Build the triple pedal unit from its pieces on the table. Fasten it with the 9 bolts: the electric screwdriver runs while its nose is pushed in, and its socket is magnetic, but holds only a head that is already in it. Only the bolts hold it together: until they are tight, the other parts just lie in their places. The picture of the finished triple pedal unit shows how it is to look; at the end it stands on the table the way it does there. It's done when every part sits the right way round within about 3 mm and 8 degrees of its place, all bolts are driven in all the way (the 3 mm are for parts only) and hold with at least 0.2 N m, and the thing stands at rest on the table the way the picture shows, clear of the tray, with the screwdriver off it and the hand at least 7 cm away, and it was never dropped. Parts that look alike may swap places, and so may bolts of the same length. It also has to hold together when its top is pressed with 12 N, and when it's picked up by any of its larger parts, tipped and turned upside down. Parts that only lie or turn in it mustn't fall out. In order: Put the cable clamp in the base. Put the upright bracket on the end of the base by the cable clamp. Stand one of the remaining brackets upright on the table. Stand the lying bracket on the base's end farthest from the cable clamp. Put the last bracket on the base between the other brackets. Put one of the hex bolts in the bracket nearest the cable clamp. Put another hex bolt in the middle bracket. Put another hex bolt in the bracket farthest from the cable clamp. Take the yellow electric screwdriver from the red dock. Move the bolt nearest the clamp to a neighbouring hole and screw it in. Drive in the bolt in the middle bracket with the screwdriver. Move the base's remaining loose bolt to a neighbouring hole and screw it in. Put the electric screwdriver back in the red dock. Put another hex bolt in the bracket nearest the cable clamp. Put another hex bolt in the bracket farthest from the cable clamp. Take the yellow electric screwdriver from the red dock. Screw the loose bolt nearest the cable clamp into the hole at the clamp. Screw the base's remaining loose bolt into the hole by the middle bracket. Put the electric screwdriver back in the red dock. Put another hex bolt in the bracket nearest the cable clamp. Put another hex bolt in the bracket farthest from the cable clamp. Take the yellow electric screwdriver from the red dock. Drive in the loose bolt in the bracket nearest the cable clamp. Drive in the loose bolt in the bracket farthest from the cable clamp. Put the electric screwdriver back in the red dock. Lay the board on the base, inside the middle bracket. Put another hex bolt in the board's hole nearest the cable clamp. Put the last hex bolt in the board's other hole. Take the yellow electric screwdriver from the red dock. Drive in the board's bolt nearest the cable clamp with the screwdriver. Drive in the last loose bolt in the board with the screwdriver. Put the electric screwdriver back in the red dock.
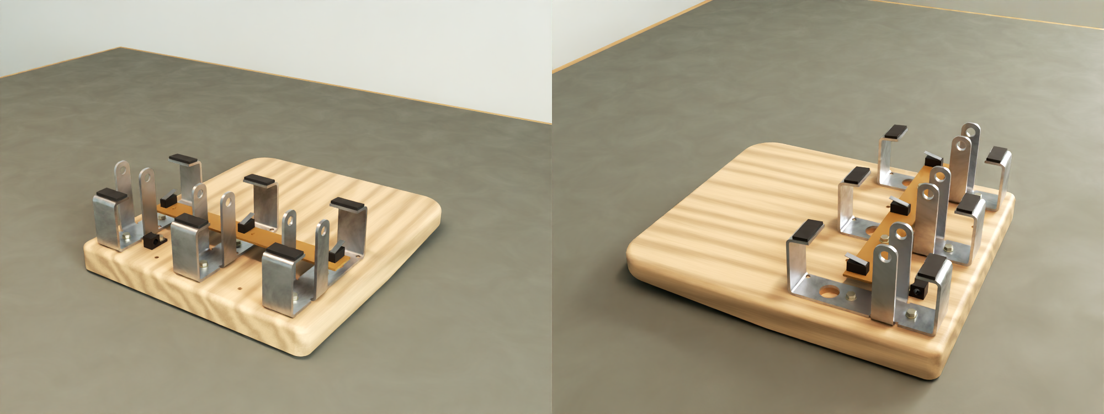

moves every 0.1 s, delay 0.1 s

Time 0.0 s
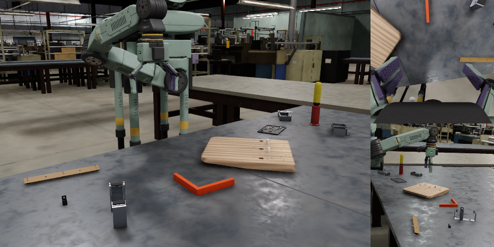C514 R475537491500600500413500451120e415506551

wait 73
B500498500
B501493500
B503486500
B504478500
B505472500
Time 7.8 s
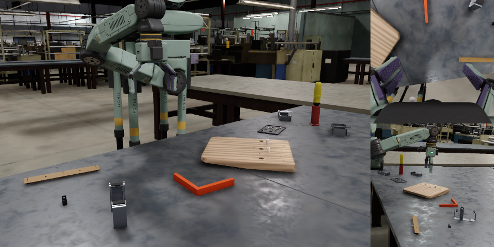C514 R472536489500600500413500451120e411506548

B506466499
B507462499
B508459499
B508458500
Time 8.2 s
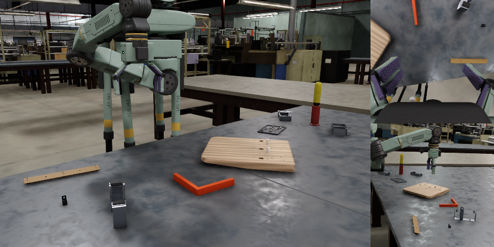C514 R461537479500600500413500451120e399506538

B508457500
B507458500
B507461499
B507465499
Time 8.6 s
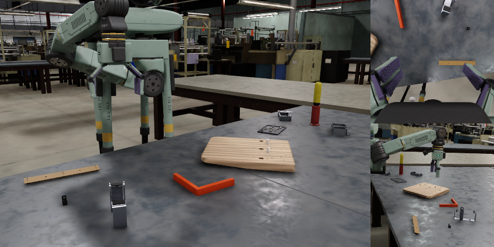C514 R447537468500600500413500451120e386506527

B506469500
B505475500
B503481500
B502488500
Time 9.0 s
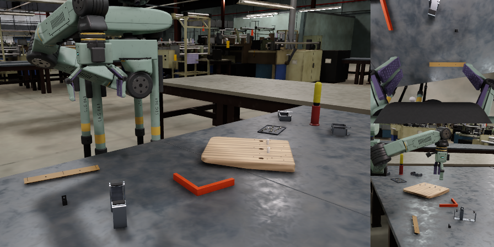C514 R438537460500600500413500451120e377506520

hold
hold
hold
hold
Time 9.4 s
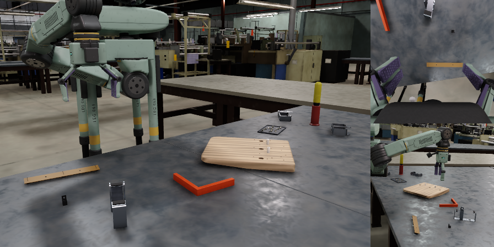C514 R436537459500600500413500451120e376506519

hold
hold
hold
hold
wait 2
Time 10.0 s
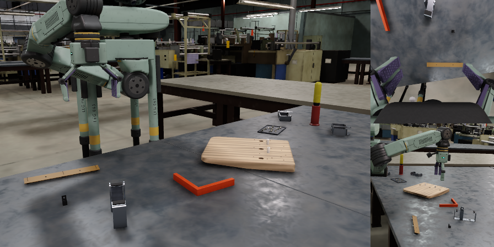C514 R436537459500600500413500451120e376506519

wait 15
R500500499
R500499498500501500500
R500497496500501499500
R500496494499502499500
R501496493499502499500
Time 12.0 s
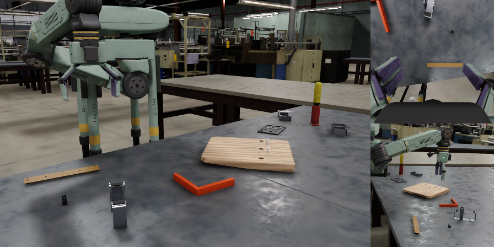C514 R436536457501600500412501452120e377506518

R501495491499503499500
R500493489499504498500e503503494
R500492487499504497500
R500492486498505497500
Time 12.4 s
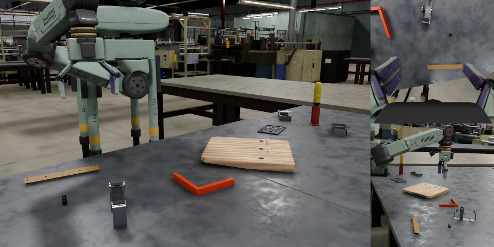C514 R436533453504600498410503457120e378506516

R500492485498505497500e505501492
R500490483498506497500
R499490481499507497500e507502490
R499490480499507497500
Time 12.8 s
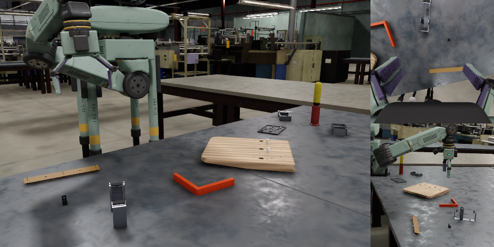C514 R436529446508600496407506464120e380506513

R499489480499508496500e508503489
R499488479499509495500
R499489478499509495500e509503489
R499489477499509495500
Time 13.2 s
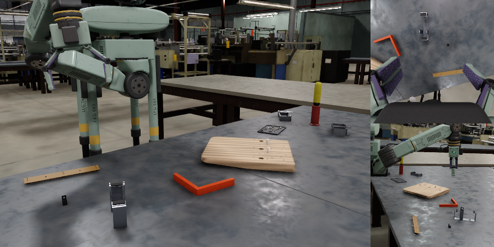C514 R436525437514599494404512476120e384507508

R498489476499510495500e511503487
R497490476500511495500
R497492476500511494500e513503487
R496493475501512494500
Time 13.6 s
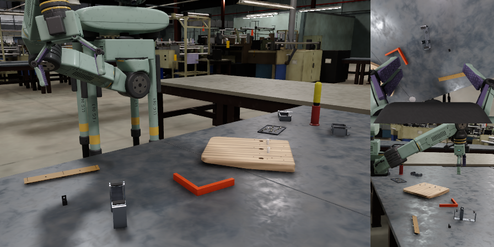C514 R435520428520598492402520490120e389507503

R496494475502512493500e515504486
R496495476502512493500
R496498476503513493500e516504486
R496500477504514494500
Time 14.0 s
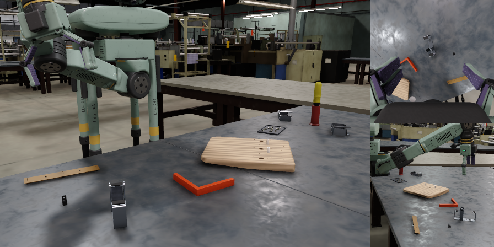C514 R433518418529595492405529508120e396508497

R497502478505514493500e519504486
R497505479505514493500
R497508480507514493500
R497511482508515493500e523504487
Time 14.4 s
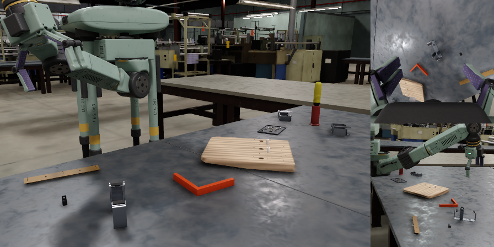C514 R432520409537593493412537529120e405509491

R499514484509515493500
R499519486510515494500
R501522488511515494500
R502525491513516494500
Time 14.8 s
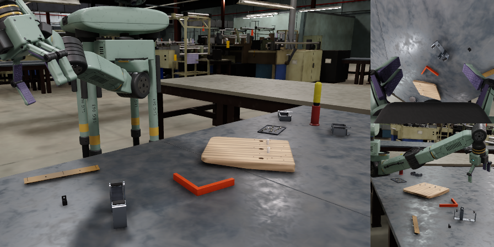C514 R431527403545589498425539553120e415510486

R504528494514515494500
R508531497515515494500e528505490
R518525497513513492500
R527509496509509491500
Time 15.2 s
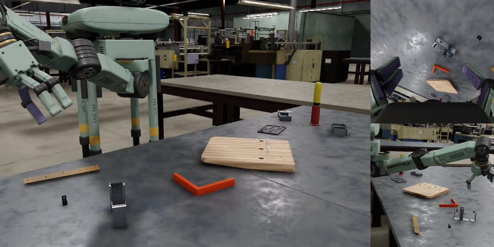C514 R435539402554584506442533574120e426512482

R530494495504505490500
R529486495502504490500
R525483495501505489500e499501500
R524480494502505489500
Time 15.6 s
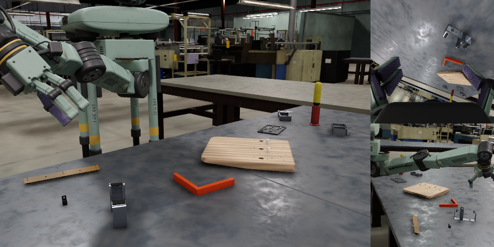C514 R447535400566575505452537580120e427514481

R520480495502506488500e496504499
R518478495502506488500e494508499
R513480495503507487500e493513499
R511475494504508486500
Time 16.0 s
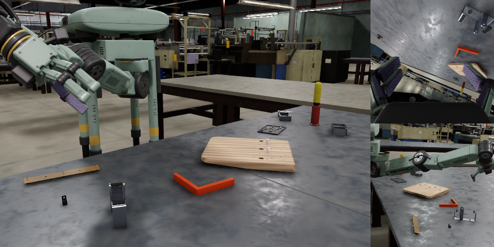C514 R454527398577564501465541584120e425515481

R507475494505509484500
R502477494505509485500e496510498
R498478494505508485500e498510498
R496479494507508484500
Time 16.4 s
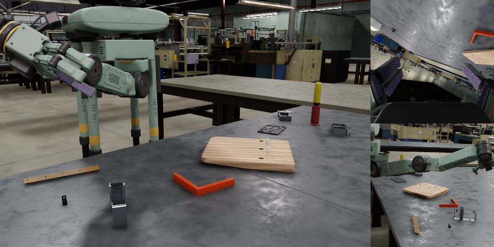C514 R455517395588546495484540590120e424519481

R491480493508509483500e497512498
R486484492509509483500
R484487491510509482500e498517497
R481488492510509482500
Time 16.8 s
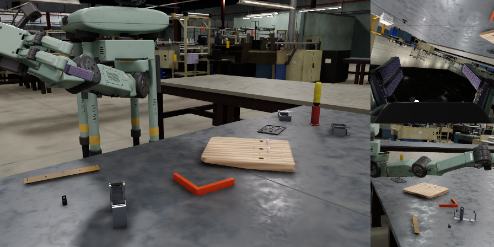C514 R451510392596525488504529596120e421523480

R484486494508506479500e506522495
R492475500499500472500
R497462509489496464500e525525492
R490465514485496460500
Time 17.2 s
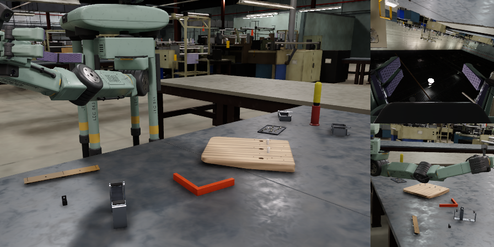C514 R446500392598488486516525596120e426533478

R478477516485498458500e536532494
R466494518487500458500
R461507520488501458500
R467500526486499458500
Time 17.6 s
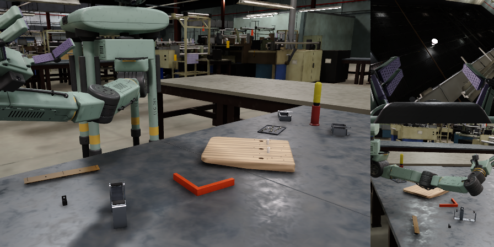C514 R434496399576435494532528590120e441547476

R480487530483493460500
R490476530481489463500e533496501
R488478529481487464500
R484489527482487464500e531494503
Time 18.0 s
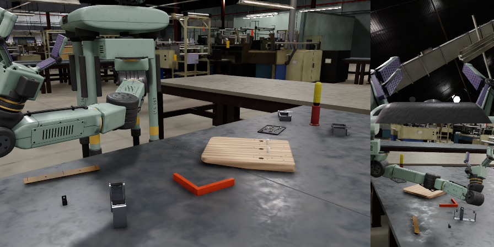C514 R427490411532407518537530588120e455548476

R480499525483488464500e530496504
R475507523485492464500e527497505
R467511524486498464500e523493505
R462519524488502465500e517494503
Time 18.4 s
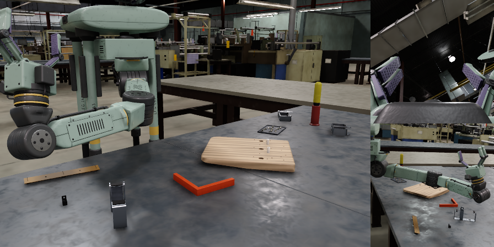C514 R416492421483409539543529586120e466546478

R461526522489504464500e515495503
R465529520490503464500e514493503
R469535517491502465500e514494503
R473540514491501466500e514494503
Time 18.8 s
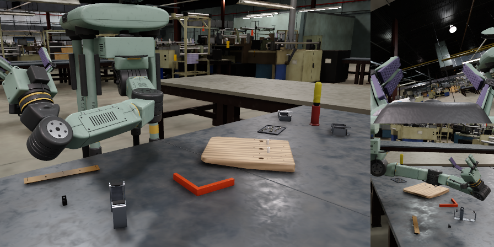C514 R402504429446433551558515580120e472544480

R478545510492500467500e513496503
R484544507493498468500e514493504
R489546505493497469500e513493505
R493549501493496469500e512494505
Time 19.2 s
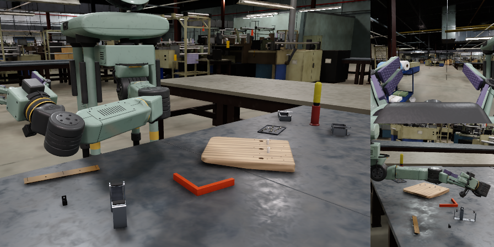C514 R394524432423468555559496580120e477543481

R498551498493496470500e511494504
R501548496493496471500e510491503
R504545494491496472500e505488502
R505538490489497472500
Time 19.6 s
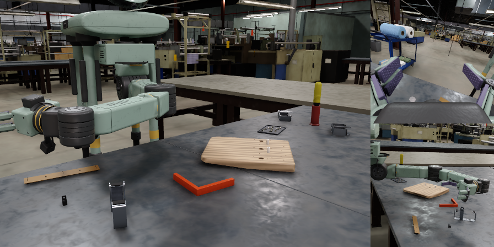C514 R394543431415507552550481585120e481540483

R508530487487499472500e492477497
R510519485486500473500
R513515483486499474500e488474497
R517512481487498474500
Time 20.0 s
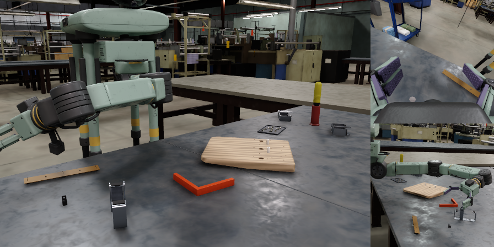C514 R398553425424547546541480589120e476530481

R519506480488497475500e488476499
R521503480488497476500
R522499480489497479500
R523495481489496480500e489480501
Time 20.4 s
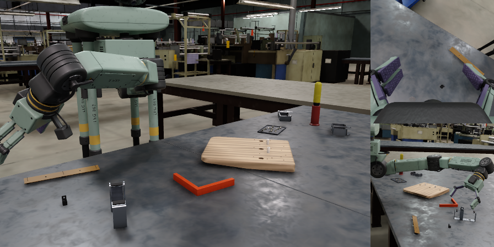C514 R407555416443575533531483594120e471520481

R522492482490496481500
R522489483491496482500
R522487484491496483500e491482502
R521487486492496484500
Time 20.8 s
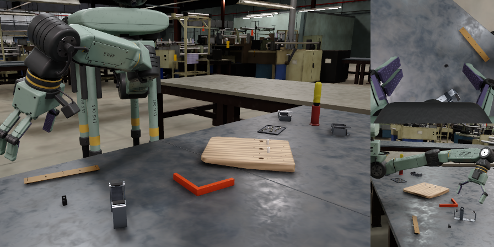C514 R416551409463591519522489597120e466513482

R521486487492495486500
R521487488493496486500
R523488489493496486500
R524491490494497487500
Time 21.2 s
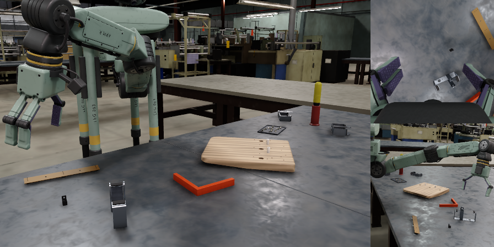C514 R425545404481598507514495599120e463507483

R524495492495498488500
R520498494497499491500
R515501496498500493500
R513501497498500494500
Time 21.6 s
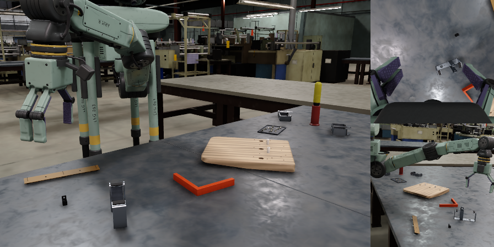C514 R434544402494600502511499599120e463505484

R510500498498500495500
R508500499499499497500
R505501499500500498500
R503501499
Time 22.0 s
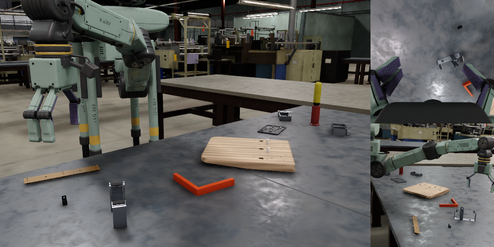C514 R437544401499600500511500599120e464504485

R500500500500500499500
hold
hold
hold
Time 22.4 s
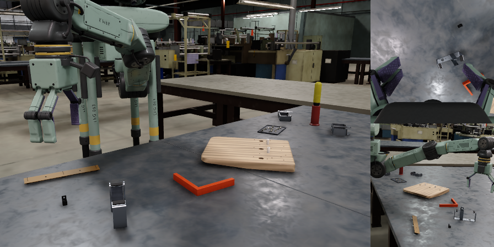C514 R437544401500600500511500599120e463504485

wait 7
R500501500500501501460
R499506503502505502460
R497513508506510503460
R493522513510517505460
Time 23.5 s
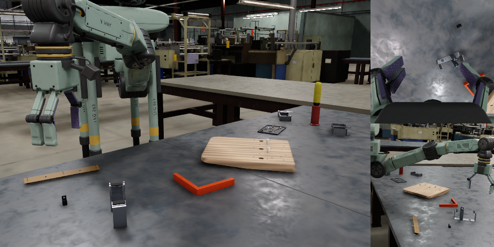C514 R437547402498600504518497598101e464505484

R489530518513524509460
R486538522516529513460
R486542525517532516467
R485544527517532519500
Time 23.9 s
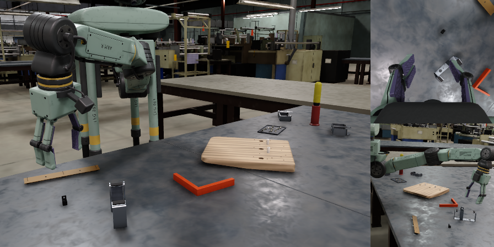C514 R432561411488596527555484582064e463516480

R485543528516532522500
R486540526514528522500
R487536523511524521500e493525495
R489532520508518517500
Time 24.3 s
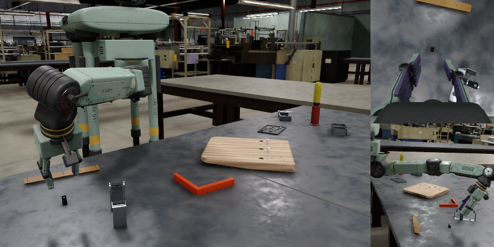C514 R426578422477582552586493550050e461530477

R492523515505511512500
R495514510503505506500
R498507506501502502500
hold
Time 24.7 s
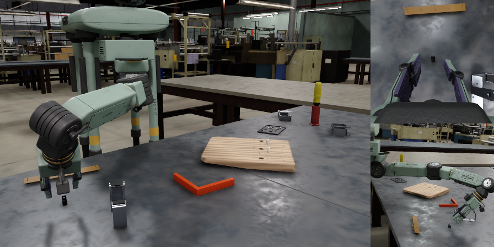C514 R423585426474576559592500540050e463534477

hold
hold
hold
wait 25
R499501501500500500469
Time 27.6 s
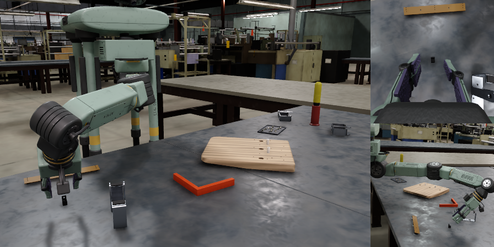C514 R424585426474577559592500540050e464534477

R499502502500499500500
R499505504500498500500
R498509508500498500500
R496513511500498500500
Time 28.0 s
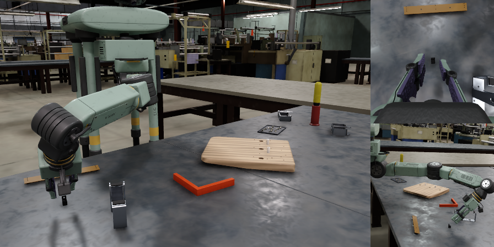C514 R423587428473577558591500542022e468535478

R494515512
R495515511500499500500
R496512510
R497508507
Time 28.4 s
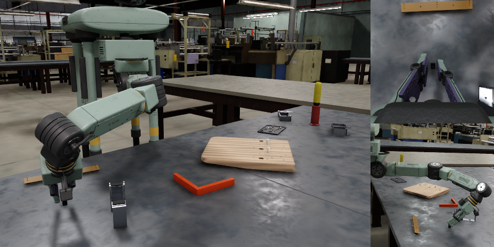C514 R421592433472577558590500543019e474536480

R498505504
hold
hold
hold
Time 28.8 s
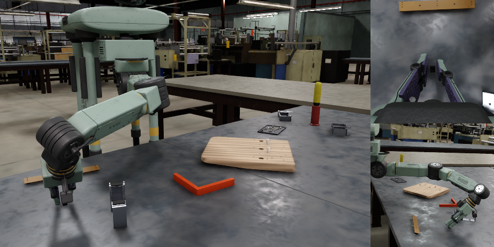C514 R420594434472577558590500543019e475537480

R500500500500500500489
hold
hold
hold
hold
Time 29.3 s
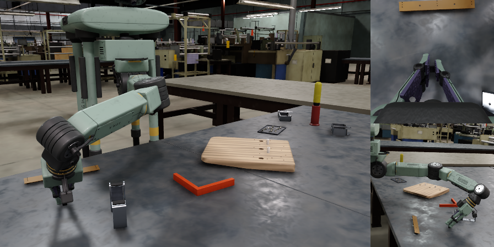C514 R420594434472577558590500543010e475537480

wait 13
R500499500
R500498500
R500494500
R501488500
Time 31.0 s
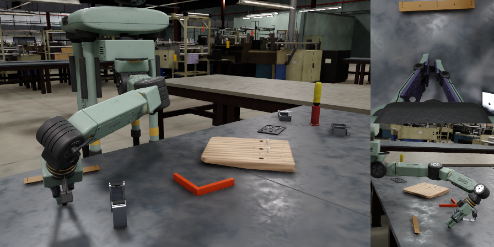C514 R420593434472577558590500543010e475536480

R505484502498502502500
R513482505494504505500
R524485509488507509500
R536490513482511512500
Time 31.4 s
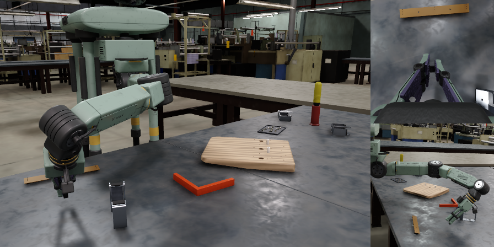C514 R424587435471579554592506540010e484532484

R546495517478515514500
R551498519476517515500
R552499519474518515500
R551499519473519514500
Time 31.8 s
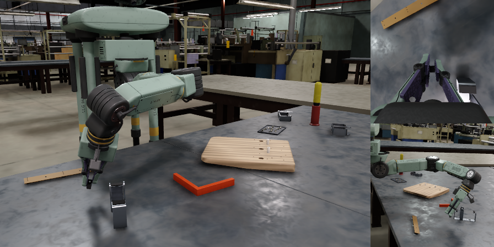C514 R443585442464587534593534513010e511531504

R550498519473519512500
R551499519473519510500
R553499519472519509500
R553500519472519507500
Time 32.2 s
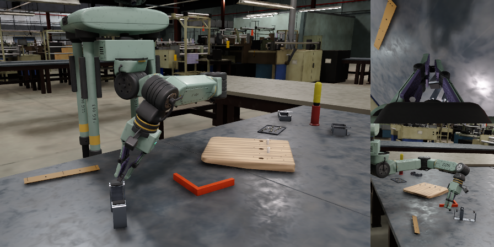C514 R463584450456589510585545473010e528539529

R555500520471519506500
R552499518471518504500
R552500518470518503500
R550500518470518501500
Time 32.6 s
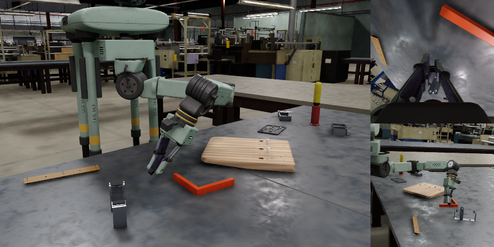C514 R485584458448584486569532435010e535553556

R547502517472515500500
R539505515477512499500
R526508510485509498500
R514512505492505499500
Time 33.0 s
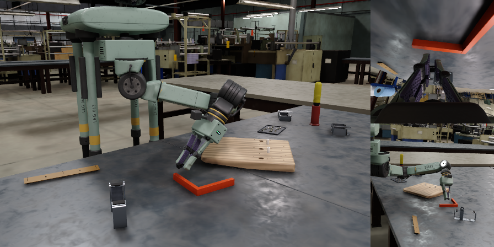C514 R503585464444576467555504416010e532565572

R506512502497502499500
R502509501
R500505500500500500500
hold
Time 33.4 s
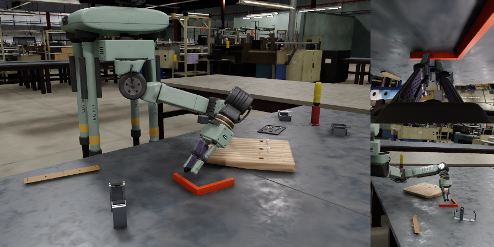C514 R505589465443575465552499415010e531568573

R500501500500500500500
hold
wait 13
R499500499
R498502499
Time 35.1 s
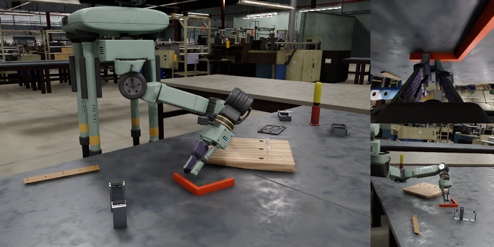C514 R505590465443575465552499415010e531568573

R497504499
R497505499
R497506499
R497506499
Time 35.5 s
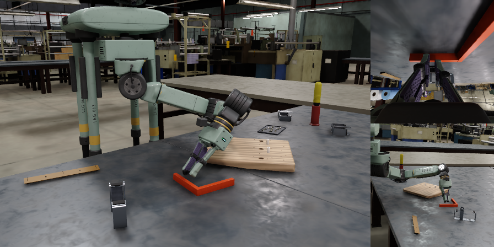C514 R504591465443574465552499415010e531569573

R498506499499501500500
R499504500
R499503500500500500500
hold
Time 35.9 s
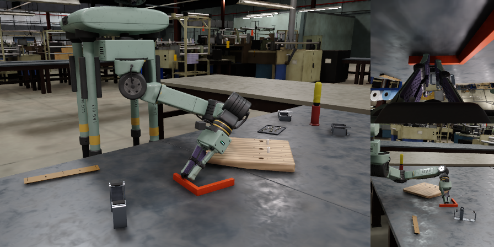C514 R504593464443574465551499414010e530570573

hold
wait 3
R501501500
R501502500
R500502500
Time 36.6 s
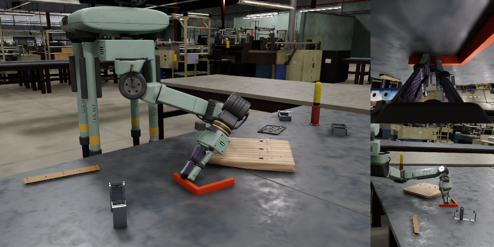C514 R504594464443574465552499414010e530571573

R500502500
hold
R500501500
hold
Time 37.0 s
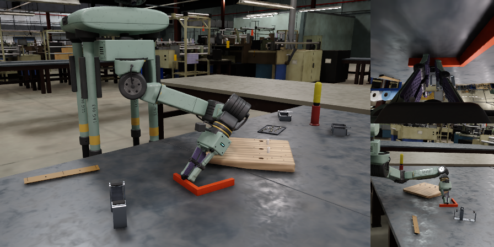C514 R503594464443574465552499414010e530571573

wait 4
R500500500500500500507
R500499500
hold
hold
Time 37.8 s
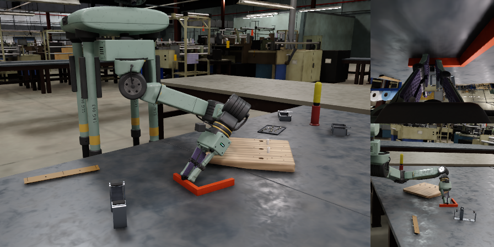C514 R503594464443574465552499414018e530571573

hold
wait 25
R501498500
R503495501
R507490504
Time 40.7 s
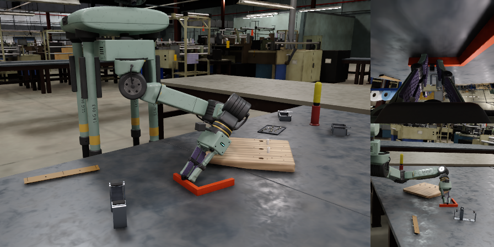C514 R504593464443574465552499414017e530570573

R510485506501500498533
R509481505504500493500
R504479502508500487500
R495478497514500479500
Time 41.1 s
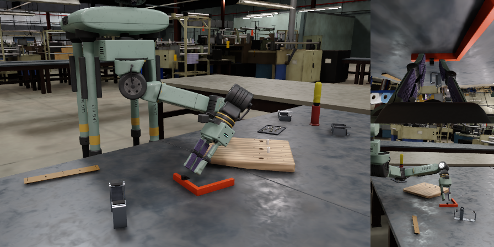C514 R507586466450581469552499414038e533561572

R489479493517499474500
R485481491518499472500
R486484492517499474500
R488490493514499478500
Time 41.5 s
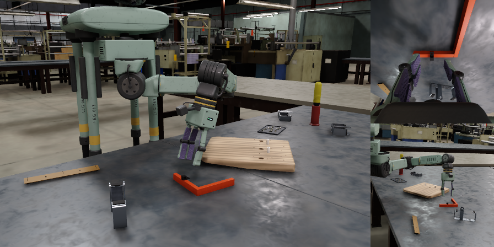C514 R502578463484598491552500415050e535535554

R492497495510499484500
R496504497505500491500
R499506499
hold
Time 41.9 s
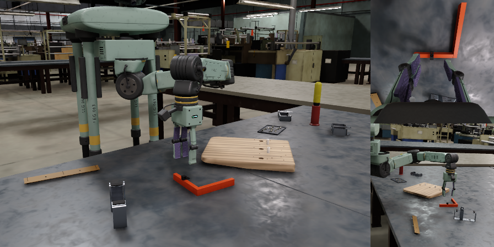C514 R500579462500600500553500415050e533527545

R500502500500500500500
R500500500
hold
hold
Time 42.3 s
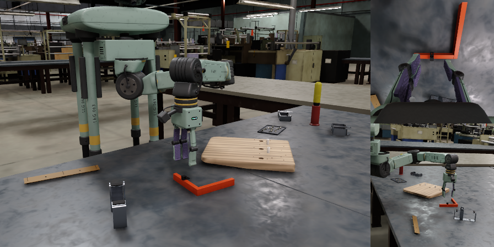C514 R500579462500600500553500415050e533528545

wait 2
R500500500500500500471
R499502500
R499504500500501500500
R499510499
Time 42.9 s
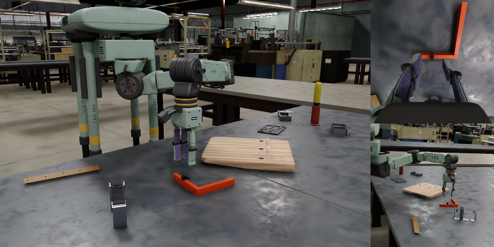C514 R500580462500600500553500415035e533528545

R500515499500501500500
R499519500
R499521500500501500500
R499520500
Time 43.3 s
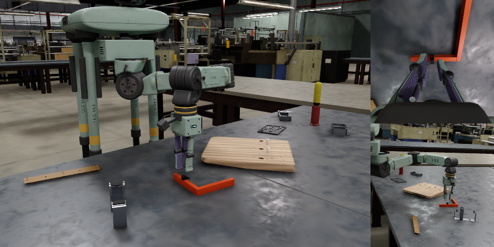C514 R499587462500600500552500414021e533531545

R500516501
R501509501
R501504500
R500502500
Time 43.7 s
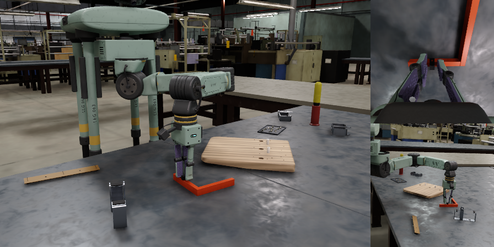C514 R500591462500600500551500414021e533534545

hold
R500500500500500500485
R500500500
hold
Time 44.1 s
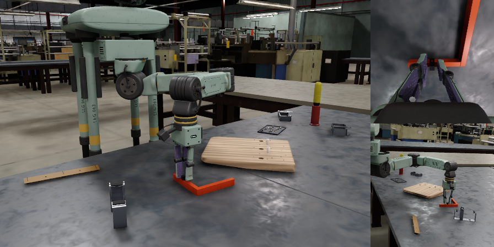C514 R500592462500600500551500414013e533534545

hold
hold
hold
R500500500500500500496
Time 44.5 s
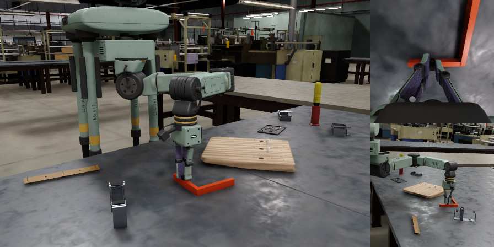C514 R499592462500600500551500414010e533534545

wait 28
R500498501
R500495501
R501489501500499500500
R504485502500497500500
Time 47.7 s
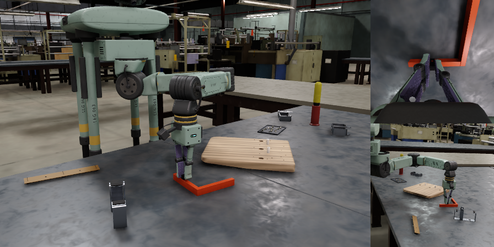C514 R499590462500600500551500414010e533533546

R511482505500491500500
R520483510500482500500
R533487516500472500500
R543492521500465500500
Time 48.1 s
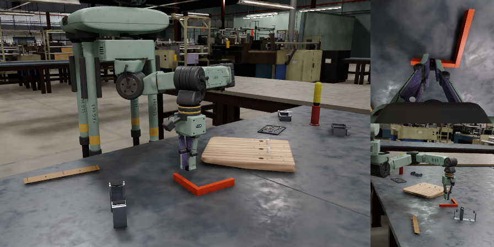C514 R505584465500600500566500425010e534529552

R548495524500460500500
R549497525500458500500
R550498525500457500500
R552499525500457500500
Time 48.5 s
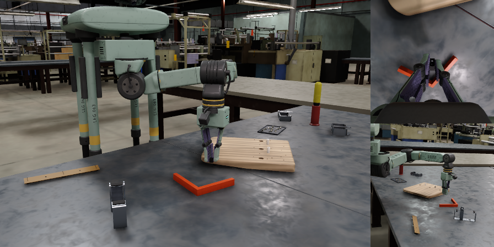C514 R525582475500600500596500472010e535527566

R553499525500457499500
R554498525500457499500
R552497524500458500500e499499518
R550497523500459500500
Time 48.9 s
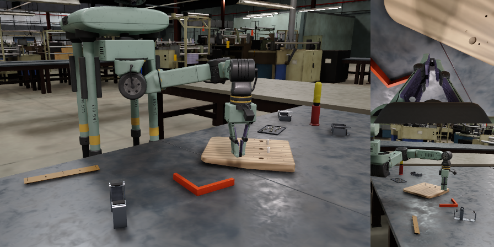C514 R546581485500600500595500532010e534526575

R550497524500458499500
R550498524501458499500
R549497524500459499500
R545499522500462499500
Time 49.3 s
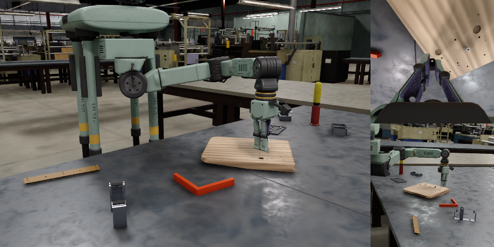C514 R567580494500600500560500580010e534525579

R536503518500469499500
R524508512500479500500
R513513506500488500500
R504514502
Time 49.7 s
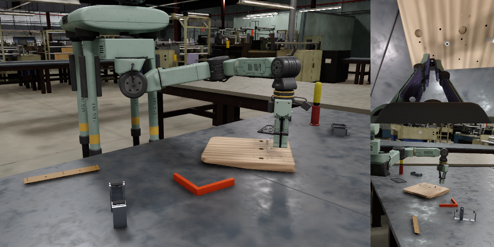C514 R580582501500600500525500597010e534526579

R500512500500499499500
R500507500
R501503500
hold
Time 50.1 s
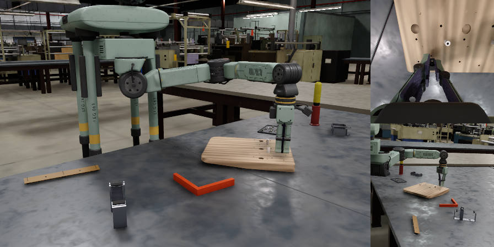C514 R581586501501600500522500597010e534527579

hold
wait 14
R499501500
R499502500
R498503500
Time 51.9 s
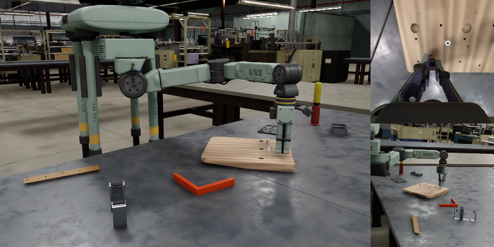C514 R581586501501600500523500597010e534527579

R496504499
R495504499
R496503499
R498502500
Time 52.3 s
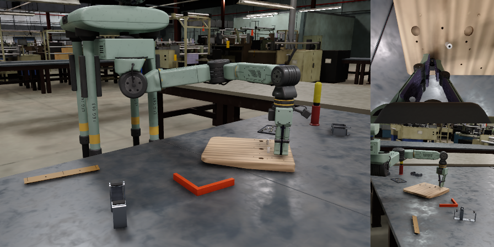C514 R579587501501600500523500597010e534528580

hold
hold
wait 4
R500502499
hold
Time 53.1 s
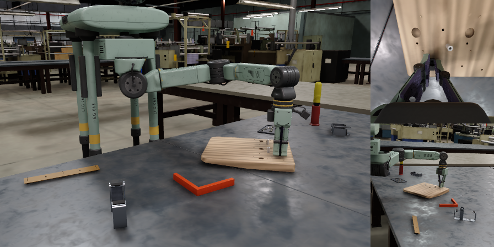C514 R579588501501600500523500597010e534528580

R500503500
R500502500
R499502500
R499502500
hold
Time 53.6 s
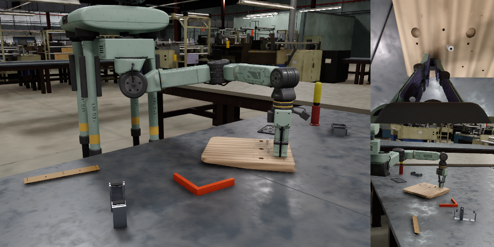C514 R579589501501600500523500597010e534528580

hold
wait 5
R499501500500500500514
R499501499500500500508
R500500499
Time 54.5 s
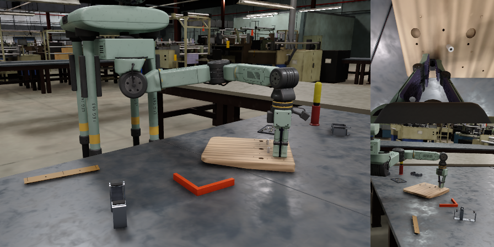C514 R579589501501600500523500597019e534529580

hold
hold
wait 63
R500499500
R500497500
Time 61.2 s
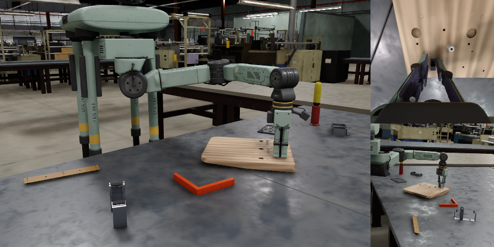C514 R579589501501600500522500597018e534529580

R500493500
R499487501
R497482499500501500532
R492478495500502500500
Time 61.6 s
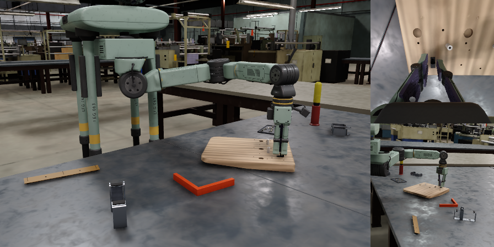C514 R578584501501600500523500597020e534526580

R484479489500504500500
R473484482500507500500
R464489476500510500500
R457492471500511501500e501498487
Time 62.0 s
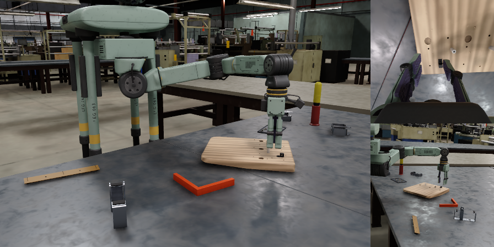C514 R568577494501600499532500595050e534522578

R454493470500512501500
R451495470500512501500
R452495471500512500500
R452495471500512500500
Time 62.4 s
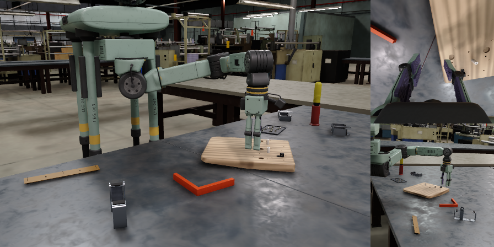C514 R549575482501600499547500588050e534521572

R451495470501512501500
R451495470501512501500
R452496470500512501500
R454497471499512500500
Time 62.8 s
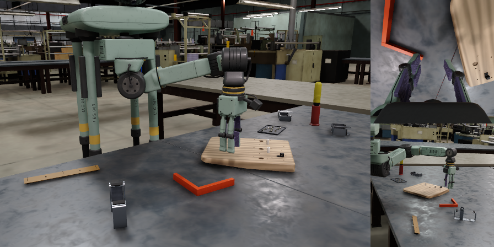C514 R529573470501600500561499579050e533519560

R453497471500513500500
R452496471500513500500
R453496471500512501500e493501463
R453495470500512501500
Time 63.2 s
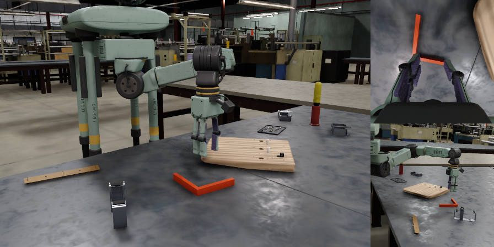C514 R510571458501600500575499567050e531517546

R454496470500512501500
R453496470499512500500
R453497471499512500500
R451496470500512500500
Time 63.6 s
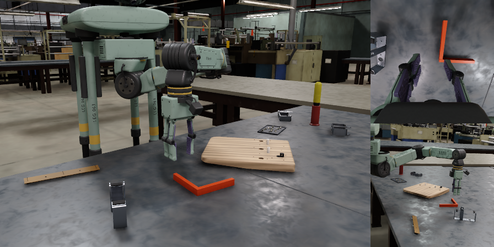C514 R491570446500600500585500553050e525516529

R452496471500512500500
R452495472500512501500
R453496473499512501500
R455498473499512500500
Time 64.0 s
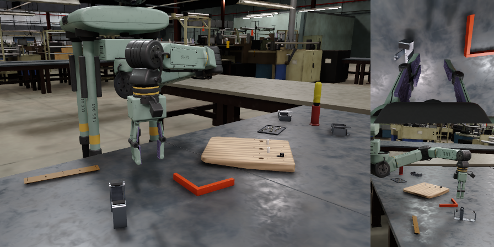C514 R471568434500600501593500538050e515516513

R459501476499510500500
R468504480500508500500
R480506487500505500500
R491506493
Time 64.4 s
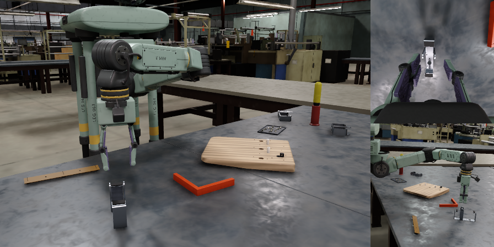C514 R458569426500600501596499527050e505516502

R497505497499501501500
R500503499
hold
hold
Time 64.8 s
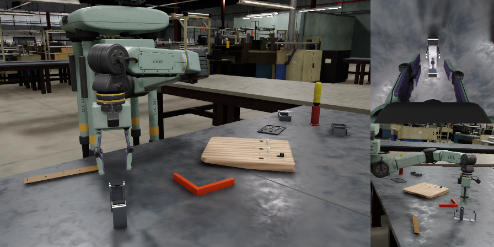C514 R457570425500600500597500526050e505517501

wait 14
R500501501
R500503501
R500507501
R501512501
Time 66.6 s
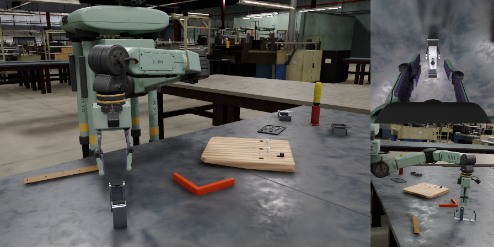C514 R457572426500600500597500526050e506518502

R501517501
R500521501
R499520501
R500516501500500499500
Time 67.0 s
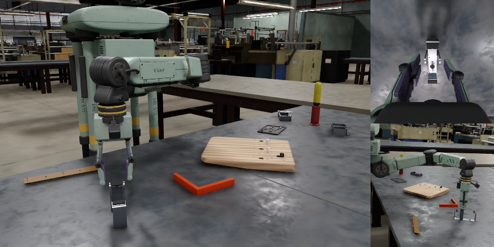C514 R457579426500600500597500526050e507521502

R500510501
R499506500
R499503500
hold
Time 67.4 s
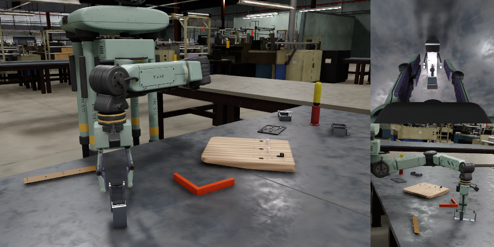C514 R457582426500600500597500526050e507523501

hold
R500500500500500500470
hold
hold
hold
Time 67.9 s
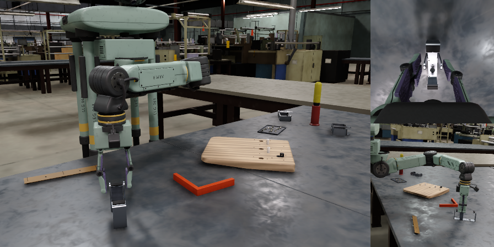C514 R457582426500600500597500526038e507523501

R500500500
hold
hold
hold
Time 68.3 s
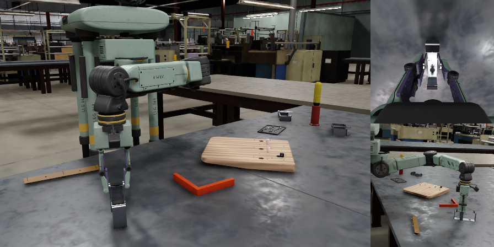C514 R457582426500600500597500526036e507523501

hold
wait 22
R500499500
R500496500
R500490500500501500500
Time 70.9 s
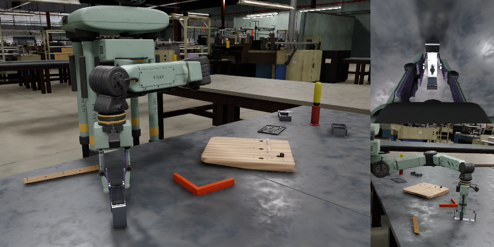C514 R457582426500600500597500526035e507522502

R502484501e501496502
R509480505500505500500
R518480510500509500500
R529485517500515500500
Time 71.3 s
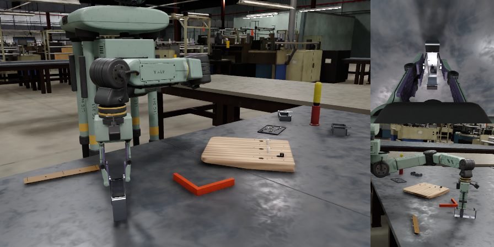C514 R459576428500600500598500521035e509520504

R539490523500519500500
R545493526500522500500
R547494527501524500500
R549495527501524500500
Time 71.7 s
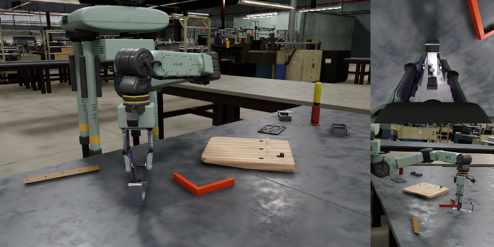C514 R475572437500600500600500493035e520520518

R549496526501524500500
R551496528501525500500
R549496528500524500500
R550496529500524500500
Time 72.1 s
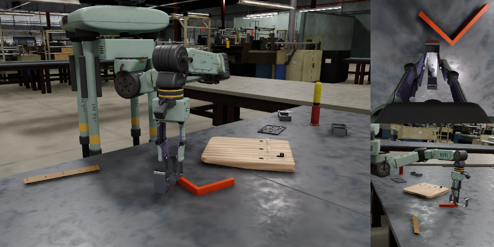C514 R495571448500600500591500459035e528522534

R550495528501524500500e513508535
R549495527501524500500e509499534
R549496527500524500500e506491535
R550496528500525499500
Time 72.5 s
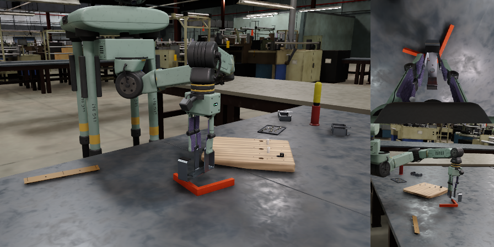C514 R516569460500600501572501431035e533522549

R548496528500524500500
R548496527501524500500
R549496527501524500500
R548496527500525500500e499491524
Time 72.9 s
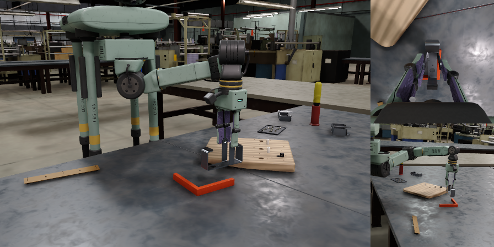C514 R536568471500600501545501411035e534523560

R548496528500525500500
R550495529500525499500
R550496528500524500500
R549497528500524500500
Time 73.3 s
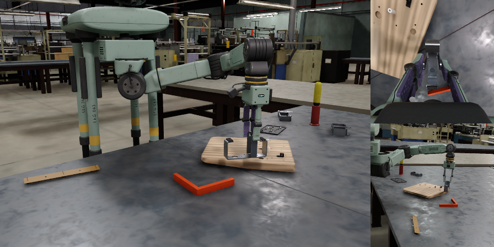C514 R556566482500600501512501401035e534522568

R546498527500523500500
R537502522500519499500
R528506515500514499500
R515511508500508499500
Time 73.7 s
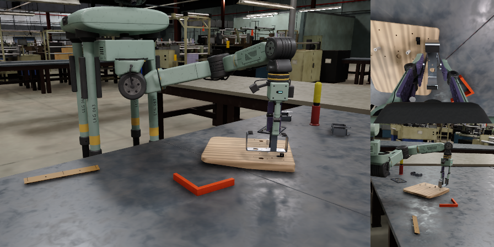C514 R573566492500600501482501402035e534523571

R506513503501503500500
R501512501
R500507500500500500500
R499503500
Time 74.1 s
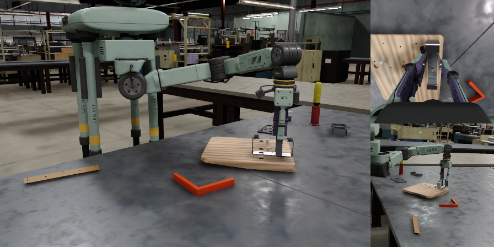C514 R576571494500600502478502403035e535526572

hold
hold
hold
R500499500
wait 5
R500500500
R500502500
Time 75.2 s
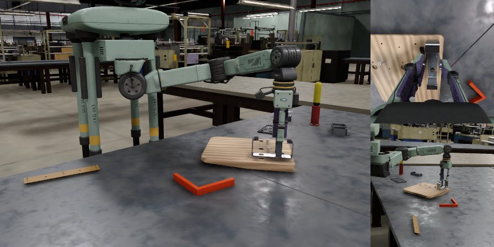C514 R576572494500600501478501403035e535526572

R500505500
R499505500
R499504500
R500503500
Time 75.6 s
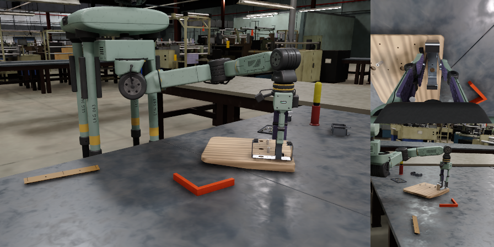C514 R576574494500600501478501403035e535527572

R500502501
R500501500
hold
hold
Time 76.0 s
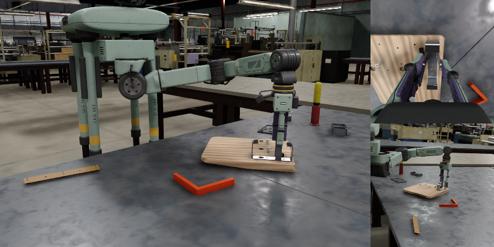C514 R576575494500600502478502403035e535527572

R500500500
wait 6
R499500500500500500515
R499500500500500500507
hold
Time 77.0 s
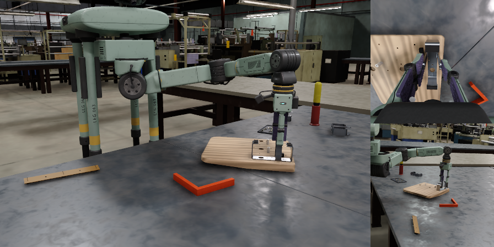C514 R576575494500600502477502403043e535527573

hold
hold
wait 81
R500499500
R501497500
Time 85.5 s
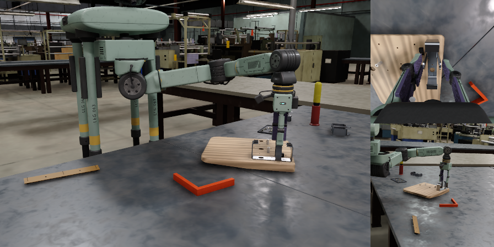C514 R576575494500600502478502403043e535527573

R500491500
R500485499
R496478501
R489474505e496482507
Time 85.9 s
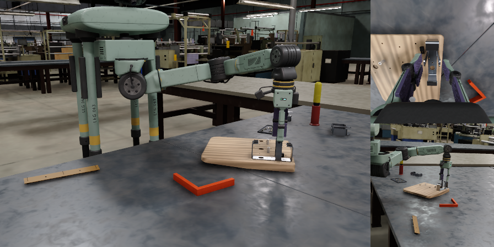C514 R575569494500600502477502403043e534524572

R480472512e493472517
R470473517
R464477520
R462481521
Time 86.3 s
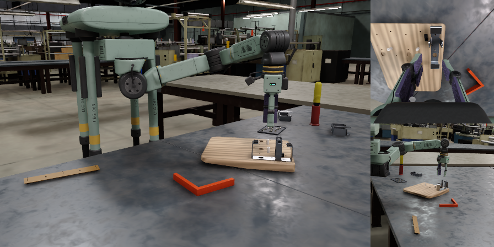C514 R564558500501600501478502403043e531515581

R468485519
R476489514
R486494507
hold
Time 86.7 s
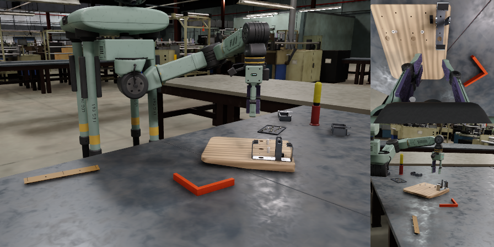C514 R554554506501600501478502403043e529512589

hold
hold
hold
hold
B500501500
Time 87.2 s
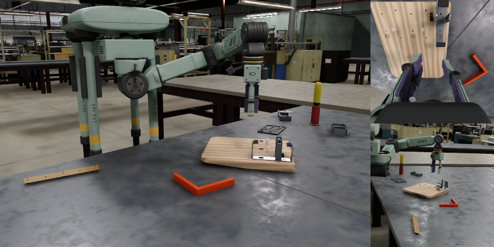C514 R554553506500600502478502403043e529512589

B499502500
B498504500
B496507500
B495509500
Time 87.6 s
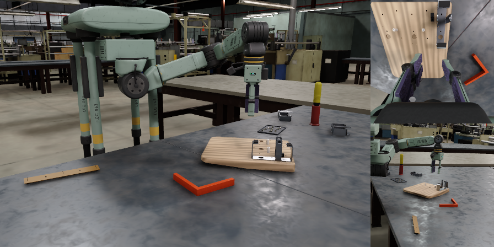C514 R555554507500600502478502403043e530512591

B494511500
B493513500
B492515500
B491517500
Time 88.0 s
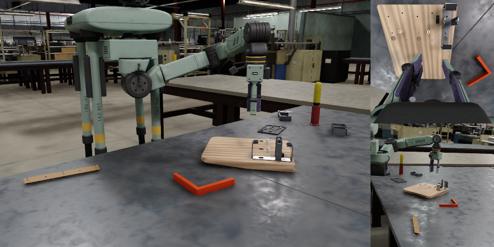C514 R558554512500600502478502403043e533512596

B490519500
B490520500
B489522500
B487524500
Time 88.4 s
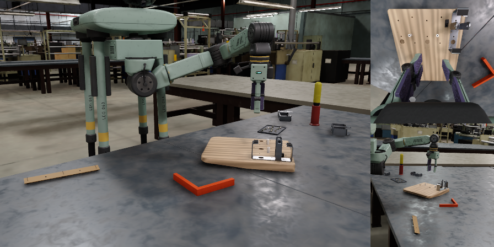C514 R563554520500600502478502403043e538512603

B486527500
B485528500
B484530500
B483531500
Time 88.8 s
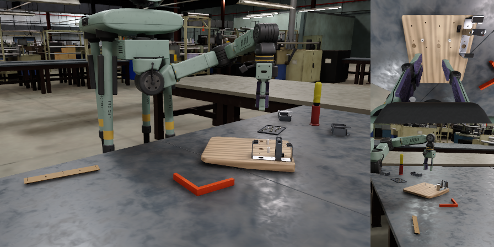C514 R570554530500600502478502403043e545512614

B483533501
B482534501
B481536500
B480538500
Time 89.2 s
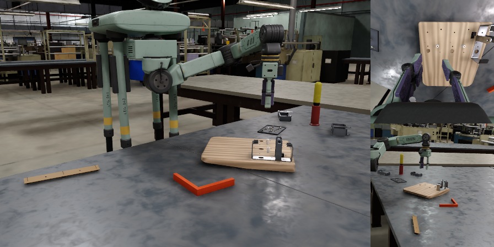C514 R579554544500600502478502403043e553512628

B480539500
B479539500
B478542500
B478543500
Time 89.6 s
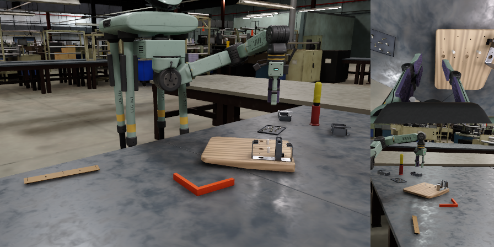C514 R588554559500600502478502403043e563512643

B477544500
B476544500
B476545501
B476546501
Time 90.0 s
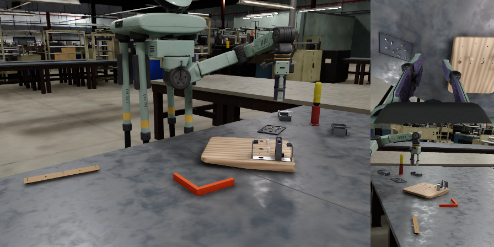C514 R600553577500600501478502403043e574512660

B476547500
B475548500
B474549500
B474549500
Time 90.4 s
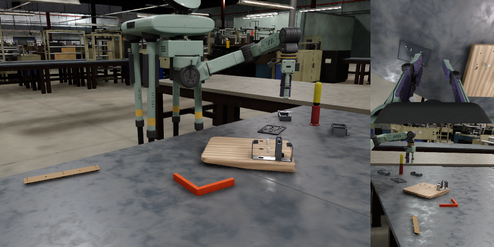C514 R612554595500600502478502402043e586512679

B474549500
B474549500
B474549500
B474550500
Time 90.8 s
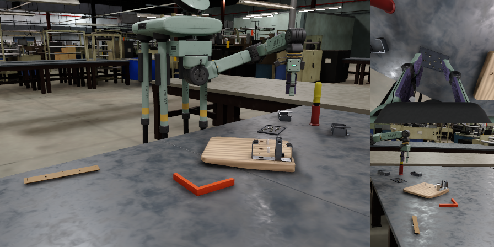C514 R624554614500600502478502403043e598512698

B474550501
B474550501
B474550500
B474550500
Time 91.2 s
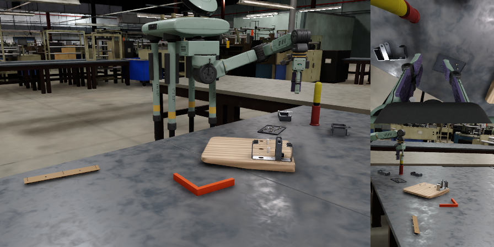C514 R637554634500600502478502402043e611512717

B474550500
B474548500
B475548500
B475547500
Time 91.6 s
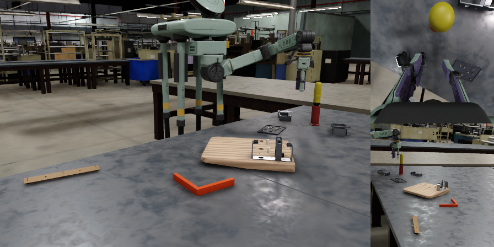C514 R649553653500600502478502402043e623512737

B476546500
B476546500
B476545501
B476545501
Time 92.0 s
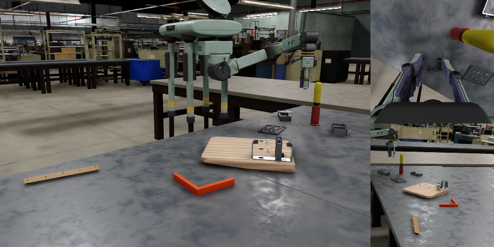C514 R660554671500600502478502402043e635512755

B477543500
B478543500
B478541500
B479540500
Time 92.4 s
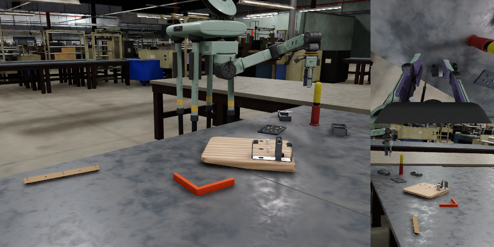C514 R671554688500600502478502402043e645512771

B480539500
B481537500
B481536500
B482534500
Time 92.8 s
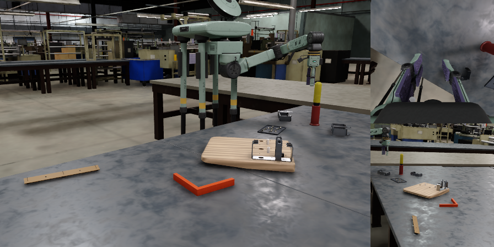C514 R681554702500600501478502402043e655512786

B482533500
B483531500
B484530500
B485529501
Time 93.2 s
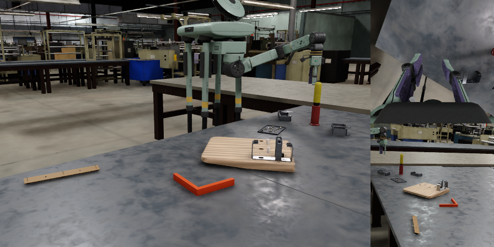C514 R688553715500600501478502402043e662512798

B487526501
B488524500
B488522500
B489521500
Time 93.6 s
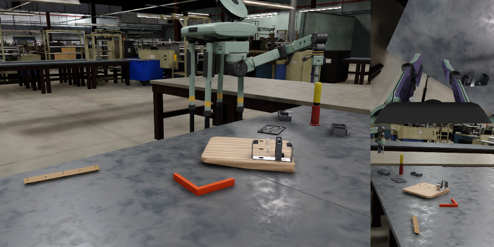C514 R695554724500600502478502402043e669512808

B490518500
B491517500
B492514500
B494513500
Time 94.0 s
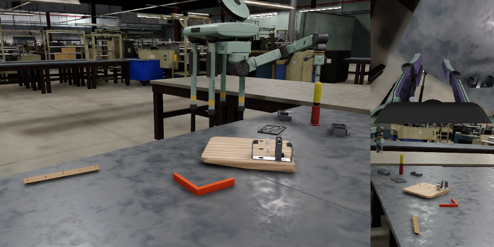C514 R699553732500600501478502402043e673512815

B495510500
B496508500
B497506500
B498505500
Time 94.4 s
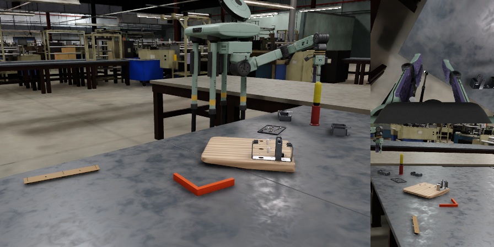C514 R701553735500600501478502402043e675512818

hold
hold
hold
hold
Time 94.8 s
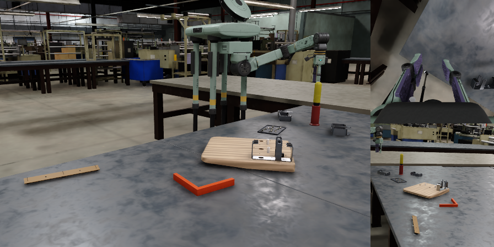C514 R701553735500600502478502402043e676512819

hold
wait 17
R500500500500500500507
R497501498500500501500
R493504494501500503500
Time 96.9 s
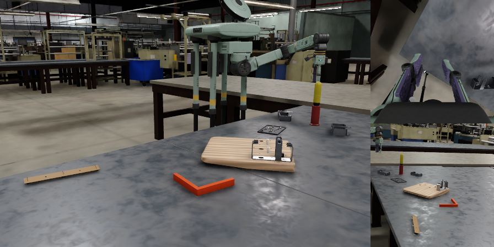C514 R701554735500600501478501402048e676512818

R486509487502500507500
R478514479502499510500
R470518472503499513500e507502472
R465519468503499515500e505499468
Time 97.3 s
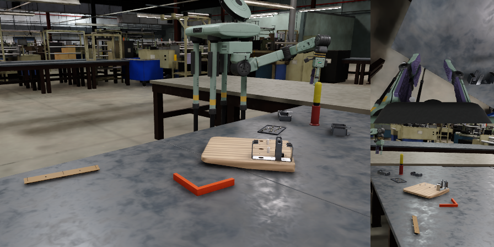C514 R693559727487599505479502402050e678514810

R462519465504499517500
R462521464504499518500
R463521464504498518500
R464522466503498517500
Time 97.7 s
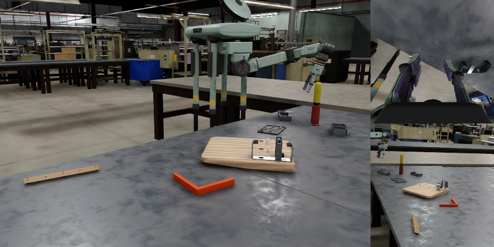C514 R678567713464593510480503402050e681520795

R463522465503499517500
R462522465504499517500e501525462
R462521466504499516500
R464521470503499515500
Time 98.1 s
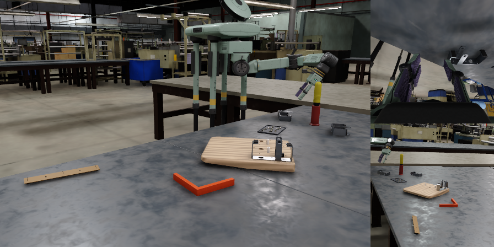C514 R662576699443581515481504402050e681530779

R468521476502499513500
R474517482502499510500
R481512490501499506500
R488508496
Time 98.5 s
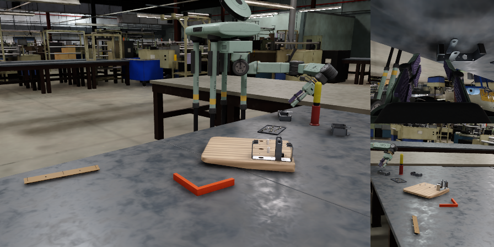C514 R651583691431571517481505402050e680540770

R495504499
R498501500
hold
hold
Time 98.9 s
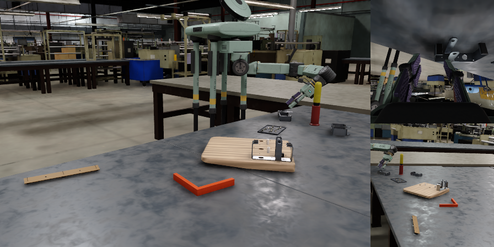C514 R650584691431571516481504402050e680541771

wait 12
R500500500500500500468
R499500500
R498501499
R495503499
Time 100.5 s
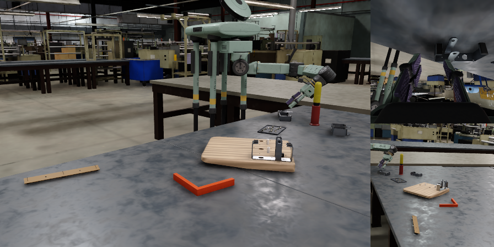C514 R649584691431571516482504402040e680541771

R492505498
R489508499
R487511499
R487512501
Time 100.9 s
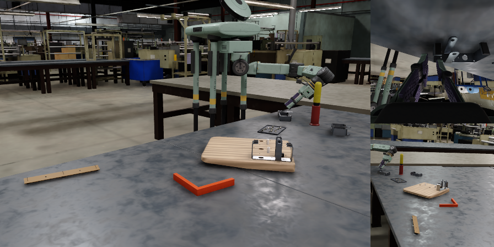C514 R646586690431571516481504402018e680542771

R488512502
R490510503
R492508502
R495505501
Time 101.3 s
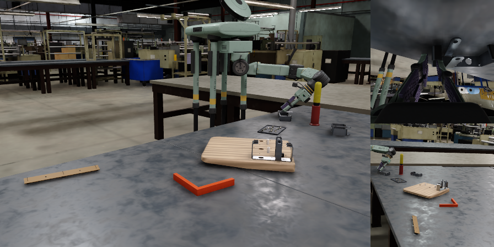C514 R641591691431571516481504402018e680545772

R497503501
hold
hold
R500500500501500500482
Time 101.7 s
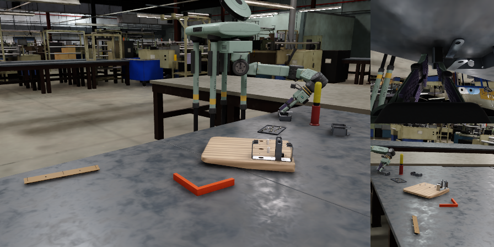C514 R640592691431571516482504402018e680545772

hold
R500500500500500500500
hold
hold
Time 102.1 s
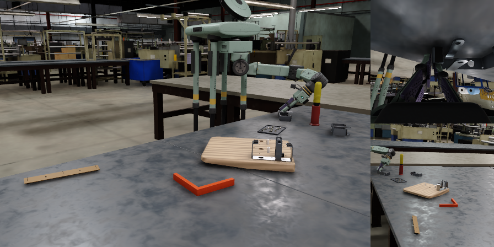C514 R640592691431571516482504402003e680545772

hold
hold
hold
hold
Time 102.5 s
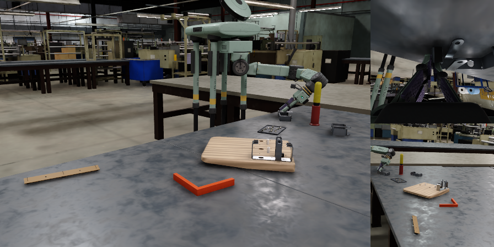C514 R640592691431571516481504402003e680545772

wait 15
R501498499
R501495499
R501488500500500499500
R500483500499500498500
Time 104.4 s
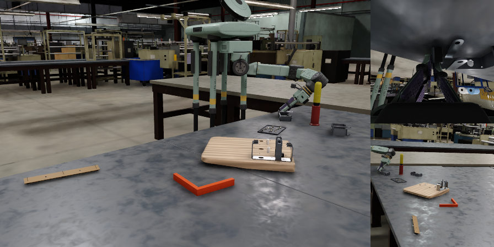C514 R640591691431571516482505402002e680544772

R500480500496501492500
R501484499494501486500
R502490499491502478500
R503497499489502471500
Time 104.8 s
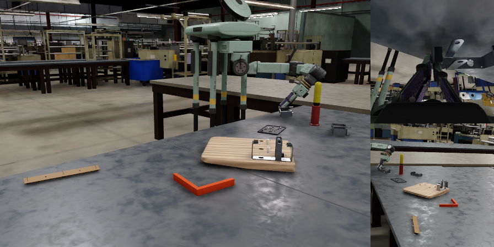C514 R641584691443581513481502402002e681534774

R503501499488503468500
R503502499488504467500e494455506
R503501499489504467500
R503501499489504466500
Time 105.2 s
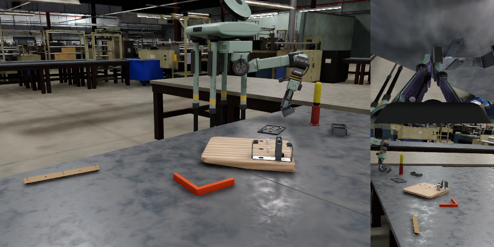C514 R642585691485599500476496403002e679517776

R503500499490504466500e490473488
R503500499490504465500e493494480
R503500498491503466500e492500473
R502502498491503467500
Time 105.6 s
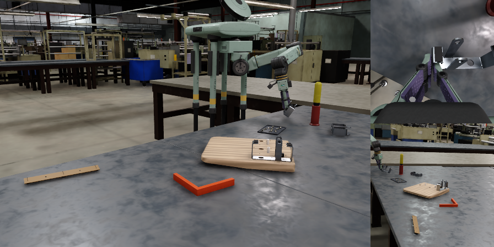C514 R643585690533593485469496405002e675510769

R502503499493502472500
R501506500494502477500
R502510500497501486500
R501512501498500493500
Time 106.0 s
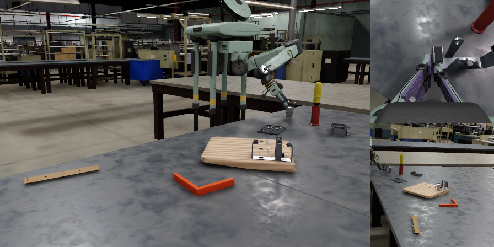C514 R644588690564573476465499406002e668507757

R500510501
R499507500500500500500
hold
hold
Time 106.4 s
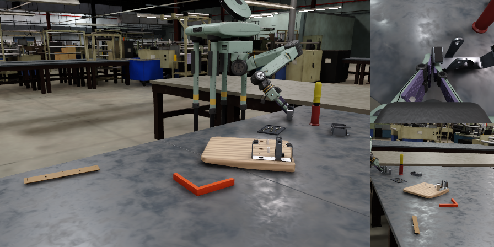C514 R644592690566571476465500406002e668509754

R500499500499500500500
hold
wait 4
R500500500499501500500
R499501500
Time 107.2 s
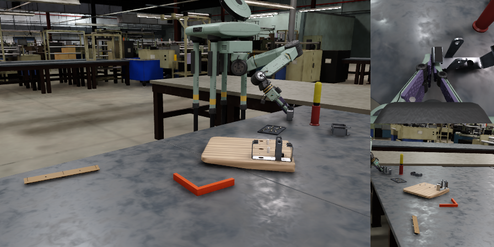C514 R644592690566571475465500406002e668509755

R499501501499501500500
hold
R500500500
hold
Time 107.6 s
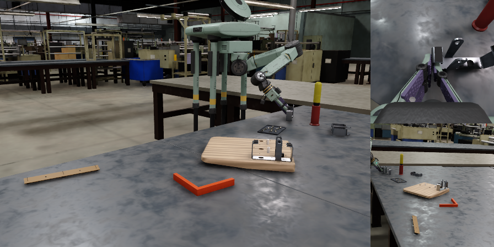C514 R644592690566571474464499407002e668509755

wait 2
R500500500
R500501500
hold
R499501500
R499501500
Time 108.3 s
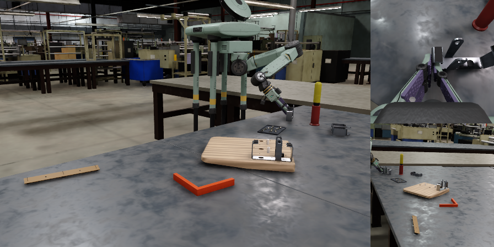C514 R644593690565571474464499407002e668509754

R500501500
hold
R500500501
hold
hold
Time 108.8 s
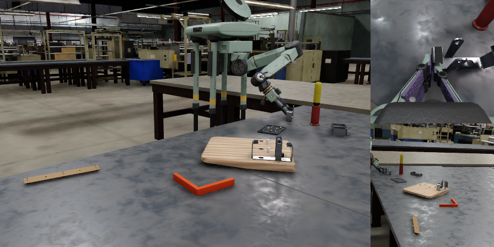C514 R644593690566571474464499407002e668510754

hold
R500500500500500500514
R500500500500500500503
hold
hold
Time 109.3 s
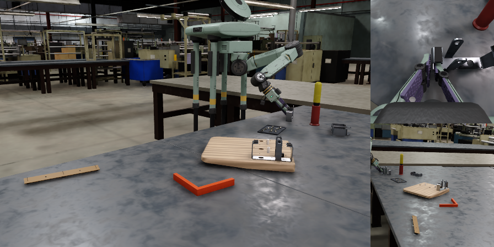C514 R644593690566571474464499407008e668510754

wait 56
R499499500
R498497501
R494493503
R489488504
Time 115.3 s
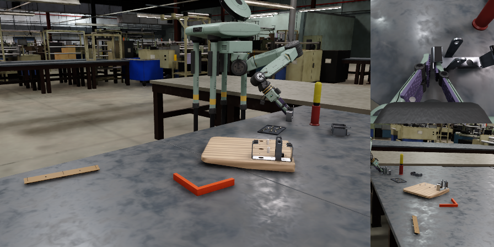C514 R643592691566571474464499407008e668509754

R483482505e496494497
R480476508
R479470509
R482465507
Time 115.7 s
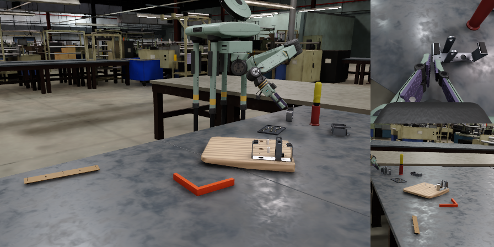C514 R635582693565571474464499407008e666504754

R488467505
R494472502
R499482500
R501491499
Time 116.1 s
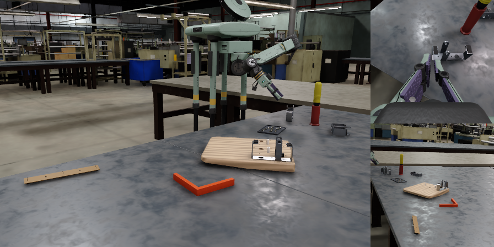C514 R632571695565571474464499407008e664498756

hold
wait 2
R500500500
B503499500
B510496500
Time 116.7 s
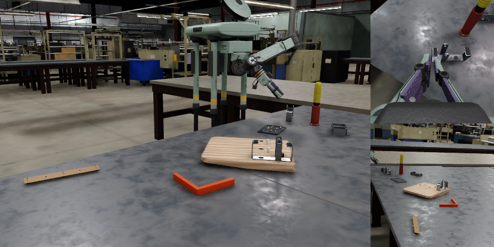C514 R632570694566571474464499407008e664498756

B520493500
B531489500
B541486500
B549482501
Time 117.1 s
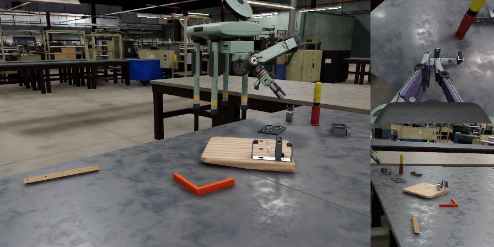C514 R634570683566571474464499407008e666498744

B555480501
B562478501
B565477500
B568476500
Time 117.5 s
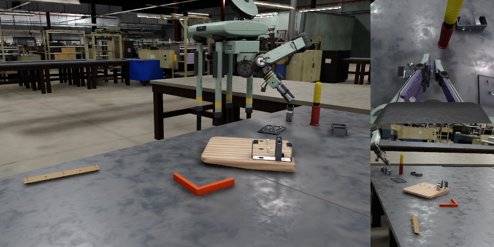C514 R639571658566571474464499407008e671498719

B568476500
B567476501
B563478501
B559479500
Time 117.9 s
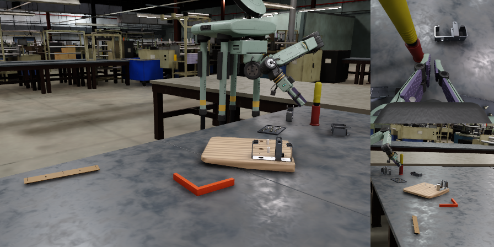C514 R644570629566571474464499407008e676498691

B553481500
B546483500
B537487501
B527490500
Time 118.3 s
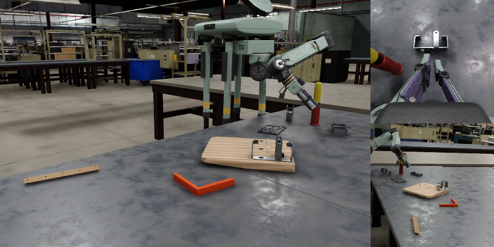C514 R648571609566571474464499407008e680498671

B516494500
B507498500
hold
hold
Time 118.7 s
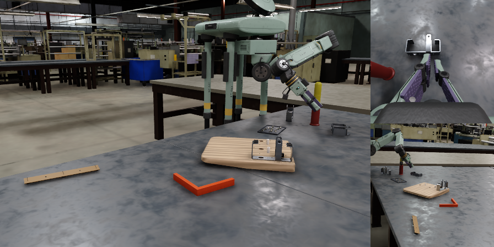C514 R649571604566571474464499407008e681498666

hold
hold
hold
hold
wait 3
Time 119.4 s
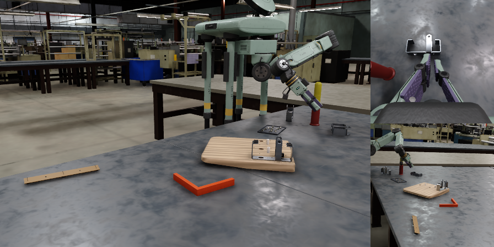C514 R649571604566571474464499407008e681498666

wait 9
R501500500499499501540
R502501499497496504540
R505501497494491508540
R509502495490483514535
R512503493487476520500
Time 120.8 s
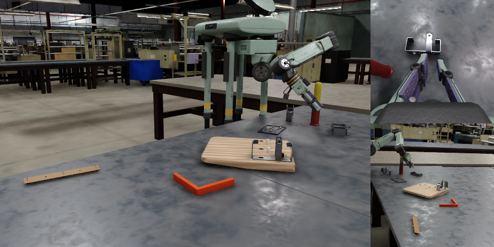C514 R651571604562574476473491404028e684501669

R513504492485470524500
R514504491486467525500
R515505491487464524500
R516505491489463524500
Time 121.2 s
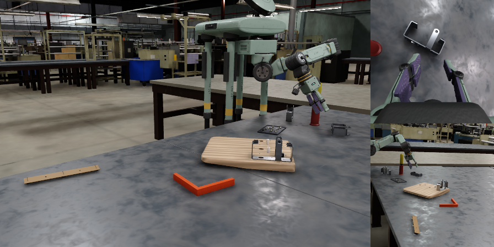C514 R656572600544588483522471407050e691511677

R515504491492462523500
R515503491494461522500e509525507
R515503491497459521500
R516504491499459521500
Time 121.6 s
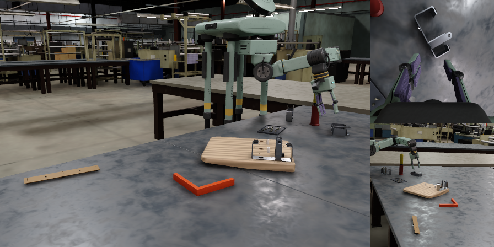C514 R662574596520598491576479438050e695520680

R516505491502458520500
R516505491505458519500
R515505491508459517500
R515504491510459516500
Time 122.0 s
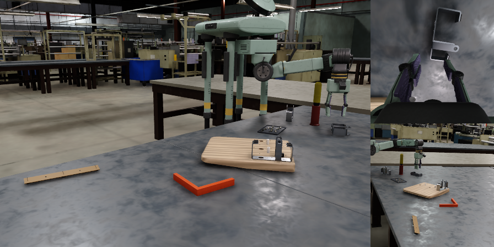C514 R669576593494600500600506492050e696526679

R515503491512459515500
R515503491515459515500
R515503491518460514500
R515504491520461513500
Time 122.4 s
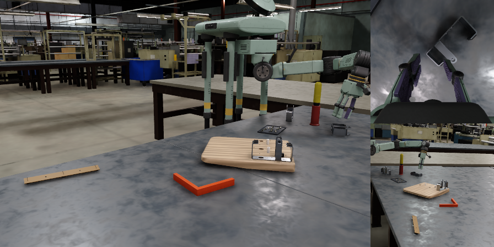C514 R675577589470595509583522551050e694530672

R514505491521464511500
R512506492521468510500
R507507495518475507500
R502508498512484504500
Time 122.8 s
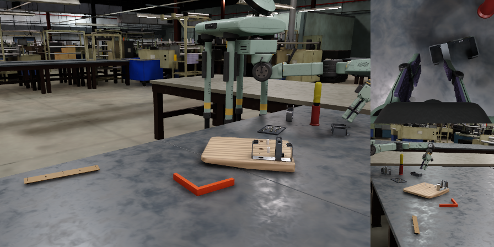C514 R680579585449585516546511588050e690533663

R499507500507492502500
R498506500
hold
hold
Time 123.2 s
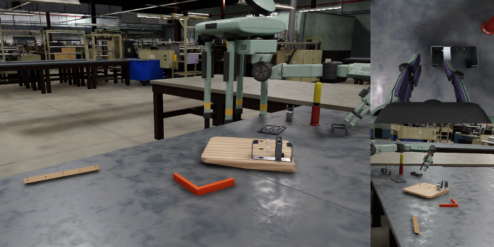C514 R680582585445582518536504593050e689535662

hold
hold
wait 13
R499501500500499500468
R498502500
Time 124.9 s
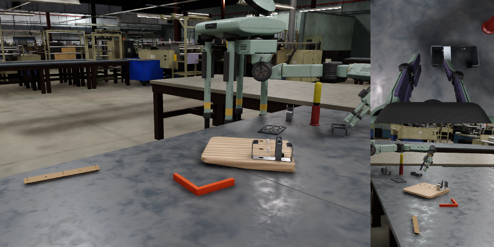C514 R680582585445582517536504593049e689534662

R495505500
R491509501
R488514502
R487517503
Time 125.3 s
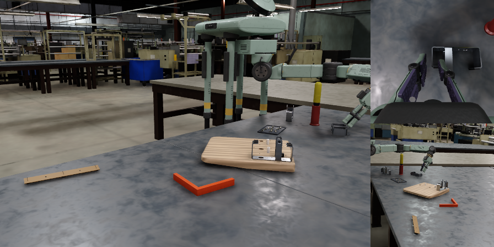C514 R677584586445582517535504593017e690536664

R488517503
R490515503
R493511502
R496507501
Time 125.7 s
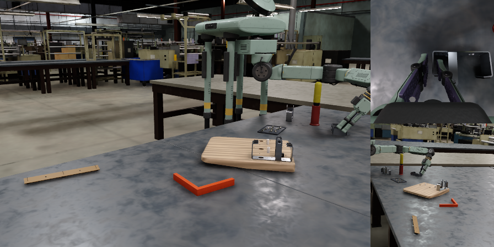C514 R673591587445582517535504593018e691539666

hold
hold
R500500500500500500482
hold
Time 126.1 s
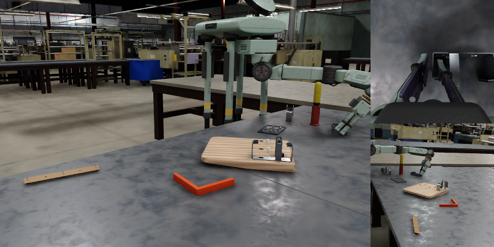C514 R672592587445582517535504594017e691540666

hold
hold
hold
hold
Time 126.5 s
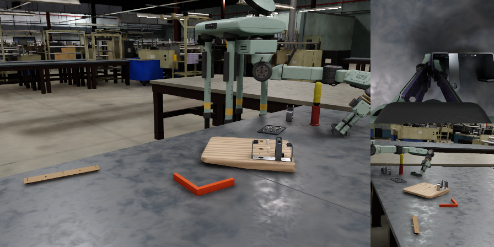C514 R672592587445582517535504593002e691540666

hold
hold
hold
hold
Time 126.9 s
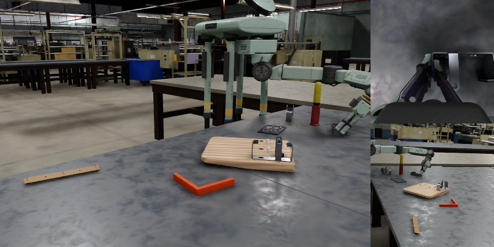C514 R672592587445582517535504593002e691540666

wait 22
R500498501
R500495501
R500488500
R500480500
R500468500
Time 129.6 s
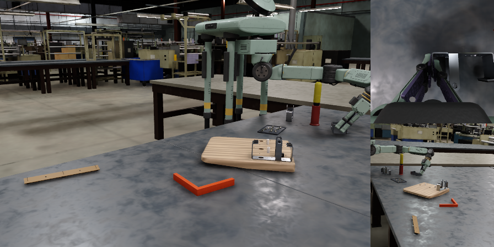C514 R672588587445582517535505593002e692538666

R500458500
R500447501
R499444502e496466499
R499445502
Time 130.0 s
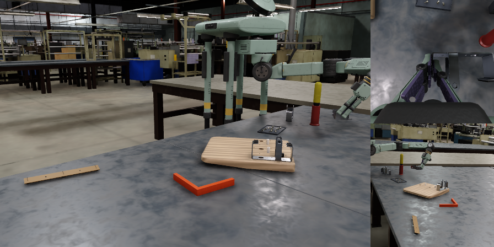C514 R672568587445582516535505594002e691527666

R500449501
R500460499
R500474499
R500487500
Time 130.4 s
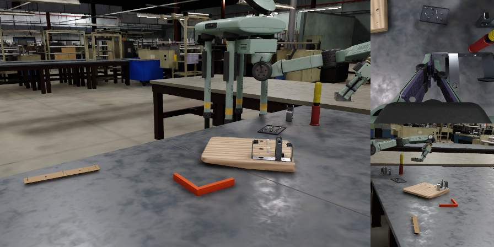C514 R672552587445582517535505593002e688518664

hold
hold
hold
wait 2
B500498500
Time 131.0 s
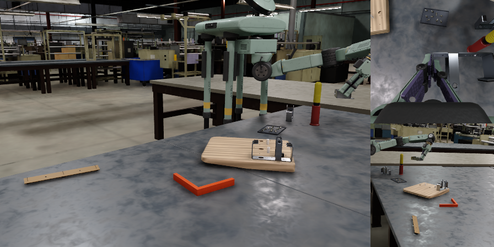C514 R672551587445582517535505593002e688518664

B501496500
B501492500
B502489500
B502486500
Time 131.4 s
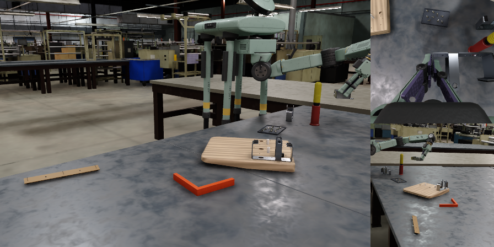C514 R670551586445582517535505594002e686518663

B503484500
B503481500
B504478500
B504475500
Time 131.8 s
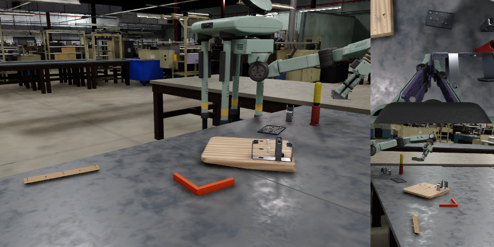C514 R664551581445582517535505594002e680518658

B505473500
B505471500
B505469500
B506466500
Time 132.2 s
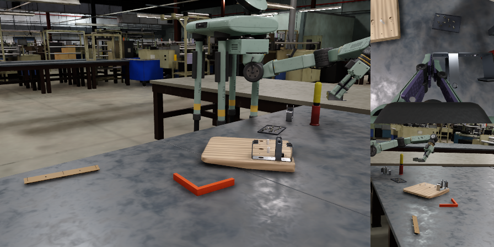C514 R655551573445582517535505593002e671518650

R500499500 B506463500
B507461500
B507460500
B507458501
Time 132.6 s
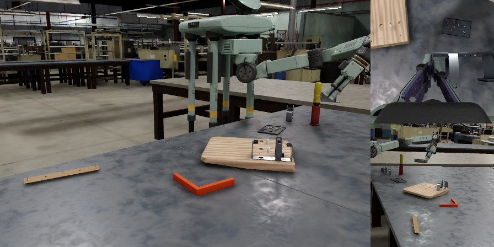C514 R643550563445582517535505593002e659518640

B507458501
B507456500
B508454500
B508453500
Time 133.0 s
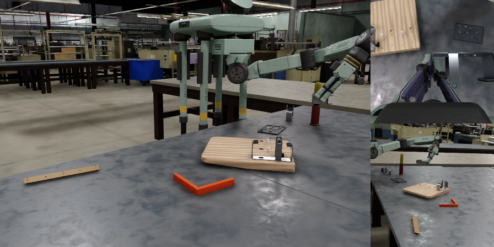C514 R629551552445582517535505594002e645518629

B508452500
B508452500
B508452500
B509452500
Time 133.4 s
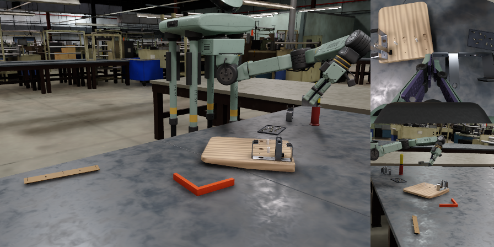C514 R614551539445582517535505594002e630518616

B509451500
B508452500
B508451500
B508451500
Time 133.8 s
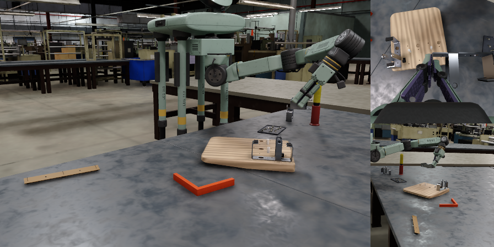C514 R598551526445582517535505594002e614518603

B508452500
B508454501
B508454501
B507456500
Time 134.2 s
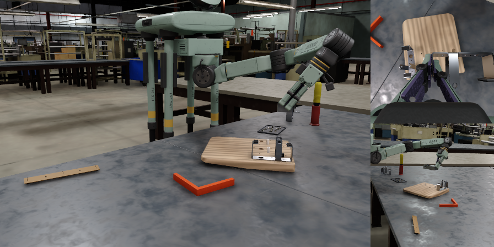C514 R583551514445582517535504594002e600518591

B507457500
B507459500
B507460500
B507461500
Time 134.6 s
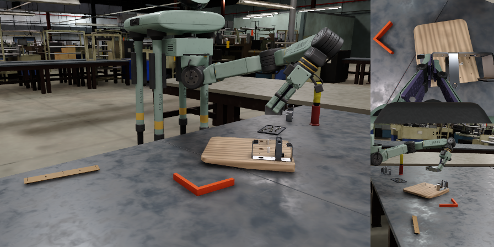C514 R570551503445582517535505594002e586518579

B506464500
B506465500
B505468500
B505471500
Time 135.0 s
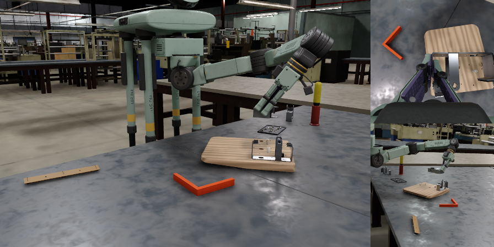C514 R559551493445582517535504594002e575518570

B505473500
B505475500
B504478500
B503481500
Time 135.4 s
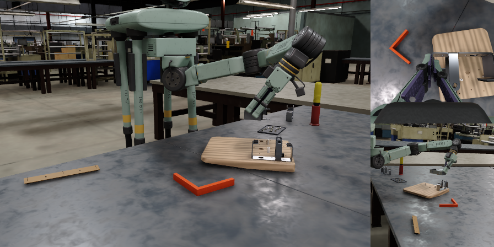C514 R551551486445582517535505594002e567518563

B502484500
B502486500
B502489500
B502492500
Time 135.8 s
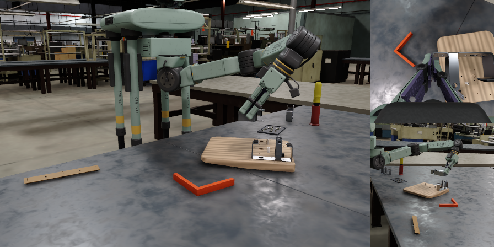C514 R546551483445582517535505594002e562518560

B501495500
hold
hold
hold
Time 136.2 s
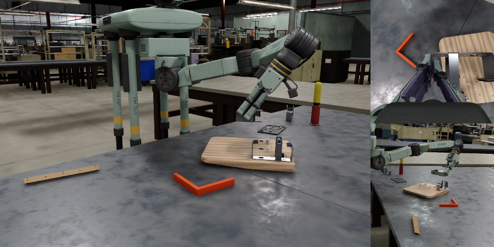C514 R545551482445582517535505594002e561518559

hold
hold
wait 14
R501500501501499499500
R504502505505497497500e499491503
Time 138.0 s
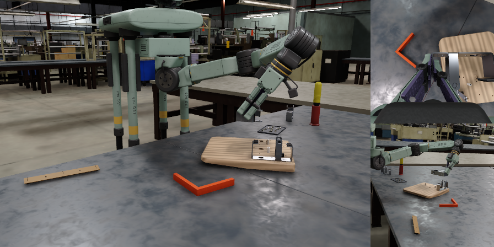C514 R545551482445582517535505594002e562518559

R510504512510493493500e498484505
R519508521517488487500
R527513529523482482500
R533517535527478477500
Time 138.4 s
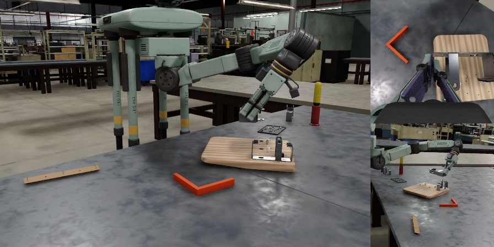C514 R551553488453585524522485596002e561512561

R537519539529475472500
R537518540528475470500
R538517541526475468500
R539518541524475465500
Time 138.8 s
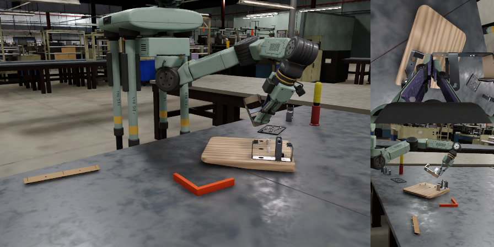C514 R566561504474586545475449583002e560505565

R537517540522477464500
R537518541521477462500
R537517540518479462500
R537518539515480461500
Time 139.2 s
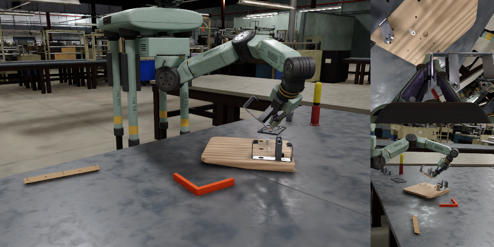C514 R581569521498576565427455551002e559501566

R535518537513482462500
R529519530510486467500
R521520521507491476500
R512519512504495486500
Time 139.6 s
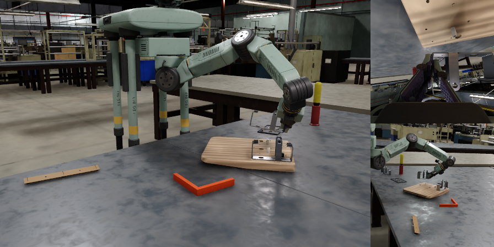C514 R594576535515561578404492525002e559503565

R506517505502498494500
R501512501
R500507500
R499503500
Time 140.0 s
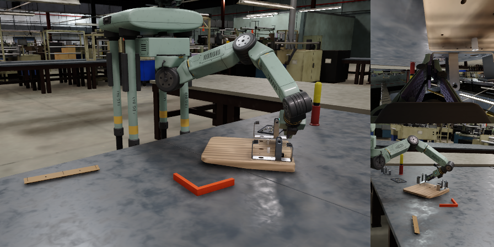C514 R597583537518557580402500522002e560506564

hold
hold
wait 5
R500500499
R499501498
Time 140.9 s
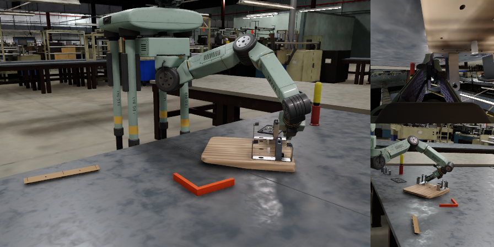C514 R596583537518558580403500522002e560506564

R499502498
R499504499
R500505501
R500505501
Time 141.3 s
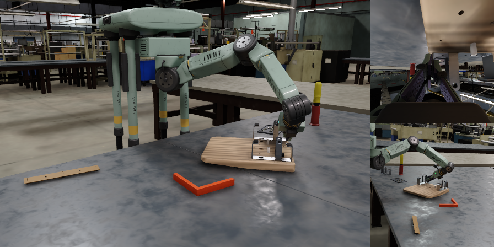C514 R596585536518558580403500522002e560507563

R500504500
hold
R500501499
hold
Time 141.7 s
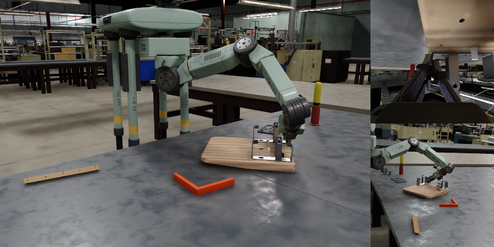C514 R596586536518557580403500522002e561508563

hold
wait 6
R500500500500500500514
R500500500500500500503
hold
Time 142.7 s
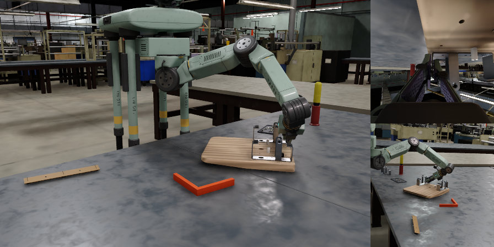C514 R596586536518557580403500523008e561508563

hold
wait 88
R499498498
R499496495
R497491488
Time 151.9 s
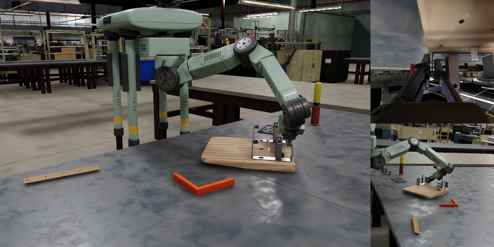C514 R596586536518557580403500522008e560508563

R496486481
R495482475
R495481474
R498481488499501501500
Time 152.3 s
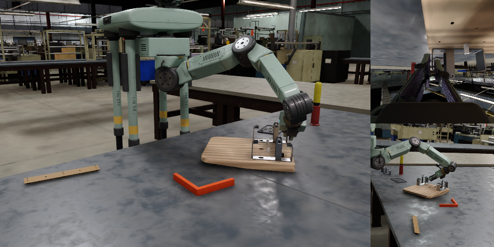C514 R594580528518557580403500522008e557508557

R505482510497501501500
R512483533496500501500e508477537
R516485546495500502500
R516487551494501502500e509478557
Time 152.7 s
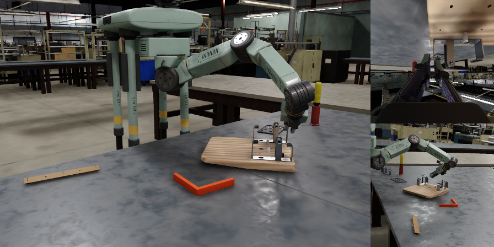C514 R597573534518561577403499523008e559499568

R516487552494501502500e506481559
R512489539e507492547
R506495518498500501500e509507527
R501500502e512520515
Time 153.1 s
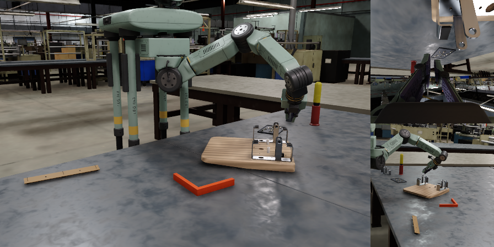C514 R602568552518567572403499525008e562496587

Re512523511
R503499506500500500540e509516513
R509497525498500501540
R515496543495501502540
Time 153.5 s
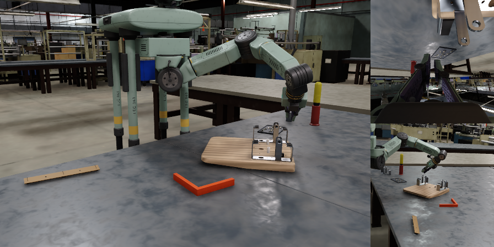C514 R603568553518568572403499525011e566502594

R517496554494501502534
R516497557494501502500e493498559
R517498556494501502500e495515562
R518498555494501502500e493517559
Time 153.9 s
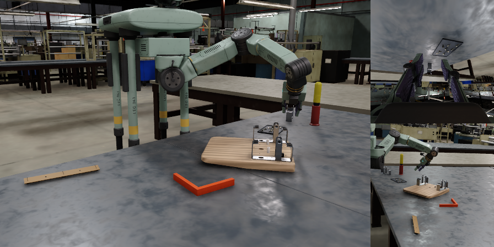C514 R610566575517574565404498527047e563501618

R518498555494501502500e488514553
R517498554494501501500
R517500555494501501500
R518500555495501501500
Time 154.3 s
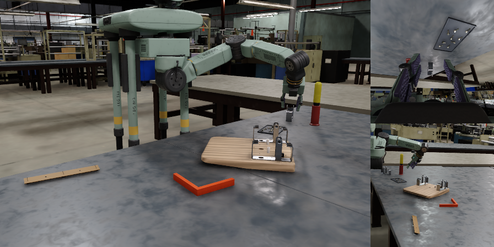C514 R617566597516580558404498528050e557504638

R519502557495501502500
R518503554494502502500
R517503553494502501500e484515532
R517503555494501501500
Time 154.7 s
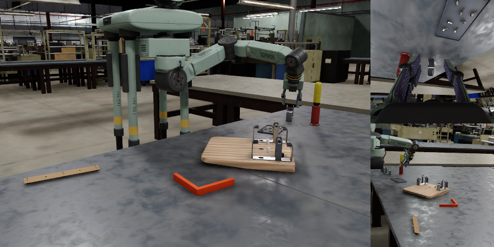C514 R625567620514585551405498530050e549507652

R516503554494501501500
R517501555494502501500
R517500554494502501500
R517501555494501501500
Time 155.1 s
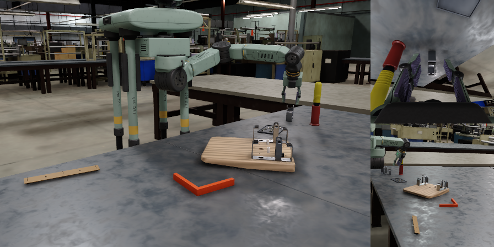C514 R632567642514589543405499532050e544512660

R517500554494501501500
R517500551495502501500
R517503548495502501500
R515507540496501501500
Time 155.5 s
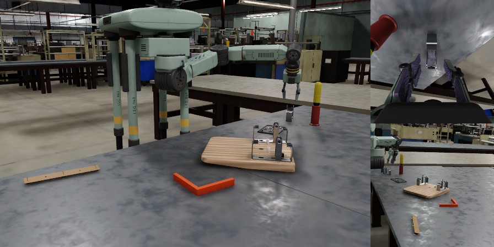C514 R639567664512593535406499534050e543516662

R510509525
R505509510
hold
hold
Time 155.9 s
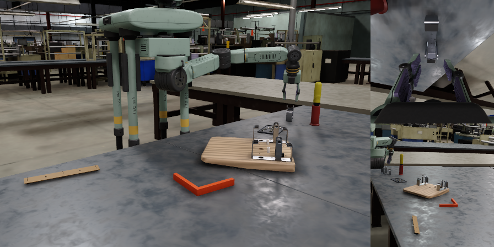C514 R642571673511594532406499535050e545519661

hold
hold
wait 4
R500501500
R500502500
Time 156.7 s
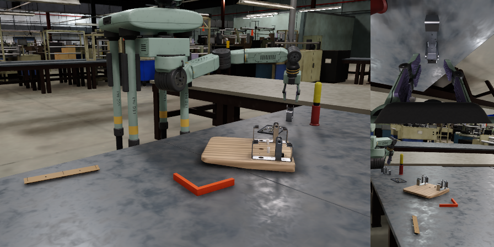C514 R642571673512594532406500535050e545519661

R500505501
R501510504
R502515506
R503519507500501500500
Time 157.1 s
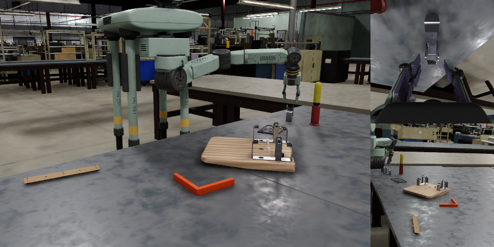C514 R642574674511594532406500535050e545520661

R503520506
R503517505
R502513504
R501507502
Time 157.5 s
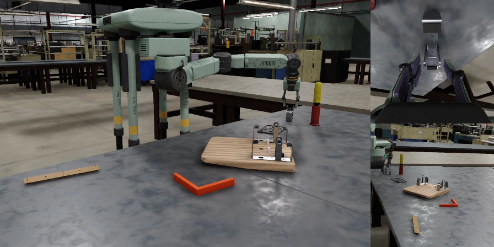C514 R644581676512594532406499535050e546524661

R500504502
hold
hold
R500500500500500500470
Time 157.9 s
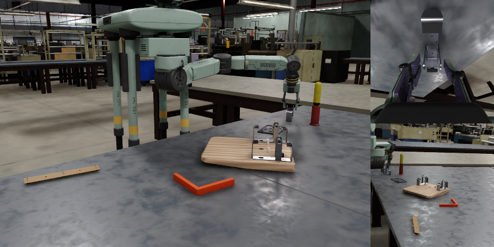C514 R644583677512594532406500535050e546525661

hold
hold
hold
hold
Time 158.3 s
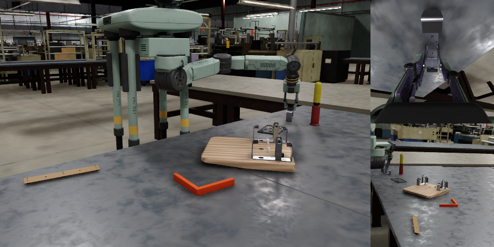C514 R644583677512594532406500535036e546525661

hold
hold
hold
hold
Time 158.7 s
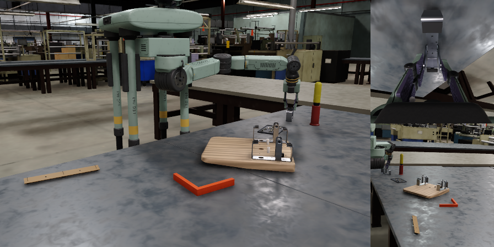C514 R644583677512594532406500535036e546525661

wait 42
R500499499
R500498499
R500493499
R500485499
R499474498
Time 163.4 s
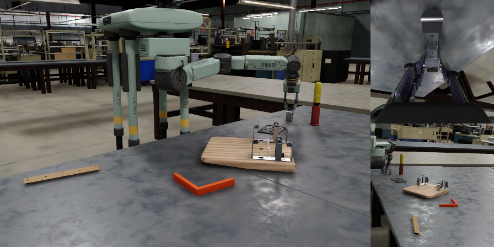C514 R644581677512594532406500535035e546523661

R498463494499501500500
R495457488499503500500
R492458481499505501500
R488465471499507502500
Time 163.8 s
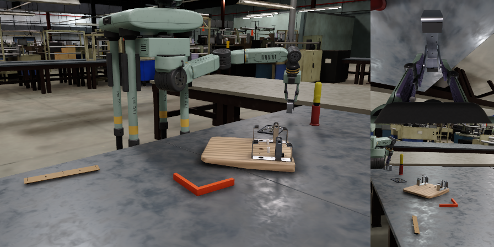C514 R642567673513594531408500538035e544515661

R484474461499510502500
R481484455498512502500
R478489449498514502500
R478492447498514502500e490496507
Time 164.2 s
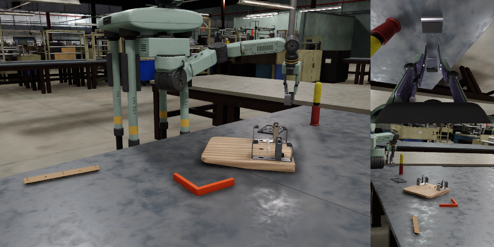C514 R636557657515595527414499551035e539509663

R478494445498514502500
R479495445497514502500
R480495445498514502500
R480495445498514501500
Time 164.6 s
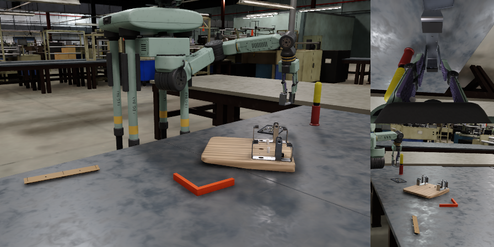C514 R627554635518596522426499567035e537508664

R479494446498514501500
R478495446498515501500
R477495446498515501500
R476496445498514500500
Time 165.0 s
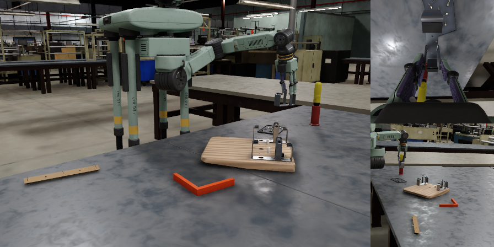C514 R618552613521596517441499581035e538506662

R476496443499514500500
R477497444499514500500
R479498444499515500500
R479498444499515500500
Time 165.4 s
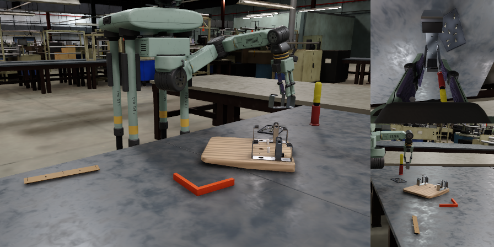C514 R608551590524596511459500591035e543504657

R479498445499515499500
R479499445499514499500
R479499444500514499500e521501473
R480499445500514499500e526512470
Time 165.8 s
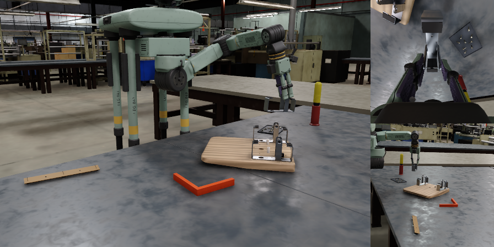C514 R600551568527596505478501598035e551502647

R479498446500515498500
R478498446500515498500e521504466
R477498445500514498500
R477502445500514498500
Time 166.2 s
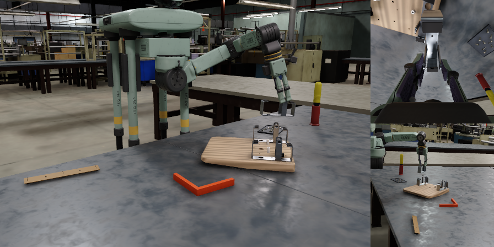C514 R591550546530595500499501600035e560504632

R479505448500513497500
R481512453500512497500
R484522462500510498500
R488531473499508499500
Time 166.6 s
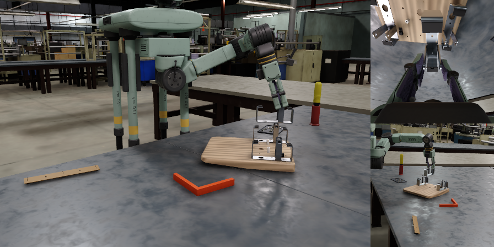C514 R583554525534594495516499599035e565504617

R492536482499505499500
R495533491
R498527497500501500500
R500518500
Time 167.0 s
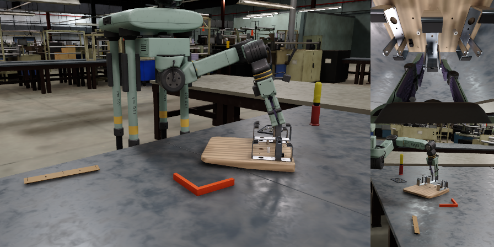C514 R580568518534594492522500597035e567510613

R501511501
R500505501
hold
hold
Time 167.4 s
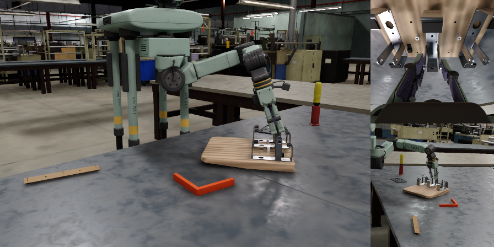C514 R580572518534594492523500597035e568511613

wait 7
R500500500
R500501501
R500502501
R500503501
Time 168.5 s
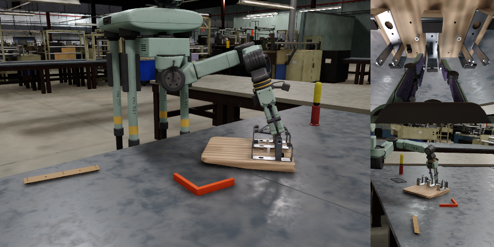C514 R580573519534594492523500597035e568511613

R500505501
R500506500
R499505500
hold
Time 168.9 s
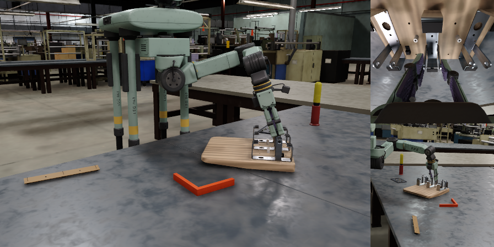C514 R580575519534594493523499597035e568512613

R499501500
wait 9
R500501500500500500515
R500501500500500500507
hold
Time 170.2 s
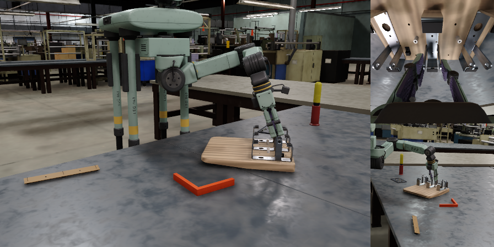C514 R580575519534594492523500597039e568513613

hold
hold
hold
hold
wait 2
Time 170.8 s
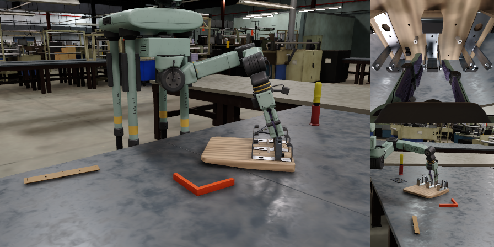C514 R580575519534594492523500597043e568513613

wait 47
R500498500
R498495500
R495487501
R492479502
R492468502
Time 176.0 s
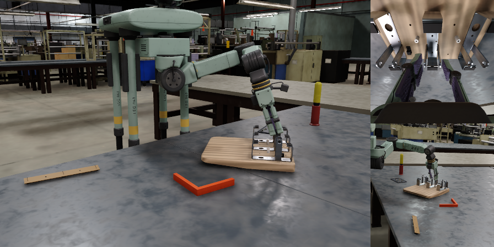C514 R578570519534594492523500597043e567510614

R493461502
R496463501
R498470500
R500484500
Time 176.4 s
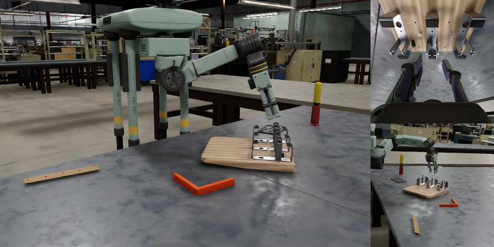C514 R576556520534594492523500597043e565504614

R500493499
hold
hold
hold
B500501500
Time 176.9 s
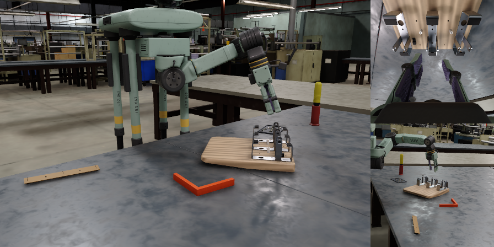C514 R576554520534594492523500597043e565503614

B497505500
B493512499
B488521499
B484528498
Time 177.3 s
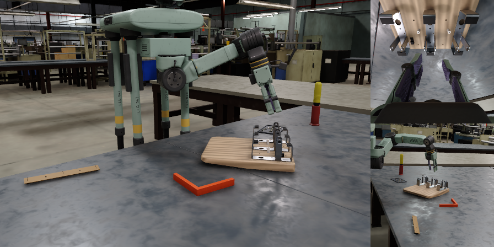C514 R578555523534594492523499597043e567503618

B480535498
B477539498
B476541498
B477540498
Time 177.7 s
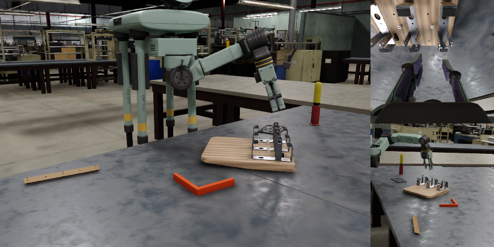C514 R586554538534594492524500597043e576503633

B478538498
B481533498
B484528498
B489520499
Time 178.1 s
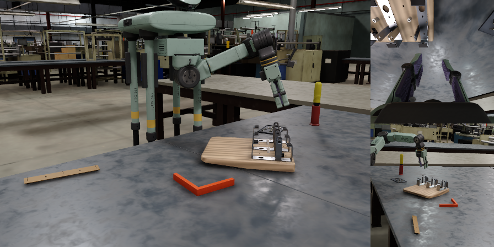C514 R594554552534594492524500597043e584503646

B493512500
hold
hold
hold
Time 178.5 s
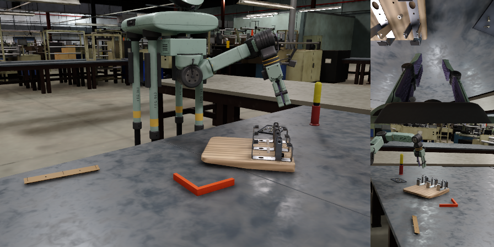C514 R595555554534594492524500597043e585503649

hold
hold
hold
hold
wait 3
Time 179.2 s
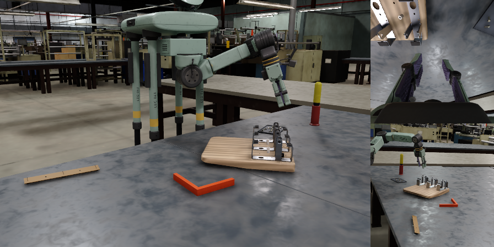C514 R595555554534594492524500597043e585503649

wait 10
R500500501500500500517
R501502507500500501500
R502504516501500503500
R504508528501500505500
R505511539502500507500
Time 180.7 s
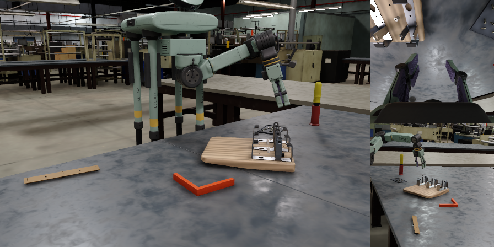C514 R596556561530595493524500597059e585505655

R506514548502500508500
R506516553502500509500
R507517554502500509500
R507517554503500510500
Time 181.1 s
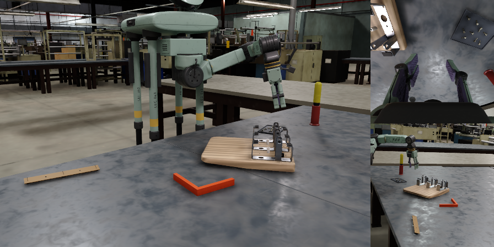C514 R599562581519598495524500597060e580512674

R507517555503500510500
R507517555503500510500
R507515552503500509500
R506513544503500507500
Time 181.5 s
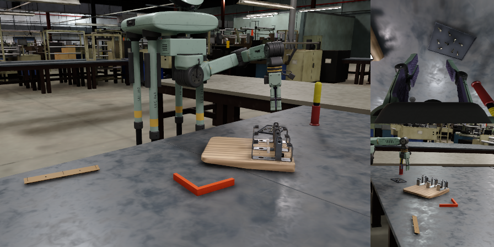C514 R601569603506600498525501597060e572519690

R504509533502499505500
R502505521501500504500
R501502510501500502500
hold
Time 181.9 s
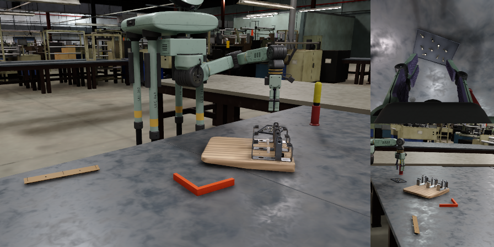C514 R603572613500600499525501597060e568522696

R500500500
hold
hold
hold
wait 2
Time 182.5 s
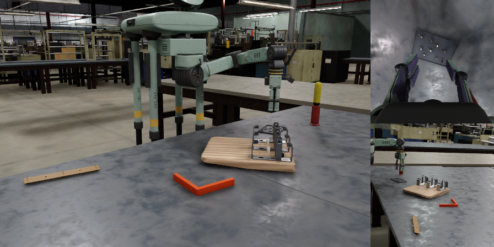C514 R603572613500600500524500597060e568522696

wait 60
R500500500500500500462
R501503502500495500500
R502508506500488500500e498505504
R504517511500475500500
R505527515500462500500
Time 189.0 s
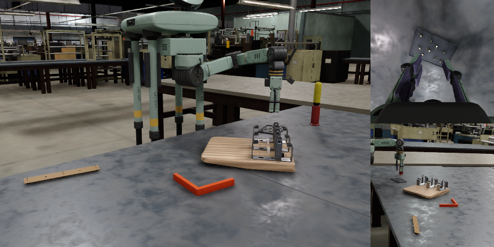C514 R604575615500600500506500600035e567523697

R506533517500455500500
R507534519500452500500
R506529517500458500500
R504520513500470500500
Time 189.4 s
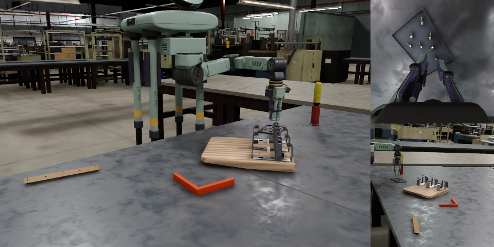C514 R606588623500600500446500584022e563527702

R503510508500483500500
R501504504
hold
hold
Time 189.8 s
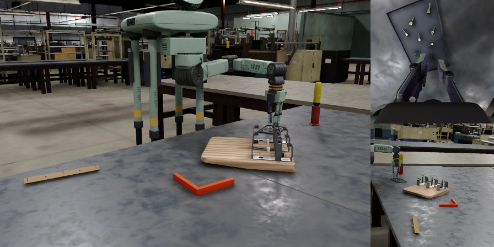C514 R607591625500600500434500575022e562527703

hold
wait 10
R500501500500499500491
R501502500
R501504500
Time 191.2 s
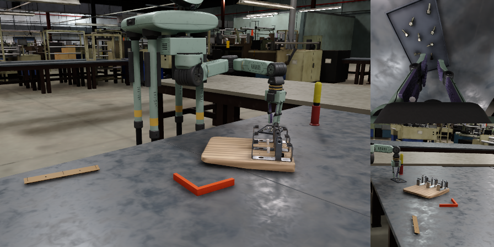C514 R607591625500600500434500575015e562527703

R501506500
R501508500
R500507500
R500506500
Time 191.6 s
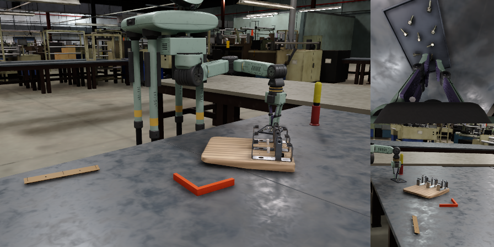C514 R607594625499600500434500575013e562529703

R500505500
R501504500
R500503500
R500502501
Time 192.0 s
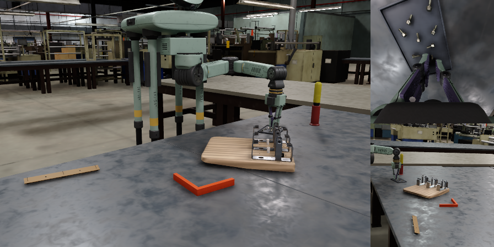C514 R607596625499600500434500575013e562530703

hold
hold
R500500500500500499494
hold
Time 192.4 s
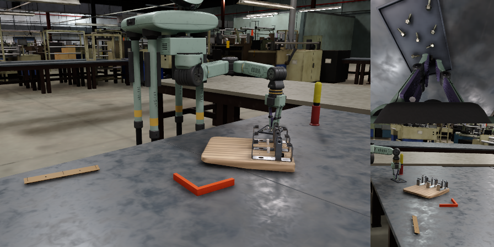C514 R607596625500600500434500575012e562530703

hold
hold
hold
hold
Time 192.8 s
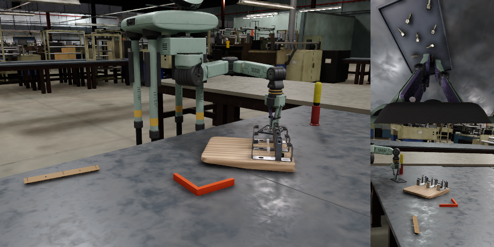C514 R607596625500600500434500575008e562530703

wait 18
R500499500
R500497500
R500494499
R499490498501501500500
R497487494501505500500
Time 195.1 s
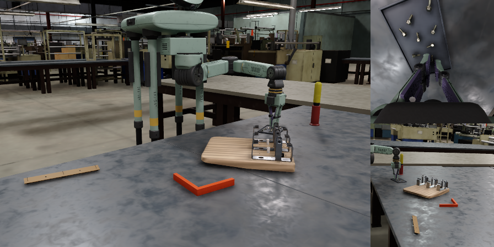C514 R607594624500600500434500575008e562528703

R493485485500514500500
R490483475500523501500
R486482464500534501500
R483482456500540500500
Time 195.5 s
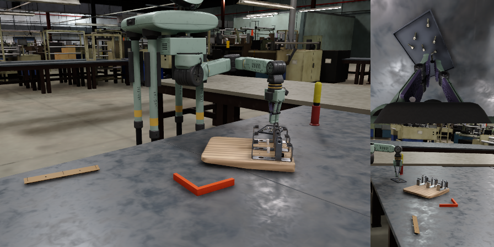C514 R603587615500600501460499591008e567525698

R481482451500545500500
R481483451500546500500e528499465
R479485449500547500500
R479487449499546501500
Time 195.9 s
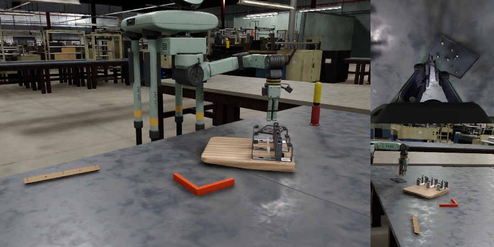C514 R595580595501600501523499597008e578523683

R479487448499546501500
R480487448500546500500
R480487448500547500500
R479487447499548500500
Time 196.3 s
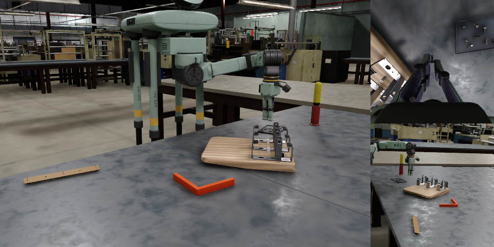C514 R586575574500600501578499562008e588522663

R479489449499547500500
R479491451500546500500
R478491449500548500500
R479491449499547500500
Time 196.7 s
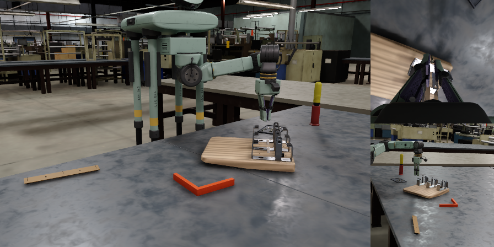C514 R578570553500600501600500500008e592521641

R480492450499547500500e500505446
R480493450499547500500
R479493448499548500500
R479492447499547500500e488487447
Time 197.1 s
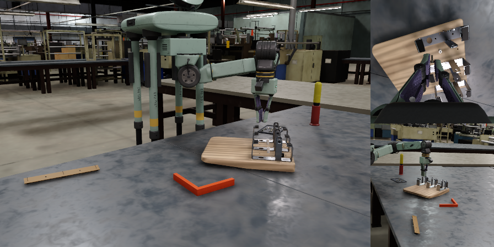C514 R569567532500600500579500438008e591523618

R479494448499547500500
R479495448499547500500
R478498448499548500500
R480499451499545499500
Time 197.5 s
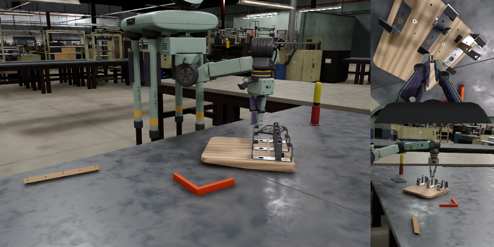C514 R561565511499600501523501403008e584520596

R483502459499538499500
R488507468499530500500
R494512481499519500500
R498514491499510500500
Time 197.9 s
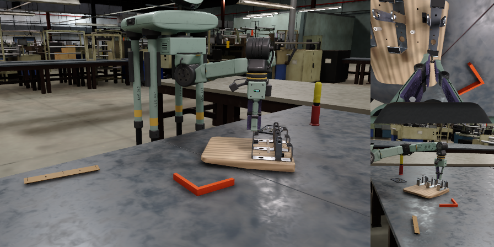C514 R555567497499600501480501402008e576522583

R499511497
R500507499
R500504500
hold
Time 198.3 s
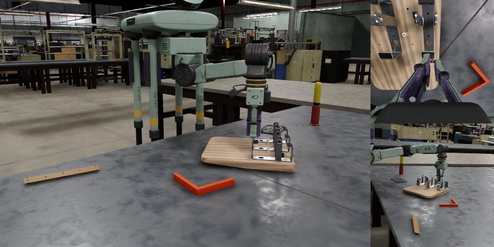C514 R555571496499600500477500403008e576523583

R500500500
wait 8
R500501500
R500502500
R500504499
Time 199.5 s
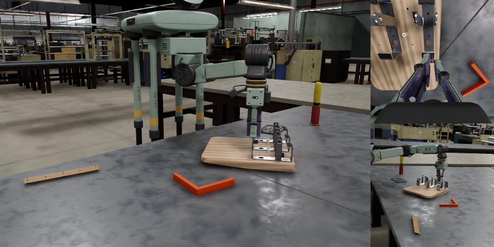C514 R555571496499600500477500403008e576524583

R500506499
R500507499
R500506500
R501504500
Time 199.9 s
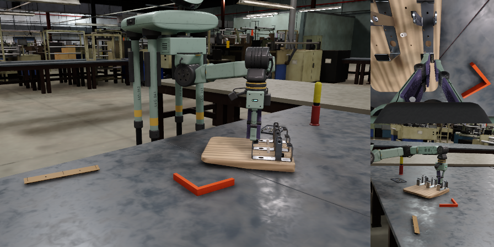C514 R555573496499600500477500403008e577525583

hold
R500501500
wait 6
R501501500
hold
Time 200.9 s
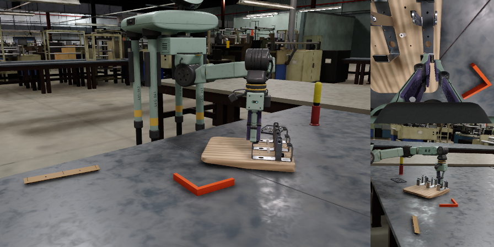C514 R555574496499600500477500403008e577525583

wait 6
R499501500
hold
hold
hold
hold
hold
R500501500500500500504
hold
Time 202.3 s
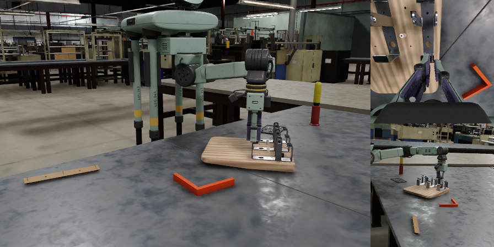C514 R555574496500600500477500403008e577525583

hold
R500501500
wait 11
R500500500
R501499500
R501497500
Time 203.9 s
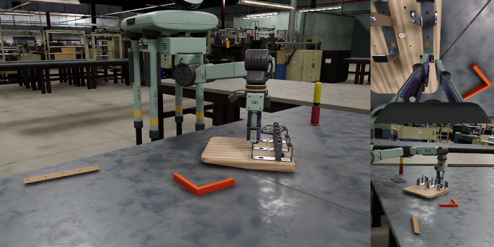C514 R555575496500600500477500403012e577525583

R501493500500499500500
R499491500499494498505
R498492500498487495500
R498495500497478491500
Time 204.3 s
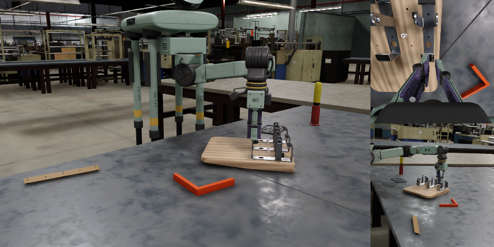C514 R555572496502600499482499402012e576523583

R498497500494468488500
R497498500491462486505
R498499501489460485505
R497500500486459485500
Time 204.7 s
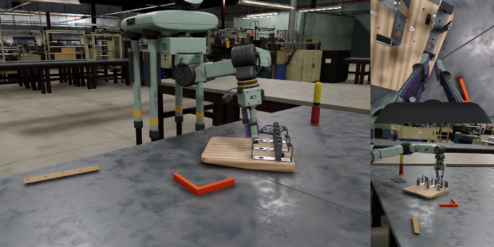C514 R554571496521598495527489404018e575517583

R497500500483460486500
R497500501480460486500
R497500501477461487497
R497500501475462487500
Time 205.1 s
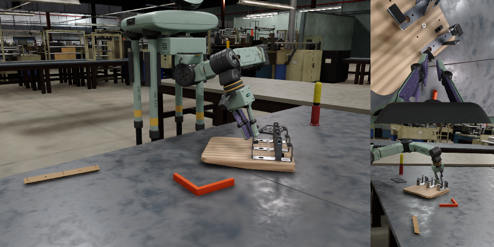C514 R553571496544589490568459439016e571513580

R498500500473464488500e491502489
R497500500471466489500
R497501501469468489500e489501487
R498499501467469489500e485492487
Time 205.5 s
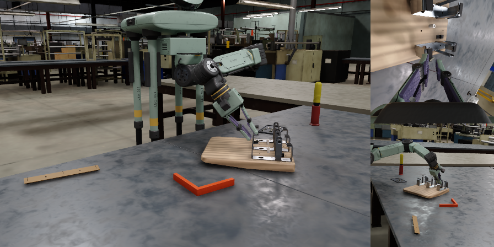C514 R552571496564575485575434497014e567513575

R497499501465471489500
R497500501463473490500e482493486
R497500501462476491500
R497498501460478491500e480494484
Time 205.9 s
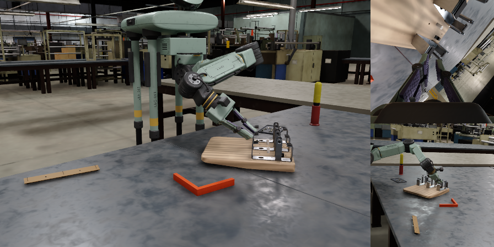C514 R551571497581555481554439558014e561511570

R496500501459480491500e479496484
R497500500459483491500e477496484
R497502500464487493500e482504486
R499502500471491495500e486503489
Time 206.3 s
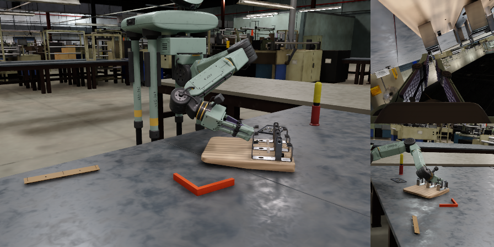C514 R550571497592532479529478593014e553510563

R500505500481494497500e489502492
R501506500490497498500
R501505500496499499500
R501503501
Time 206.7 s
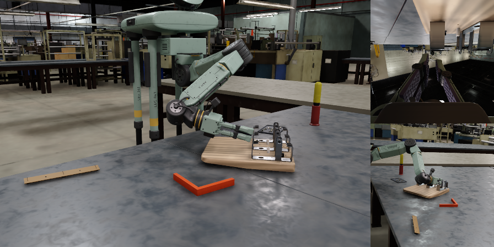C514 R550572497595523479522500598014e550512561

hold
hold
hold
hold
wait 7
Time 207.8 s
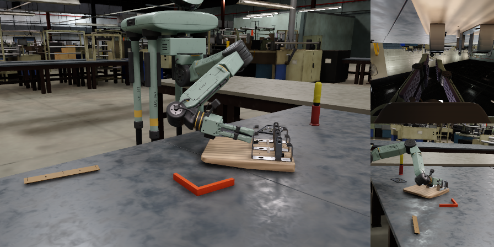C514 R550573497595523479522500598014e550512561

hold
R501502499
R502503499
R504504499500499499500
R505504499
R505505499
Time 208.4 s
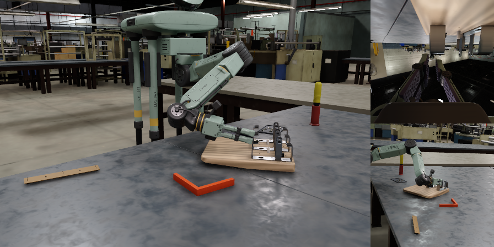C514 R551574497595522480521500598014e550513561

R505504499
R505503499
R505502498
R504502499
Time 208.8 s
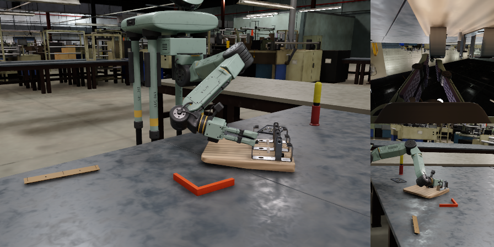C514 R553575496595522480521500598014e551514561

hold
R501501500
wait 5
R499499500
R499499500500500500492
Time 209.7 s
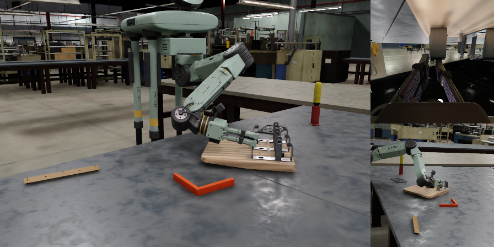C514 R554576496595522480521500598014e551514561

hold
hold
hold
hold
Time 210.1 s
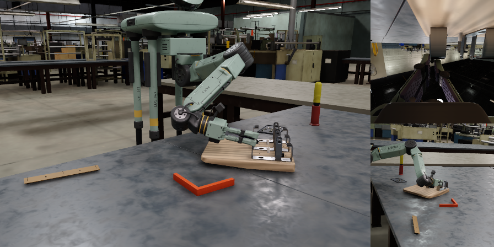C514 R554576496595522480521500598009e551514561

hold
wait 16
R500499500
R500497500
R500493500
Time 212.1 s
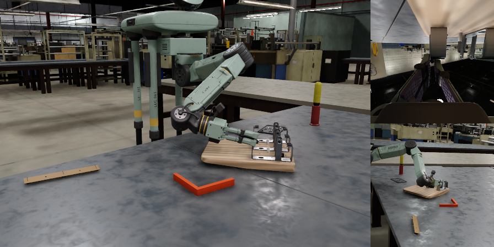C514 R554575496595522480521500598008e551513561

R500490501501500500500
R500489501507501501500
R500490502514503502500
R501492502524507504500
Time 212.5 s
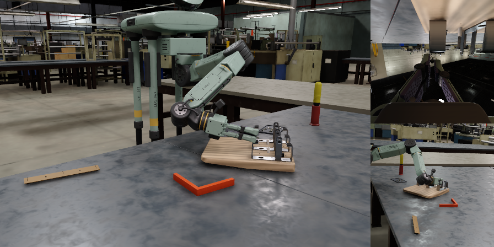C514 R554572496595524480522494597008e551509563

R502494504534511507500
R503496504540514508500
R503497505542517509500
R503497504543521509500e518488521
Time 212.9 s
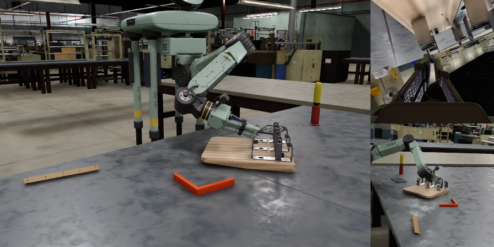C514 R554569498589542481539453579008e554500570

R503497505541523510500e525500521
R504498505540526510500e526504521
R504497504538528510500e524507520
R504497504537531511500e522508519
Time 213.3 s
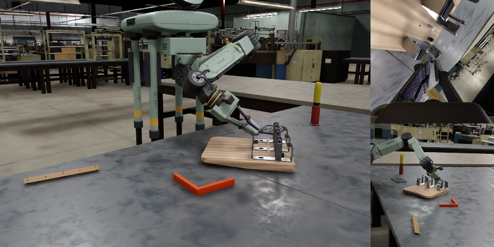C514 R556568500575564484565429526008e564501578

R504498505535533512500
R504498505532534511500
R504497504529535511500
R504496504528538512500
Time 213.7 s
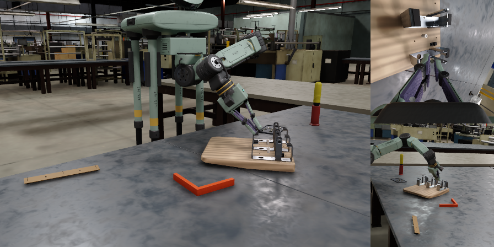C514 R557567502557581488573443461008e570501585

R504496505526540514500
R503497505523540514500e514512513
R503497505521542514500
R503498505518542514500
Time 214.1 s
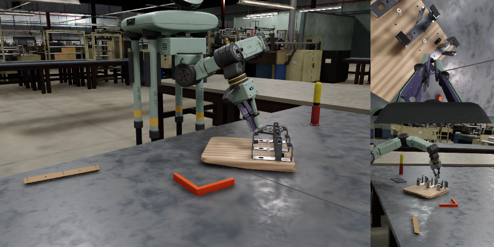C514 R558566504535593493544477413008e575505590

R503497505515544515500
R503497505512541515500
R503497504509539515500e507512504
R502498503506532512500
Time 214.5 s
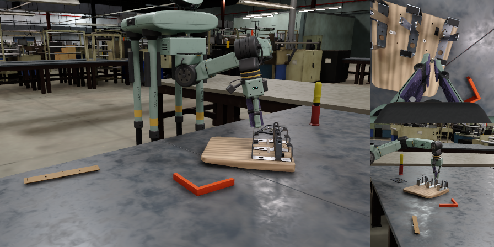C514 R560564506512599499488500401008e579511593

R501498503503522508500
R500499502502512505500
R500499501501505502500
R500500500
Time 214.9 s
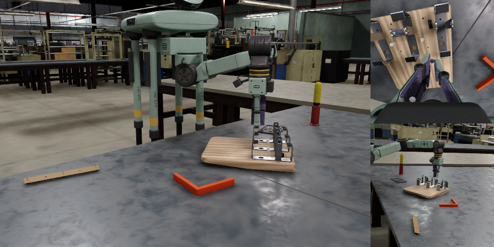C514 R560563507500600502461502408008e580513593

hold
hold
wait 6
R501500497
R504501491501500500500
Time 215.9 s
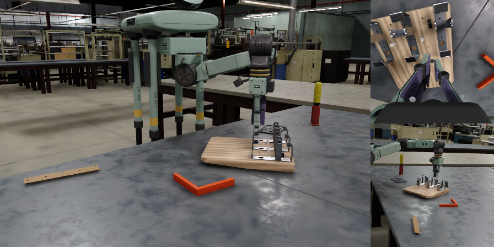C514 R560564507501600502461502408008e580513593

R508504484502500499500
R511507478503500499500
R511514479503500499500
R508521484502500499500
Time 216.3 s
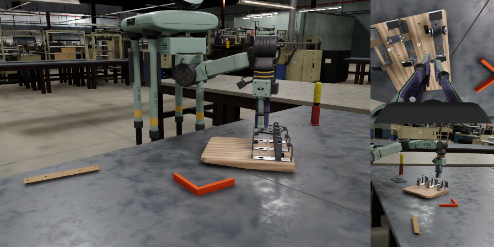C514 R564565500501600505461505408008e575515584

R505527491
R502531496500500499500
R501531499
R501526500
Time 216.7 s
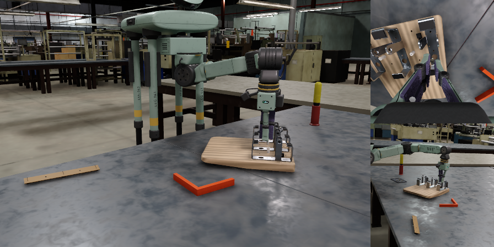C514 R565577497502600507461507408008e575521582

R501519500
R500512500
R500506500
hold
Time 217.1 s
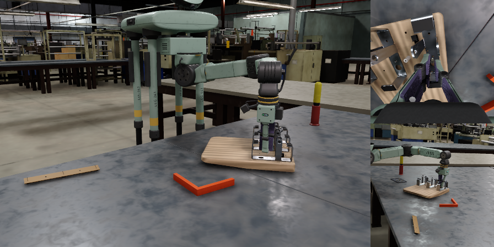C514 R565584496503600507461507408008e576523582

hold
hold
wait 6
R500501500
R500503500500500501500
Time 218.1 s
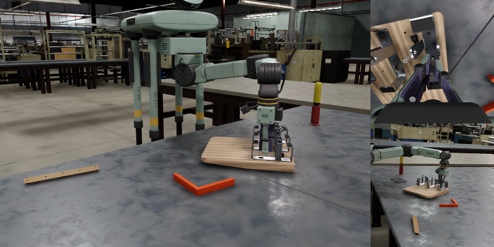C514 R565584496503600507461507408008e576523582

R500504500
R500504500501500501500
R500503500
R500503500
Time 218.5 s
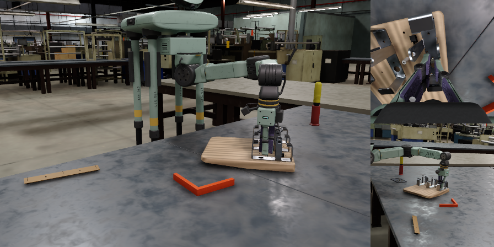C514 R565586496501600507461507408008e576524582

R500503500
R500503500
R500503500
R500502500
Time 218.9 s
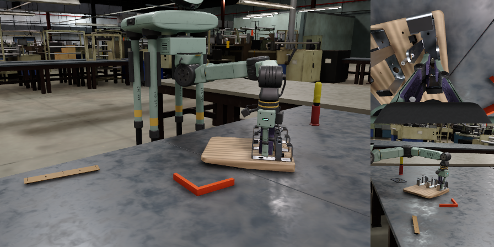C514 R566587496501600507461507408008e576525582

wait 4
R500501500
hold
R500502500
R500503500
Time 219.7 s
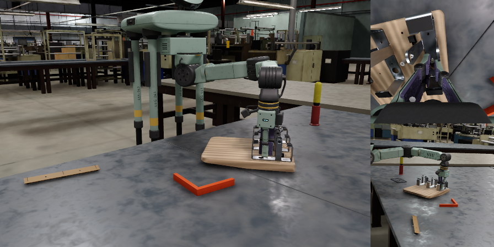C514 R566587496501600507461507408008e576525582

hold
hold
R500500500500500500505
hold
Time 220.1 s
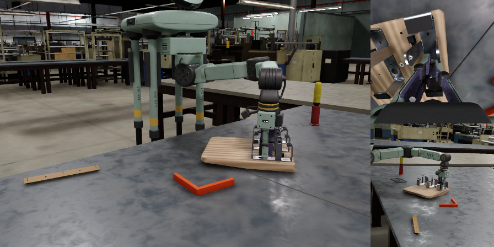C514 R566588496501600507461507408008e576526582

hold
hold
hold
hold
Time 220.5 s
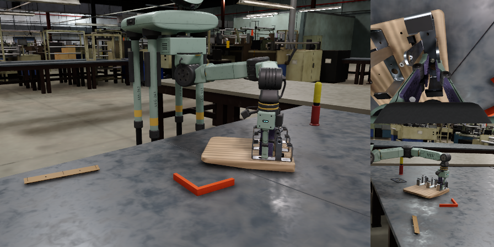C514 R566588496501600507461507408013e576526582

hold
hold
hold
hold
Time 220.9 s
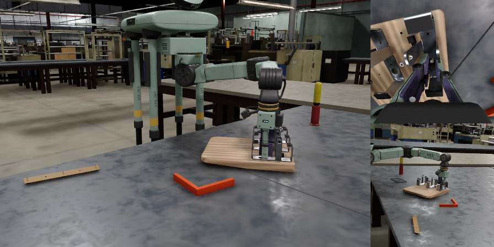C514 R566588496501600507461507408013e576526582

hold
hold
hold
hold
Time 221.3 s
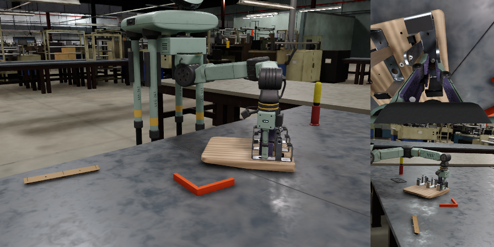C514 R566588496501600507461507408013e576526582

hold
hold
hold
hold
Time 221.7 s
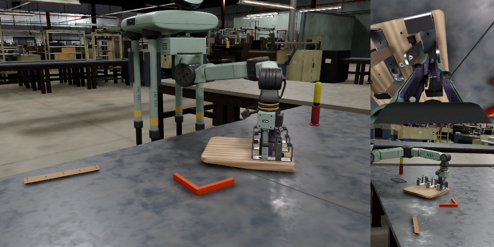C514 R566588496501600507461507408013e576526582

hold
hold
hold
hold
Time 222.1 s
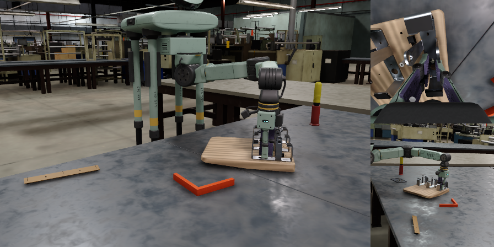C514 R566588496501600507461507408013e576526582

hold
hold
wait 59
R499499500
R499496499
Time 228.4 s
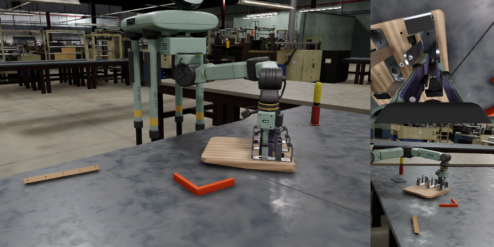C514 R566588496501600507461507408013e576526582

R500490499
R501484500
R501477501
R500471500
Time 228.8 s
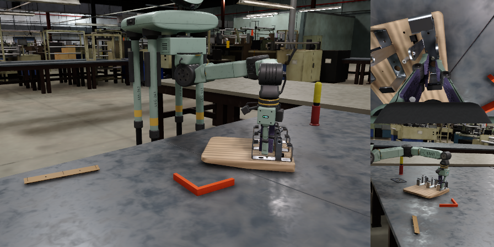C514 R566582496501600507461507408013e575523582

R500467502499500499500
R501465506499500499508
R504469516
R506475527500501500500
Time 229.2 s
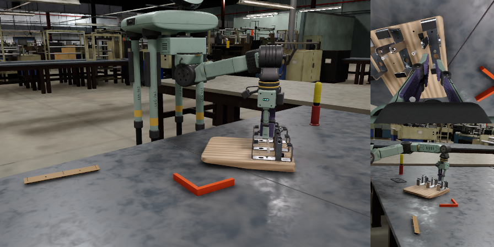C514 R566569499503600506461507408022e576516585

R510483540
R513488549500501501500
R516493554500501501500
R516496553500502501500
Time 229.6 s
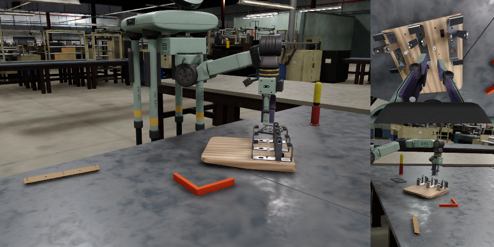C514 R571563517502600505459506409021e584512603

R517500554500502501500
R517503555500502501500
R517506555500501501500
R516508555500501501500
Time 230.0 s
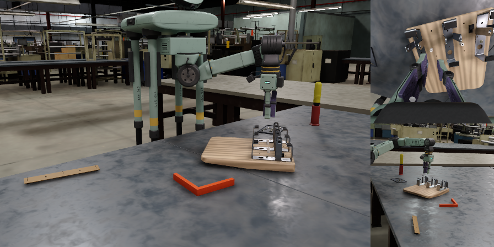C514 R578563540502600504457504410021e590512626

R516509555500502501500
R517510556500502501500
R517510555
R518512555500501501500e490509557
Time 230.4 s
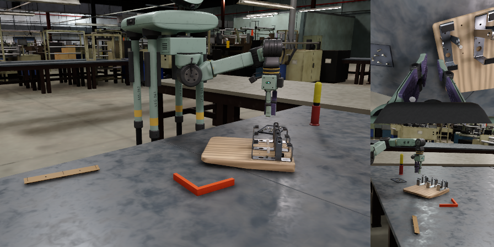C514 R584567562501600502455503411021e590516650

R517512556500502501500
R516513555
R515514552500501501500
R515518551500501501500
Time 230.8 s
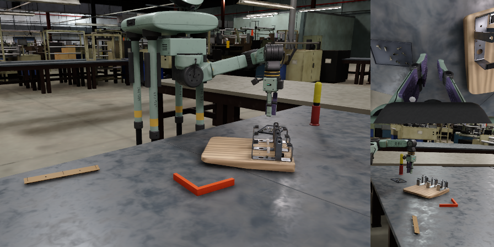C514 R591573584501600502453502412021e583521673

R514520549500502500500
R514523550500502500500
R514524548
R513524545500501501500
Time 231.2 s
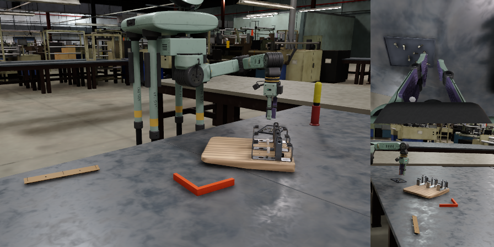C514 R597582604500600500451500413021e573529691

R511523538500501500500
R509521530
R505515518
R502509508500500500500
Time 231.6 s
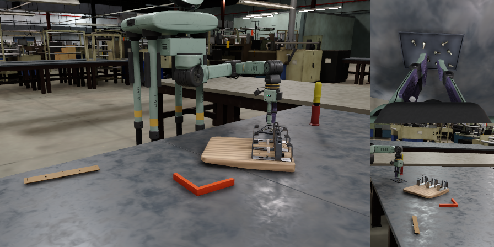C514 R601590617500600500451500413021e566534700

R500504503
hold
hold
hold
hold
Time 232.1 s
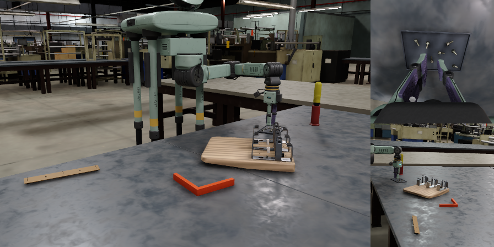C514 R601591618500600500450500413021e565535701

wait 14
R500501500500500500491
R500503500500497500500
R500505501500494500500
R500507501500491500500
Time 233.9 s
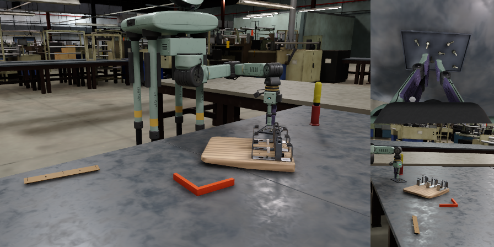C514 R601592618500600500454500411012e565535701

R500509501500491500500
R500509501
R500508500500499500500
R501505499500504500500
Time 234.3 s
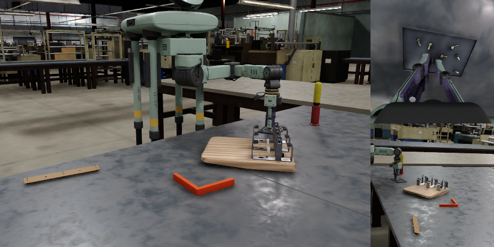C514 R601595618500600500461500408012e565537701

R502503498500507500500
R502501499500506500500
hold
R500500500500501500500
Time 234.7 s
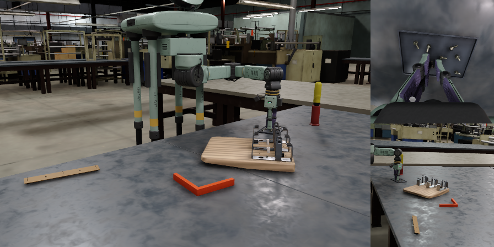C514 R601596618500600500455500411012e565537700

R500500500500501500495
hold
hold
hold
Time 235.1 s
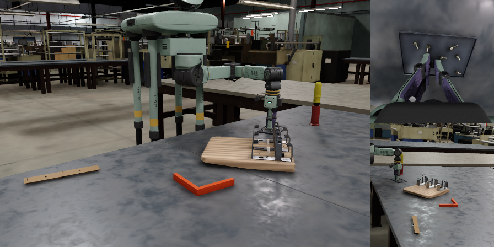C514 R601596618500600500454500411009e565537700

hold
R500500500500500500497
hold
hold
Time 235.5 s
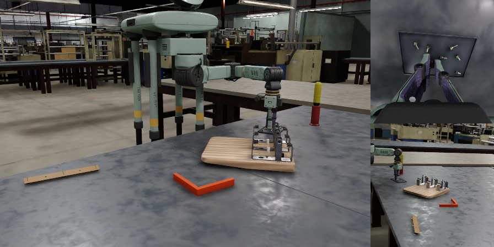C514 R601596618500600500454500411008e565537700

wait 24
R500499500
R500496500
R500491499
R499486496
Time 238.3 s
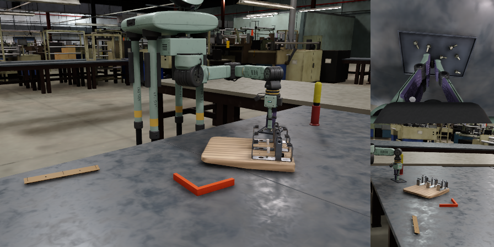C514 R601594618500600500454500411008e565536700

R496483489500499500500
R492480479
R488477467500498500500
R485474458500497500500
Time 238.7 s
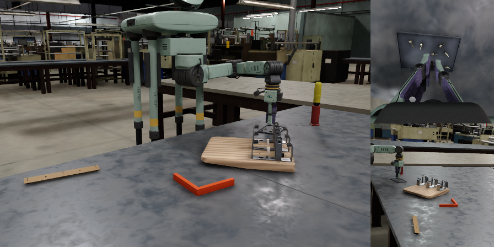C514 R598586610500600500455500411008e570532695

R484474452500497500500
R484475451500497500500
R482476449
R480478448500497500500
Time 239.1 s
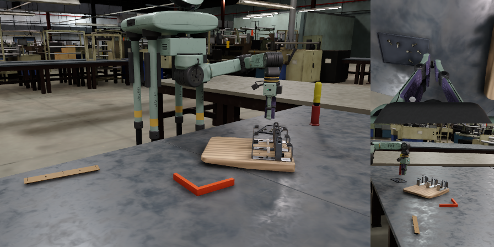C514 R592576590500600501459501409008e581524679

R479481447499497500500
R480483448499497500500
R481485448499497500500
R482488449500497500500
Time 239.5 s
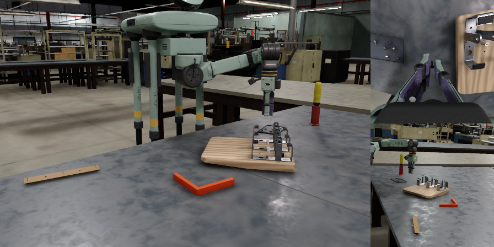C514 R583568568500600501463501407008e588517657

R482491448500497500500
R482491446499497500500
R482492447499497500500
R481492447499497500500
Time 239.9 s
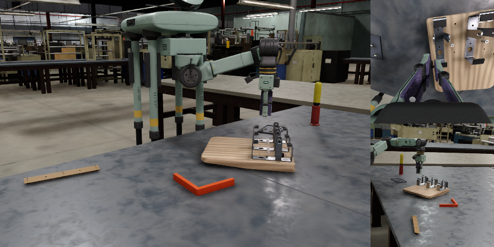C514 R576565547500600501467501406008e590513635

R480492445499497500500
R482494446499497500500
R483496445499497500500
R484499446499497500500
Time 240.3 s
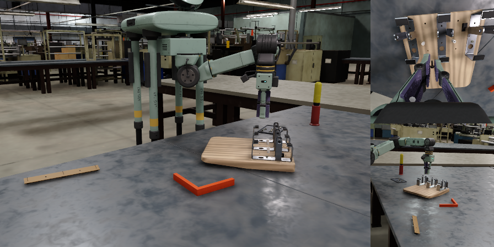C514 R568562524499600501471501404008e587511611

R483503447499497499500
R482505448499497499500
R483509452499497500500
R487511460499498500500
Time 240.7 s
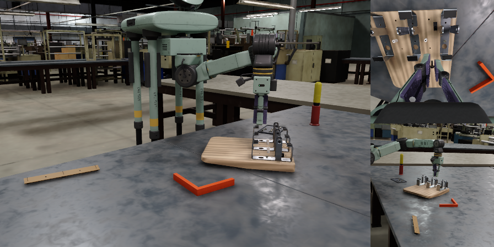C514 R561564503499600501475501403008e578512591

R491515472
R495516484499499499500
R500515494
R501510498
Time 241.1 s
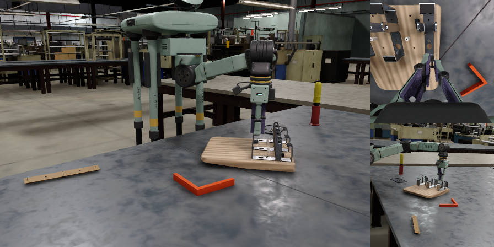C514 R558570495500600501477501403008e575516583

R501505500
hold
hold
hold
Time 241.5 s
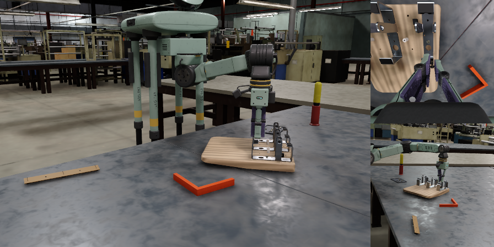C514 R558571495500600500477500403008e575516584

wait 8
R500501500
R500502500
R500505500500500499500
R500507500500500498500
R500507500500500498500
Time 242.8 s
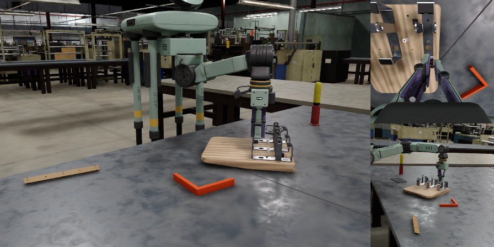C514 R558572495501600500477500403008e575517584

R500505499500500498500
R500504500
R500503500
hold
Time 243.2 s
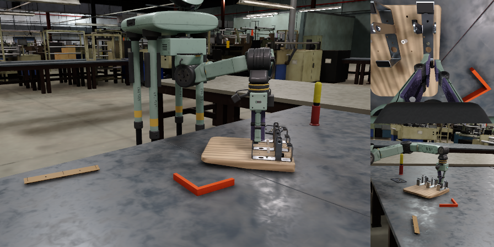C514 R558574495503600500477501403008e575517583

hold
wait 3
R500501500500500500504
hold
hold
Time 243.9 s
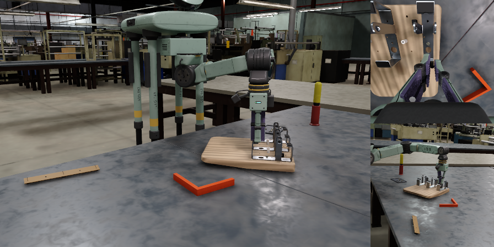C514 R558574495503600500477501403013e575517583

hold
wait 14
R500499500
R500498500
R500496500
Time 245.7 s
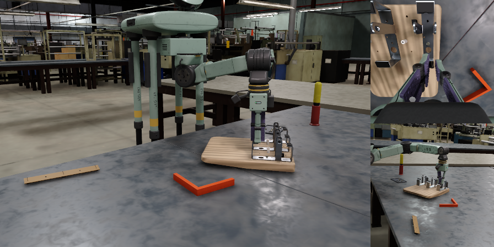C514 R558574495503600500477501403012e575517583

R500493500500499500500
R499491500499495498505
R499492500498488495500
R498495500496479492500
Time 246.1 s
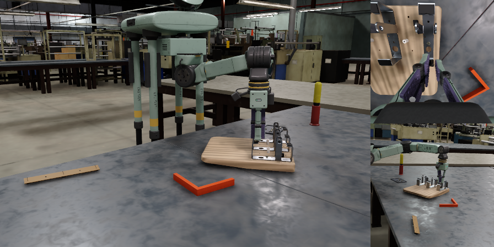C514 R558571495505600499482500402015e574515584

R498498500494469488497
R497499501491463486500
R496501500487459485500
R497501500484458486500
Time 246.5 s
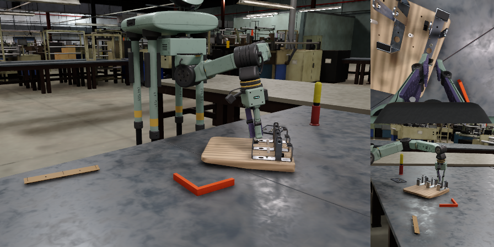C514 R557571495523597496525490404015e572508583

R497501501482460486500e494496494
R497500501480461487500e496503492
R496501501478461487500
R496501501476463488500
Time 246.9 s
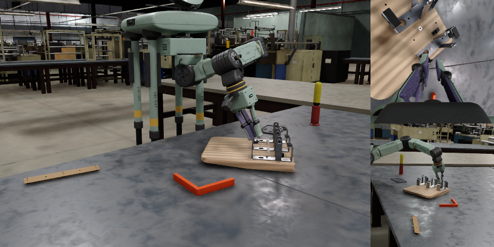C514 R556571495545589490567459438015e569507580

R495501501473464488500
R497500501470465488500
R496500500468467489500e490505486
R496501500467470489500
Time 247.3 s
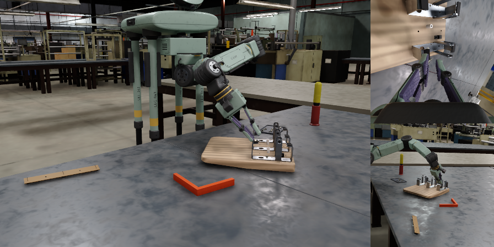C514 R554571496566574486575433497015e565506576

R497501500465471490500e487503485
R497501501463473490500
R497500501461475490500
R496501501460477491500
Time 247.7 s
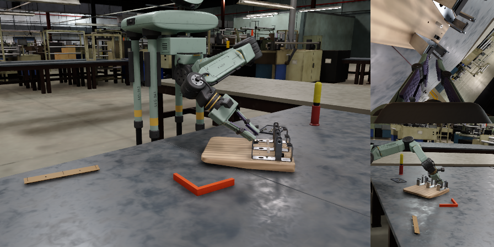C514 R553571496581556482555438556015e560509570

R495501501459480491500e484508484
R495501501460483491500e479500484
R496502501464487492500e479499485
R498503500470490495500e483499488
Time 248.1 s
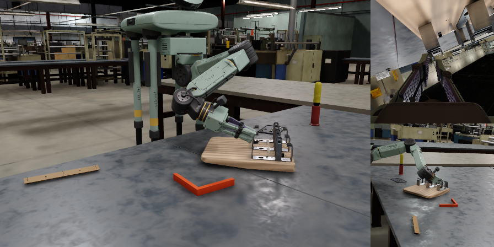C514 R551572496592534480529477593015e553511563

R500505500480494497500
R501505500489497498500
R502506500
R501503500
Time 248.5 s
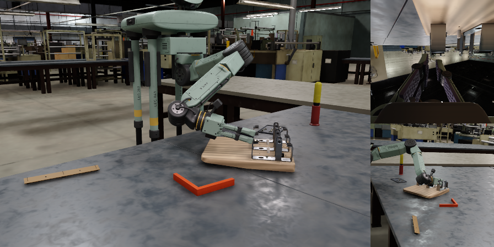C514 R551574496595524480521500598015e550513561

hold
hold
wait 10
R501501499
R502502499
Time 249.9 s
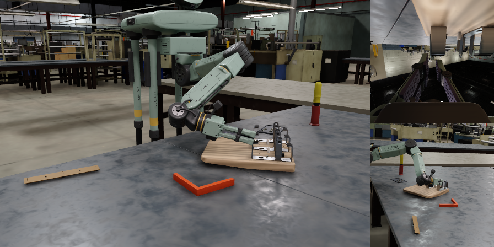C514 R551574496595524480521500598015e550513561

R504503499
R505503499
R505502499
R504501499
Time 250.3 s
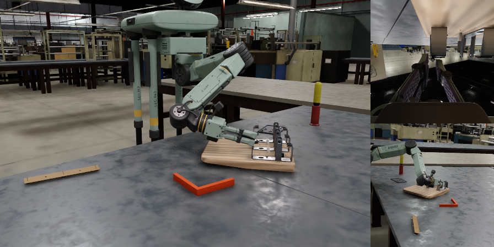C514 R553575496595524480521500598015e551513561

R504501500
hold
R501500500
hold
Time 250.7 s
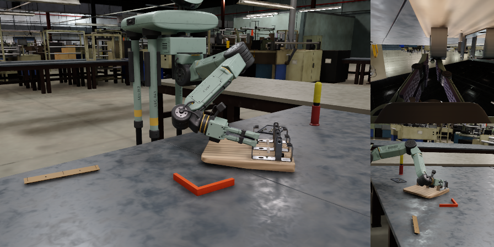C514 R554576496595524480521500598015e552513561

hold
hold
R500500500500500500492
hold
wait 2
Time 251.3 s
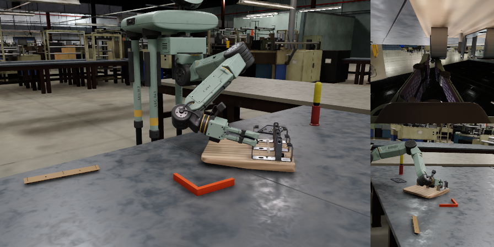C514 R554576496595524480521500598009e551513561

hold
R500500500500500500497
hold
hold
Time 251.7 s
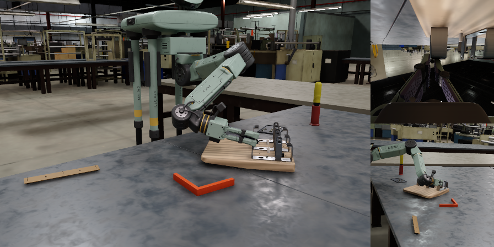C514 R554576496595524480521500598008e551513561

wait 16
R500498500
R500496500
R499492501
R499490501503501501500
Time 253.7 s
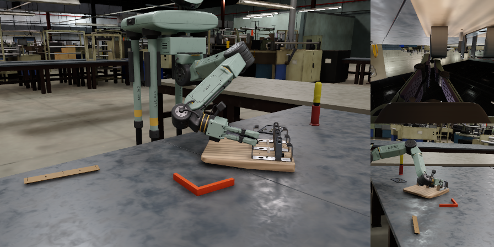C514 R554575496595524480521500598008e552512562

R500489502510503502500
R502490504519505504500
R504493506530509506500
R506495507538513507500
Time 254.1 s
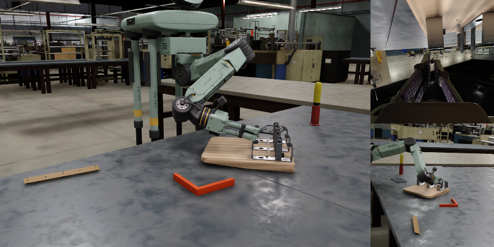C514 R554570497593532480526482595008e554506566

R507497507542517508500
R507497508543519509500e516485522
R507497509542522509500e521494523
R507497509541525510500e526504524
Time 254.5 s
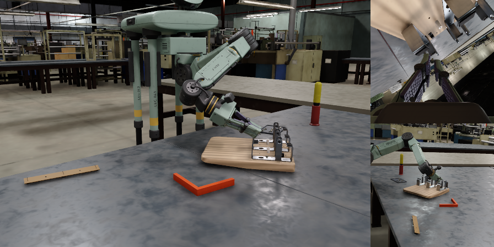C514 R557569500583553484550439561008e560499575

R507497508538527510500e524504523
R507498508538529511500e525510522
R506498508535531511500
R507498509534533512500
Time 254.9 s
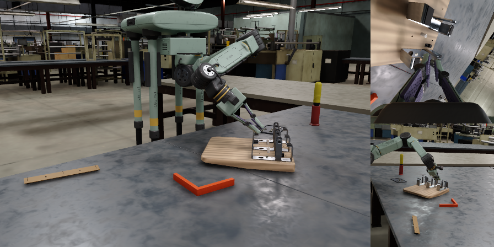C514 R559568504568572488573431500008e569502583

R506496508531535512500e514500519
R506496508530537513500
R506498508527538514500
R506498508525539514500
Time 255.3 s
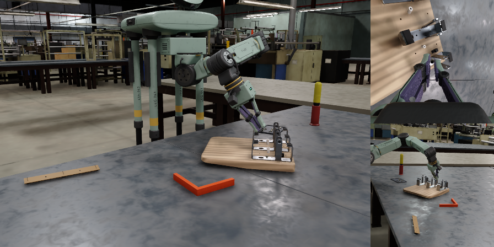C514 R562567507549587494567458438008e575502591

R506497509522540515500
R506496509520542516500
R506497509517542517500
R506497508515543517500
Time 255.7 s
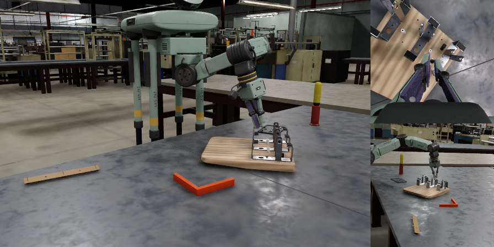C514 R564565511527596500525493403008e579506596

R506498508512541516500e507512506
R505497507509536514500
R504498505505526511500
R503499503503517507500
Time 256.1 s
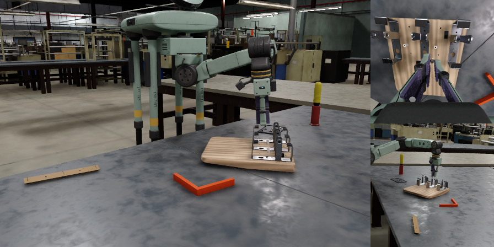C514 R567564514507600506471508405008e582511598

R501500502501508503500
R500500501501503501500
hold
hold
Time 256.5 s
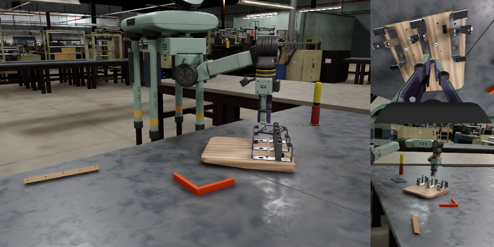C514 R567564514503600507461508408008e582512598

hold
hold
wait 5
R502501503
R505502507
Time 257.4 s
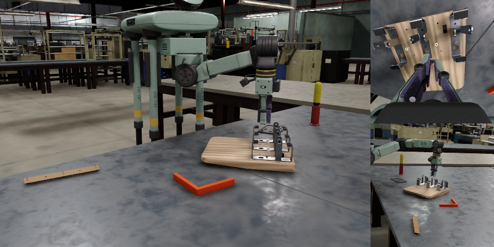C514 R567564515503600507461508408008e582512599

R508507512
R509512515499500500500
R508520514
R505526509
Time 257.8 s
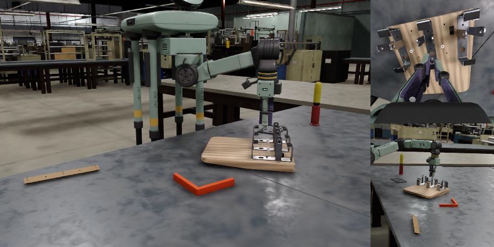C514 R571569520503600506461507408008e586514605

R502530505
R501530502
R500526501
R500521500
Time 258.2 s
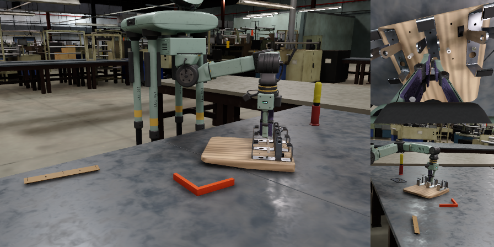C514 R571580521503600507461507408008e587520606

R500514500
R500509500
R500504499
hold
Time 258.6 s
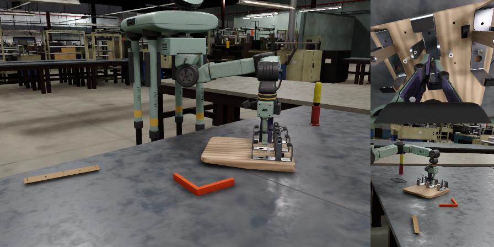C514 R571585521503600507461507408008e588522606

hold
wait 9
R500501500
R500502500500500501500
R500503500
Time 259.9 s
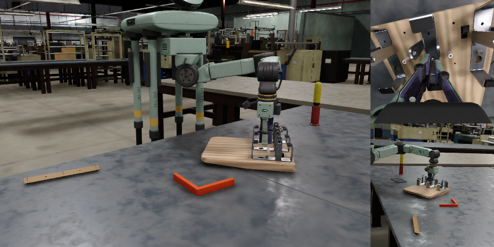C514 R571585521502600506461507408008e588522606

R500504500
R500504500
R500503500
R500503499
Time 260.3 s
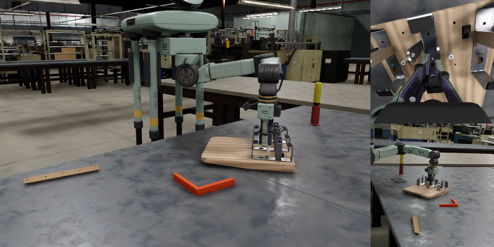C514 R571587521502600506461507408008e588523606

R499504499
R499503500
hold
hold
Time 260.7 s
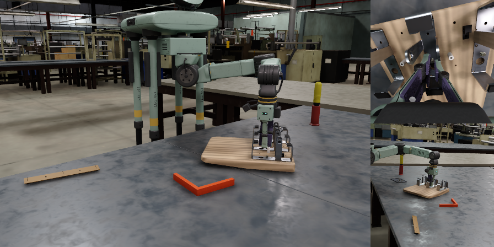C514 R571588521502600506461507408008e588523606

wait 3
R500501500501500500500
hold
R500502500501500500500
hold
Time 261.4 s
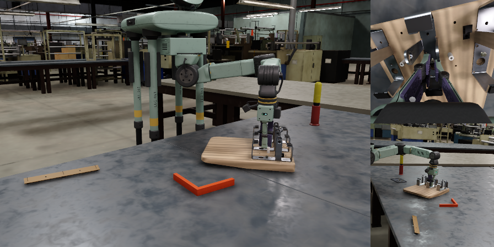C514 R571588521502600507461508408008e588524605

hold
R500500500500500500505
hold
hold
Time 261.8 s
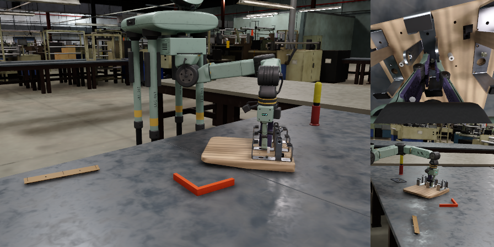C514 R571588521502600508461508408013e588524605

hold
hold
hold
hold
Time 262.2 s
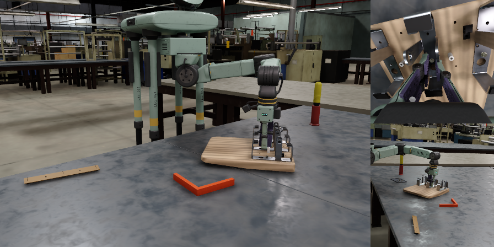C514 R571588521502600508461508408013e588524605

hold
hold
hold
hold
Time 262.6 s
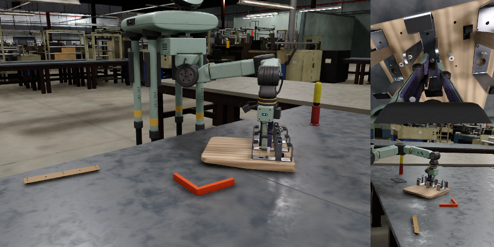C514 R571588521502600508461508408013e588524605

hold
hold
hold
hold
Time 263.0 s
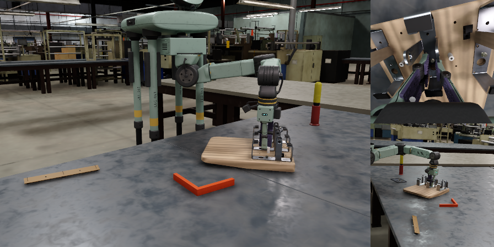C514 R571588521502600508461508408013e588524605

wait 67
R500499500
R500496500
R501491500
R501485500
R500478500
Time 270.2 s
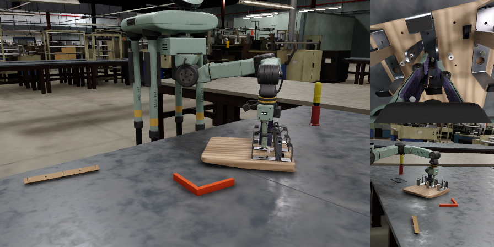C514 R571586521502600508461508408013e587522605

R500472501
R500468502499499500500
R501466505499498500509
R504468513499495500500
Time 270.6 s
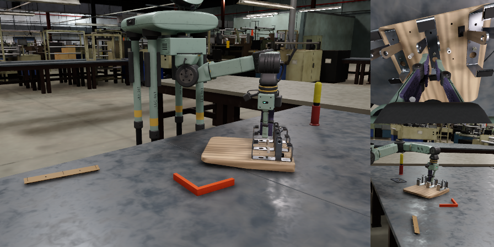C514 R571574522502600507462507408013e587516607

R508474523499491499500
R513480536499486499500
R516485545499482500500
R517492550499480500500
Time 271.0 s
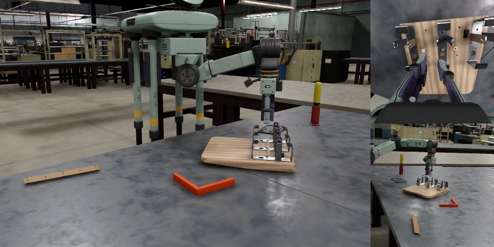C514 R575564533503600505476506403022e589510621

R517499550499479500500
R517504551499479500500
R518507551500479500500
R518509551500480500500
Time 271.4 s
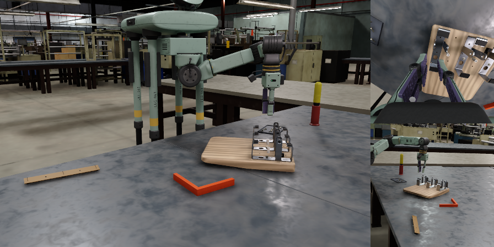C514 R582564553502600503505503400022e589510644

R517511552499479500500
R516513551499479500500
R517514551499480500500
R518516550500480500500
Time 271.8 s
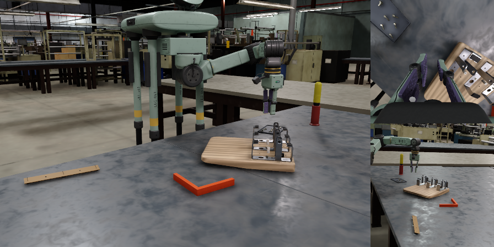C514 R589568574501600502534502406022e584512666

R518518549500480501500
R517521547500481501500e479507542
R516524547499481500500
R515526545499482500500
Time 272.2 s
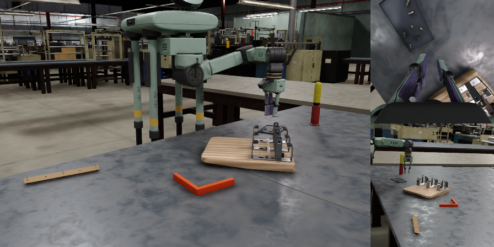C514 R596576594500600501558501419022e576516684

R514527541499484500500
R511526534500487500500
R508522525500490500500
R505516515
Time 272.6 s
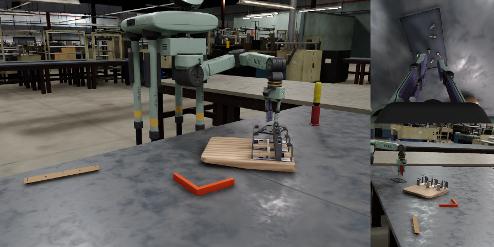C514 R601587610500600500574500433022e569521695

R503510507500498500500
hold
R500501500
hold
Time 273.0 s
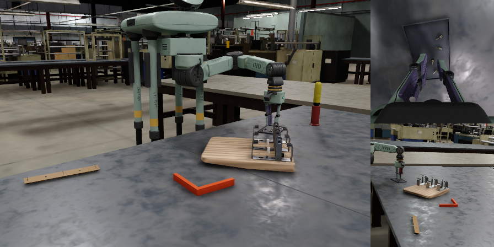C514 R602590613500600500577500436022e568522696

hold
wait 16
R500500500500500500491
R501502500
R501505501
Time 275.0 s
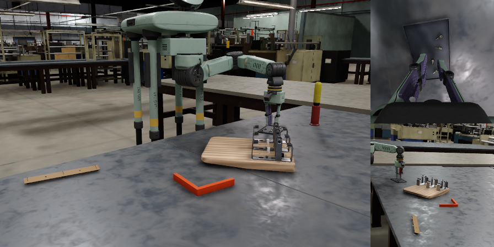C514 R602590613500600500577500436016e568523696

R501508502
R501509502
R501508501
R501506500
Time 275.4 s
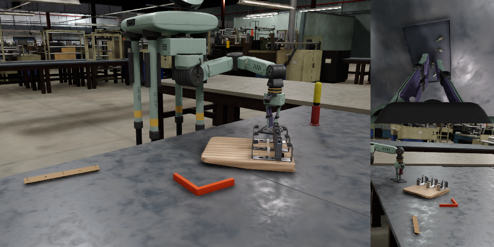C514 R603594613500600500577500436013e568524696

R500505500
R500505500
R500504500
hold
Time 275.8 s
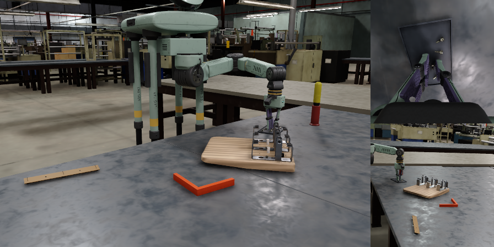C514 R603596613500600500577500436013e568525696

hold
R500500500500499500494
hold
hold
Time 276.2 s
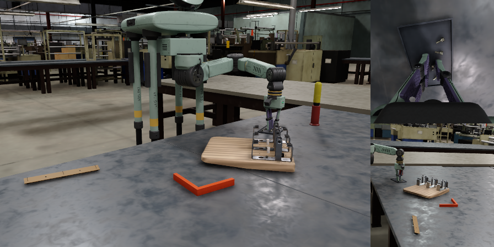C514 R603596613500600500577500436009e568525696

hold
hold
R500500500500500500497
hold
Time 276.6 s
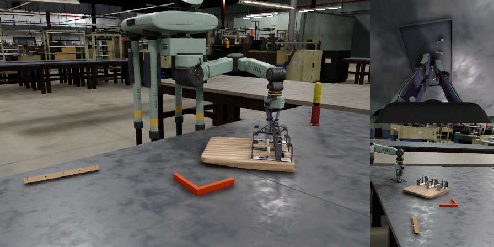C514 R603596613500600500577500436008e568525696

hold
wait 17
R500499500
R500496500
R500492499
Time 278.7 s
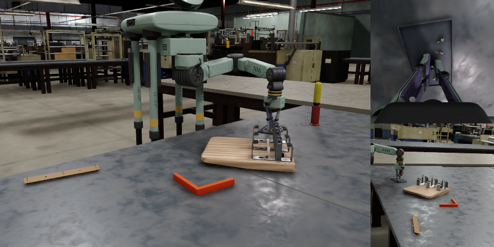C514 R603596613500600500577500436008e568525696

R499488498500499500500
R496484491500496500500
R492480482500491500500
R488477470501485500500
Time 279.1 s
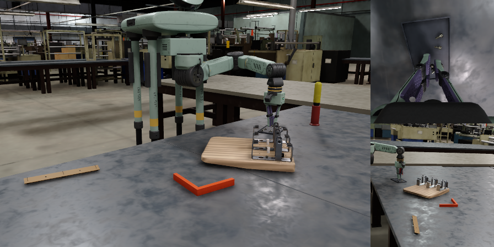C514 R601589609500600500581500441008e569521694

R484474460501481500500
R481474454500479500500
R480475452499477500500
R481479452499476500500
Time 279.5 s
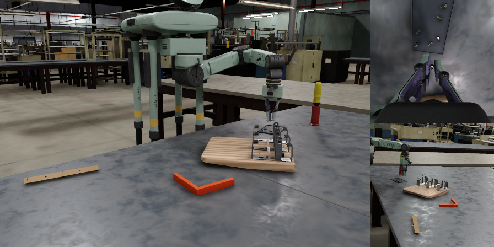C514 R594579592500600500594500467008e577513680

R481481450500475500500
R481483450500474501500
R480485451499474501500e518497455
R480485450499474500500e517502454
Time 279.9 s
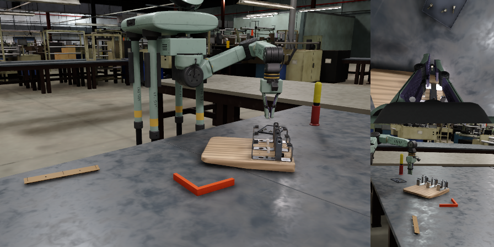C514 R586571572500600501600500503008e584506662

R480487450500475500500e513502451
R479487448500475500500e510503447
R479488447499474500500
R479490448499474499500
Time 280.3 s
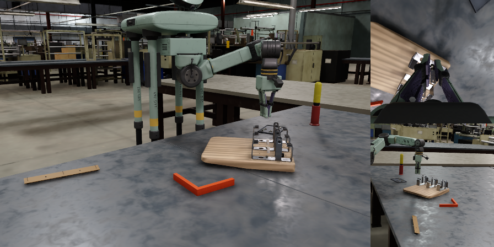C514 R578566550499600500593500538008e588507640

R479491450500474499500e500500447
R478491448500473500500e499506445
R479493449499474500500
R479495448499474499500
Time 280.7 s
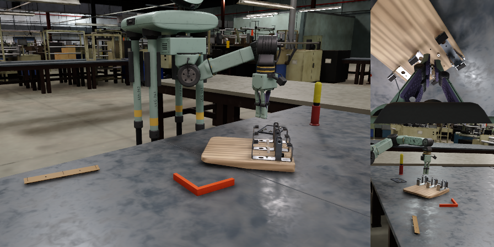C514 R569563529500600501573500569008e587506617

R479498448499474499500
R480502448499474500500
R480505449499474500500
R481507454499477500500
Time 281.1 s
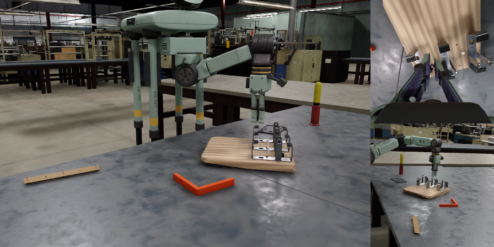C514 R560563508499600501543499590008e579505596

R483510461499481499500
R490514473499486499500
R495516485499492500500
R500514495
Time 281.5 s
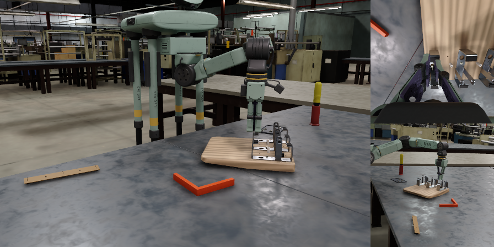C514 R555568496500600501523499597008e573508584

R501510499499499500500
R501505500
hold
hold
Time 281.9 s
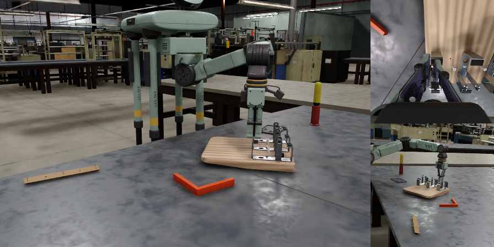C514 R555571496500600500522500598008e573509584

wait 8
R500502500
R500503500
R500506500
R500508500499500501500
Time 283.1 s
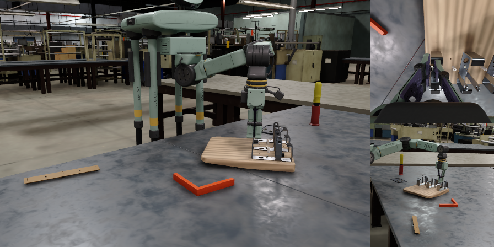C514 R555572496500600500522500598008e573509584

R500508500
R500506500499501501500
R499504500
hold
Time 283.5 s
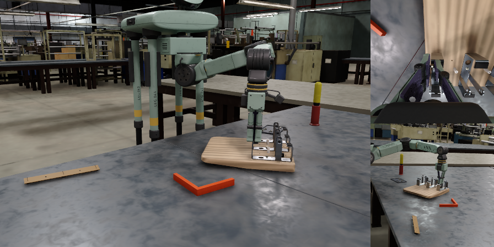C514 R555574496499600499523502597008e575511585

hold
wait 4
R500501499500500500504
hold
hold
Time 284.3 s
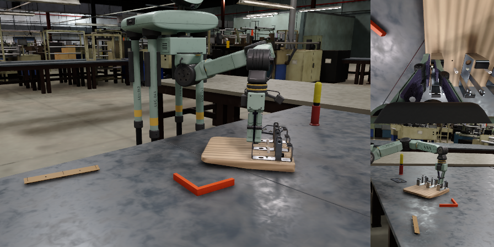C514 R555574496499600499523502597013e574511585

hold
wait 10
R500499500
R500498500
R500495500
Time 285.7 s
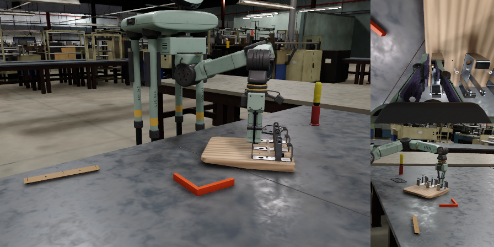C514 R555574495499600499523502597012e574511585

R500492501500500499505
R499491501499499494500
R498493501497499488500
R496496500496500480497e493489498
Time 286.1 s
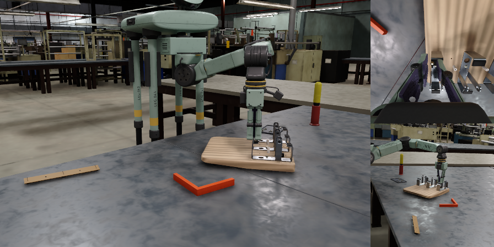C514 R555571496507600497522502597017e573507585

R496499501495500473500e494498493
R495500501494500469500e491502488
R495500501493500467500e488502483
R494500500493499466500
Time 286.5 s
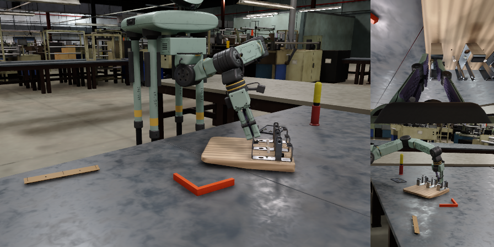C514 R553571496546588489523500597015e570506581

R494499500492499466500
R494499501493500466500
R494499502493500466500
R495500501493499468500
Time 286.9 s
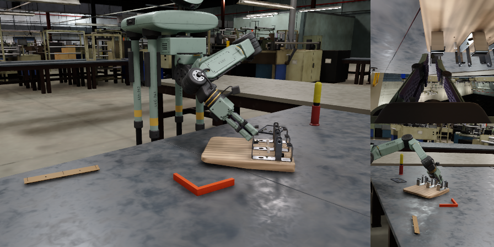C514 R551570497581556481522500597015e558503570

R495501501494499472500
R497503501496500479500e475507479
R499505500497500487500
R501505500499500493500
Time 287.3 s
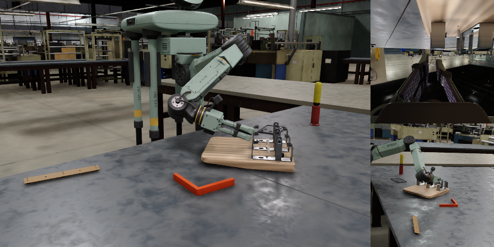C514 R550571497594527479522500598015e548506562

R501506500
R502503500
R501501500
hold
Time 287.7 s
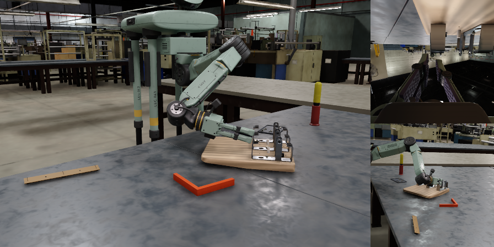C514 R550573497595524479522500598015e547507561

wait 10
R500501500
R501502499
R503503499
R504504499
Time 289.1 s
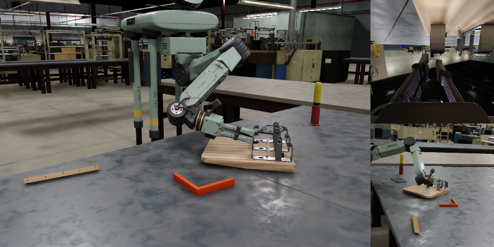C514 R550573497595525479522500598015e547508561

R505505499
R505505499499501500500
R505503500
R504502500
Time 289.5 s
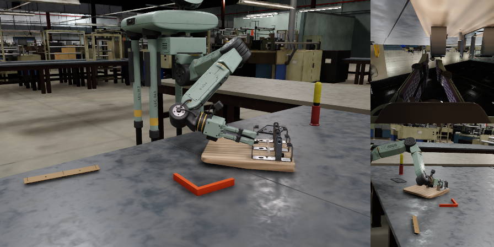C514 R552575496594524478523500597015e548509561

R504501499
R503501499
R502500500
hold
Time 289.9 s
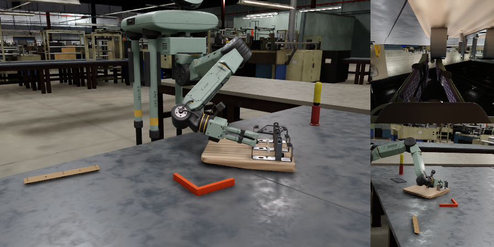C514 R554576496594524478523500597015e549509561

hold
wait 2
R500500500500500500492
hold
hold
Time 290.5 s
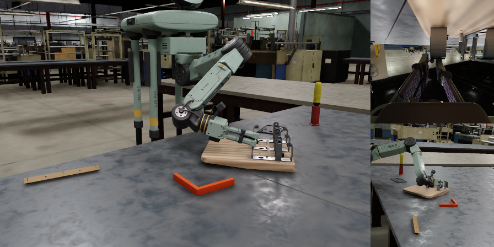C514 R554576496594524478523500597009e549509561

hold
hold
R500500500500500500497
hold
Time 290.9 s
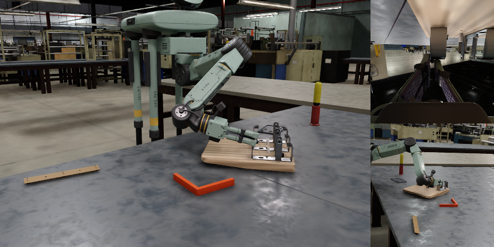C514 R554576496594524478523500597008e549509561

hold
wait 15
R500498500
R500497500
R500494500501500500500
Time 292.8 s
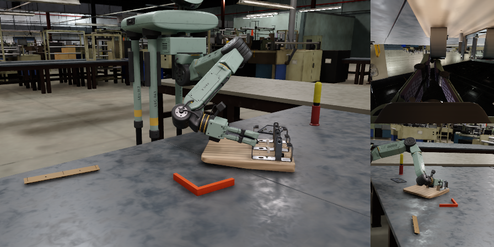C514 R554575496594524478523500597008e549508562

R500491501502500500500
R501489504507502501500
R502491507515504503500
R505492512525508505500
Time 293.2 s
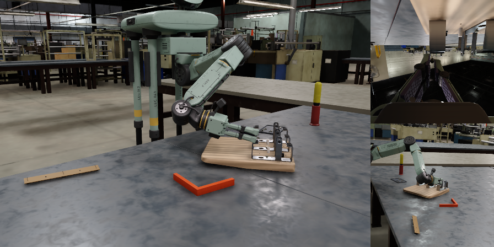C514 R554572497594527478525494597008e550504564

R507495516534512506500e519481525
R509496519540516507500e530490531
R509497520542519508500e536499533
R509497519541522508500e537503535
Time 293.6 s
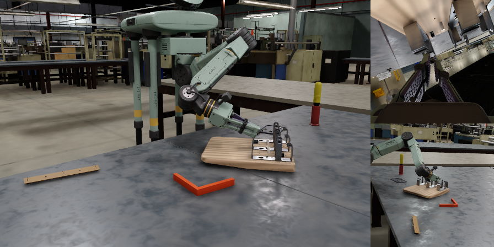C514 R557570504587546479543453577008e561499576

R509497520540525508500e535506536
R510498520538528509500e533509537
R511497520536529509500e529507537
R511498521535532509500e528510538
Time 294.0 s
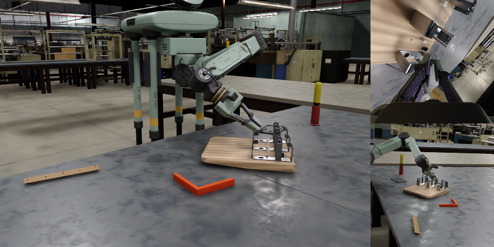C514 R560568512572567481569432523008e574501591

R511498521533534509500e524512536
R510498521531536510500
R510497520528537510500
R508496520525538510500
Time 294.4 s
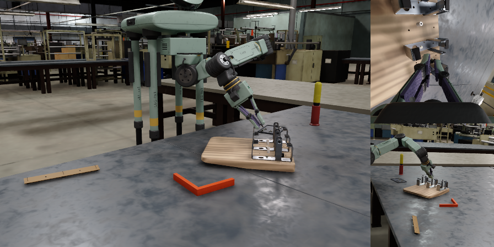C514 R565567521553583484573446458008e582504606

R508497520524539511500e513508532
R509498520521541512500
R510498520519542512500
R510497520515543512500
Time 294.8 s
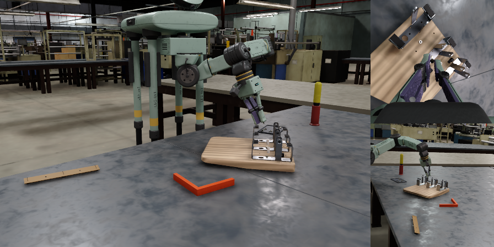C514 R568566529531594489540476411008e587508619

R509496520513543513500
R508497519510541513500e506513521
R507497518508538512500
R505498514505530510500
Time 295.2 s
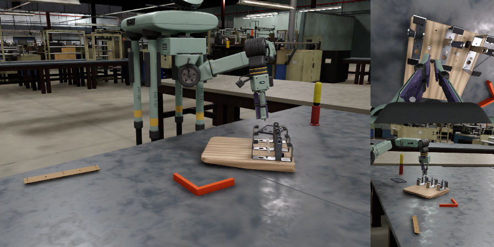C514 R572564537508599493486495401008e590513629

R504499509502521507500
R502500504501511503500
hold
hold
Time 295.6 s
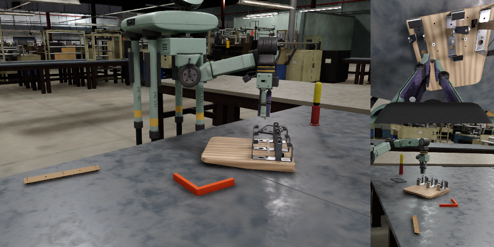C514 R573564540498600496461495408008e591517630

R500500500
hold
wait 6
R501500501
R503501504502500500500
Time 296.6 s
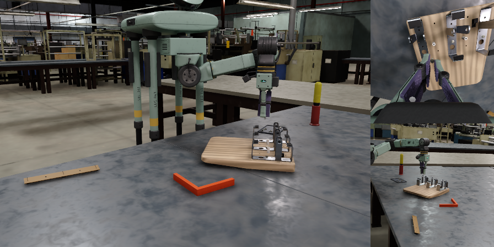C514 R573564540499600496461496408008e591517630

R506504507504500499500
R507509510505500498500
R508514512505500497500
R506521510504500498500
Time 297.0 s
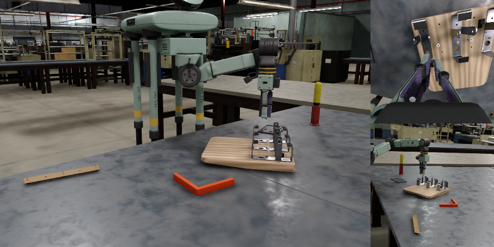C514 R575566543500600501461501408008e591516631

R503526507503500499500
R501530503
R501530501
R501526500
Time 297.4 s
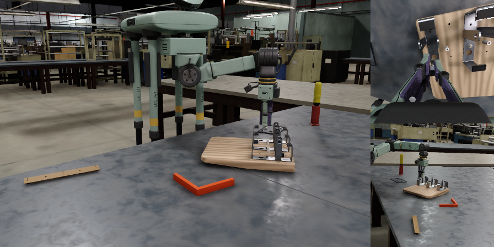C514 R577577546502600505461505408008e592521632

R501519500
R500512500
R500507500
hold
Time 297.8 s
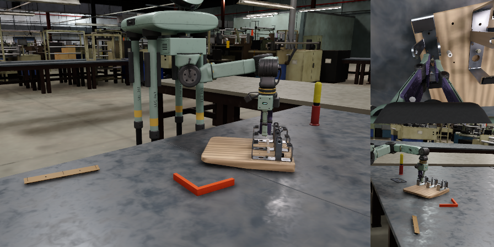C514 R577584546502600505461505408008e593524632

hold
hold
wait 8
R500501500
R500503500500500501500
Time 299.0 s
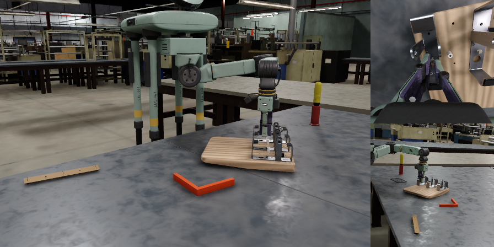C514 R577585546502600505461505408008e593524632

R500504500
R500505500
R500504500
R500503500
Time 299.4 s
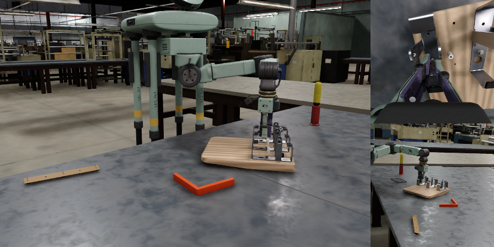C514 R577586546501600505461505408008e593525632

R500502500
R500502500
R500502500
hold
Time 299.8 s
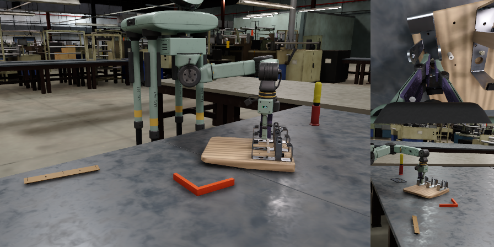C514 R577587546501600505461505408008e593526632

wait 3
R500500500
R500501500
R500502500501500500500
R500503500
R500503500
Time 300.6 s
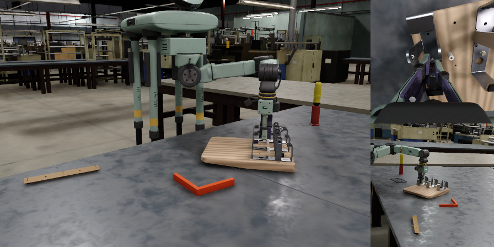C514 R577588546501600505461505408008e593526631

hold
R500500500500500499505
hold
R500500500500500500500
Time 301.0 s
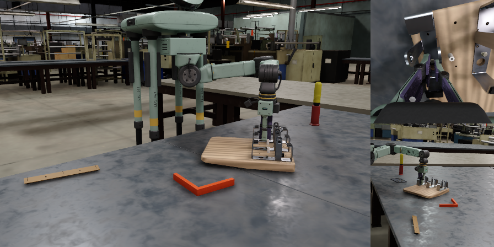C514 R577588546502600505461506408011e593526631

hold
hold
hold
hold
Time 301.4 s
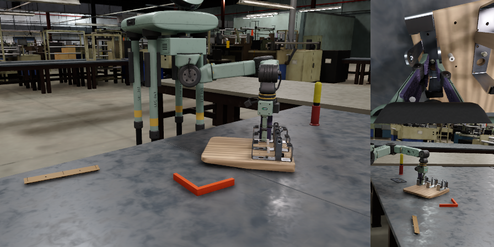C514 R577588546501600505461506408013e593526631

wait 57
R500498500
R500496500
R500491500
R500485500
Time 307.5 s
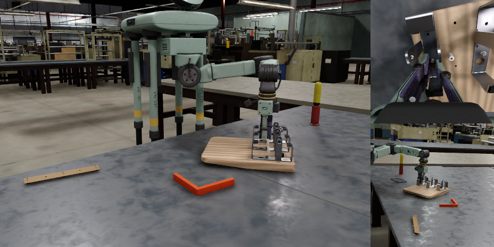C514 R577587546501600505461506408013e593525631

R500478500
R500471500
R501467502499500499500
R503465503499499499540
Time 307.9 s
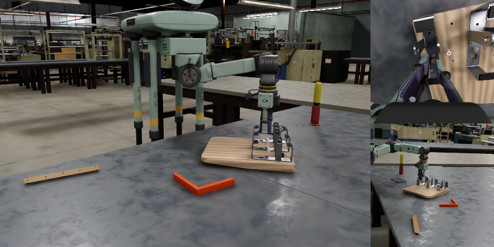C514 R577578546501600505461505408013e592520632

R510467510500496499540
R518472518500492500540
R526479529499488500540
R534483536499485500540
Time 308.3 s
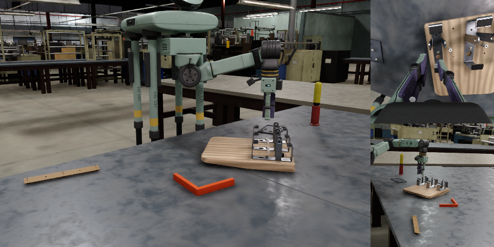C514 R582565551502600504468505405032e591514640

R537487541500483500533
R537488541500482500500
R537489542499482499500
R537488542499483499500
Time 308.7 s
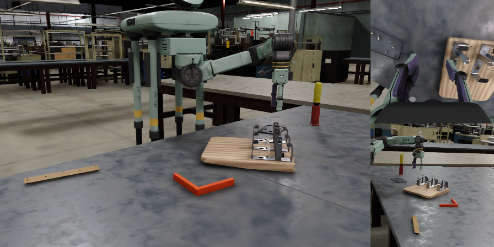C514 R597559567501600503492503400068e588513656

R538488542500483500500
R539488541500483500500
R539488541500483500500
R539487543500482499500
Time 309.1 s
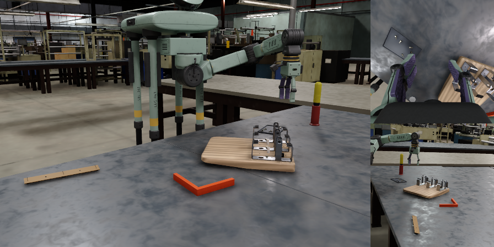C514 R613554585501600502516502401069e583512668

R537487542500483499500
R537487541500483499500
R537487540500483500500
R537488540500483500500
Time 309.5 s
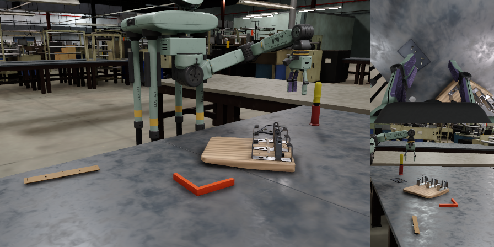C514 R628549602501600502540501408069e580510674

R537488541500483499500
R538488541499482499500
R538487541499482499500
R539487542500483500500
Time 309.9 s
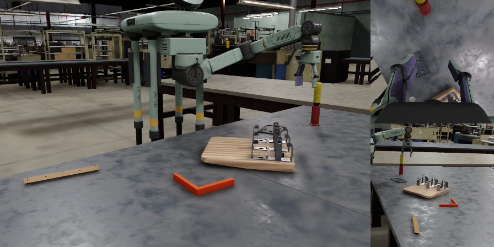C514 R644544619500600500562500422069e579509675

R537487540500484500500
R538488540500483499500
R532492534501485499500
R525497526501489499500
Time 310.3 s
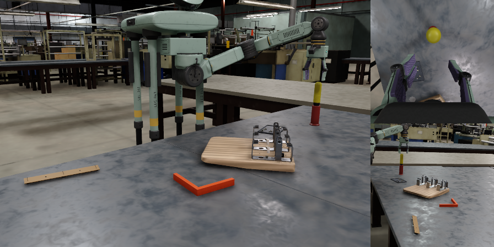C514 R659539636499600499579500438069e581507669

R517500516501493499500
R510502508500496499500
R504502502
hold
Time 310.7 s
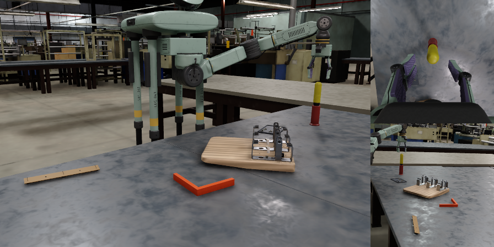C514 R665539642499600499584500446069e583507665

hold
hold
hold
hold
hold
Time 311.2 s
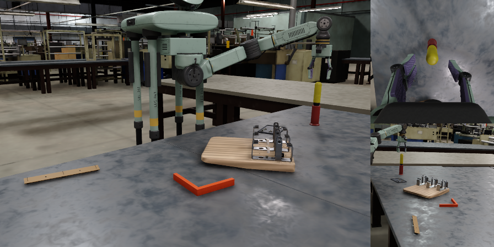C514 R665539642500600500584500446069e583507665

R500500500500500500490
R500501500
R500504499500500500475
R499509499
R499516499
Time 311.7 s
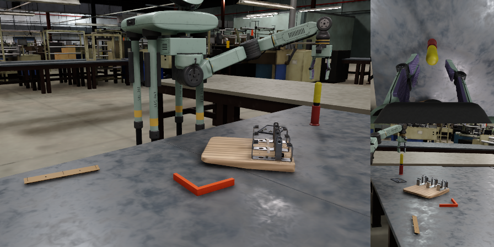C514 R665540641500600500584500446047e583508666

R499524499
R500530499
R500532500
R501530501500500500500
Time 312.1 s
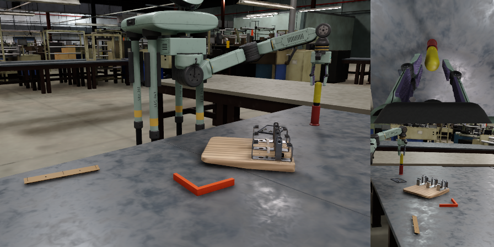C514 R665550641500600500584500446044e582513671

R500525500
R499519500
R499511500
R500507500
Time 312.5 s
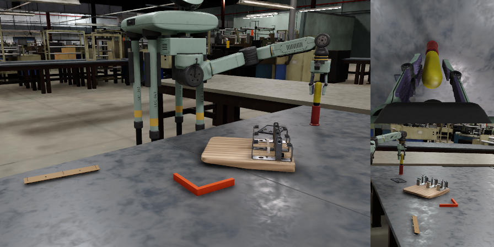C514 R664559641500600500584500446044e582517674

hold
hold
hold
R500499500500500500466
hold
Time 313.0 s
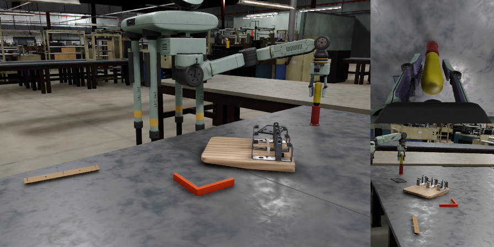C514 R665561641500600500584500446044e582517674

hold
hold
hold
hold
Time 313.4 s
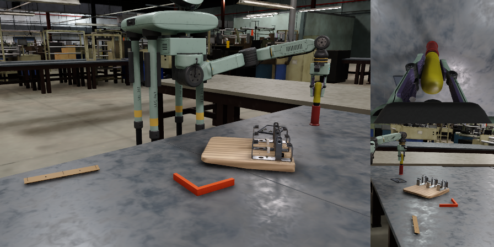C514 R665560641500600500584500446032e582517674

hold
hold
hold
hold
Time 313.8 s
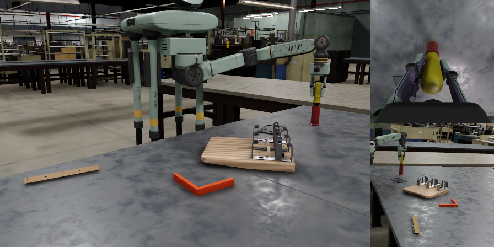C514 R665560641500600500584500446032e582517674

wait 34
R499496500
R500491500
R500484500
R500476499
R500467499
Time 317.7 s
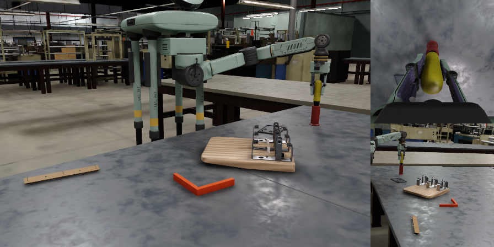C514 R665556641500600500584500446032e582515672

R501460499
R501457499
R499457497
R494458492501503499500
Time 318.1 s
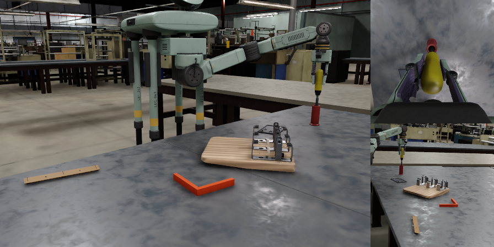C514 R665541641500600500584500446032e583507665

R488462483501506500500
R480474470500509500500
R473484459500512500500
R469492456500514500500
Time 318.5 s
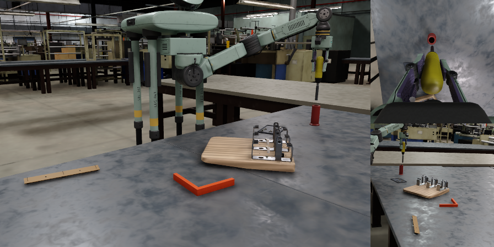C514 R659528632500600500579500438032e581501663

R467495453500515501500
R467497451500515501500
R469498451500515501500
R470497452499515501500
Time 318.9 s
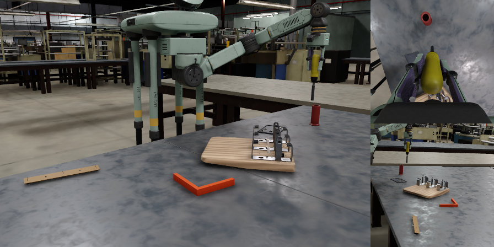C514 R646526613501600501564500423032e580499663

R469497451499515501500
R468497452500515500500
R468496451500515500500
R468495451500515500500
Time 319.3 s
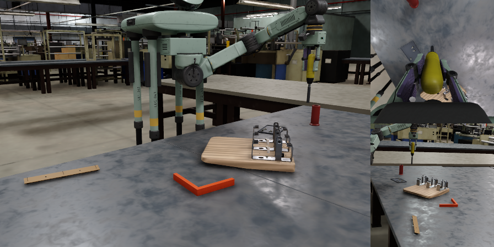C514 R633525593501600501546501411032e582499657

R467495450499515501500
R467497452499515501500
R467498453500515500500
R469499453500515500500
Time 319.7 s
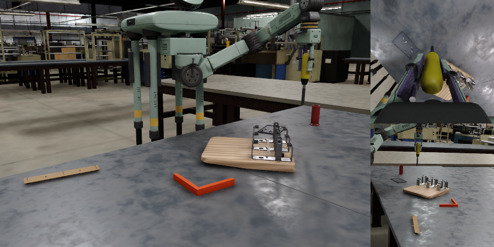C514 R620524573500600500526500404032e584498646

R470500452500514500500
R469501451499514500500
R468501451500515500500
R468501452500515500500
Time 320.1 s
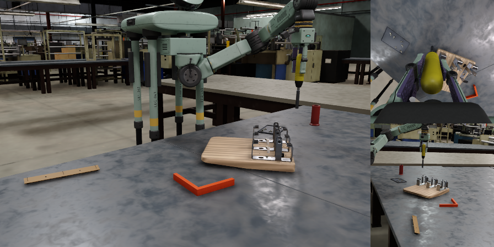C514 R607524553500600501507501400032e584497631

R468501451500515500500
R469501451499515500500
R469501452499515500500
R468502452499515500500
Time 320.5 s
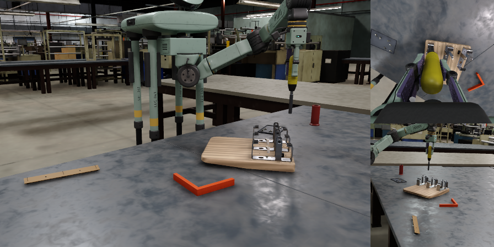C514 R594525533500600501485501401032e582498613

R469502454500514500500
R469502454500514500500
R470503453499514500500
R470505453499515500500
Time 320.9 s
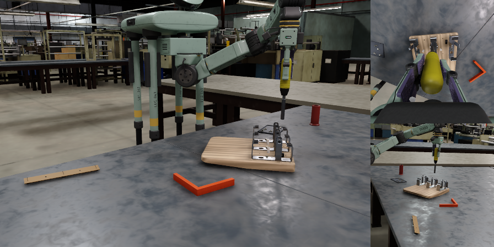C514 R581526514500600501465501406032e575499595

R472511456499514500500
R477524465499511500500
R484536475499507500500
R490539486500504500500
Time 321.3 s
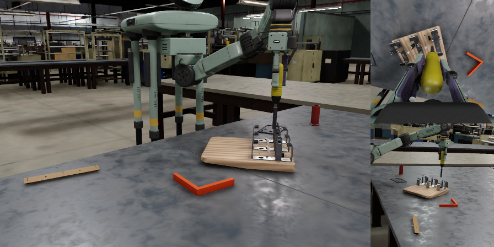C514 R571533497500600501449501414032e569504582

R494533492500503500500
R496522497
R498511500
R500503501
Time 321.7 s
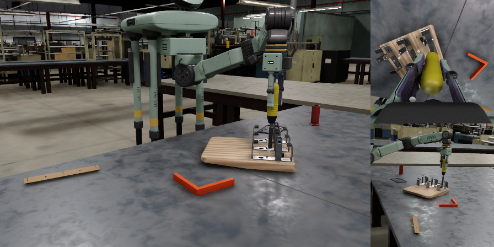C514 R568546494500600501446501416032e571508581

hold
hold
R500499500
hold
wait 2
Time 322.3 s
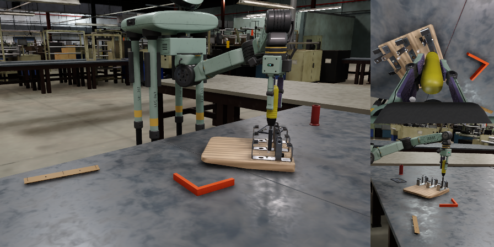C514 R568546494500600501446501416032e571509581

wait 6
R499500501
R496504503
R494507504
R495509503
R498508501
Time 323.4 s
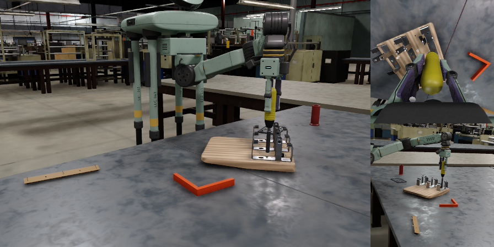C514 R567549496500600501446501416032e572510583

R500507500
R501504501
R501502501
R500501501500497500500
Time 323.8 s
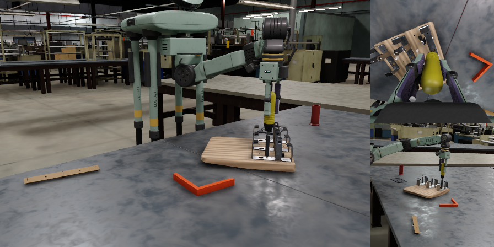C514 R567551496500600501446501416032e573511583

R501501500500486500500
R501501500500474500500
R502501501500468500500
R501501501500466500500
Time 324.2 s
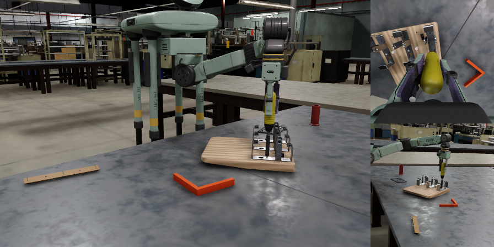C514 R567551496500600501473501404032e573510583

R501501500500466500500
R502500500500467500500e499493502
R501499500500467500500
R501499500500470500500
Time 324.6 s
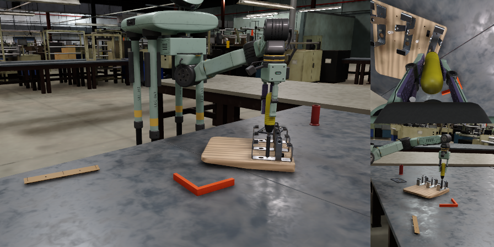C514 R568552496499600500520501402032e573508584

R500499500500482499500
R500499500500493499500
hold
hold
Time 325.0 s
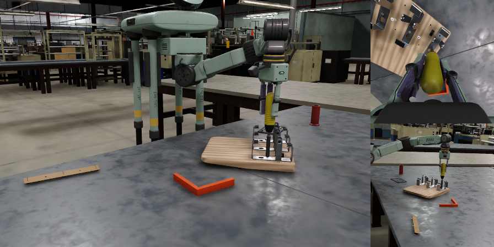C514 R567552496499600500536501407032e573508584

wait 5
R500498500
hold
R500496500
R500493501
R501491501
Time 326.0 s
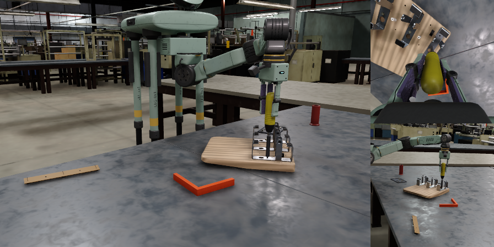C514 R567551496499600500536501407032e572507584

R503490500500500499500
R507492498500500498500
R512494496500500498500
R517497495500500498500
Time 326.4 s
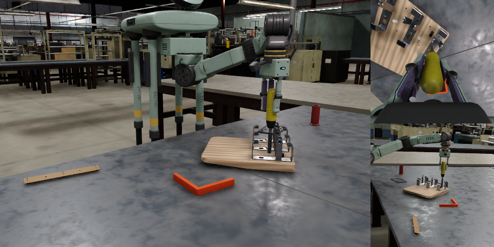C514 R569548495501600500536500407032e571506583

R519500495499500498500
R516502496
R513502498
R508500499
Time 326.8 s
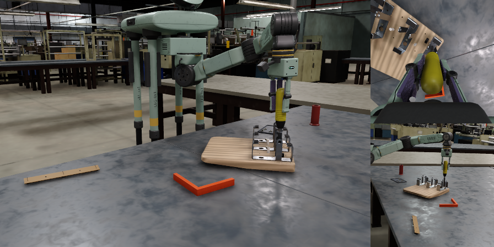C514 R576549494503600500536498407032e571507582

R504500500
hold
hold
R500499500
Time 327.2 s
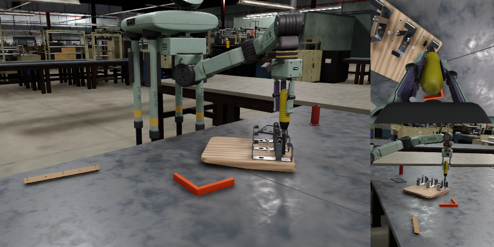C514 R578549493503600500536498407032e571507582

hold
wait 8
R501498500
R502499500
R502500500
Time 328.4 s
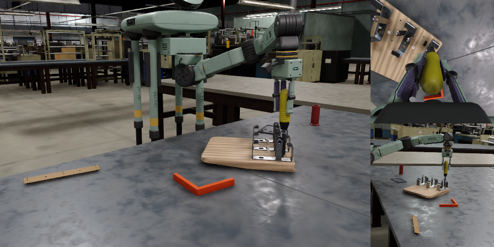C514 R578549493503600500536498407032e570507582

R501502500
R500502500
R500502499
R500501500
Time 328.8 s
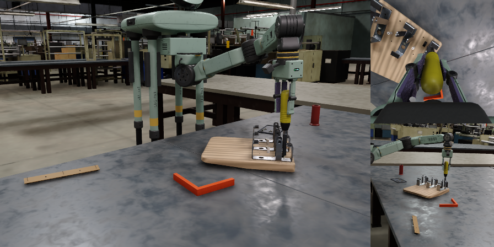C514 R579550493503600500536498407032e571508582

R500501500
hold
R500501500
hold
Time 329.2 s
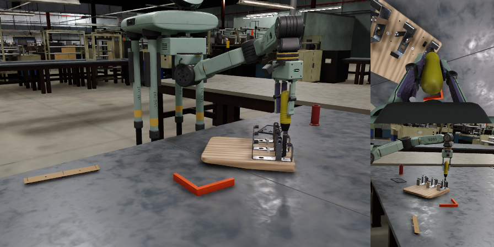C514 R579550493503600499536498407032e571508582

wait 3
R500502500
hold
R499502501
R499501501
hold
R500501500
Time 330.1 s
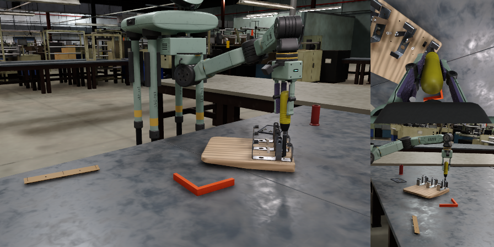C514 R578550493504600499536498407032e571508582

hold
hold
hold
hold
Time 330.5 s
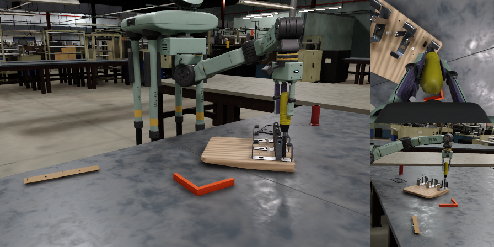C514 R578551493503600500536498407032e571508582

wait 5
R500499500
hold
R500501500
R500504500
R500506500
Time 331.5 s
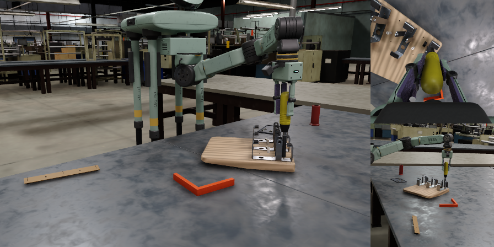C514 R578552493503600500536498407032e571508582

R500506500
R500507500
hold
R500506500
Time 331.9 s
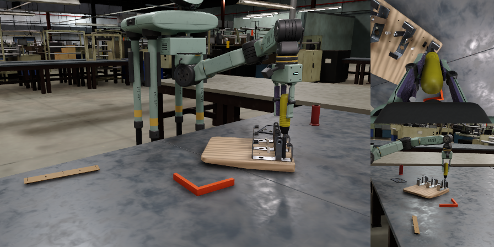C514 R578553493503600499536498407032e572509582

R500506500
hold
R501506500
R500507500
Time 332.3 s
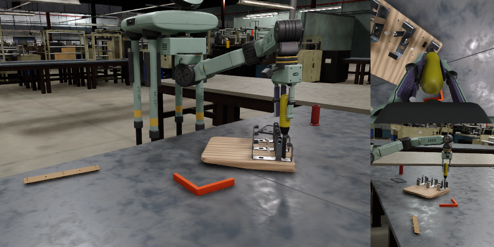C514 R579553493503600499536498407032e572509582

hold
R500507499
hold
hold
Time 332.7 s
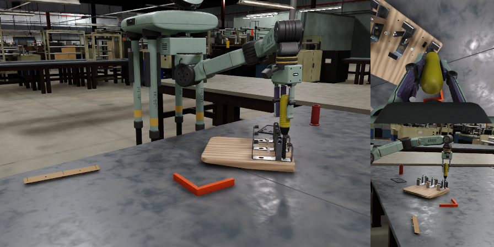C514 R579553493503600499537498407032e572509582

R500507500
hold
R500507500
hold
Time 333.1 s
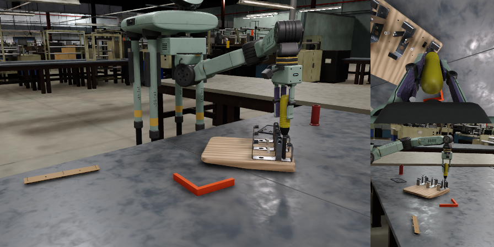C514 R578554493504600499536498407032e572509582

R500507500
hold
R500507499
hold
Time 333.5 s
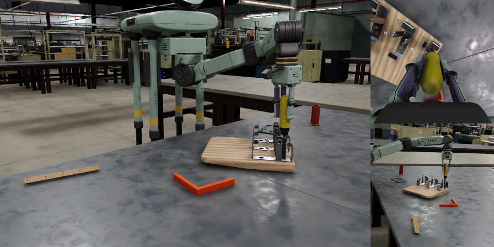C514 R578554493504600499537498407032e572509582

R500507500
R500507500
hold
hold
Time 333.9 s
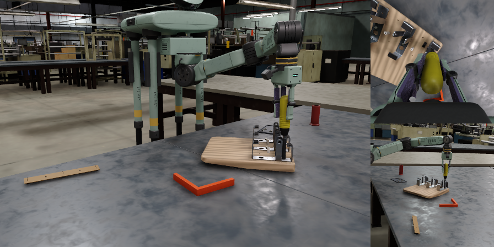C514 R579554493504600499537498407032e572509583

R500507500
R500507500
hold
hold
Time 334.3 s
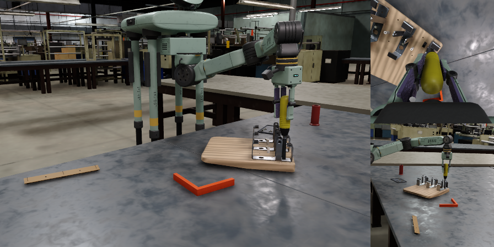C514 R579554493504600499537498407032e572509583

hold
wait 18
R501505499
R501503499
R500500499
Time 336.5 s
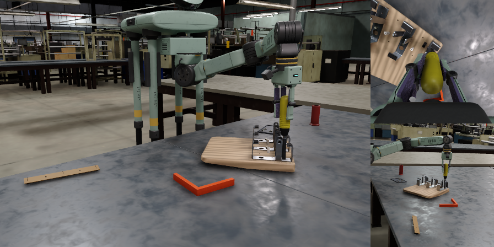C514 R579554493503600499536498407032e572510582

R499497500
R499495500
R499493501
R498489501
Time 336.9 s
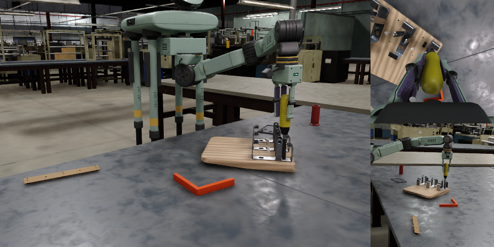C514 R579553493503600500536498407032e571509582

R496487502
R491488503
R485488504
R479485505500500499500
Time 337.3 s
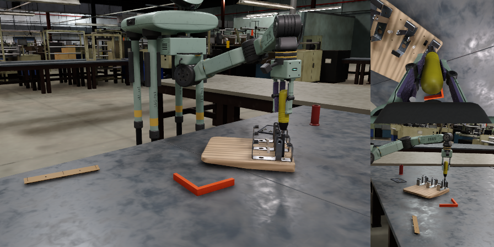C514 R576549494503600499536498407032e571506583

R478481506
R484468505500502500500
R493458506500506501500
R501459513501517501500
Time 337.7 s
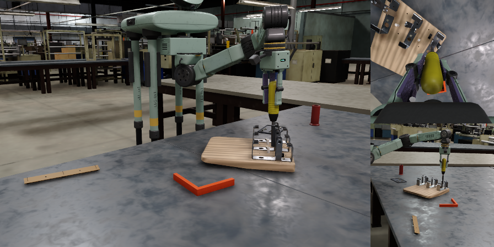C514 R569539496504600499535498406032e569500584

R505468522501529501500
R508478531502539501500
R509487536502544501500
R509497536502545502500
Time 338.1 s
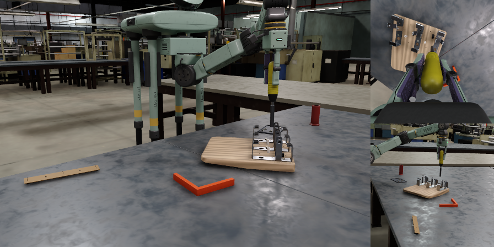C514 R571527506503600499492500400032e573497593

R509508533502543502500
R506523524502532502500
R503536516501521501500
R501540507501510501500
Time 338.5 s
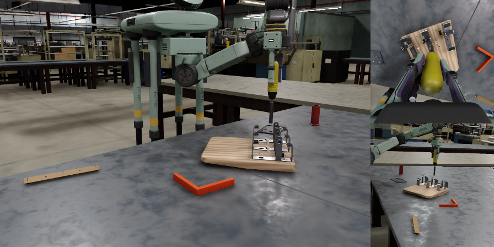C514 R574532518500600500443500418032e581503603

R501536504500504500500
R500524501
R500512500
R500504500500500500500
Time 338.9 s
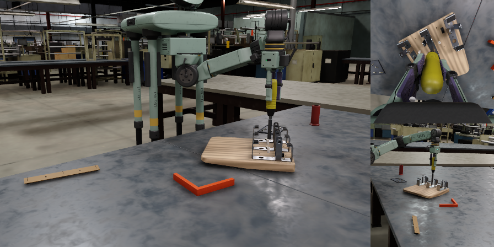C514 R574545519500600500438500422032e584509605

hold
hold
R500499500
hold
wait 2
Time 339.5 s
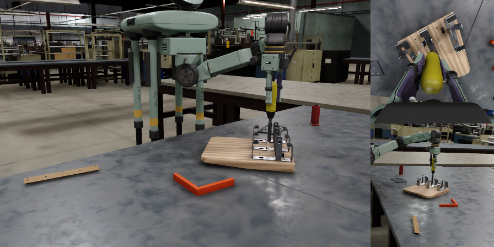C514 R574546519500600500438500422032e584509605

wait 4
R499500501
R497505503
R495509505
R496510504
R498508501
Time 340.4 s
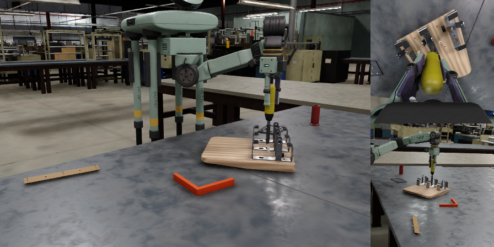C514 R573549520500600500438500422032e585511607

R499506499
R499504500
R500503500
R501502501500496500500
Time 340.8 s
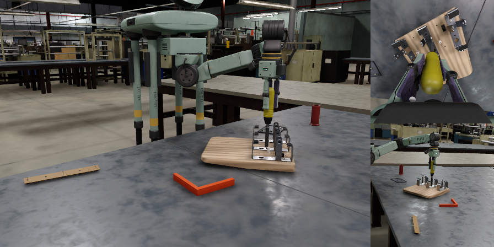C514 R572551520500600500438500422032e586512607

R501502500500484500500
R500501500500473500500
R500501500500467500500
R500502501500467500500
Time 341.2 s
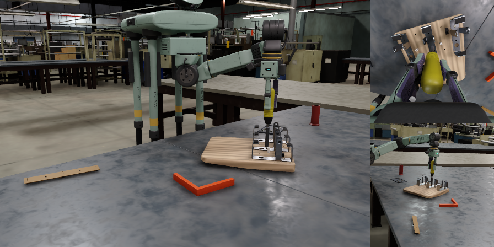C514 R572551520500600500465500406032e585510607

R501502500500467500500
R501502500501467500500
R501502500501467500500
R500502500500470500500
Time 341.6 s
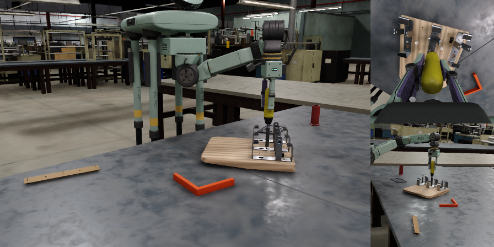C514 R573552520501600500511500401032e585508608

R500501500500482501500
hold
R500502500
hold
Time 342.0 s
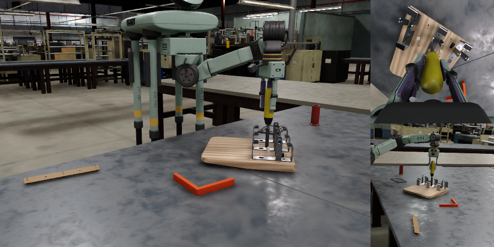C514 R573552520500600501527501404032e584507608

hold
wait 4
R500498500
hold
R500496500
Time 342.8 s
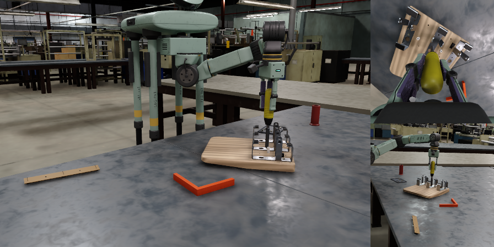C514 R573552520500600501527501404032e584507608

R500493500
R501490500
R502490500
R508492499500500499500
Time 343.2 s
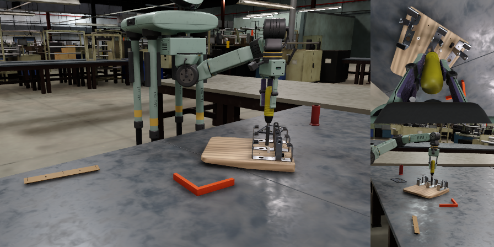C514 R573549520500600501527501404032e584506608

R514494498499500498500
R519496497499500497500
R521499497
R517502497
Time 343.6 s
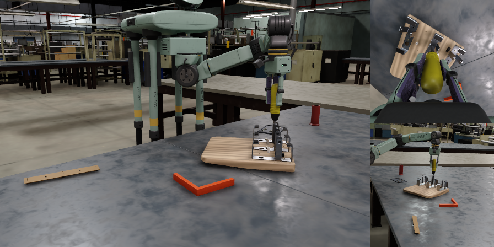C514 R580548519503600500527499404032e584505608

R512503498500500499500
R507502498
R504500499
hold
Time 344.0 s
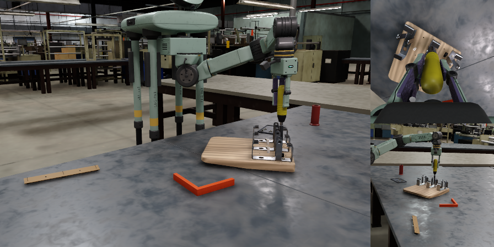C514 R584549518503600500527499404032e584506607

hold
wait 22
R498498500
R496498500
R492496501
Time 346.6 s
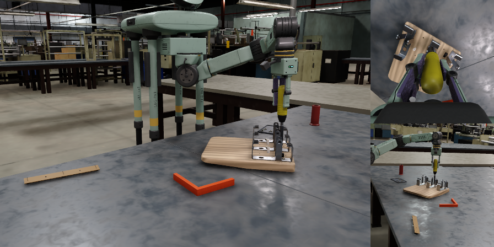C514 R583549518503600500527499404032e584506607

R489495502500501500500
R486492504500504501500
R484489505501509502500
R486490505501512503500
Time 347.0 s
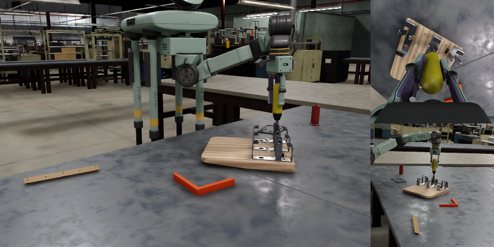C514 R578546520502600500521499402032e584505608

R489494504501512502500
R494500502501507502500
R497503500500503501500
R500503499
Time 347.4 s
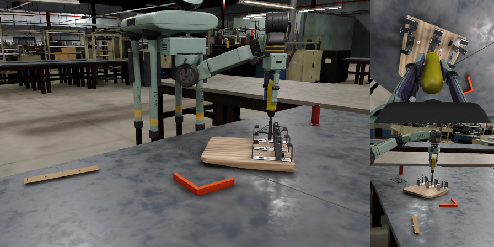C514 R575546520500600501510501400032e584505608

R500501500
hold
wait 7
R499500500
R496506500
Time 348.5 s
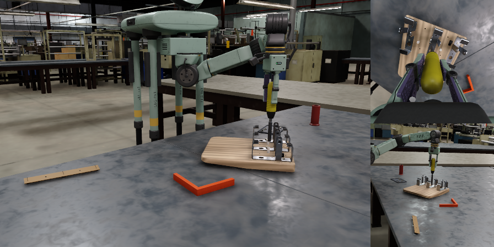C514 R575546520500600500509500400032e584506608

R493512500
R495512500
R498508500
R500506500
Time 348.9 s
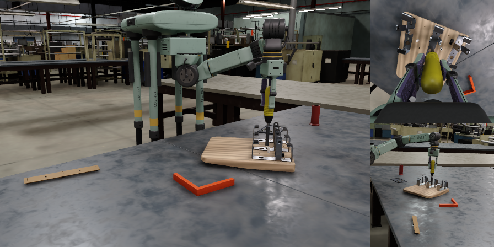C514 R573551520500600500510500400032e585508608

R500506500
R500507500
R500507500
hold
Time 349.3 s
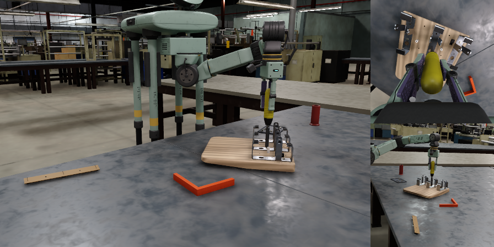C514 R573552520500600500510500400032e585508608

R500505500
hold
R500504500
R500505500
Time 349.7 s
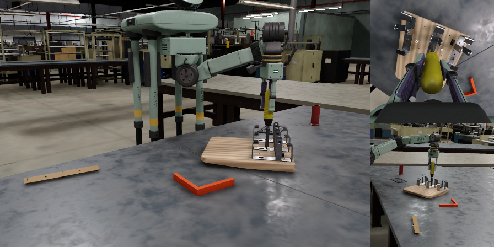C514 R573553520500600500510500400032e585509608

hold
R500505499
R500505499
R500506499
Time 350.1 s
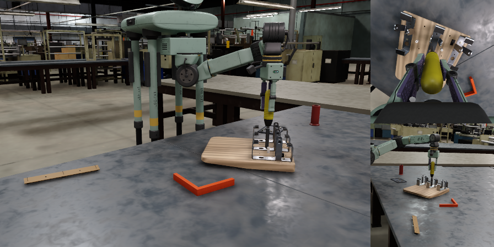C514 R573553520500600501510501400032e585509608

hold
R500505500
R500505500
R500506500
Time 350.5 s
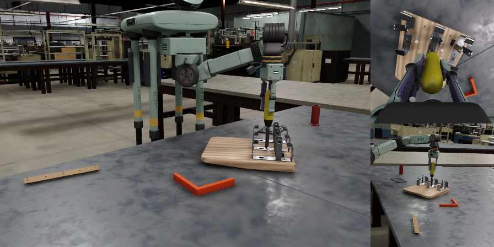C514 R573554520500600500510500400032e585509608

hold
hold
R500506499
hold
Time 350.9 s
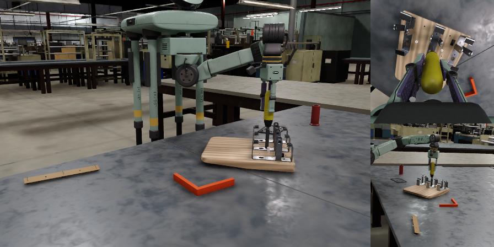C514 R573554520500600500510500400032e585509608

R500506500
R500506500
hold
R500506499
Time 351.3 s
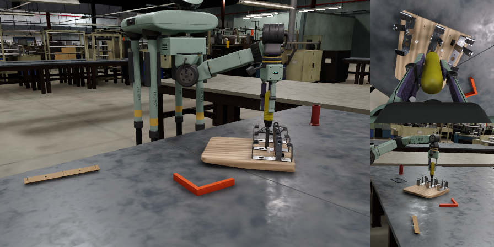C514 R573554521500600500510500400032e585509608

hold
R500506500
hold
R500507500
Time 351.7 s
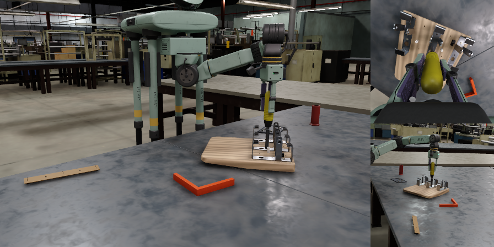C514 R573554521500600500510500400032e585509608

hold
hold
hold
hold
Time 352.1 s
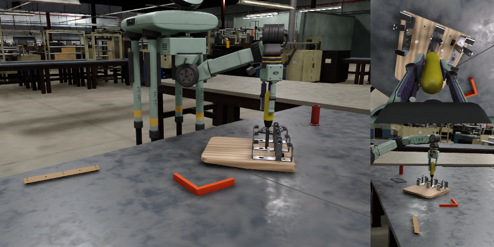C514 R573554521500600500510500400032e585509608

hold
Re502507500
hold
hold
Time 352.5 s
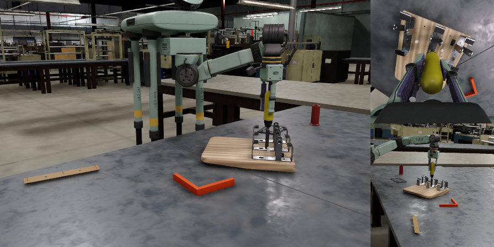C514 R573554521500600500510500400032e585510608

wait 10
R500506499
hold
R500504499
R500502499
R500499499
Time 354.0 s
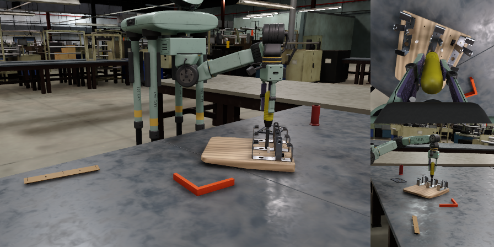C514 R573554520500600500510500400032e585510608

R500496500
R499494500
R499492500
R499488501500501500500
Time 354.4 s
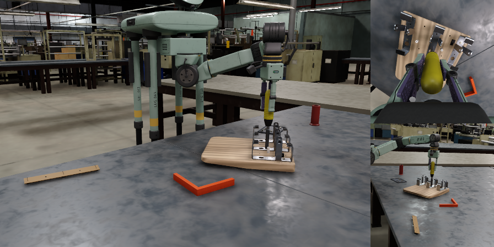C514 R573553520500600501510501400032e585509608

R501486506500505500500
R504485513500511500500
R508484525500521500500
R511485535500530500500
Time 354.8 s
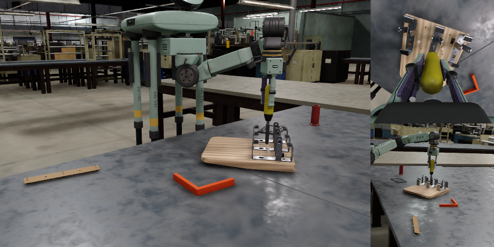C514 R574547524500600500499500400032e586507612

R513488542500535500500
R513493540501535500500e505496539
R510500532501528500500e502494533
R506504521501518500500
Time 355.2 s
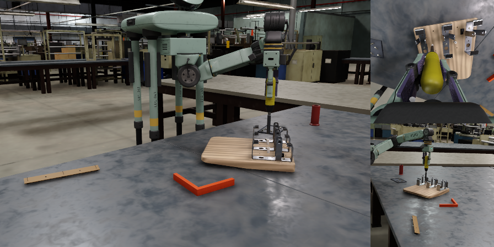C514 R579543540501600500453500412032e588507628

R503506511501509500500
R502505504
R500503501
hold
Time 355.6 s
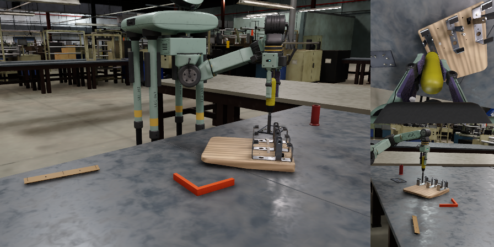C514 R580546544500600501443501418032e589508630

hold
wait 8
R499501501
R495505502
R494509503
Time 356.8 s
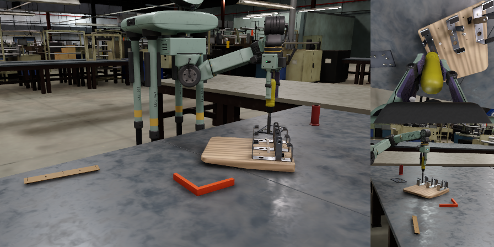C514 R579547544501600501443501418032e589509631

R496509502
R499508501
R500506501
R500504500
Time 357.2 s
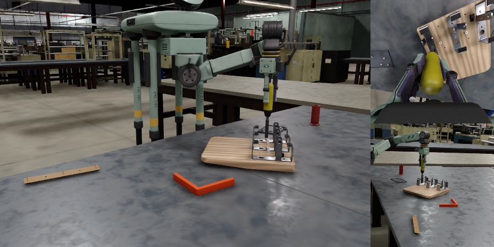C514 R578551545500600501443501418032e590511631

R500502500
R500500500500494500500
R501500500500482500500
R501499501500472500500
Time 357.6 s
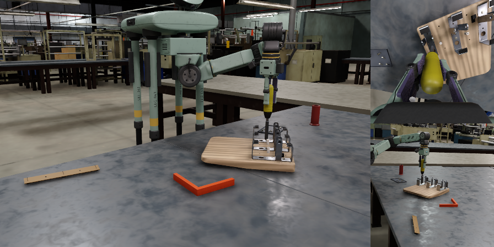C514 R578552545500600501452501412032e590510632

R501499501500468500500
R500499500500467500500
R500499500500466500500
R501499500500467500500
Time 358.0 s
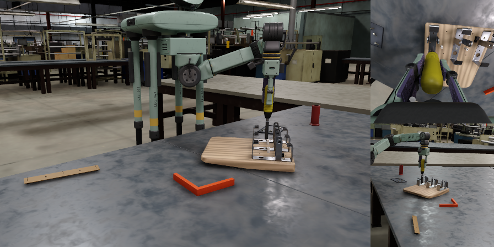C514 R578552545500600501497501400032e588507632

R501499501500467500500
R501499501500473500500
R500499500500486499500
R500499500500495499500
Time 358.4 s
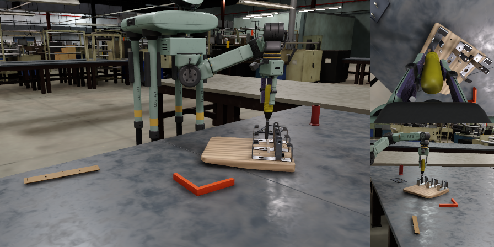C514 R579552545499600501532501405032e587504634

hold
hold
hold
R500497500
R500494500
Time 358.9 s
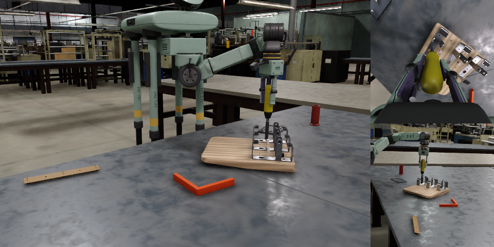C514 R579552545500600501533501406032e587504634

R501491500500509499500
R502488500500523499500
R503488499500534500500
R504489498500536500500
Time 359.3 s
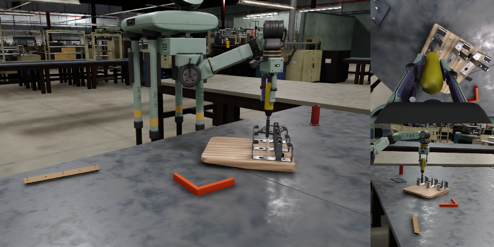C514 R579548545501600501513501401032e588504633

R503493498500527500500
R502495499500514500500
hold
hold
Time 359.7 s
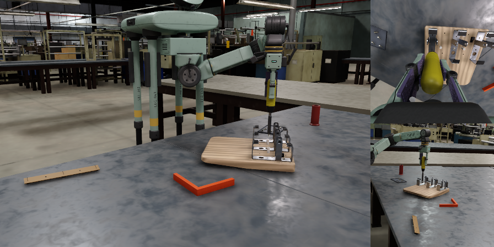C514 R580546544500600501481501402032e588506631

hold
hold
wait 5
R497502501
R493507503
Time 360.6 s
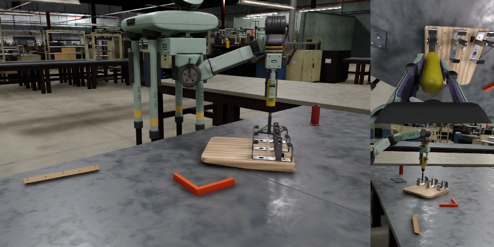C514 R580546544500600501482501402032e588506631

R493510503
R497509502
R500507500
R500505500
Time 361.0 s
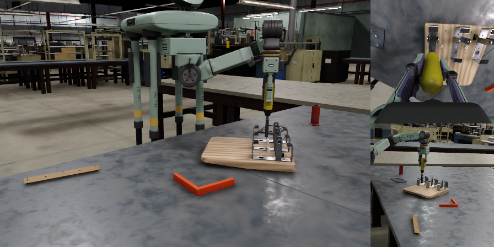C514 R578550545500600501482501402032e589508633

R499503500
R499502500
R500501500500491500500e499495502
R501500500500478500500
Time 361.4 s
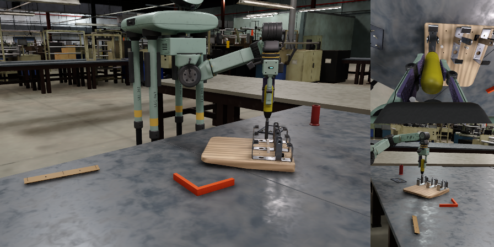C514 R578552545500600501486501401032e589508633

R501499501500470500500
R501499501500468500500
R501499501500467500500
R500499500500467500500
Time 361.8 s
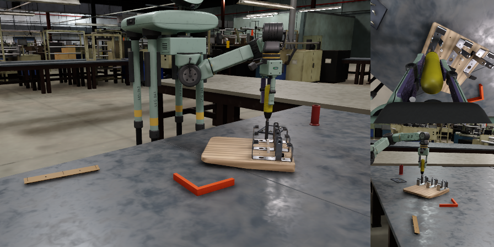C514 R579552545500600500529500404032e588504634

R500499500501466500500
R500499500501467500500e499498499
R500499500500476500500e502506499
hold
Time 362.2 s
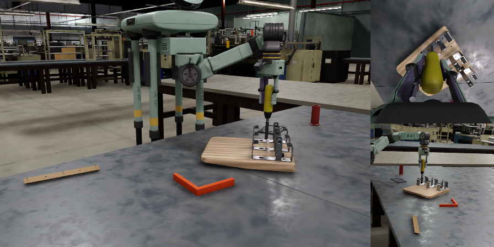C514 R579552545500600500567501426032e587503634

hold
R500498500501500500500
hold
R500499501
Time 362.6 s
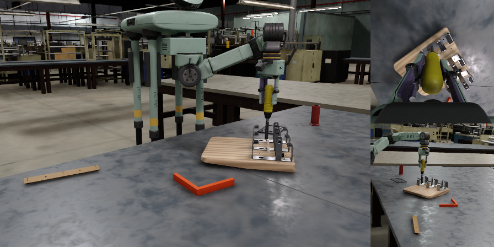C514 R579552545499600501568501427032e587503634

hold
hold
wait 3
R500498500
R500496500
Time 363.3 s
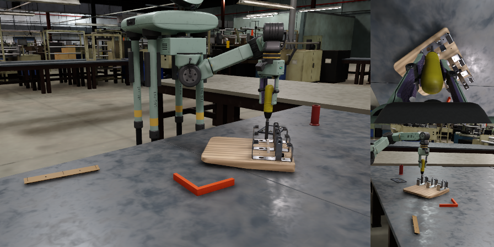C514 R579552545500600500568501427032e587503634

R500494500
R500493500
R502492500500500499500
R506492499
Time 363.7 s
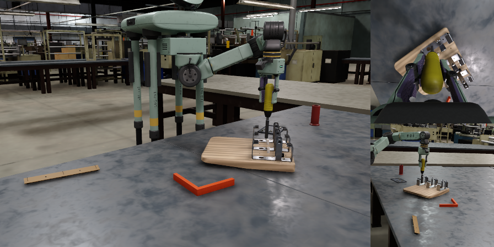C514 R579550545500600501568501427032e587502633

R512493497499500498500
R517496496499500498500
R520499495499500498500
R518501495
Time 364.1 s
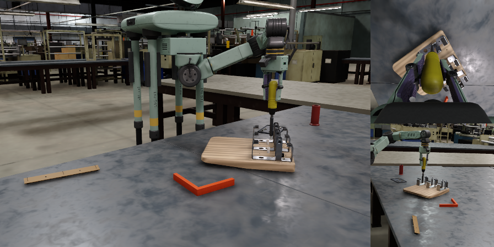C514 R584548544502600500568499427032e587502633

R514502496
R508502498
R505500500
R502499500
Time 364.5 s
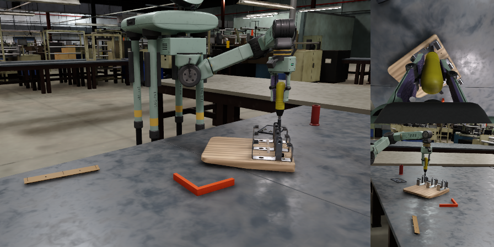C514 R589549542502600500568498427032e587503632

hold
hold
hold
hold
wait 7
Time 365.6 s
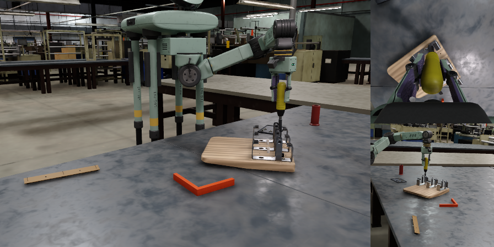C514 R589549542503600500568498427032e587503632

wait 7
R498499501
R496498501
R492497502
R489496503
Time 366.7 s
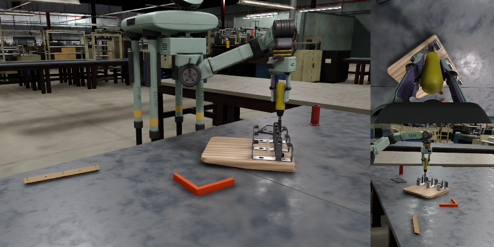C514 R588549543503600500568498427032e587503632

R488495503500505500500
R488495503500513500500
R490495501501524500500
R493496500501533500500
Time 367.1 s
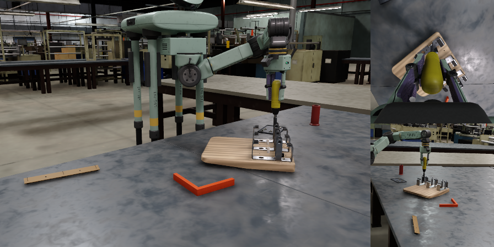C514 R584547544503600499559498419032e587503633

R495496500502540501500
R496496500502545501500
R497495500501547501500
R497495499501546500500
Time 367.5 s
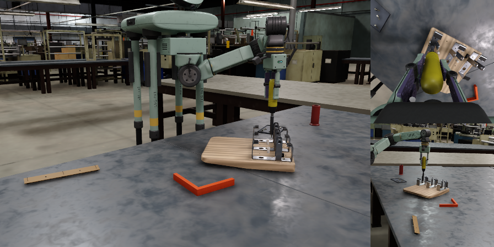C514 R582546544502600500505500400032e589508631

R496495499501547500500e499497498
R496495499501547500500e498494499
R496494500501548501500
R496495499501548501500e499497499
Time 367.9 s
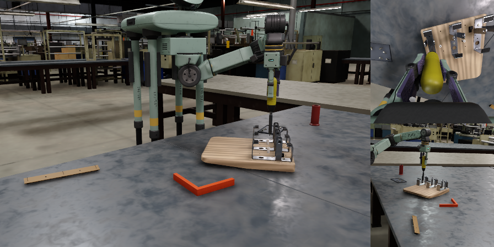C514 R580544544501600500442501418032e589508630

R497497499501544501500e498495500
R498498499500539500500
R498502500500529500500
R499505499500520500500
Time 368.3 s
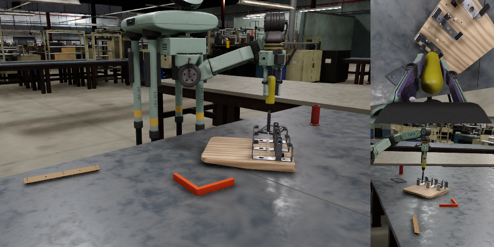C514 R579544543501600500406501465032e589508629

R499506500500510500500
R499505500
R500503500
R501500500500500500500
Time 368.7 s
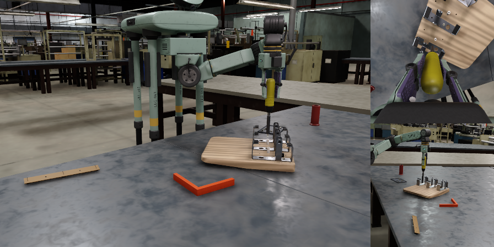C514 R579546543501600500403501477032e590510629

hold
hold
hold
hold
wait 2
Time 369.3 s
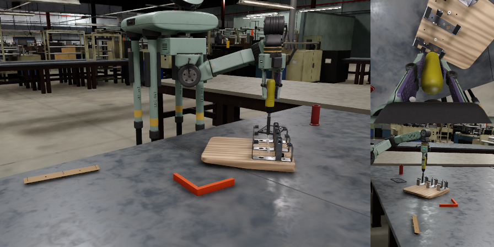C514 R579546543501600500403501477032e590510629

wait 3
R499502503
R497506507
R497509508
R499509504
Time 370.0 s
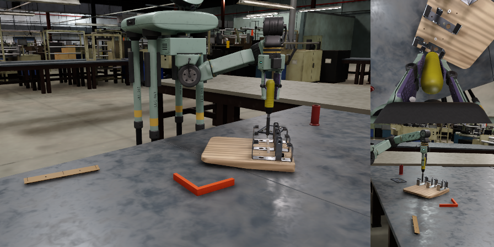C514 R578548545501600500403501477032e590512631

R500508501
R500505500
R500503500
R500502500
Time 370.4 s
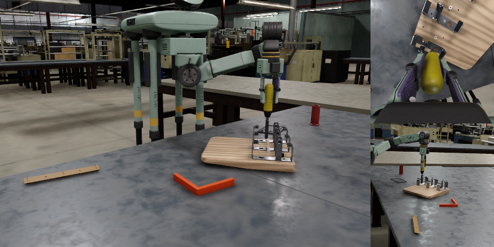C514 R578551545501600500403501477032e590513632

R499501500500492500500
R499499500500479500500
R500498500500469500500
R500498500500466500500
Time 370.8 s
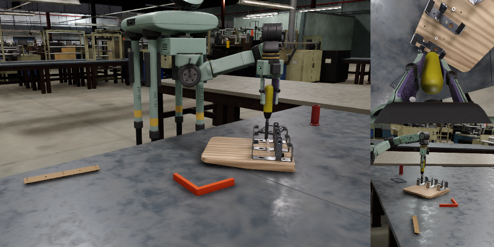C514 R578552545501600501409501459032e590511632

R500499500500466500500e496487503
R500499500500465500500
R501499500500466500500
R500499500500466500500
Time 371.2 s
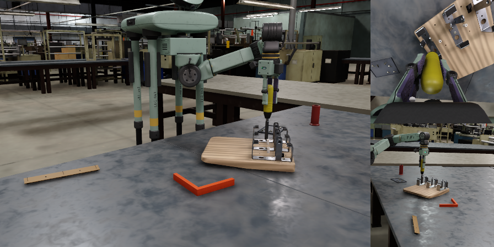C514 R578552545501600501439501421032e588507633

R500499501500466500500
R500498501500466500500
R500499500500466500500
R500499500501466500500
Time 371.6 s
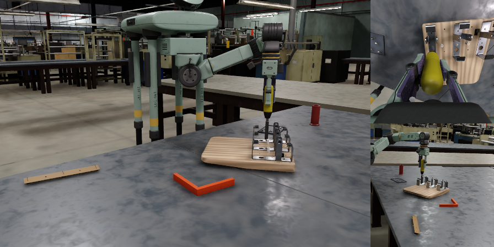C514 R578552545500600500482500402032e587503634

R500499500501465500500e501501499
R500498501500466500500
R500499501500466500500
R500499501501465501500e497494501
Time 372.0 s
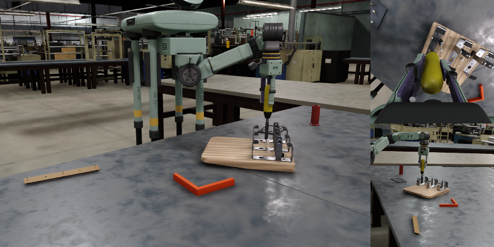C514 R578552545500600500530500405032e587501634

R500499501501466501500e502505499
R500500501501466500500
R500499501501466500500
R500499501501466500500e500501500
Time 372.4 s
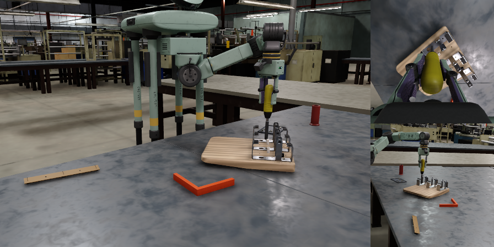C514 R578552545500600500571500430032e586501635

R500499501500466500500e503507499
R500500500501466501500
R500499501501466501500e498496500
R499499501501466500500e501503500
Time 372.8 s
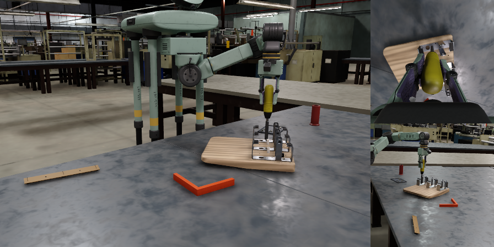C514 R579552545499600500596501472032e587502635

R499499501501466500500
R499499500501465501500
R500499501501466501500e498495501
R499499501500465500500e502505500
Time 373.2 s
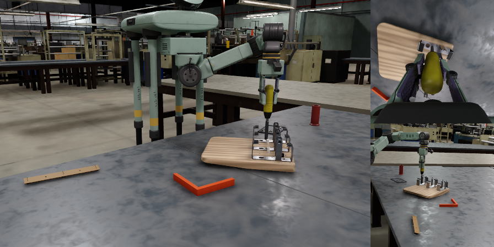C514 R578552545499600500598501520032e586501635

R499499501501466500500
R500499500501466501500
R500499500501467501500e500501499
R500499501500466500500e503507499
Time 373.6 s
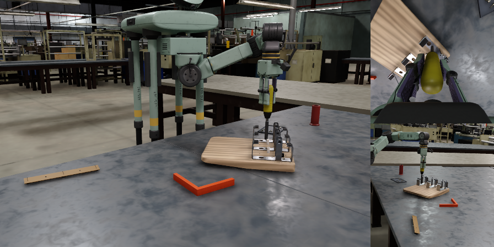C514 R578552546500600499577501563032e586501635

R499500501501466500500
R500499500501466501500e498496500
R499499500501467501500e501503499
R500499500500466501500
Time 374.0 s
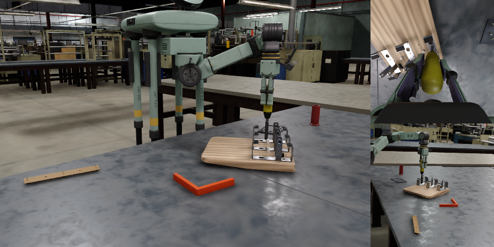C514 R578552546500600499540501592032e587502635

R499499500500465500500e499496500
R499499500501465500500e501501499
R499499500501466500500e502506498
R500499500500467501500
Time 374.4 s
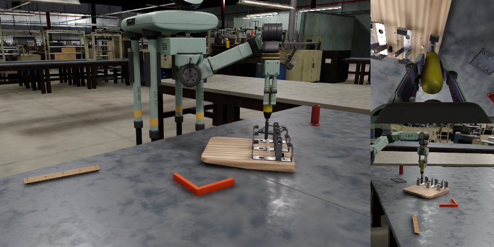C514 R578552545501600499492501600032e587503635

R500499501500467501500e498496501
R499499501500466501500e502503500
R499499500501466500500
R500499500501466500500e498496499
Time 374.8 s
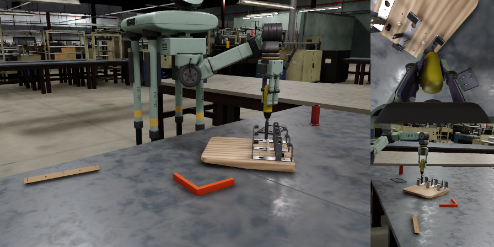C514 R578552546501600499447501584032e587502635

R499499500501466500500
R500499501500466500500
R500499500500474501500
R500499501500487501500
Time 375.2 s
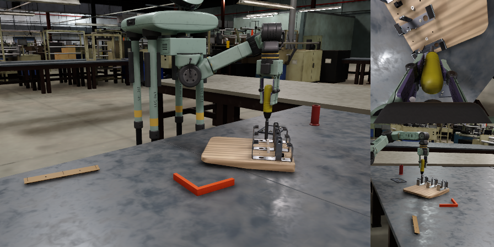C514 R578552546501600500414501551032e585498636

hold
R499499500501500500500
hold
hold
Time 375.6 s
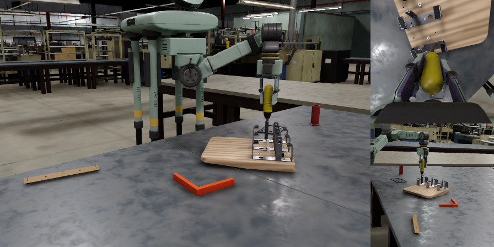C514 R578552545501600500411501545032e585498636

hold
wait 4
R499498500
R499496500
R500494500
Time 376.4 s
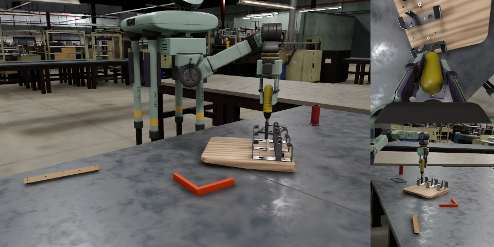C514 R578552545501600500411501545032e585498635

R501493500
R501491500
R506492499500500499500
R512493497
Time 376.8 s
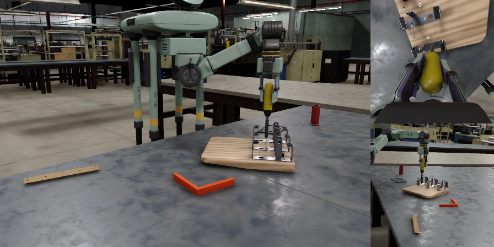C514 R578549545500600500411500545032e584497635

R518497496500500498500
R521499495499500498500
R519501496
R514501497
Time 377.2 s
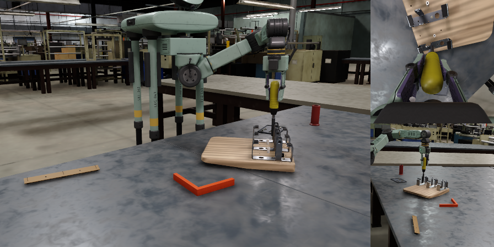C514 R586548544503600499411503545032e585497634

R509501498
R505501499
hold
hold
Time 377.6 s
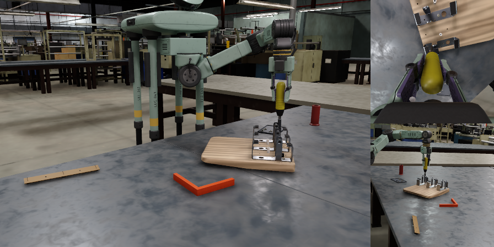C514 R589549543503600499411503545032e585498633

hold
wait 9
R501499499
R502500499
R502501500
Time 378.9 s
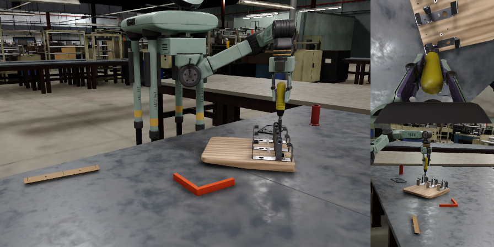C514 R590549543503600499411503545032e585498633

R501502500
R500502500
R500502500
R500502500
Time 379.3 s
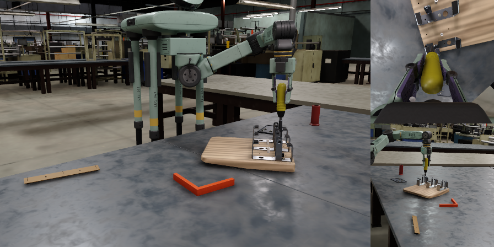C514 R590550543503600499411503545032e585499633

R500502500
hold
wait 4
R500501500
R500504500
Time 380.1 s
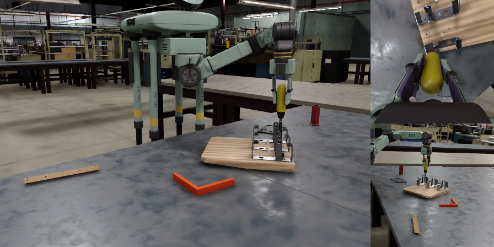C514 R590551543503600499411503545032e585499633

R500506500
R500506500
R500507500
hold
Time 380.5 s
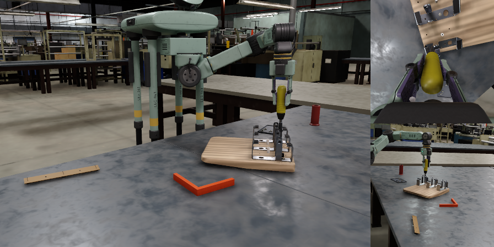C514 R590553543504600499411504545032e586499633

hold
R500505500
hold
R500506500
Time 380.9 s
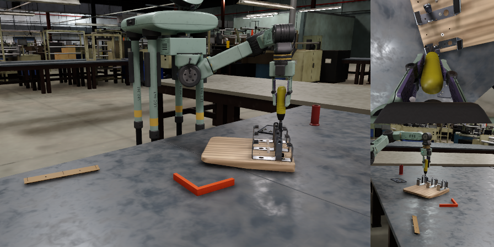C514 R590553543504600499411504545032e586500633

hold
hold
R500506500
hold
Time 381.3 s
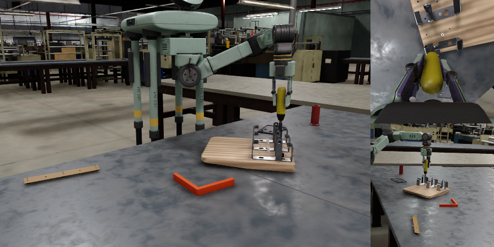C514 R590553543504600499411504545032e586500633

R500506500
hold
R500506500
hold
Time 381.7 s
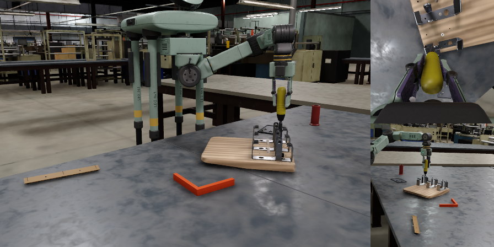C514 R590554543504600499411504545032e586500633

R500506500
hold
R500506500
R500506500
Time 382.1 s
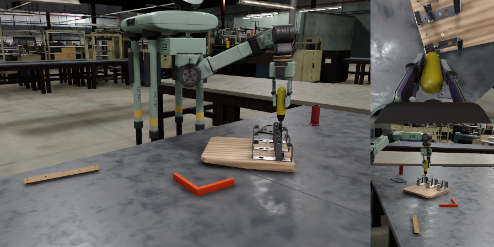C514 R590554543504600499411504545032e586500633

R500506500
hold
R500506500
R500506500
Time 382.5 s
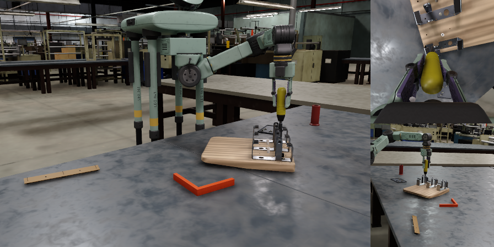C514 R590554543504600499411504545032e586500633

R500506500
R500506500
hold
hold
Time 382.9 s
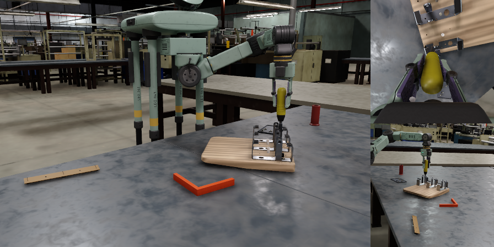C514 R590554543504600499410504544032e586500633

hold
hold
hold
hold
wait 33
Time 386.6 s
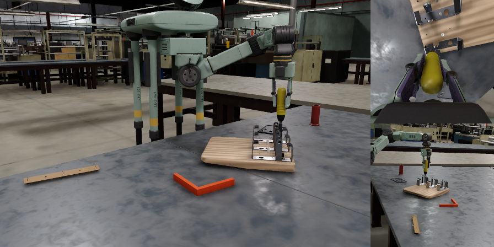C514 R590554543504600499411504545032e586500633

hold
hold
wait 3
R500504500
R500502500
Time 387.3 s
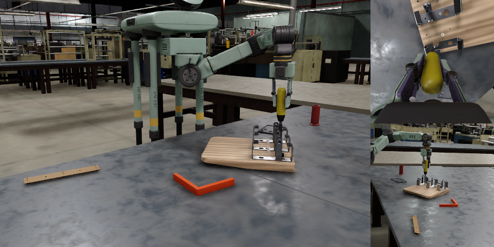C514 R590554543504600499411504545032e586500633

R500499500
R500497500
R500495501
R499493501
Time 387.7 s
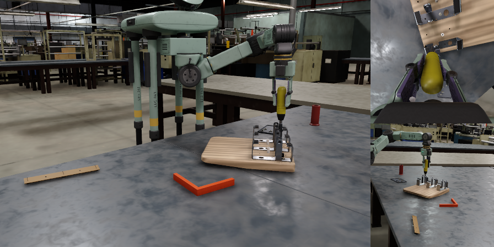C514 R590553543503600499411503545032e586500633

R498489501
R494487501
R491488502
R485489505
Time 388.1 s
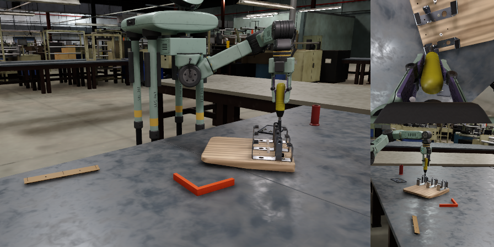C514 R588549543503600499411503545032e584497634

R478489508e500499506
R474486514500499500500e502505510
R472483520500498500500
R474479529500497500500
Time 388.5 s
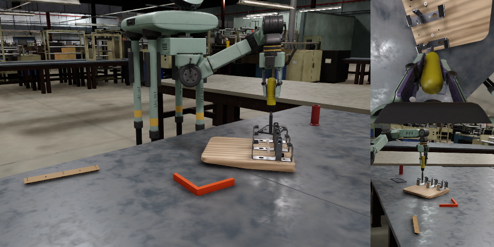C514 R578544548504600499410504544032e584497638

R477477534500496500500e492489529
R489479538500494501500e496500532
R502484541501491502500e498508534
R518488543501488502500e499514537
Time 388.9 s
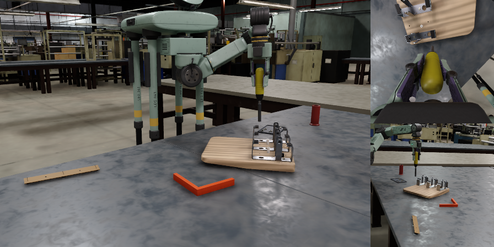C514 R573536563504600498407504536032e582496651

R529490544500486501500
R534490545500485501500
R534489546501485501500e488506538
R533489545501485500500
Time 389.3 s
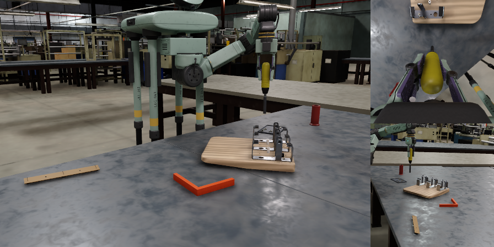C514 R585532581502600499402502517032e579500667

R534490545500484500500
R534491545500485500500e481497531
R535492545500485500500
R537492544500484500500
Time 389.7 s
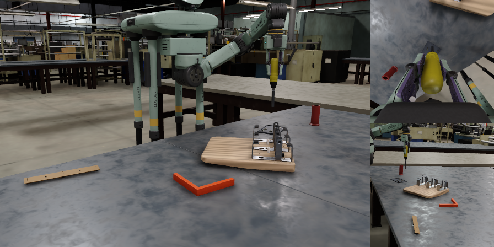C514 R600528600502600499400502495032e572500680

R536492541500485501500
R538493542501485501500
R539494541501485500500
R540496540501484499500
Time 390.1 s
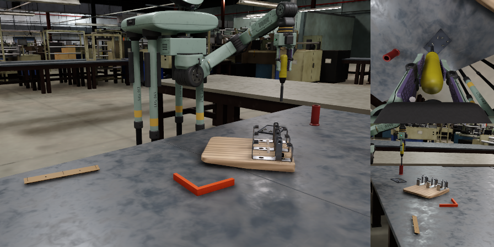C514 R615526617501600500403501474032e568500686

R541496539500485500500
R541496539500485500500e502503500
R540496539500485500500e507507497
R540496538501485499500
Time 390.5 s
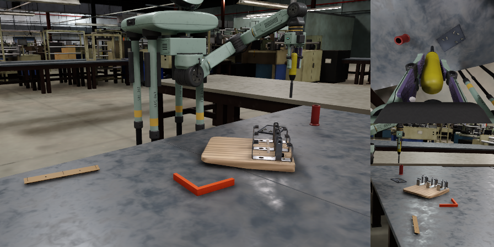C514 R631524633500600499411500454032e568501686

R542497537501485499500
R542498530501486499500
R542502521500488500500
R543509506501491499500
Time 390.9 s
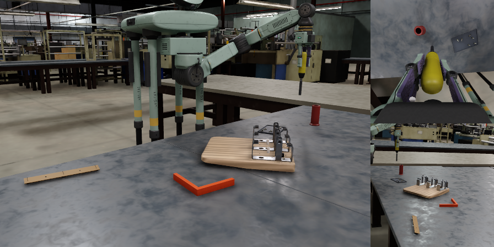C514 R648524646499600499422499437032e573501679

R542515494501494499500
R537518486501496499500
R528518484
R517515488501499499500
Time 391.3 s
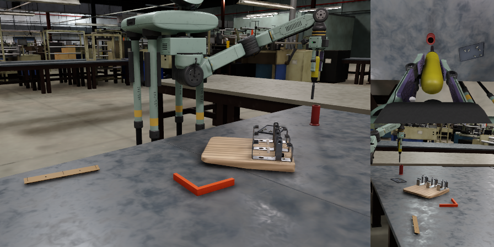C514 R663531643499600500427499432032e582503664

R509510493
R503504497500500499500
hold
hold
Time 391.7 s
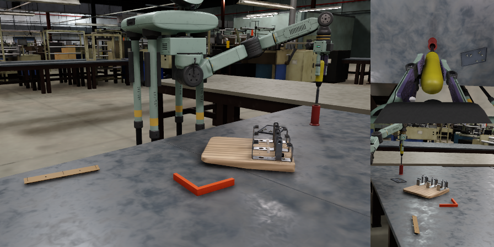C514 R665534641500600501427500432032e583505662

hold
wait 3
R500501500
R499504500
R499512501
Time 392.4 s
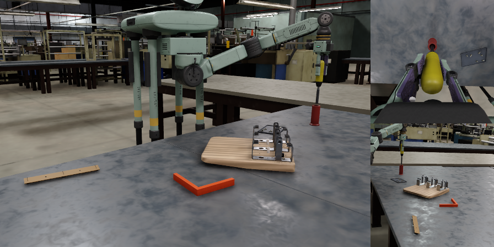C514 R665534641500600500427500432032e583505663

R499519501
R499527501
R499531500
R499532501
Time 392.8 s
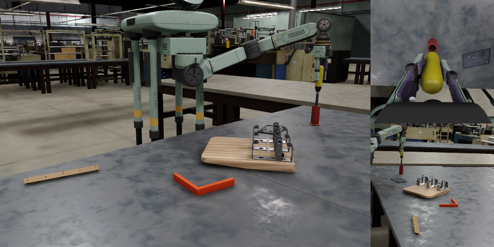C514 R665544641500600501427500432032e583510669

R500530500
R500523500
R500518499
R499512500
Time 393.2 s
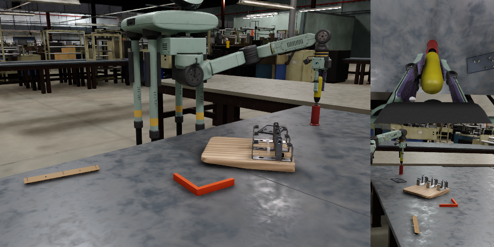C514 R665555641500600501427500432032e583516672

R499511500
R500508500
R500505499
R500503499
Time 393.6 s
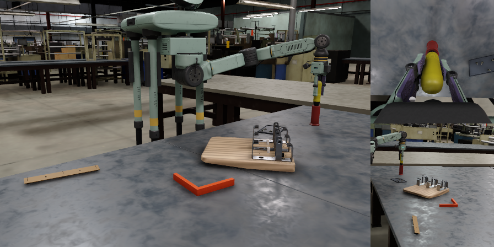C514 R665560641500600500427500432032e583518674

hold
R500501500
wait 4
R499501500500500500520
R500500500
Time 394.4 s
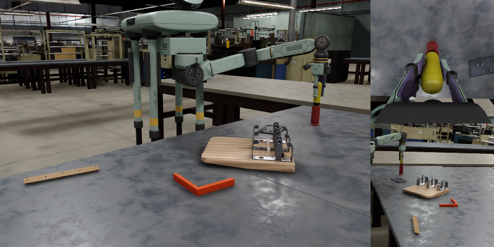C514 R665560641500600501427500432032e582518674

hold
R500499500
hold
hold
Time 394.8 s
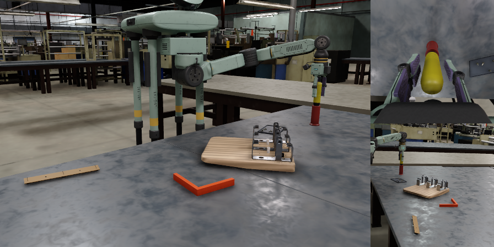C514 R664560641500600501427500432052e582518674

hold
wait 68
R500497500
R500492500
R499483500
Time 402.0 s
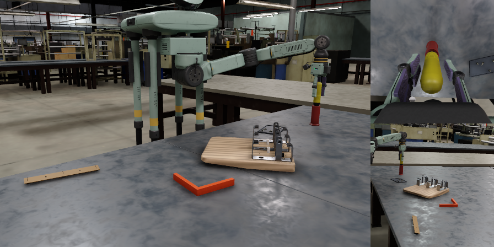C514 R664560641500600501427500432052e582517674

R499473501
R499464501
R499459500500502500500
R497459498500507500470
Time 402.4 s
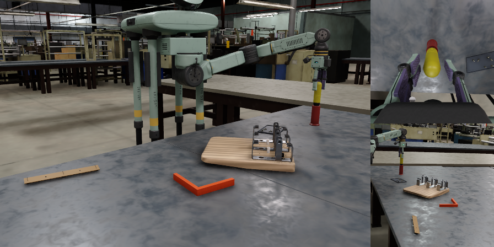C514 R664548641500600500427500432052e582510670

R494462495500515500500
R490471493500525500500
R486484491500535500500
R483498490501541500500
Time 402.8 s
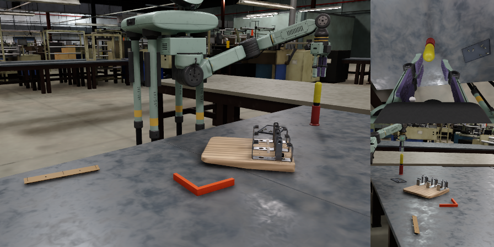C514 R661534639500600500412500453030e581505668

R480508489501545500500
R479513488500546501500
R479514489500548501500e493506518
R480513489500548501500e491501515
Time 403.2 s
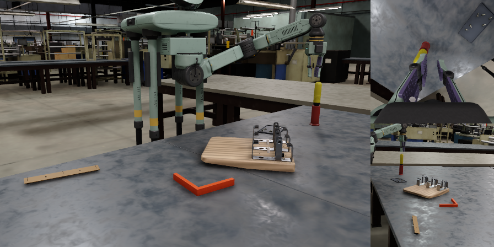C514 R653537635501600501401501515022e578507676

R480514489500548501500
R480514489500547501500
R480515488499547501500e493502513
R480515488500548501500
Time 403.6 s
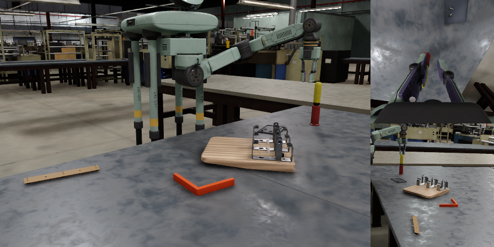C514 R645543630501600501433500574022e575509682

R480513489500547501500
R480513489500546501500
R481513489500547501500e494500509
R480514489500547501500
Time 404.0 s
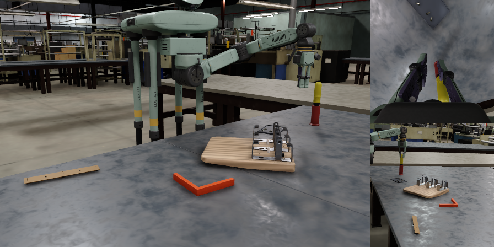C514 R636548625500600501494499600022e573510686

R480515490500546501500
R480517489499547501500e498513507
R481516488499548500500e495502506
R481516489500547500500e496500505
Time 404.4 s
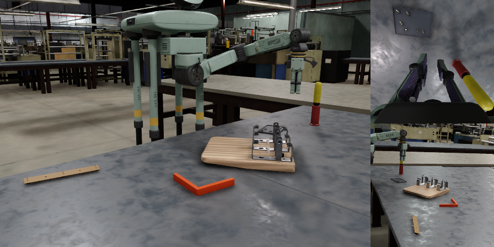C514 R628555621500600500557500582022e571513689

R480516489500548500500
R480518489500548501500
R481517488500547501500
R481517489500547501500
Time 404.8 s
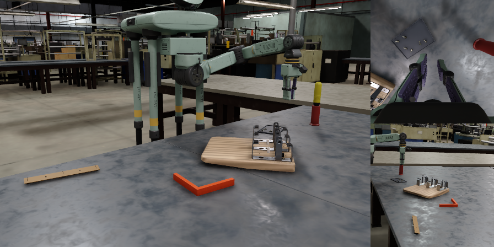C514 R620562616500600500596500528022e572517690

R480517489500547500500
R479517489500548500500e501512502
R479516489500547500500e498500502
R479516489500547501500
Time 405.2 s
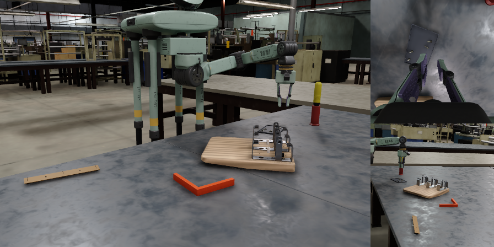C514 R612569612501600500593499463022e572522691

R480518489500547501500
R482521489500544501500
R483527491500540500500
R486531493500532500500
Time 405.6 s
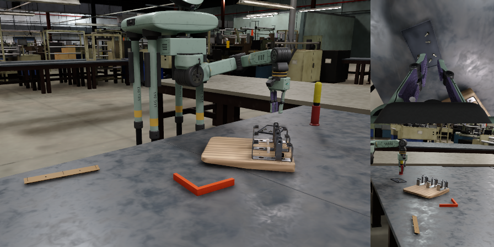C514 R604577607500600500551500414022e573528691

R490532496500522501500
R494527497500514501500
R497518498
R499509499499502500500
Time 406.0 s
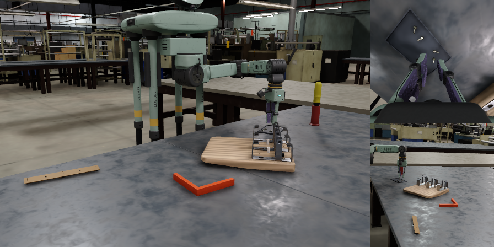C514 R600589605500600501525501403022e574534691

R500503500
hold
hold
hold
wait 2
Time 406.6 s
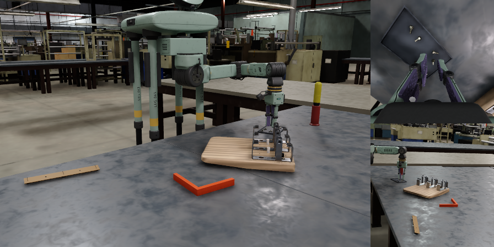C514 R600590605500600500524500403022e573535692

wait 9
R500500500500500500491
R500502500
R500504499
R500507499
R500509499
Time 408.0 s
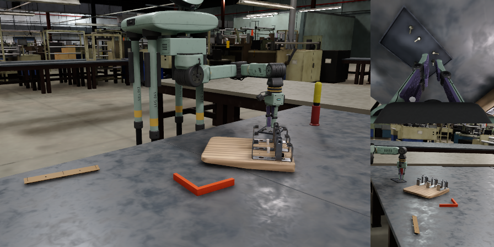C514 R600592605500600500524500403013e573535691

R500509500
R500508500
R501507499
R500506499
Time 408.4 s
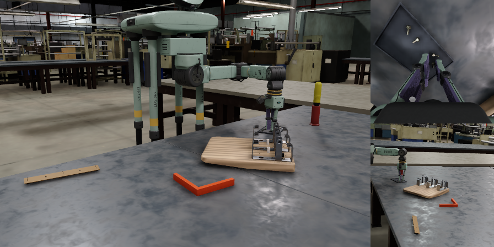C514 R600595605500600500524500403013e574537691

R500504499
R499503500
hold
hold
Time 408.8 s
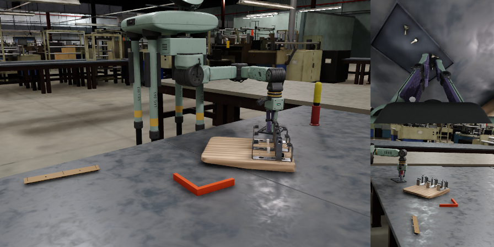C514 R600596605500600500524500403013e574538691

R500500500500500500494
hold
hold
hold
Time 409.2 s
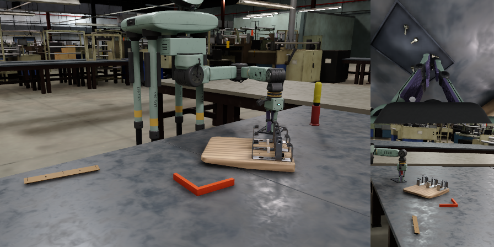C514 R600596605500600500524500403009e574538691

hold
R500500500500500500497
hold
hold
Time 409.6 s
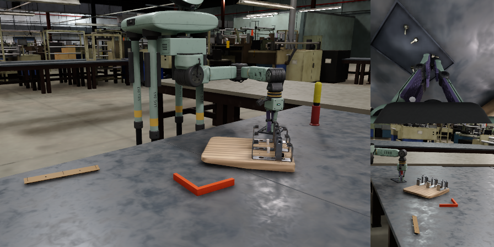C514 R600596605500600500524500403008e574538691

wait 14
R500498500
R500496500
R500491499500499500500
R499487497500497500500
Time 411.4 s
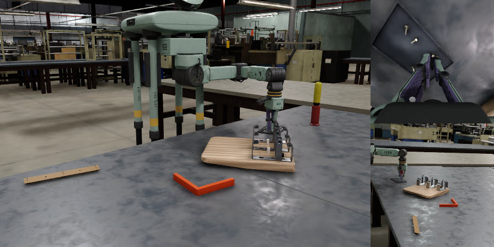C514 R600595605500600500525500403008e574537691

R495482489500492500500
R491479479501486500500
R488475468501479500500
R485473459500472500500
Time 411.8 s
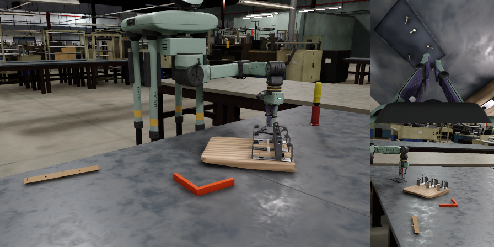C514 R597586597500600501542501409008e578531685

R483473454500468500500
R481474453500467500500
R480476450500465500500
R479480451499465500500
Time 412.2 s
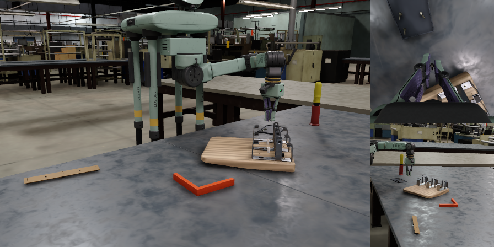C514 R589575578500600501578501438008e586521667

R479482450499464500500
R478484450499463500500
R478486449500463500500
R478487447500463500500
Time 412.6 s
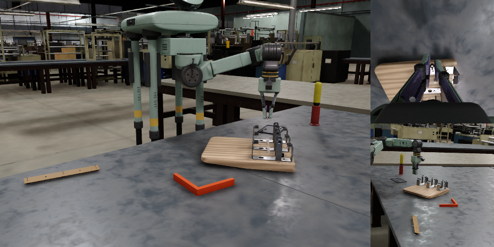C514 R580569557500600501599500485008e589512646

R479489448500463500500
R480491448499463499500
R480491446499462499500
R480491447499463500500e493501447
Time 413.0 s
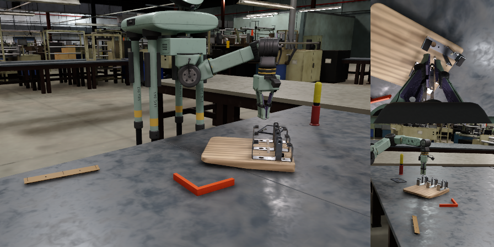C514 R572564535500600501593500536008e587505624

R479493446499462500500e491507446
R478497446499462500500
R478501446499463499500
R478504447499463499500
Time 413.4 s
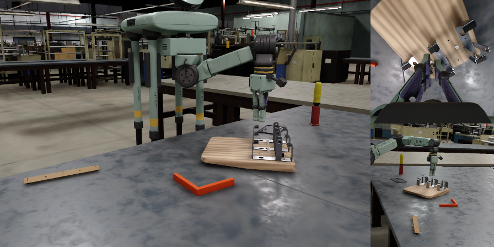C514 R563563513500600501563500578008e581506601

R481508453500466500500
R485511461499471500500
R491514474499480499500
R495516484499489499500
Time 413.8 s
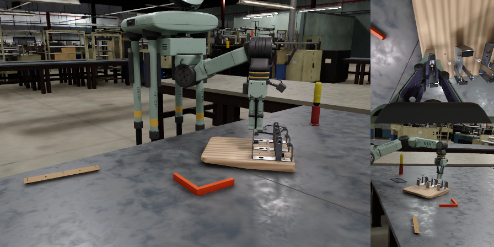C514 R556567497500600501527499596008e573507586

R499515493499495500500
R500511498
R501505500
hold
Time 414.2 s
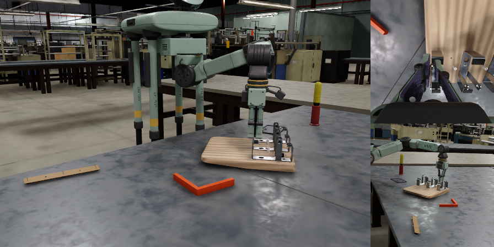C514 R556571495500600500522500597008e573509584

hold
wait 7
R500501500
R500503501
R499505501
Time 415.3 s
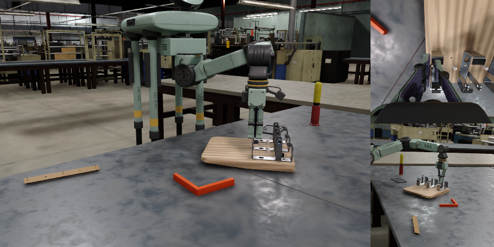C514 R556571495500600500523500597008e573509584

R499507501
R499507500
R499506500
R499504500
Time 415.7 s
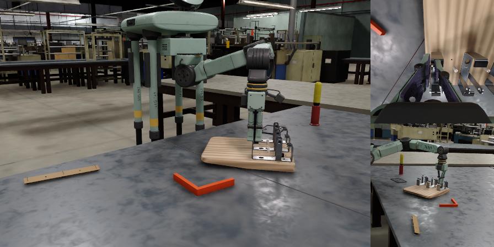C514 R556574495500600500523500597008e574510584

R500503500
R500502500
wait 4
R500502500500500500504
hold
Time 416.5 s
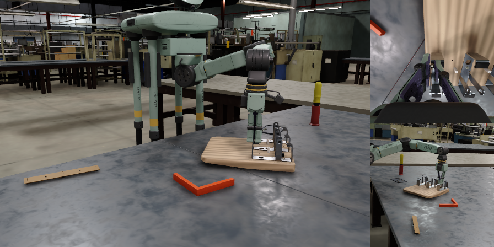C514 R555574495500600500522500597008e574511584

hold
hold
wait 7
R500500501
R500498500
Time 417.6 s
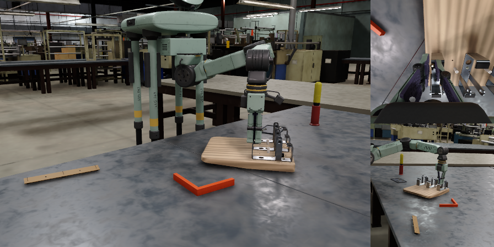C514 R555575495500600499523501597012e574511584

R500496500
R500493500500500499500
R500492500499500496505
R499493500498500490500
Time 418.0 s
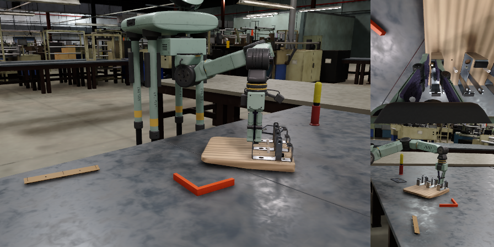C514 R555573496501600500522500597012e573509585

R498496500497500483500e496492498
R496499501495500475500e496500494
R496501501493499470500e492498491
R495501501493499467500e487498485
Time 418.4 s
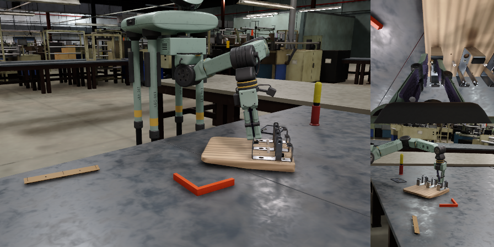C514 R554572496527596494522500597017e571507583

R495500500493500466500e482496480
R495501500493500466503
R495501501492500465503
R494500501492500465496
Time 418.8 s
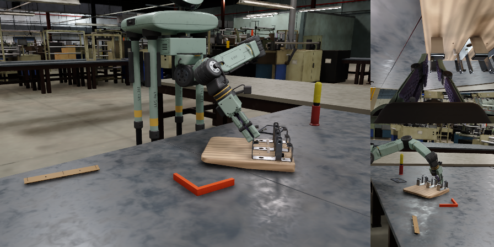C514 R553572496568572485522500598021e562505574

R494501501493500467500
R495502501494499470500e465506471
R496504502495499475500
R498504501496500483500
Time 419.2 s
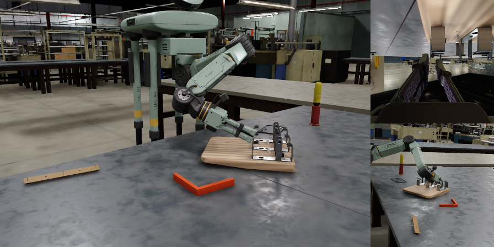C514 R551572496592533480521500598015e548507562

R500505501498500490500
R502504500
R501504499
hold
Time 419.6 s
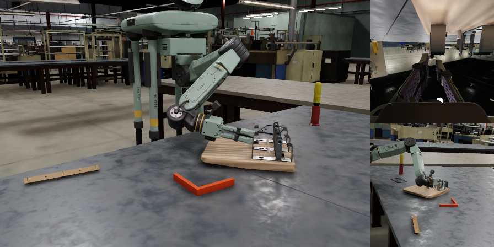C514 R550574497596521479521500598015e546509560

R500501500500500500500
hold
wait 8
R501501499
R502502499500499499500
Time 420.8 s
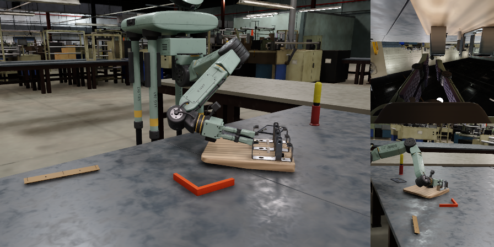C514 R551575496596521479521500598015e546510560

R504502499
R505502499
R505501499500499500500
R504501499
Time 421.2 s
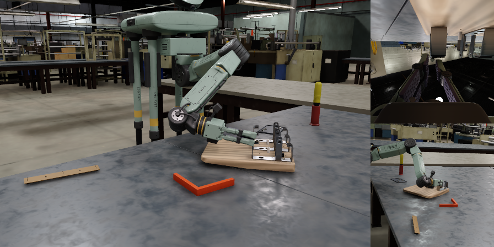C514 R552575496596520481520500598015e546511559

R503501499
hold
hold
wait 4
R500500500500500500492
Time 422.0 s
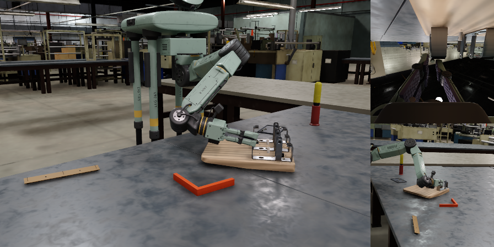C514 R553576496596520481519500598015e546511560

hold
hold
hold
hold
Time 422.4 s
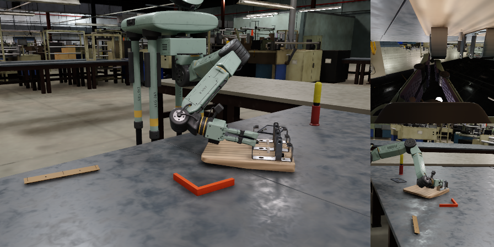C514 R553576496596520481519500598008e546511560

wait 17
R500499500
R500497500
R500493500
R499490500501501500500
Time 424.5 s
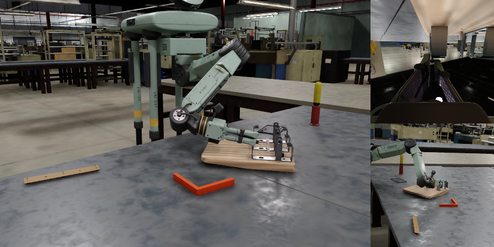C514 R553574496596520481520500598008e546510560

R500490501507502501500
R501491501516503503500
R503492502526506505500
R503494504535510508500
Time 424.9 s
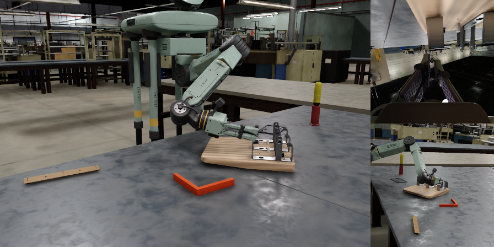C514 R553571496594528481525481595008e548504563

R503497506541515509500e517483520
R503498505543518510500e522491521
R504499505542520510500e526498521
R504497505542523510500e528504521
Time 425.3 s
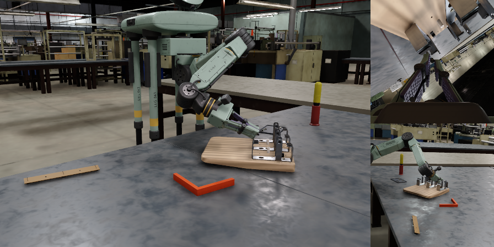C514 R555570498585550483549438561008e556499571

R504497505540526510500e525503521
R504497505538528511500e524507520
R504496504535530511500e522507519
R504497505534532512500
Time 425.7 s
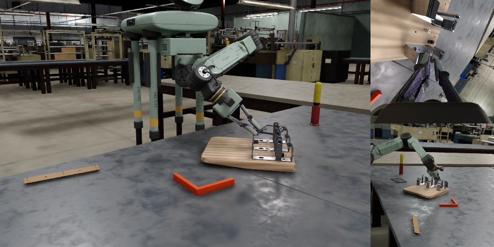C514 R556568501569571486572430500008e566502579

R504498505532535512500e518506517
R503497505531536512500e519514515
R503497505528538513500
R503497505525539513500
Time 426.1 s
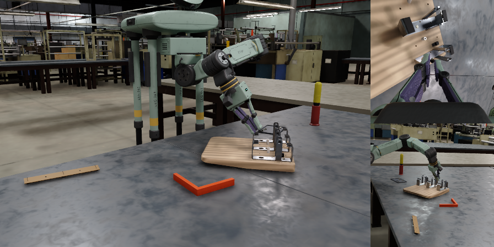C514 R557567503549587491565457438008e573505586

R503496505522540514500
R503496504520541514500
R503497504517543515500
R503497505515544516500
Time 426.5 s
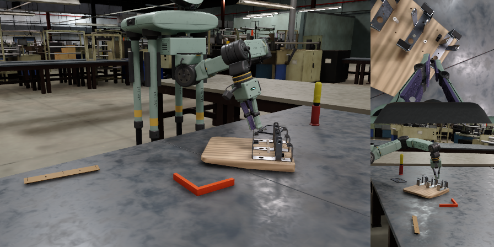C514 R559565504526596495523489403008e577509591

R503497505512542516500
R503498504508538514500
R502498504505531511500
R502498503503521508500
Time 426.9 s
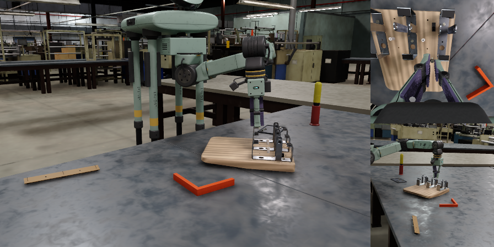C514 R560564506504600500470501404008e580514593

R501499501502511504500
hold
hold
hold
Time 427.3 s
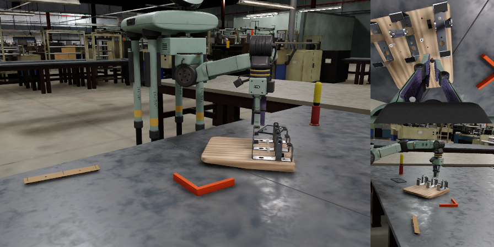C514 R560564507501600501461501408008e581516593

R500500500500500500500
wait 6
R502501496
R506502490
R510505483
R512509478
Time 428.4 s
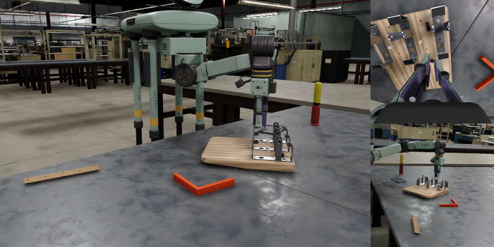C514 R562565503501600501461502408008e579516590

R510516480
R507523486
R504529493
R502532497
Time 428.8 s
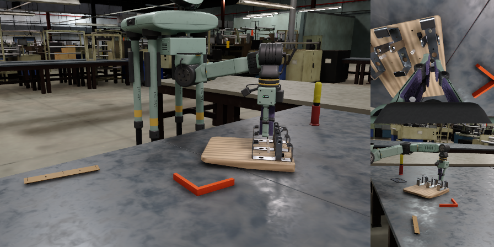C514 R565573497500600502461502408008e577521585

R501529499
R501524500
R500516500
R500510500
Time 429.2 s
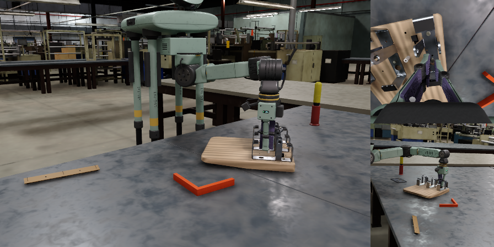C514 R566583497501600502461502408008e578526585

hold
hold
hold
hold
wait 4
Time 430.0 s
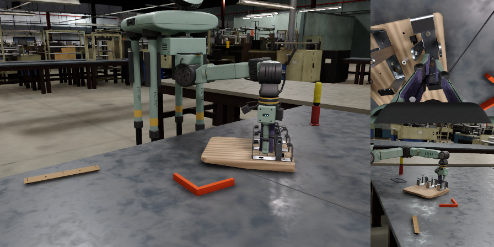C514 R566584497501600501461501408008e578526585

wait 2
R500502500500500501500
R500503500501500502500
R500504500
R499503500
R500504500
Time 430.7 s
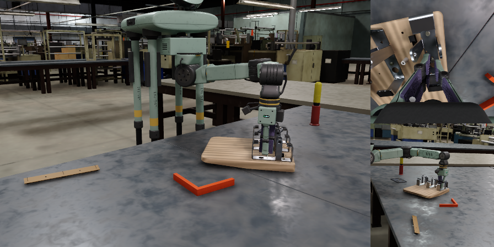C514 R566586497499600502461502408008e578527585

R500504500
R501503500
R500503500
hold
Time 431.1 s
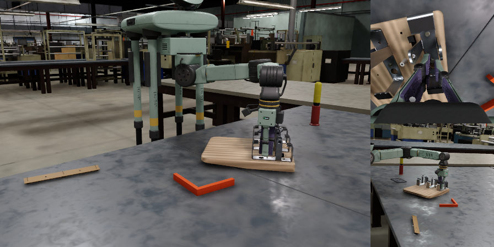C514 R566587496499600502461502408008e578528585

hold
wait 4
R500501500
R500503500501500499500
R500504500
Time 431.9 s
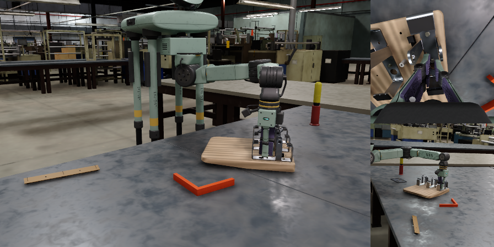C514 R566588497499600503461502408008e578528584

hold
hold
R500500500500500500504
hold
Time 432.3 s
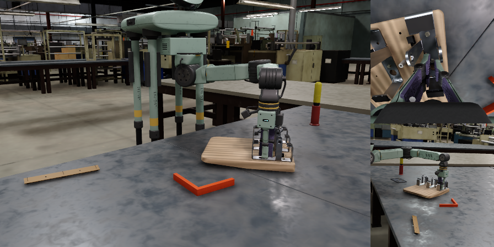C514 R566588496500600503461503408009e578528584

hold
hold
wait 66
R500499500
R500498500
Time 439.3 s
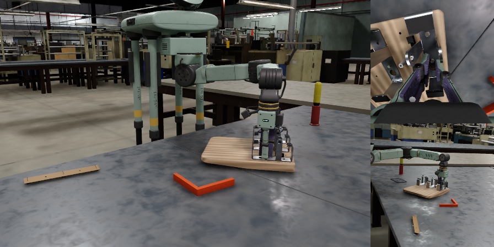C514 R566588496500600503461503408012e578528584

R500493500
R500487500
R500479500499500500500
R500473500
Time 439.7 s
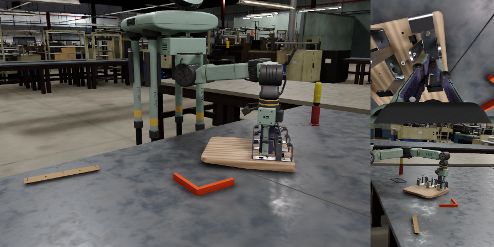C514 R566584496500600503461502408012e578526584

R500467502499499500500
R501464504499498500500
R504466511499494500509
R508470521500489499500
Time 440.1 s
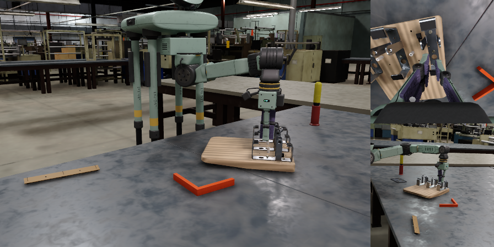C514 R566570498500600501465501406013e578519587

R512479534500483500500
R515485545500477500500
R518491554500473500500
R519496556500472500500
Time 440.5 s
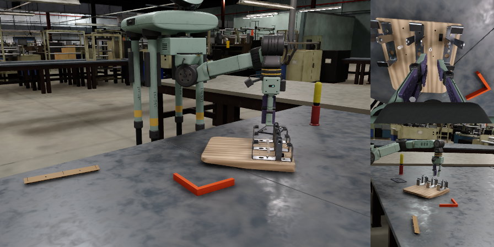C514 R572563515501600500494500400022e585514604

R518500555501472501500
R517504557501471501500
R517505557501471501500
R518507556500472500500
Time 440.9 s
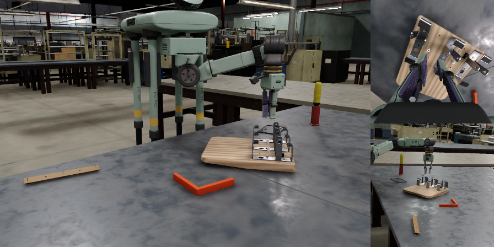C514 R579563538500600500533500406022e590512627

R521509555501472500500e499496557
R522512555501472501500
R521513554501472501500
R519514553500473500500
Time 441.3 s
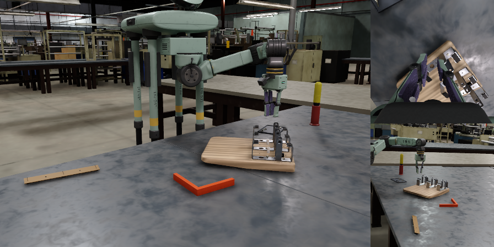C514 R588568560500600500567500426022e589512651

R519515553500473500500
R520516553500473500500
R520518552500473500500
R518520550501474501500
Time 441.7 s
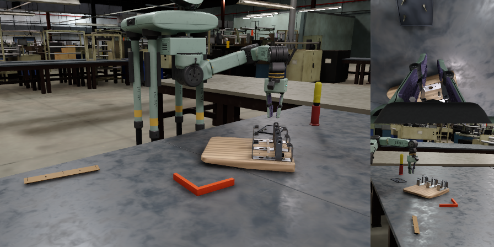C514 R595574582501600500590499456022e582514672

R517524550501475501500
R516526548500476500500
R514526541500479500500
R512524534500483500500
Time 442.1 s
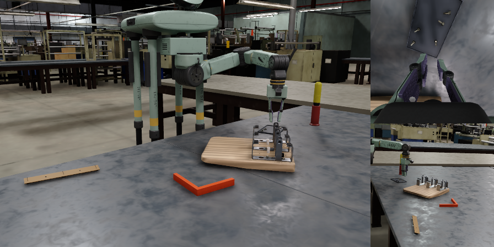C514 R602585601500600500599500489021e574518687

R509519521501489500500
R505513511501494500500
R502506503
R500502501500499499500
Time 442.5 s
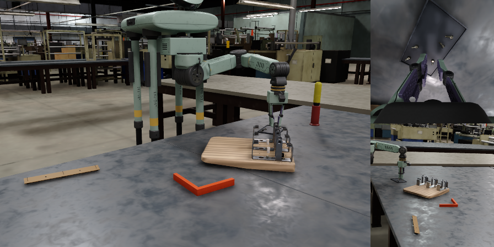C514 R604590607499600500600501500022e572520691

hold
R500500500
hold
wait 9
R500500500500500500491
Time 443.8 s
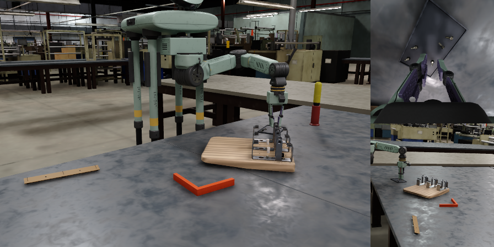C514 R604590607500600500600500500022e572520691

R500502500
R500504499
R500507499500501500500
R500509500
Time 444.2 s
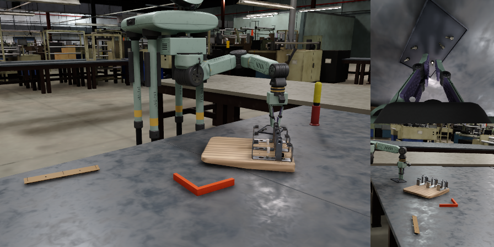C514 R604592607500600500600500500012e572521691

R500508500
R500506500
R500505500
R500505500
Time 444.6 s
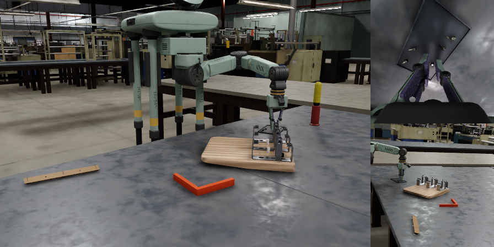C514 R604595607500600500600500499013e573522691

R500504500
R500503500
hold
hold
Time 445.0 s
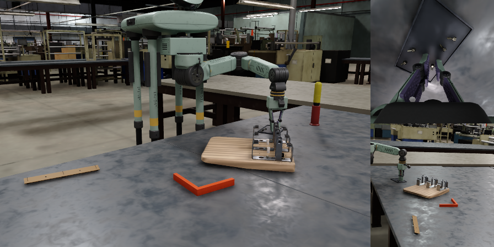C514 R604596607500600500600500499012e573523691

R500500500500500500494
hold
hold
hold
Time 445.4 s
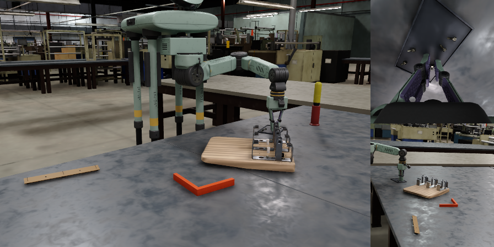C514 R604596607500600500600500499009e573523691

hold
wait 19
R500498500
R500494499
R499490498
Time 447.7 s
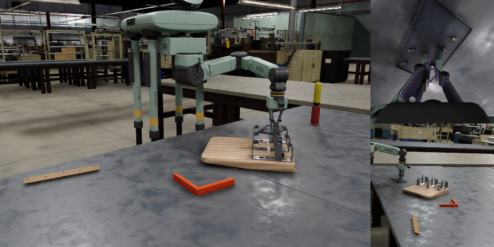C514 R604595607500600500600500499008e573522691

R497486494500498500500
R494483487500495500500
R491479477500492500500
R486476467500488501500
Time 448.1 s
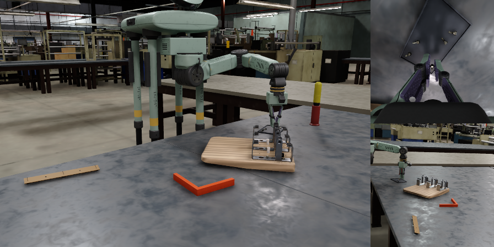C514 R602588602500600500600500506008e574518687

R484475460500485500500
R482474457500484500500
R481476456500484500500
R481479455500483500500
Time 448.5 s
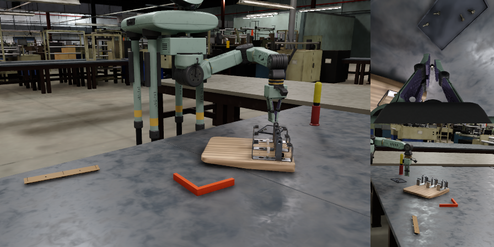C514 R595578585500600500596500527008e580511674

R480482453500482500500
R480484453499482500500e515499458
R479484451499482500500e515504456
R479486451499482501500
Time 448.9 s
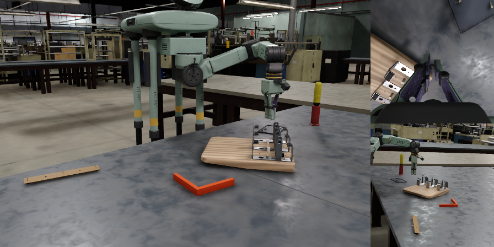C514 R587571565500600500586500551008e586508655

R478486450500482500500e507496450
R476487449500481500500e506502447
R476488449500482500500
R478489450499482500500
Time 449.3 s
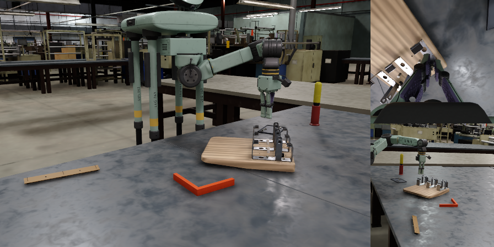C514 R577566545500600501570500571008e588507634

R477489450499481499500
R476492450499481500500e491494449
R477495450499481500500e493508448
R478499449499481500500
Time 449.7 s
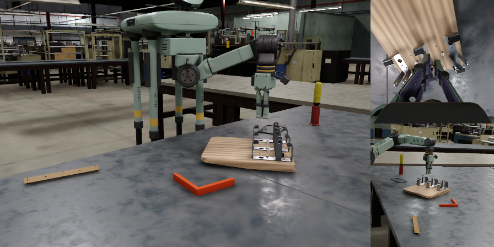C514 R568562524500600500549500587008e585505613

R478502449500481500500e485509448
R479504451500482499500
R480507454499483499500
R484510462499486499500
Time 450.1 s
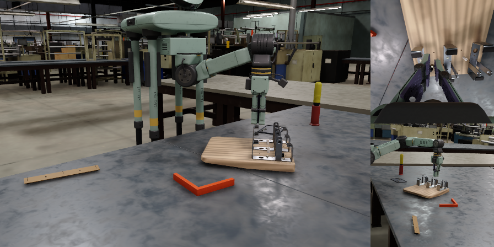C514 R559563504500600501525499597008e578508592

R487513471499489500500
R492515482499493500500
R497515492
R500511498499499500500
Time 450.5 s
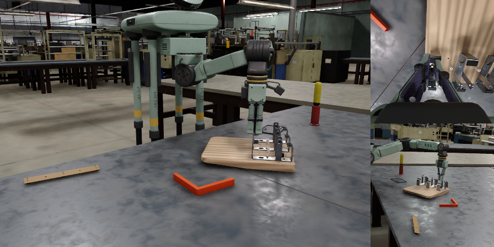C514 R555569496500600501514499599008e573511584

R500506500
R500503501
hold
hold
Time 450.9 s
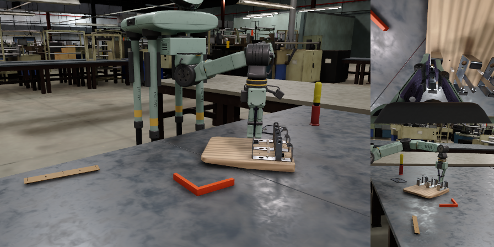C514 R555571496500600500513500599008e574512584

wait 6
R500501499
R500503499
R500506499
R500508500
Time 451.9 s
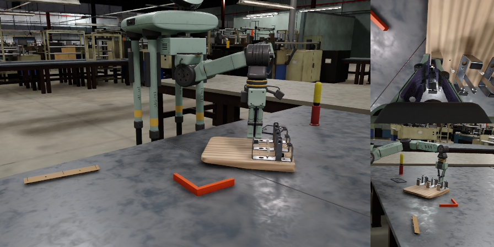C514 R555571495500600500513500599008e574512584

R499507500
R499505499
R500503499
hold
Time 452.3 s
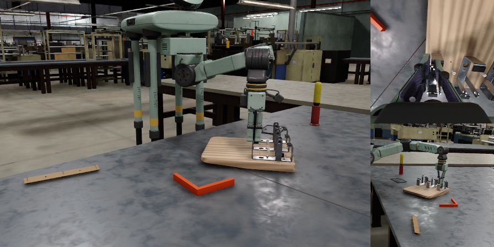C514 R555574495500600500514500599008e574513584

R501501500
R500501500
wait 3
R500501500500500500504
hold
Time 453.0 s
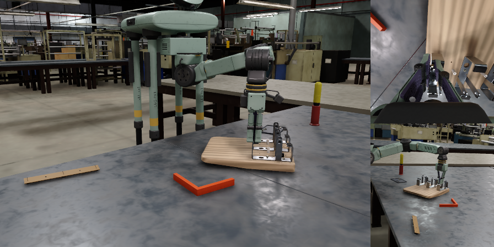C514 R555574495500600500514500599009e574513584

hold
hold
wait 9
R500498500
R500497500
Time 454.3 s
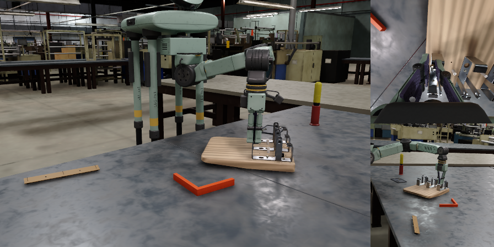C514 R555574495500600500513500599012e574513584

R500494500500500499500
R500492500500500498505
R499492500499500492500
R498494500497501486500
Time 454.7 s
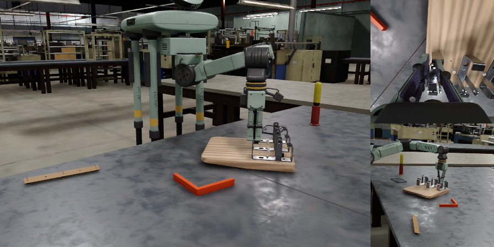C514 R555572495502600500513500599015e573511584

R497498501496501478497e492485497
R497501501495501472500e489490492
R496502500495501467500e486494486
R495501500494501466500e483498481
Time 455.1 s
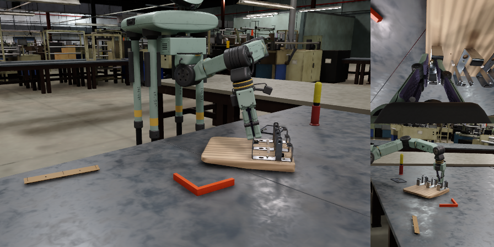C514 R554571495535594494515501599015e569506581

R495501500494501466500
R495501501495501466500
R495501501495501465500
R495501501495501466500
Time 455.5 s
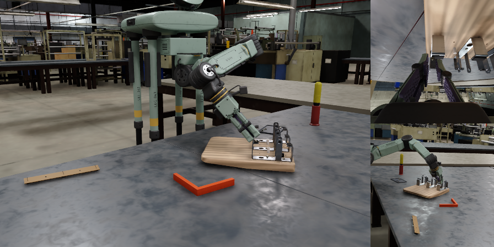C514 R552572496574566486517501599015e558504571

R496502501495501469500
R496503501496500473500e470509475
R498505501498500481500
R500505500499500488500
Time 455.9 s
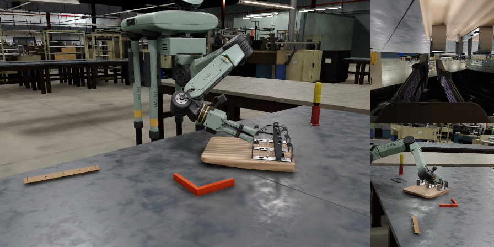C514 R551573496594530482519500598015e547507561

R502505499
R502504499
R501502499500500500500
R500501500
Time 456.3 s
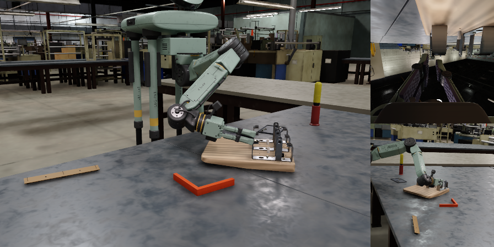C514 R551574496596523482519500598015e545509559

hold
hold
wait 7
R501501500
R503502500
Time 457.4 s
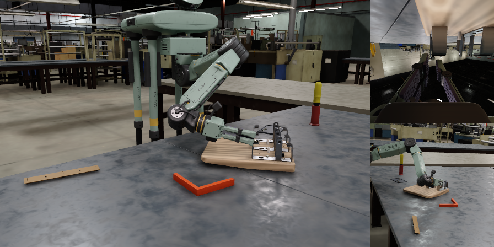C514 R551574496596523482519500598015e545509559

R504502499500500499500
R504502499
R504502500
R504501501
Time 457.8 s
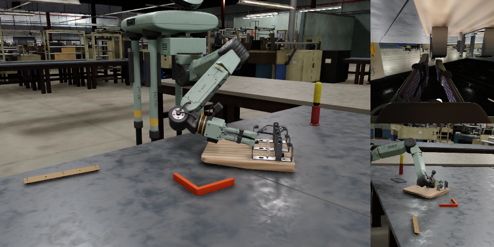C514 R552575495596522482519500598015e546510559

R504500501
R502500500
hold
hold
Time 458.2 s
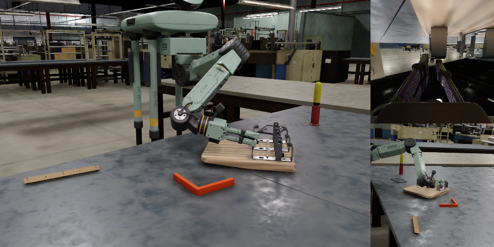C514 R554576496596522482519500598015e546510560

hold
hold
R500500500500500500492
hold
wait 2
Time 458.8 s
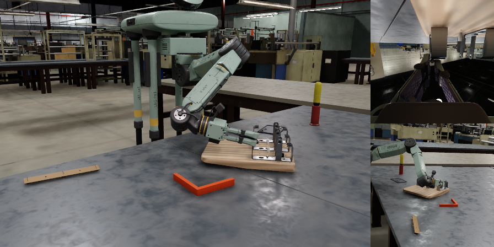C514 R554576496596522482519500598009e546510560

hold
R500500500500500500497
hold
hold
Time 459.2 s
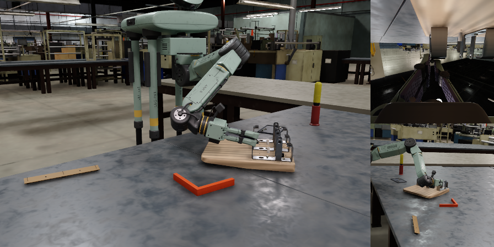C514 R554576496596522482519500598008e546510560

hold
hold
hold
hold
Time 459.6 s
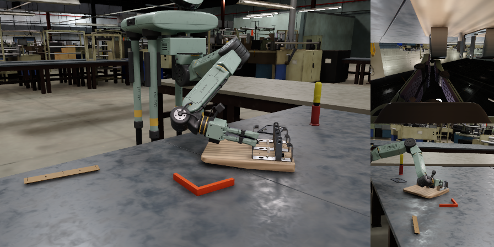C514 R554576496596522482519500598008e546510560

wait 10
R500499500
R500497500
R499494500
R499491500501500500500
R499489503506501501500
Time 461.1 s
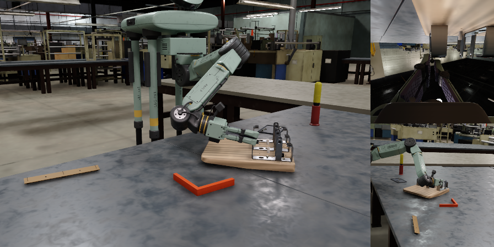C514 R553574496596522482519500598008e546508560

R502489507513503503500
R504490511524507506500
R507492515534511508500e518475525
R508493519540515509500e528482531
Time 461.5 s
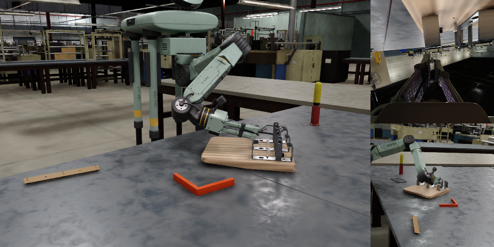C514 R554570499593532482526477594008e550500567

R510494520541518510500e534489534
R510495520541522510500e537496536
R510496520540524510500e537503536
R510499521539527510500e538511537
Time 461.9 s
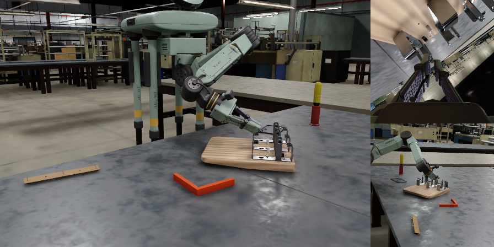C514 R558567507582554482553438557008e565498581

R511499521538529511500e535513538
R510499521534531510500
R510499520532533510500e526512537
R510498521531536511500e525513538
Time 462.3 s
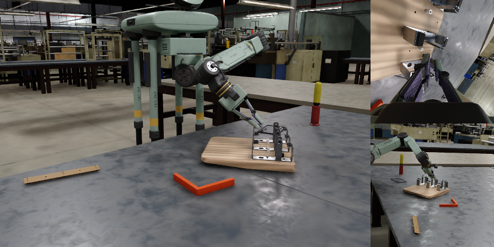C514 R562567516566573484574433495008e577501597

R511500521530537512500
R511499521526539511500
R510499521524540512500
R509499521521541512500e514513534
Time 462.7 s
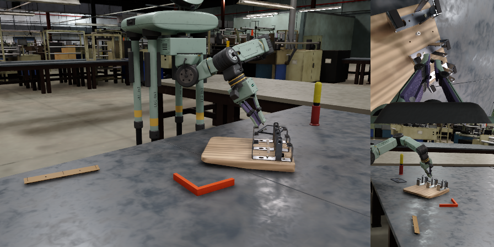C514 R566566524545588486563458435008e585504612

R509498520519543513500
R508498521515545513500
R509497521513545513500
R508498520510544513500e507516526
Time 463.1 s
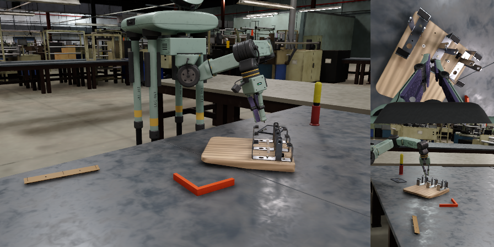C514 R569565533520597489517486402008e590512625

R508498518507541512500
R506498515504533510500
R504498510502522507500
R502500506501513504500
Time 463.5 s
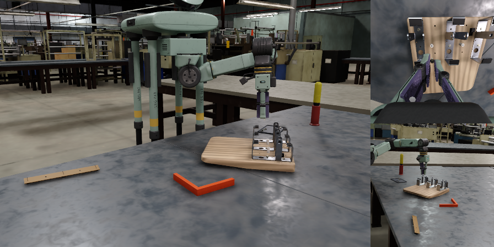C514 R572564540500600492467493406008e591518632

R501500502
hold
hold
hold
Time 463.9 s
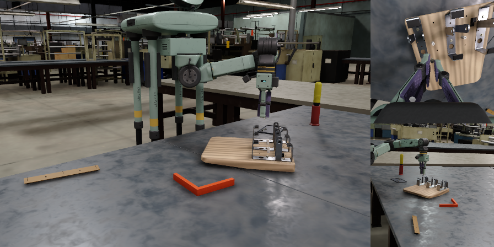C514 R573564541497600493461492408008e592519632

hold
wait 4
R502501503501500500500
R505503506502500499500
R508506510503500499500
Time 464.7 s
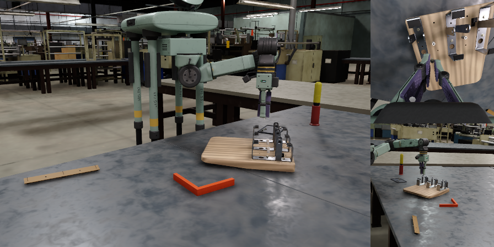C514 R574565542498600494461494408008e592518633

R510511512503500498500
R509518511503500498500
R506525507
R503529503
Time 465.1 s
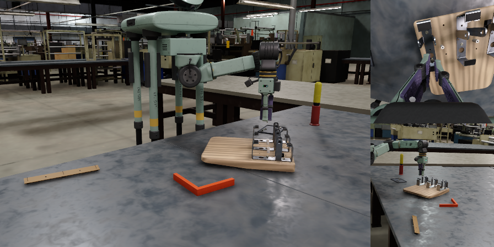C514 R577571546500600498461498408008e592521635

R501530501
R500526500
R499520499
R499515500
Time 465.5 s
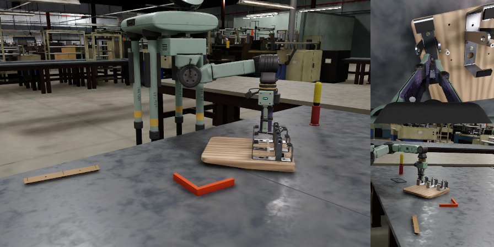C514 R577582546500600498461498408008e593526636

R499510500
R500505500
hold
hold
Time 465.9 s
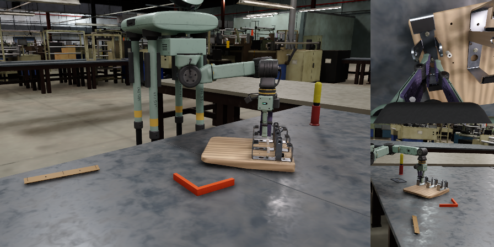C514 R577585546500600498461498408008e593527636

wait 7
R500501500501500500500
R500502500503499500500
R500503500504499500500
R500503500
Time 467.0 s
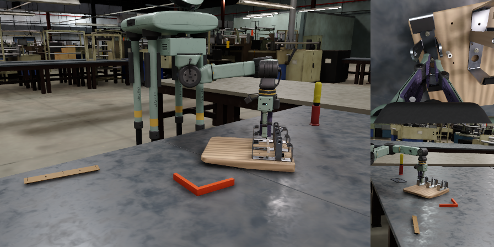C514 R577585546500600501462501408008e593527634

R501504501
R500504501
R500503500
R500503500
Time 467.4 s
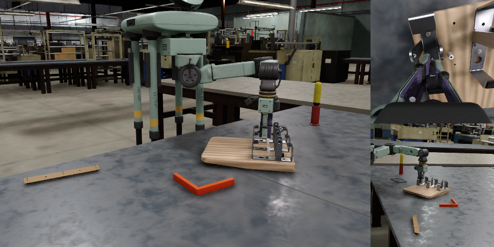C514 R577587546500600502462502408008e593527634

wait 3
R500500500
hold
hold
R500501500
R500501500499500500500
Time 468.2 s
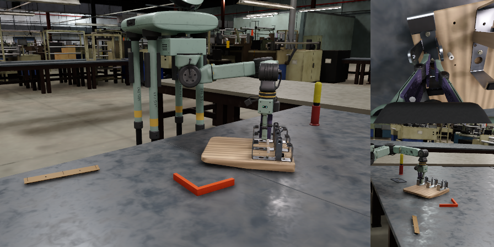C514 R577588546500600502462502408008e593528634

R500502500
R500503500
hold
R500501500500500500505
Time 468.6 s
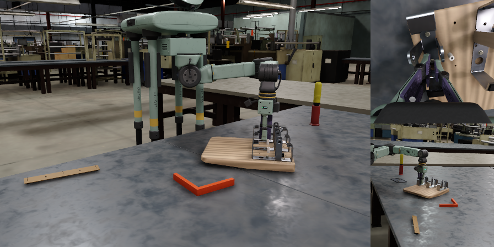C514 R577589546500600501462501408008e593528634

hold
hold
hold
hold
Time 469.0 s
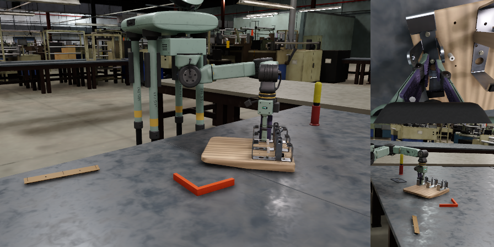C514 R577588546500600501462501408013e593528634

hold
hold
hold
hold
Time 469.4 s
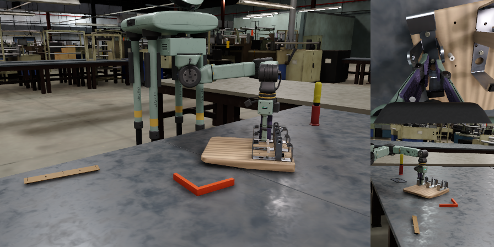C514 R577588546500600501462501408013e593528634

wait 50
R500498500
R500495499
R500488500
R500481500
R500473501499500500500
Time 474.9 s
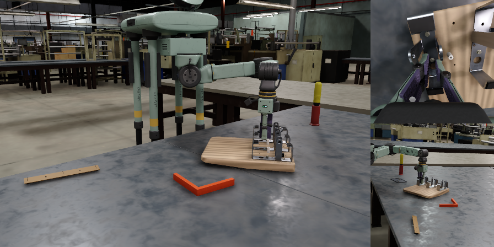C514 R577585546500600501462501408013e593526634

R501468501
R502465503498500500500
R506466507499498500540
R513471515499494500540
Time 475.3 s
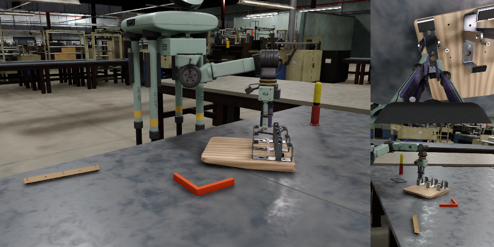C514 R578572547500600498462499408013e592520637

R521476524500490500540
R530481534500486501540
R536485539500484501500
R539488542501482501500
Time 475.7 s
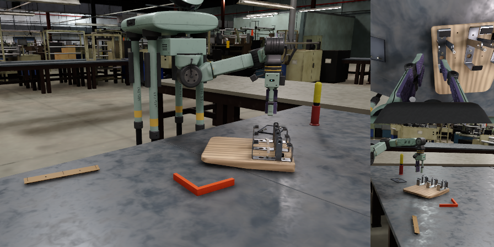C514 R587563558500600498477498403045e590517650

R538490541501482500500
R537489541501483500500
R537487541501483500500
R538487541501482500500
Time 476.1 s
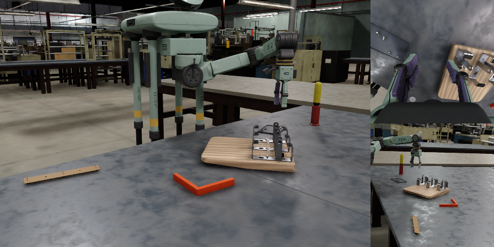C514 R603558575499600498501498400062e586515664

R539487541501482500500
R538488541501483500500
R539487542501482500500
R538488542501482499500
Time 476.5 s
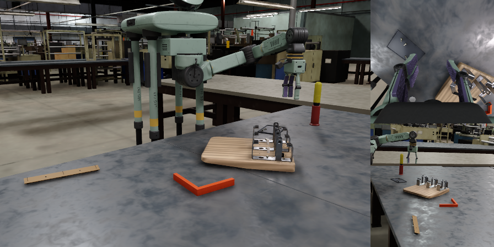C514 R618553591499600499526499403062e582514672

R538488542501482499500
R538488543500482499500
R538488542500483500500
R541489542501483500500
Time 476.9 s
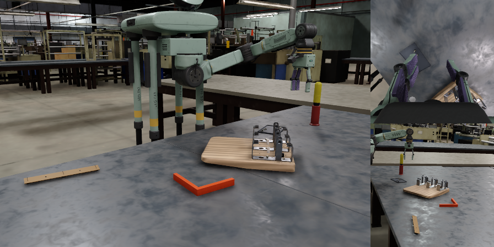C514 R634548609499600499550499413062e579512677

R542489541501482500500
R541489541501482499500
R538489540501483499500
R536488539501483499500
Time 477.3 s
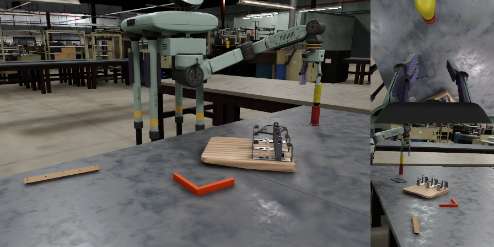C514 R651543626499600499570500428062e580509673

R534490537501484499500
R527498528501488499500
R520508520501492499500
R510517509501496499500
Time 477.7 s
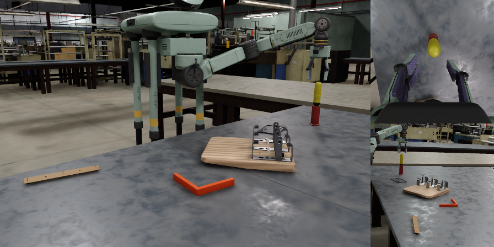C514 R663540640499600499583501444062e583508667

R504520503
R501516501
R501510500
R500505500
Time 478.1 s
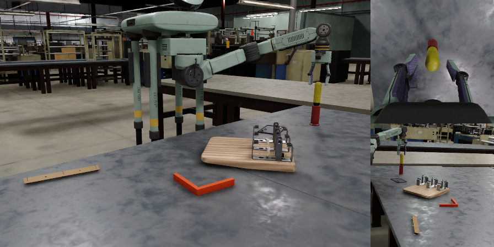C514 R665547641500600500584500446062e583511669

hold
hold
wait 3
R500500500500500500503
R500501500500500500503
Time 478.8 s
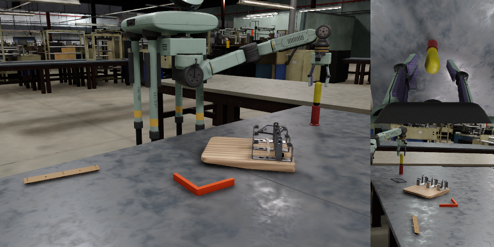C514 R665548641500600500584500446062e583512669

R500504499500500500482
R500511499
R500520499
R500524500
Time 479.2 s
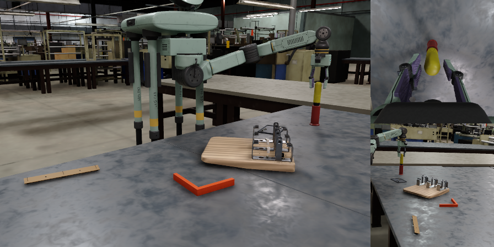C514 R665552641500600500584500446044e583514671

R499525500
R500519500
R500511500
R500505500
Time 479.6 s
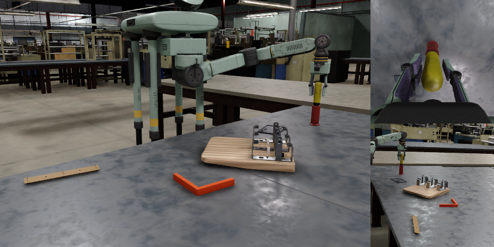C514 R665560641500600500584500446044e583518673

hold
hold
R500499499500500500466
hold
hold
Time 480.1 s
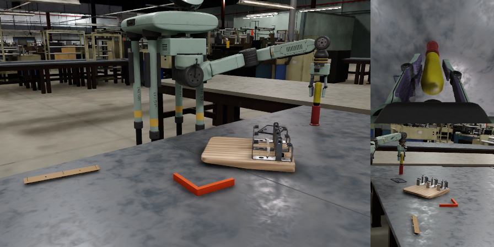C514 R665560641500600500584500446041e583518673

hold
hold
hold
hold
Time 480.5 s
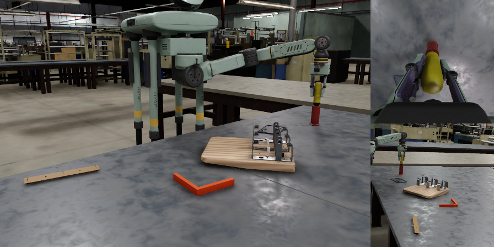C514 R665560641500600500584500446032e583518673

hold
hold
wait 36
R500497500
R500494501
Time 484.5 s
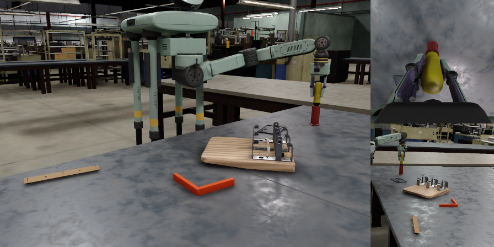C514 R665560641500600500584501446032e583518673

R500487500
R500480499
R500470499
R500461499
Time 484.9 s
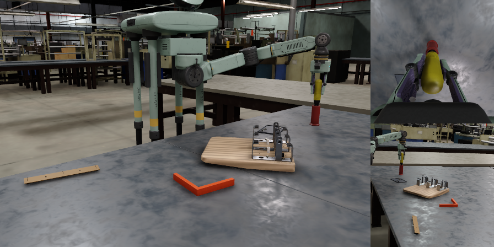C514 R665555641499600500584501446032e583514671

R499456500
R499455499
R496457494500502500500
R491459485500504500500
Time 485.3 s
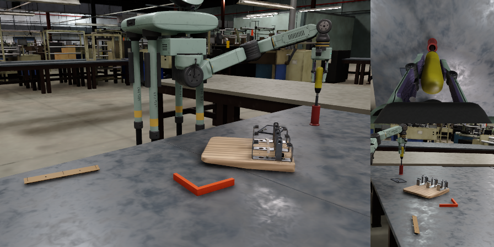C514 R664538641499600500584500446032e583506663

R482468472501508500500
R475482462501512500500
R470491454500515500500
R470495454499514501500
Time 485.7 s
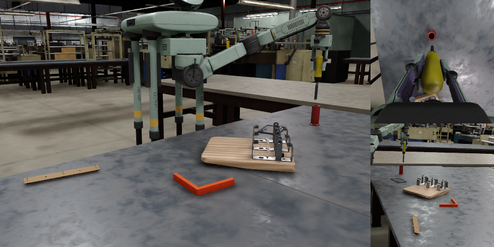C514 R657527628500600501576501435032e581501663

R468496452499515501500
R467497451500515501500
R466498451500515500500
R466498450499515500500
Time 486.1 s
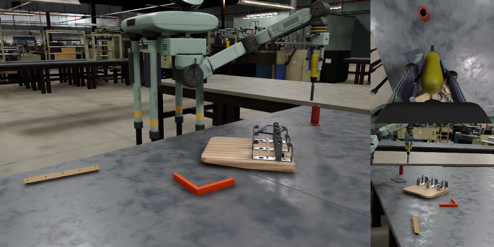C514 R644525609500600501561501421032e581500662

R467497451499515501500
R468497451499515501500
R469497451500515501500
R469496451500515500500
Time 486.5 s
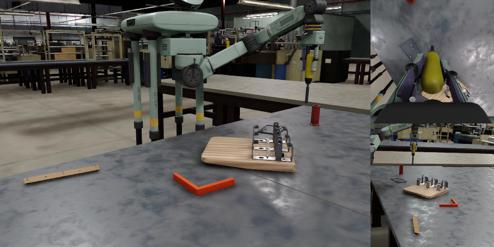C514 R630525589500600501543501410032e583499655

R469496451500515500500
R469496451499514500500
R468498452499514501500
R468500453500515500500
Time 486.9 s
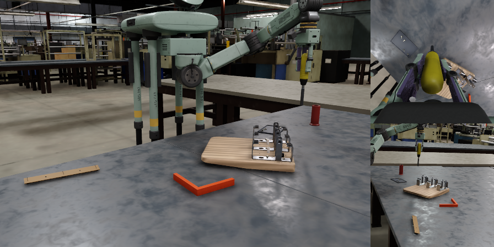C514 R618523569500600501523501403032e584498643

R470502454500515500500
R470502453500515500500e500497466
R470503454499515500500
R469502454499515500500
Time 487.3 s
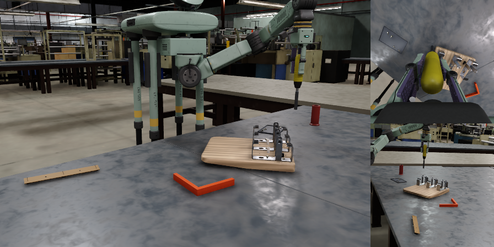C514 R605525550500600501502501400032e585497629

R469501452499515500500
R469500451500515500500
R469501452500514500500
R468501453499514500500
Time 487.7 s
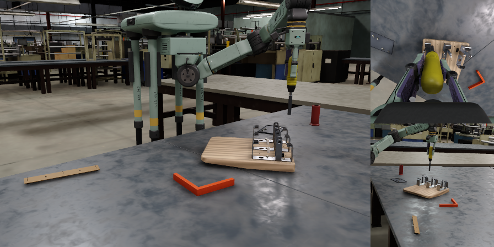C514 R593526531500600502481501402032e581498611

R469501453499515500500
R469502454499515500500
R469503454500514500500
R470507456500514500500
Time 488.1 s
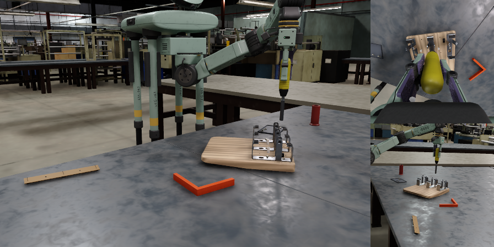C514 R580527511499600501461501408032e574499592

R475520464499512500500
R482534473499509499500
R489540482499505500500
R492537488500503500500
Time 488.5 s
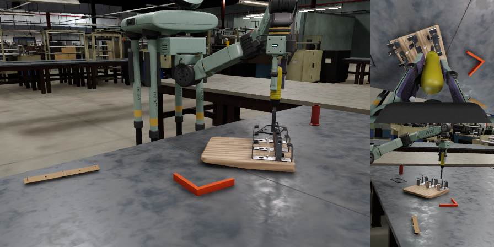C514 R570536497500600501448501415032e570505582

R496526494
R499513498
R500504500
hold
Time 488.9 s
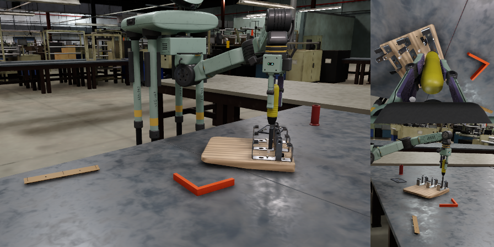C514 R569546495500600501446501416032e571508581

hold
R501499500
hold
hold
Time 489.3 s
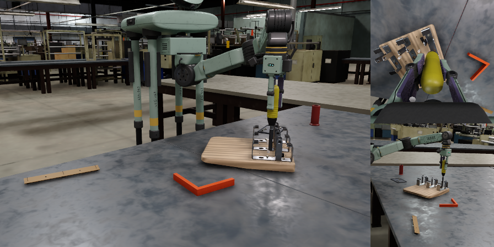C514 R569546495500600501446501416032e571508581

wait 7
R499500501
R495504502
R493508503
R495509502
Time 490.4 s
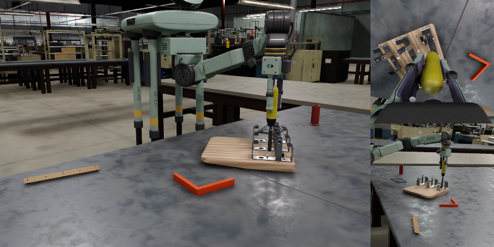C514 R567548495500600501446501416032e572509582

R498508500
R499506499
R499504500
R500502501
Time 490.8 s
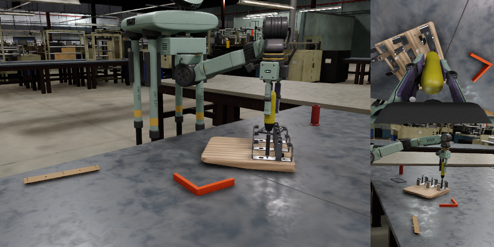C514 R567551495500600501446501416032e573511583

R500502501500496500500
R501501500500484500500
R500501499500473500500
R500501499500468500500
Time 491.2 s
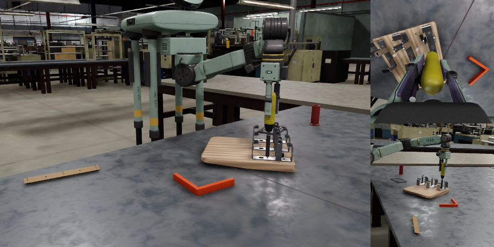C514 R567551496500600501464501407032e573510583

R500502499500467500500
R501502500500467501500
R501502500500467501500
R501502500500466500500
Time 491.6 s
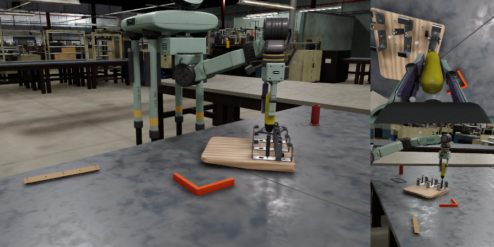C514 R567552495499600501510501400032e572509583

R500502499500470500500
R500500499500483500500
hold
R500499500499499500500
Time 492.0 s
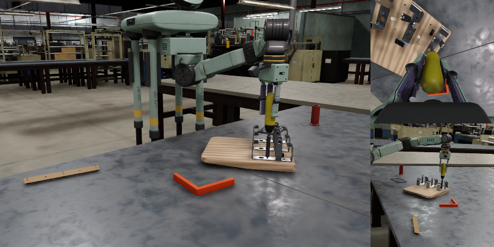C514 R567552495499600501536502407032e572509583

hold
hold
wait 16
R500498500
R500496500
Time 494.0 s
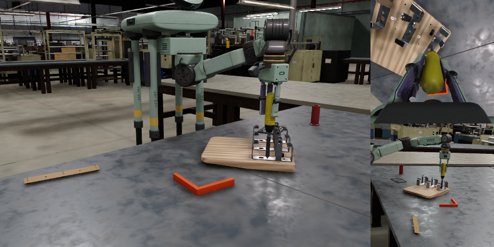C514 R567552495499600501537501407032e572509583

R499494501
R499492501
R499487500
R500481500
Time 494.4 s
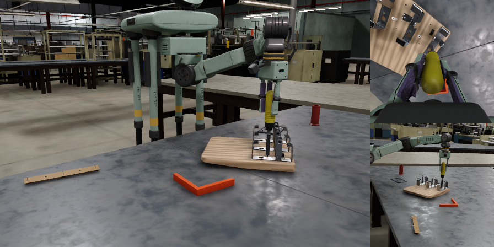C514 R567549495499600501537501407032e572507583

R501469500
R503458502
R509455507
R516465514
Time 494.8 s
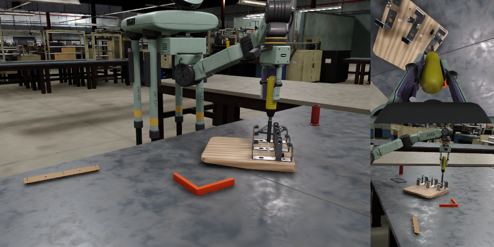C514 R568535496499600501537501407032e568501582

R518493516
R515521514
R510537508500500500500
R507537503
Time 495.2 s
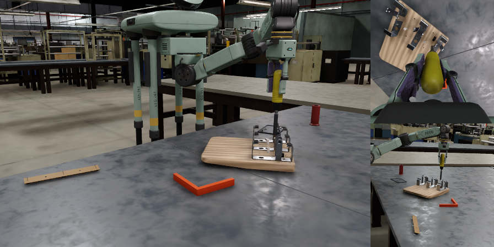C514 R575539502499600500537500407032e573503589

R505528500
R506517499
R506510499
R505505499
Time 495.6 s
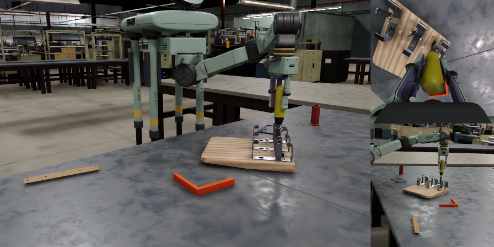C514 R577548502499600500537501407032e576507590

R502502499
hold
R500499500
hold
hold
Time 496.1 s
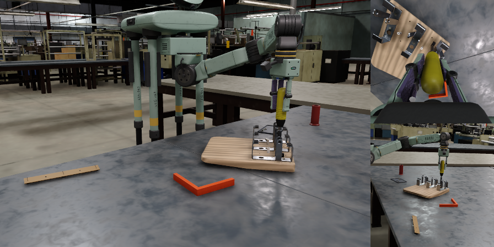C514 R578549501499600500537500407032e576508589

hold
hold
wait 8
R500500501
R500501501
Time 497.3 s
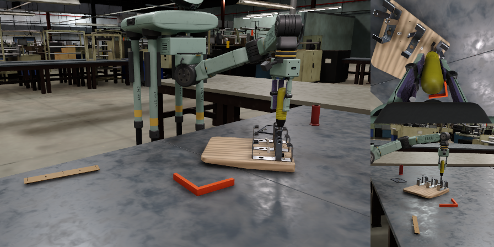C514 R578549501499600500537500407032e576508590

R500502500
R500502500
R500502500
R500502500
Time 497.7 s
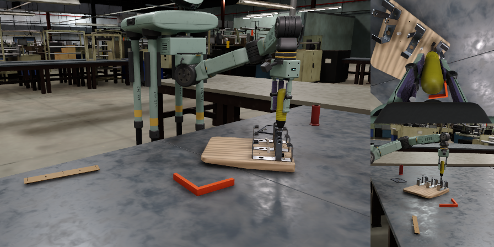C514 R578550501499600500537500407032e577508590

R499502500
hold
hold
hold
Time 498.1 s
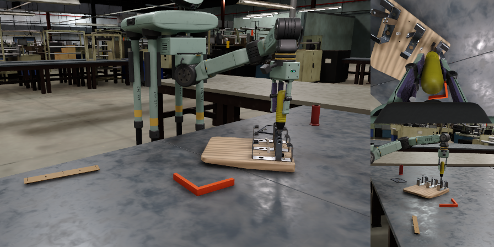C514 R578551501499600500537500407032e577509590

hold
hold
R500500500
R500503501
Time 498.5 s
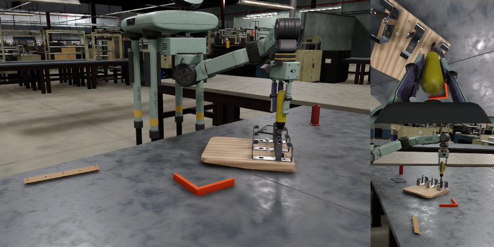C514 R578551501499600500537500407032e577509590

R500506501
R500507500
R500507500
hold
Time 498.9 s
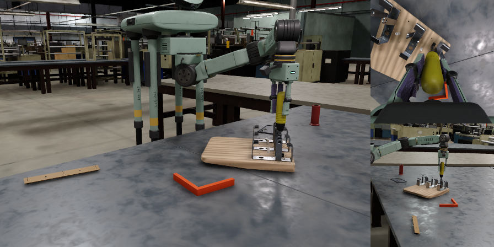C514 R578553502500600500537500407032e577509590

R501505500
R501505500
R500506500
R500506500
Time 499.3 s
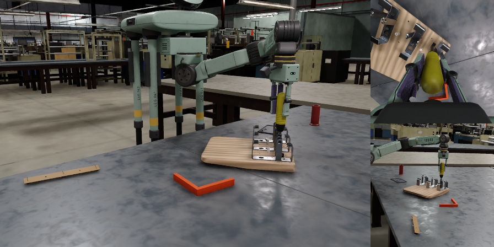C514 R578553501500600500537500407032e577510590

R500506500
hold
R500507500
hold
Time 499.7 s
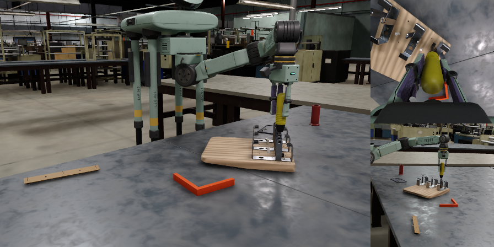C514 R578553502500600500537500407032e577510590

hold
hold
R501507500
hold
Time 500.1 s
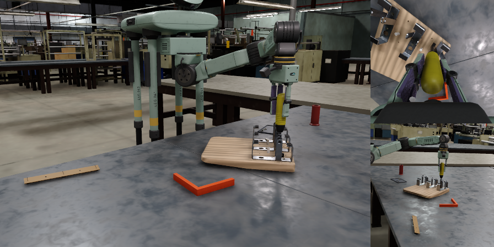C514 R578554502500600500537500407032e578510590

hold
hold
R500507500
hold
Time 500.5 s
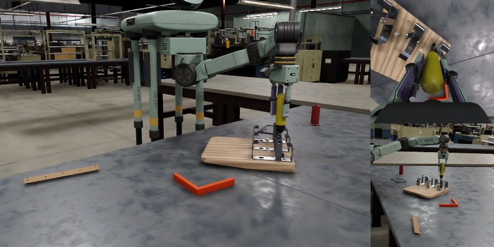C514 R578554502500600500537500407032e578510590

hold
hold
R501507500
hold
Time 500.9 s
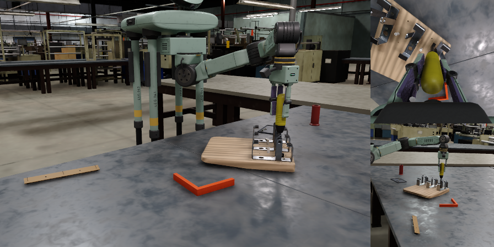C514 R578554502500600500537500407032e578510590

hold
R500507500
hold
hold
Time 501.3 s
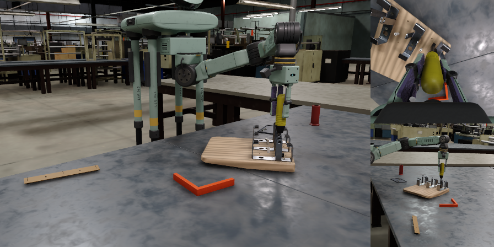C514 R578554502500600499537499407032e578510590

hold
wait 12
R500506500
R500504500
R500501500
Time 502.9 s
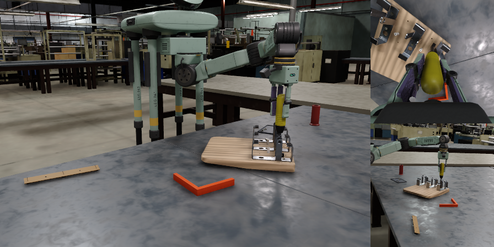C514 R578554501500600499537500407032e578510590

R500498500
R500496500500500500500
R500494500
R499491500
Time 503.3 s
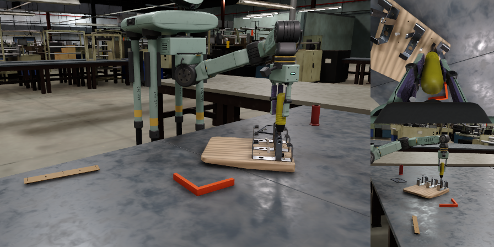C514 R578553501500600500537500407032e577509590

R497487500
R493486501
R490485504500501500500
R488481510500505500500
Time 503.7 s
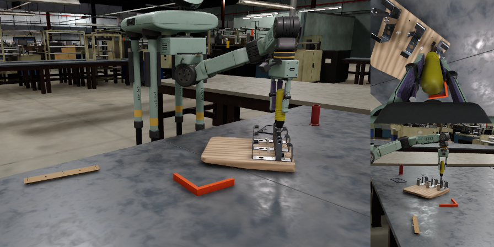C514 R576549502500600499537500407032e576507590

R491476518500511500500
R497472528500518500500
R504474538501525500500
R509477545501532500500
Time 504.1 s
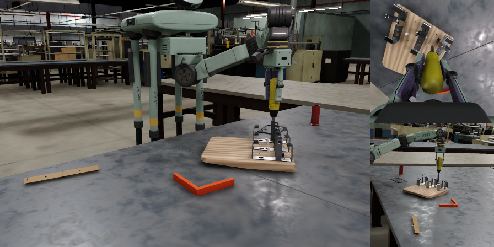C514 R573539510500600499519499402032e579502599

R511484550501537500500
R511496552501538501500
R510508550501536501500e516512546
R509518545501532501500e511507546
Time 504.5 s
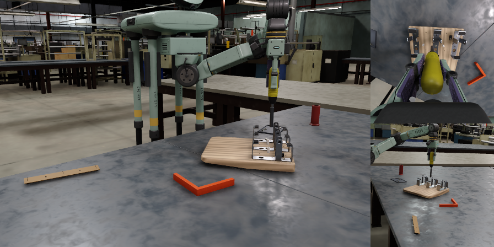C514 R577535530500600499469499405032e586504618

R507523537501527500500
R505523525501519500500
R502519513501510501500
R500514505501505500500
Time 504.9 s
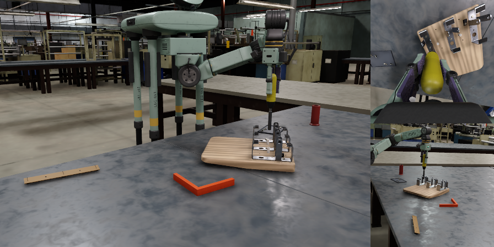C514 R580544543500600500440500420032e589509630

R500507501
R499501500500500500500
hold
R500499500
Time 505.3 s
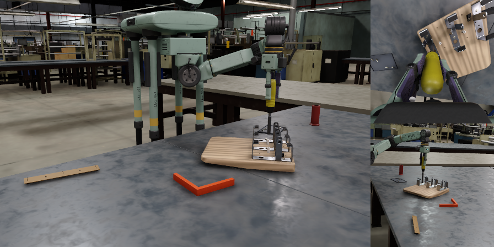C514 R580547544500600501438500422032e589510630

hold
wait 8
R497502502
R494506504
R494509503
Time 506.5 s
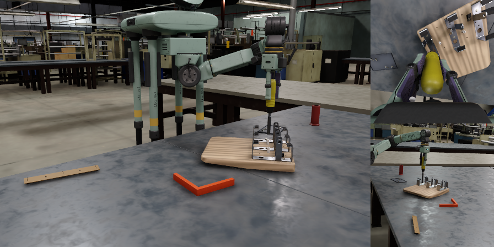C514 R579547544500600500438500421032e590511631

R497508501
R500507500
R501505500
R500503500
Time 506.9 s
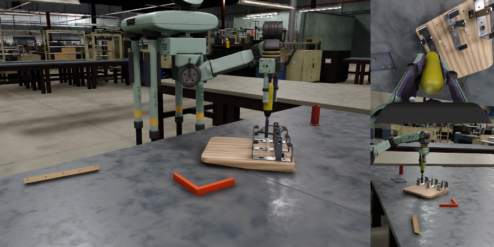C514 R578551545500600501438500421032e590512631

R500501500500498500500
R500500500500488500500
R500500500500476500500
R500500501500469500500e497489505
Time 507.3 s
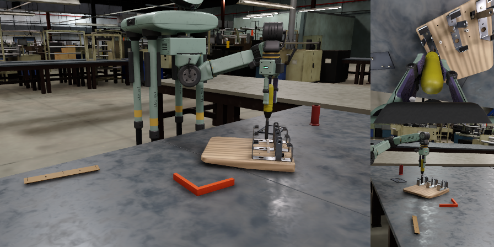C514 R578551545500600501447500415032e590511632

R500501501500467500500
R501501500500467500500
R500501500500466500500
R500501500500467500500
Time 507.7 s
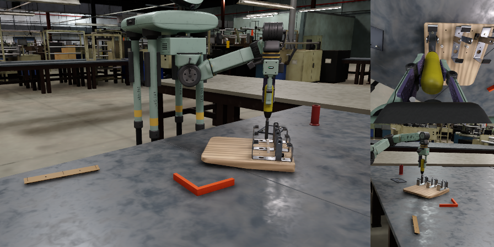C514 R578551545499600500491500400032e589507633

R500501500500469500500
R501500500500479500500
hold
hold
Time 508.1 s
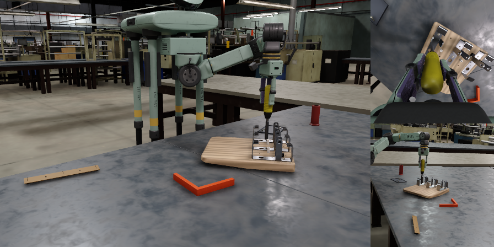C514 R578552545499600500527500404032e588504634

R500499500
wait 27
R500497500
R500495500
R500493500
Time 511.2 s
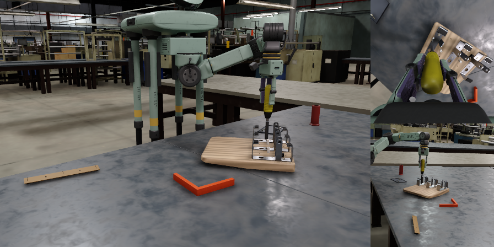C514 R578552545499600500527500404032e588504634

R500490500
R500486500
R500477499
R499466499
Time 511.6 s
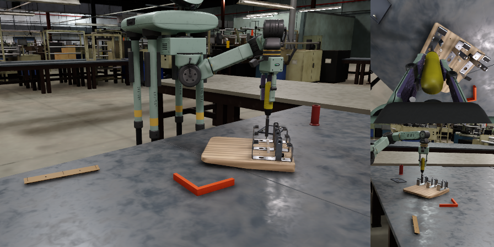C514 R579547545499600500527501404032e587502633

R499456497
R499451492
R499456481500500499500
R497465470
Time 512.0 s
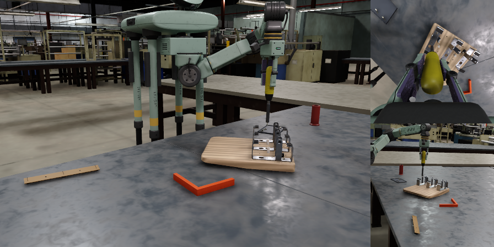C514 R578530543499600500527500404032e583494627

R497481460499500498500
R497498456
R499517460499500498500
R499533467499500498500
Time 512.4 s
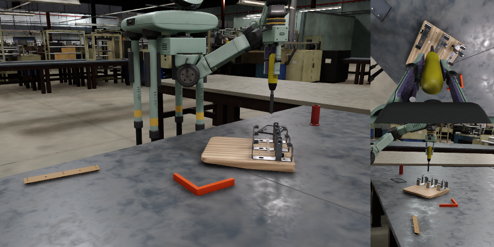C514 R577524527501600500527500404032e579493611

R501544480e505516490
R503548491
R507541497
R511532497
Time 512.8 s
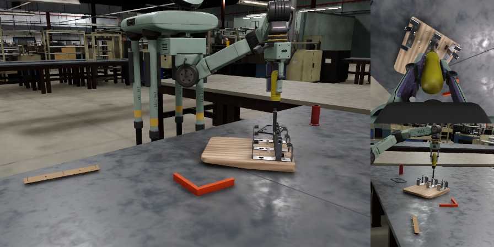C514 R578541519503600500527499404032e581500608

R513520496
R512509497
R509503498
R505501500
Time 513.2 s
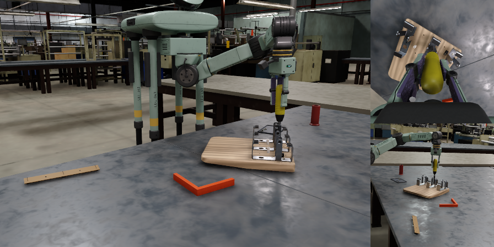C514 R583549518502600499527499404032e583503607

hold
hold
hold
R500499500
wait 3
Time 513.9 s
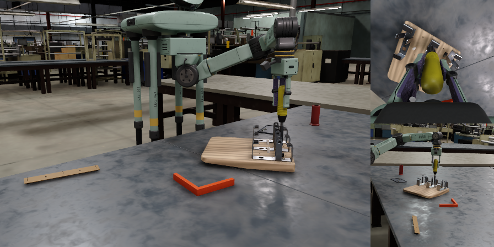C514 R583549518503600499527499404032e583503608

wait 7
R501499500
R502499499
hold
R501500500
R501501500
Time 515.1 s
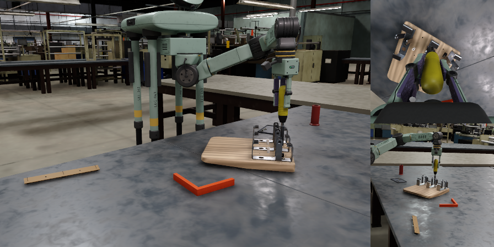C514 R584550518503600499527499404032e583503607

R501502500
R500502500
R500501500
R500500500
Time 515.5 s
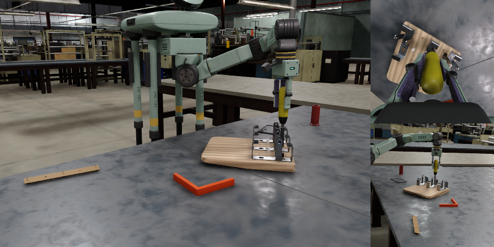C514 R584551518503600499527499404032e583504607

hold
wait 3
R500499501
R500502501
R500505500
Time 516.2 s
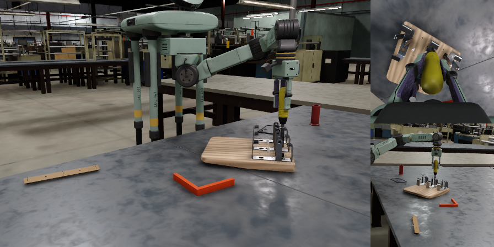C514 R584551518503600499527499404032e583504608

R500507500
R500506500
R500507500
hold
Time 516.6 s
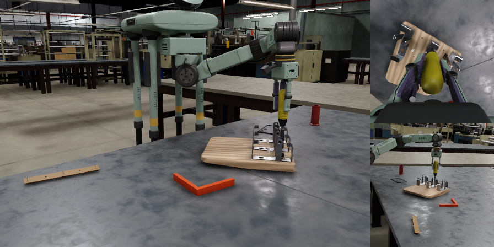C514 R584553518503600499527498404032e584505608

R501505500
R501505500
R501506500
R500506500
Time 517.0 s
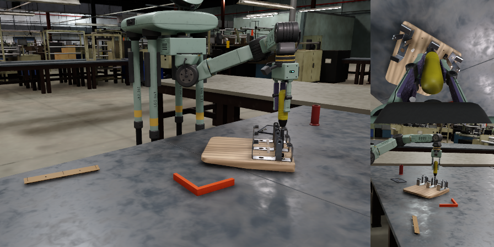C514 R584553518503600499527499404032e584505608

R500506500
hold
R501506500
hold
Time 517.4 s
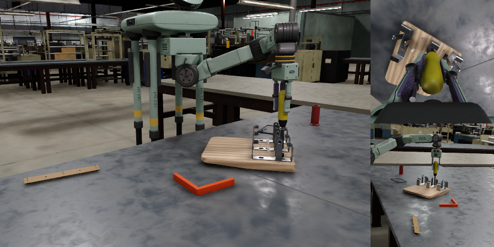C514 R584554518503600499527498404032e584505608

R500507500
hold
hold
hold
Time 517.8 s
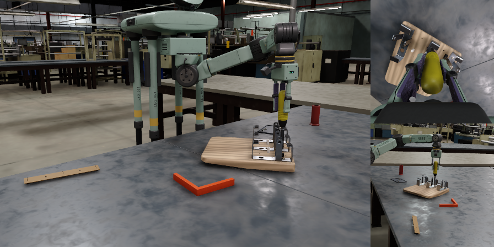C514 R584554518503600499527498404032e584505608

hold
R501506500
R501507500
hold
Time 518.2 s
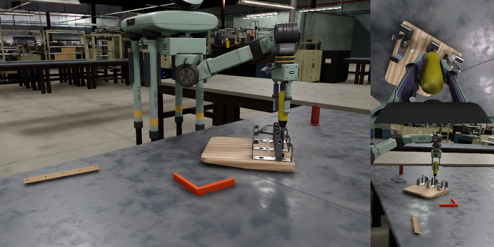C514 R584554518503600499527498404032e584506608

hold
hold
hold
hold
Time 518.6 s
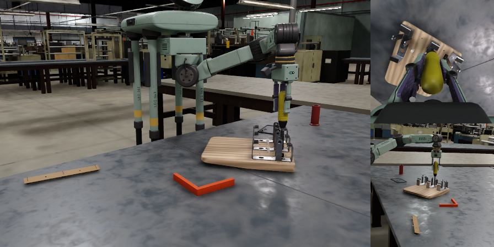C514 R584554518503600499527498404032e584506608

R500507500
hold
hold
hold
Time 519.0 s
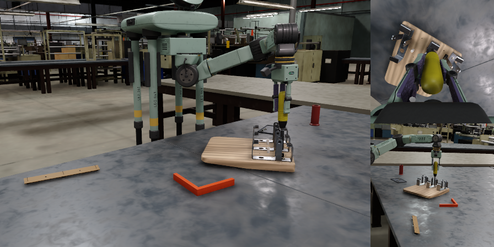C514 R584554518503600499528498404032e584506608

hold
hold
Re504511500
hold
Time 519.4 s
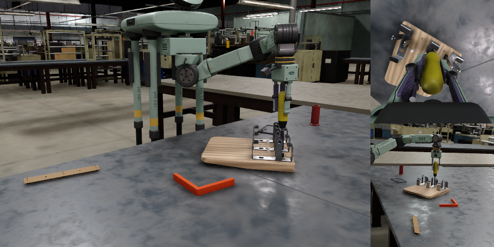C514 R584554518503600499527498404032e584507608

hold
hold
hold
hold
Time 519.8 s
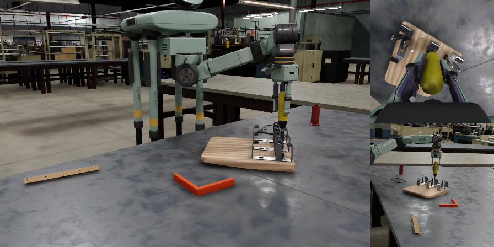C514 R584554518503600499527498404032e584508607

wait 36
R501506500
R501504500
R500502500
R500498500500500500500
R500496500
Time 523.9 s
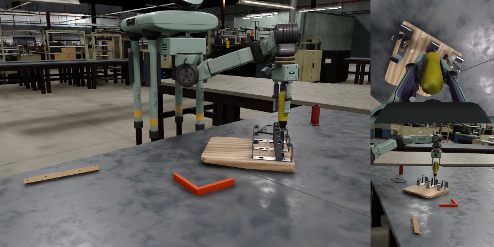C514 R584554518503600499527498404032e584507607

R500494500
R499491500
R498488500
R494488502
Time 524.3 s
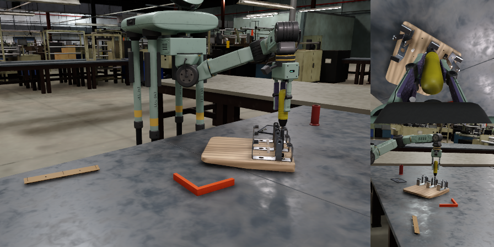C514 R584551518503600499527498404032e584506607

R488488504
R482488507
R478488510500499500500
R482490519500496500500
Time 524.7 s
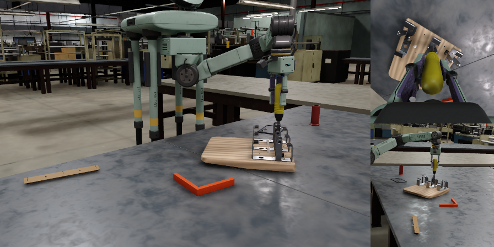C514 R579547520503600499527498404032e583503609

R492490533500493500500
R502488545500491501500
R506487551500490501500
R507486554500489501500
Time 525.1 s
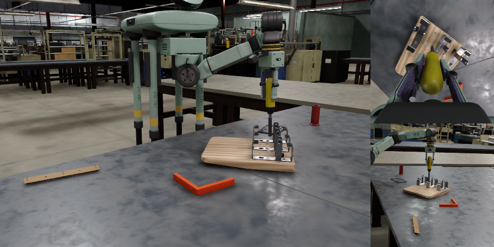C514 R576543534503600498537497407032e585500625

R509487556501488501500
R513488556501488501500
R517490554501488501500
R522492551500488501500
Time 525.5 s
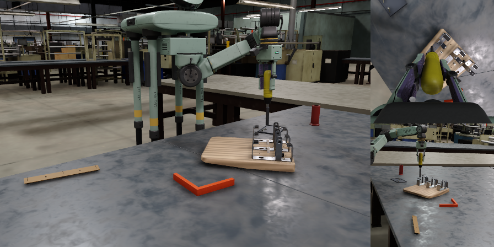C514 R580538556503600499551497414032e584498647

R527494550500487501500
R530495549500487501500e488503544
R531495549501487501500
R530496548501487501500
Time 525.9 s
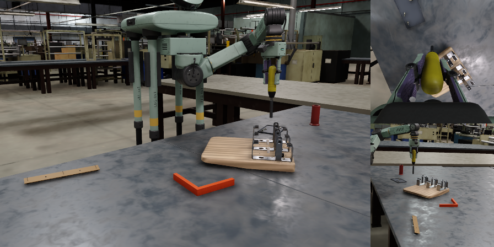C514 R591536576502600499566498425032e580500666

R530497548500487500500
R533497548500487500500
R534497545500487500500
R535498541500487501500
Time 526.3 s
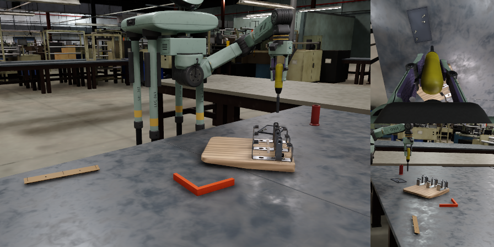C514 R604534596501600499578498438032e574503679

R536500540501487500500
R537501541501487500500
R538501541500487500500
R539499540500487500500
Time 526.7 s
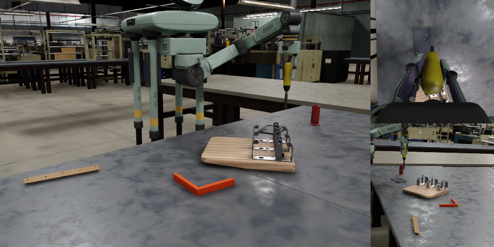C514 R619535613500600499589499454032e572505684

R541498537500487500500
R544497534501487500500
R547496527501488499500
R549495523501489499500
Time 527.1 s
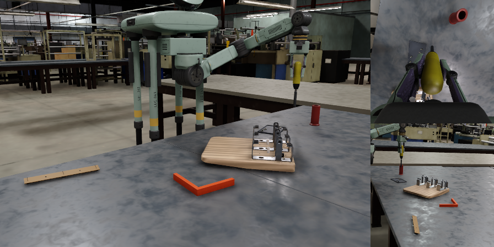C514 R636534628499600499596501471032e573505682

R550494523500489499500
R549495522500489499500
R548497520501489499500
R538501514501492499500
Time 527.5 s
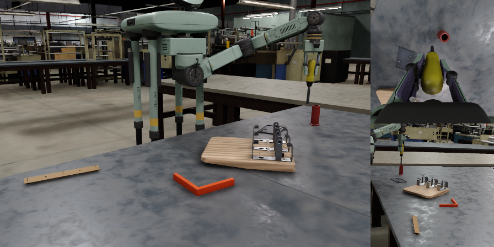C514 R656533637499600499599501486032e580504669

R524504509501495499500
R511504504
hold
R501500499500500499500
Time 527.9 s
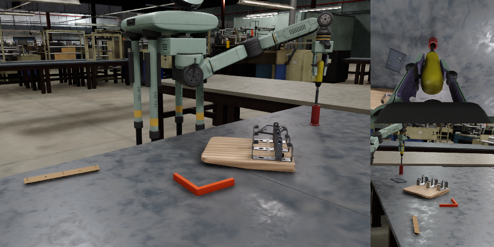C514 R665534641499600500600501492032e583505662

hold
hold
hold
hold
hold
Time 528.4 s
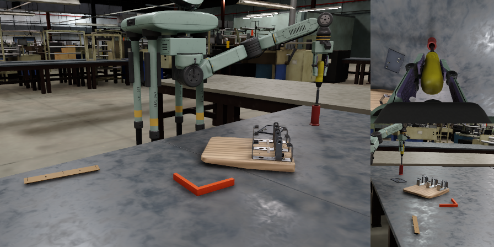C514 R665535641500600499600500493032e583505663

R499501500
R499504500
R498512500
R498520500
R499528500
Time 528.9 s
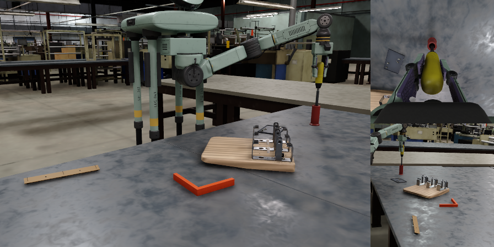C514 R664538641500600500600500493032e583508666

R500532500
R500532500
R500528501
R500521501
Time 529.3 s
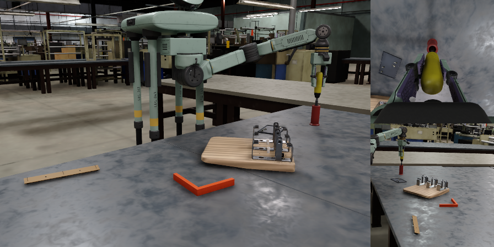C514 R664551641500600500600500493032e582514672

R500516501
R500512500
R500509500
R500507500
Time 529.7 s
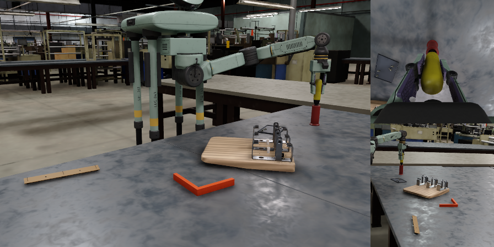C514 R664558641500600499600500492032e582517673

R500505501
R500503500
R500501500
hold
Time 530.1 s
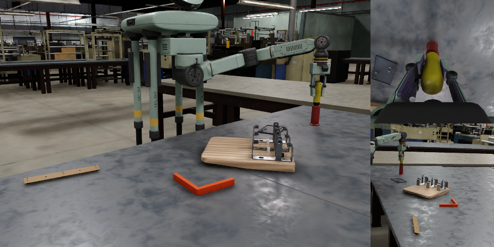C514 R665560641500600500600500493032e582518674

R499500500
hold
hold
hold
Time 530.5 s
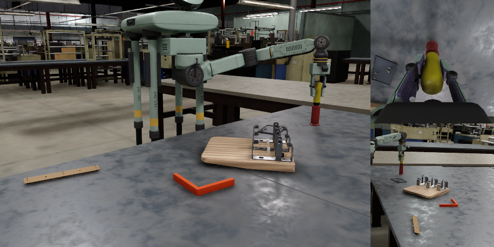C514 R665560641500600500600499493032e582518674

R499500500500500501520
R499499500500500500500
hold
R500498501
hold
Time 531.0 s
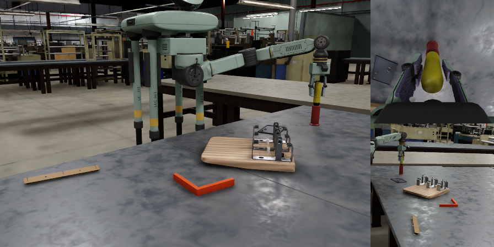C514 R664560641501600500600499492052e582518674

hold
hold
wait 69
R500497500
R501490500
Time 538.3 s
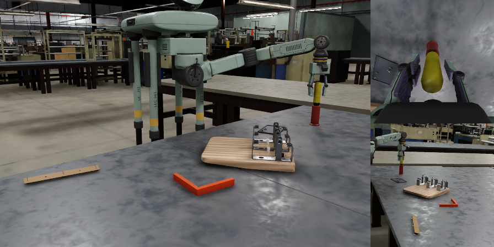C514 R664560641500600500600500493052e582518674

R501479500
R500468499
R498462499
R498457500
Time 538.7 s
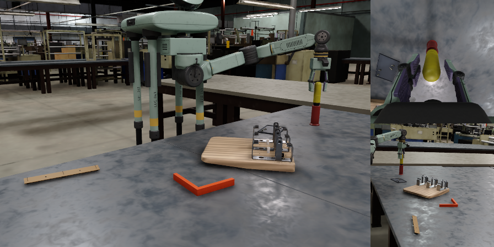C514 R664550641501600500600499492052e582512671

R494459500500496500470
R487466496500490500500
R478480491500482500500
R469501486500474500500
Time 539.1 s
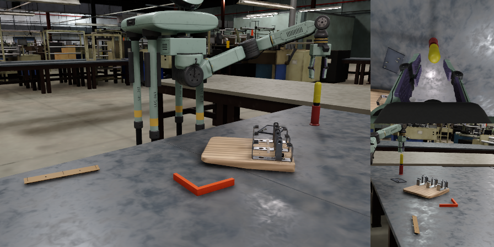C514 R661535640501600499600499502039e580505670

R461519484500467501500
R456529484499464501500
R456530484499464501500
R455530484499464501500
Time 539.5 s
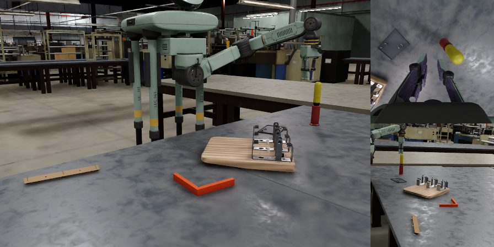C514 R645542634502600500589499545022e572507685

R455530483499464502500e482500523
R455532483499464501500
R457533483499465501500
R456535483499466501500
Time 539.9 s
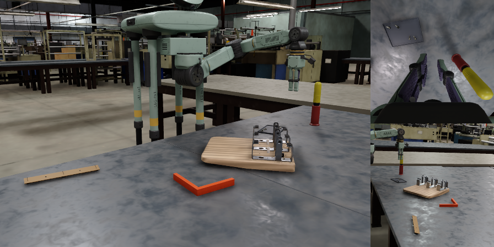C514 R627554627502600500556499583022e565507693

R457534483499466502500
R458533483499466501500
R459533484499466501500
R461534484500468501500e498505504
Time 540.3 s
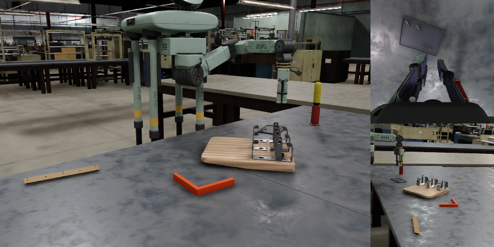C514 R610568620501600500512500599022e561506697

R466537486500472501500e505520505
R477542489499480501500
R487539495499488500500
R493530498
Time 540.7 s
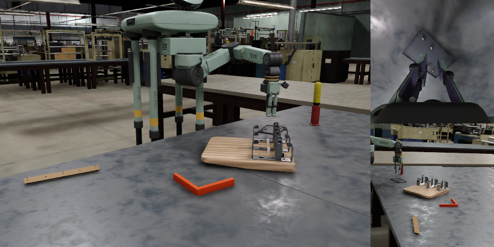C514 R598584615500600500477500597022e563513698

R497517499500498500500
hold
hold
hold
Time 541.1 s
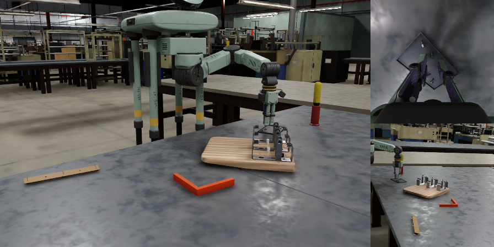C514 R597590615500600500474500596022e564515698

hold
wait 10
R500501500500501500491
R500502500500502500500
R500505500500503500500
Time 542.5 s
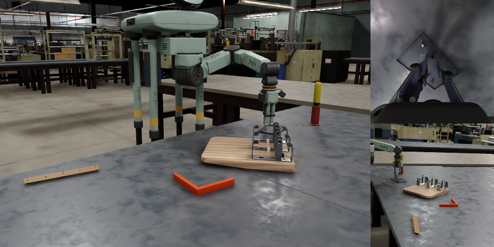C514 R597590615500600500475500597012e564515698

R500507500500504500500
R499509500500505500500
R499509501500504500500
R500508501500503500500
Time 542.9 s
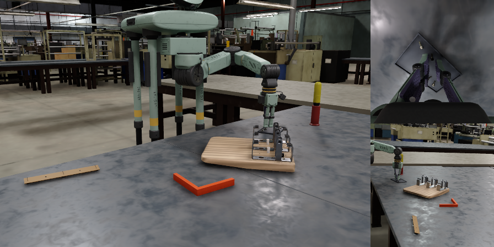C514 R597594615500600500481500598013e564517698

R500506500
R500505500
R500503500
R500502500
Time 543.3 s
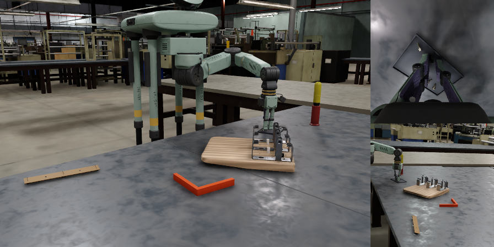C514 R597596615500600500482500598013e565518698

hold
hold
R500500500500500500494
hold
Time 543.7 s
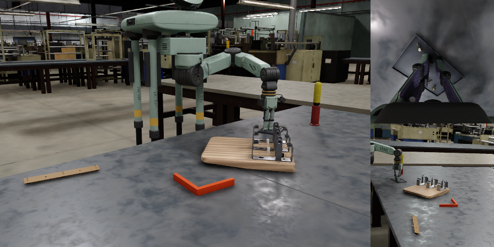C514 R597596615500600500482500598012e565518698

hold
hold
hold
R500500500500500500497
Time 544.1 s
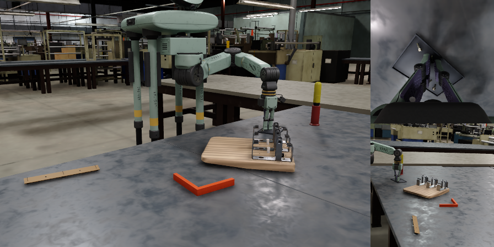C514 R597596615500600500482500598008e565518698

hold
hold
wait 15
R500499500
R500498500
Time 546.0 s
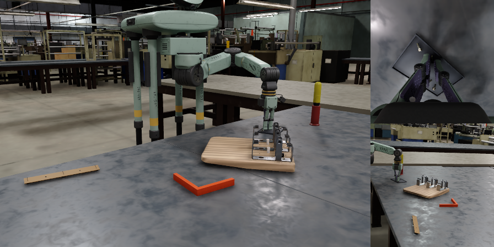C514 R596596615500600500482500598008e565518698

R500495500
R500491499500501500500
R498487496500504500500
R495483487500511500500
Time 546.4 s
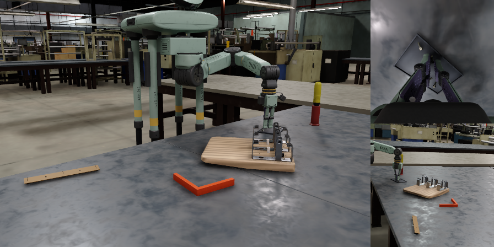C514 R596593614500600500484500599008e565516698

R492479476500520500500e512496486
R488475465500529500500
R485473457500537500500
R485472453500541500500
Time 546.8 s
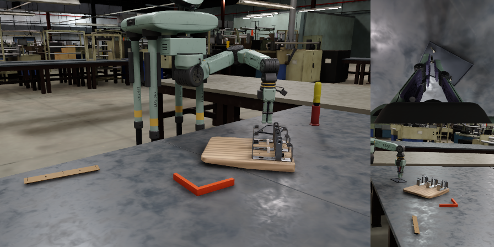C514 R592583601501600500523500597008e571514689

R486476453500542501500
R484479452500543501500
R482482450500545500500
R482484450500544500500
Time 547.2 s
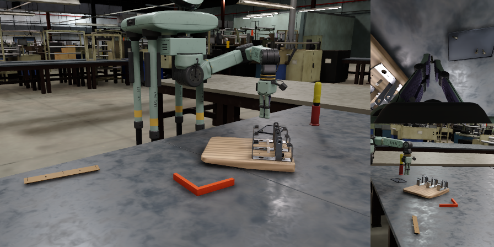C514 R585574582500600500574500567008e582512672

R482485449500545500500
R482487449499545500500
R482487448499545500500
R482488448500545500500
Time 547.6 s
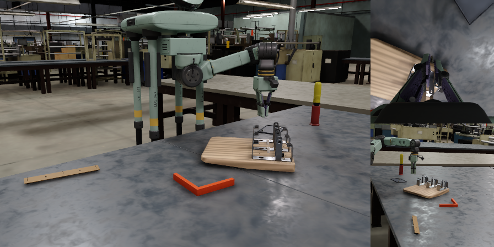C514 R578568561500600500600500508008e589513650

R482489447500546500500
R481490448499546500500
R481491447499547500500
R482492448499547500500
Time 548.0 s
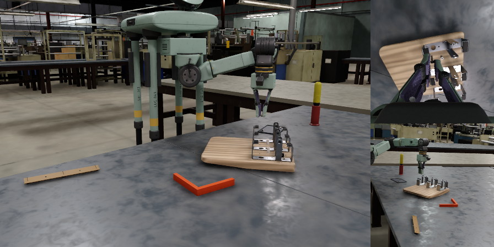C514 R570563539500600501584501446008e590514626

R483493447499547500500
R483496448499547500500
R482500447499548500500
R481504447499547499500
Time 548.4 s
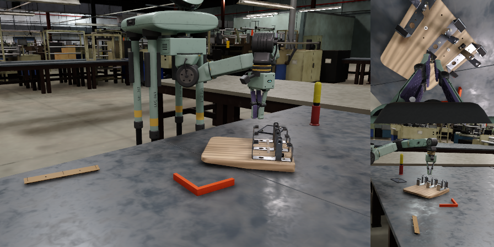C514 R563561518499600501532501405008e586517603

R482507448499544499500
R484509454499539499500
R490512466499530500500
R494515479499520500500
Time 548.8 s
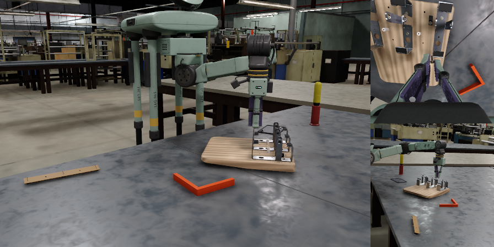C514 R556565499500600501478501402008e577520585

R497516488499511500500
R499512496
R500508499
hold
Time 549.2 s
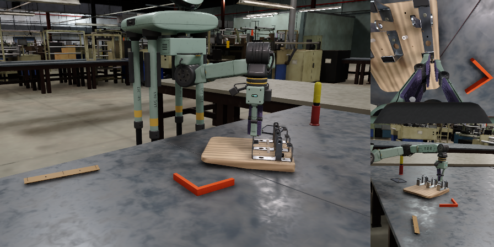C514 R555570496500600500469500405008e576522583

hold
hold
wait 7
R500501500
R500502500
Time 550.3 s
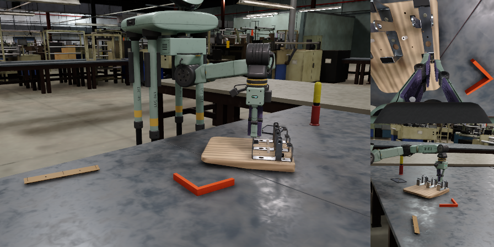C514 R555570496500600500469500405008e576523583

R499505500
R500507500
R500508500
R500507500
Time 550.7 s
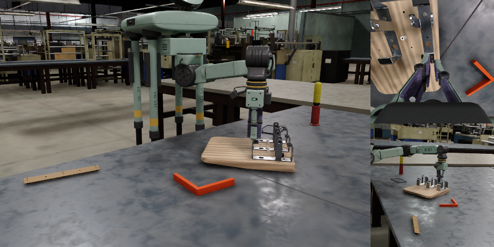C514 R555573496500600500469500405008e576524583

R500505500
R500503500
hold
hold
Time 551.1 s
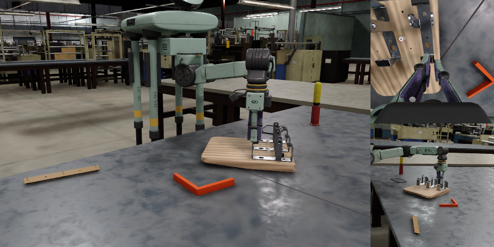C514 R555574496500600500469500405008e577524583

hold
hold
hold
R499500500500500500505
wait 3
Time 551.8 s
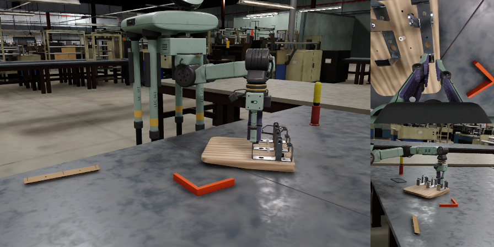C514 R555574496500600500469500405013e577524583

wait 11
R500498500
R500495500
R500492500500499500500
R500492500499494498505
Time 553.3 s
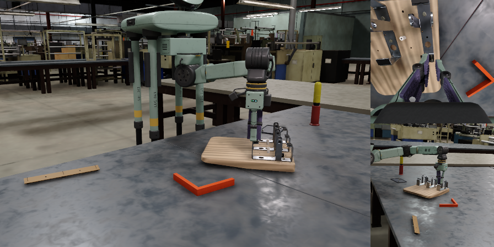C514 R555572496500600500469500405013e576524583

R500493500498486494500
R499495500497476490500
R498498500494467487497
R498500500491462486500e496490498
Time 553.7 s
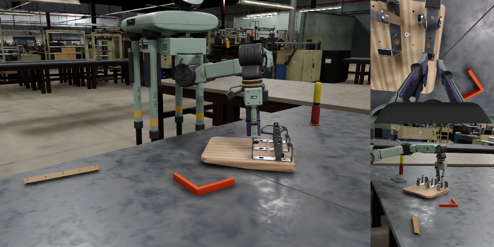C514 R555570496513599497500497400017e575519583

R498501501488459485500
R498501500485458486500
R498501500482458486500
R498501500480459486500
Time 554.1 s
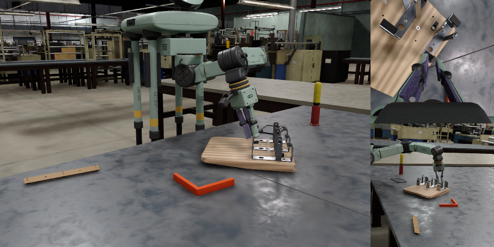C514 R554571496536593492552473419015e573515582

R497501501478460487500
R498500501475461487500e492499490
R498500501473463488500
R497501500470465488500
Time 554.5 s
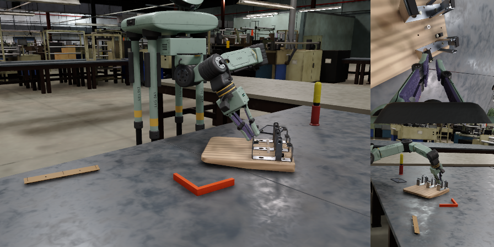C514 R553571497558581488575442470015e570514578

R497502500468466488500e486494487
R497501501466468489500
R497500501464470489500e484493486
R497500501462473490500e482494486
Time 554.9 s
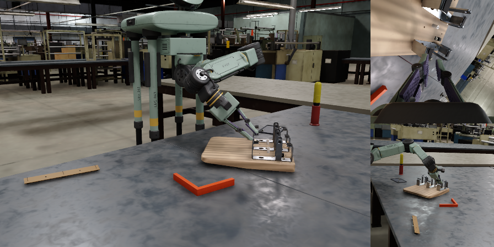C514 R552572497576563484565431533015e564512572

R497500501460475490500e481494485
R497500501460477491500e481498485
R497500500458479491500e478496483
R498501500459482491500e479500484
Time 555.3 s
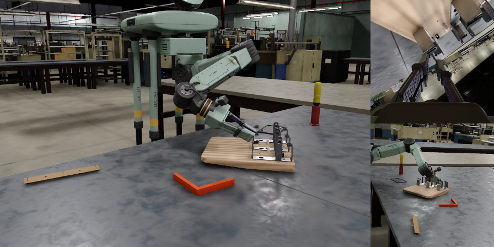C514 R551572497589542481537459583015e556510566

R498502500462487492500e480499486
R500504501471491494500
R500505500480494496500e492506492
R501507500489497498500
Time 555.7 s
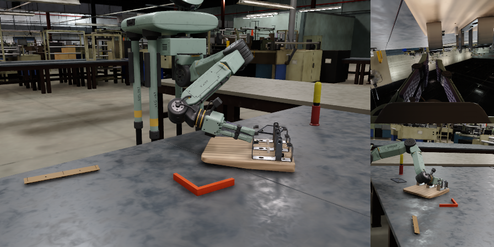C514 R550573497595525480522496598015e550512561

R501506499
R501504500499500500500
hold
hold
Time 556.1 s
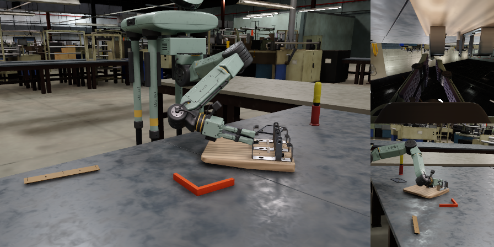C514 R551574497595523480521500598015e550513561

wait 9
R502501499
R503502499500500499500
R504502499
R504502499500500499500
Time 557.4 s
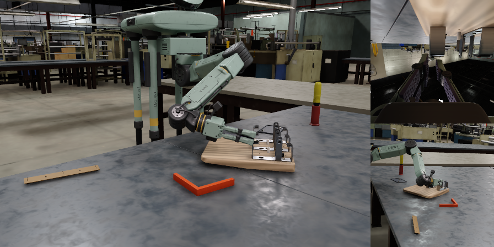C514 R552575497595522480521500598015e550514561

R504501499
R503501500
R503500500
hold
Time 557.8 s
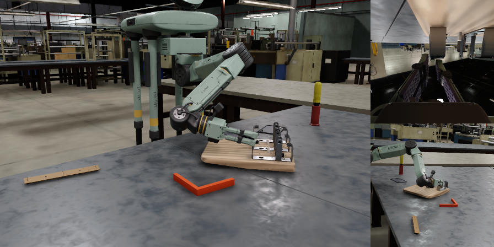C514 R553575496596522480521499598015e551514561

hold
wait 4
R500501499
R501501499500500500492
hold
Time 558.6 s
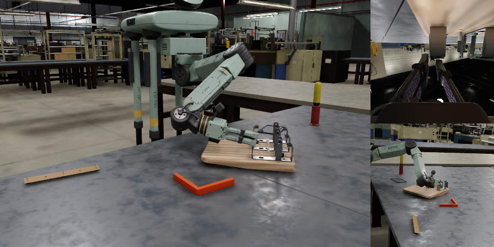C514 R554576496596522480521500598014e551514561

hold
hold
hold
R500500500500500500497
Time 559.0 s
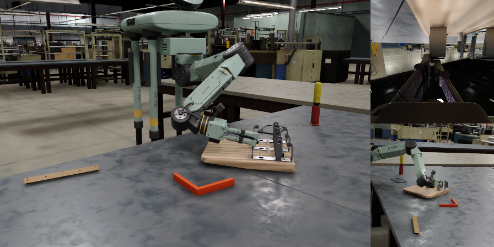C514 R554576496596522480521500598008e551514561

hold
hold
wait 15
R499498500
R499495500
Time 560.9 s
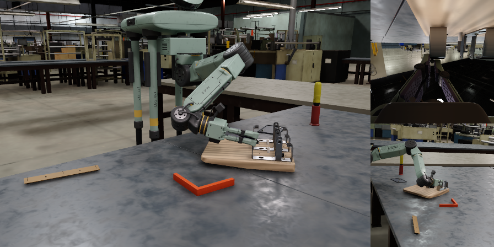C514 R554575496596522480521500598008e551514561

R499491500
R500489501505501501500
R500490502513503502500
R502492503524507504500
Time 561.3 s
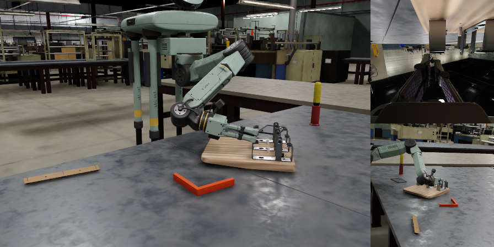C514 R553572496595525480523492597008e551510563

R503495505534510507500
R504495505540514508500
R503496505542517509500
R503497504543521510500e518489521
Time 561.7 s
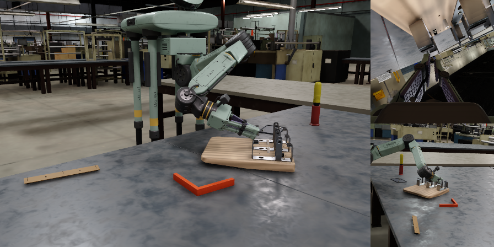C514 R555570498588544481542449576008e554500569

R503498504542523510500e524500521
R504498505540526510500e526505521
R504497505538528510500e524506521
R504496505536530511500e523508520
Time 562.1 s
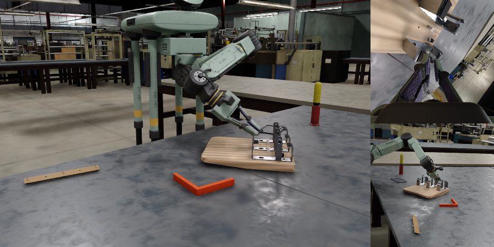C514 R556568500573566484568429519008e564501578

R504497505534532511500
R504496504533535511500
R503497505530536511500e516507516
R503497505527537512500e519518515
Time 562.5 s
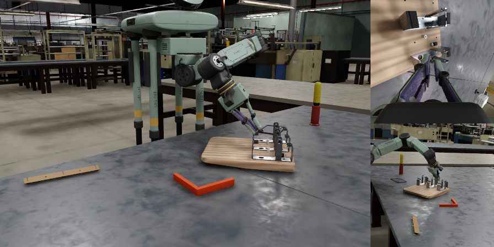C514 R557567502555583488571446455008e571503585

R503499505525539513500
R504498505523541513500
R503496505520541513500
R503497505518543514500
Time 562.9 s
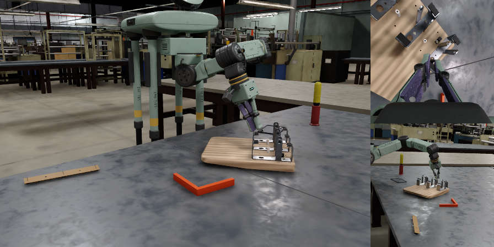C514 R558566504533594492539479410008e577508591

R503497505516544515500
R503497505512543515500
R503497504509540514500
R503498504506533512500
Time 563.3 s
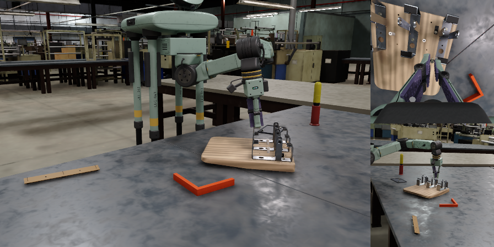C514 R560564506509600498483499401008e580513594

R501499502503523509500
R500499501501513505500
R500499501501506502500
hold
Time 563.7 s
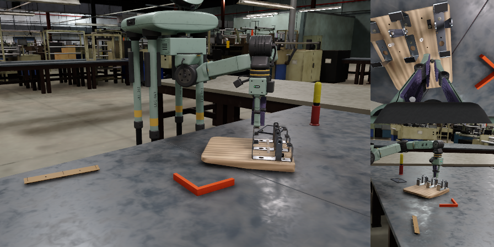C514 R560564507500600500461500408008e581516594

hold
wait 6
R501501499
R503501494
R507502487
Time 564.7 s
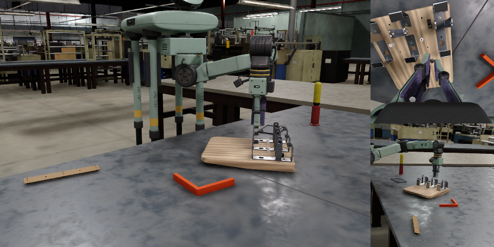C514 R560564507500600500461500408008e581516593

R510506480501500499500
R512511477
R508518481
R505524488500500499500
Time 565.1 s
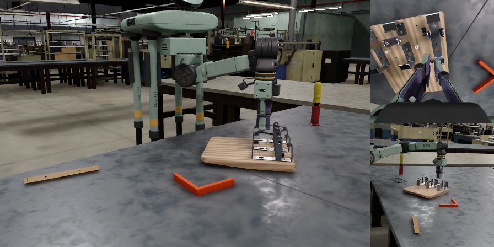C514 R564567499501600501461501408008e577519586

R501530494
R500533497
R500529500
R500522501
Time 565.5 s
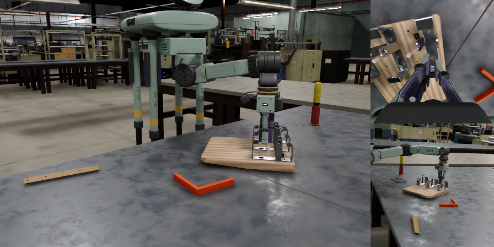C514 R565579496501600502461502408008e578525585

R500513500
R500508500
hold
hold
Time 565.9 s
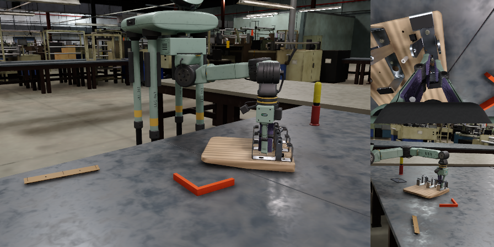C514 R565585497501600501461502408008e578527585

hold
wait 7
R501502500
R502503500
R502504500
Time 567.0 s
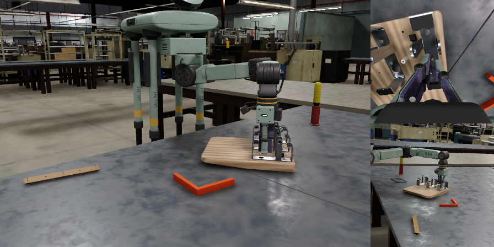C514 R565585497501600501461502408008e578527585

R501504500
R500504500
R500503500
R501503500
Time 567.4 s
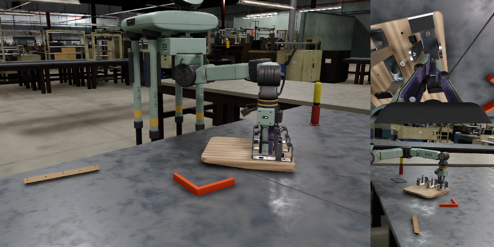C514 R566587497501600501461502408008e578528585

R501503500
hold
hold
R500500500
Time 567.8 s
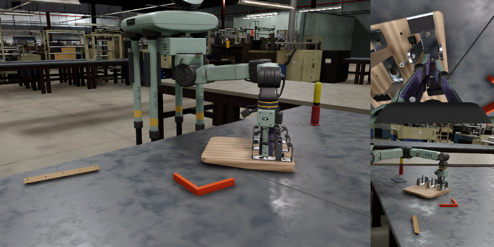C514 R566587497501600501461502408008e578528585

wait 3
R500501500501500501500
R500502500
R500503500501500501500
R500503500
hold
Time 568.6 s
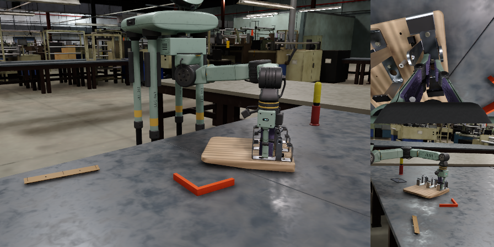C514 R566588497500600502461502408008e578529585

R500500500500500500505
hold
hold
hold
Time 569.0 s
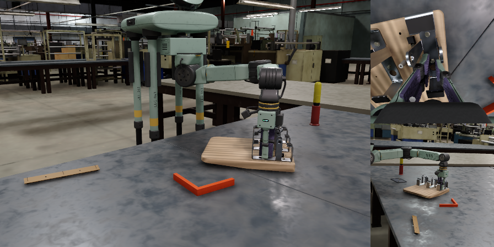C514 R566588497500600503461502408013e578529585

hold
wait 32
R500498500
R500495500
R501489501
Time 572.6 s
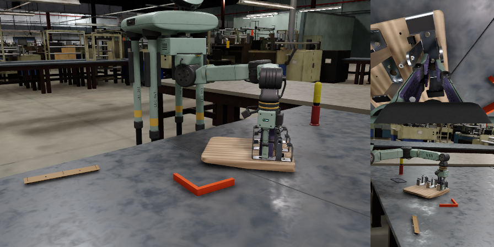C514 R566588497500600503461502408013e578528585

R501483501
R500475501499500500500
R499470501499500499500
R500466503
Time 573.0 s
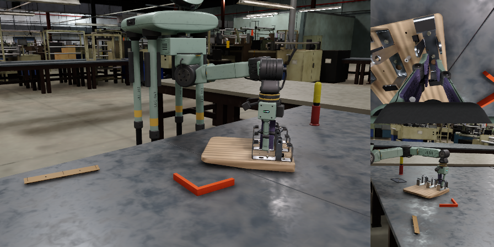C514 R566578497500600502461502408013e578524585

R501466508500498499509
R504470519501495500500
R507475530501492501500
R511483542502490501500
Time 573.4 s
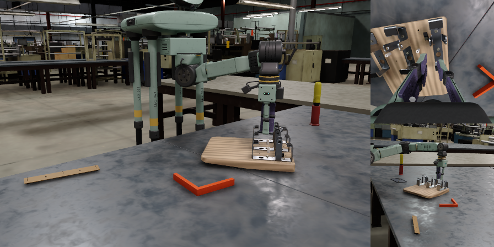C514 R567566504501600502467502406022e580517591

R513489550502488501500
R513495554503487502500
R513498554503486502500
R514501555504486502500
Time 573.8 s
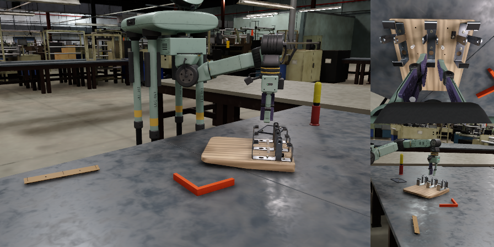C514 R572563525499600504484504401022e588515611

R514503555504486501500
R514506555504486501500
R513508555504486501500
R513511555504486501500
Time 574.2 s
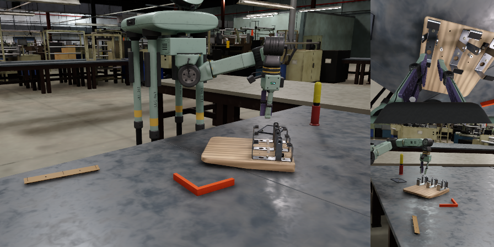C514 R578565547497600508503508400022e591515631

R513513554503486501500
R513514554503486501500
R513514553504487501500
R514516553504487501500
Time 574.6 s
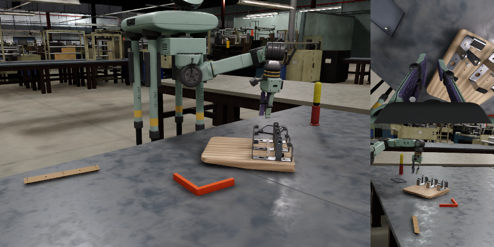C514 R583570569494599511522512403022e590517652

R514519554504487501500
R514521553504487500500e485505546
R513523550504488500500
R511524548504488500500
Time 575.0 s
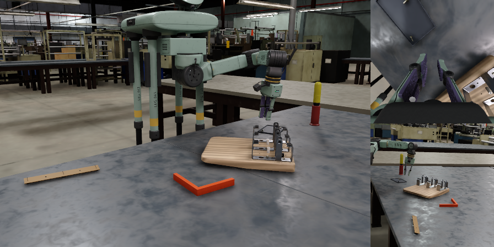C514 R589578590491599514539517409022e584520671

R509525545503489500500
R507524537503492499500
R505520526502494500500
R503515514
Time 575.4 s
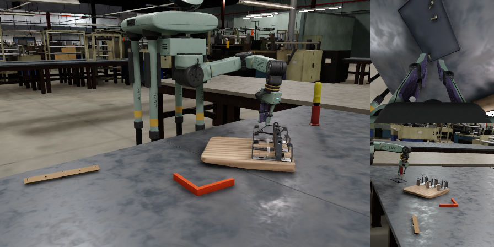C514 R592588606490598516550519416022e578524683

R502510507501498500500
hold
hold
hold
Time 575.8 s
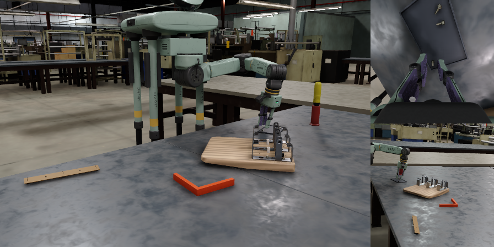C514 R592590607489598517551520417022e577525685

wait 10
R500500500500500500491
R500502500
R500504500
R499507500500499500500
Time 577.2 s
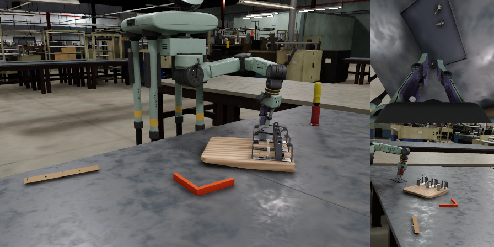C514 R592591607489598517551520417014e578525684

R499509500500498500500
R499508501
R499507501
R499506502
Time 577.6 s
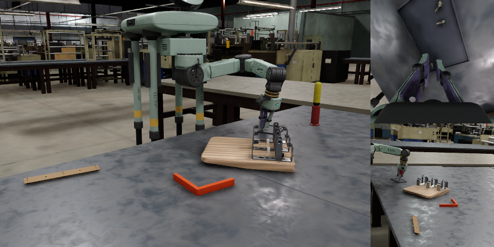C514 R592594607489598517553520418013e578526685

R499506502
R500505501
R500503500
R500502500
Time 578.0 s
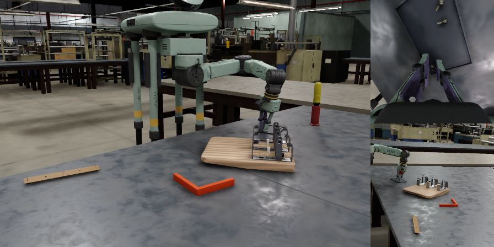C514 R592596608489598517553520418013e578527685

R500502500500500500494
hold
hold
hold
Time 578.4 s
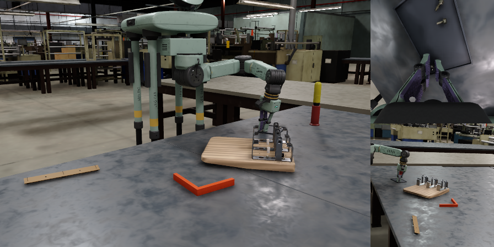C514 R592596608489598517553520418009e578527685

hold
R500502501500500500497
hold
hold
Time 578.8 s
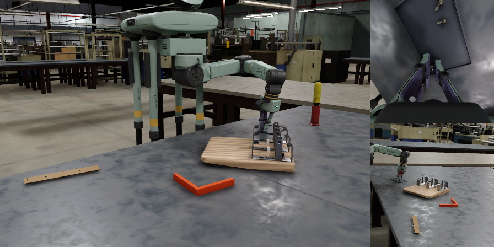C514 R592596608489598517553520417008e577527685

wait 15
R500500500
R501498500
R501494498
R500489496500499499500
R498484489500495499500
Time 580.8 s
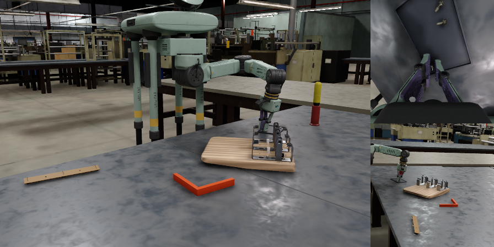C514 R592595607489598517553520418008e578526685

R495481481501490498500
R492477471501484497500
R488474462501478495500
R486473456500474495500
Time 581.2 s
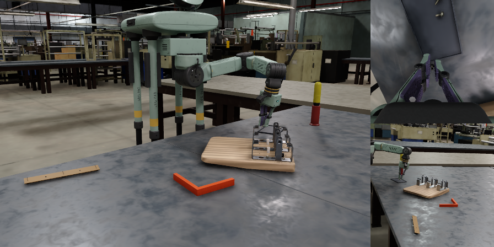C514 R589586599490598516567518428008e582520676

R484473452500472495500
R484475451500471495500
R484477449500470495500
R484480448500469495500
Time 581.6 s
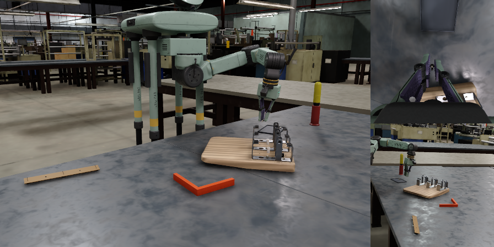C514 R583576579492599513591513460008e586511659

R484482446500468495500
R484484445499468495500e505490450
R483485446499468495500e505498451
R482487447499469496500e502499452
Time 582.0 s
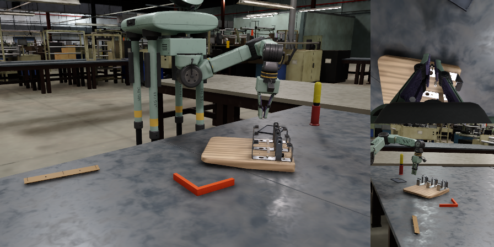C514 R576568557494599510600506503008e588505639

R481489445498468496500e500503449
R482492446498468496500
R482493445498467496500
R482494445498467496500e489501449
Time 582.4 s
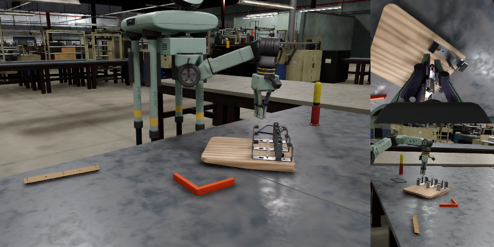C514 R569564535496600507589501546008e586504617

R482495445498468496500e489509449
R482499446498468497500
R483503448498468497500
R484507452497470497500
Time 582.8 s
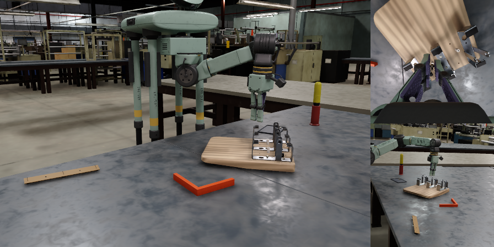C514 R561562513498600504559498580008e579506597

R486510457497474498500
R490513468498481499500
R494516481498488499500
R498515492499494499500
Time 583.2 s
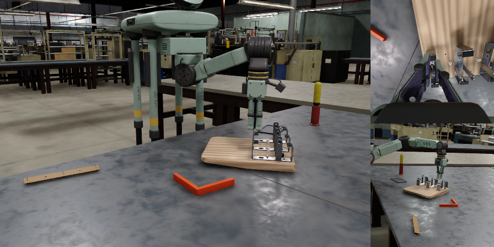C514 R556566497499600501530499595008e573508585

R500511498
R501506500
R501503501
hold
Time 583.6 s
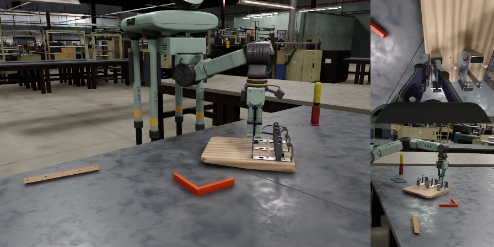C514 R555570496500600501527499596008e573509584

hold
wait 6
R500501500
R500503500
R500505500
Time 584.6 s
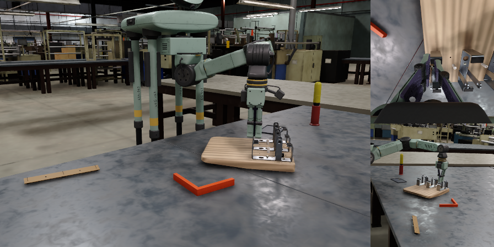C514 R556571496500600500527500596008e573509584

R500507499
R499507499
R499507499
R500505500
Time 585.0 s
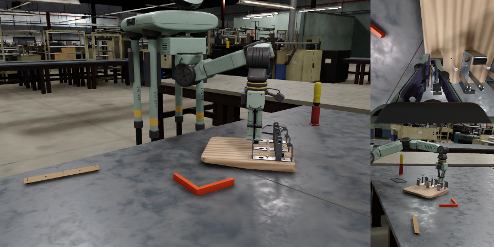C514 R555573496500600501527499596008e574511584

hold
R500501500
hold
hold
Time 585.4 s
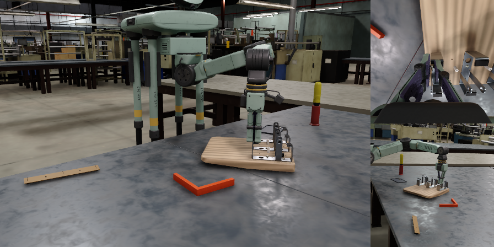C514 R555574496500600500527499596008e574511584

hold
hold
R500501499500500500504
hold
hold
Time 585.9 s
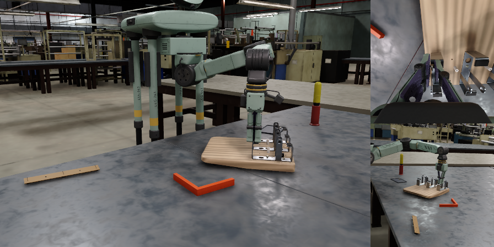C514 R555574496500600501527499596012e574511584

hold
hold
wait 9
R500499500
R500497500
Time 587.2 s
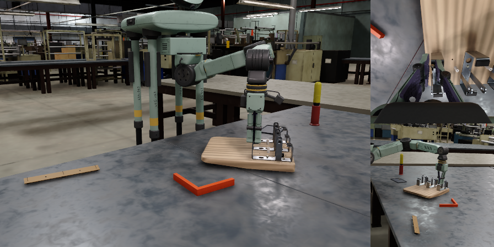C514 R555574495500600501527499596012e574511584

R500494500500500499500
R500492500499500498505
R499492500498500492500
R498494500497499486500
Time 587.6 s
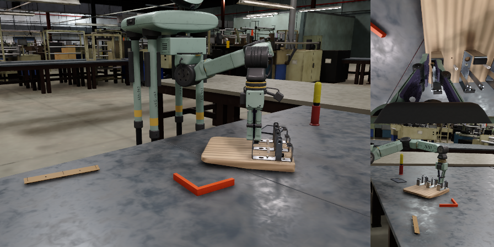C514 R555572495505600499527500596018e573508584

R496498501495499478497e494492497
R497501501494499472500e495502493
R497502501492499469500e490500488
R496501500492499467500e486500483
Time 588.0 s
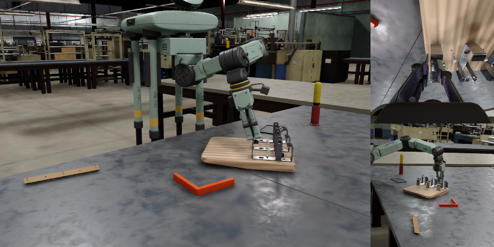C514 R554571496540591491525498597015e570506582

R495501501492499466500
R495501501492499466500
R495500501491499466500
R495500501492500468500
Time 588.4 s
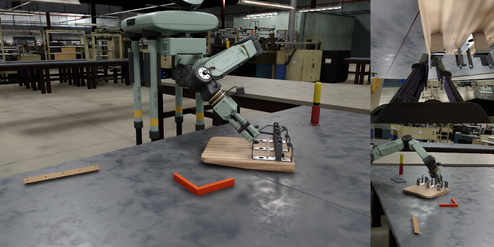C514 R552572496577561483523499597015e560504572

R495502501493500471500
R497504501494499474500e471508475
R499505500495499483500
R500505500497500490500
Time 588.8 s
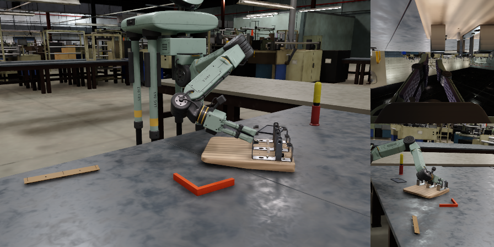C514 R551573496593529479522500597015e549507563

R502505501499500496500
R502504500
R501503500
R500501500
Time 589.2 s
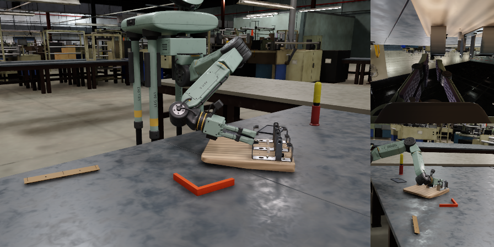C514 R552574496594525478522500597015e548509562

hold
hold
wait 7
R501501500500501499500
R502501500
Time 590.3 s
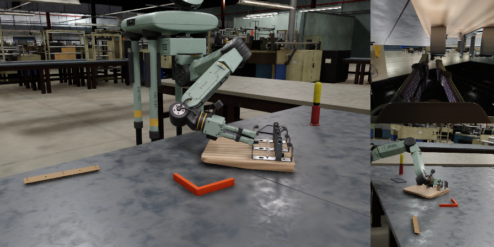C514 R551574496594526478522500597015e548509562

R504502499
R505502499500501500500
R504502499
R503501499
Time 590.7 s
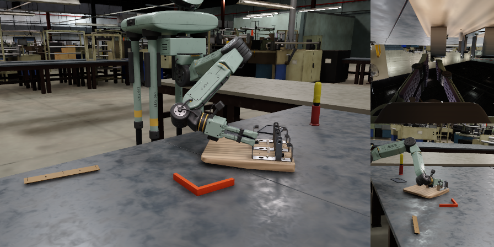C514 R553575496594525477524500597015e549509562

R503501499
hold
R501501500
hold
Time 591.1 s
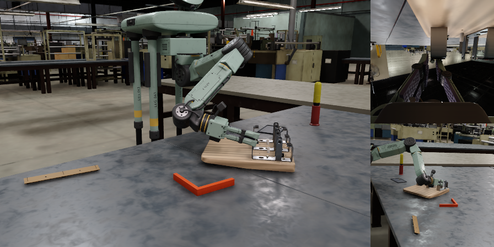C514 R554576496594525477524500597015e550509562

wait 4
R500499500500500500492
hold
hold
hold
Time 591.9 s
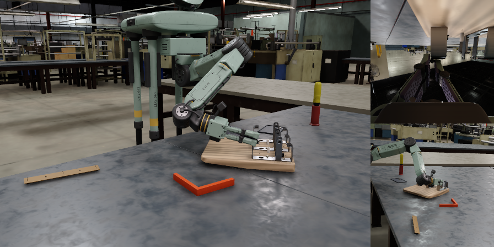C514 R554575496594525477524500597009e550509562

hold
R499500500500500500497
hold
hold
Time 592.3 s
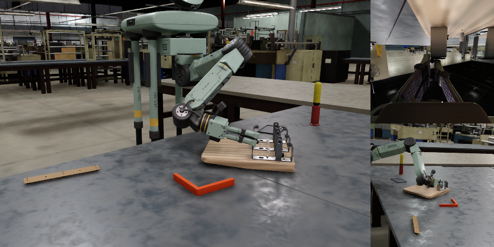C514 R554575496594525477524500597008e550509562

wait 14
R500499500
R500497500
R500493500
R499489501502501500500
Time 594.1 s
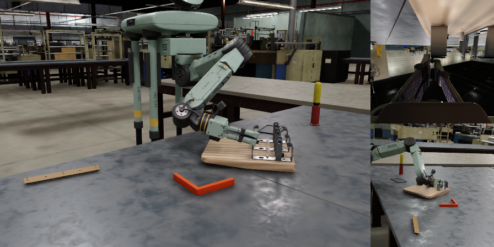C514 R554574496594525477524500597008e550508563

R501488504509503501500
R503490507517504503500
R506493512527508504500
R508495516535512505500e521484524
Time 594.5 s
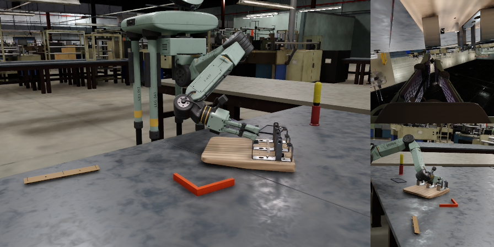C514 R555570499591533477531479593008e552501567

R509496519540516506500e531492530
R510498520542518508500e535500532
R510499520541521508500e534504533
R510498521540524508500e533506534
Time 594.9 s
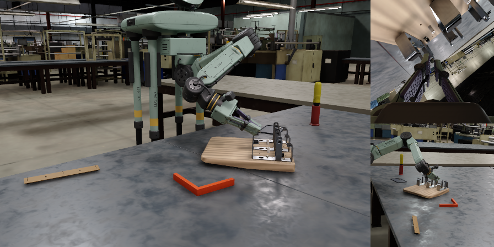C514 R558569507581555480555439557008e565499580

R509498521539527508500e529504535
R509497521537529509500e526506534
R509497520536531509500
R510497520534532510500e523511532
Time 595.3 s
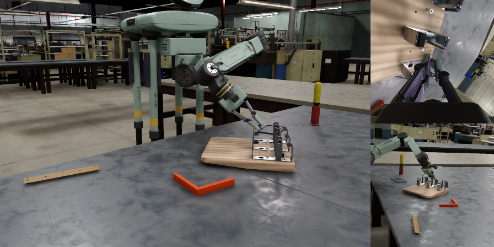C514 R562568515566574484574433494008e576501594

R510497520532534510500e522514532
R510499521530536511500
R510498521527538512500
R509497521525540513500
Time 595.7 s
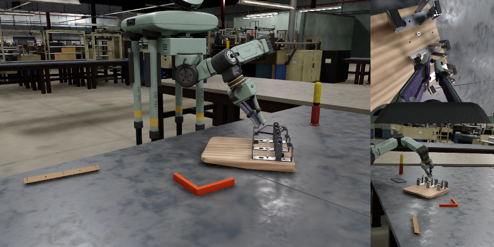C514 R566567524547588490564458435008e583505607

R509497521523541513500
R509497521521542514500
R509497521518543515500
R509497520515542515500
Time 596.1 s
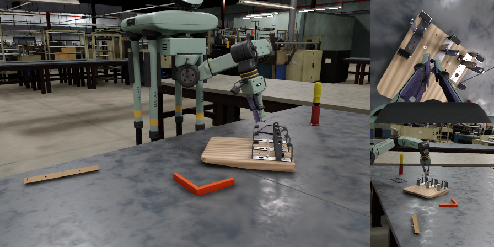C514 R570565532524597496519491402008e588508619

R508497519512541515500
R507497517509538514500
R505498513506528511500
R503499509504518507500
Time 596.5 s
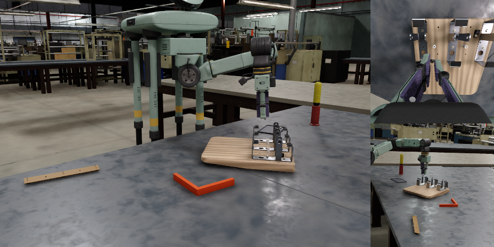C514 R573564539504600502469503405008e591515625

R501500504502509503500
hold
hold
hold
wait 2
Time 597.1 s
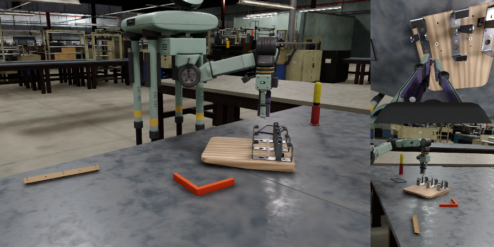C514 R573564540502600503461504408008e591516626

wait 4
R502501503
R505503507
R508508511
R508513512
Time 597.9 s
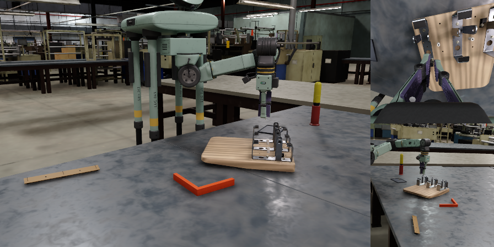C514 R575565543502600503461504408008e591517629

R506520509
R504526506
R501530502
R500529501
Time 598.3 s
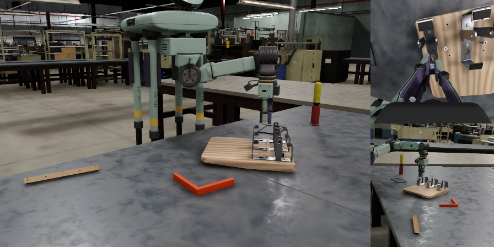C514 R576575546502600503461504408008e592522632

R500525500
R501520501
R500513501
R500508500
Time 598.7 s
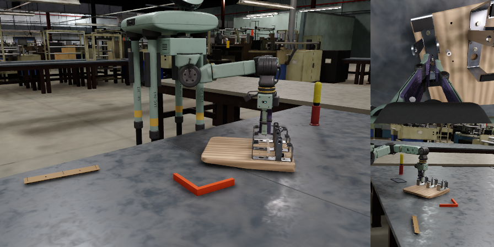C514 R576584546502600503461504408008e593526632

hold
R500501500
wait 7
R500500500501500500500
R500501500502500499500
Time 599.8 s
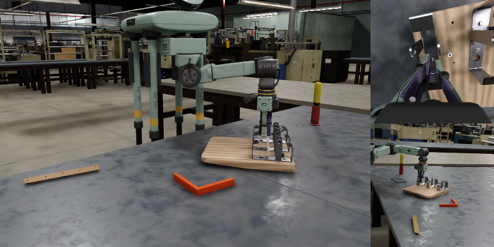C514 R576585546502600503461504408008e593527632

R500503500502500497500
R500504500
R500504500
R500503500
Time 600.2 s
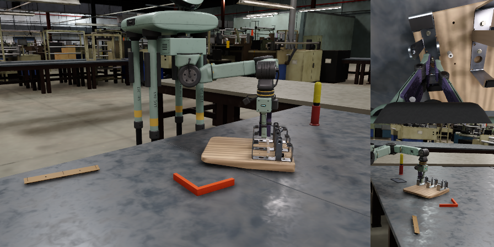C514 R576586546504600505462507408008e593526631

R500503500
R500503500
R500503499
R500502499
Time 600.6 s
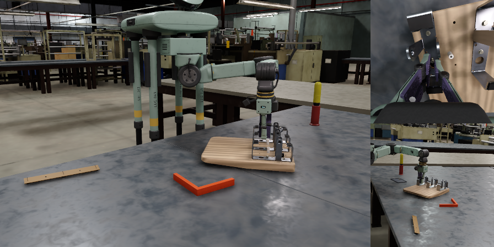C514 R577587546504600505461507408008e593527631

hold
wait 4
R500501500501500500500
R500502500
R500502500501500500500
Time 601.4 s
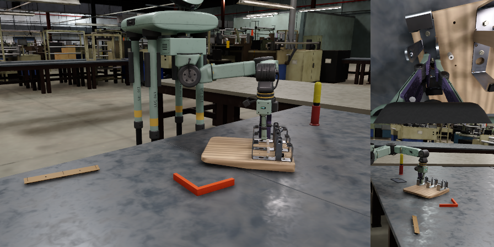C514 R577588546505600506462508408008e593527630

hold
hold
R500501500500500500505
hold
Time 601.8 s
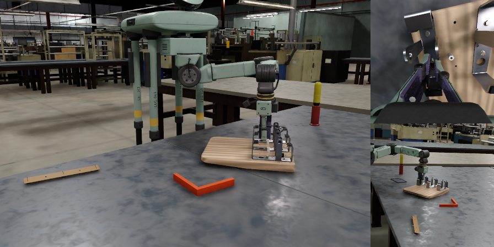C514 R577588546505600507462508408008e593527630

hold
hold
hold
hold
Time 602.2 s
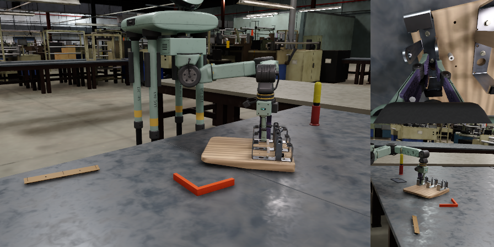C514 R577588546505600507462508408013e593527630

hold
hold
hold
hold
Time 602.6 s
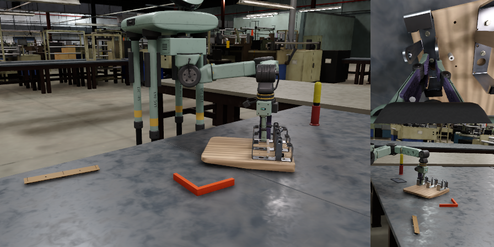C514 R577588546505600507462508408013e593527630

hold
hold
hold
hold
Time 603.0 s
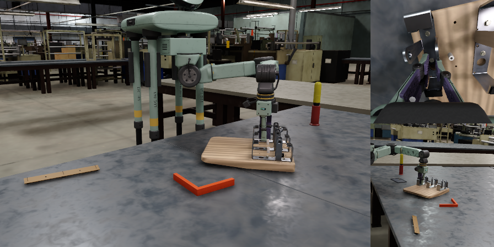C514 R577588546505600507462508408013e593527630

hold
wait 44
R500499500
R500497500
R500493500
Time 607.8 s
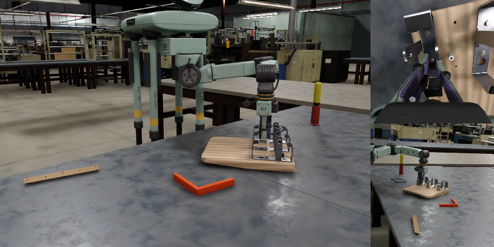C514 R577588546505600507462508408013e593527630

R500487500
R500480500499500501500
R500473500499500502500
R502468502499500502500
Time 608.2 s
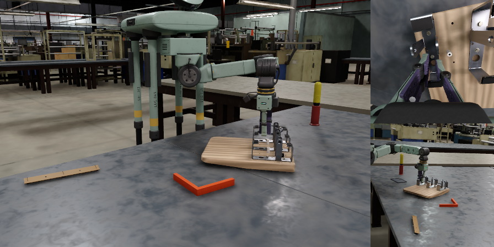C514 R577580546503600506461507408013e593523631

R503465503498499501500
R508465508498497501540
R515471517499493501540
R524477526499489501540
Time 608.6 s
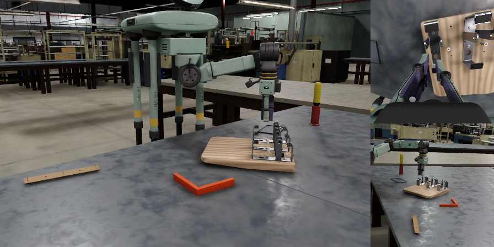C514 R580566549502600503466504406021e592518636

R532483534500486500540
R538485540500483500532
R539488542500482500500
R538488543500483500500e490493540
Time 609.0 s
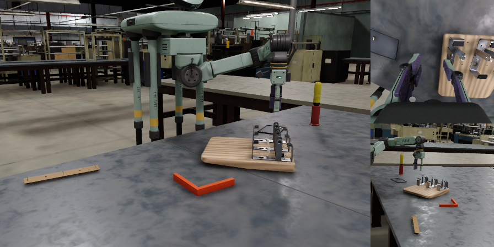C514 R594560565501600503488503401057e589516652

R538488543500483499500e485480538
R539487542500482499500e483478534
R538488541500482499500
R538489540499482500500
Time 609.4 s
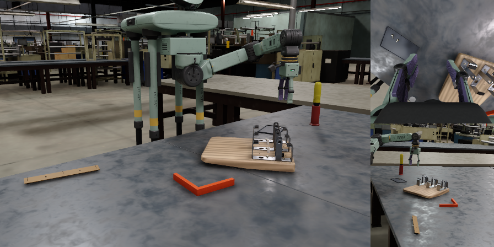C514 R610555582501600502513502401062e583509666

R537489539499483500500
R538488540500483499500
R538487540500483499500
R538486542500482500500
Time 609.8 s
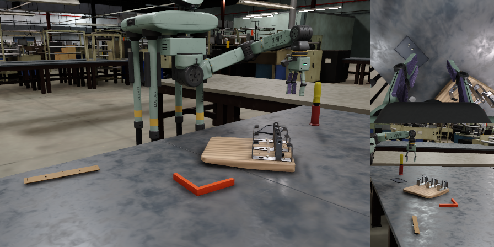C514 R625550598500600501536501407062e580508673

R538486542500482500500
R537487541500482499500
R537487540500483499500
R538487542500482499500
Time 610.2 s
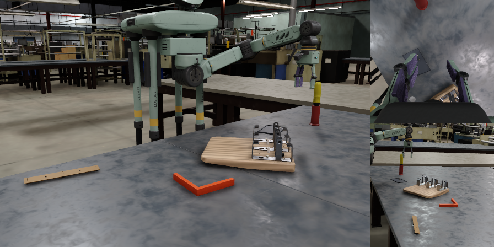C514 R641544615500600500559500419062e578507675

R539488542500483500500
R540489542501482500500
R538490539501483499500
R533493534500485499500
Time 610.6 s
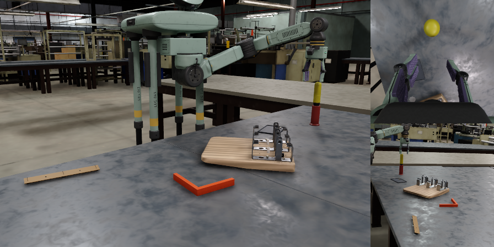C514 R657540632499600500577501436062e580505671

R526501527500489499500
R517511517501493499500
R509520509501496499500
R503521502
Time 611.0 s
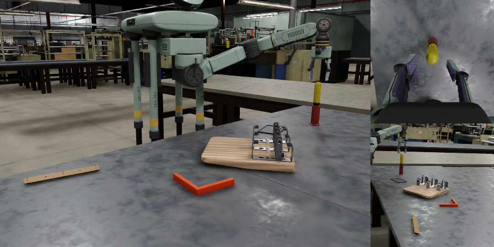C514 R664543641499600500584500446062e582508667

R501516500
R500510499
hold
R500501500
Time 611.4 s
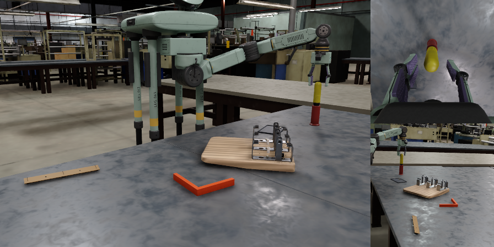C514 R665548641500600500584500446062e582510669

hold
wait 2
R500500500500500500503
R500502500
R500505501500500500480
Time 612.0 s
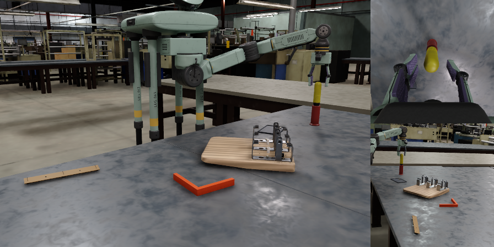C514 R665548641500600500584500446065e582510669

R500513501
R500521501
R500526501
R499525501
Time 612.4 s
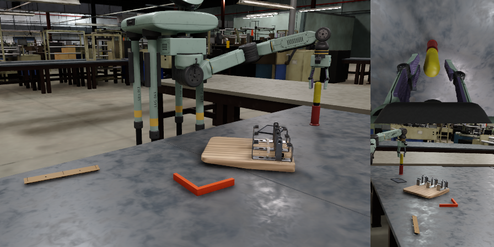C514 R665554641500600500584500446044e582513672

R499518500
R499510499
R500504499
hold
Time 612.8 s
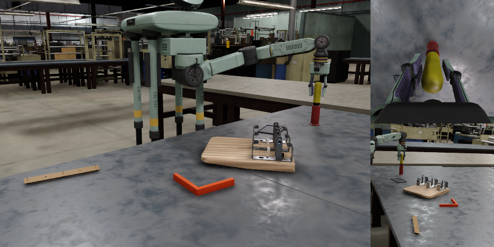C514 R664560641500600500584500446044e582516674

R500500500500500500466
R500500500
hold
hold
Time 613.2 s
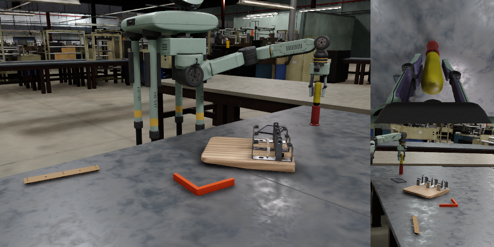C514 R664560641500600500584500446033e582516674

hold
hold
hold
hold
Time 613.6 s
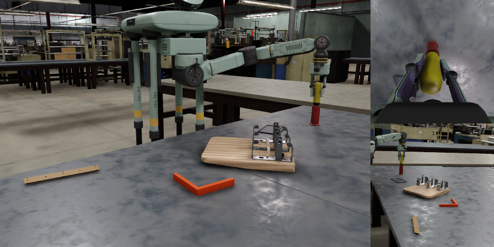C514 R664560641500600500584500446032e582516674

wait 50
R500499500
R500497500
R500491500
R500485500
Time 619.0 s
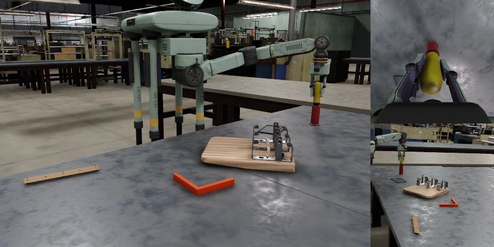C514 R664560641500600500584500446032e582515674

R499476499
R500471499
R501465499
R501462500
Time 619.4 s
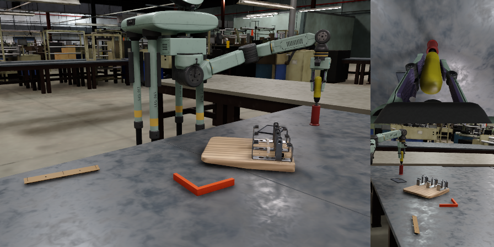C514 R664550641500600500584500446032e582510670

R497462498500501500500
R492465495500502500500
R482474488500504500500
R471482482501506500500
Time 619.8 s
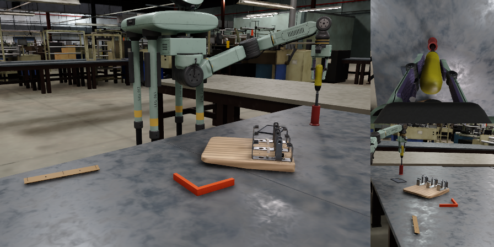C514 R663536640500600500583500445032e581504667

R460491478501508500500
R454496475500509500500
R452500472499510501500
R451501470500510502500
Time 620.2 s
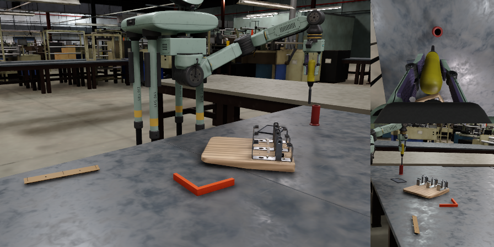C514 R646533630501600501576500436032e574501678

R452501467500511502500
R455499465500511501500
R460498462499511501500
R463497459500511501500
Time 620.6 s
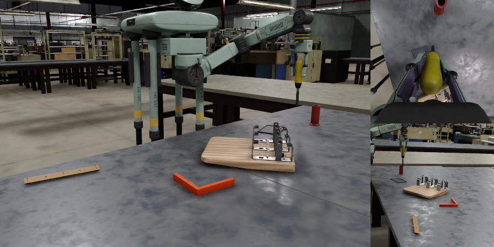C514 R628533617501600501566501425032e572500681

R464496456500511501500e511503485
R465496455500511500500
R466497457500511501500
R464497456500511501500
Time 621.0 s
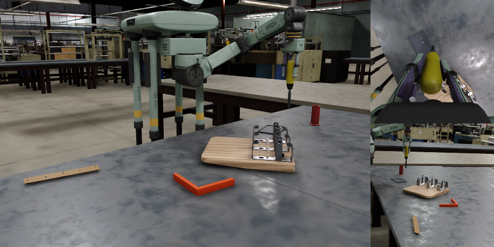C514 R613532599500600502553501415032e576500674

R465497457500511501500e514503474
R465498455499512500500
R468499454500512501500
R470500453500511501500
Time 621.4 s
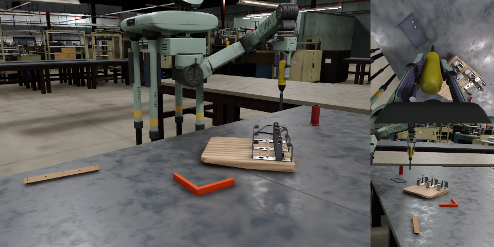C514 R599531581500600502539501408032e581500661

R473500452500511500500
R474501450499511500500
R474502451499511500500
R472503451500511500500
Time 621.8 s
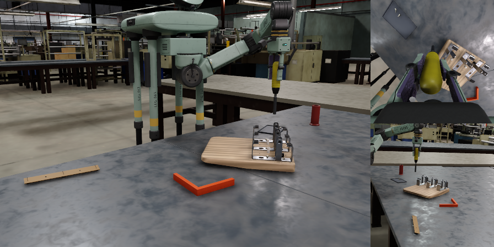C514 R588532562500600502524502403032e584498644

R473503450500511500500
R475503450500511500500
R479504448499511501500
R482506448499511500500
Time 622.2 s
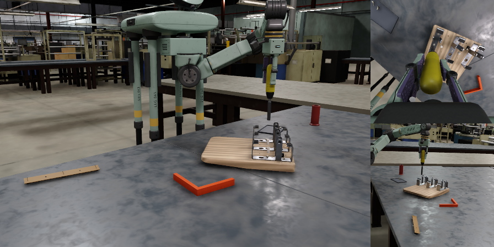C514 R577533541500600503508503400032e584498623

R486508446499511500500
R491509446500510500500
R493510447500509500500
R493511447499510500500
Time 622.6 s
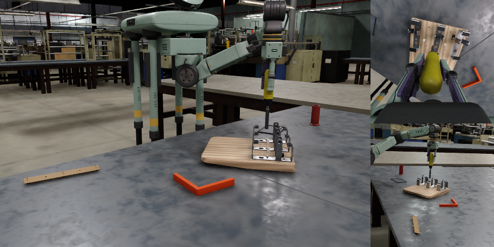C514 R572537519499600504493504400032e579501600

R493511451499509500500
R494512455499508500500
R496513466499506499500
R499513479499504499500
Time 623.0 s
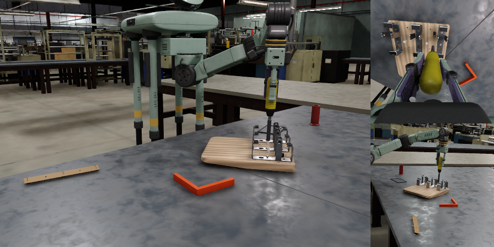C514 R569542499499600504481503402032e570505583

R500509490
R501506497
R501503500
hold
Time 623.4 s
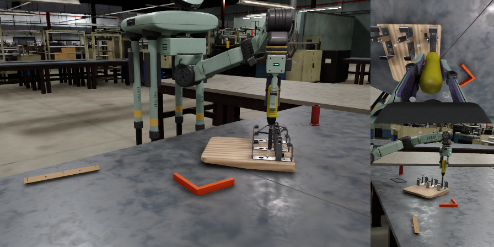C514 R569546495500600503479503402032e570507581

hold
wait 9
R499499500
R496504500
R493510501
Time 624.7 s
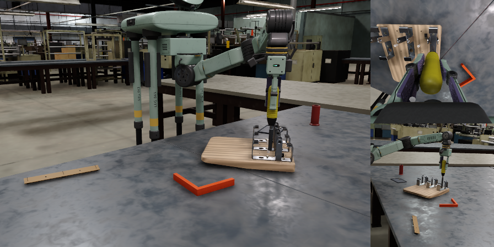C514 R569546495500600503479503402032e570507581

R494512501
R498509501
R500507500
R500507500
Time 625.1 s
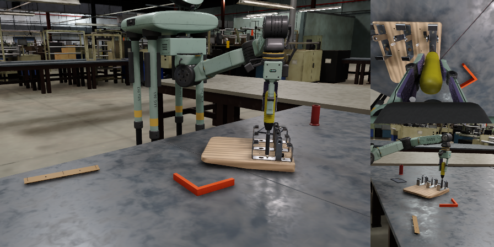C514 R567551496500600503479503402032e571509582

R500507500
R500507500
R500506500
hold
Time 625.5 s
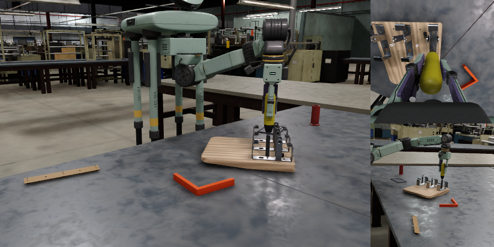C514 R567552496500600503479503402032e572509582

R499505500
R500505501
hold
R500506500
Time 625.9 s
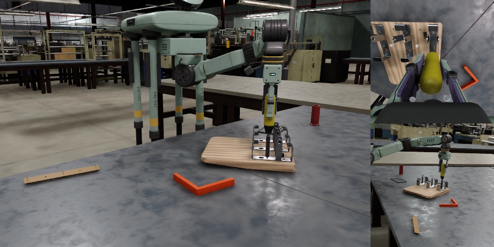C514 R567553496501600502479502402032e572510583

hold
R500506500
hold
R500506500
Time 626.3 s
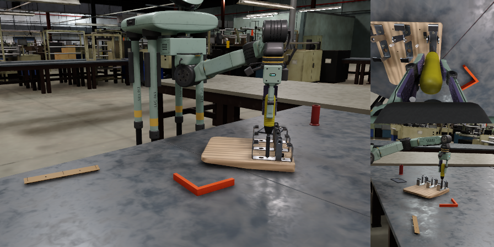C514 R567553496500600502479502402032e572510583

hold
R500506500
R500507500
hold
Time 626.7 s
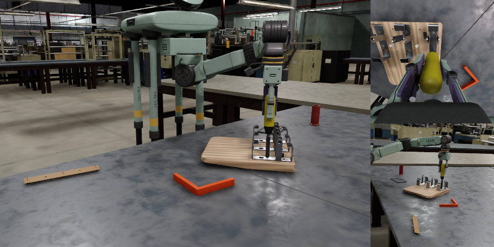C514 R567554496500600502479502402032e572510583

hold
hold
hold
R500507500
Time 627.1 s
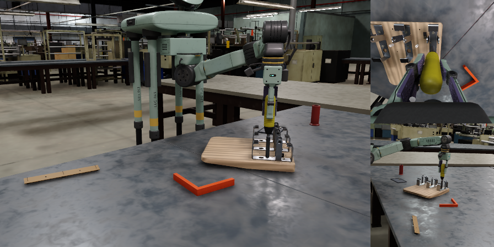C514 R567554496500600502479502402032e572510583

hold
hold
hold
R500507500
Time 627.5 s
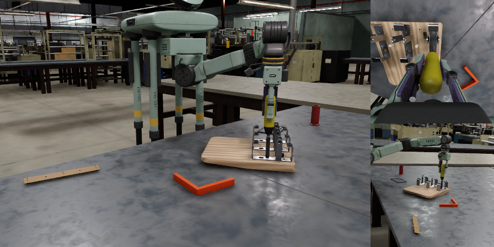C514 R567554496500600502479502402032e573510583

hold
hold
R500507500
hold
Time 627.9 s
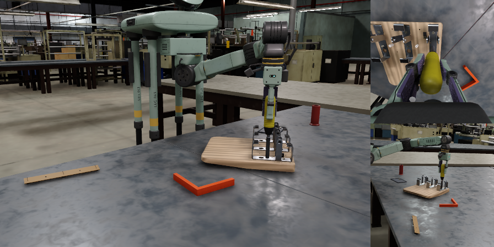C514 R567554496500600502479502402032e573511583

hold
hold
hold
hold
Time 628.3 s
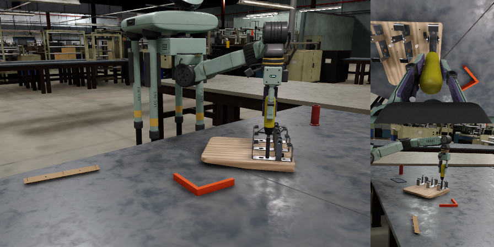C514 R567554496500600502479502402032e573511583

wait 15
R499505500
R499503500
R499501500
R499498500
R499496500
R499493500500500500500
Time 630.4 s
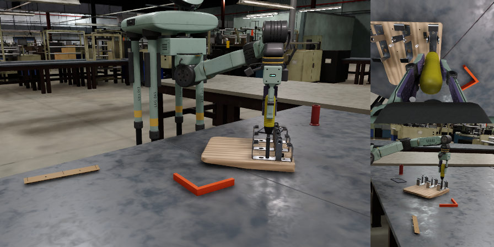C514 R567553496500600502479502402032e572510583

R499489501
R501485505
R503485512
R507487523
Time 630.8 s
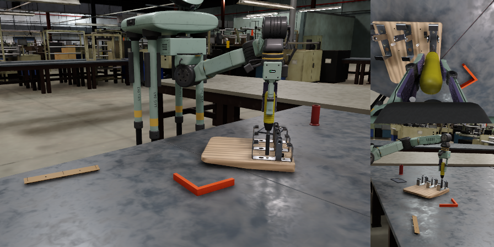C514 R567549497500600502479502402032e573508585

R510488536
R513490547
R515493554501500501500
R516495555
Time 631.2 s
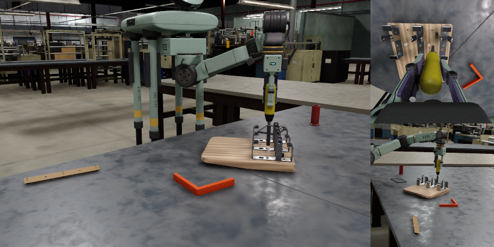C514 R571545512501600501479502402032e581505602

R517495555
R515495552
R514496549
R511500541
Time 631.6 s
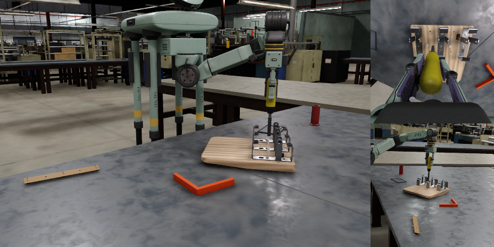C514 R578543534500600502479502402032e587505622

R508504529
R503507515
R501507506
R500504501
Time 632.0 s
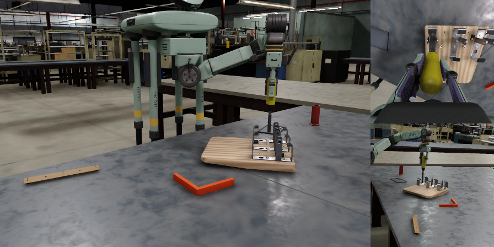C514 R580545545500600503479502402032e588507630

R500501500
hold
hold
hold
hold
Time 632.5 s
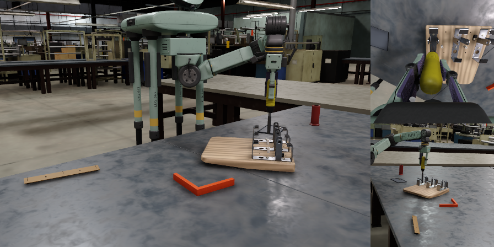C514 R580546545500600503479503402032e588507630

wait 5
R497504500
R493510501
R493513502
R497509501
R500506501
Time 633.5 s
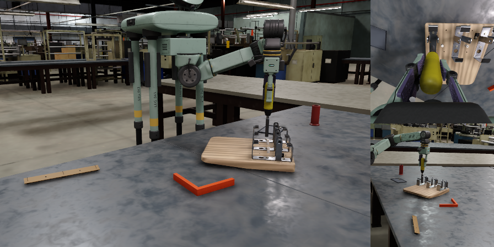C514 R578550545500600503479503402032e589509631

R500506500
R500506500
R500507500
hold
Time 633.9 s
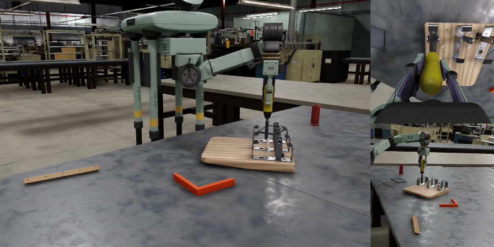C514 R578552545500600502479502402032e589509631

hold
R500503501
R500505501
hold
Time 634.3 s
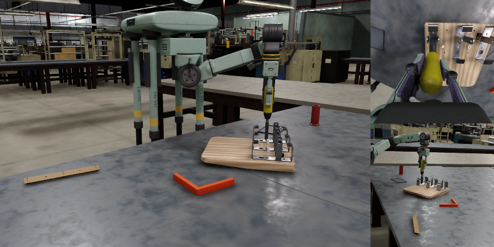C514 R578553545500600502479502402032e589510632

R500505500
hold
R500505500
R500505501
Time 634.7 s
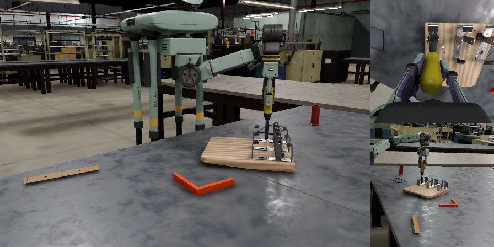C514 R578553545500600502479502402032e589510632

R500506501
hold
R500505500
R500505500
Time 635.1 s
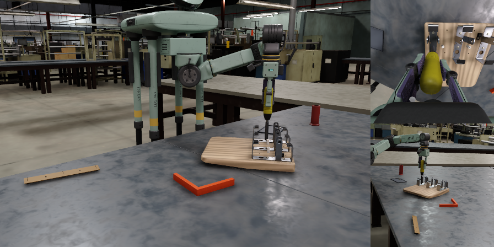C514 R578554545500600502479502402032e590510632

R500506500
hold
hold
hold
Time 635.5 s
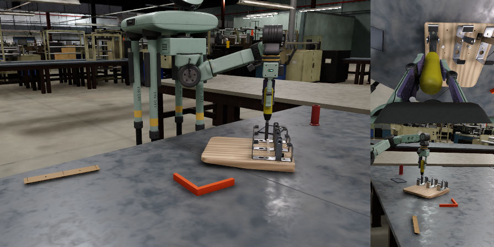C514 R578554545500600502479502402032e590510632

R500506501
hold
hold
R500506500
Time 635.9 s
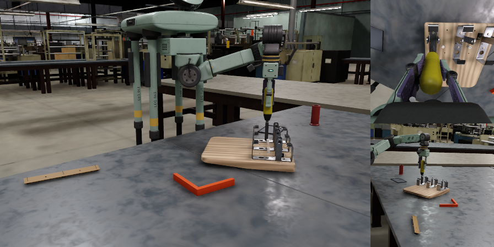C514 R578554545500600502479502402032e590510632

hold
hold
R500506501
hold
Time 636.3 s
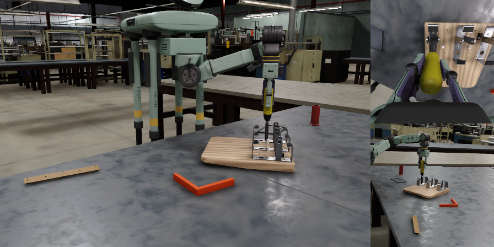C514 R578554545500600502479502402032e590511632

hold
hold
hold
R500506500
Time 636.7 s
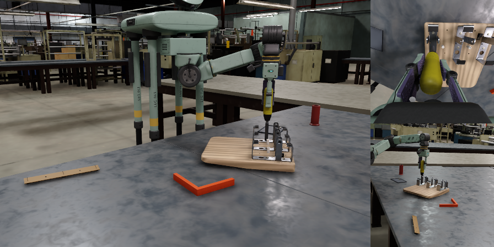C514 R578554545500600502479502402032e590511632

hold
hold
Re505517497
hold
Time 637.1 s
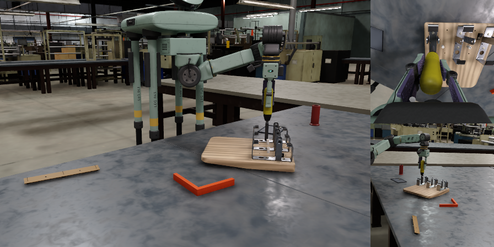C514 R578554545500600502479502402032e590512631

hold
hold
hold
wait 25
R500504500e498494501
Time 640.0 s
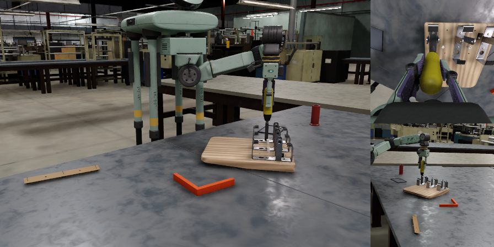C514 R578554545500600502479502402032e591514631

R499502500e497489502
R499499501e496487503
R499497500
R500495500
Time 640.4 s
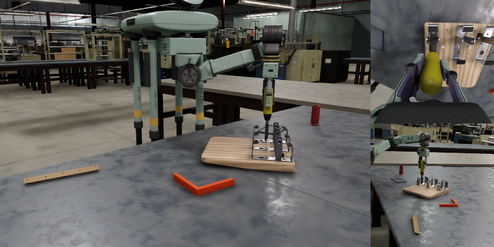C514 R578553545500600502479502402032e589510632

R500492500500500500500
R499488501
R500485505500499500500
R502484512500497500500
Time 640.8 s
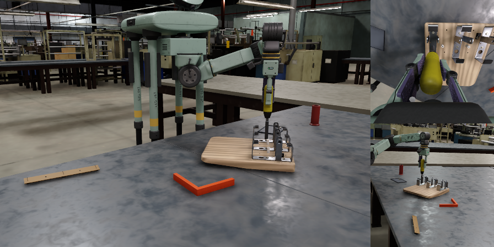C514 R578550545500600502479502402032e589508632

R504483524500493500500
R506483538500490500500
R508484549500487500500
R509484553500486500500e490493553
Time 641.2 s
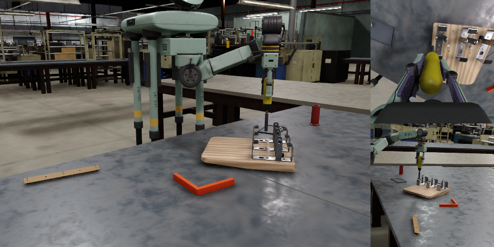C514 R580544557500600502490502401032e587505646

R511485554500485501500
R516487553500485501500
R522490552501484501500
R528493550501483500500
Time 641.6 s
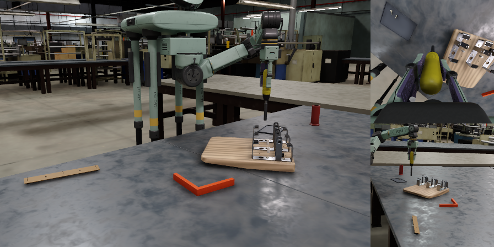C514 R585538579499600501511501401032e581505666

R531494548501482500500
R533494549500482500500e475491538
R534494548500482500500e472484534
R535494547500482500500
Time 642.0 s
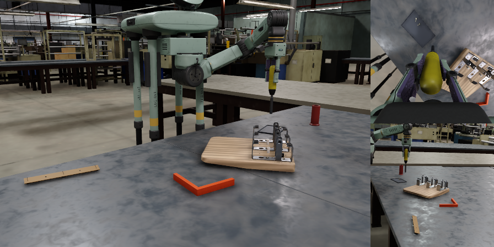C514 R598536599499600501535501406032e572502682

R537496543501482500500
R541498541501482500500
R543498538501482500500
R545498539500482500500e496499504
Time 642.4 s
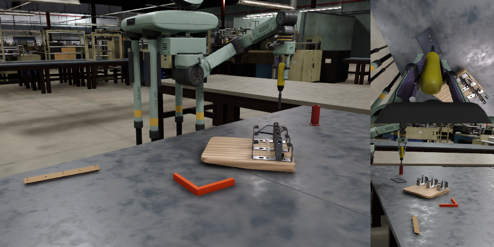C514 R614535616498600501558502418032e568503687

R545497537500482499500
R547495535501482499500
R548495529501484499500
R552495523501484499500
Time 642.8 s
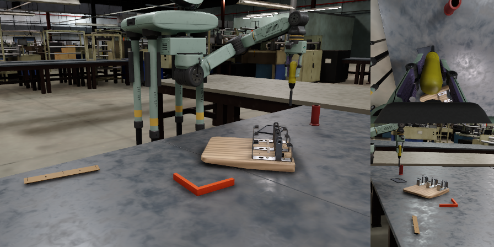C514 R632534631497600500576503435032e570502685

R554495518501485499500
R554494515501485499500
R550496513501486499500
R541499509501489499500
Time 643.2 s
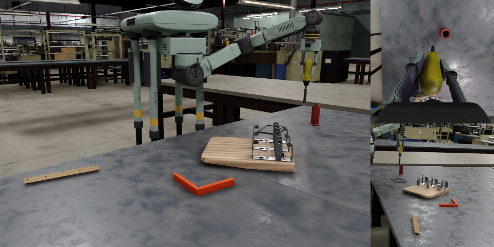C514 R654532639496600500588503453032e579502669

R528501505501493499500
R516503502
R507503500500499499500
R503501500500499499500
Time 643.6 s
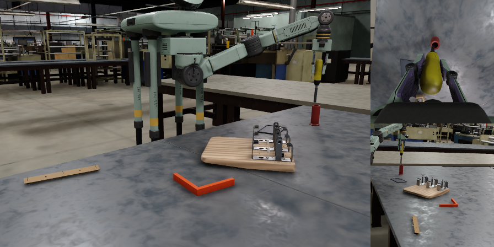C514 R664533641496600500592503461032e583503660

hold
hold
hold
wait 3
R500501499
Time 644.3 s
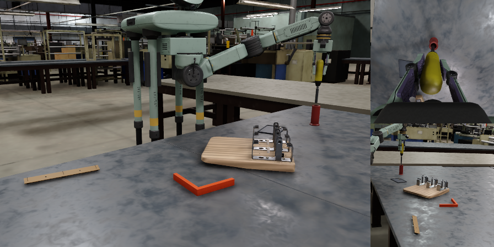C514 R664533641497600500593503462032e583503660

R500504499
R500511499
R500519499
R500527500
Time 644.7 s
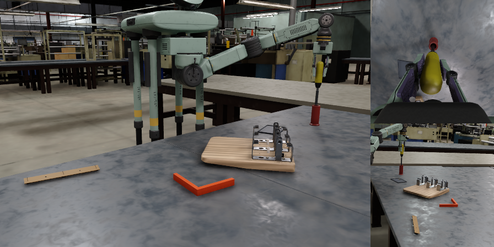C514 R665538641497600500593503462032e583505662

R500534500
R500535501
R500532500
R500525500
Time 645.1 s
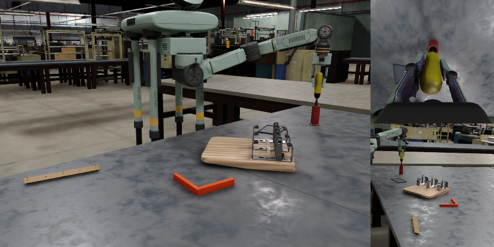C514 R665551641497600500593503462032e583512669

R500519500
R500513500
R500511500
R500508499
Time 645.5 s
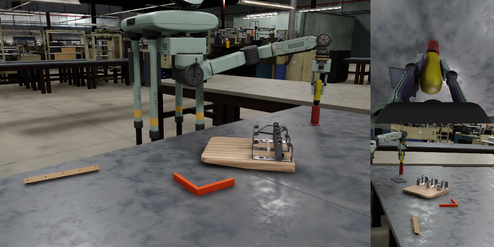C514 R665559641497600500593503462032e583515671

R500506500
R500503500
hold
hold
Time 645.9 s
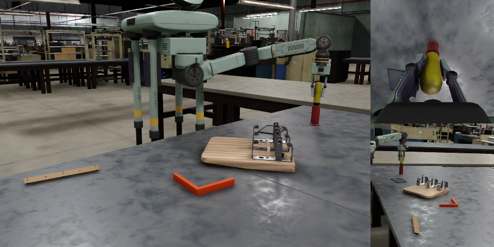C514 R665560641497600500593503462032e583516672

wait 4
R499501499500500500520
hold
R500500500
hold
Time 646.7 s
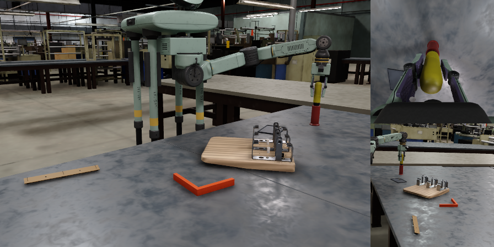C514 R665561641498600501593503462046e583516672

hold
hold
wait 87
R500498500
R500492500
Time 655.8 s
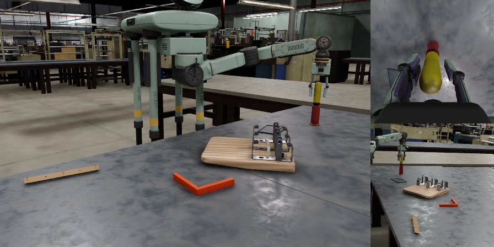C514 R665560641497600500593503462052e583516672

R500483500
R500472500
R500463499
R501458499
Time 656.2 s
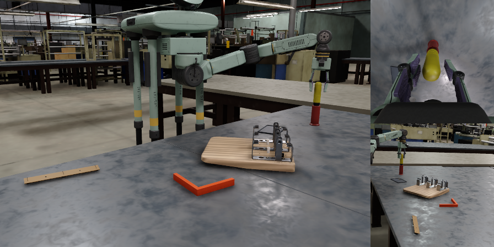C514 R665550641497600500593502462052e583511668

R501457500
R500457501
R499461501
R499472500
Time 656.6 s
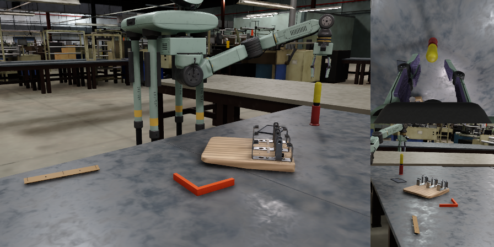C514 R665532641497600500593502462052e584503659

R500484499
hold
hold
R500500501
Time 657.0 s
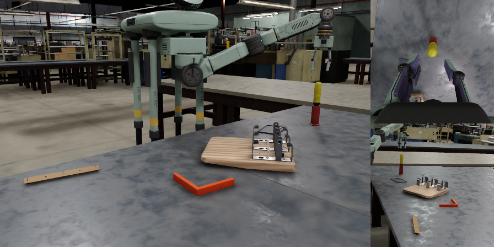C514 R665528641497600500593503462052e584501655

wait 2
B500497500
B500489500
B500479501
B500470501
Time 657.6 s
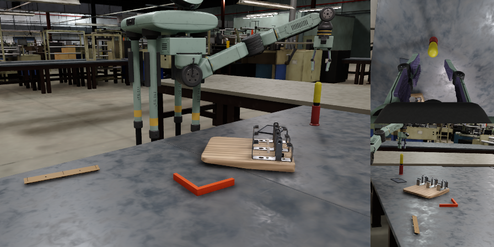C514 R663529640497600500593503462052e581501653

R499499499 B501465501
B501463501
B501466501
B500471501
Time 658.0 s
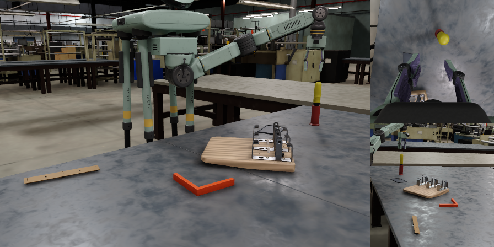C514 R650528633497600500593503463052e568501646

B500479500
B500488500
hold
hold
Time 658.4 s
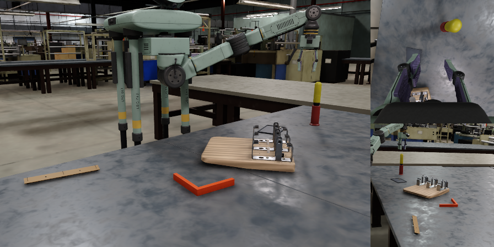C514 R644528629498600500593502463052e563501643

hold
hold
hold
hold
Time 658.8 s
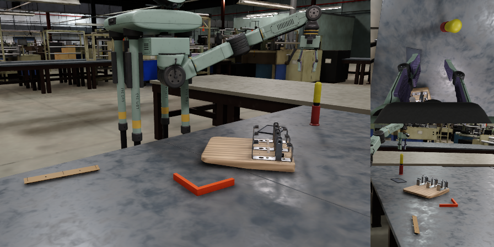C514 R644528629497600500593503463052e563501643

hold
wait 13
R499500499500500500460
R494501496500502500460
R486503490500504500460
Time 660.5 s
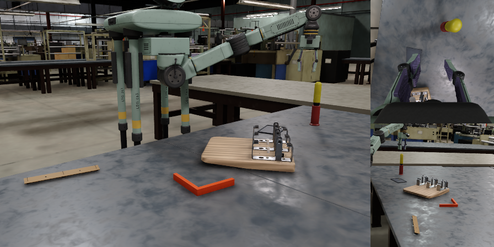C514 R644528629497600500593503463046e563501645

R474506482500507500460
R463508476499510500467
R455509472499512500500
R451508469499513501500
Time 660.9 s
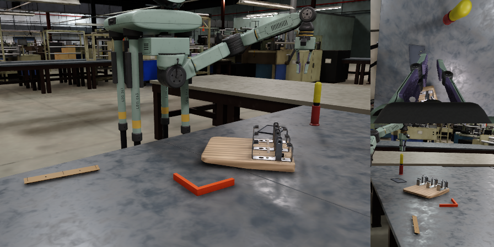C514 R632531622498600501588502452010e557501661

R451509468499513501500
R452510469499513501500
R452511469499513501500
R450510467499513501500
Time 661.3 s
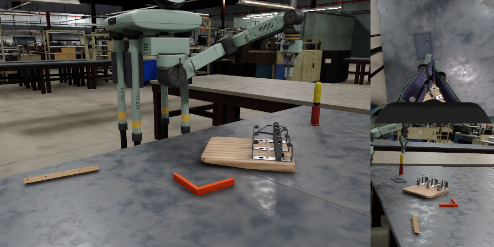C514 R613535609499600501578501437000e552503669

R452511466499513501500
R452511466499513501500
R454510466499513502500
R453510466499513501500
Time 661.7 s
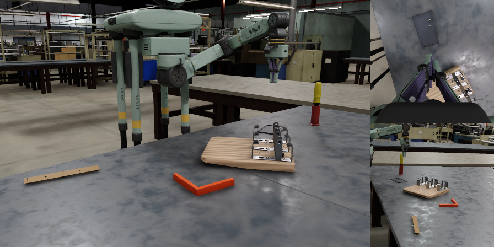C514 R593539596499600501565501424000e552504671

R453511468499513501500e505499493
R452512469500514501500
R453511469500514501500
R453511468499513501500
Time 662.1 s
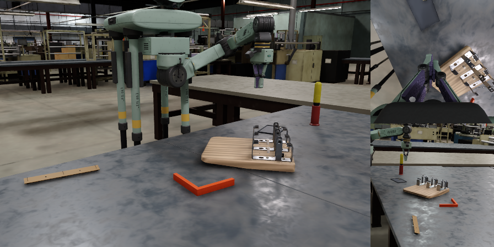C514 R574544583499600501550501413000e554504667

R454511469499512501500
R452511468499513501500
R452510468499513500500e511494471
R451510467500513500500
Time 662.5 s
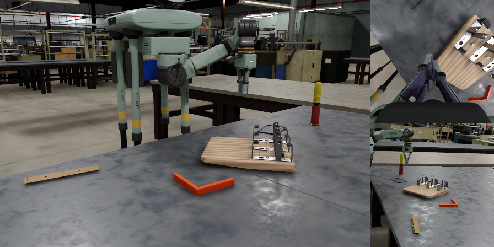C514 R555548570499600501534501406000e559503657

R451510467500513501500
R452510467499514501500
R453511468499513501500e516510451
R451511468499513501500
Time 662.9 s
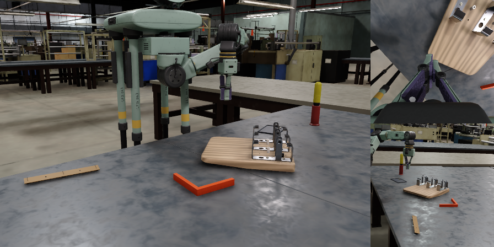C514 R535552557499600501515501401000e564501639

R452511468499513501500
R453510469499513500500e503502443
R454511469499513500500e503513437
R454511467499513500500
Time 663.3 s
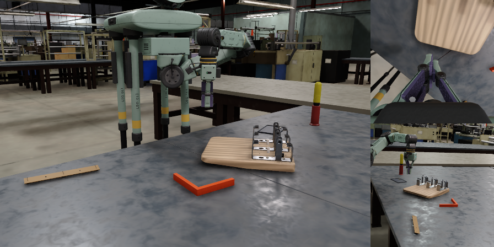C514 R515557544499600501497501400000e566504615

R453510467500513501500
R452509467499513500500
R453510467499513500500
R455510467499512500500
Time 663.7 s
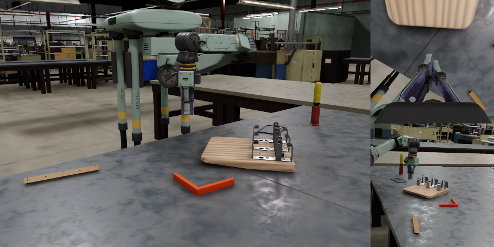C514 R496561531500600501478501402000e560504589

R455509468499512501500
R454508468499513501500
R453509468499513500500
R452510468499513500500
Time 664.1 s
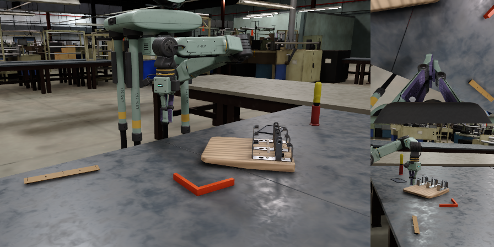C514 R477565518499600501461501408000e548506568

R452510468499513500500
R451509467499513501500
R452509468499513500500
R452510468499513500500
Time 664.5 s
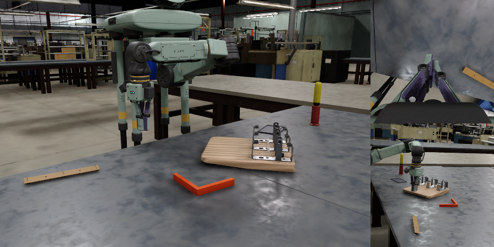C514 R457569505500600501445501416000e531509551

R452510468499513500500
R453510468499513501500
R453511467499513501500
R455511467498513500500
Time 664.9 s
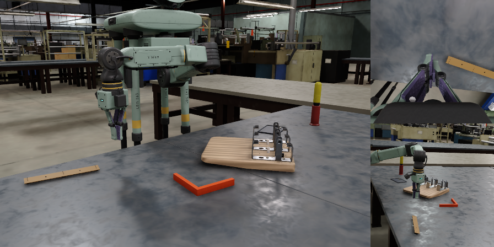C514 R437573493500600502431501428000e511514539

R453512467498513500500
R453513467498513500500
R455514468499512501500
R461513471499511501500
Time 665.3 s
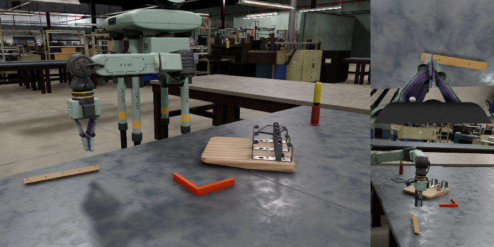C514 R418579480501600501419501442000e486521533

R470512477499509500500
R480511482498506500500
R490509489498503500500
R499506494
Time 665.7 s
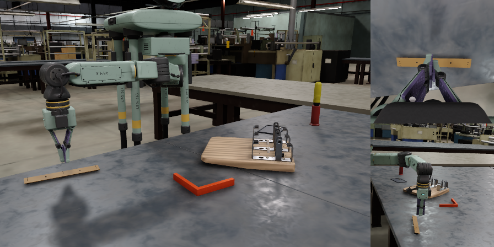C514 R406584472501600501413501451000e471525533

R501503498
hold
hold
hold
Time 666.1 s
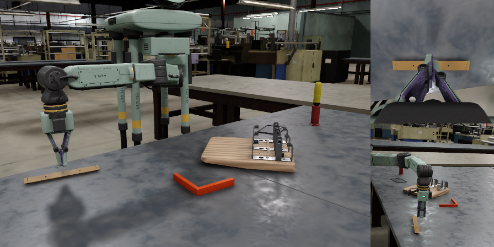C514 R406585471500600500412500452000e471525533

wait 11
R500501500
R500504500
R501509499
R502515499
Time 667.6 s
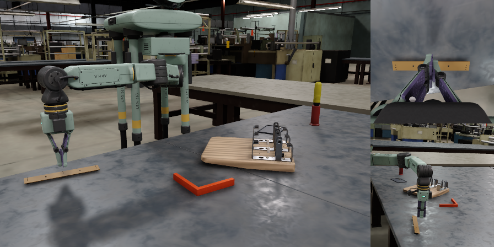C514 R406586471500600500412500452000e471526533

R504519498
R503518499
R502514499500500501500
R501510500
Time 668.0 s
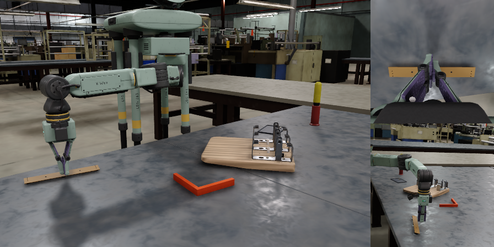C514 R407593470500600500412500452000e472530533

R501506500
R500504500
hold
R500502499
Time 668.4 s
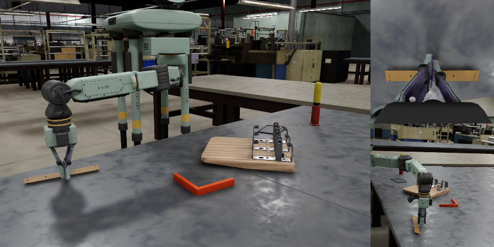C514 R407595470500600500412500452000e473531533

R500502499
R500502499
R501502499
hold
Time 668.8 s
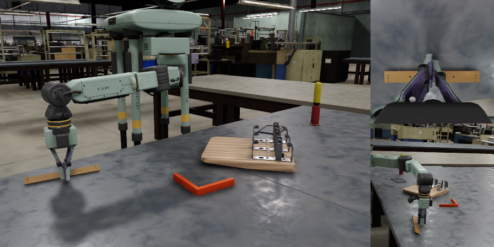C514 R407596470500600500412500452000e473531533

hold
hold
hold
hold
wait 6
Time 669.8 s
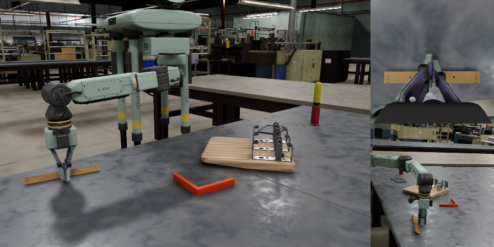C514 R408596470500600500412500452000e473531533

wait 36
R500501500
R500502500
hold
hold
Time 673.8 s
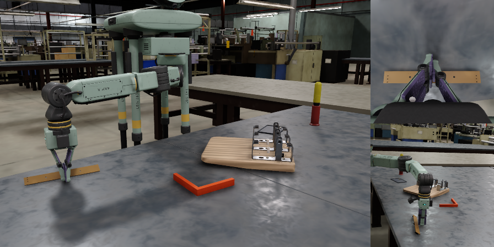C514 R408597470500600500412500452000e473531533

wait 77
R500499500
R500497500
R500494500
R500491500
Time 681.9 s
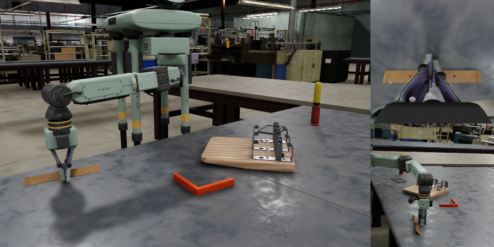C514 R408596470500600500412500452000e473531533

R500486500
R499481501500498500540
R500478502500492500540
R500480504500485500540
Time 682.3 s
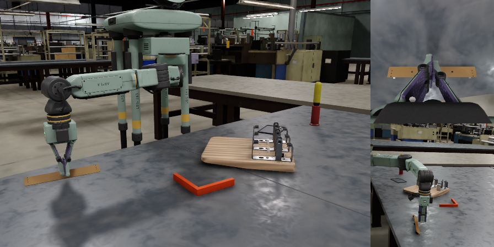C514 R408590470500600500414500450002e473527533

R502483506500474500540
R502487509501464500534
R502489511501457500500
R502491512500455500500
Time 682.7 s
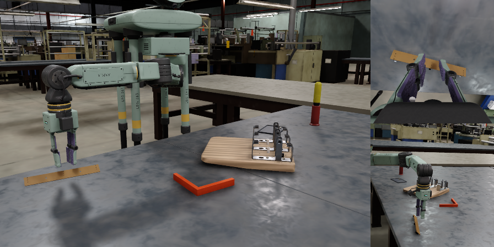C514 R408583473499600500441500420038e476523533

R503492512500454499500
R504492512501453500500
R503492512501454500500
R502494511500457500500
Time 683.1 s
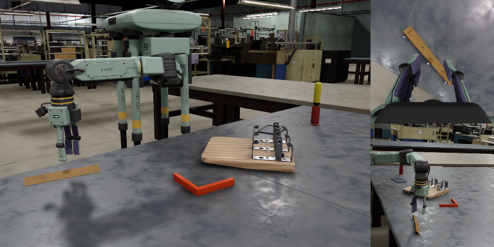C514 R409580478500600500502500400050e481519534

R502498509500465500500
R502502507500473500500
R502506504500484500500
R500507502
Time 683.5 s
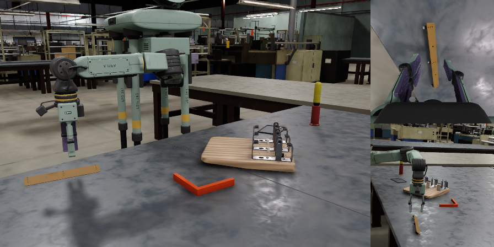C514 R410579481500600500546500411050e484517534

hold
R499502500501500500500
hold
hold
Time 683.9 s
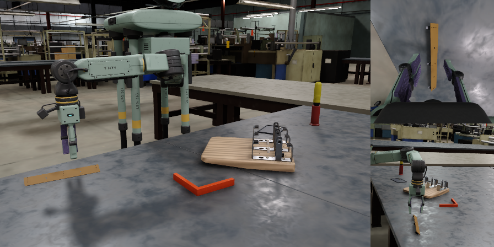C514 R410581482500600500549500413050e484518534

hold
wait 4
R500500500500500500460
R500501501498500499500
R500501501496500498500
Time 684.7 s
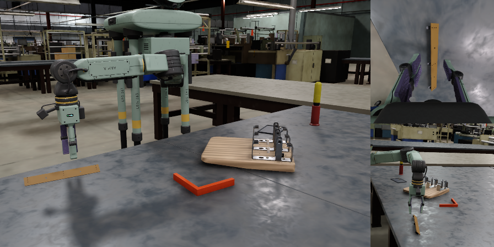C514 R410581482500600500549499413040e484518534

R499503503492500496500
R497504504489500494500
R495505506486500492500
R495505507484500491500
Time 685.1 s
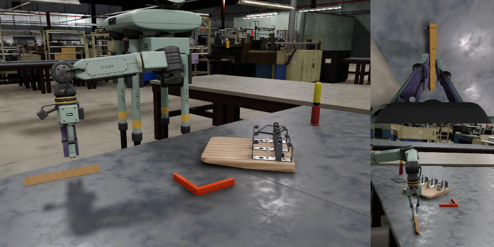C514 R409583483508599485548483414010e483514535

R496506508483500491500
R496506508483500491500
R496505508483500491500
R497505508483500490500
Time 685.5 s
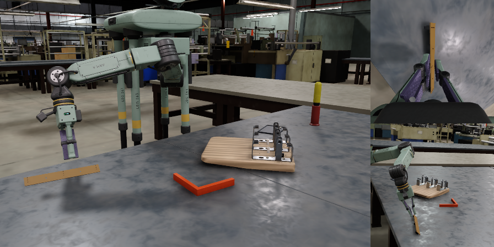C514 R407585486520590462544457421010e479509536

R497506507483500490500e481502501
R496506506484500490500
R497508503486500492500
R499509500488500493500
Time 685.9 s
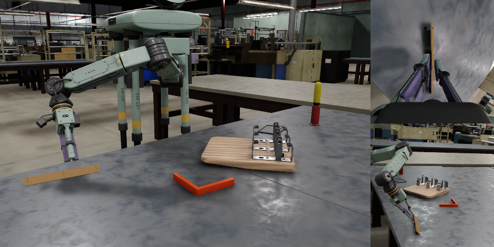C514 R406588489531576443537435433010e470509537

R504512496492500496500
R506514492496500498500
R507513490498500499500
R505510490
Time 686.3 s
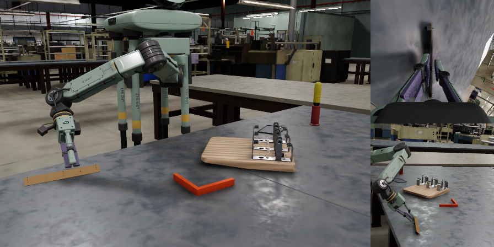C514 R408593486535570437534428439010e468512537

R504507494
R502504496
hold
hold
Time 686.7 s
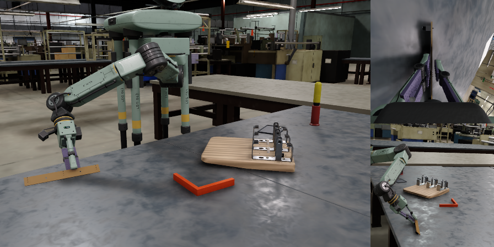C514 R409595484535570437534428439010e468514536

R500500500500500500490
hold
hold
hold
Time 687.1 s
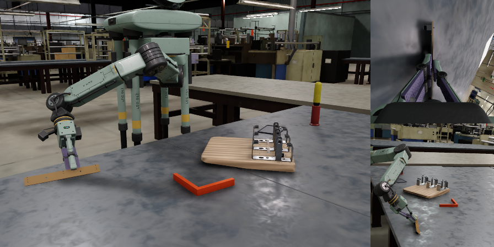C514 R409595484535570437534428439002e468514536

hold
hold
hold
hold
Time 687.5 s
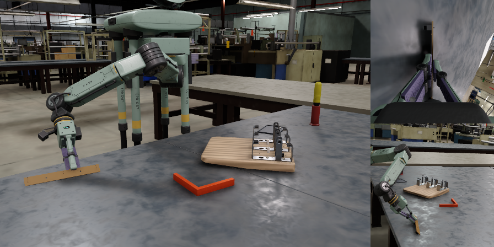C514 R409595484535570437534428439001e468514536

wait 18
R500498500
R500494500
R501487500
R504480500501502498500
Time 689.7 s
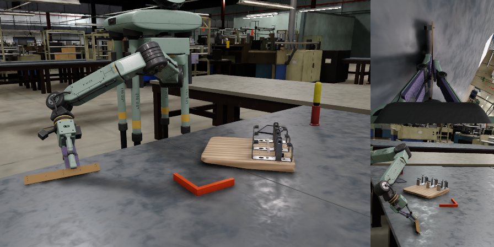C514 R409592484534570437534428439001e469512536

R509472499502506494500e514490501
R518466496504510488500e522489501
R528463493505515482500e529486502
R536461491507519477500e533484504
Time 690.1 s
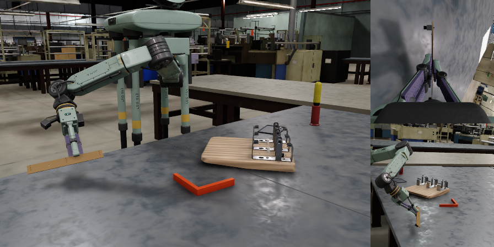C514 R416579483536567436514428432001e477507537

R539462490508521475500e538489504
R542465489509522473500e540495504
R545471488509523470500e540494506
R548478487510524467500e539496507
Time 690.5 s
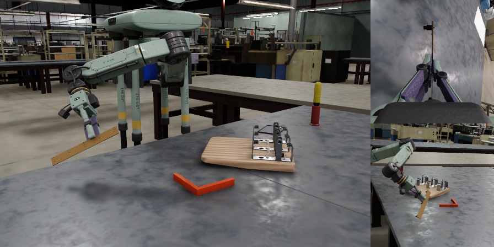C514 R433565478539561432466440427001e494503539

R550483486512525465500e541498508
R553488486513525463500e542503509
R554491486514524462500e542505511
R553495486514523462500e539506512
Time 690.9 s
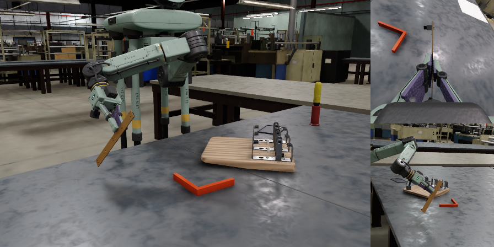C514 R454559473543553427422482441001e511503543

R551499486514522462500e534501514
R550504486514521462500e531502514
R550508486515520461500e530506513
R549511487515519461500e525502513
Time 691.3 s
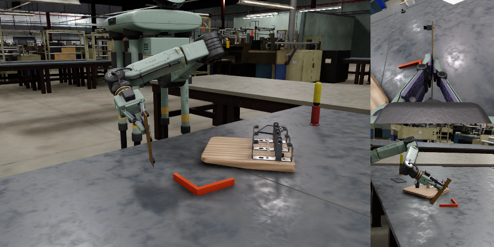C514 R474560467547544423413538468001e524505549

R549515489515517461500e523503513
R547520490515516463500e518501512
R544527491514513466500
R542532491513512468500e505499503
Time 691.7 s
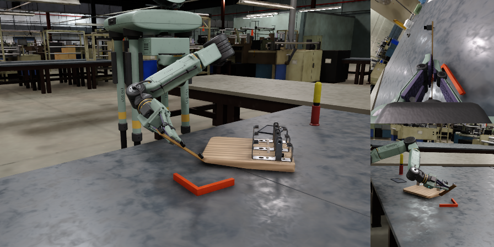C514 R494568462550534420441581498001e531505553

R541536491513511469500e509513501
R537537492512509472500
R529534494509507478500e503516496
R518527495506505484500
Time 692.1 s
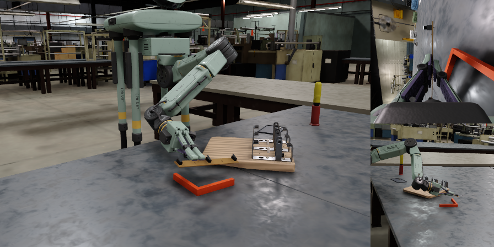C514 R509583459551527419478596518001e533510552

R510523497504502491500
R504517498502501496500
R501510500
R500505501
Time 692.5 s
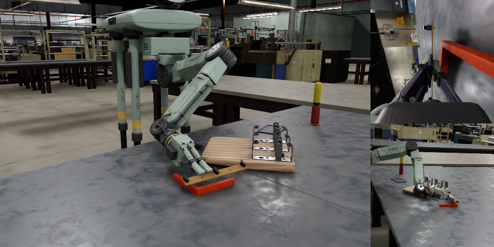C514 R511590458552526418487597522001e532514550

hold
hold
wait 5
R500501499
R501502498
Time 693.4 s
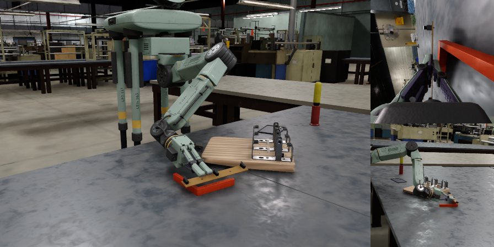C514 R511591458552526418487597522001e532514550

R502503498
R502504497
R502505497
R501505497
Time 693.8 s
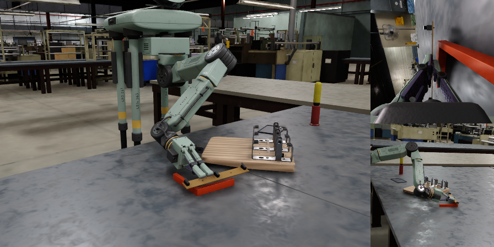C514 R512592457552526418487597522001e532516550

R501503498
R501502498
hold
hold
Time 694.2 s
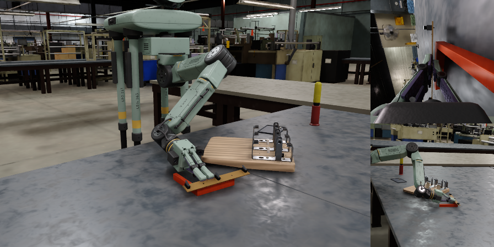C514 R513593456552526418487597522001e532517549

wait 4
R501501500
R501502500
R500502500
R499502500
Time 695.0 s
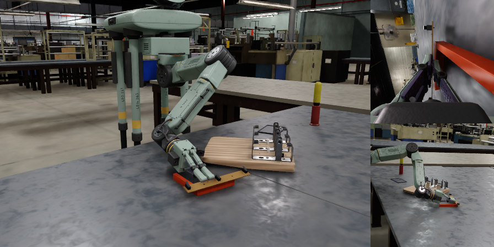C514 R513594456552526418487597522001e532517549

hold
R501501500
hold
hold
hold
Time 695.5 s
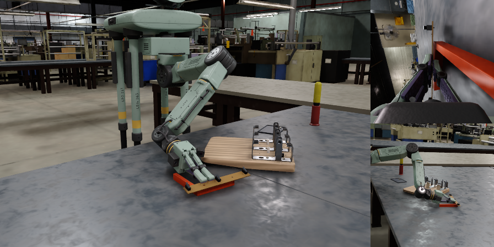C514 R513594456552526418487597522001e532517549

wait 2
R500500500500500500514
R500500500500500500510
hold
R500499500
hold
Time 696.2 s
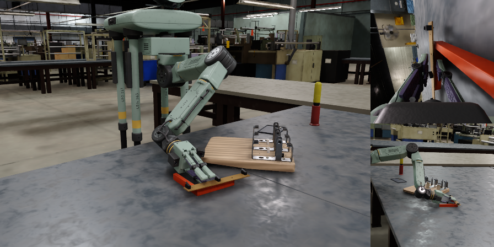C514 R513594456552526418487597522016e532517549

hold
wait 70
R499500502
R498500504
R495497509500500501500
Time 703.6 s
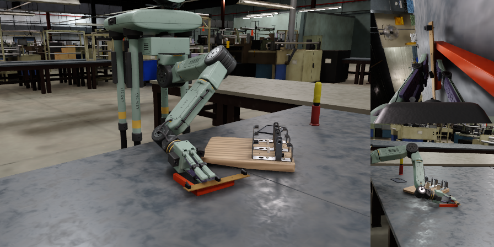C514 R513594457551526418487597522016e532517549

R492494514500499502500
R492491516502498509500
R494490513503495518534e516489515
R501488505505490529500
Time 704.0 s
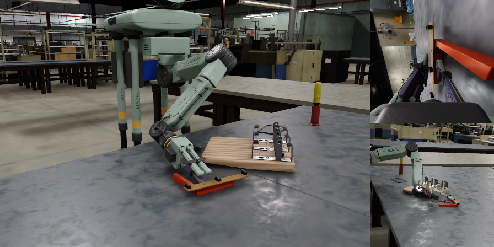C514 R510591462551531420478595523016e535513553

R506488499507486537500
R511486495508481541500
R513485494510478542500e521502521
R512485493511474540500
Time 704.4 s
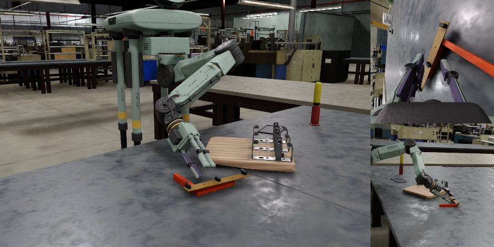C514 R513586462543563435430568520044e545511562

R512486493513472537500
R511485493515468535500
R511486494517467531500
R510487494518466527500
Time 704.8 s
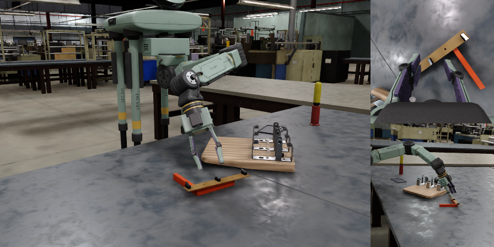C514 R518580459523590464403522492050e544516559

R510488495519467523500
R508494496518472518500
R506500497514479511500
R504505498508487506500
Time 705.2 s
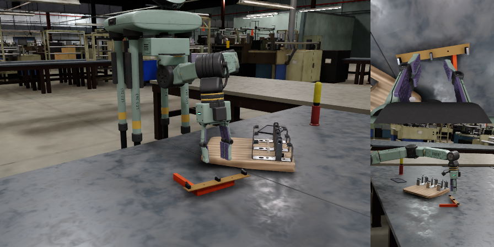C514 R521576457502600495411500454050e531521548

R502505499
R502504500501498500500
hold
hold
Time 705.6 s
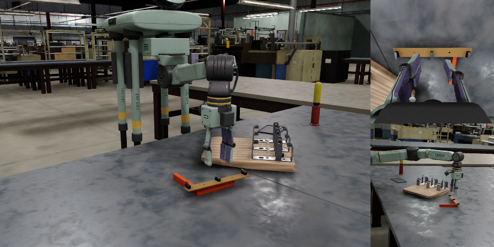C514 R522578457499600501416500446050e529522546

R500500500
hold
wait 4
R500500500500500500469
R500501500499500500500
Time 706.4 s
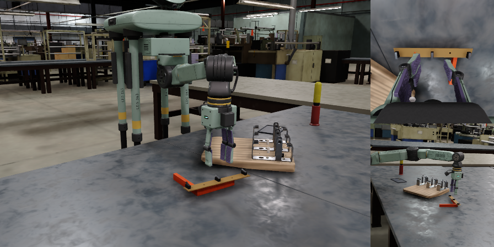C514 R522578457500600501415500447050e529522546

R500503500499500501500
R501507500499500501500
R501513500498499502500
R501519500
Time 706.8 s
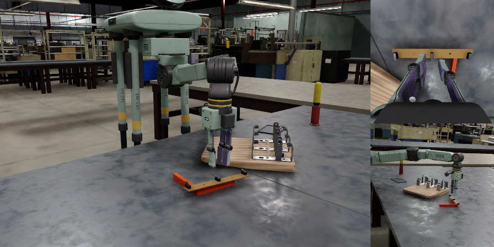C514 R522581457498600499416498446018e531524548

R501522499
R500521499
R500516500
R499510501
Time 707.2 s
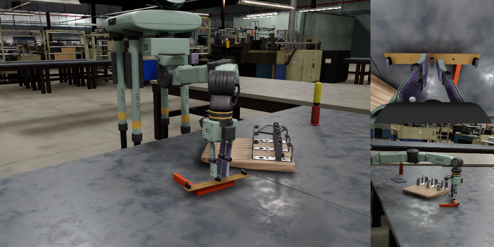C514 R522589456498600498416497446019e533527548

R499506500
R500502499
hold
hold
R500500500500500500481
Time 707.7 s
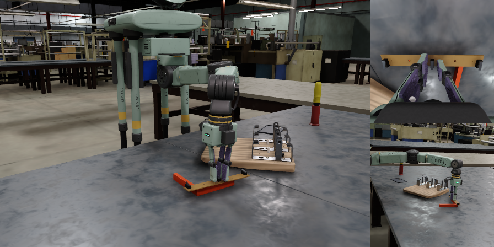C514 R522591456498600498416497446019e533528548

hold
hold
hold
hold
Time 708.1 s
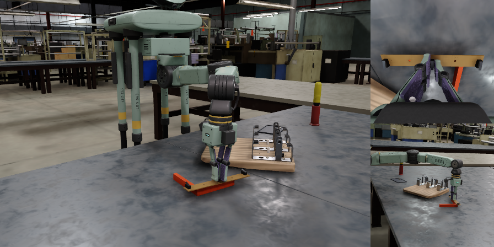C514 R522591456498600498416497446007e533528548

hold
hold
hold
hold
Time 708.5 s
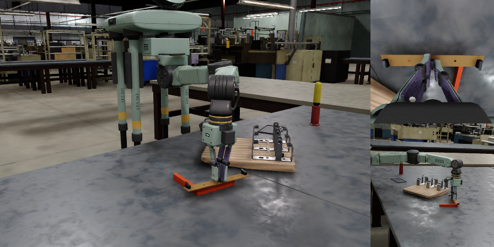C514 R522591456498600498416497446007e533528548

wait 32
R500499500
R500498500
R500493501
R501486501
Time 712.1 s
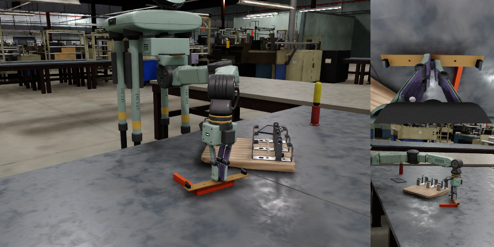C514 R522590457498600498416497446006e533528548

R504479504500499500500
R510473511500496500500
R517469521500493500500
R523466529501490500500
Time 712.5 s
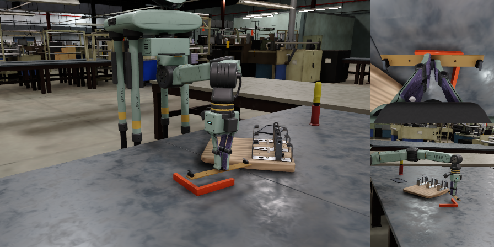C514 R526579461498600497419497442006e538522552

R527468535501488501500
R530472539502487501500
R533477542502486500500
R533480544502486500500
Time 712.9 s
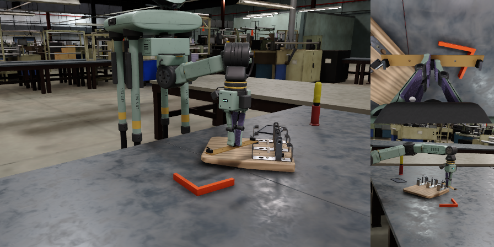C514 R538567476499600498430497428006e550514567

R534483546502485500500
R535485546502484500500
R536489546502484500500
R536493547501485500500
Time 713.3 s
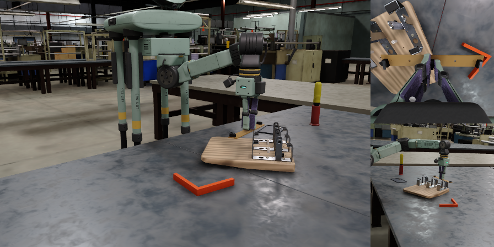C514 R552561494499600499447499415006e560509585

R537497550501485500500
R536502550501484500500
R532507545502485500500
R529513540502487500500
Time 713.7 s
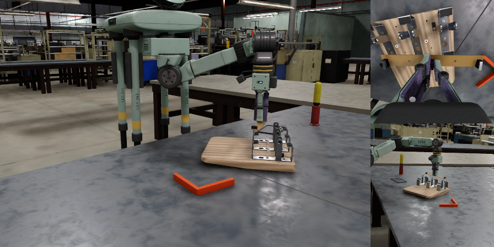C514 R566562514500600500467500406006e566507604

R524519532501490500500
R516525521500493500500
R508528510501496500500
R503528503
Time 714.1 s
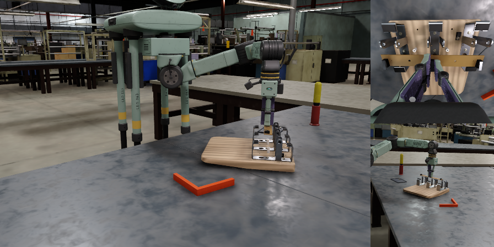C514 R573571524500600501477501403006e569511613

R501524500
R501520500
R501515499
R501510499
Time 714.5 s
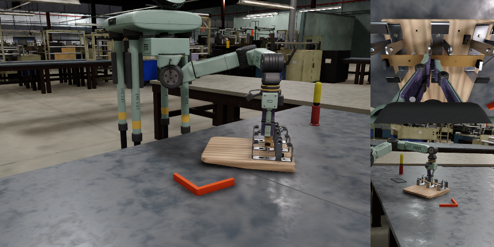C514 R574579524500600501478501403006e570515613

R500506500
hold
hold
hold
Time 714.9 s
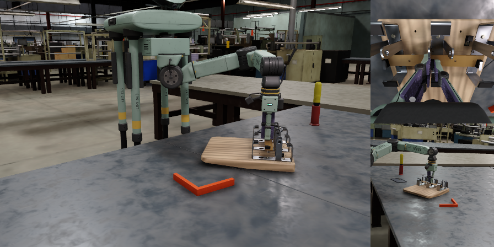C514 R574581524500600501478501403006e570516613

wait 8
R500501500
R501502500
R501503500
R500504500
R500504500
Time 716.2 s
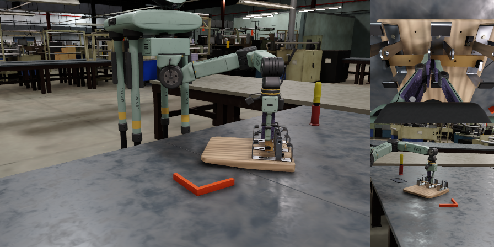C514 R574582524500600501478501403006e570516613

R500504500
R500503500
R500502500
R500501500
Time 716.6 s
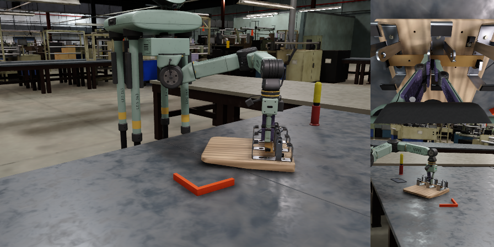C514 R574583523500600501478501403006e570517613

hold
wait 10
R500501500500500500514
R500500500500500500508
hold
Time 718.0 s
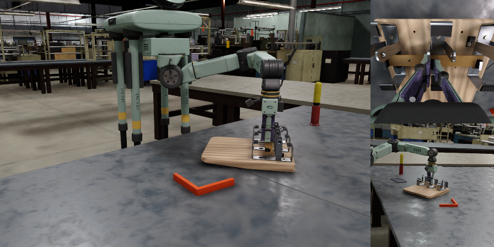C514 R574583524500600501478501403012e570517613

hold
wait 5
R501500500
hold
R500500500
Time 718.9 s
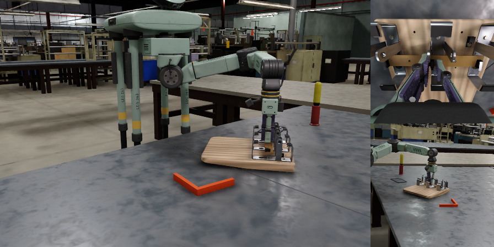C514 R574583523500600501478501403015e570517613

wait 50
R500498500
R500496500
R499489500
R499479500
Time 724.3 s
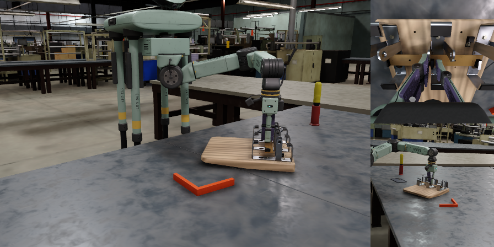C514 R574581523500600501478501403015e570516613

R499468499
R500460499
R500461500
R501469501
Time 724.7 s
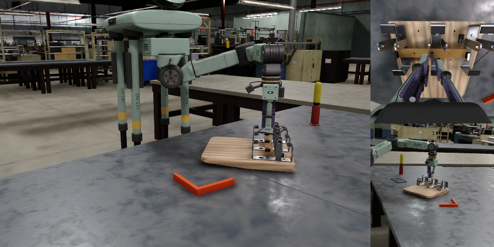C514 R574567523500600501477501403015e568509613

R501481500500500500500
R500491500
hold
hold
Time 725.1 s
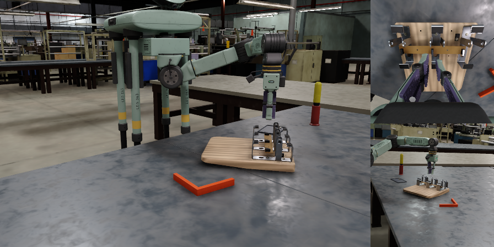C514 R574562523500600501477501403015e567507613

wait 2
B500504500
B500512500
B500522500
B500530500
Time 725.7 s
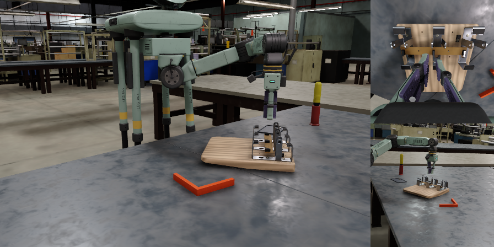C514 R577562525500600501477501403015e571507615

B500535500
B500536500
B500534500
B500527500
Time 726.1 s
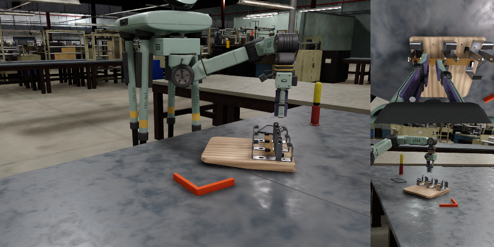C514 R590562533500600501477501403015e583507622

B500519500
hold
hold
hold
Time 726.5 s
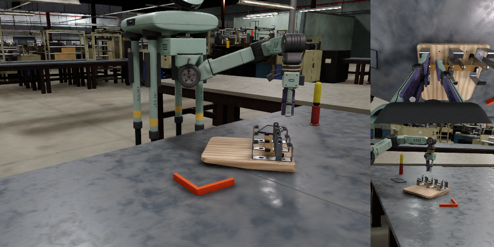C514 R594562535500600501478501403015e588507625

hold
hold
hold
hold
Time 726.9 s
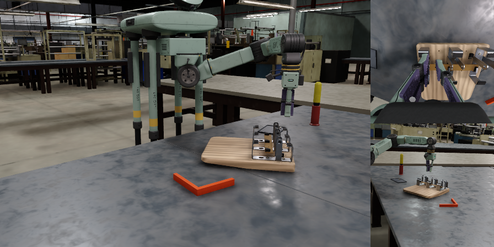C514 R594562535500600501477501403015e587507624

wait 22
R501501503500501500507
R502503509
R504506519500503500500
R507509531500505500500
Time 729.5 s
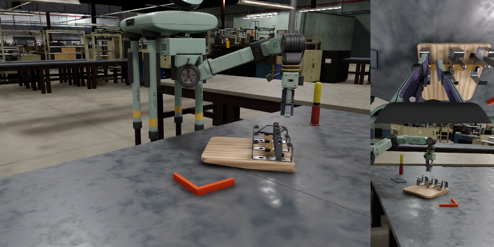C514 R594563537500600501476501403022e588508628

R508513541500506500500
R508515549500507500500
R508516552500508501500
R508515552500509501500
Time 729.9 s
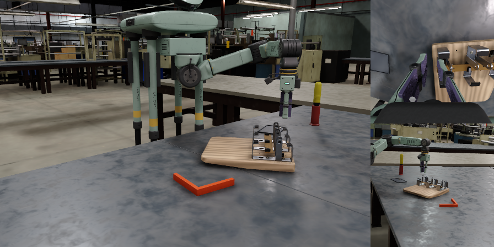C514 R597568555501600500467500405022e588511647

R508516553501509501500
R508516553501508500500
R510516553501508500500
R511517552500508500500
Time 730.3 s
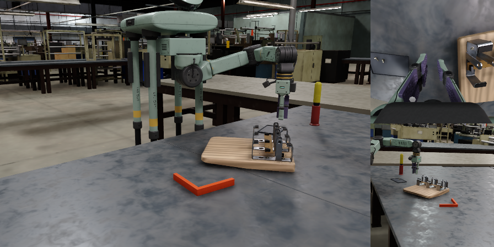C514 R601574576500600500456500410022e584516668

R512518551500508501500
R511518552501508501500
R510517551501508500500
R509517550501508500500
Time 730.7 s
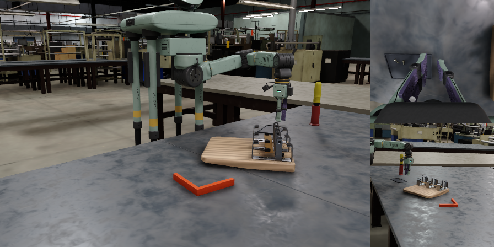C514 R605582598500600500446500416022e575522685

R509516543500507500500
R507516535500506500500
R504514523501504500500
R501510511
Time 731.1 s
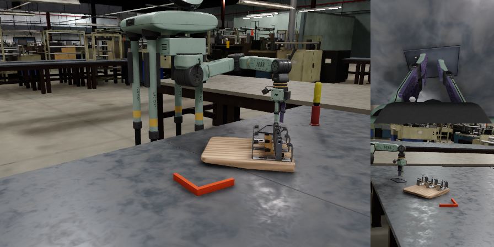C514 R609588614500600499438499421022e568526696

R501506504
R500503501500500500500
hold
R500500500
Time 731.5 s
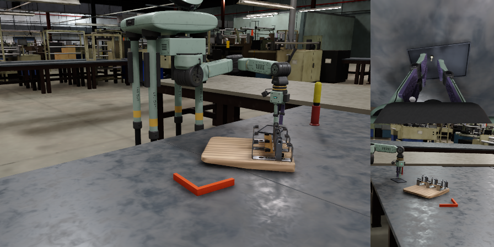C514 R609591616500600500437500422022e567527696

hold
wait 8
R500500500500500500491
R500502500500499500500
R500504500500498500500
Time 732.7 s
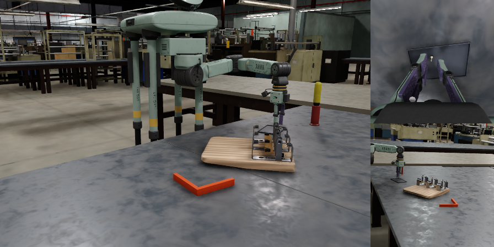C514 R609591616500600500438500422015e568527696

R500507500500497500500
R500508500500497500500
R500508500500497500500
R500507501
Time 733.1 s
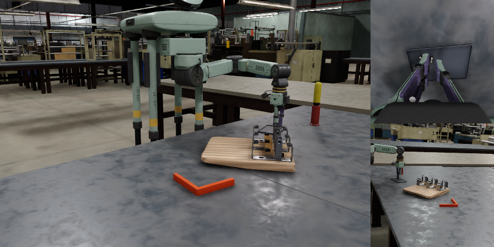C514 R609593616500600500441500420013e568528696

R500506501
R500505501
R500503500
R500502500
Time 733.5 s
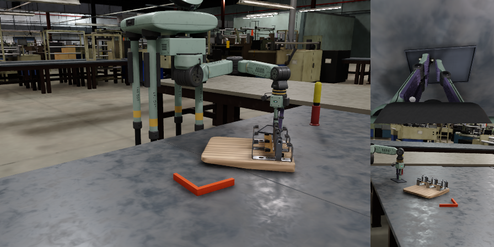C514 R609596616500600500441500419013e568529696

hold
hold
R500500500500500500494
hold
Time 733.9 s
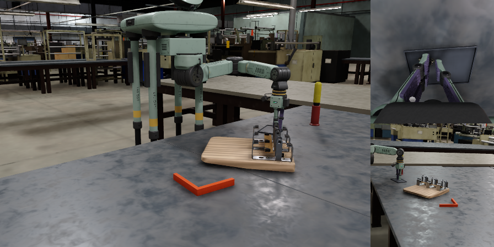C514 R609596616500600500441500419013e568529696

hold
hold
hold
hold
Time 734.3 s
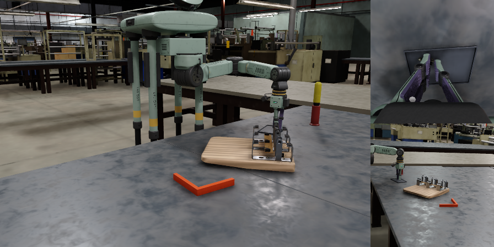C514 R609596616500600500441500419008e568529696

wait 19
R500499500
R500497500
R500493499
R499489498500498500500
R496484491500492500500
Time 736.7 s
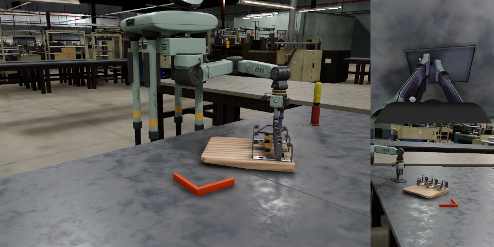C514 R609594616500600500442500419008e568528696

R492480482500485500500
R487477471500475500500
R484476462500466500500
R482476456500460500500
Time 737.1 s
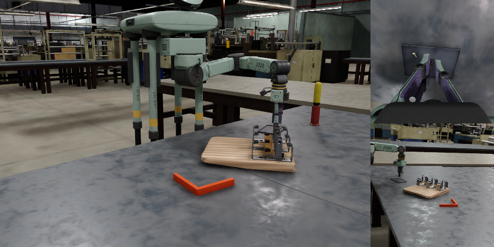C514 R605586607500600500465500406008e572521690

R481475451500457500500
R480476450500456500500
R481479451500456500500e514471459
R480482449499454500500e514478457
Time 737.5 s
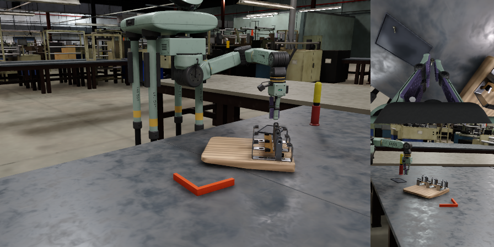C514 R597576588500600501524501403008e579510673

R480485449499454500500e516491456
R478486448499454500500e517498453
R477486446499453500500e515500450
R478487448500454500500e511499450
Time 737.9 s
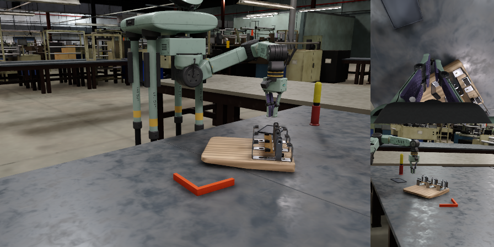C514 R588570567500600501578500437008e586507654

R479487448500452500500e509500448
R480488449499453500500
R478490448499452500500e502500448
R476491446499452500500e498499445
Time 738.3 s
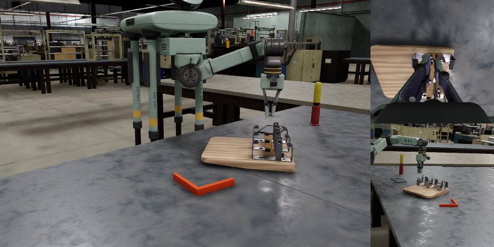C514 R580564545500600500600500498008e588506632

R476493446500452500500
R478494447500453499500e490498446
R478498448499453499500e488505447
R478502447499452500500
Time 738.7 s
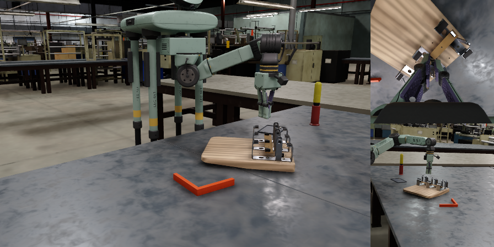C514 R570561524500600501580500561008e584506609

R478504446499451500500
R480506450499456499500
R484510458499463499500
R489513468499472499500
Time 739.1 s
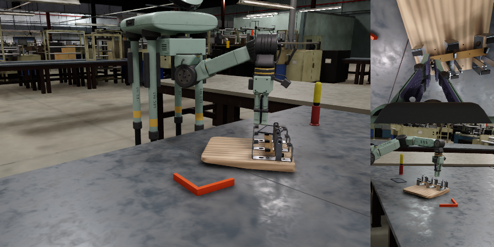C514 R561564503500600501527499596008e575506590

R493516480499482500500
R497514492499492500500
R500511498
R500506500
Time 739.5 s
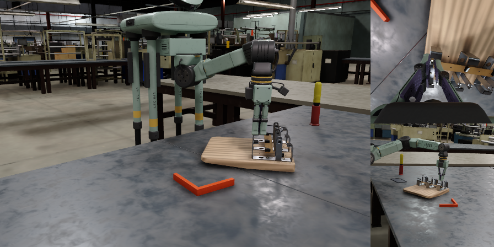C514 R559569495500600500505500600008e573508585

R501503500
hold
hold
hold
hold
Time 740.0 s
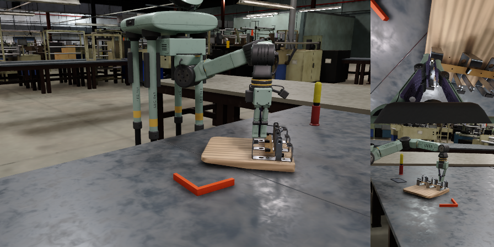C514 R559570495500600500505500600008e573509585

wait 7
R499502500
R499504500
R499506500
R499507500
R500507500
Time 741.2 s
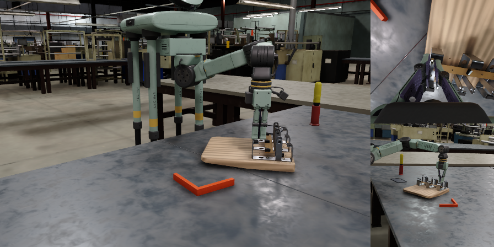C514 R558572495500600500505500600008e573510585

R500506500
R501504500
hold
hold
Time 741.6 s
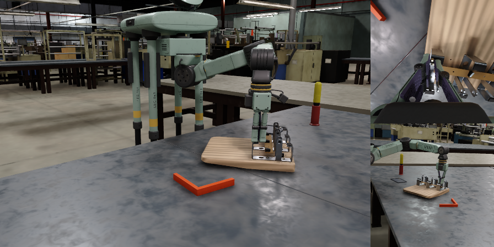C514 R559574495500600500505500600008e574510585

R500501500
hold
hold
hold
R500501500500500500504
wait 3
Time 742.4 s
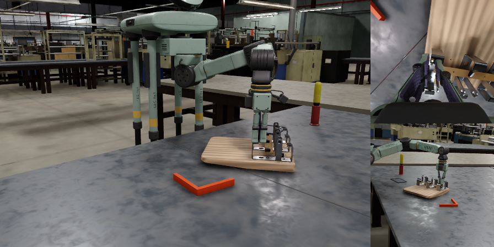C514 R559575495500600500505500600012e574511585

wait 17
R500499500
R500497500
R499495500
R499493500500500499500
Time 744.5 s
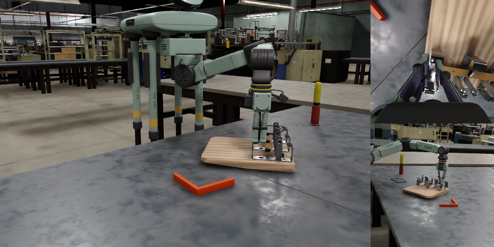C514 R559573495500600500505500600012e574510585

R499492500499501495506
R497492500498501488500e497490500
R495495501496502481500e497494498
R492498501495503474496e496499495
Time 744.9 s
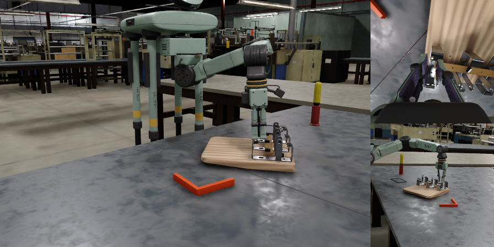C514 R558570495515599497507502600019e572507585

R492500501495504469500e490496490
R492499501495504467500e486496484
R492500502495503466500
R492500502495503466500
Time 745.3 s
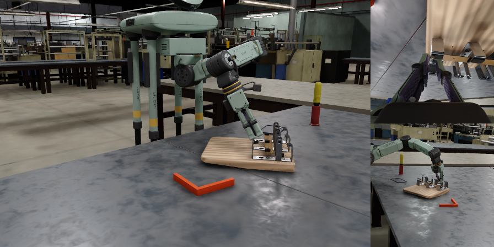C514 R554571496556582488514505599015e567505579

R492500501496503466500e470493472
R491500502496502466500
R491501502497502468500
R492501501497502471500
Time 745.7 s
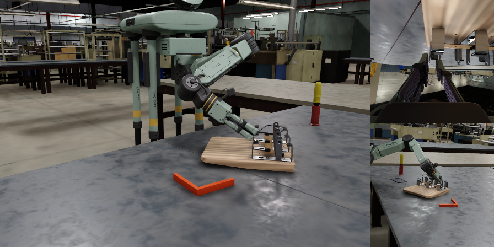C514 R551571497587546481520503598015e554504567

R495502500498501478500
R498505500499500485500
R500506500500500493500
R501505500500500497500
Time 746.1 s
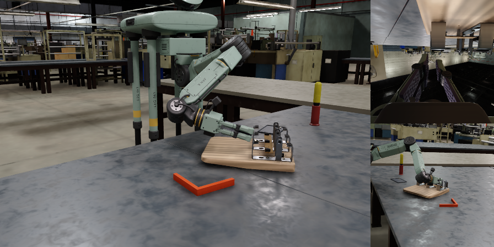C514 R549572497595525479521500598015e547508561

hold
hold
hold
hold
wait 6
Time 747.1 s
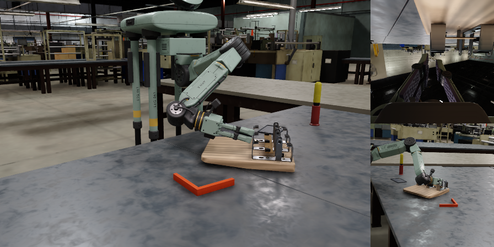C514 R550573497595524479521500598015e547508561

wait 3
R500501500
R501501500
R502502499
R504504499500499500500
R506505499
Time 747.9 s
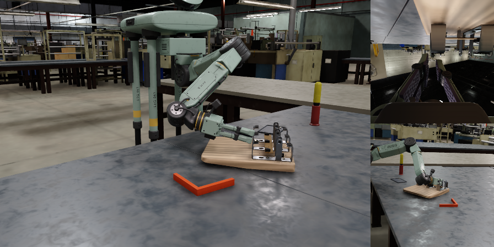C514 R551574496595524480521500598015e547509560

R506505499
R505503499
R505502499
R504501499
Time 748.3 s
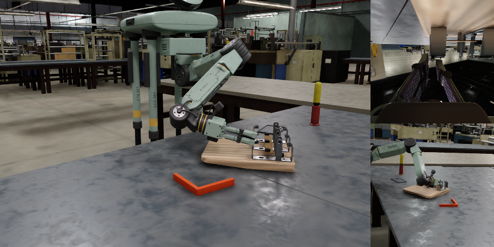C514 R553575496595524480520500598015e548510561

R503501500
R502501500
hold
hold
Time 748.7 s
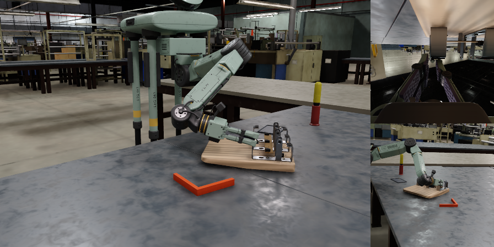C514 R554576496595524480520500598015e549510561

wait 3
R500500500500499499492
hold
R500500500500500500500
hold
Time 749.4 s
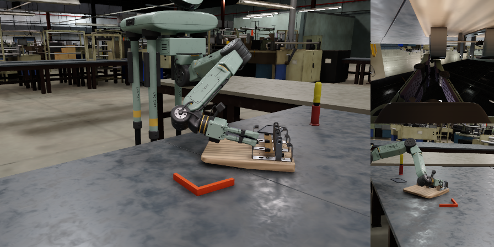C514 R554576496595523481520500598009e548510560

hold
R500500500500500500497
hold
hold
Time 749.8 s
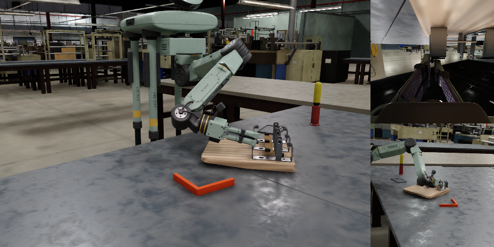C514 R554575496595524481520500598008e548510561

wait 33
R500498500
R499496500
R499492501
R500489501500500503500
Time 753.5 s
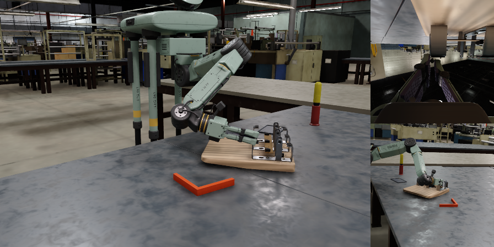C514 R553574496595524481520500598008e548509561

R504488503500499508500
R508489505500498515500
R513492508500497523500
R517494511500496529500
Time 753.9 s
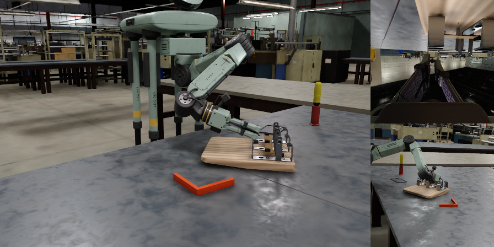C514 R556570498589542483517503598008e556503569

R519495513500495533500
R519495513500495535500e544507546
R518494514501494536500e543519544
R518494514502493535500
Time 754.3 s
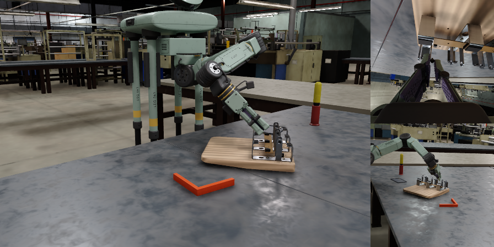C514 R564567503561579489507509599008e573505587

R518493514503492534500
R518493514504492534500
R517494513505492532500e514515518
R514496510505493526500
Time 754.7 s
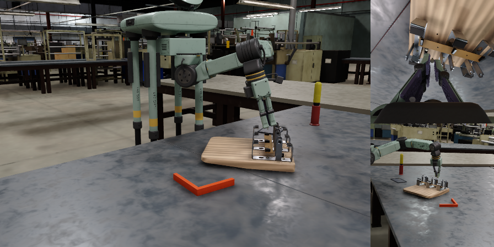C514 R571564509519598498493503600008e581512598

R510497507504495518500
R506499504502497511500
R503500502501499505500
hold
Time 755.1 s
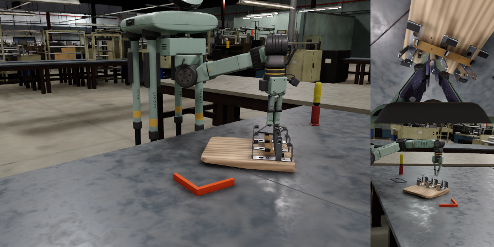C514 R574564511500600502487498599008e583515599

hold
hold
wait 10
R499502500499500501500
R499505500498500501500
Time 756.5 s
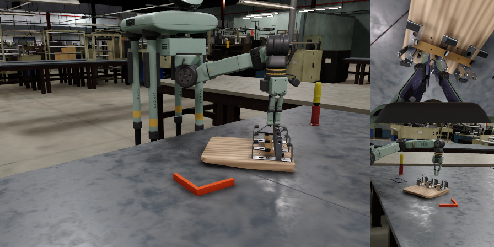C514 R574564511500600502488498599008e583515599

R499511500497500500500
R500517500497500500500
R500523500497500500500
R500526499
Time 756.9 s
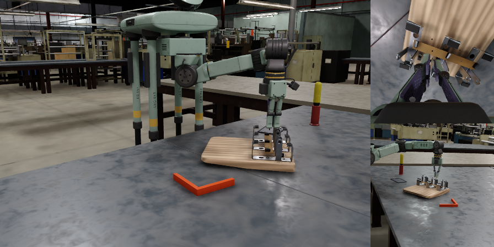C514 R574569511500600498488502599008e585519602

R499524499
R500519500
R500514501
R500508501
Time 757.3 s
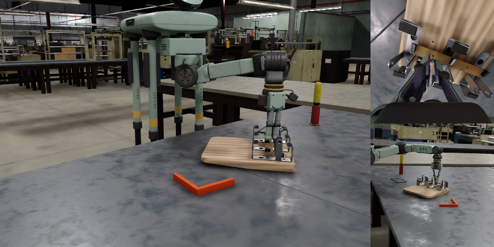C514 R573578511500600497488502599008e586522602

R500504500
hold
hold
hold
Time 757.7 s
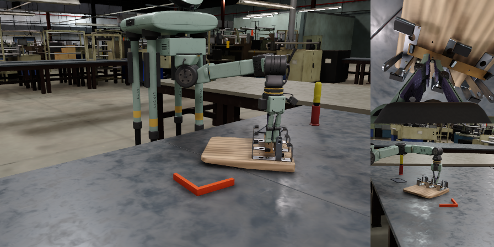C514 R573579511500600497488503599008e586523602

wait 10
R500501500
R499502500501500499500
R499504500
R499504500
R500504500
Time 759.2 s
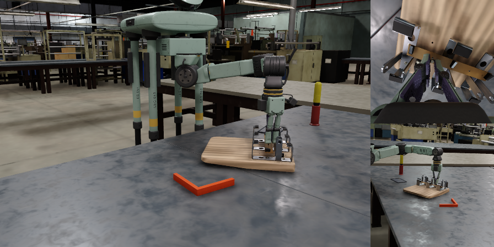C514 R573581511501600498488502599008e586523602

R501503500
R501503500
R500503500
R500503500
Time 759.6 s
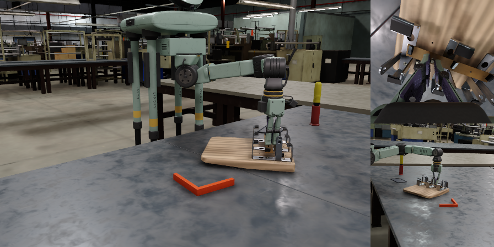C514 R573582511500600498488502599008e586524602

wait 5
R500501500
R500500501
R500498501500500499500
R500498500501500498500
hold
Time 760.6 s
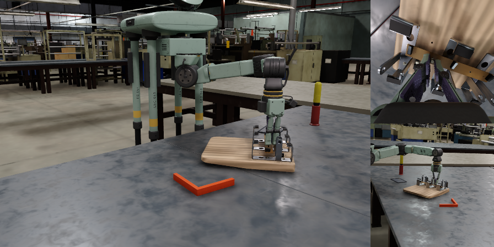C514 R573581511502600499488502599008e586523601

R500500499501500499500
R500500500
R500501500
R500502500
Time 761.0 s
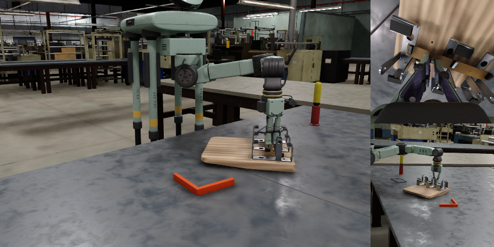C514 R573581511503600499488501599008e586523601

R500503500
hold
hold
hold
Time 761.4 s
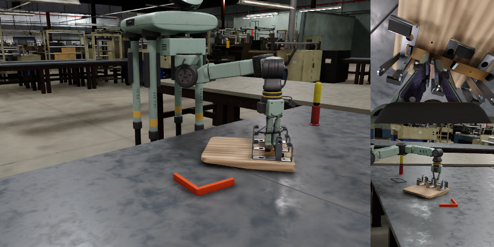C514 R573582511503600499488501599008e586523601

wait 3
R500501500
R500502500
R500503500499500500500
R500504500
hold
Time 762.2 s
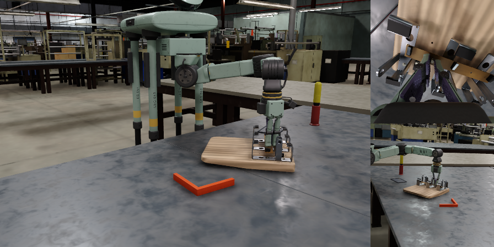C514 R573583511503600498488502599008e586524601

hold
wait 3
R500500500500500500504
hold
hold
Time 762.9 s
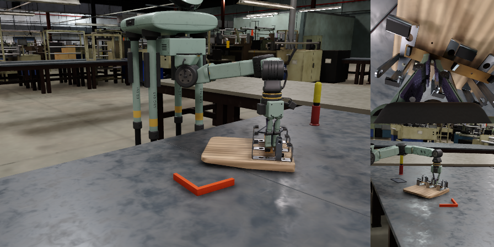C514 R573583511503600499488502599010e586524601

hold
hold
hold
hold
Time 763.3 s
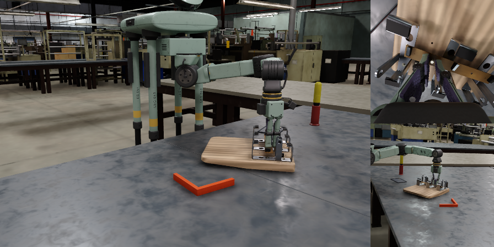C514 R573583511503600498488502599012e586524601

hold
hold
hold
hold
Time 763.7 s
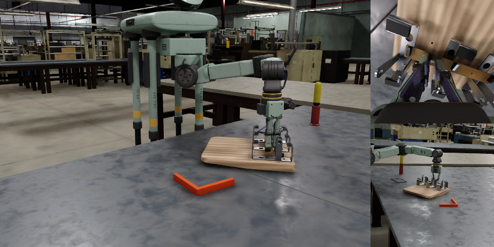C514 R573583511503600498488502599012e586524601

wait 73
R500498500
R500493500
R500487500
R501481501500501500509
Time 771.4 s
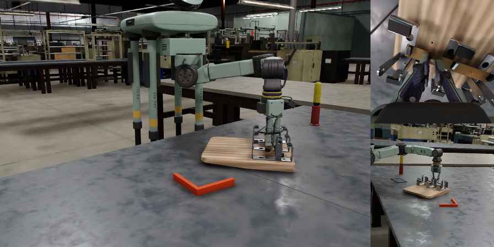C514 R573581511503600499488502599012e586523601

R501473504500503500500
R504469511500509500500
R507469520501518500500
R511475530501528500500
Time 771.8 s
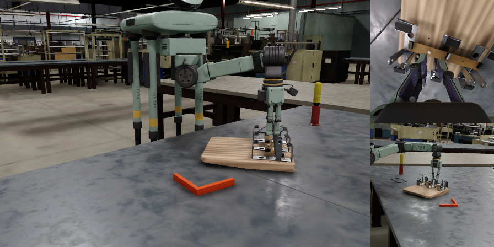C514 R575569515503600498501502600021e586517605

R514483539501536500500
R516490545502541500500
R518494548502545500500e510509545
R519496550502546500500
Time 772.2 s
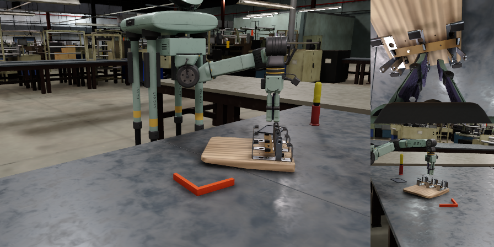C514 R581564533502600498554500584021e590517623

R519496550502545500500e503498550
R519495551502546500500
R518495550501546500500e495493550
R518497552501547500500e492494552
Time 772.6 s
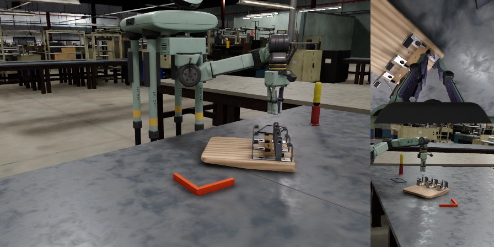C514 R589562553502600498594499534021e590517643

R519498553502546500500
R519499553502546500500e487497549
R519504551501545500500
R520504552501546500500e482498546
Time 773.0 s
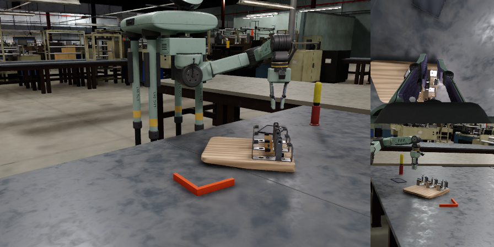C514 R596562575501600499596498471021e585517664

R519504551501546500500e481501543
R519504552502547500500e480501540
R518504550501547500500e479501537
R518504548501545500500
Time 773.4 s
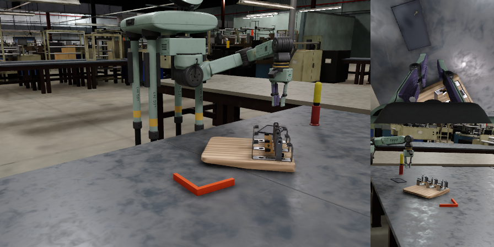C514 R604563596501600499558499418021e577517682

R517507549501545500500e478506532
R515514546501541500500e478505528
R514522539501534500500
R510532529501526500500
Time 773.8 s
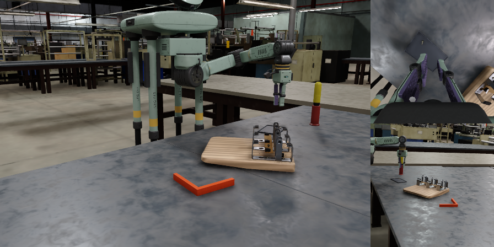C514 R611569614500600499505499400021e568521694

R506541518501517500500
R503543510501510500500
R502539506500506500500
R501531504
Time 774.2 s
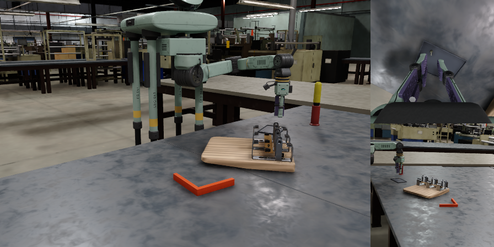C514 R613585620499600500487500401021e567531697

R501519502
R501509500
hold
R500501500500501500500
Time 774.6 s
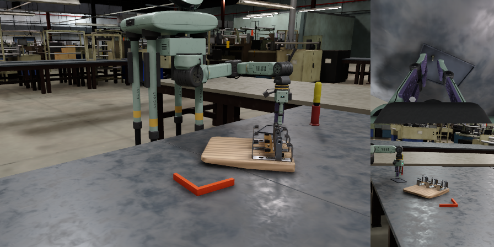C514 R613591620500600500486500401021e566533698

R500499500
hold
hold
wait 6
R500501500500500500491
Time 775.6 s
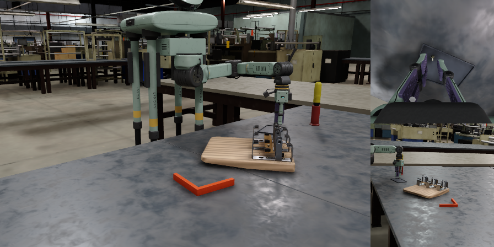C514 R613590620500600500485500401021e566533698

R500502500
R500504500
R500507499500501500500
R499509499
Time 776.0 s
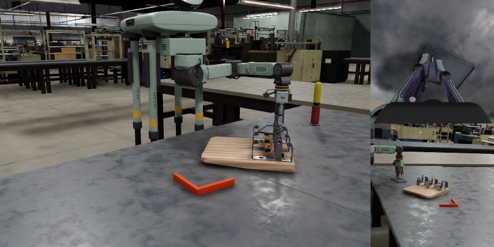C514 R613592620500600500485500401012e567534698

R499509499500501500500
R499507500
R500505500
R501505500
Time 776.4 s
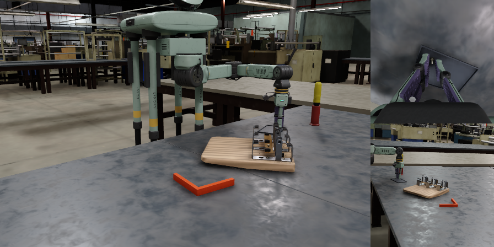C514 R613595620499600500484500401012e567536698

R501504500
hold
R500501500
R500501500500500500494
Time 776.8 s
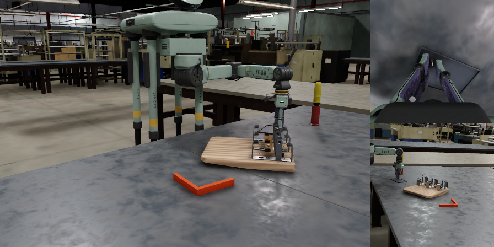C514 R613596620500600500484500401012e567536698

hold
hold
hold
hold
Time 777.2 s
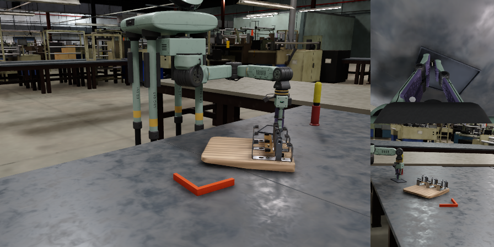C514 R613596620500600500484500401008e567536698

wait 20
R500499500
R500497500
R500493499
R499490498
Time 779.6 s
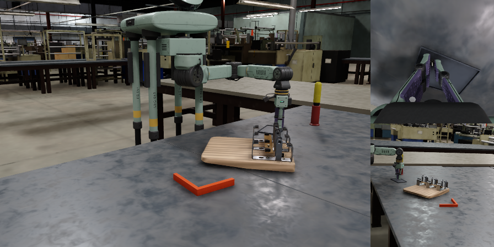C514 R613595620500600500484500401008e567536698

R497485493500496500500
R493482486500490500500
R488479475501482500500
R484478465501475500500
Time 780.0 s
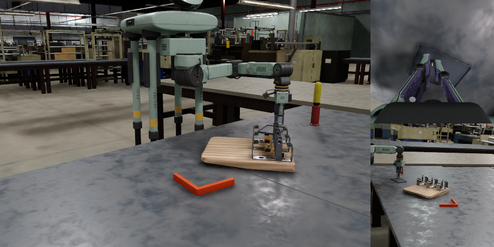C514 R611589616500600500493500400008e569531695

R482477457500470500500
R480477454499468500500
R479477453499467500500
R480479452500466500500
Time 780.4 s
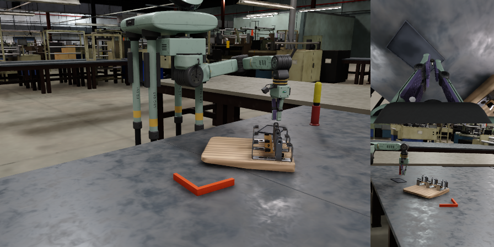C514 R603580599500600500534500406008e577523683

R480480450500464500500
R479483449500464500500
R479485450499464500500
R479486451499464500500
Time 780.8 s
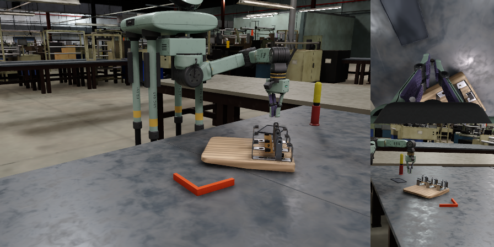C514 R595572578500600501575500434008e584514665

R478487451499464500500
R478488450499464500500
R478488449499464500500e506489451
R479489450499464500500e506498450
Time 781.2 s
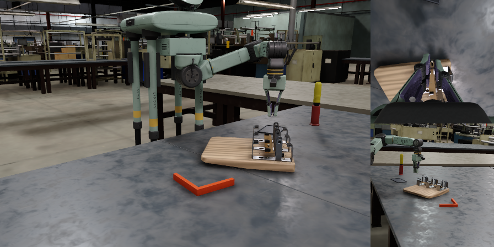C514 R586567558500600500598500480008e587507645

R479491450499464500500
R478493449500463500500e499499447
R477494449500463500500e497503447
R477496450499463500500
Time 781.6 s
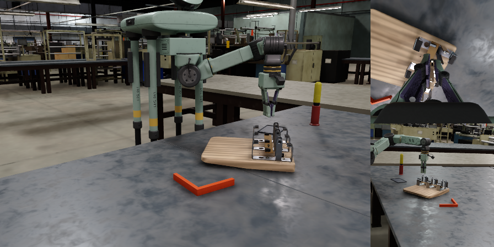C514 R577563537500600501595500530008e587507623

R478498449499463500500
R478500447499463499500
R478503448500464499500
R478505448499464499500
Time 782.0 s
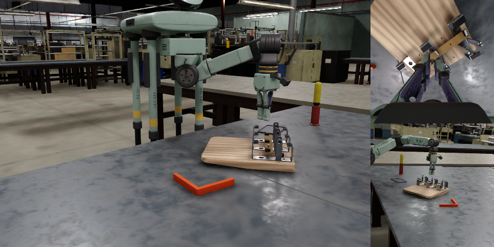C514 R568562516500600501568499573008e581504602

R479508452499466500500
R482511460499471500500
R487514471499479500500
R493515483499487499500
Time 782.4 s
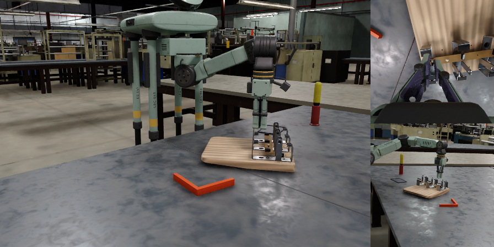C514 R559566498500600501530499596008e573506585

R498514493499494499500
R500510498
R501506500
hold
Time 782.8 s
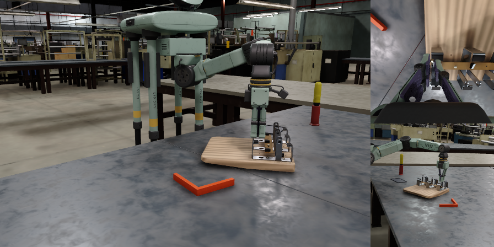C514 R558571495500600500522499598008e572508584

R500501500
hold
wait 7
R500501500
R500503500
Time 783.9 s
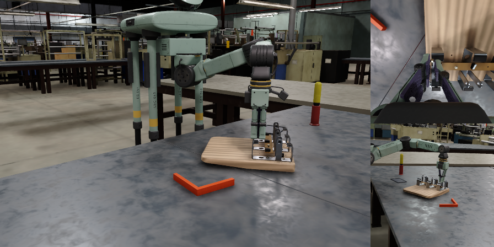C514 R558571495500600500522500598008e572508584

R500506500
R500507500
R500507501
R500505501
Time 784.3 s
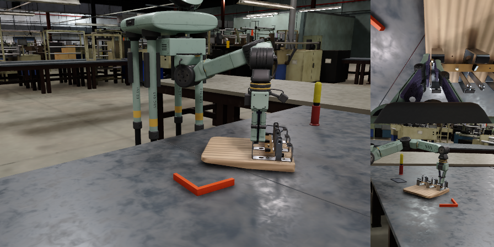C514 R558574495500600500522500598008e573509584

hold
R500501500
hold
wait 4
R500501500500500500504
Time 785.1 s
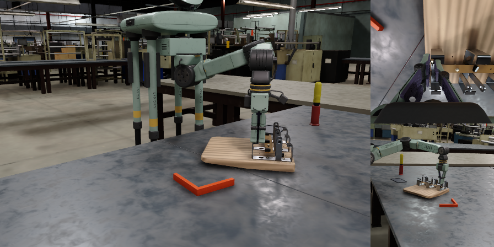C514 R558574495500600500522500598008e573510584

hold
hold
hold
hold
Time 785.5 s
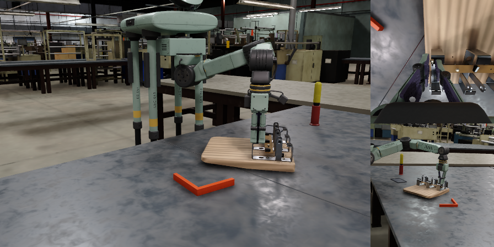C514 R558575495500600500522500598012e573510584

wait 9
R500499500
R500497500
R499494500500500499500
R499492500499500497505
R498492500498500491500
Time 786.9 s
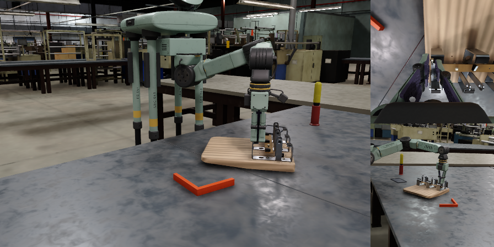C514 R558573495502600500522500598013e572508584

R497494501497500485500e497492500
R495497501495500477497e498499497
R495501502494500471500e496501493
R494502501493500467500e491501488
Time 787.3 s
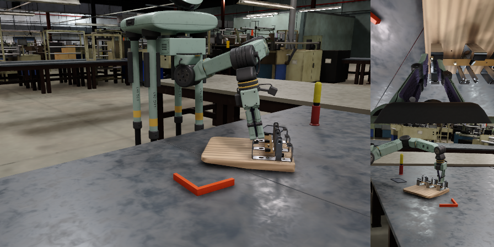C514 R557571495531595493522500598015e571506583

R493500501492500467500
R493501502492500466500
R493500502493500466500
R492501502493500466500
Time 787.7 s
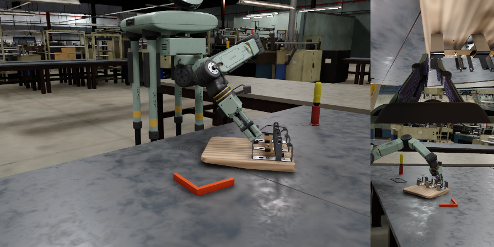C514 R554571496571569484522500598015e562503575

R492501501493500467500
R493502501493500470500
R495503501495499476500
R497505501497499483500
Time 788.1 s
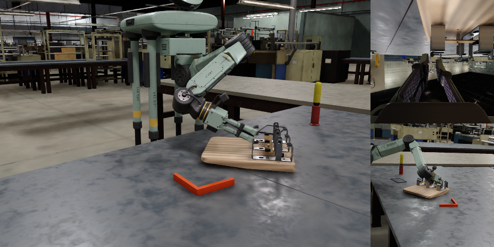C514 R551572497592533479522500598015e550505564

R499506500498500490500
R501505500499500495500
R502503500
R501502500
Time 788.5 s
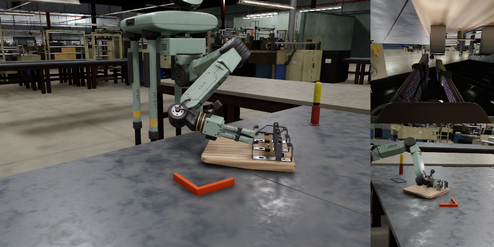C514 R551574497595523479521500598015e547508560

hold
hold
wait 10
R501501499
R502502499
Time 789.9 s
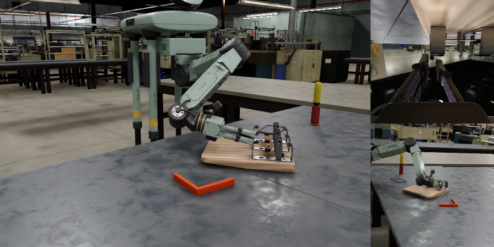C514 R551574496595524479521500598015e547509560

R504503499
R505502499500500499500
R505501499
R503501499
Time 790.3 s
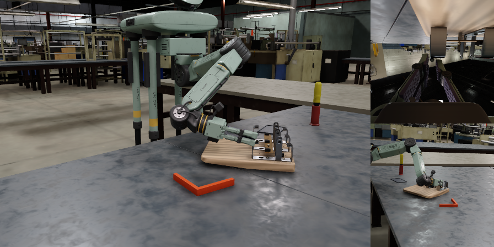C514 R553575496595523479521500598015e548509560

R502501499
hold
R501500500
hold
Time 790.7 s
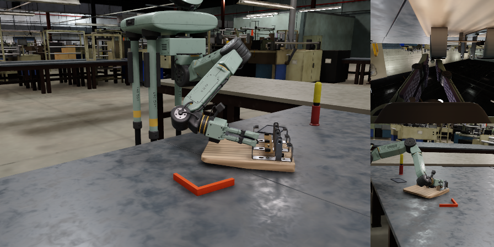C514 R554576496595523479521500598015e548510560

hold
hold
R500500500500500500492
hold
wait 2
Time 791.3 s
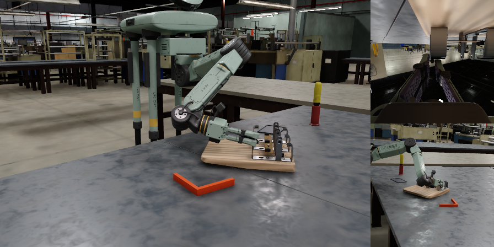C514 R554576496595523479521500598009e548509561

hold
R500500500500500500497
hold
hold
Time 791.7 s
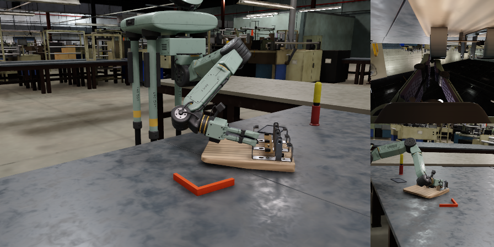C514 R554576496595523479521500598008e548509561

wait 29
R500499500
R499497500
R499495501
R500492502500499501500
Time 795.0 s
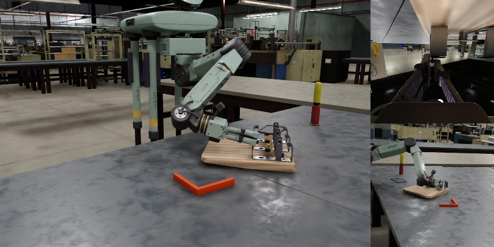C514 R553574496595523479521500598008e548509561

R502490504500499504500
R506489509500499509500
R511491516499499516500
R517494525499497525500
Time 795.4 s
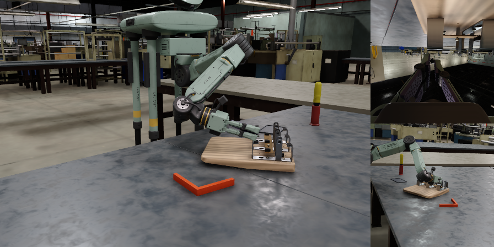C514 R556571500592534480520503598008e554503567

R521496531500496530500e551489556
R524495534501495534500e557502565
R524495534501495535500
R524493535501493535500
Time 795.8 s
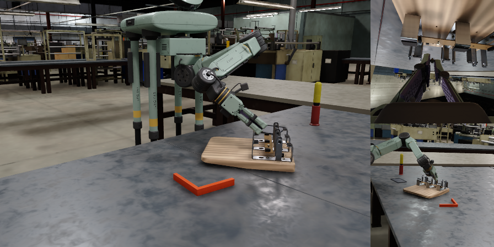C514 R565569513568572486511509599008e575502592

R523492536502493535500
R523492536503492535500
R522492535504492534500e524526552
R520494532505492531500
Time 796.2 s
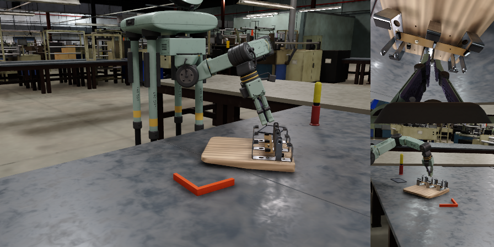C514 R574565527529596494496508600008e586508616

R516496526505494526500e509514529
R512497518504496519500
R507498510502497511500
hold
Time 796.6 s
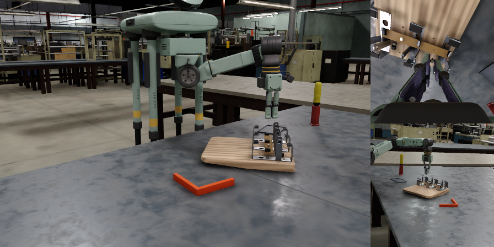C514 R579563535501600499488501599008e589513625

hold
R500500500
hold
hold
hold
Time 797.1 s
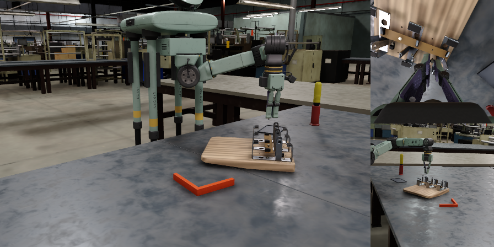C514 R579563536500600500488500599008e589513625

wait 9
R500502500
R500506500499500500500
R500513500
R501519500498500500500
R500523500
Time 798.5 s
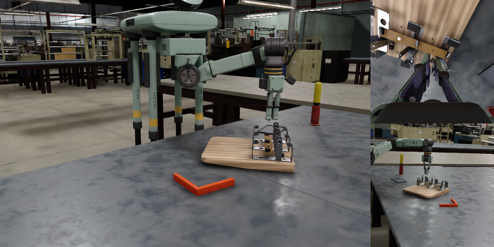C514 R579567536500600499488501599008e590515626

R501525501
R500523501
R500519500
R500514500
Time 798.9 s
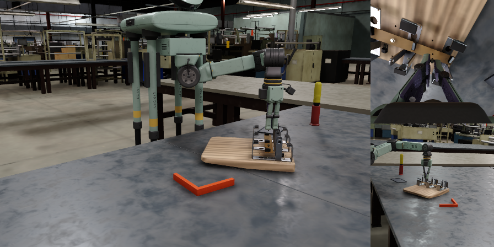C514 R579576536500600498488502599008e591519627

R500509500
hold
R500502500
hold
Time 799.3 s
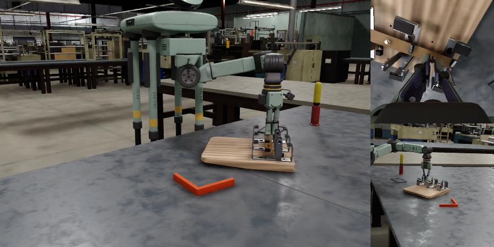C514 R579580536500600498488502599008e591521627

R500500500
hold
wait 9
R500501500
R500503500499500499500
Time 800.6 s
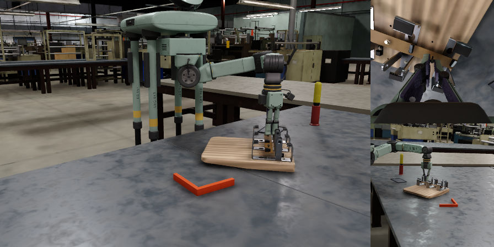C514 R579580536500600498488502599008e591521627

R500504500
R500504500
R500503500
R500503500
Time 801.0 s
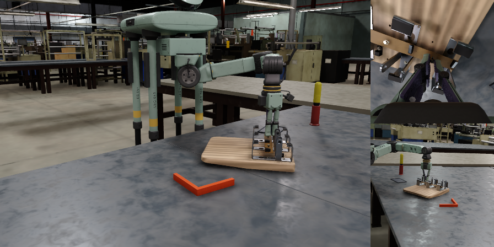C514 R579581536501600497488503599008e591521627

R500502500
R500503500
hold
hold
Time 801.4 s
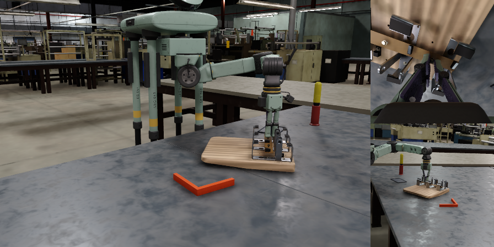C514 R579582536501600497488503599008e591522627

hold
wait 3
R500501500
R500502500501500500500
R500503501
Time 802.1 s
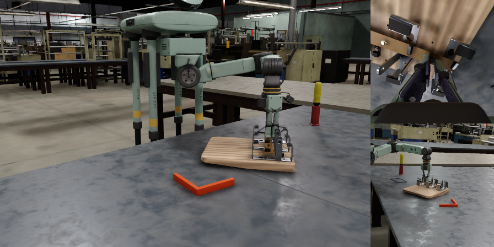C514 R579583536501600497488503599008e591522627

hold
R501501500
hold
hold
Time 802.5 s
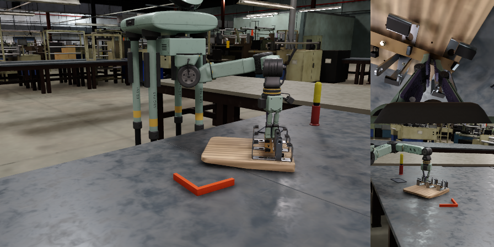C514 R579583536501600498488503599008e592522627

hold
hold
R500500501500500501500
R500500501501500502500
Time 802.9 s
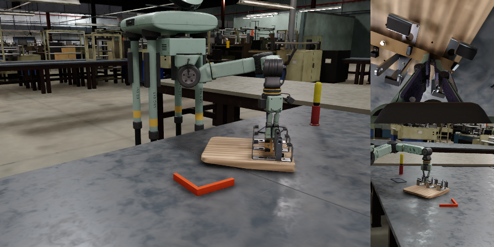C514 R579583536501600498488503599008e592522627

R501500500501500503500
hold
hold
hold
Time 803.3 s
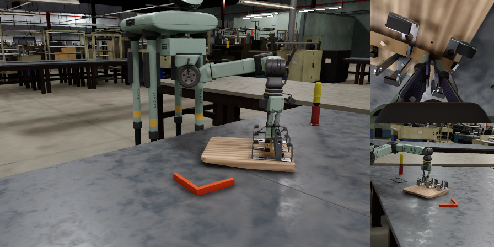C514 R580583536498600498488501599008e592523627

hold
hold
R500501500499500501500
R500501500499500503500
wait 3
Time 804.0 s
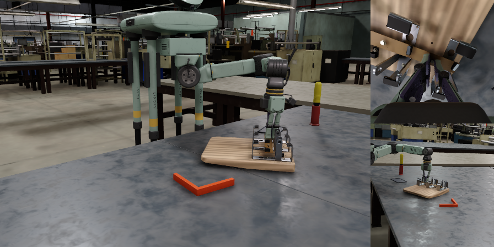C514 R580584536495600498488502599008e592524627

hold
hold
R500500500500500500505
hold
hold
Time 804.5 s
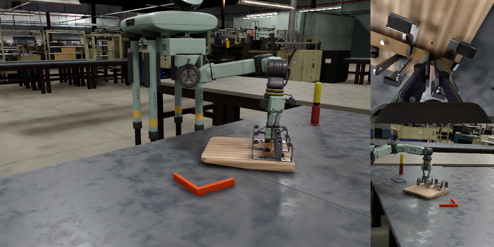C514 R580584536496600498488502599014e592524627

hold
hold
hold
hold
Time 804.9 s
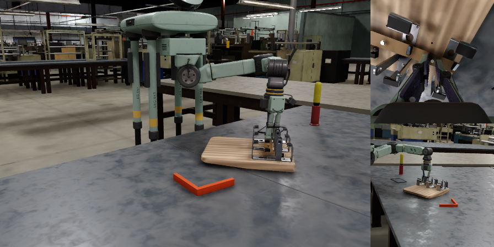C514 R580584536496600498488502599013e592524627

hold
hold
hold
hold
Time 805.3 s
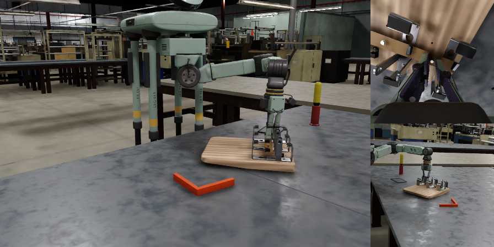C514 R580584536496600498488502599013e592524627

hold
hold
hold
hold
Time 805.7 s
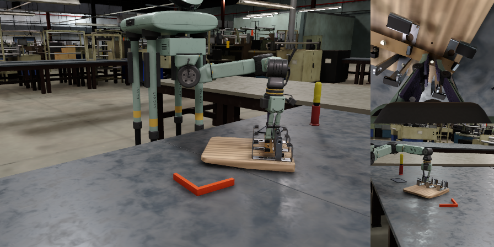C514 R580584536496600498488502599013e592524627

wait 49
R500499500
R500498500
R500496500
R500491500
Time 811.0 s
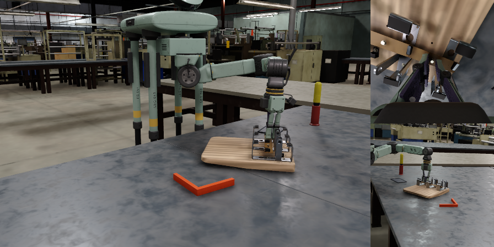C514 R580583536496600498488502599013e592523627

R500485500500500500540
R502475503500499500540
R504468507500497500540
R511465515500495500540
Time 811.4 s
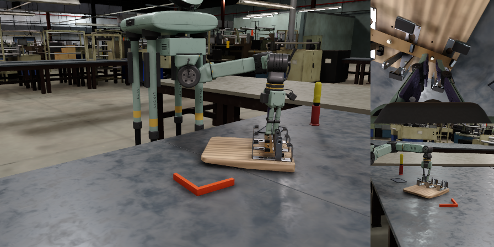C514 R580575537496600497487502599024e591519629

R517467523500492500534
R524475532501489501500
R529483538501486500500e497495535
R534489541502484500500
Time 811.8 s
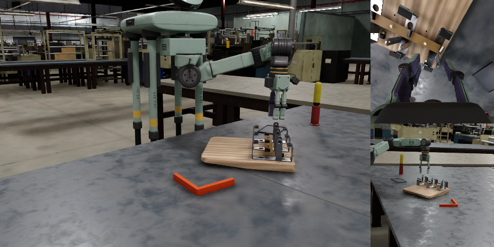C514 R588563547496600497474502597060e590514640

R536492541501483500500
R536492542502483500500
R534493542502484500500
R535493543501483500500
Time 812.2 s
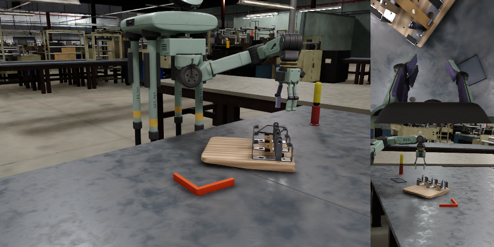C514 R602560564497600498453500588062e587512655

R536493543501483500500
R536492544501484499500
R535491543502484499500
R534489543501483499500
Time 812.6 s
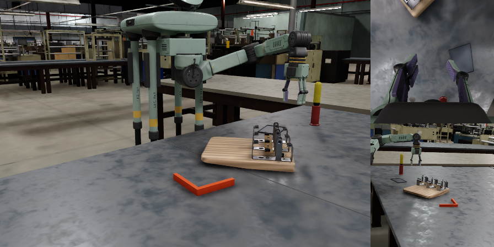C514 R616557582497600498433500575062e583511666

R533488542501484500500e492498517
R534487543501484500500
R535487544501484500500
R534487543501484499500
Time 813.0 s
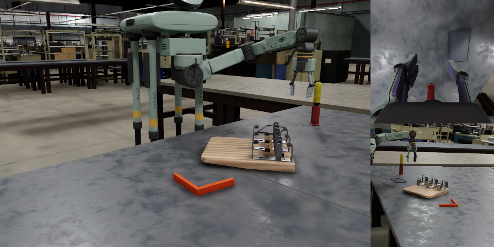C514 R630552599497600498418499557062e580509672

R533486543501484499500
R534485543502483499500
R534484542501484499500
R535484541501484499500
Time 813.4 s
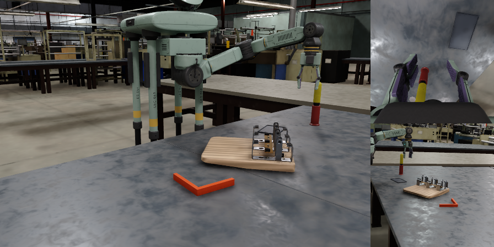C514 R644546617498600499407499536062e578507673

R535485541501484499500
R533488539501485499500
R531491537501486499500
R525498530501488499500
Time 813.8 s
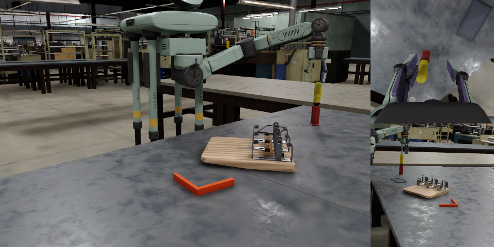C514 R658540633499600499401499515062e580505668

R518507521501492499500
R510517510501496499500
R504521504
R501518500
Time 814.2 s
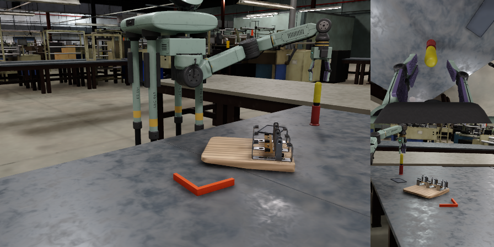C514 R664544641499600499400499505062e581508667

R500512500
hold
hold
R500500500
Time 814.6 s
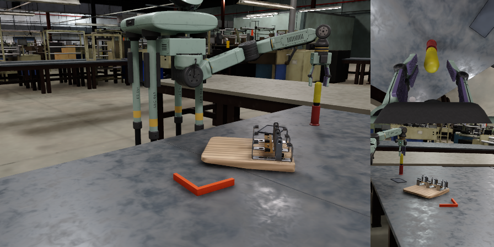C514 R664548641500600500400500505062e581509669

hold
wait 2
R500500500500500500503
R500501500
R501504499500500500480
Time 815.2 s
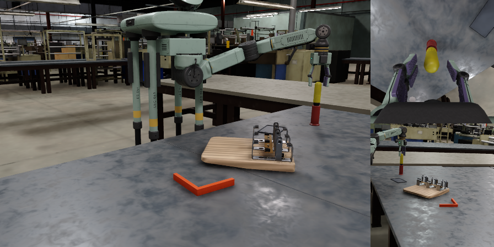C514 R664548641500600500400500505065e581509669

R501510500
R501517500
R501524501
R501529500
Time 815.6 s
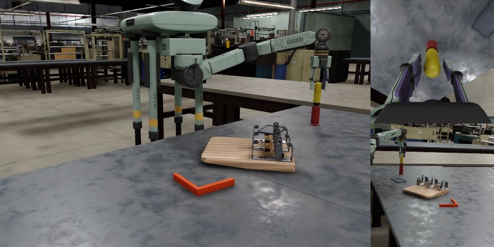C514 R665554641500600500400500505044e581512670

R500528499
R499521499
R500513500
R500507500
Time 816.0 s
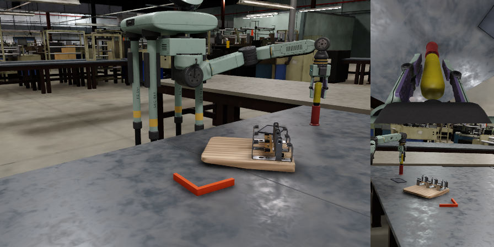C514 R665563641499600500400499505044e581516673

R500503500
R500501500
hold
R500500500500500500466
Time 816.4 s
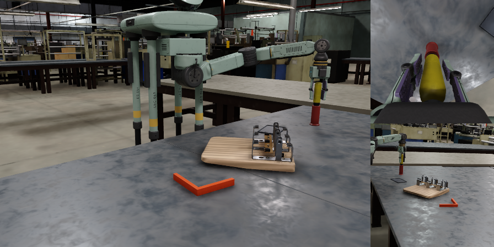C514 R665564641500600500400500505044e581517673

hold
hold
hold
hold
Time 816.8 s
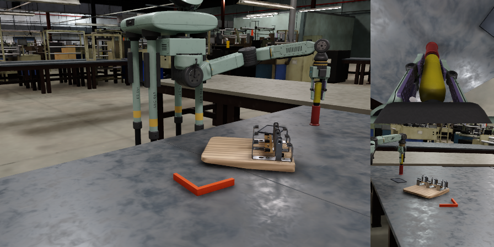C514 R665564641499600500400499505032e581517673

hold
hold
hold
hold
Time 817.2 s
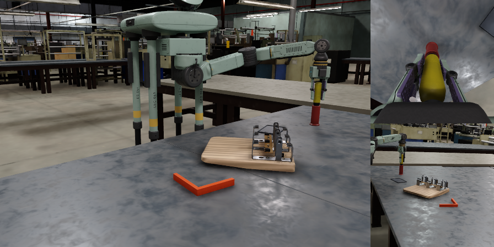C514 R665564641499600500400499505032e581517673

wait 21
R500499500
R500497500
R500493500
R500487500
R500480500
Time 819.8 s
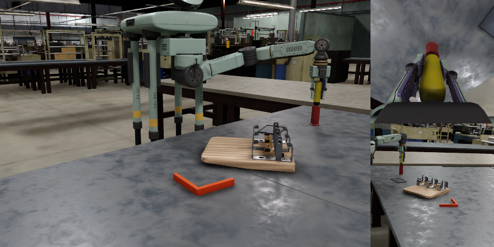C514 R665562641500600500400500505032e581516673

R500472500
R500465500
R500458500
R499455498
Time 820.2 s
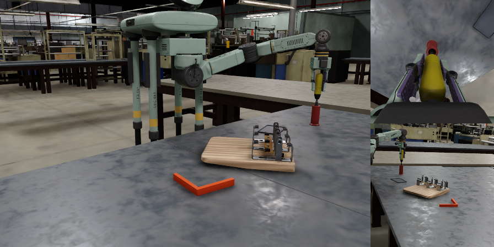C514 R665549641499600500400499505032e582509668

R497454494500501500500
R492457488500503500500
R485463479501506500500
R478472469501508500500e496490500
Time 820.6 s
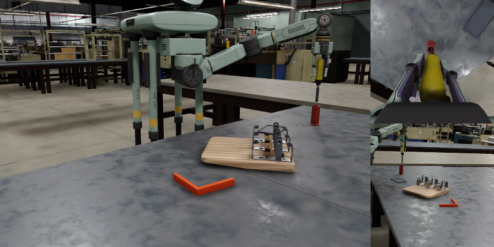C514 R662532636500600500400500509032e581501662

R473484460500510500500
R470494457500511501500e498503508
R467498454499512501500
R465498453499513501500
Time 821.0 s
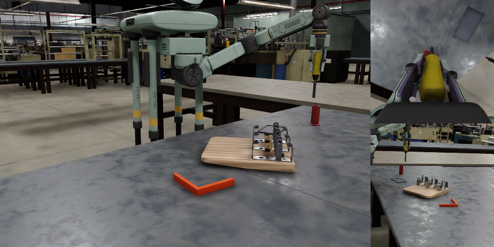C514 R650528619500600500403500524032e580501665

R464498453500513501500
R464498452500513501500
R465499452499513500500
R466501454499512500500
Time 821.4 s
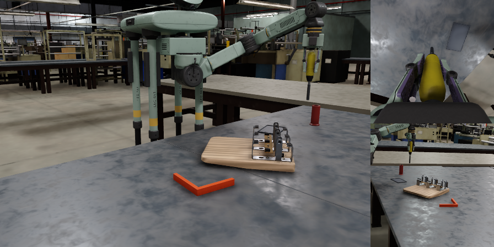C514 R635527600500600501409500542032e580500663

R467501454500512501500
R466500453500513501500
R466499453499513501500
R465500453499513500500
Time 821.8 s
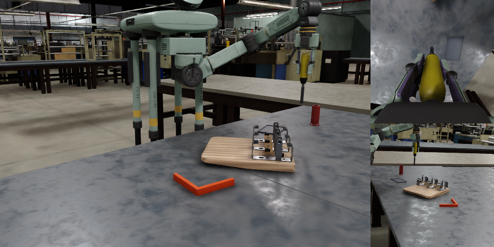C514 R622527581500600500418499557032e582499655

R466501453500513500500
R468502454500512500500
R467502452499512501500
R466502451499513500500
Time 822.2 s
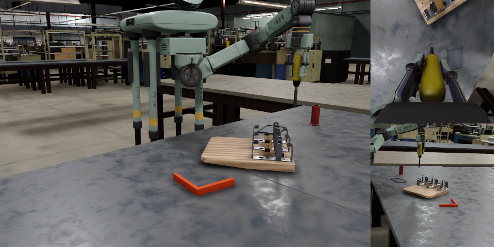C514 R608528562500600500429499571032e584498643

R465502452500513500500
R465502452500513500500
R464503453500513500500
R465503454499512500500
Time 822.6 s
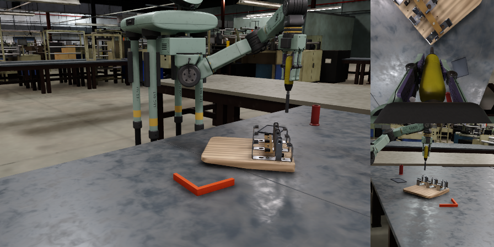C514 R594530542500600501443499582032e584497627

R465502453499513500500
R467502454499512500500
R467505454500512500500
R468510457500512500500
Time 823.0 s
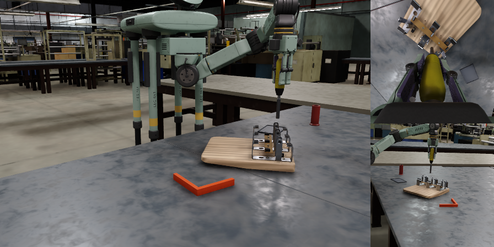C514 R579532523500600501459499591032e580497609

R473518464499510500500
R478524471499508500500
R487525482499504500500
R493523490499502500500
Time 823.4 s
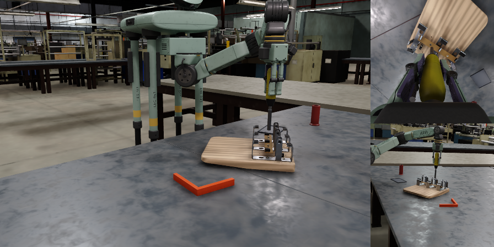C514 R570540511500600501470499595032e578501598

R498515497
R500508500
hold
hold
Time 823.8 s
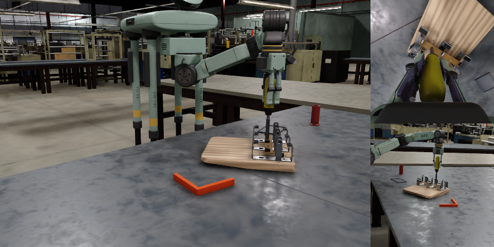C514 R570545510500600500470500595032e579503598

hold
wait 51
R501501501
R503505504
R505509505
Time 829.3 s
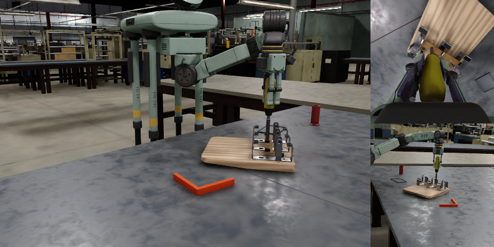C514 R570546510500600500470500595032e579504599

R504510504
R501508501
R500506500
R500504500
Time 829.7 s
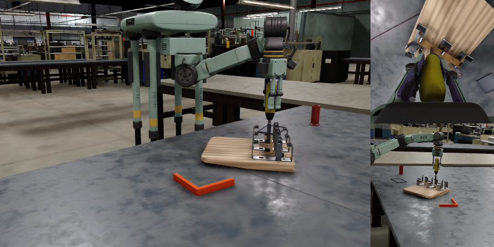C514 R571550511500600500470500595032e580505600

hold
R500501500
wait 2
R501502500
hold
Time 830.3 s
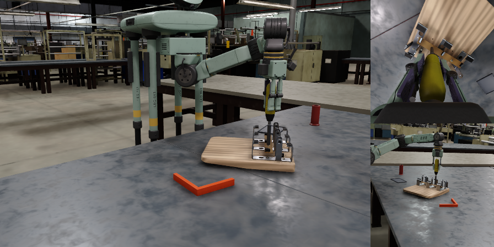C514 R571550511500600500470500595032e580506600

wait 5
R500502500
R500503500
R500504499
R501504499
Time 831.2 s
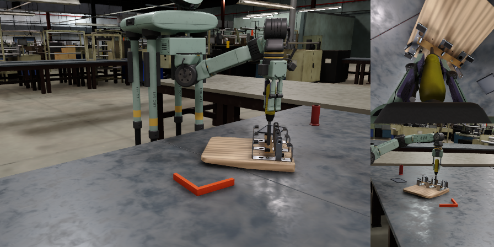C514 R571551511500600500470500595032e581506600

hold
hold
hold
hold
hold
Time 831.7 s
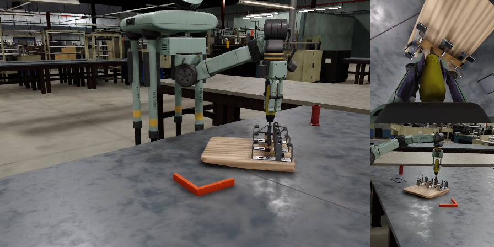C514 R572551511500600500470500595032e581506600

hold
R500500500
R500498500
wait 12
R500500500
R500502500
R500505500
R500507500
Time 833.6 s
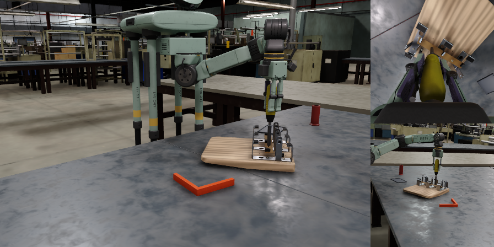C514 R572551511500600500470500595032e581506600

R500507500
hold
R500505499
R501506499
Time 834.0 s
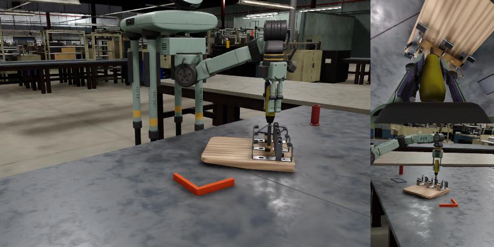C514 R572552511500600500470500595032e581506600

hold
R500506500
R500506500
hold
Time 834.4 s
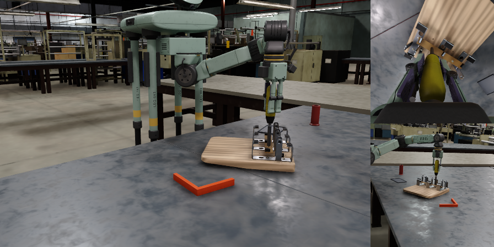C514 R572552511500600500470500595032e581506600

hold
R501506500
R500507500
hold
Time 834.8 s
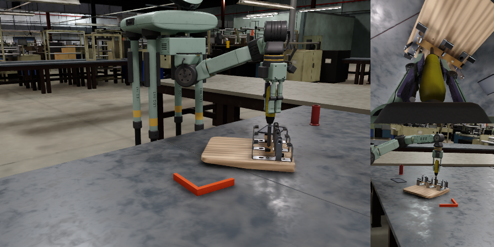C514 R572553511500600500470500595032e581507600

hold
R501506499
hold
hold
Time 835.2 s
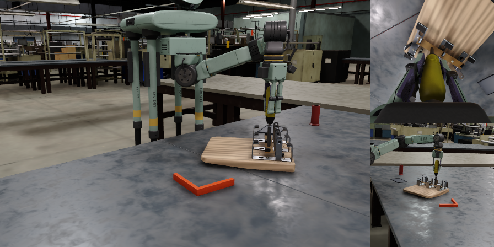C514 R572553511500600500470500595032e581507600

R500507500
hold
hold
hold
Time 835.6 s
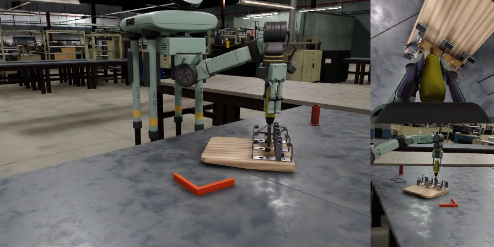C514 R572553511500600500470500595032e581507600

hold
hold
hold
R501506500
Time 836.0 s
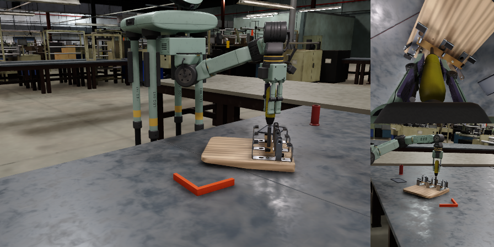C514 R572553511500600500469500595032e581507600

hold
hold
hold
Re494484504
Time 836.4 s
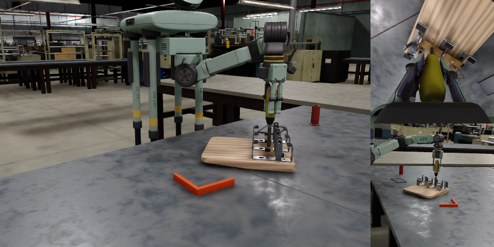C514 R572553511500600500470500595032e581507600

hold
hold
hold
hold
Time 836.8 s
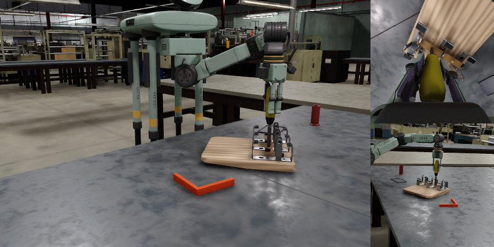C514 R572553511500600500470500595032e579502601

hold
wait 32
R500505500
R501504500
R501501500
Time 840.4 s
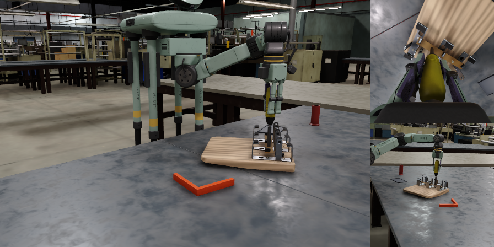C514 R572553511500600500470500595032e579502601

R501499500
R500497500
R500495500
R500492500
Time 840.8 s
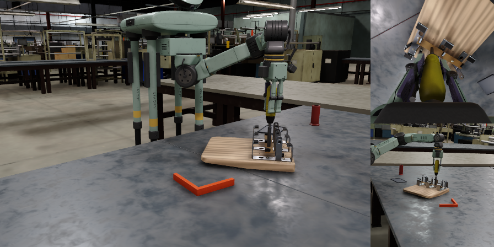C514 R572552511500600500470500595032e579502601

R500487503
R501485509
R503485518
R505485530e510501526
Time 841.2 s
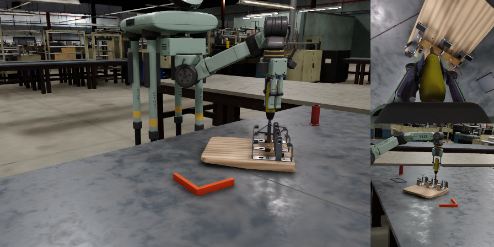C514 R572548513500600500470500595032e579499604

R506486539
R507490543e512503538
R506494538
R504501528
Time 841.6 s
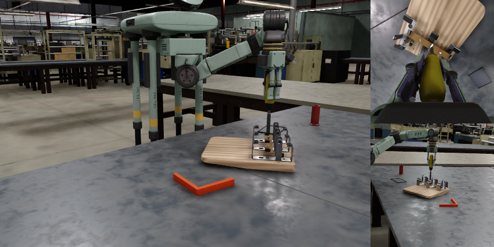C514 R575543529500600499470501595032e584500619

R502505517
R501506507
R500504502
R500502501501500500500
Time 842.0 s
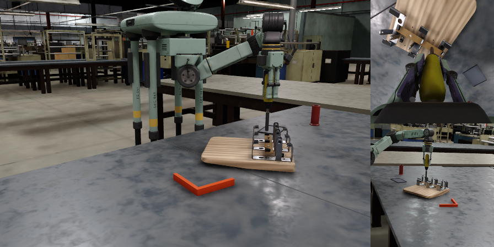C514 R575545535500600500470500595032e585501623

hold
R500499500
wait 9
R501499500
R508504499
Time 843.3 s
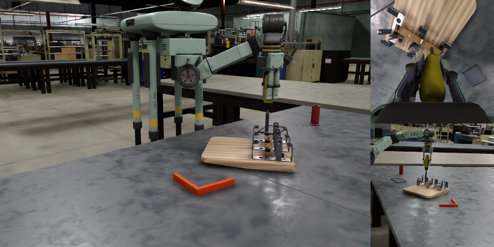C514 R575545535500600501470499595032e585501623

R518509497
R517511497
R508510498
R500507499
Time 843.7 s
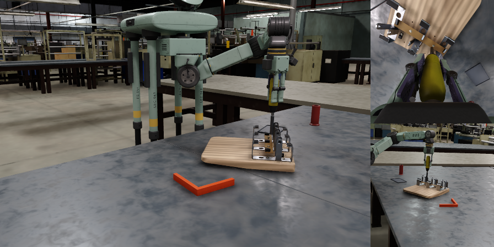C514 R581549534499600501470499595032e586503623

R499504500
R499502500
R498501501
hold
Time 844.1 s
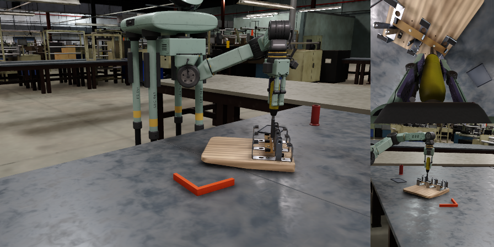C514 R581551534500600501470499595032e586504623

R498499501
R498498501
hold
R500497500
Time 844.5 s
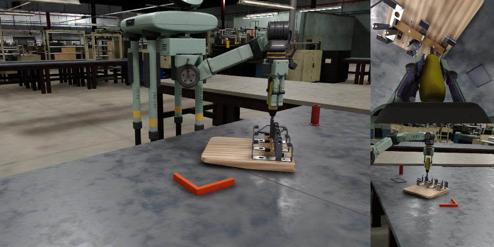C514 R580551534500600501470499595032e586503623

R501495500
R501492500
R499490500
R494489501
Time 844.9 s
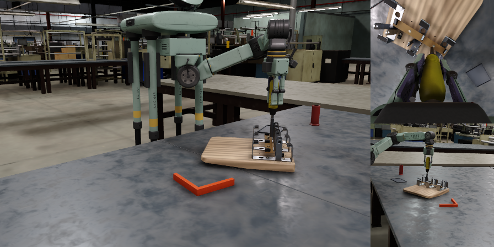C514 R580549534500600501470499595032e585502623

R489488501
R489490502
R492494501
R496498501
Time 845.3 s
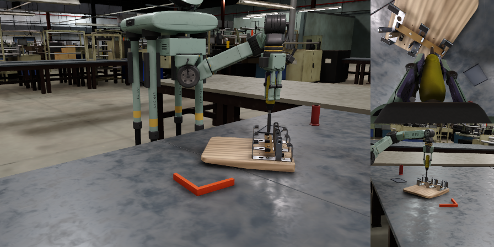C514 R576545535500600501470499595032e584500623

hold
hold
hold
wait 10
R506503499
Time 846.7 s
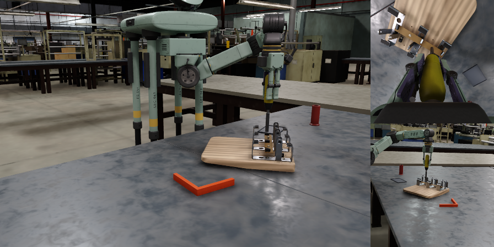C514 R576545535500600501470499595032e584500623

R514508496
R515511496
R508510497
R502508499
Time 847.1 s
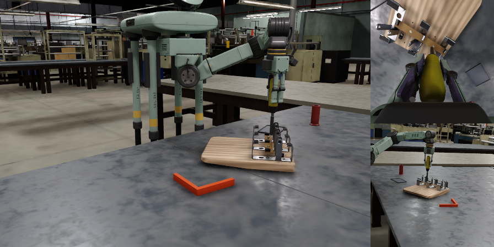C514 R580549533500600501470499595032e585503622

R499505500
R499503501
R499501502
R498499502
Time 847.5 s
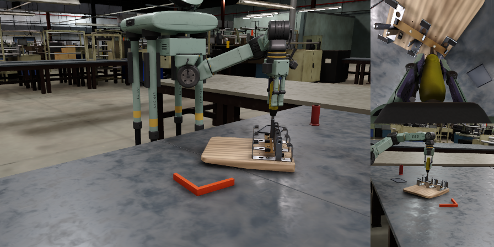C514 R580551534500600501470499595032e586503623

R497498502
hold
hold
R500498500
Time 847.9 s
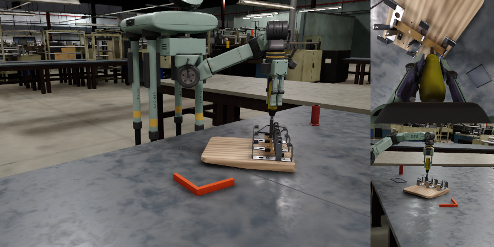C514 R579551534500600500470500595032e586503623

R501496500
R501493500
R499491501
R495489502
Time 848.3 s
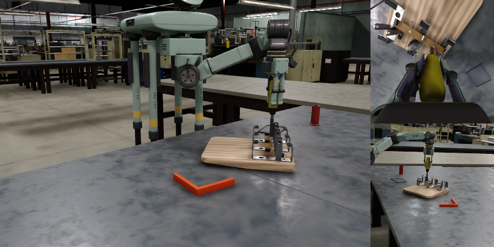C514 R580549534500600501470499595032e585502623

R491487503
R490488502
R492493502
R495498501
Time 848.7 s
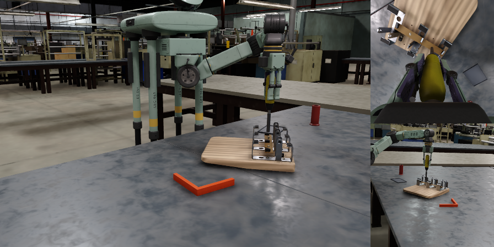C514 R576545535500600501470499595032e584500623

hold
hold
hold
hold
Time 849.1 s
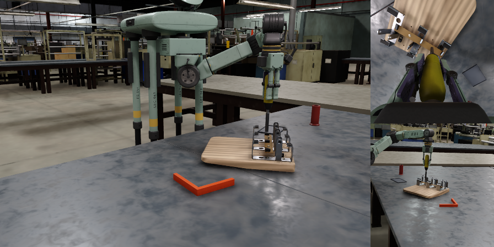C514 R576545535500600501470499595032e584500623

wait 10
R504500499
R513505497
R518510496
R512511497
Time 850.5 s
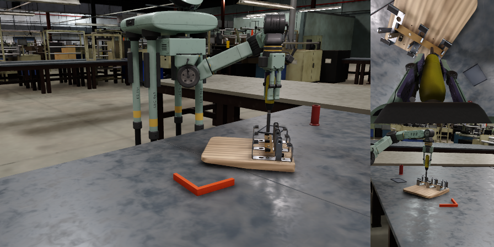C514 R579547534500600501470499595032e585502623

R503509498
R499506500
R499504501
R499501501
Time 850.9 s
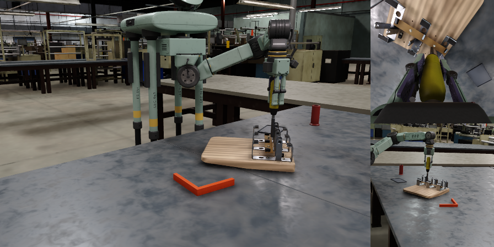C514 R581551534500600501470499595032e586503623

R498499501
R497498501
R497499501
R498499501
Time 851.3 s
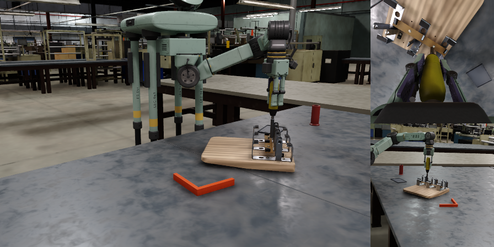C514 R580551534500600501470499595032e586503623

R499498501
R501496500
R501493500
R500491500
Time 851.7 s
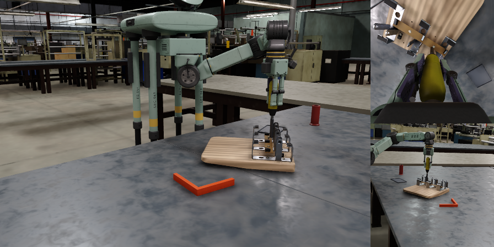C514 R580550534500600501470499595032e585503623

R496489500
R491487501
R489488501
R491493501
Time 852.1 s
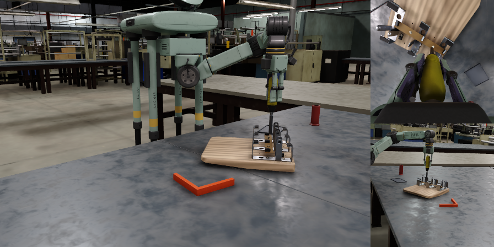C514 R578546534500600501470499595032e584500623

R494498501
R497500501
hold
hold
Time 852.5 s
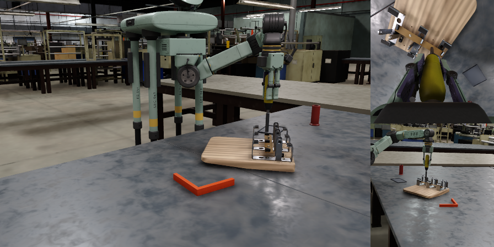C514 R575545535500600501470499595032e584500623

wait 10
R501501500
R505507500
R508512501
R506511501
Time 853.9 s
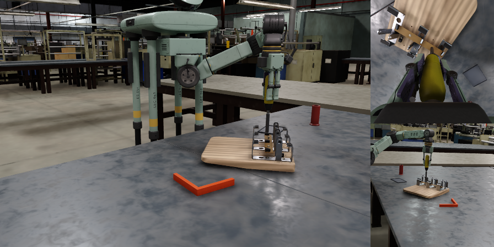C514 R577547535500600501470499595032e585501623

R502507501
R500505500
R500506500
R501507500
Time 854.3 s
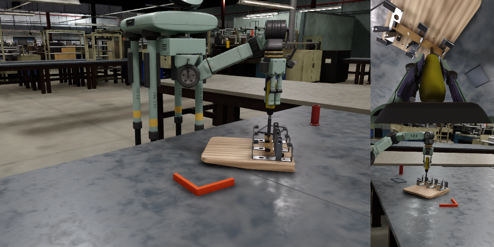C514 R578550535500600501470499595032e585502623

hold
R500505499
hold
R498505500
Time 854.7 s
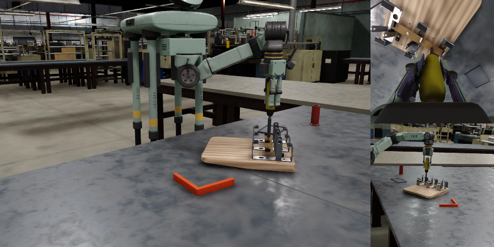C514 R578551535500600501470499595032e585503623

R498505500
R498505500
hold
R499506500
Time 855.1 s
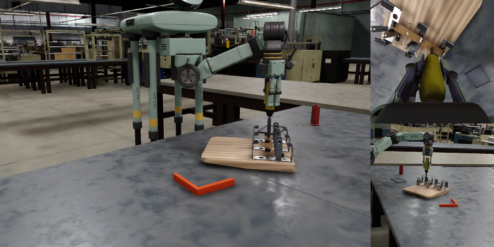C514 R577551535501600501470500595032e585502624

hold
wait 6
R499507499
hold
R499506499
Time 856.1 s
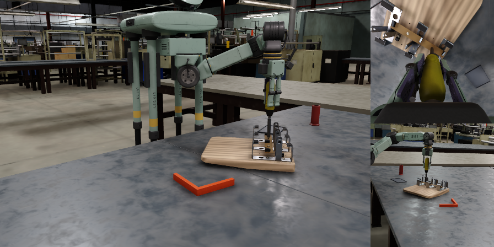C514 R577551535501600501470500595032e585502624

hold
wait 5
R499507500
hold
hold
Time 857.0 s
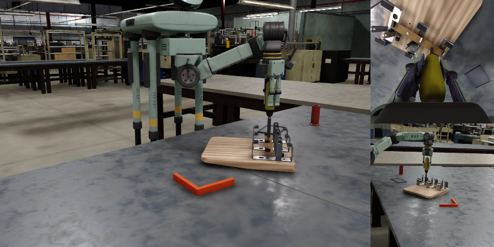C514 R577551535502600501470500595032e585502624

hold
R499506499
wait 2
Re486468505
hold
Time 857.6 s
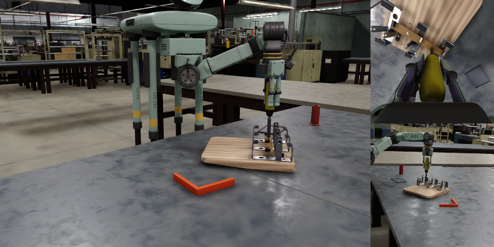C514 R577551535501600501470499595032e583498624

hold
hold
hold
hold
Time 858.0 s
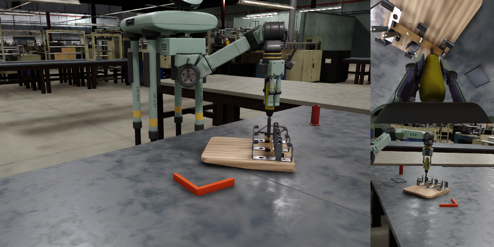C514 R577551535501600501470499595032e581493625

R499505500e504507501
R499504500
R499501500e506511500
R499499500500500501500e506512499
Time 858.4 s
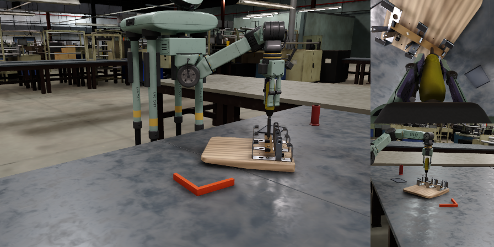C514 R577551535501600501470500595032e582495625

R500497500
R500494499e504508498
R499491499500500500500e503508497
R499488499
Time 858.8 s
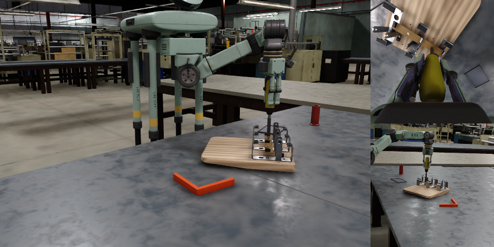C514 R577549535500600501470499595032e584499624

R498486499e499500497
R497485499
R495490499500500501500
R496495500
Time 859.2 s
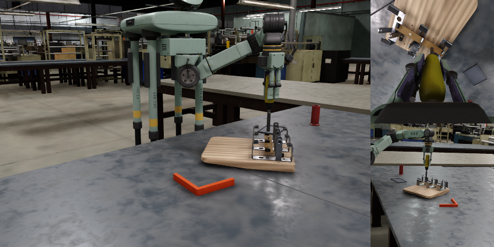C514 R576544535501600501470499595032e583498623

R497500500500500501500
R499503500
hold
hold
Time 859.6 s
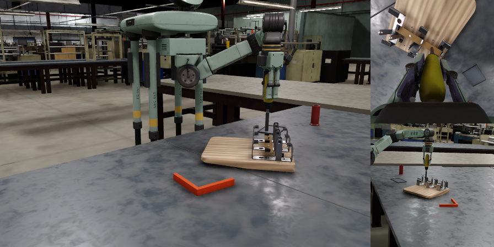C514 R575545535500600501470499595032e584499623

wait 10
R500500500
R508504499
R518510498
R518512498
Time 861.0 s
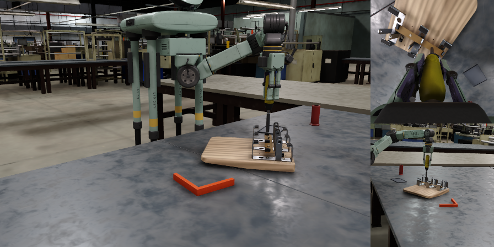C514 R579547534500600501470499595032e584500623

R508510499
R501507500
R499504501
R499502501
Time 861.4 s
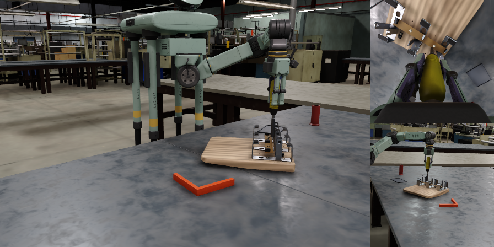C514 R581551534500600501470499595032e585502623

R497500501
R497499501
R497499501
R498499501
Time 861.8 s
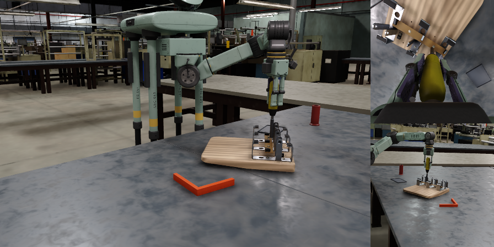C514 R580551534500600501470499595032e585502623

hold
R500497500
R501495500
R500492500
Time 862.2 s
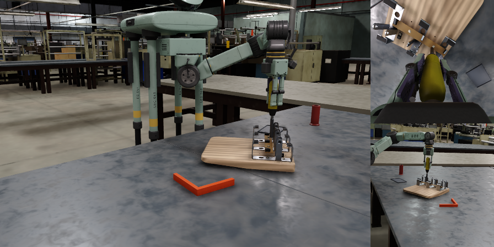C514 R580550534500600501470499595032e585501623

R499490500
R494488500
R489487501
R487490501
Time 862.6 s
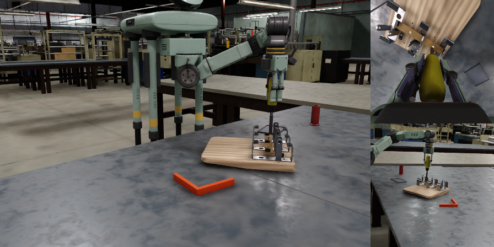C514 R578546534500600501470499595032e584499623

R491494501
R495498501
hold
hold
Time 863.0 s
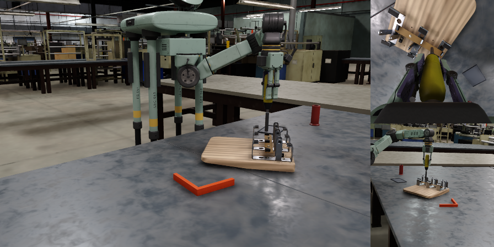C514 R575545535500600501470499595032e584498623

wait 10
R501499500
R510504500
R519510500
R518512500
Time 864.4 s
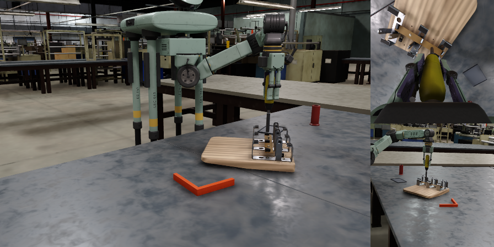C514 R579547535500600501470499595032e584500623

R508510500
R501507500
R500505500
R500502500
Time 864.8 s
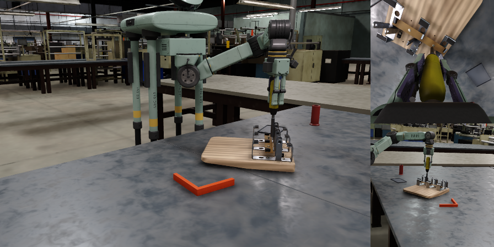C514 R581551535500600501470499595032e585502624

R498500501
R496499501
hold
R498499500
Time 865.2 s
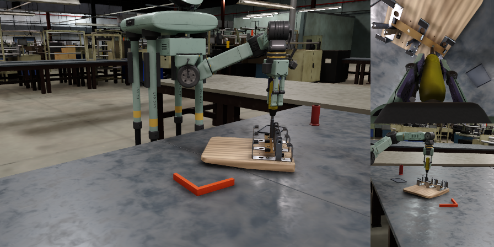C514 R580551535500600501470499595032e585501624

R499498500
R500497500
R501495500
R500492500
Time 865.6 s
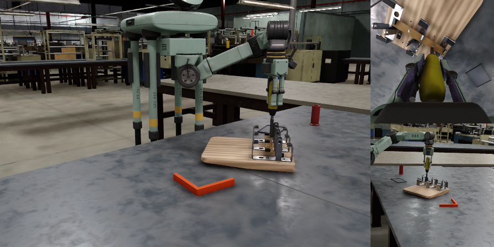C514 R580550535500600501470499595032e585501624

R498490500
R493488500
R488488500
R488491500
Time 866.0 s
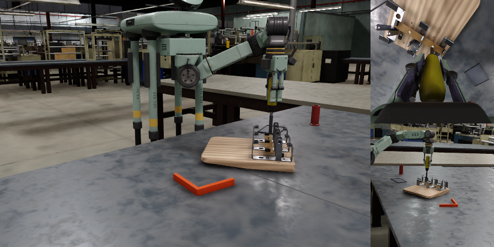C514 R578546535500600501470499595032e584499623

R491495500
R496498500
hold
hold
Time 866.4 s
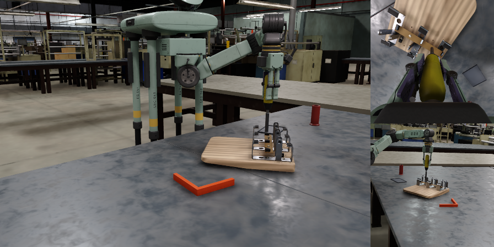C514 R575545535500600501470499595032e583498623

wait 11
R507503499
R517508498
R518512498
R510510499
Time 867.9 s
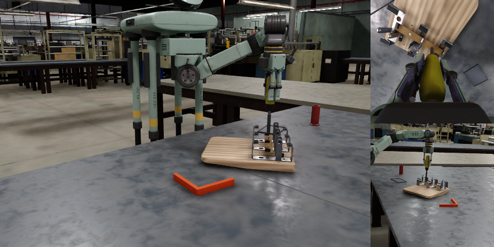C514 R579547534499600501470499595032e584500623

R502507500
R500505500
R499503500
R498500501
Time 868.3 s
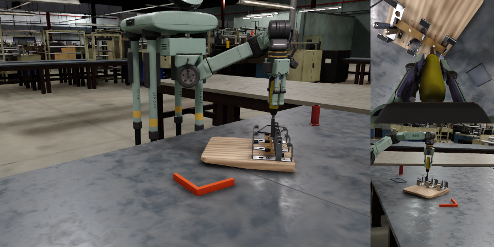C514 R581551534500600501470499595032e585501623

R496498501
R496498501
hold
R499499501
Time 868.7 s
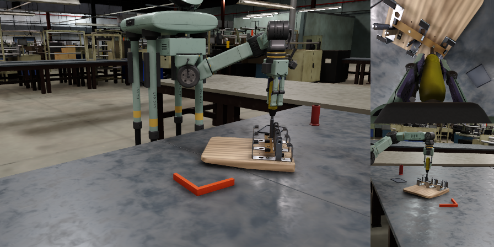C514 R580551534500600501470499595032e585501624

R500498501
R500496500
R500493500
R499490500
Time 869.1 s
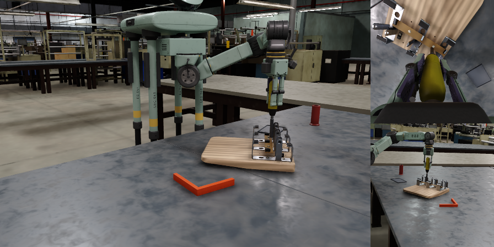C514 R580550534500600501470499595032e585501623

R495488500
R490487501
R489489501
R492494501
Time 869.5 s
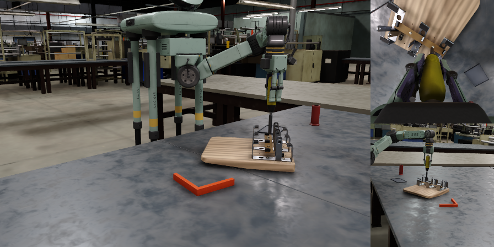C514 R577546534500600501470499595032e584498623

R495497500
hold
R499499500
hold
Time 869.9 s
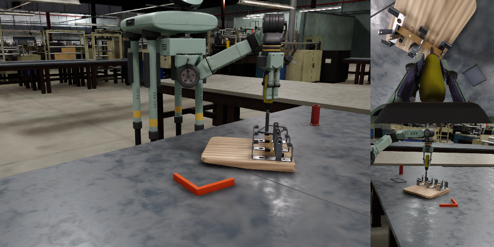C514 R575545535500600501470499595032e583498623

hold
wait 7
R503503501
R507509501
R508512501
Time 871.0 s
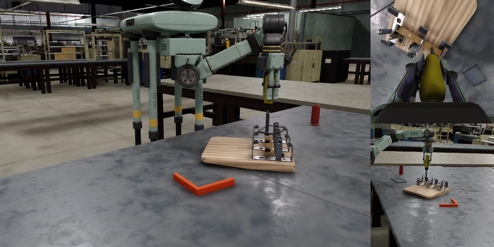C514 R577547535500600501470499595032e584499623

R505510501
R501507501
R500506500
R500506500
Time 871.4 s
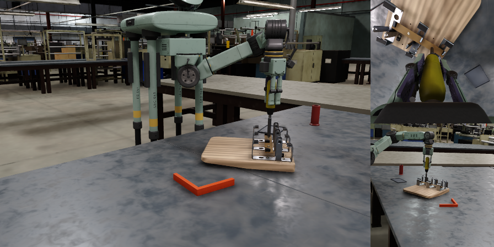C514 R578550535500600501470499595032e585500624

R500507500
hold
hold
R500505501
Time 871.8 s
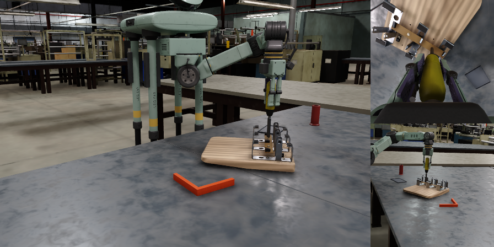C514 R577551535499600501470499595032e585501624

hold
R498505500
hold
R499505500
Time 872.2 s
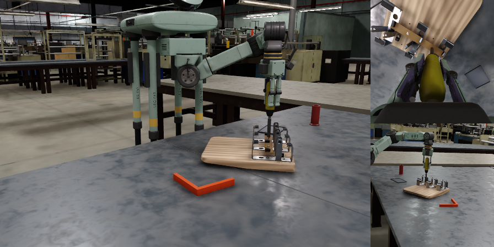C514 R577552535501600501470500595032e585500624

hold
R500506500
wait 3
R499506500
hold
hold
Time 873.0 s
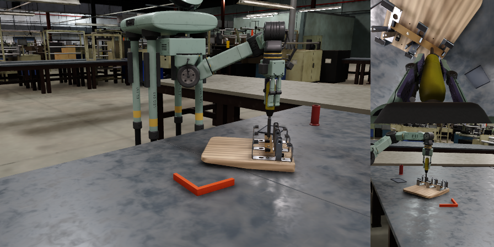C514 R577552535501600501470500595032e585500624

hold
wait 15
Re486471503
hold
R499507500
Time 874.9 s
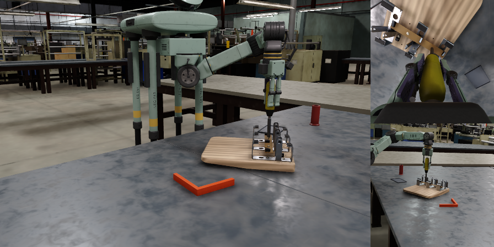C514 R577551535500600500470500595032e581493625

hold
hold
hold
R500506500
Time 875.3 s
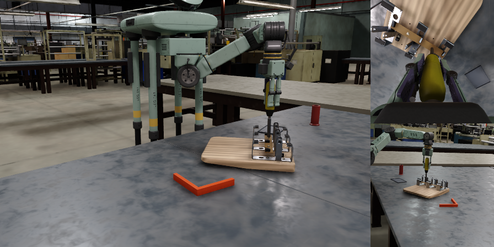C514 R577552535501600500470500595032e581492625

R500504500e505509500
R500502500
R500499500e506511499
R500496500e506510499
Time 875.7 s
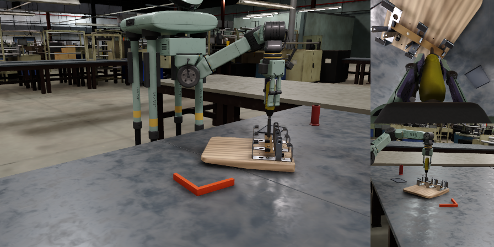C514 R577551535500600501470500595032e582495625

R500495500500500500500e505510499
R500492500
R499487500e502505498
R498484500e504509496
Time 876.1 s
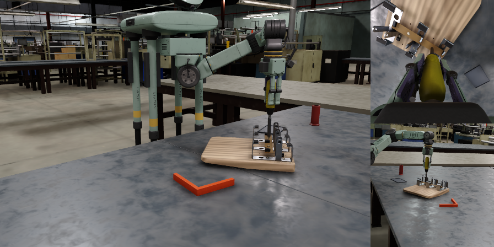C514 R578549535500600501470500595032e584498625

R496485499500500501500e505512494
R496490499
R496495499500500501500
R497500499
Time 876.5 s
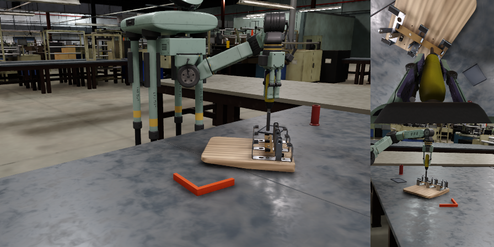C514 R576544535500600501470499595032e585501623

R498503499
R500503500
hold
hold
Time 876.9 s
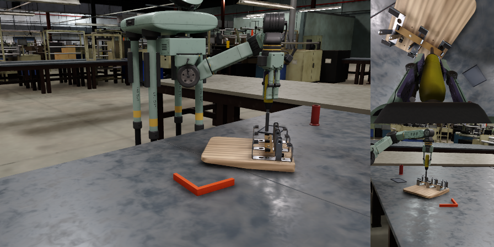C514 R576545535499600500470499595032e585501623

hold
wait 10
R504502500
R513507499
R517511499
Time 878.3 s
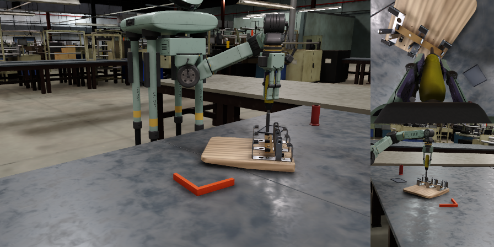C514 R578546535499600500470499595032e585502623

R512511499
R504509500
R500505500
R499503500
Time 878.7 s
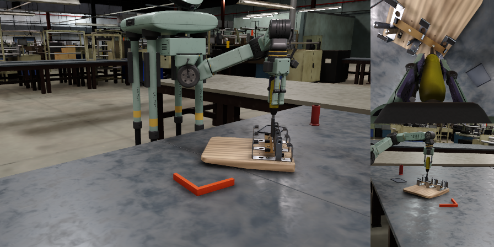C514 R581550534499600500470499595032e586504623

R498501500
R497500501
R497498501
R497498501
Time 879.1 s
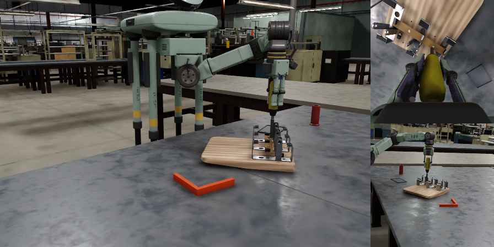C514 R580551535500600500470500595032e586504624

hold
hold
R500497500
R500494500
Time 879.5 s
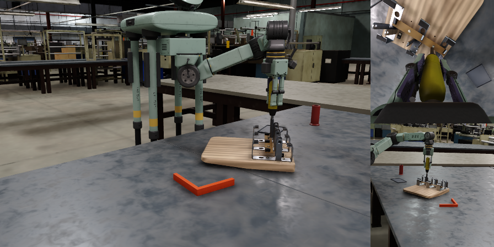C514 R580551535500600500470500595032e586504624

R499491500
R496489500
R491487501
R489488501
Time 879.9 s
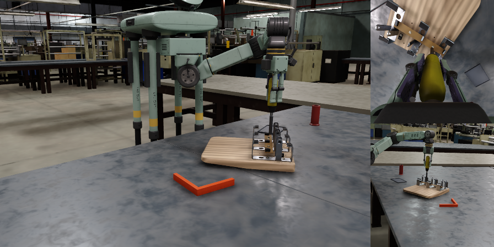C514 R578547535499600500470499595032e585502623

R491493501
R495498500
hold
hold
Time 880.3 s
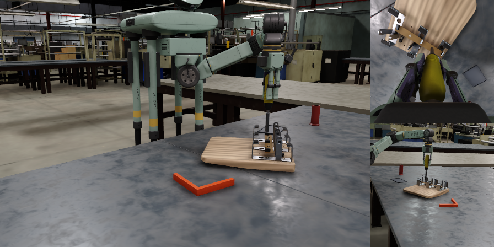C514 R576545535499600500470499595032e585501623

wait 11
R503501500
R512505499
R518509498
R513510498
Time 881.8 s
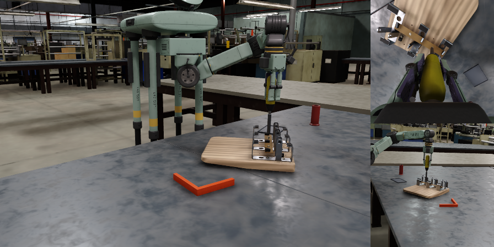C514 R580547534499600500470499595032e585502623

R504509499
R499506500
R499503500
R499501501
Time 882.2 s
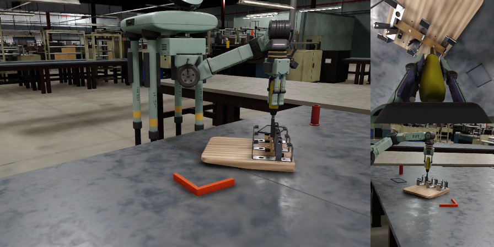C514 R581551534499600500470499595032e586504623

R498500501
R497499501
R497498501
hold
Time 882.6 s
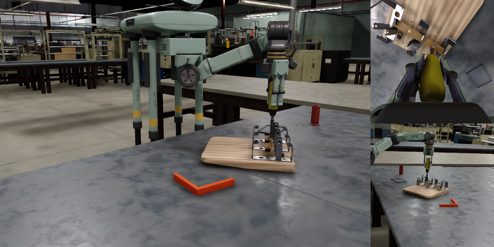C514 R580551534500600500470500595032e586503624

hold
R500496500
R500494500e501503498
R499491500
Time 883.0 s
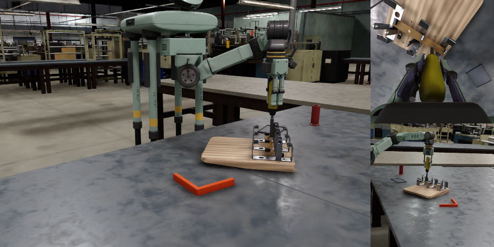C514 R580550535499600500470499595032e586504623

R497490501
R492488501
R489488501
R490493500
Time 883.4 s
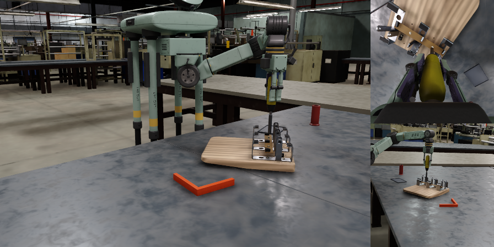C514 R577546535499600500470499595032e585502623

R494497500
R497499500
hold
hold
hold
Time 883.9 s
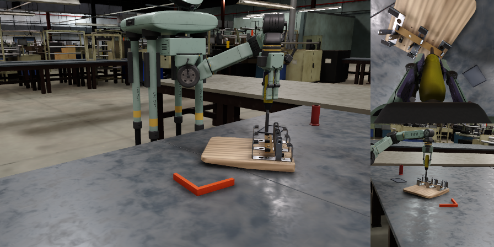C514 R575545535499600500470499595032e585501623

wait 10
R506503498
R516508496
R517511496
R509510498
R501507500
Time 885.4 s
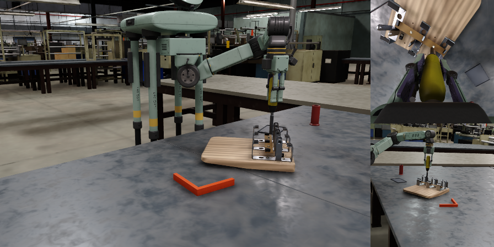C514 R580549533499600501470499595032e586504622

R499505500
R499503501
hold
R498499502
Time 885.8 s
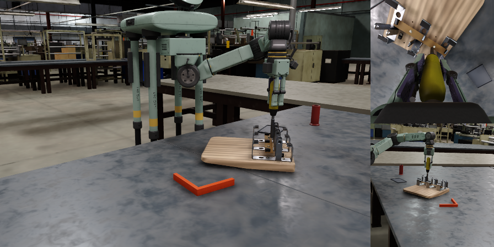C514 R580551534499600501470499595032e586505623

R497498502
hold
hold
R500497501
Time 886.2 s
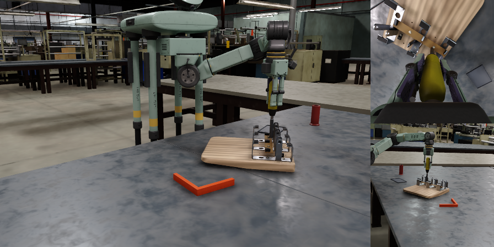C514 R579551534500600500470500595032e586504623

R500496500
R500493500
R499491500
R495488501
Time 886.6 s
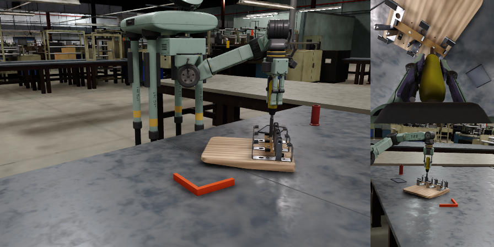C514 R580549534499600500470499595032e586504623

R490487502
R489490502
R492495502
R496498501
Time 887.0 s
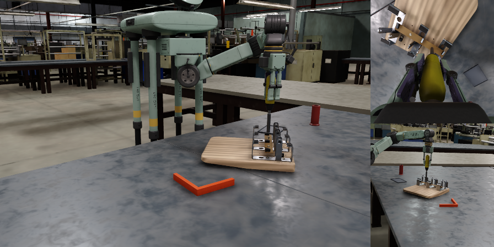C514 R576545535499600500470500595032e585501623

hold
hold
hold
hold
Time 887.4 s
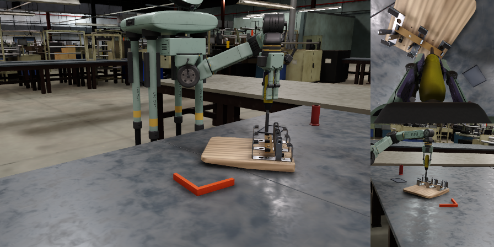C514 R575545535499600500470499595032e585501623

hold
hold
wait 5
R500500500
R505506501
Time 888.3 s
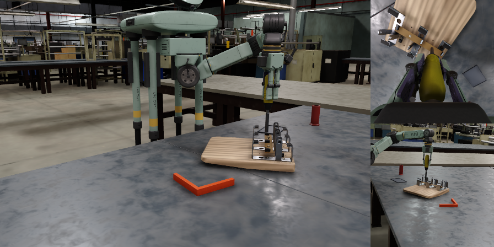C514 R575545535499600500470499595032e585501623

R509511502
R507511502
R502508500
R500507500
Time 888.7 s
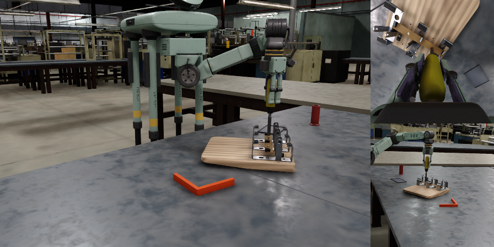C514 R578550535499600500470499595032e586504624

R500506500
R500506500
R500507500
R500505500
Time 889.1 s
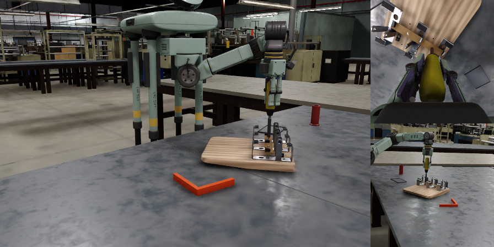C514 R578551535500600500470499595032e586504624

hold
R499504500
R498505500
R498505500
R498505500
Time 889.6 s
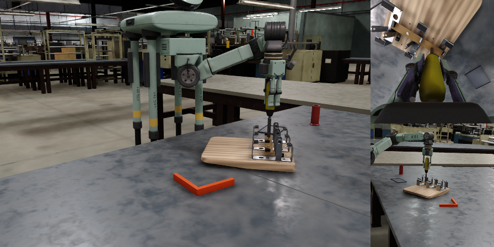C514 R577551536500600500470500595032e586504624

R499506500
hold
hold
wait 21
Re484464505
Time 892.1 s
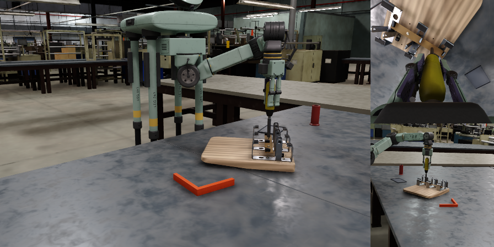C514 R577551536501600500470500595032e586504624

hold
R499507500
hold
hold
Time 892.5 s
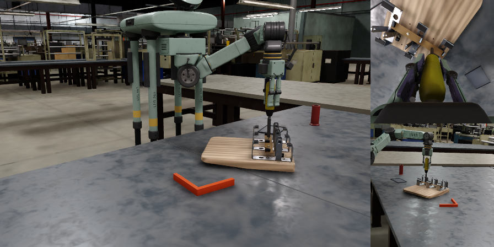C514 R577552535501600500470500595032e582494625

R499506500
R499505500e505510500
R499502500
R499499500e506512499
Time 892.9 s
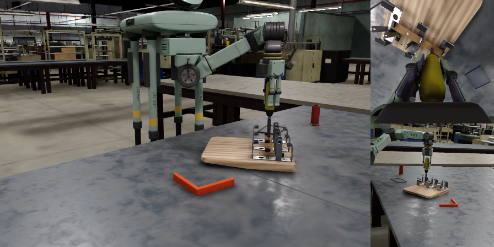C514 R577551535500600500470500595032e583496625

R499497500500500501500e506511499
R500496500e505511499
R500492500500500500500e503507498
R500488500
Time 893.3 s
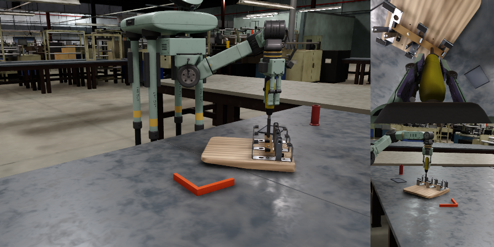C514 R577550535500600500470500595032e584499625

R498485500e500500498
R496485499500500501500
R495489499
R495494499500500501500
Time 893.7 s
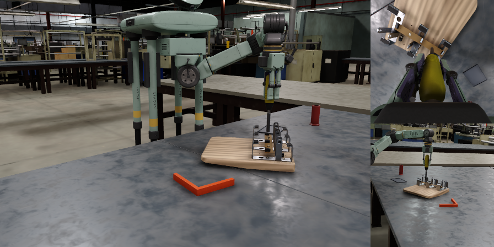C514 R576544535499600500470500595032e584499624

R497499499
R499502499
R500503500
hold
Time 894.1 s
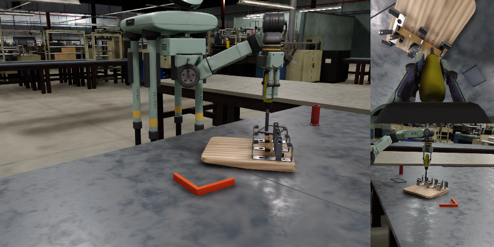C514 R575545535499600500470500595032e584499624

hold
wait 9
R504501500
R515506501
R520510501
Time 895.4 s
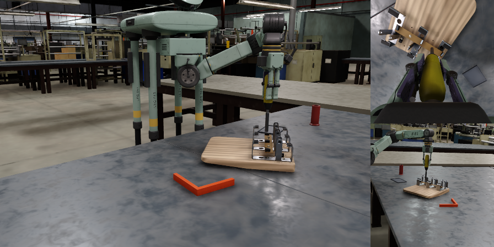C514 R576546535499600500470500595032e584500624

R514511501
R504509500
R500506500
R499503500
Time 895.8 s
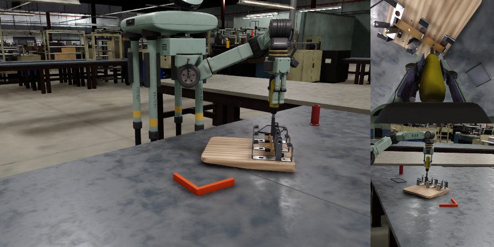C514 R581550535499600500470500595032e586502625

R498501500
R497500501
R496499501
R497498500
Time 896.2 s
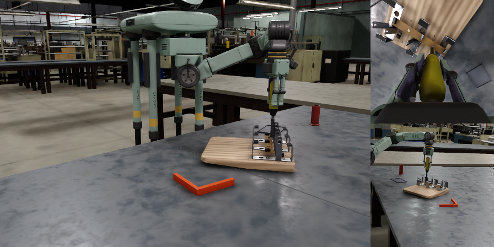C514 R580551535499600500470500595032e586502625

R498498500
R499498500
R500497500
R500494500
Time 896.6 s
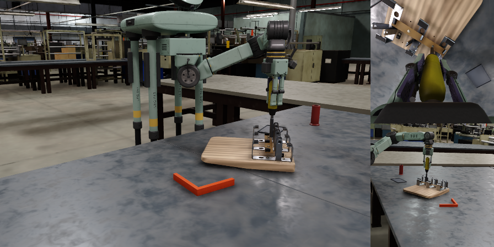C514 R580551535500600500470500595032e585502625

R499491500
R496489500
R491486499
R488487499
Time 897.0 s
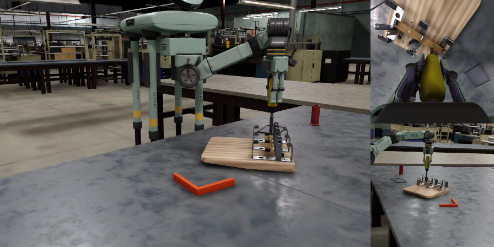C514 R579547535499600500470500595032e585500624

R489492499
R494498500
R497499500
hold
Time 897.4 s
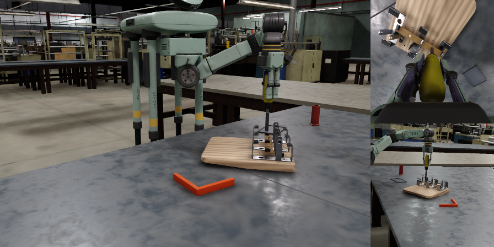C514 R575545535499600500470500595032e584499624

hold
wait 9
R503501500
R513507498
R519513497
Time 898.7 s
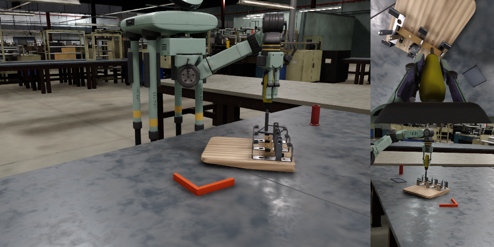C514 R576545535499600500470500595032e584499624

R515513498
R505509500
R501505501
R500504501
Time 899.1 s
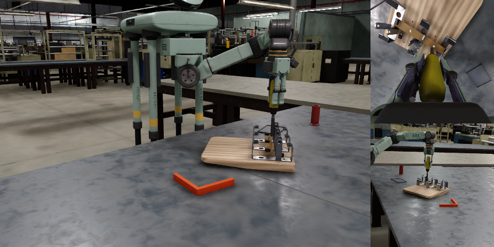C514 R581550534499600500470500595032e585502624

R499502501
R497500501
R497498501
R497498501
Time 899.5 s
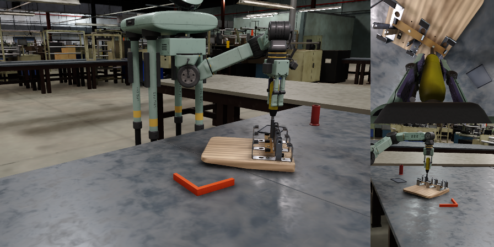C514 R580551535499600500470500595032e585502624

hold
hold
R500497500
R500494500
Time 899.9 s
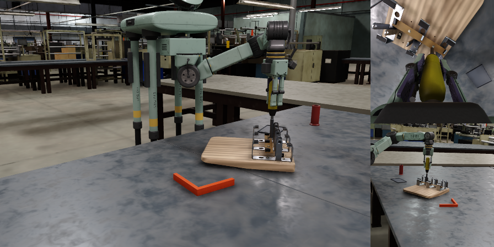C514 R580551535500600500470500595032e585502624

R499492500
R497490500
R492487501
R489486501
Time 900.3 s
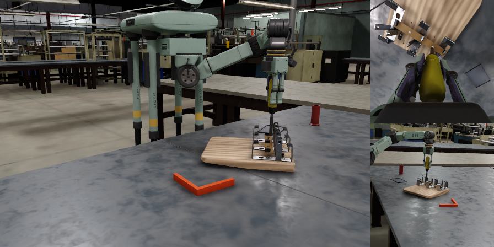C514 R579548535499600500470500595032e585500624

R490490501
R494496500
R497499500
hold
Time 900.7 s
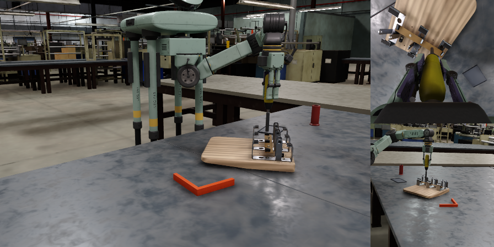C514 R575545535499600500470500595032e584499624

hold
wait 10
R502500500
R511505499
R519510498
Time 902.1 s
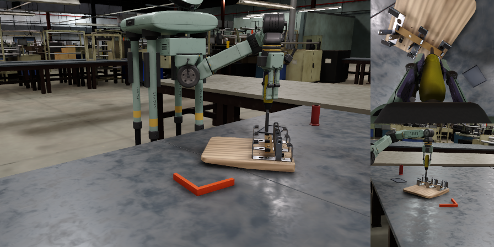C514 R576545535499600500470500595032e584499624

R515512498
R505510499
R500507500
R500504500
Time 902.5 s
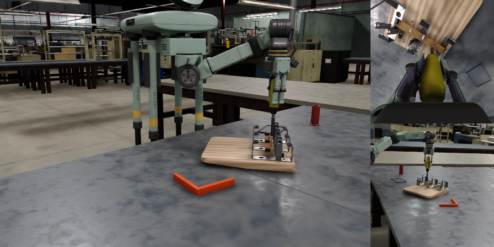C514 R581550534499600500470499595032e585502624

R499501501
R497499501
R497499501
R497499501
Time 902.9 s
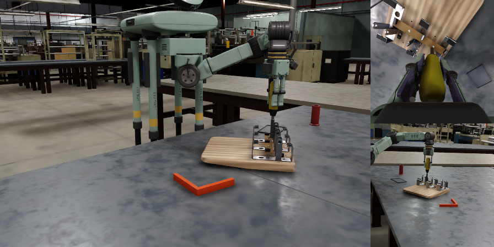C514 R580551535499600500470500595032e585502624

hold
hold
R500497500
R500494500
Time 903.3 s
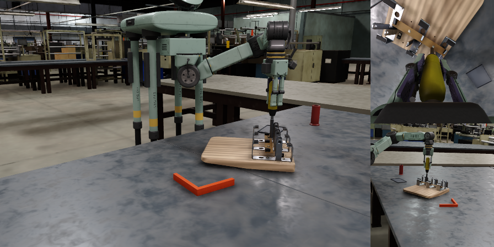C514 R580551535500600500470500595032e585501624

R500492500
R498490500
R493488500
R489487500
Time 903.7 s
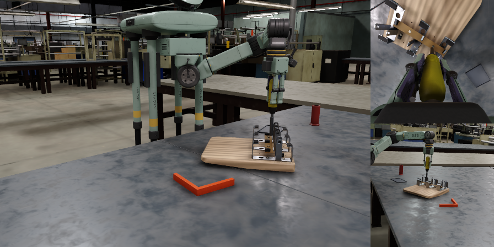C514 R579548535499600500470500595032e585500624

R489490500
R493495500
R496498500
hold
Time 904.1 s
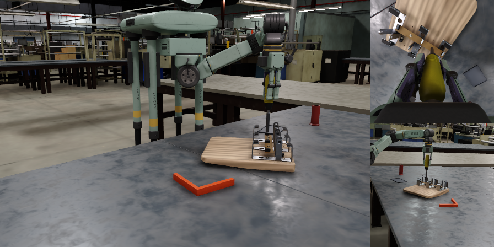C514 R576545535499600500470500595032e584498624

hold
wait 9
R504504501
R508510501
R508513501
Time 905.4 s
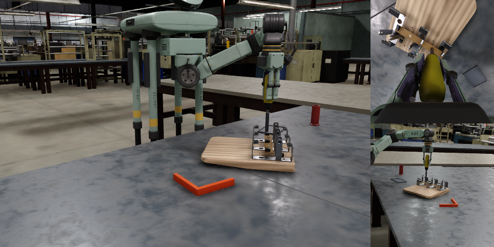C514 R576546535499600500470500595032e584499624

R504510500
R500507500
R499506501
R500506501
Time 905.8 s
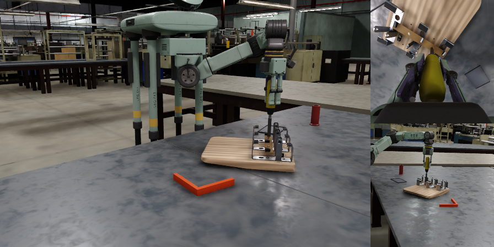C514 R578550535499600500470500595032e585501624

R500507500
hold
hold
R500504501
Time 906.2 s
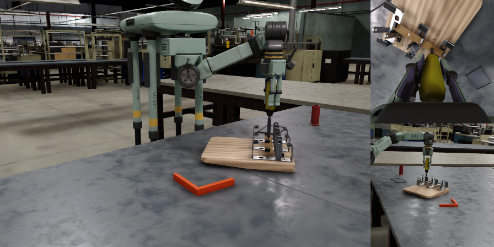C514 R578551535499600500470500595032e585501625

R499505501
hold
R500506501
hold
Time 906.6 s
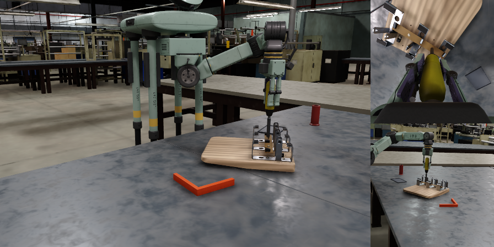C514 R577551535499600499470500595032e585501625

hold
hold
hold
hold
hold
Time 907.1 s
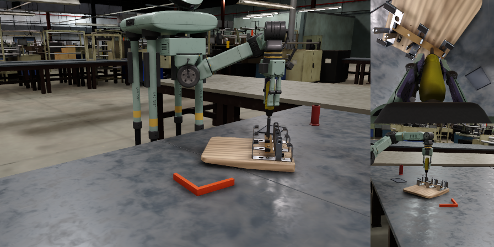C514 R577551535499600499470501595032e585501625

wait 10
R501507501
hold
R501506501
hold
hold
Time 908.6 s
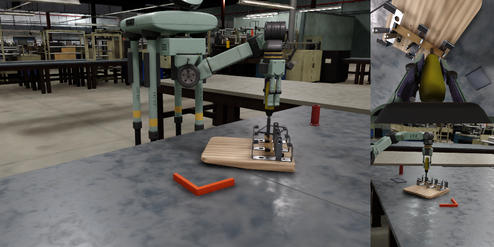C514 R577551535499600499470501595032e585501625

hold
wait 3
Re485468502
hold
hold
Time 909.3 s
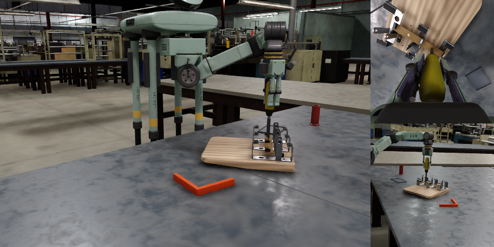C514 R577551535499600499470500595032e581493626

hold
hold
hold
hold
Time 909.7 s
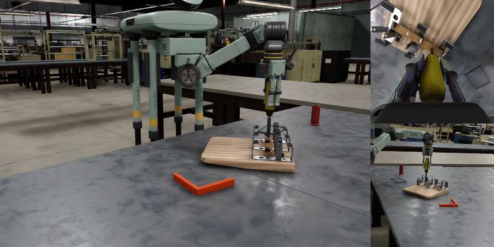C514 R577551535500600500470500595032e581493626

hold
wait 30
R500504499e504508500
R500501499
R500499499e506512500
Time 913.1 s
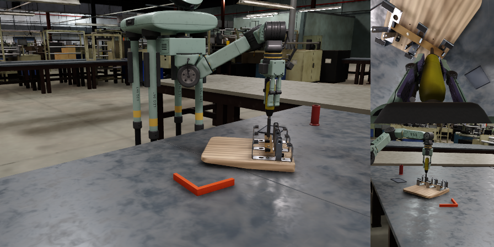C514 R577551535500600500470500595032e582494625

R500496499499500501500
R500495499e506511501
R499491499
R499488500499500500500e504508499
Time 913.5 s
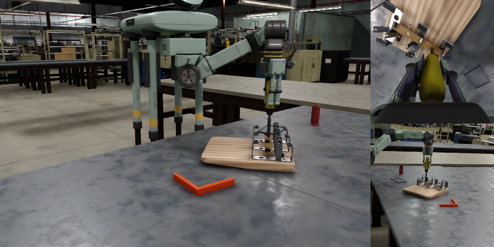C514 R577550535499600500470500595032e584498625

R498486500
R497486499
R496489499
R496493499501500500500
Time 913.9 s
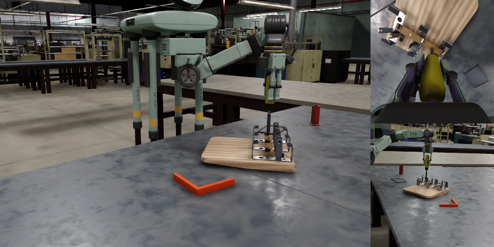C514 R577544535499600499470501595032e584498624

R497500499
R499504499
R500504500
hold
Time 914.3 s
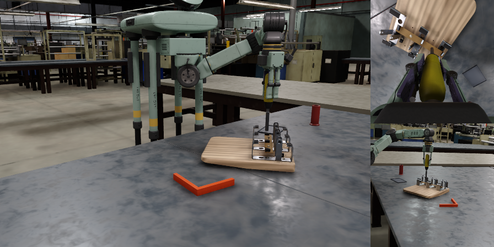C514 R576545534499600500470500595032e583498624

hold
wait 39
R501500501
R506504502
R509508503
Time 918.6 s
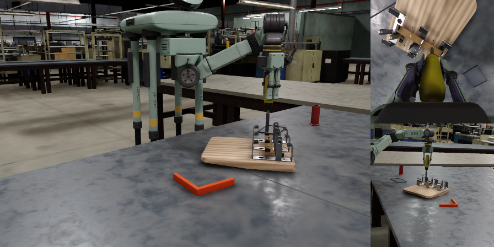C514 R576546535499600500470500595032e584498624

R507509502
R502508500
R500506500
R500505500
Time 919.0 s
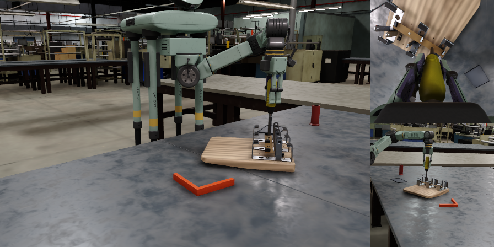C514 R578550535499600500470500595032e585500625

hold
R500501500
R499501500
R498501500
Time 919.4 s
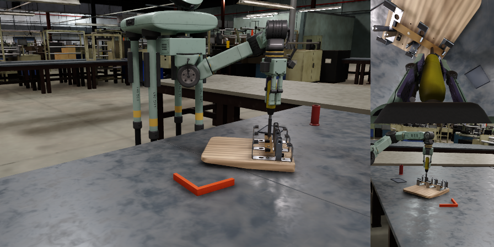C514 R578550535499600500470500595032e585500625

R497502500
R497502500
hold
hold
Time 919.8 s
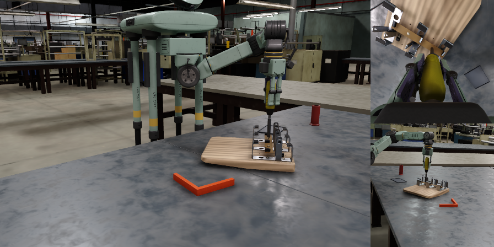C514 R577550535500600500469500595032e585500625

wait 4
R500503500
R500504500
hold
hold
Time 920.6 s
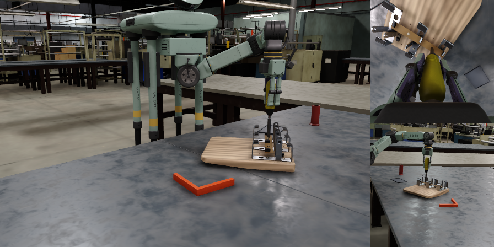C514 R577551535500600500470500595032e585500625

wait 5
R499502500
R499500500
hold
R500500500
hold
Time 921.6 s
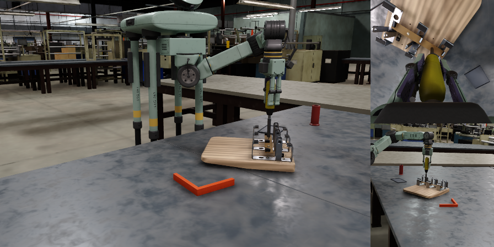C514 R577551535500600500470500595032e585500625

hold
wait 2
R499502500
R499504500
R499505499
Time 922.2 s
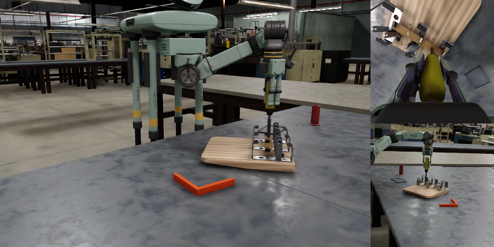C514 R577551536500600500470500595032e585500625

hold
hold
R499504500
hold
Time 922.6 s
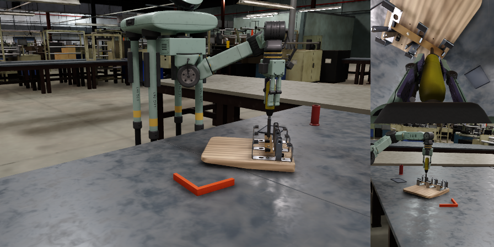C514 R577551535500600500469500595032e585500625

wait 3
R500502500
R500500499
R500499499
hold
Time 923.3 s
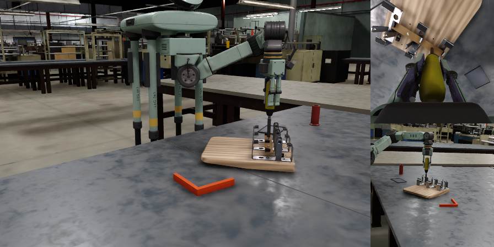C514 R577551535500600500470500595032e585500625

hold
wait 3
R499499500
R499496500
R499492499
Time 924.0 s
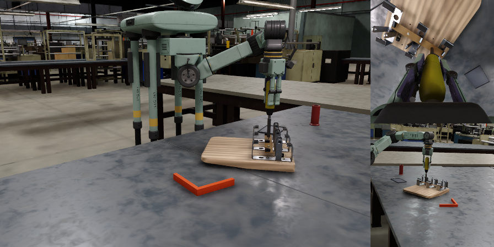C514 R577550535499600500470500595032e585500625

R500488499
R499487499
R497489499
R497493499
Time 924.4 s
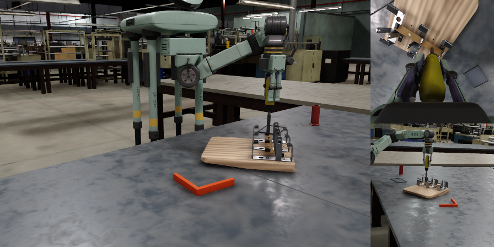C514 R577546535499600500470500595032e584498624

hold
hold
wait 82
R503499500
R508500500
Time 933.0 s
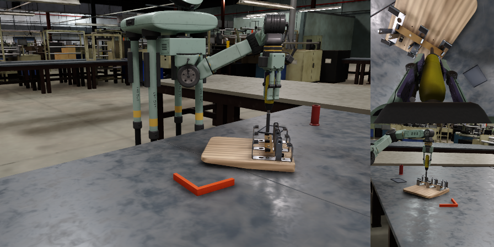C514 R577545535499600500470500595032e584498624

R513502500
R516504499
R514508499
R509511500
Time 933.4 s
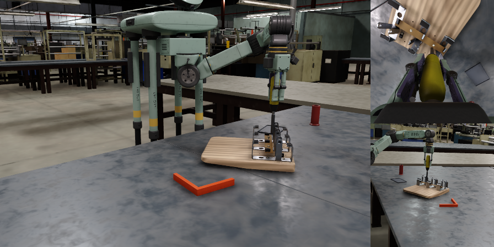C514 R582548534499600500469499595032e584500624

R504511501
R502510501
R500508500
R500508500
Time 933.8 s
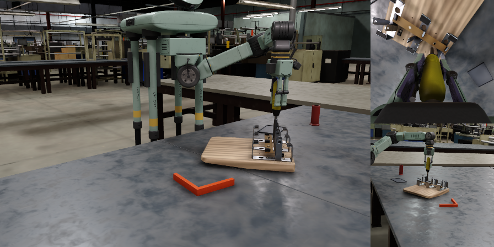C514 R583552535499600500470500595032e585502625

R499505500
R498503501
R496500501
R496500501
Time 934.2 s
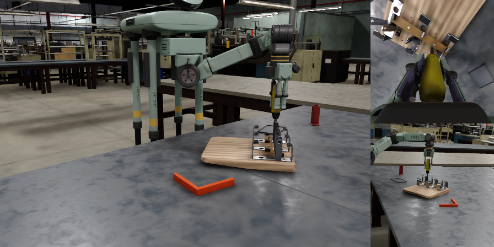C514 R583554535499600500470500595032e586502625

R497499500
R498499500
R498498500
hold
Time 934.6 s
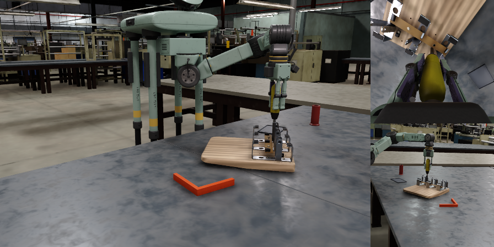C514 R582554535500600500470500595032e585502625

hold
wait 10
R498499501
hold
R498499501
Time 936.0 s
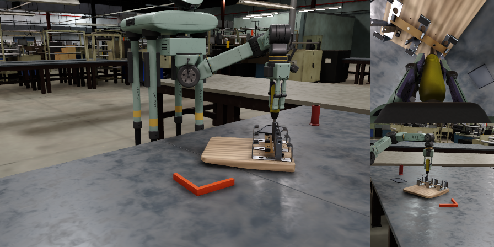C514 R582554535501600500470501595032e585502625

hold
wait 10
R498499501
R497499501
hold
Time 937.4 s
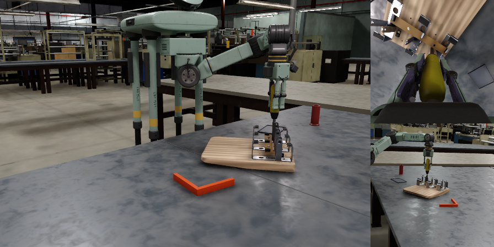C514 R582554535501600499469501595032e585501625

hold
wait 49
R498499501
R497499501
hold
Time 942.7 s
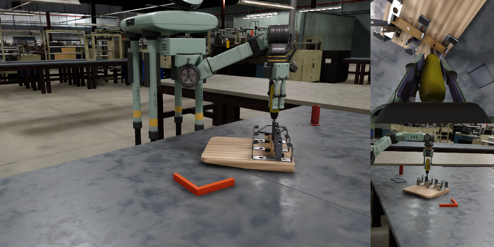C514 R582554535501600499469501595032e585501626

hold
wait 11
R497499501
hold
hold
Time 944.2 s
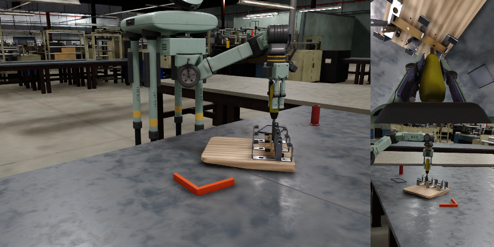C514 R581554535502600499470501595032e585501626

R497499501
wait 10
R497499501
R496499501
R495499501
hold
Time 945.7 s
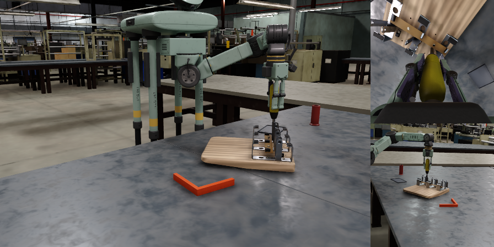C514 R581554535503600499469502595032e585501626

hold
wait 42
R498499501
R500499500
R502499500
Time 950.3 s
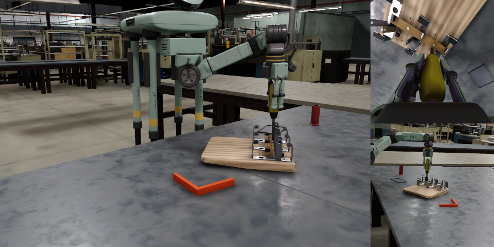C514 R581554535502600499470501595032e585501626

R504497499
R504494499
R504490499
R502486499
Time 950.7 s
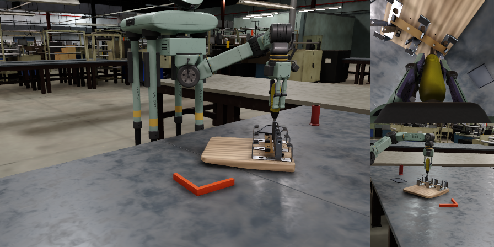C514 R583553535499600500470499595032e585501625

R499481498500504500500
R496477496500511500500
R495475492500520500500
R494473488500531499500
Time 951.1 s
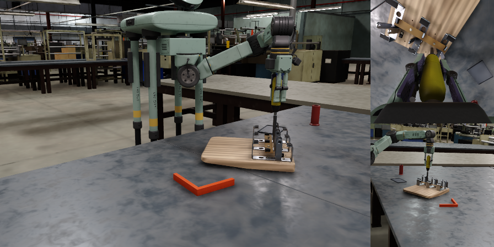C514 R582545534498600500479500598032e584499622

R493476484500539499500
R493480483500544499500
R493487483500546500500e499509477
R492492484500547500500
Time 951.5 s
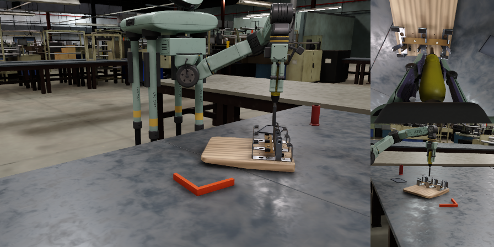C514 R579536527500600501534499594032e582500613

R492497484500547500500
R492500484500546500500
R492504483500546500500
R492508483500547500500
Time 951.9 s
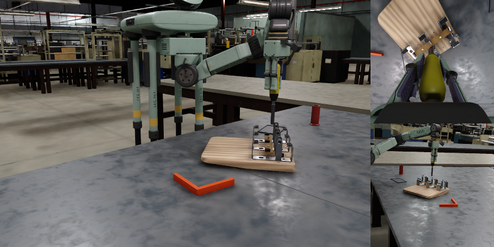C514 R576535521500600501585500553032e581504604

R493511484500545500500
R494513485500541500500
R495513488500533500500e497503492
R496514492500523500500e498499497
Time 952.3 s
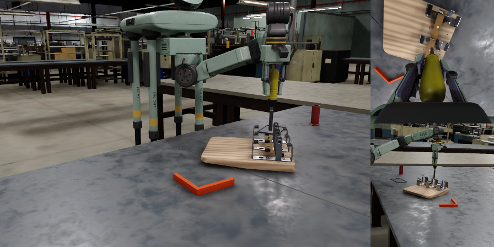C514 R573540514500600502600500496032e581507598

R498511496500513500500
R499507499
R500504500
R500501501500500500500
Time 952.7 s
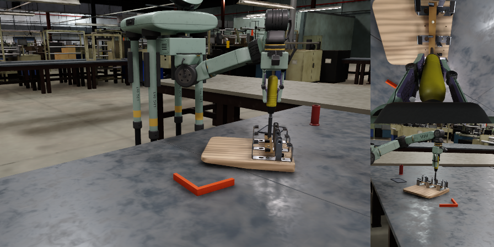C514 R572545513501600502598500479032e581508598

hold
hold
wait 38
R500500499
R499504495
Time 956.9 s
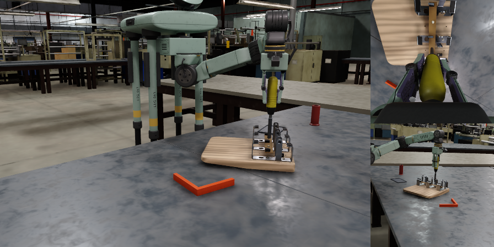C514 R573545513501600502598500479032e581508598

R498508493
R498510495
R498509499
R499507501
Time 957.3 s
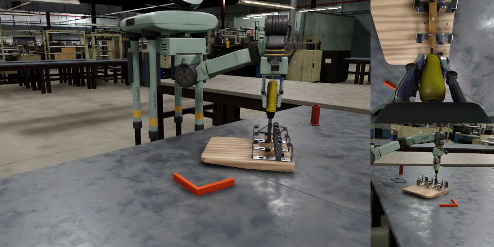C514 R572549511501600502598500479032e581510597

R500506501
R500504500
R500503500
R500502500
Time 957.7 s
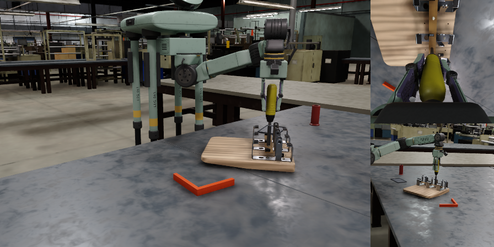C514 R572551511501600502598500479032e581511597

R500501500500499500500
R500502500500492500500
R500502500500484500500
R500502500500480500500
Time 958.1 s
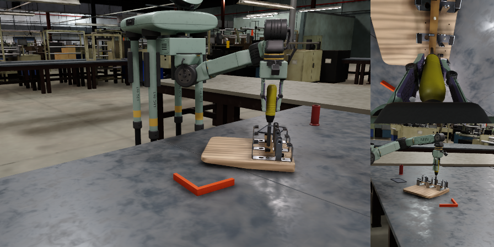C514 R572552511501600502599500490032e581511597

R500501499500480500500
R500501499500481500500
R500502500500481500500
R500502500500480500500
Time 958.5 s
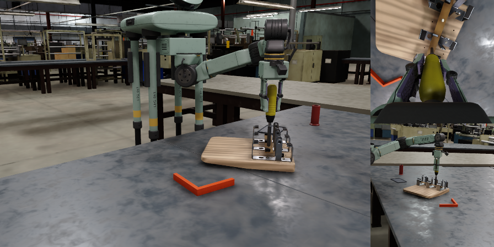C514 R572552511500600502599499517032e581509597

R500502500500480501500
R499502500500480501500
R499502500500480500500
R499502500500480500500
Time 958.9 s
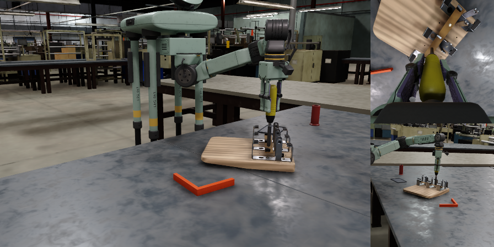C514 R572552511500600502590499544032e580508598

R500502500500480501500
R500502500500480501500
R500502501500480500500
R499502501500480500500
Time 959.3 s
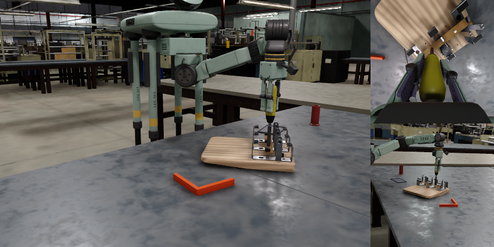C514 R572552511499600502574499567032e580507598

R499502501500480501500
R500502500500480501500
R500502500500482501500
R500502500501489500500
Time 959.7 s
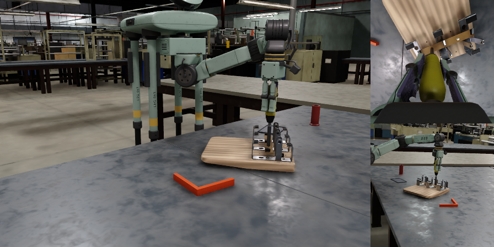C514 R572552511499600501554500584032e580506599

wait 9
R500502500500500500500
hold
hold
hold
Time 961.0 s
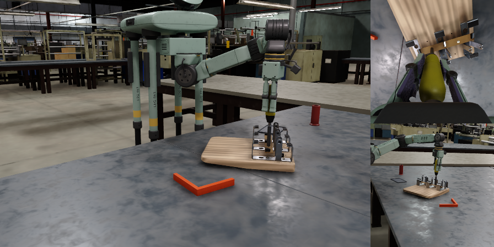C514 R572552511499600501550500586032e580505599

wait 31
R500503500
R500504499
R500505499
R500505500
hold
hold
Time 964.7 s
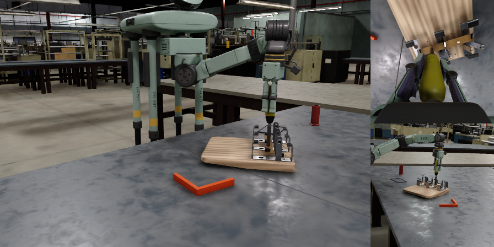C514 R572552511499600502550499586032e580506599

hold
hold
hold
hold
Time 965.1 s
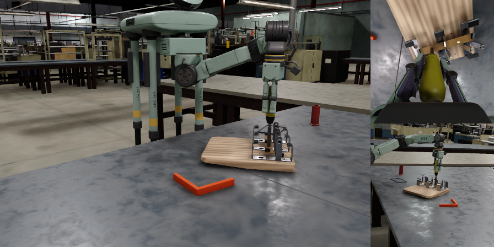C514 R572552511499600501550499586032e580506599

hold
R500500499
hold
hold
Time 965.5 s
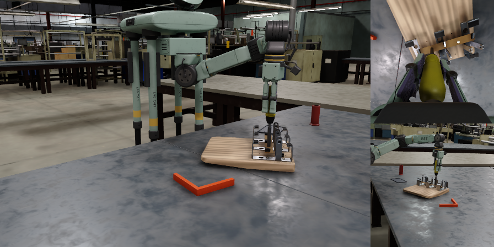C514 R572552511499600502550499586032e580506599

hold
R500501500
hold
hold
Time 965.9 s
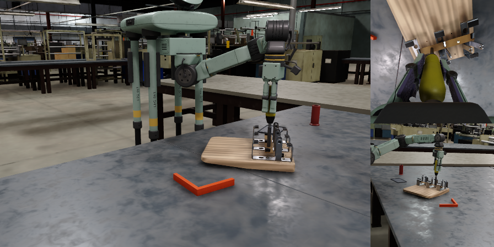C514 R572552511499600502550499586032e580506599

hold
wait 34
R500501500500495500500
R500501500500487500500
R500501501500482500500
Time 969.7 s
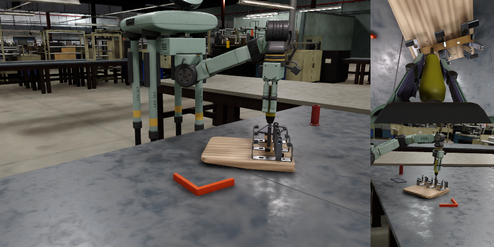C514 R572552511499600501543499590032e580505599

R500501501500481500500
R500501500500480500500
R500501500500480500500
R500501500500480500500
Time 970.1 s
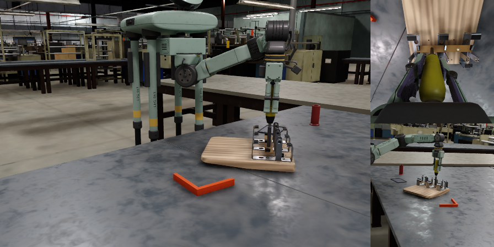C514 R572552511499600501518500598032e580504600

R500501500500480500500
R500500500500480501500
R500500500500480500500
R500500500500480500500
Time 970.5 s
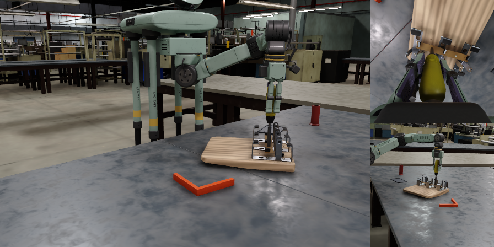C514 R572552511498600500490500599032e579502601

R500500500500480500500
R500500500500480501500e501502501
R500501500500481500500e503508500
R500500500500481500500
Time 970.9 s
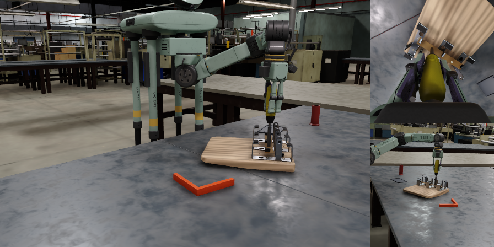C514 R572552511498600500462500593032e579502601

R500500500500481500500
R500500500500480500500e500500501
R500501500500480500500
R500501500500481500500
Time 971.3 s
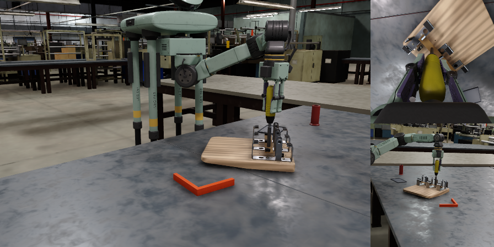C514 R572552511498600499438500578032e579503601

R500501500500481500500
R500501500500480500500
R500501500500481500500
R499501500500481500500
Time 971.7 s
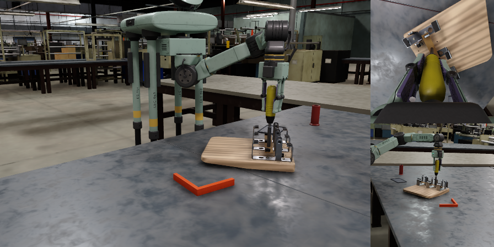C514 R572552511499600499419500558032e579501602

R499501499500481500500
R500500499500485500500
hold
R500501500500498500500
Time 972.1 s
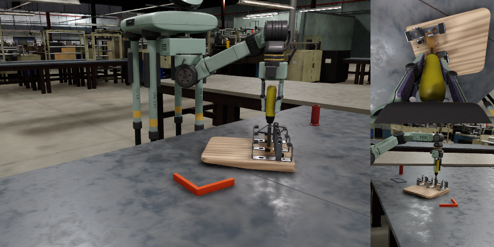C514 R572552511499600499409500541032e578499602

hold
hold
hold
hold
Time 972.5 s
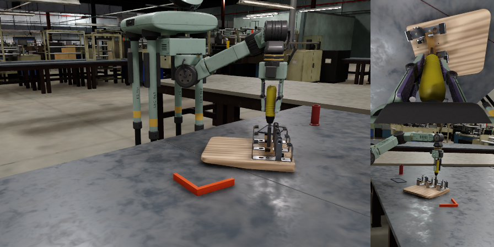C514 R572552511499600499409500541032e578499602

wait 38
R500500500
hold
R500498500
R500495500
R500492500
R499488500
R499487502
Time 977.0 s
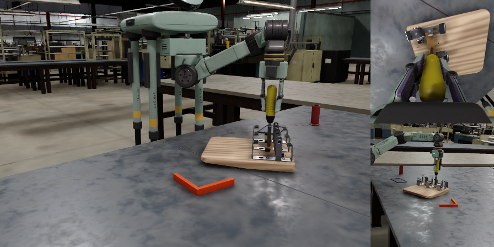C514 R572551511499600499409500541032e577498602

R501486506500501500500
R504484515500503500500
R506484527500506500500
R508487537500508500500e513504533
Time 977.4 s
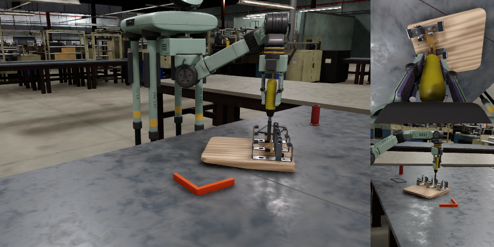C514 R572545515499600498410500544032e578495607

R509491542500509501500e517511537
R508497538501509501500
R506502528501507500500
R503506517501504500500
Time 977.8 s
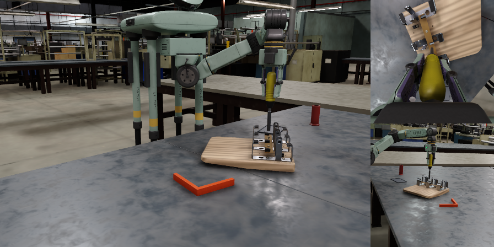C514 R576542531499600498416500554032e583498621

R501507507
R500505502
R500502500
hold
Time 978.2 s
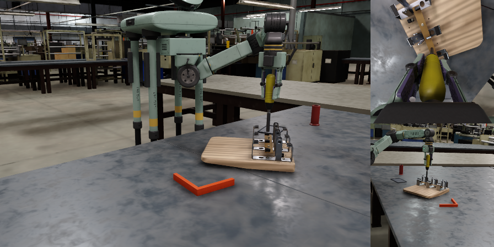C514 R576545533499600499417500556032e584499623

hold
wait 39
R502500501
R505502501
R510505502
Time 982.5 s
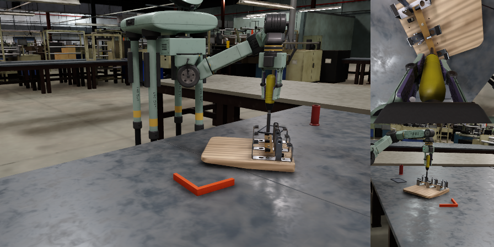C514 R577546534499600499417500556032e584499623

R512507503
R510508503
R506507502
R502506501
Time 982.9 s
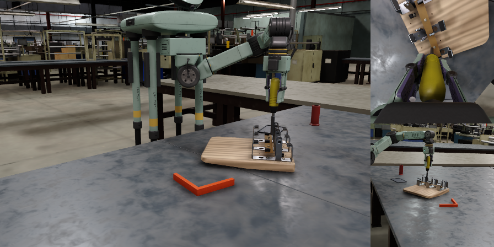C514 R581549535499600499417499556032e585501625

R500505500
R498503500
R497502501
R497500501
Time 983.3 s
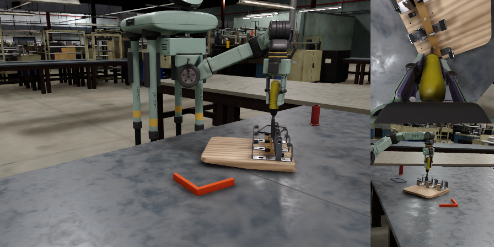C514 R581551535499600499417500556032e586502625

R497499501
hold
R498499501
R498499500
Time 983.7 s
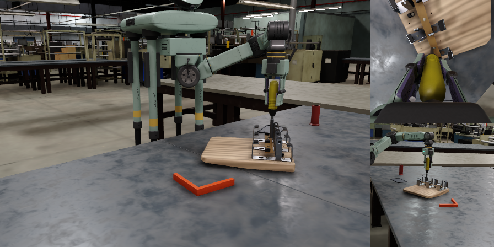C514 R580551535499600499417500556032e585502625

hold
hold
hold
hold
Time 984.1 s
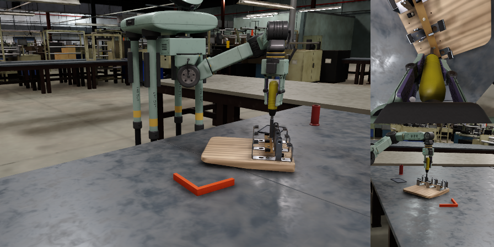C514 R580551535500600499417500556032e585501625

hold
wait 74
R500499500
R501498500
R502497500
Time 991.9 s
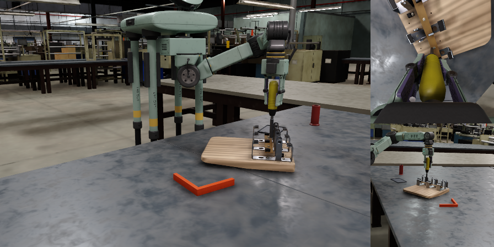C514 R580551535499600499417500556032e585502625

R503494500
R502491499500504500500
R501486497500511500500
R500483495500522500500
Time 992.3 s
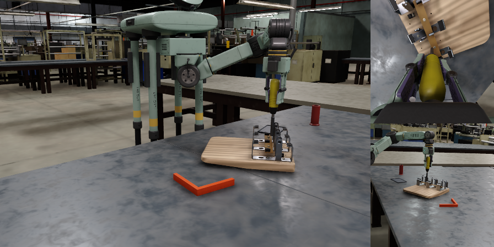C514 R581548534499600499421499562032e585501624

R499481494499532499500
R498481493499540499500
R497481491500545499500
R497483489500548499500e500507482
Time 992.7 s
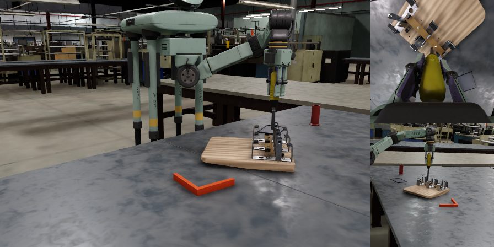C514 R580540531499600499463500593032e585502619

R497485489499549499500
R498489491499548499500
R498490491500549499500
R497492490500548499500
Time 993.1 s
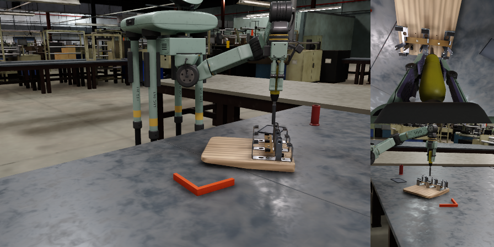C514 R579535527499600499530501595032e584504613

R496493490500548499500
R496494491500548499500e495495491
R497495491500549499500
R497496490499549499500
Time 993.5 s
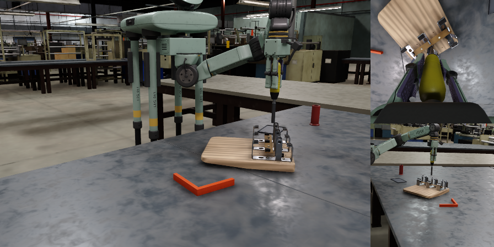C514 R577533523500600500584500555032e583504608

R497499490499548499500
R497499491500547499500e495495492
R497499491500548499500
R497499491500549499500
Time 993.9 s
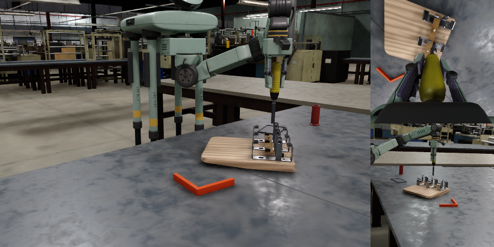C514 R576533519501600499599499489032e581504604

R497501491500548499500
R498503491501548499500e497502490
R497505491501547499500e495495494
R497508491501547499500
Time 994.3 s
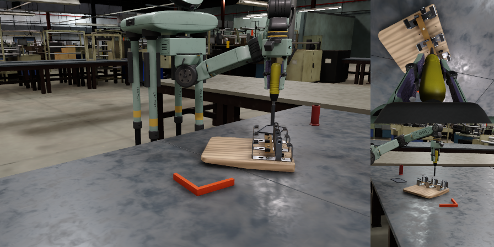C514 R575535516501600500571499429032e580505600

R497510491500548499500
R497513490500547500500
R497514491501543500500e500507494
R498515494501532500500e499499499
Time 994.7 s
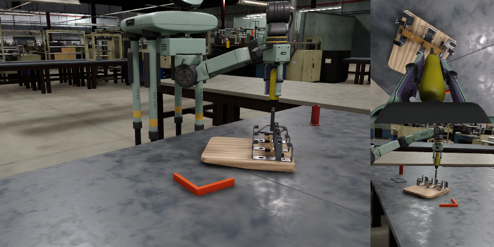C514 R574540512501600500514499401032e580508597

R499514496500522499500
R500511499500512500500
R500507500500505500500
R500504500
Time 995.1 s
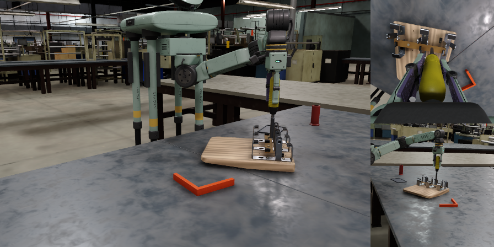C514 R574545511502600500493500400032e581509597

hold
hold
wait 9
R496503501
R493508501
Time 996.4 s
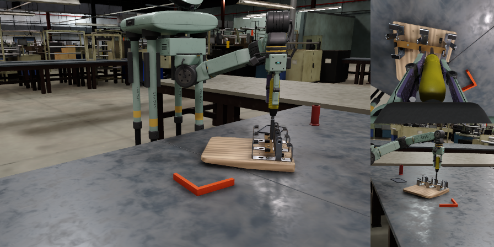C514 R574546511502600500493500400032e581509598

R494510501
R497510501
R499507500
R500505500
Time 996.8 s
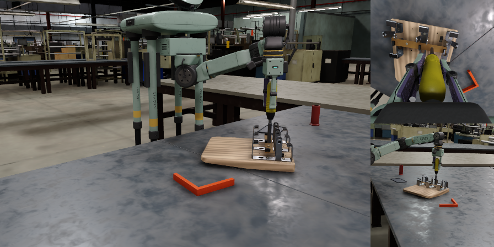C514 R572550511502600500493500400032e582511598

R500503499
R500503499
hold
hold
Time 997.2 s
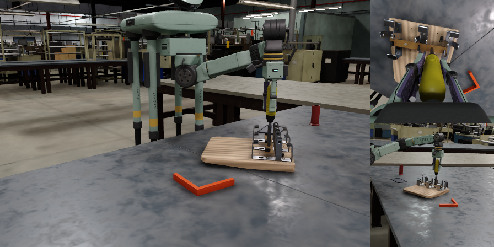C514 R572552511502600500493500400032e582512598

hold
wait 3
R500501500
R499502500
hold
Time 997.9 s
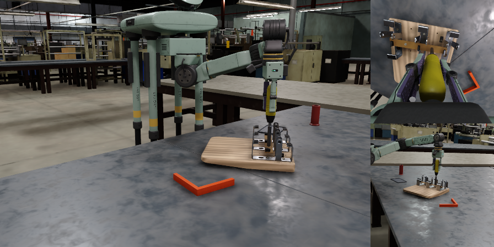C514 R572552511502600500493500400032e582512598

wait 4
R500502500
R500503500
hold
R500503500
R500504500
hold
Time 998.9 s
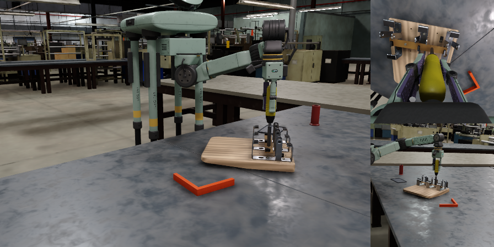C514 R572552511502600500493500400032e582512598

hold
hold
hold
hold
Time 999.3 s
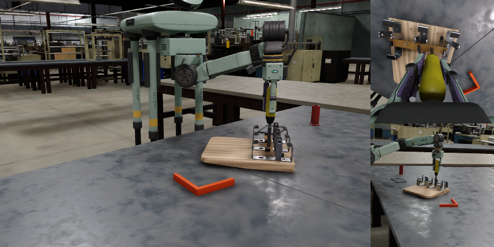C514 R572552511502600499493500400032e582512598

R500501499
R500499499
R500498500
hold
hold
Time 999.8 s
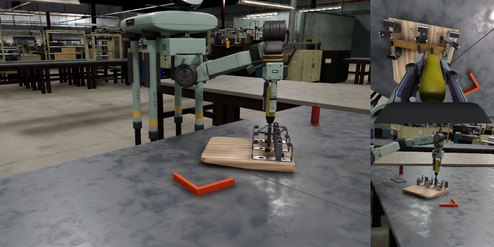C514 R572552511502600500493500400032e582512598

hold
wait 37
R500498500500499500500
R500499500500492500500
R500499500500485500500
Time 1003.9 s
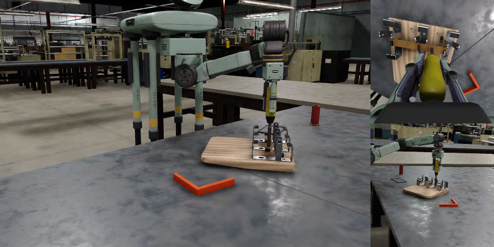C514 R572552511502600500497500400032e582512598

R500499500500481500500
R500499501500481500500
R500499501500481500500
R500499501500482500500
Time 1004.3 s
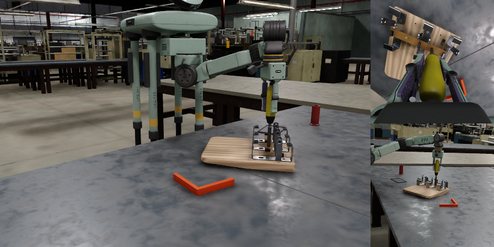C514 R572552511502600500524500403032e582511598

R500499500500488500500
hold
hold
hold
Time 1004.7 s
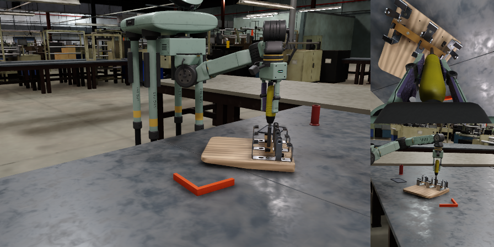C514 R572552511502600500534500406032e581510598

hold
R500499501500498500500
R500499500500492500500
R500499500500485500500
R500499500501481500500
R500499500500481500500
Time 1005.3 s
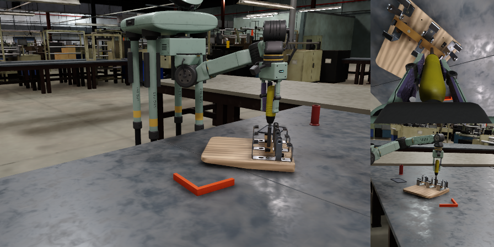C514 R572552511502600501547500412032e581510598

R500499500500481500500
R501499500500480500500
R500499500500480500500
R500499501500482500500
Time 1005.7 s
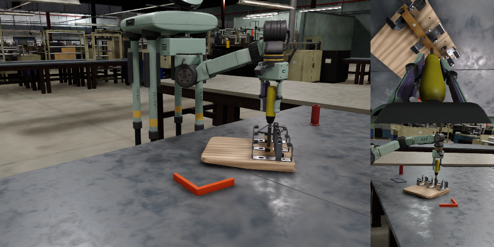C514 R572552511501600501569500428032e581509598

R500499501500489500500
hold
R500499500500499500500
R500499500
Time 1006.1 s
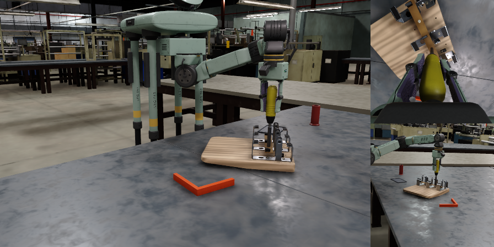C514 R572552511501600501578500438032e581508598

hold
R500499500500497500500
R500499500500485500500
R500499500500473500500
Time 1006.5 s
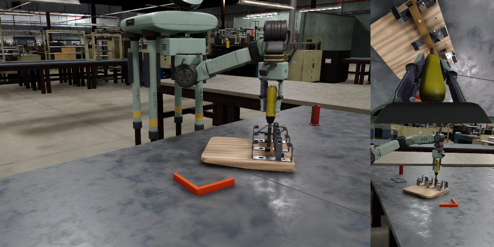C514 R572552511501600501581500441032e580508598

R500499500500467500500
R500499500500467500500
R500499500500466500500
R500499500500466500500
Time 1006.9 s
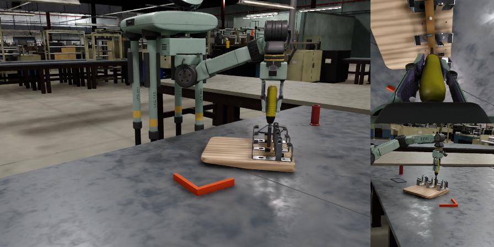C514 R572552511500600502598500483032e580506598

R500499501500466500500
R500499501500467500500
R500499501500466500500
R499499500500466499500
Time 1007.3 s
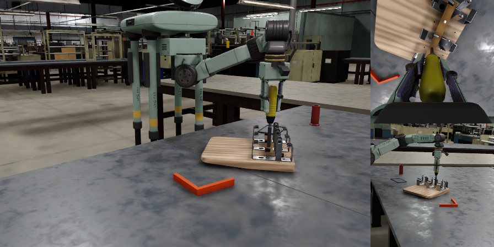C514 R572552511499600502595500530032e579503599

R499499500500466499500
R500499500500466500500e500498501
R500499500500466500500e502504501
R500499500500466500500
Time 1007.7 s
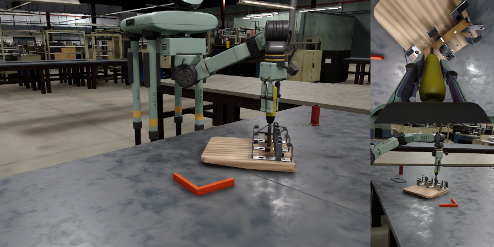C514 R572552511499600502570500571032e579502599

R500499500500466500500
R500500500500466500500
R500500500500466500500e503504501
R500499500500466500500
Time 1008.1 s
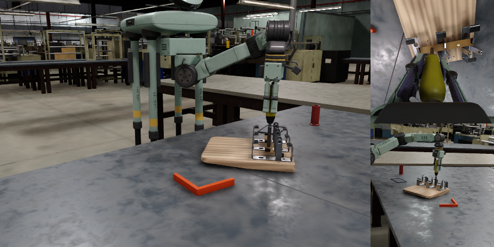C514 R572552511498600501529499596032e579502600

R500499500500466500500
R500499501499467500500
R499499501500466499500e501503502
R500499500500466500500e503508500
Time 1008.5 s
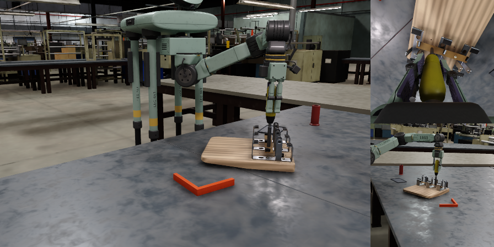C514 R572552511498600500482500598032e579501601

R500499500500466500500
R500499500500467500500
R500499500500466500500
R500499500500469500500
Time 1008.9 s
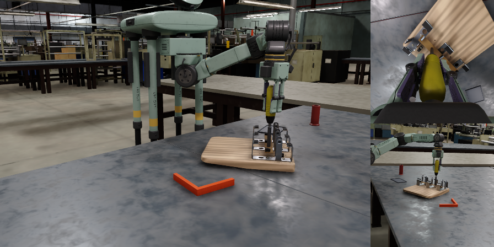C514 R572552511498600499438500579032e579501601

R500499500500480500500
hold
hold
hold
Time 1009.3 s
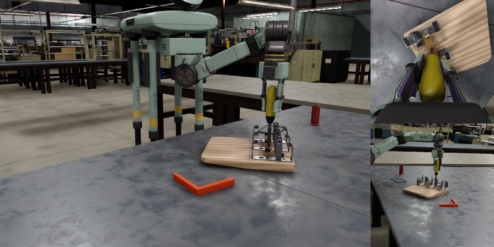C514 R572552511498600499421499562032e578500602

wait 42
R500498500
R500496500
R500493500
R500489501
R500487501
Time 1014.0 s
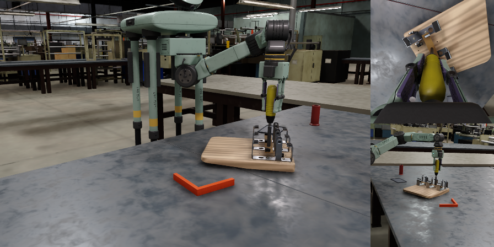C514 R572551511498600499421499562032e578499602

R501487505
R501487510
R504486521e507500518
R507486533e513506528
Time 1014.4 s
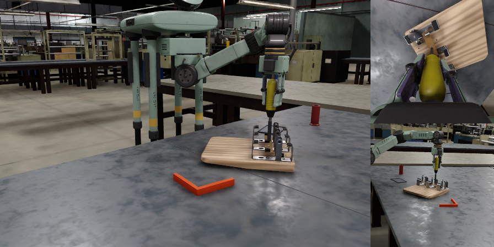C514 R572546514499600499421500562032e579497606

R509489540
R509494540
R507500534
R504505523
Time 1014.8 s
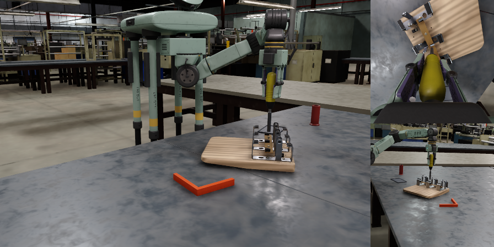C514 R576542529499600498421500562032e583498621

R501507512
R500506505
R500504501
R500501500
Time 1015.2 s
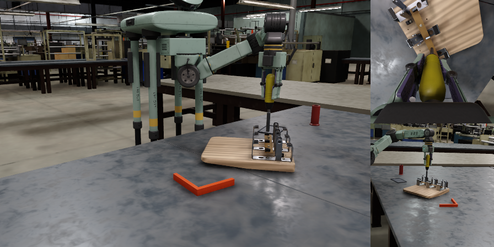C514 R576545534498600499421500562032e584499624

hold
hold
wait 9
R501499500
R504501501
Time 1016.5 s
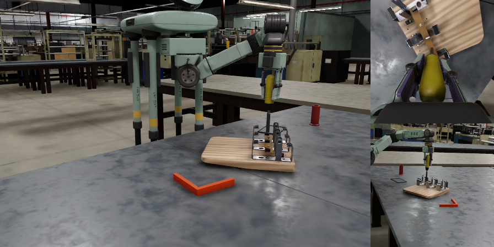C514 R576545534498600499421500562032e584499624

R508503501
R512505502
R512506502
R507507501
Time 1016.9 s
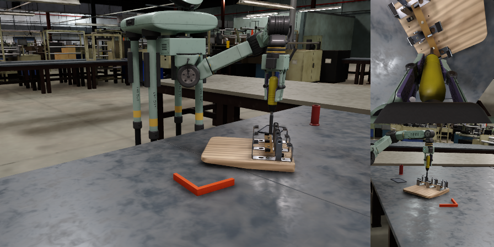C514 R580548534498600499421499562032e585500625

R503507500
R500506500
R499505501
R497502501
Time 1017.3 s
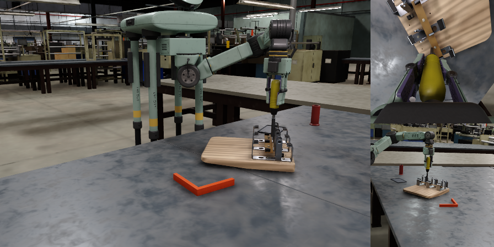C514 R581551535498600499421500562032e585501625

R497500501
R496498501
R497499501
R497499500
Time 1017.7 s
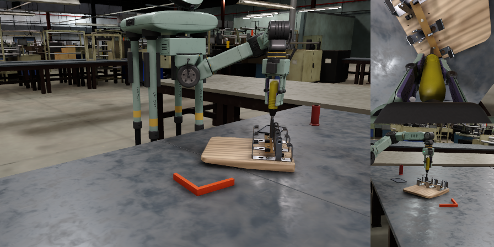C514 R580551535499600499421500562032e585501625

hold
R498499500
hold
hold
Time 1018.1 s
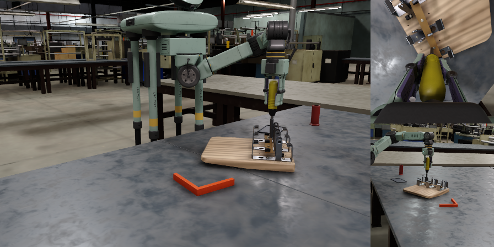C514 R580551535500600499421501562032e585501625

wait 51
R500498500
R501497499
R503496499
R503494499
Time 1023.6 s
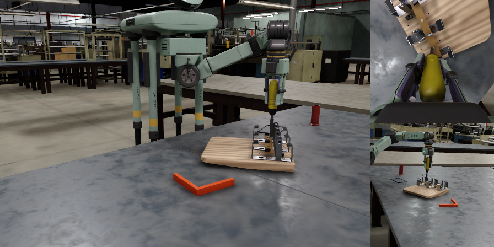C514 R580550535498600499421500562032e585501625

R503492500500500501500
R503491499501502502500
R503492499501503503500
R503495498501504504500
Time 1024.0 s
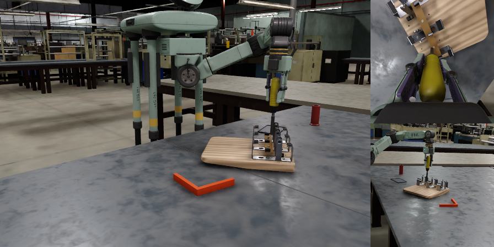C514 R581547534496600500423497564032e585501624

R504497498501505505500
R504498498501506506500
R505499497501506507500
R504499498501506506500
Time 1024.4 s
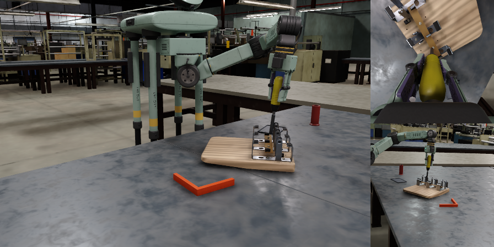C514 R583547533487599502429490569032e586504621

R504499498500506506500
R502499499500505505500
R502499499
R501499499500501501500
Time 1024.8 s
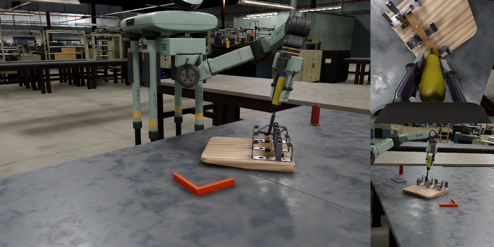C514 R584547533480598503434484574032e586506619

hold
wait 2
R500498500500500501500
hold
hold
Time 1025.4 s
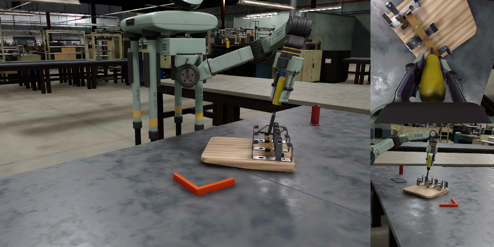C514 R584546532480598503435484574032e586506618

hold
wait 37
R501502502
R503506504
R502508504
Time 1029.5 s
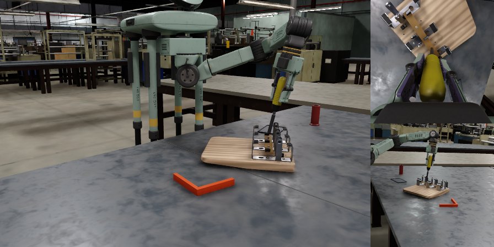C514 R585548533480598503435484574032e587507619

R500507502
R499505500
R499504500e502506499
R499503500
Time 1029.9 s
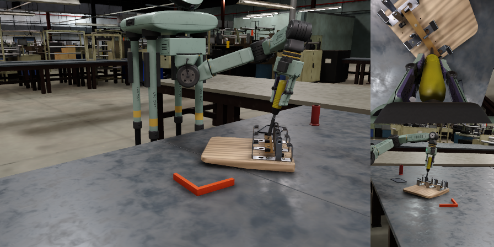C514 R585550534479598503435484574032e587509620

R500503500
R500501501
hold
hold
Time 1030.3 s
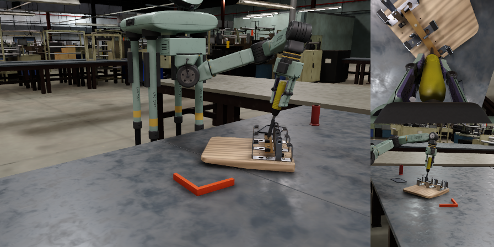C514 R585551534479598503435484574032e588509620

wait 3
R500502500
R500503500
R499504500
hold
hold
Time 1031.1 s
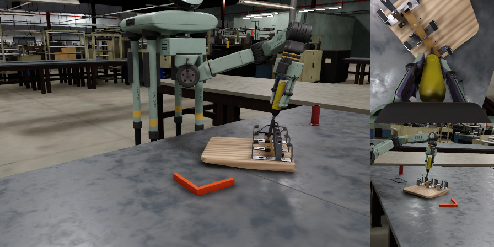C514 R585551534480598503435484574032e588510620

hold
hold
hold
R499503500
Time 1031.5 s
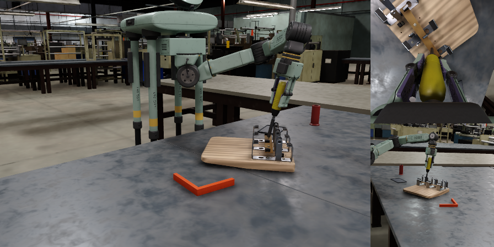C514 R585551534480598504435484574032e588510620

hold
R500501500
R500499500
R500498500
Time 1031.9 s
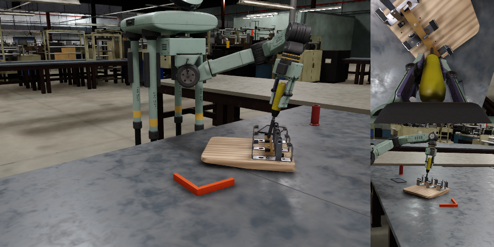C514 R585552534480598503435484574032e588510620

hold
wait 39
R499499500500500499500
R498499500
R496499501500500497500
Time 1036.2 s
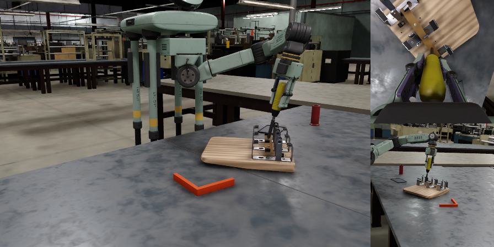C514 R584552534480598503435485574032e588509620

R495499502499500497500
R494499502499500496500
R494500502499500497500
R494500501500500497500
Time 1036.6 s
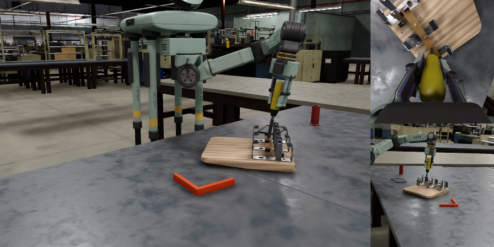C514 R582551534486599502434489574032e587507622

R494500501500500497500
R495500501500500498500
R496500501499500498500
R498500501
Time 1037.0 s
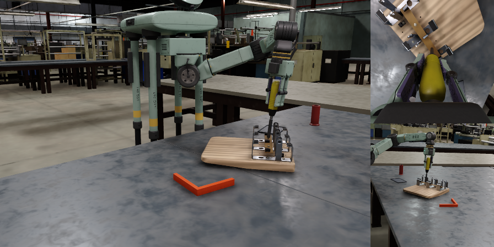C514 R580551535491600501433493574032e587506624

hold
hold
R499500500
hold
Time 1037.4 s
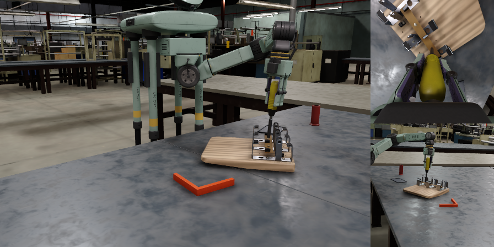C514 R580551535492600500433494574032e587505624

hold
hold
hold
hold
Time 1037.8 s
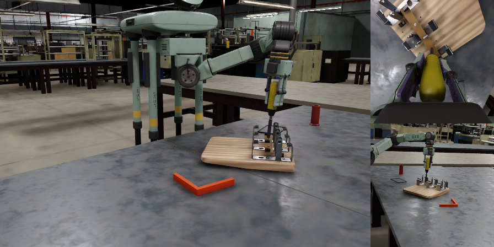C514 R580551535492600500433494574032e587505624

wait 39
R499503500
R499504500
R498505501500500500500
R497504501500500499500
R497504501
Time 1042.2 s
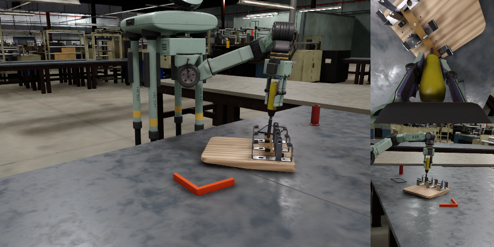C514 R579552535493600500433495574032e587505624

R497504500500500499500
R496505500500500498500
R496504501500500498500
R497505501
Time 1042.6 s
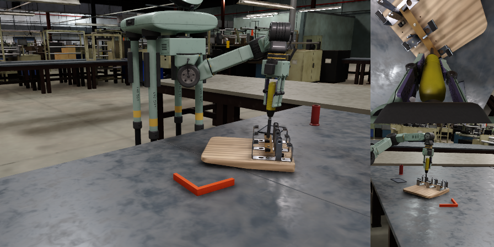C514 R578552535496600500433498574032e586504625

R498505501500500499500
R498505500
R498505500500500500500
hold
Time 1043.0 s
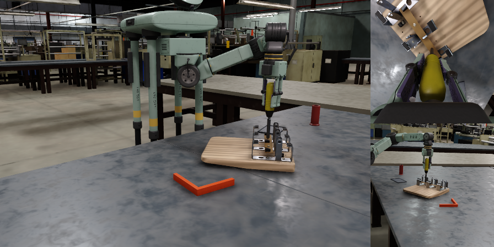C514 R577552536498600499433499574032e586504625

R499505500
hold
R499505500
R499506500
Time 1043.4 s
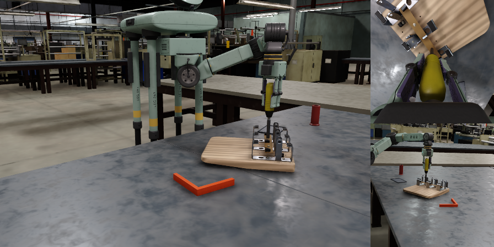C514 R577553536499600499433500574032e586504625

hold
hold
R500505500
R500505500
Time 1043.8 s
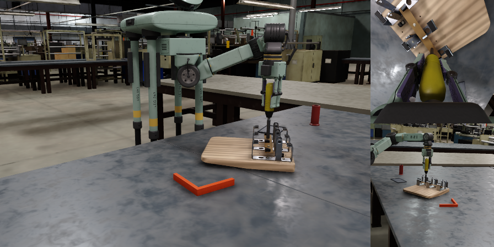C514 R577553536499600499433500574032e586504625

hold
R499506500
hold
hold
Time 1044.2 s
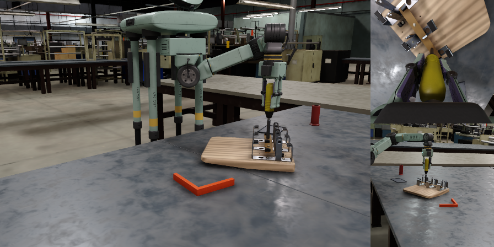C514 R577553536499600499433500574032e586504626

hold
hold
R499506500
hold
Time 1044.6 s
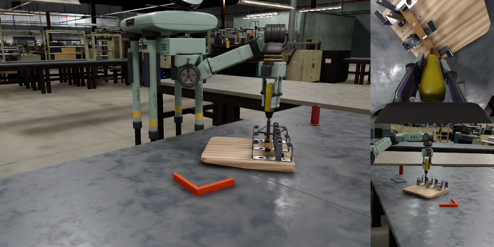C514 R577553536499600499433500574032e586504626

hold
hold
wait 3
Re481459504
hold
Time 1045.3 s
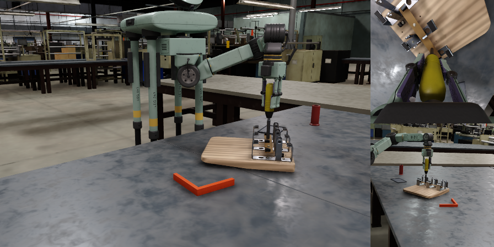C514 R577553536499600499433500575032e584498626

hold
hold
R500506500501500501500
hold
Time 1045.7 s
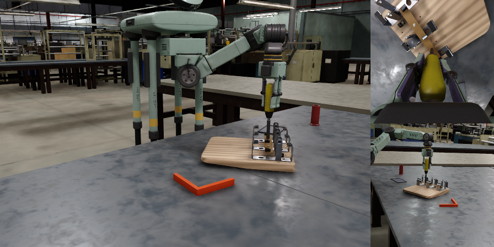C514 R577553536499600499433500574032e581493627

R500506500
hold
hold
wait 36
R500504500e504507500
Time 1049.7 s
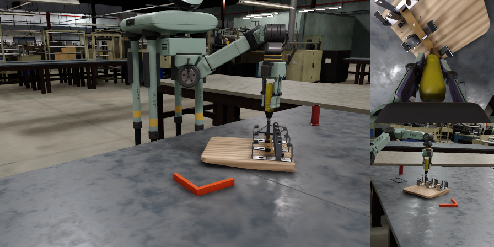C514 R577553536499600499433500574032e581493627

R499503501e506510500
R499500501e506510500
R500498501e504509500
R500495501500500501500e504509499
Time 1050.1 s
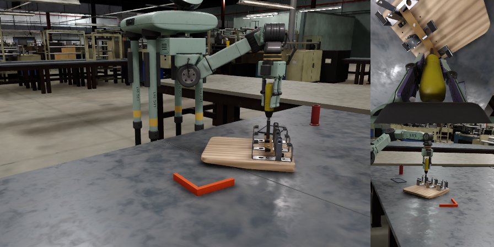C514 R577552536499600499433500574032e583496627

R500493501e504508499
R500489501e503506498
R499486498
R497486490e498499488
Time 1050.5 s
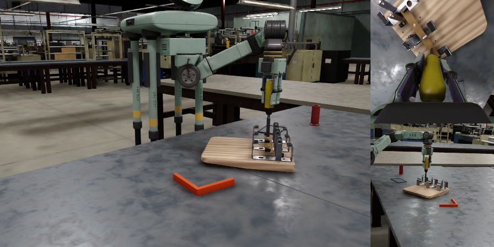C514 R577549536498600499433500574032e584499626

R494485480
R490486467
R488489458
R487492453
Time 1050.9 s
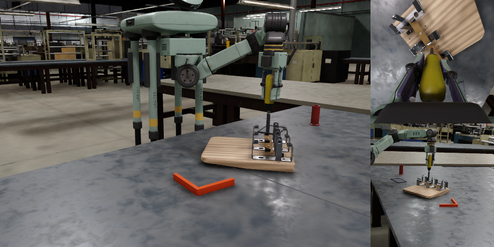C514 R573544523498600499433499574032e581497613

R488496458
R491500469
R495504481
R499505492500500500500
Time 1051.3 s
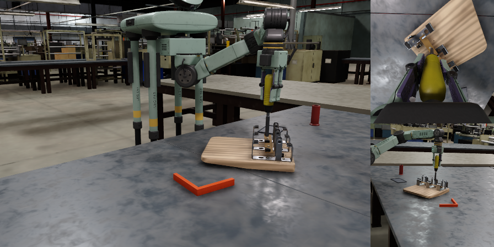C514 R569544510498600499433499574032e577498600

R500504498
hold
hold
hold
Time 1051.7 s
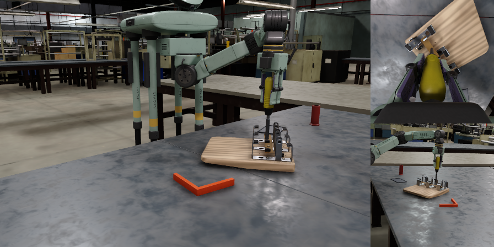C514 R569545510498600500433499574032e577499599

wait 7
R502504501
R505513503
R506517504
R504512503
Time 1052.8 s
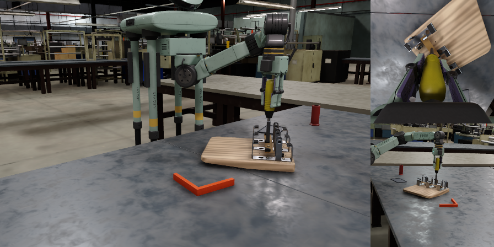C514 R571549510498600500433499574032e578501600

R500507501
R500506500
R500506500
R500507500
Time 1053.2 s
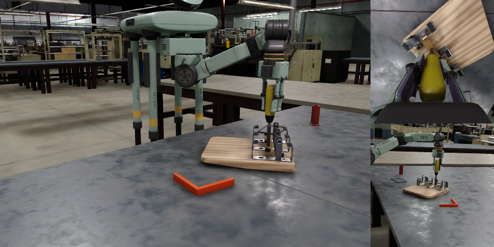C514 R571552511498600499433499575032e579502601

R500507500
hold
R500505499
R500505500
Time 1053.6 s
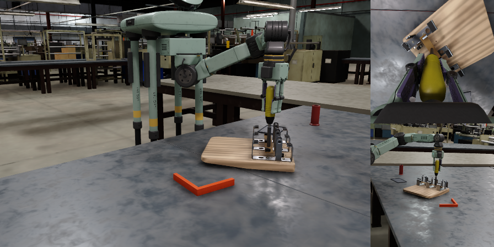C514 R571553511499600499433499574032e579502601

R499505500
R499505500
hold
R500506500
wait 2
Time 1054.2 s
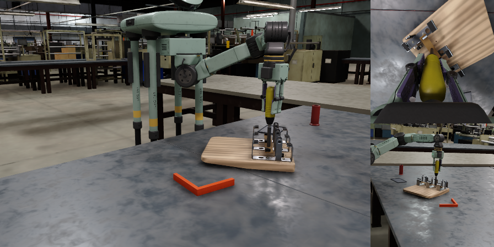C514 R571553511499600499433500574032e579502601

R499506499
hold
hold
R500507500
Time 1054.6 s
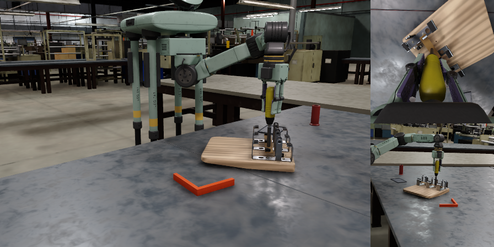C514 R571553511499600499433500574032e579502600

hold
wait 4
R499506500
hold
hold
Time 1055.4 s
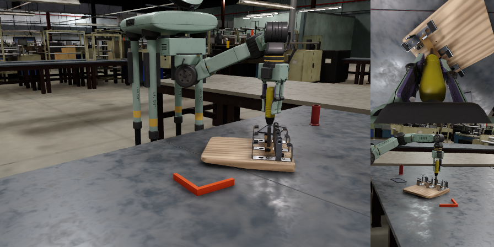C514 R571553511499600499433500574032e579502601

R500507499
hold
hold
hold
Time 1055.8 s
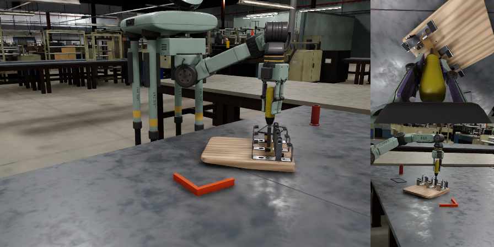C514 R571553511499600499433500574032e579502600

hold
hold
hold
Re492480504
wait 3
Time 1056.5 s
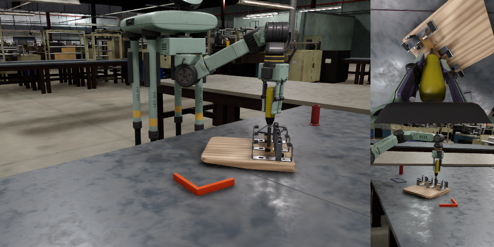C514 R571553511499600499433500574032e577496601

hold
hold
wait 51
R499506500e503506501
R499504500
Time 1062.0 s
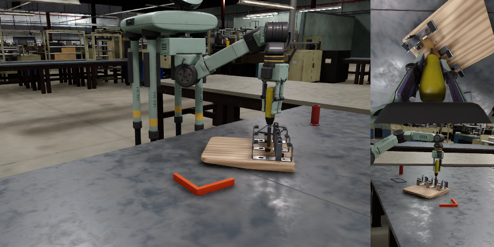C514 R571553511499600499433500574032e577497601

R500502500e505509500
R500499500e505510500
R499497500e504509499
R499494500500500500500e503507499
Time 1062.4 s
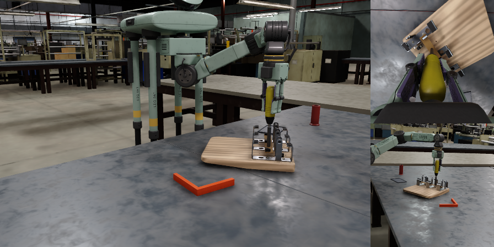C514 R571552511499600499433500574032e578499601

R499491500
R500486500e500502498
R501480501
R503475503500499500500
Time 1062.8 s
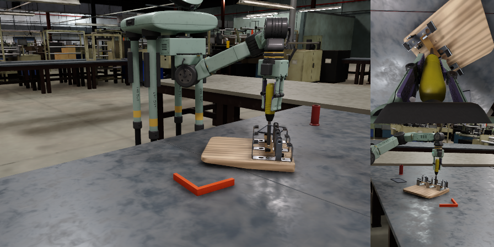C514 R571549511499600499433500574032e578500600

R507467509500498500500
R511462516500496500500
R518465524500493500500
R523473531500491500500
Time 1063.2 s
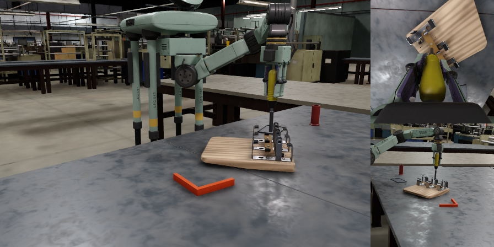C514 R574535515499600499430500572032e577494605

R529484540500489500500
R531493545500488500500
R533497547501488500500e509499543
R533497547501488500500
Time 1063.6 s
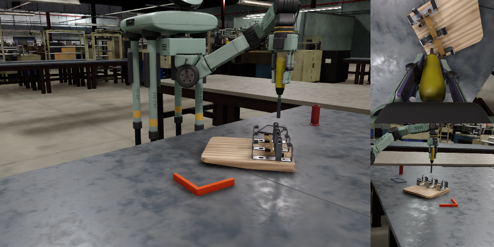C514 R586530531499600498420500560032e580491622

R532497547501487500500
R531497547500487500500
R533496548500487500500
R534496548500488500500e503510535
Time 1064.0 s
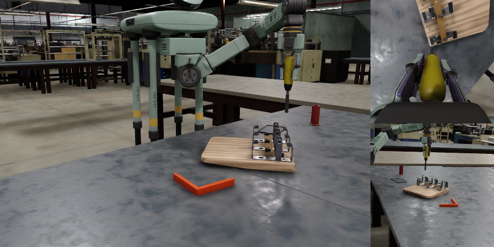C514 R599529551499600498410500545032e580491639

R534496548501488500500e504515532
R533497547501488500500e504517529
R533496547501487500500e502514527
R533497547500487500500
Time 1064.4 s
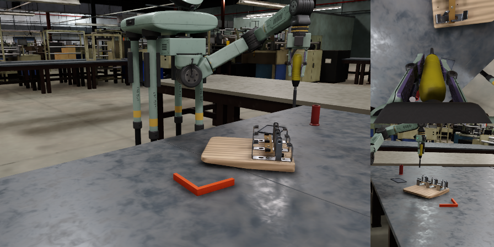C514 R613527570500600498404500528032e582497652

R533499546500488500500e497508524
R533501546500488500500
R534502547500487500500
R533503546500487500500
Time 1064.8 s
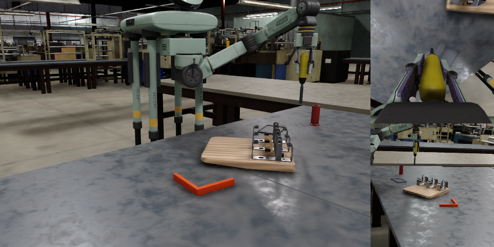C514 R627528589499600498401500511032e580500662

R533503547501488500500
R533502547500488500500
R532502546500488499500
R531502546500487499500
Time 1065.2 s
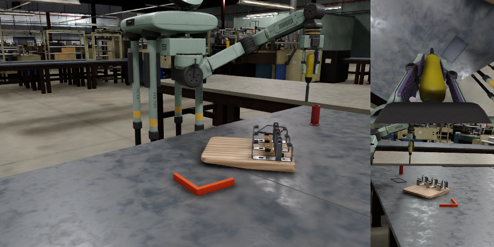C514 R641529609499600497400499493032e579501667

R532502547501487500500
R533502546500488500500
R533504545500488499500
R532508542500488499500
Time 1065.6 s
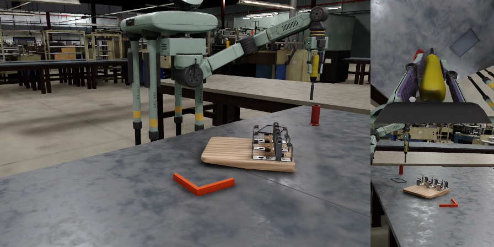C514 R654530628499600497403499476032e579503667

R526513533501490499500
R520515523501493500500
R512513513
R505508506
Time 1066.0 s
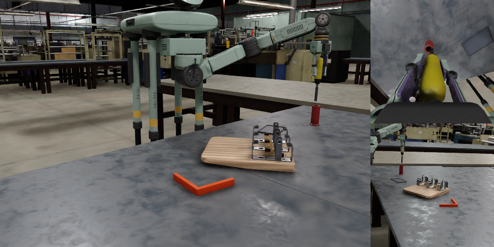C514 R664536641500600497407499463032e582505664

R501504501500500499500
hold
hold
hold
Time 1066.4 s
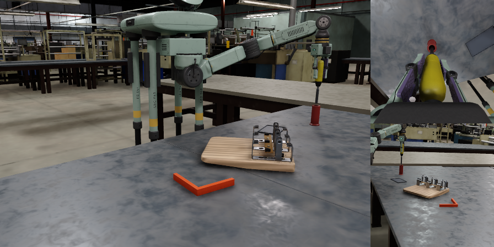C514 R665538641500600497407499463032e582506665

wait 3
R499501499
R499505499
R499513500
R500521501
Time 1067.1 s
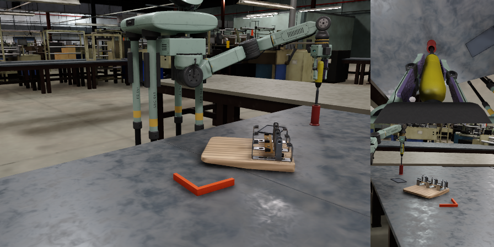C514 R664540641500600498407499463032e581507667

R500530501
R499534500
R499532500
R499528499
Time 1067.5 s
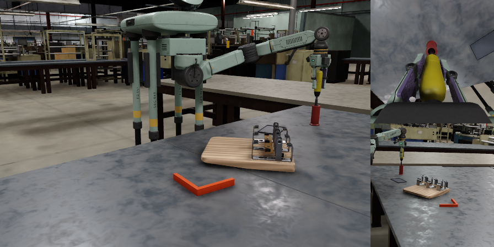C514 R664553641500600498407499463032e581514672

R500522500
R501517501
R501512502
R500510501
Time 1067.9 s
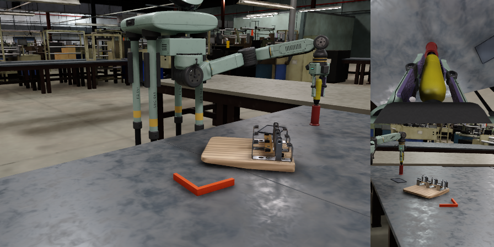C514 R664562641500600497407499463032e581518674

R500507500
R500505500
R500502500
R500501500
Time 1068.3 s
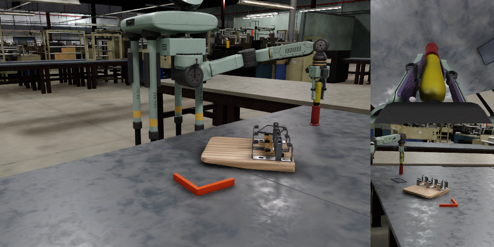C514 R665564641501600497407500463032e581519675

hold
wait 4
R500500500500500500520
hold
R500499500
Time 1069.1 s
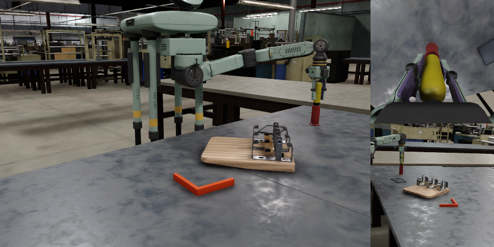C514 R665564641501600497407500463038e581519675

hold
hold
hold
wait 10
R500497500
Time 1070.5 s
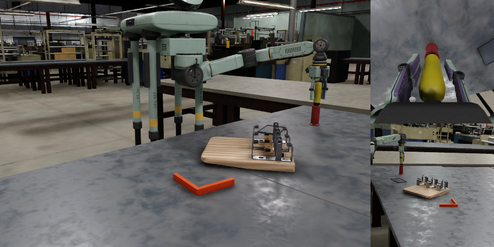C514 R665564641501600497407500463052e581519675

R500491500
R500481500
R499471500
R499465500
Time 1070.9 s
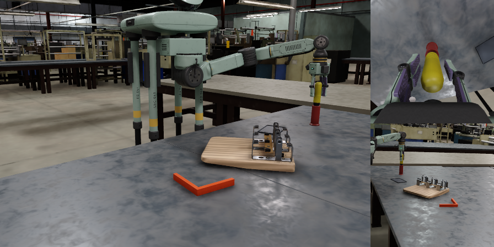C514 R665557641501600497407500463052e581515673

R500462501
R500468500
R500475500
R500486499
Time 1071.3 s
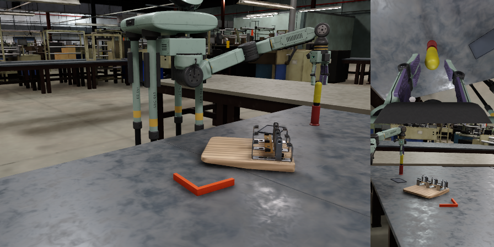C514 R664544641501600497407500463052e581509669

R500494500
R500499500
hold
hold
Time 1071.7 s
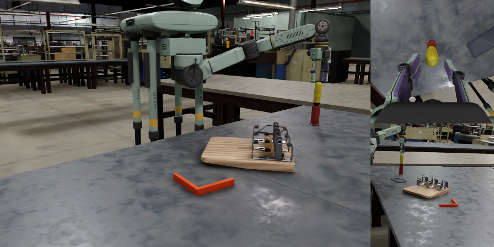C514 R664542641501600497407500463052e581508668

hold
hold
hold
hold
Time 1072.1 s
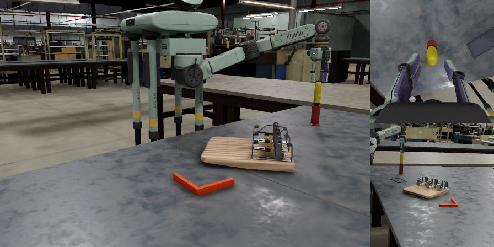C514 R664542641501600497407500463052e581508668

hold
hold
hold
hold
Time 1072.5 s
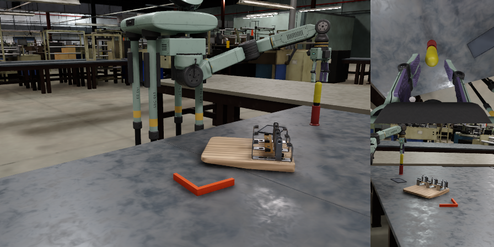C514 R664542641501600497407500463052e581508668

done
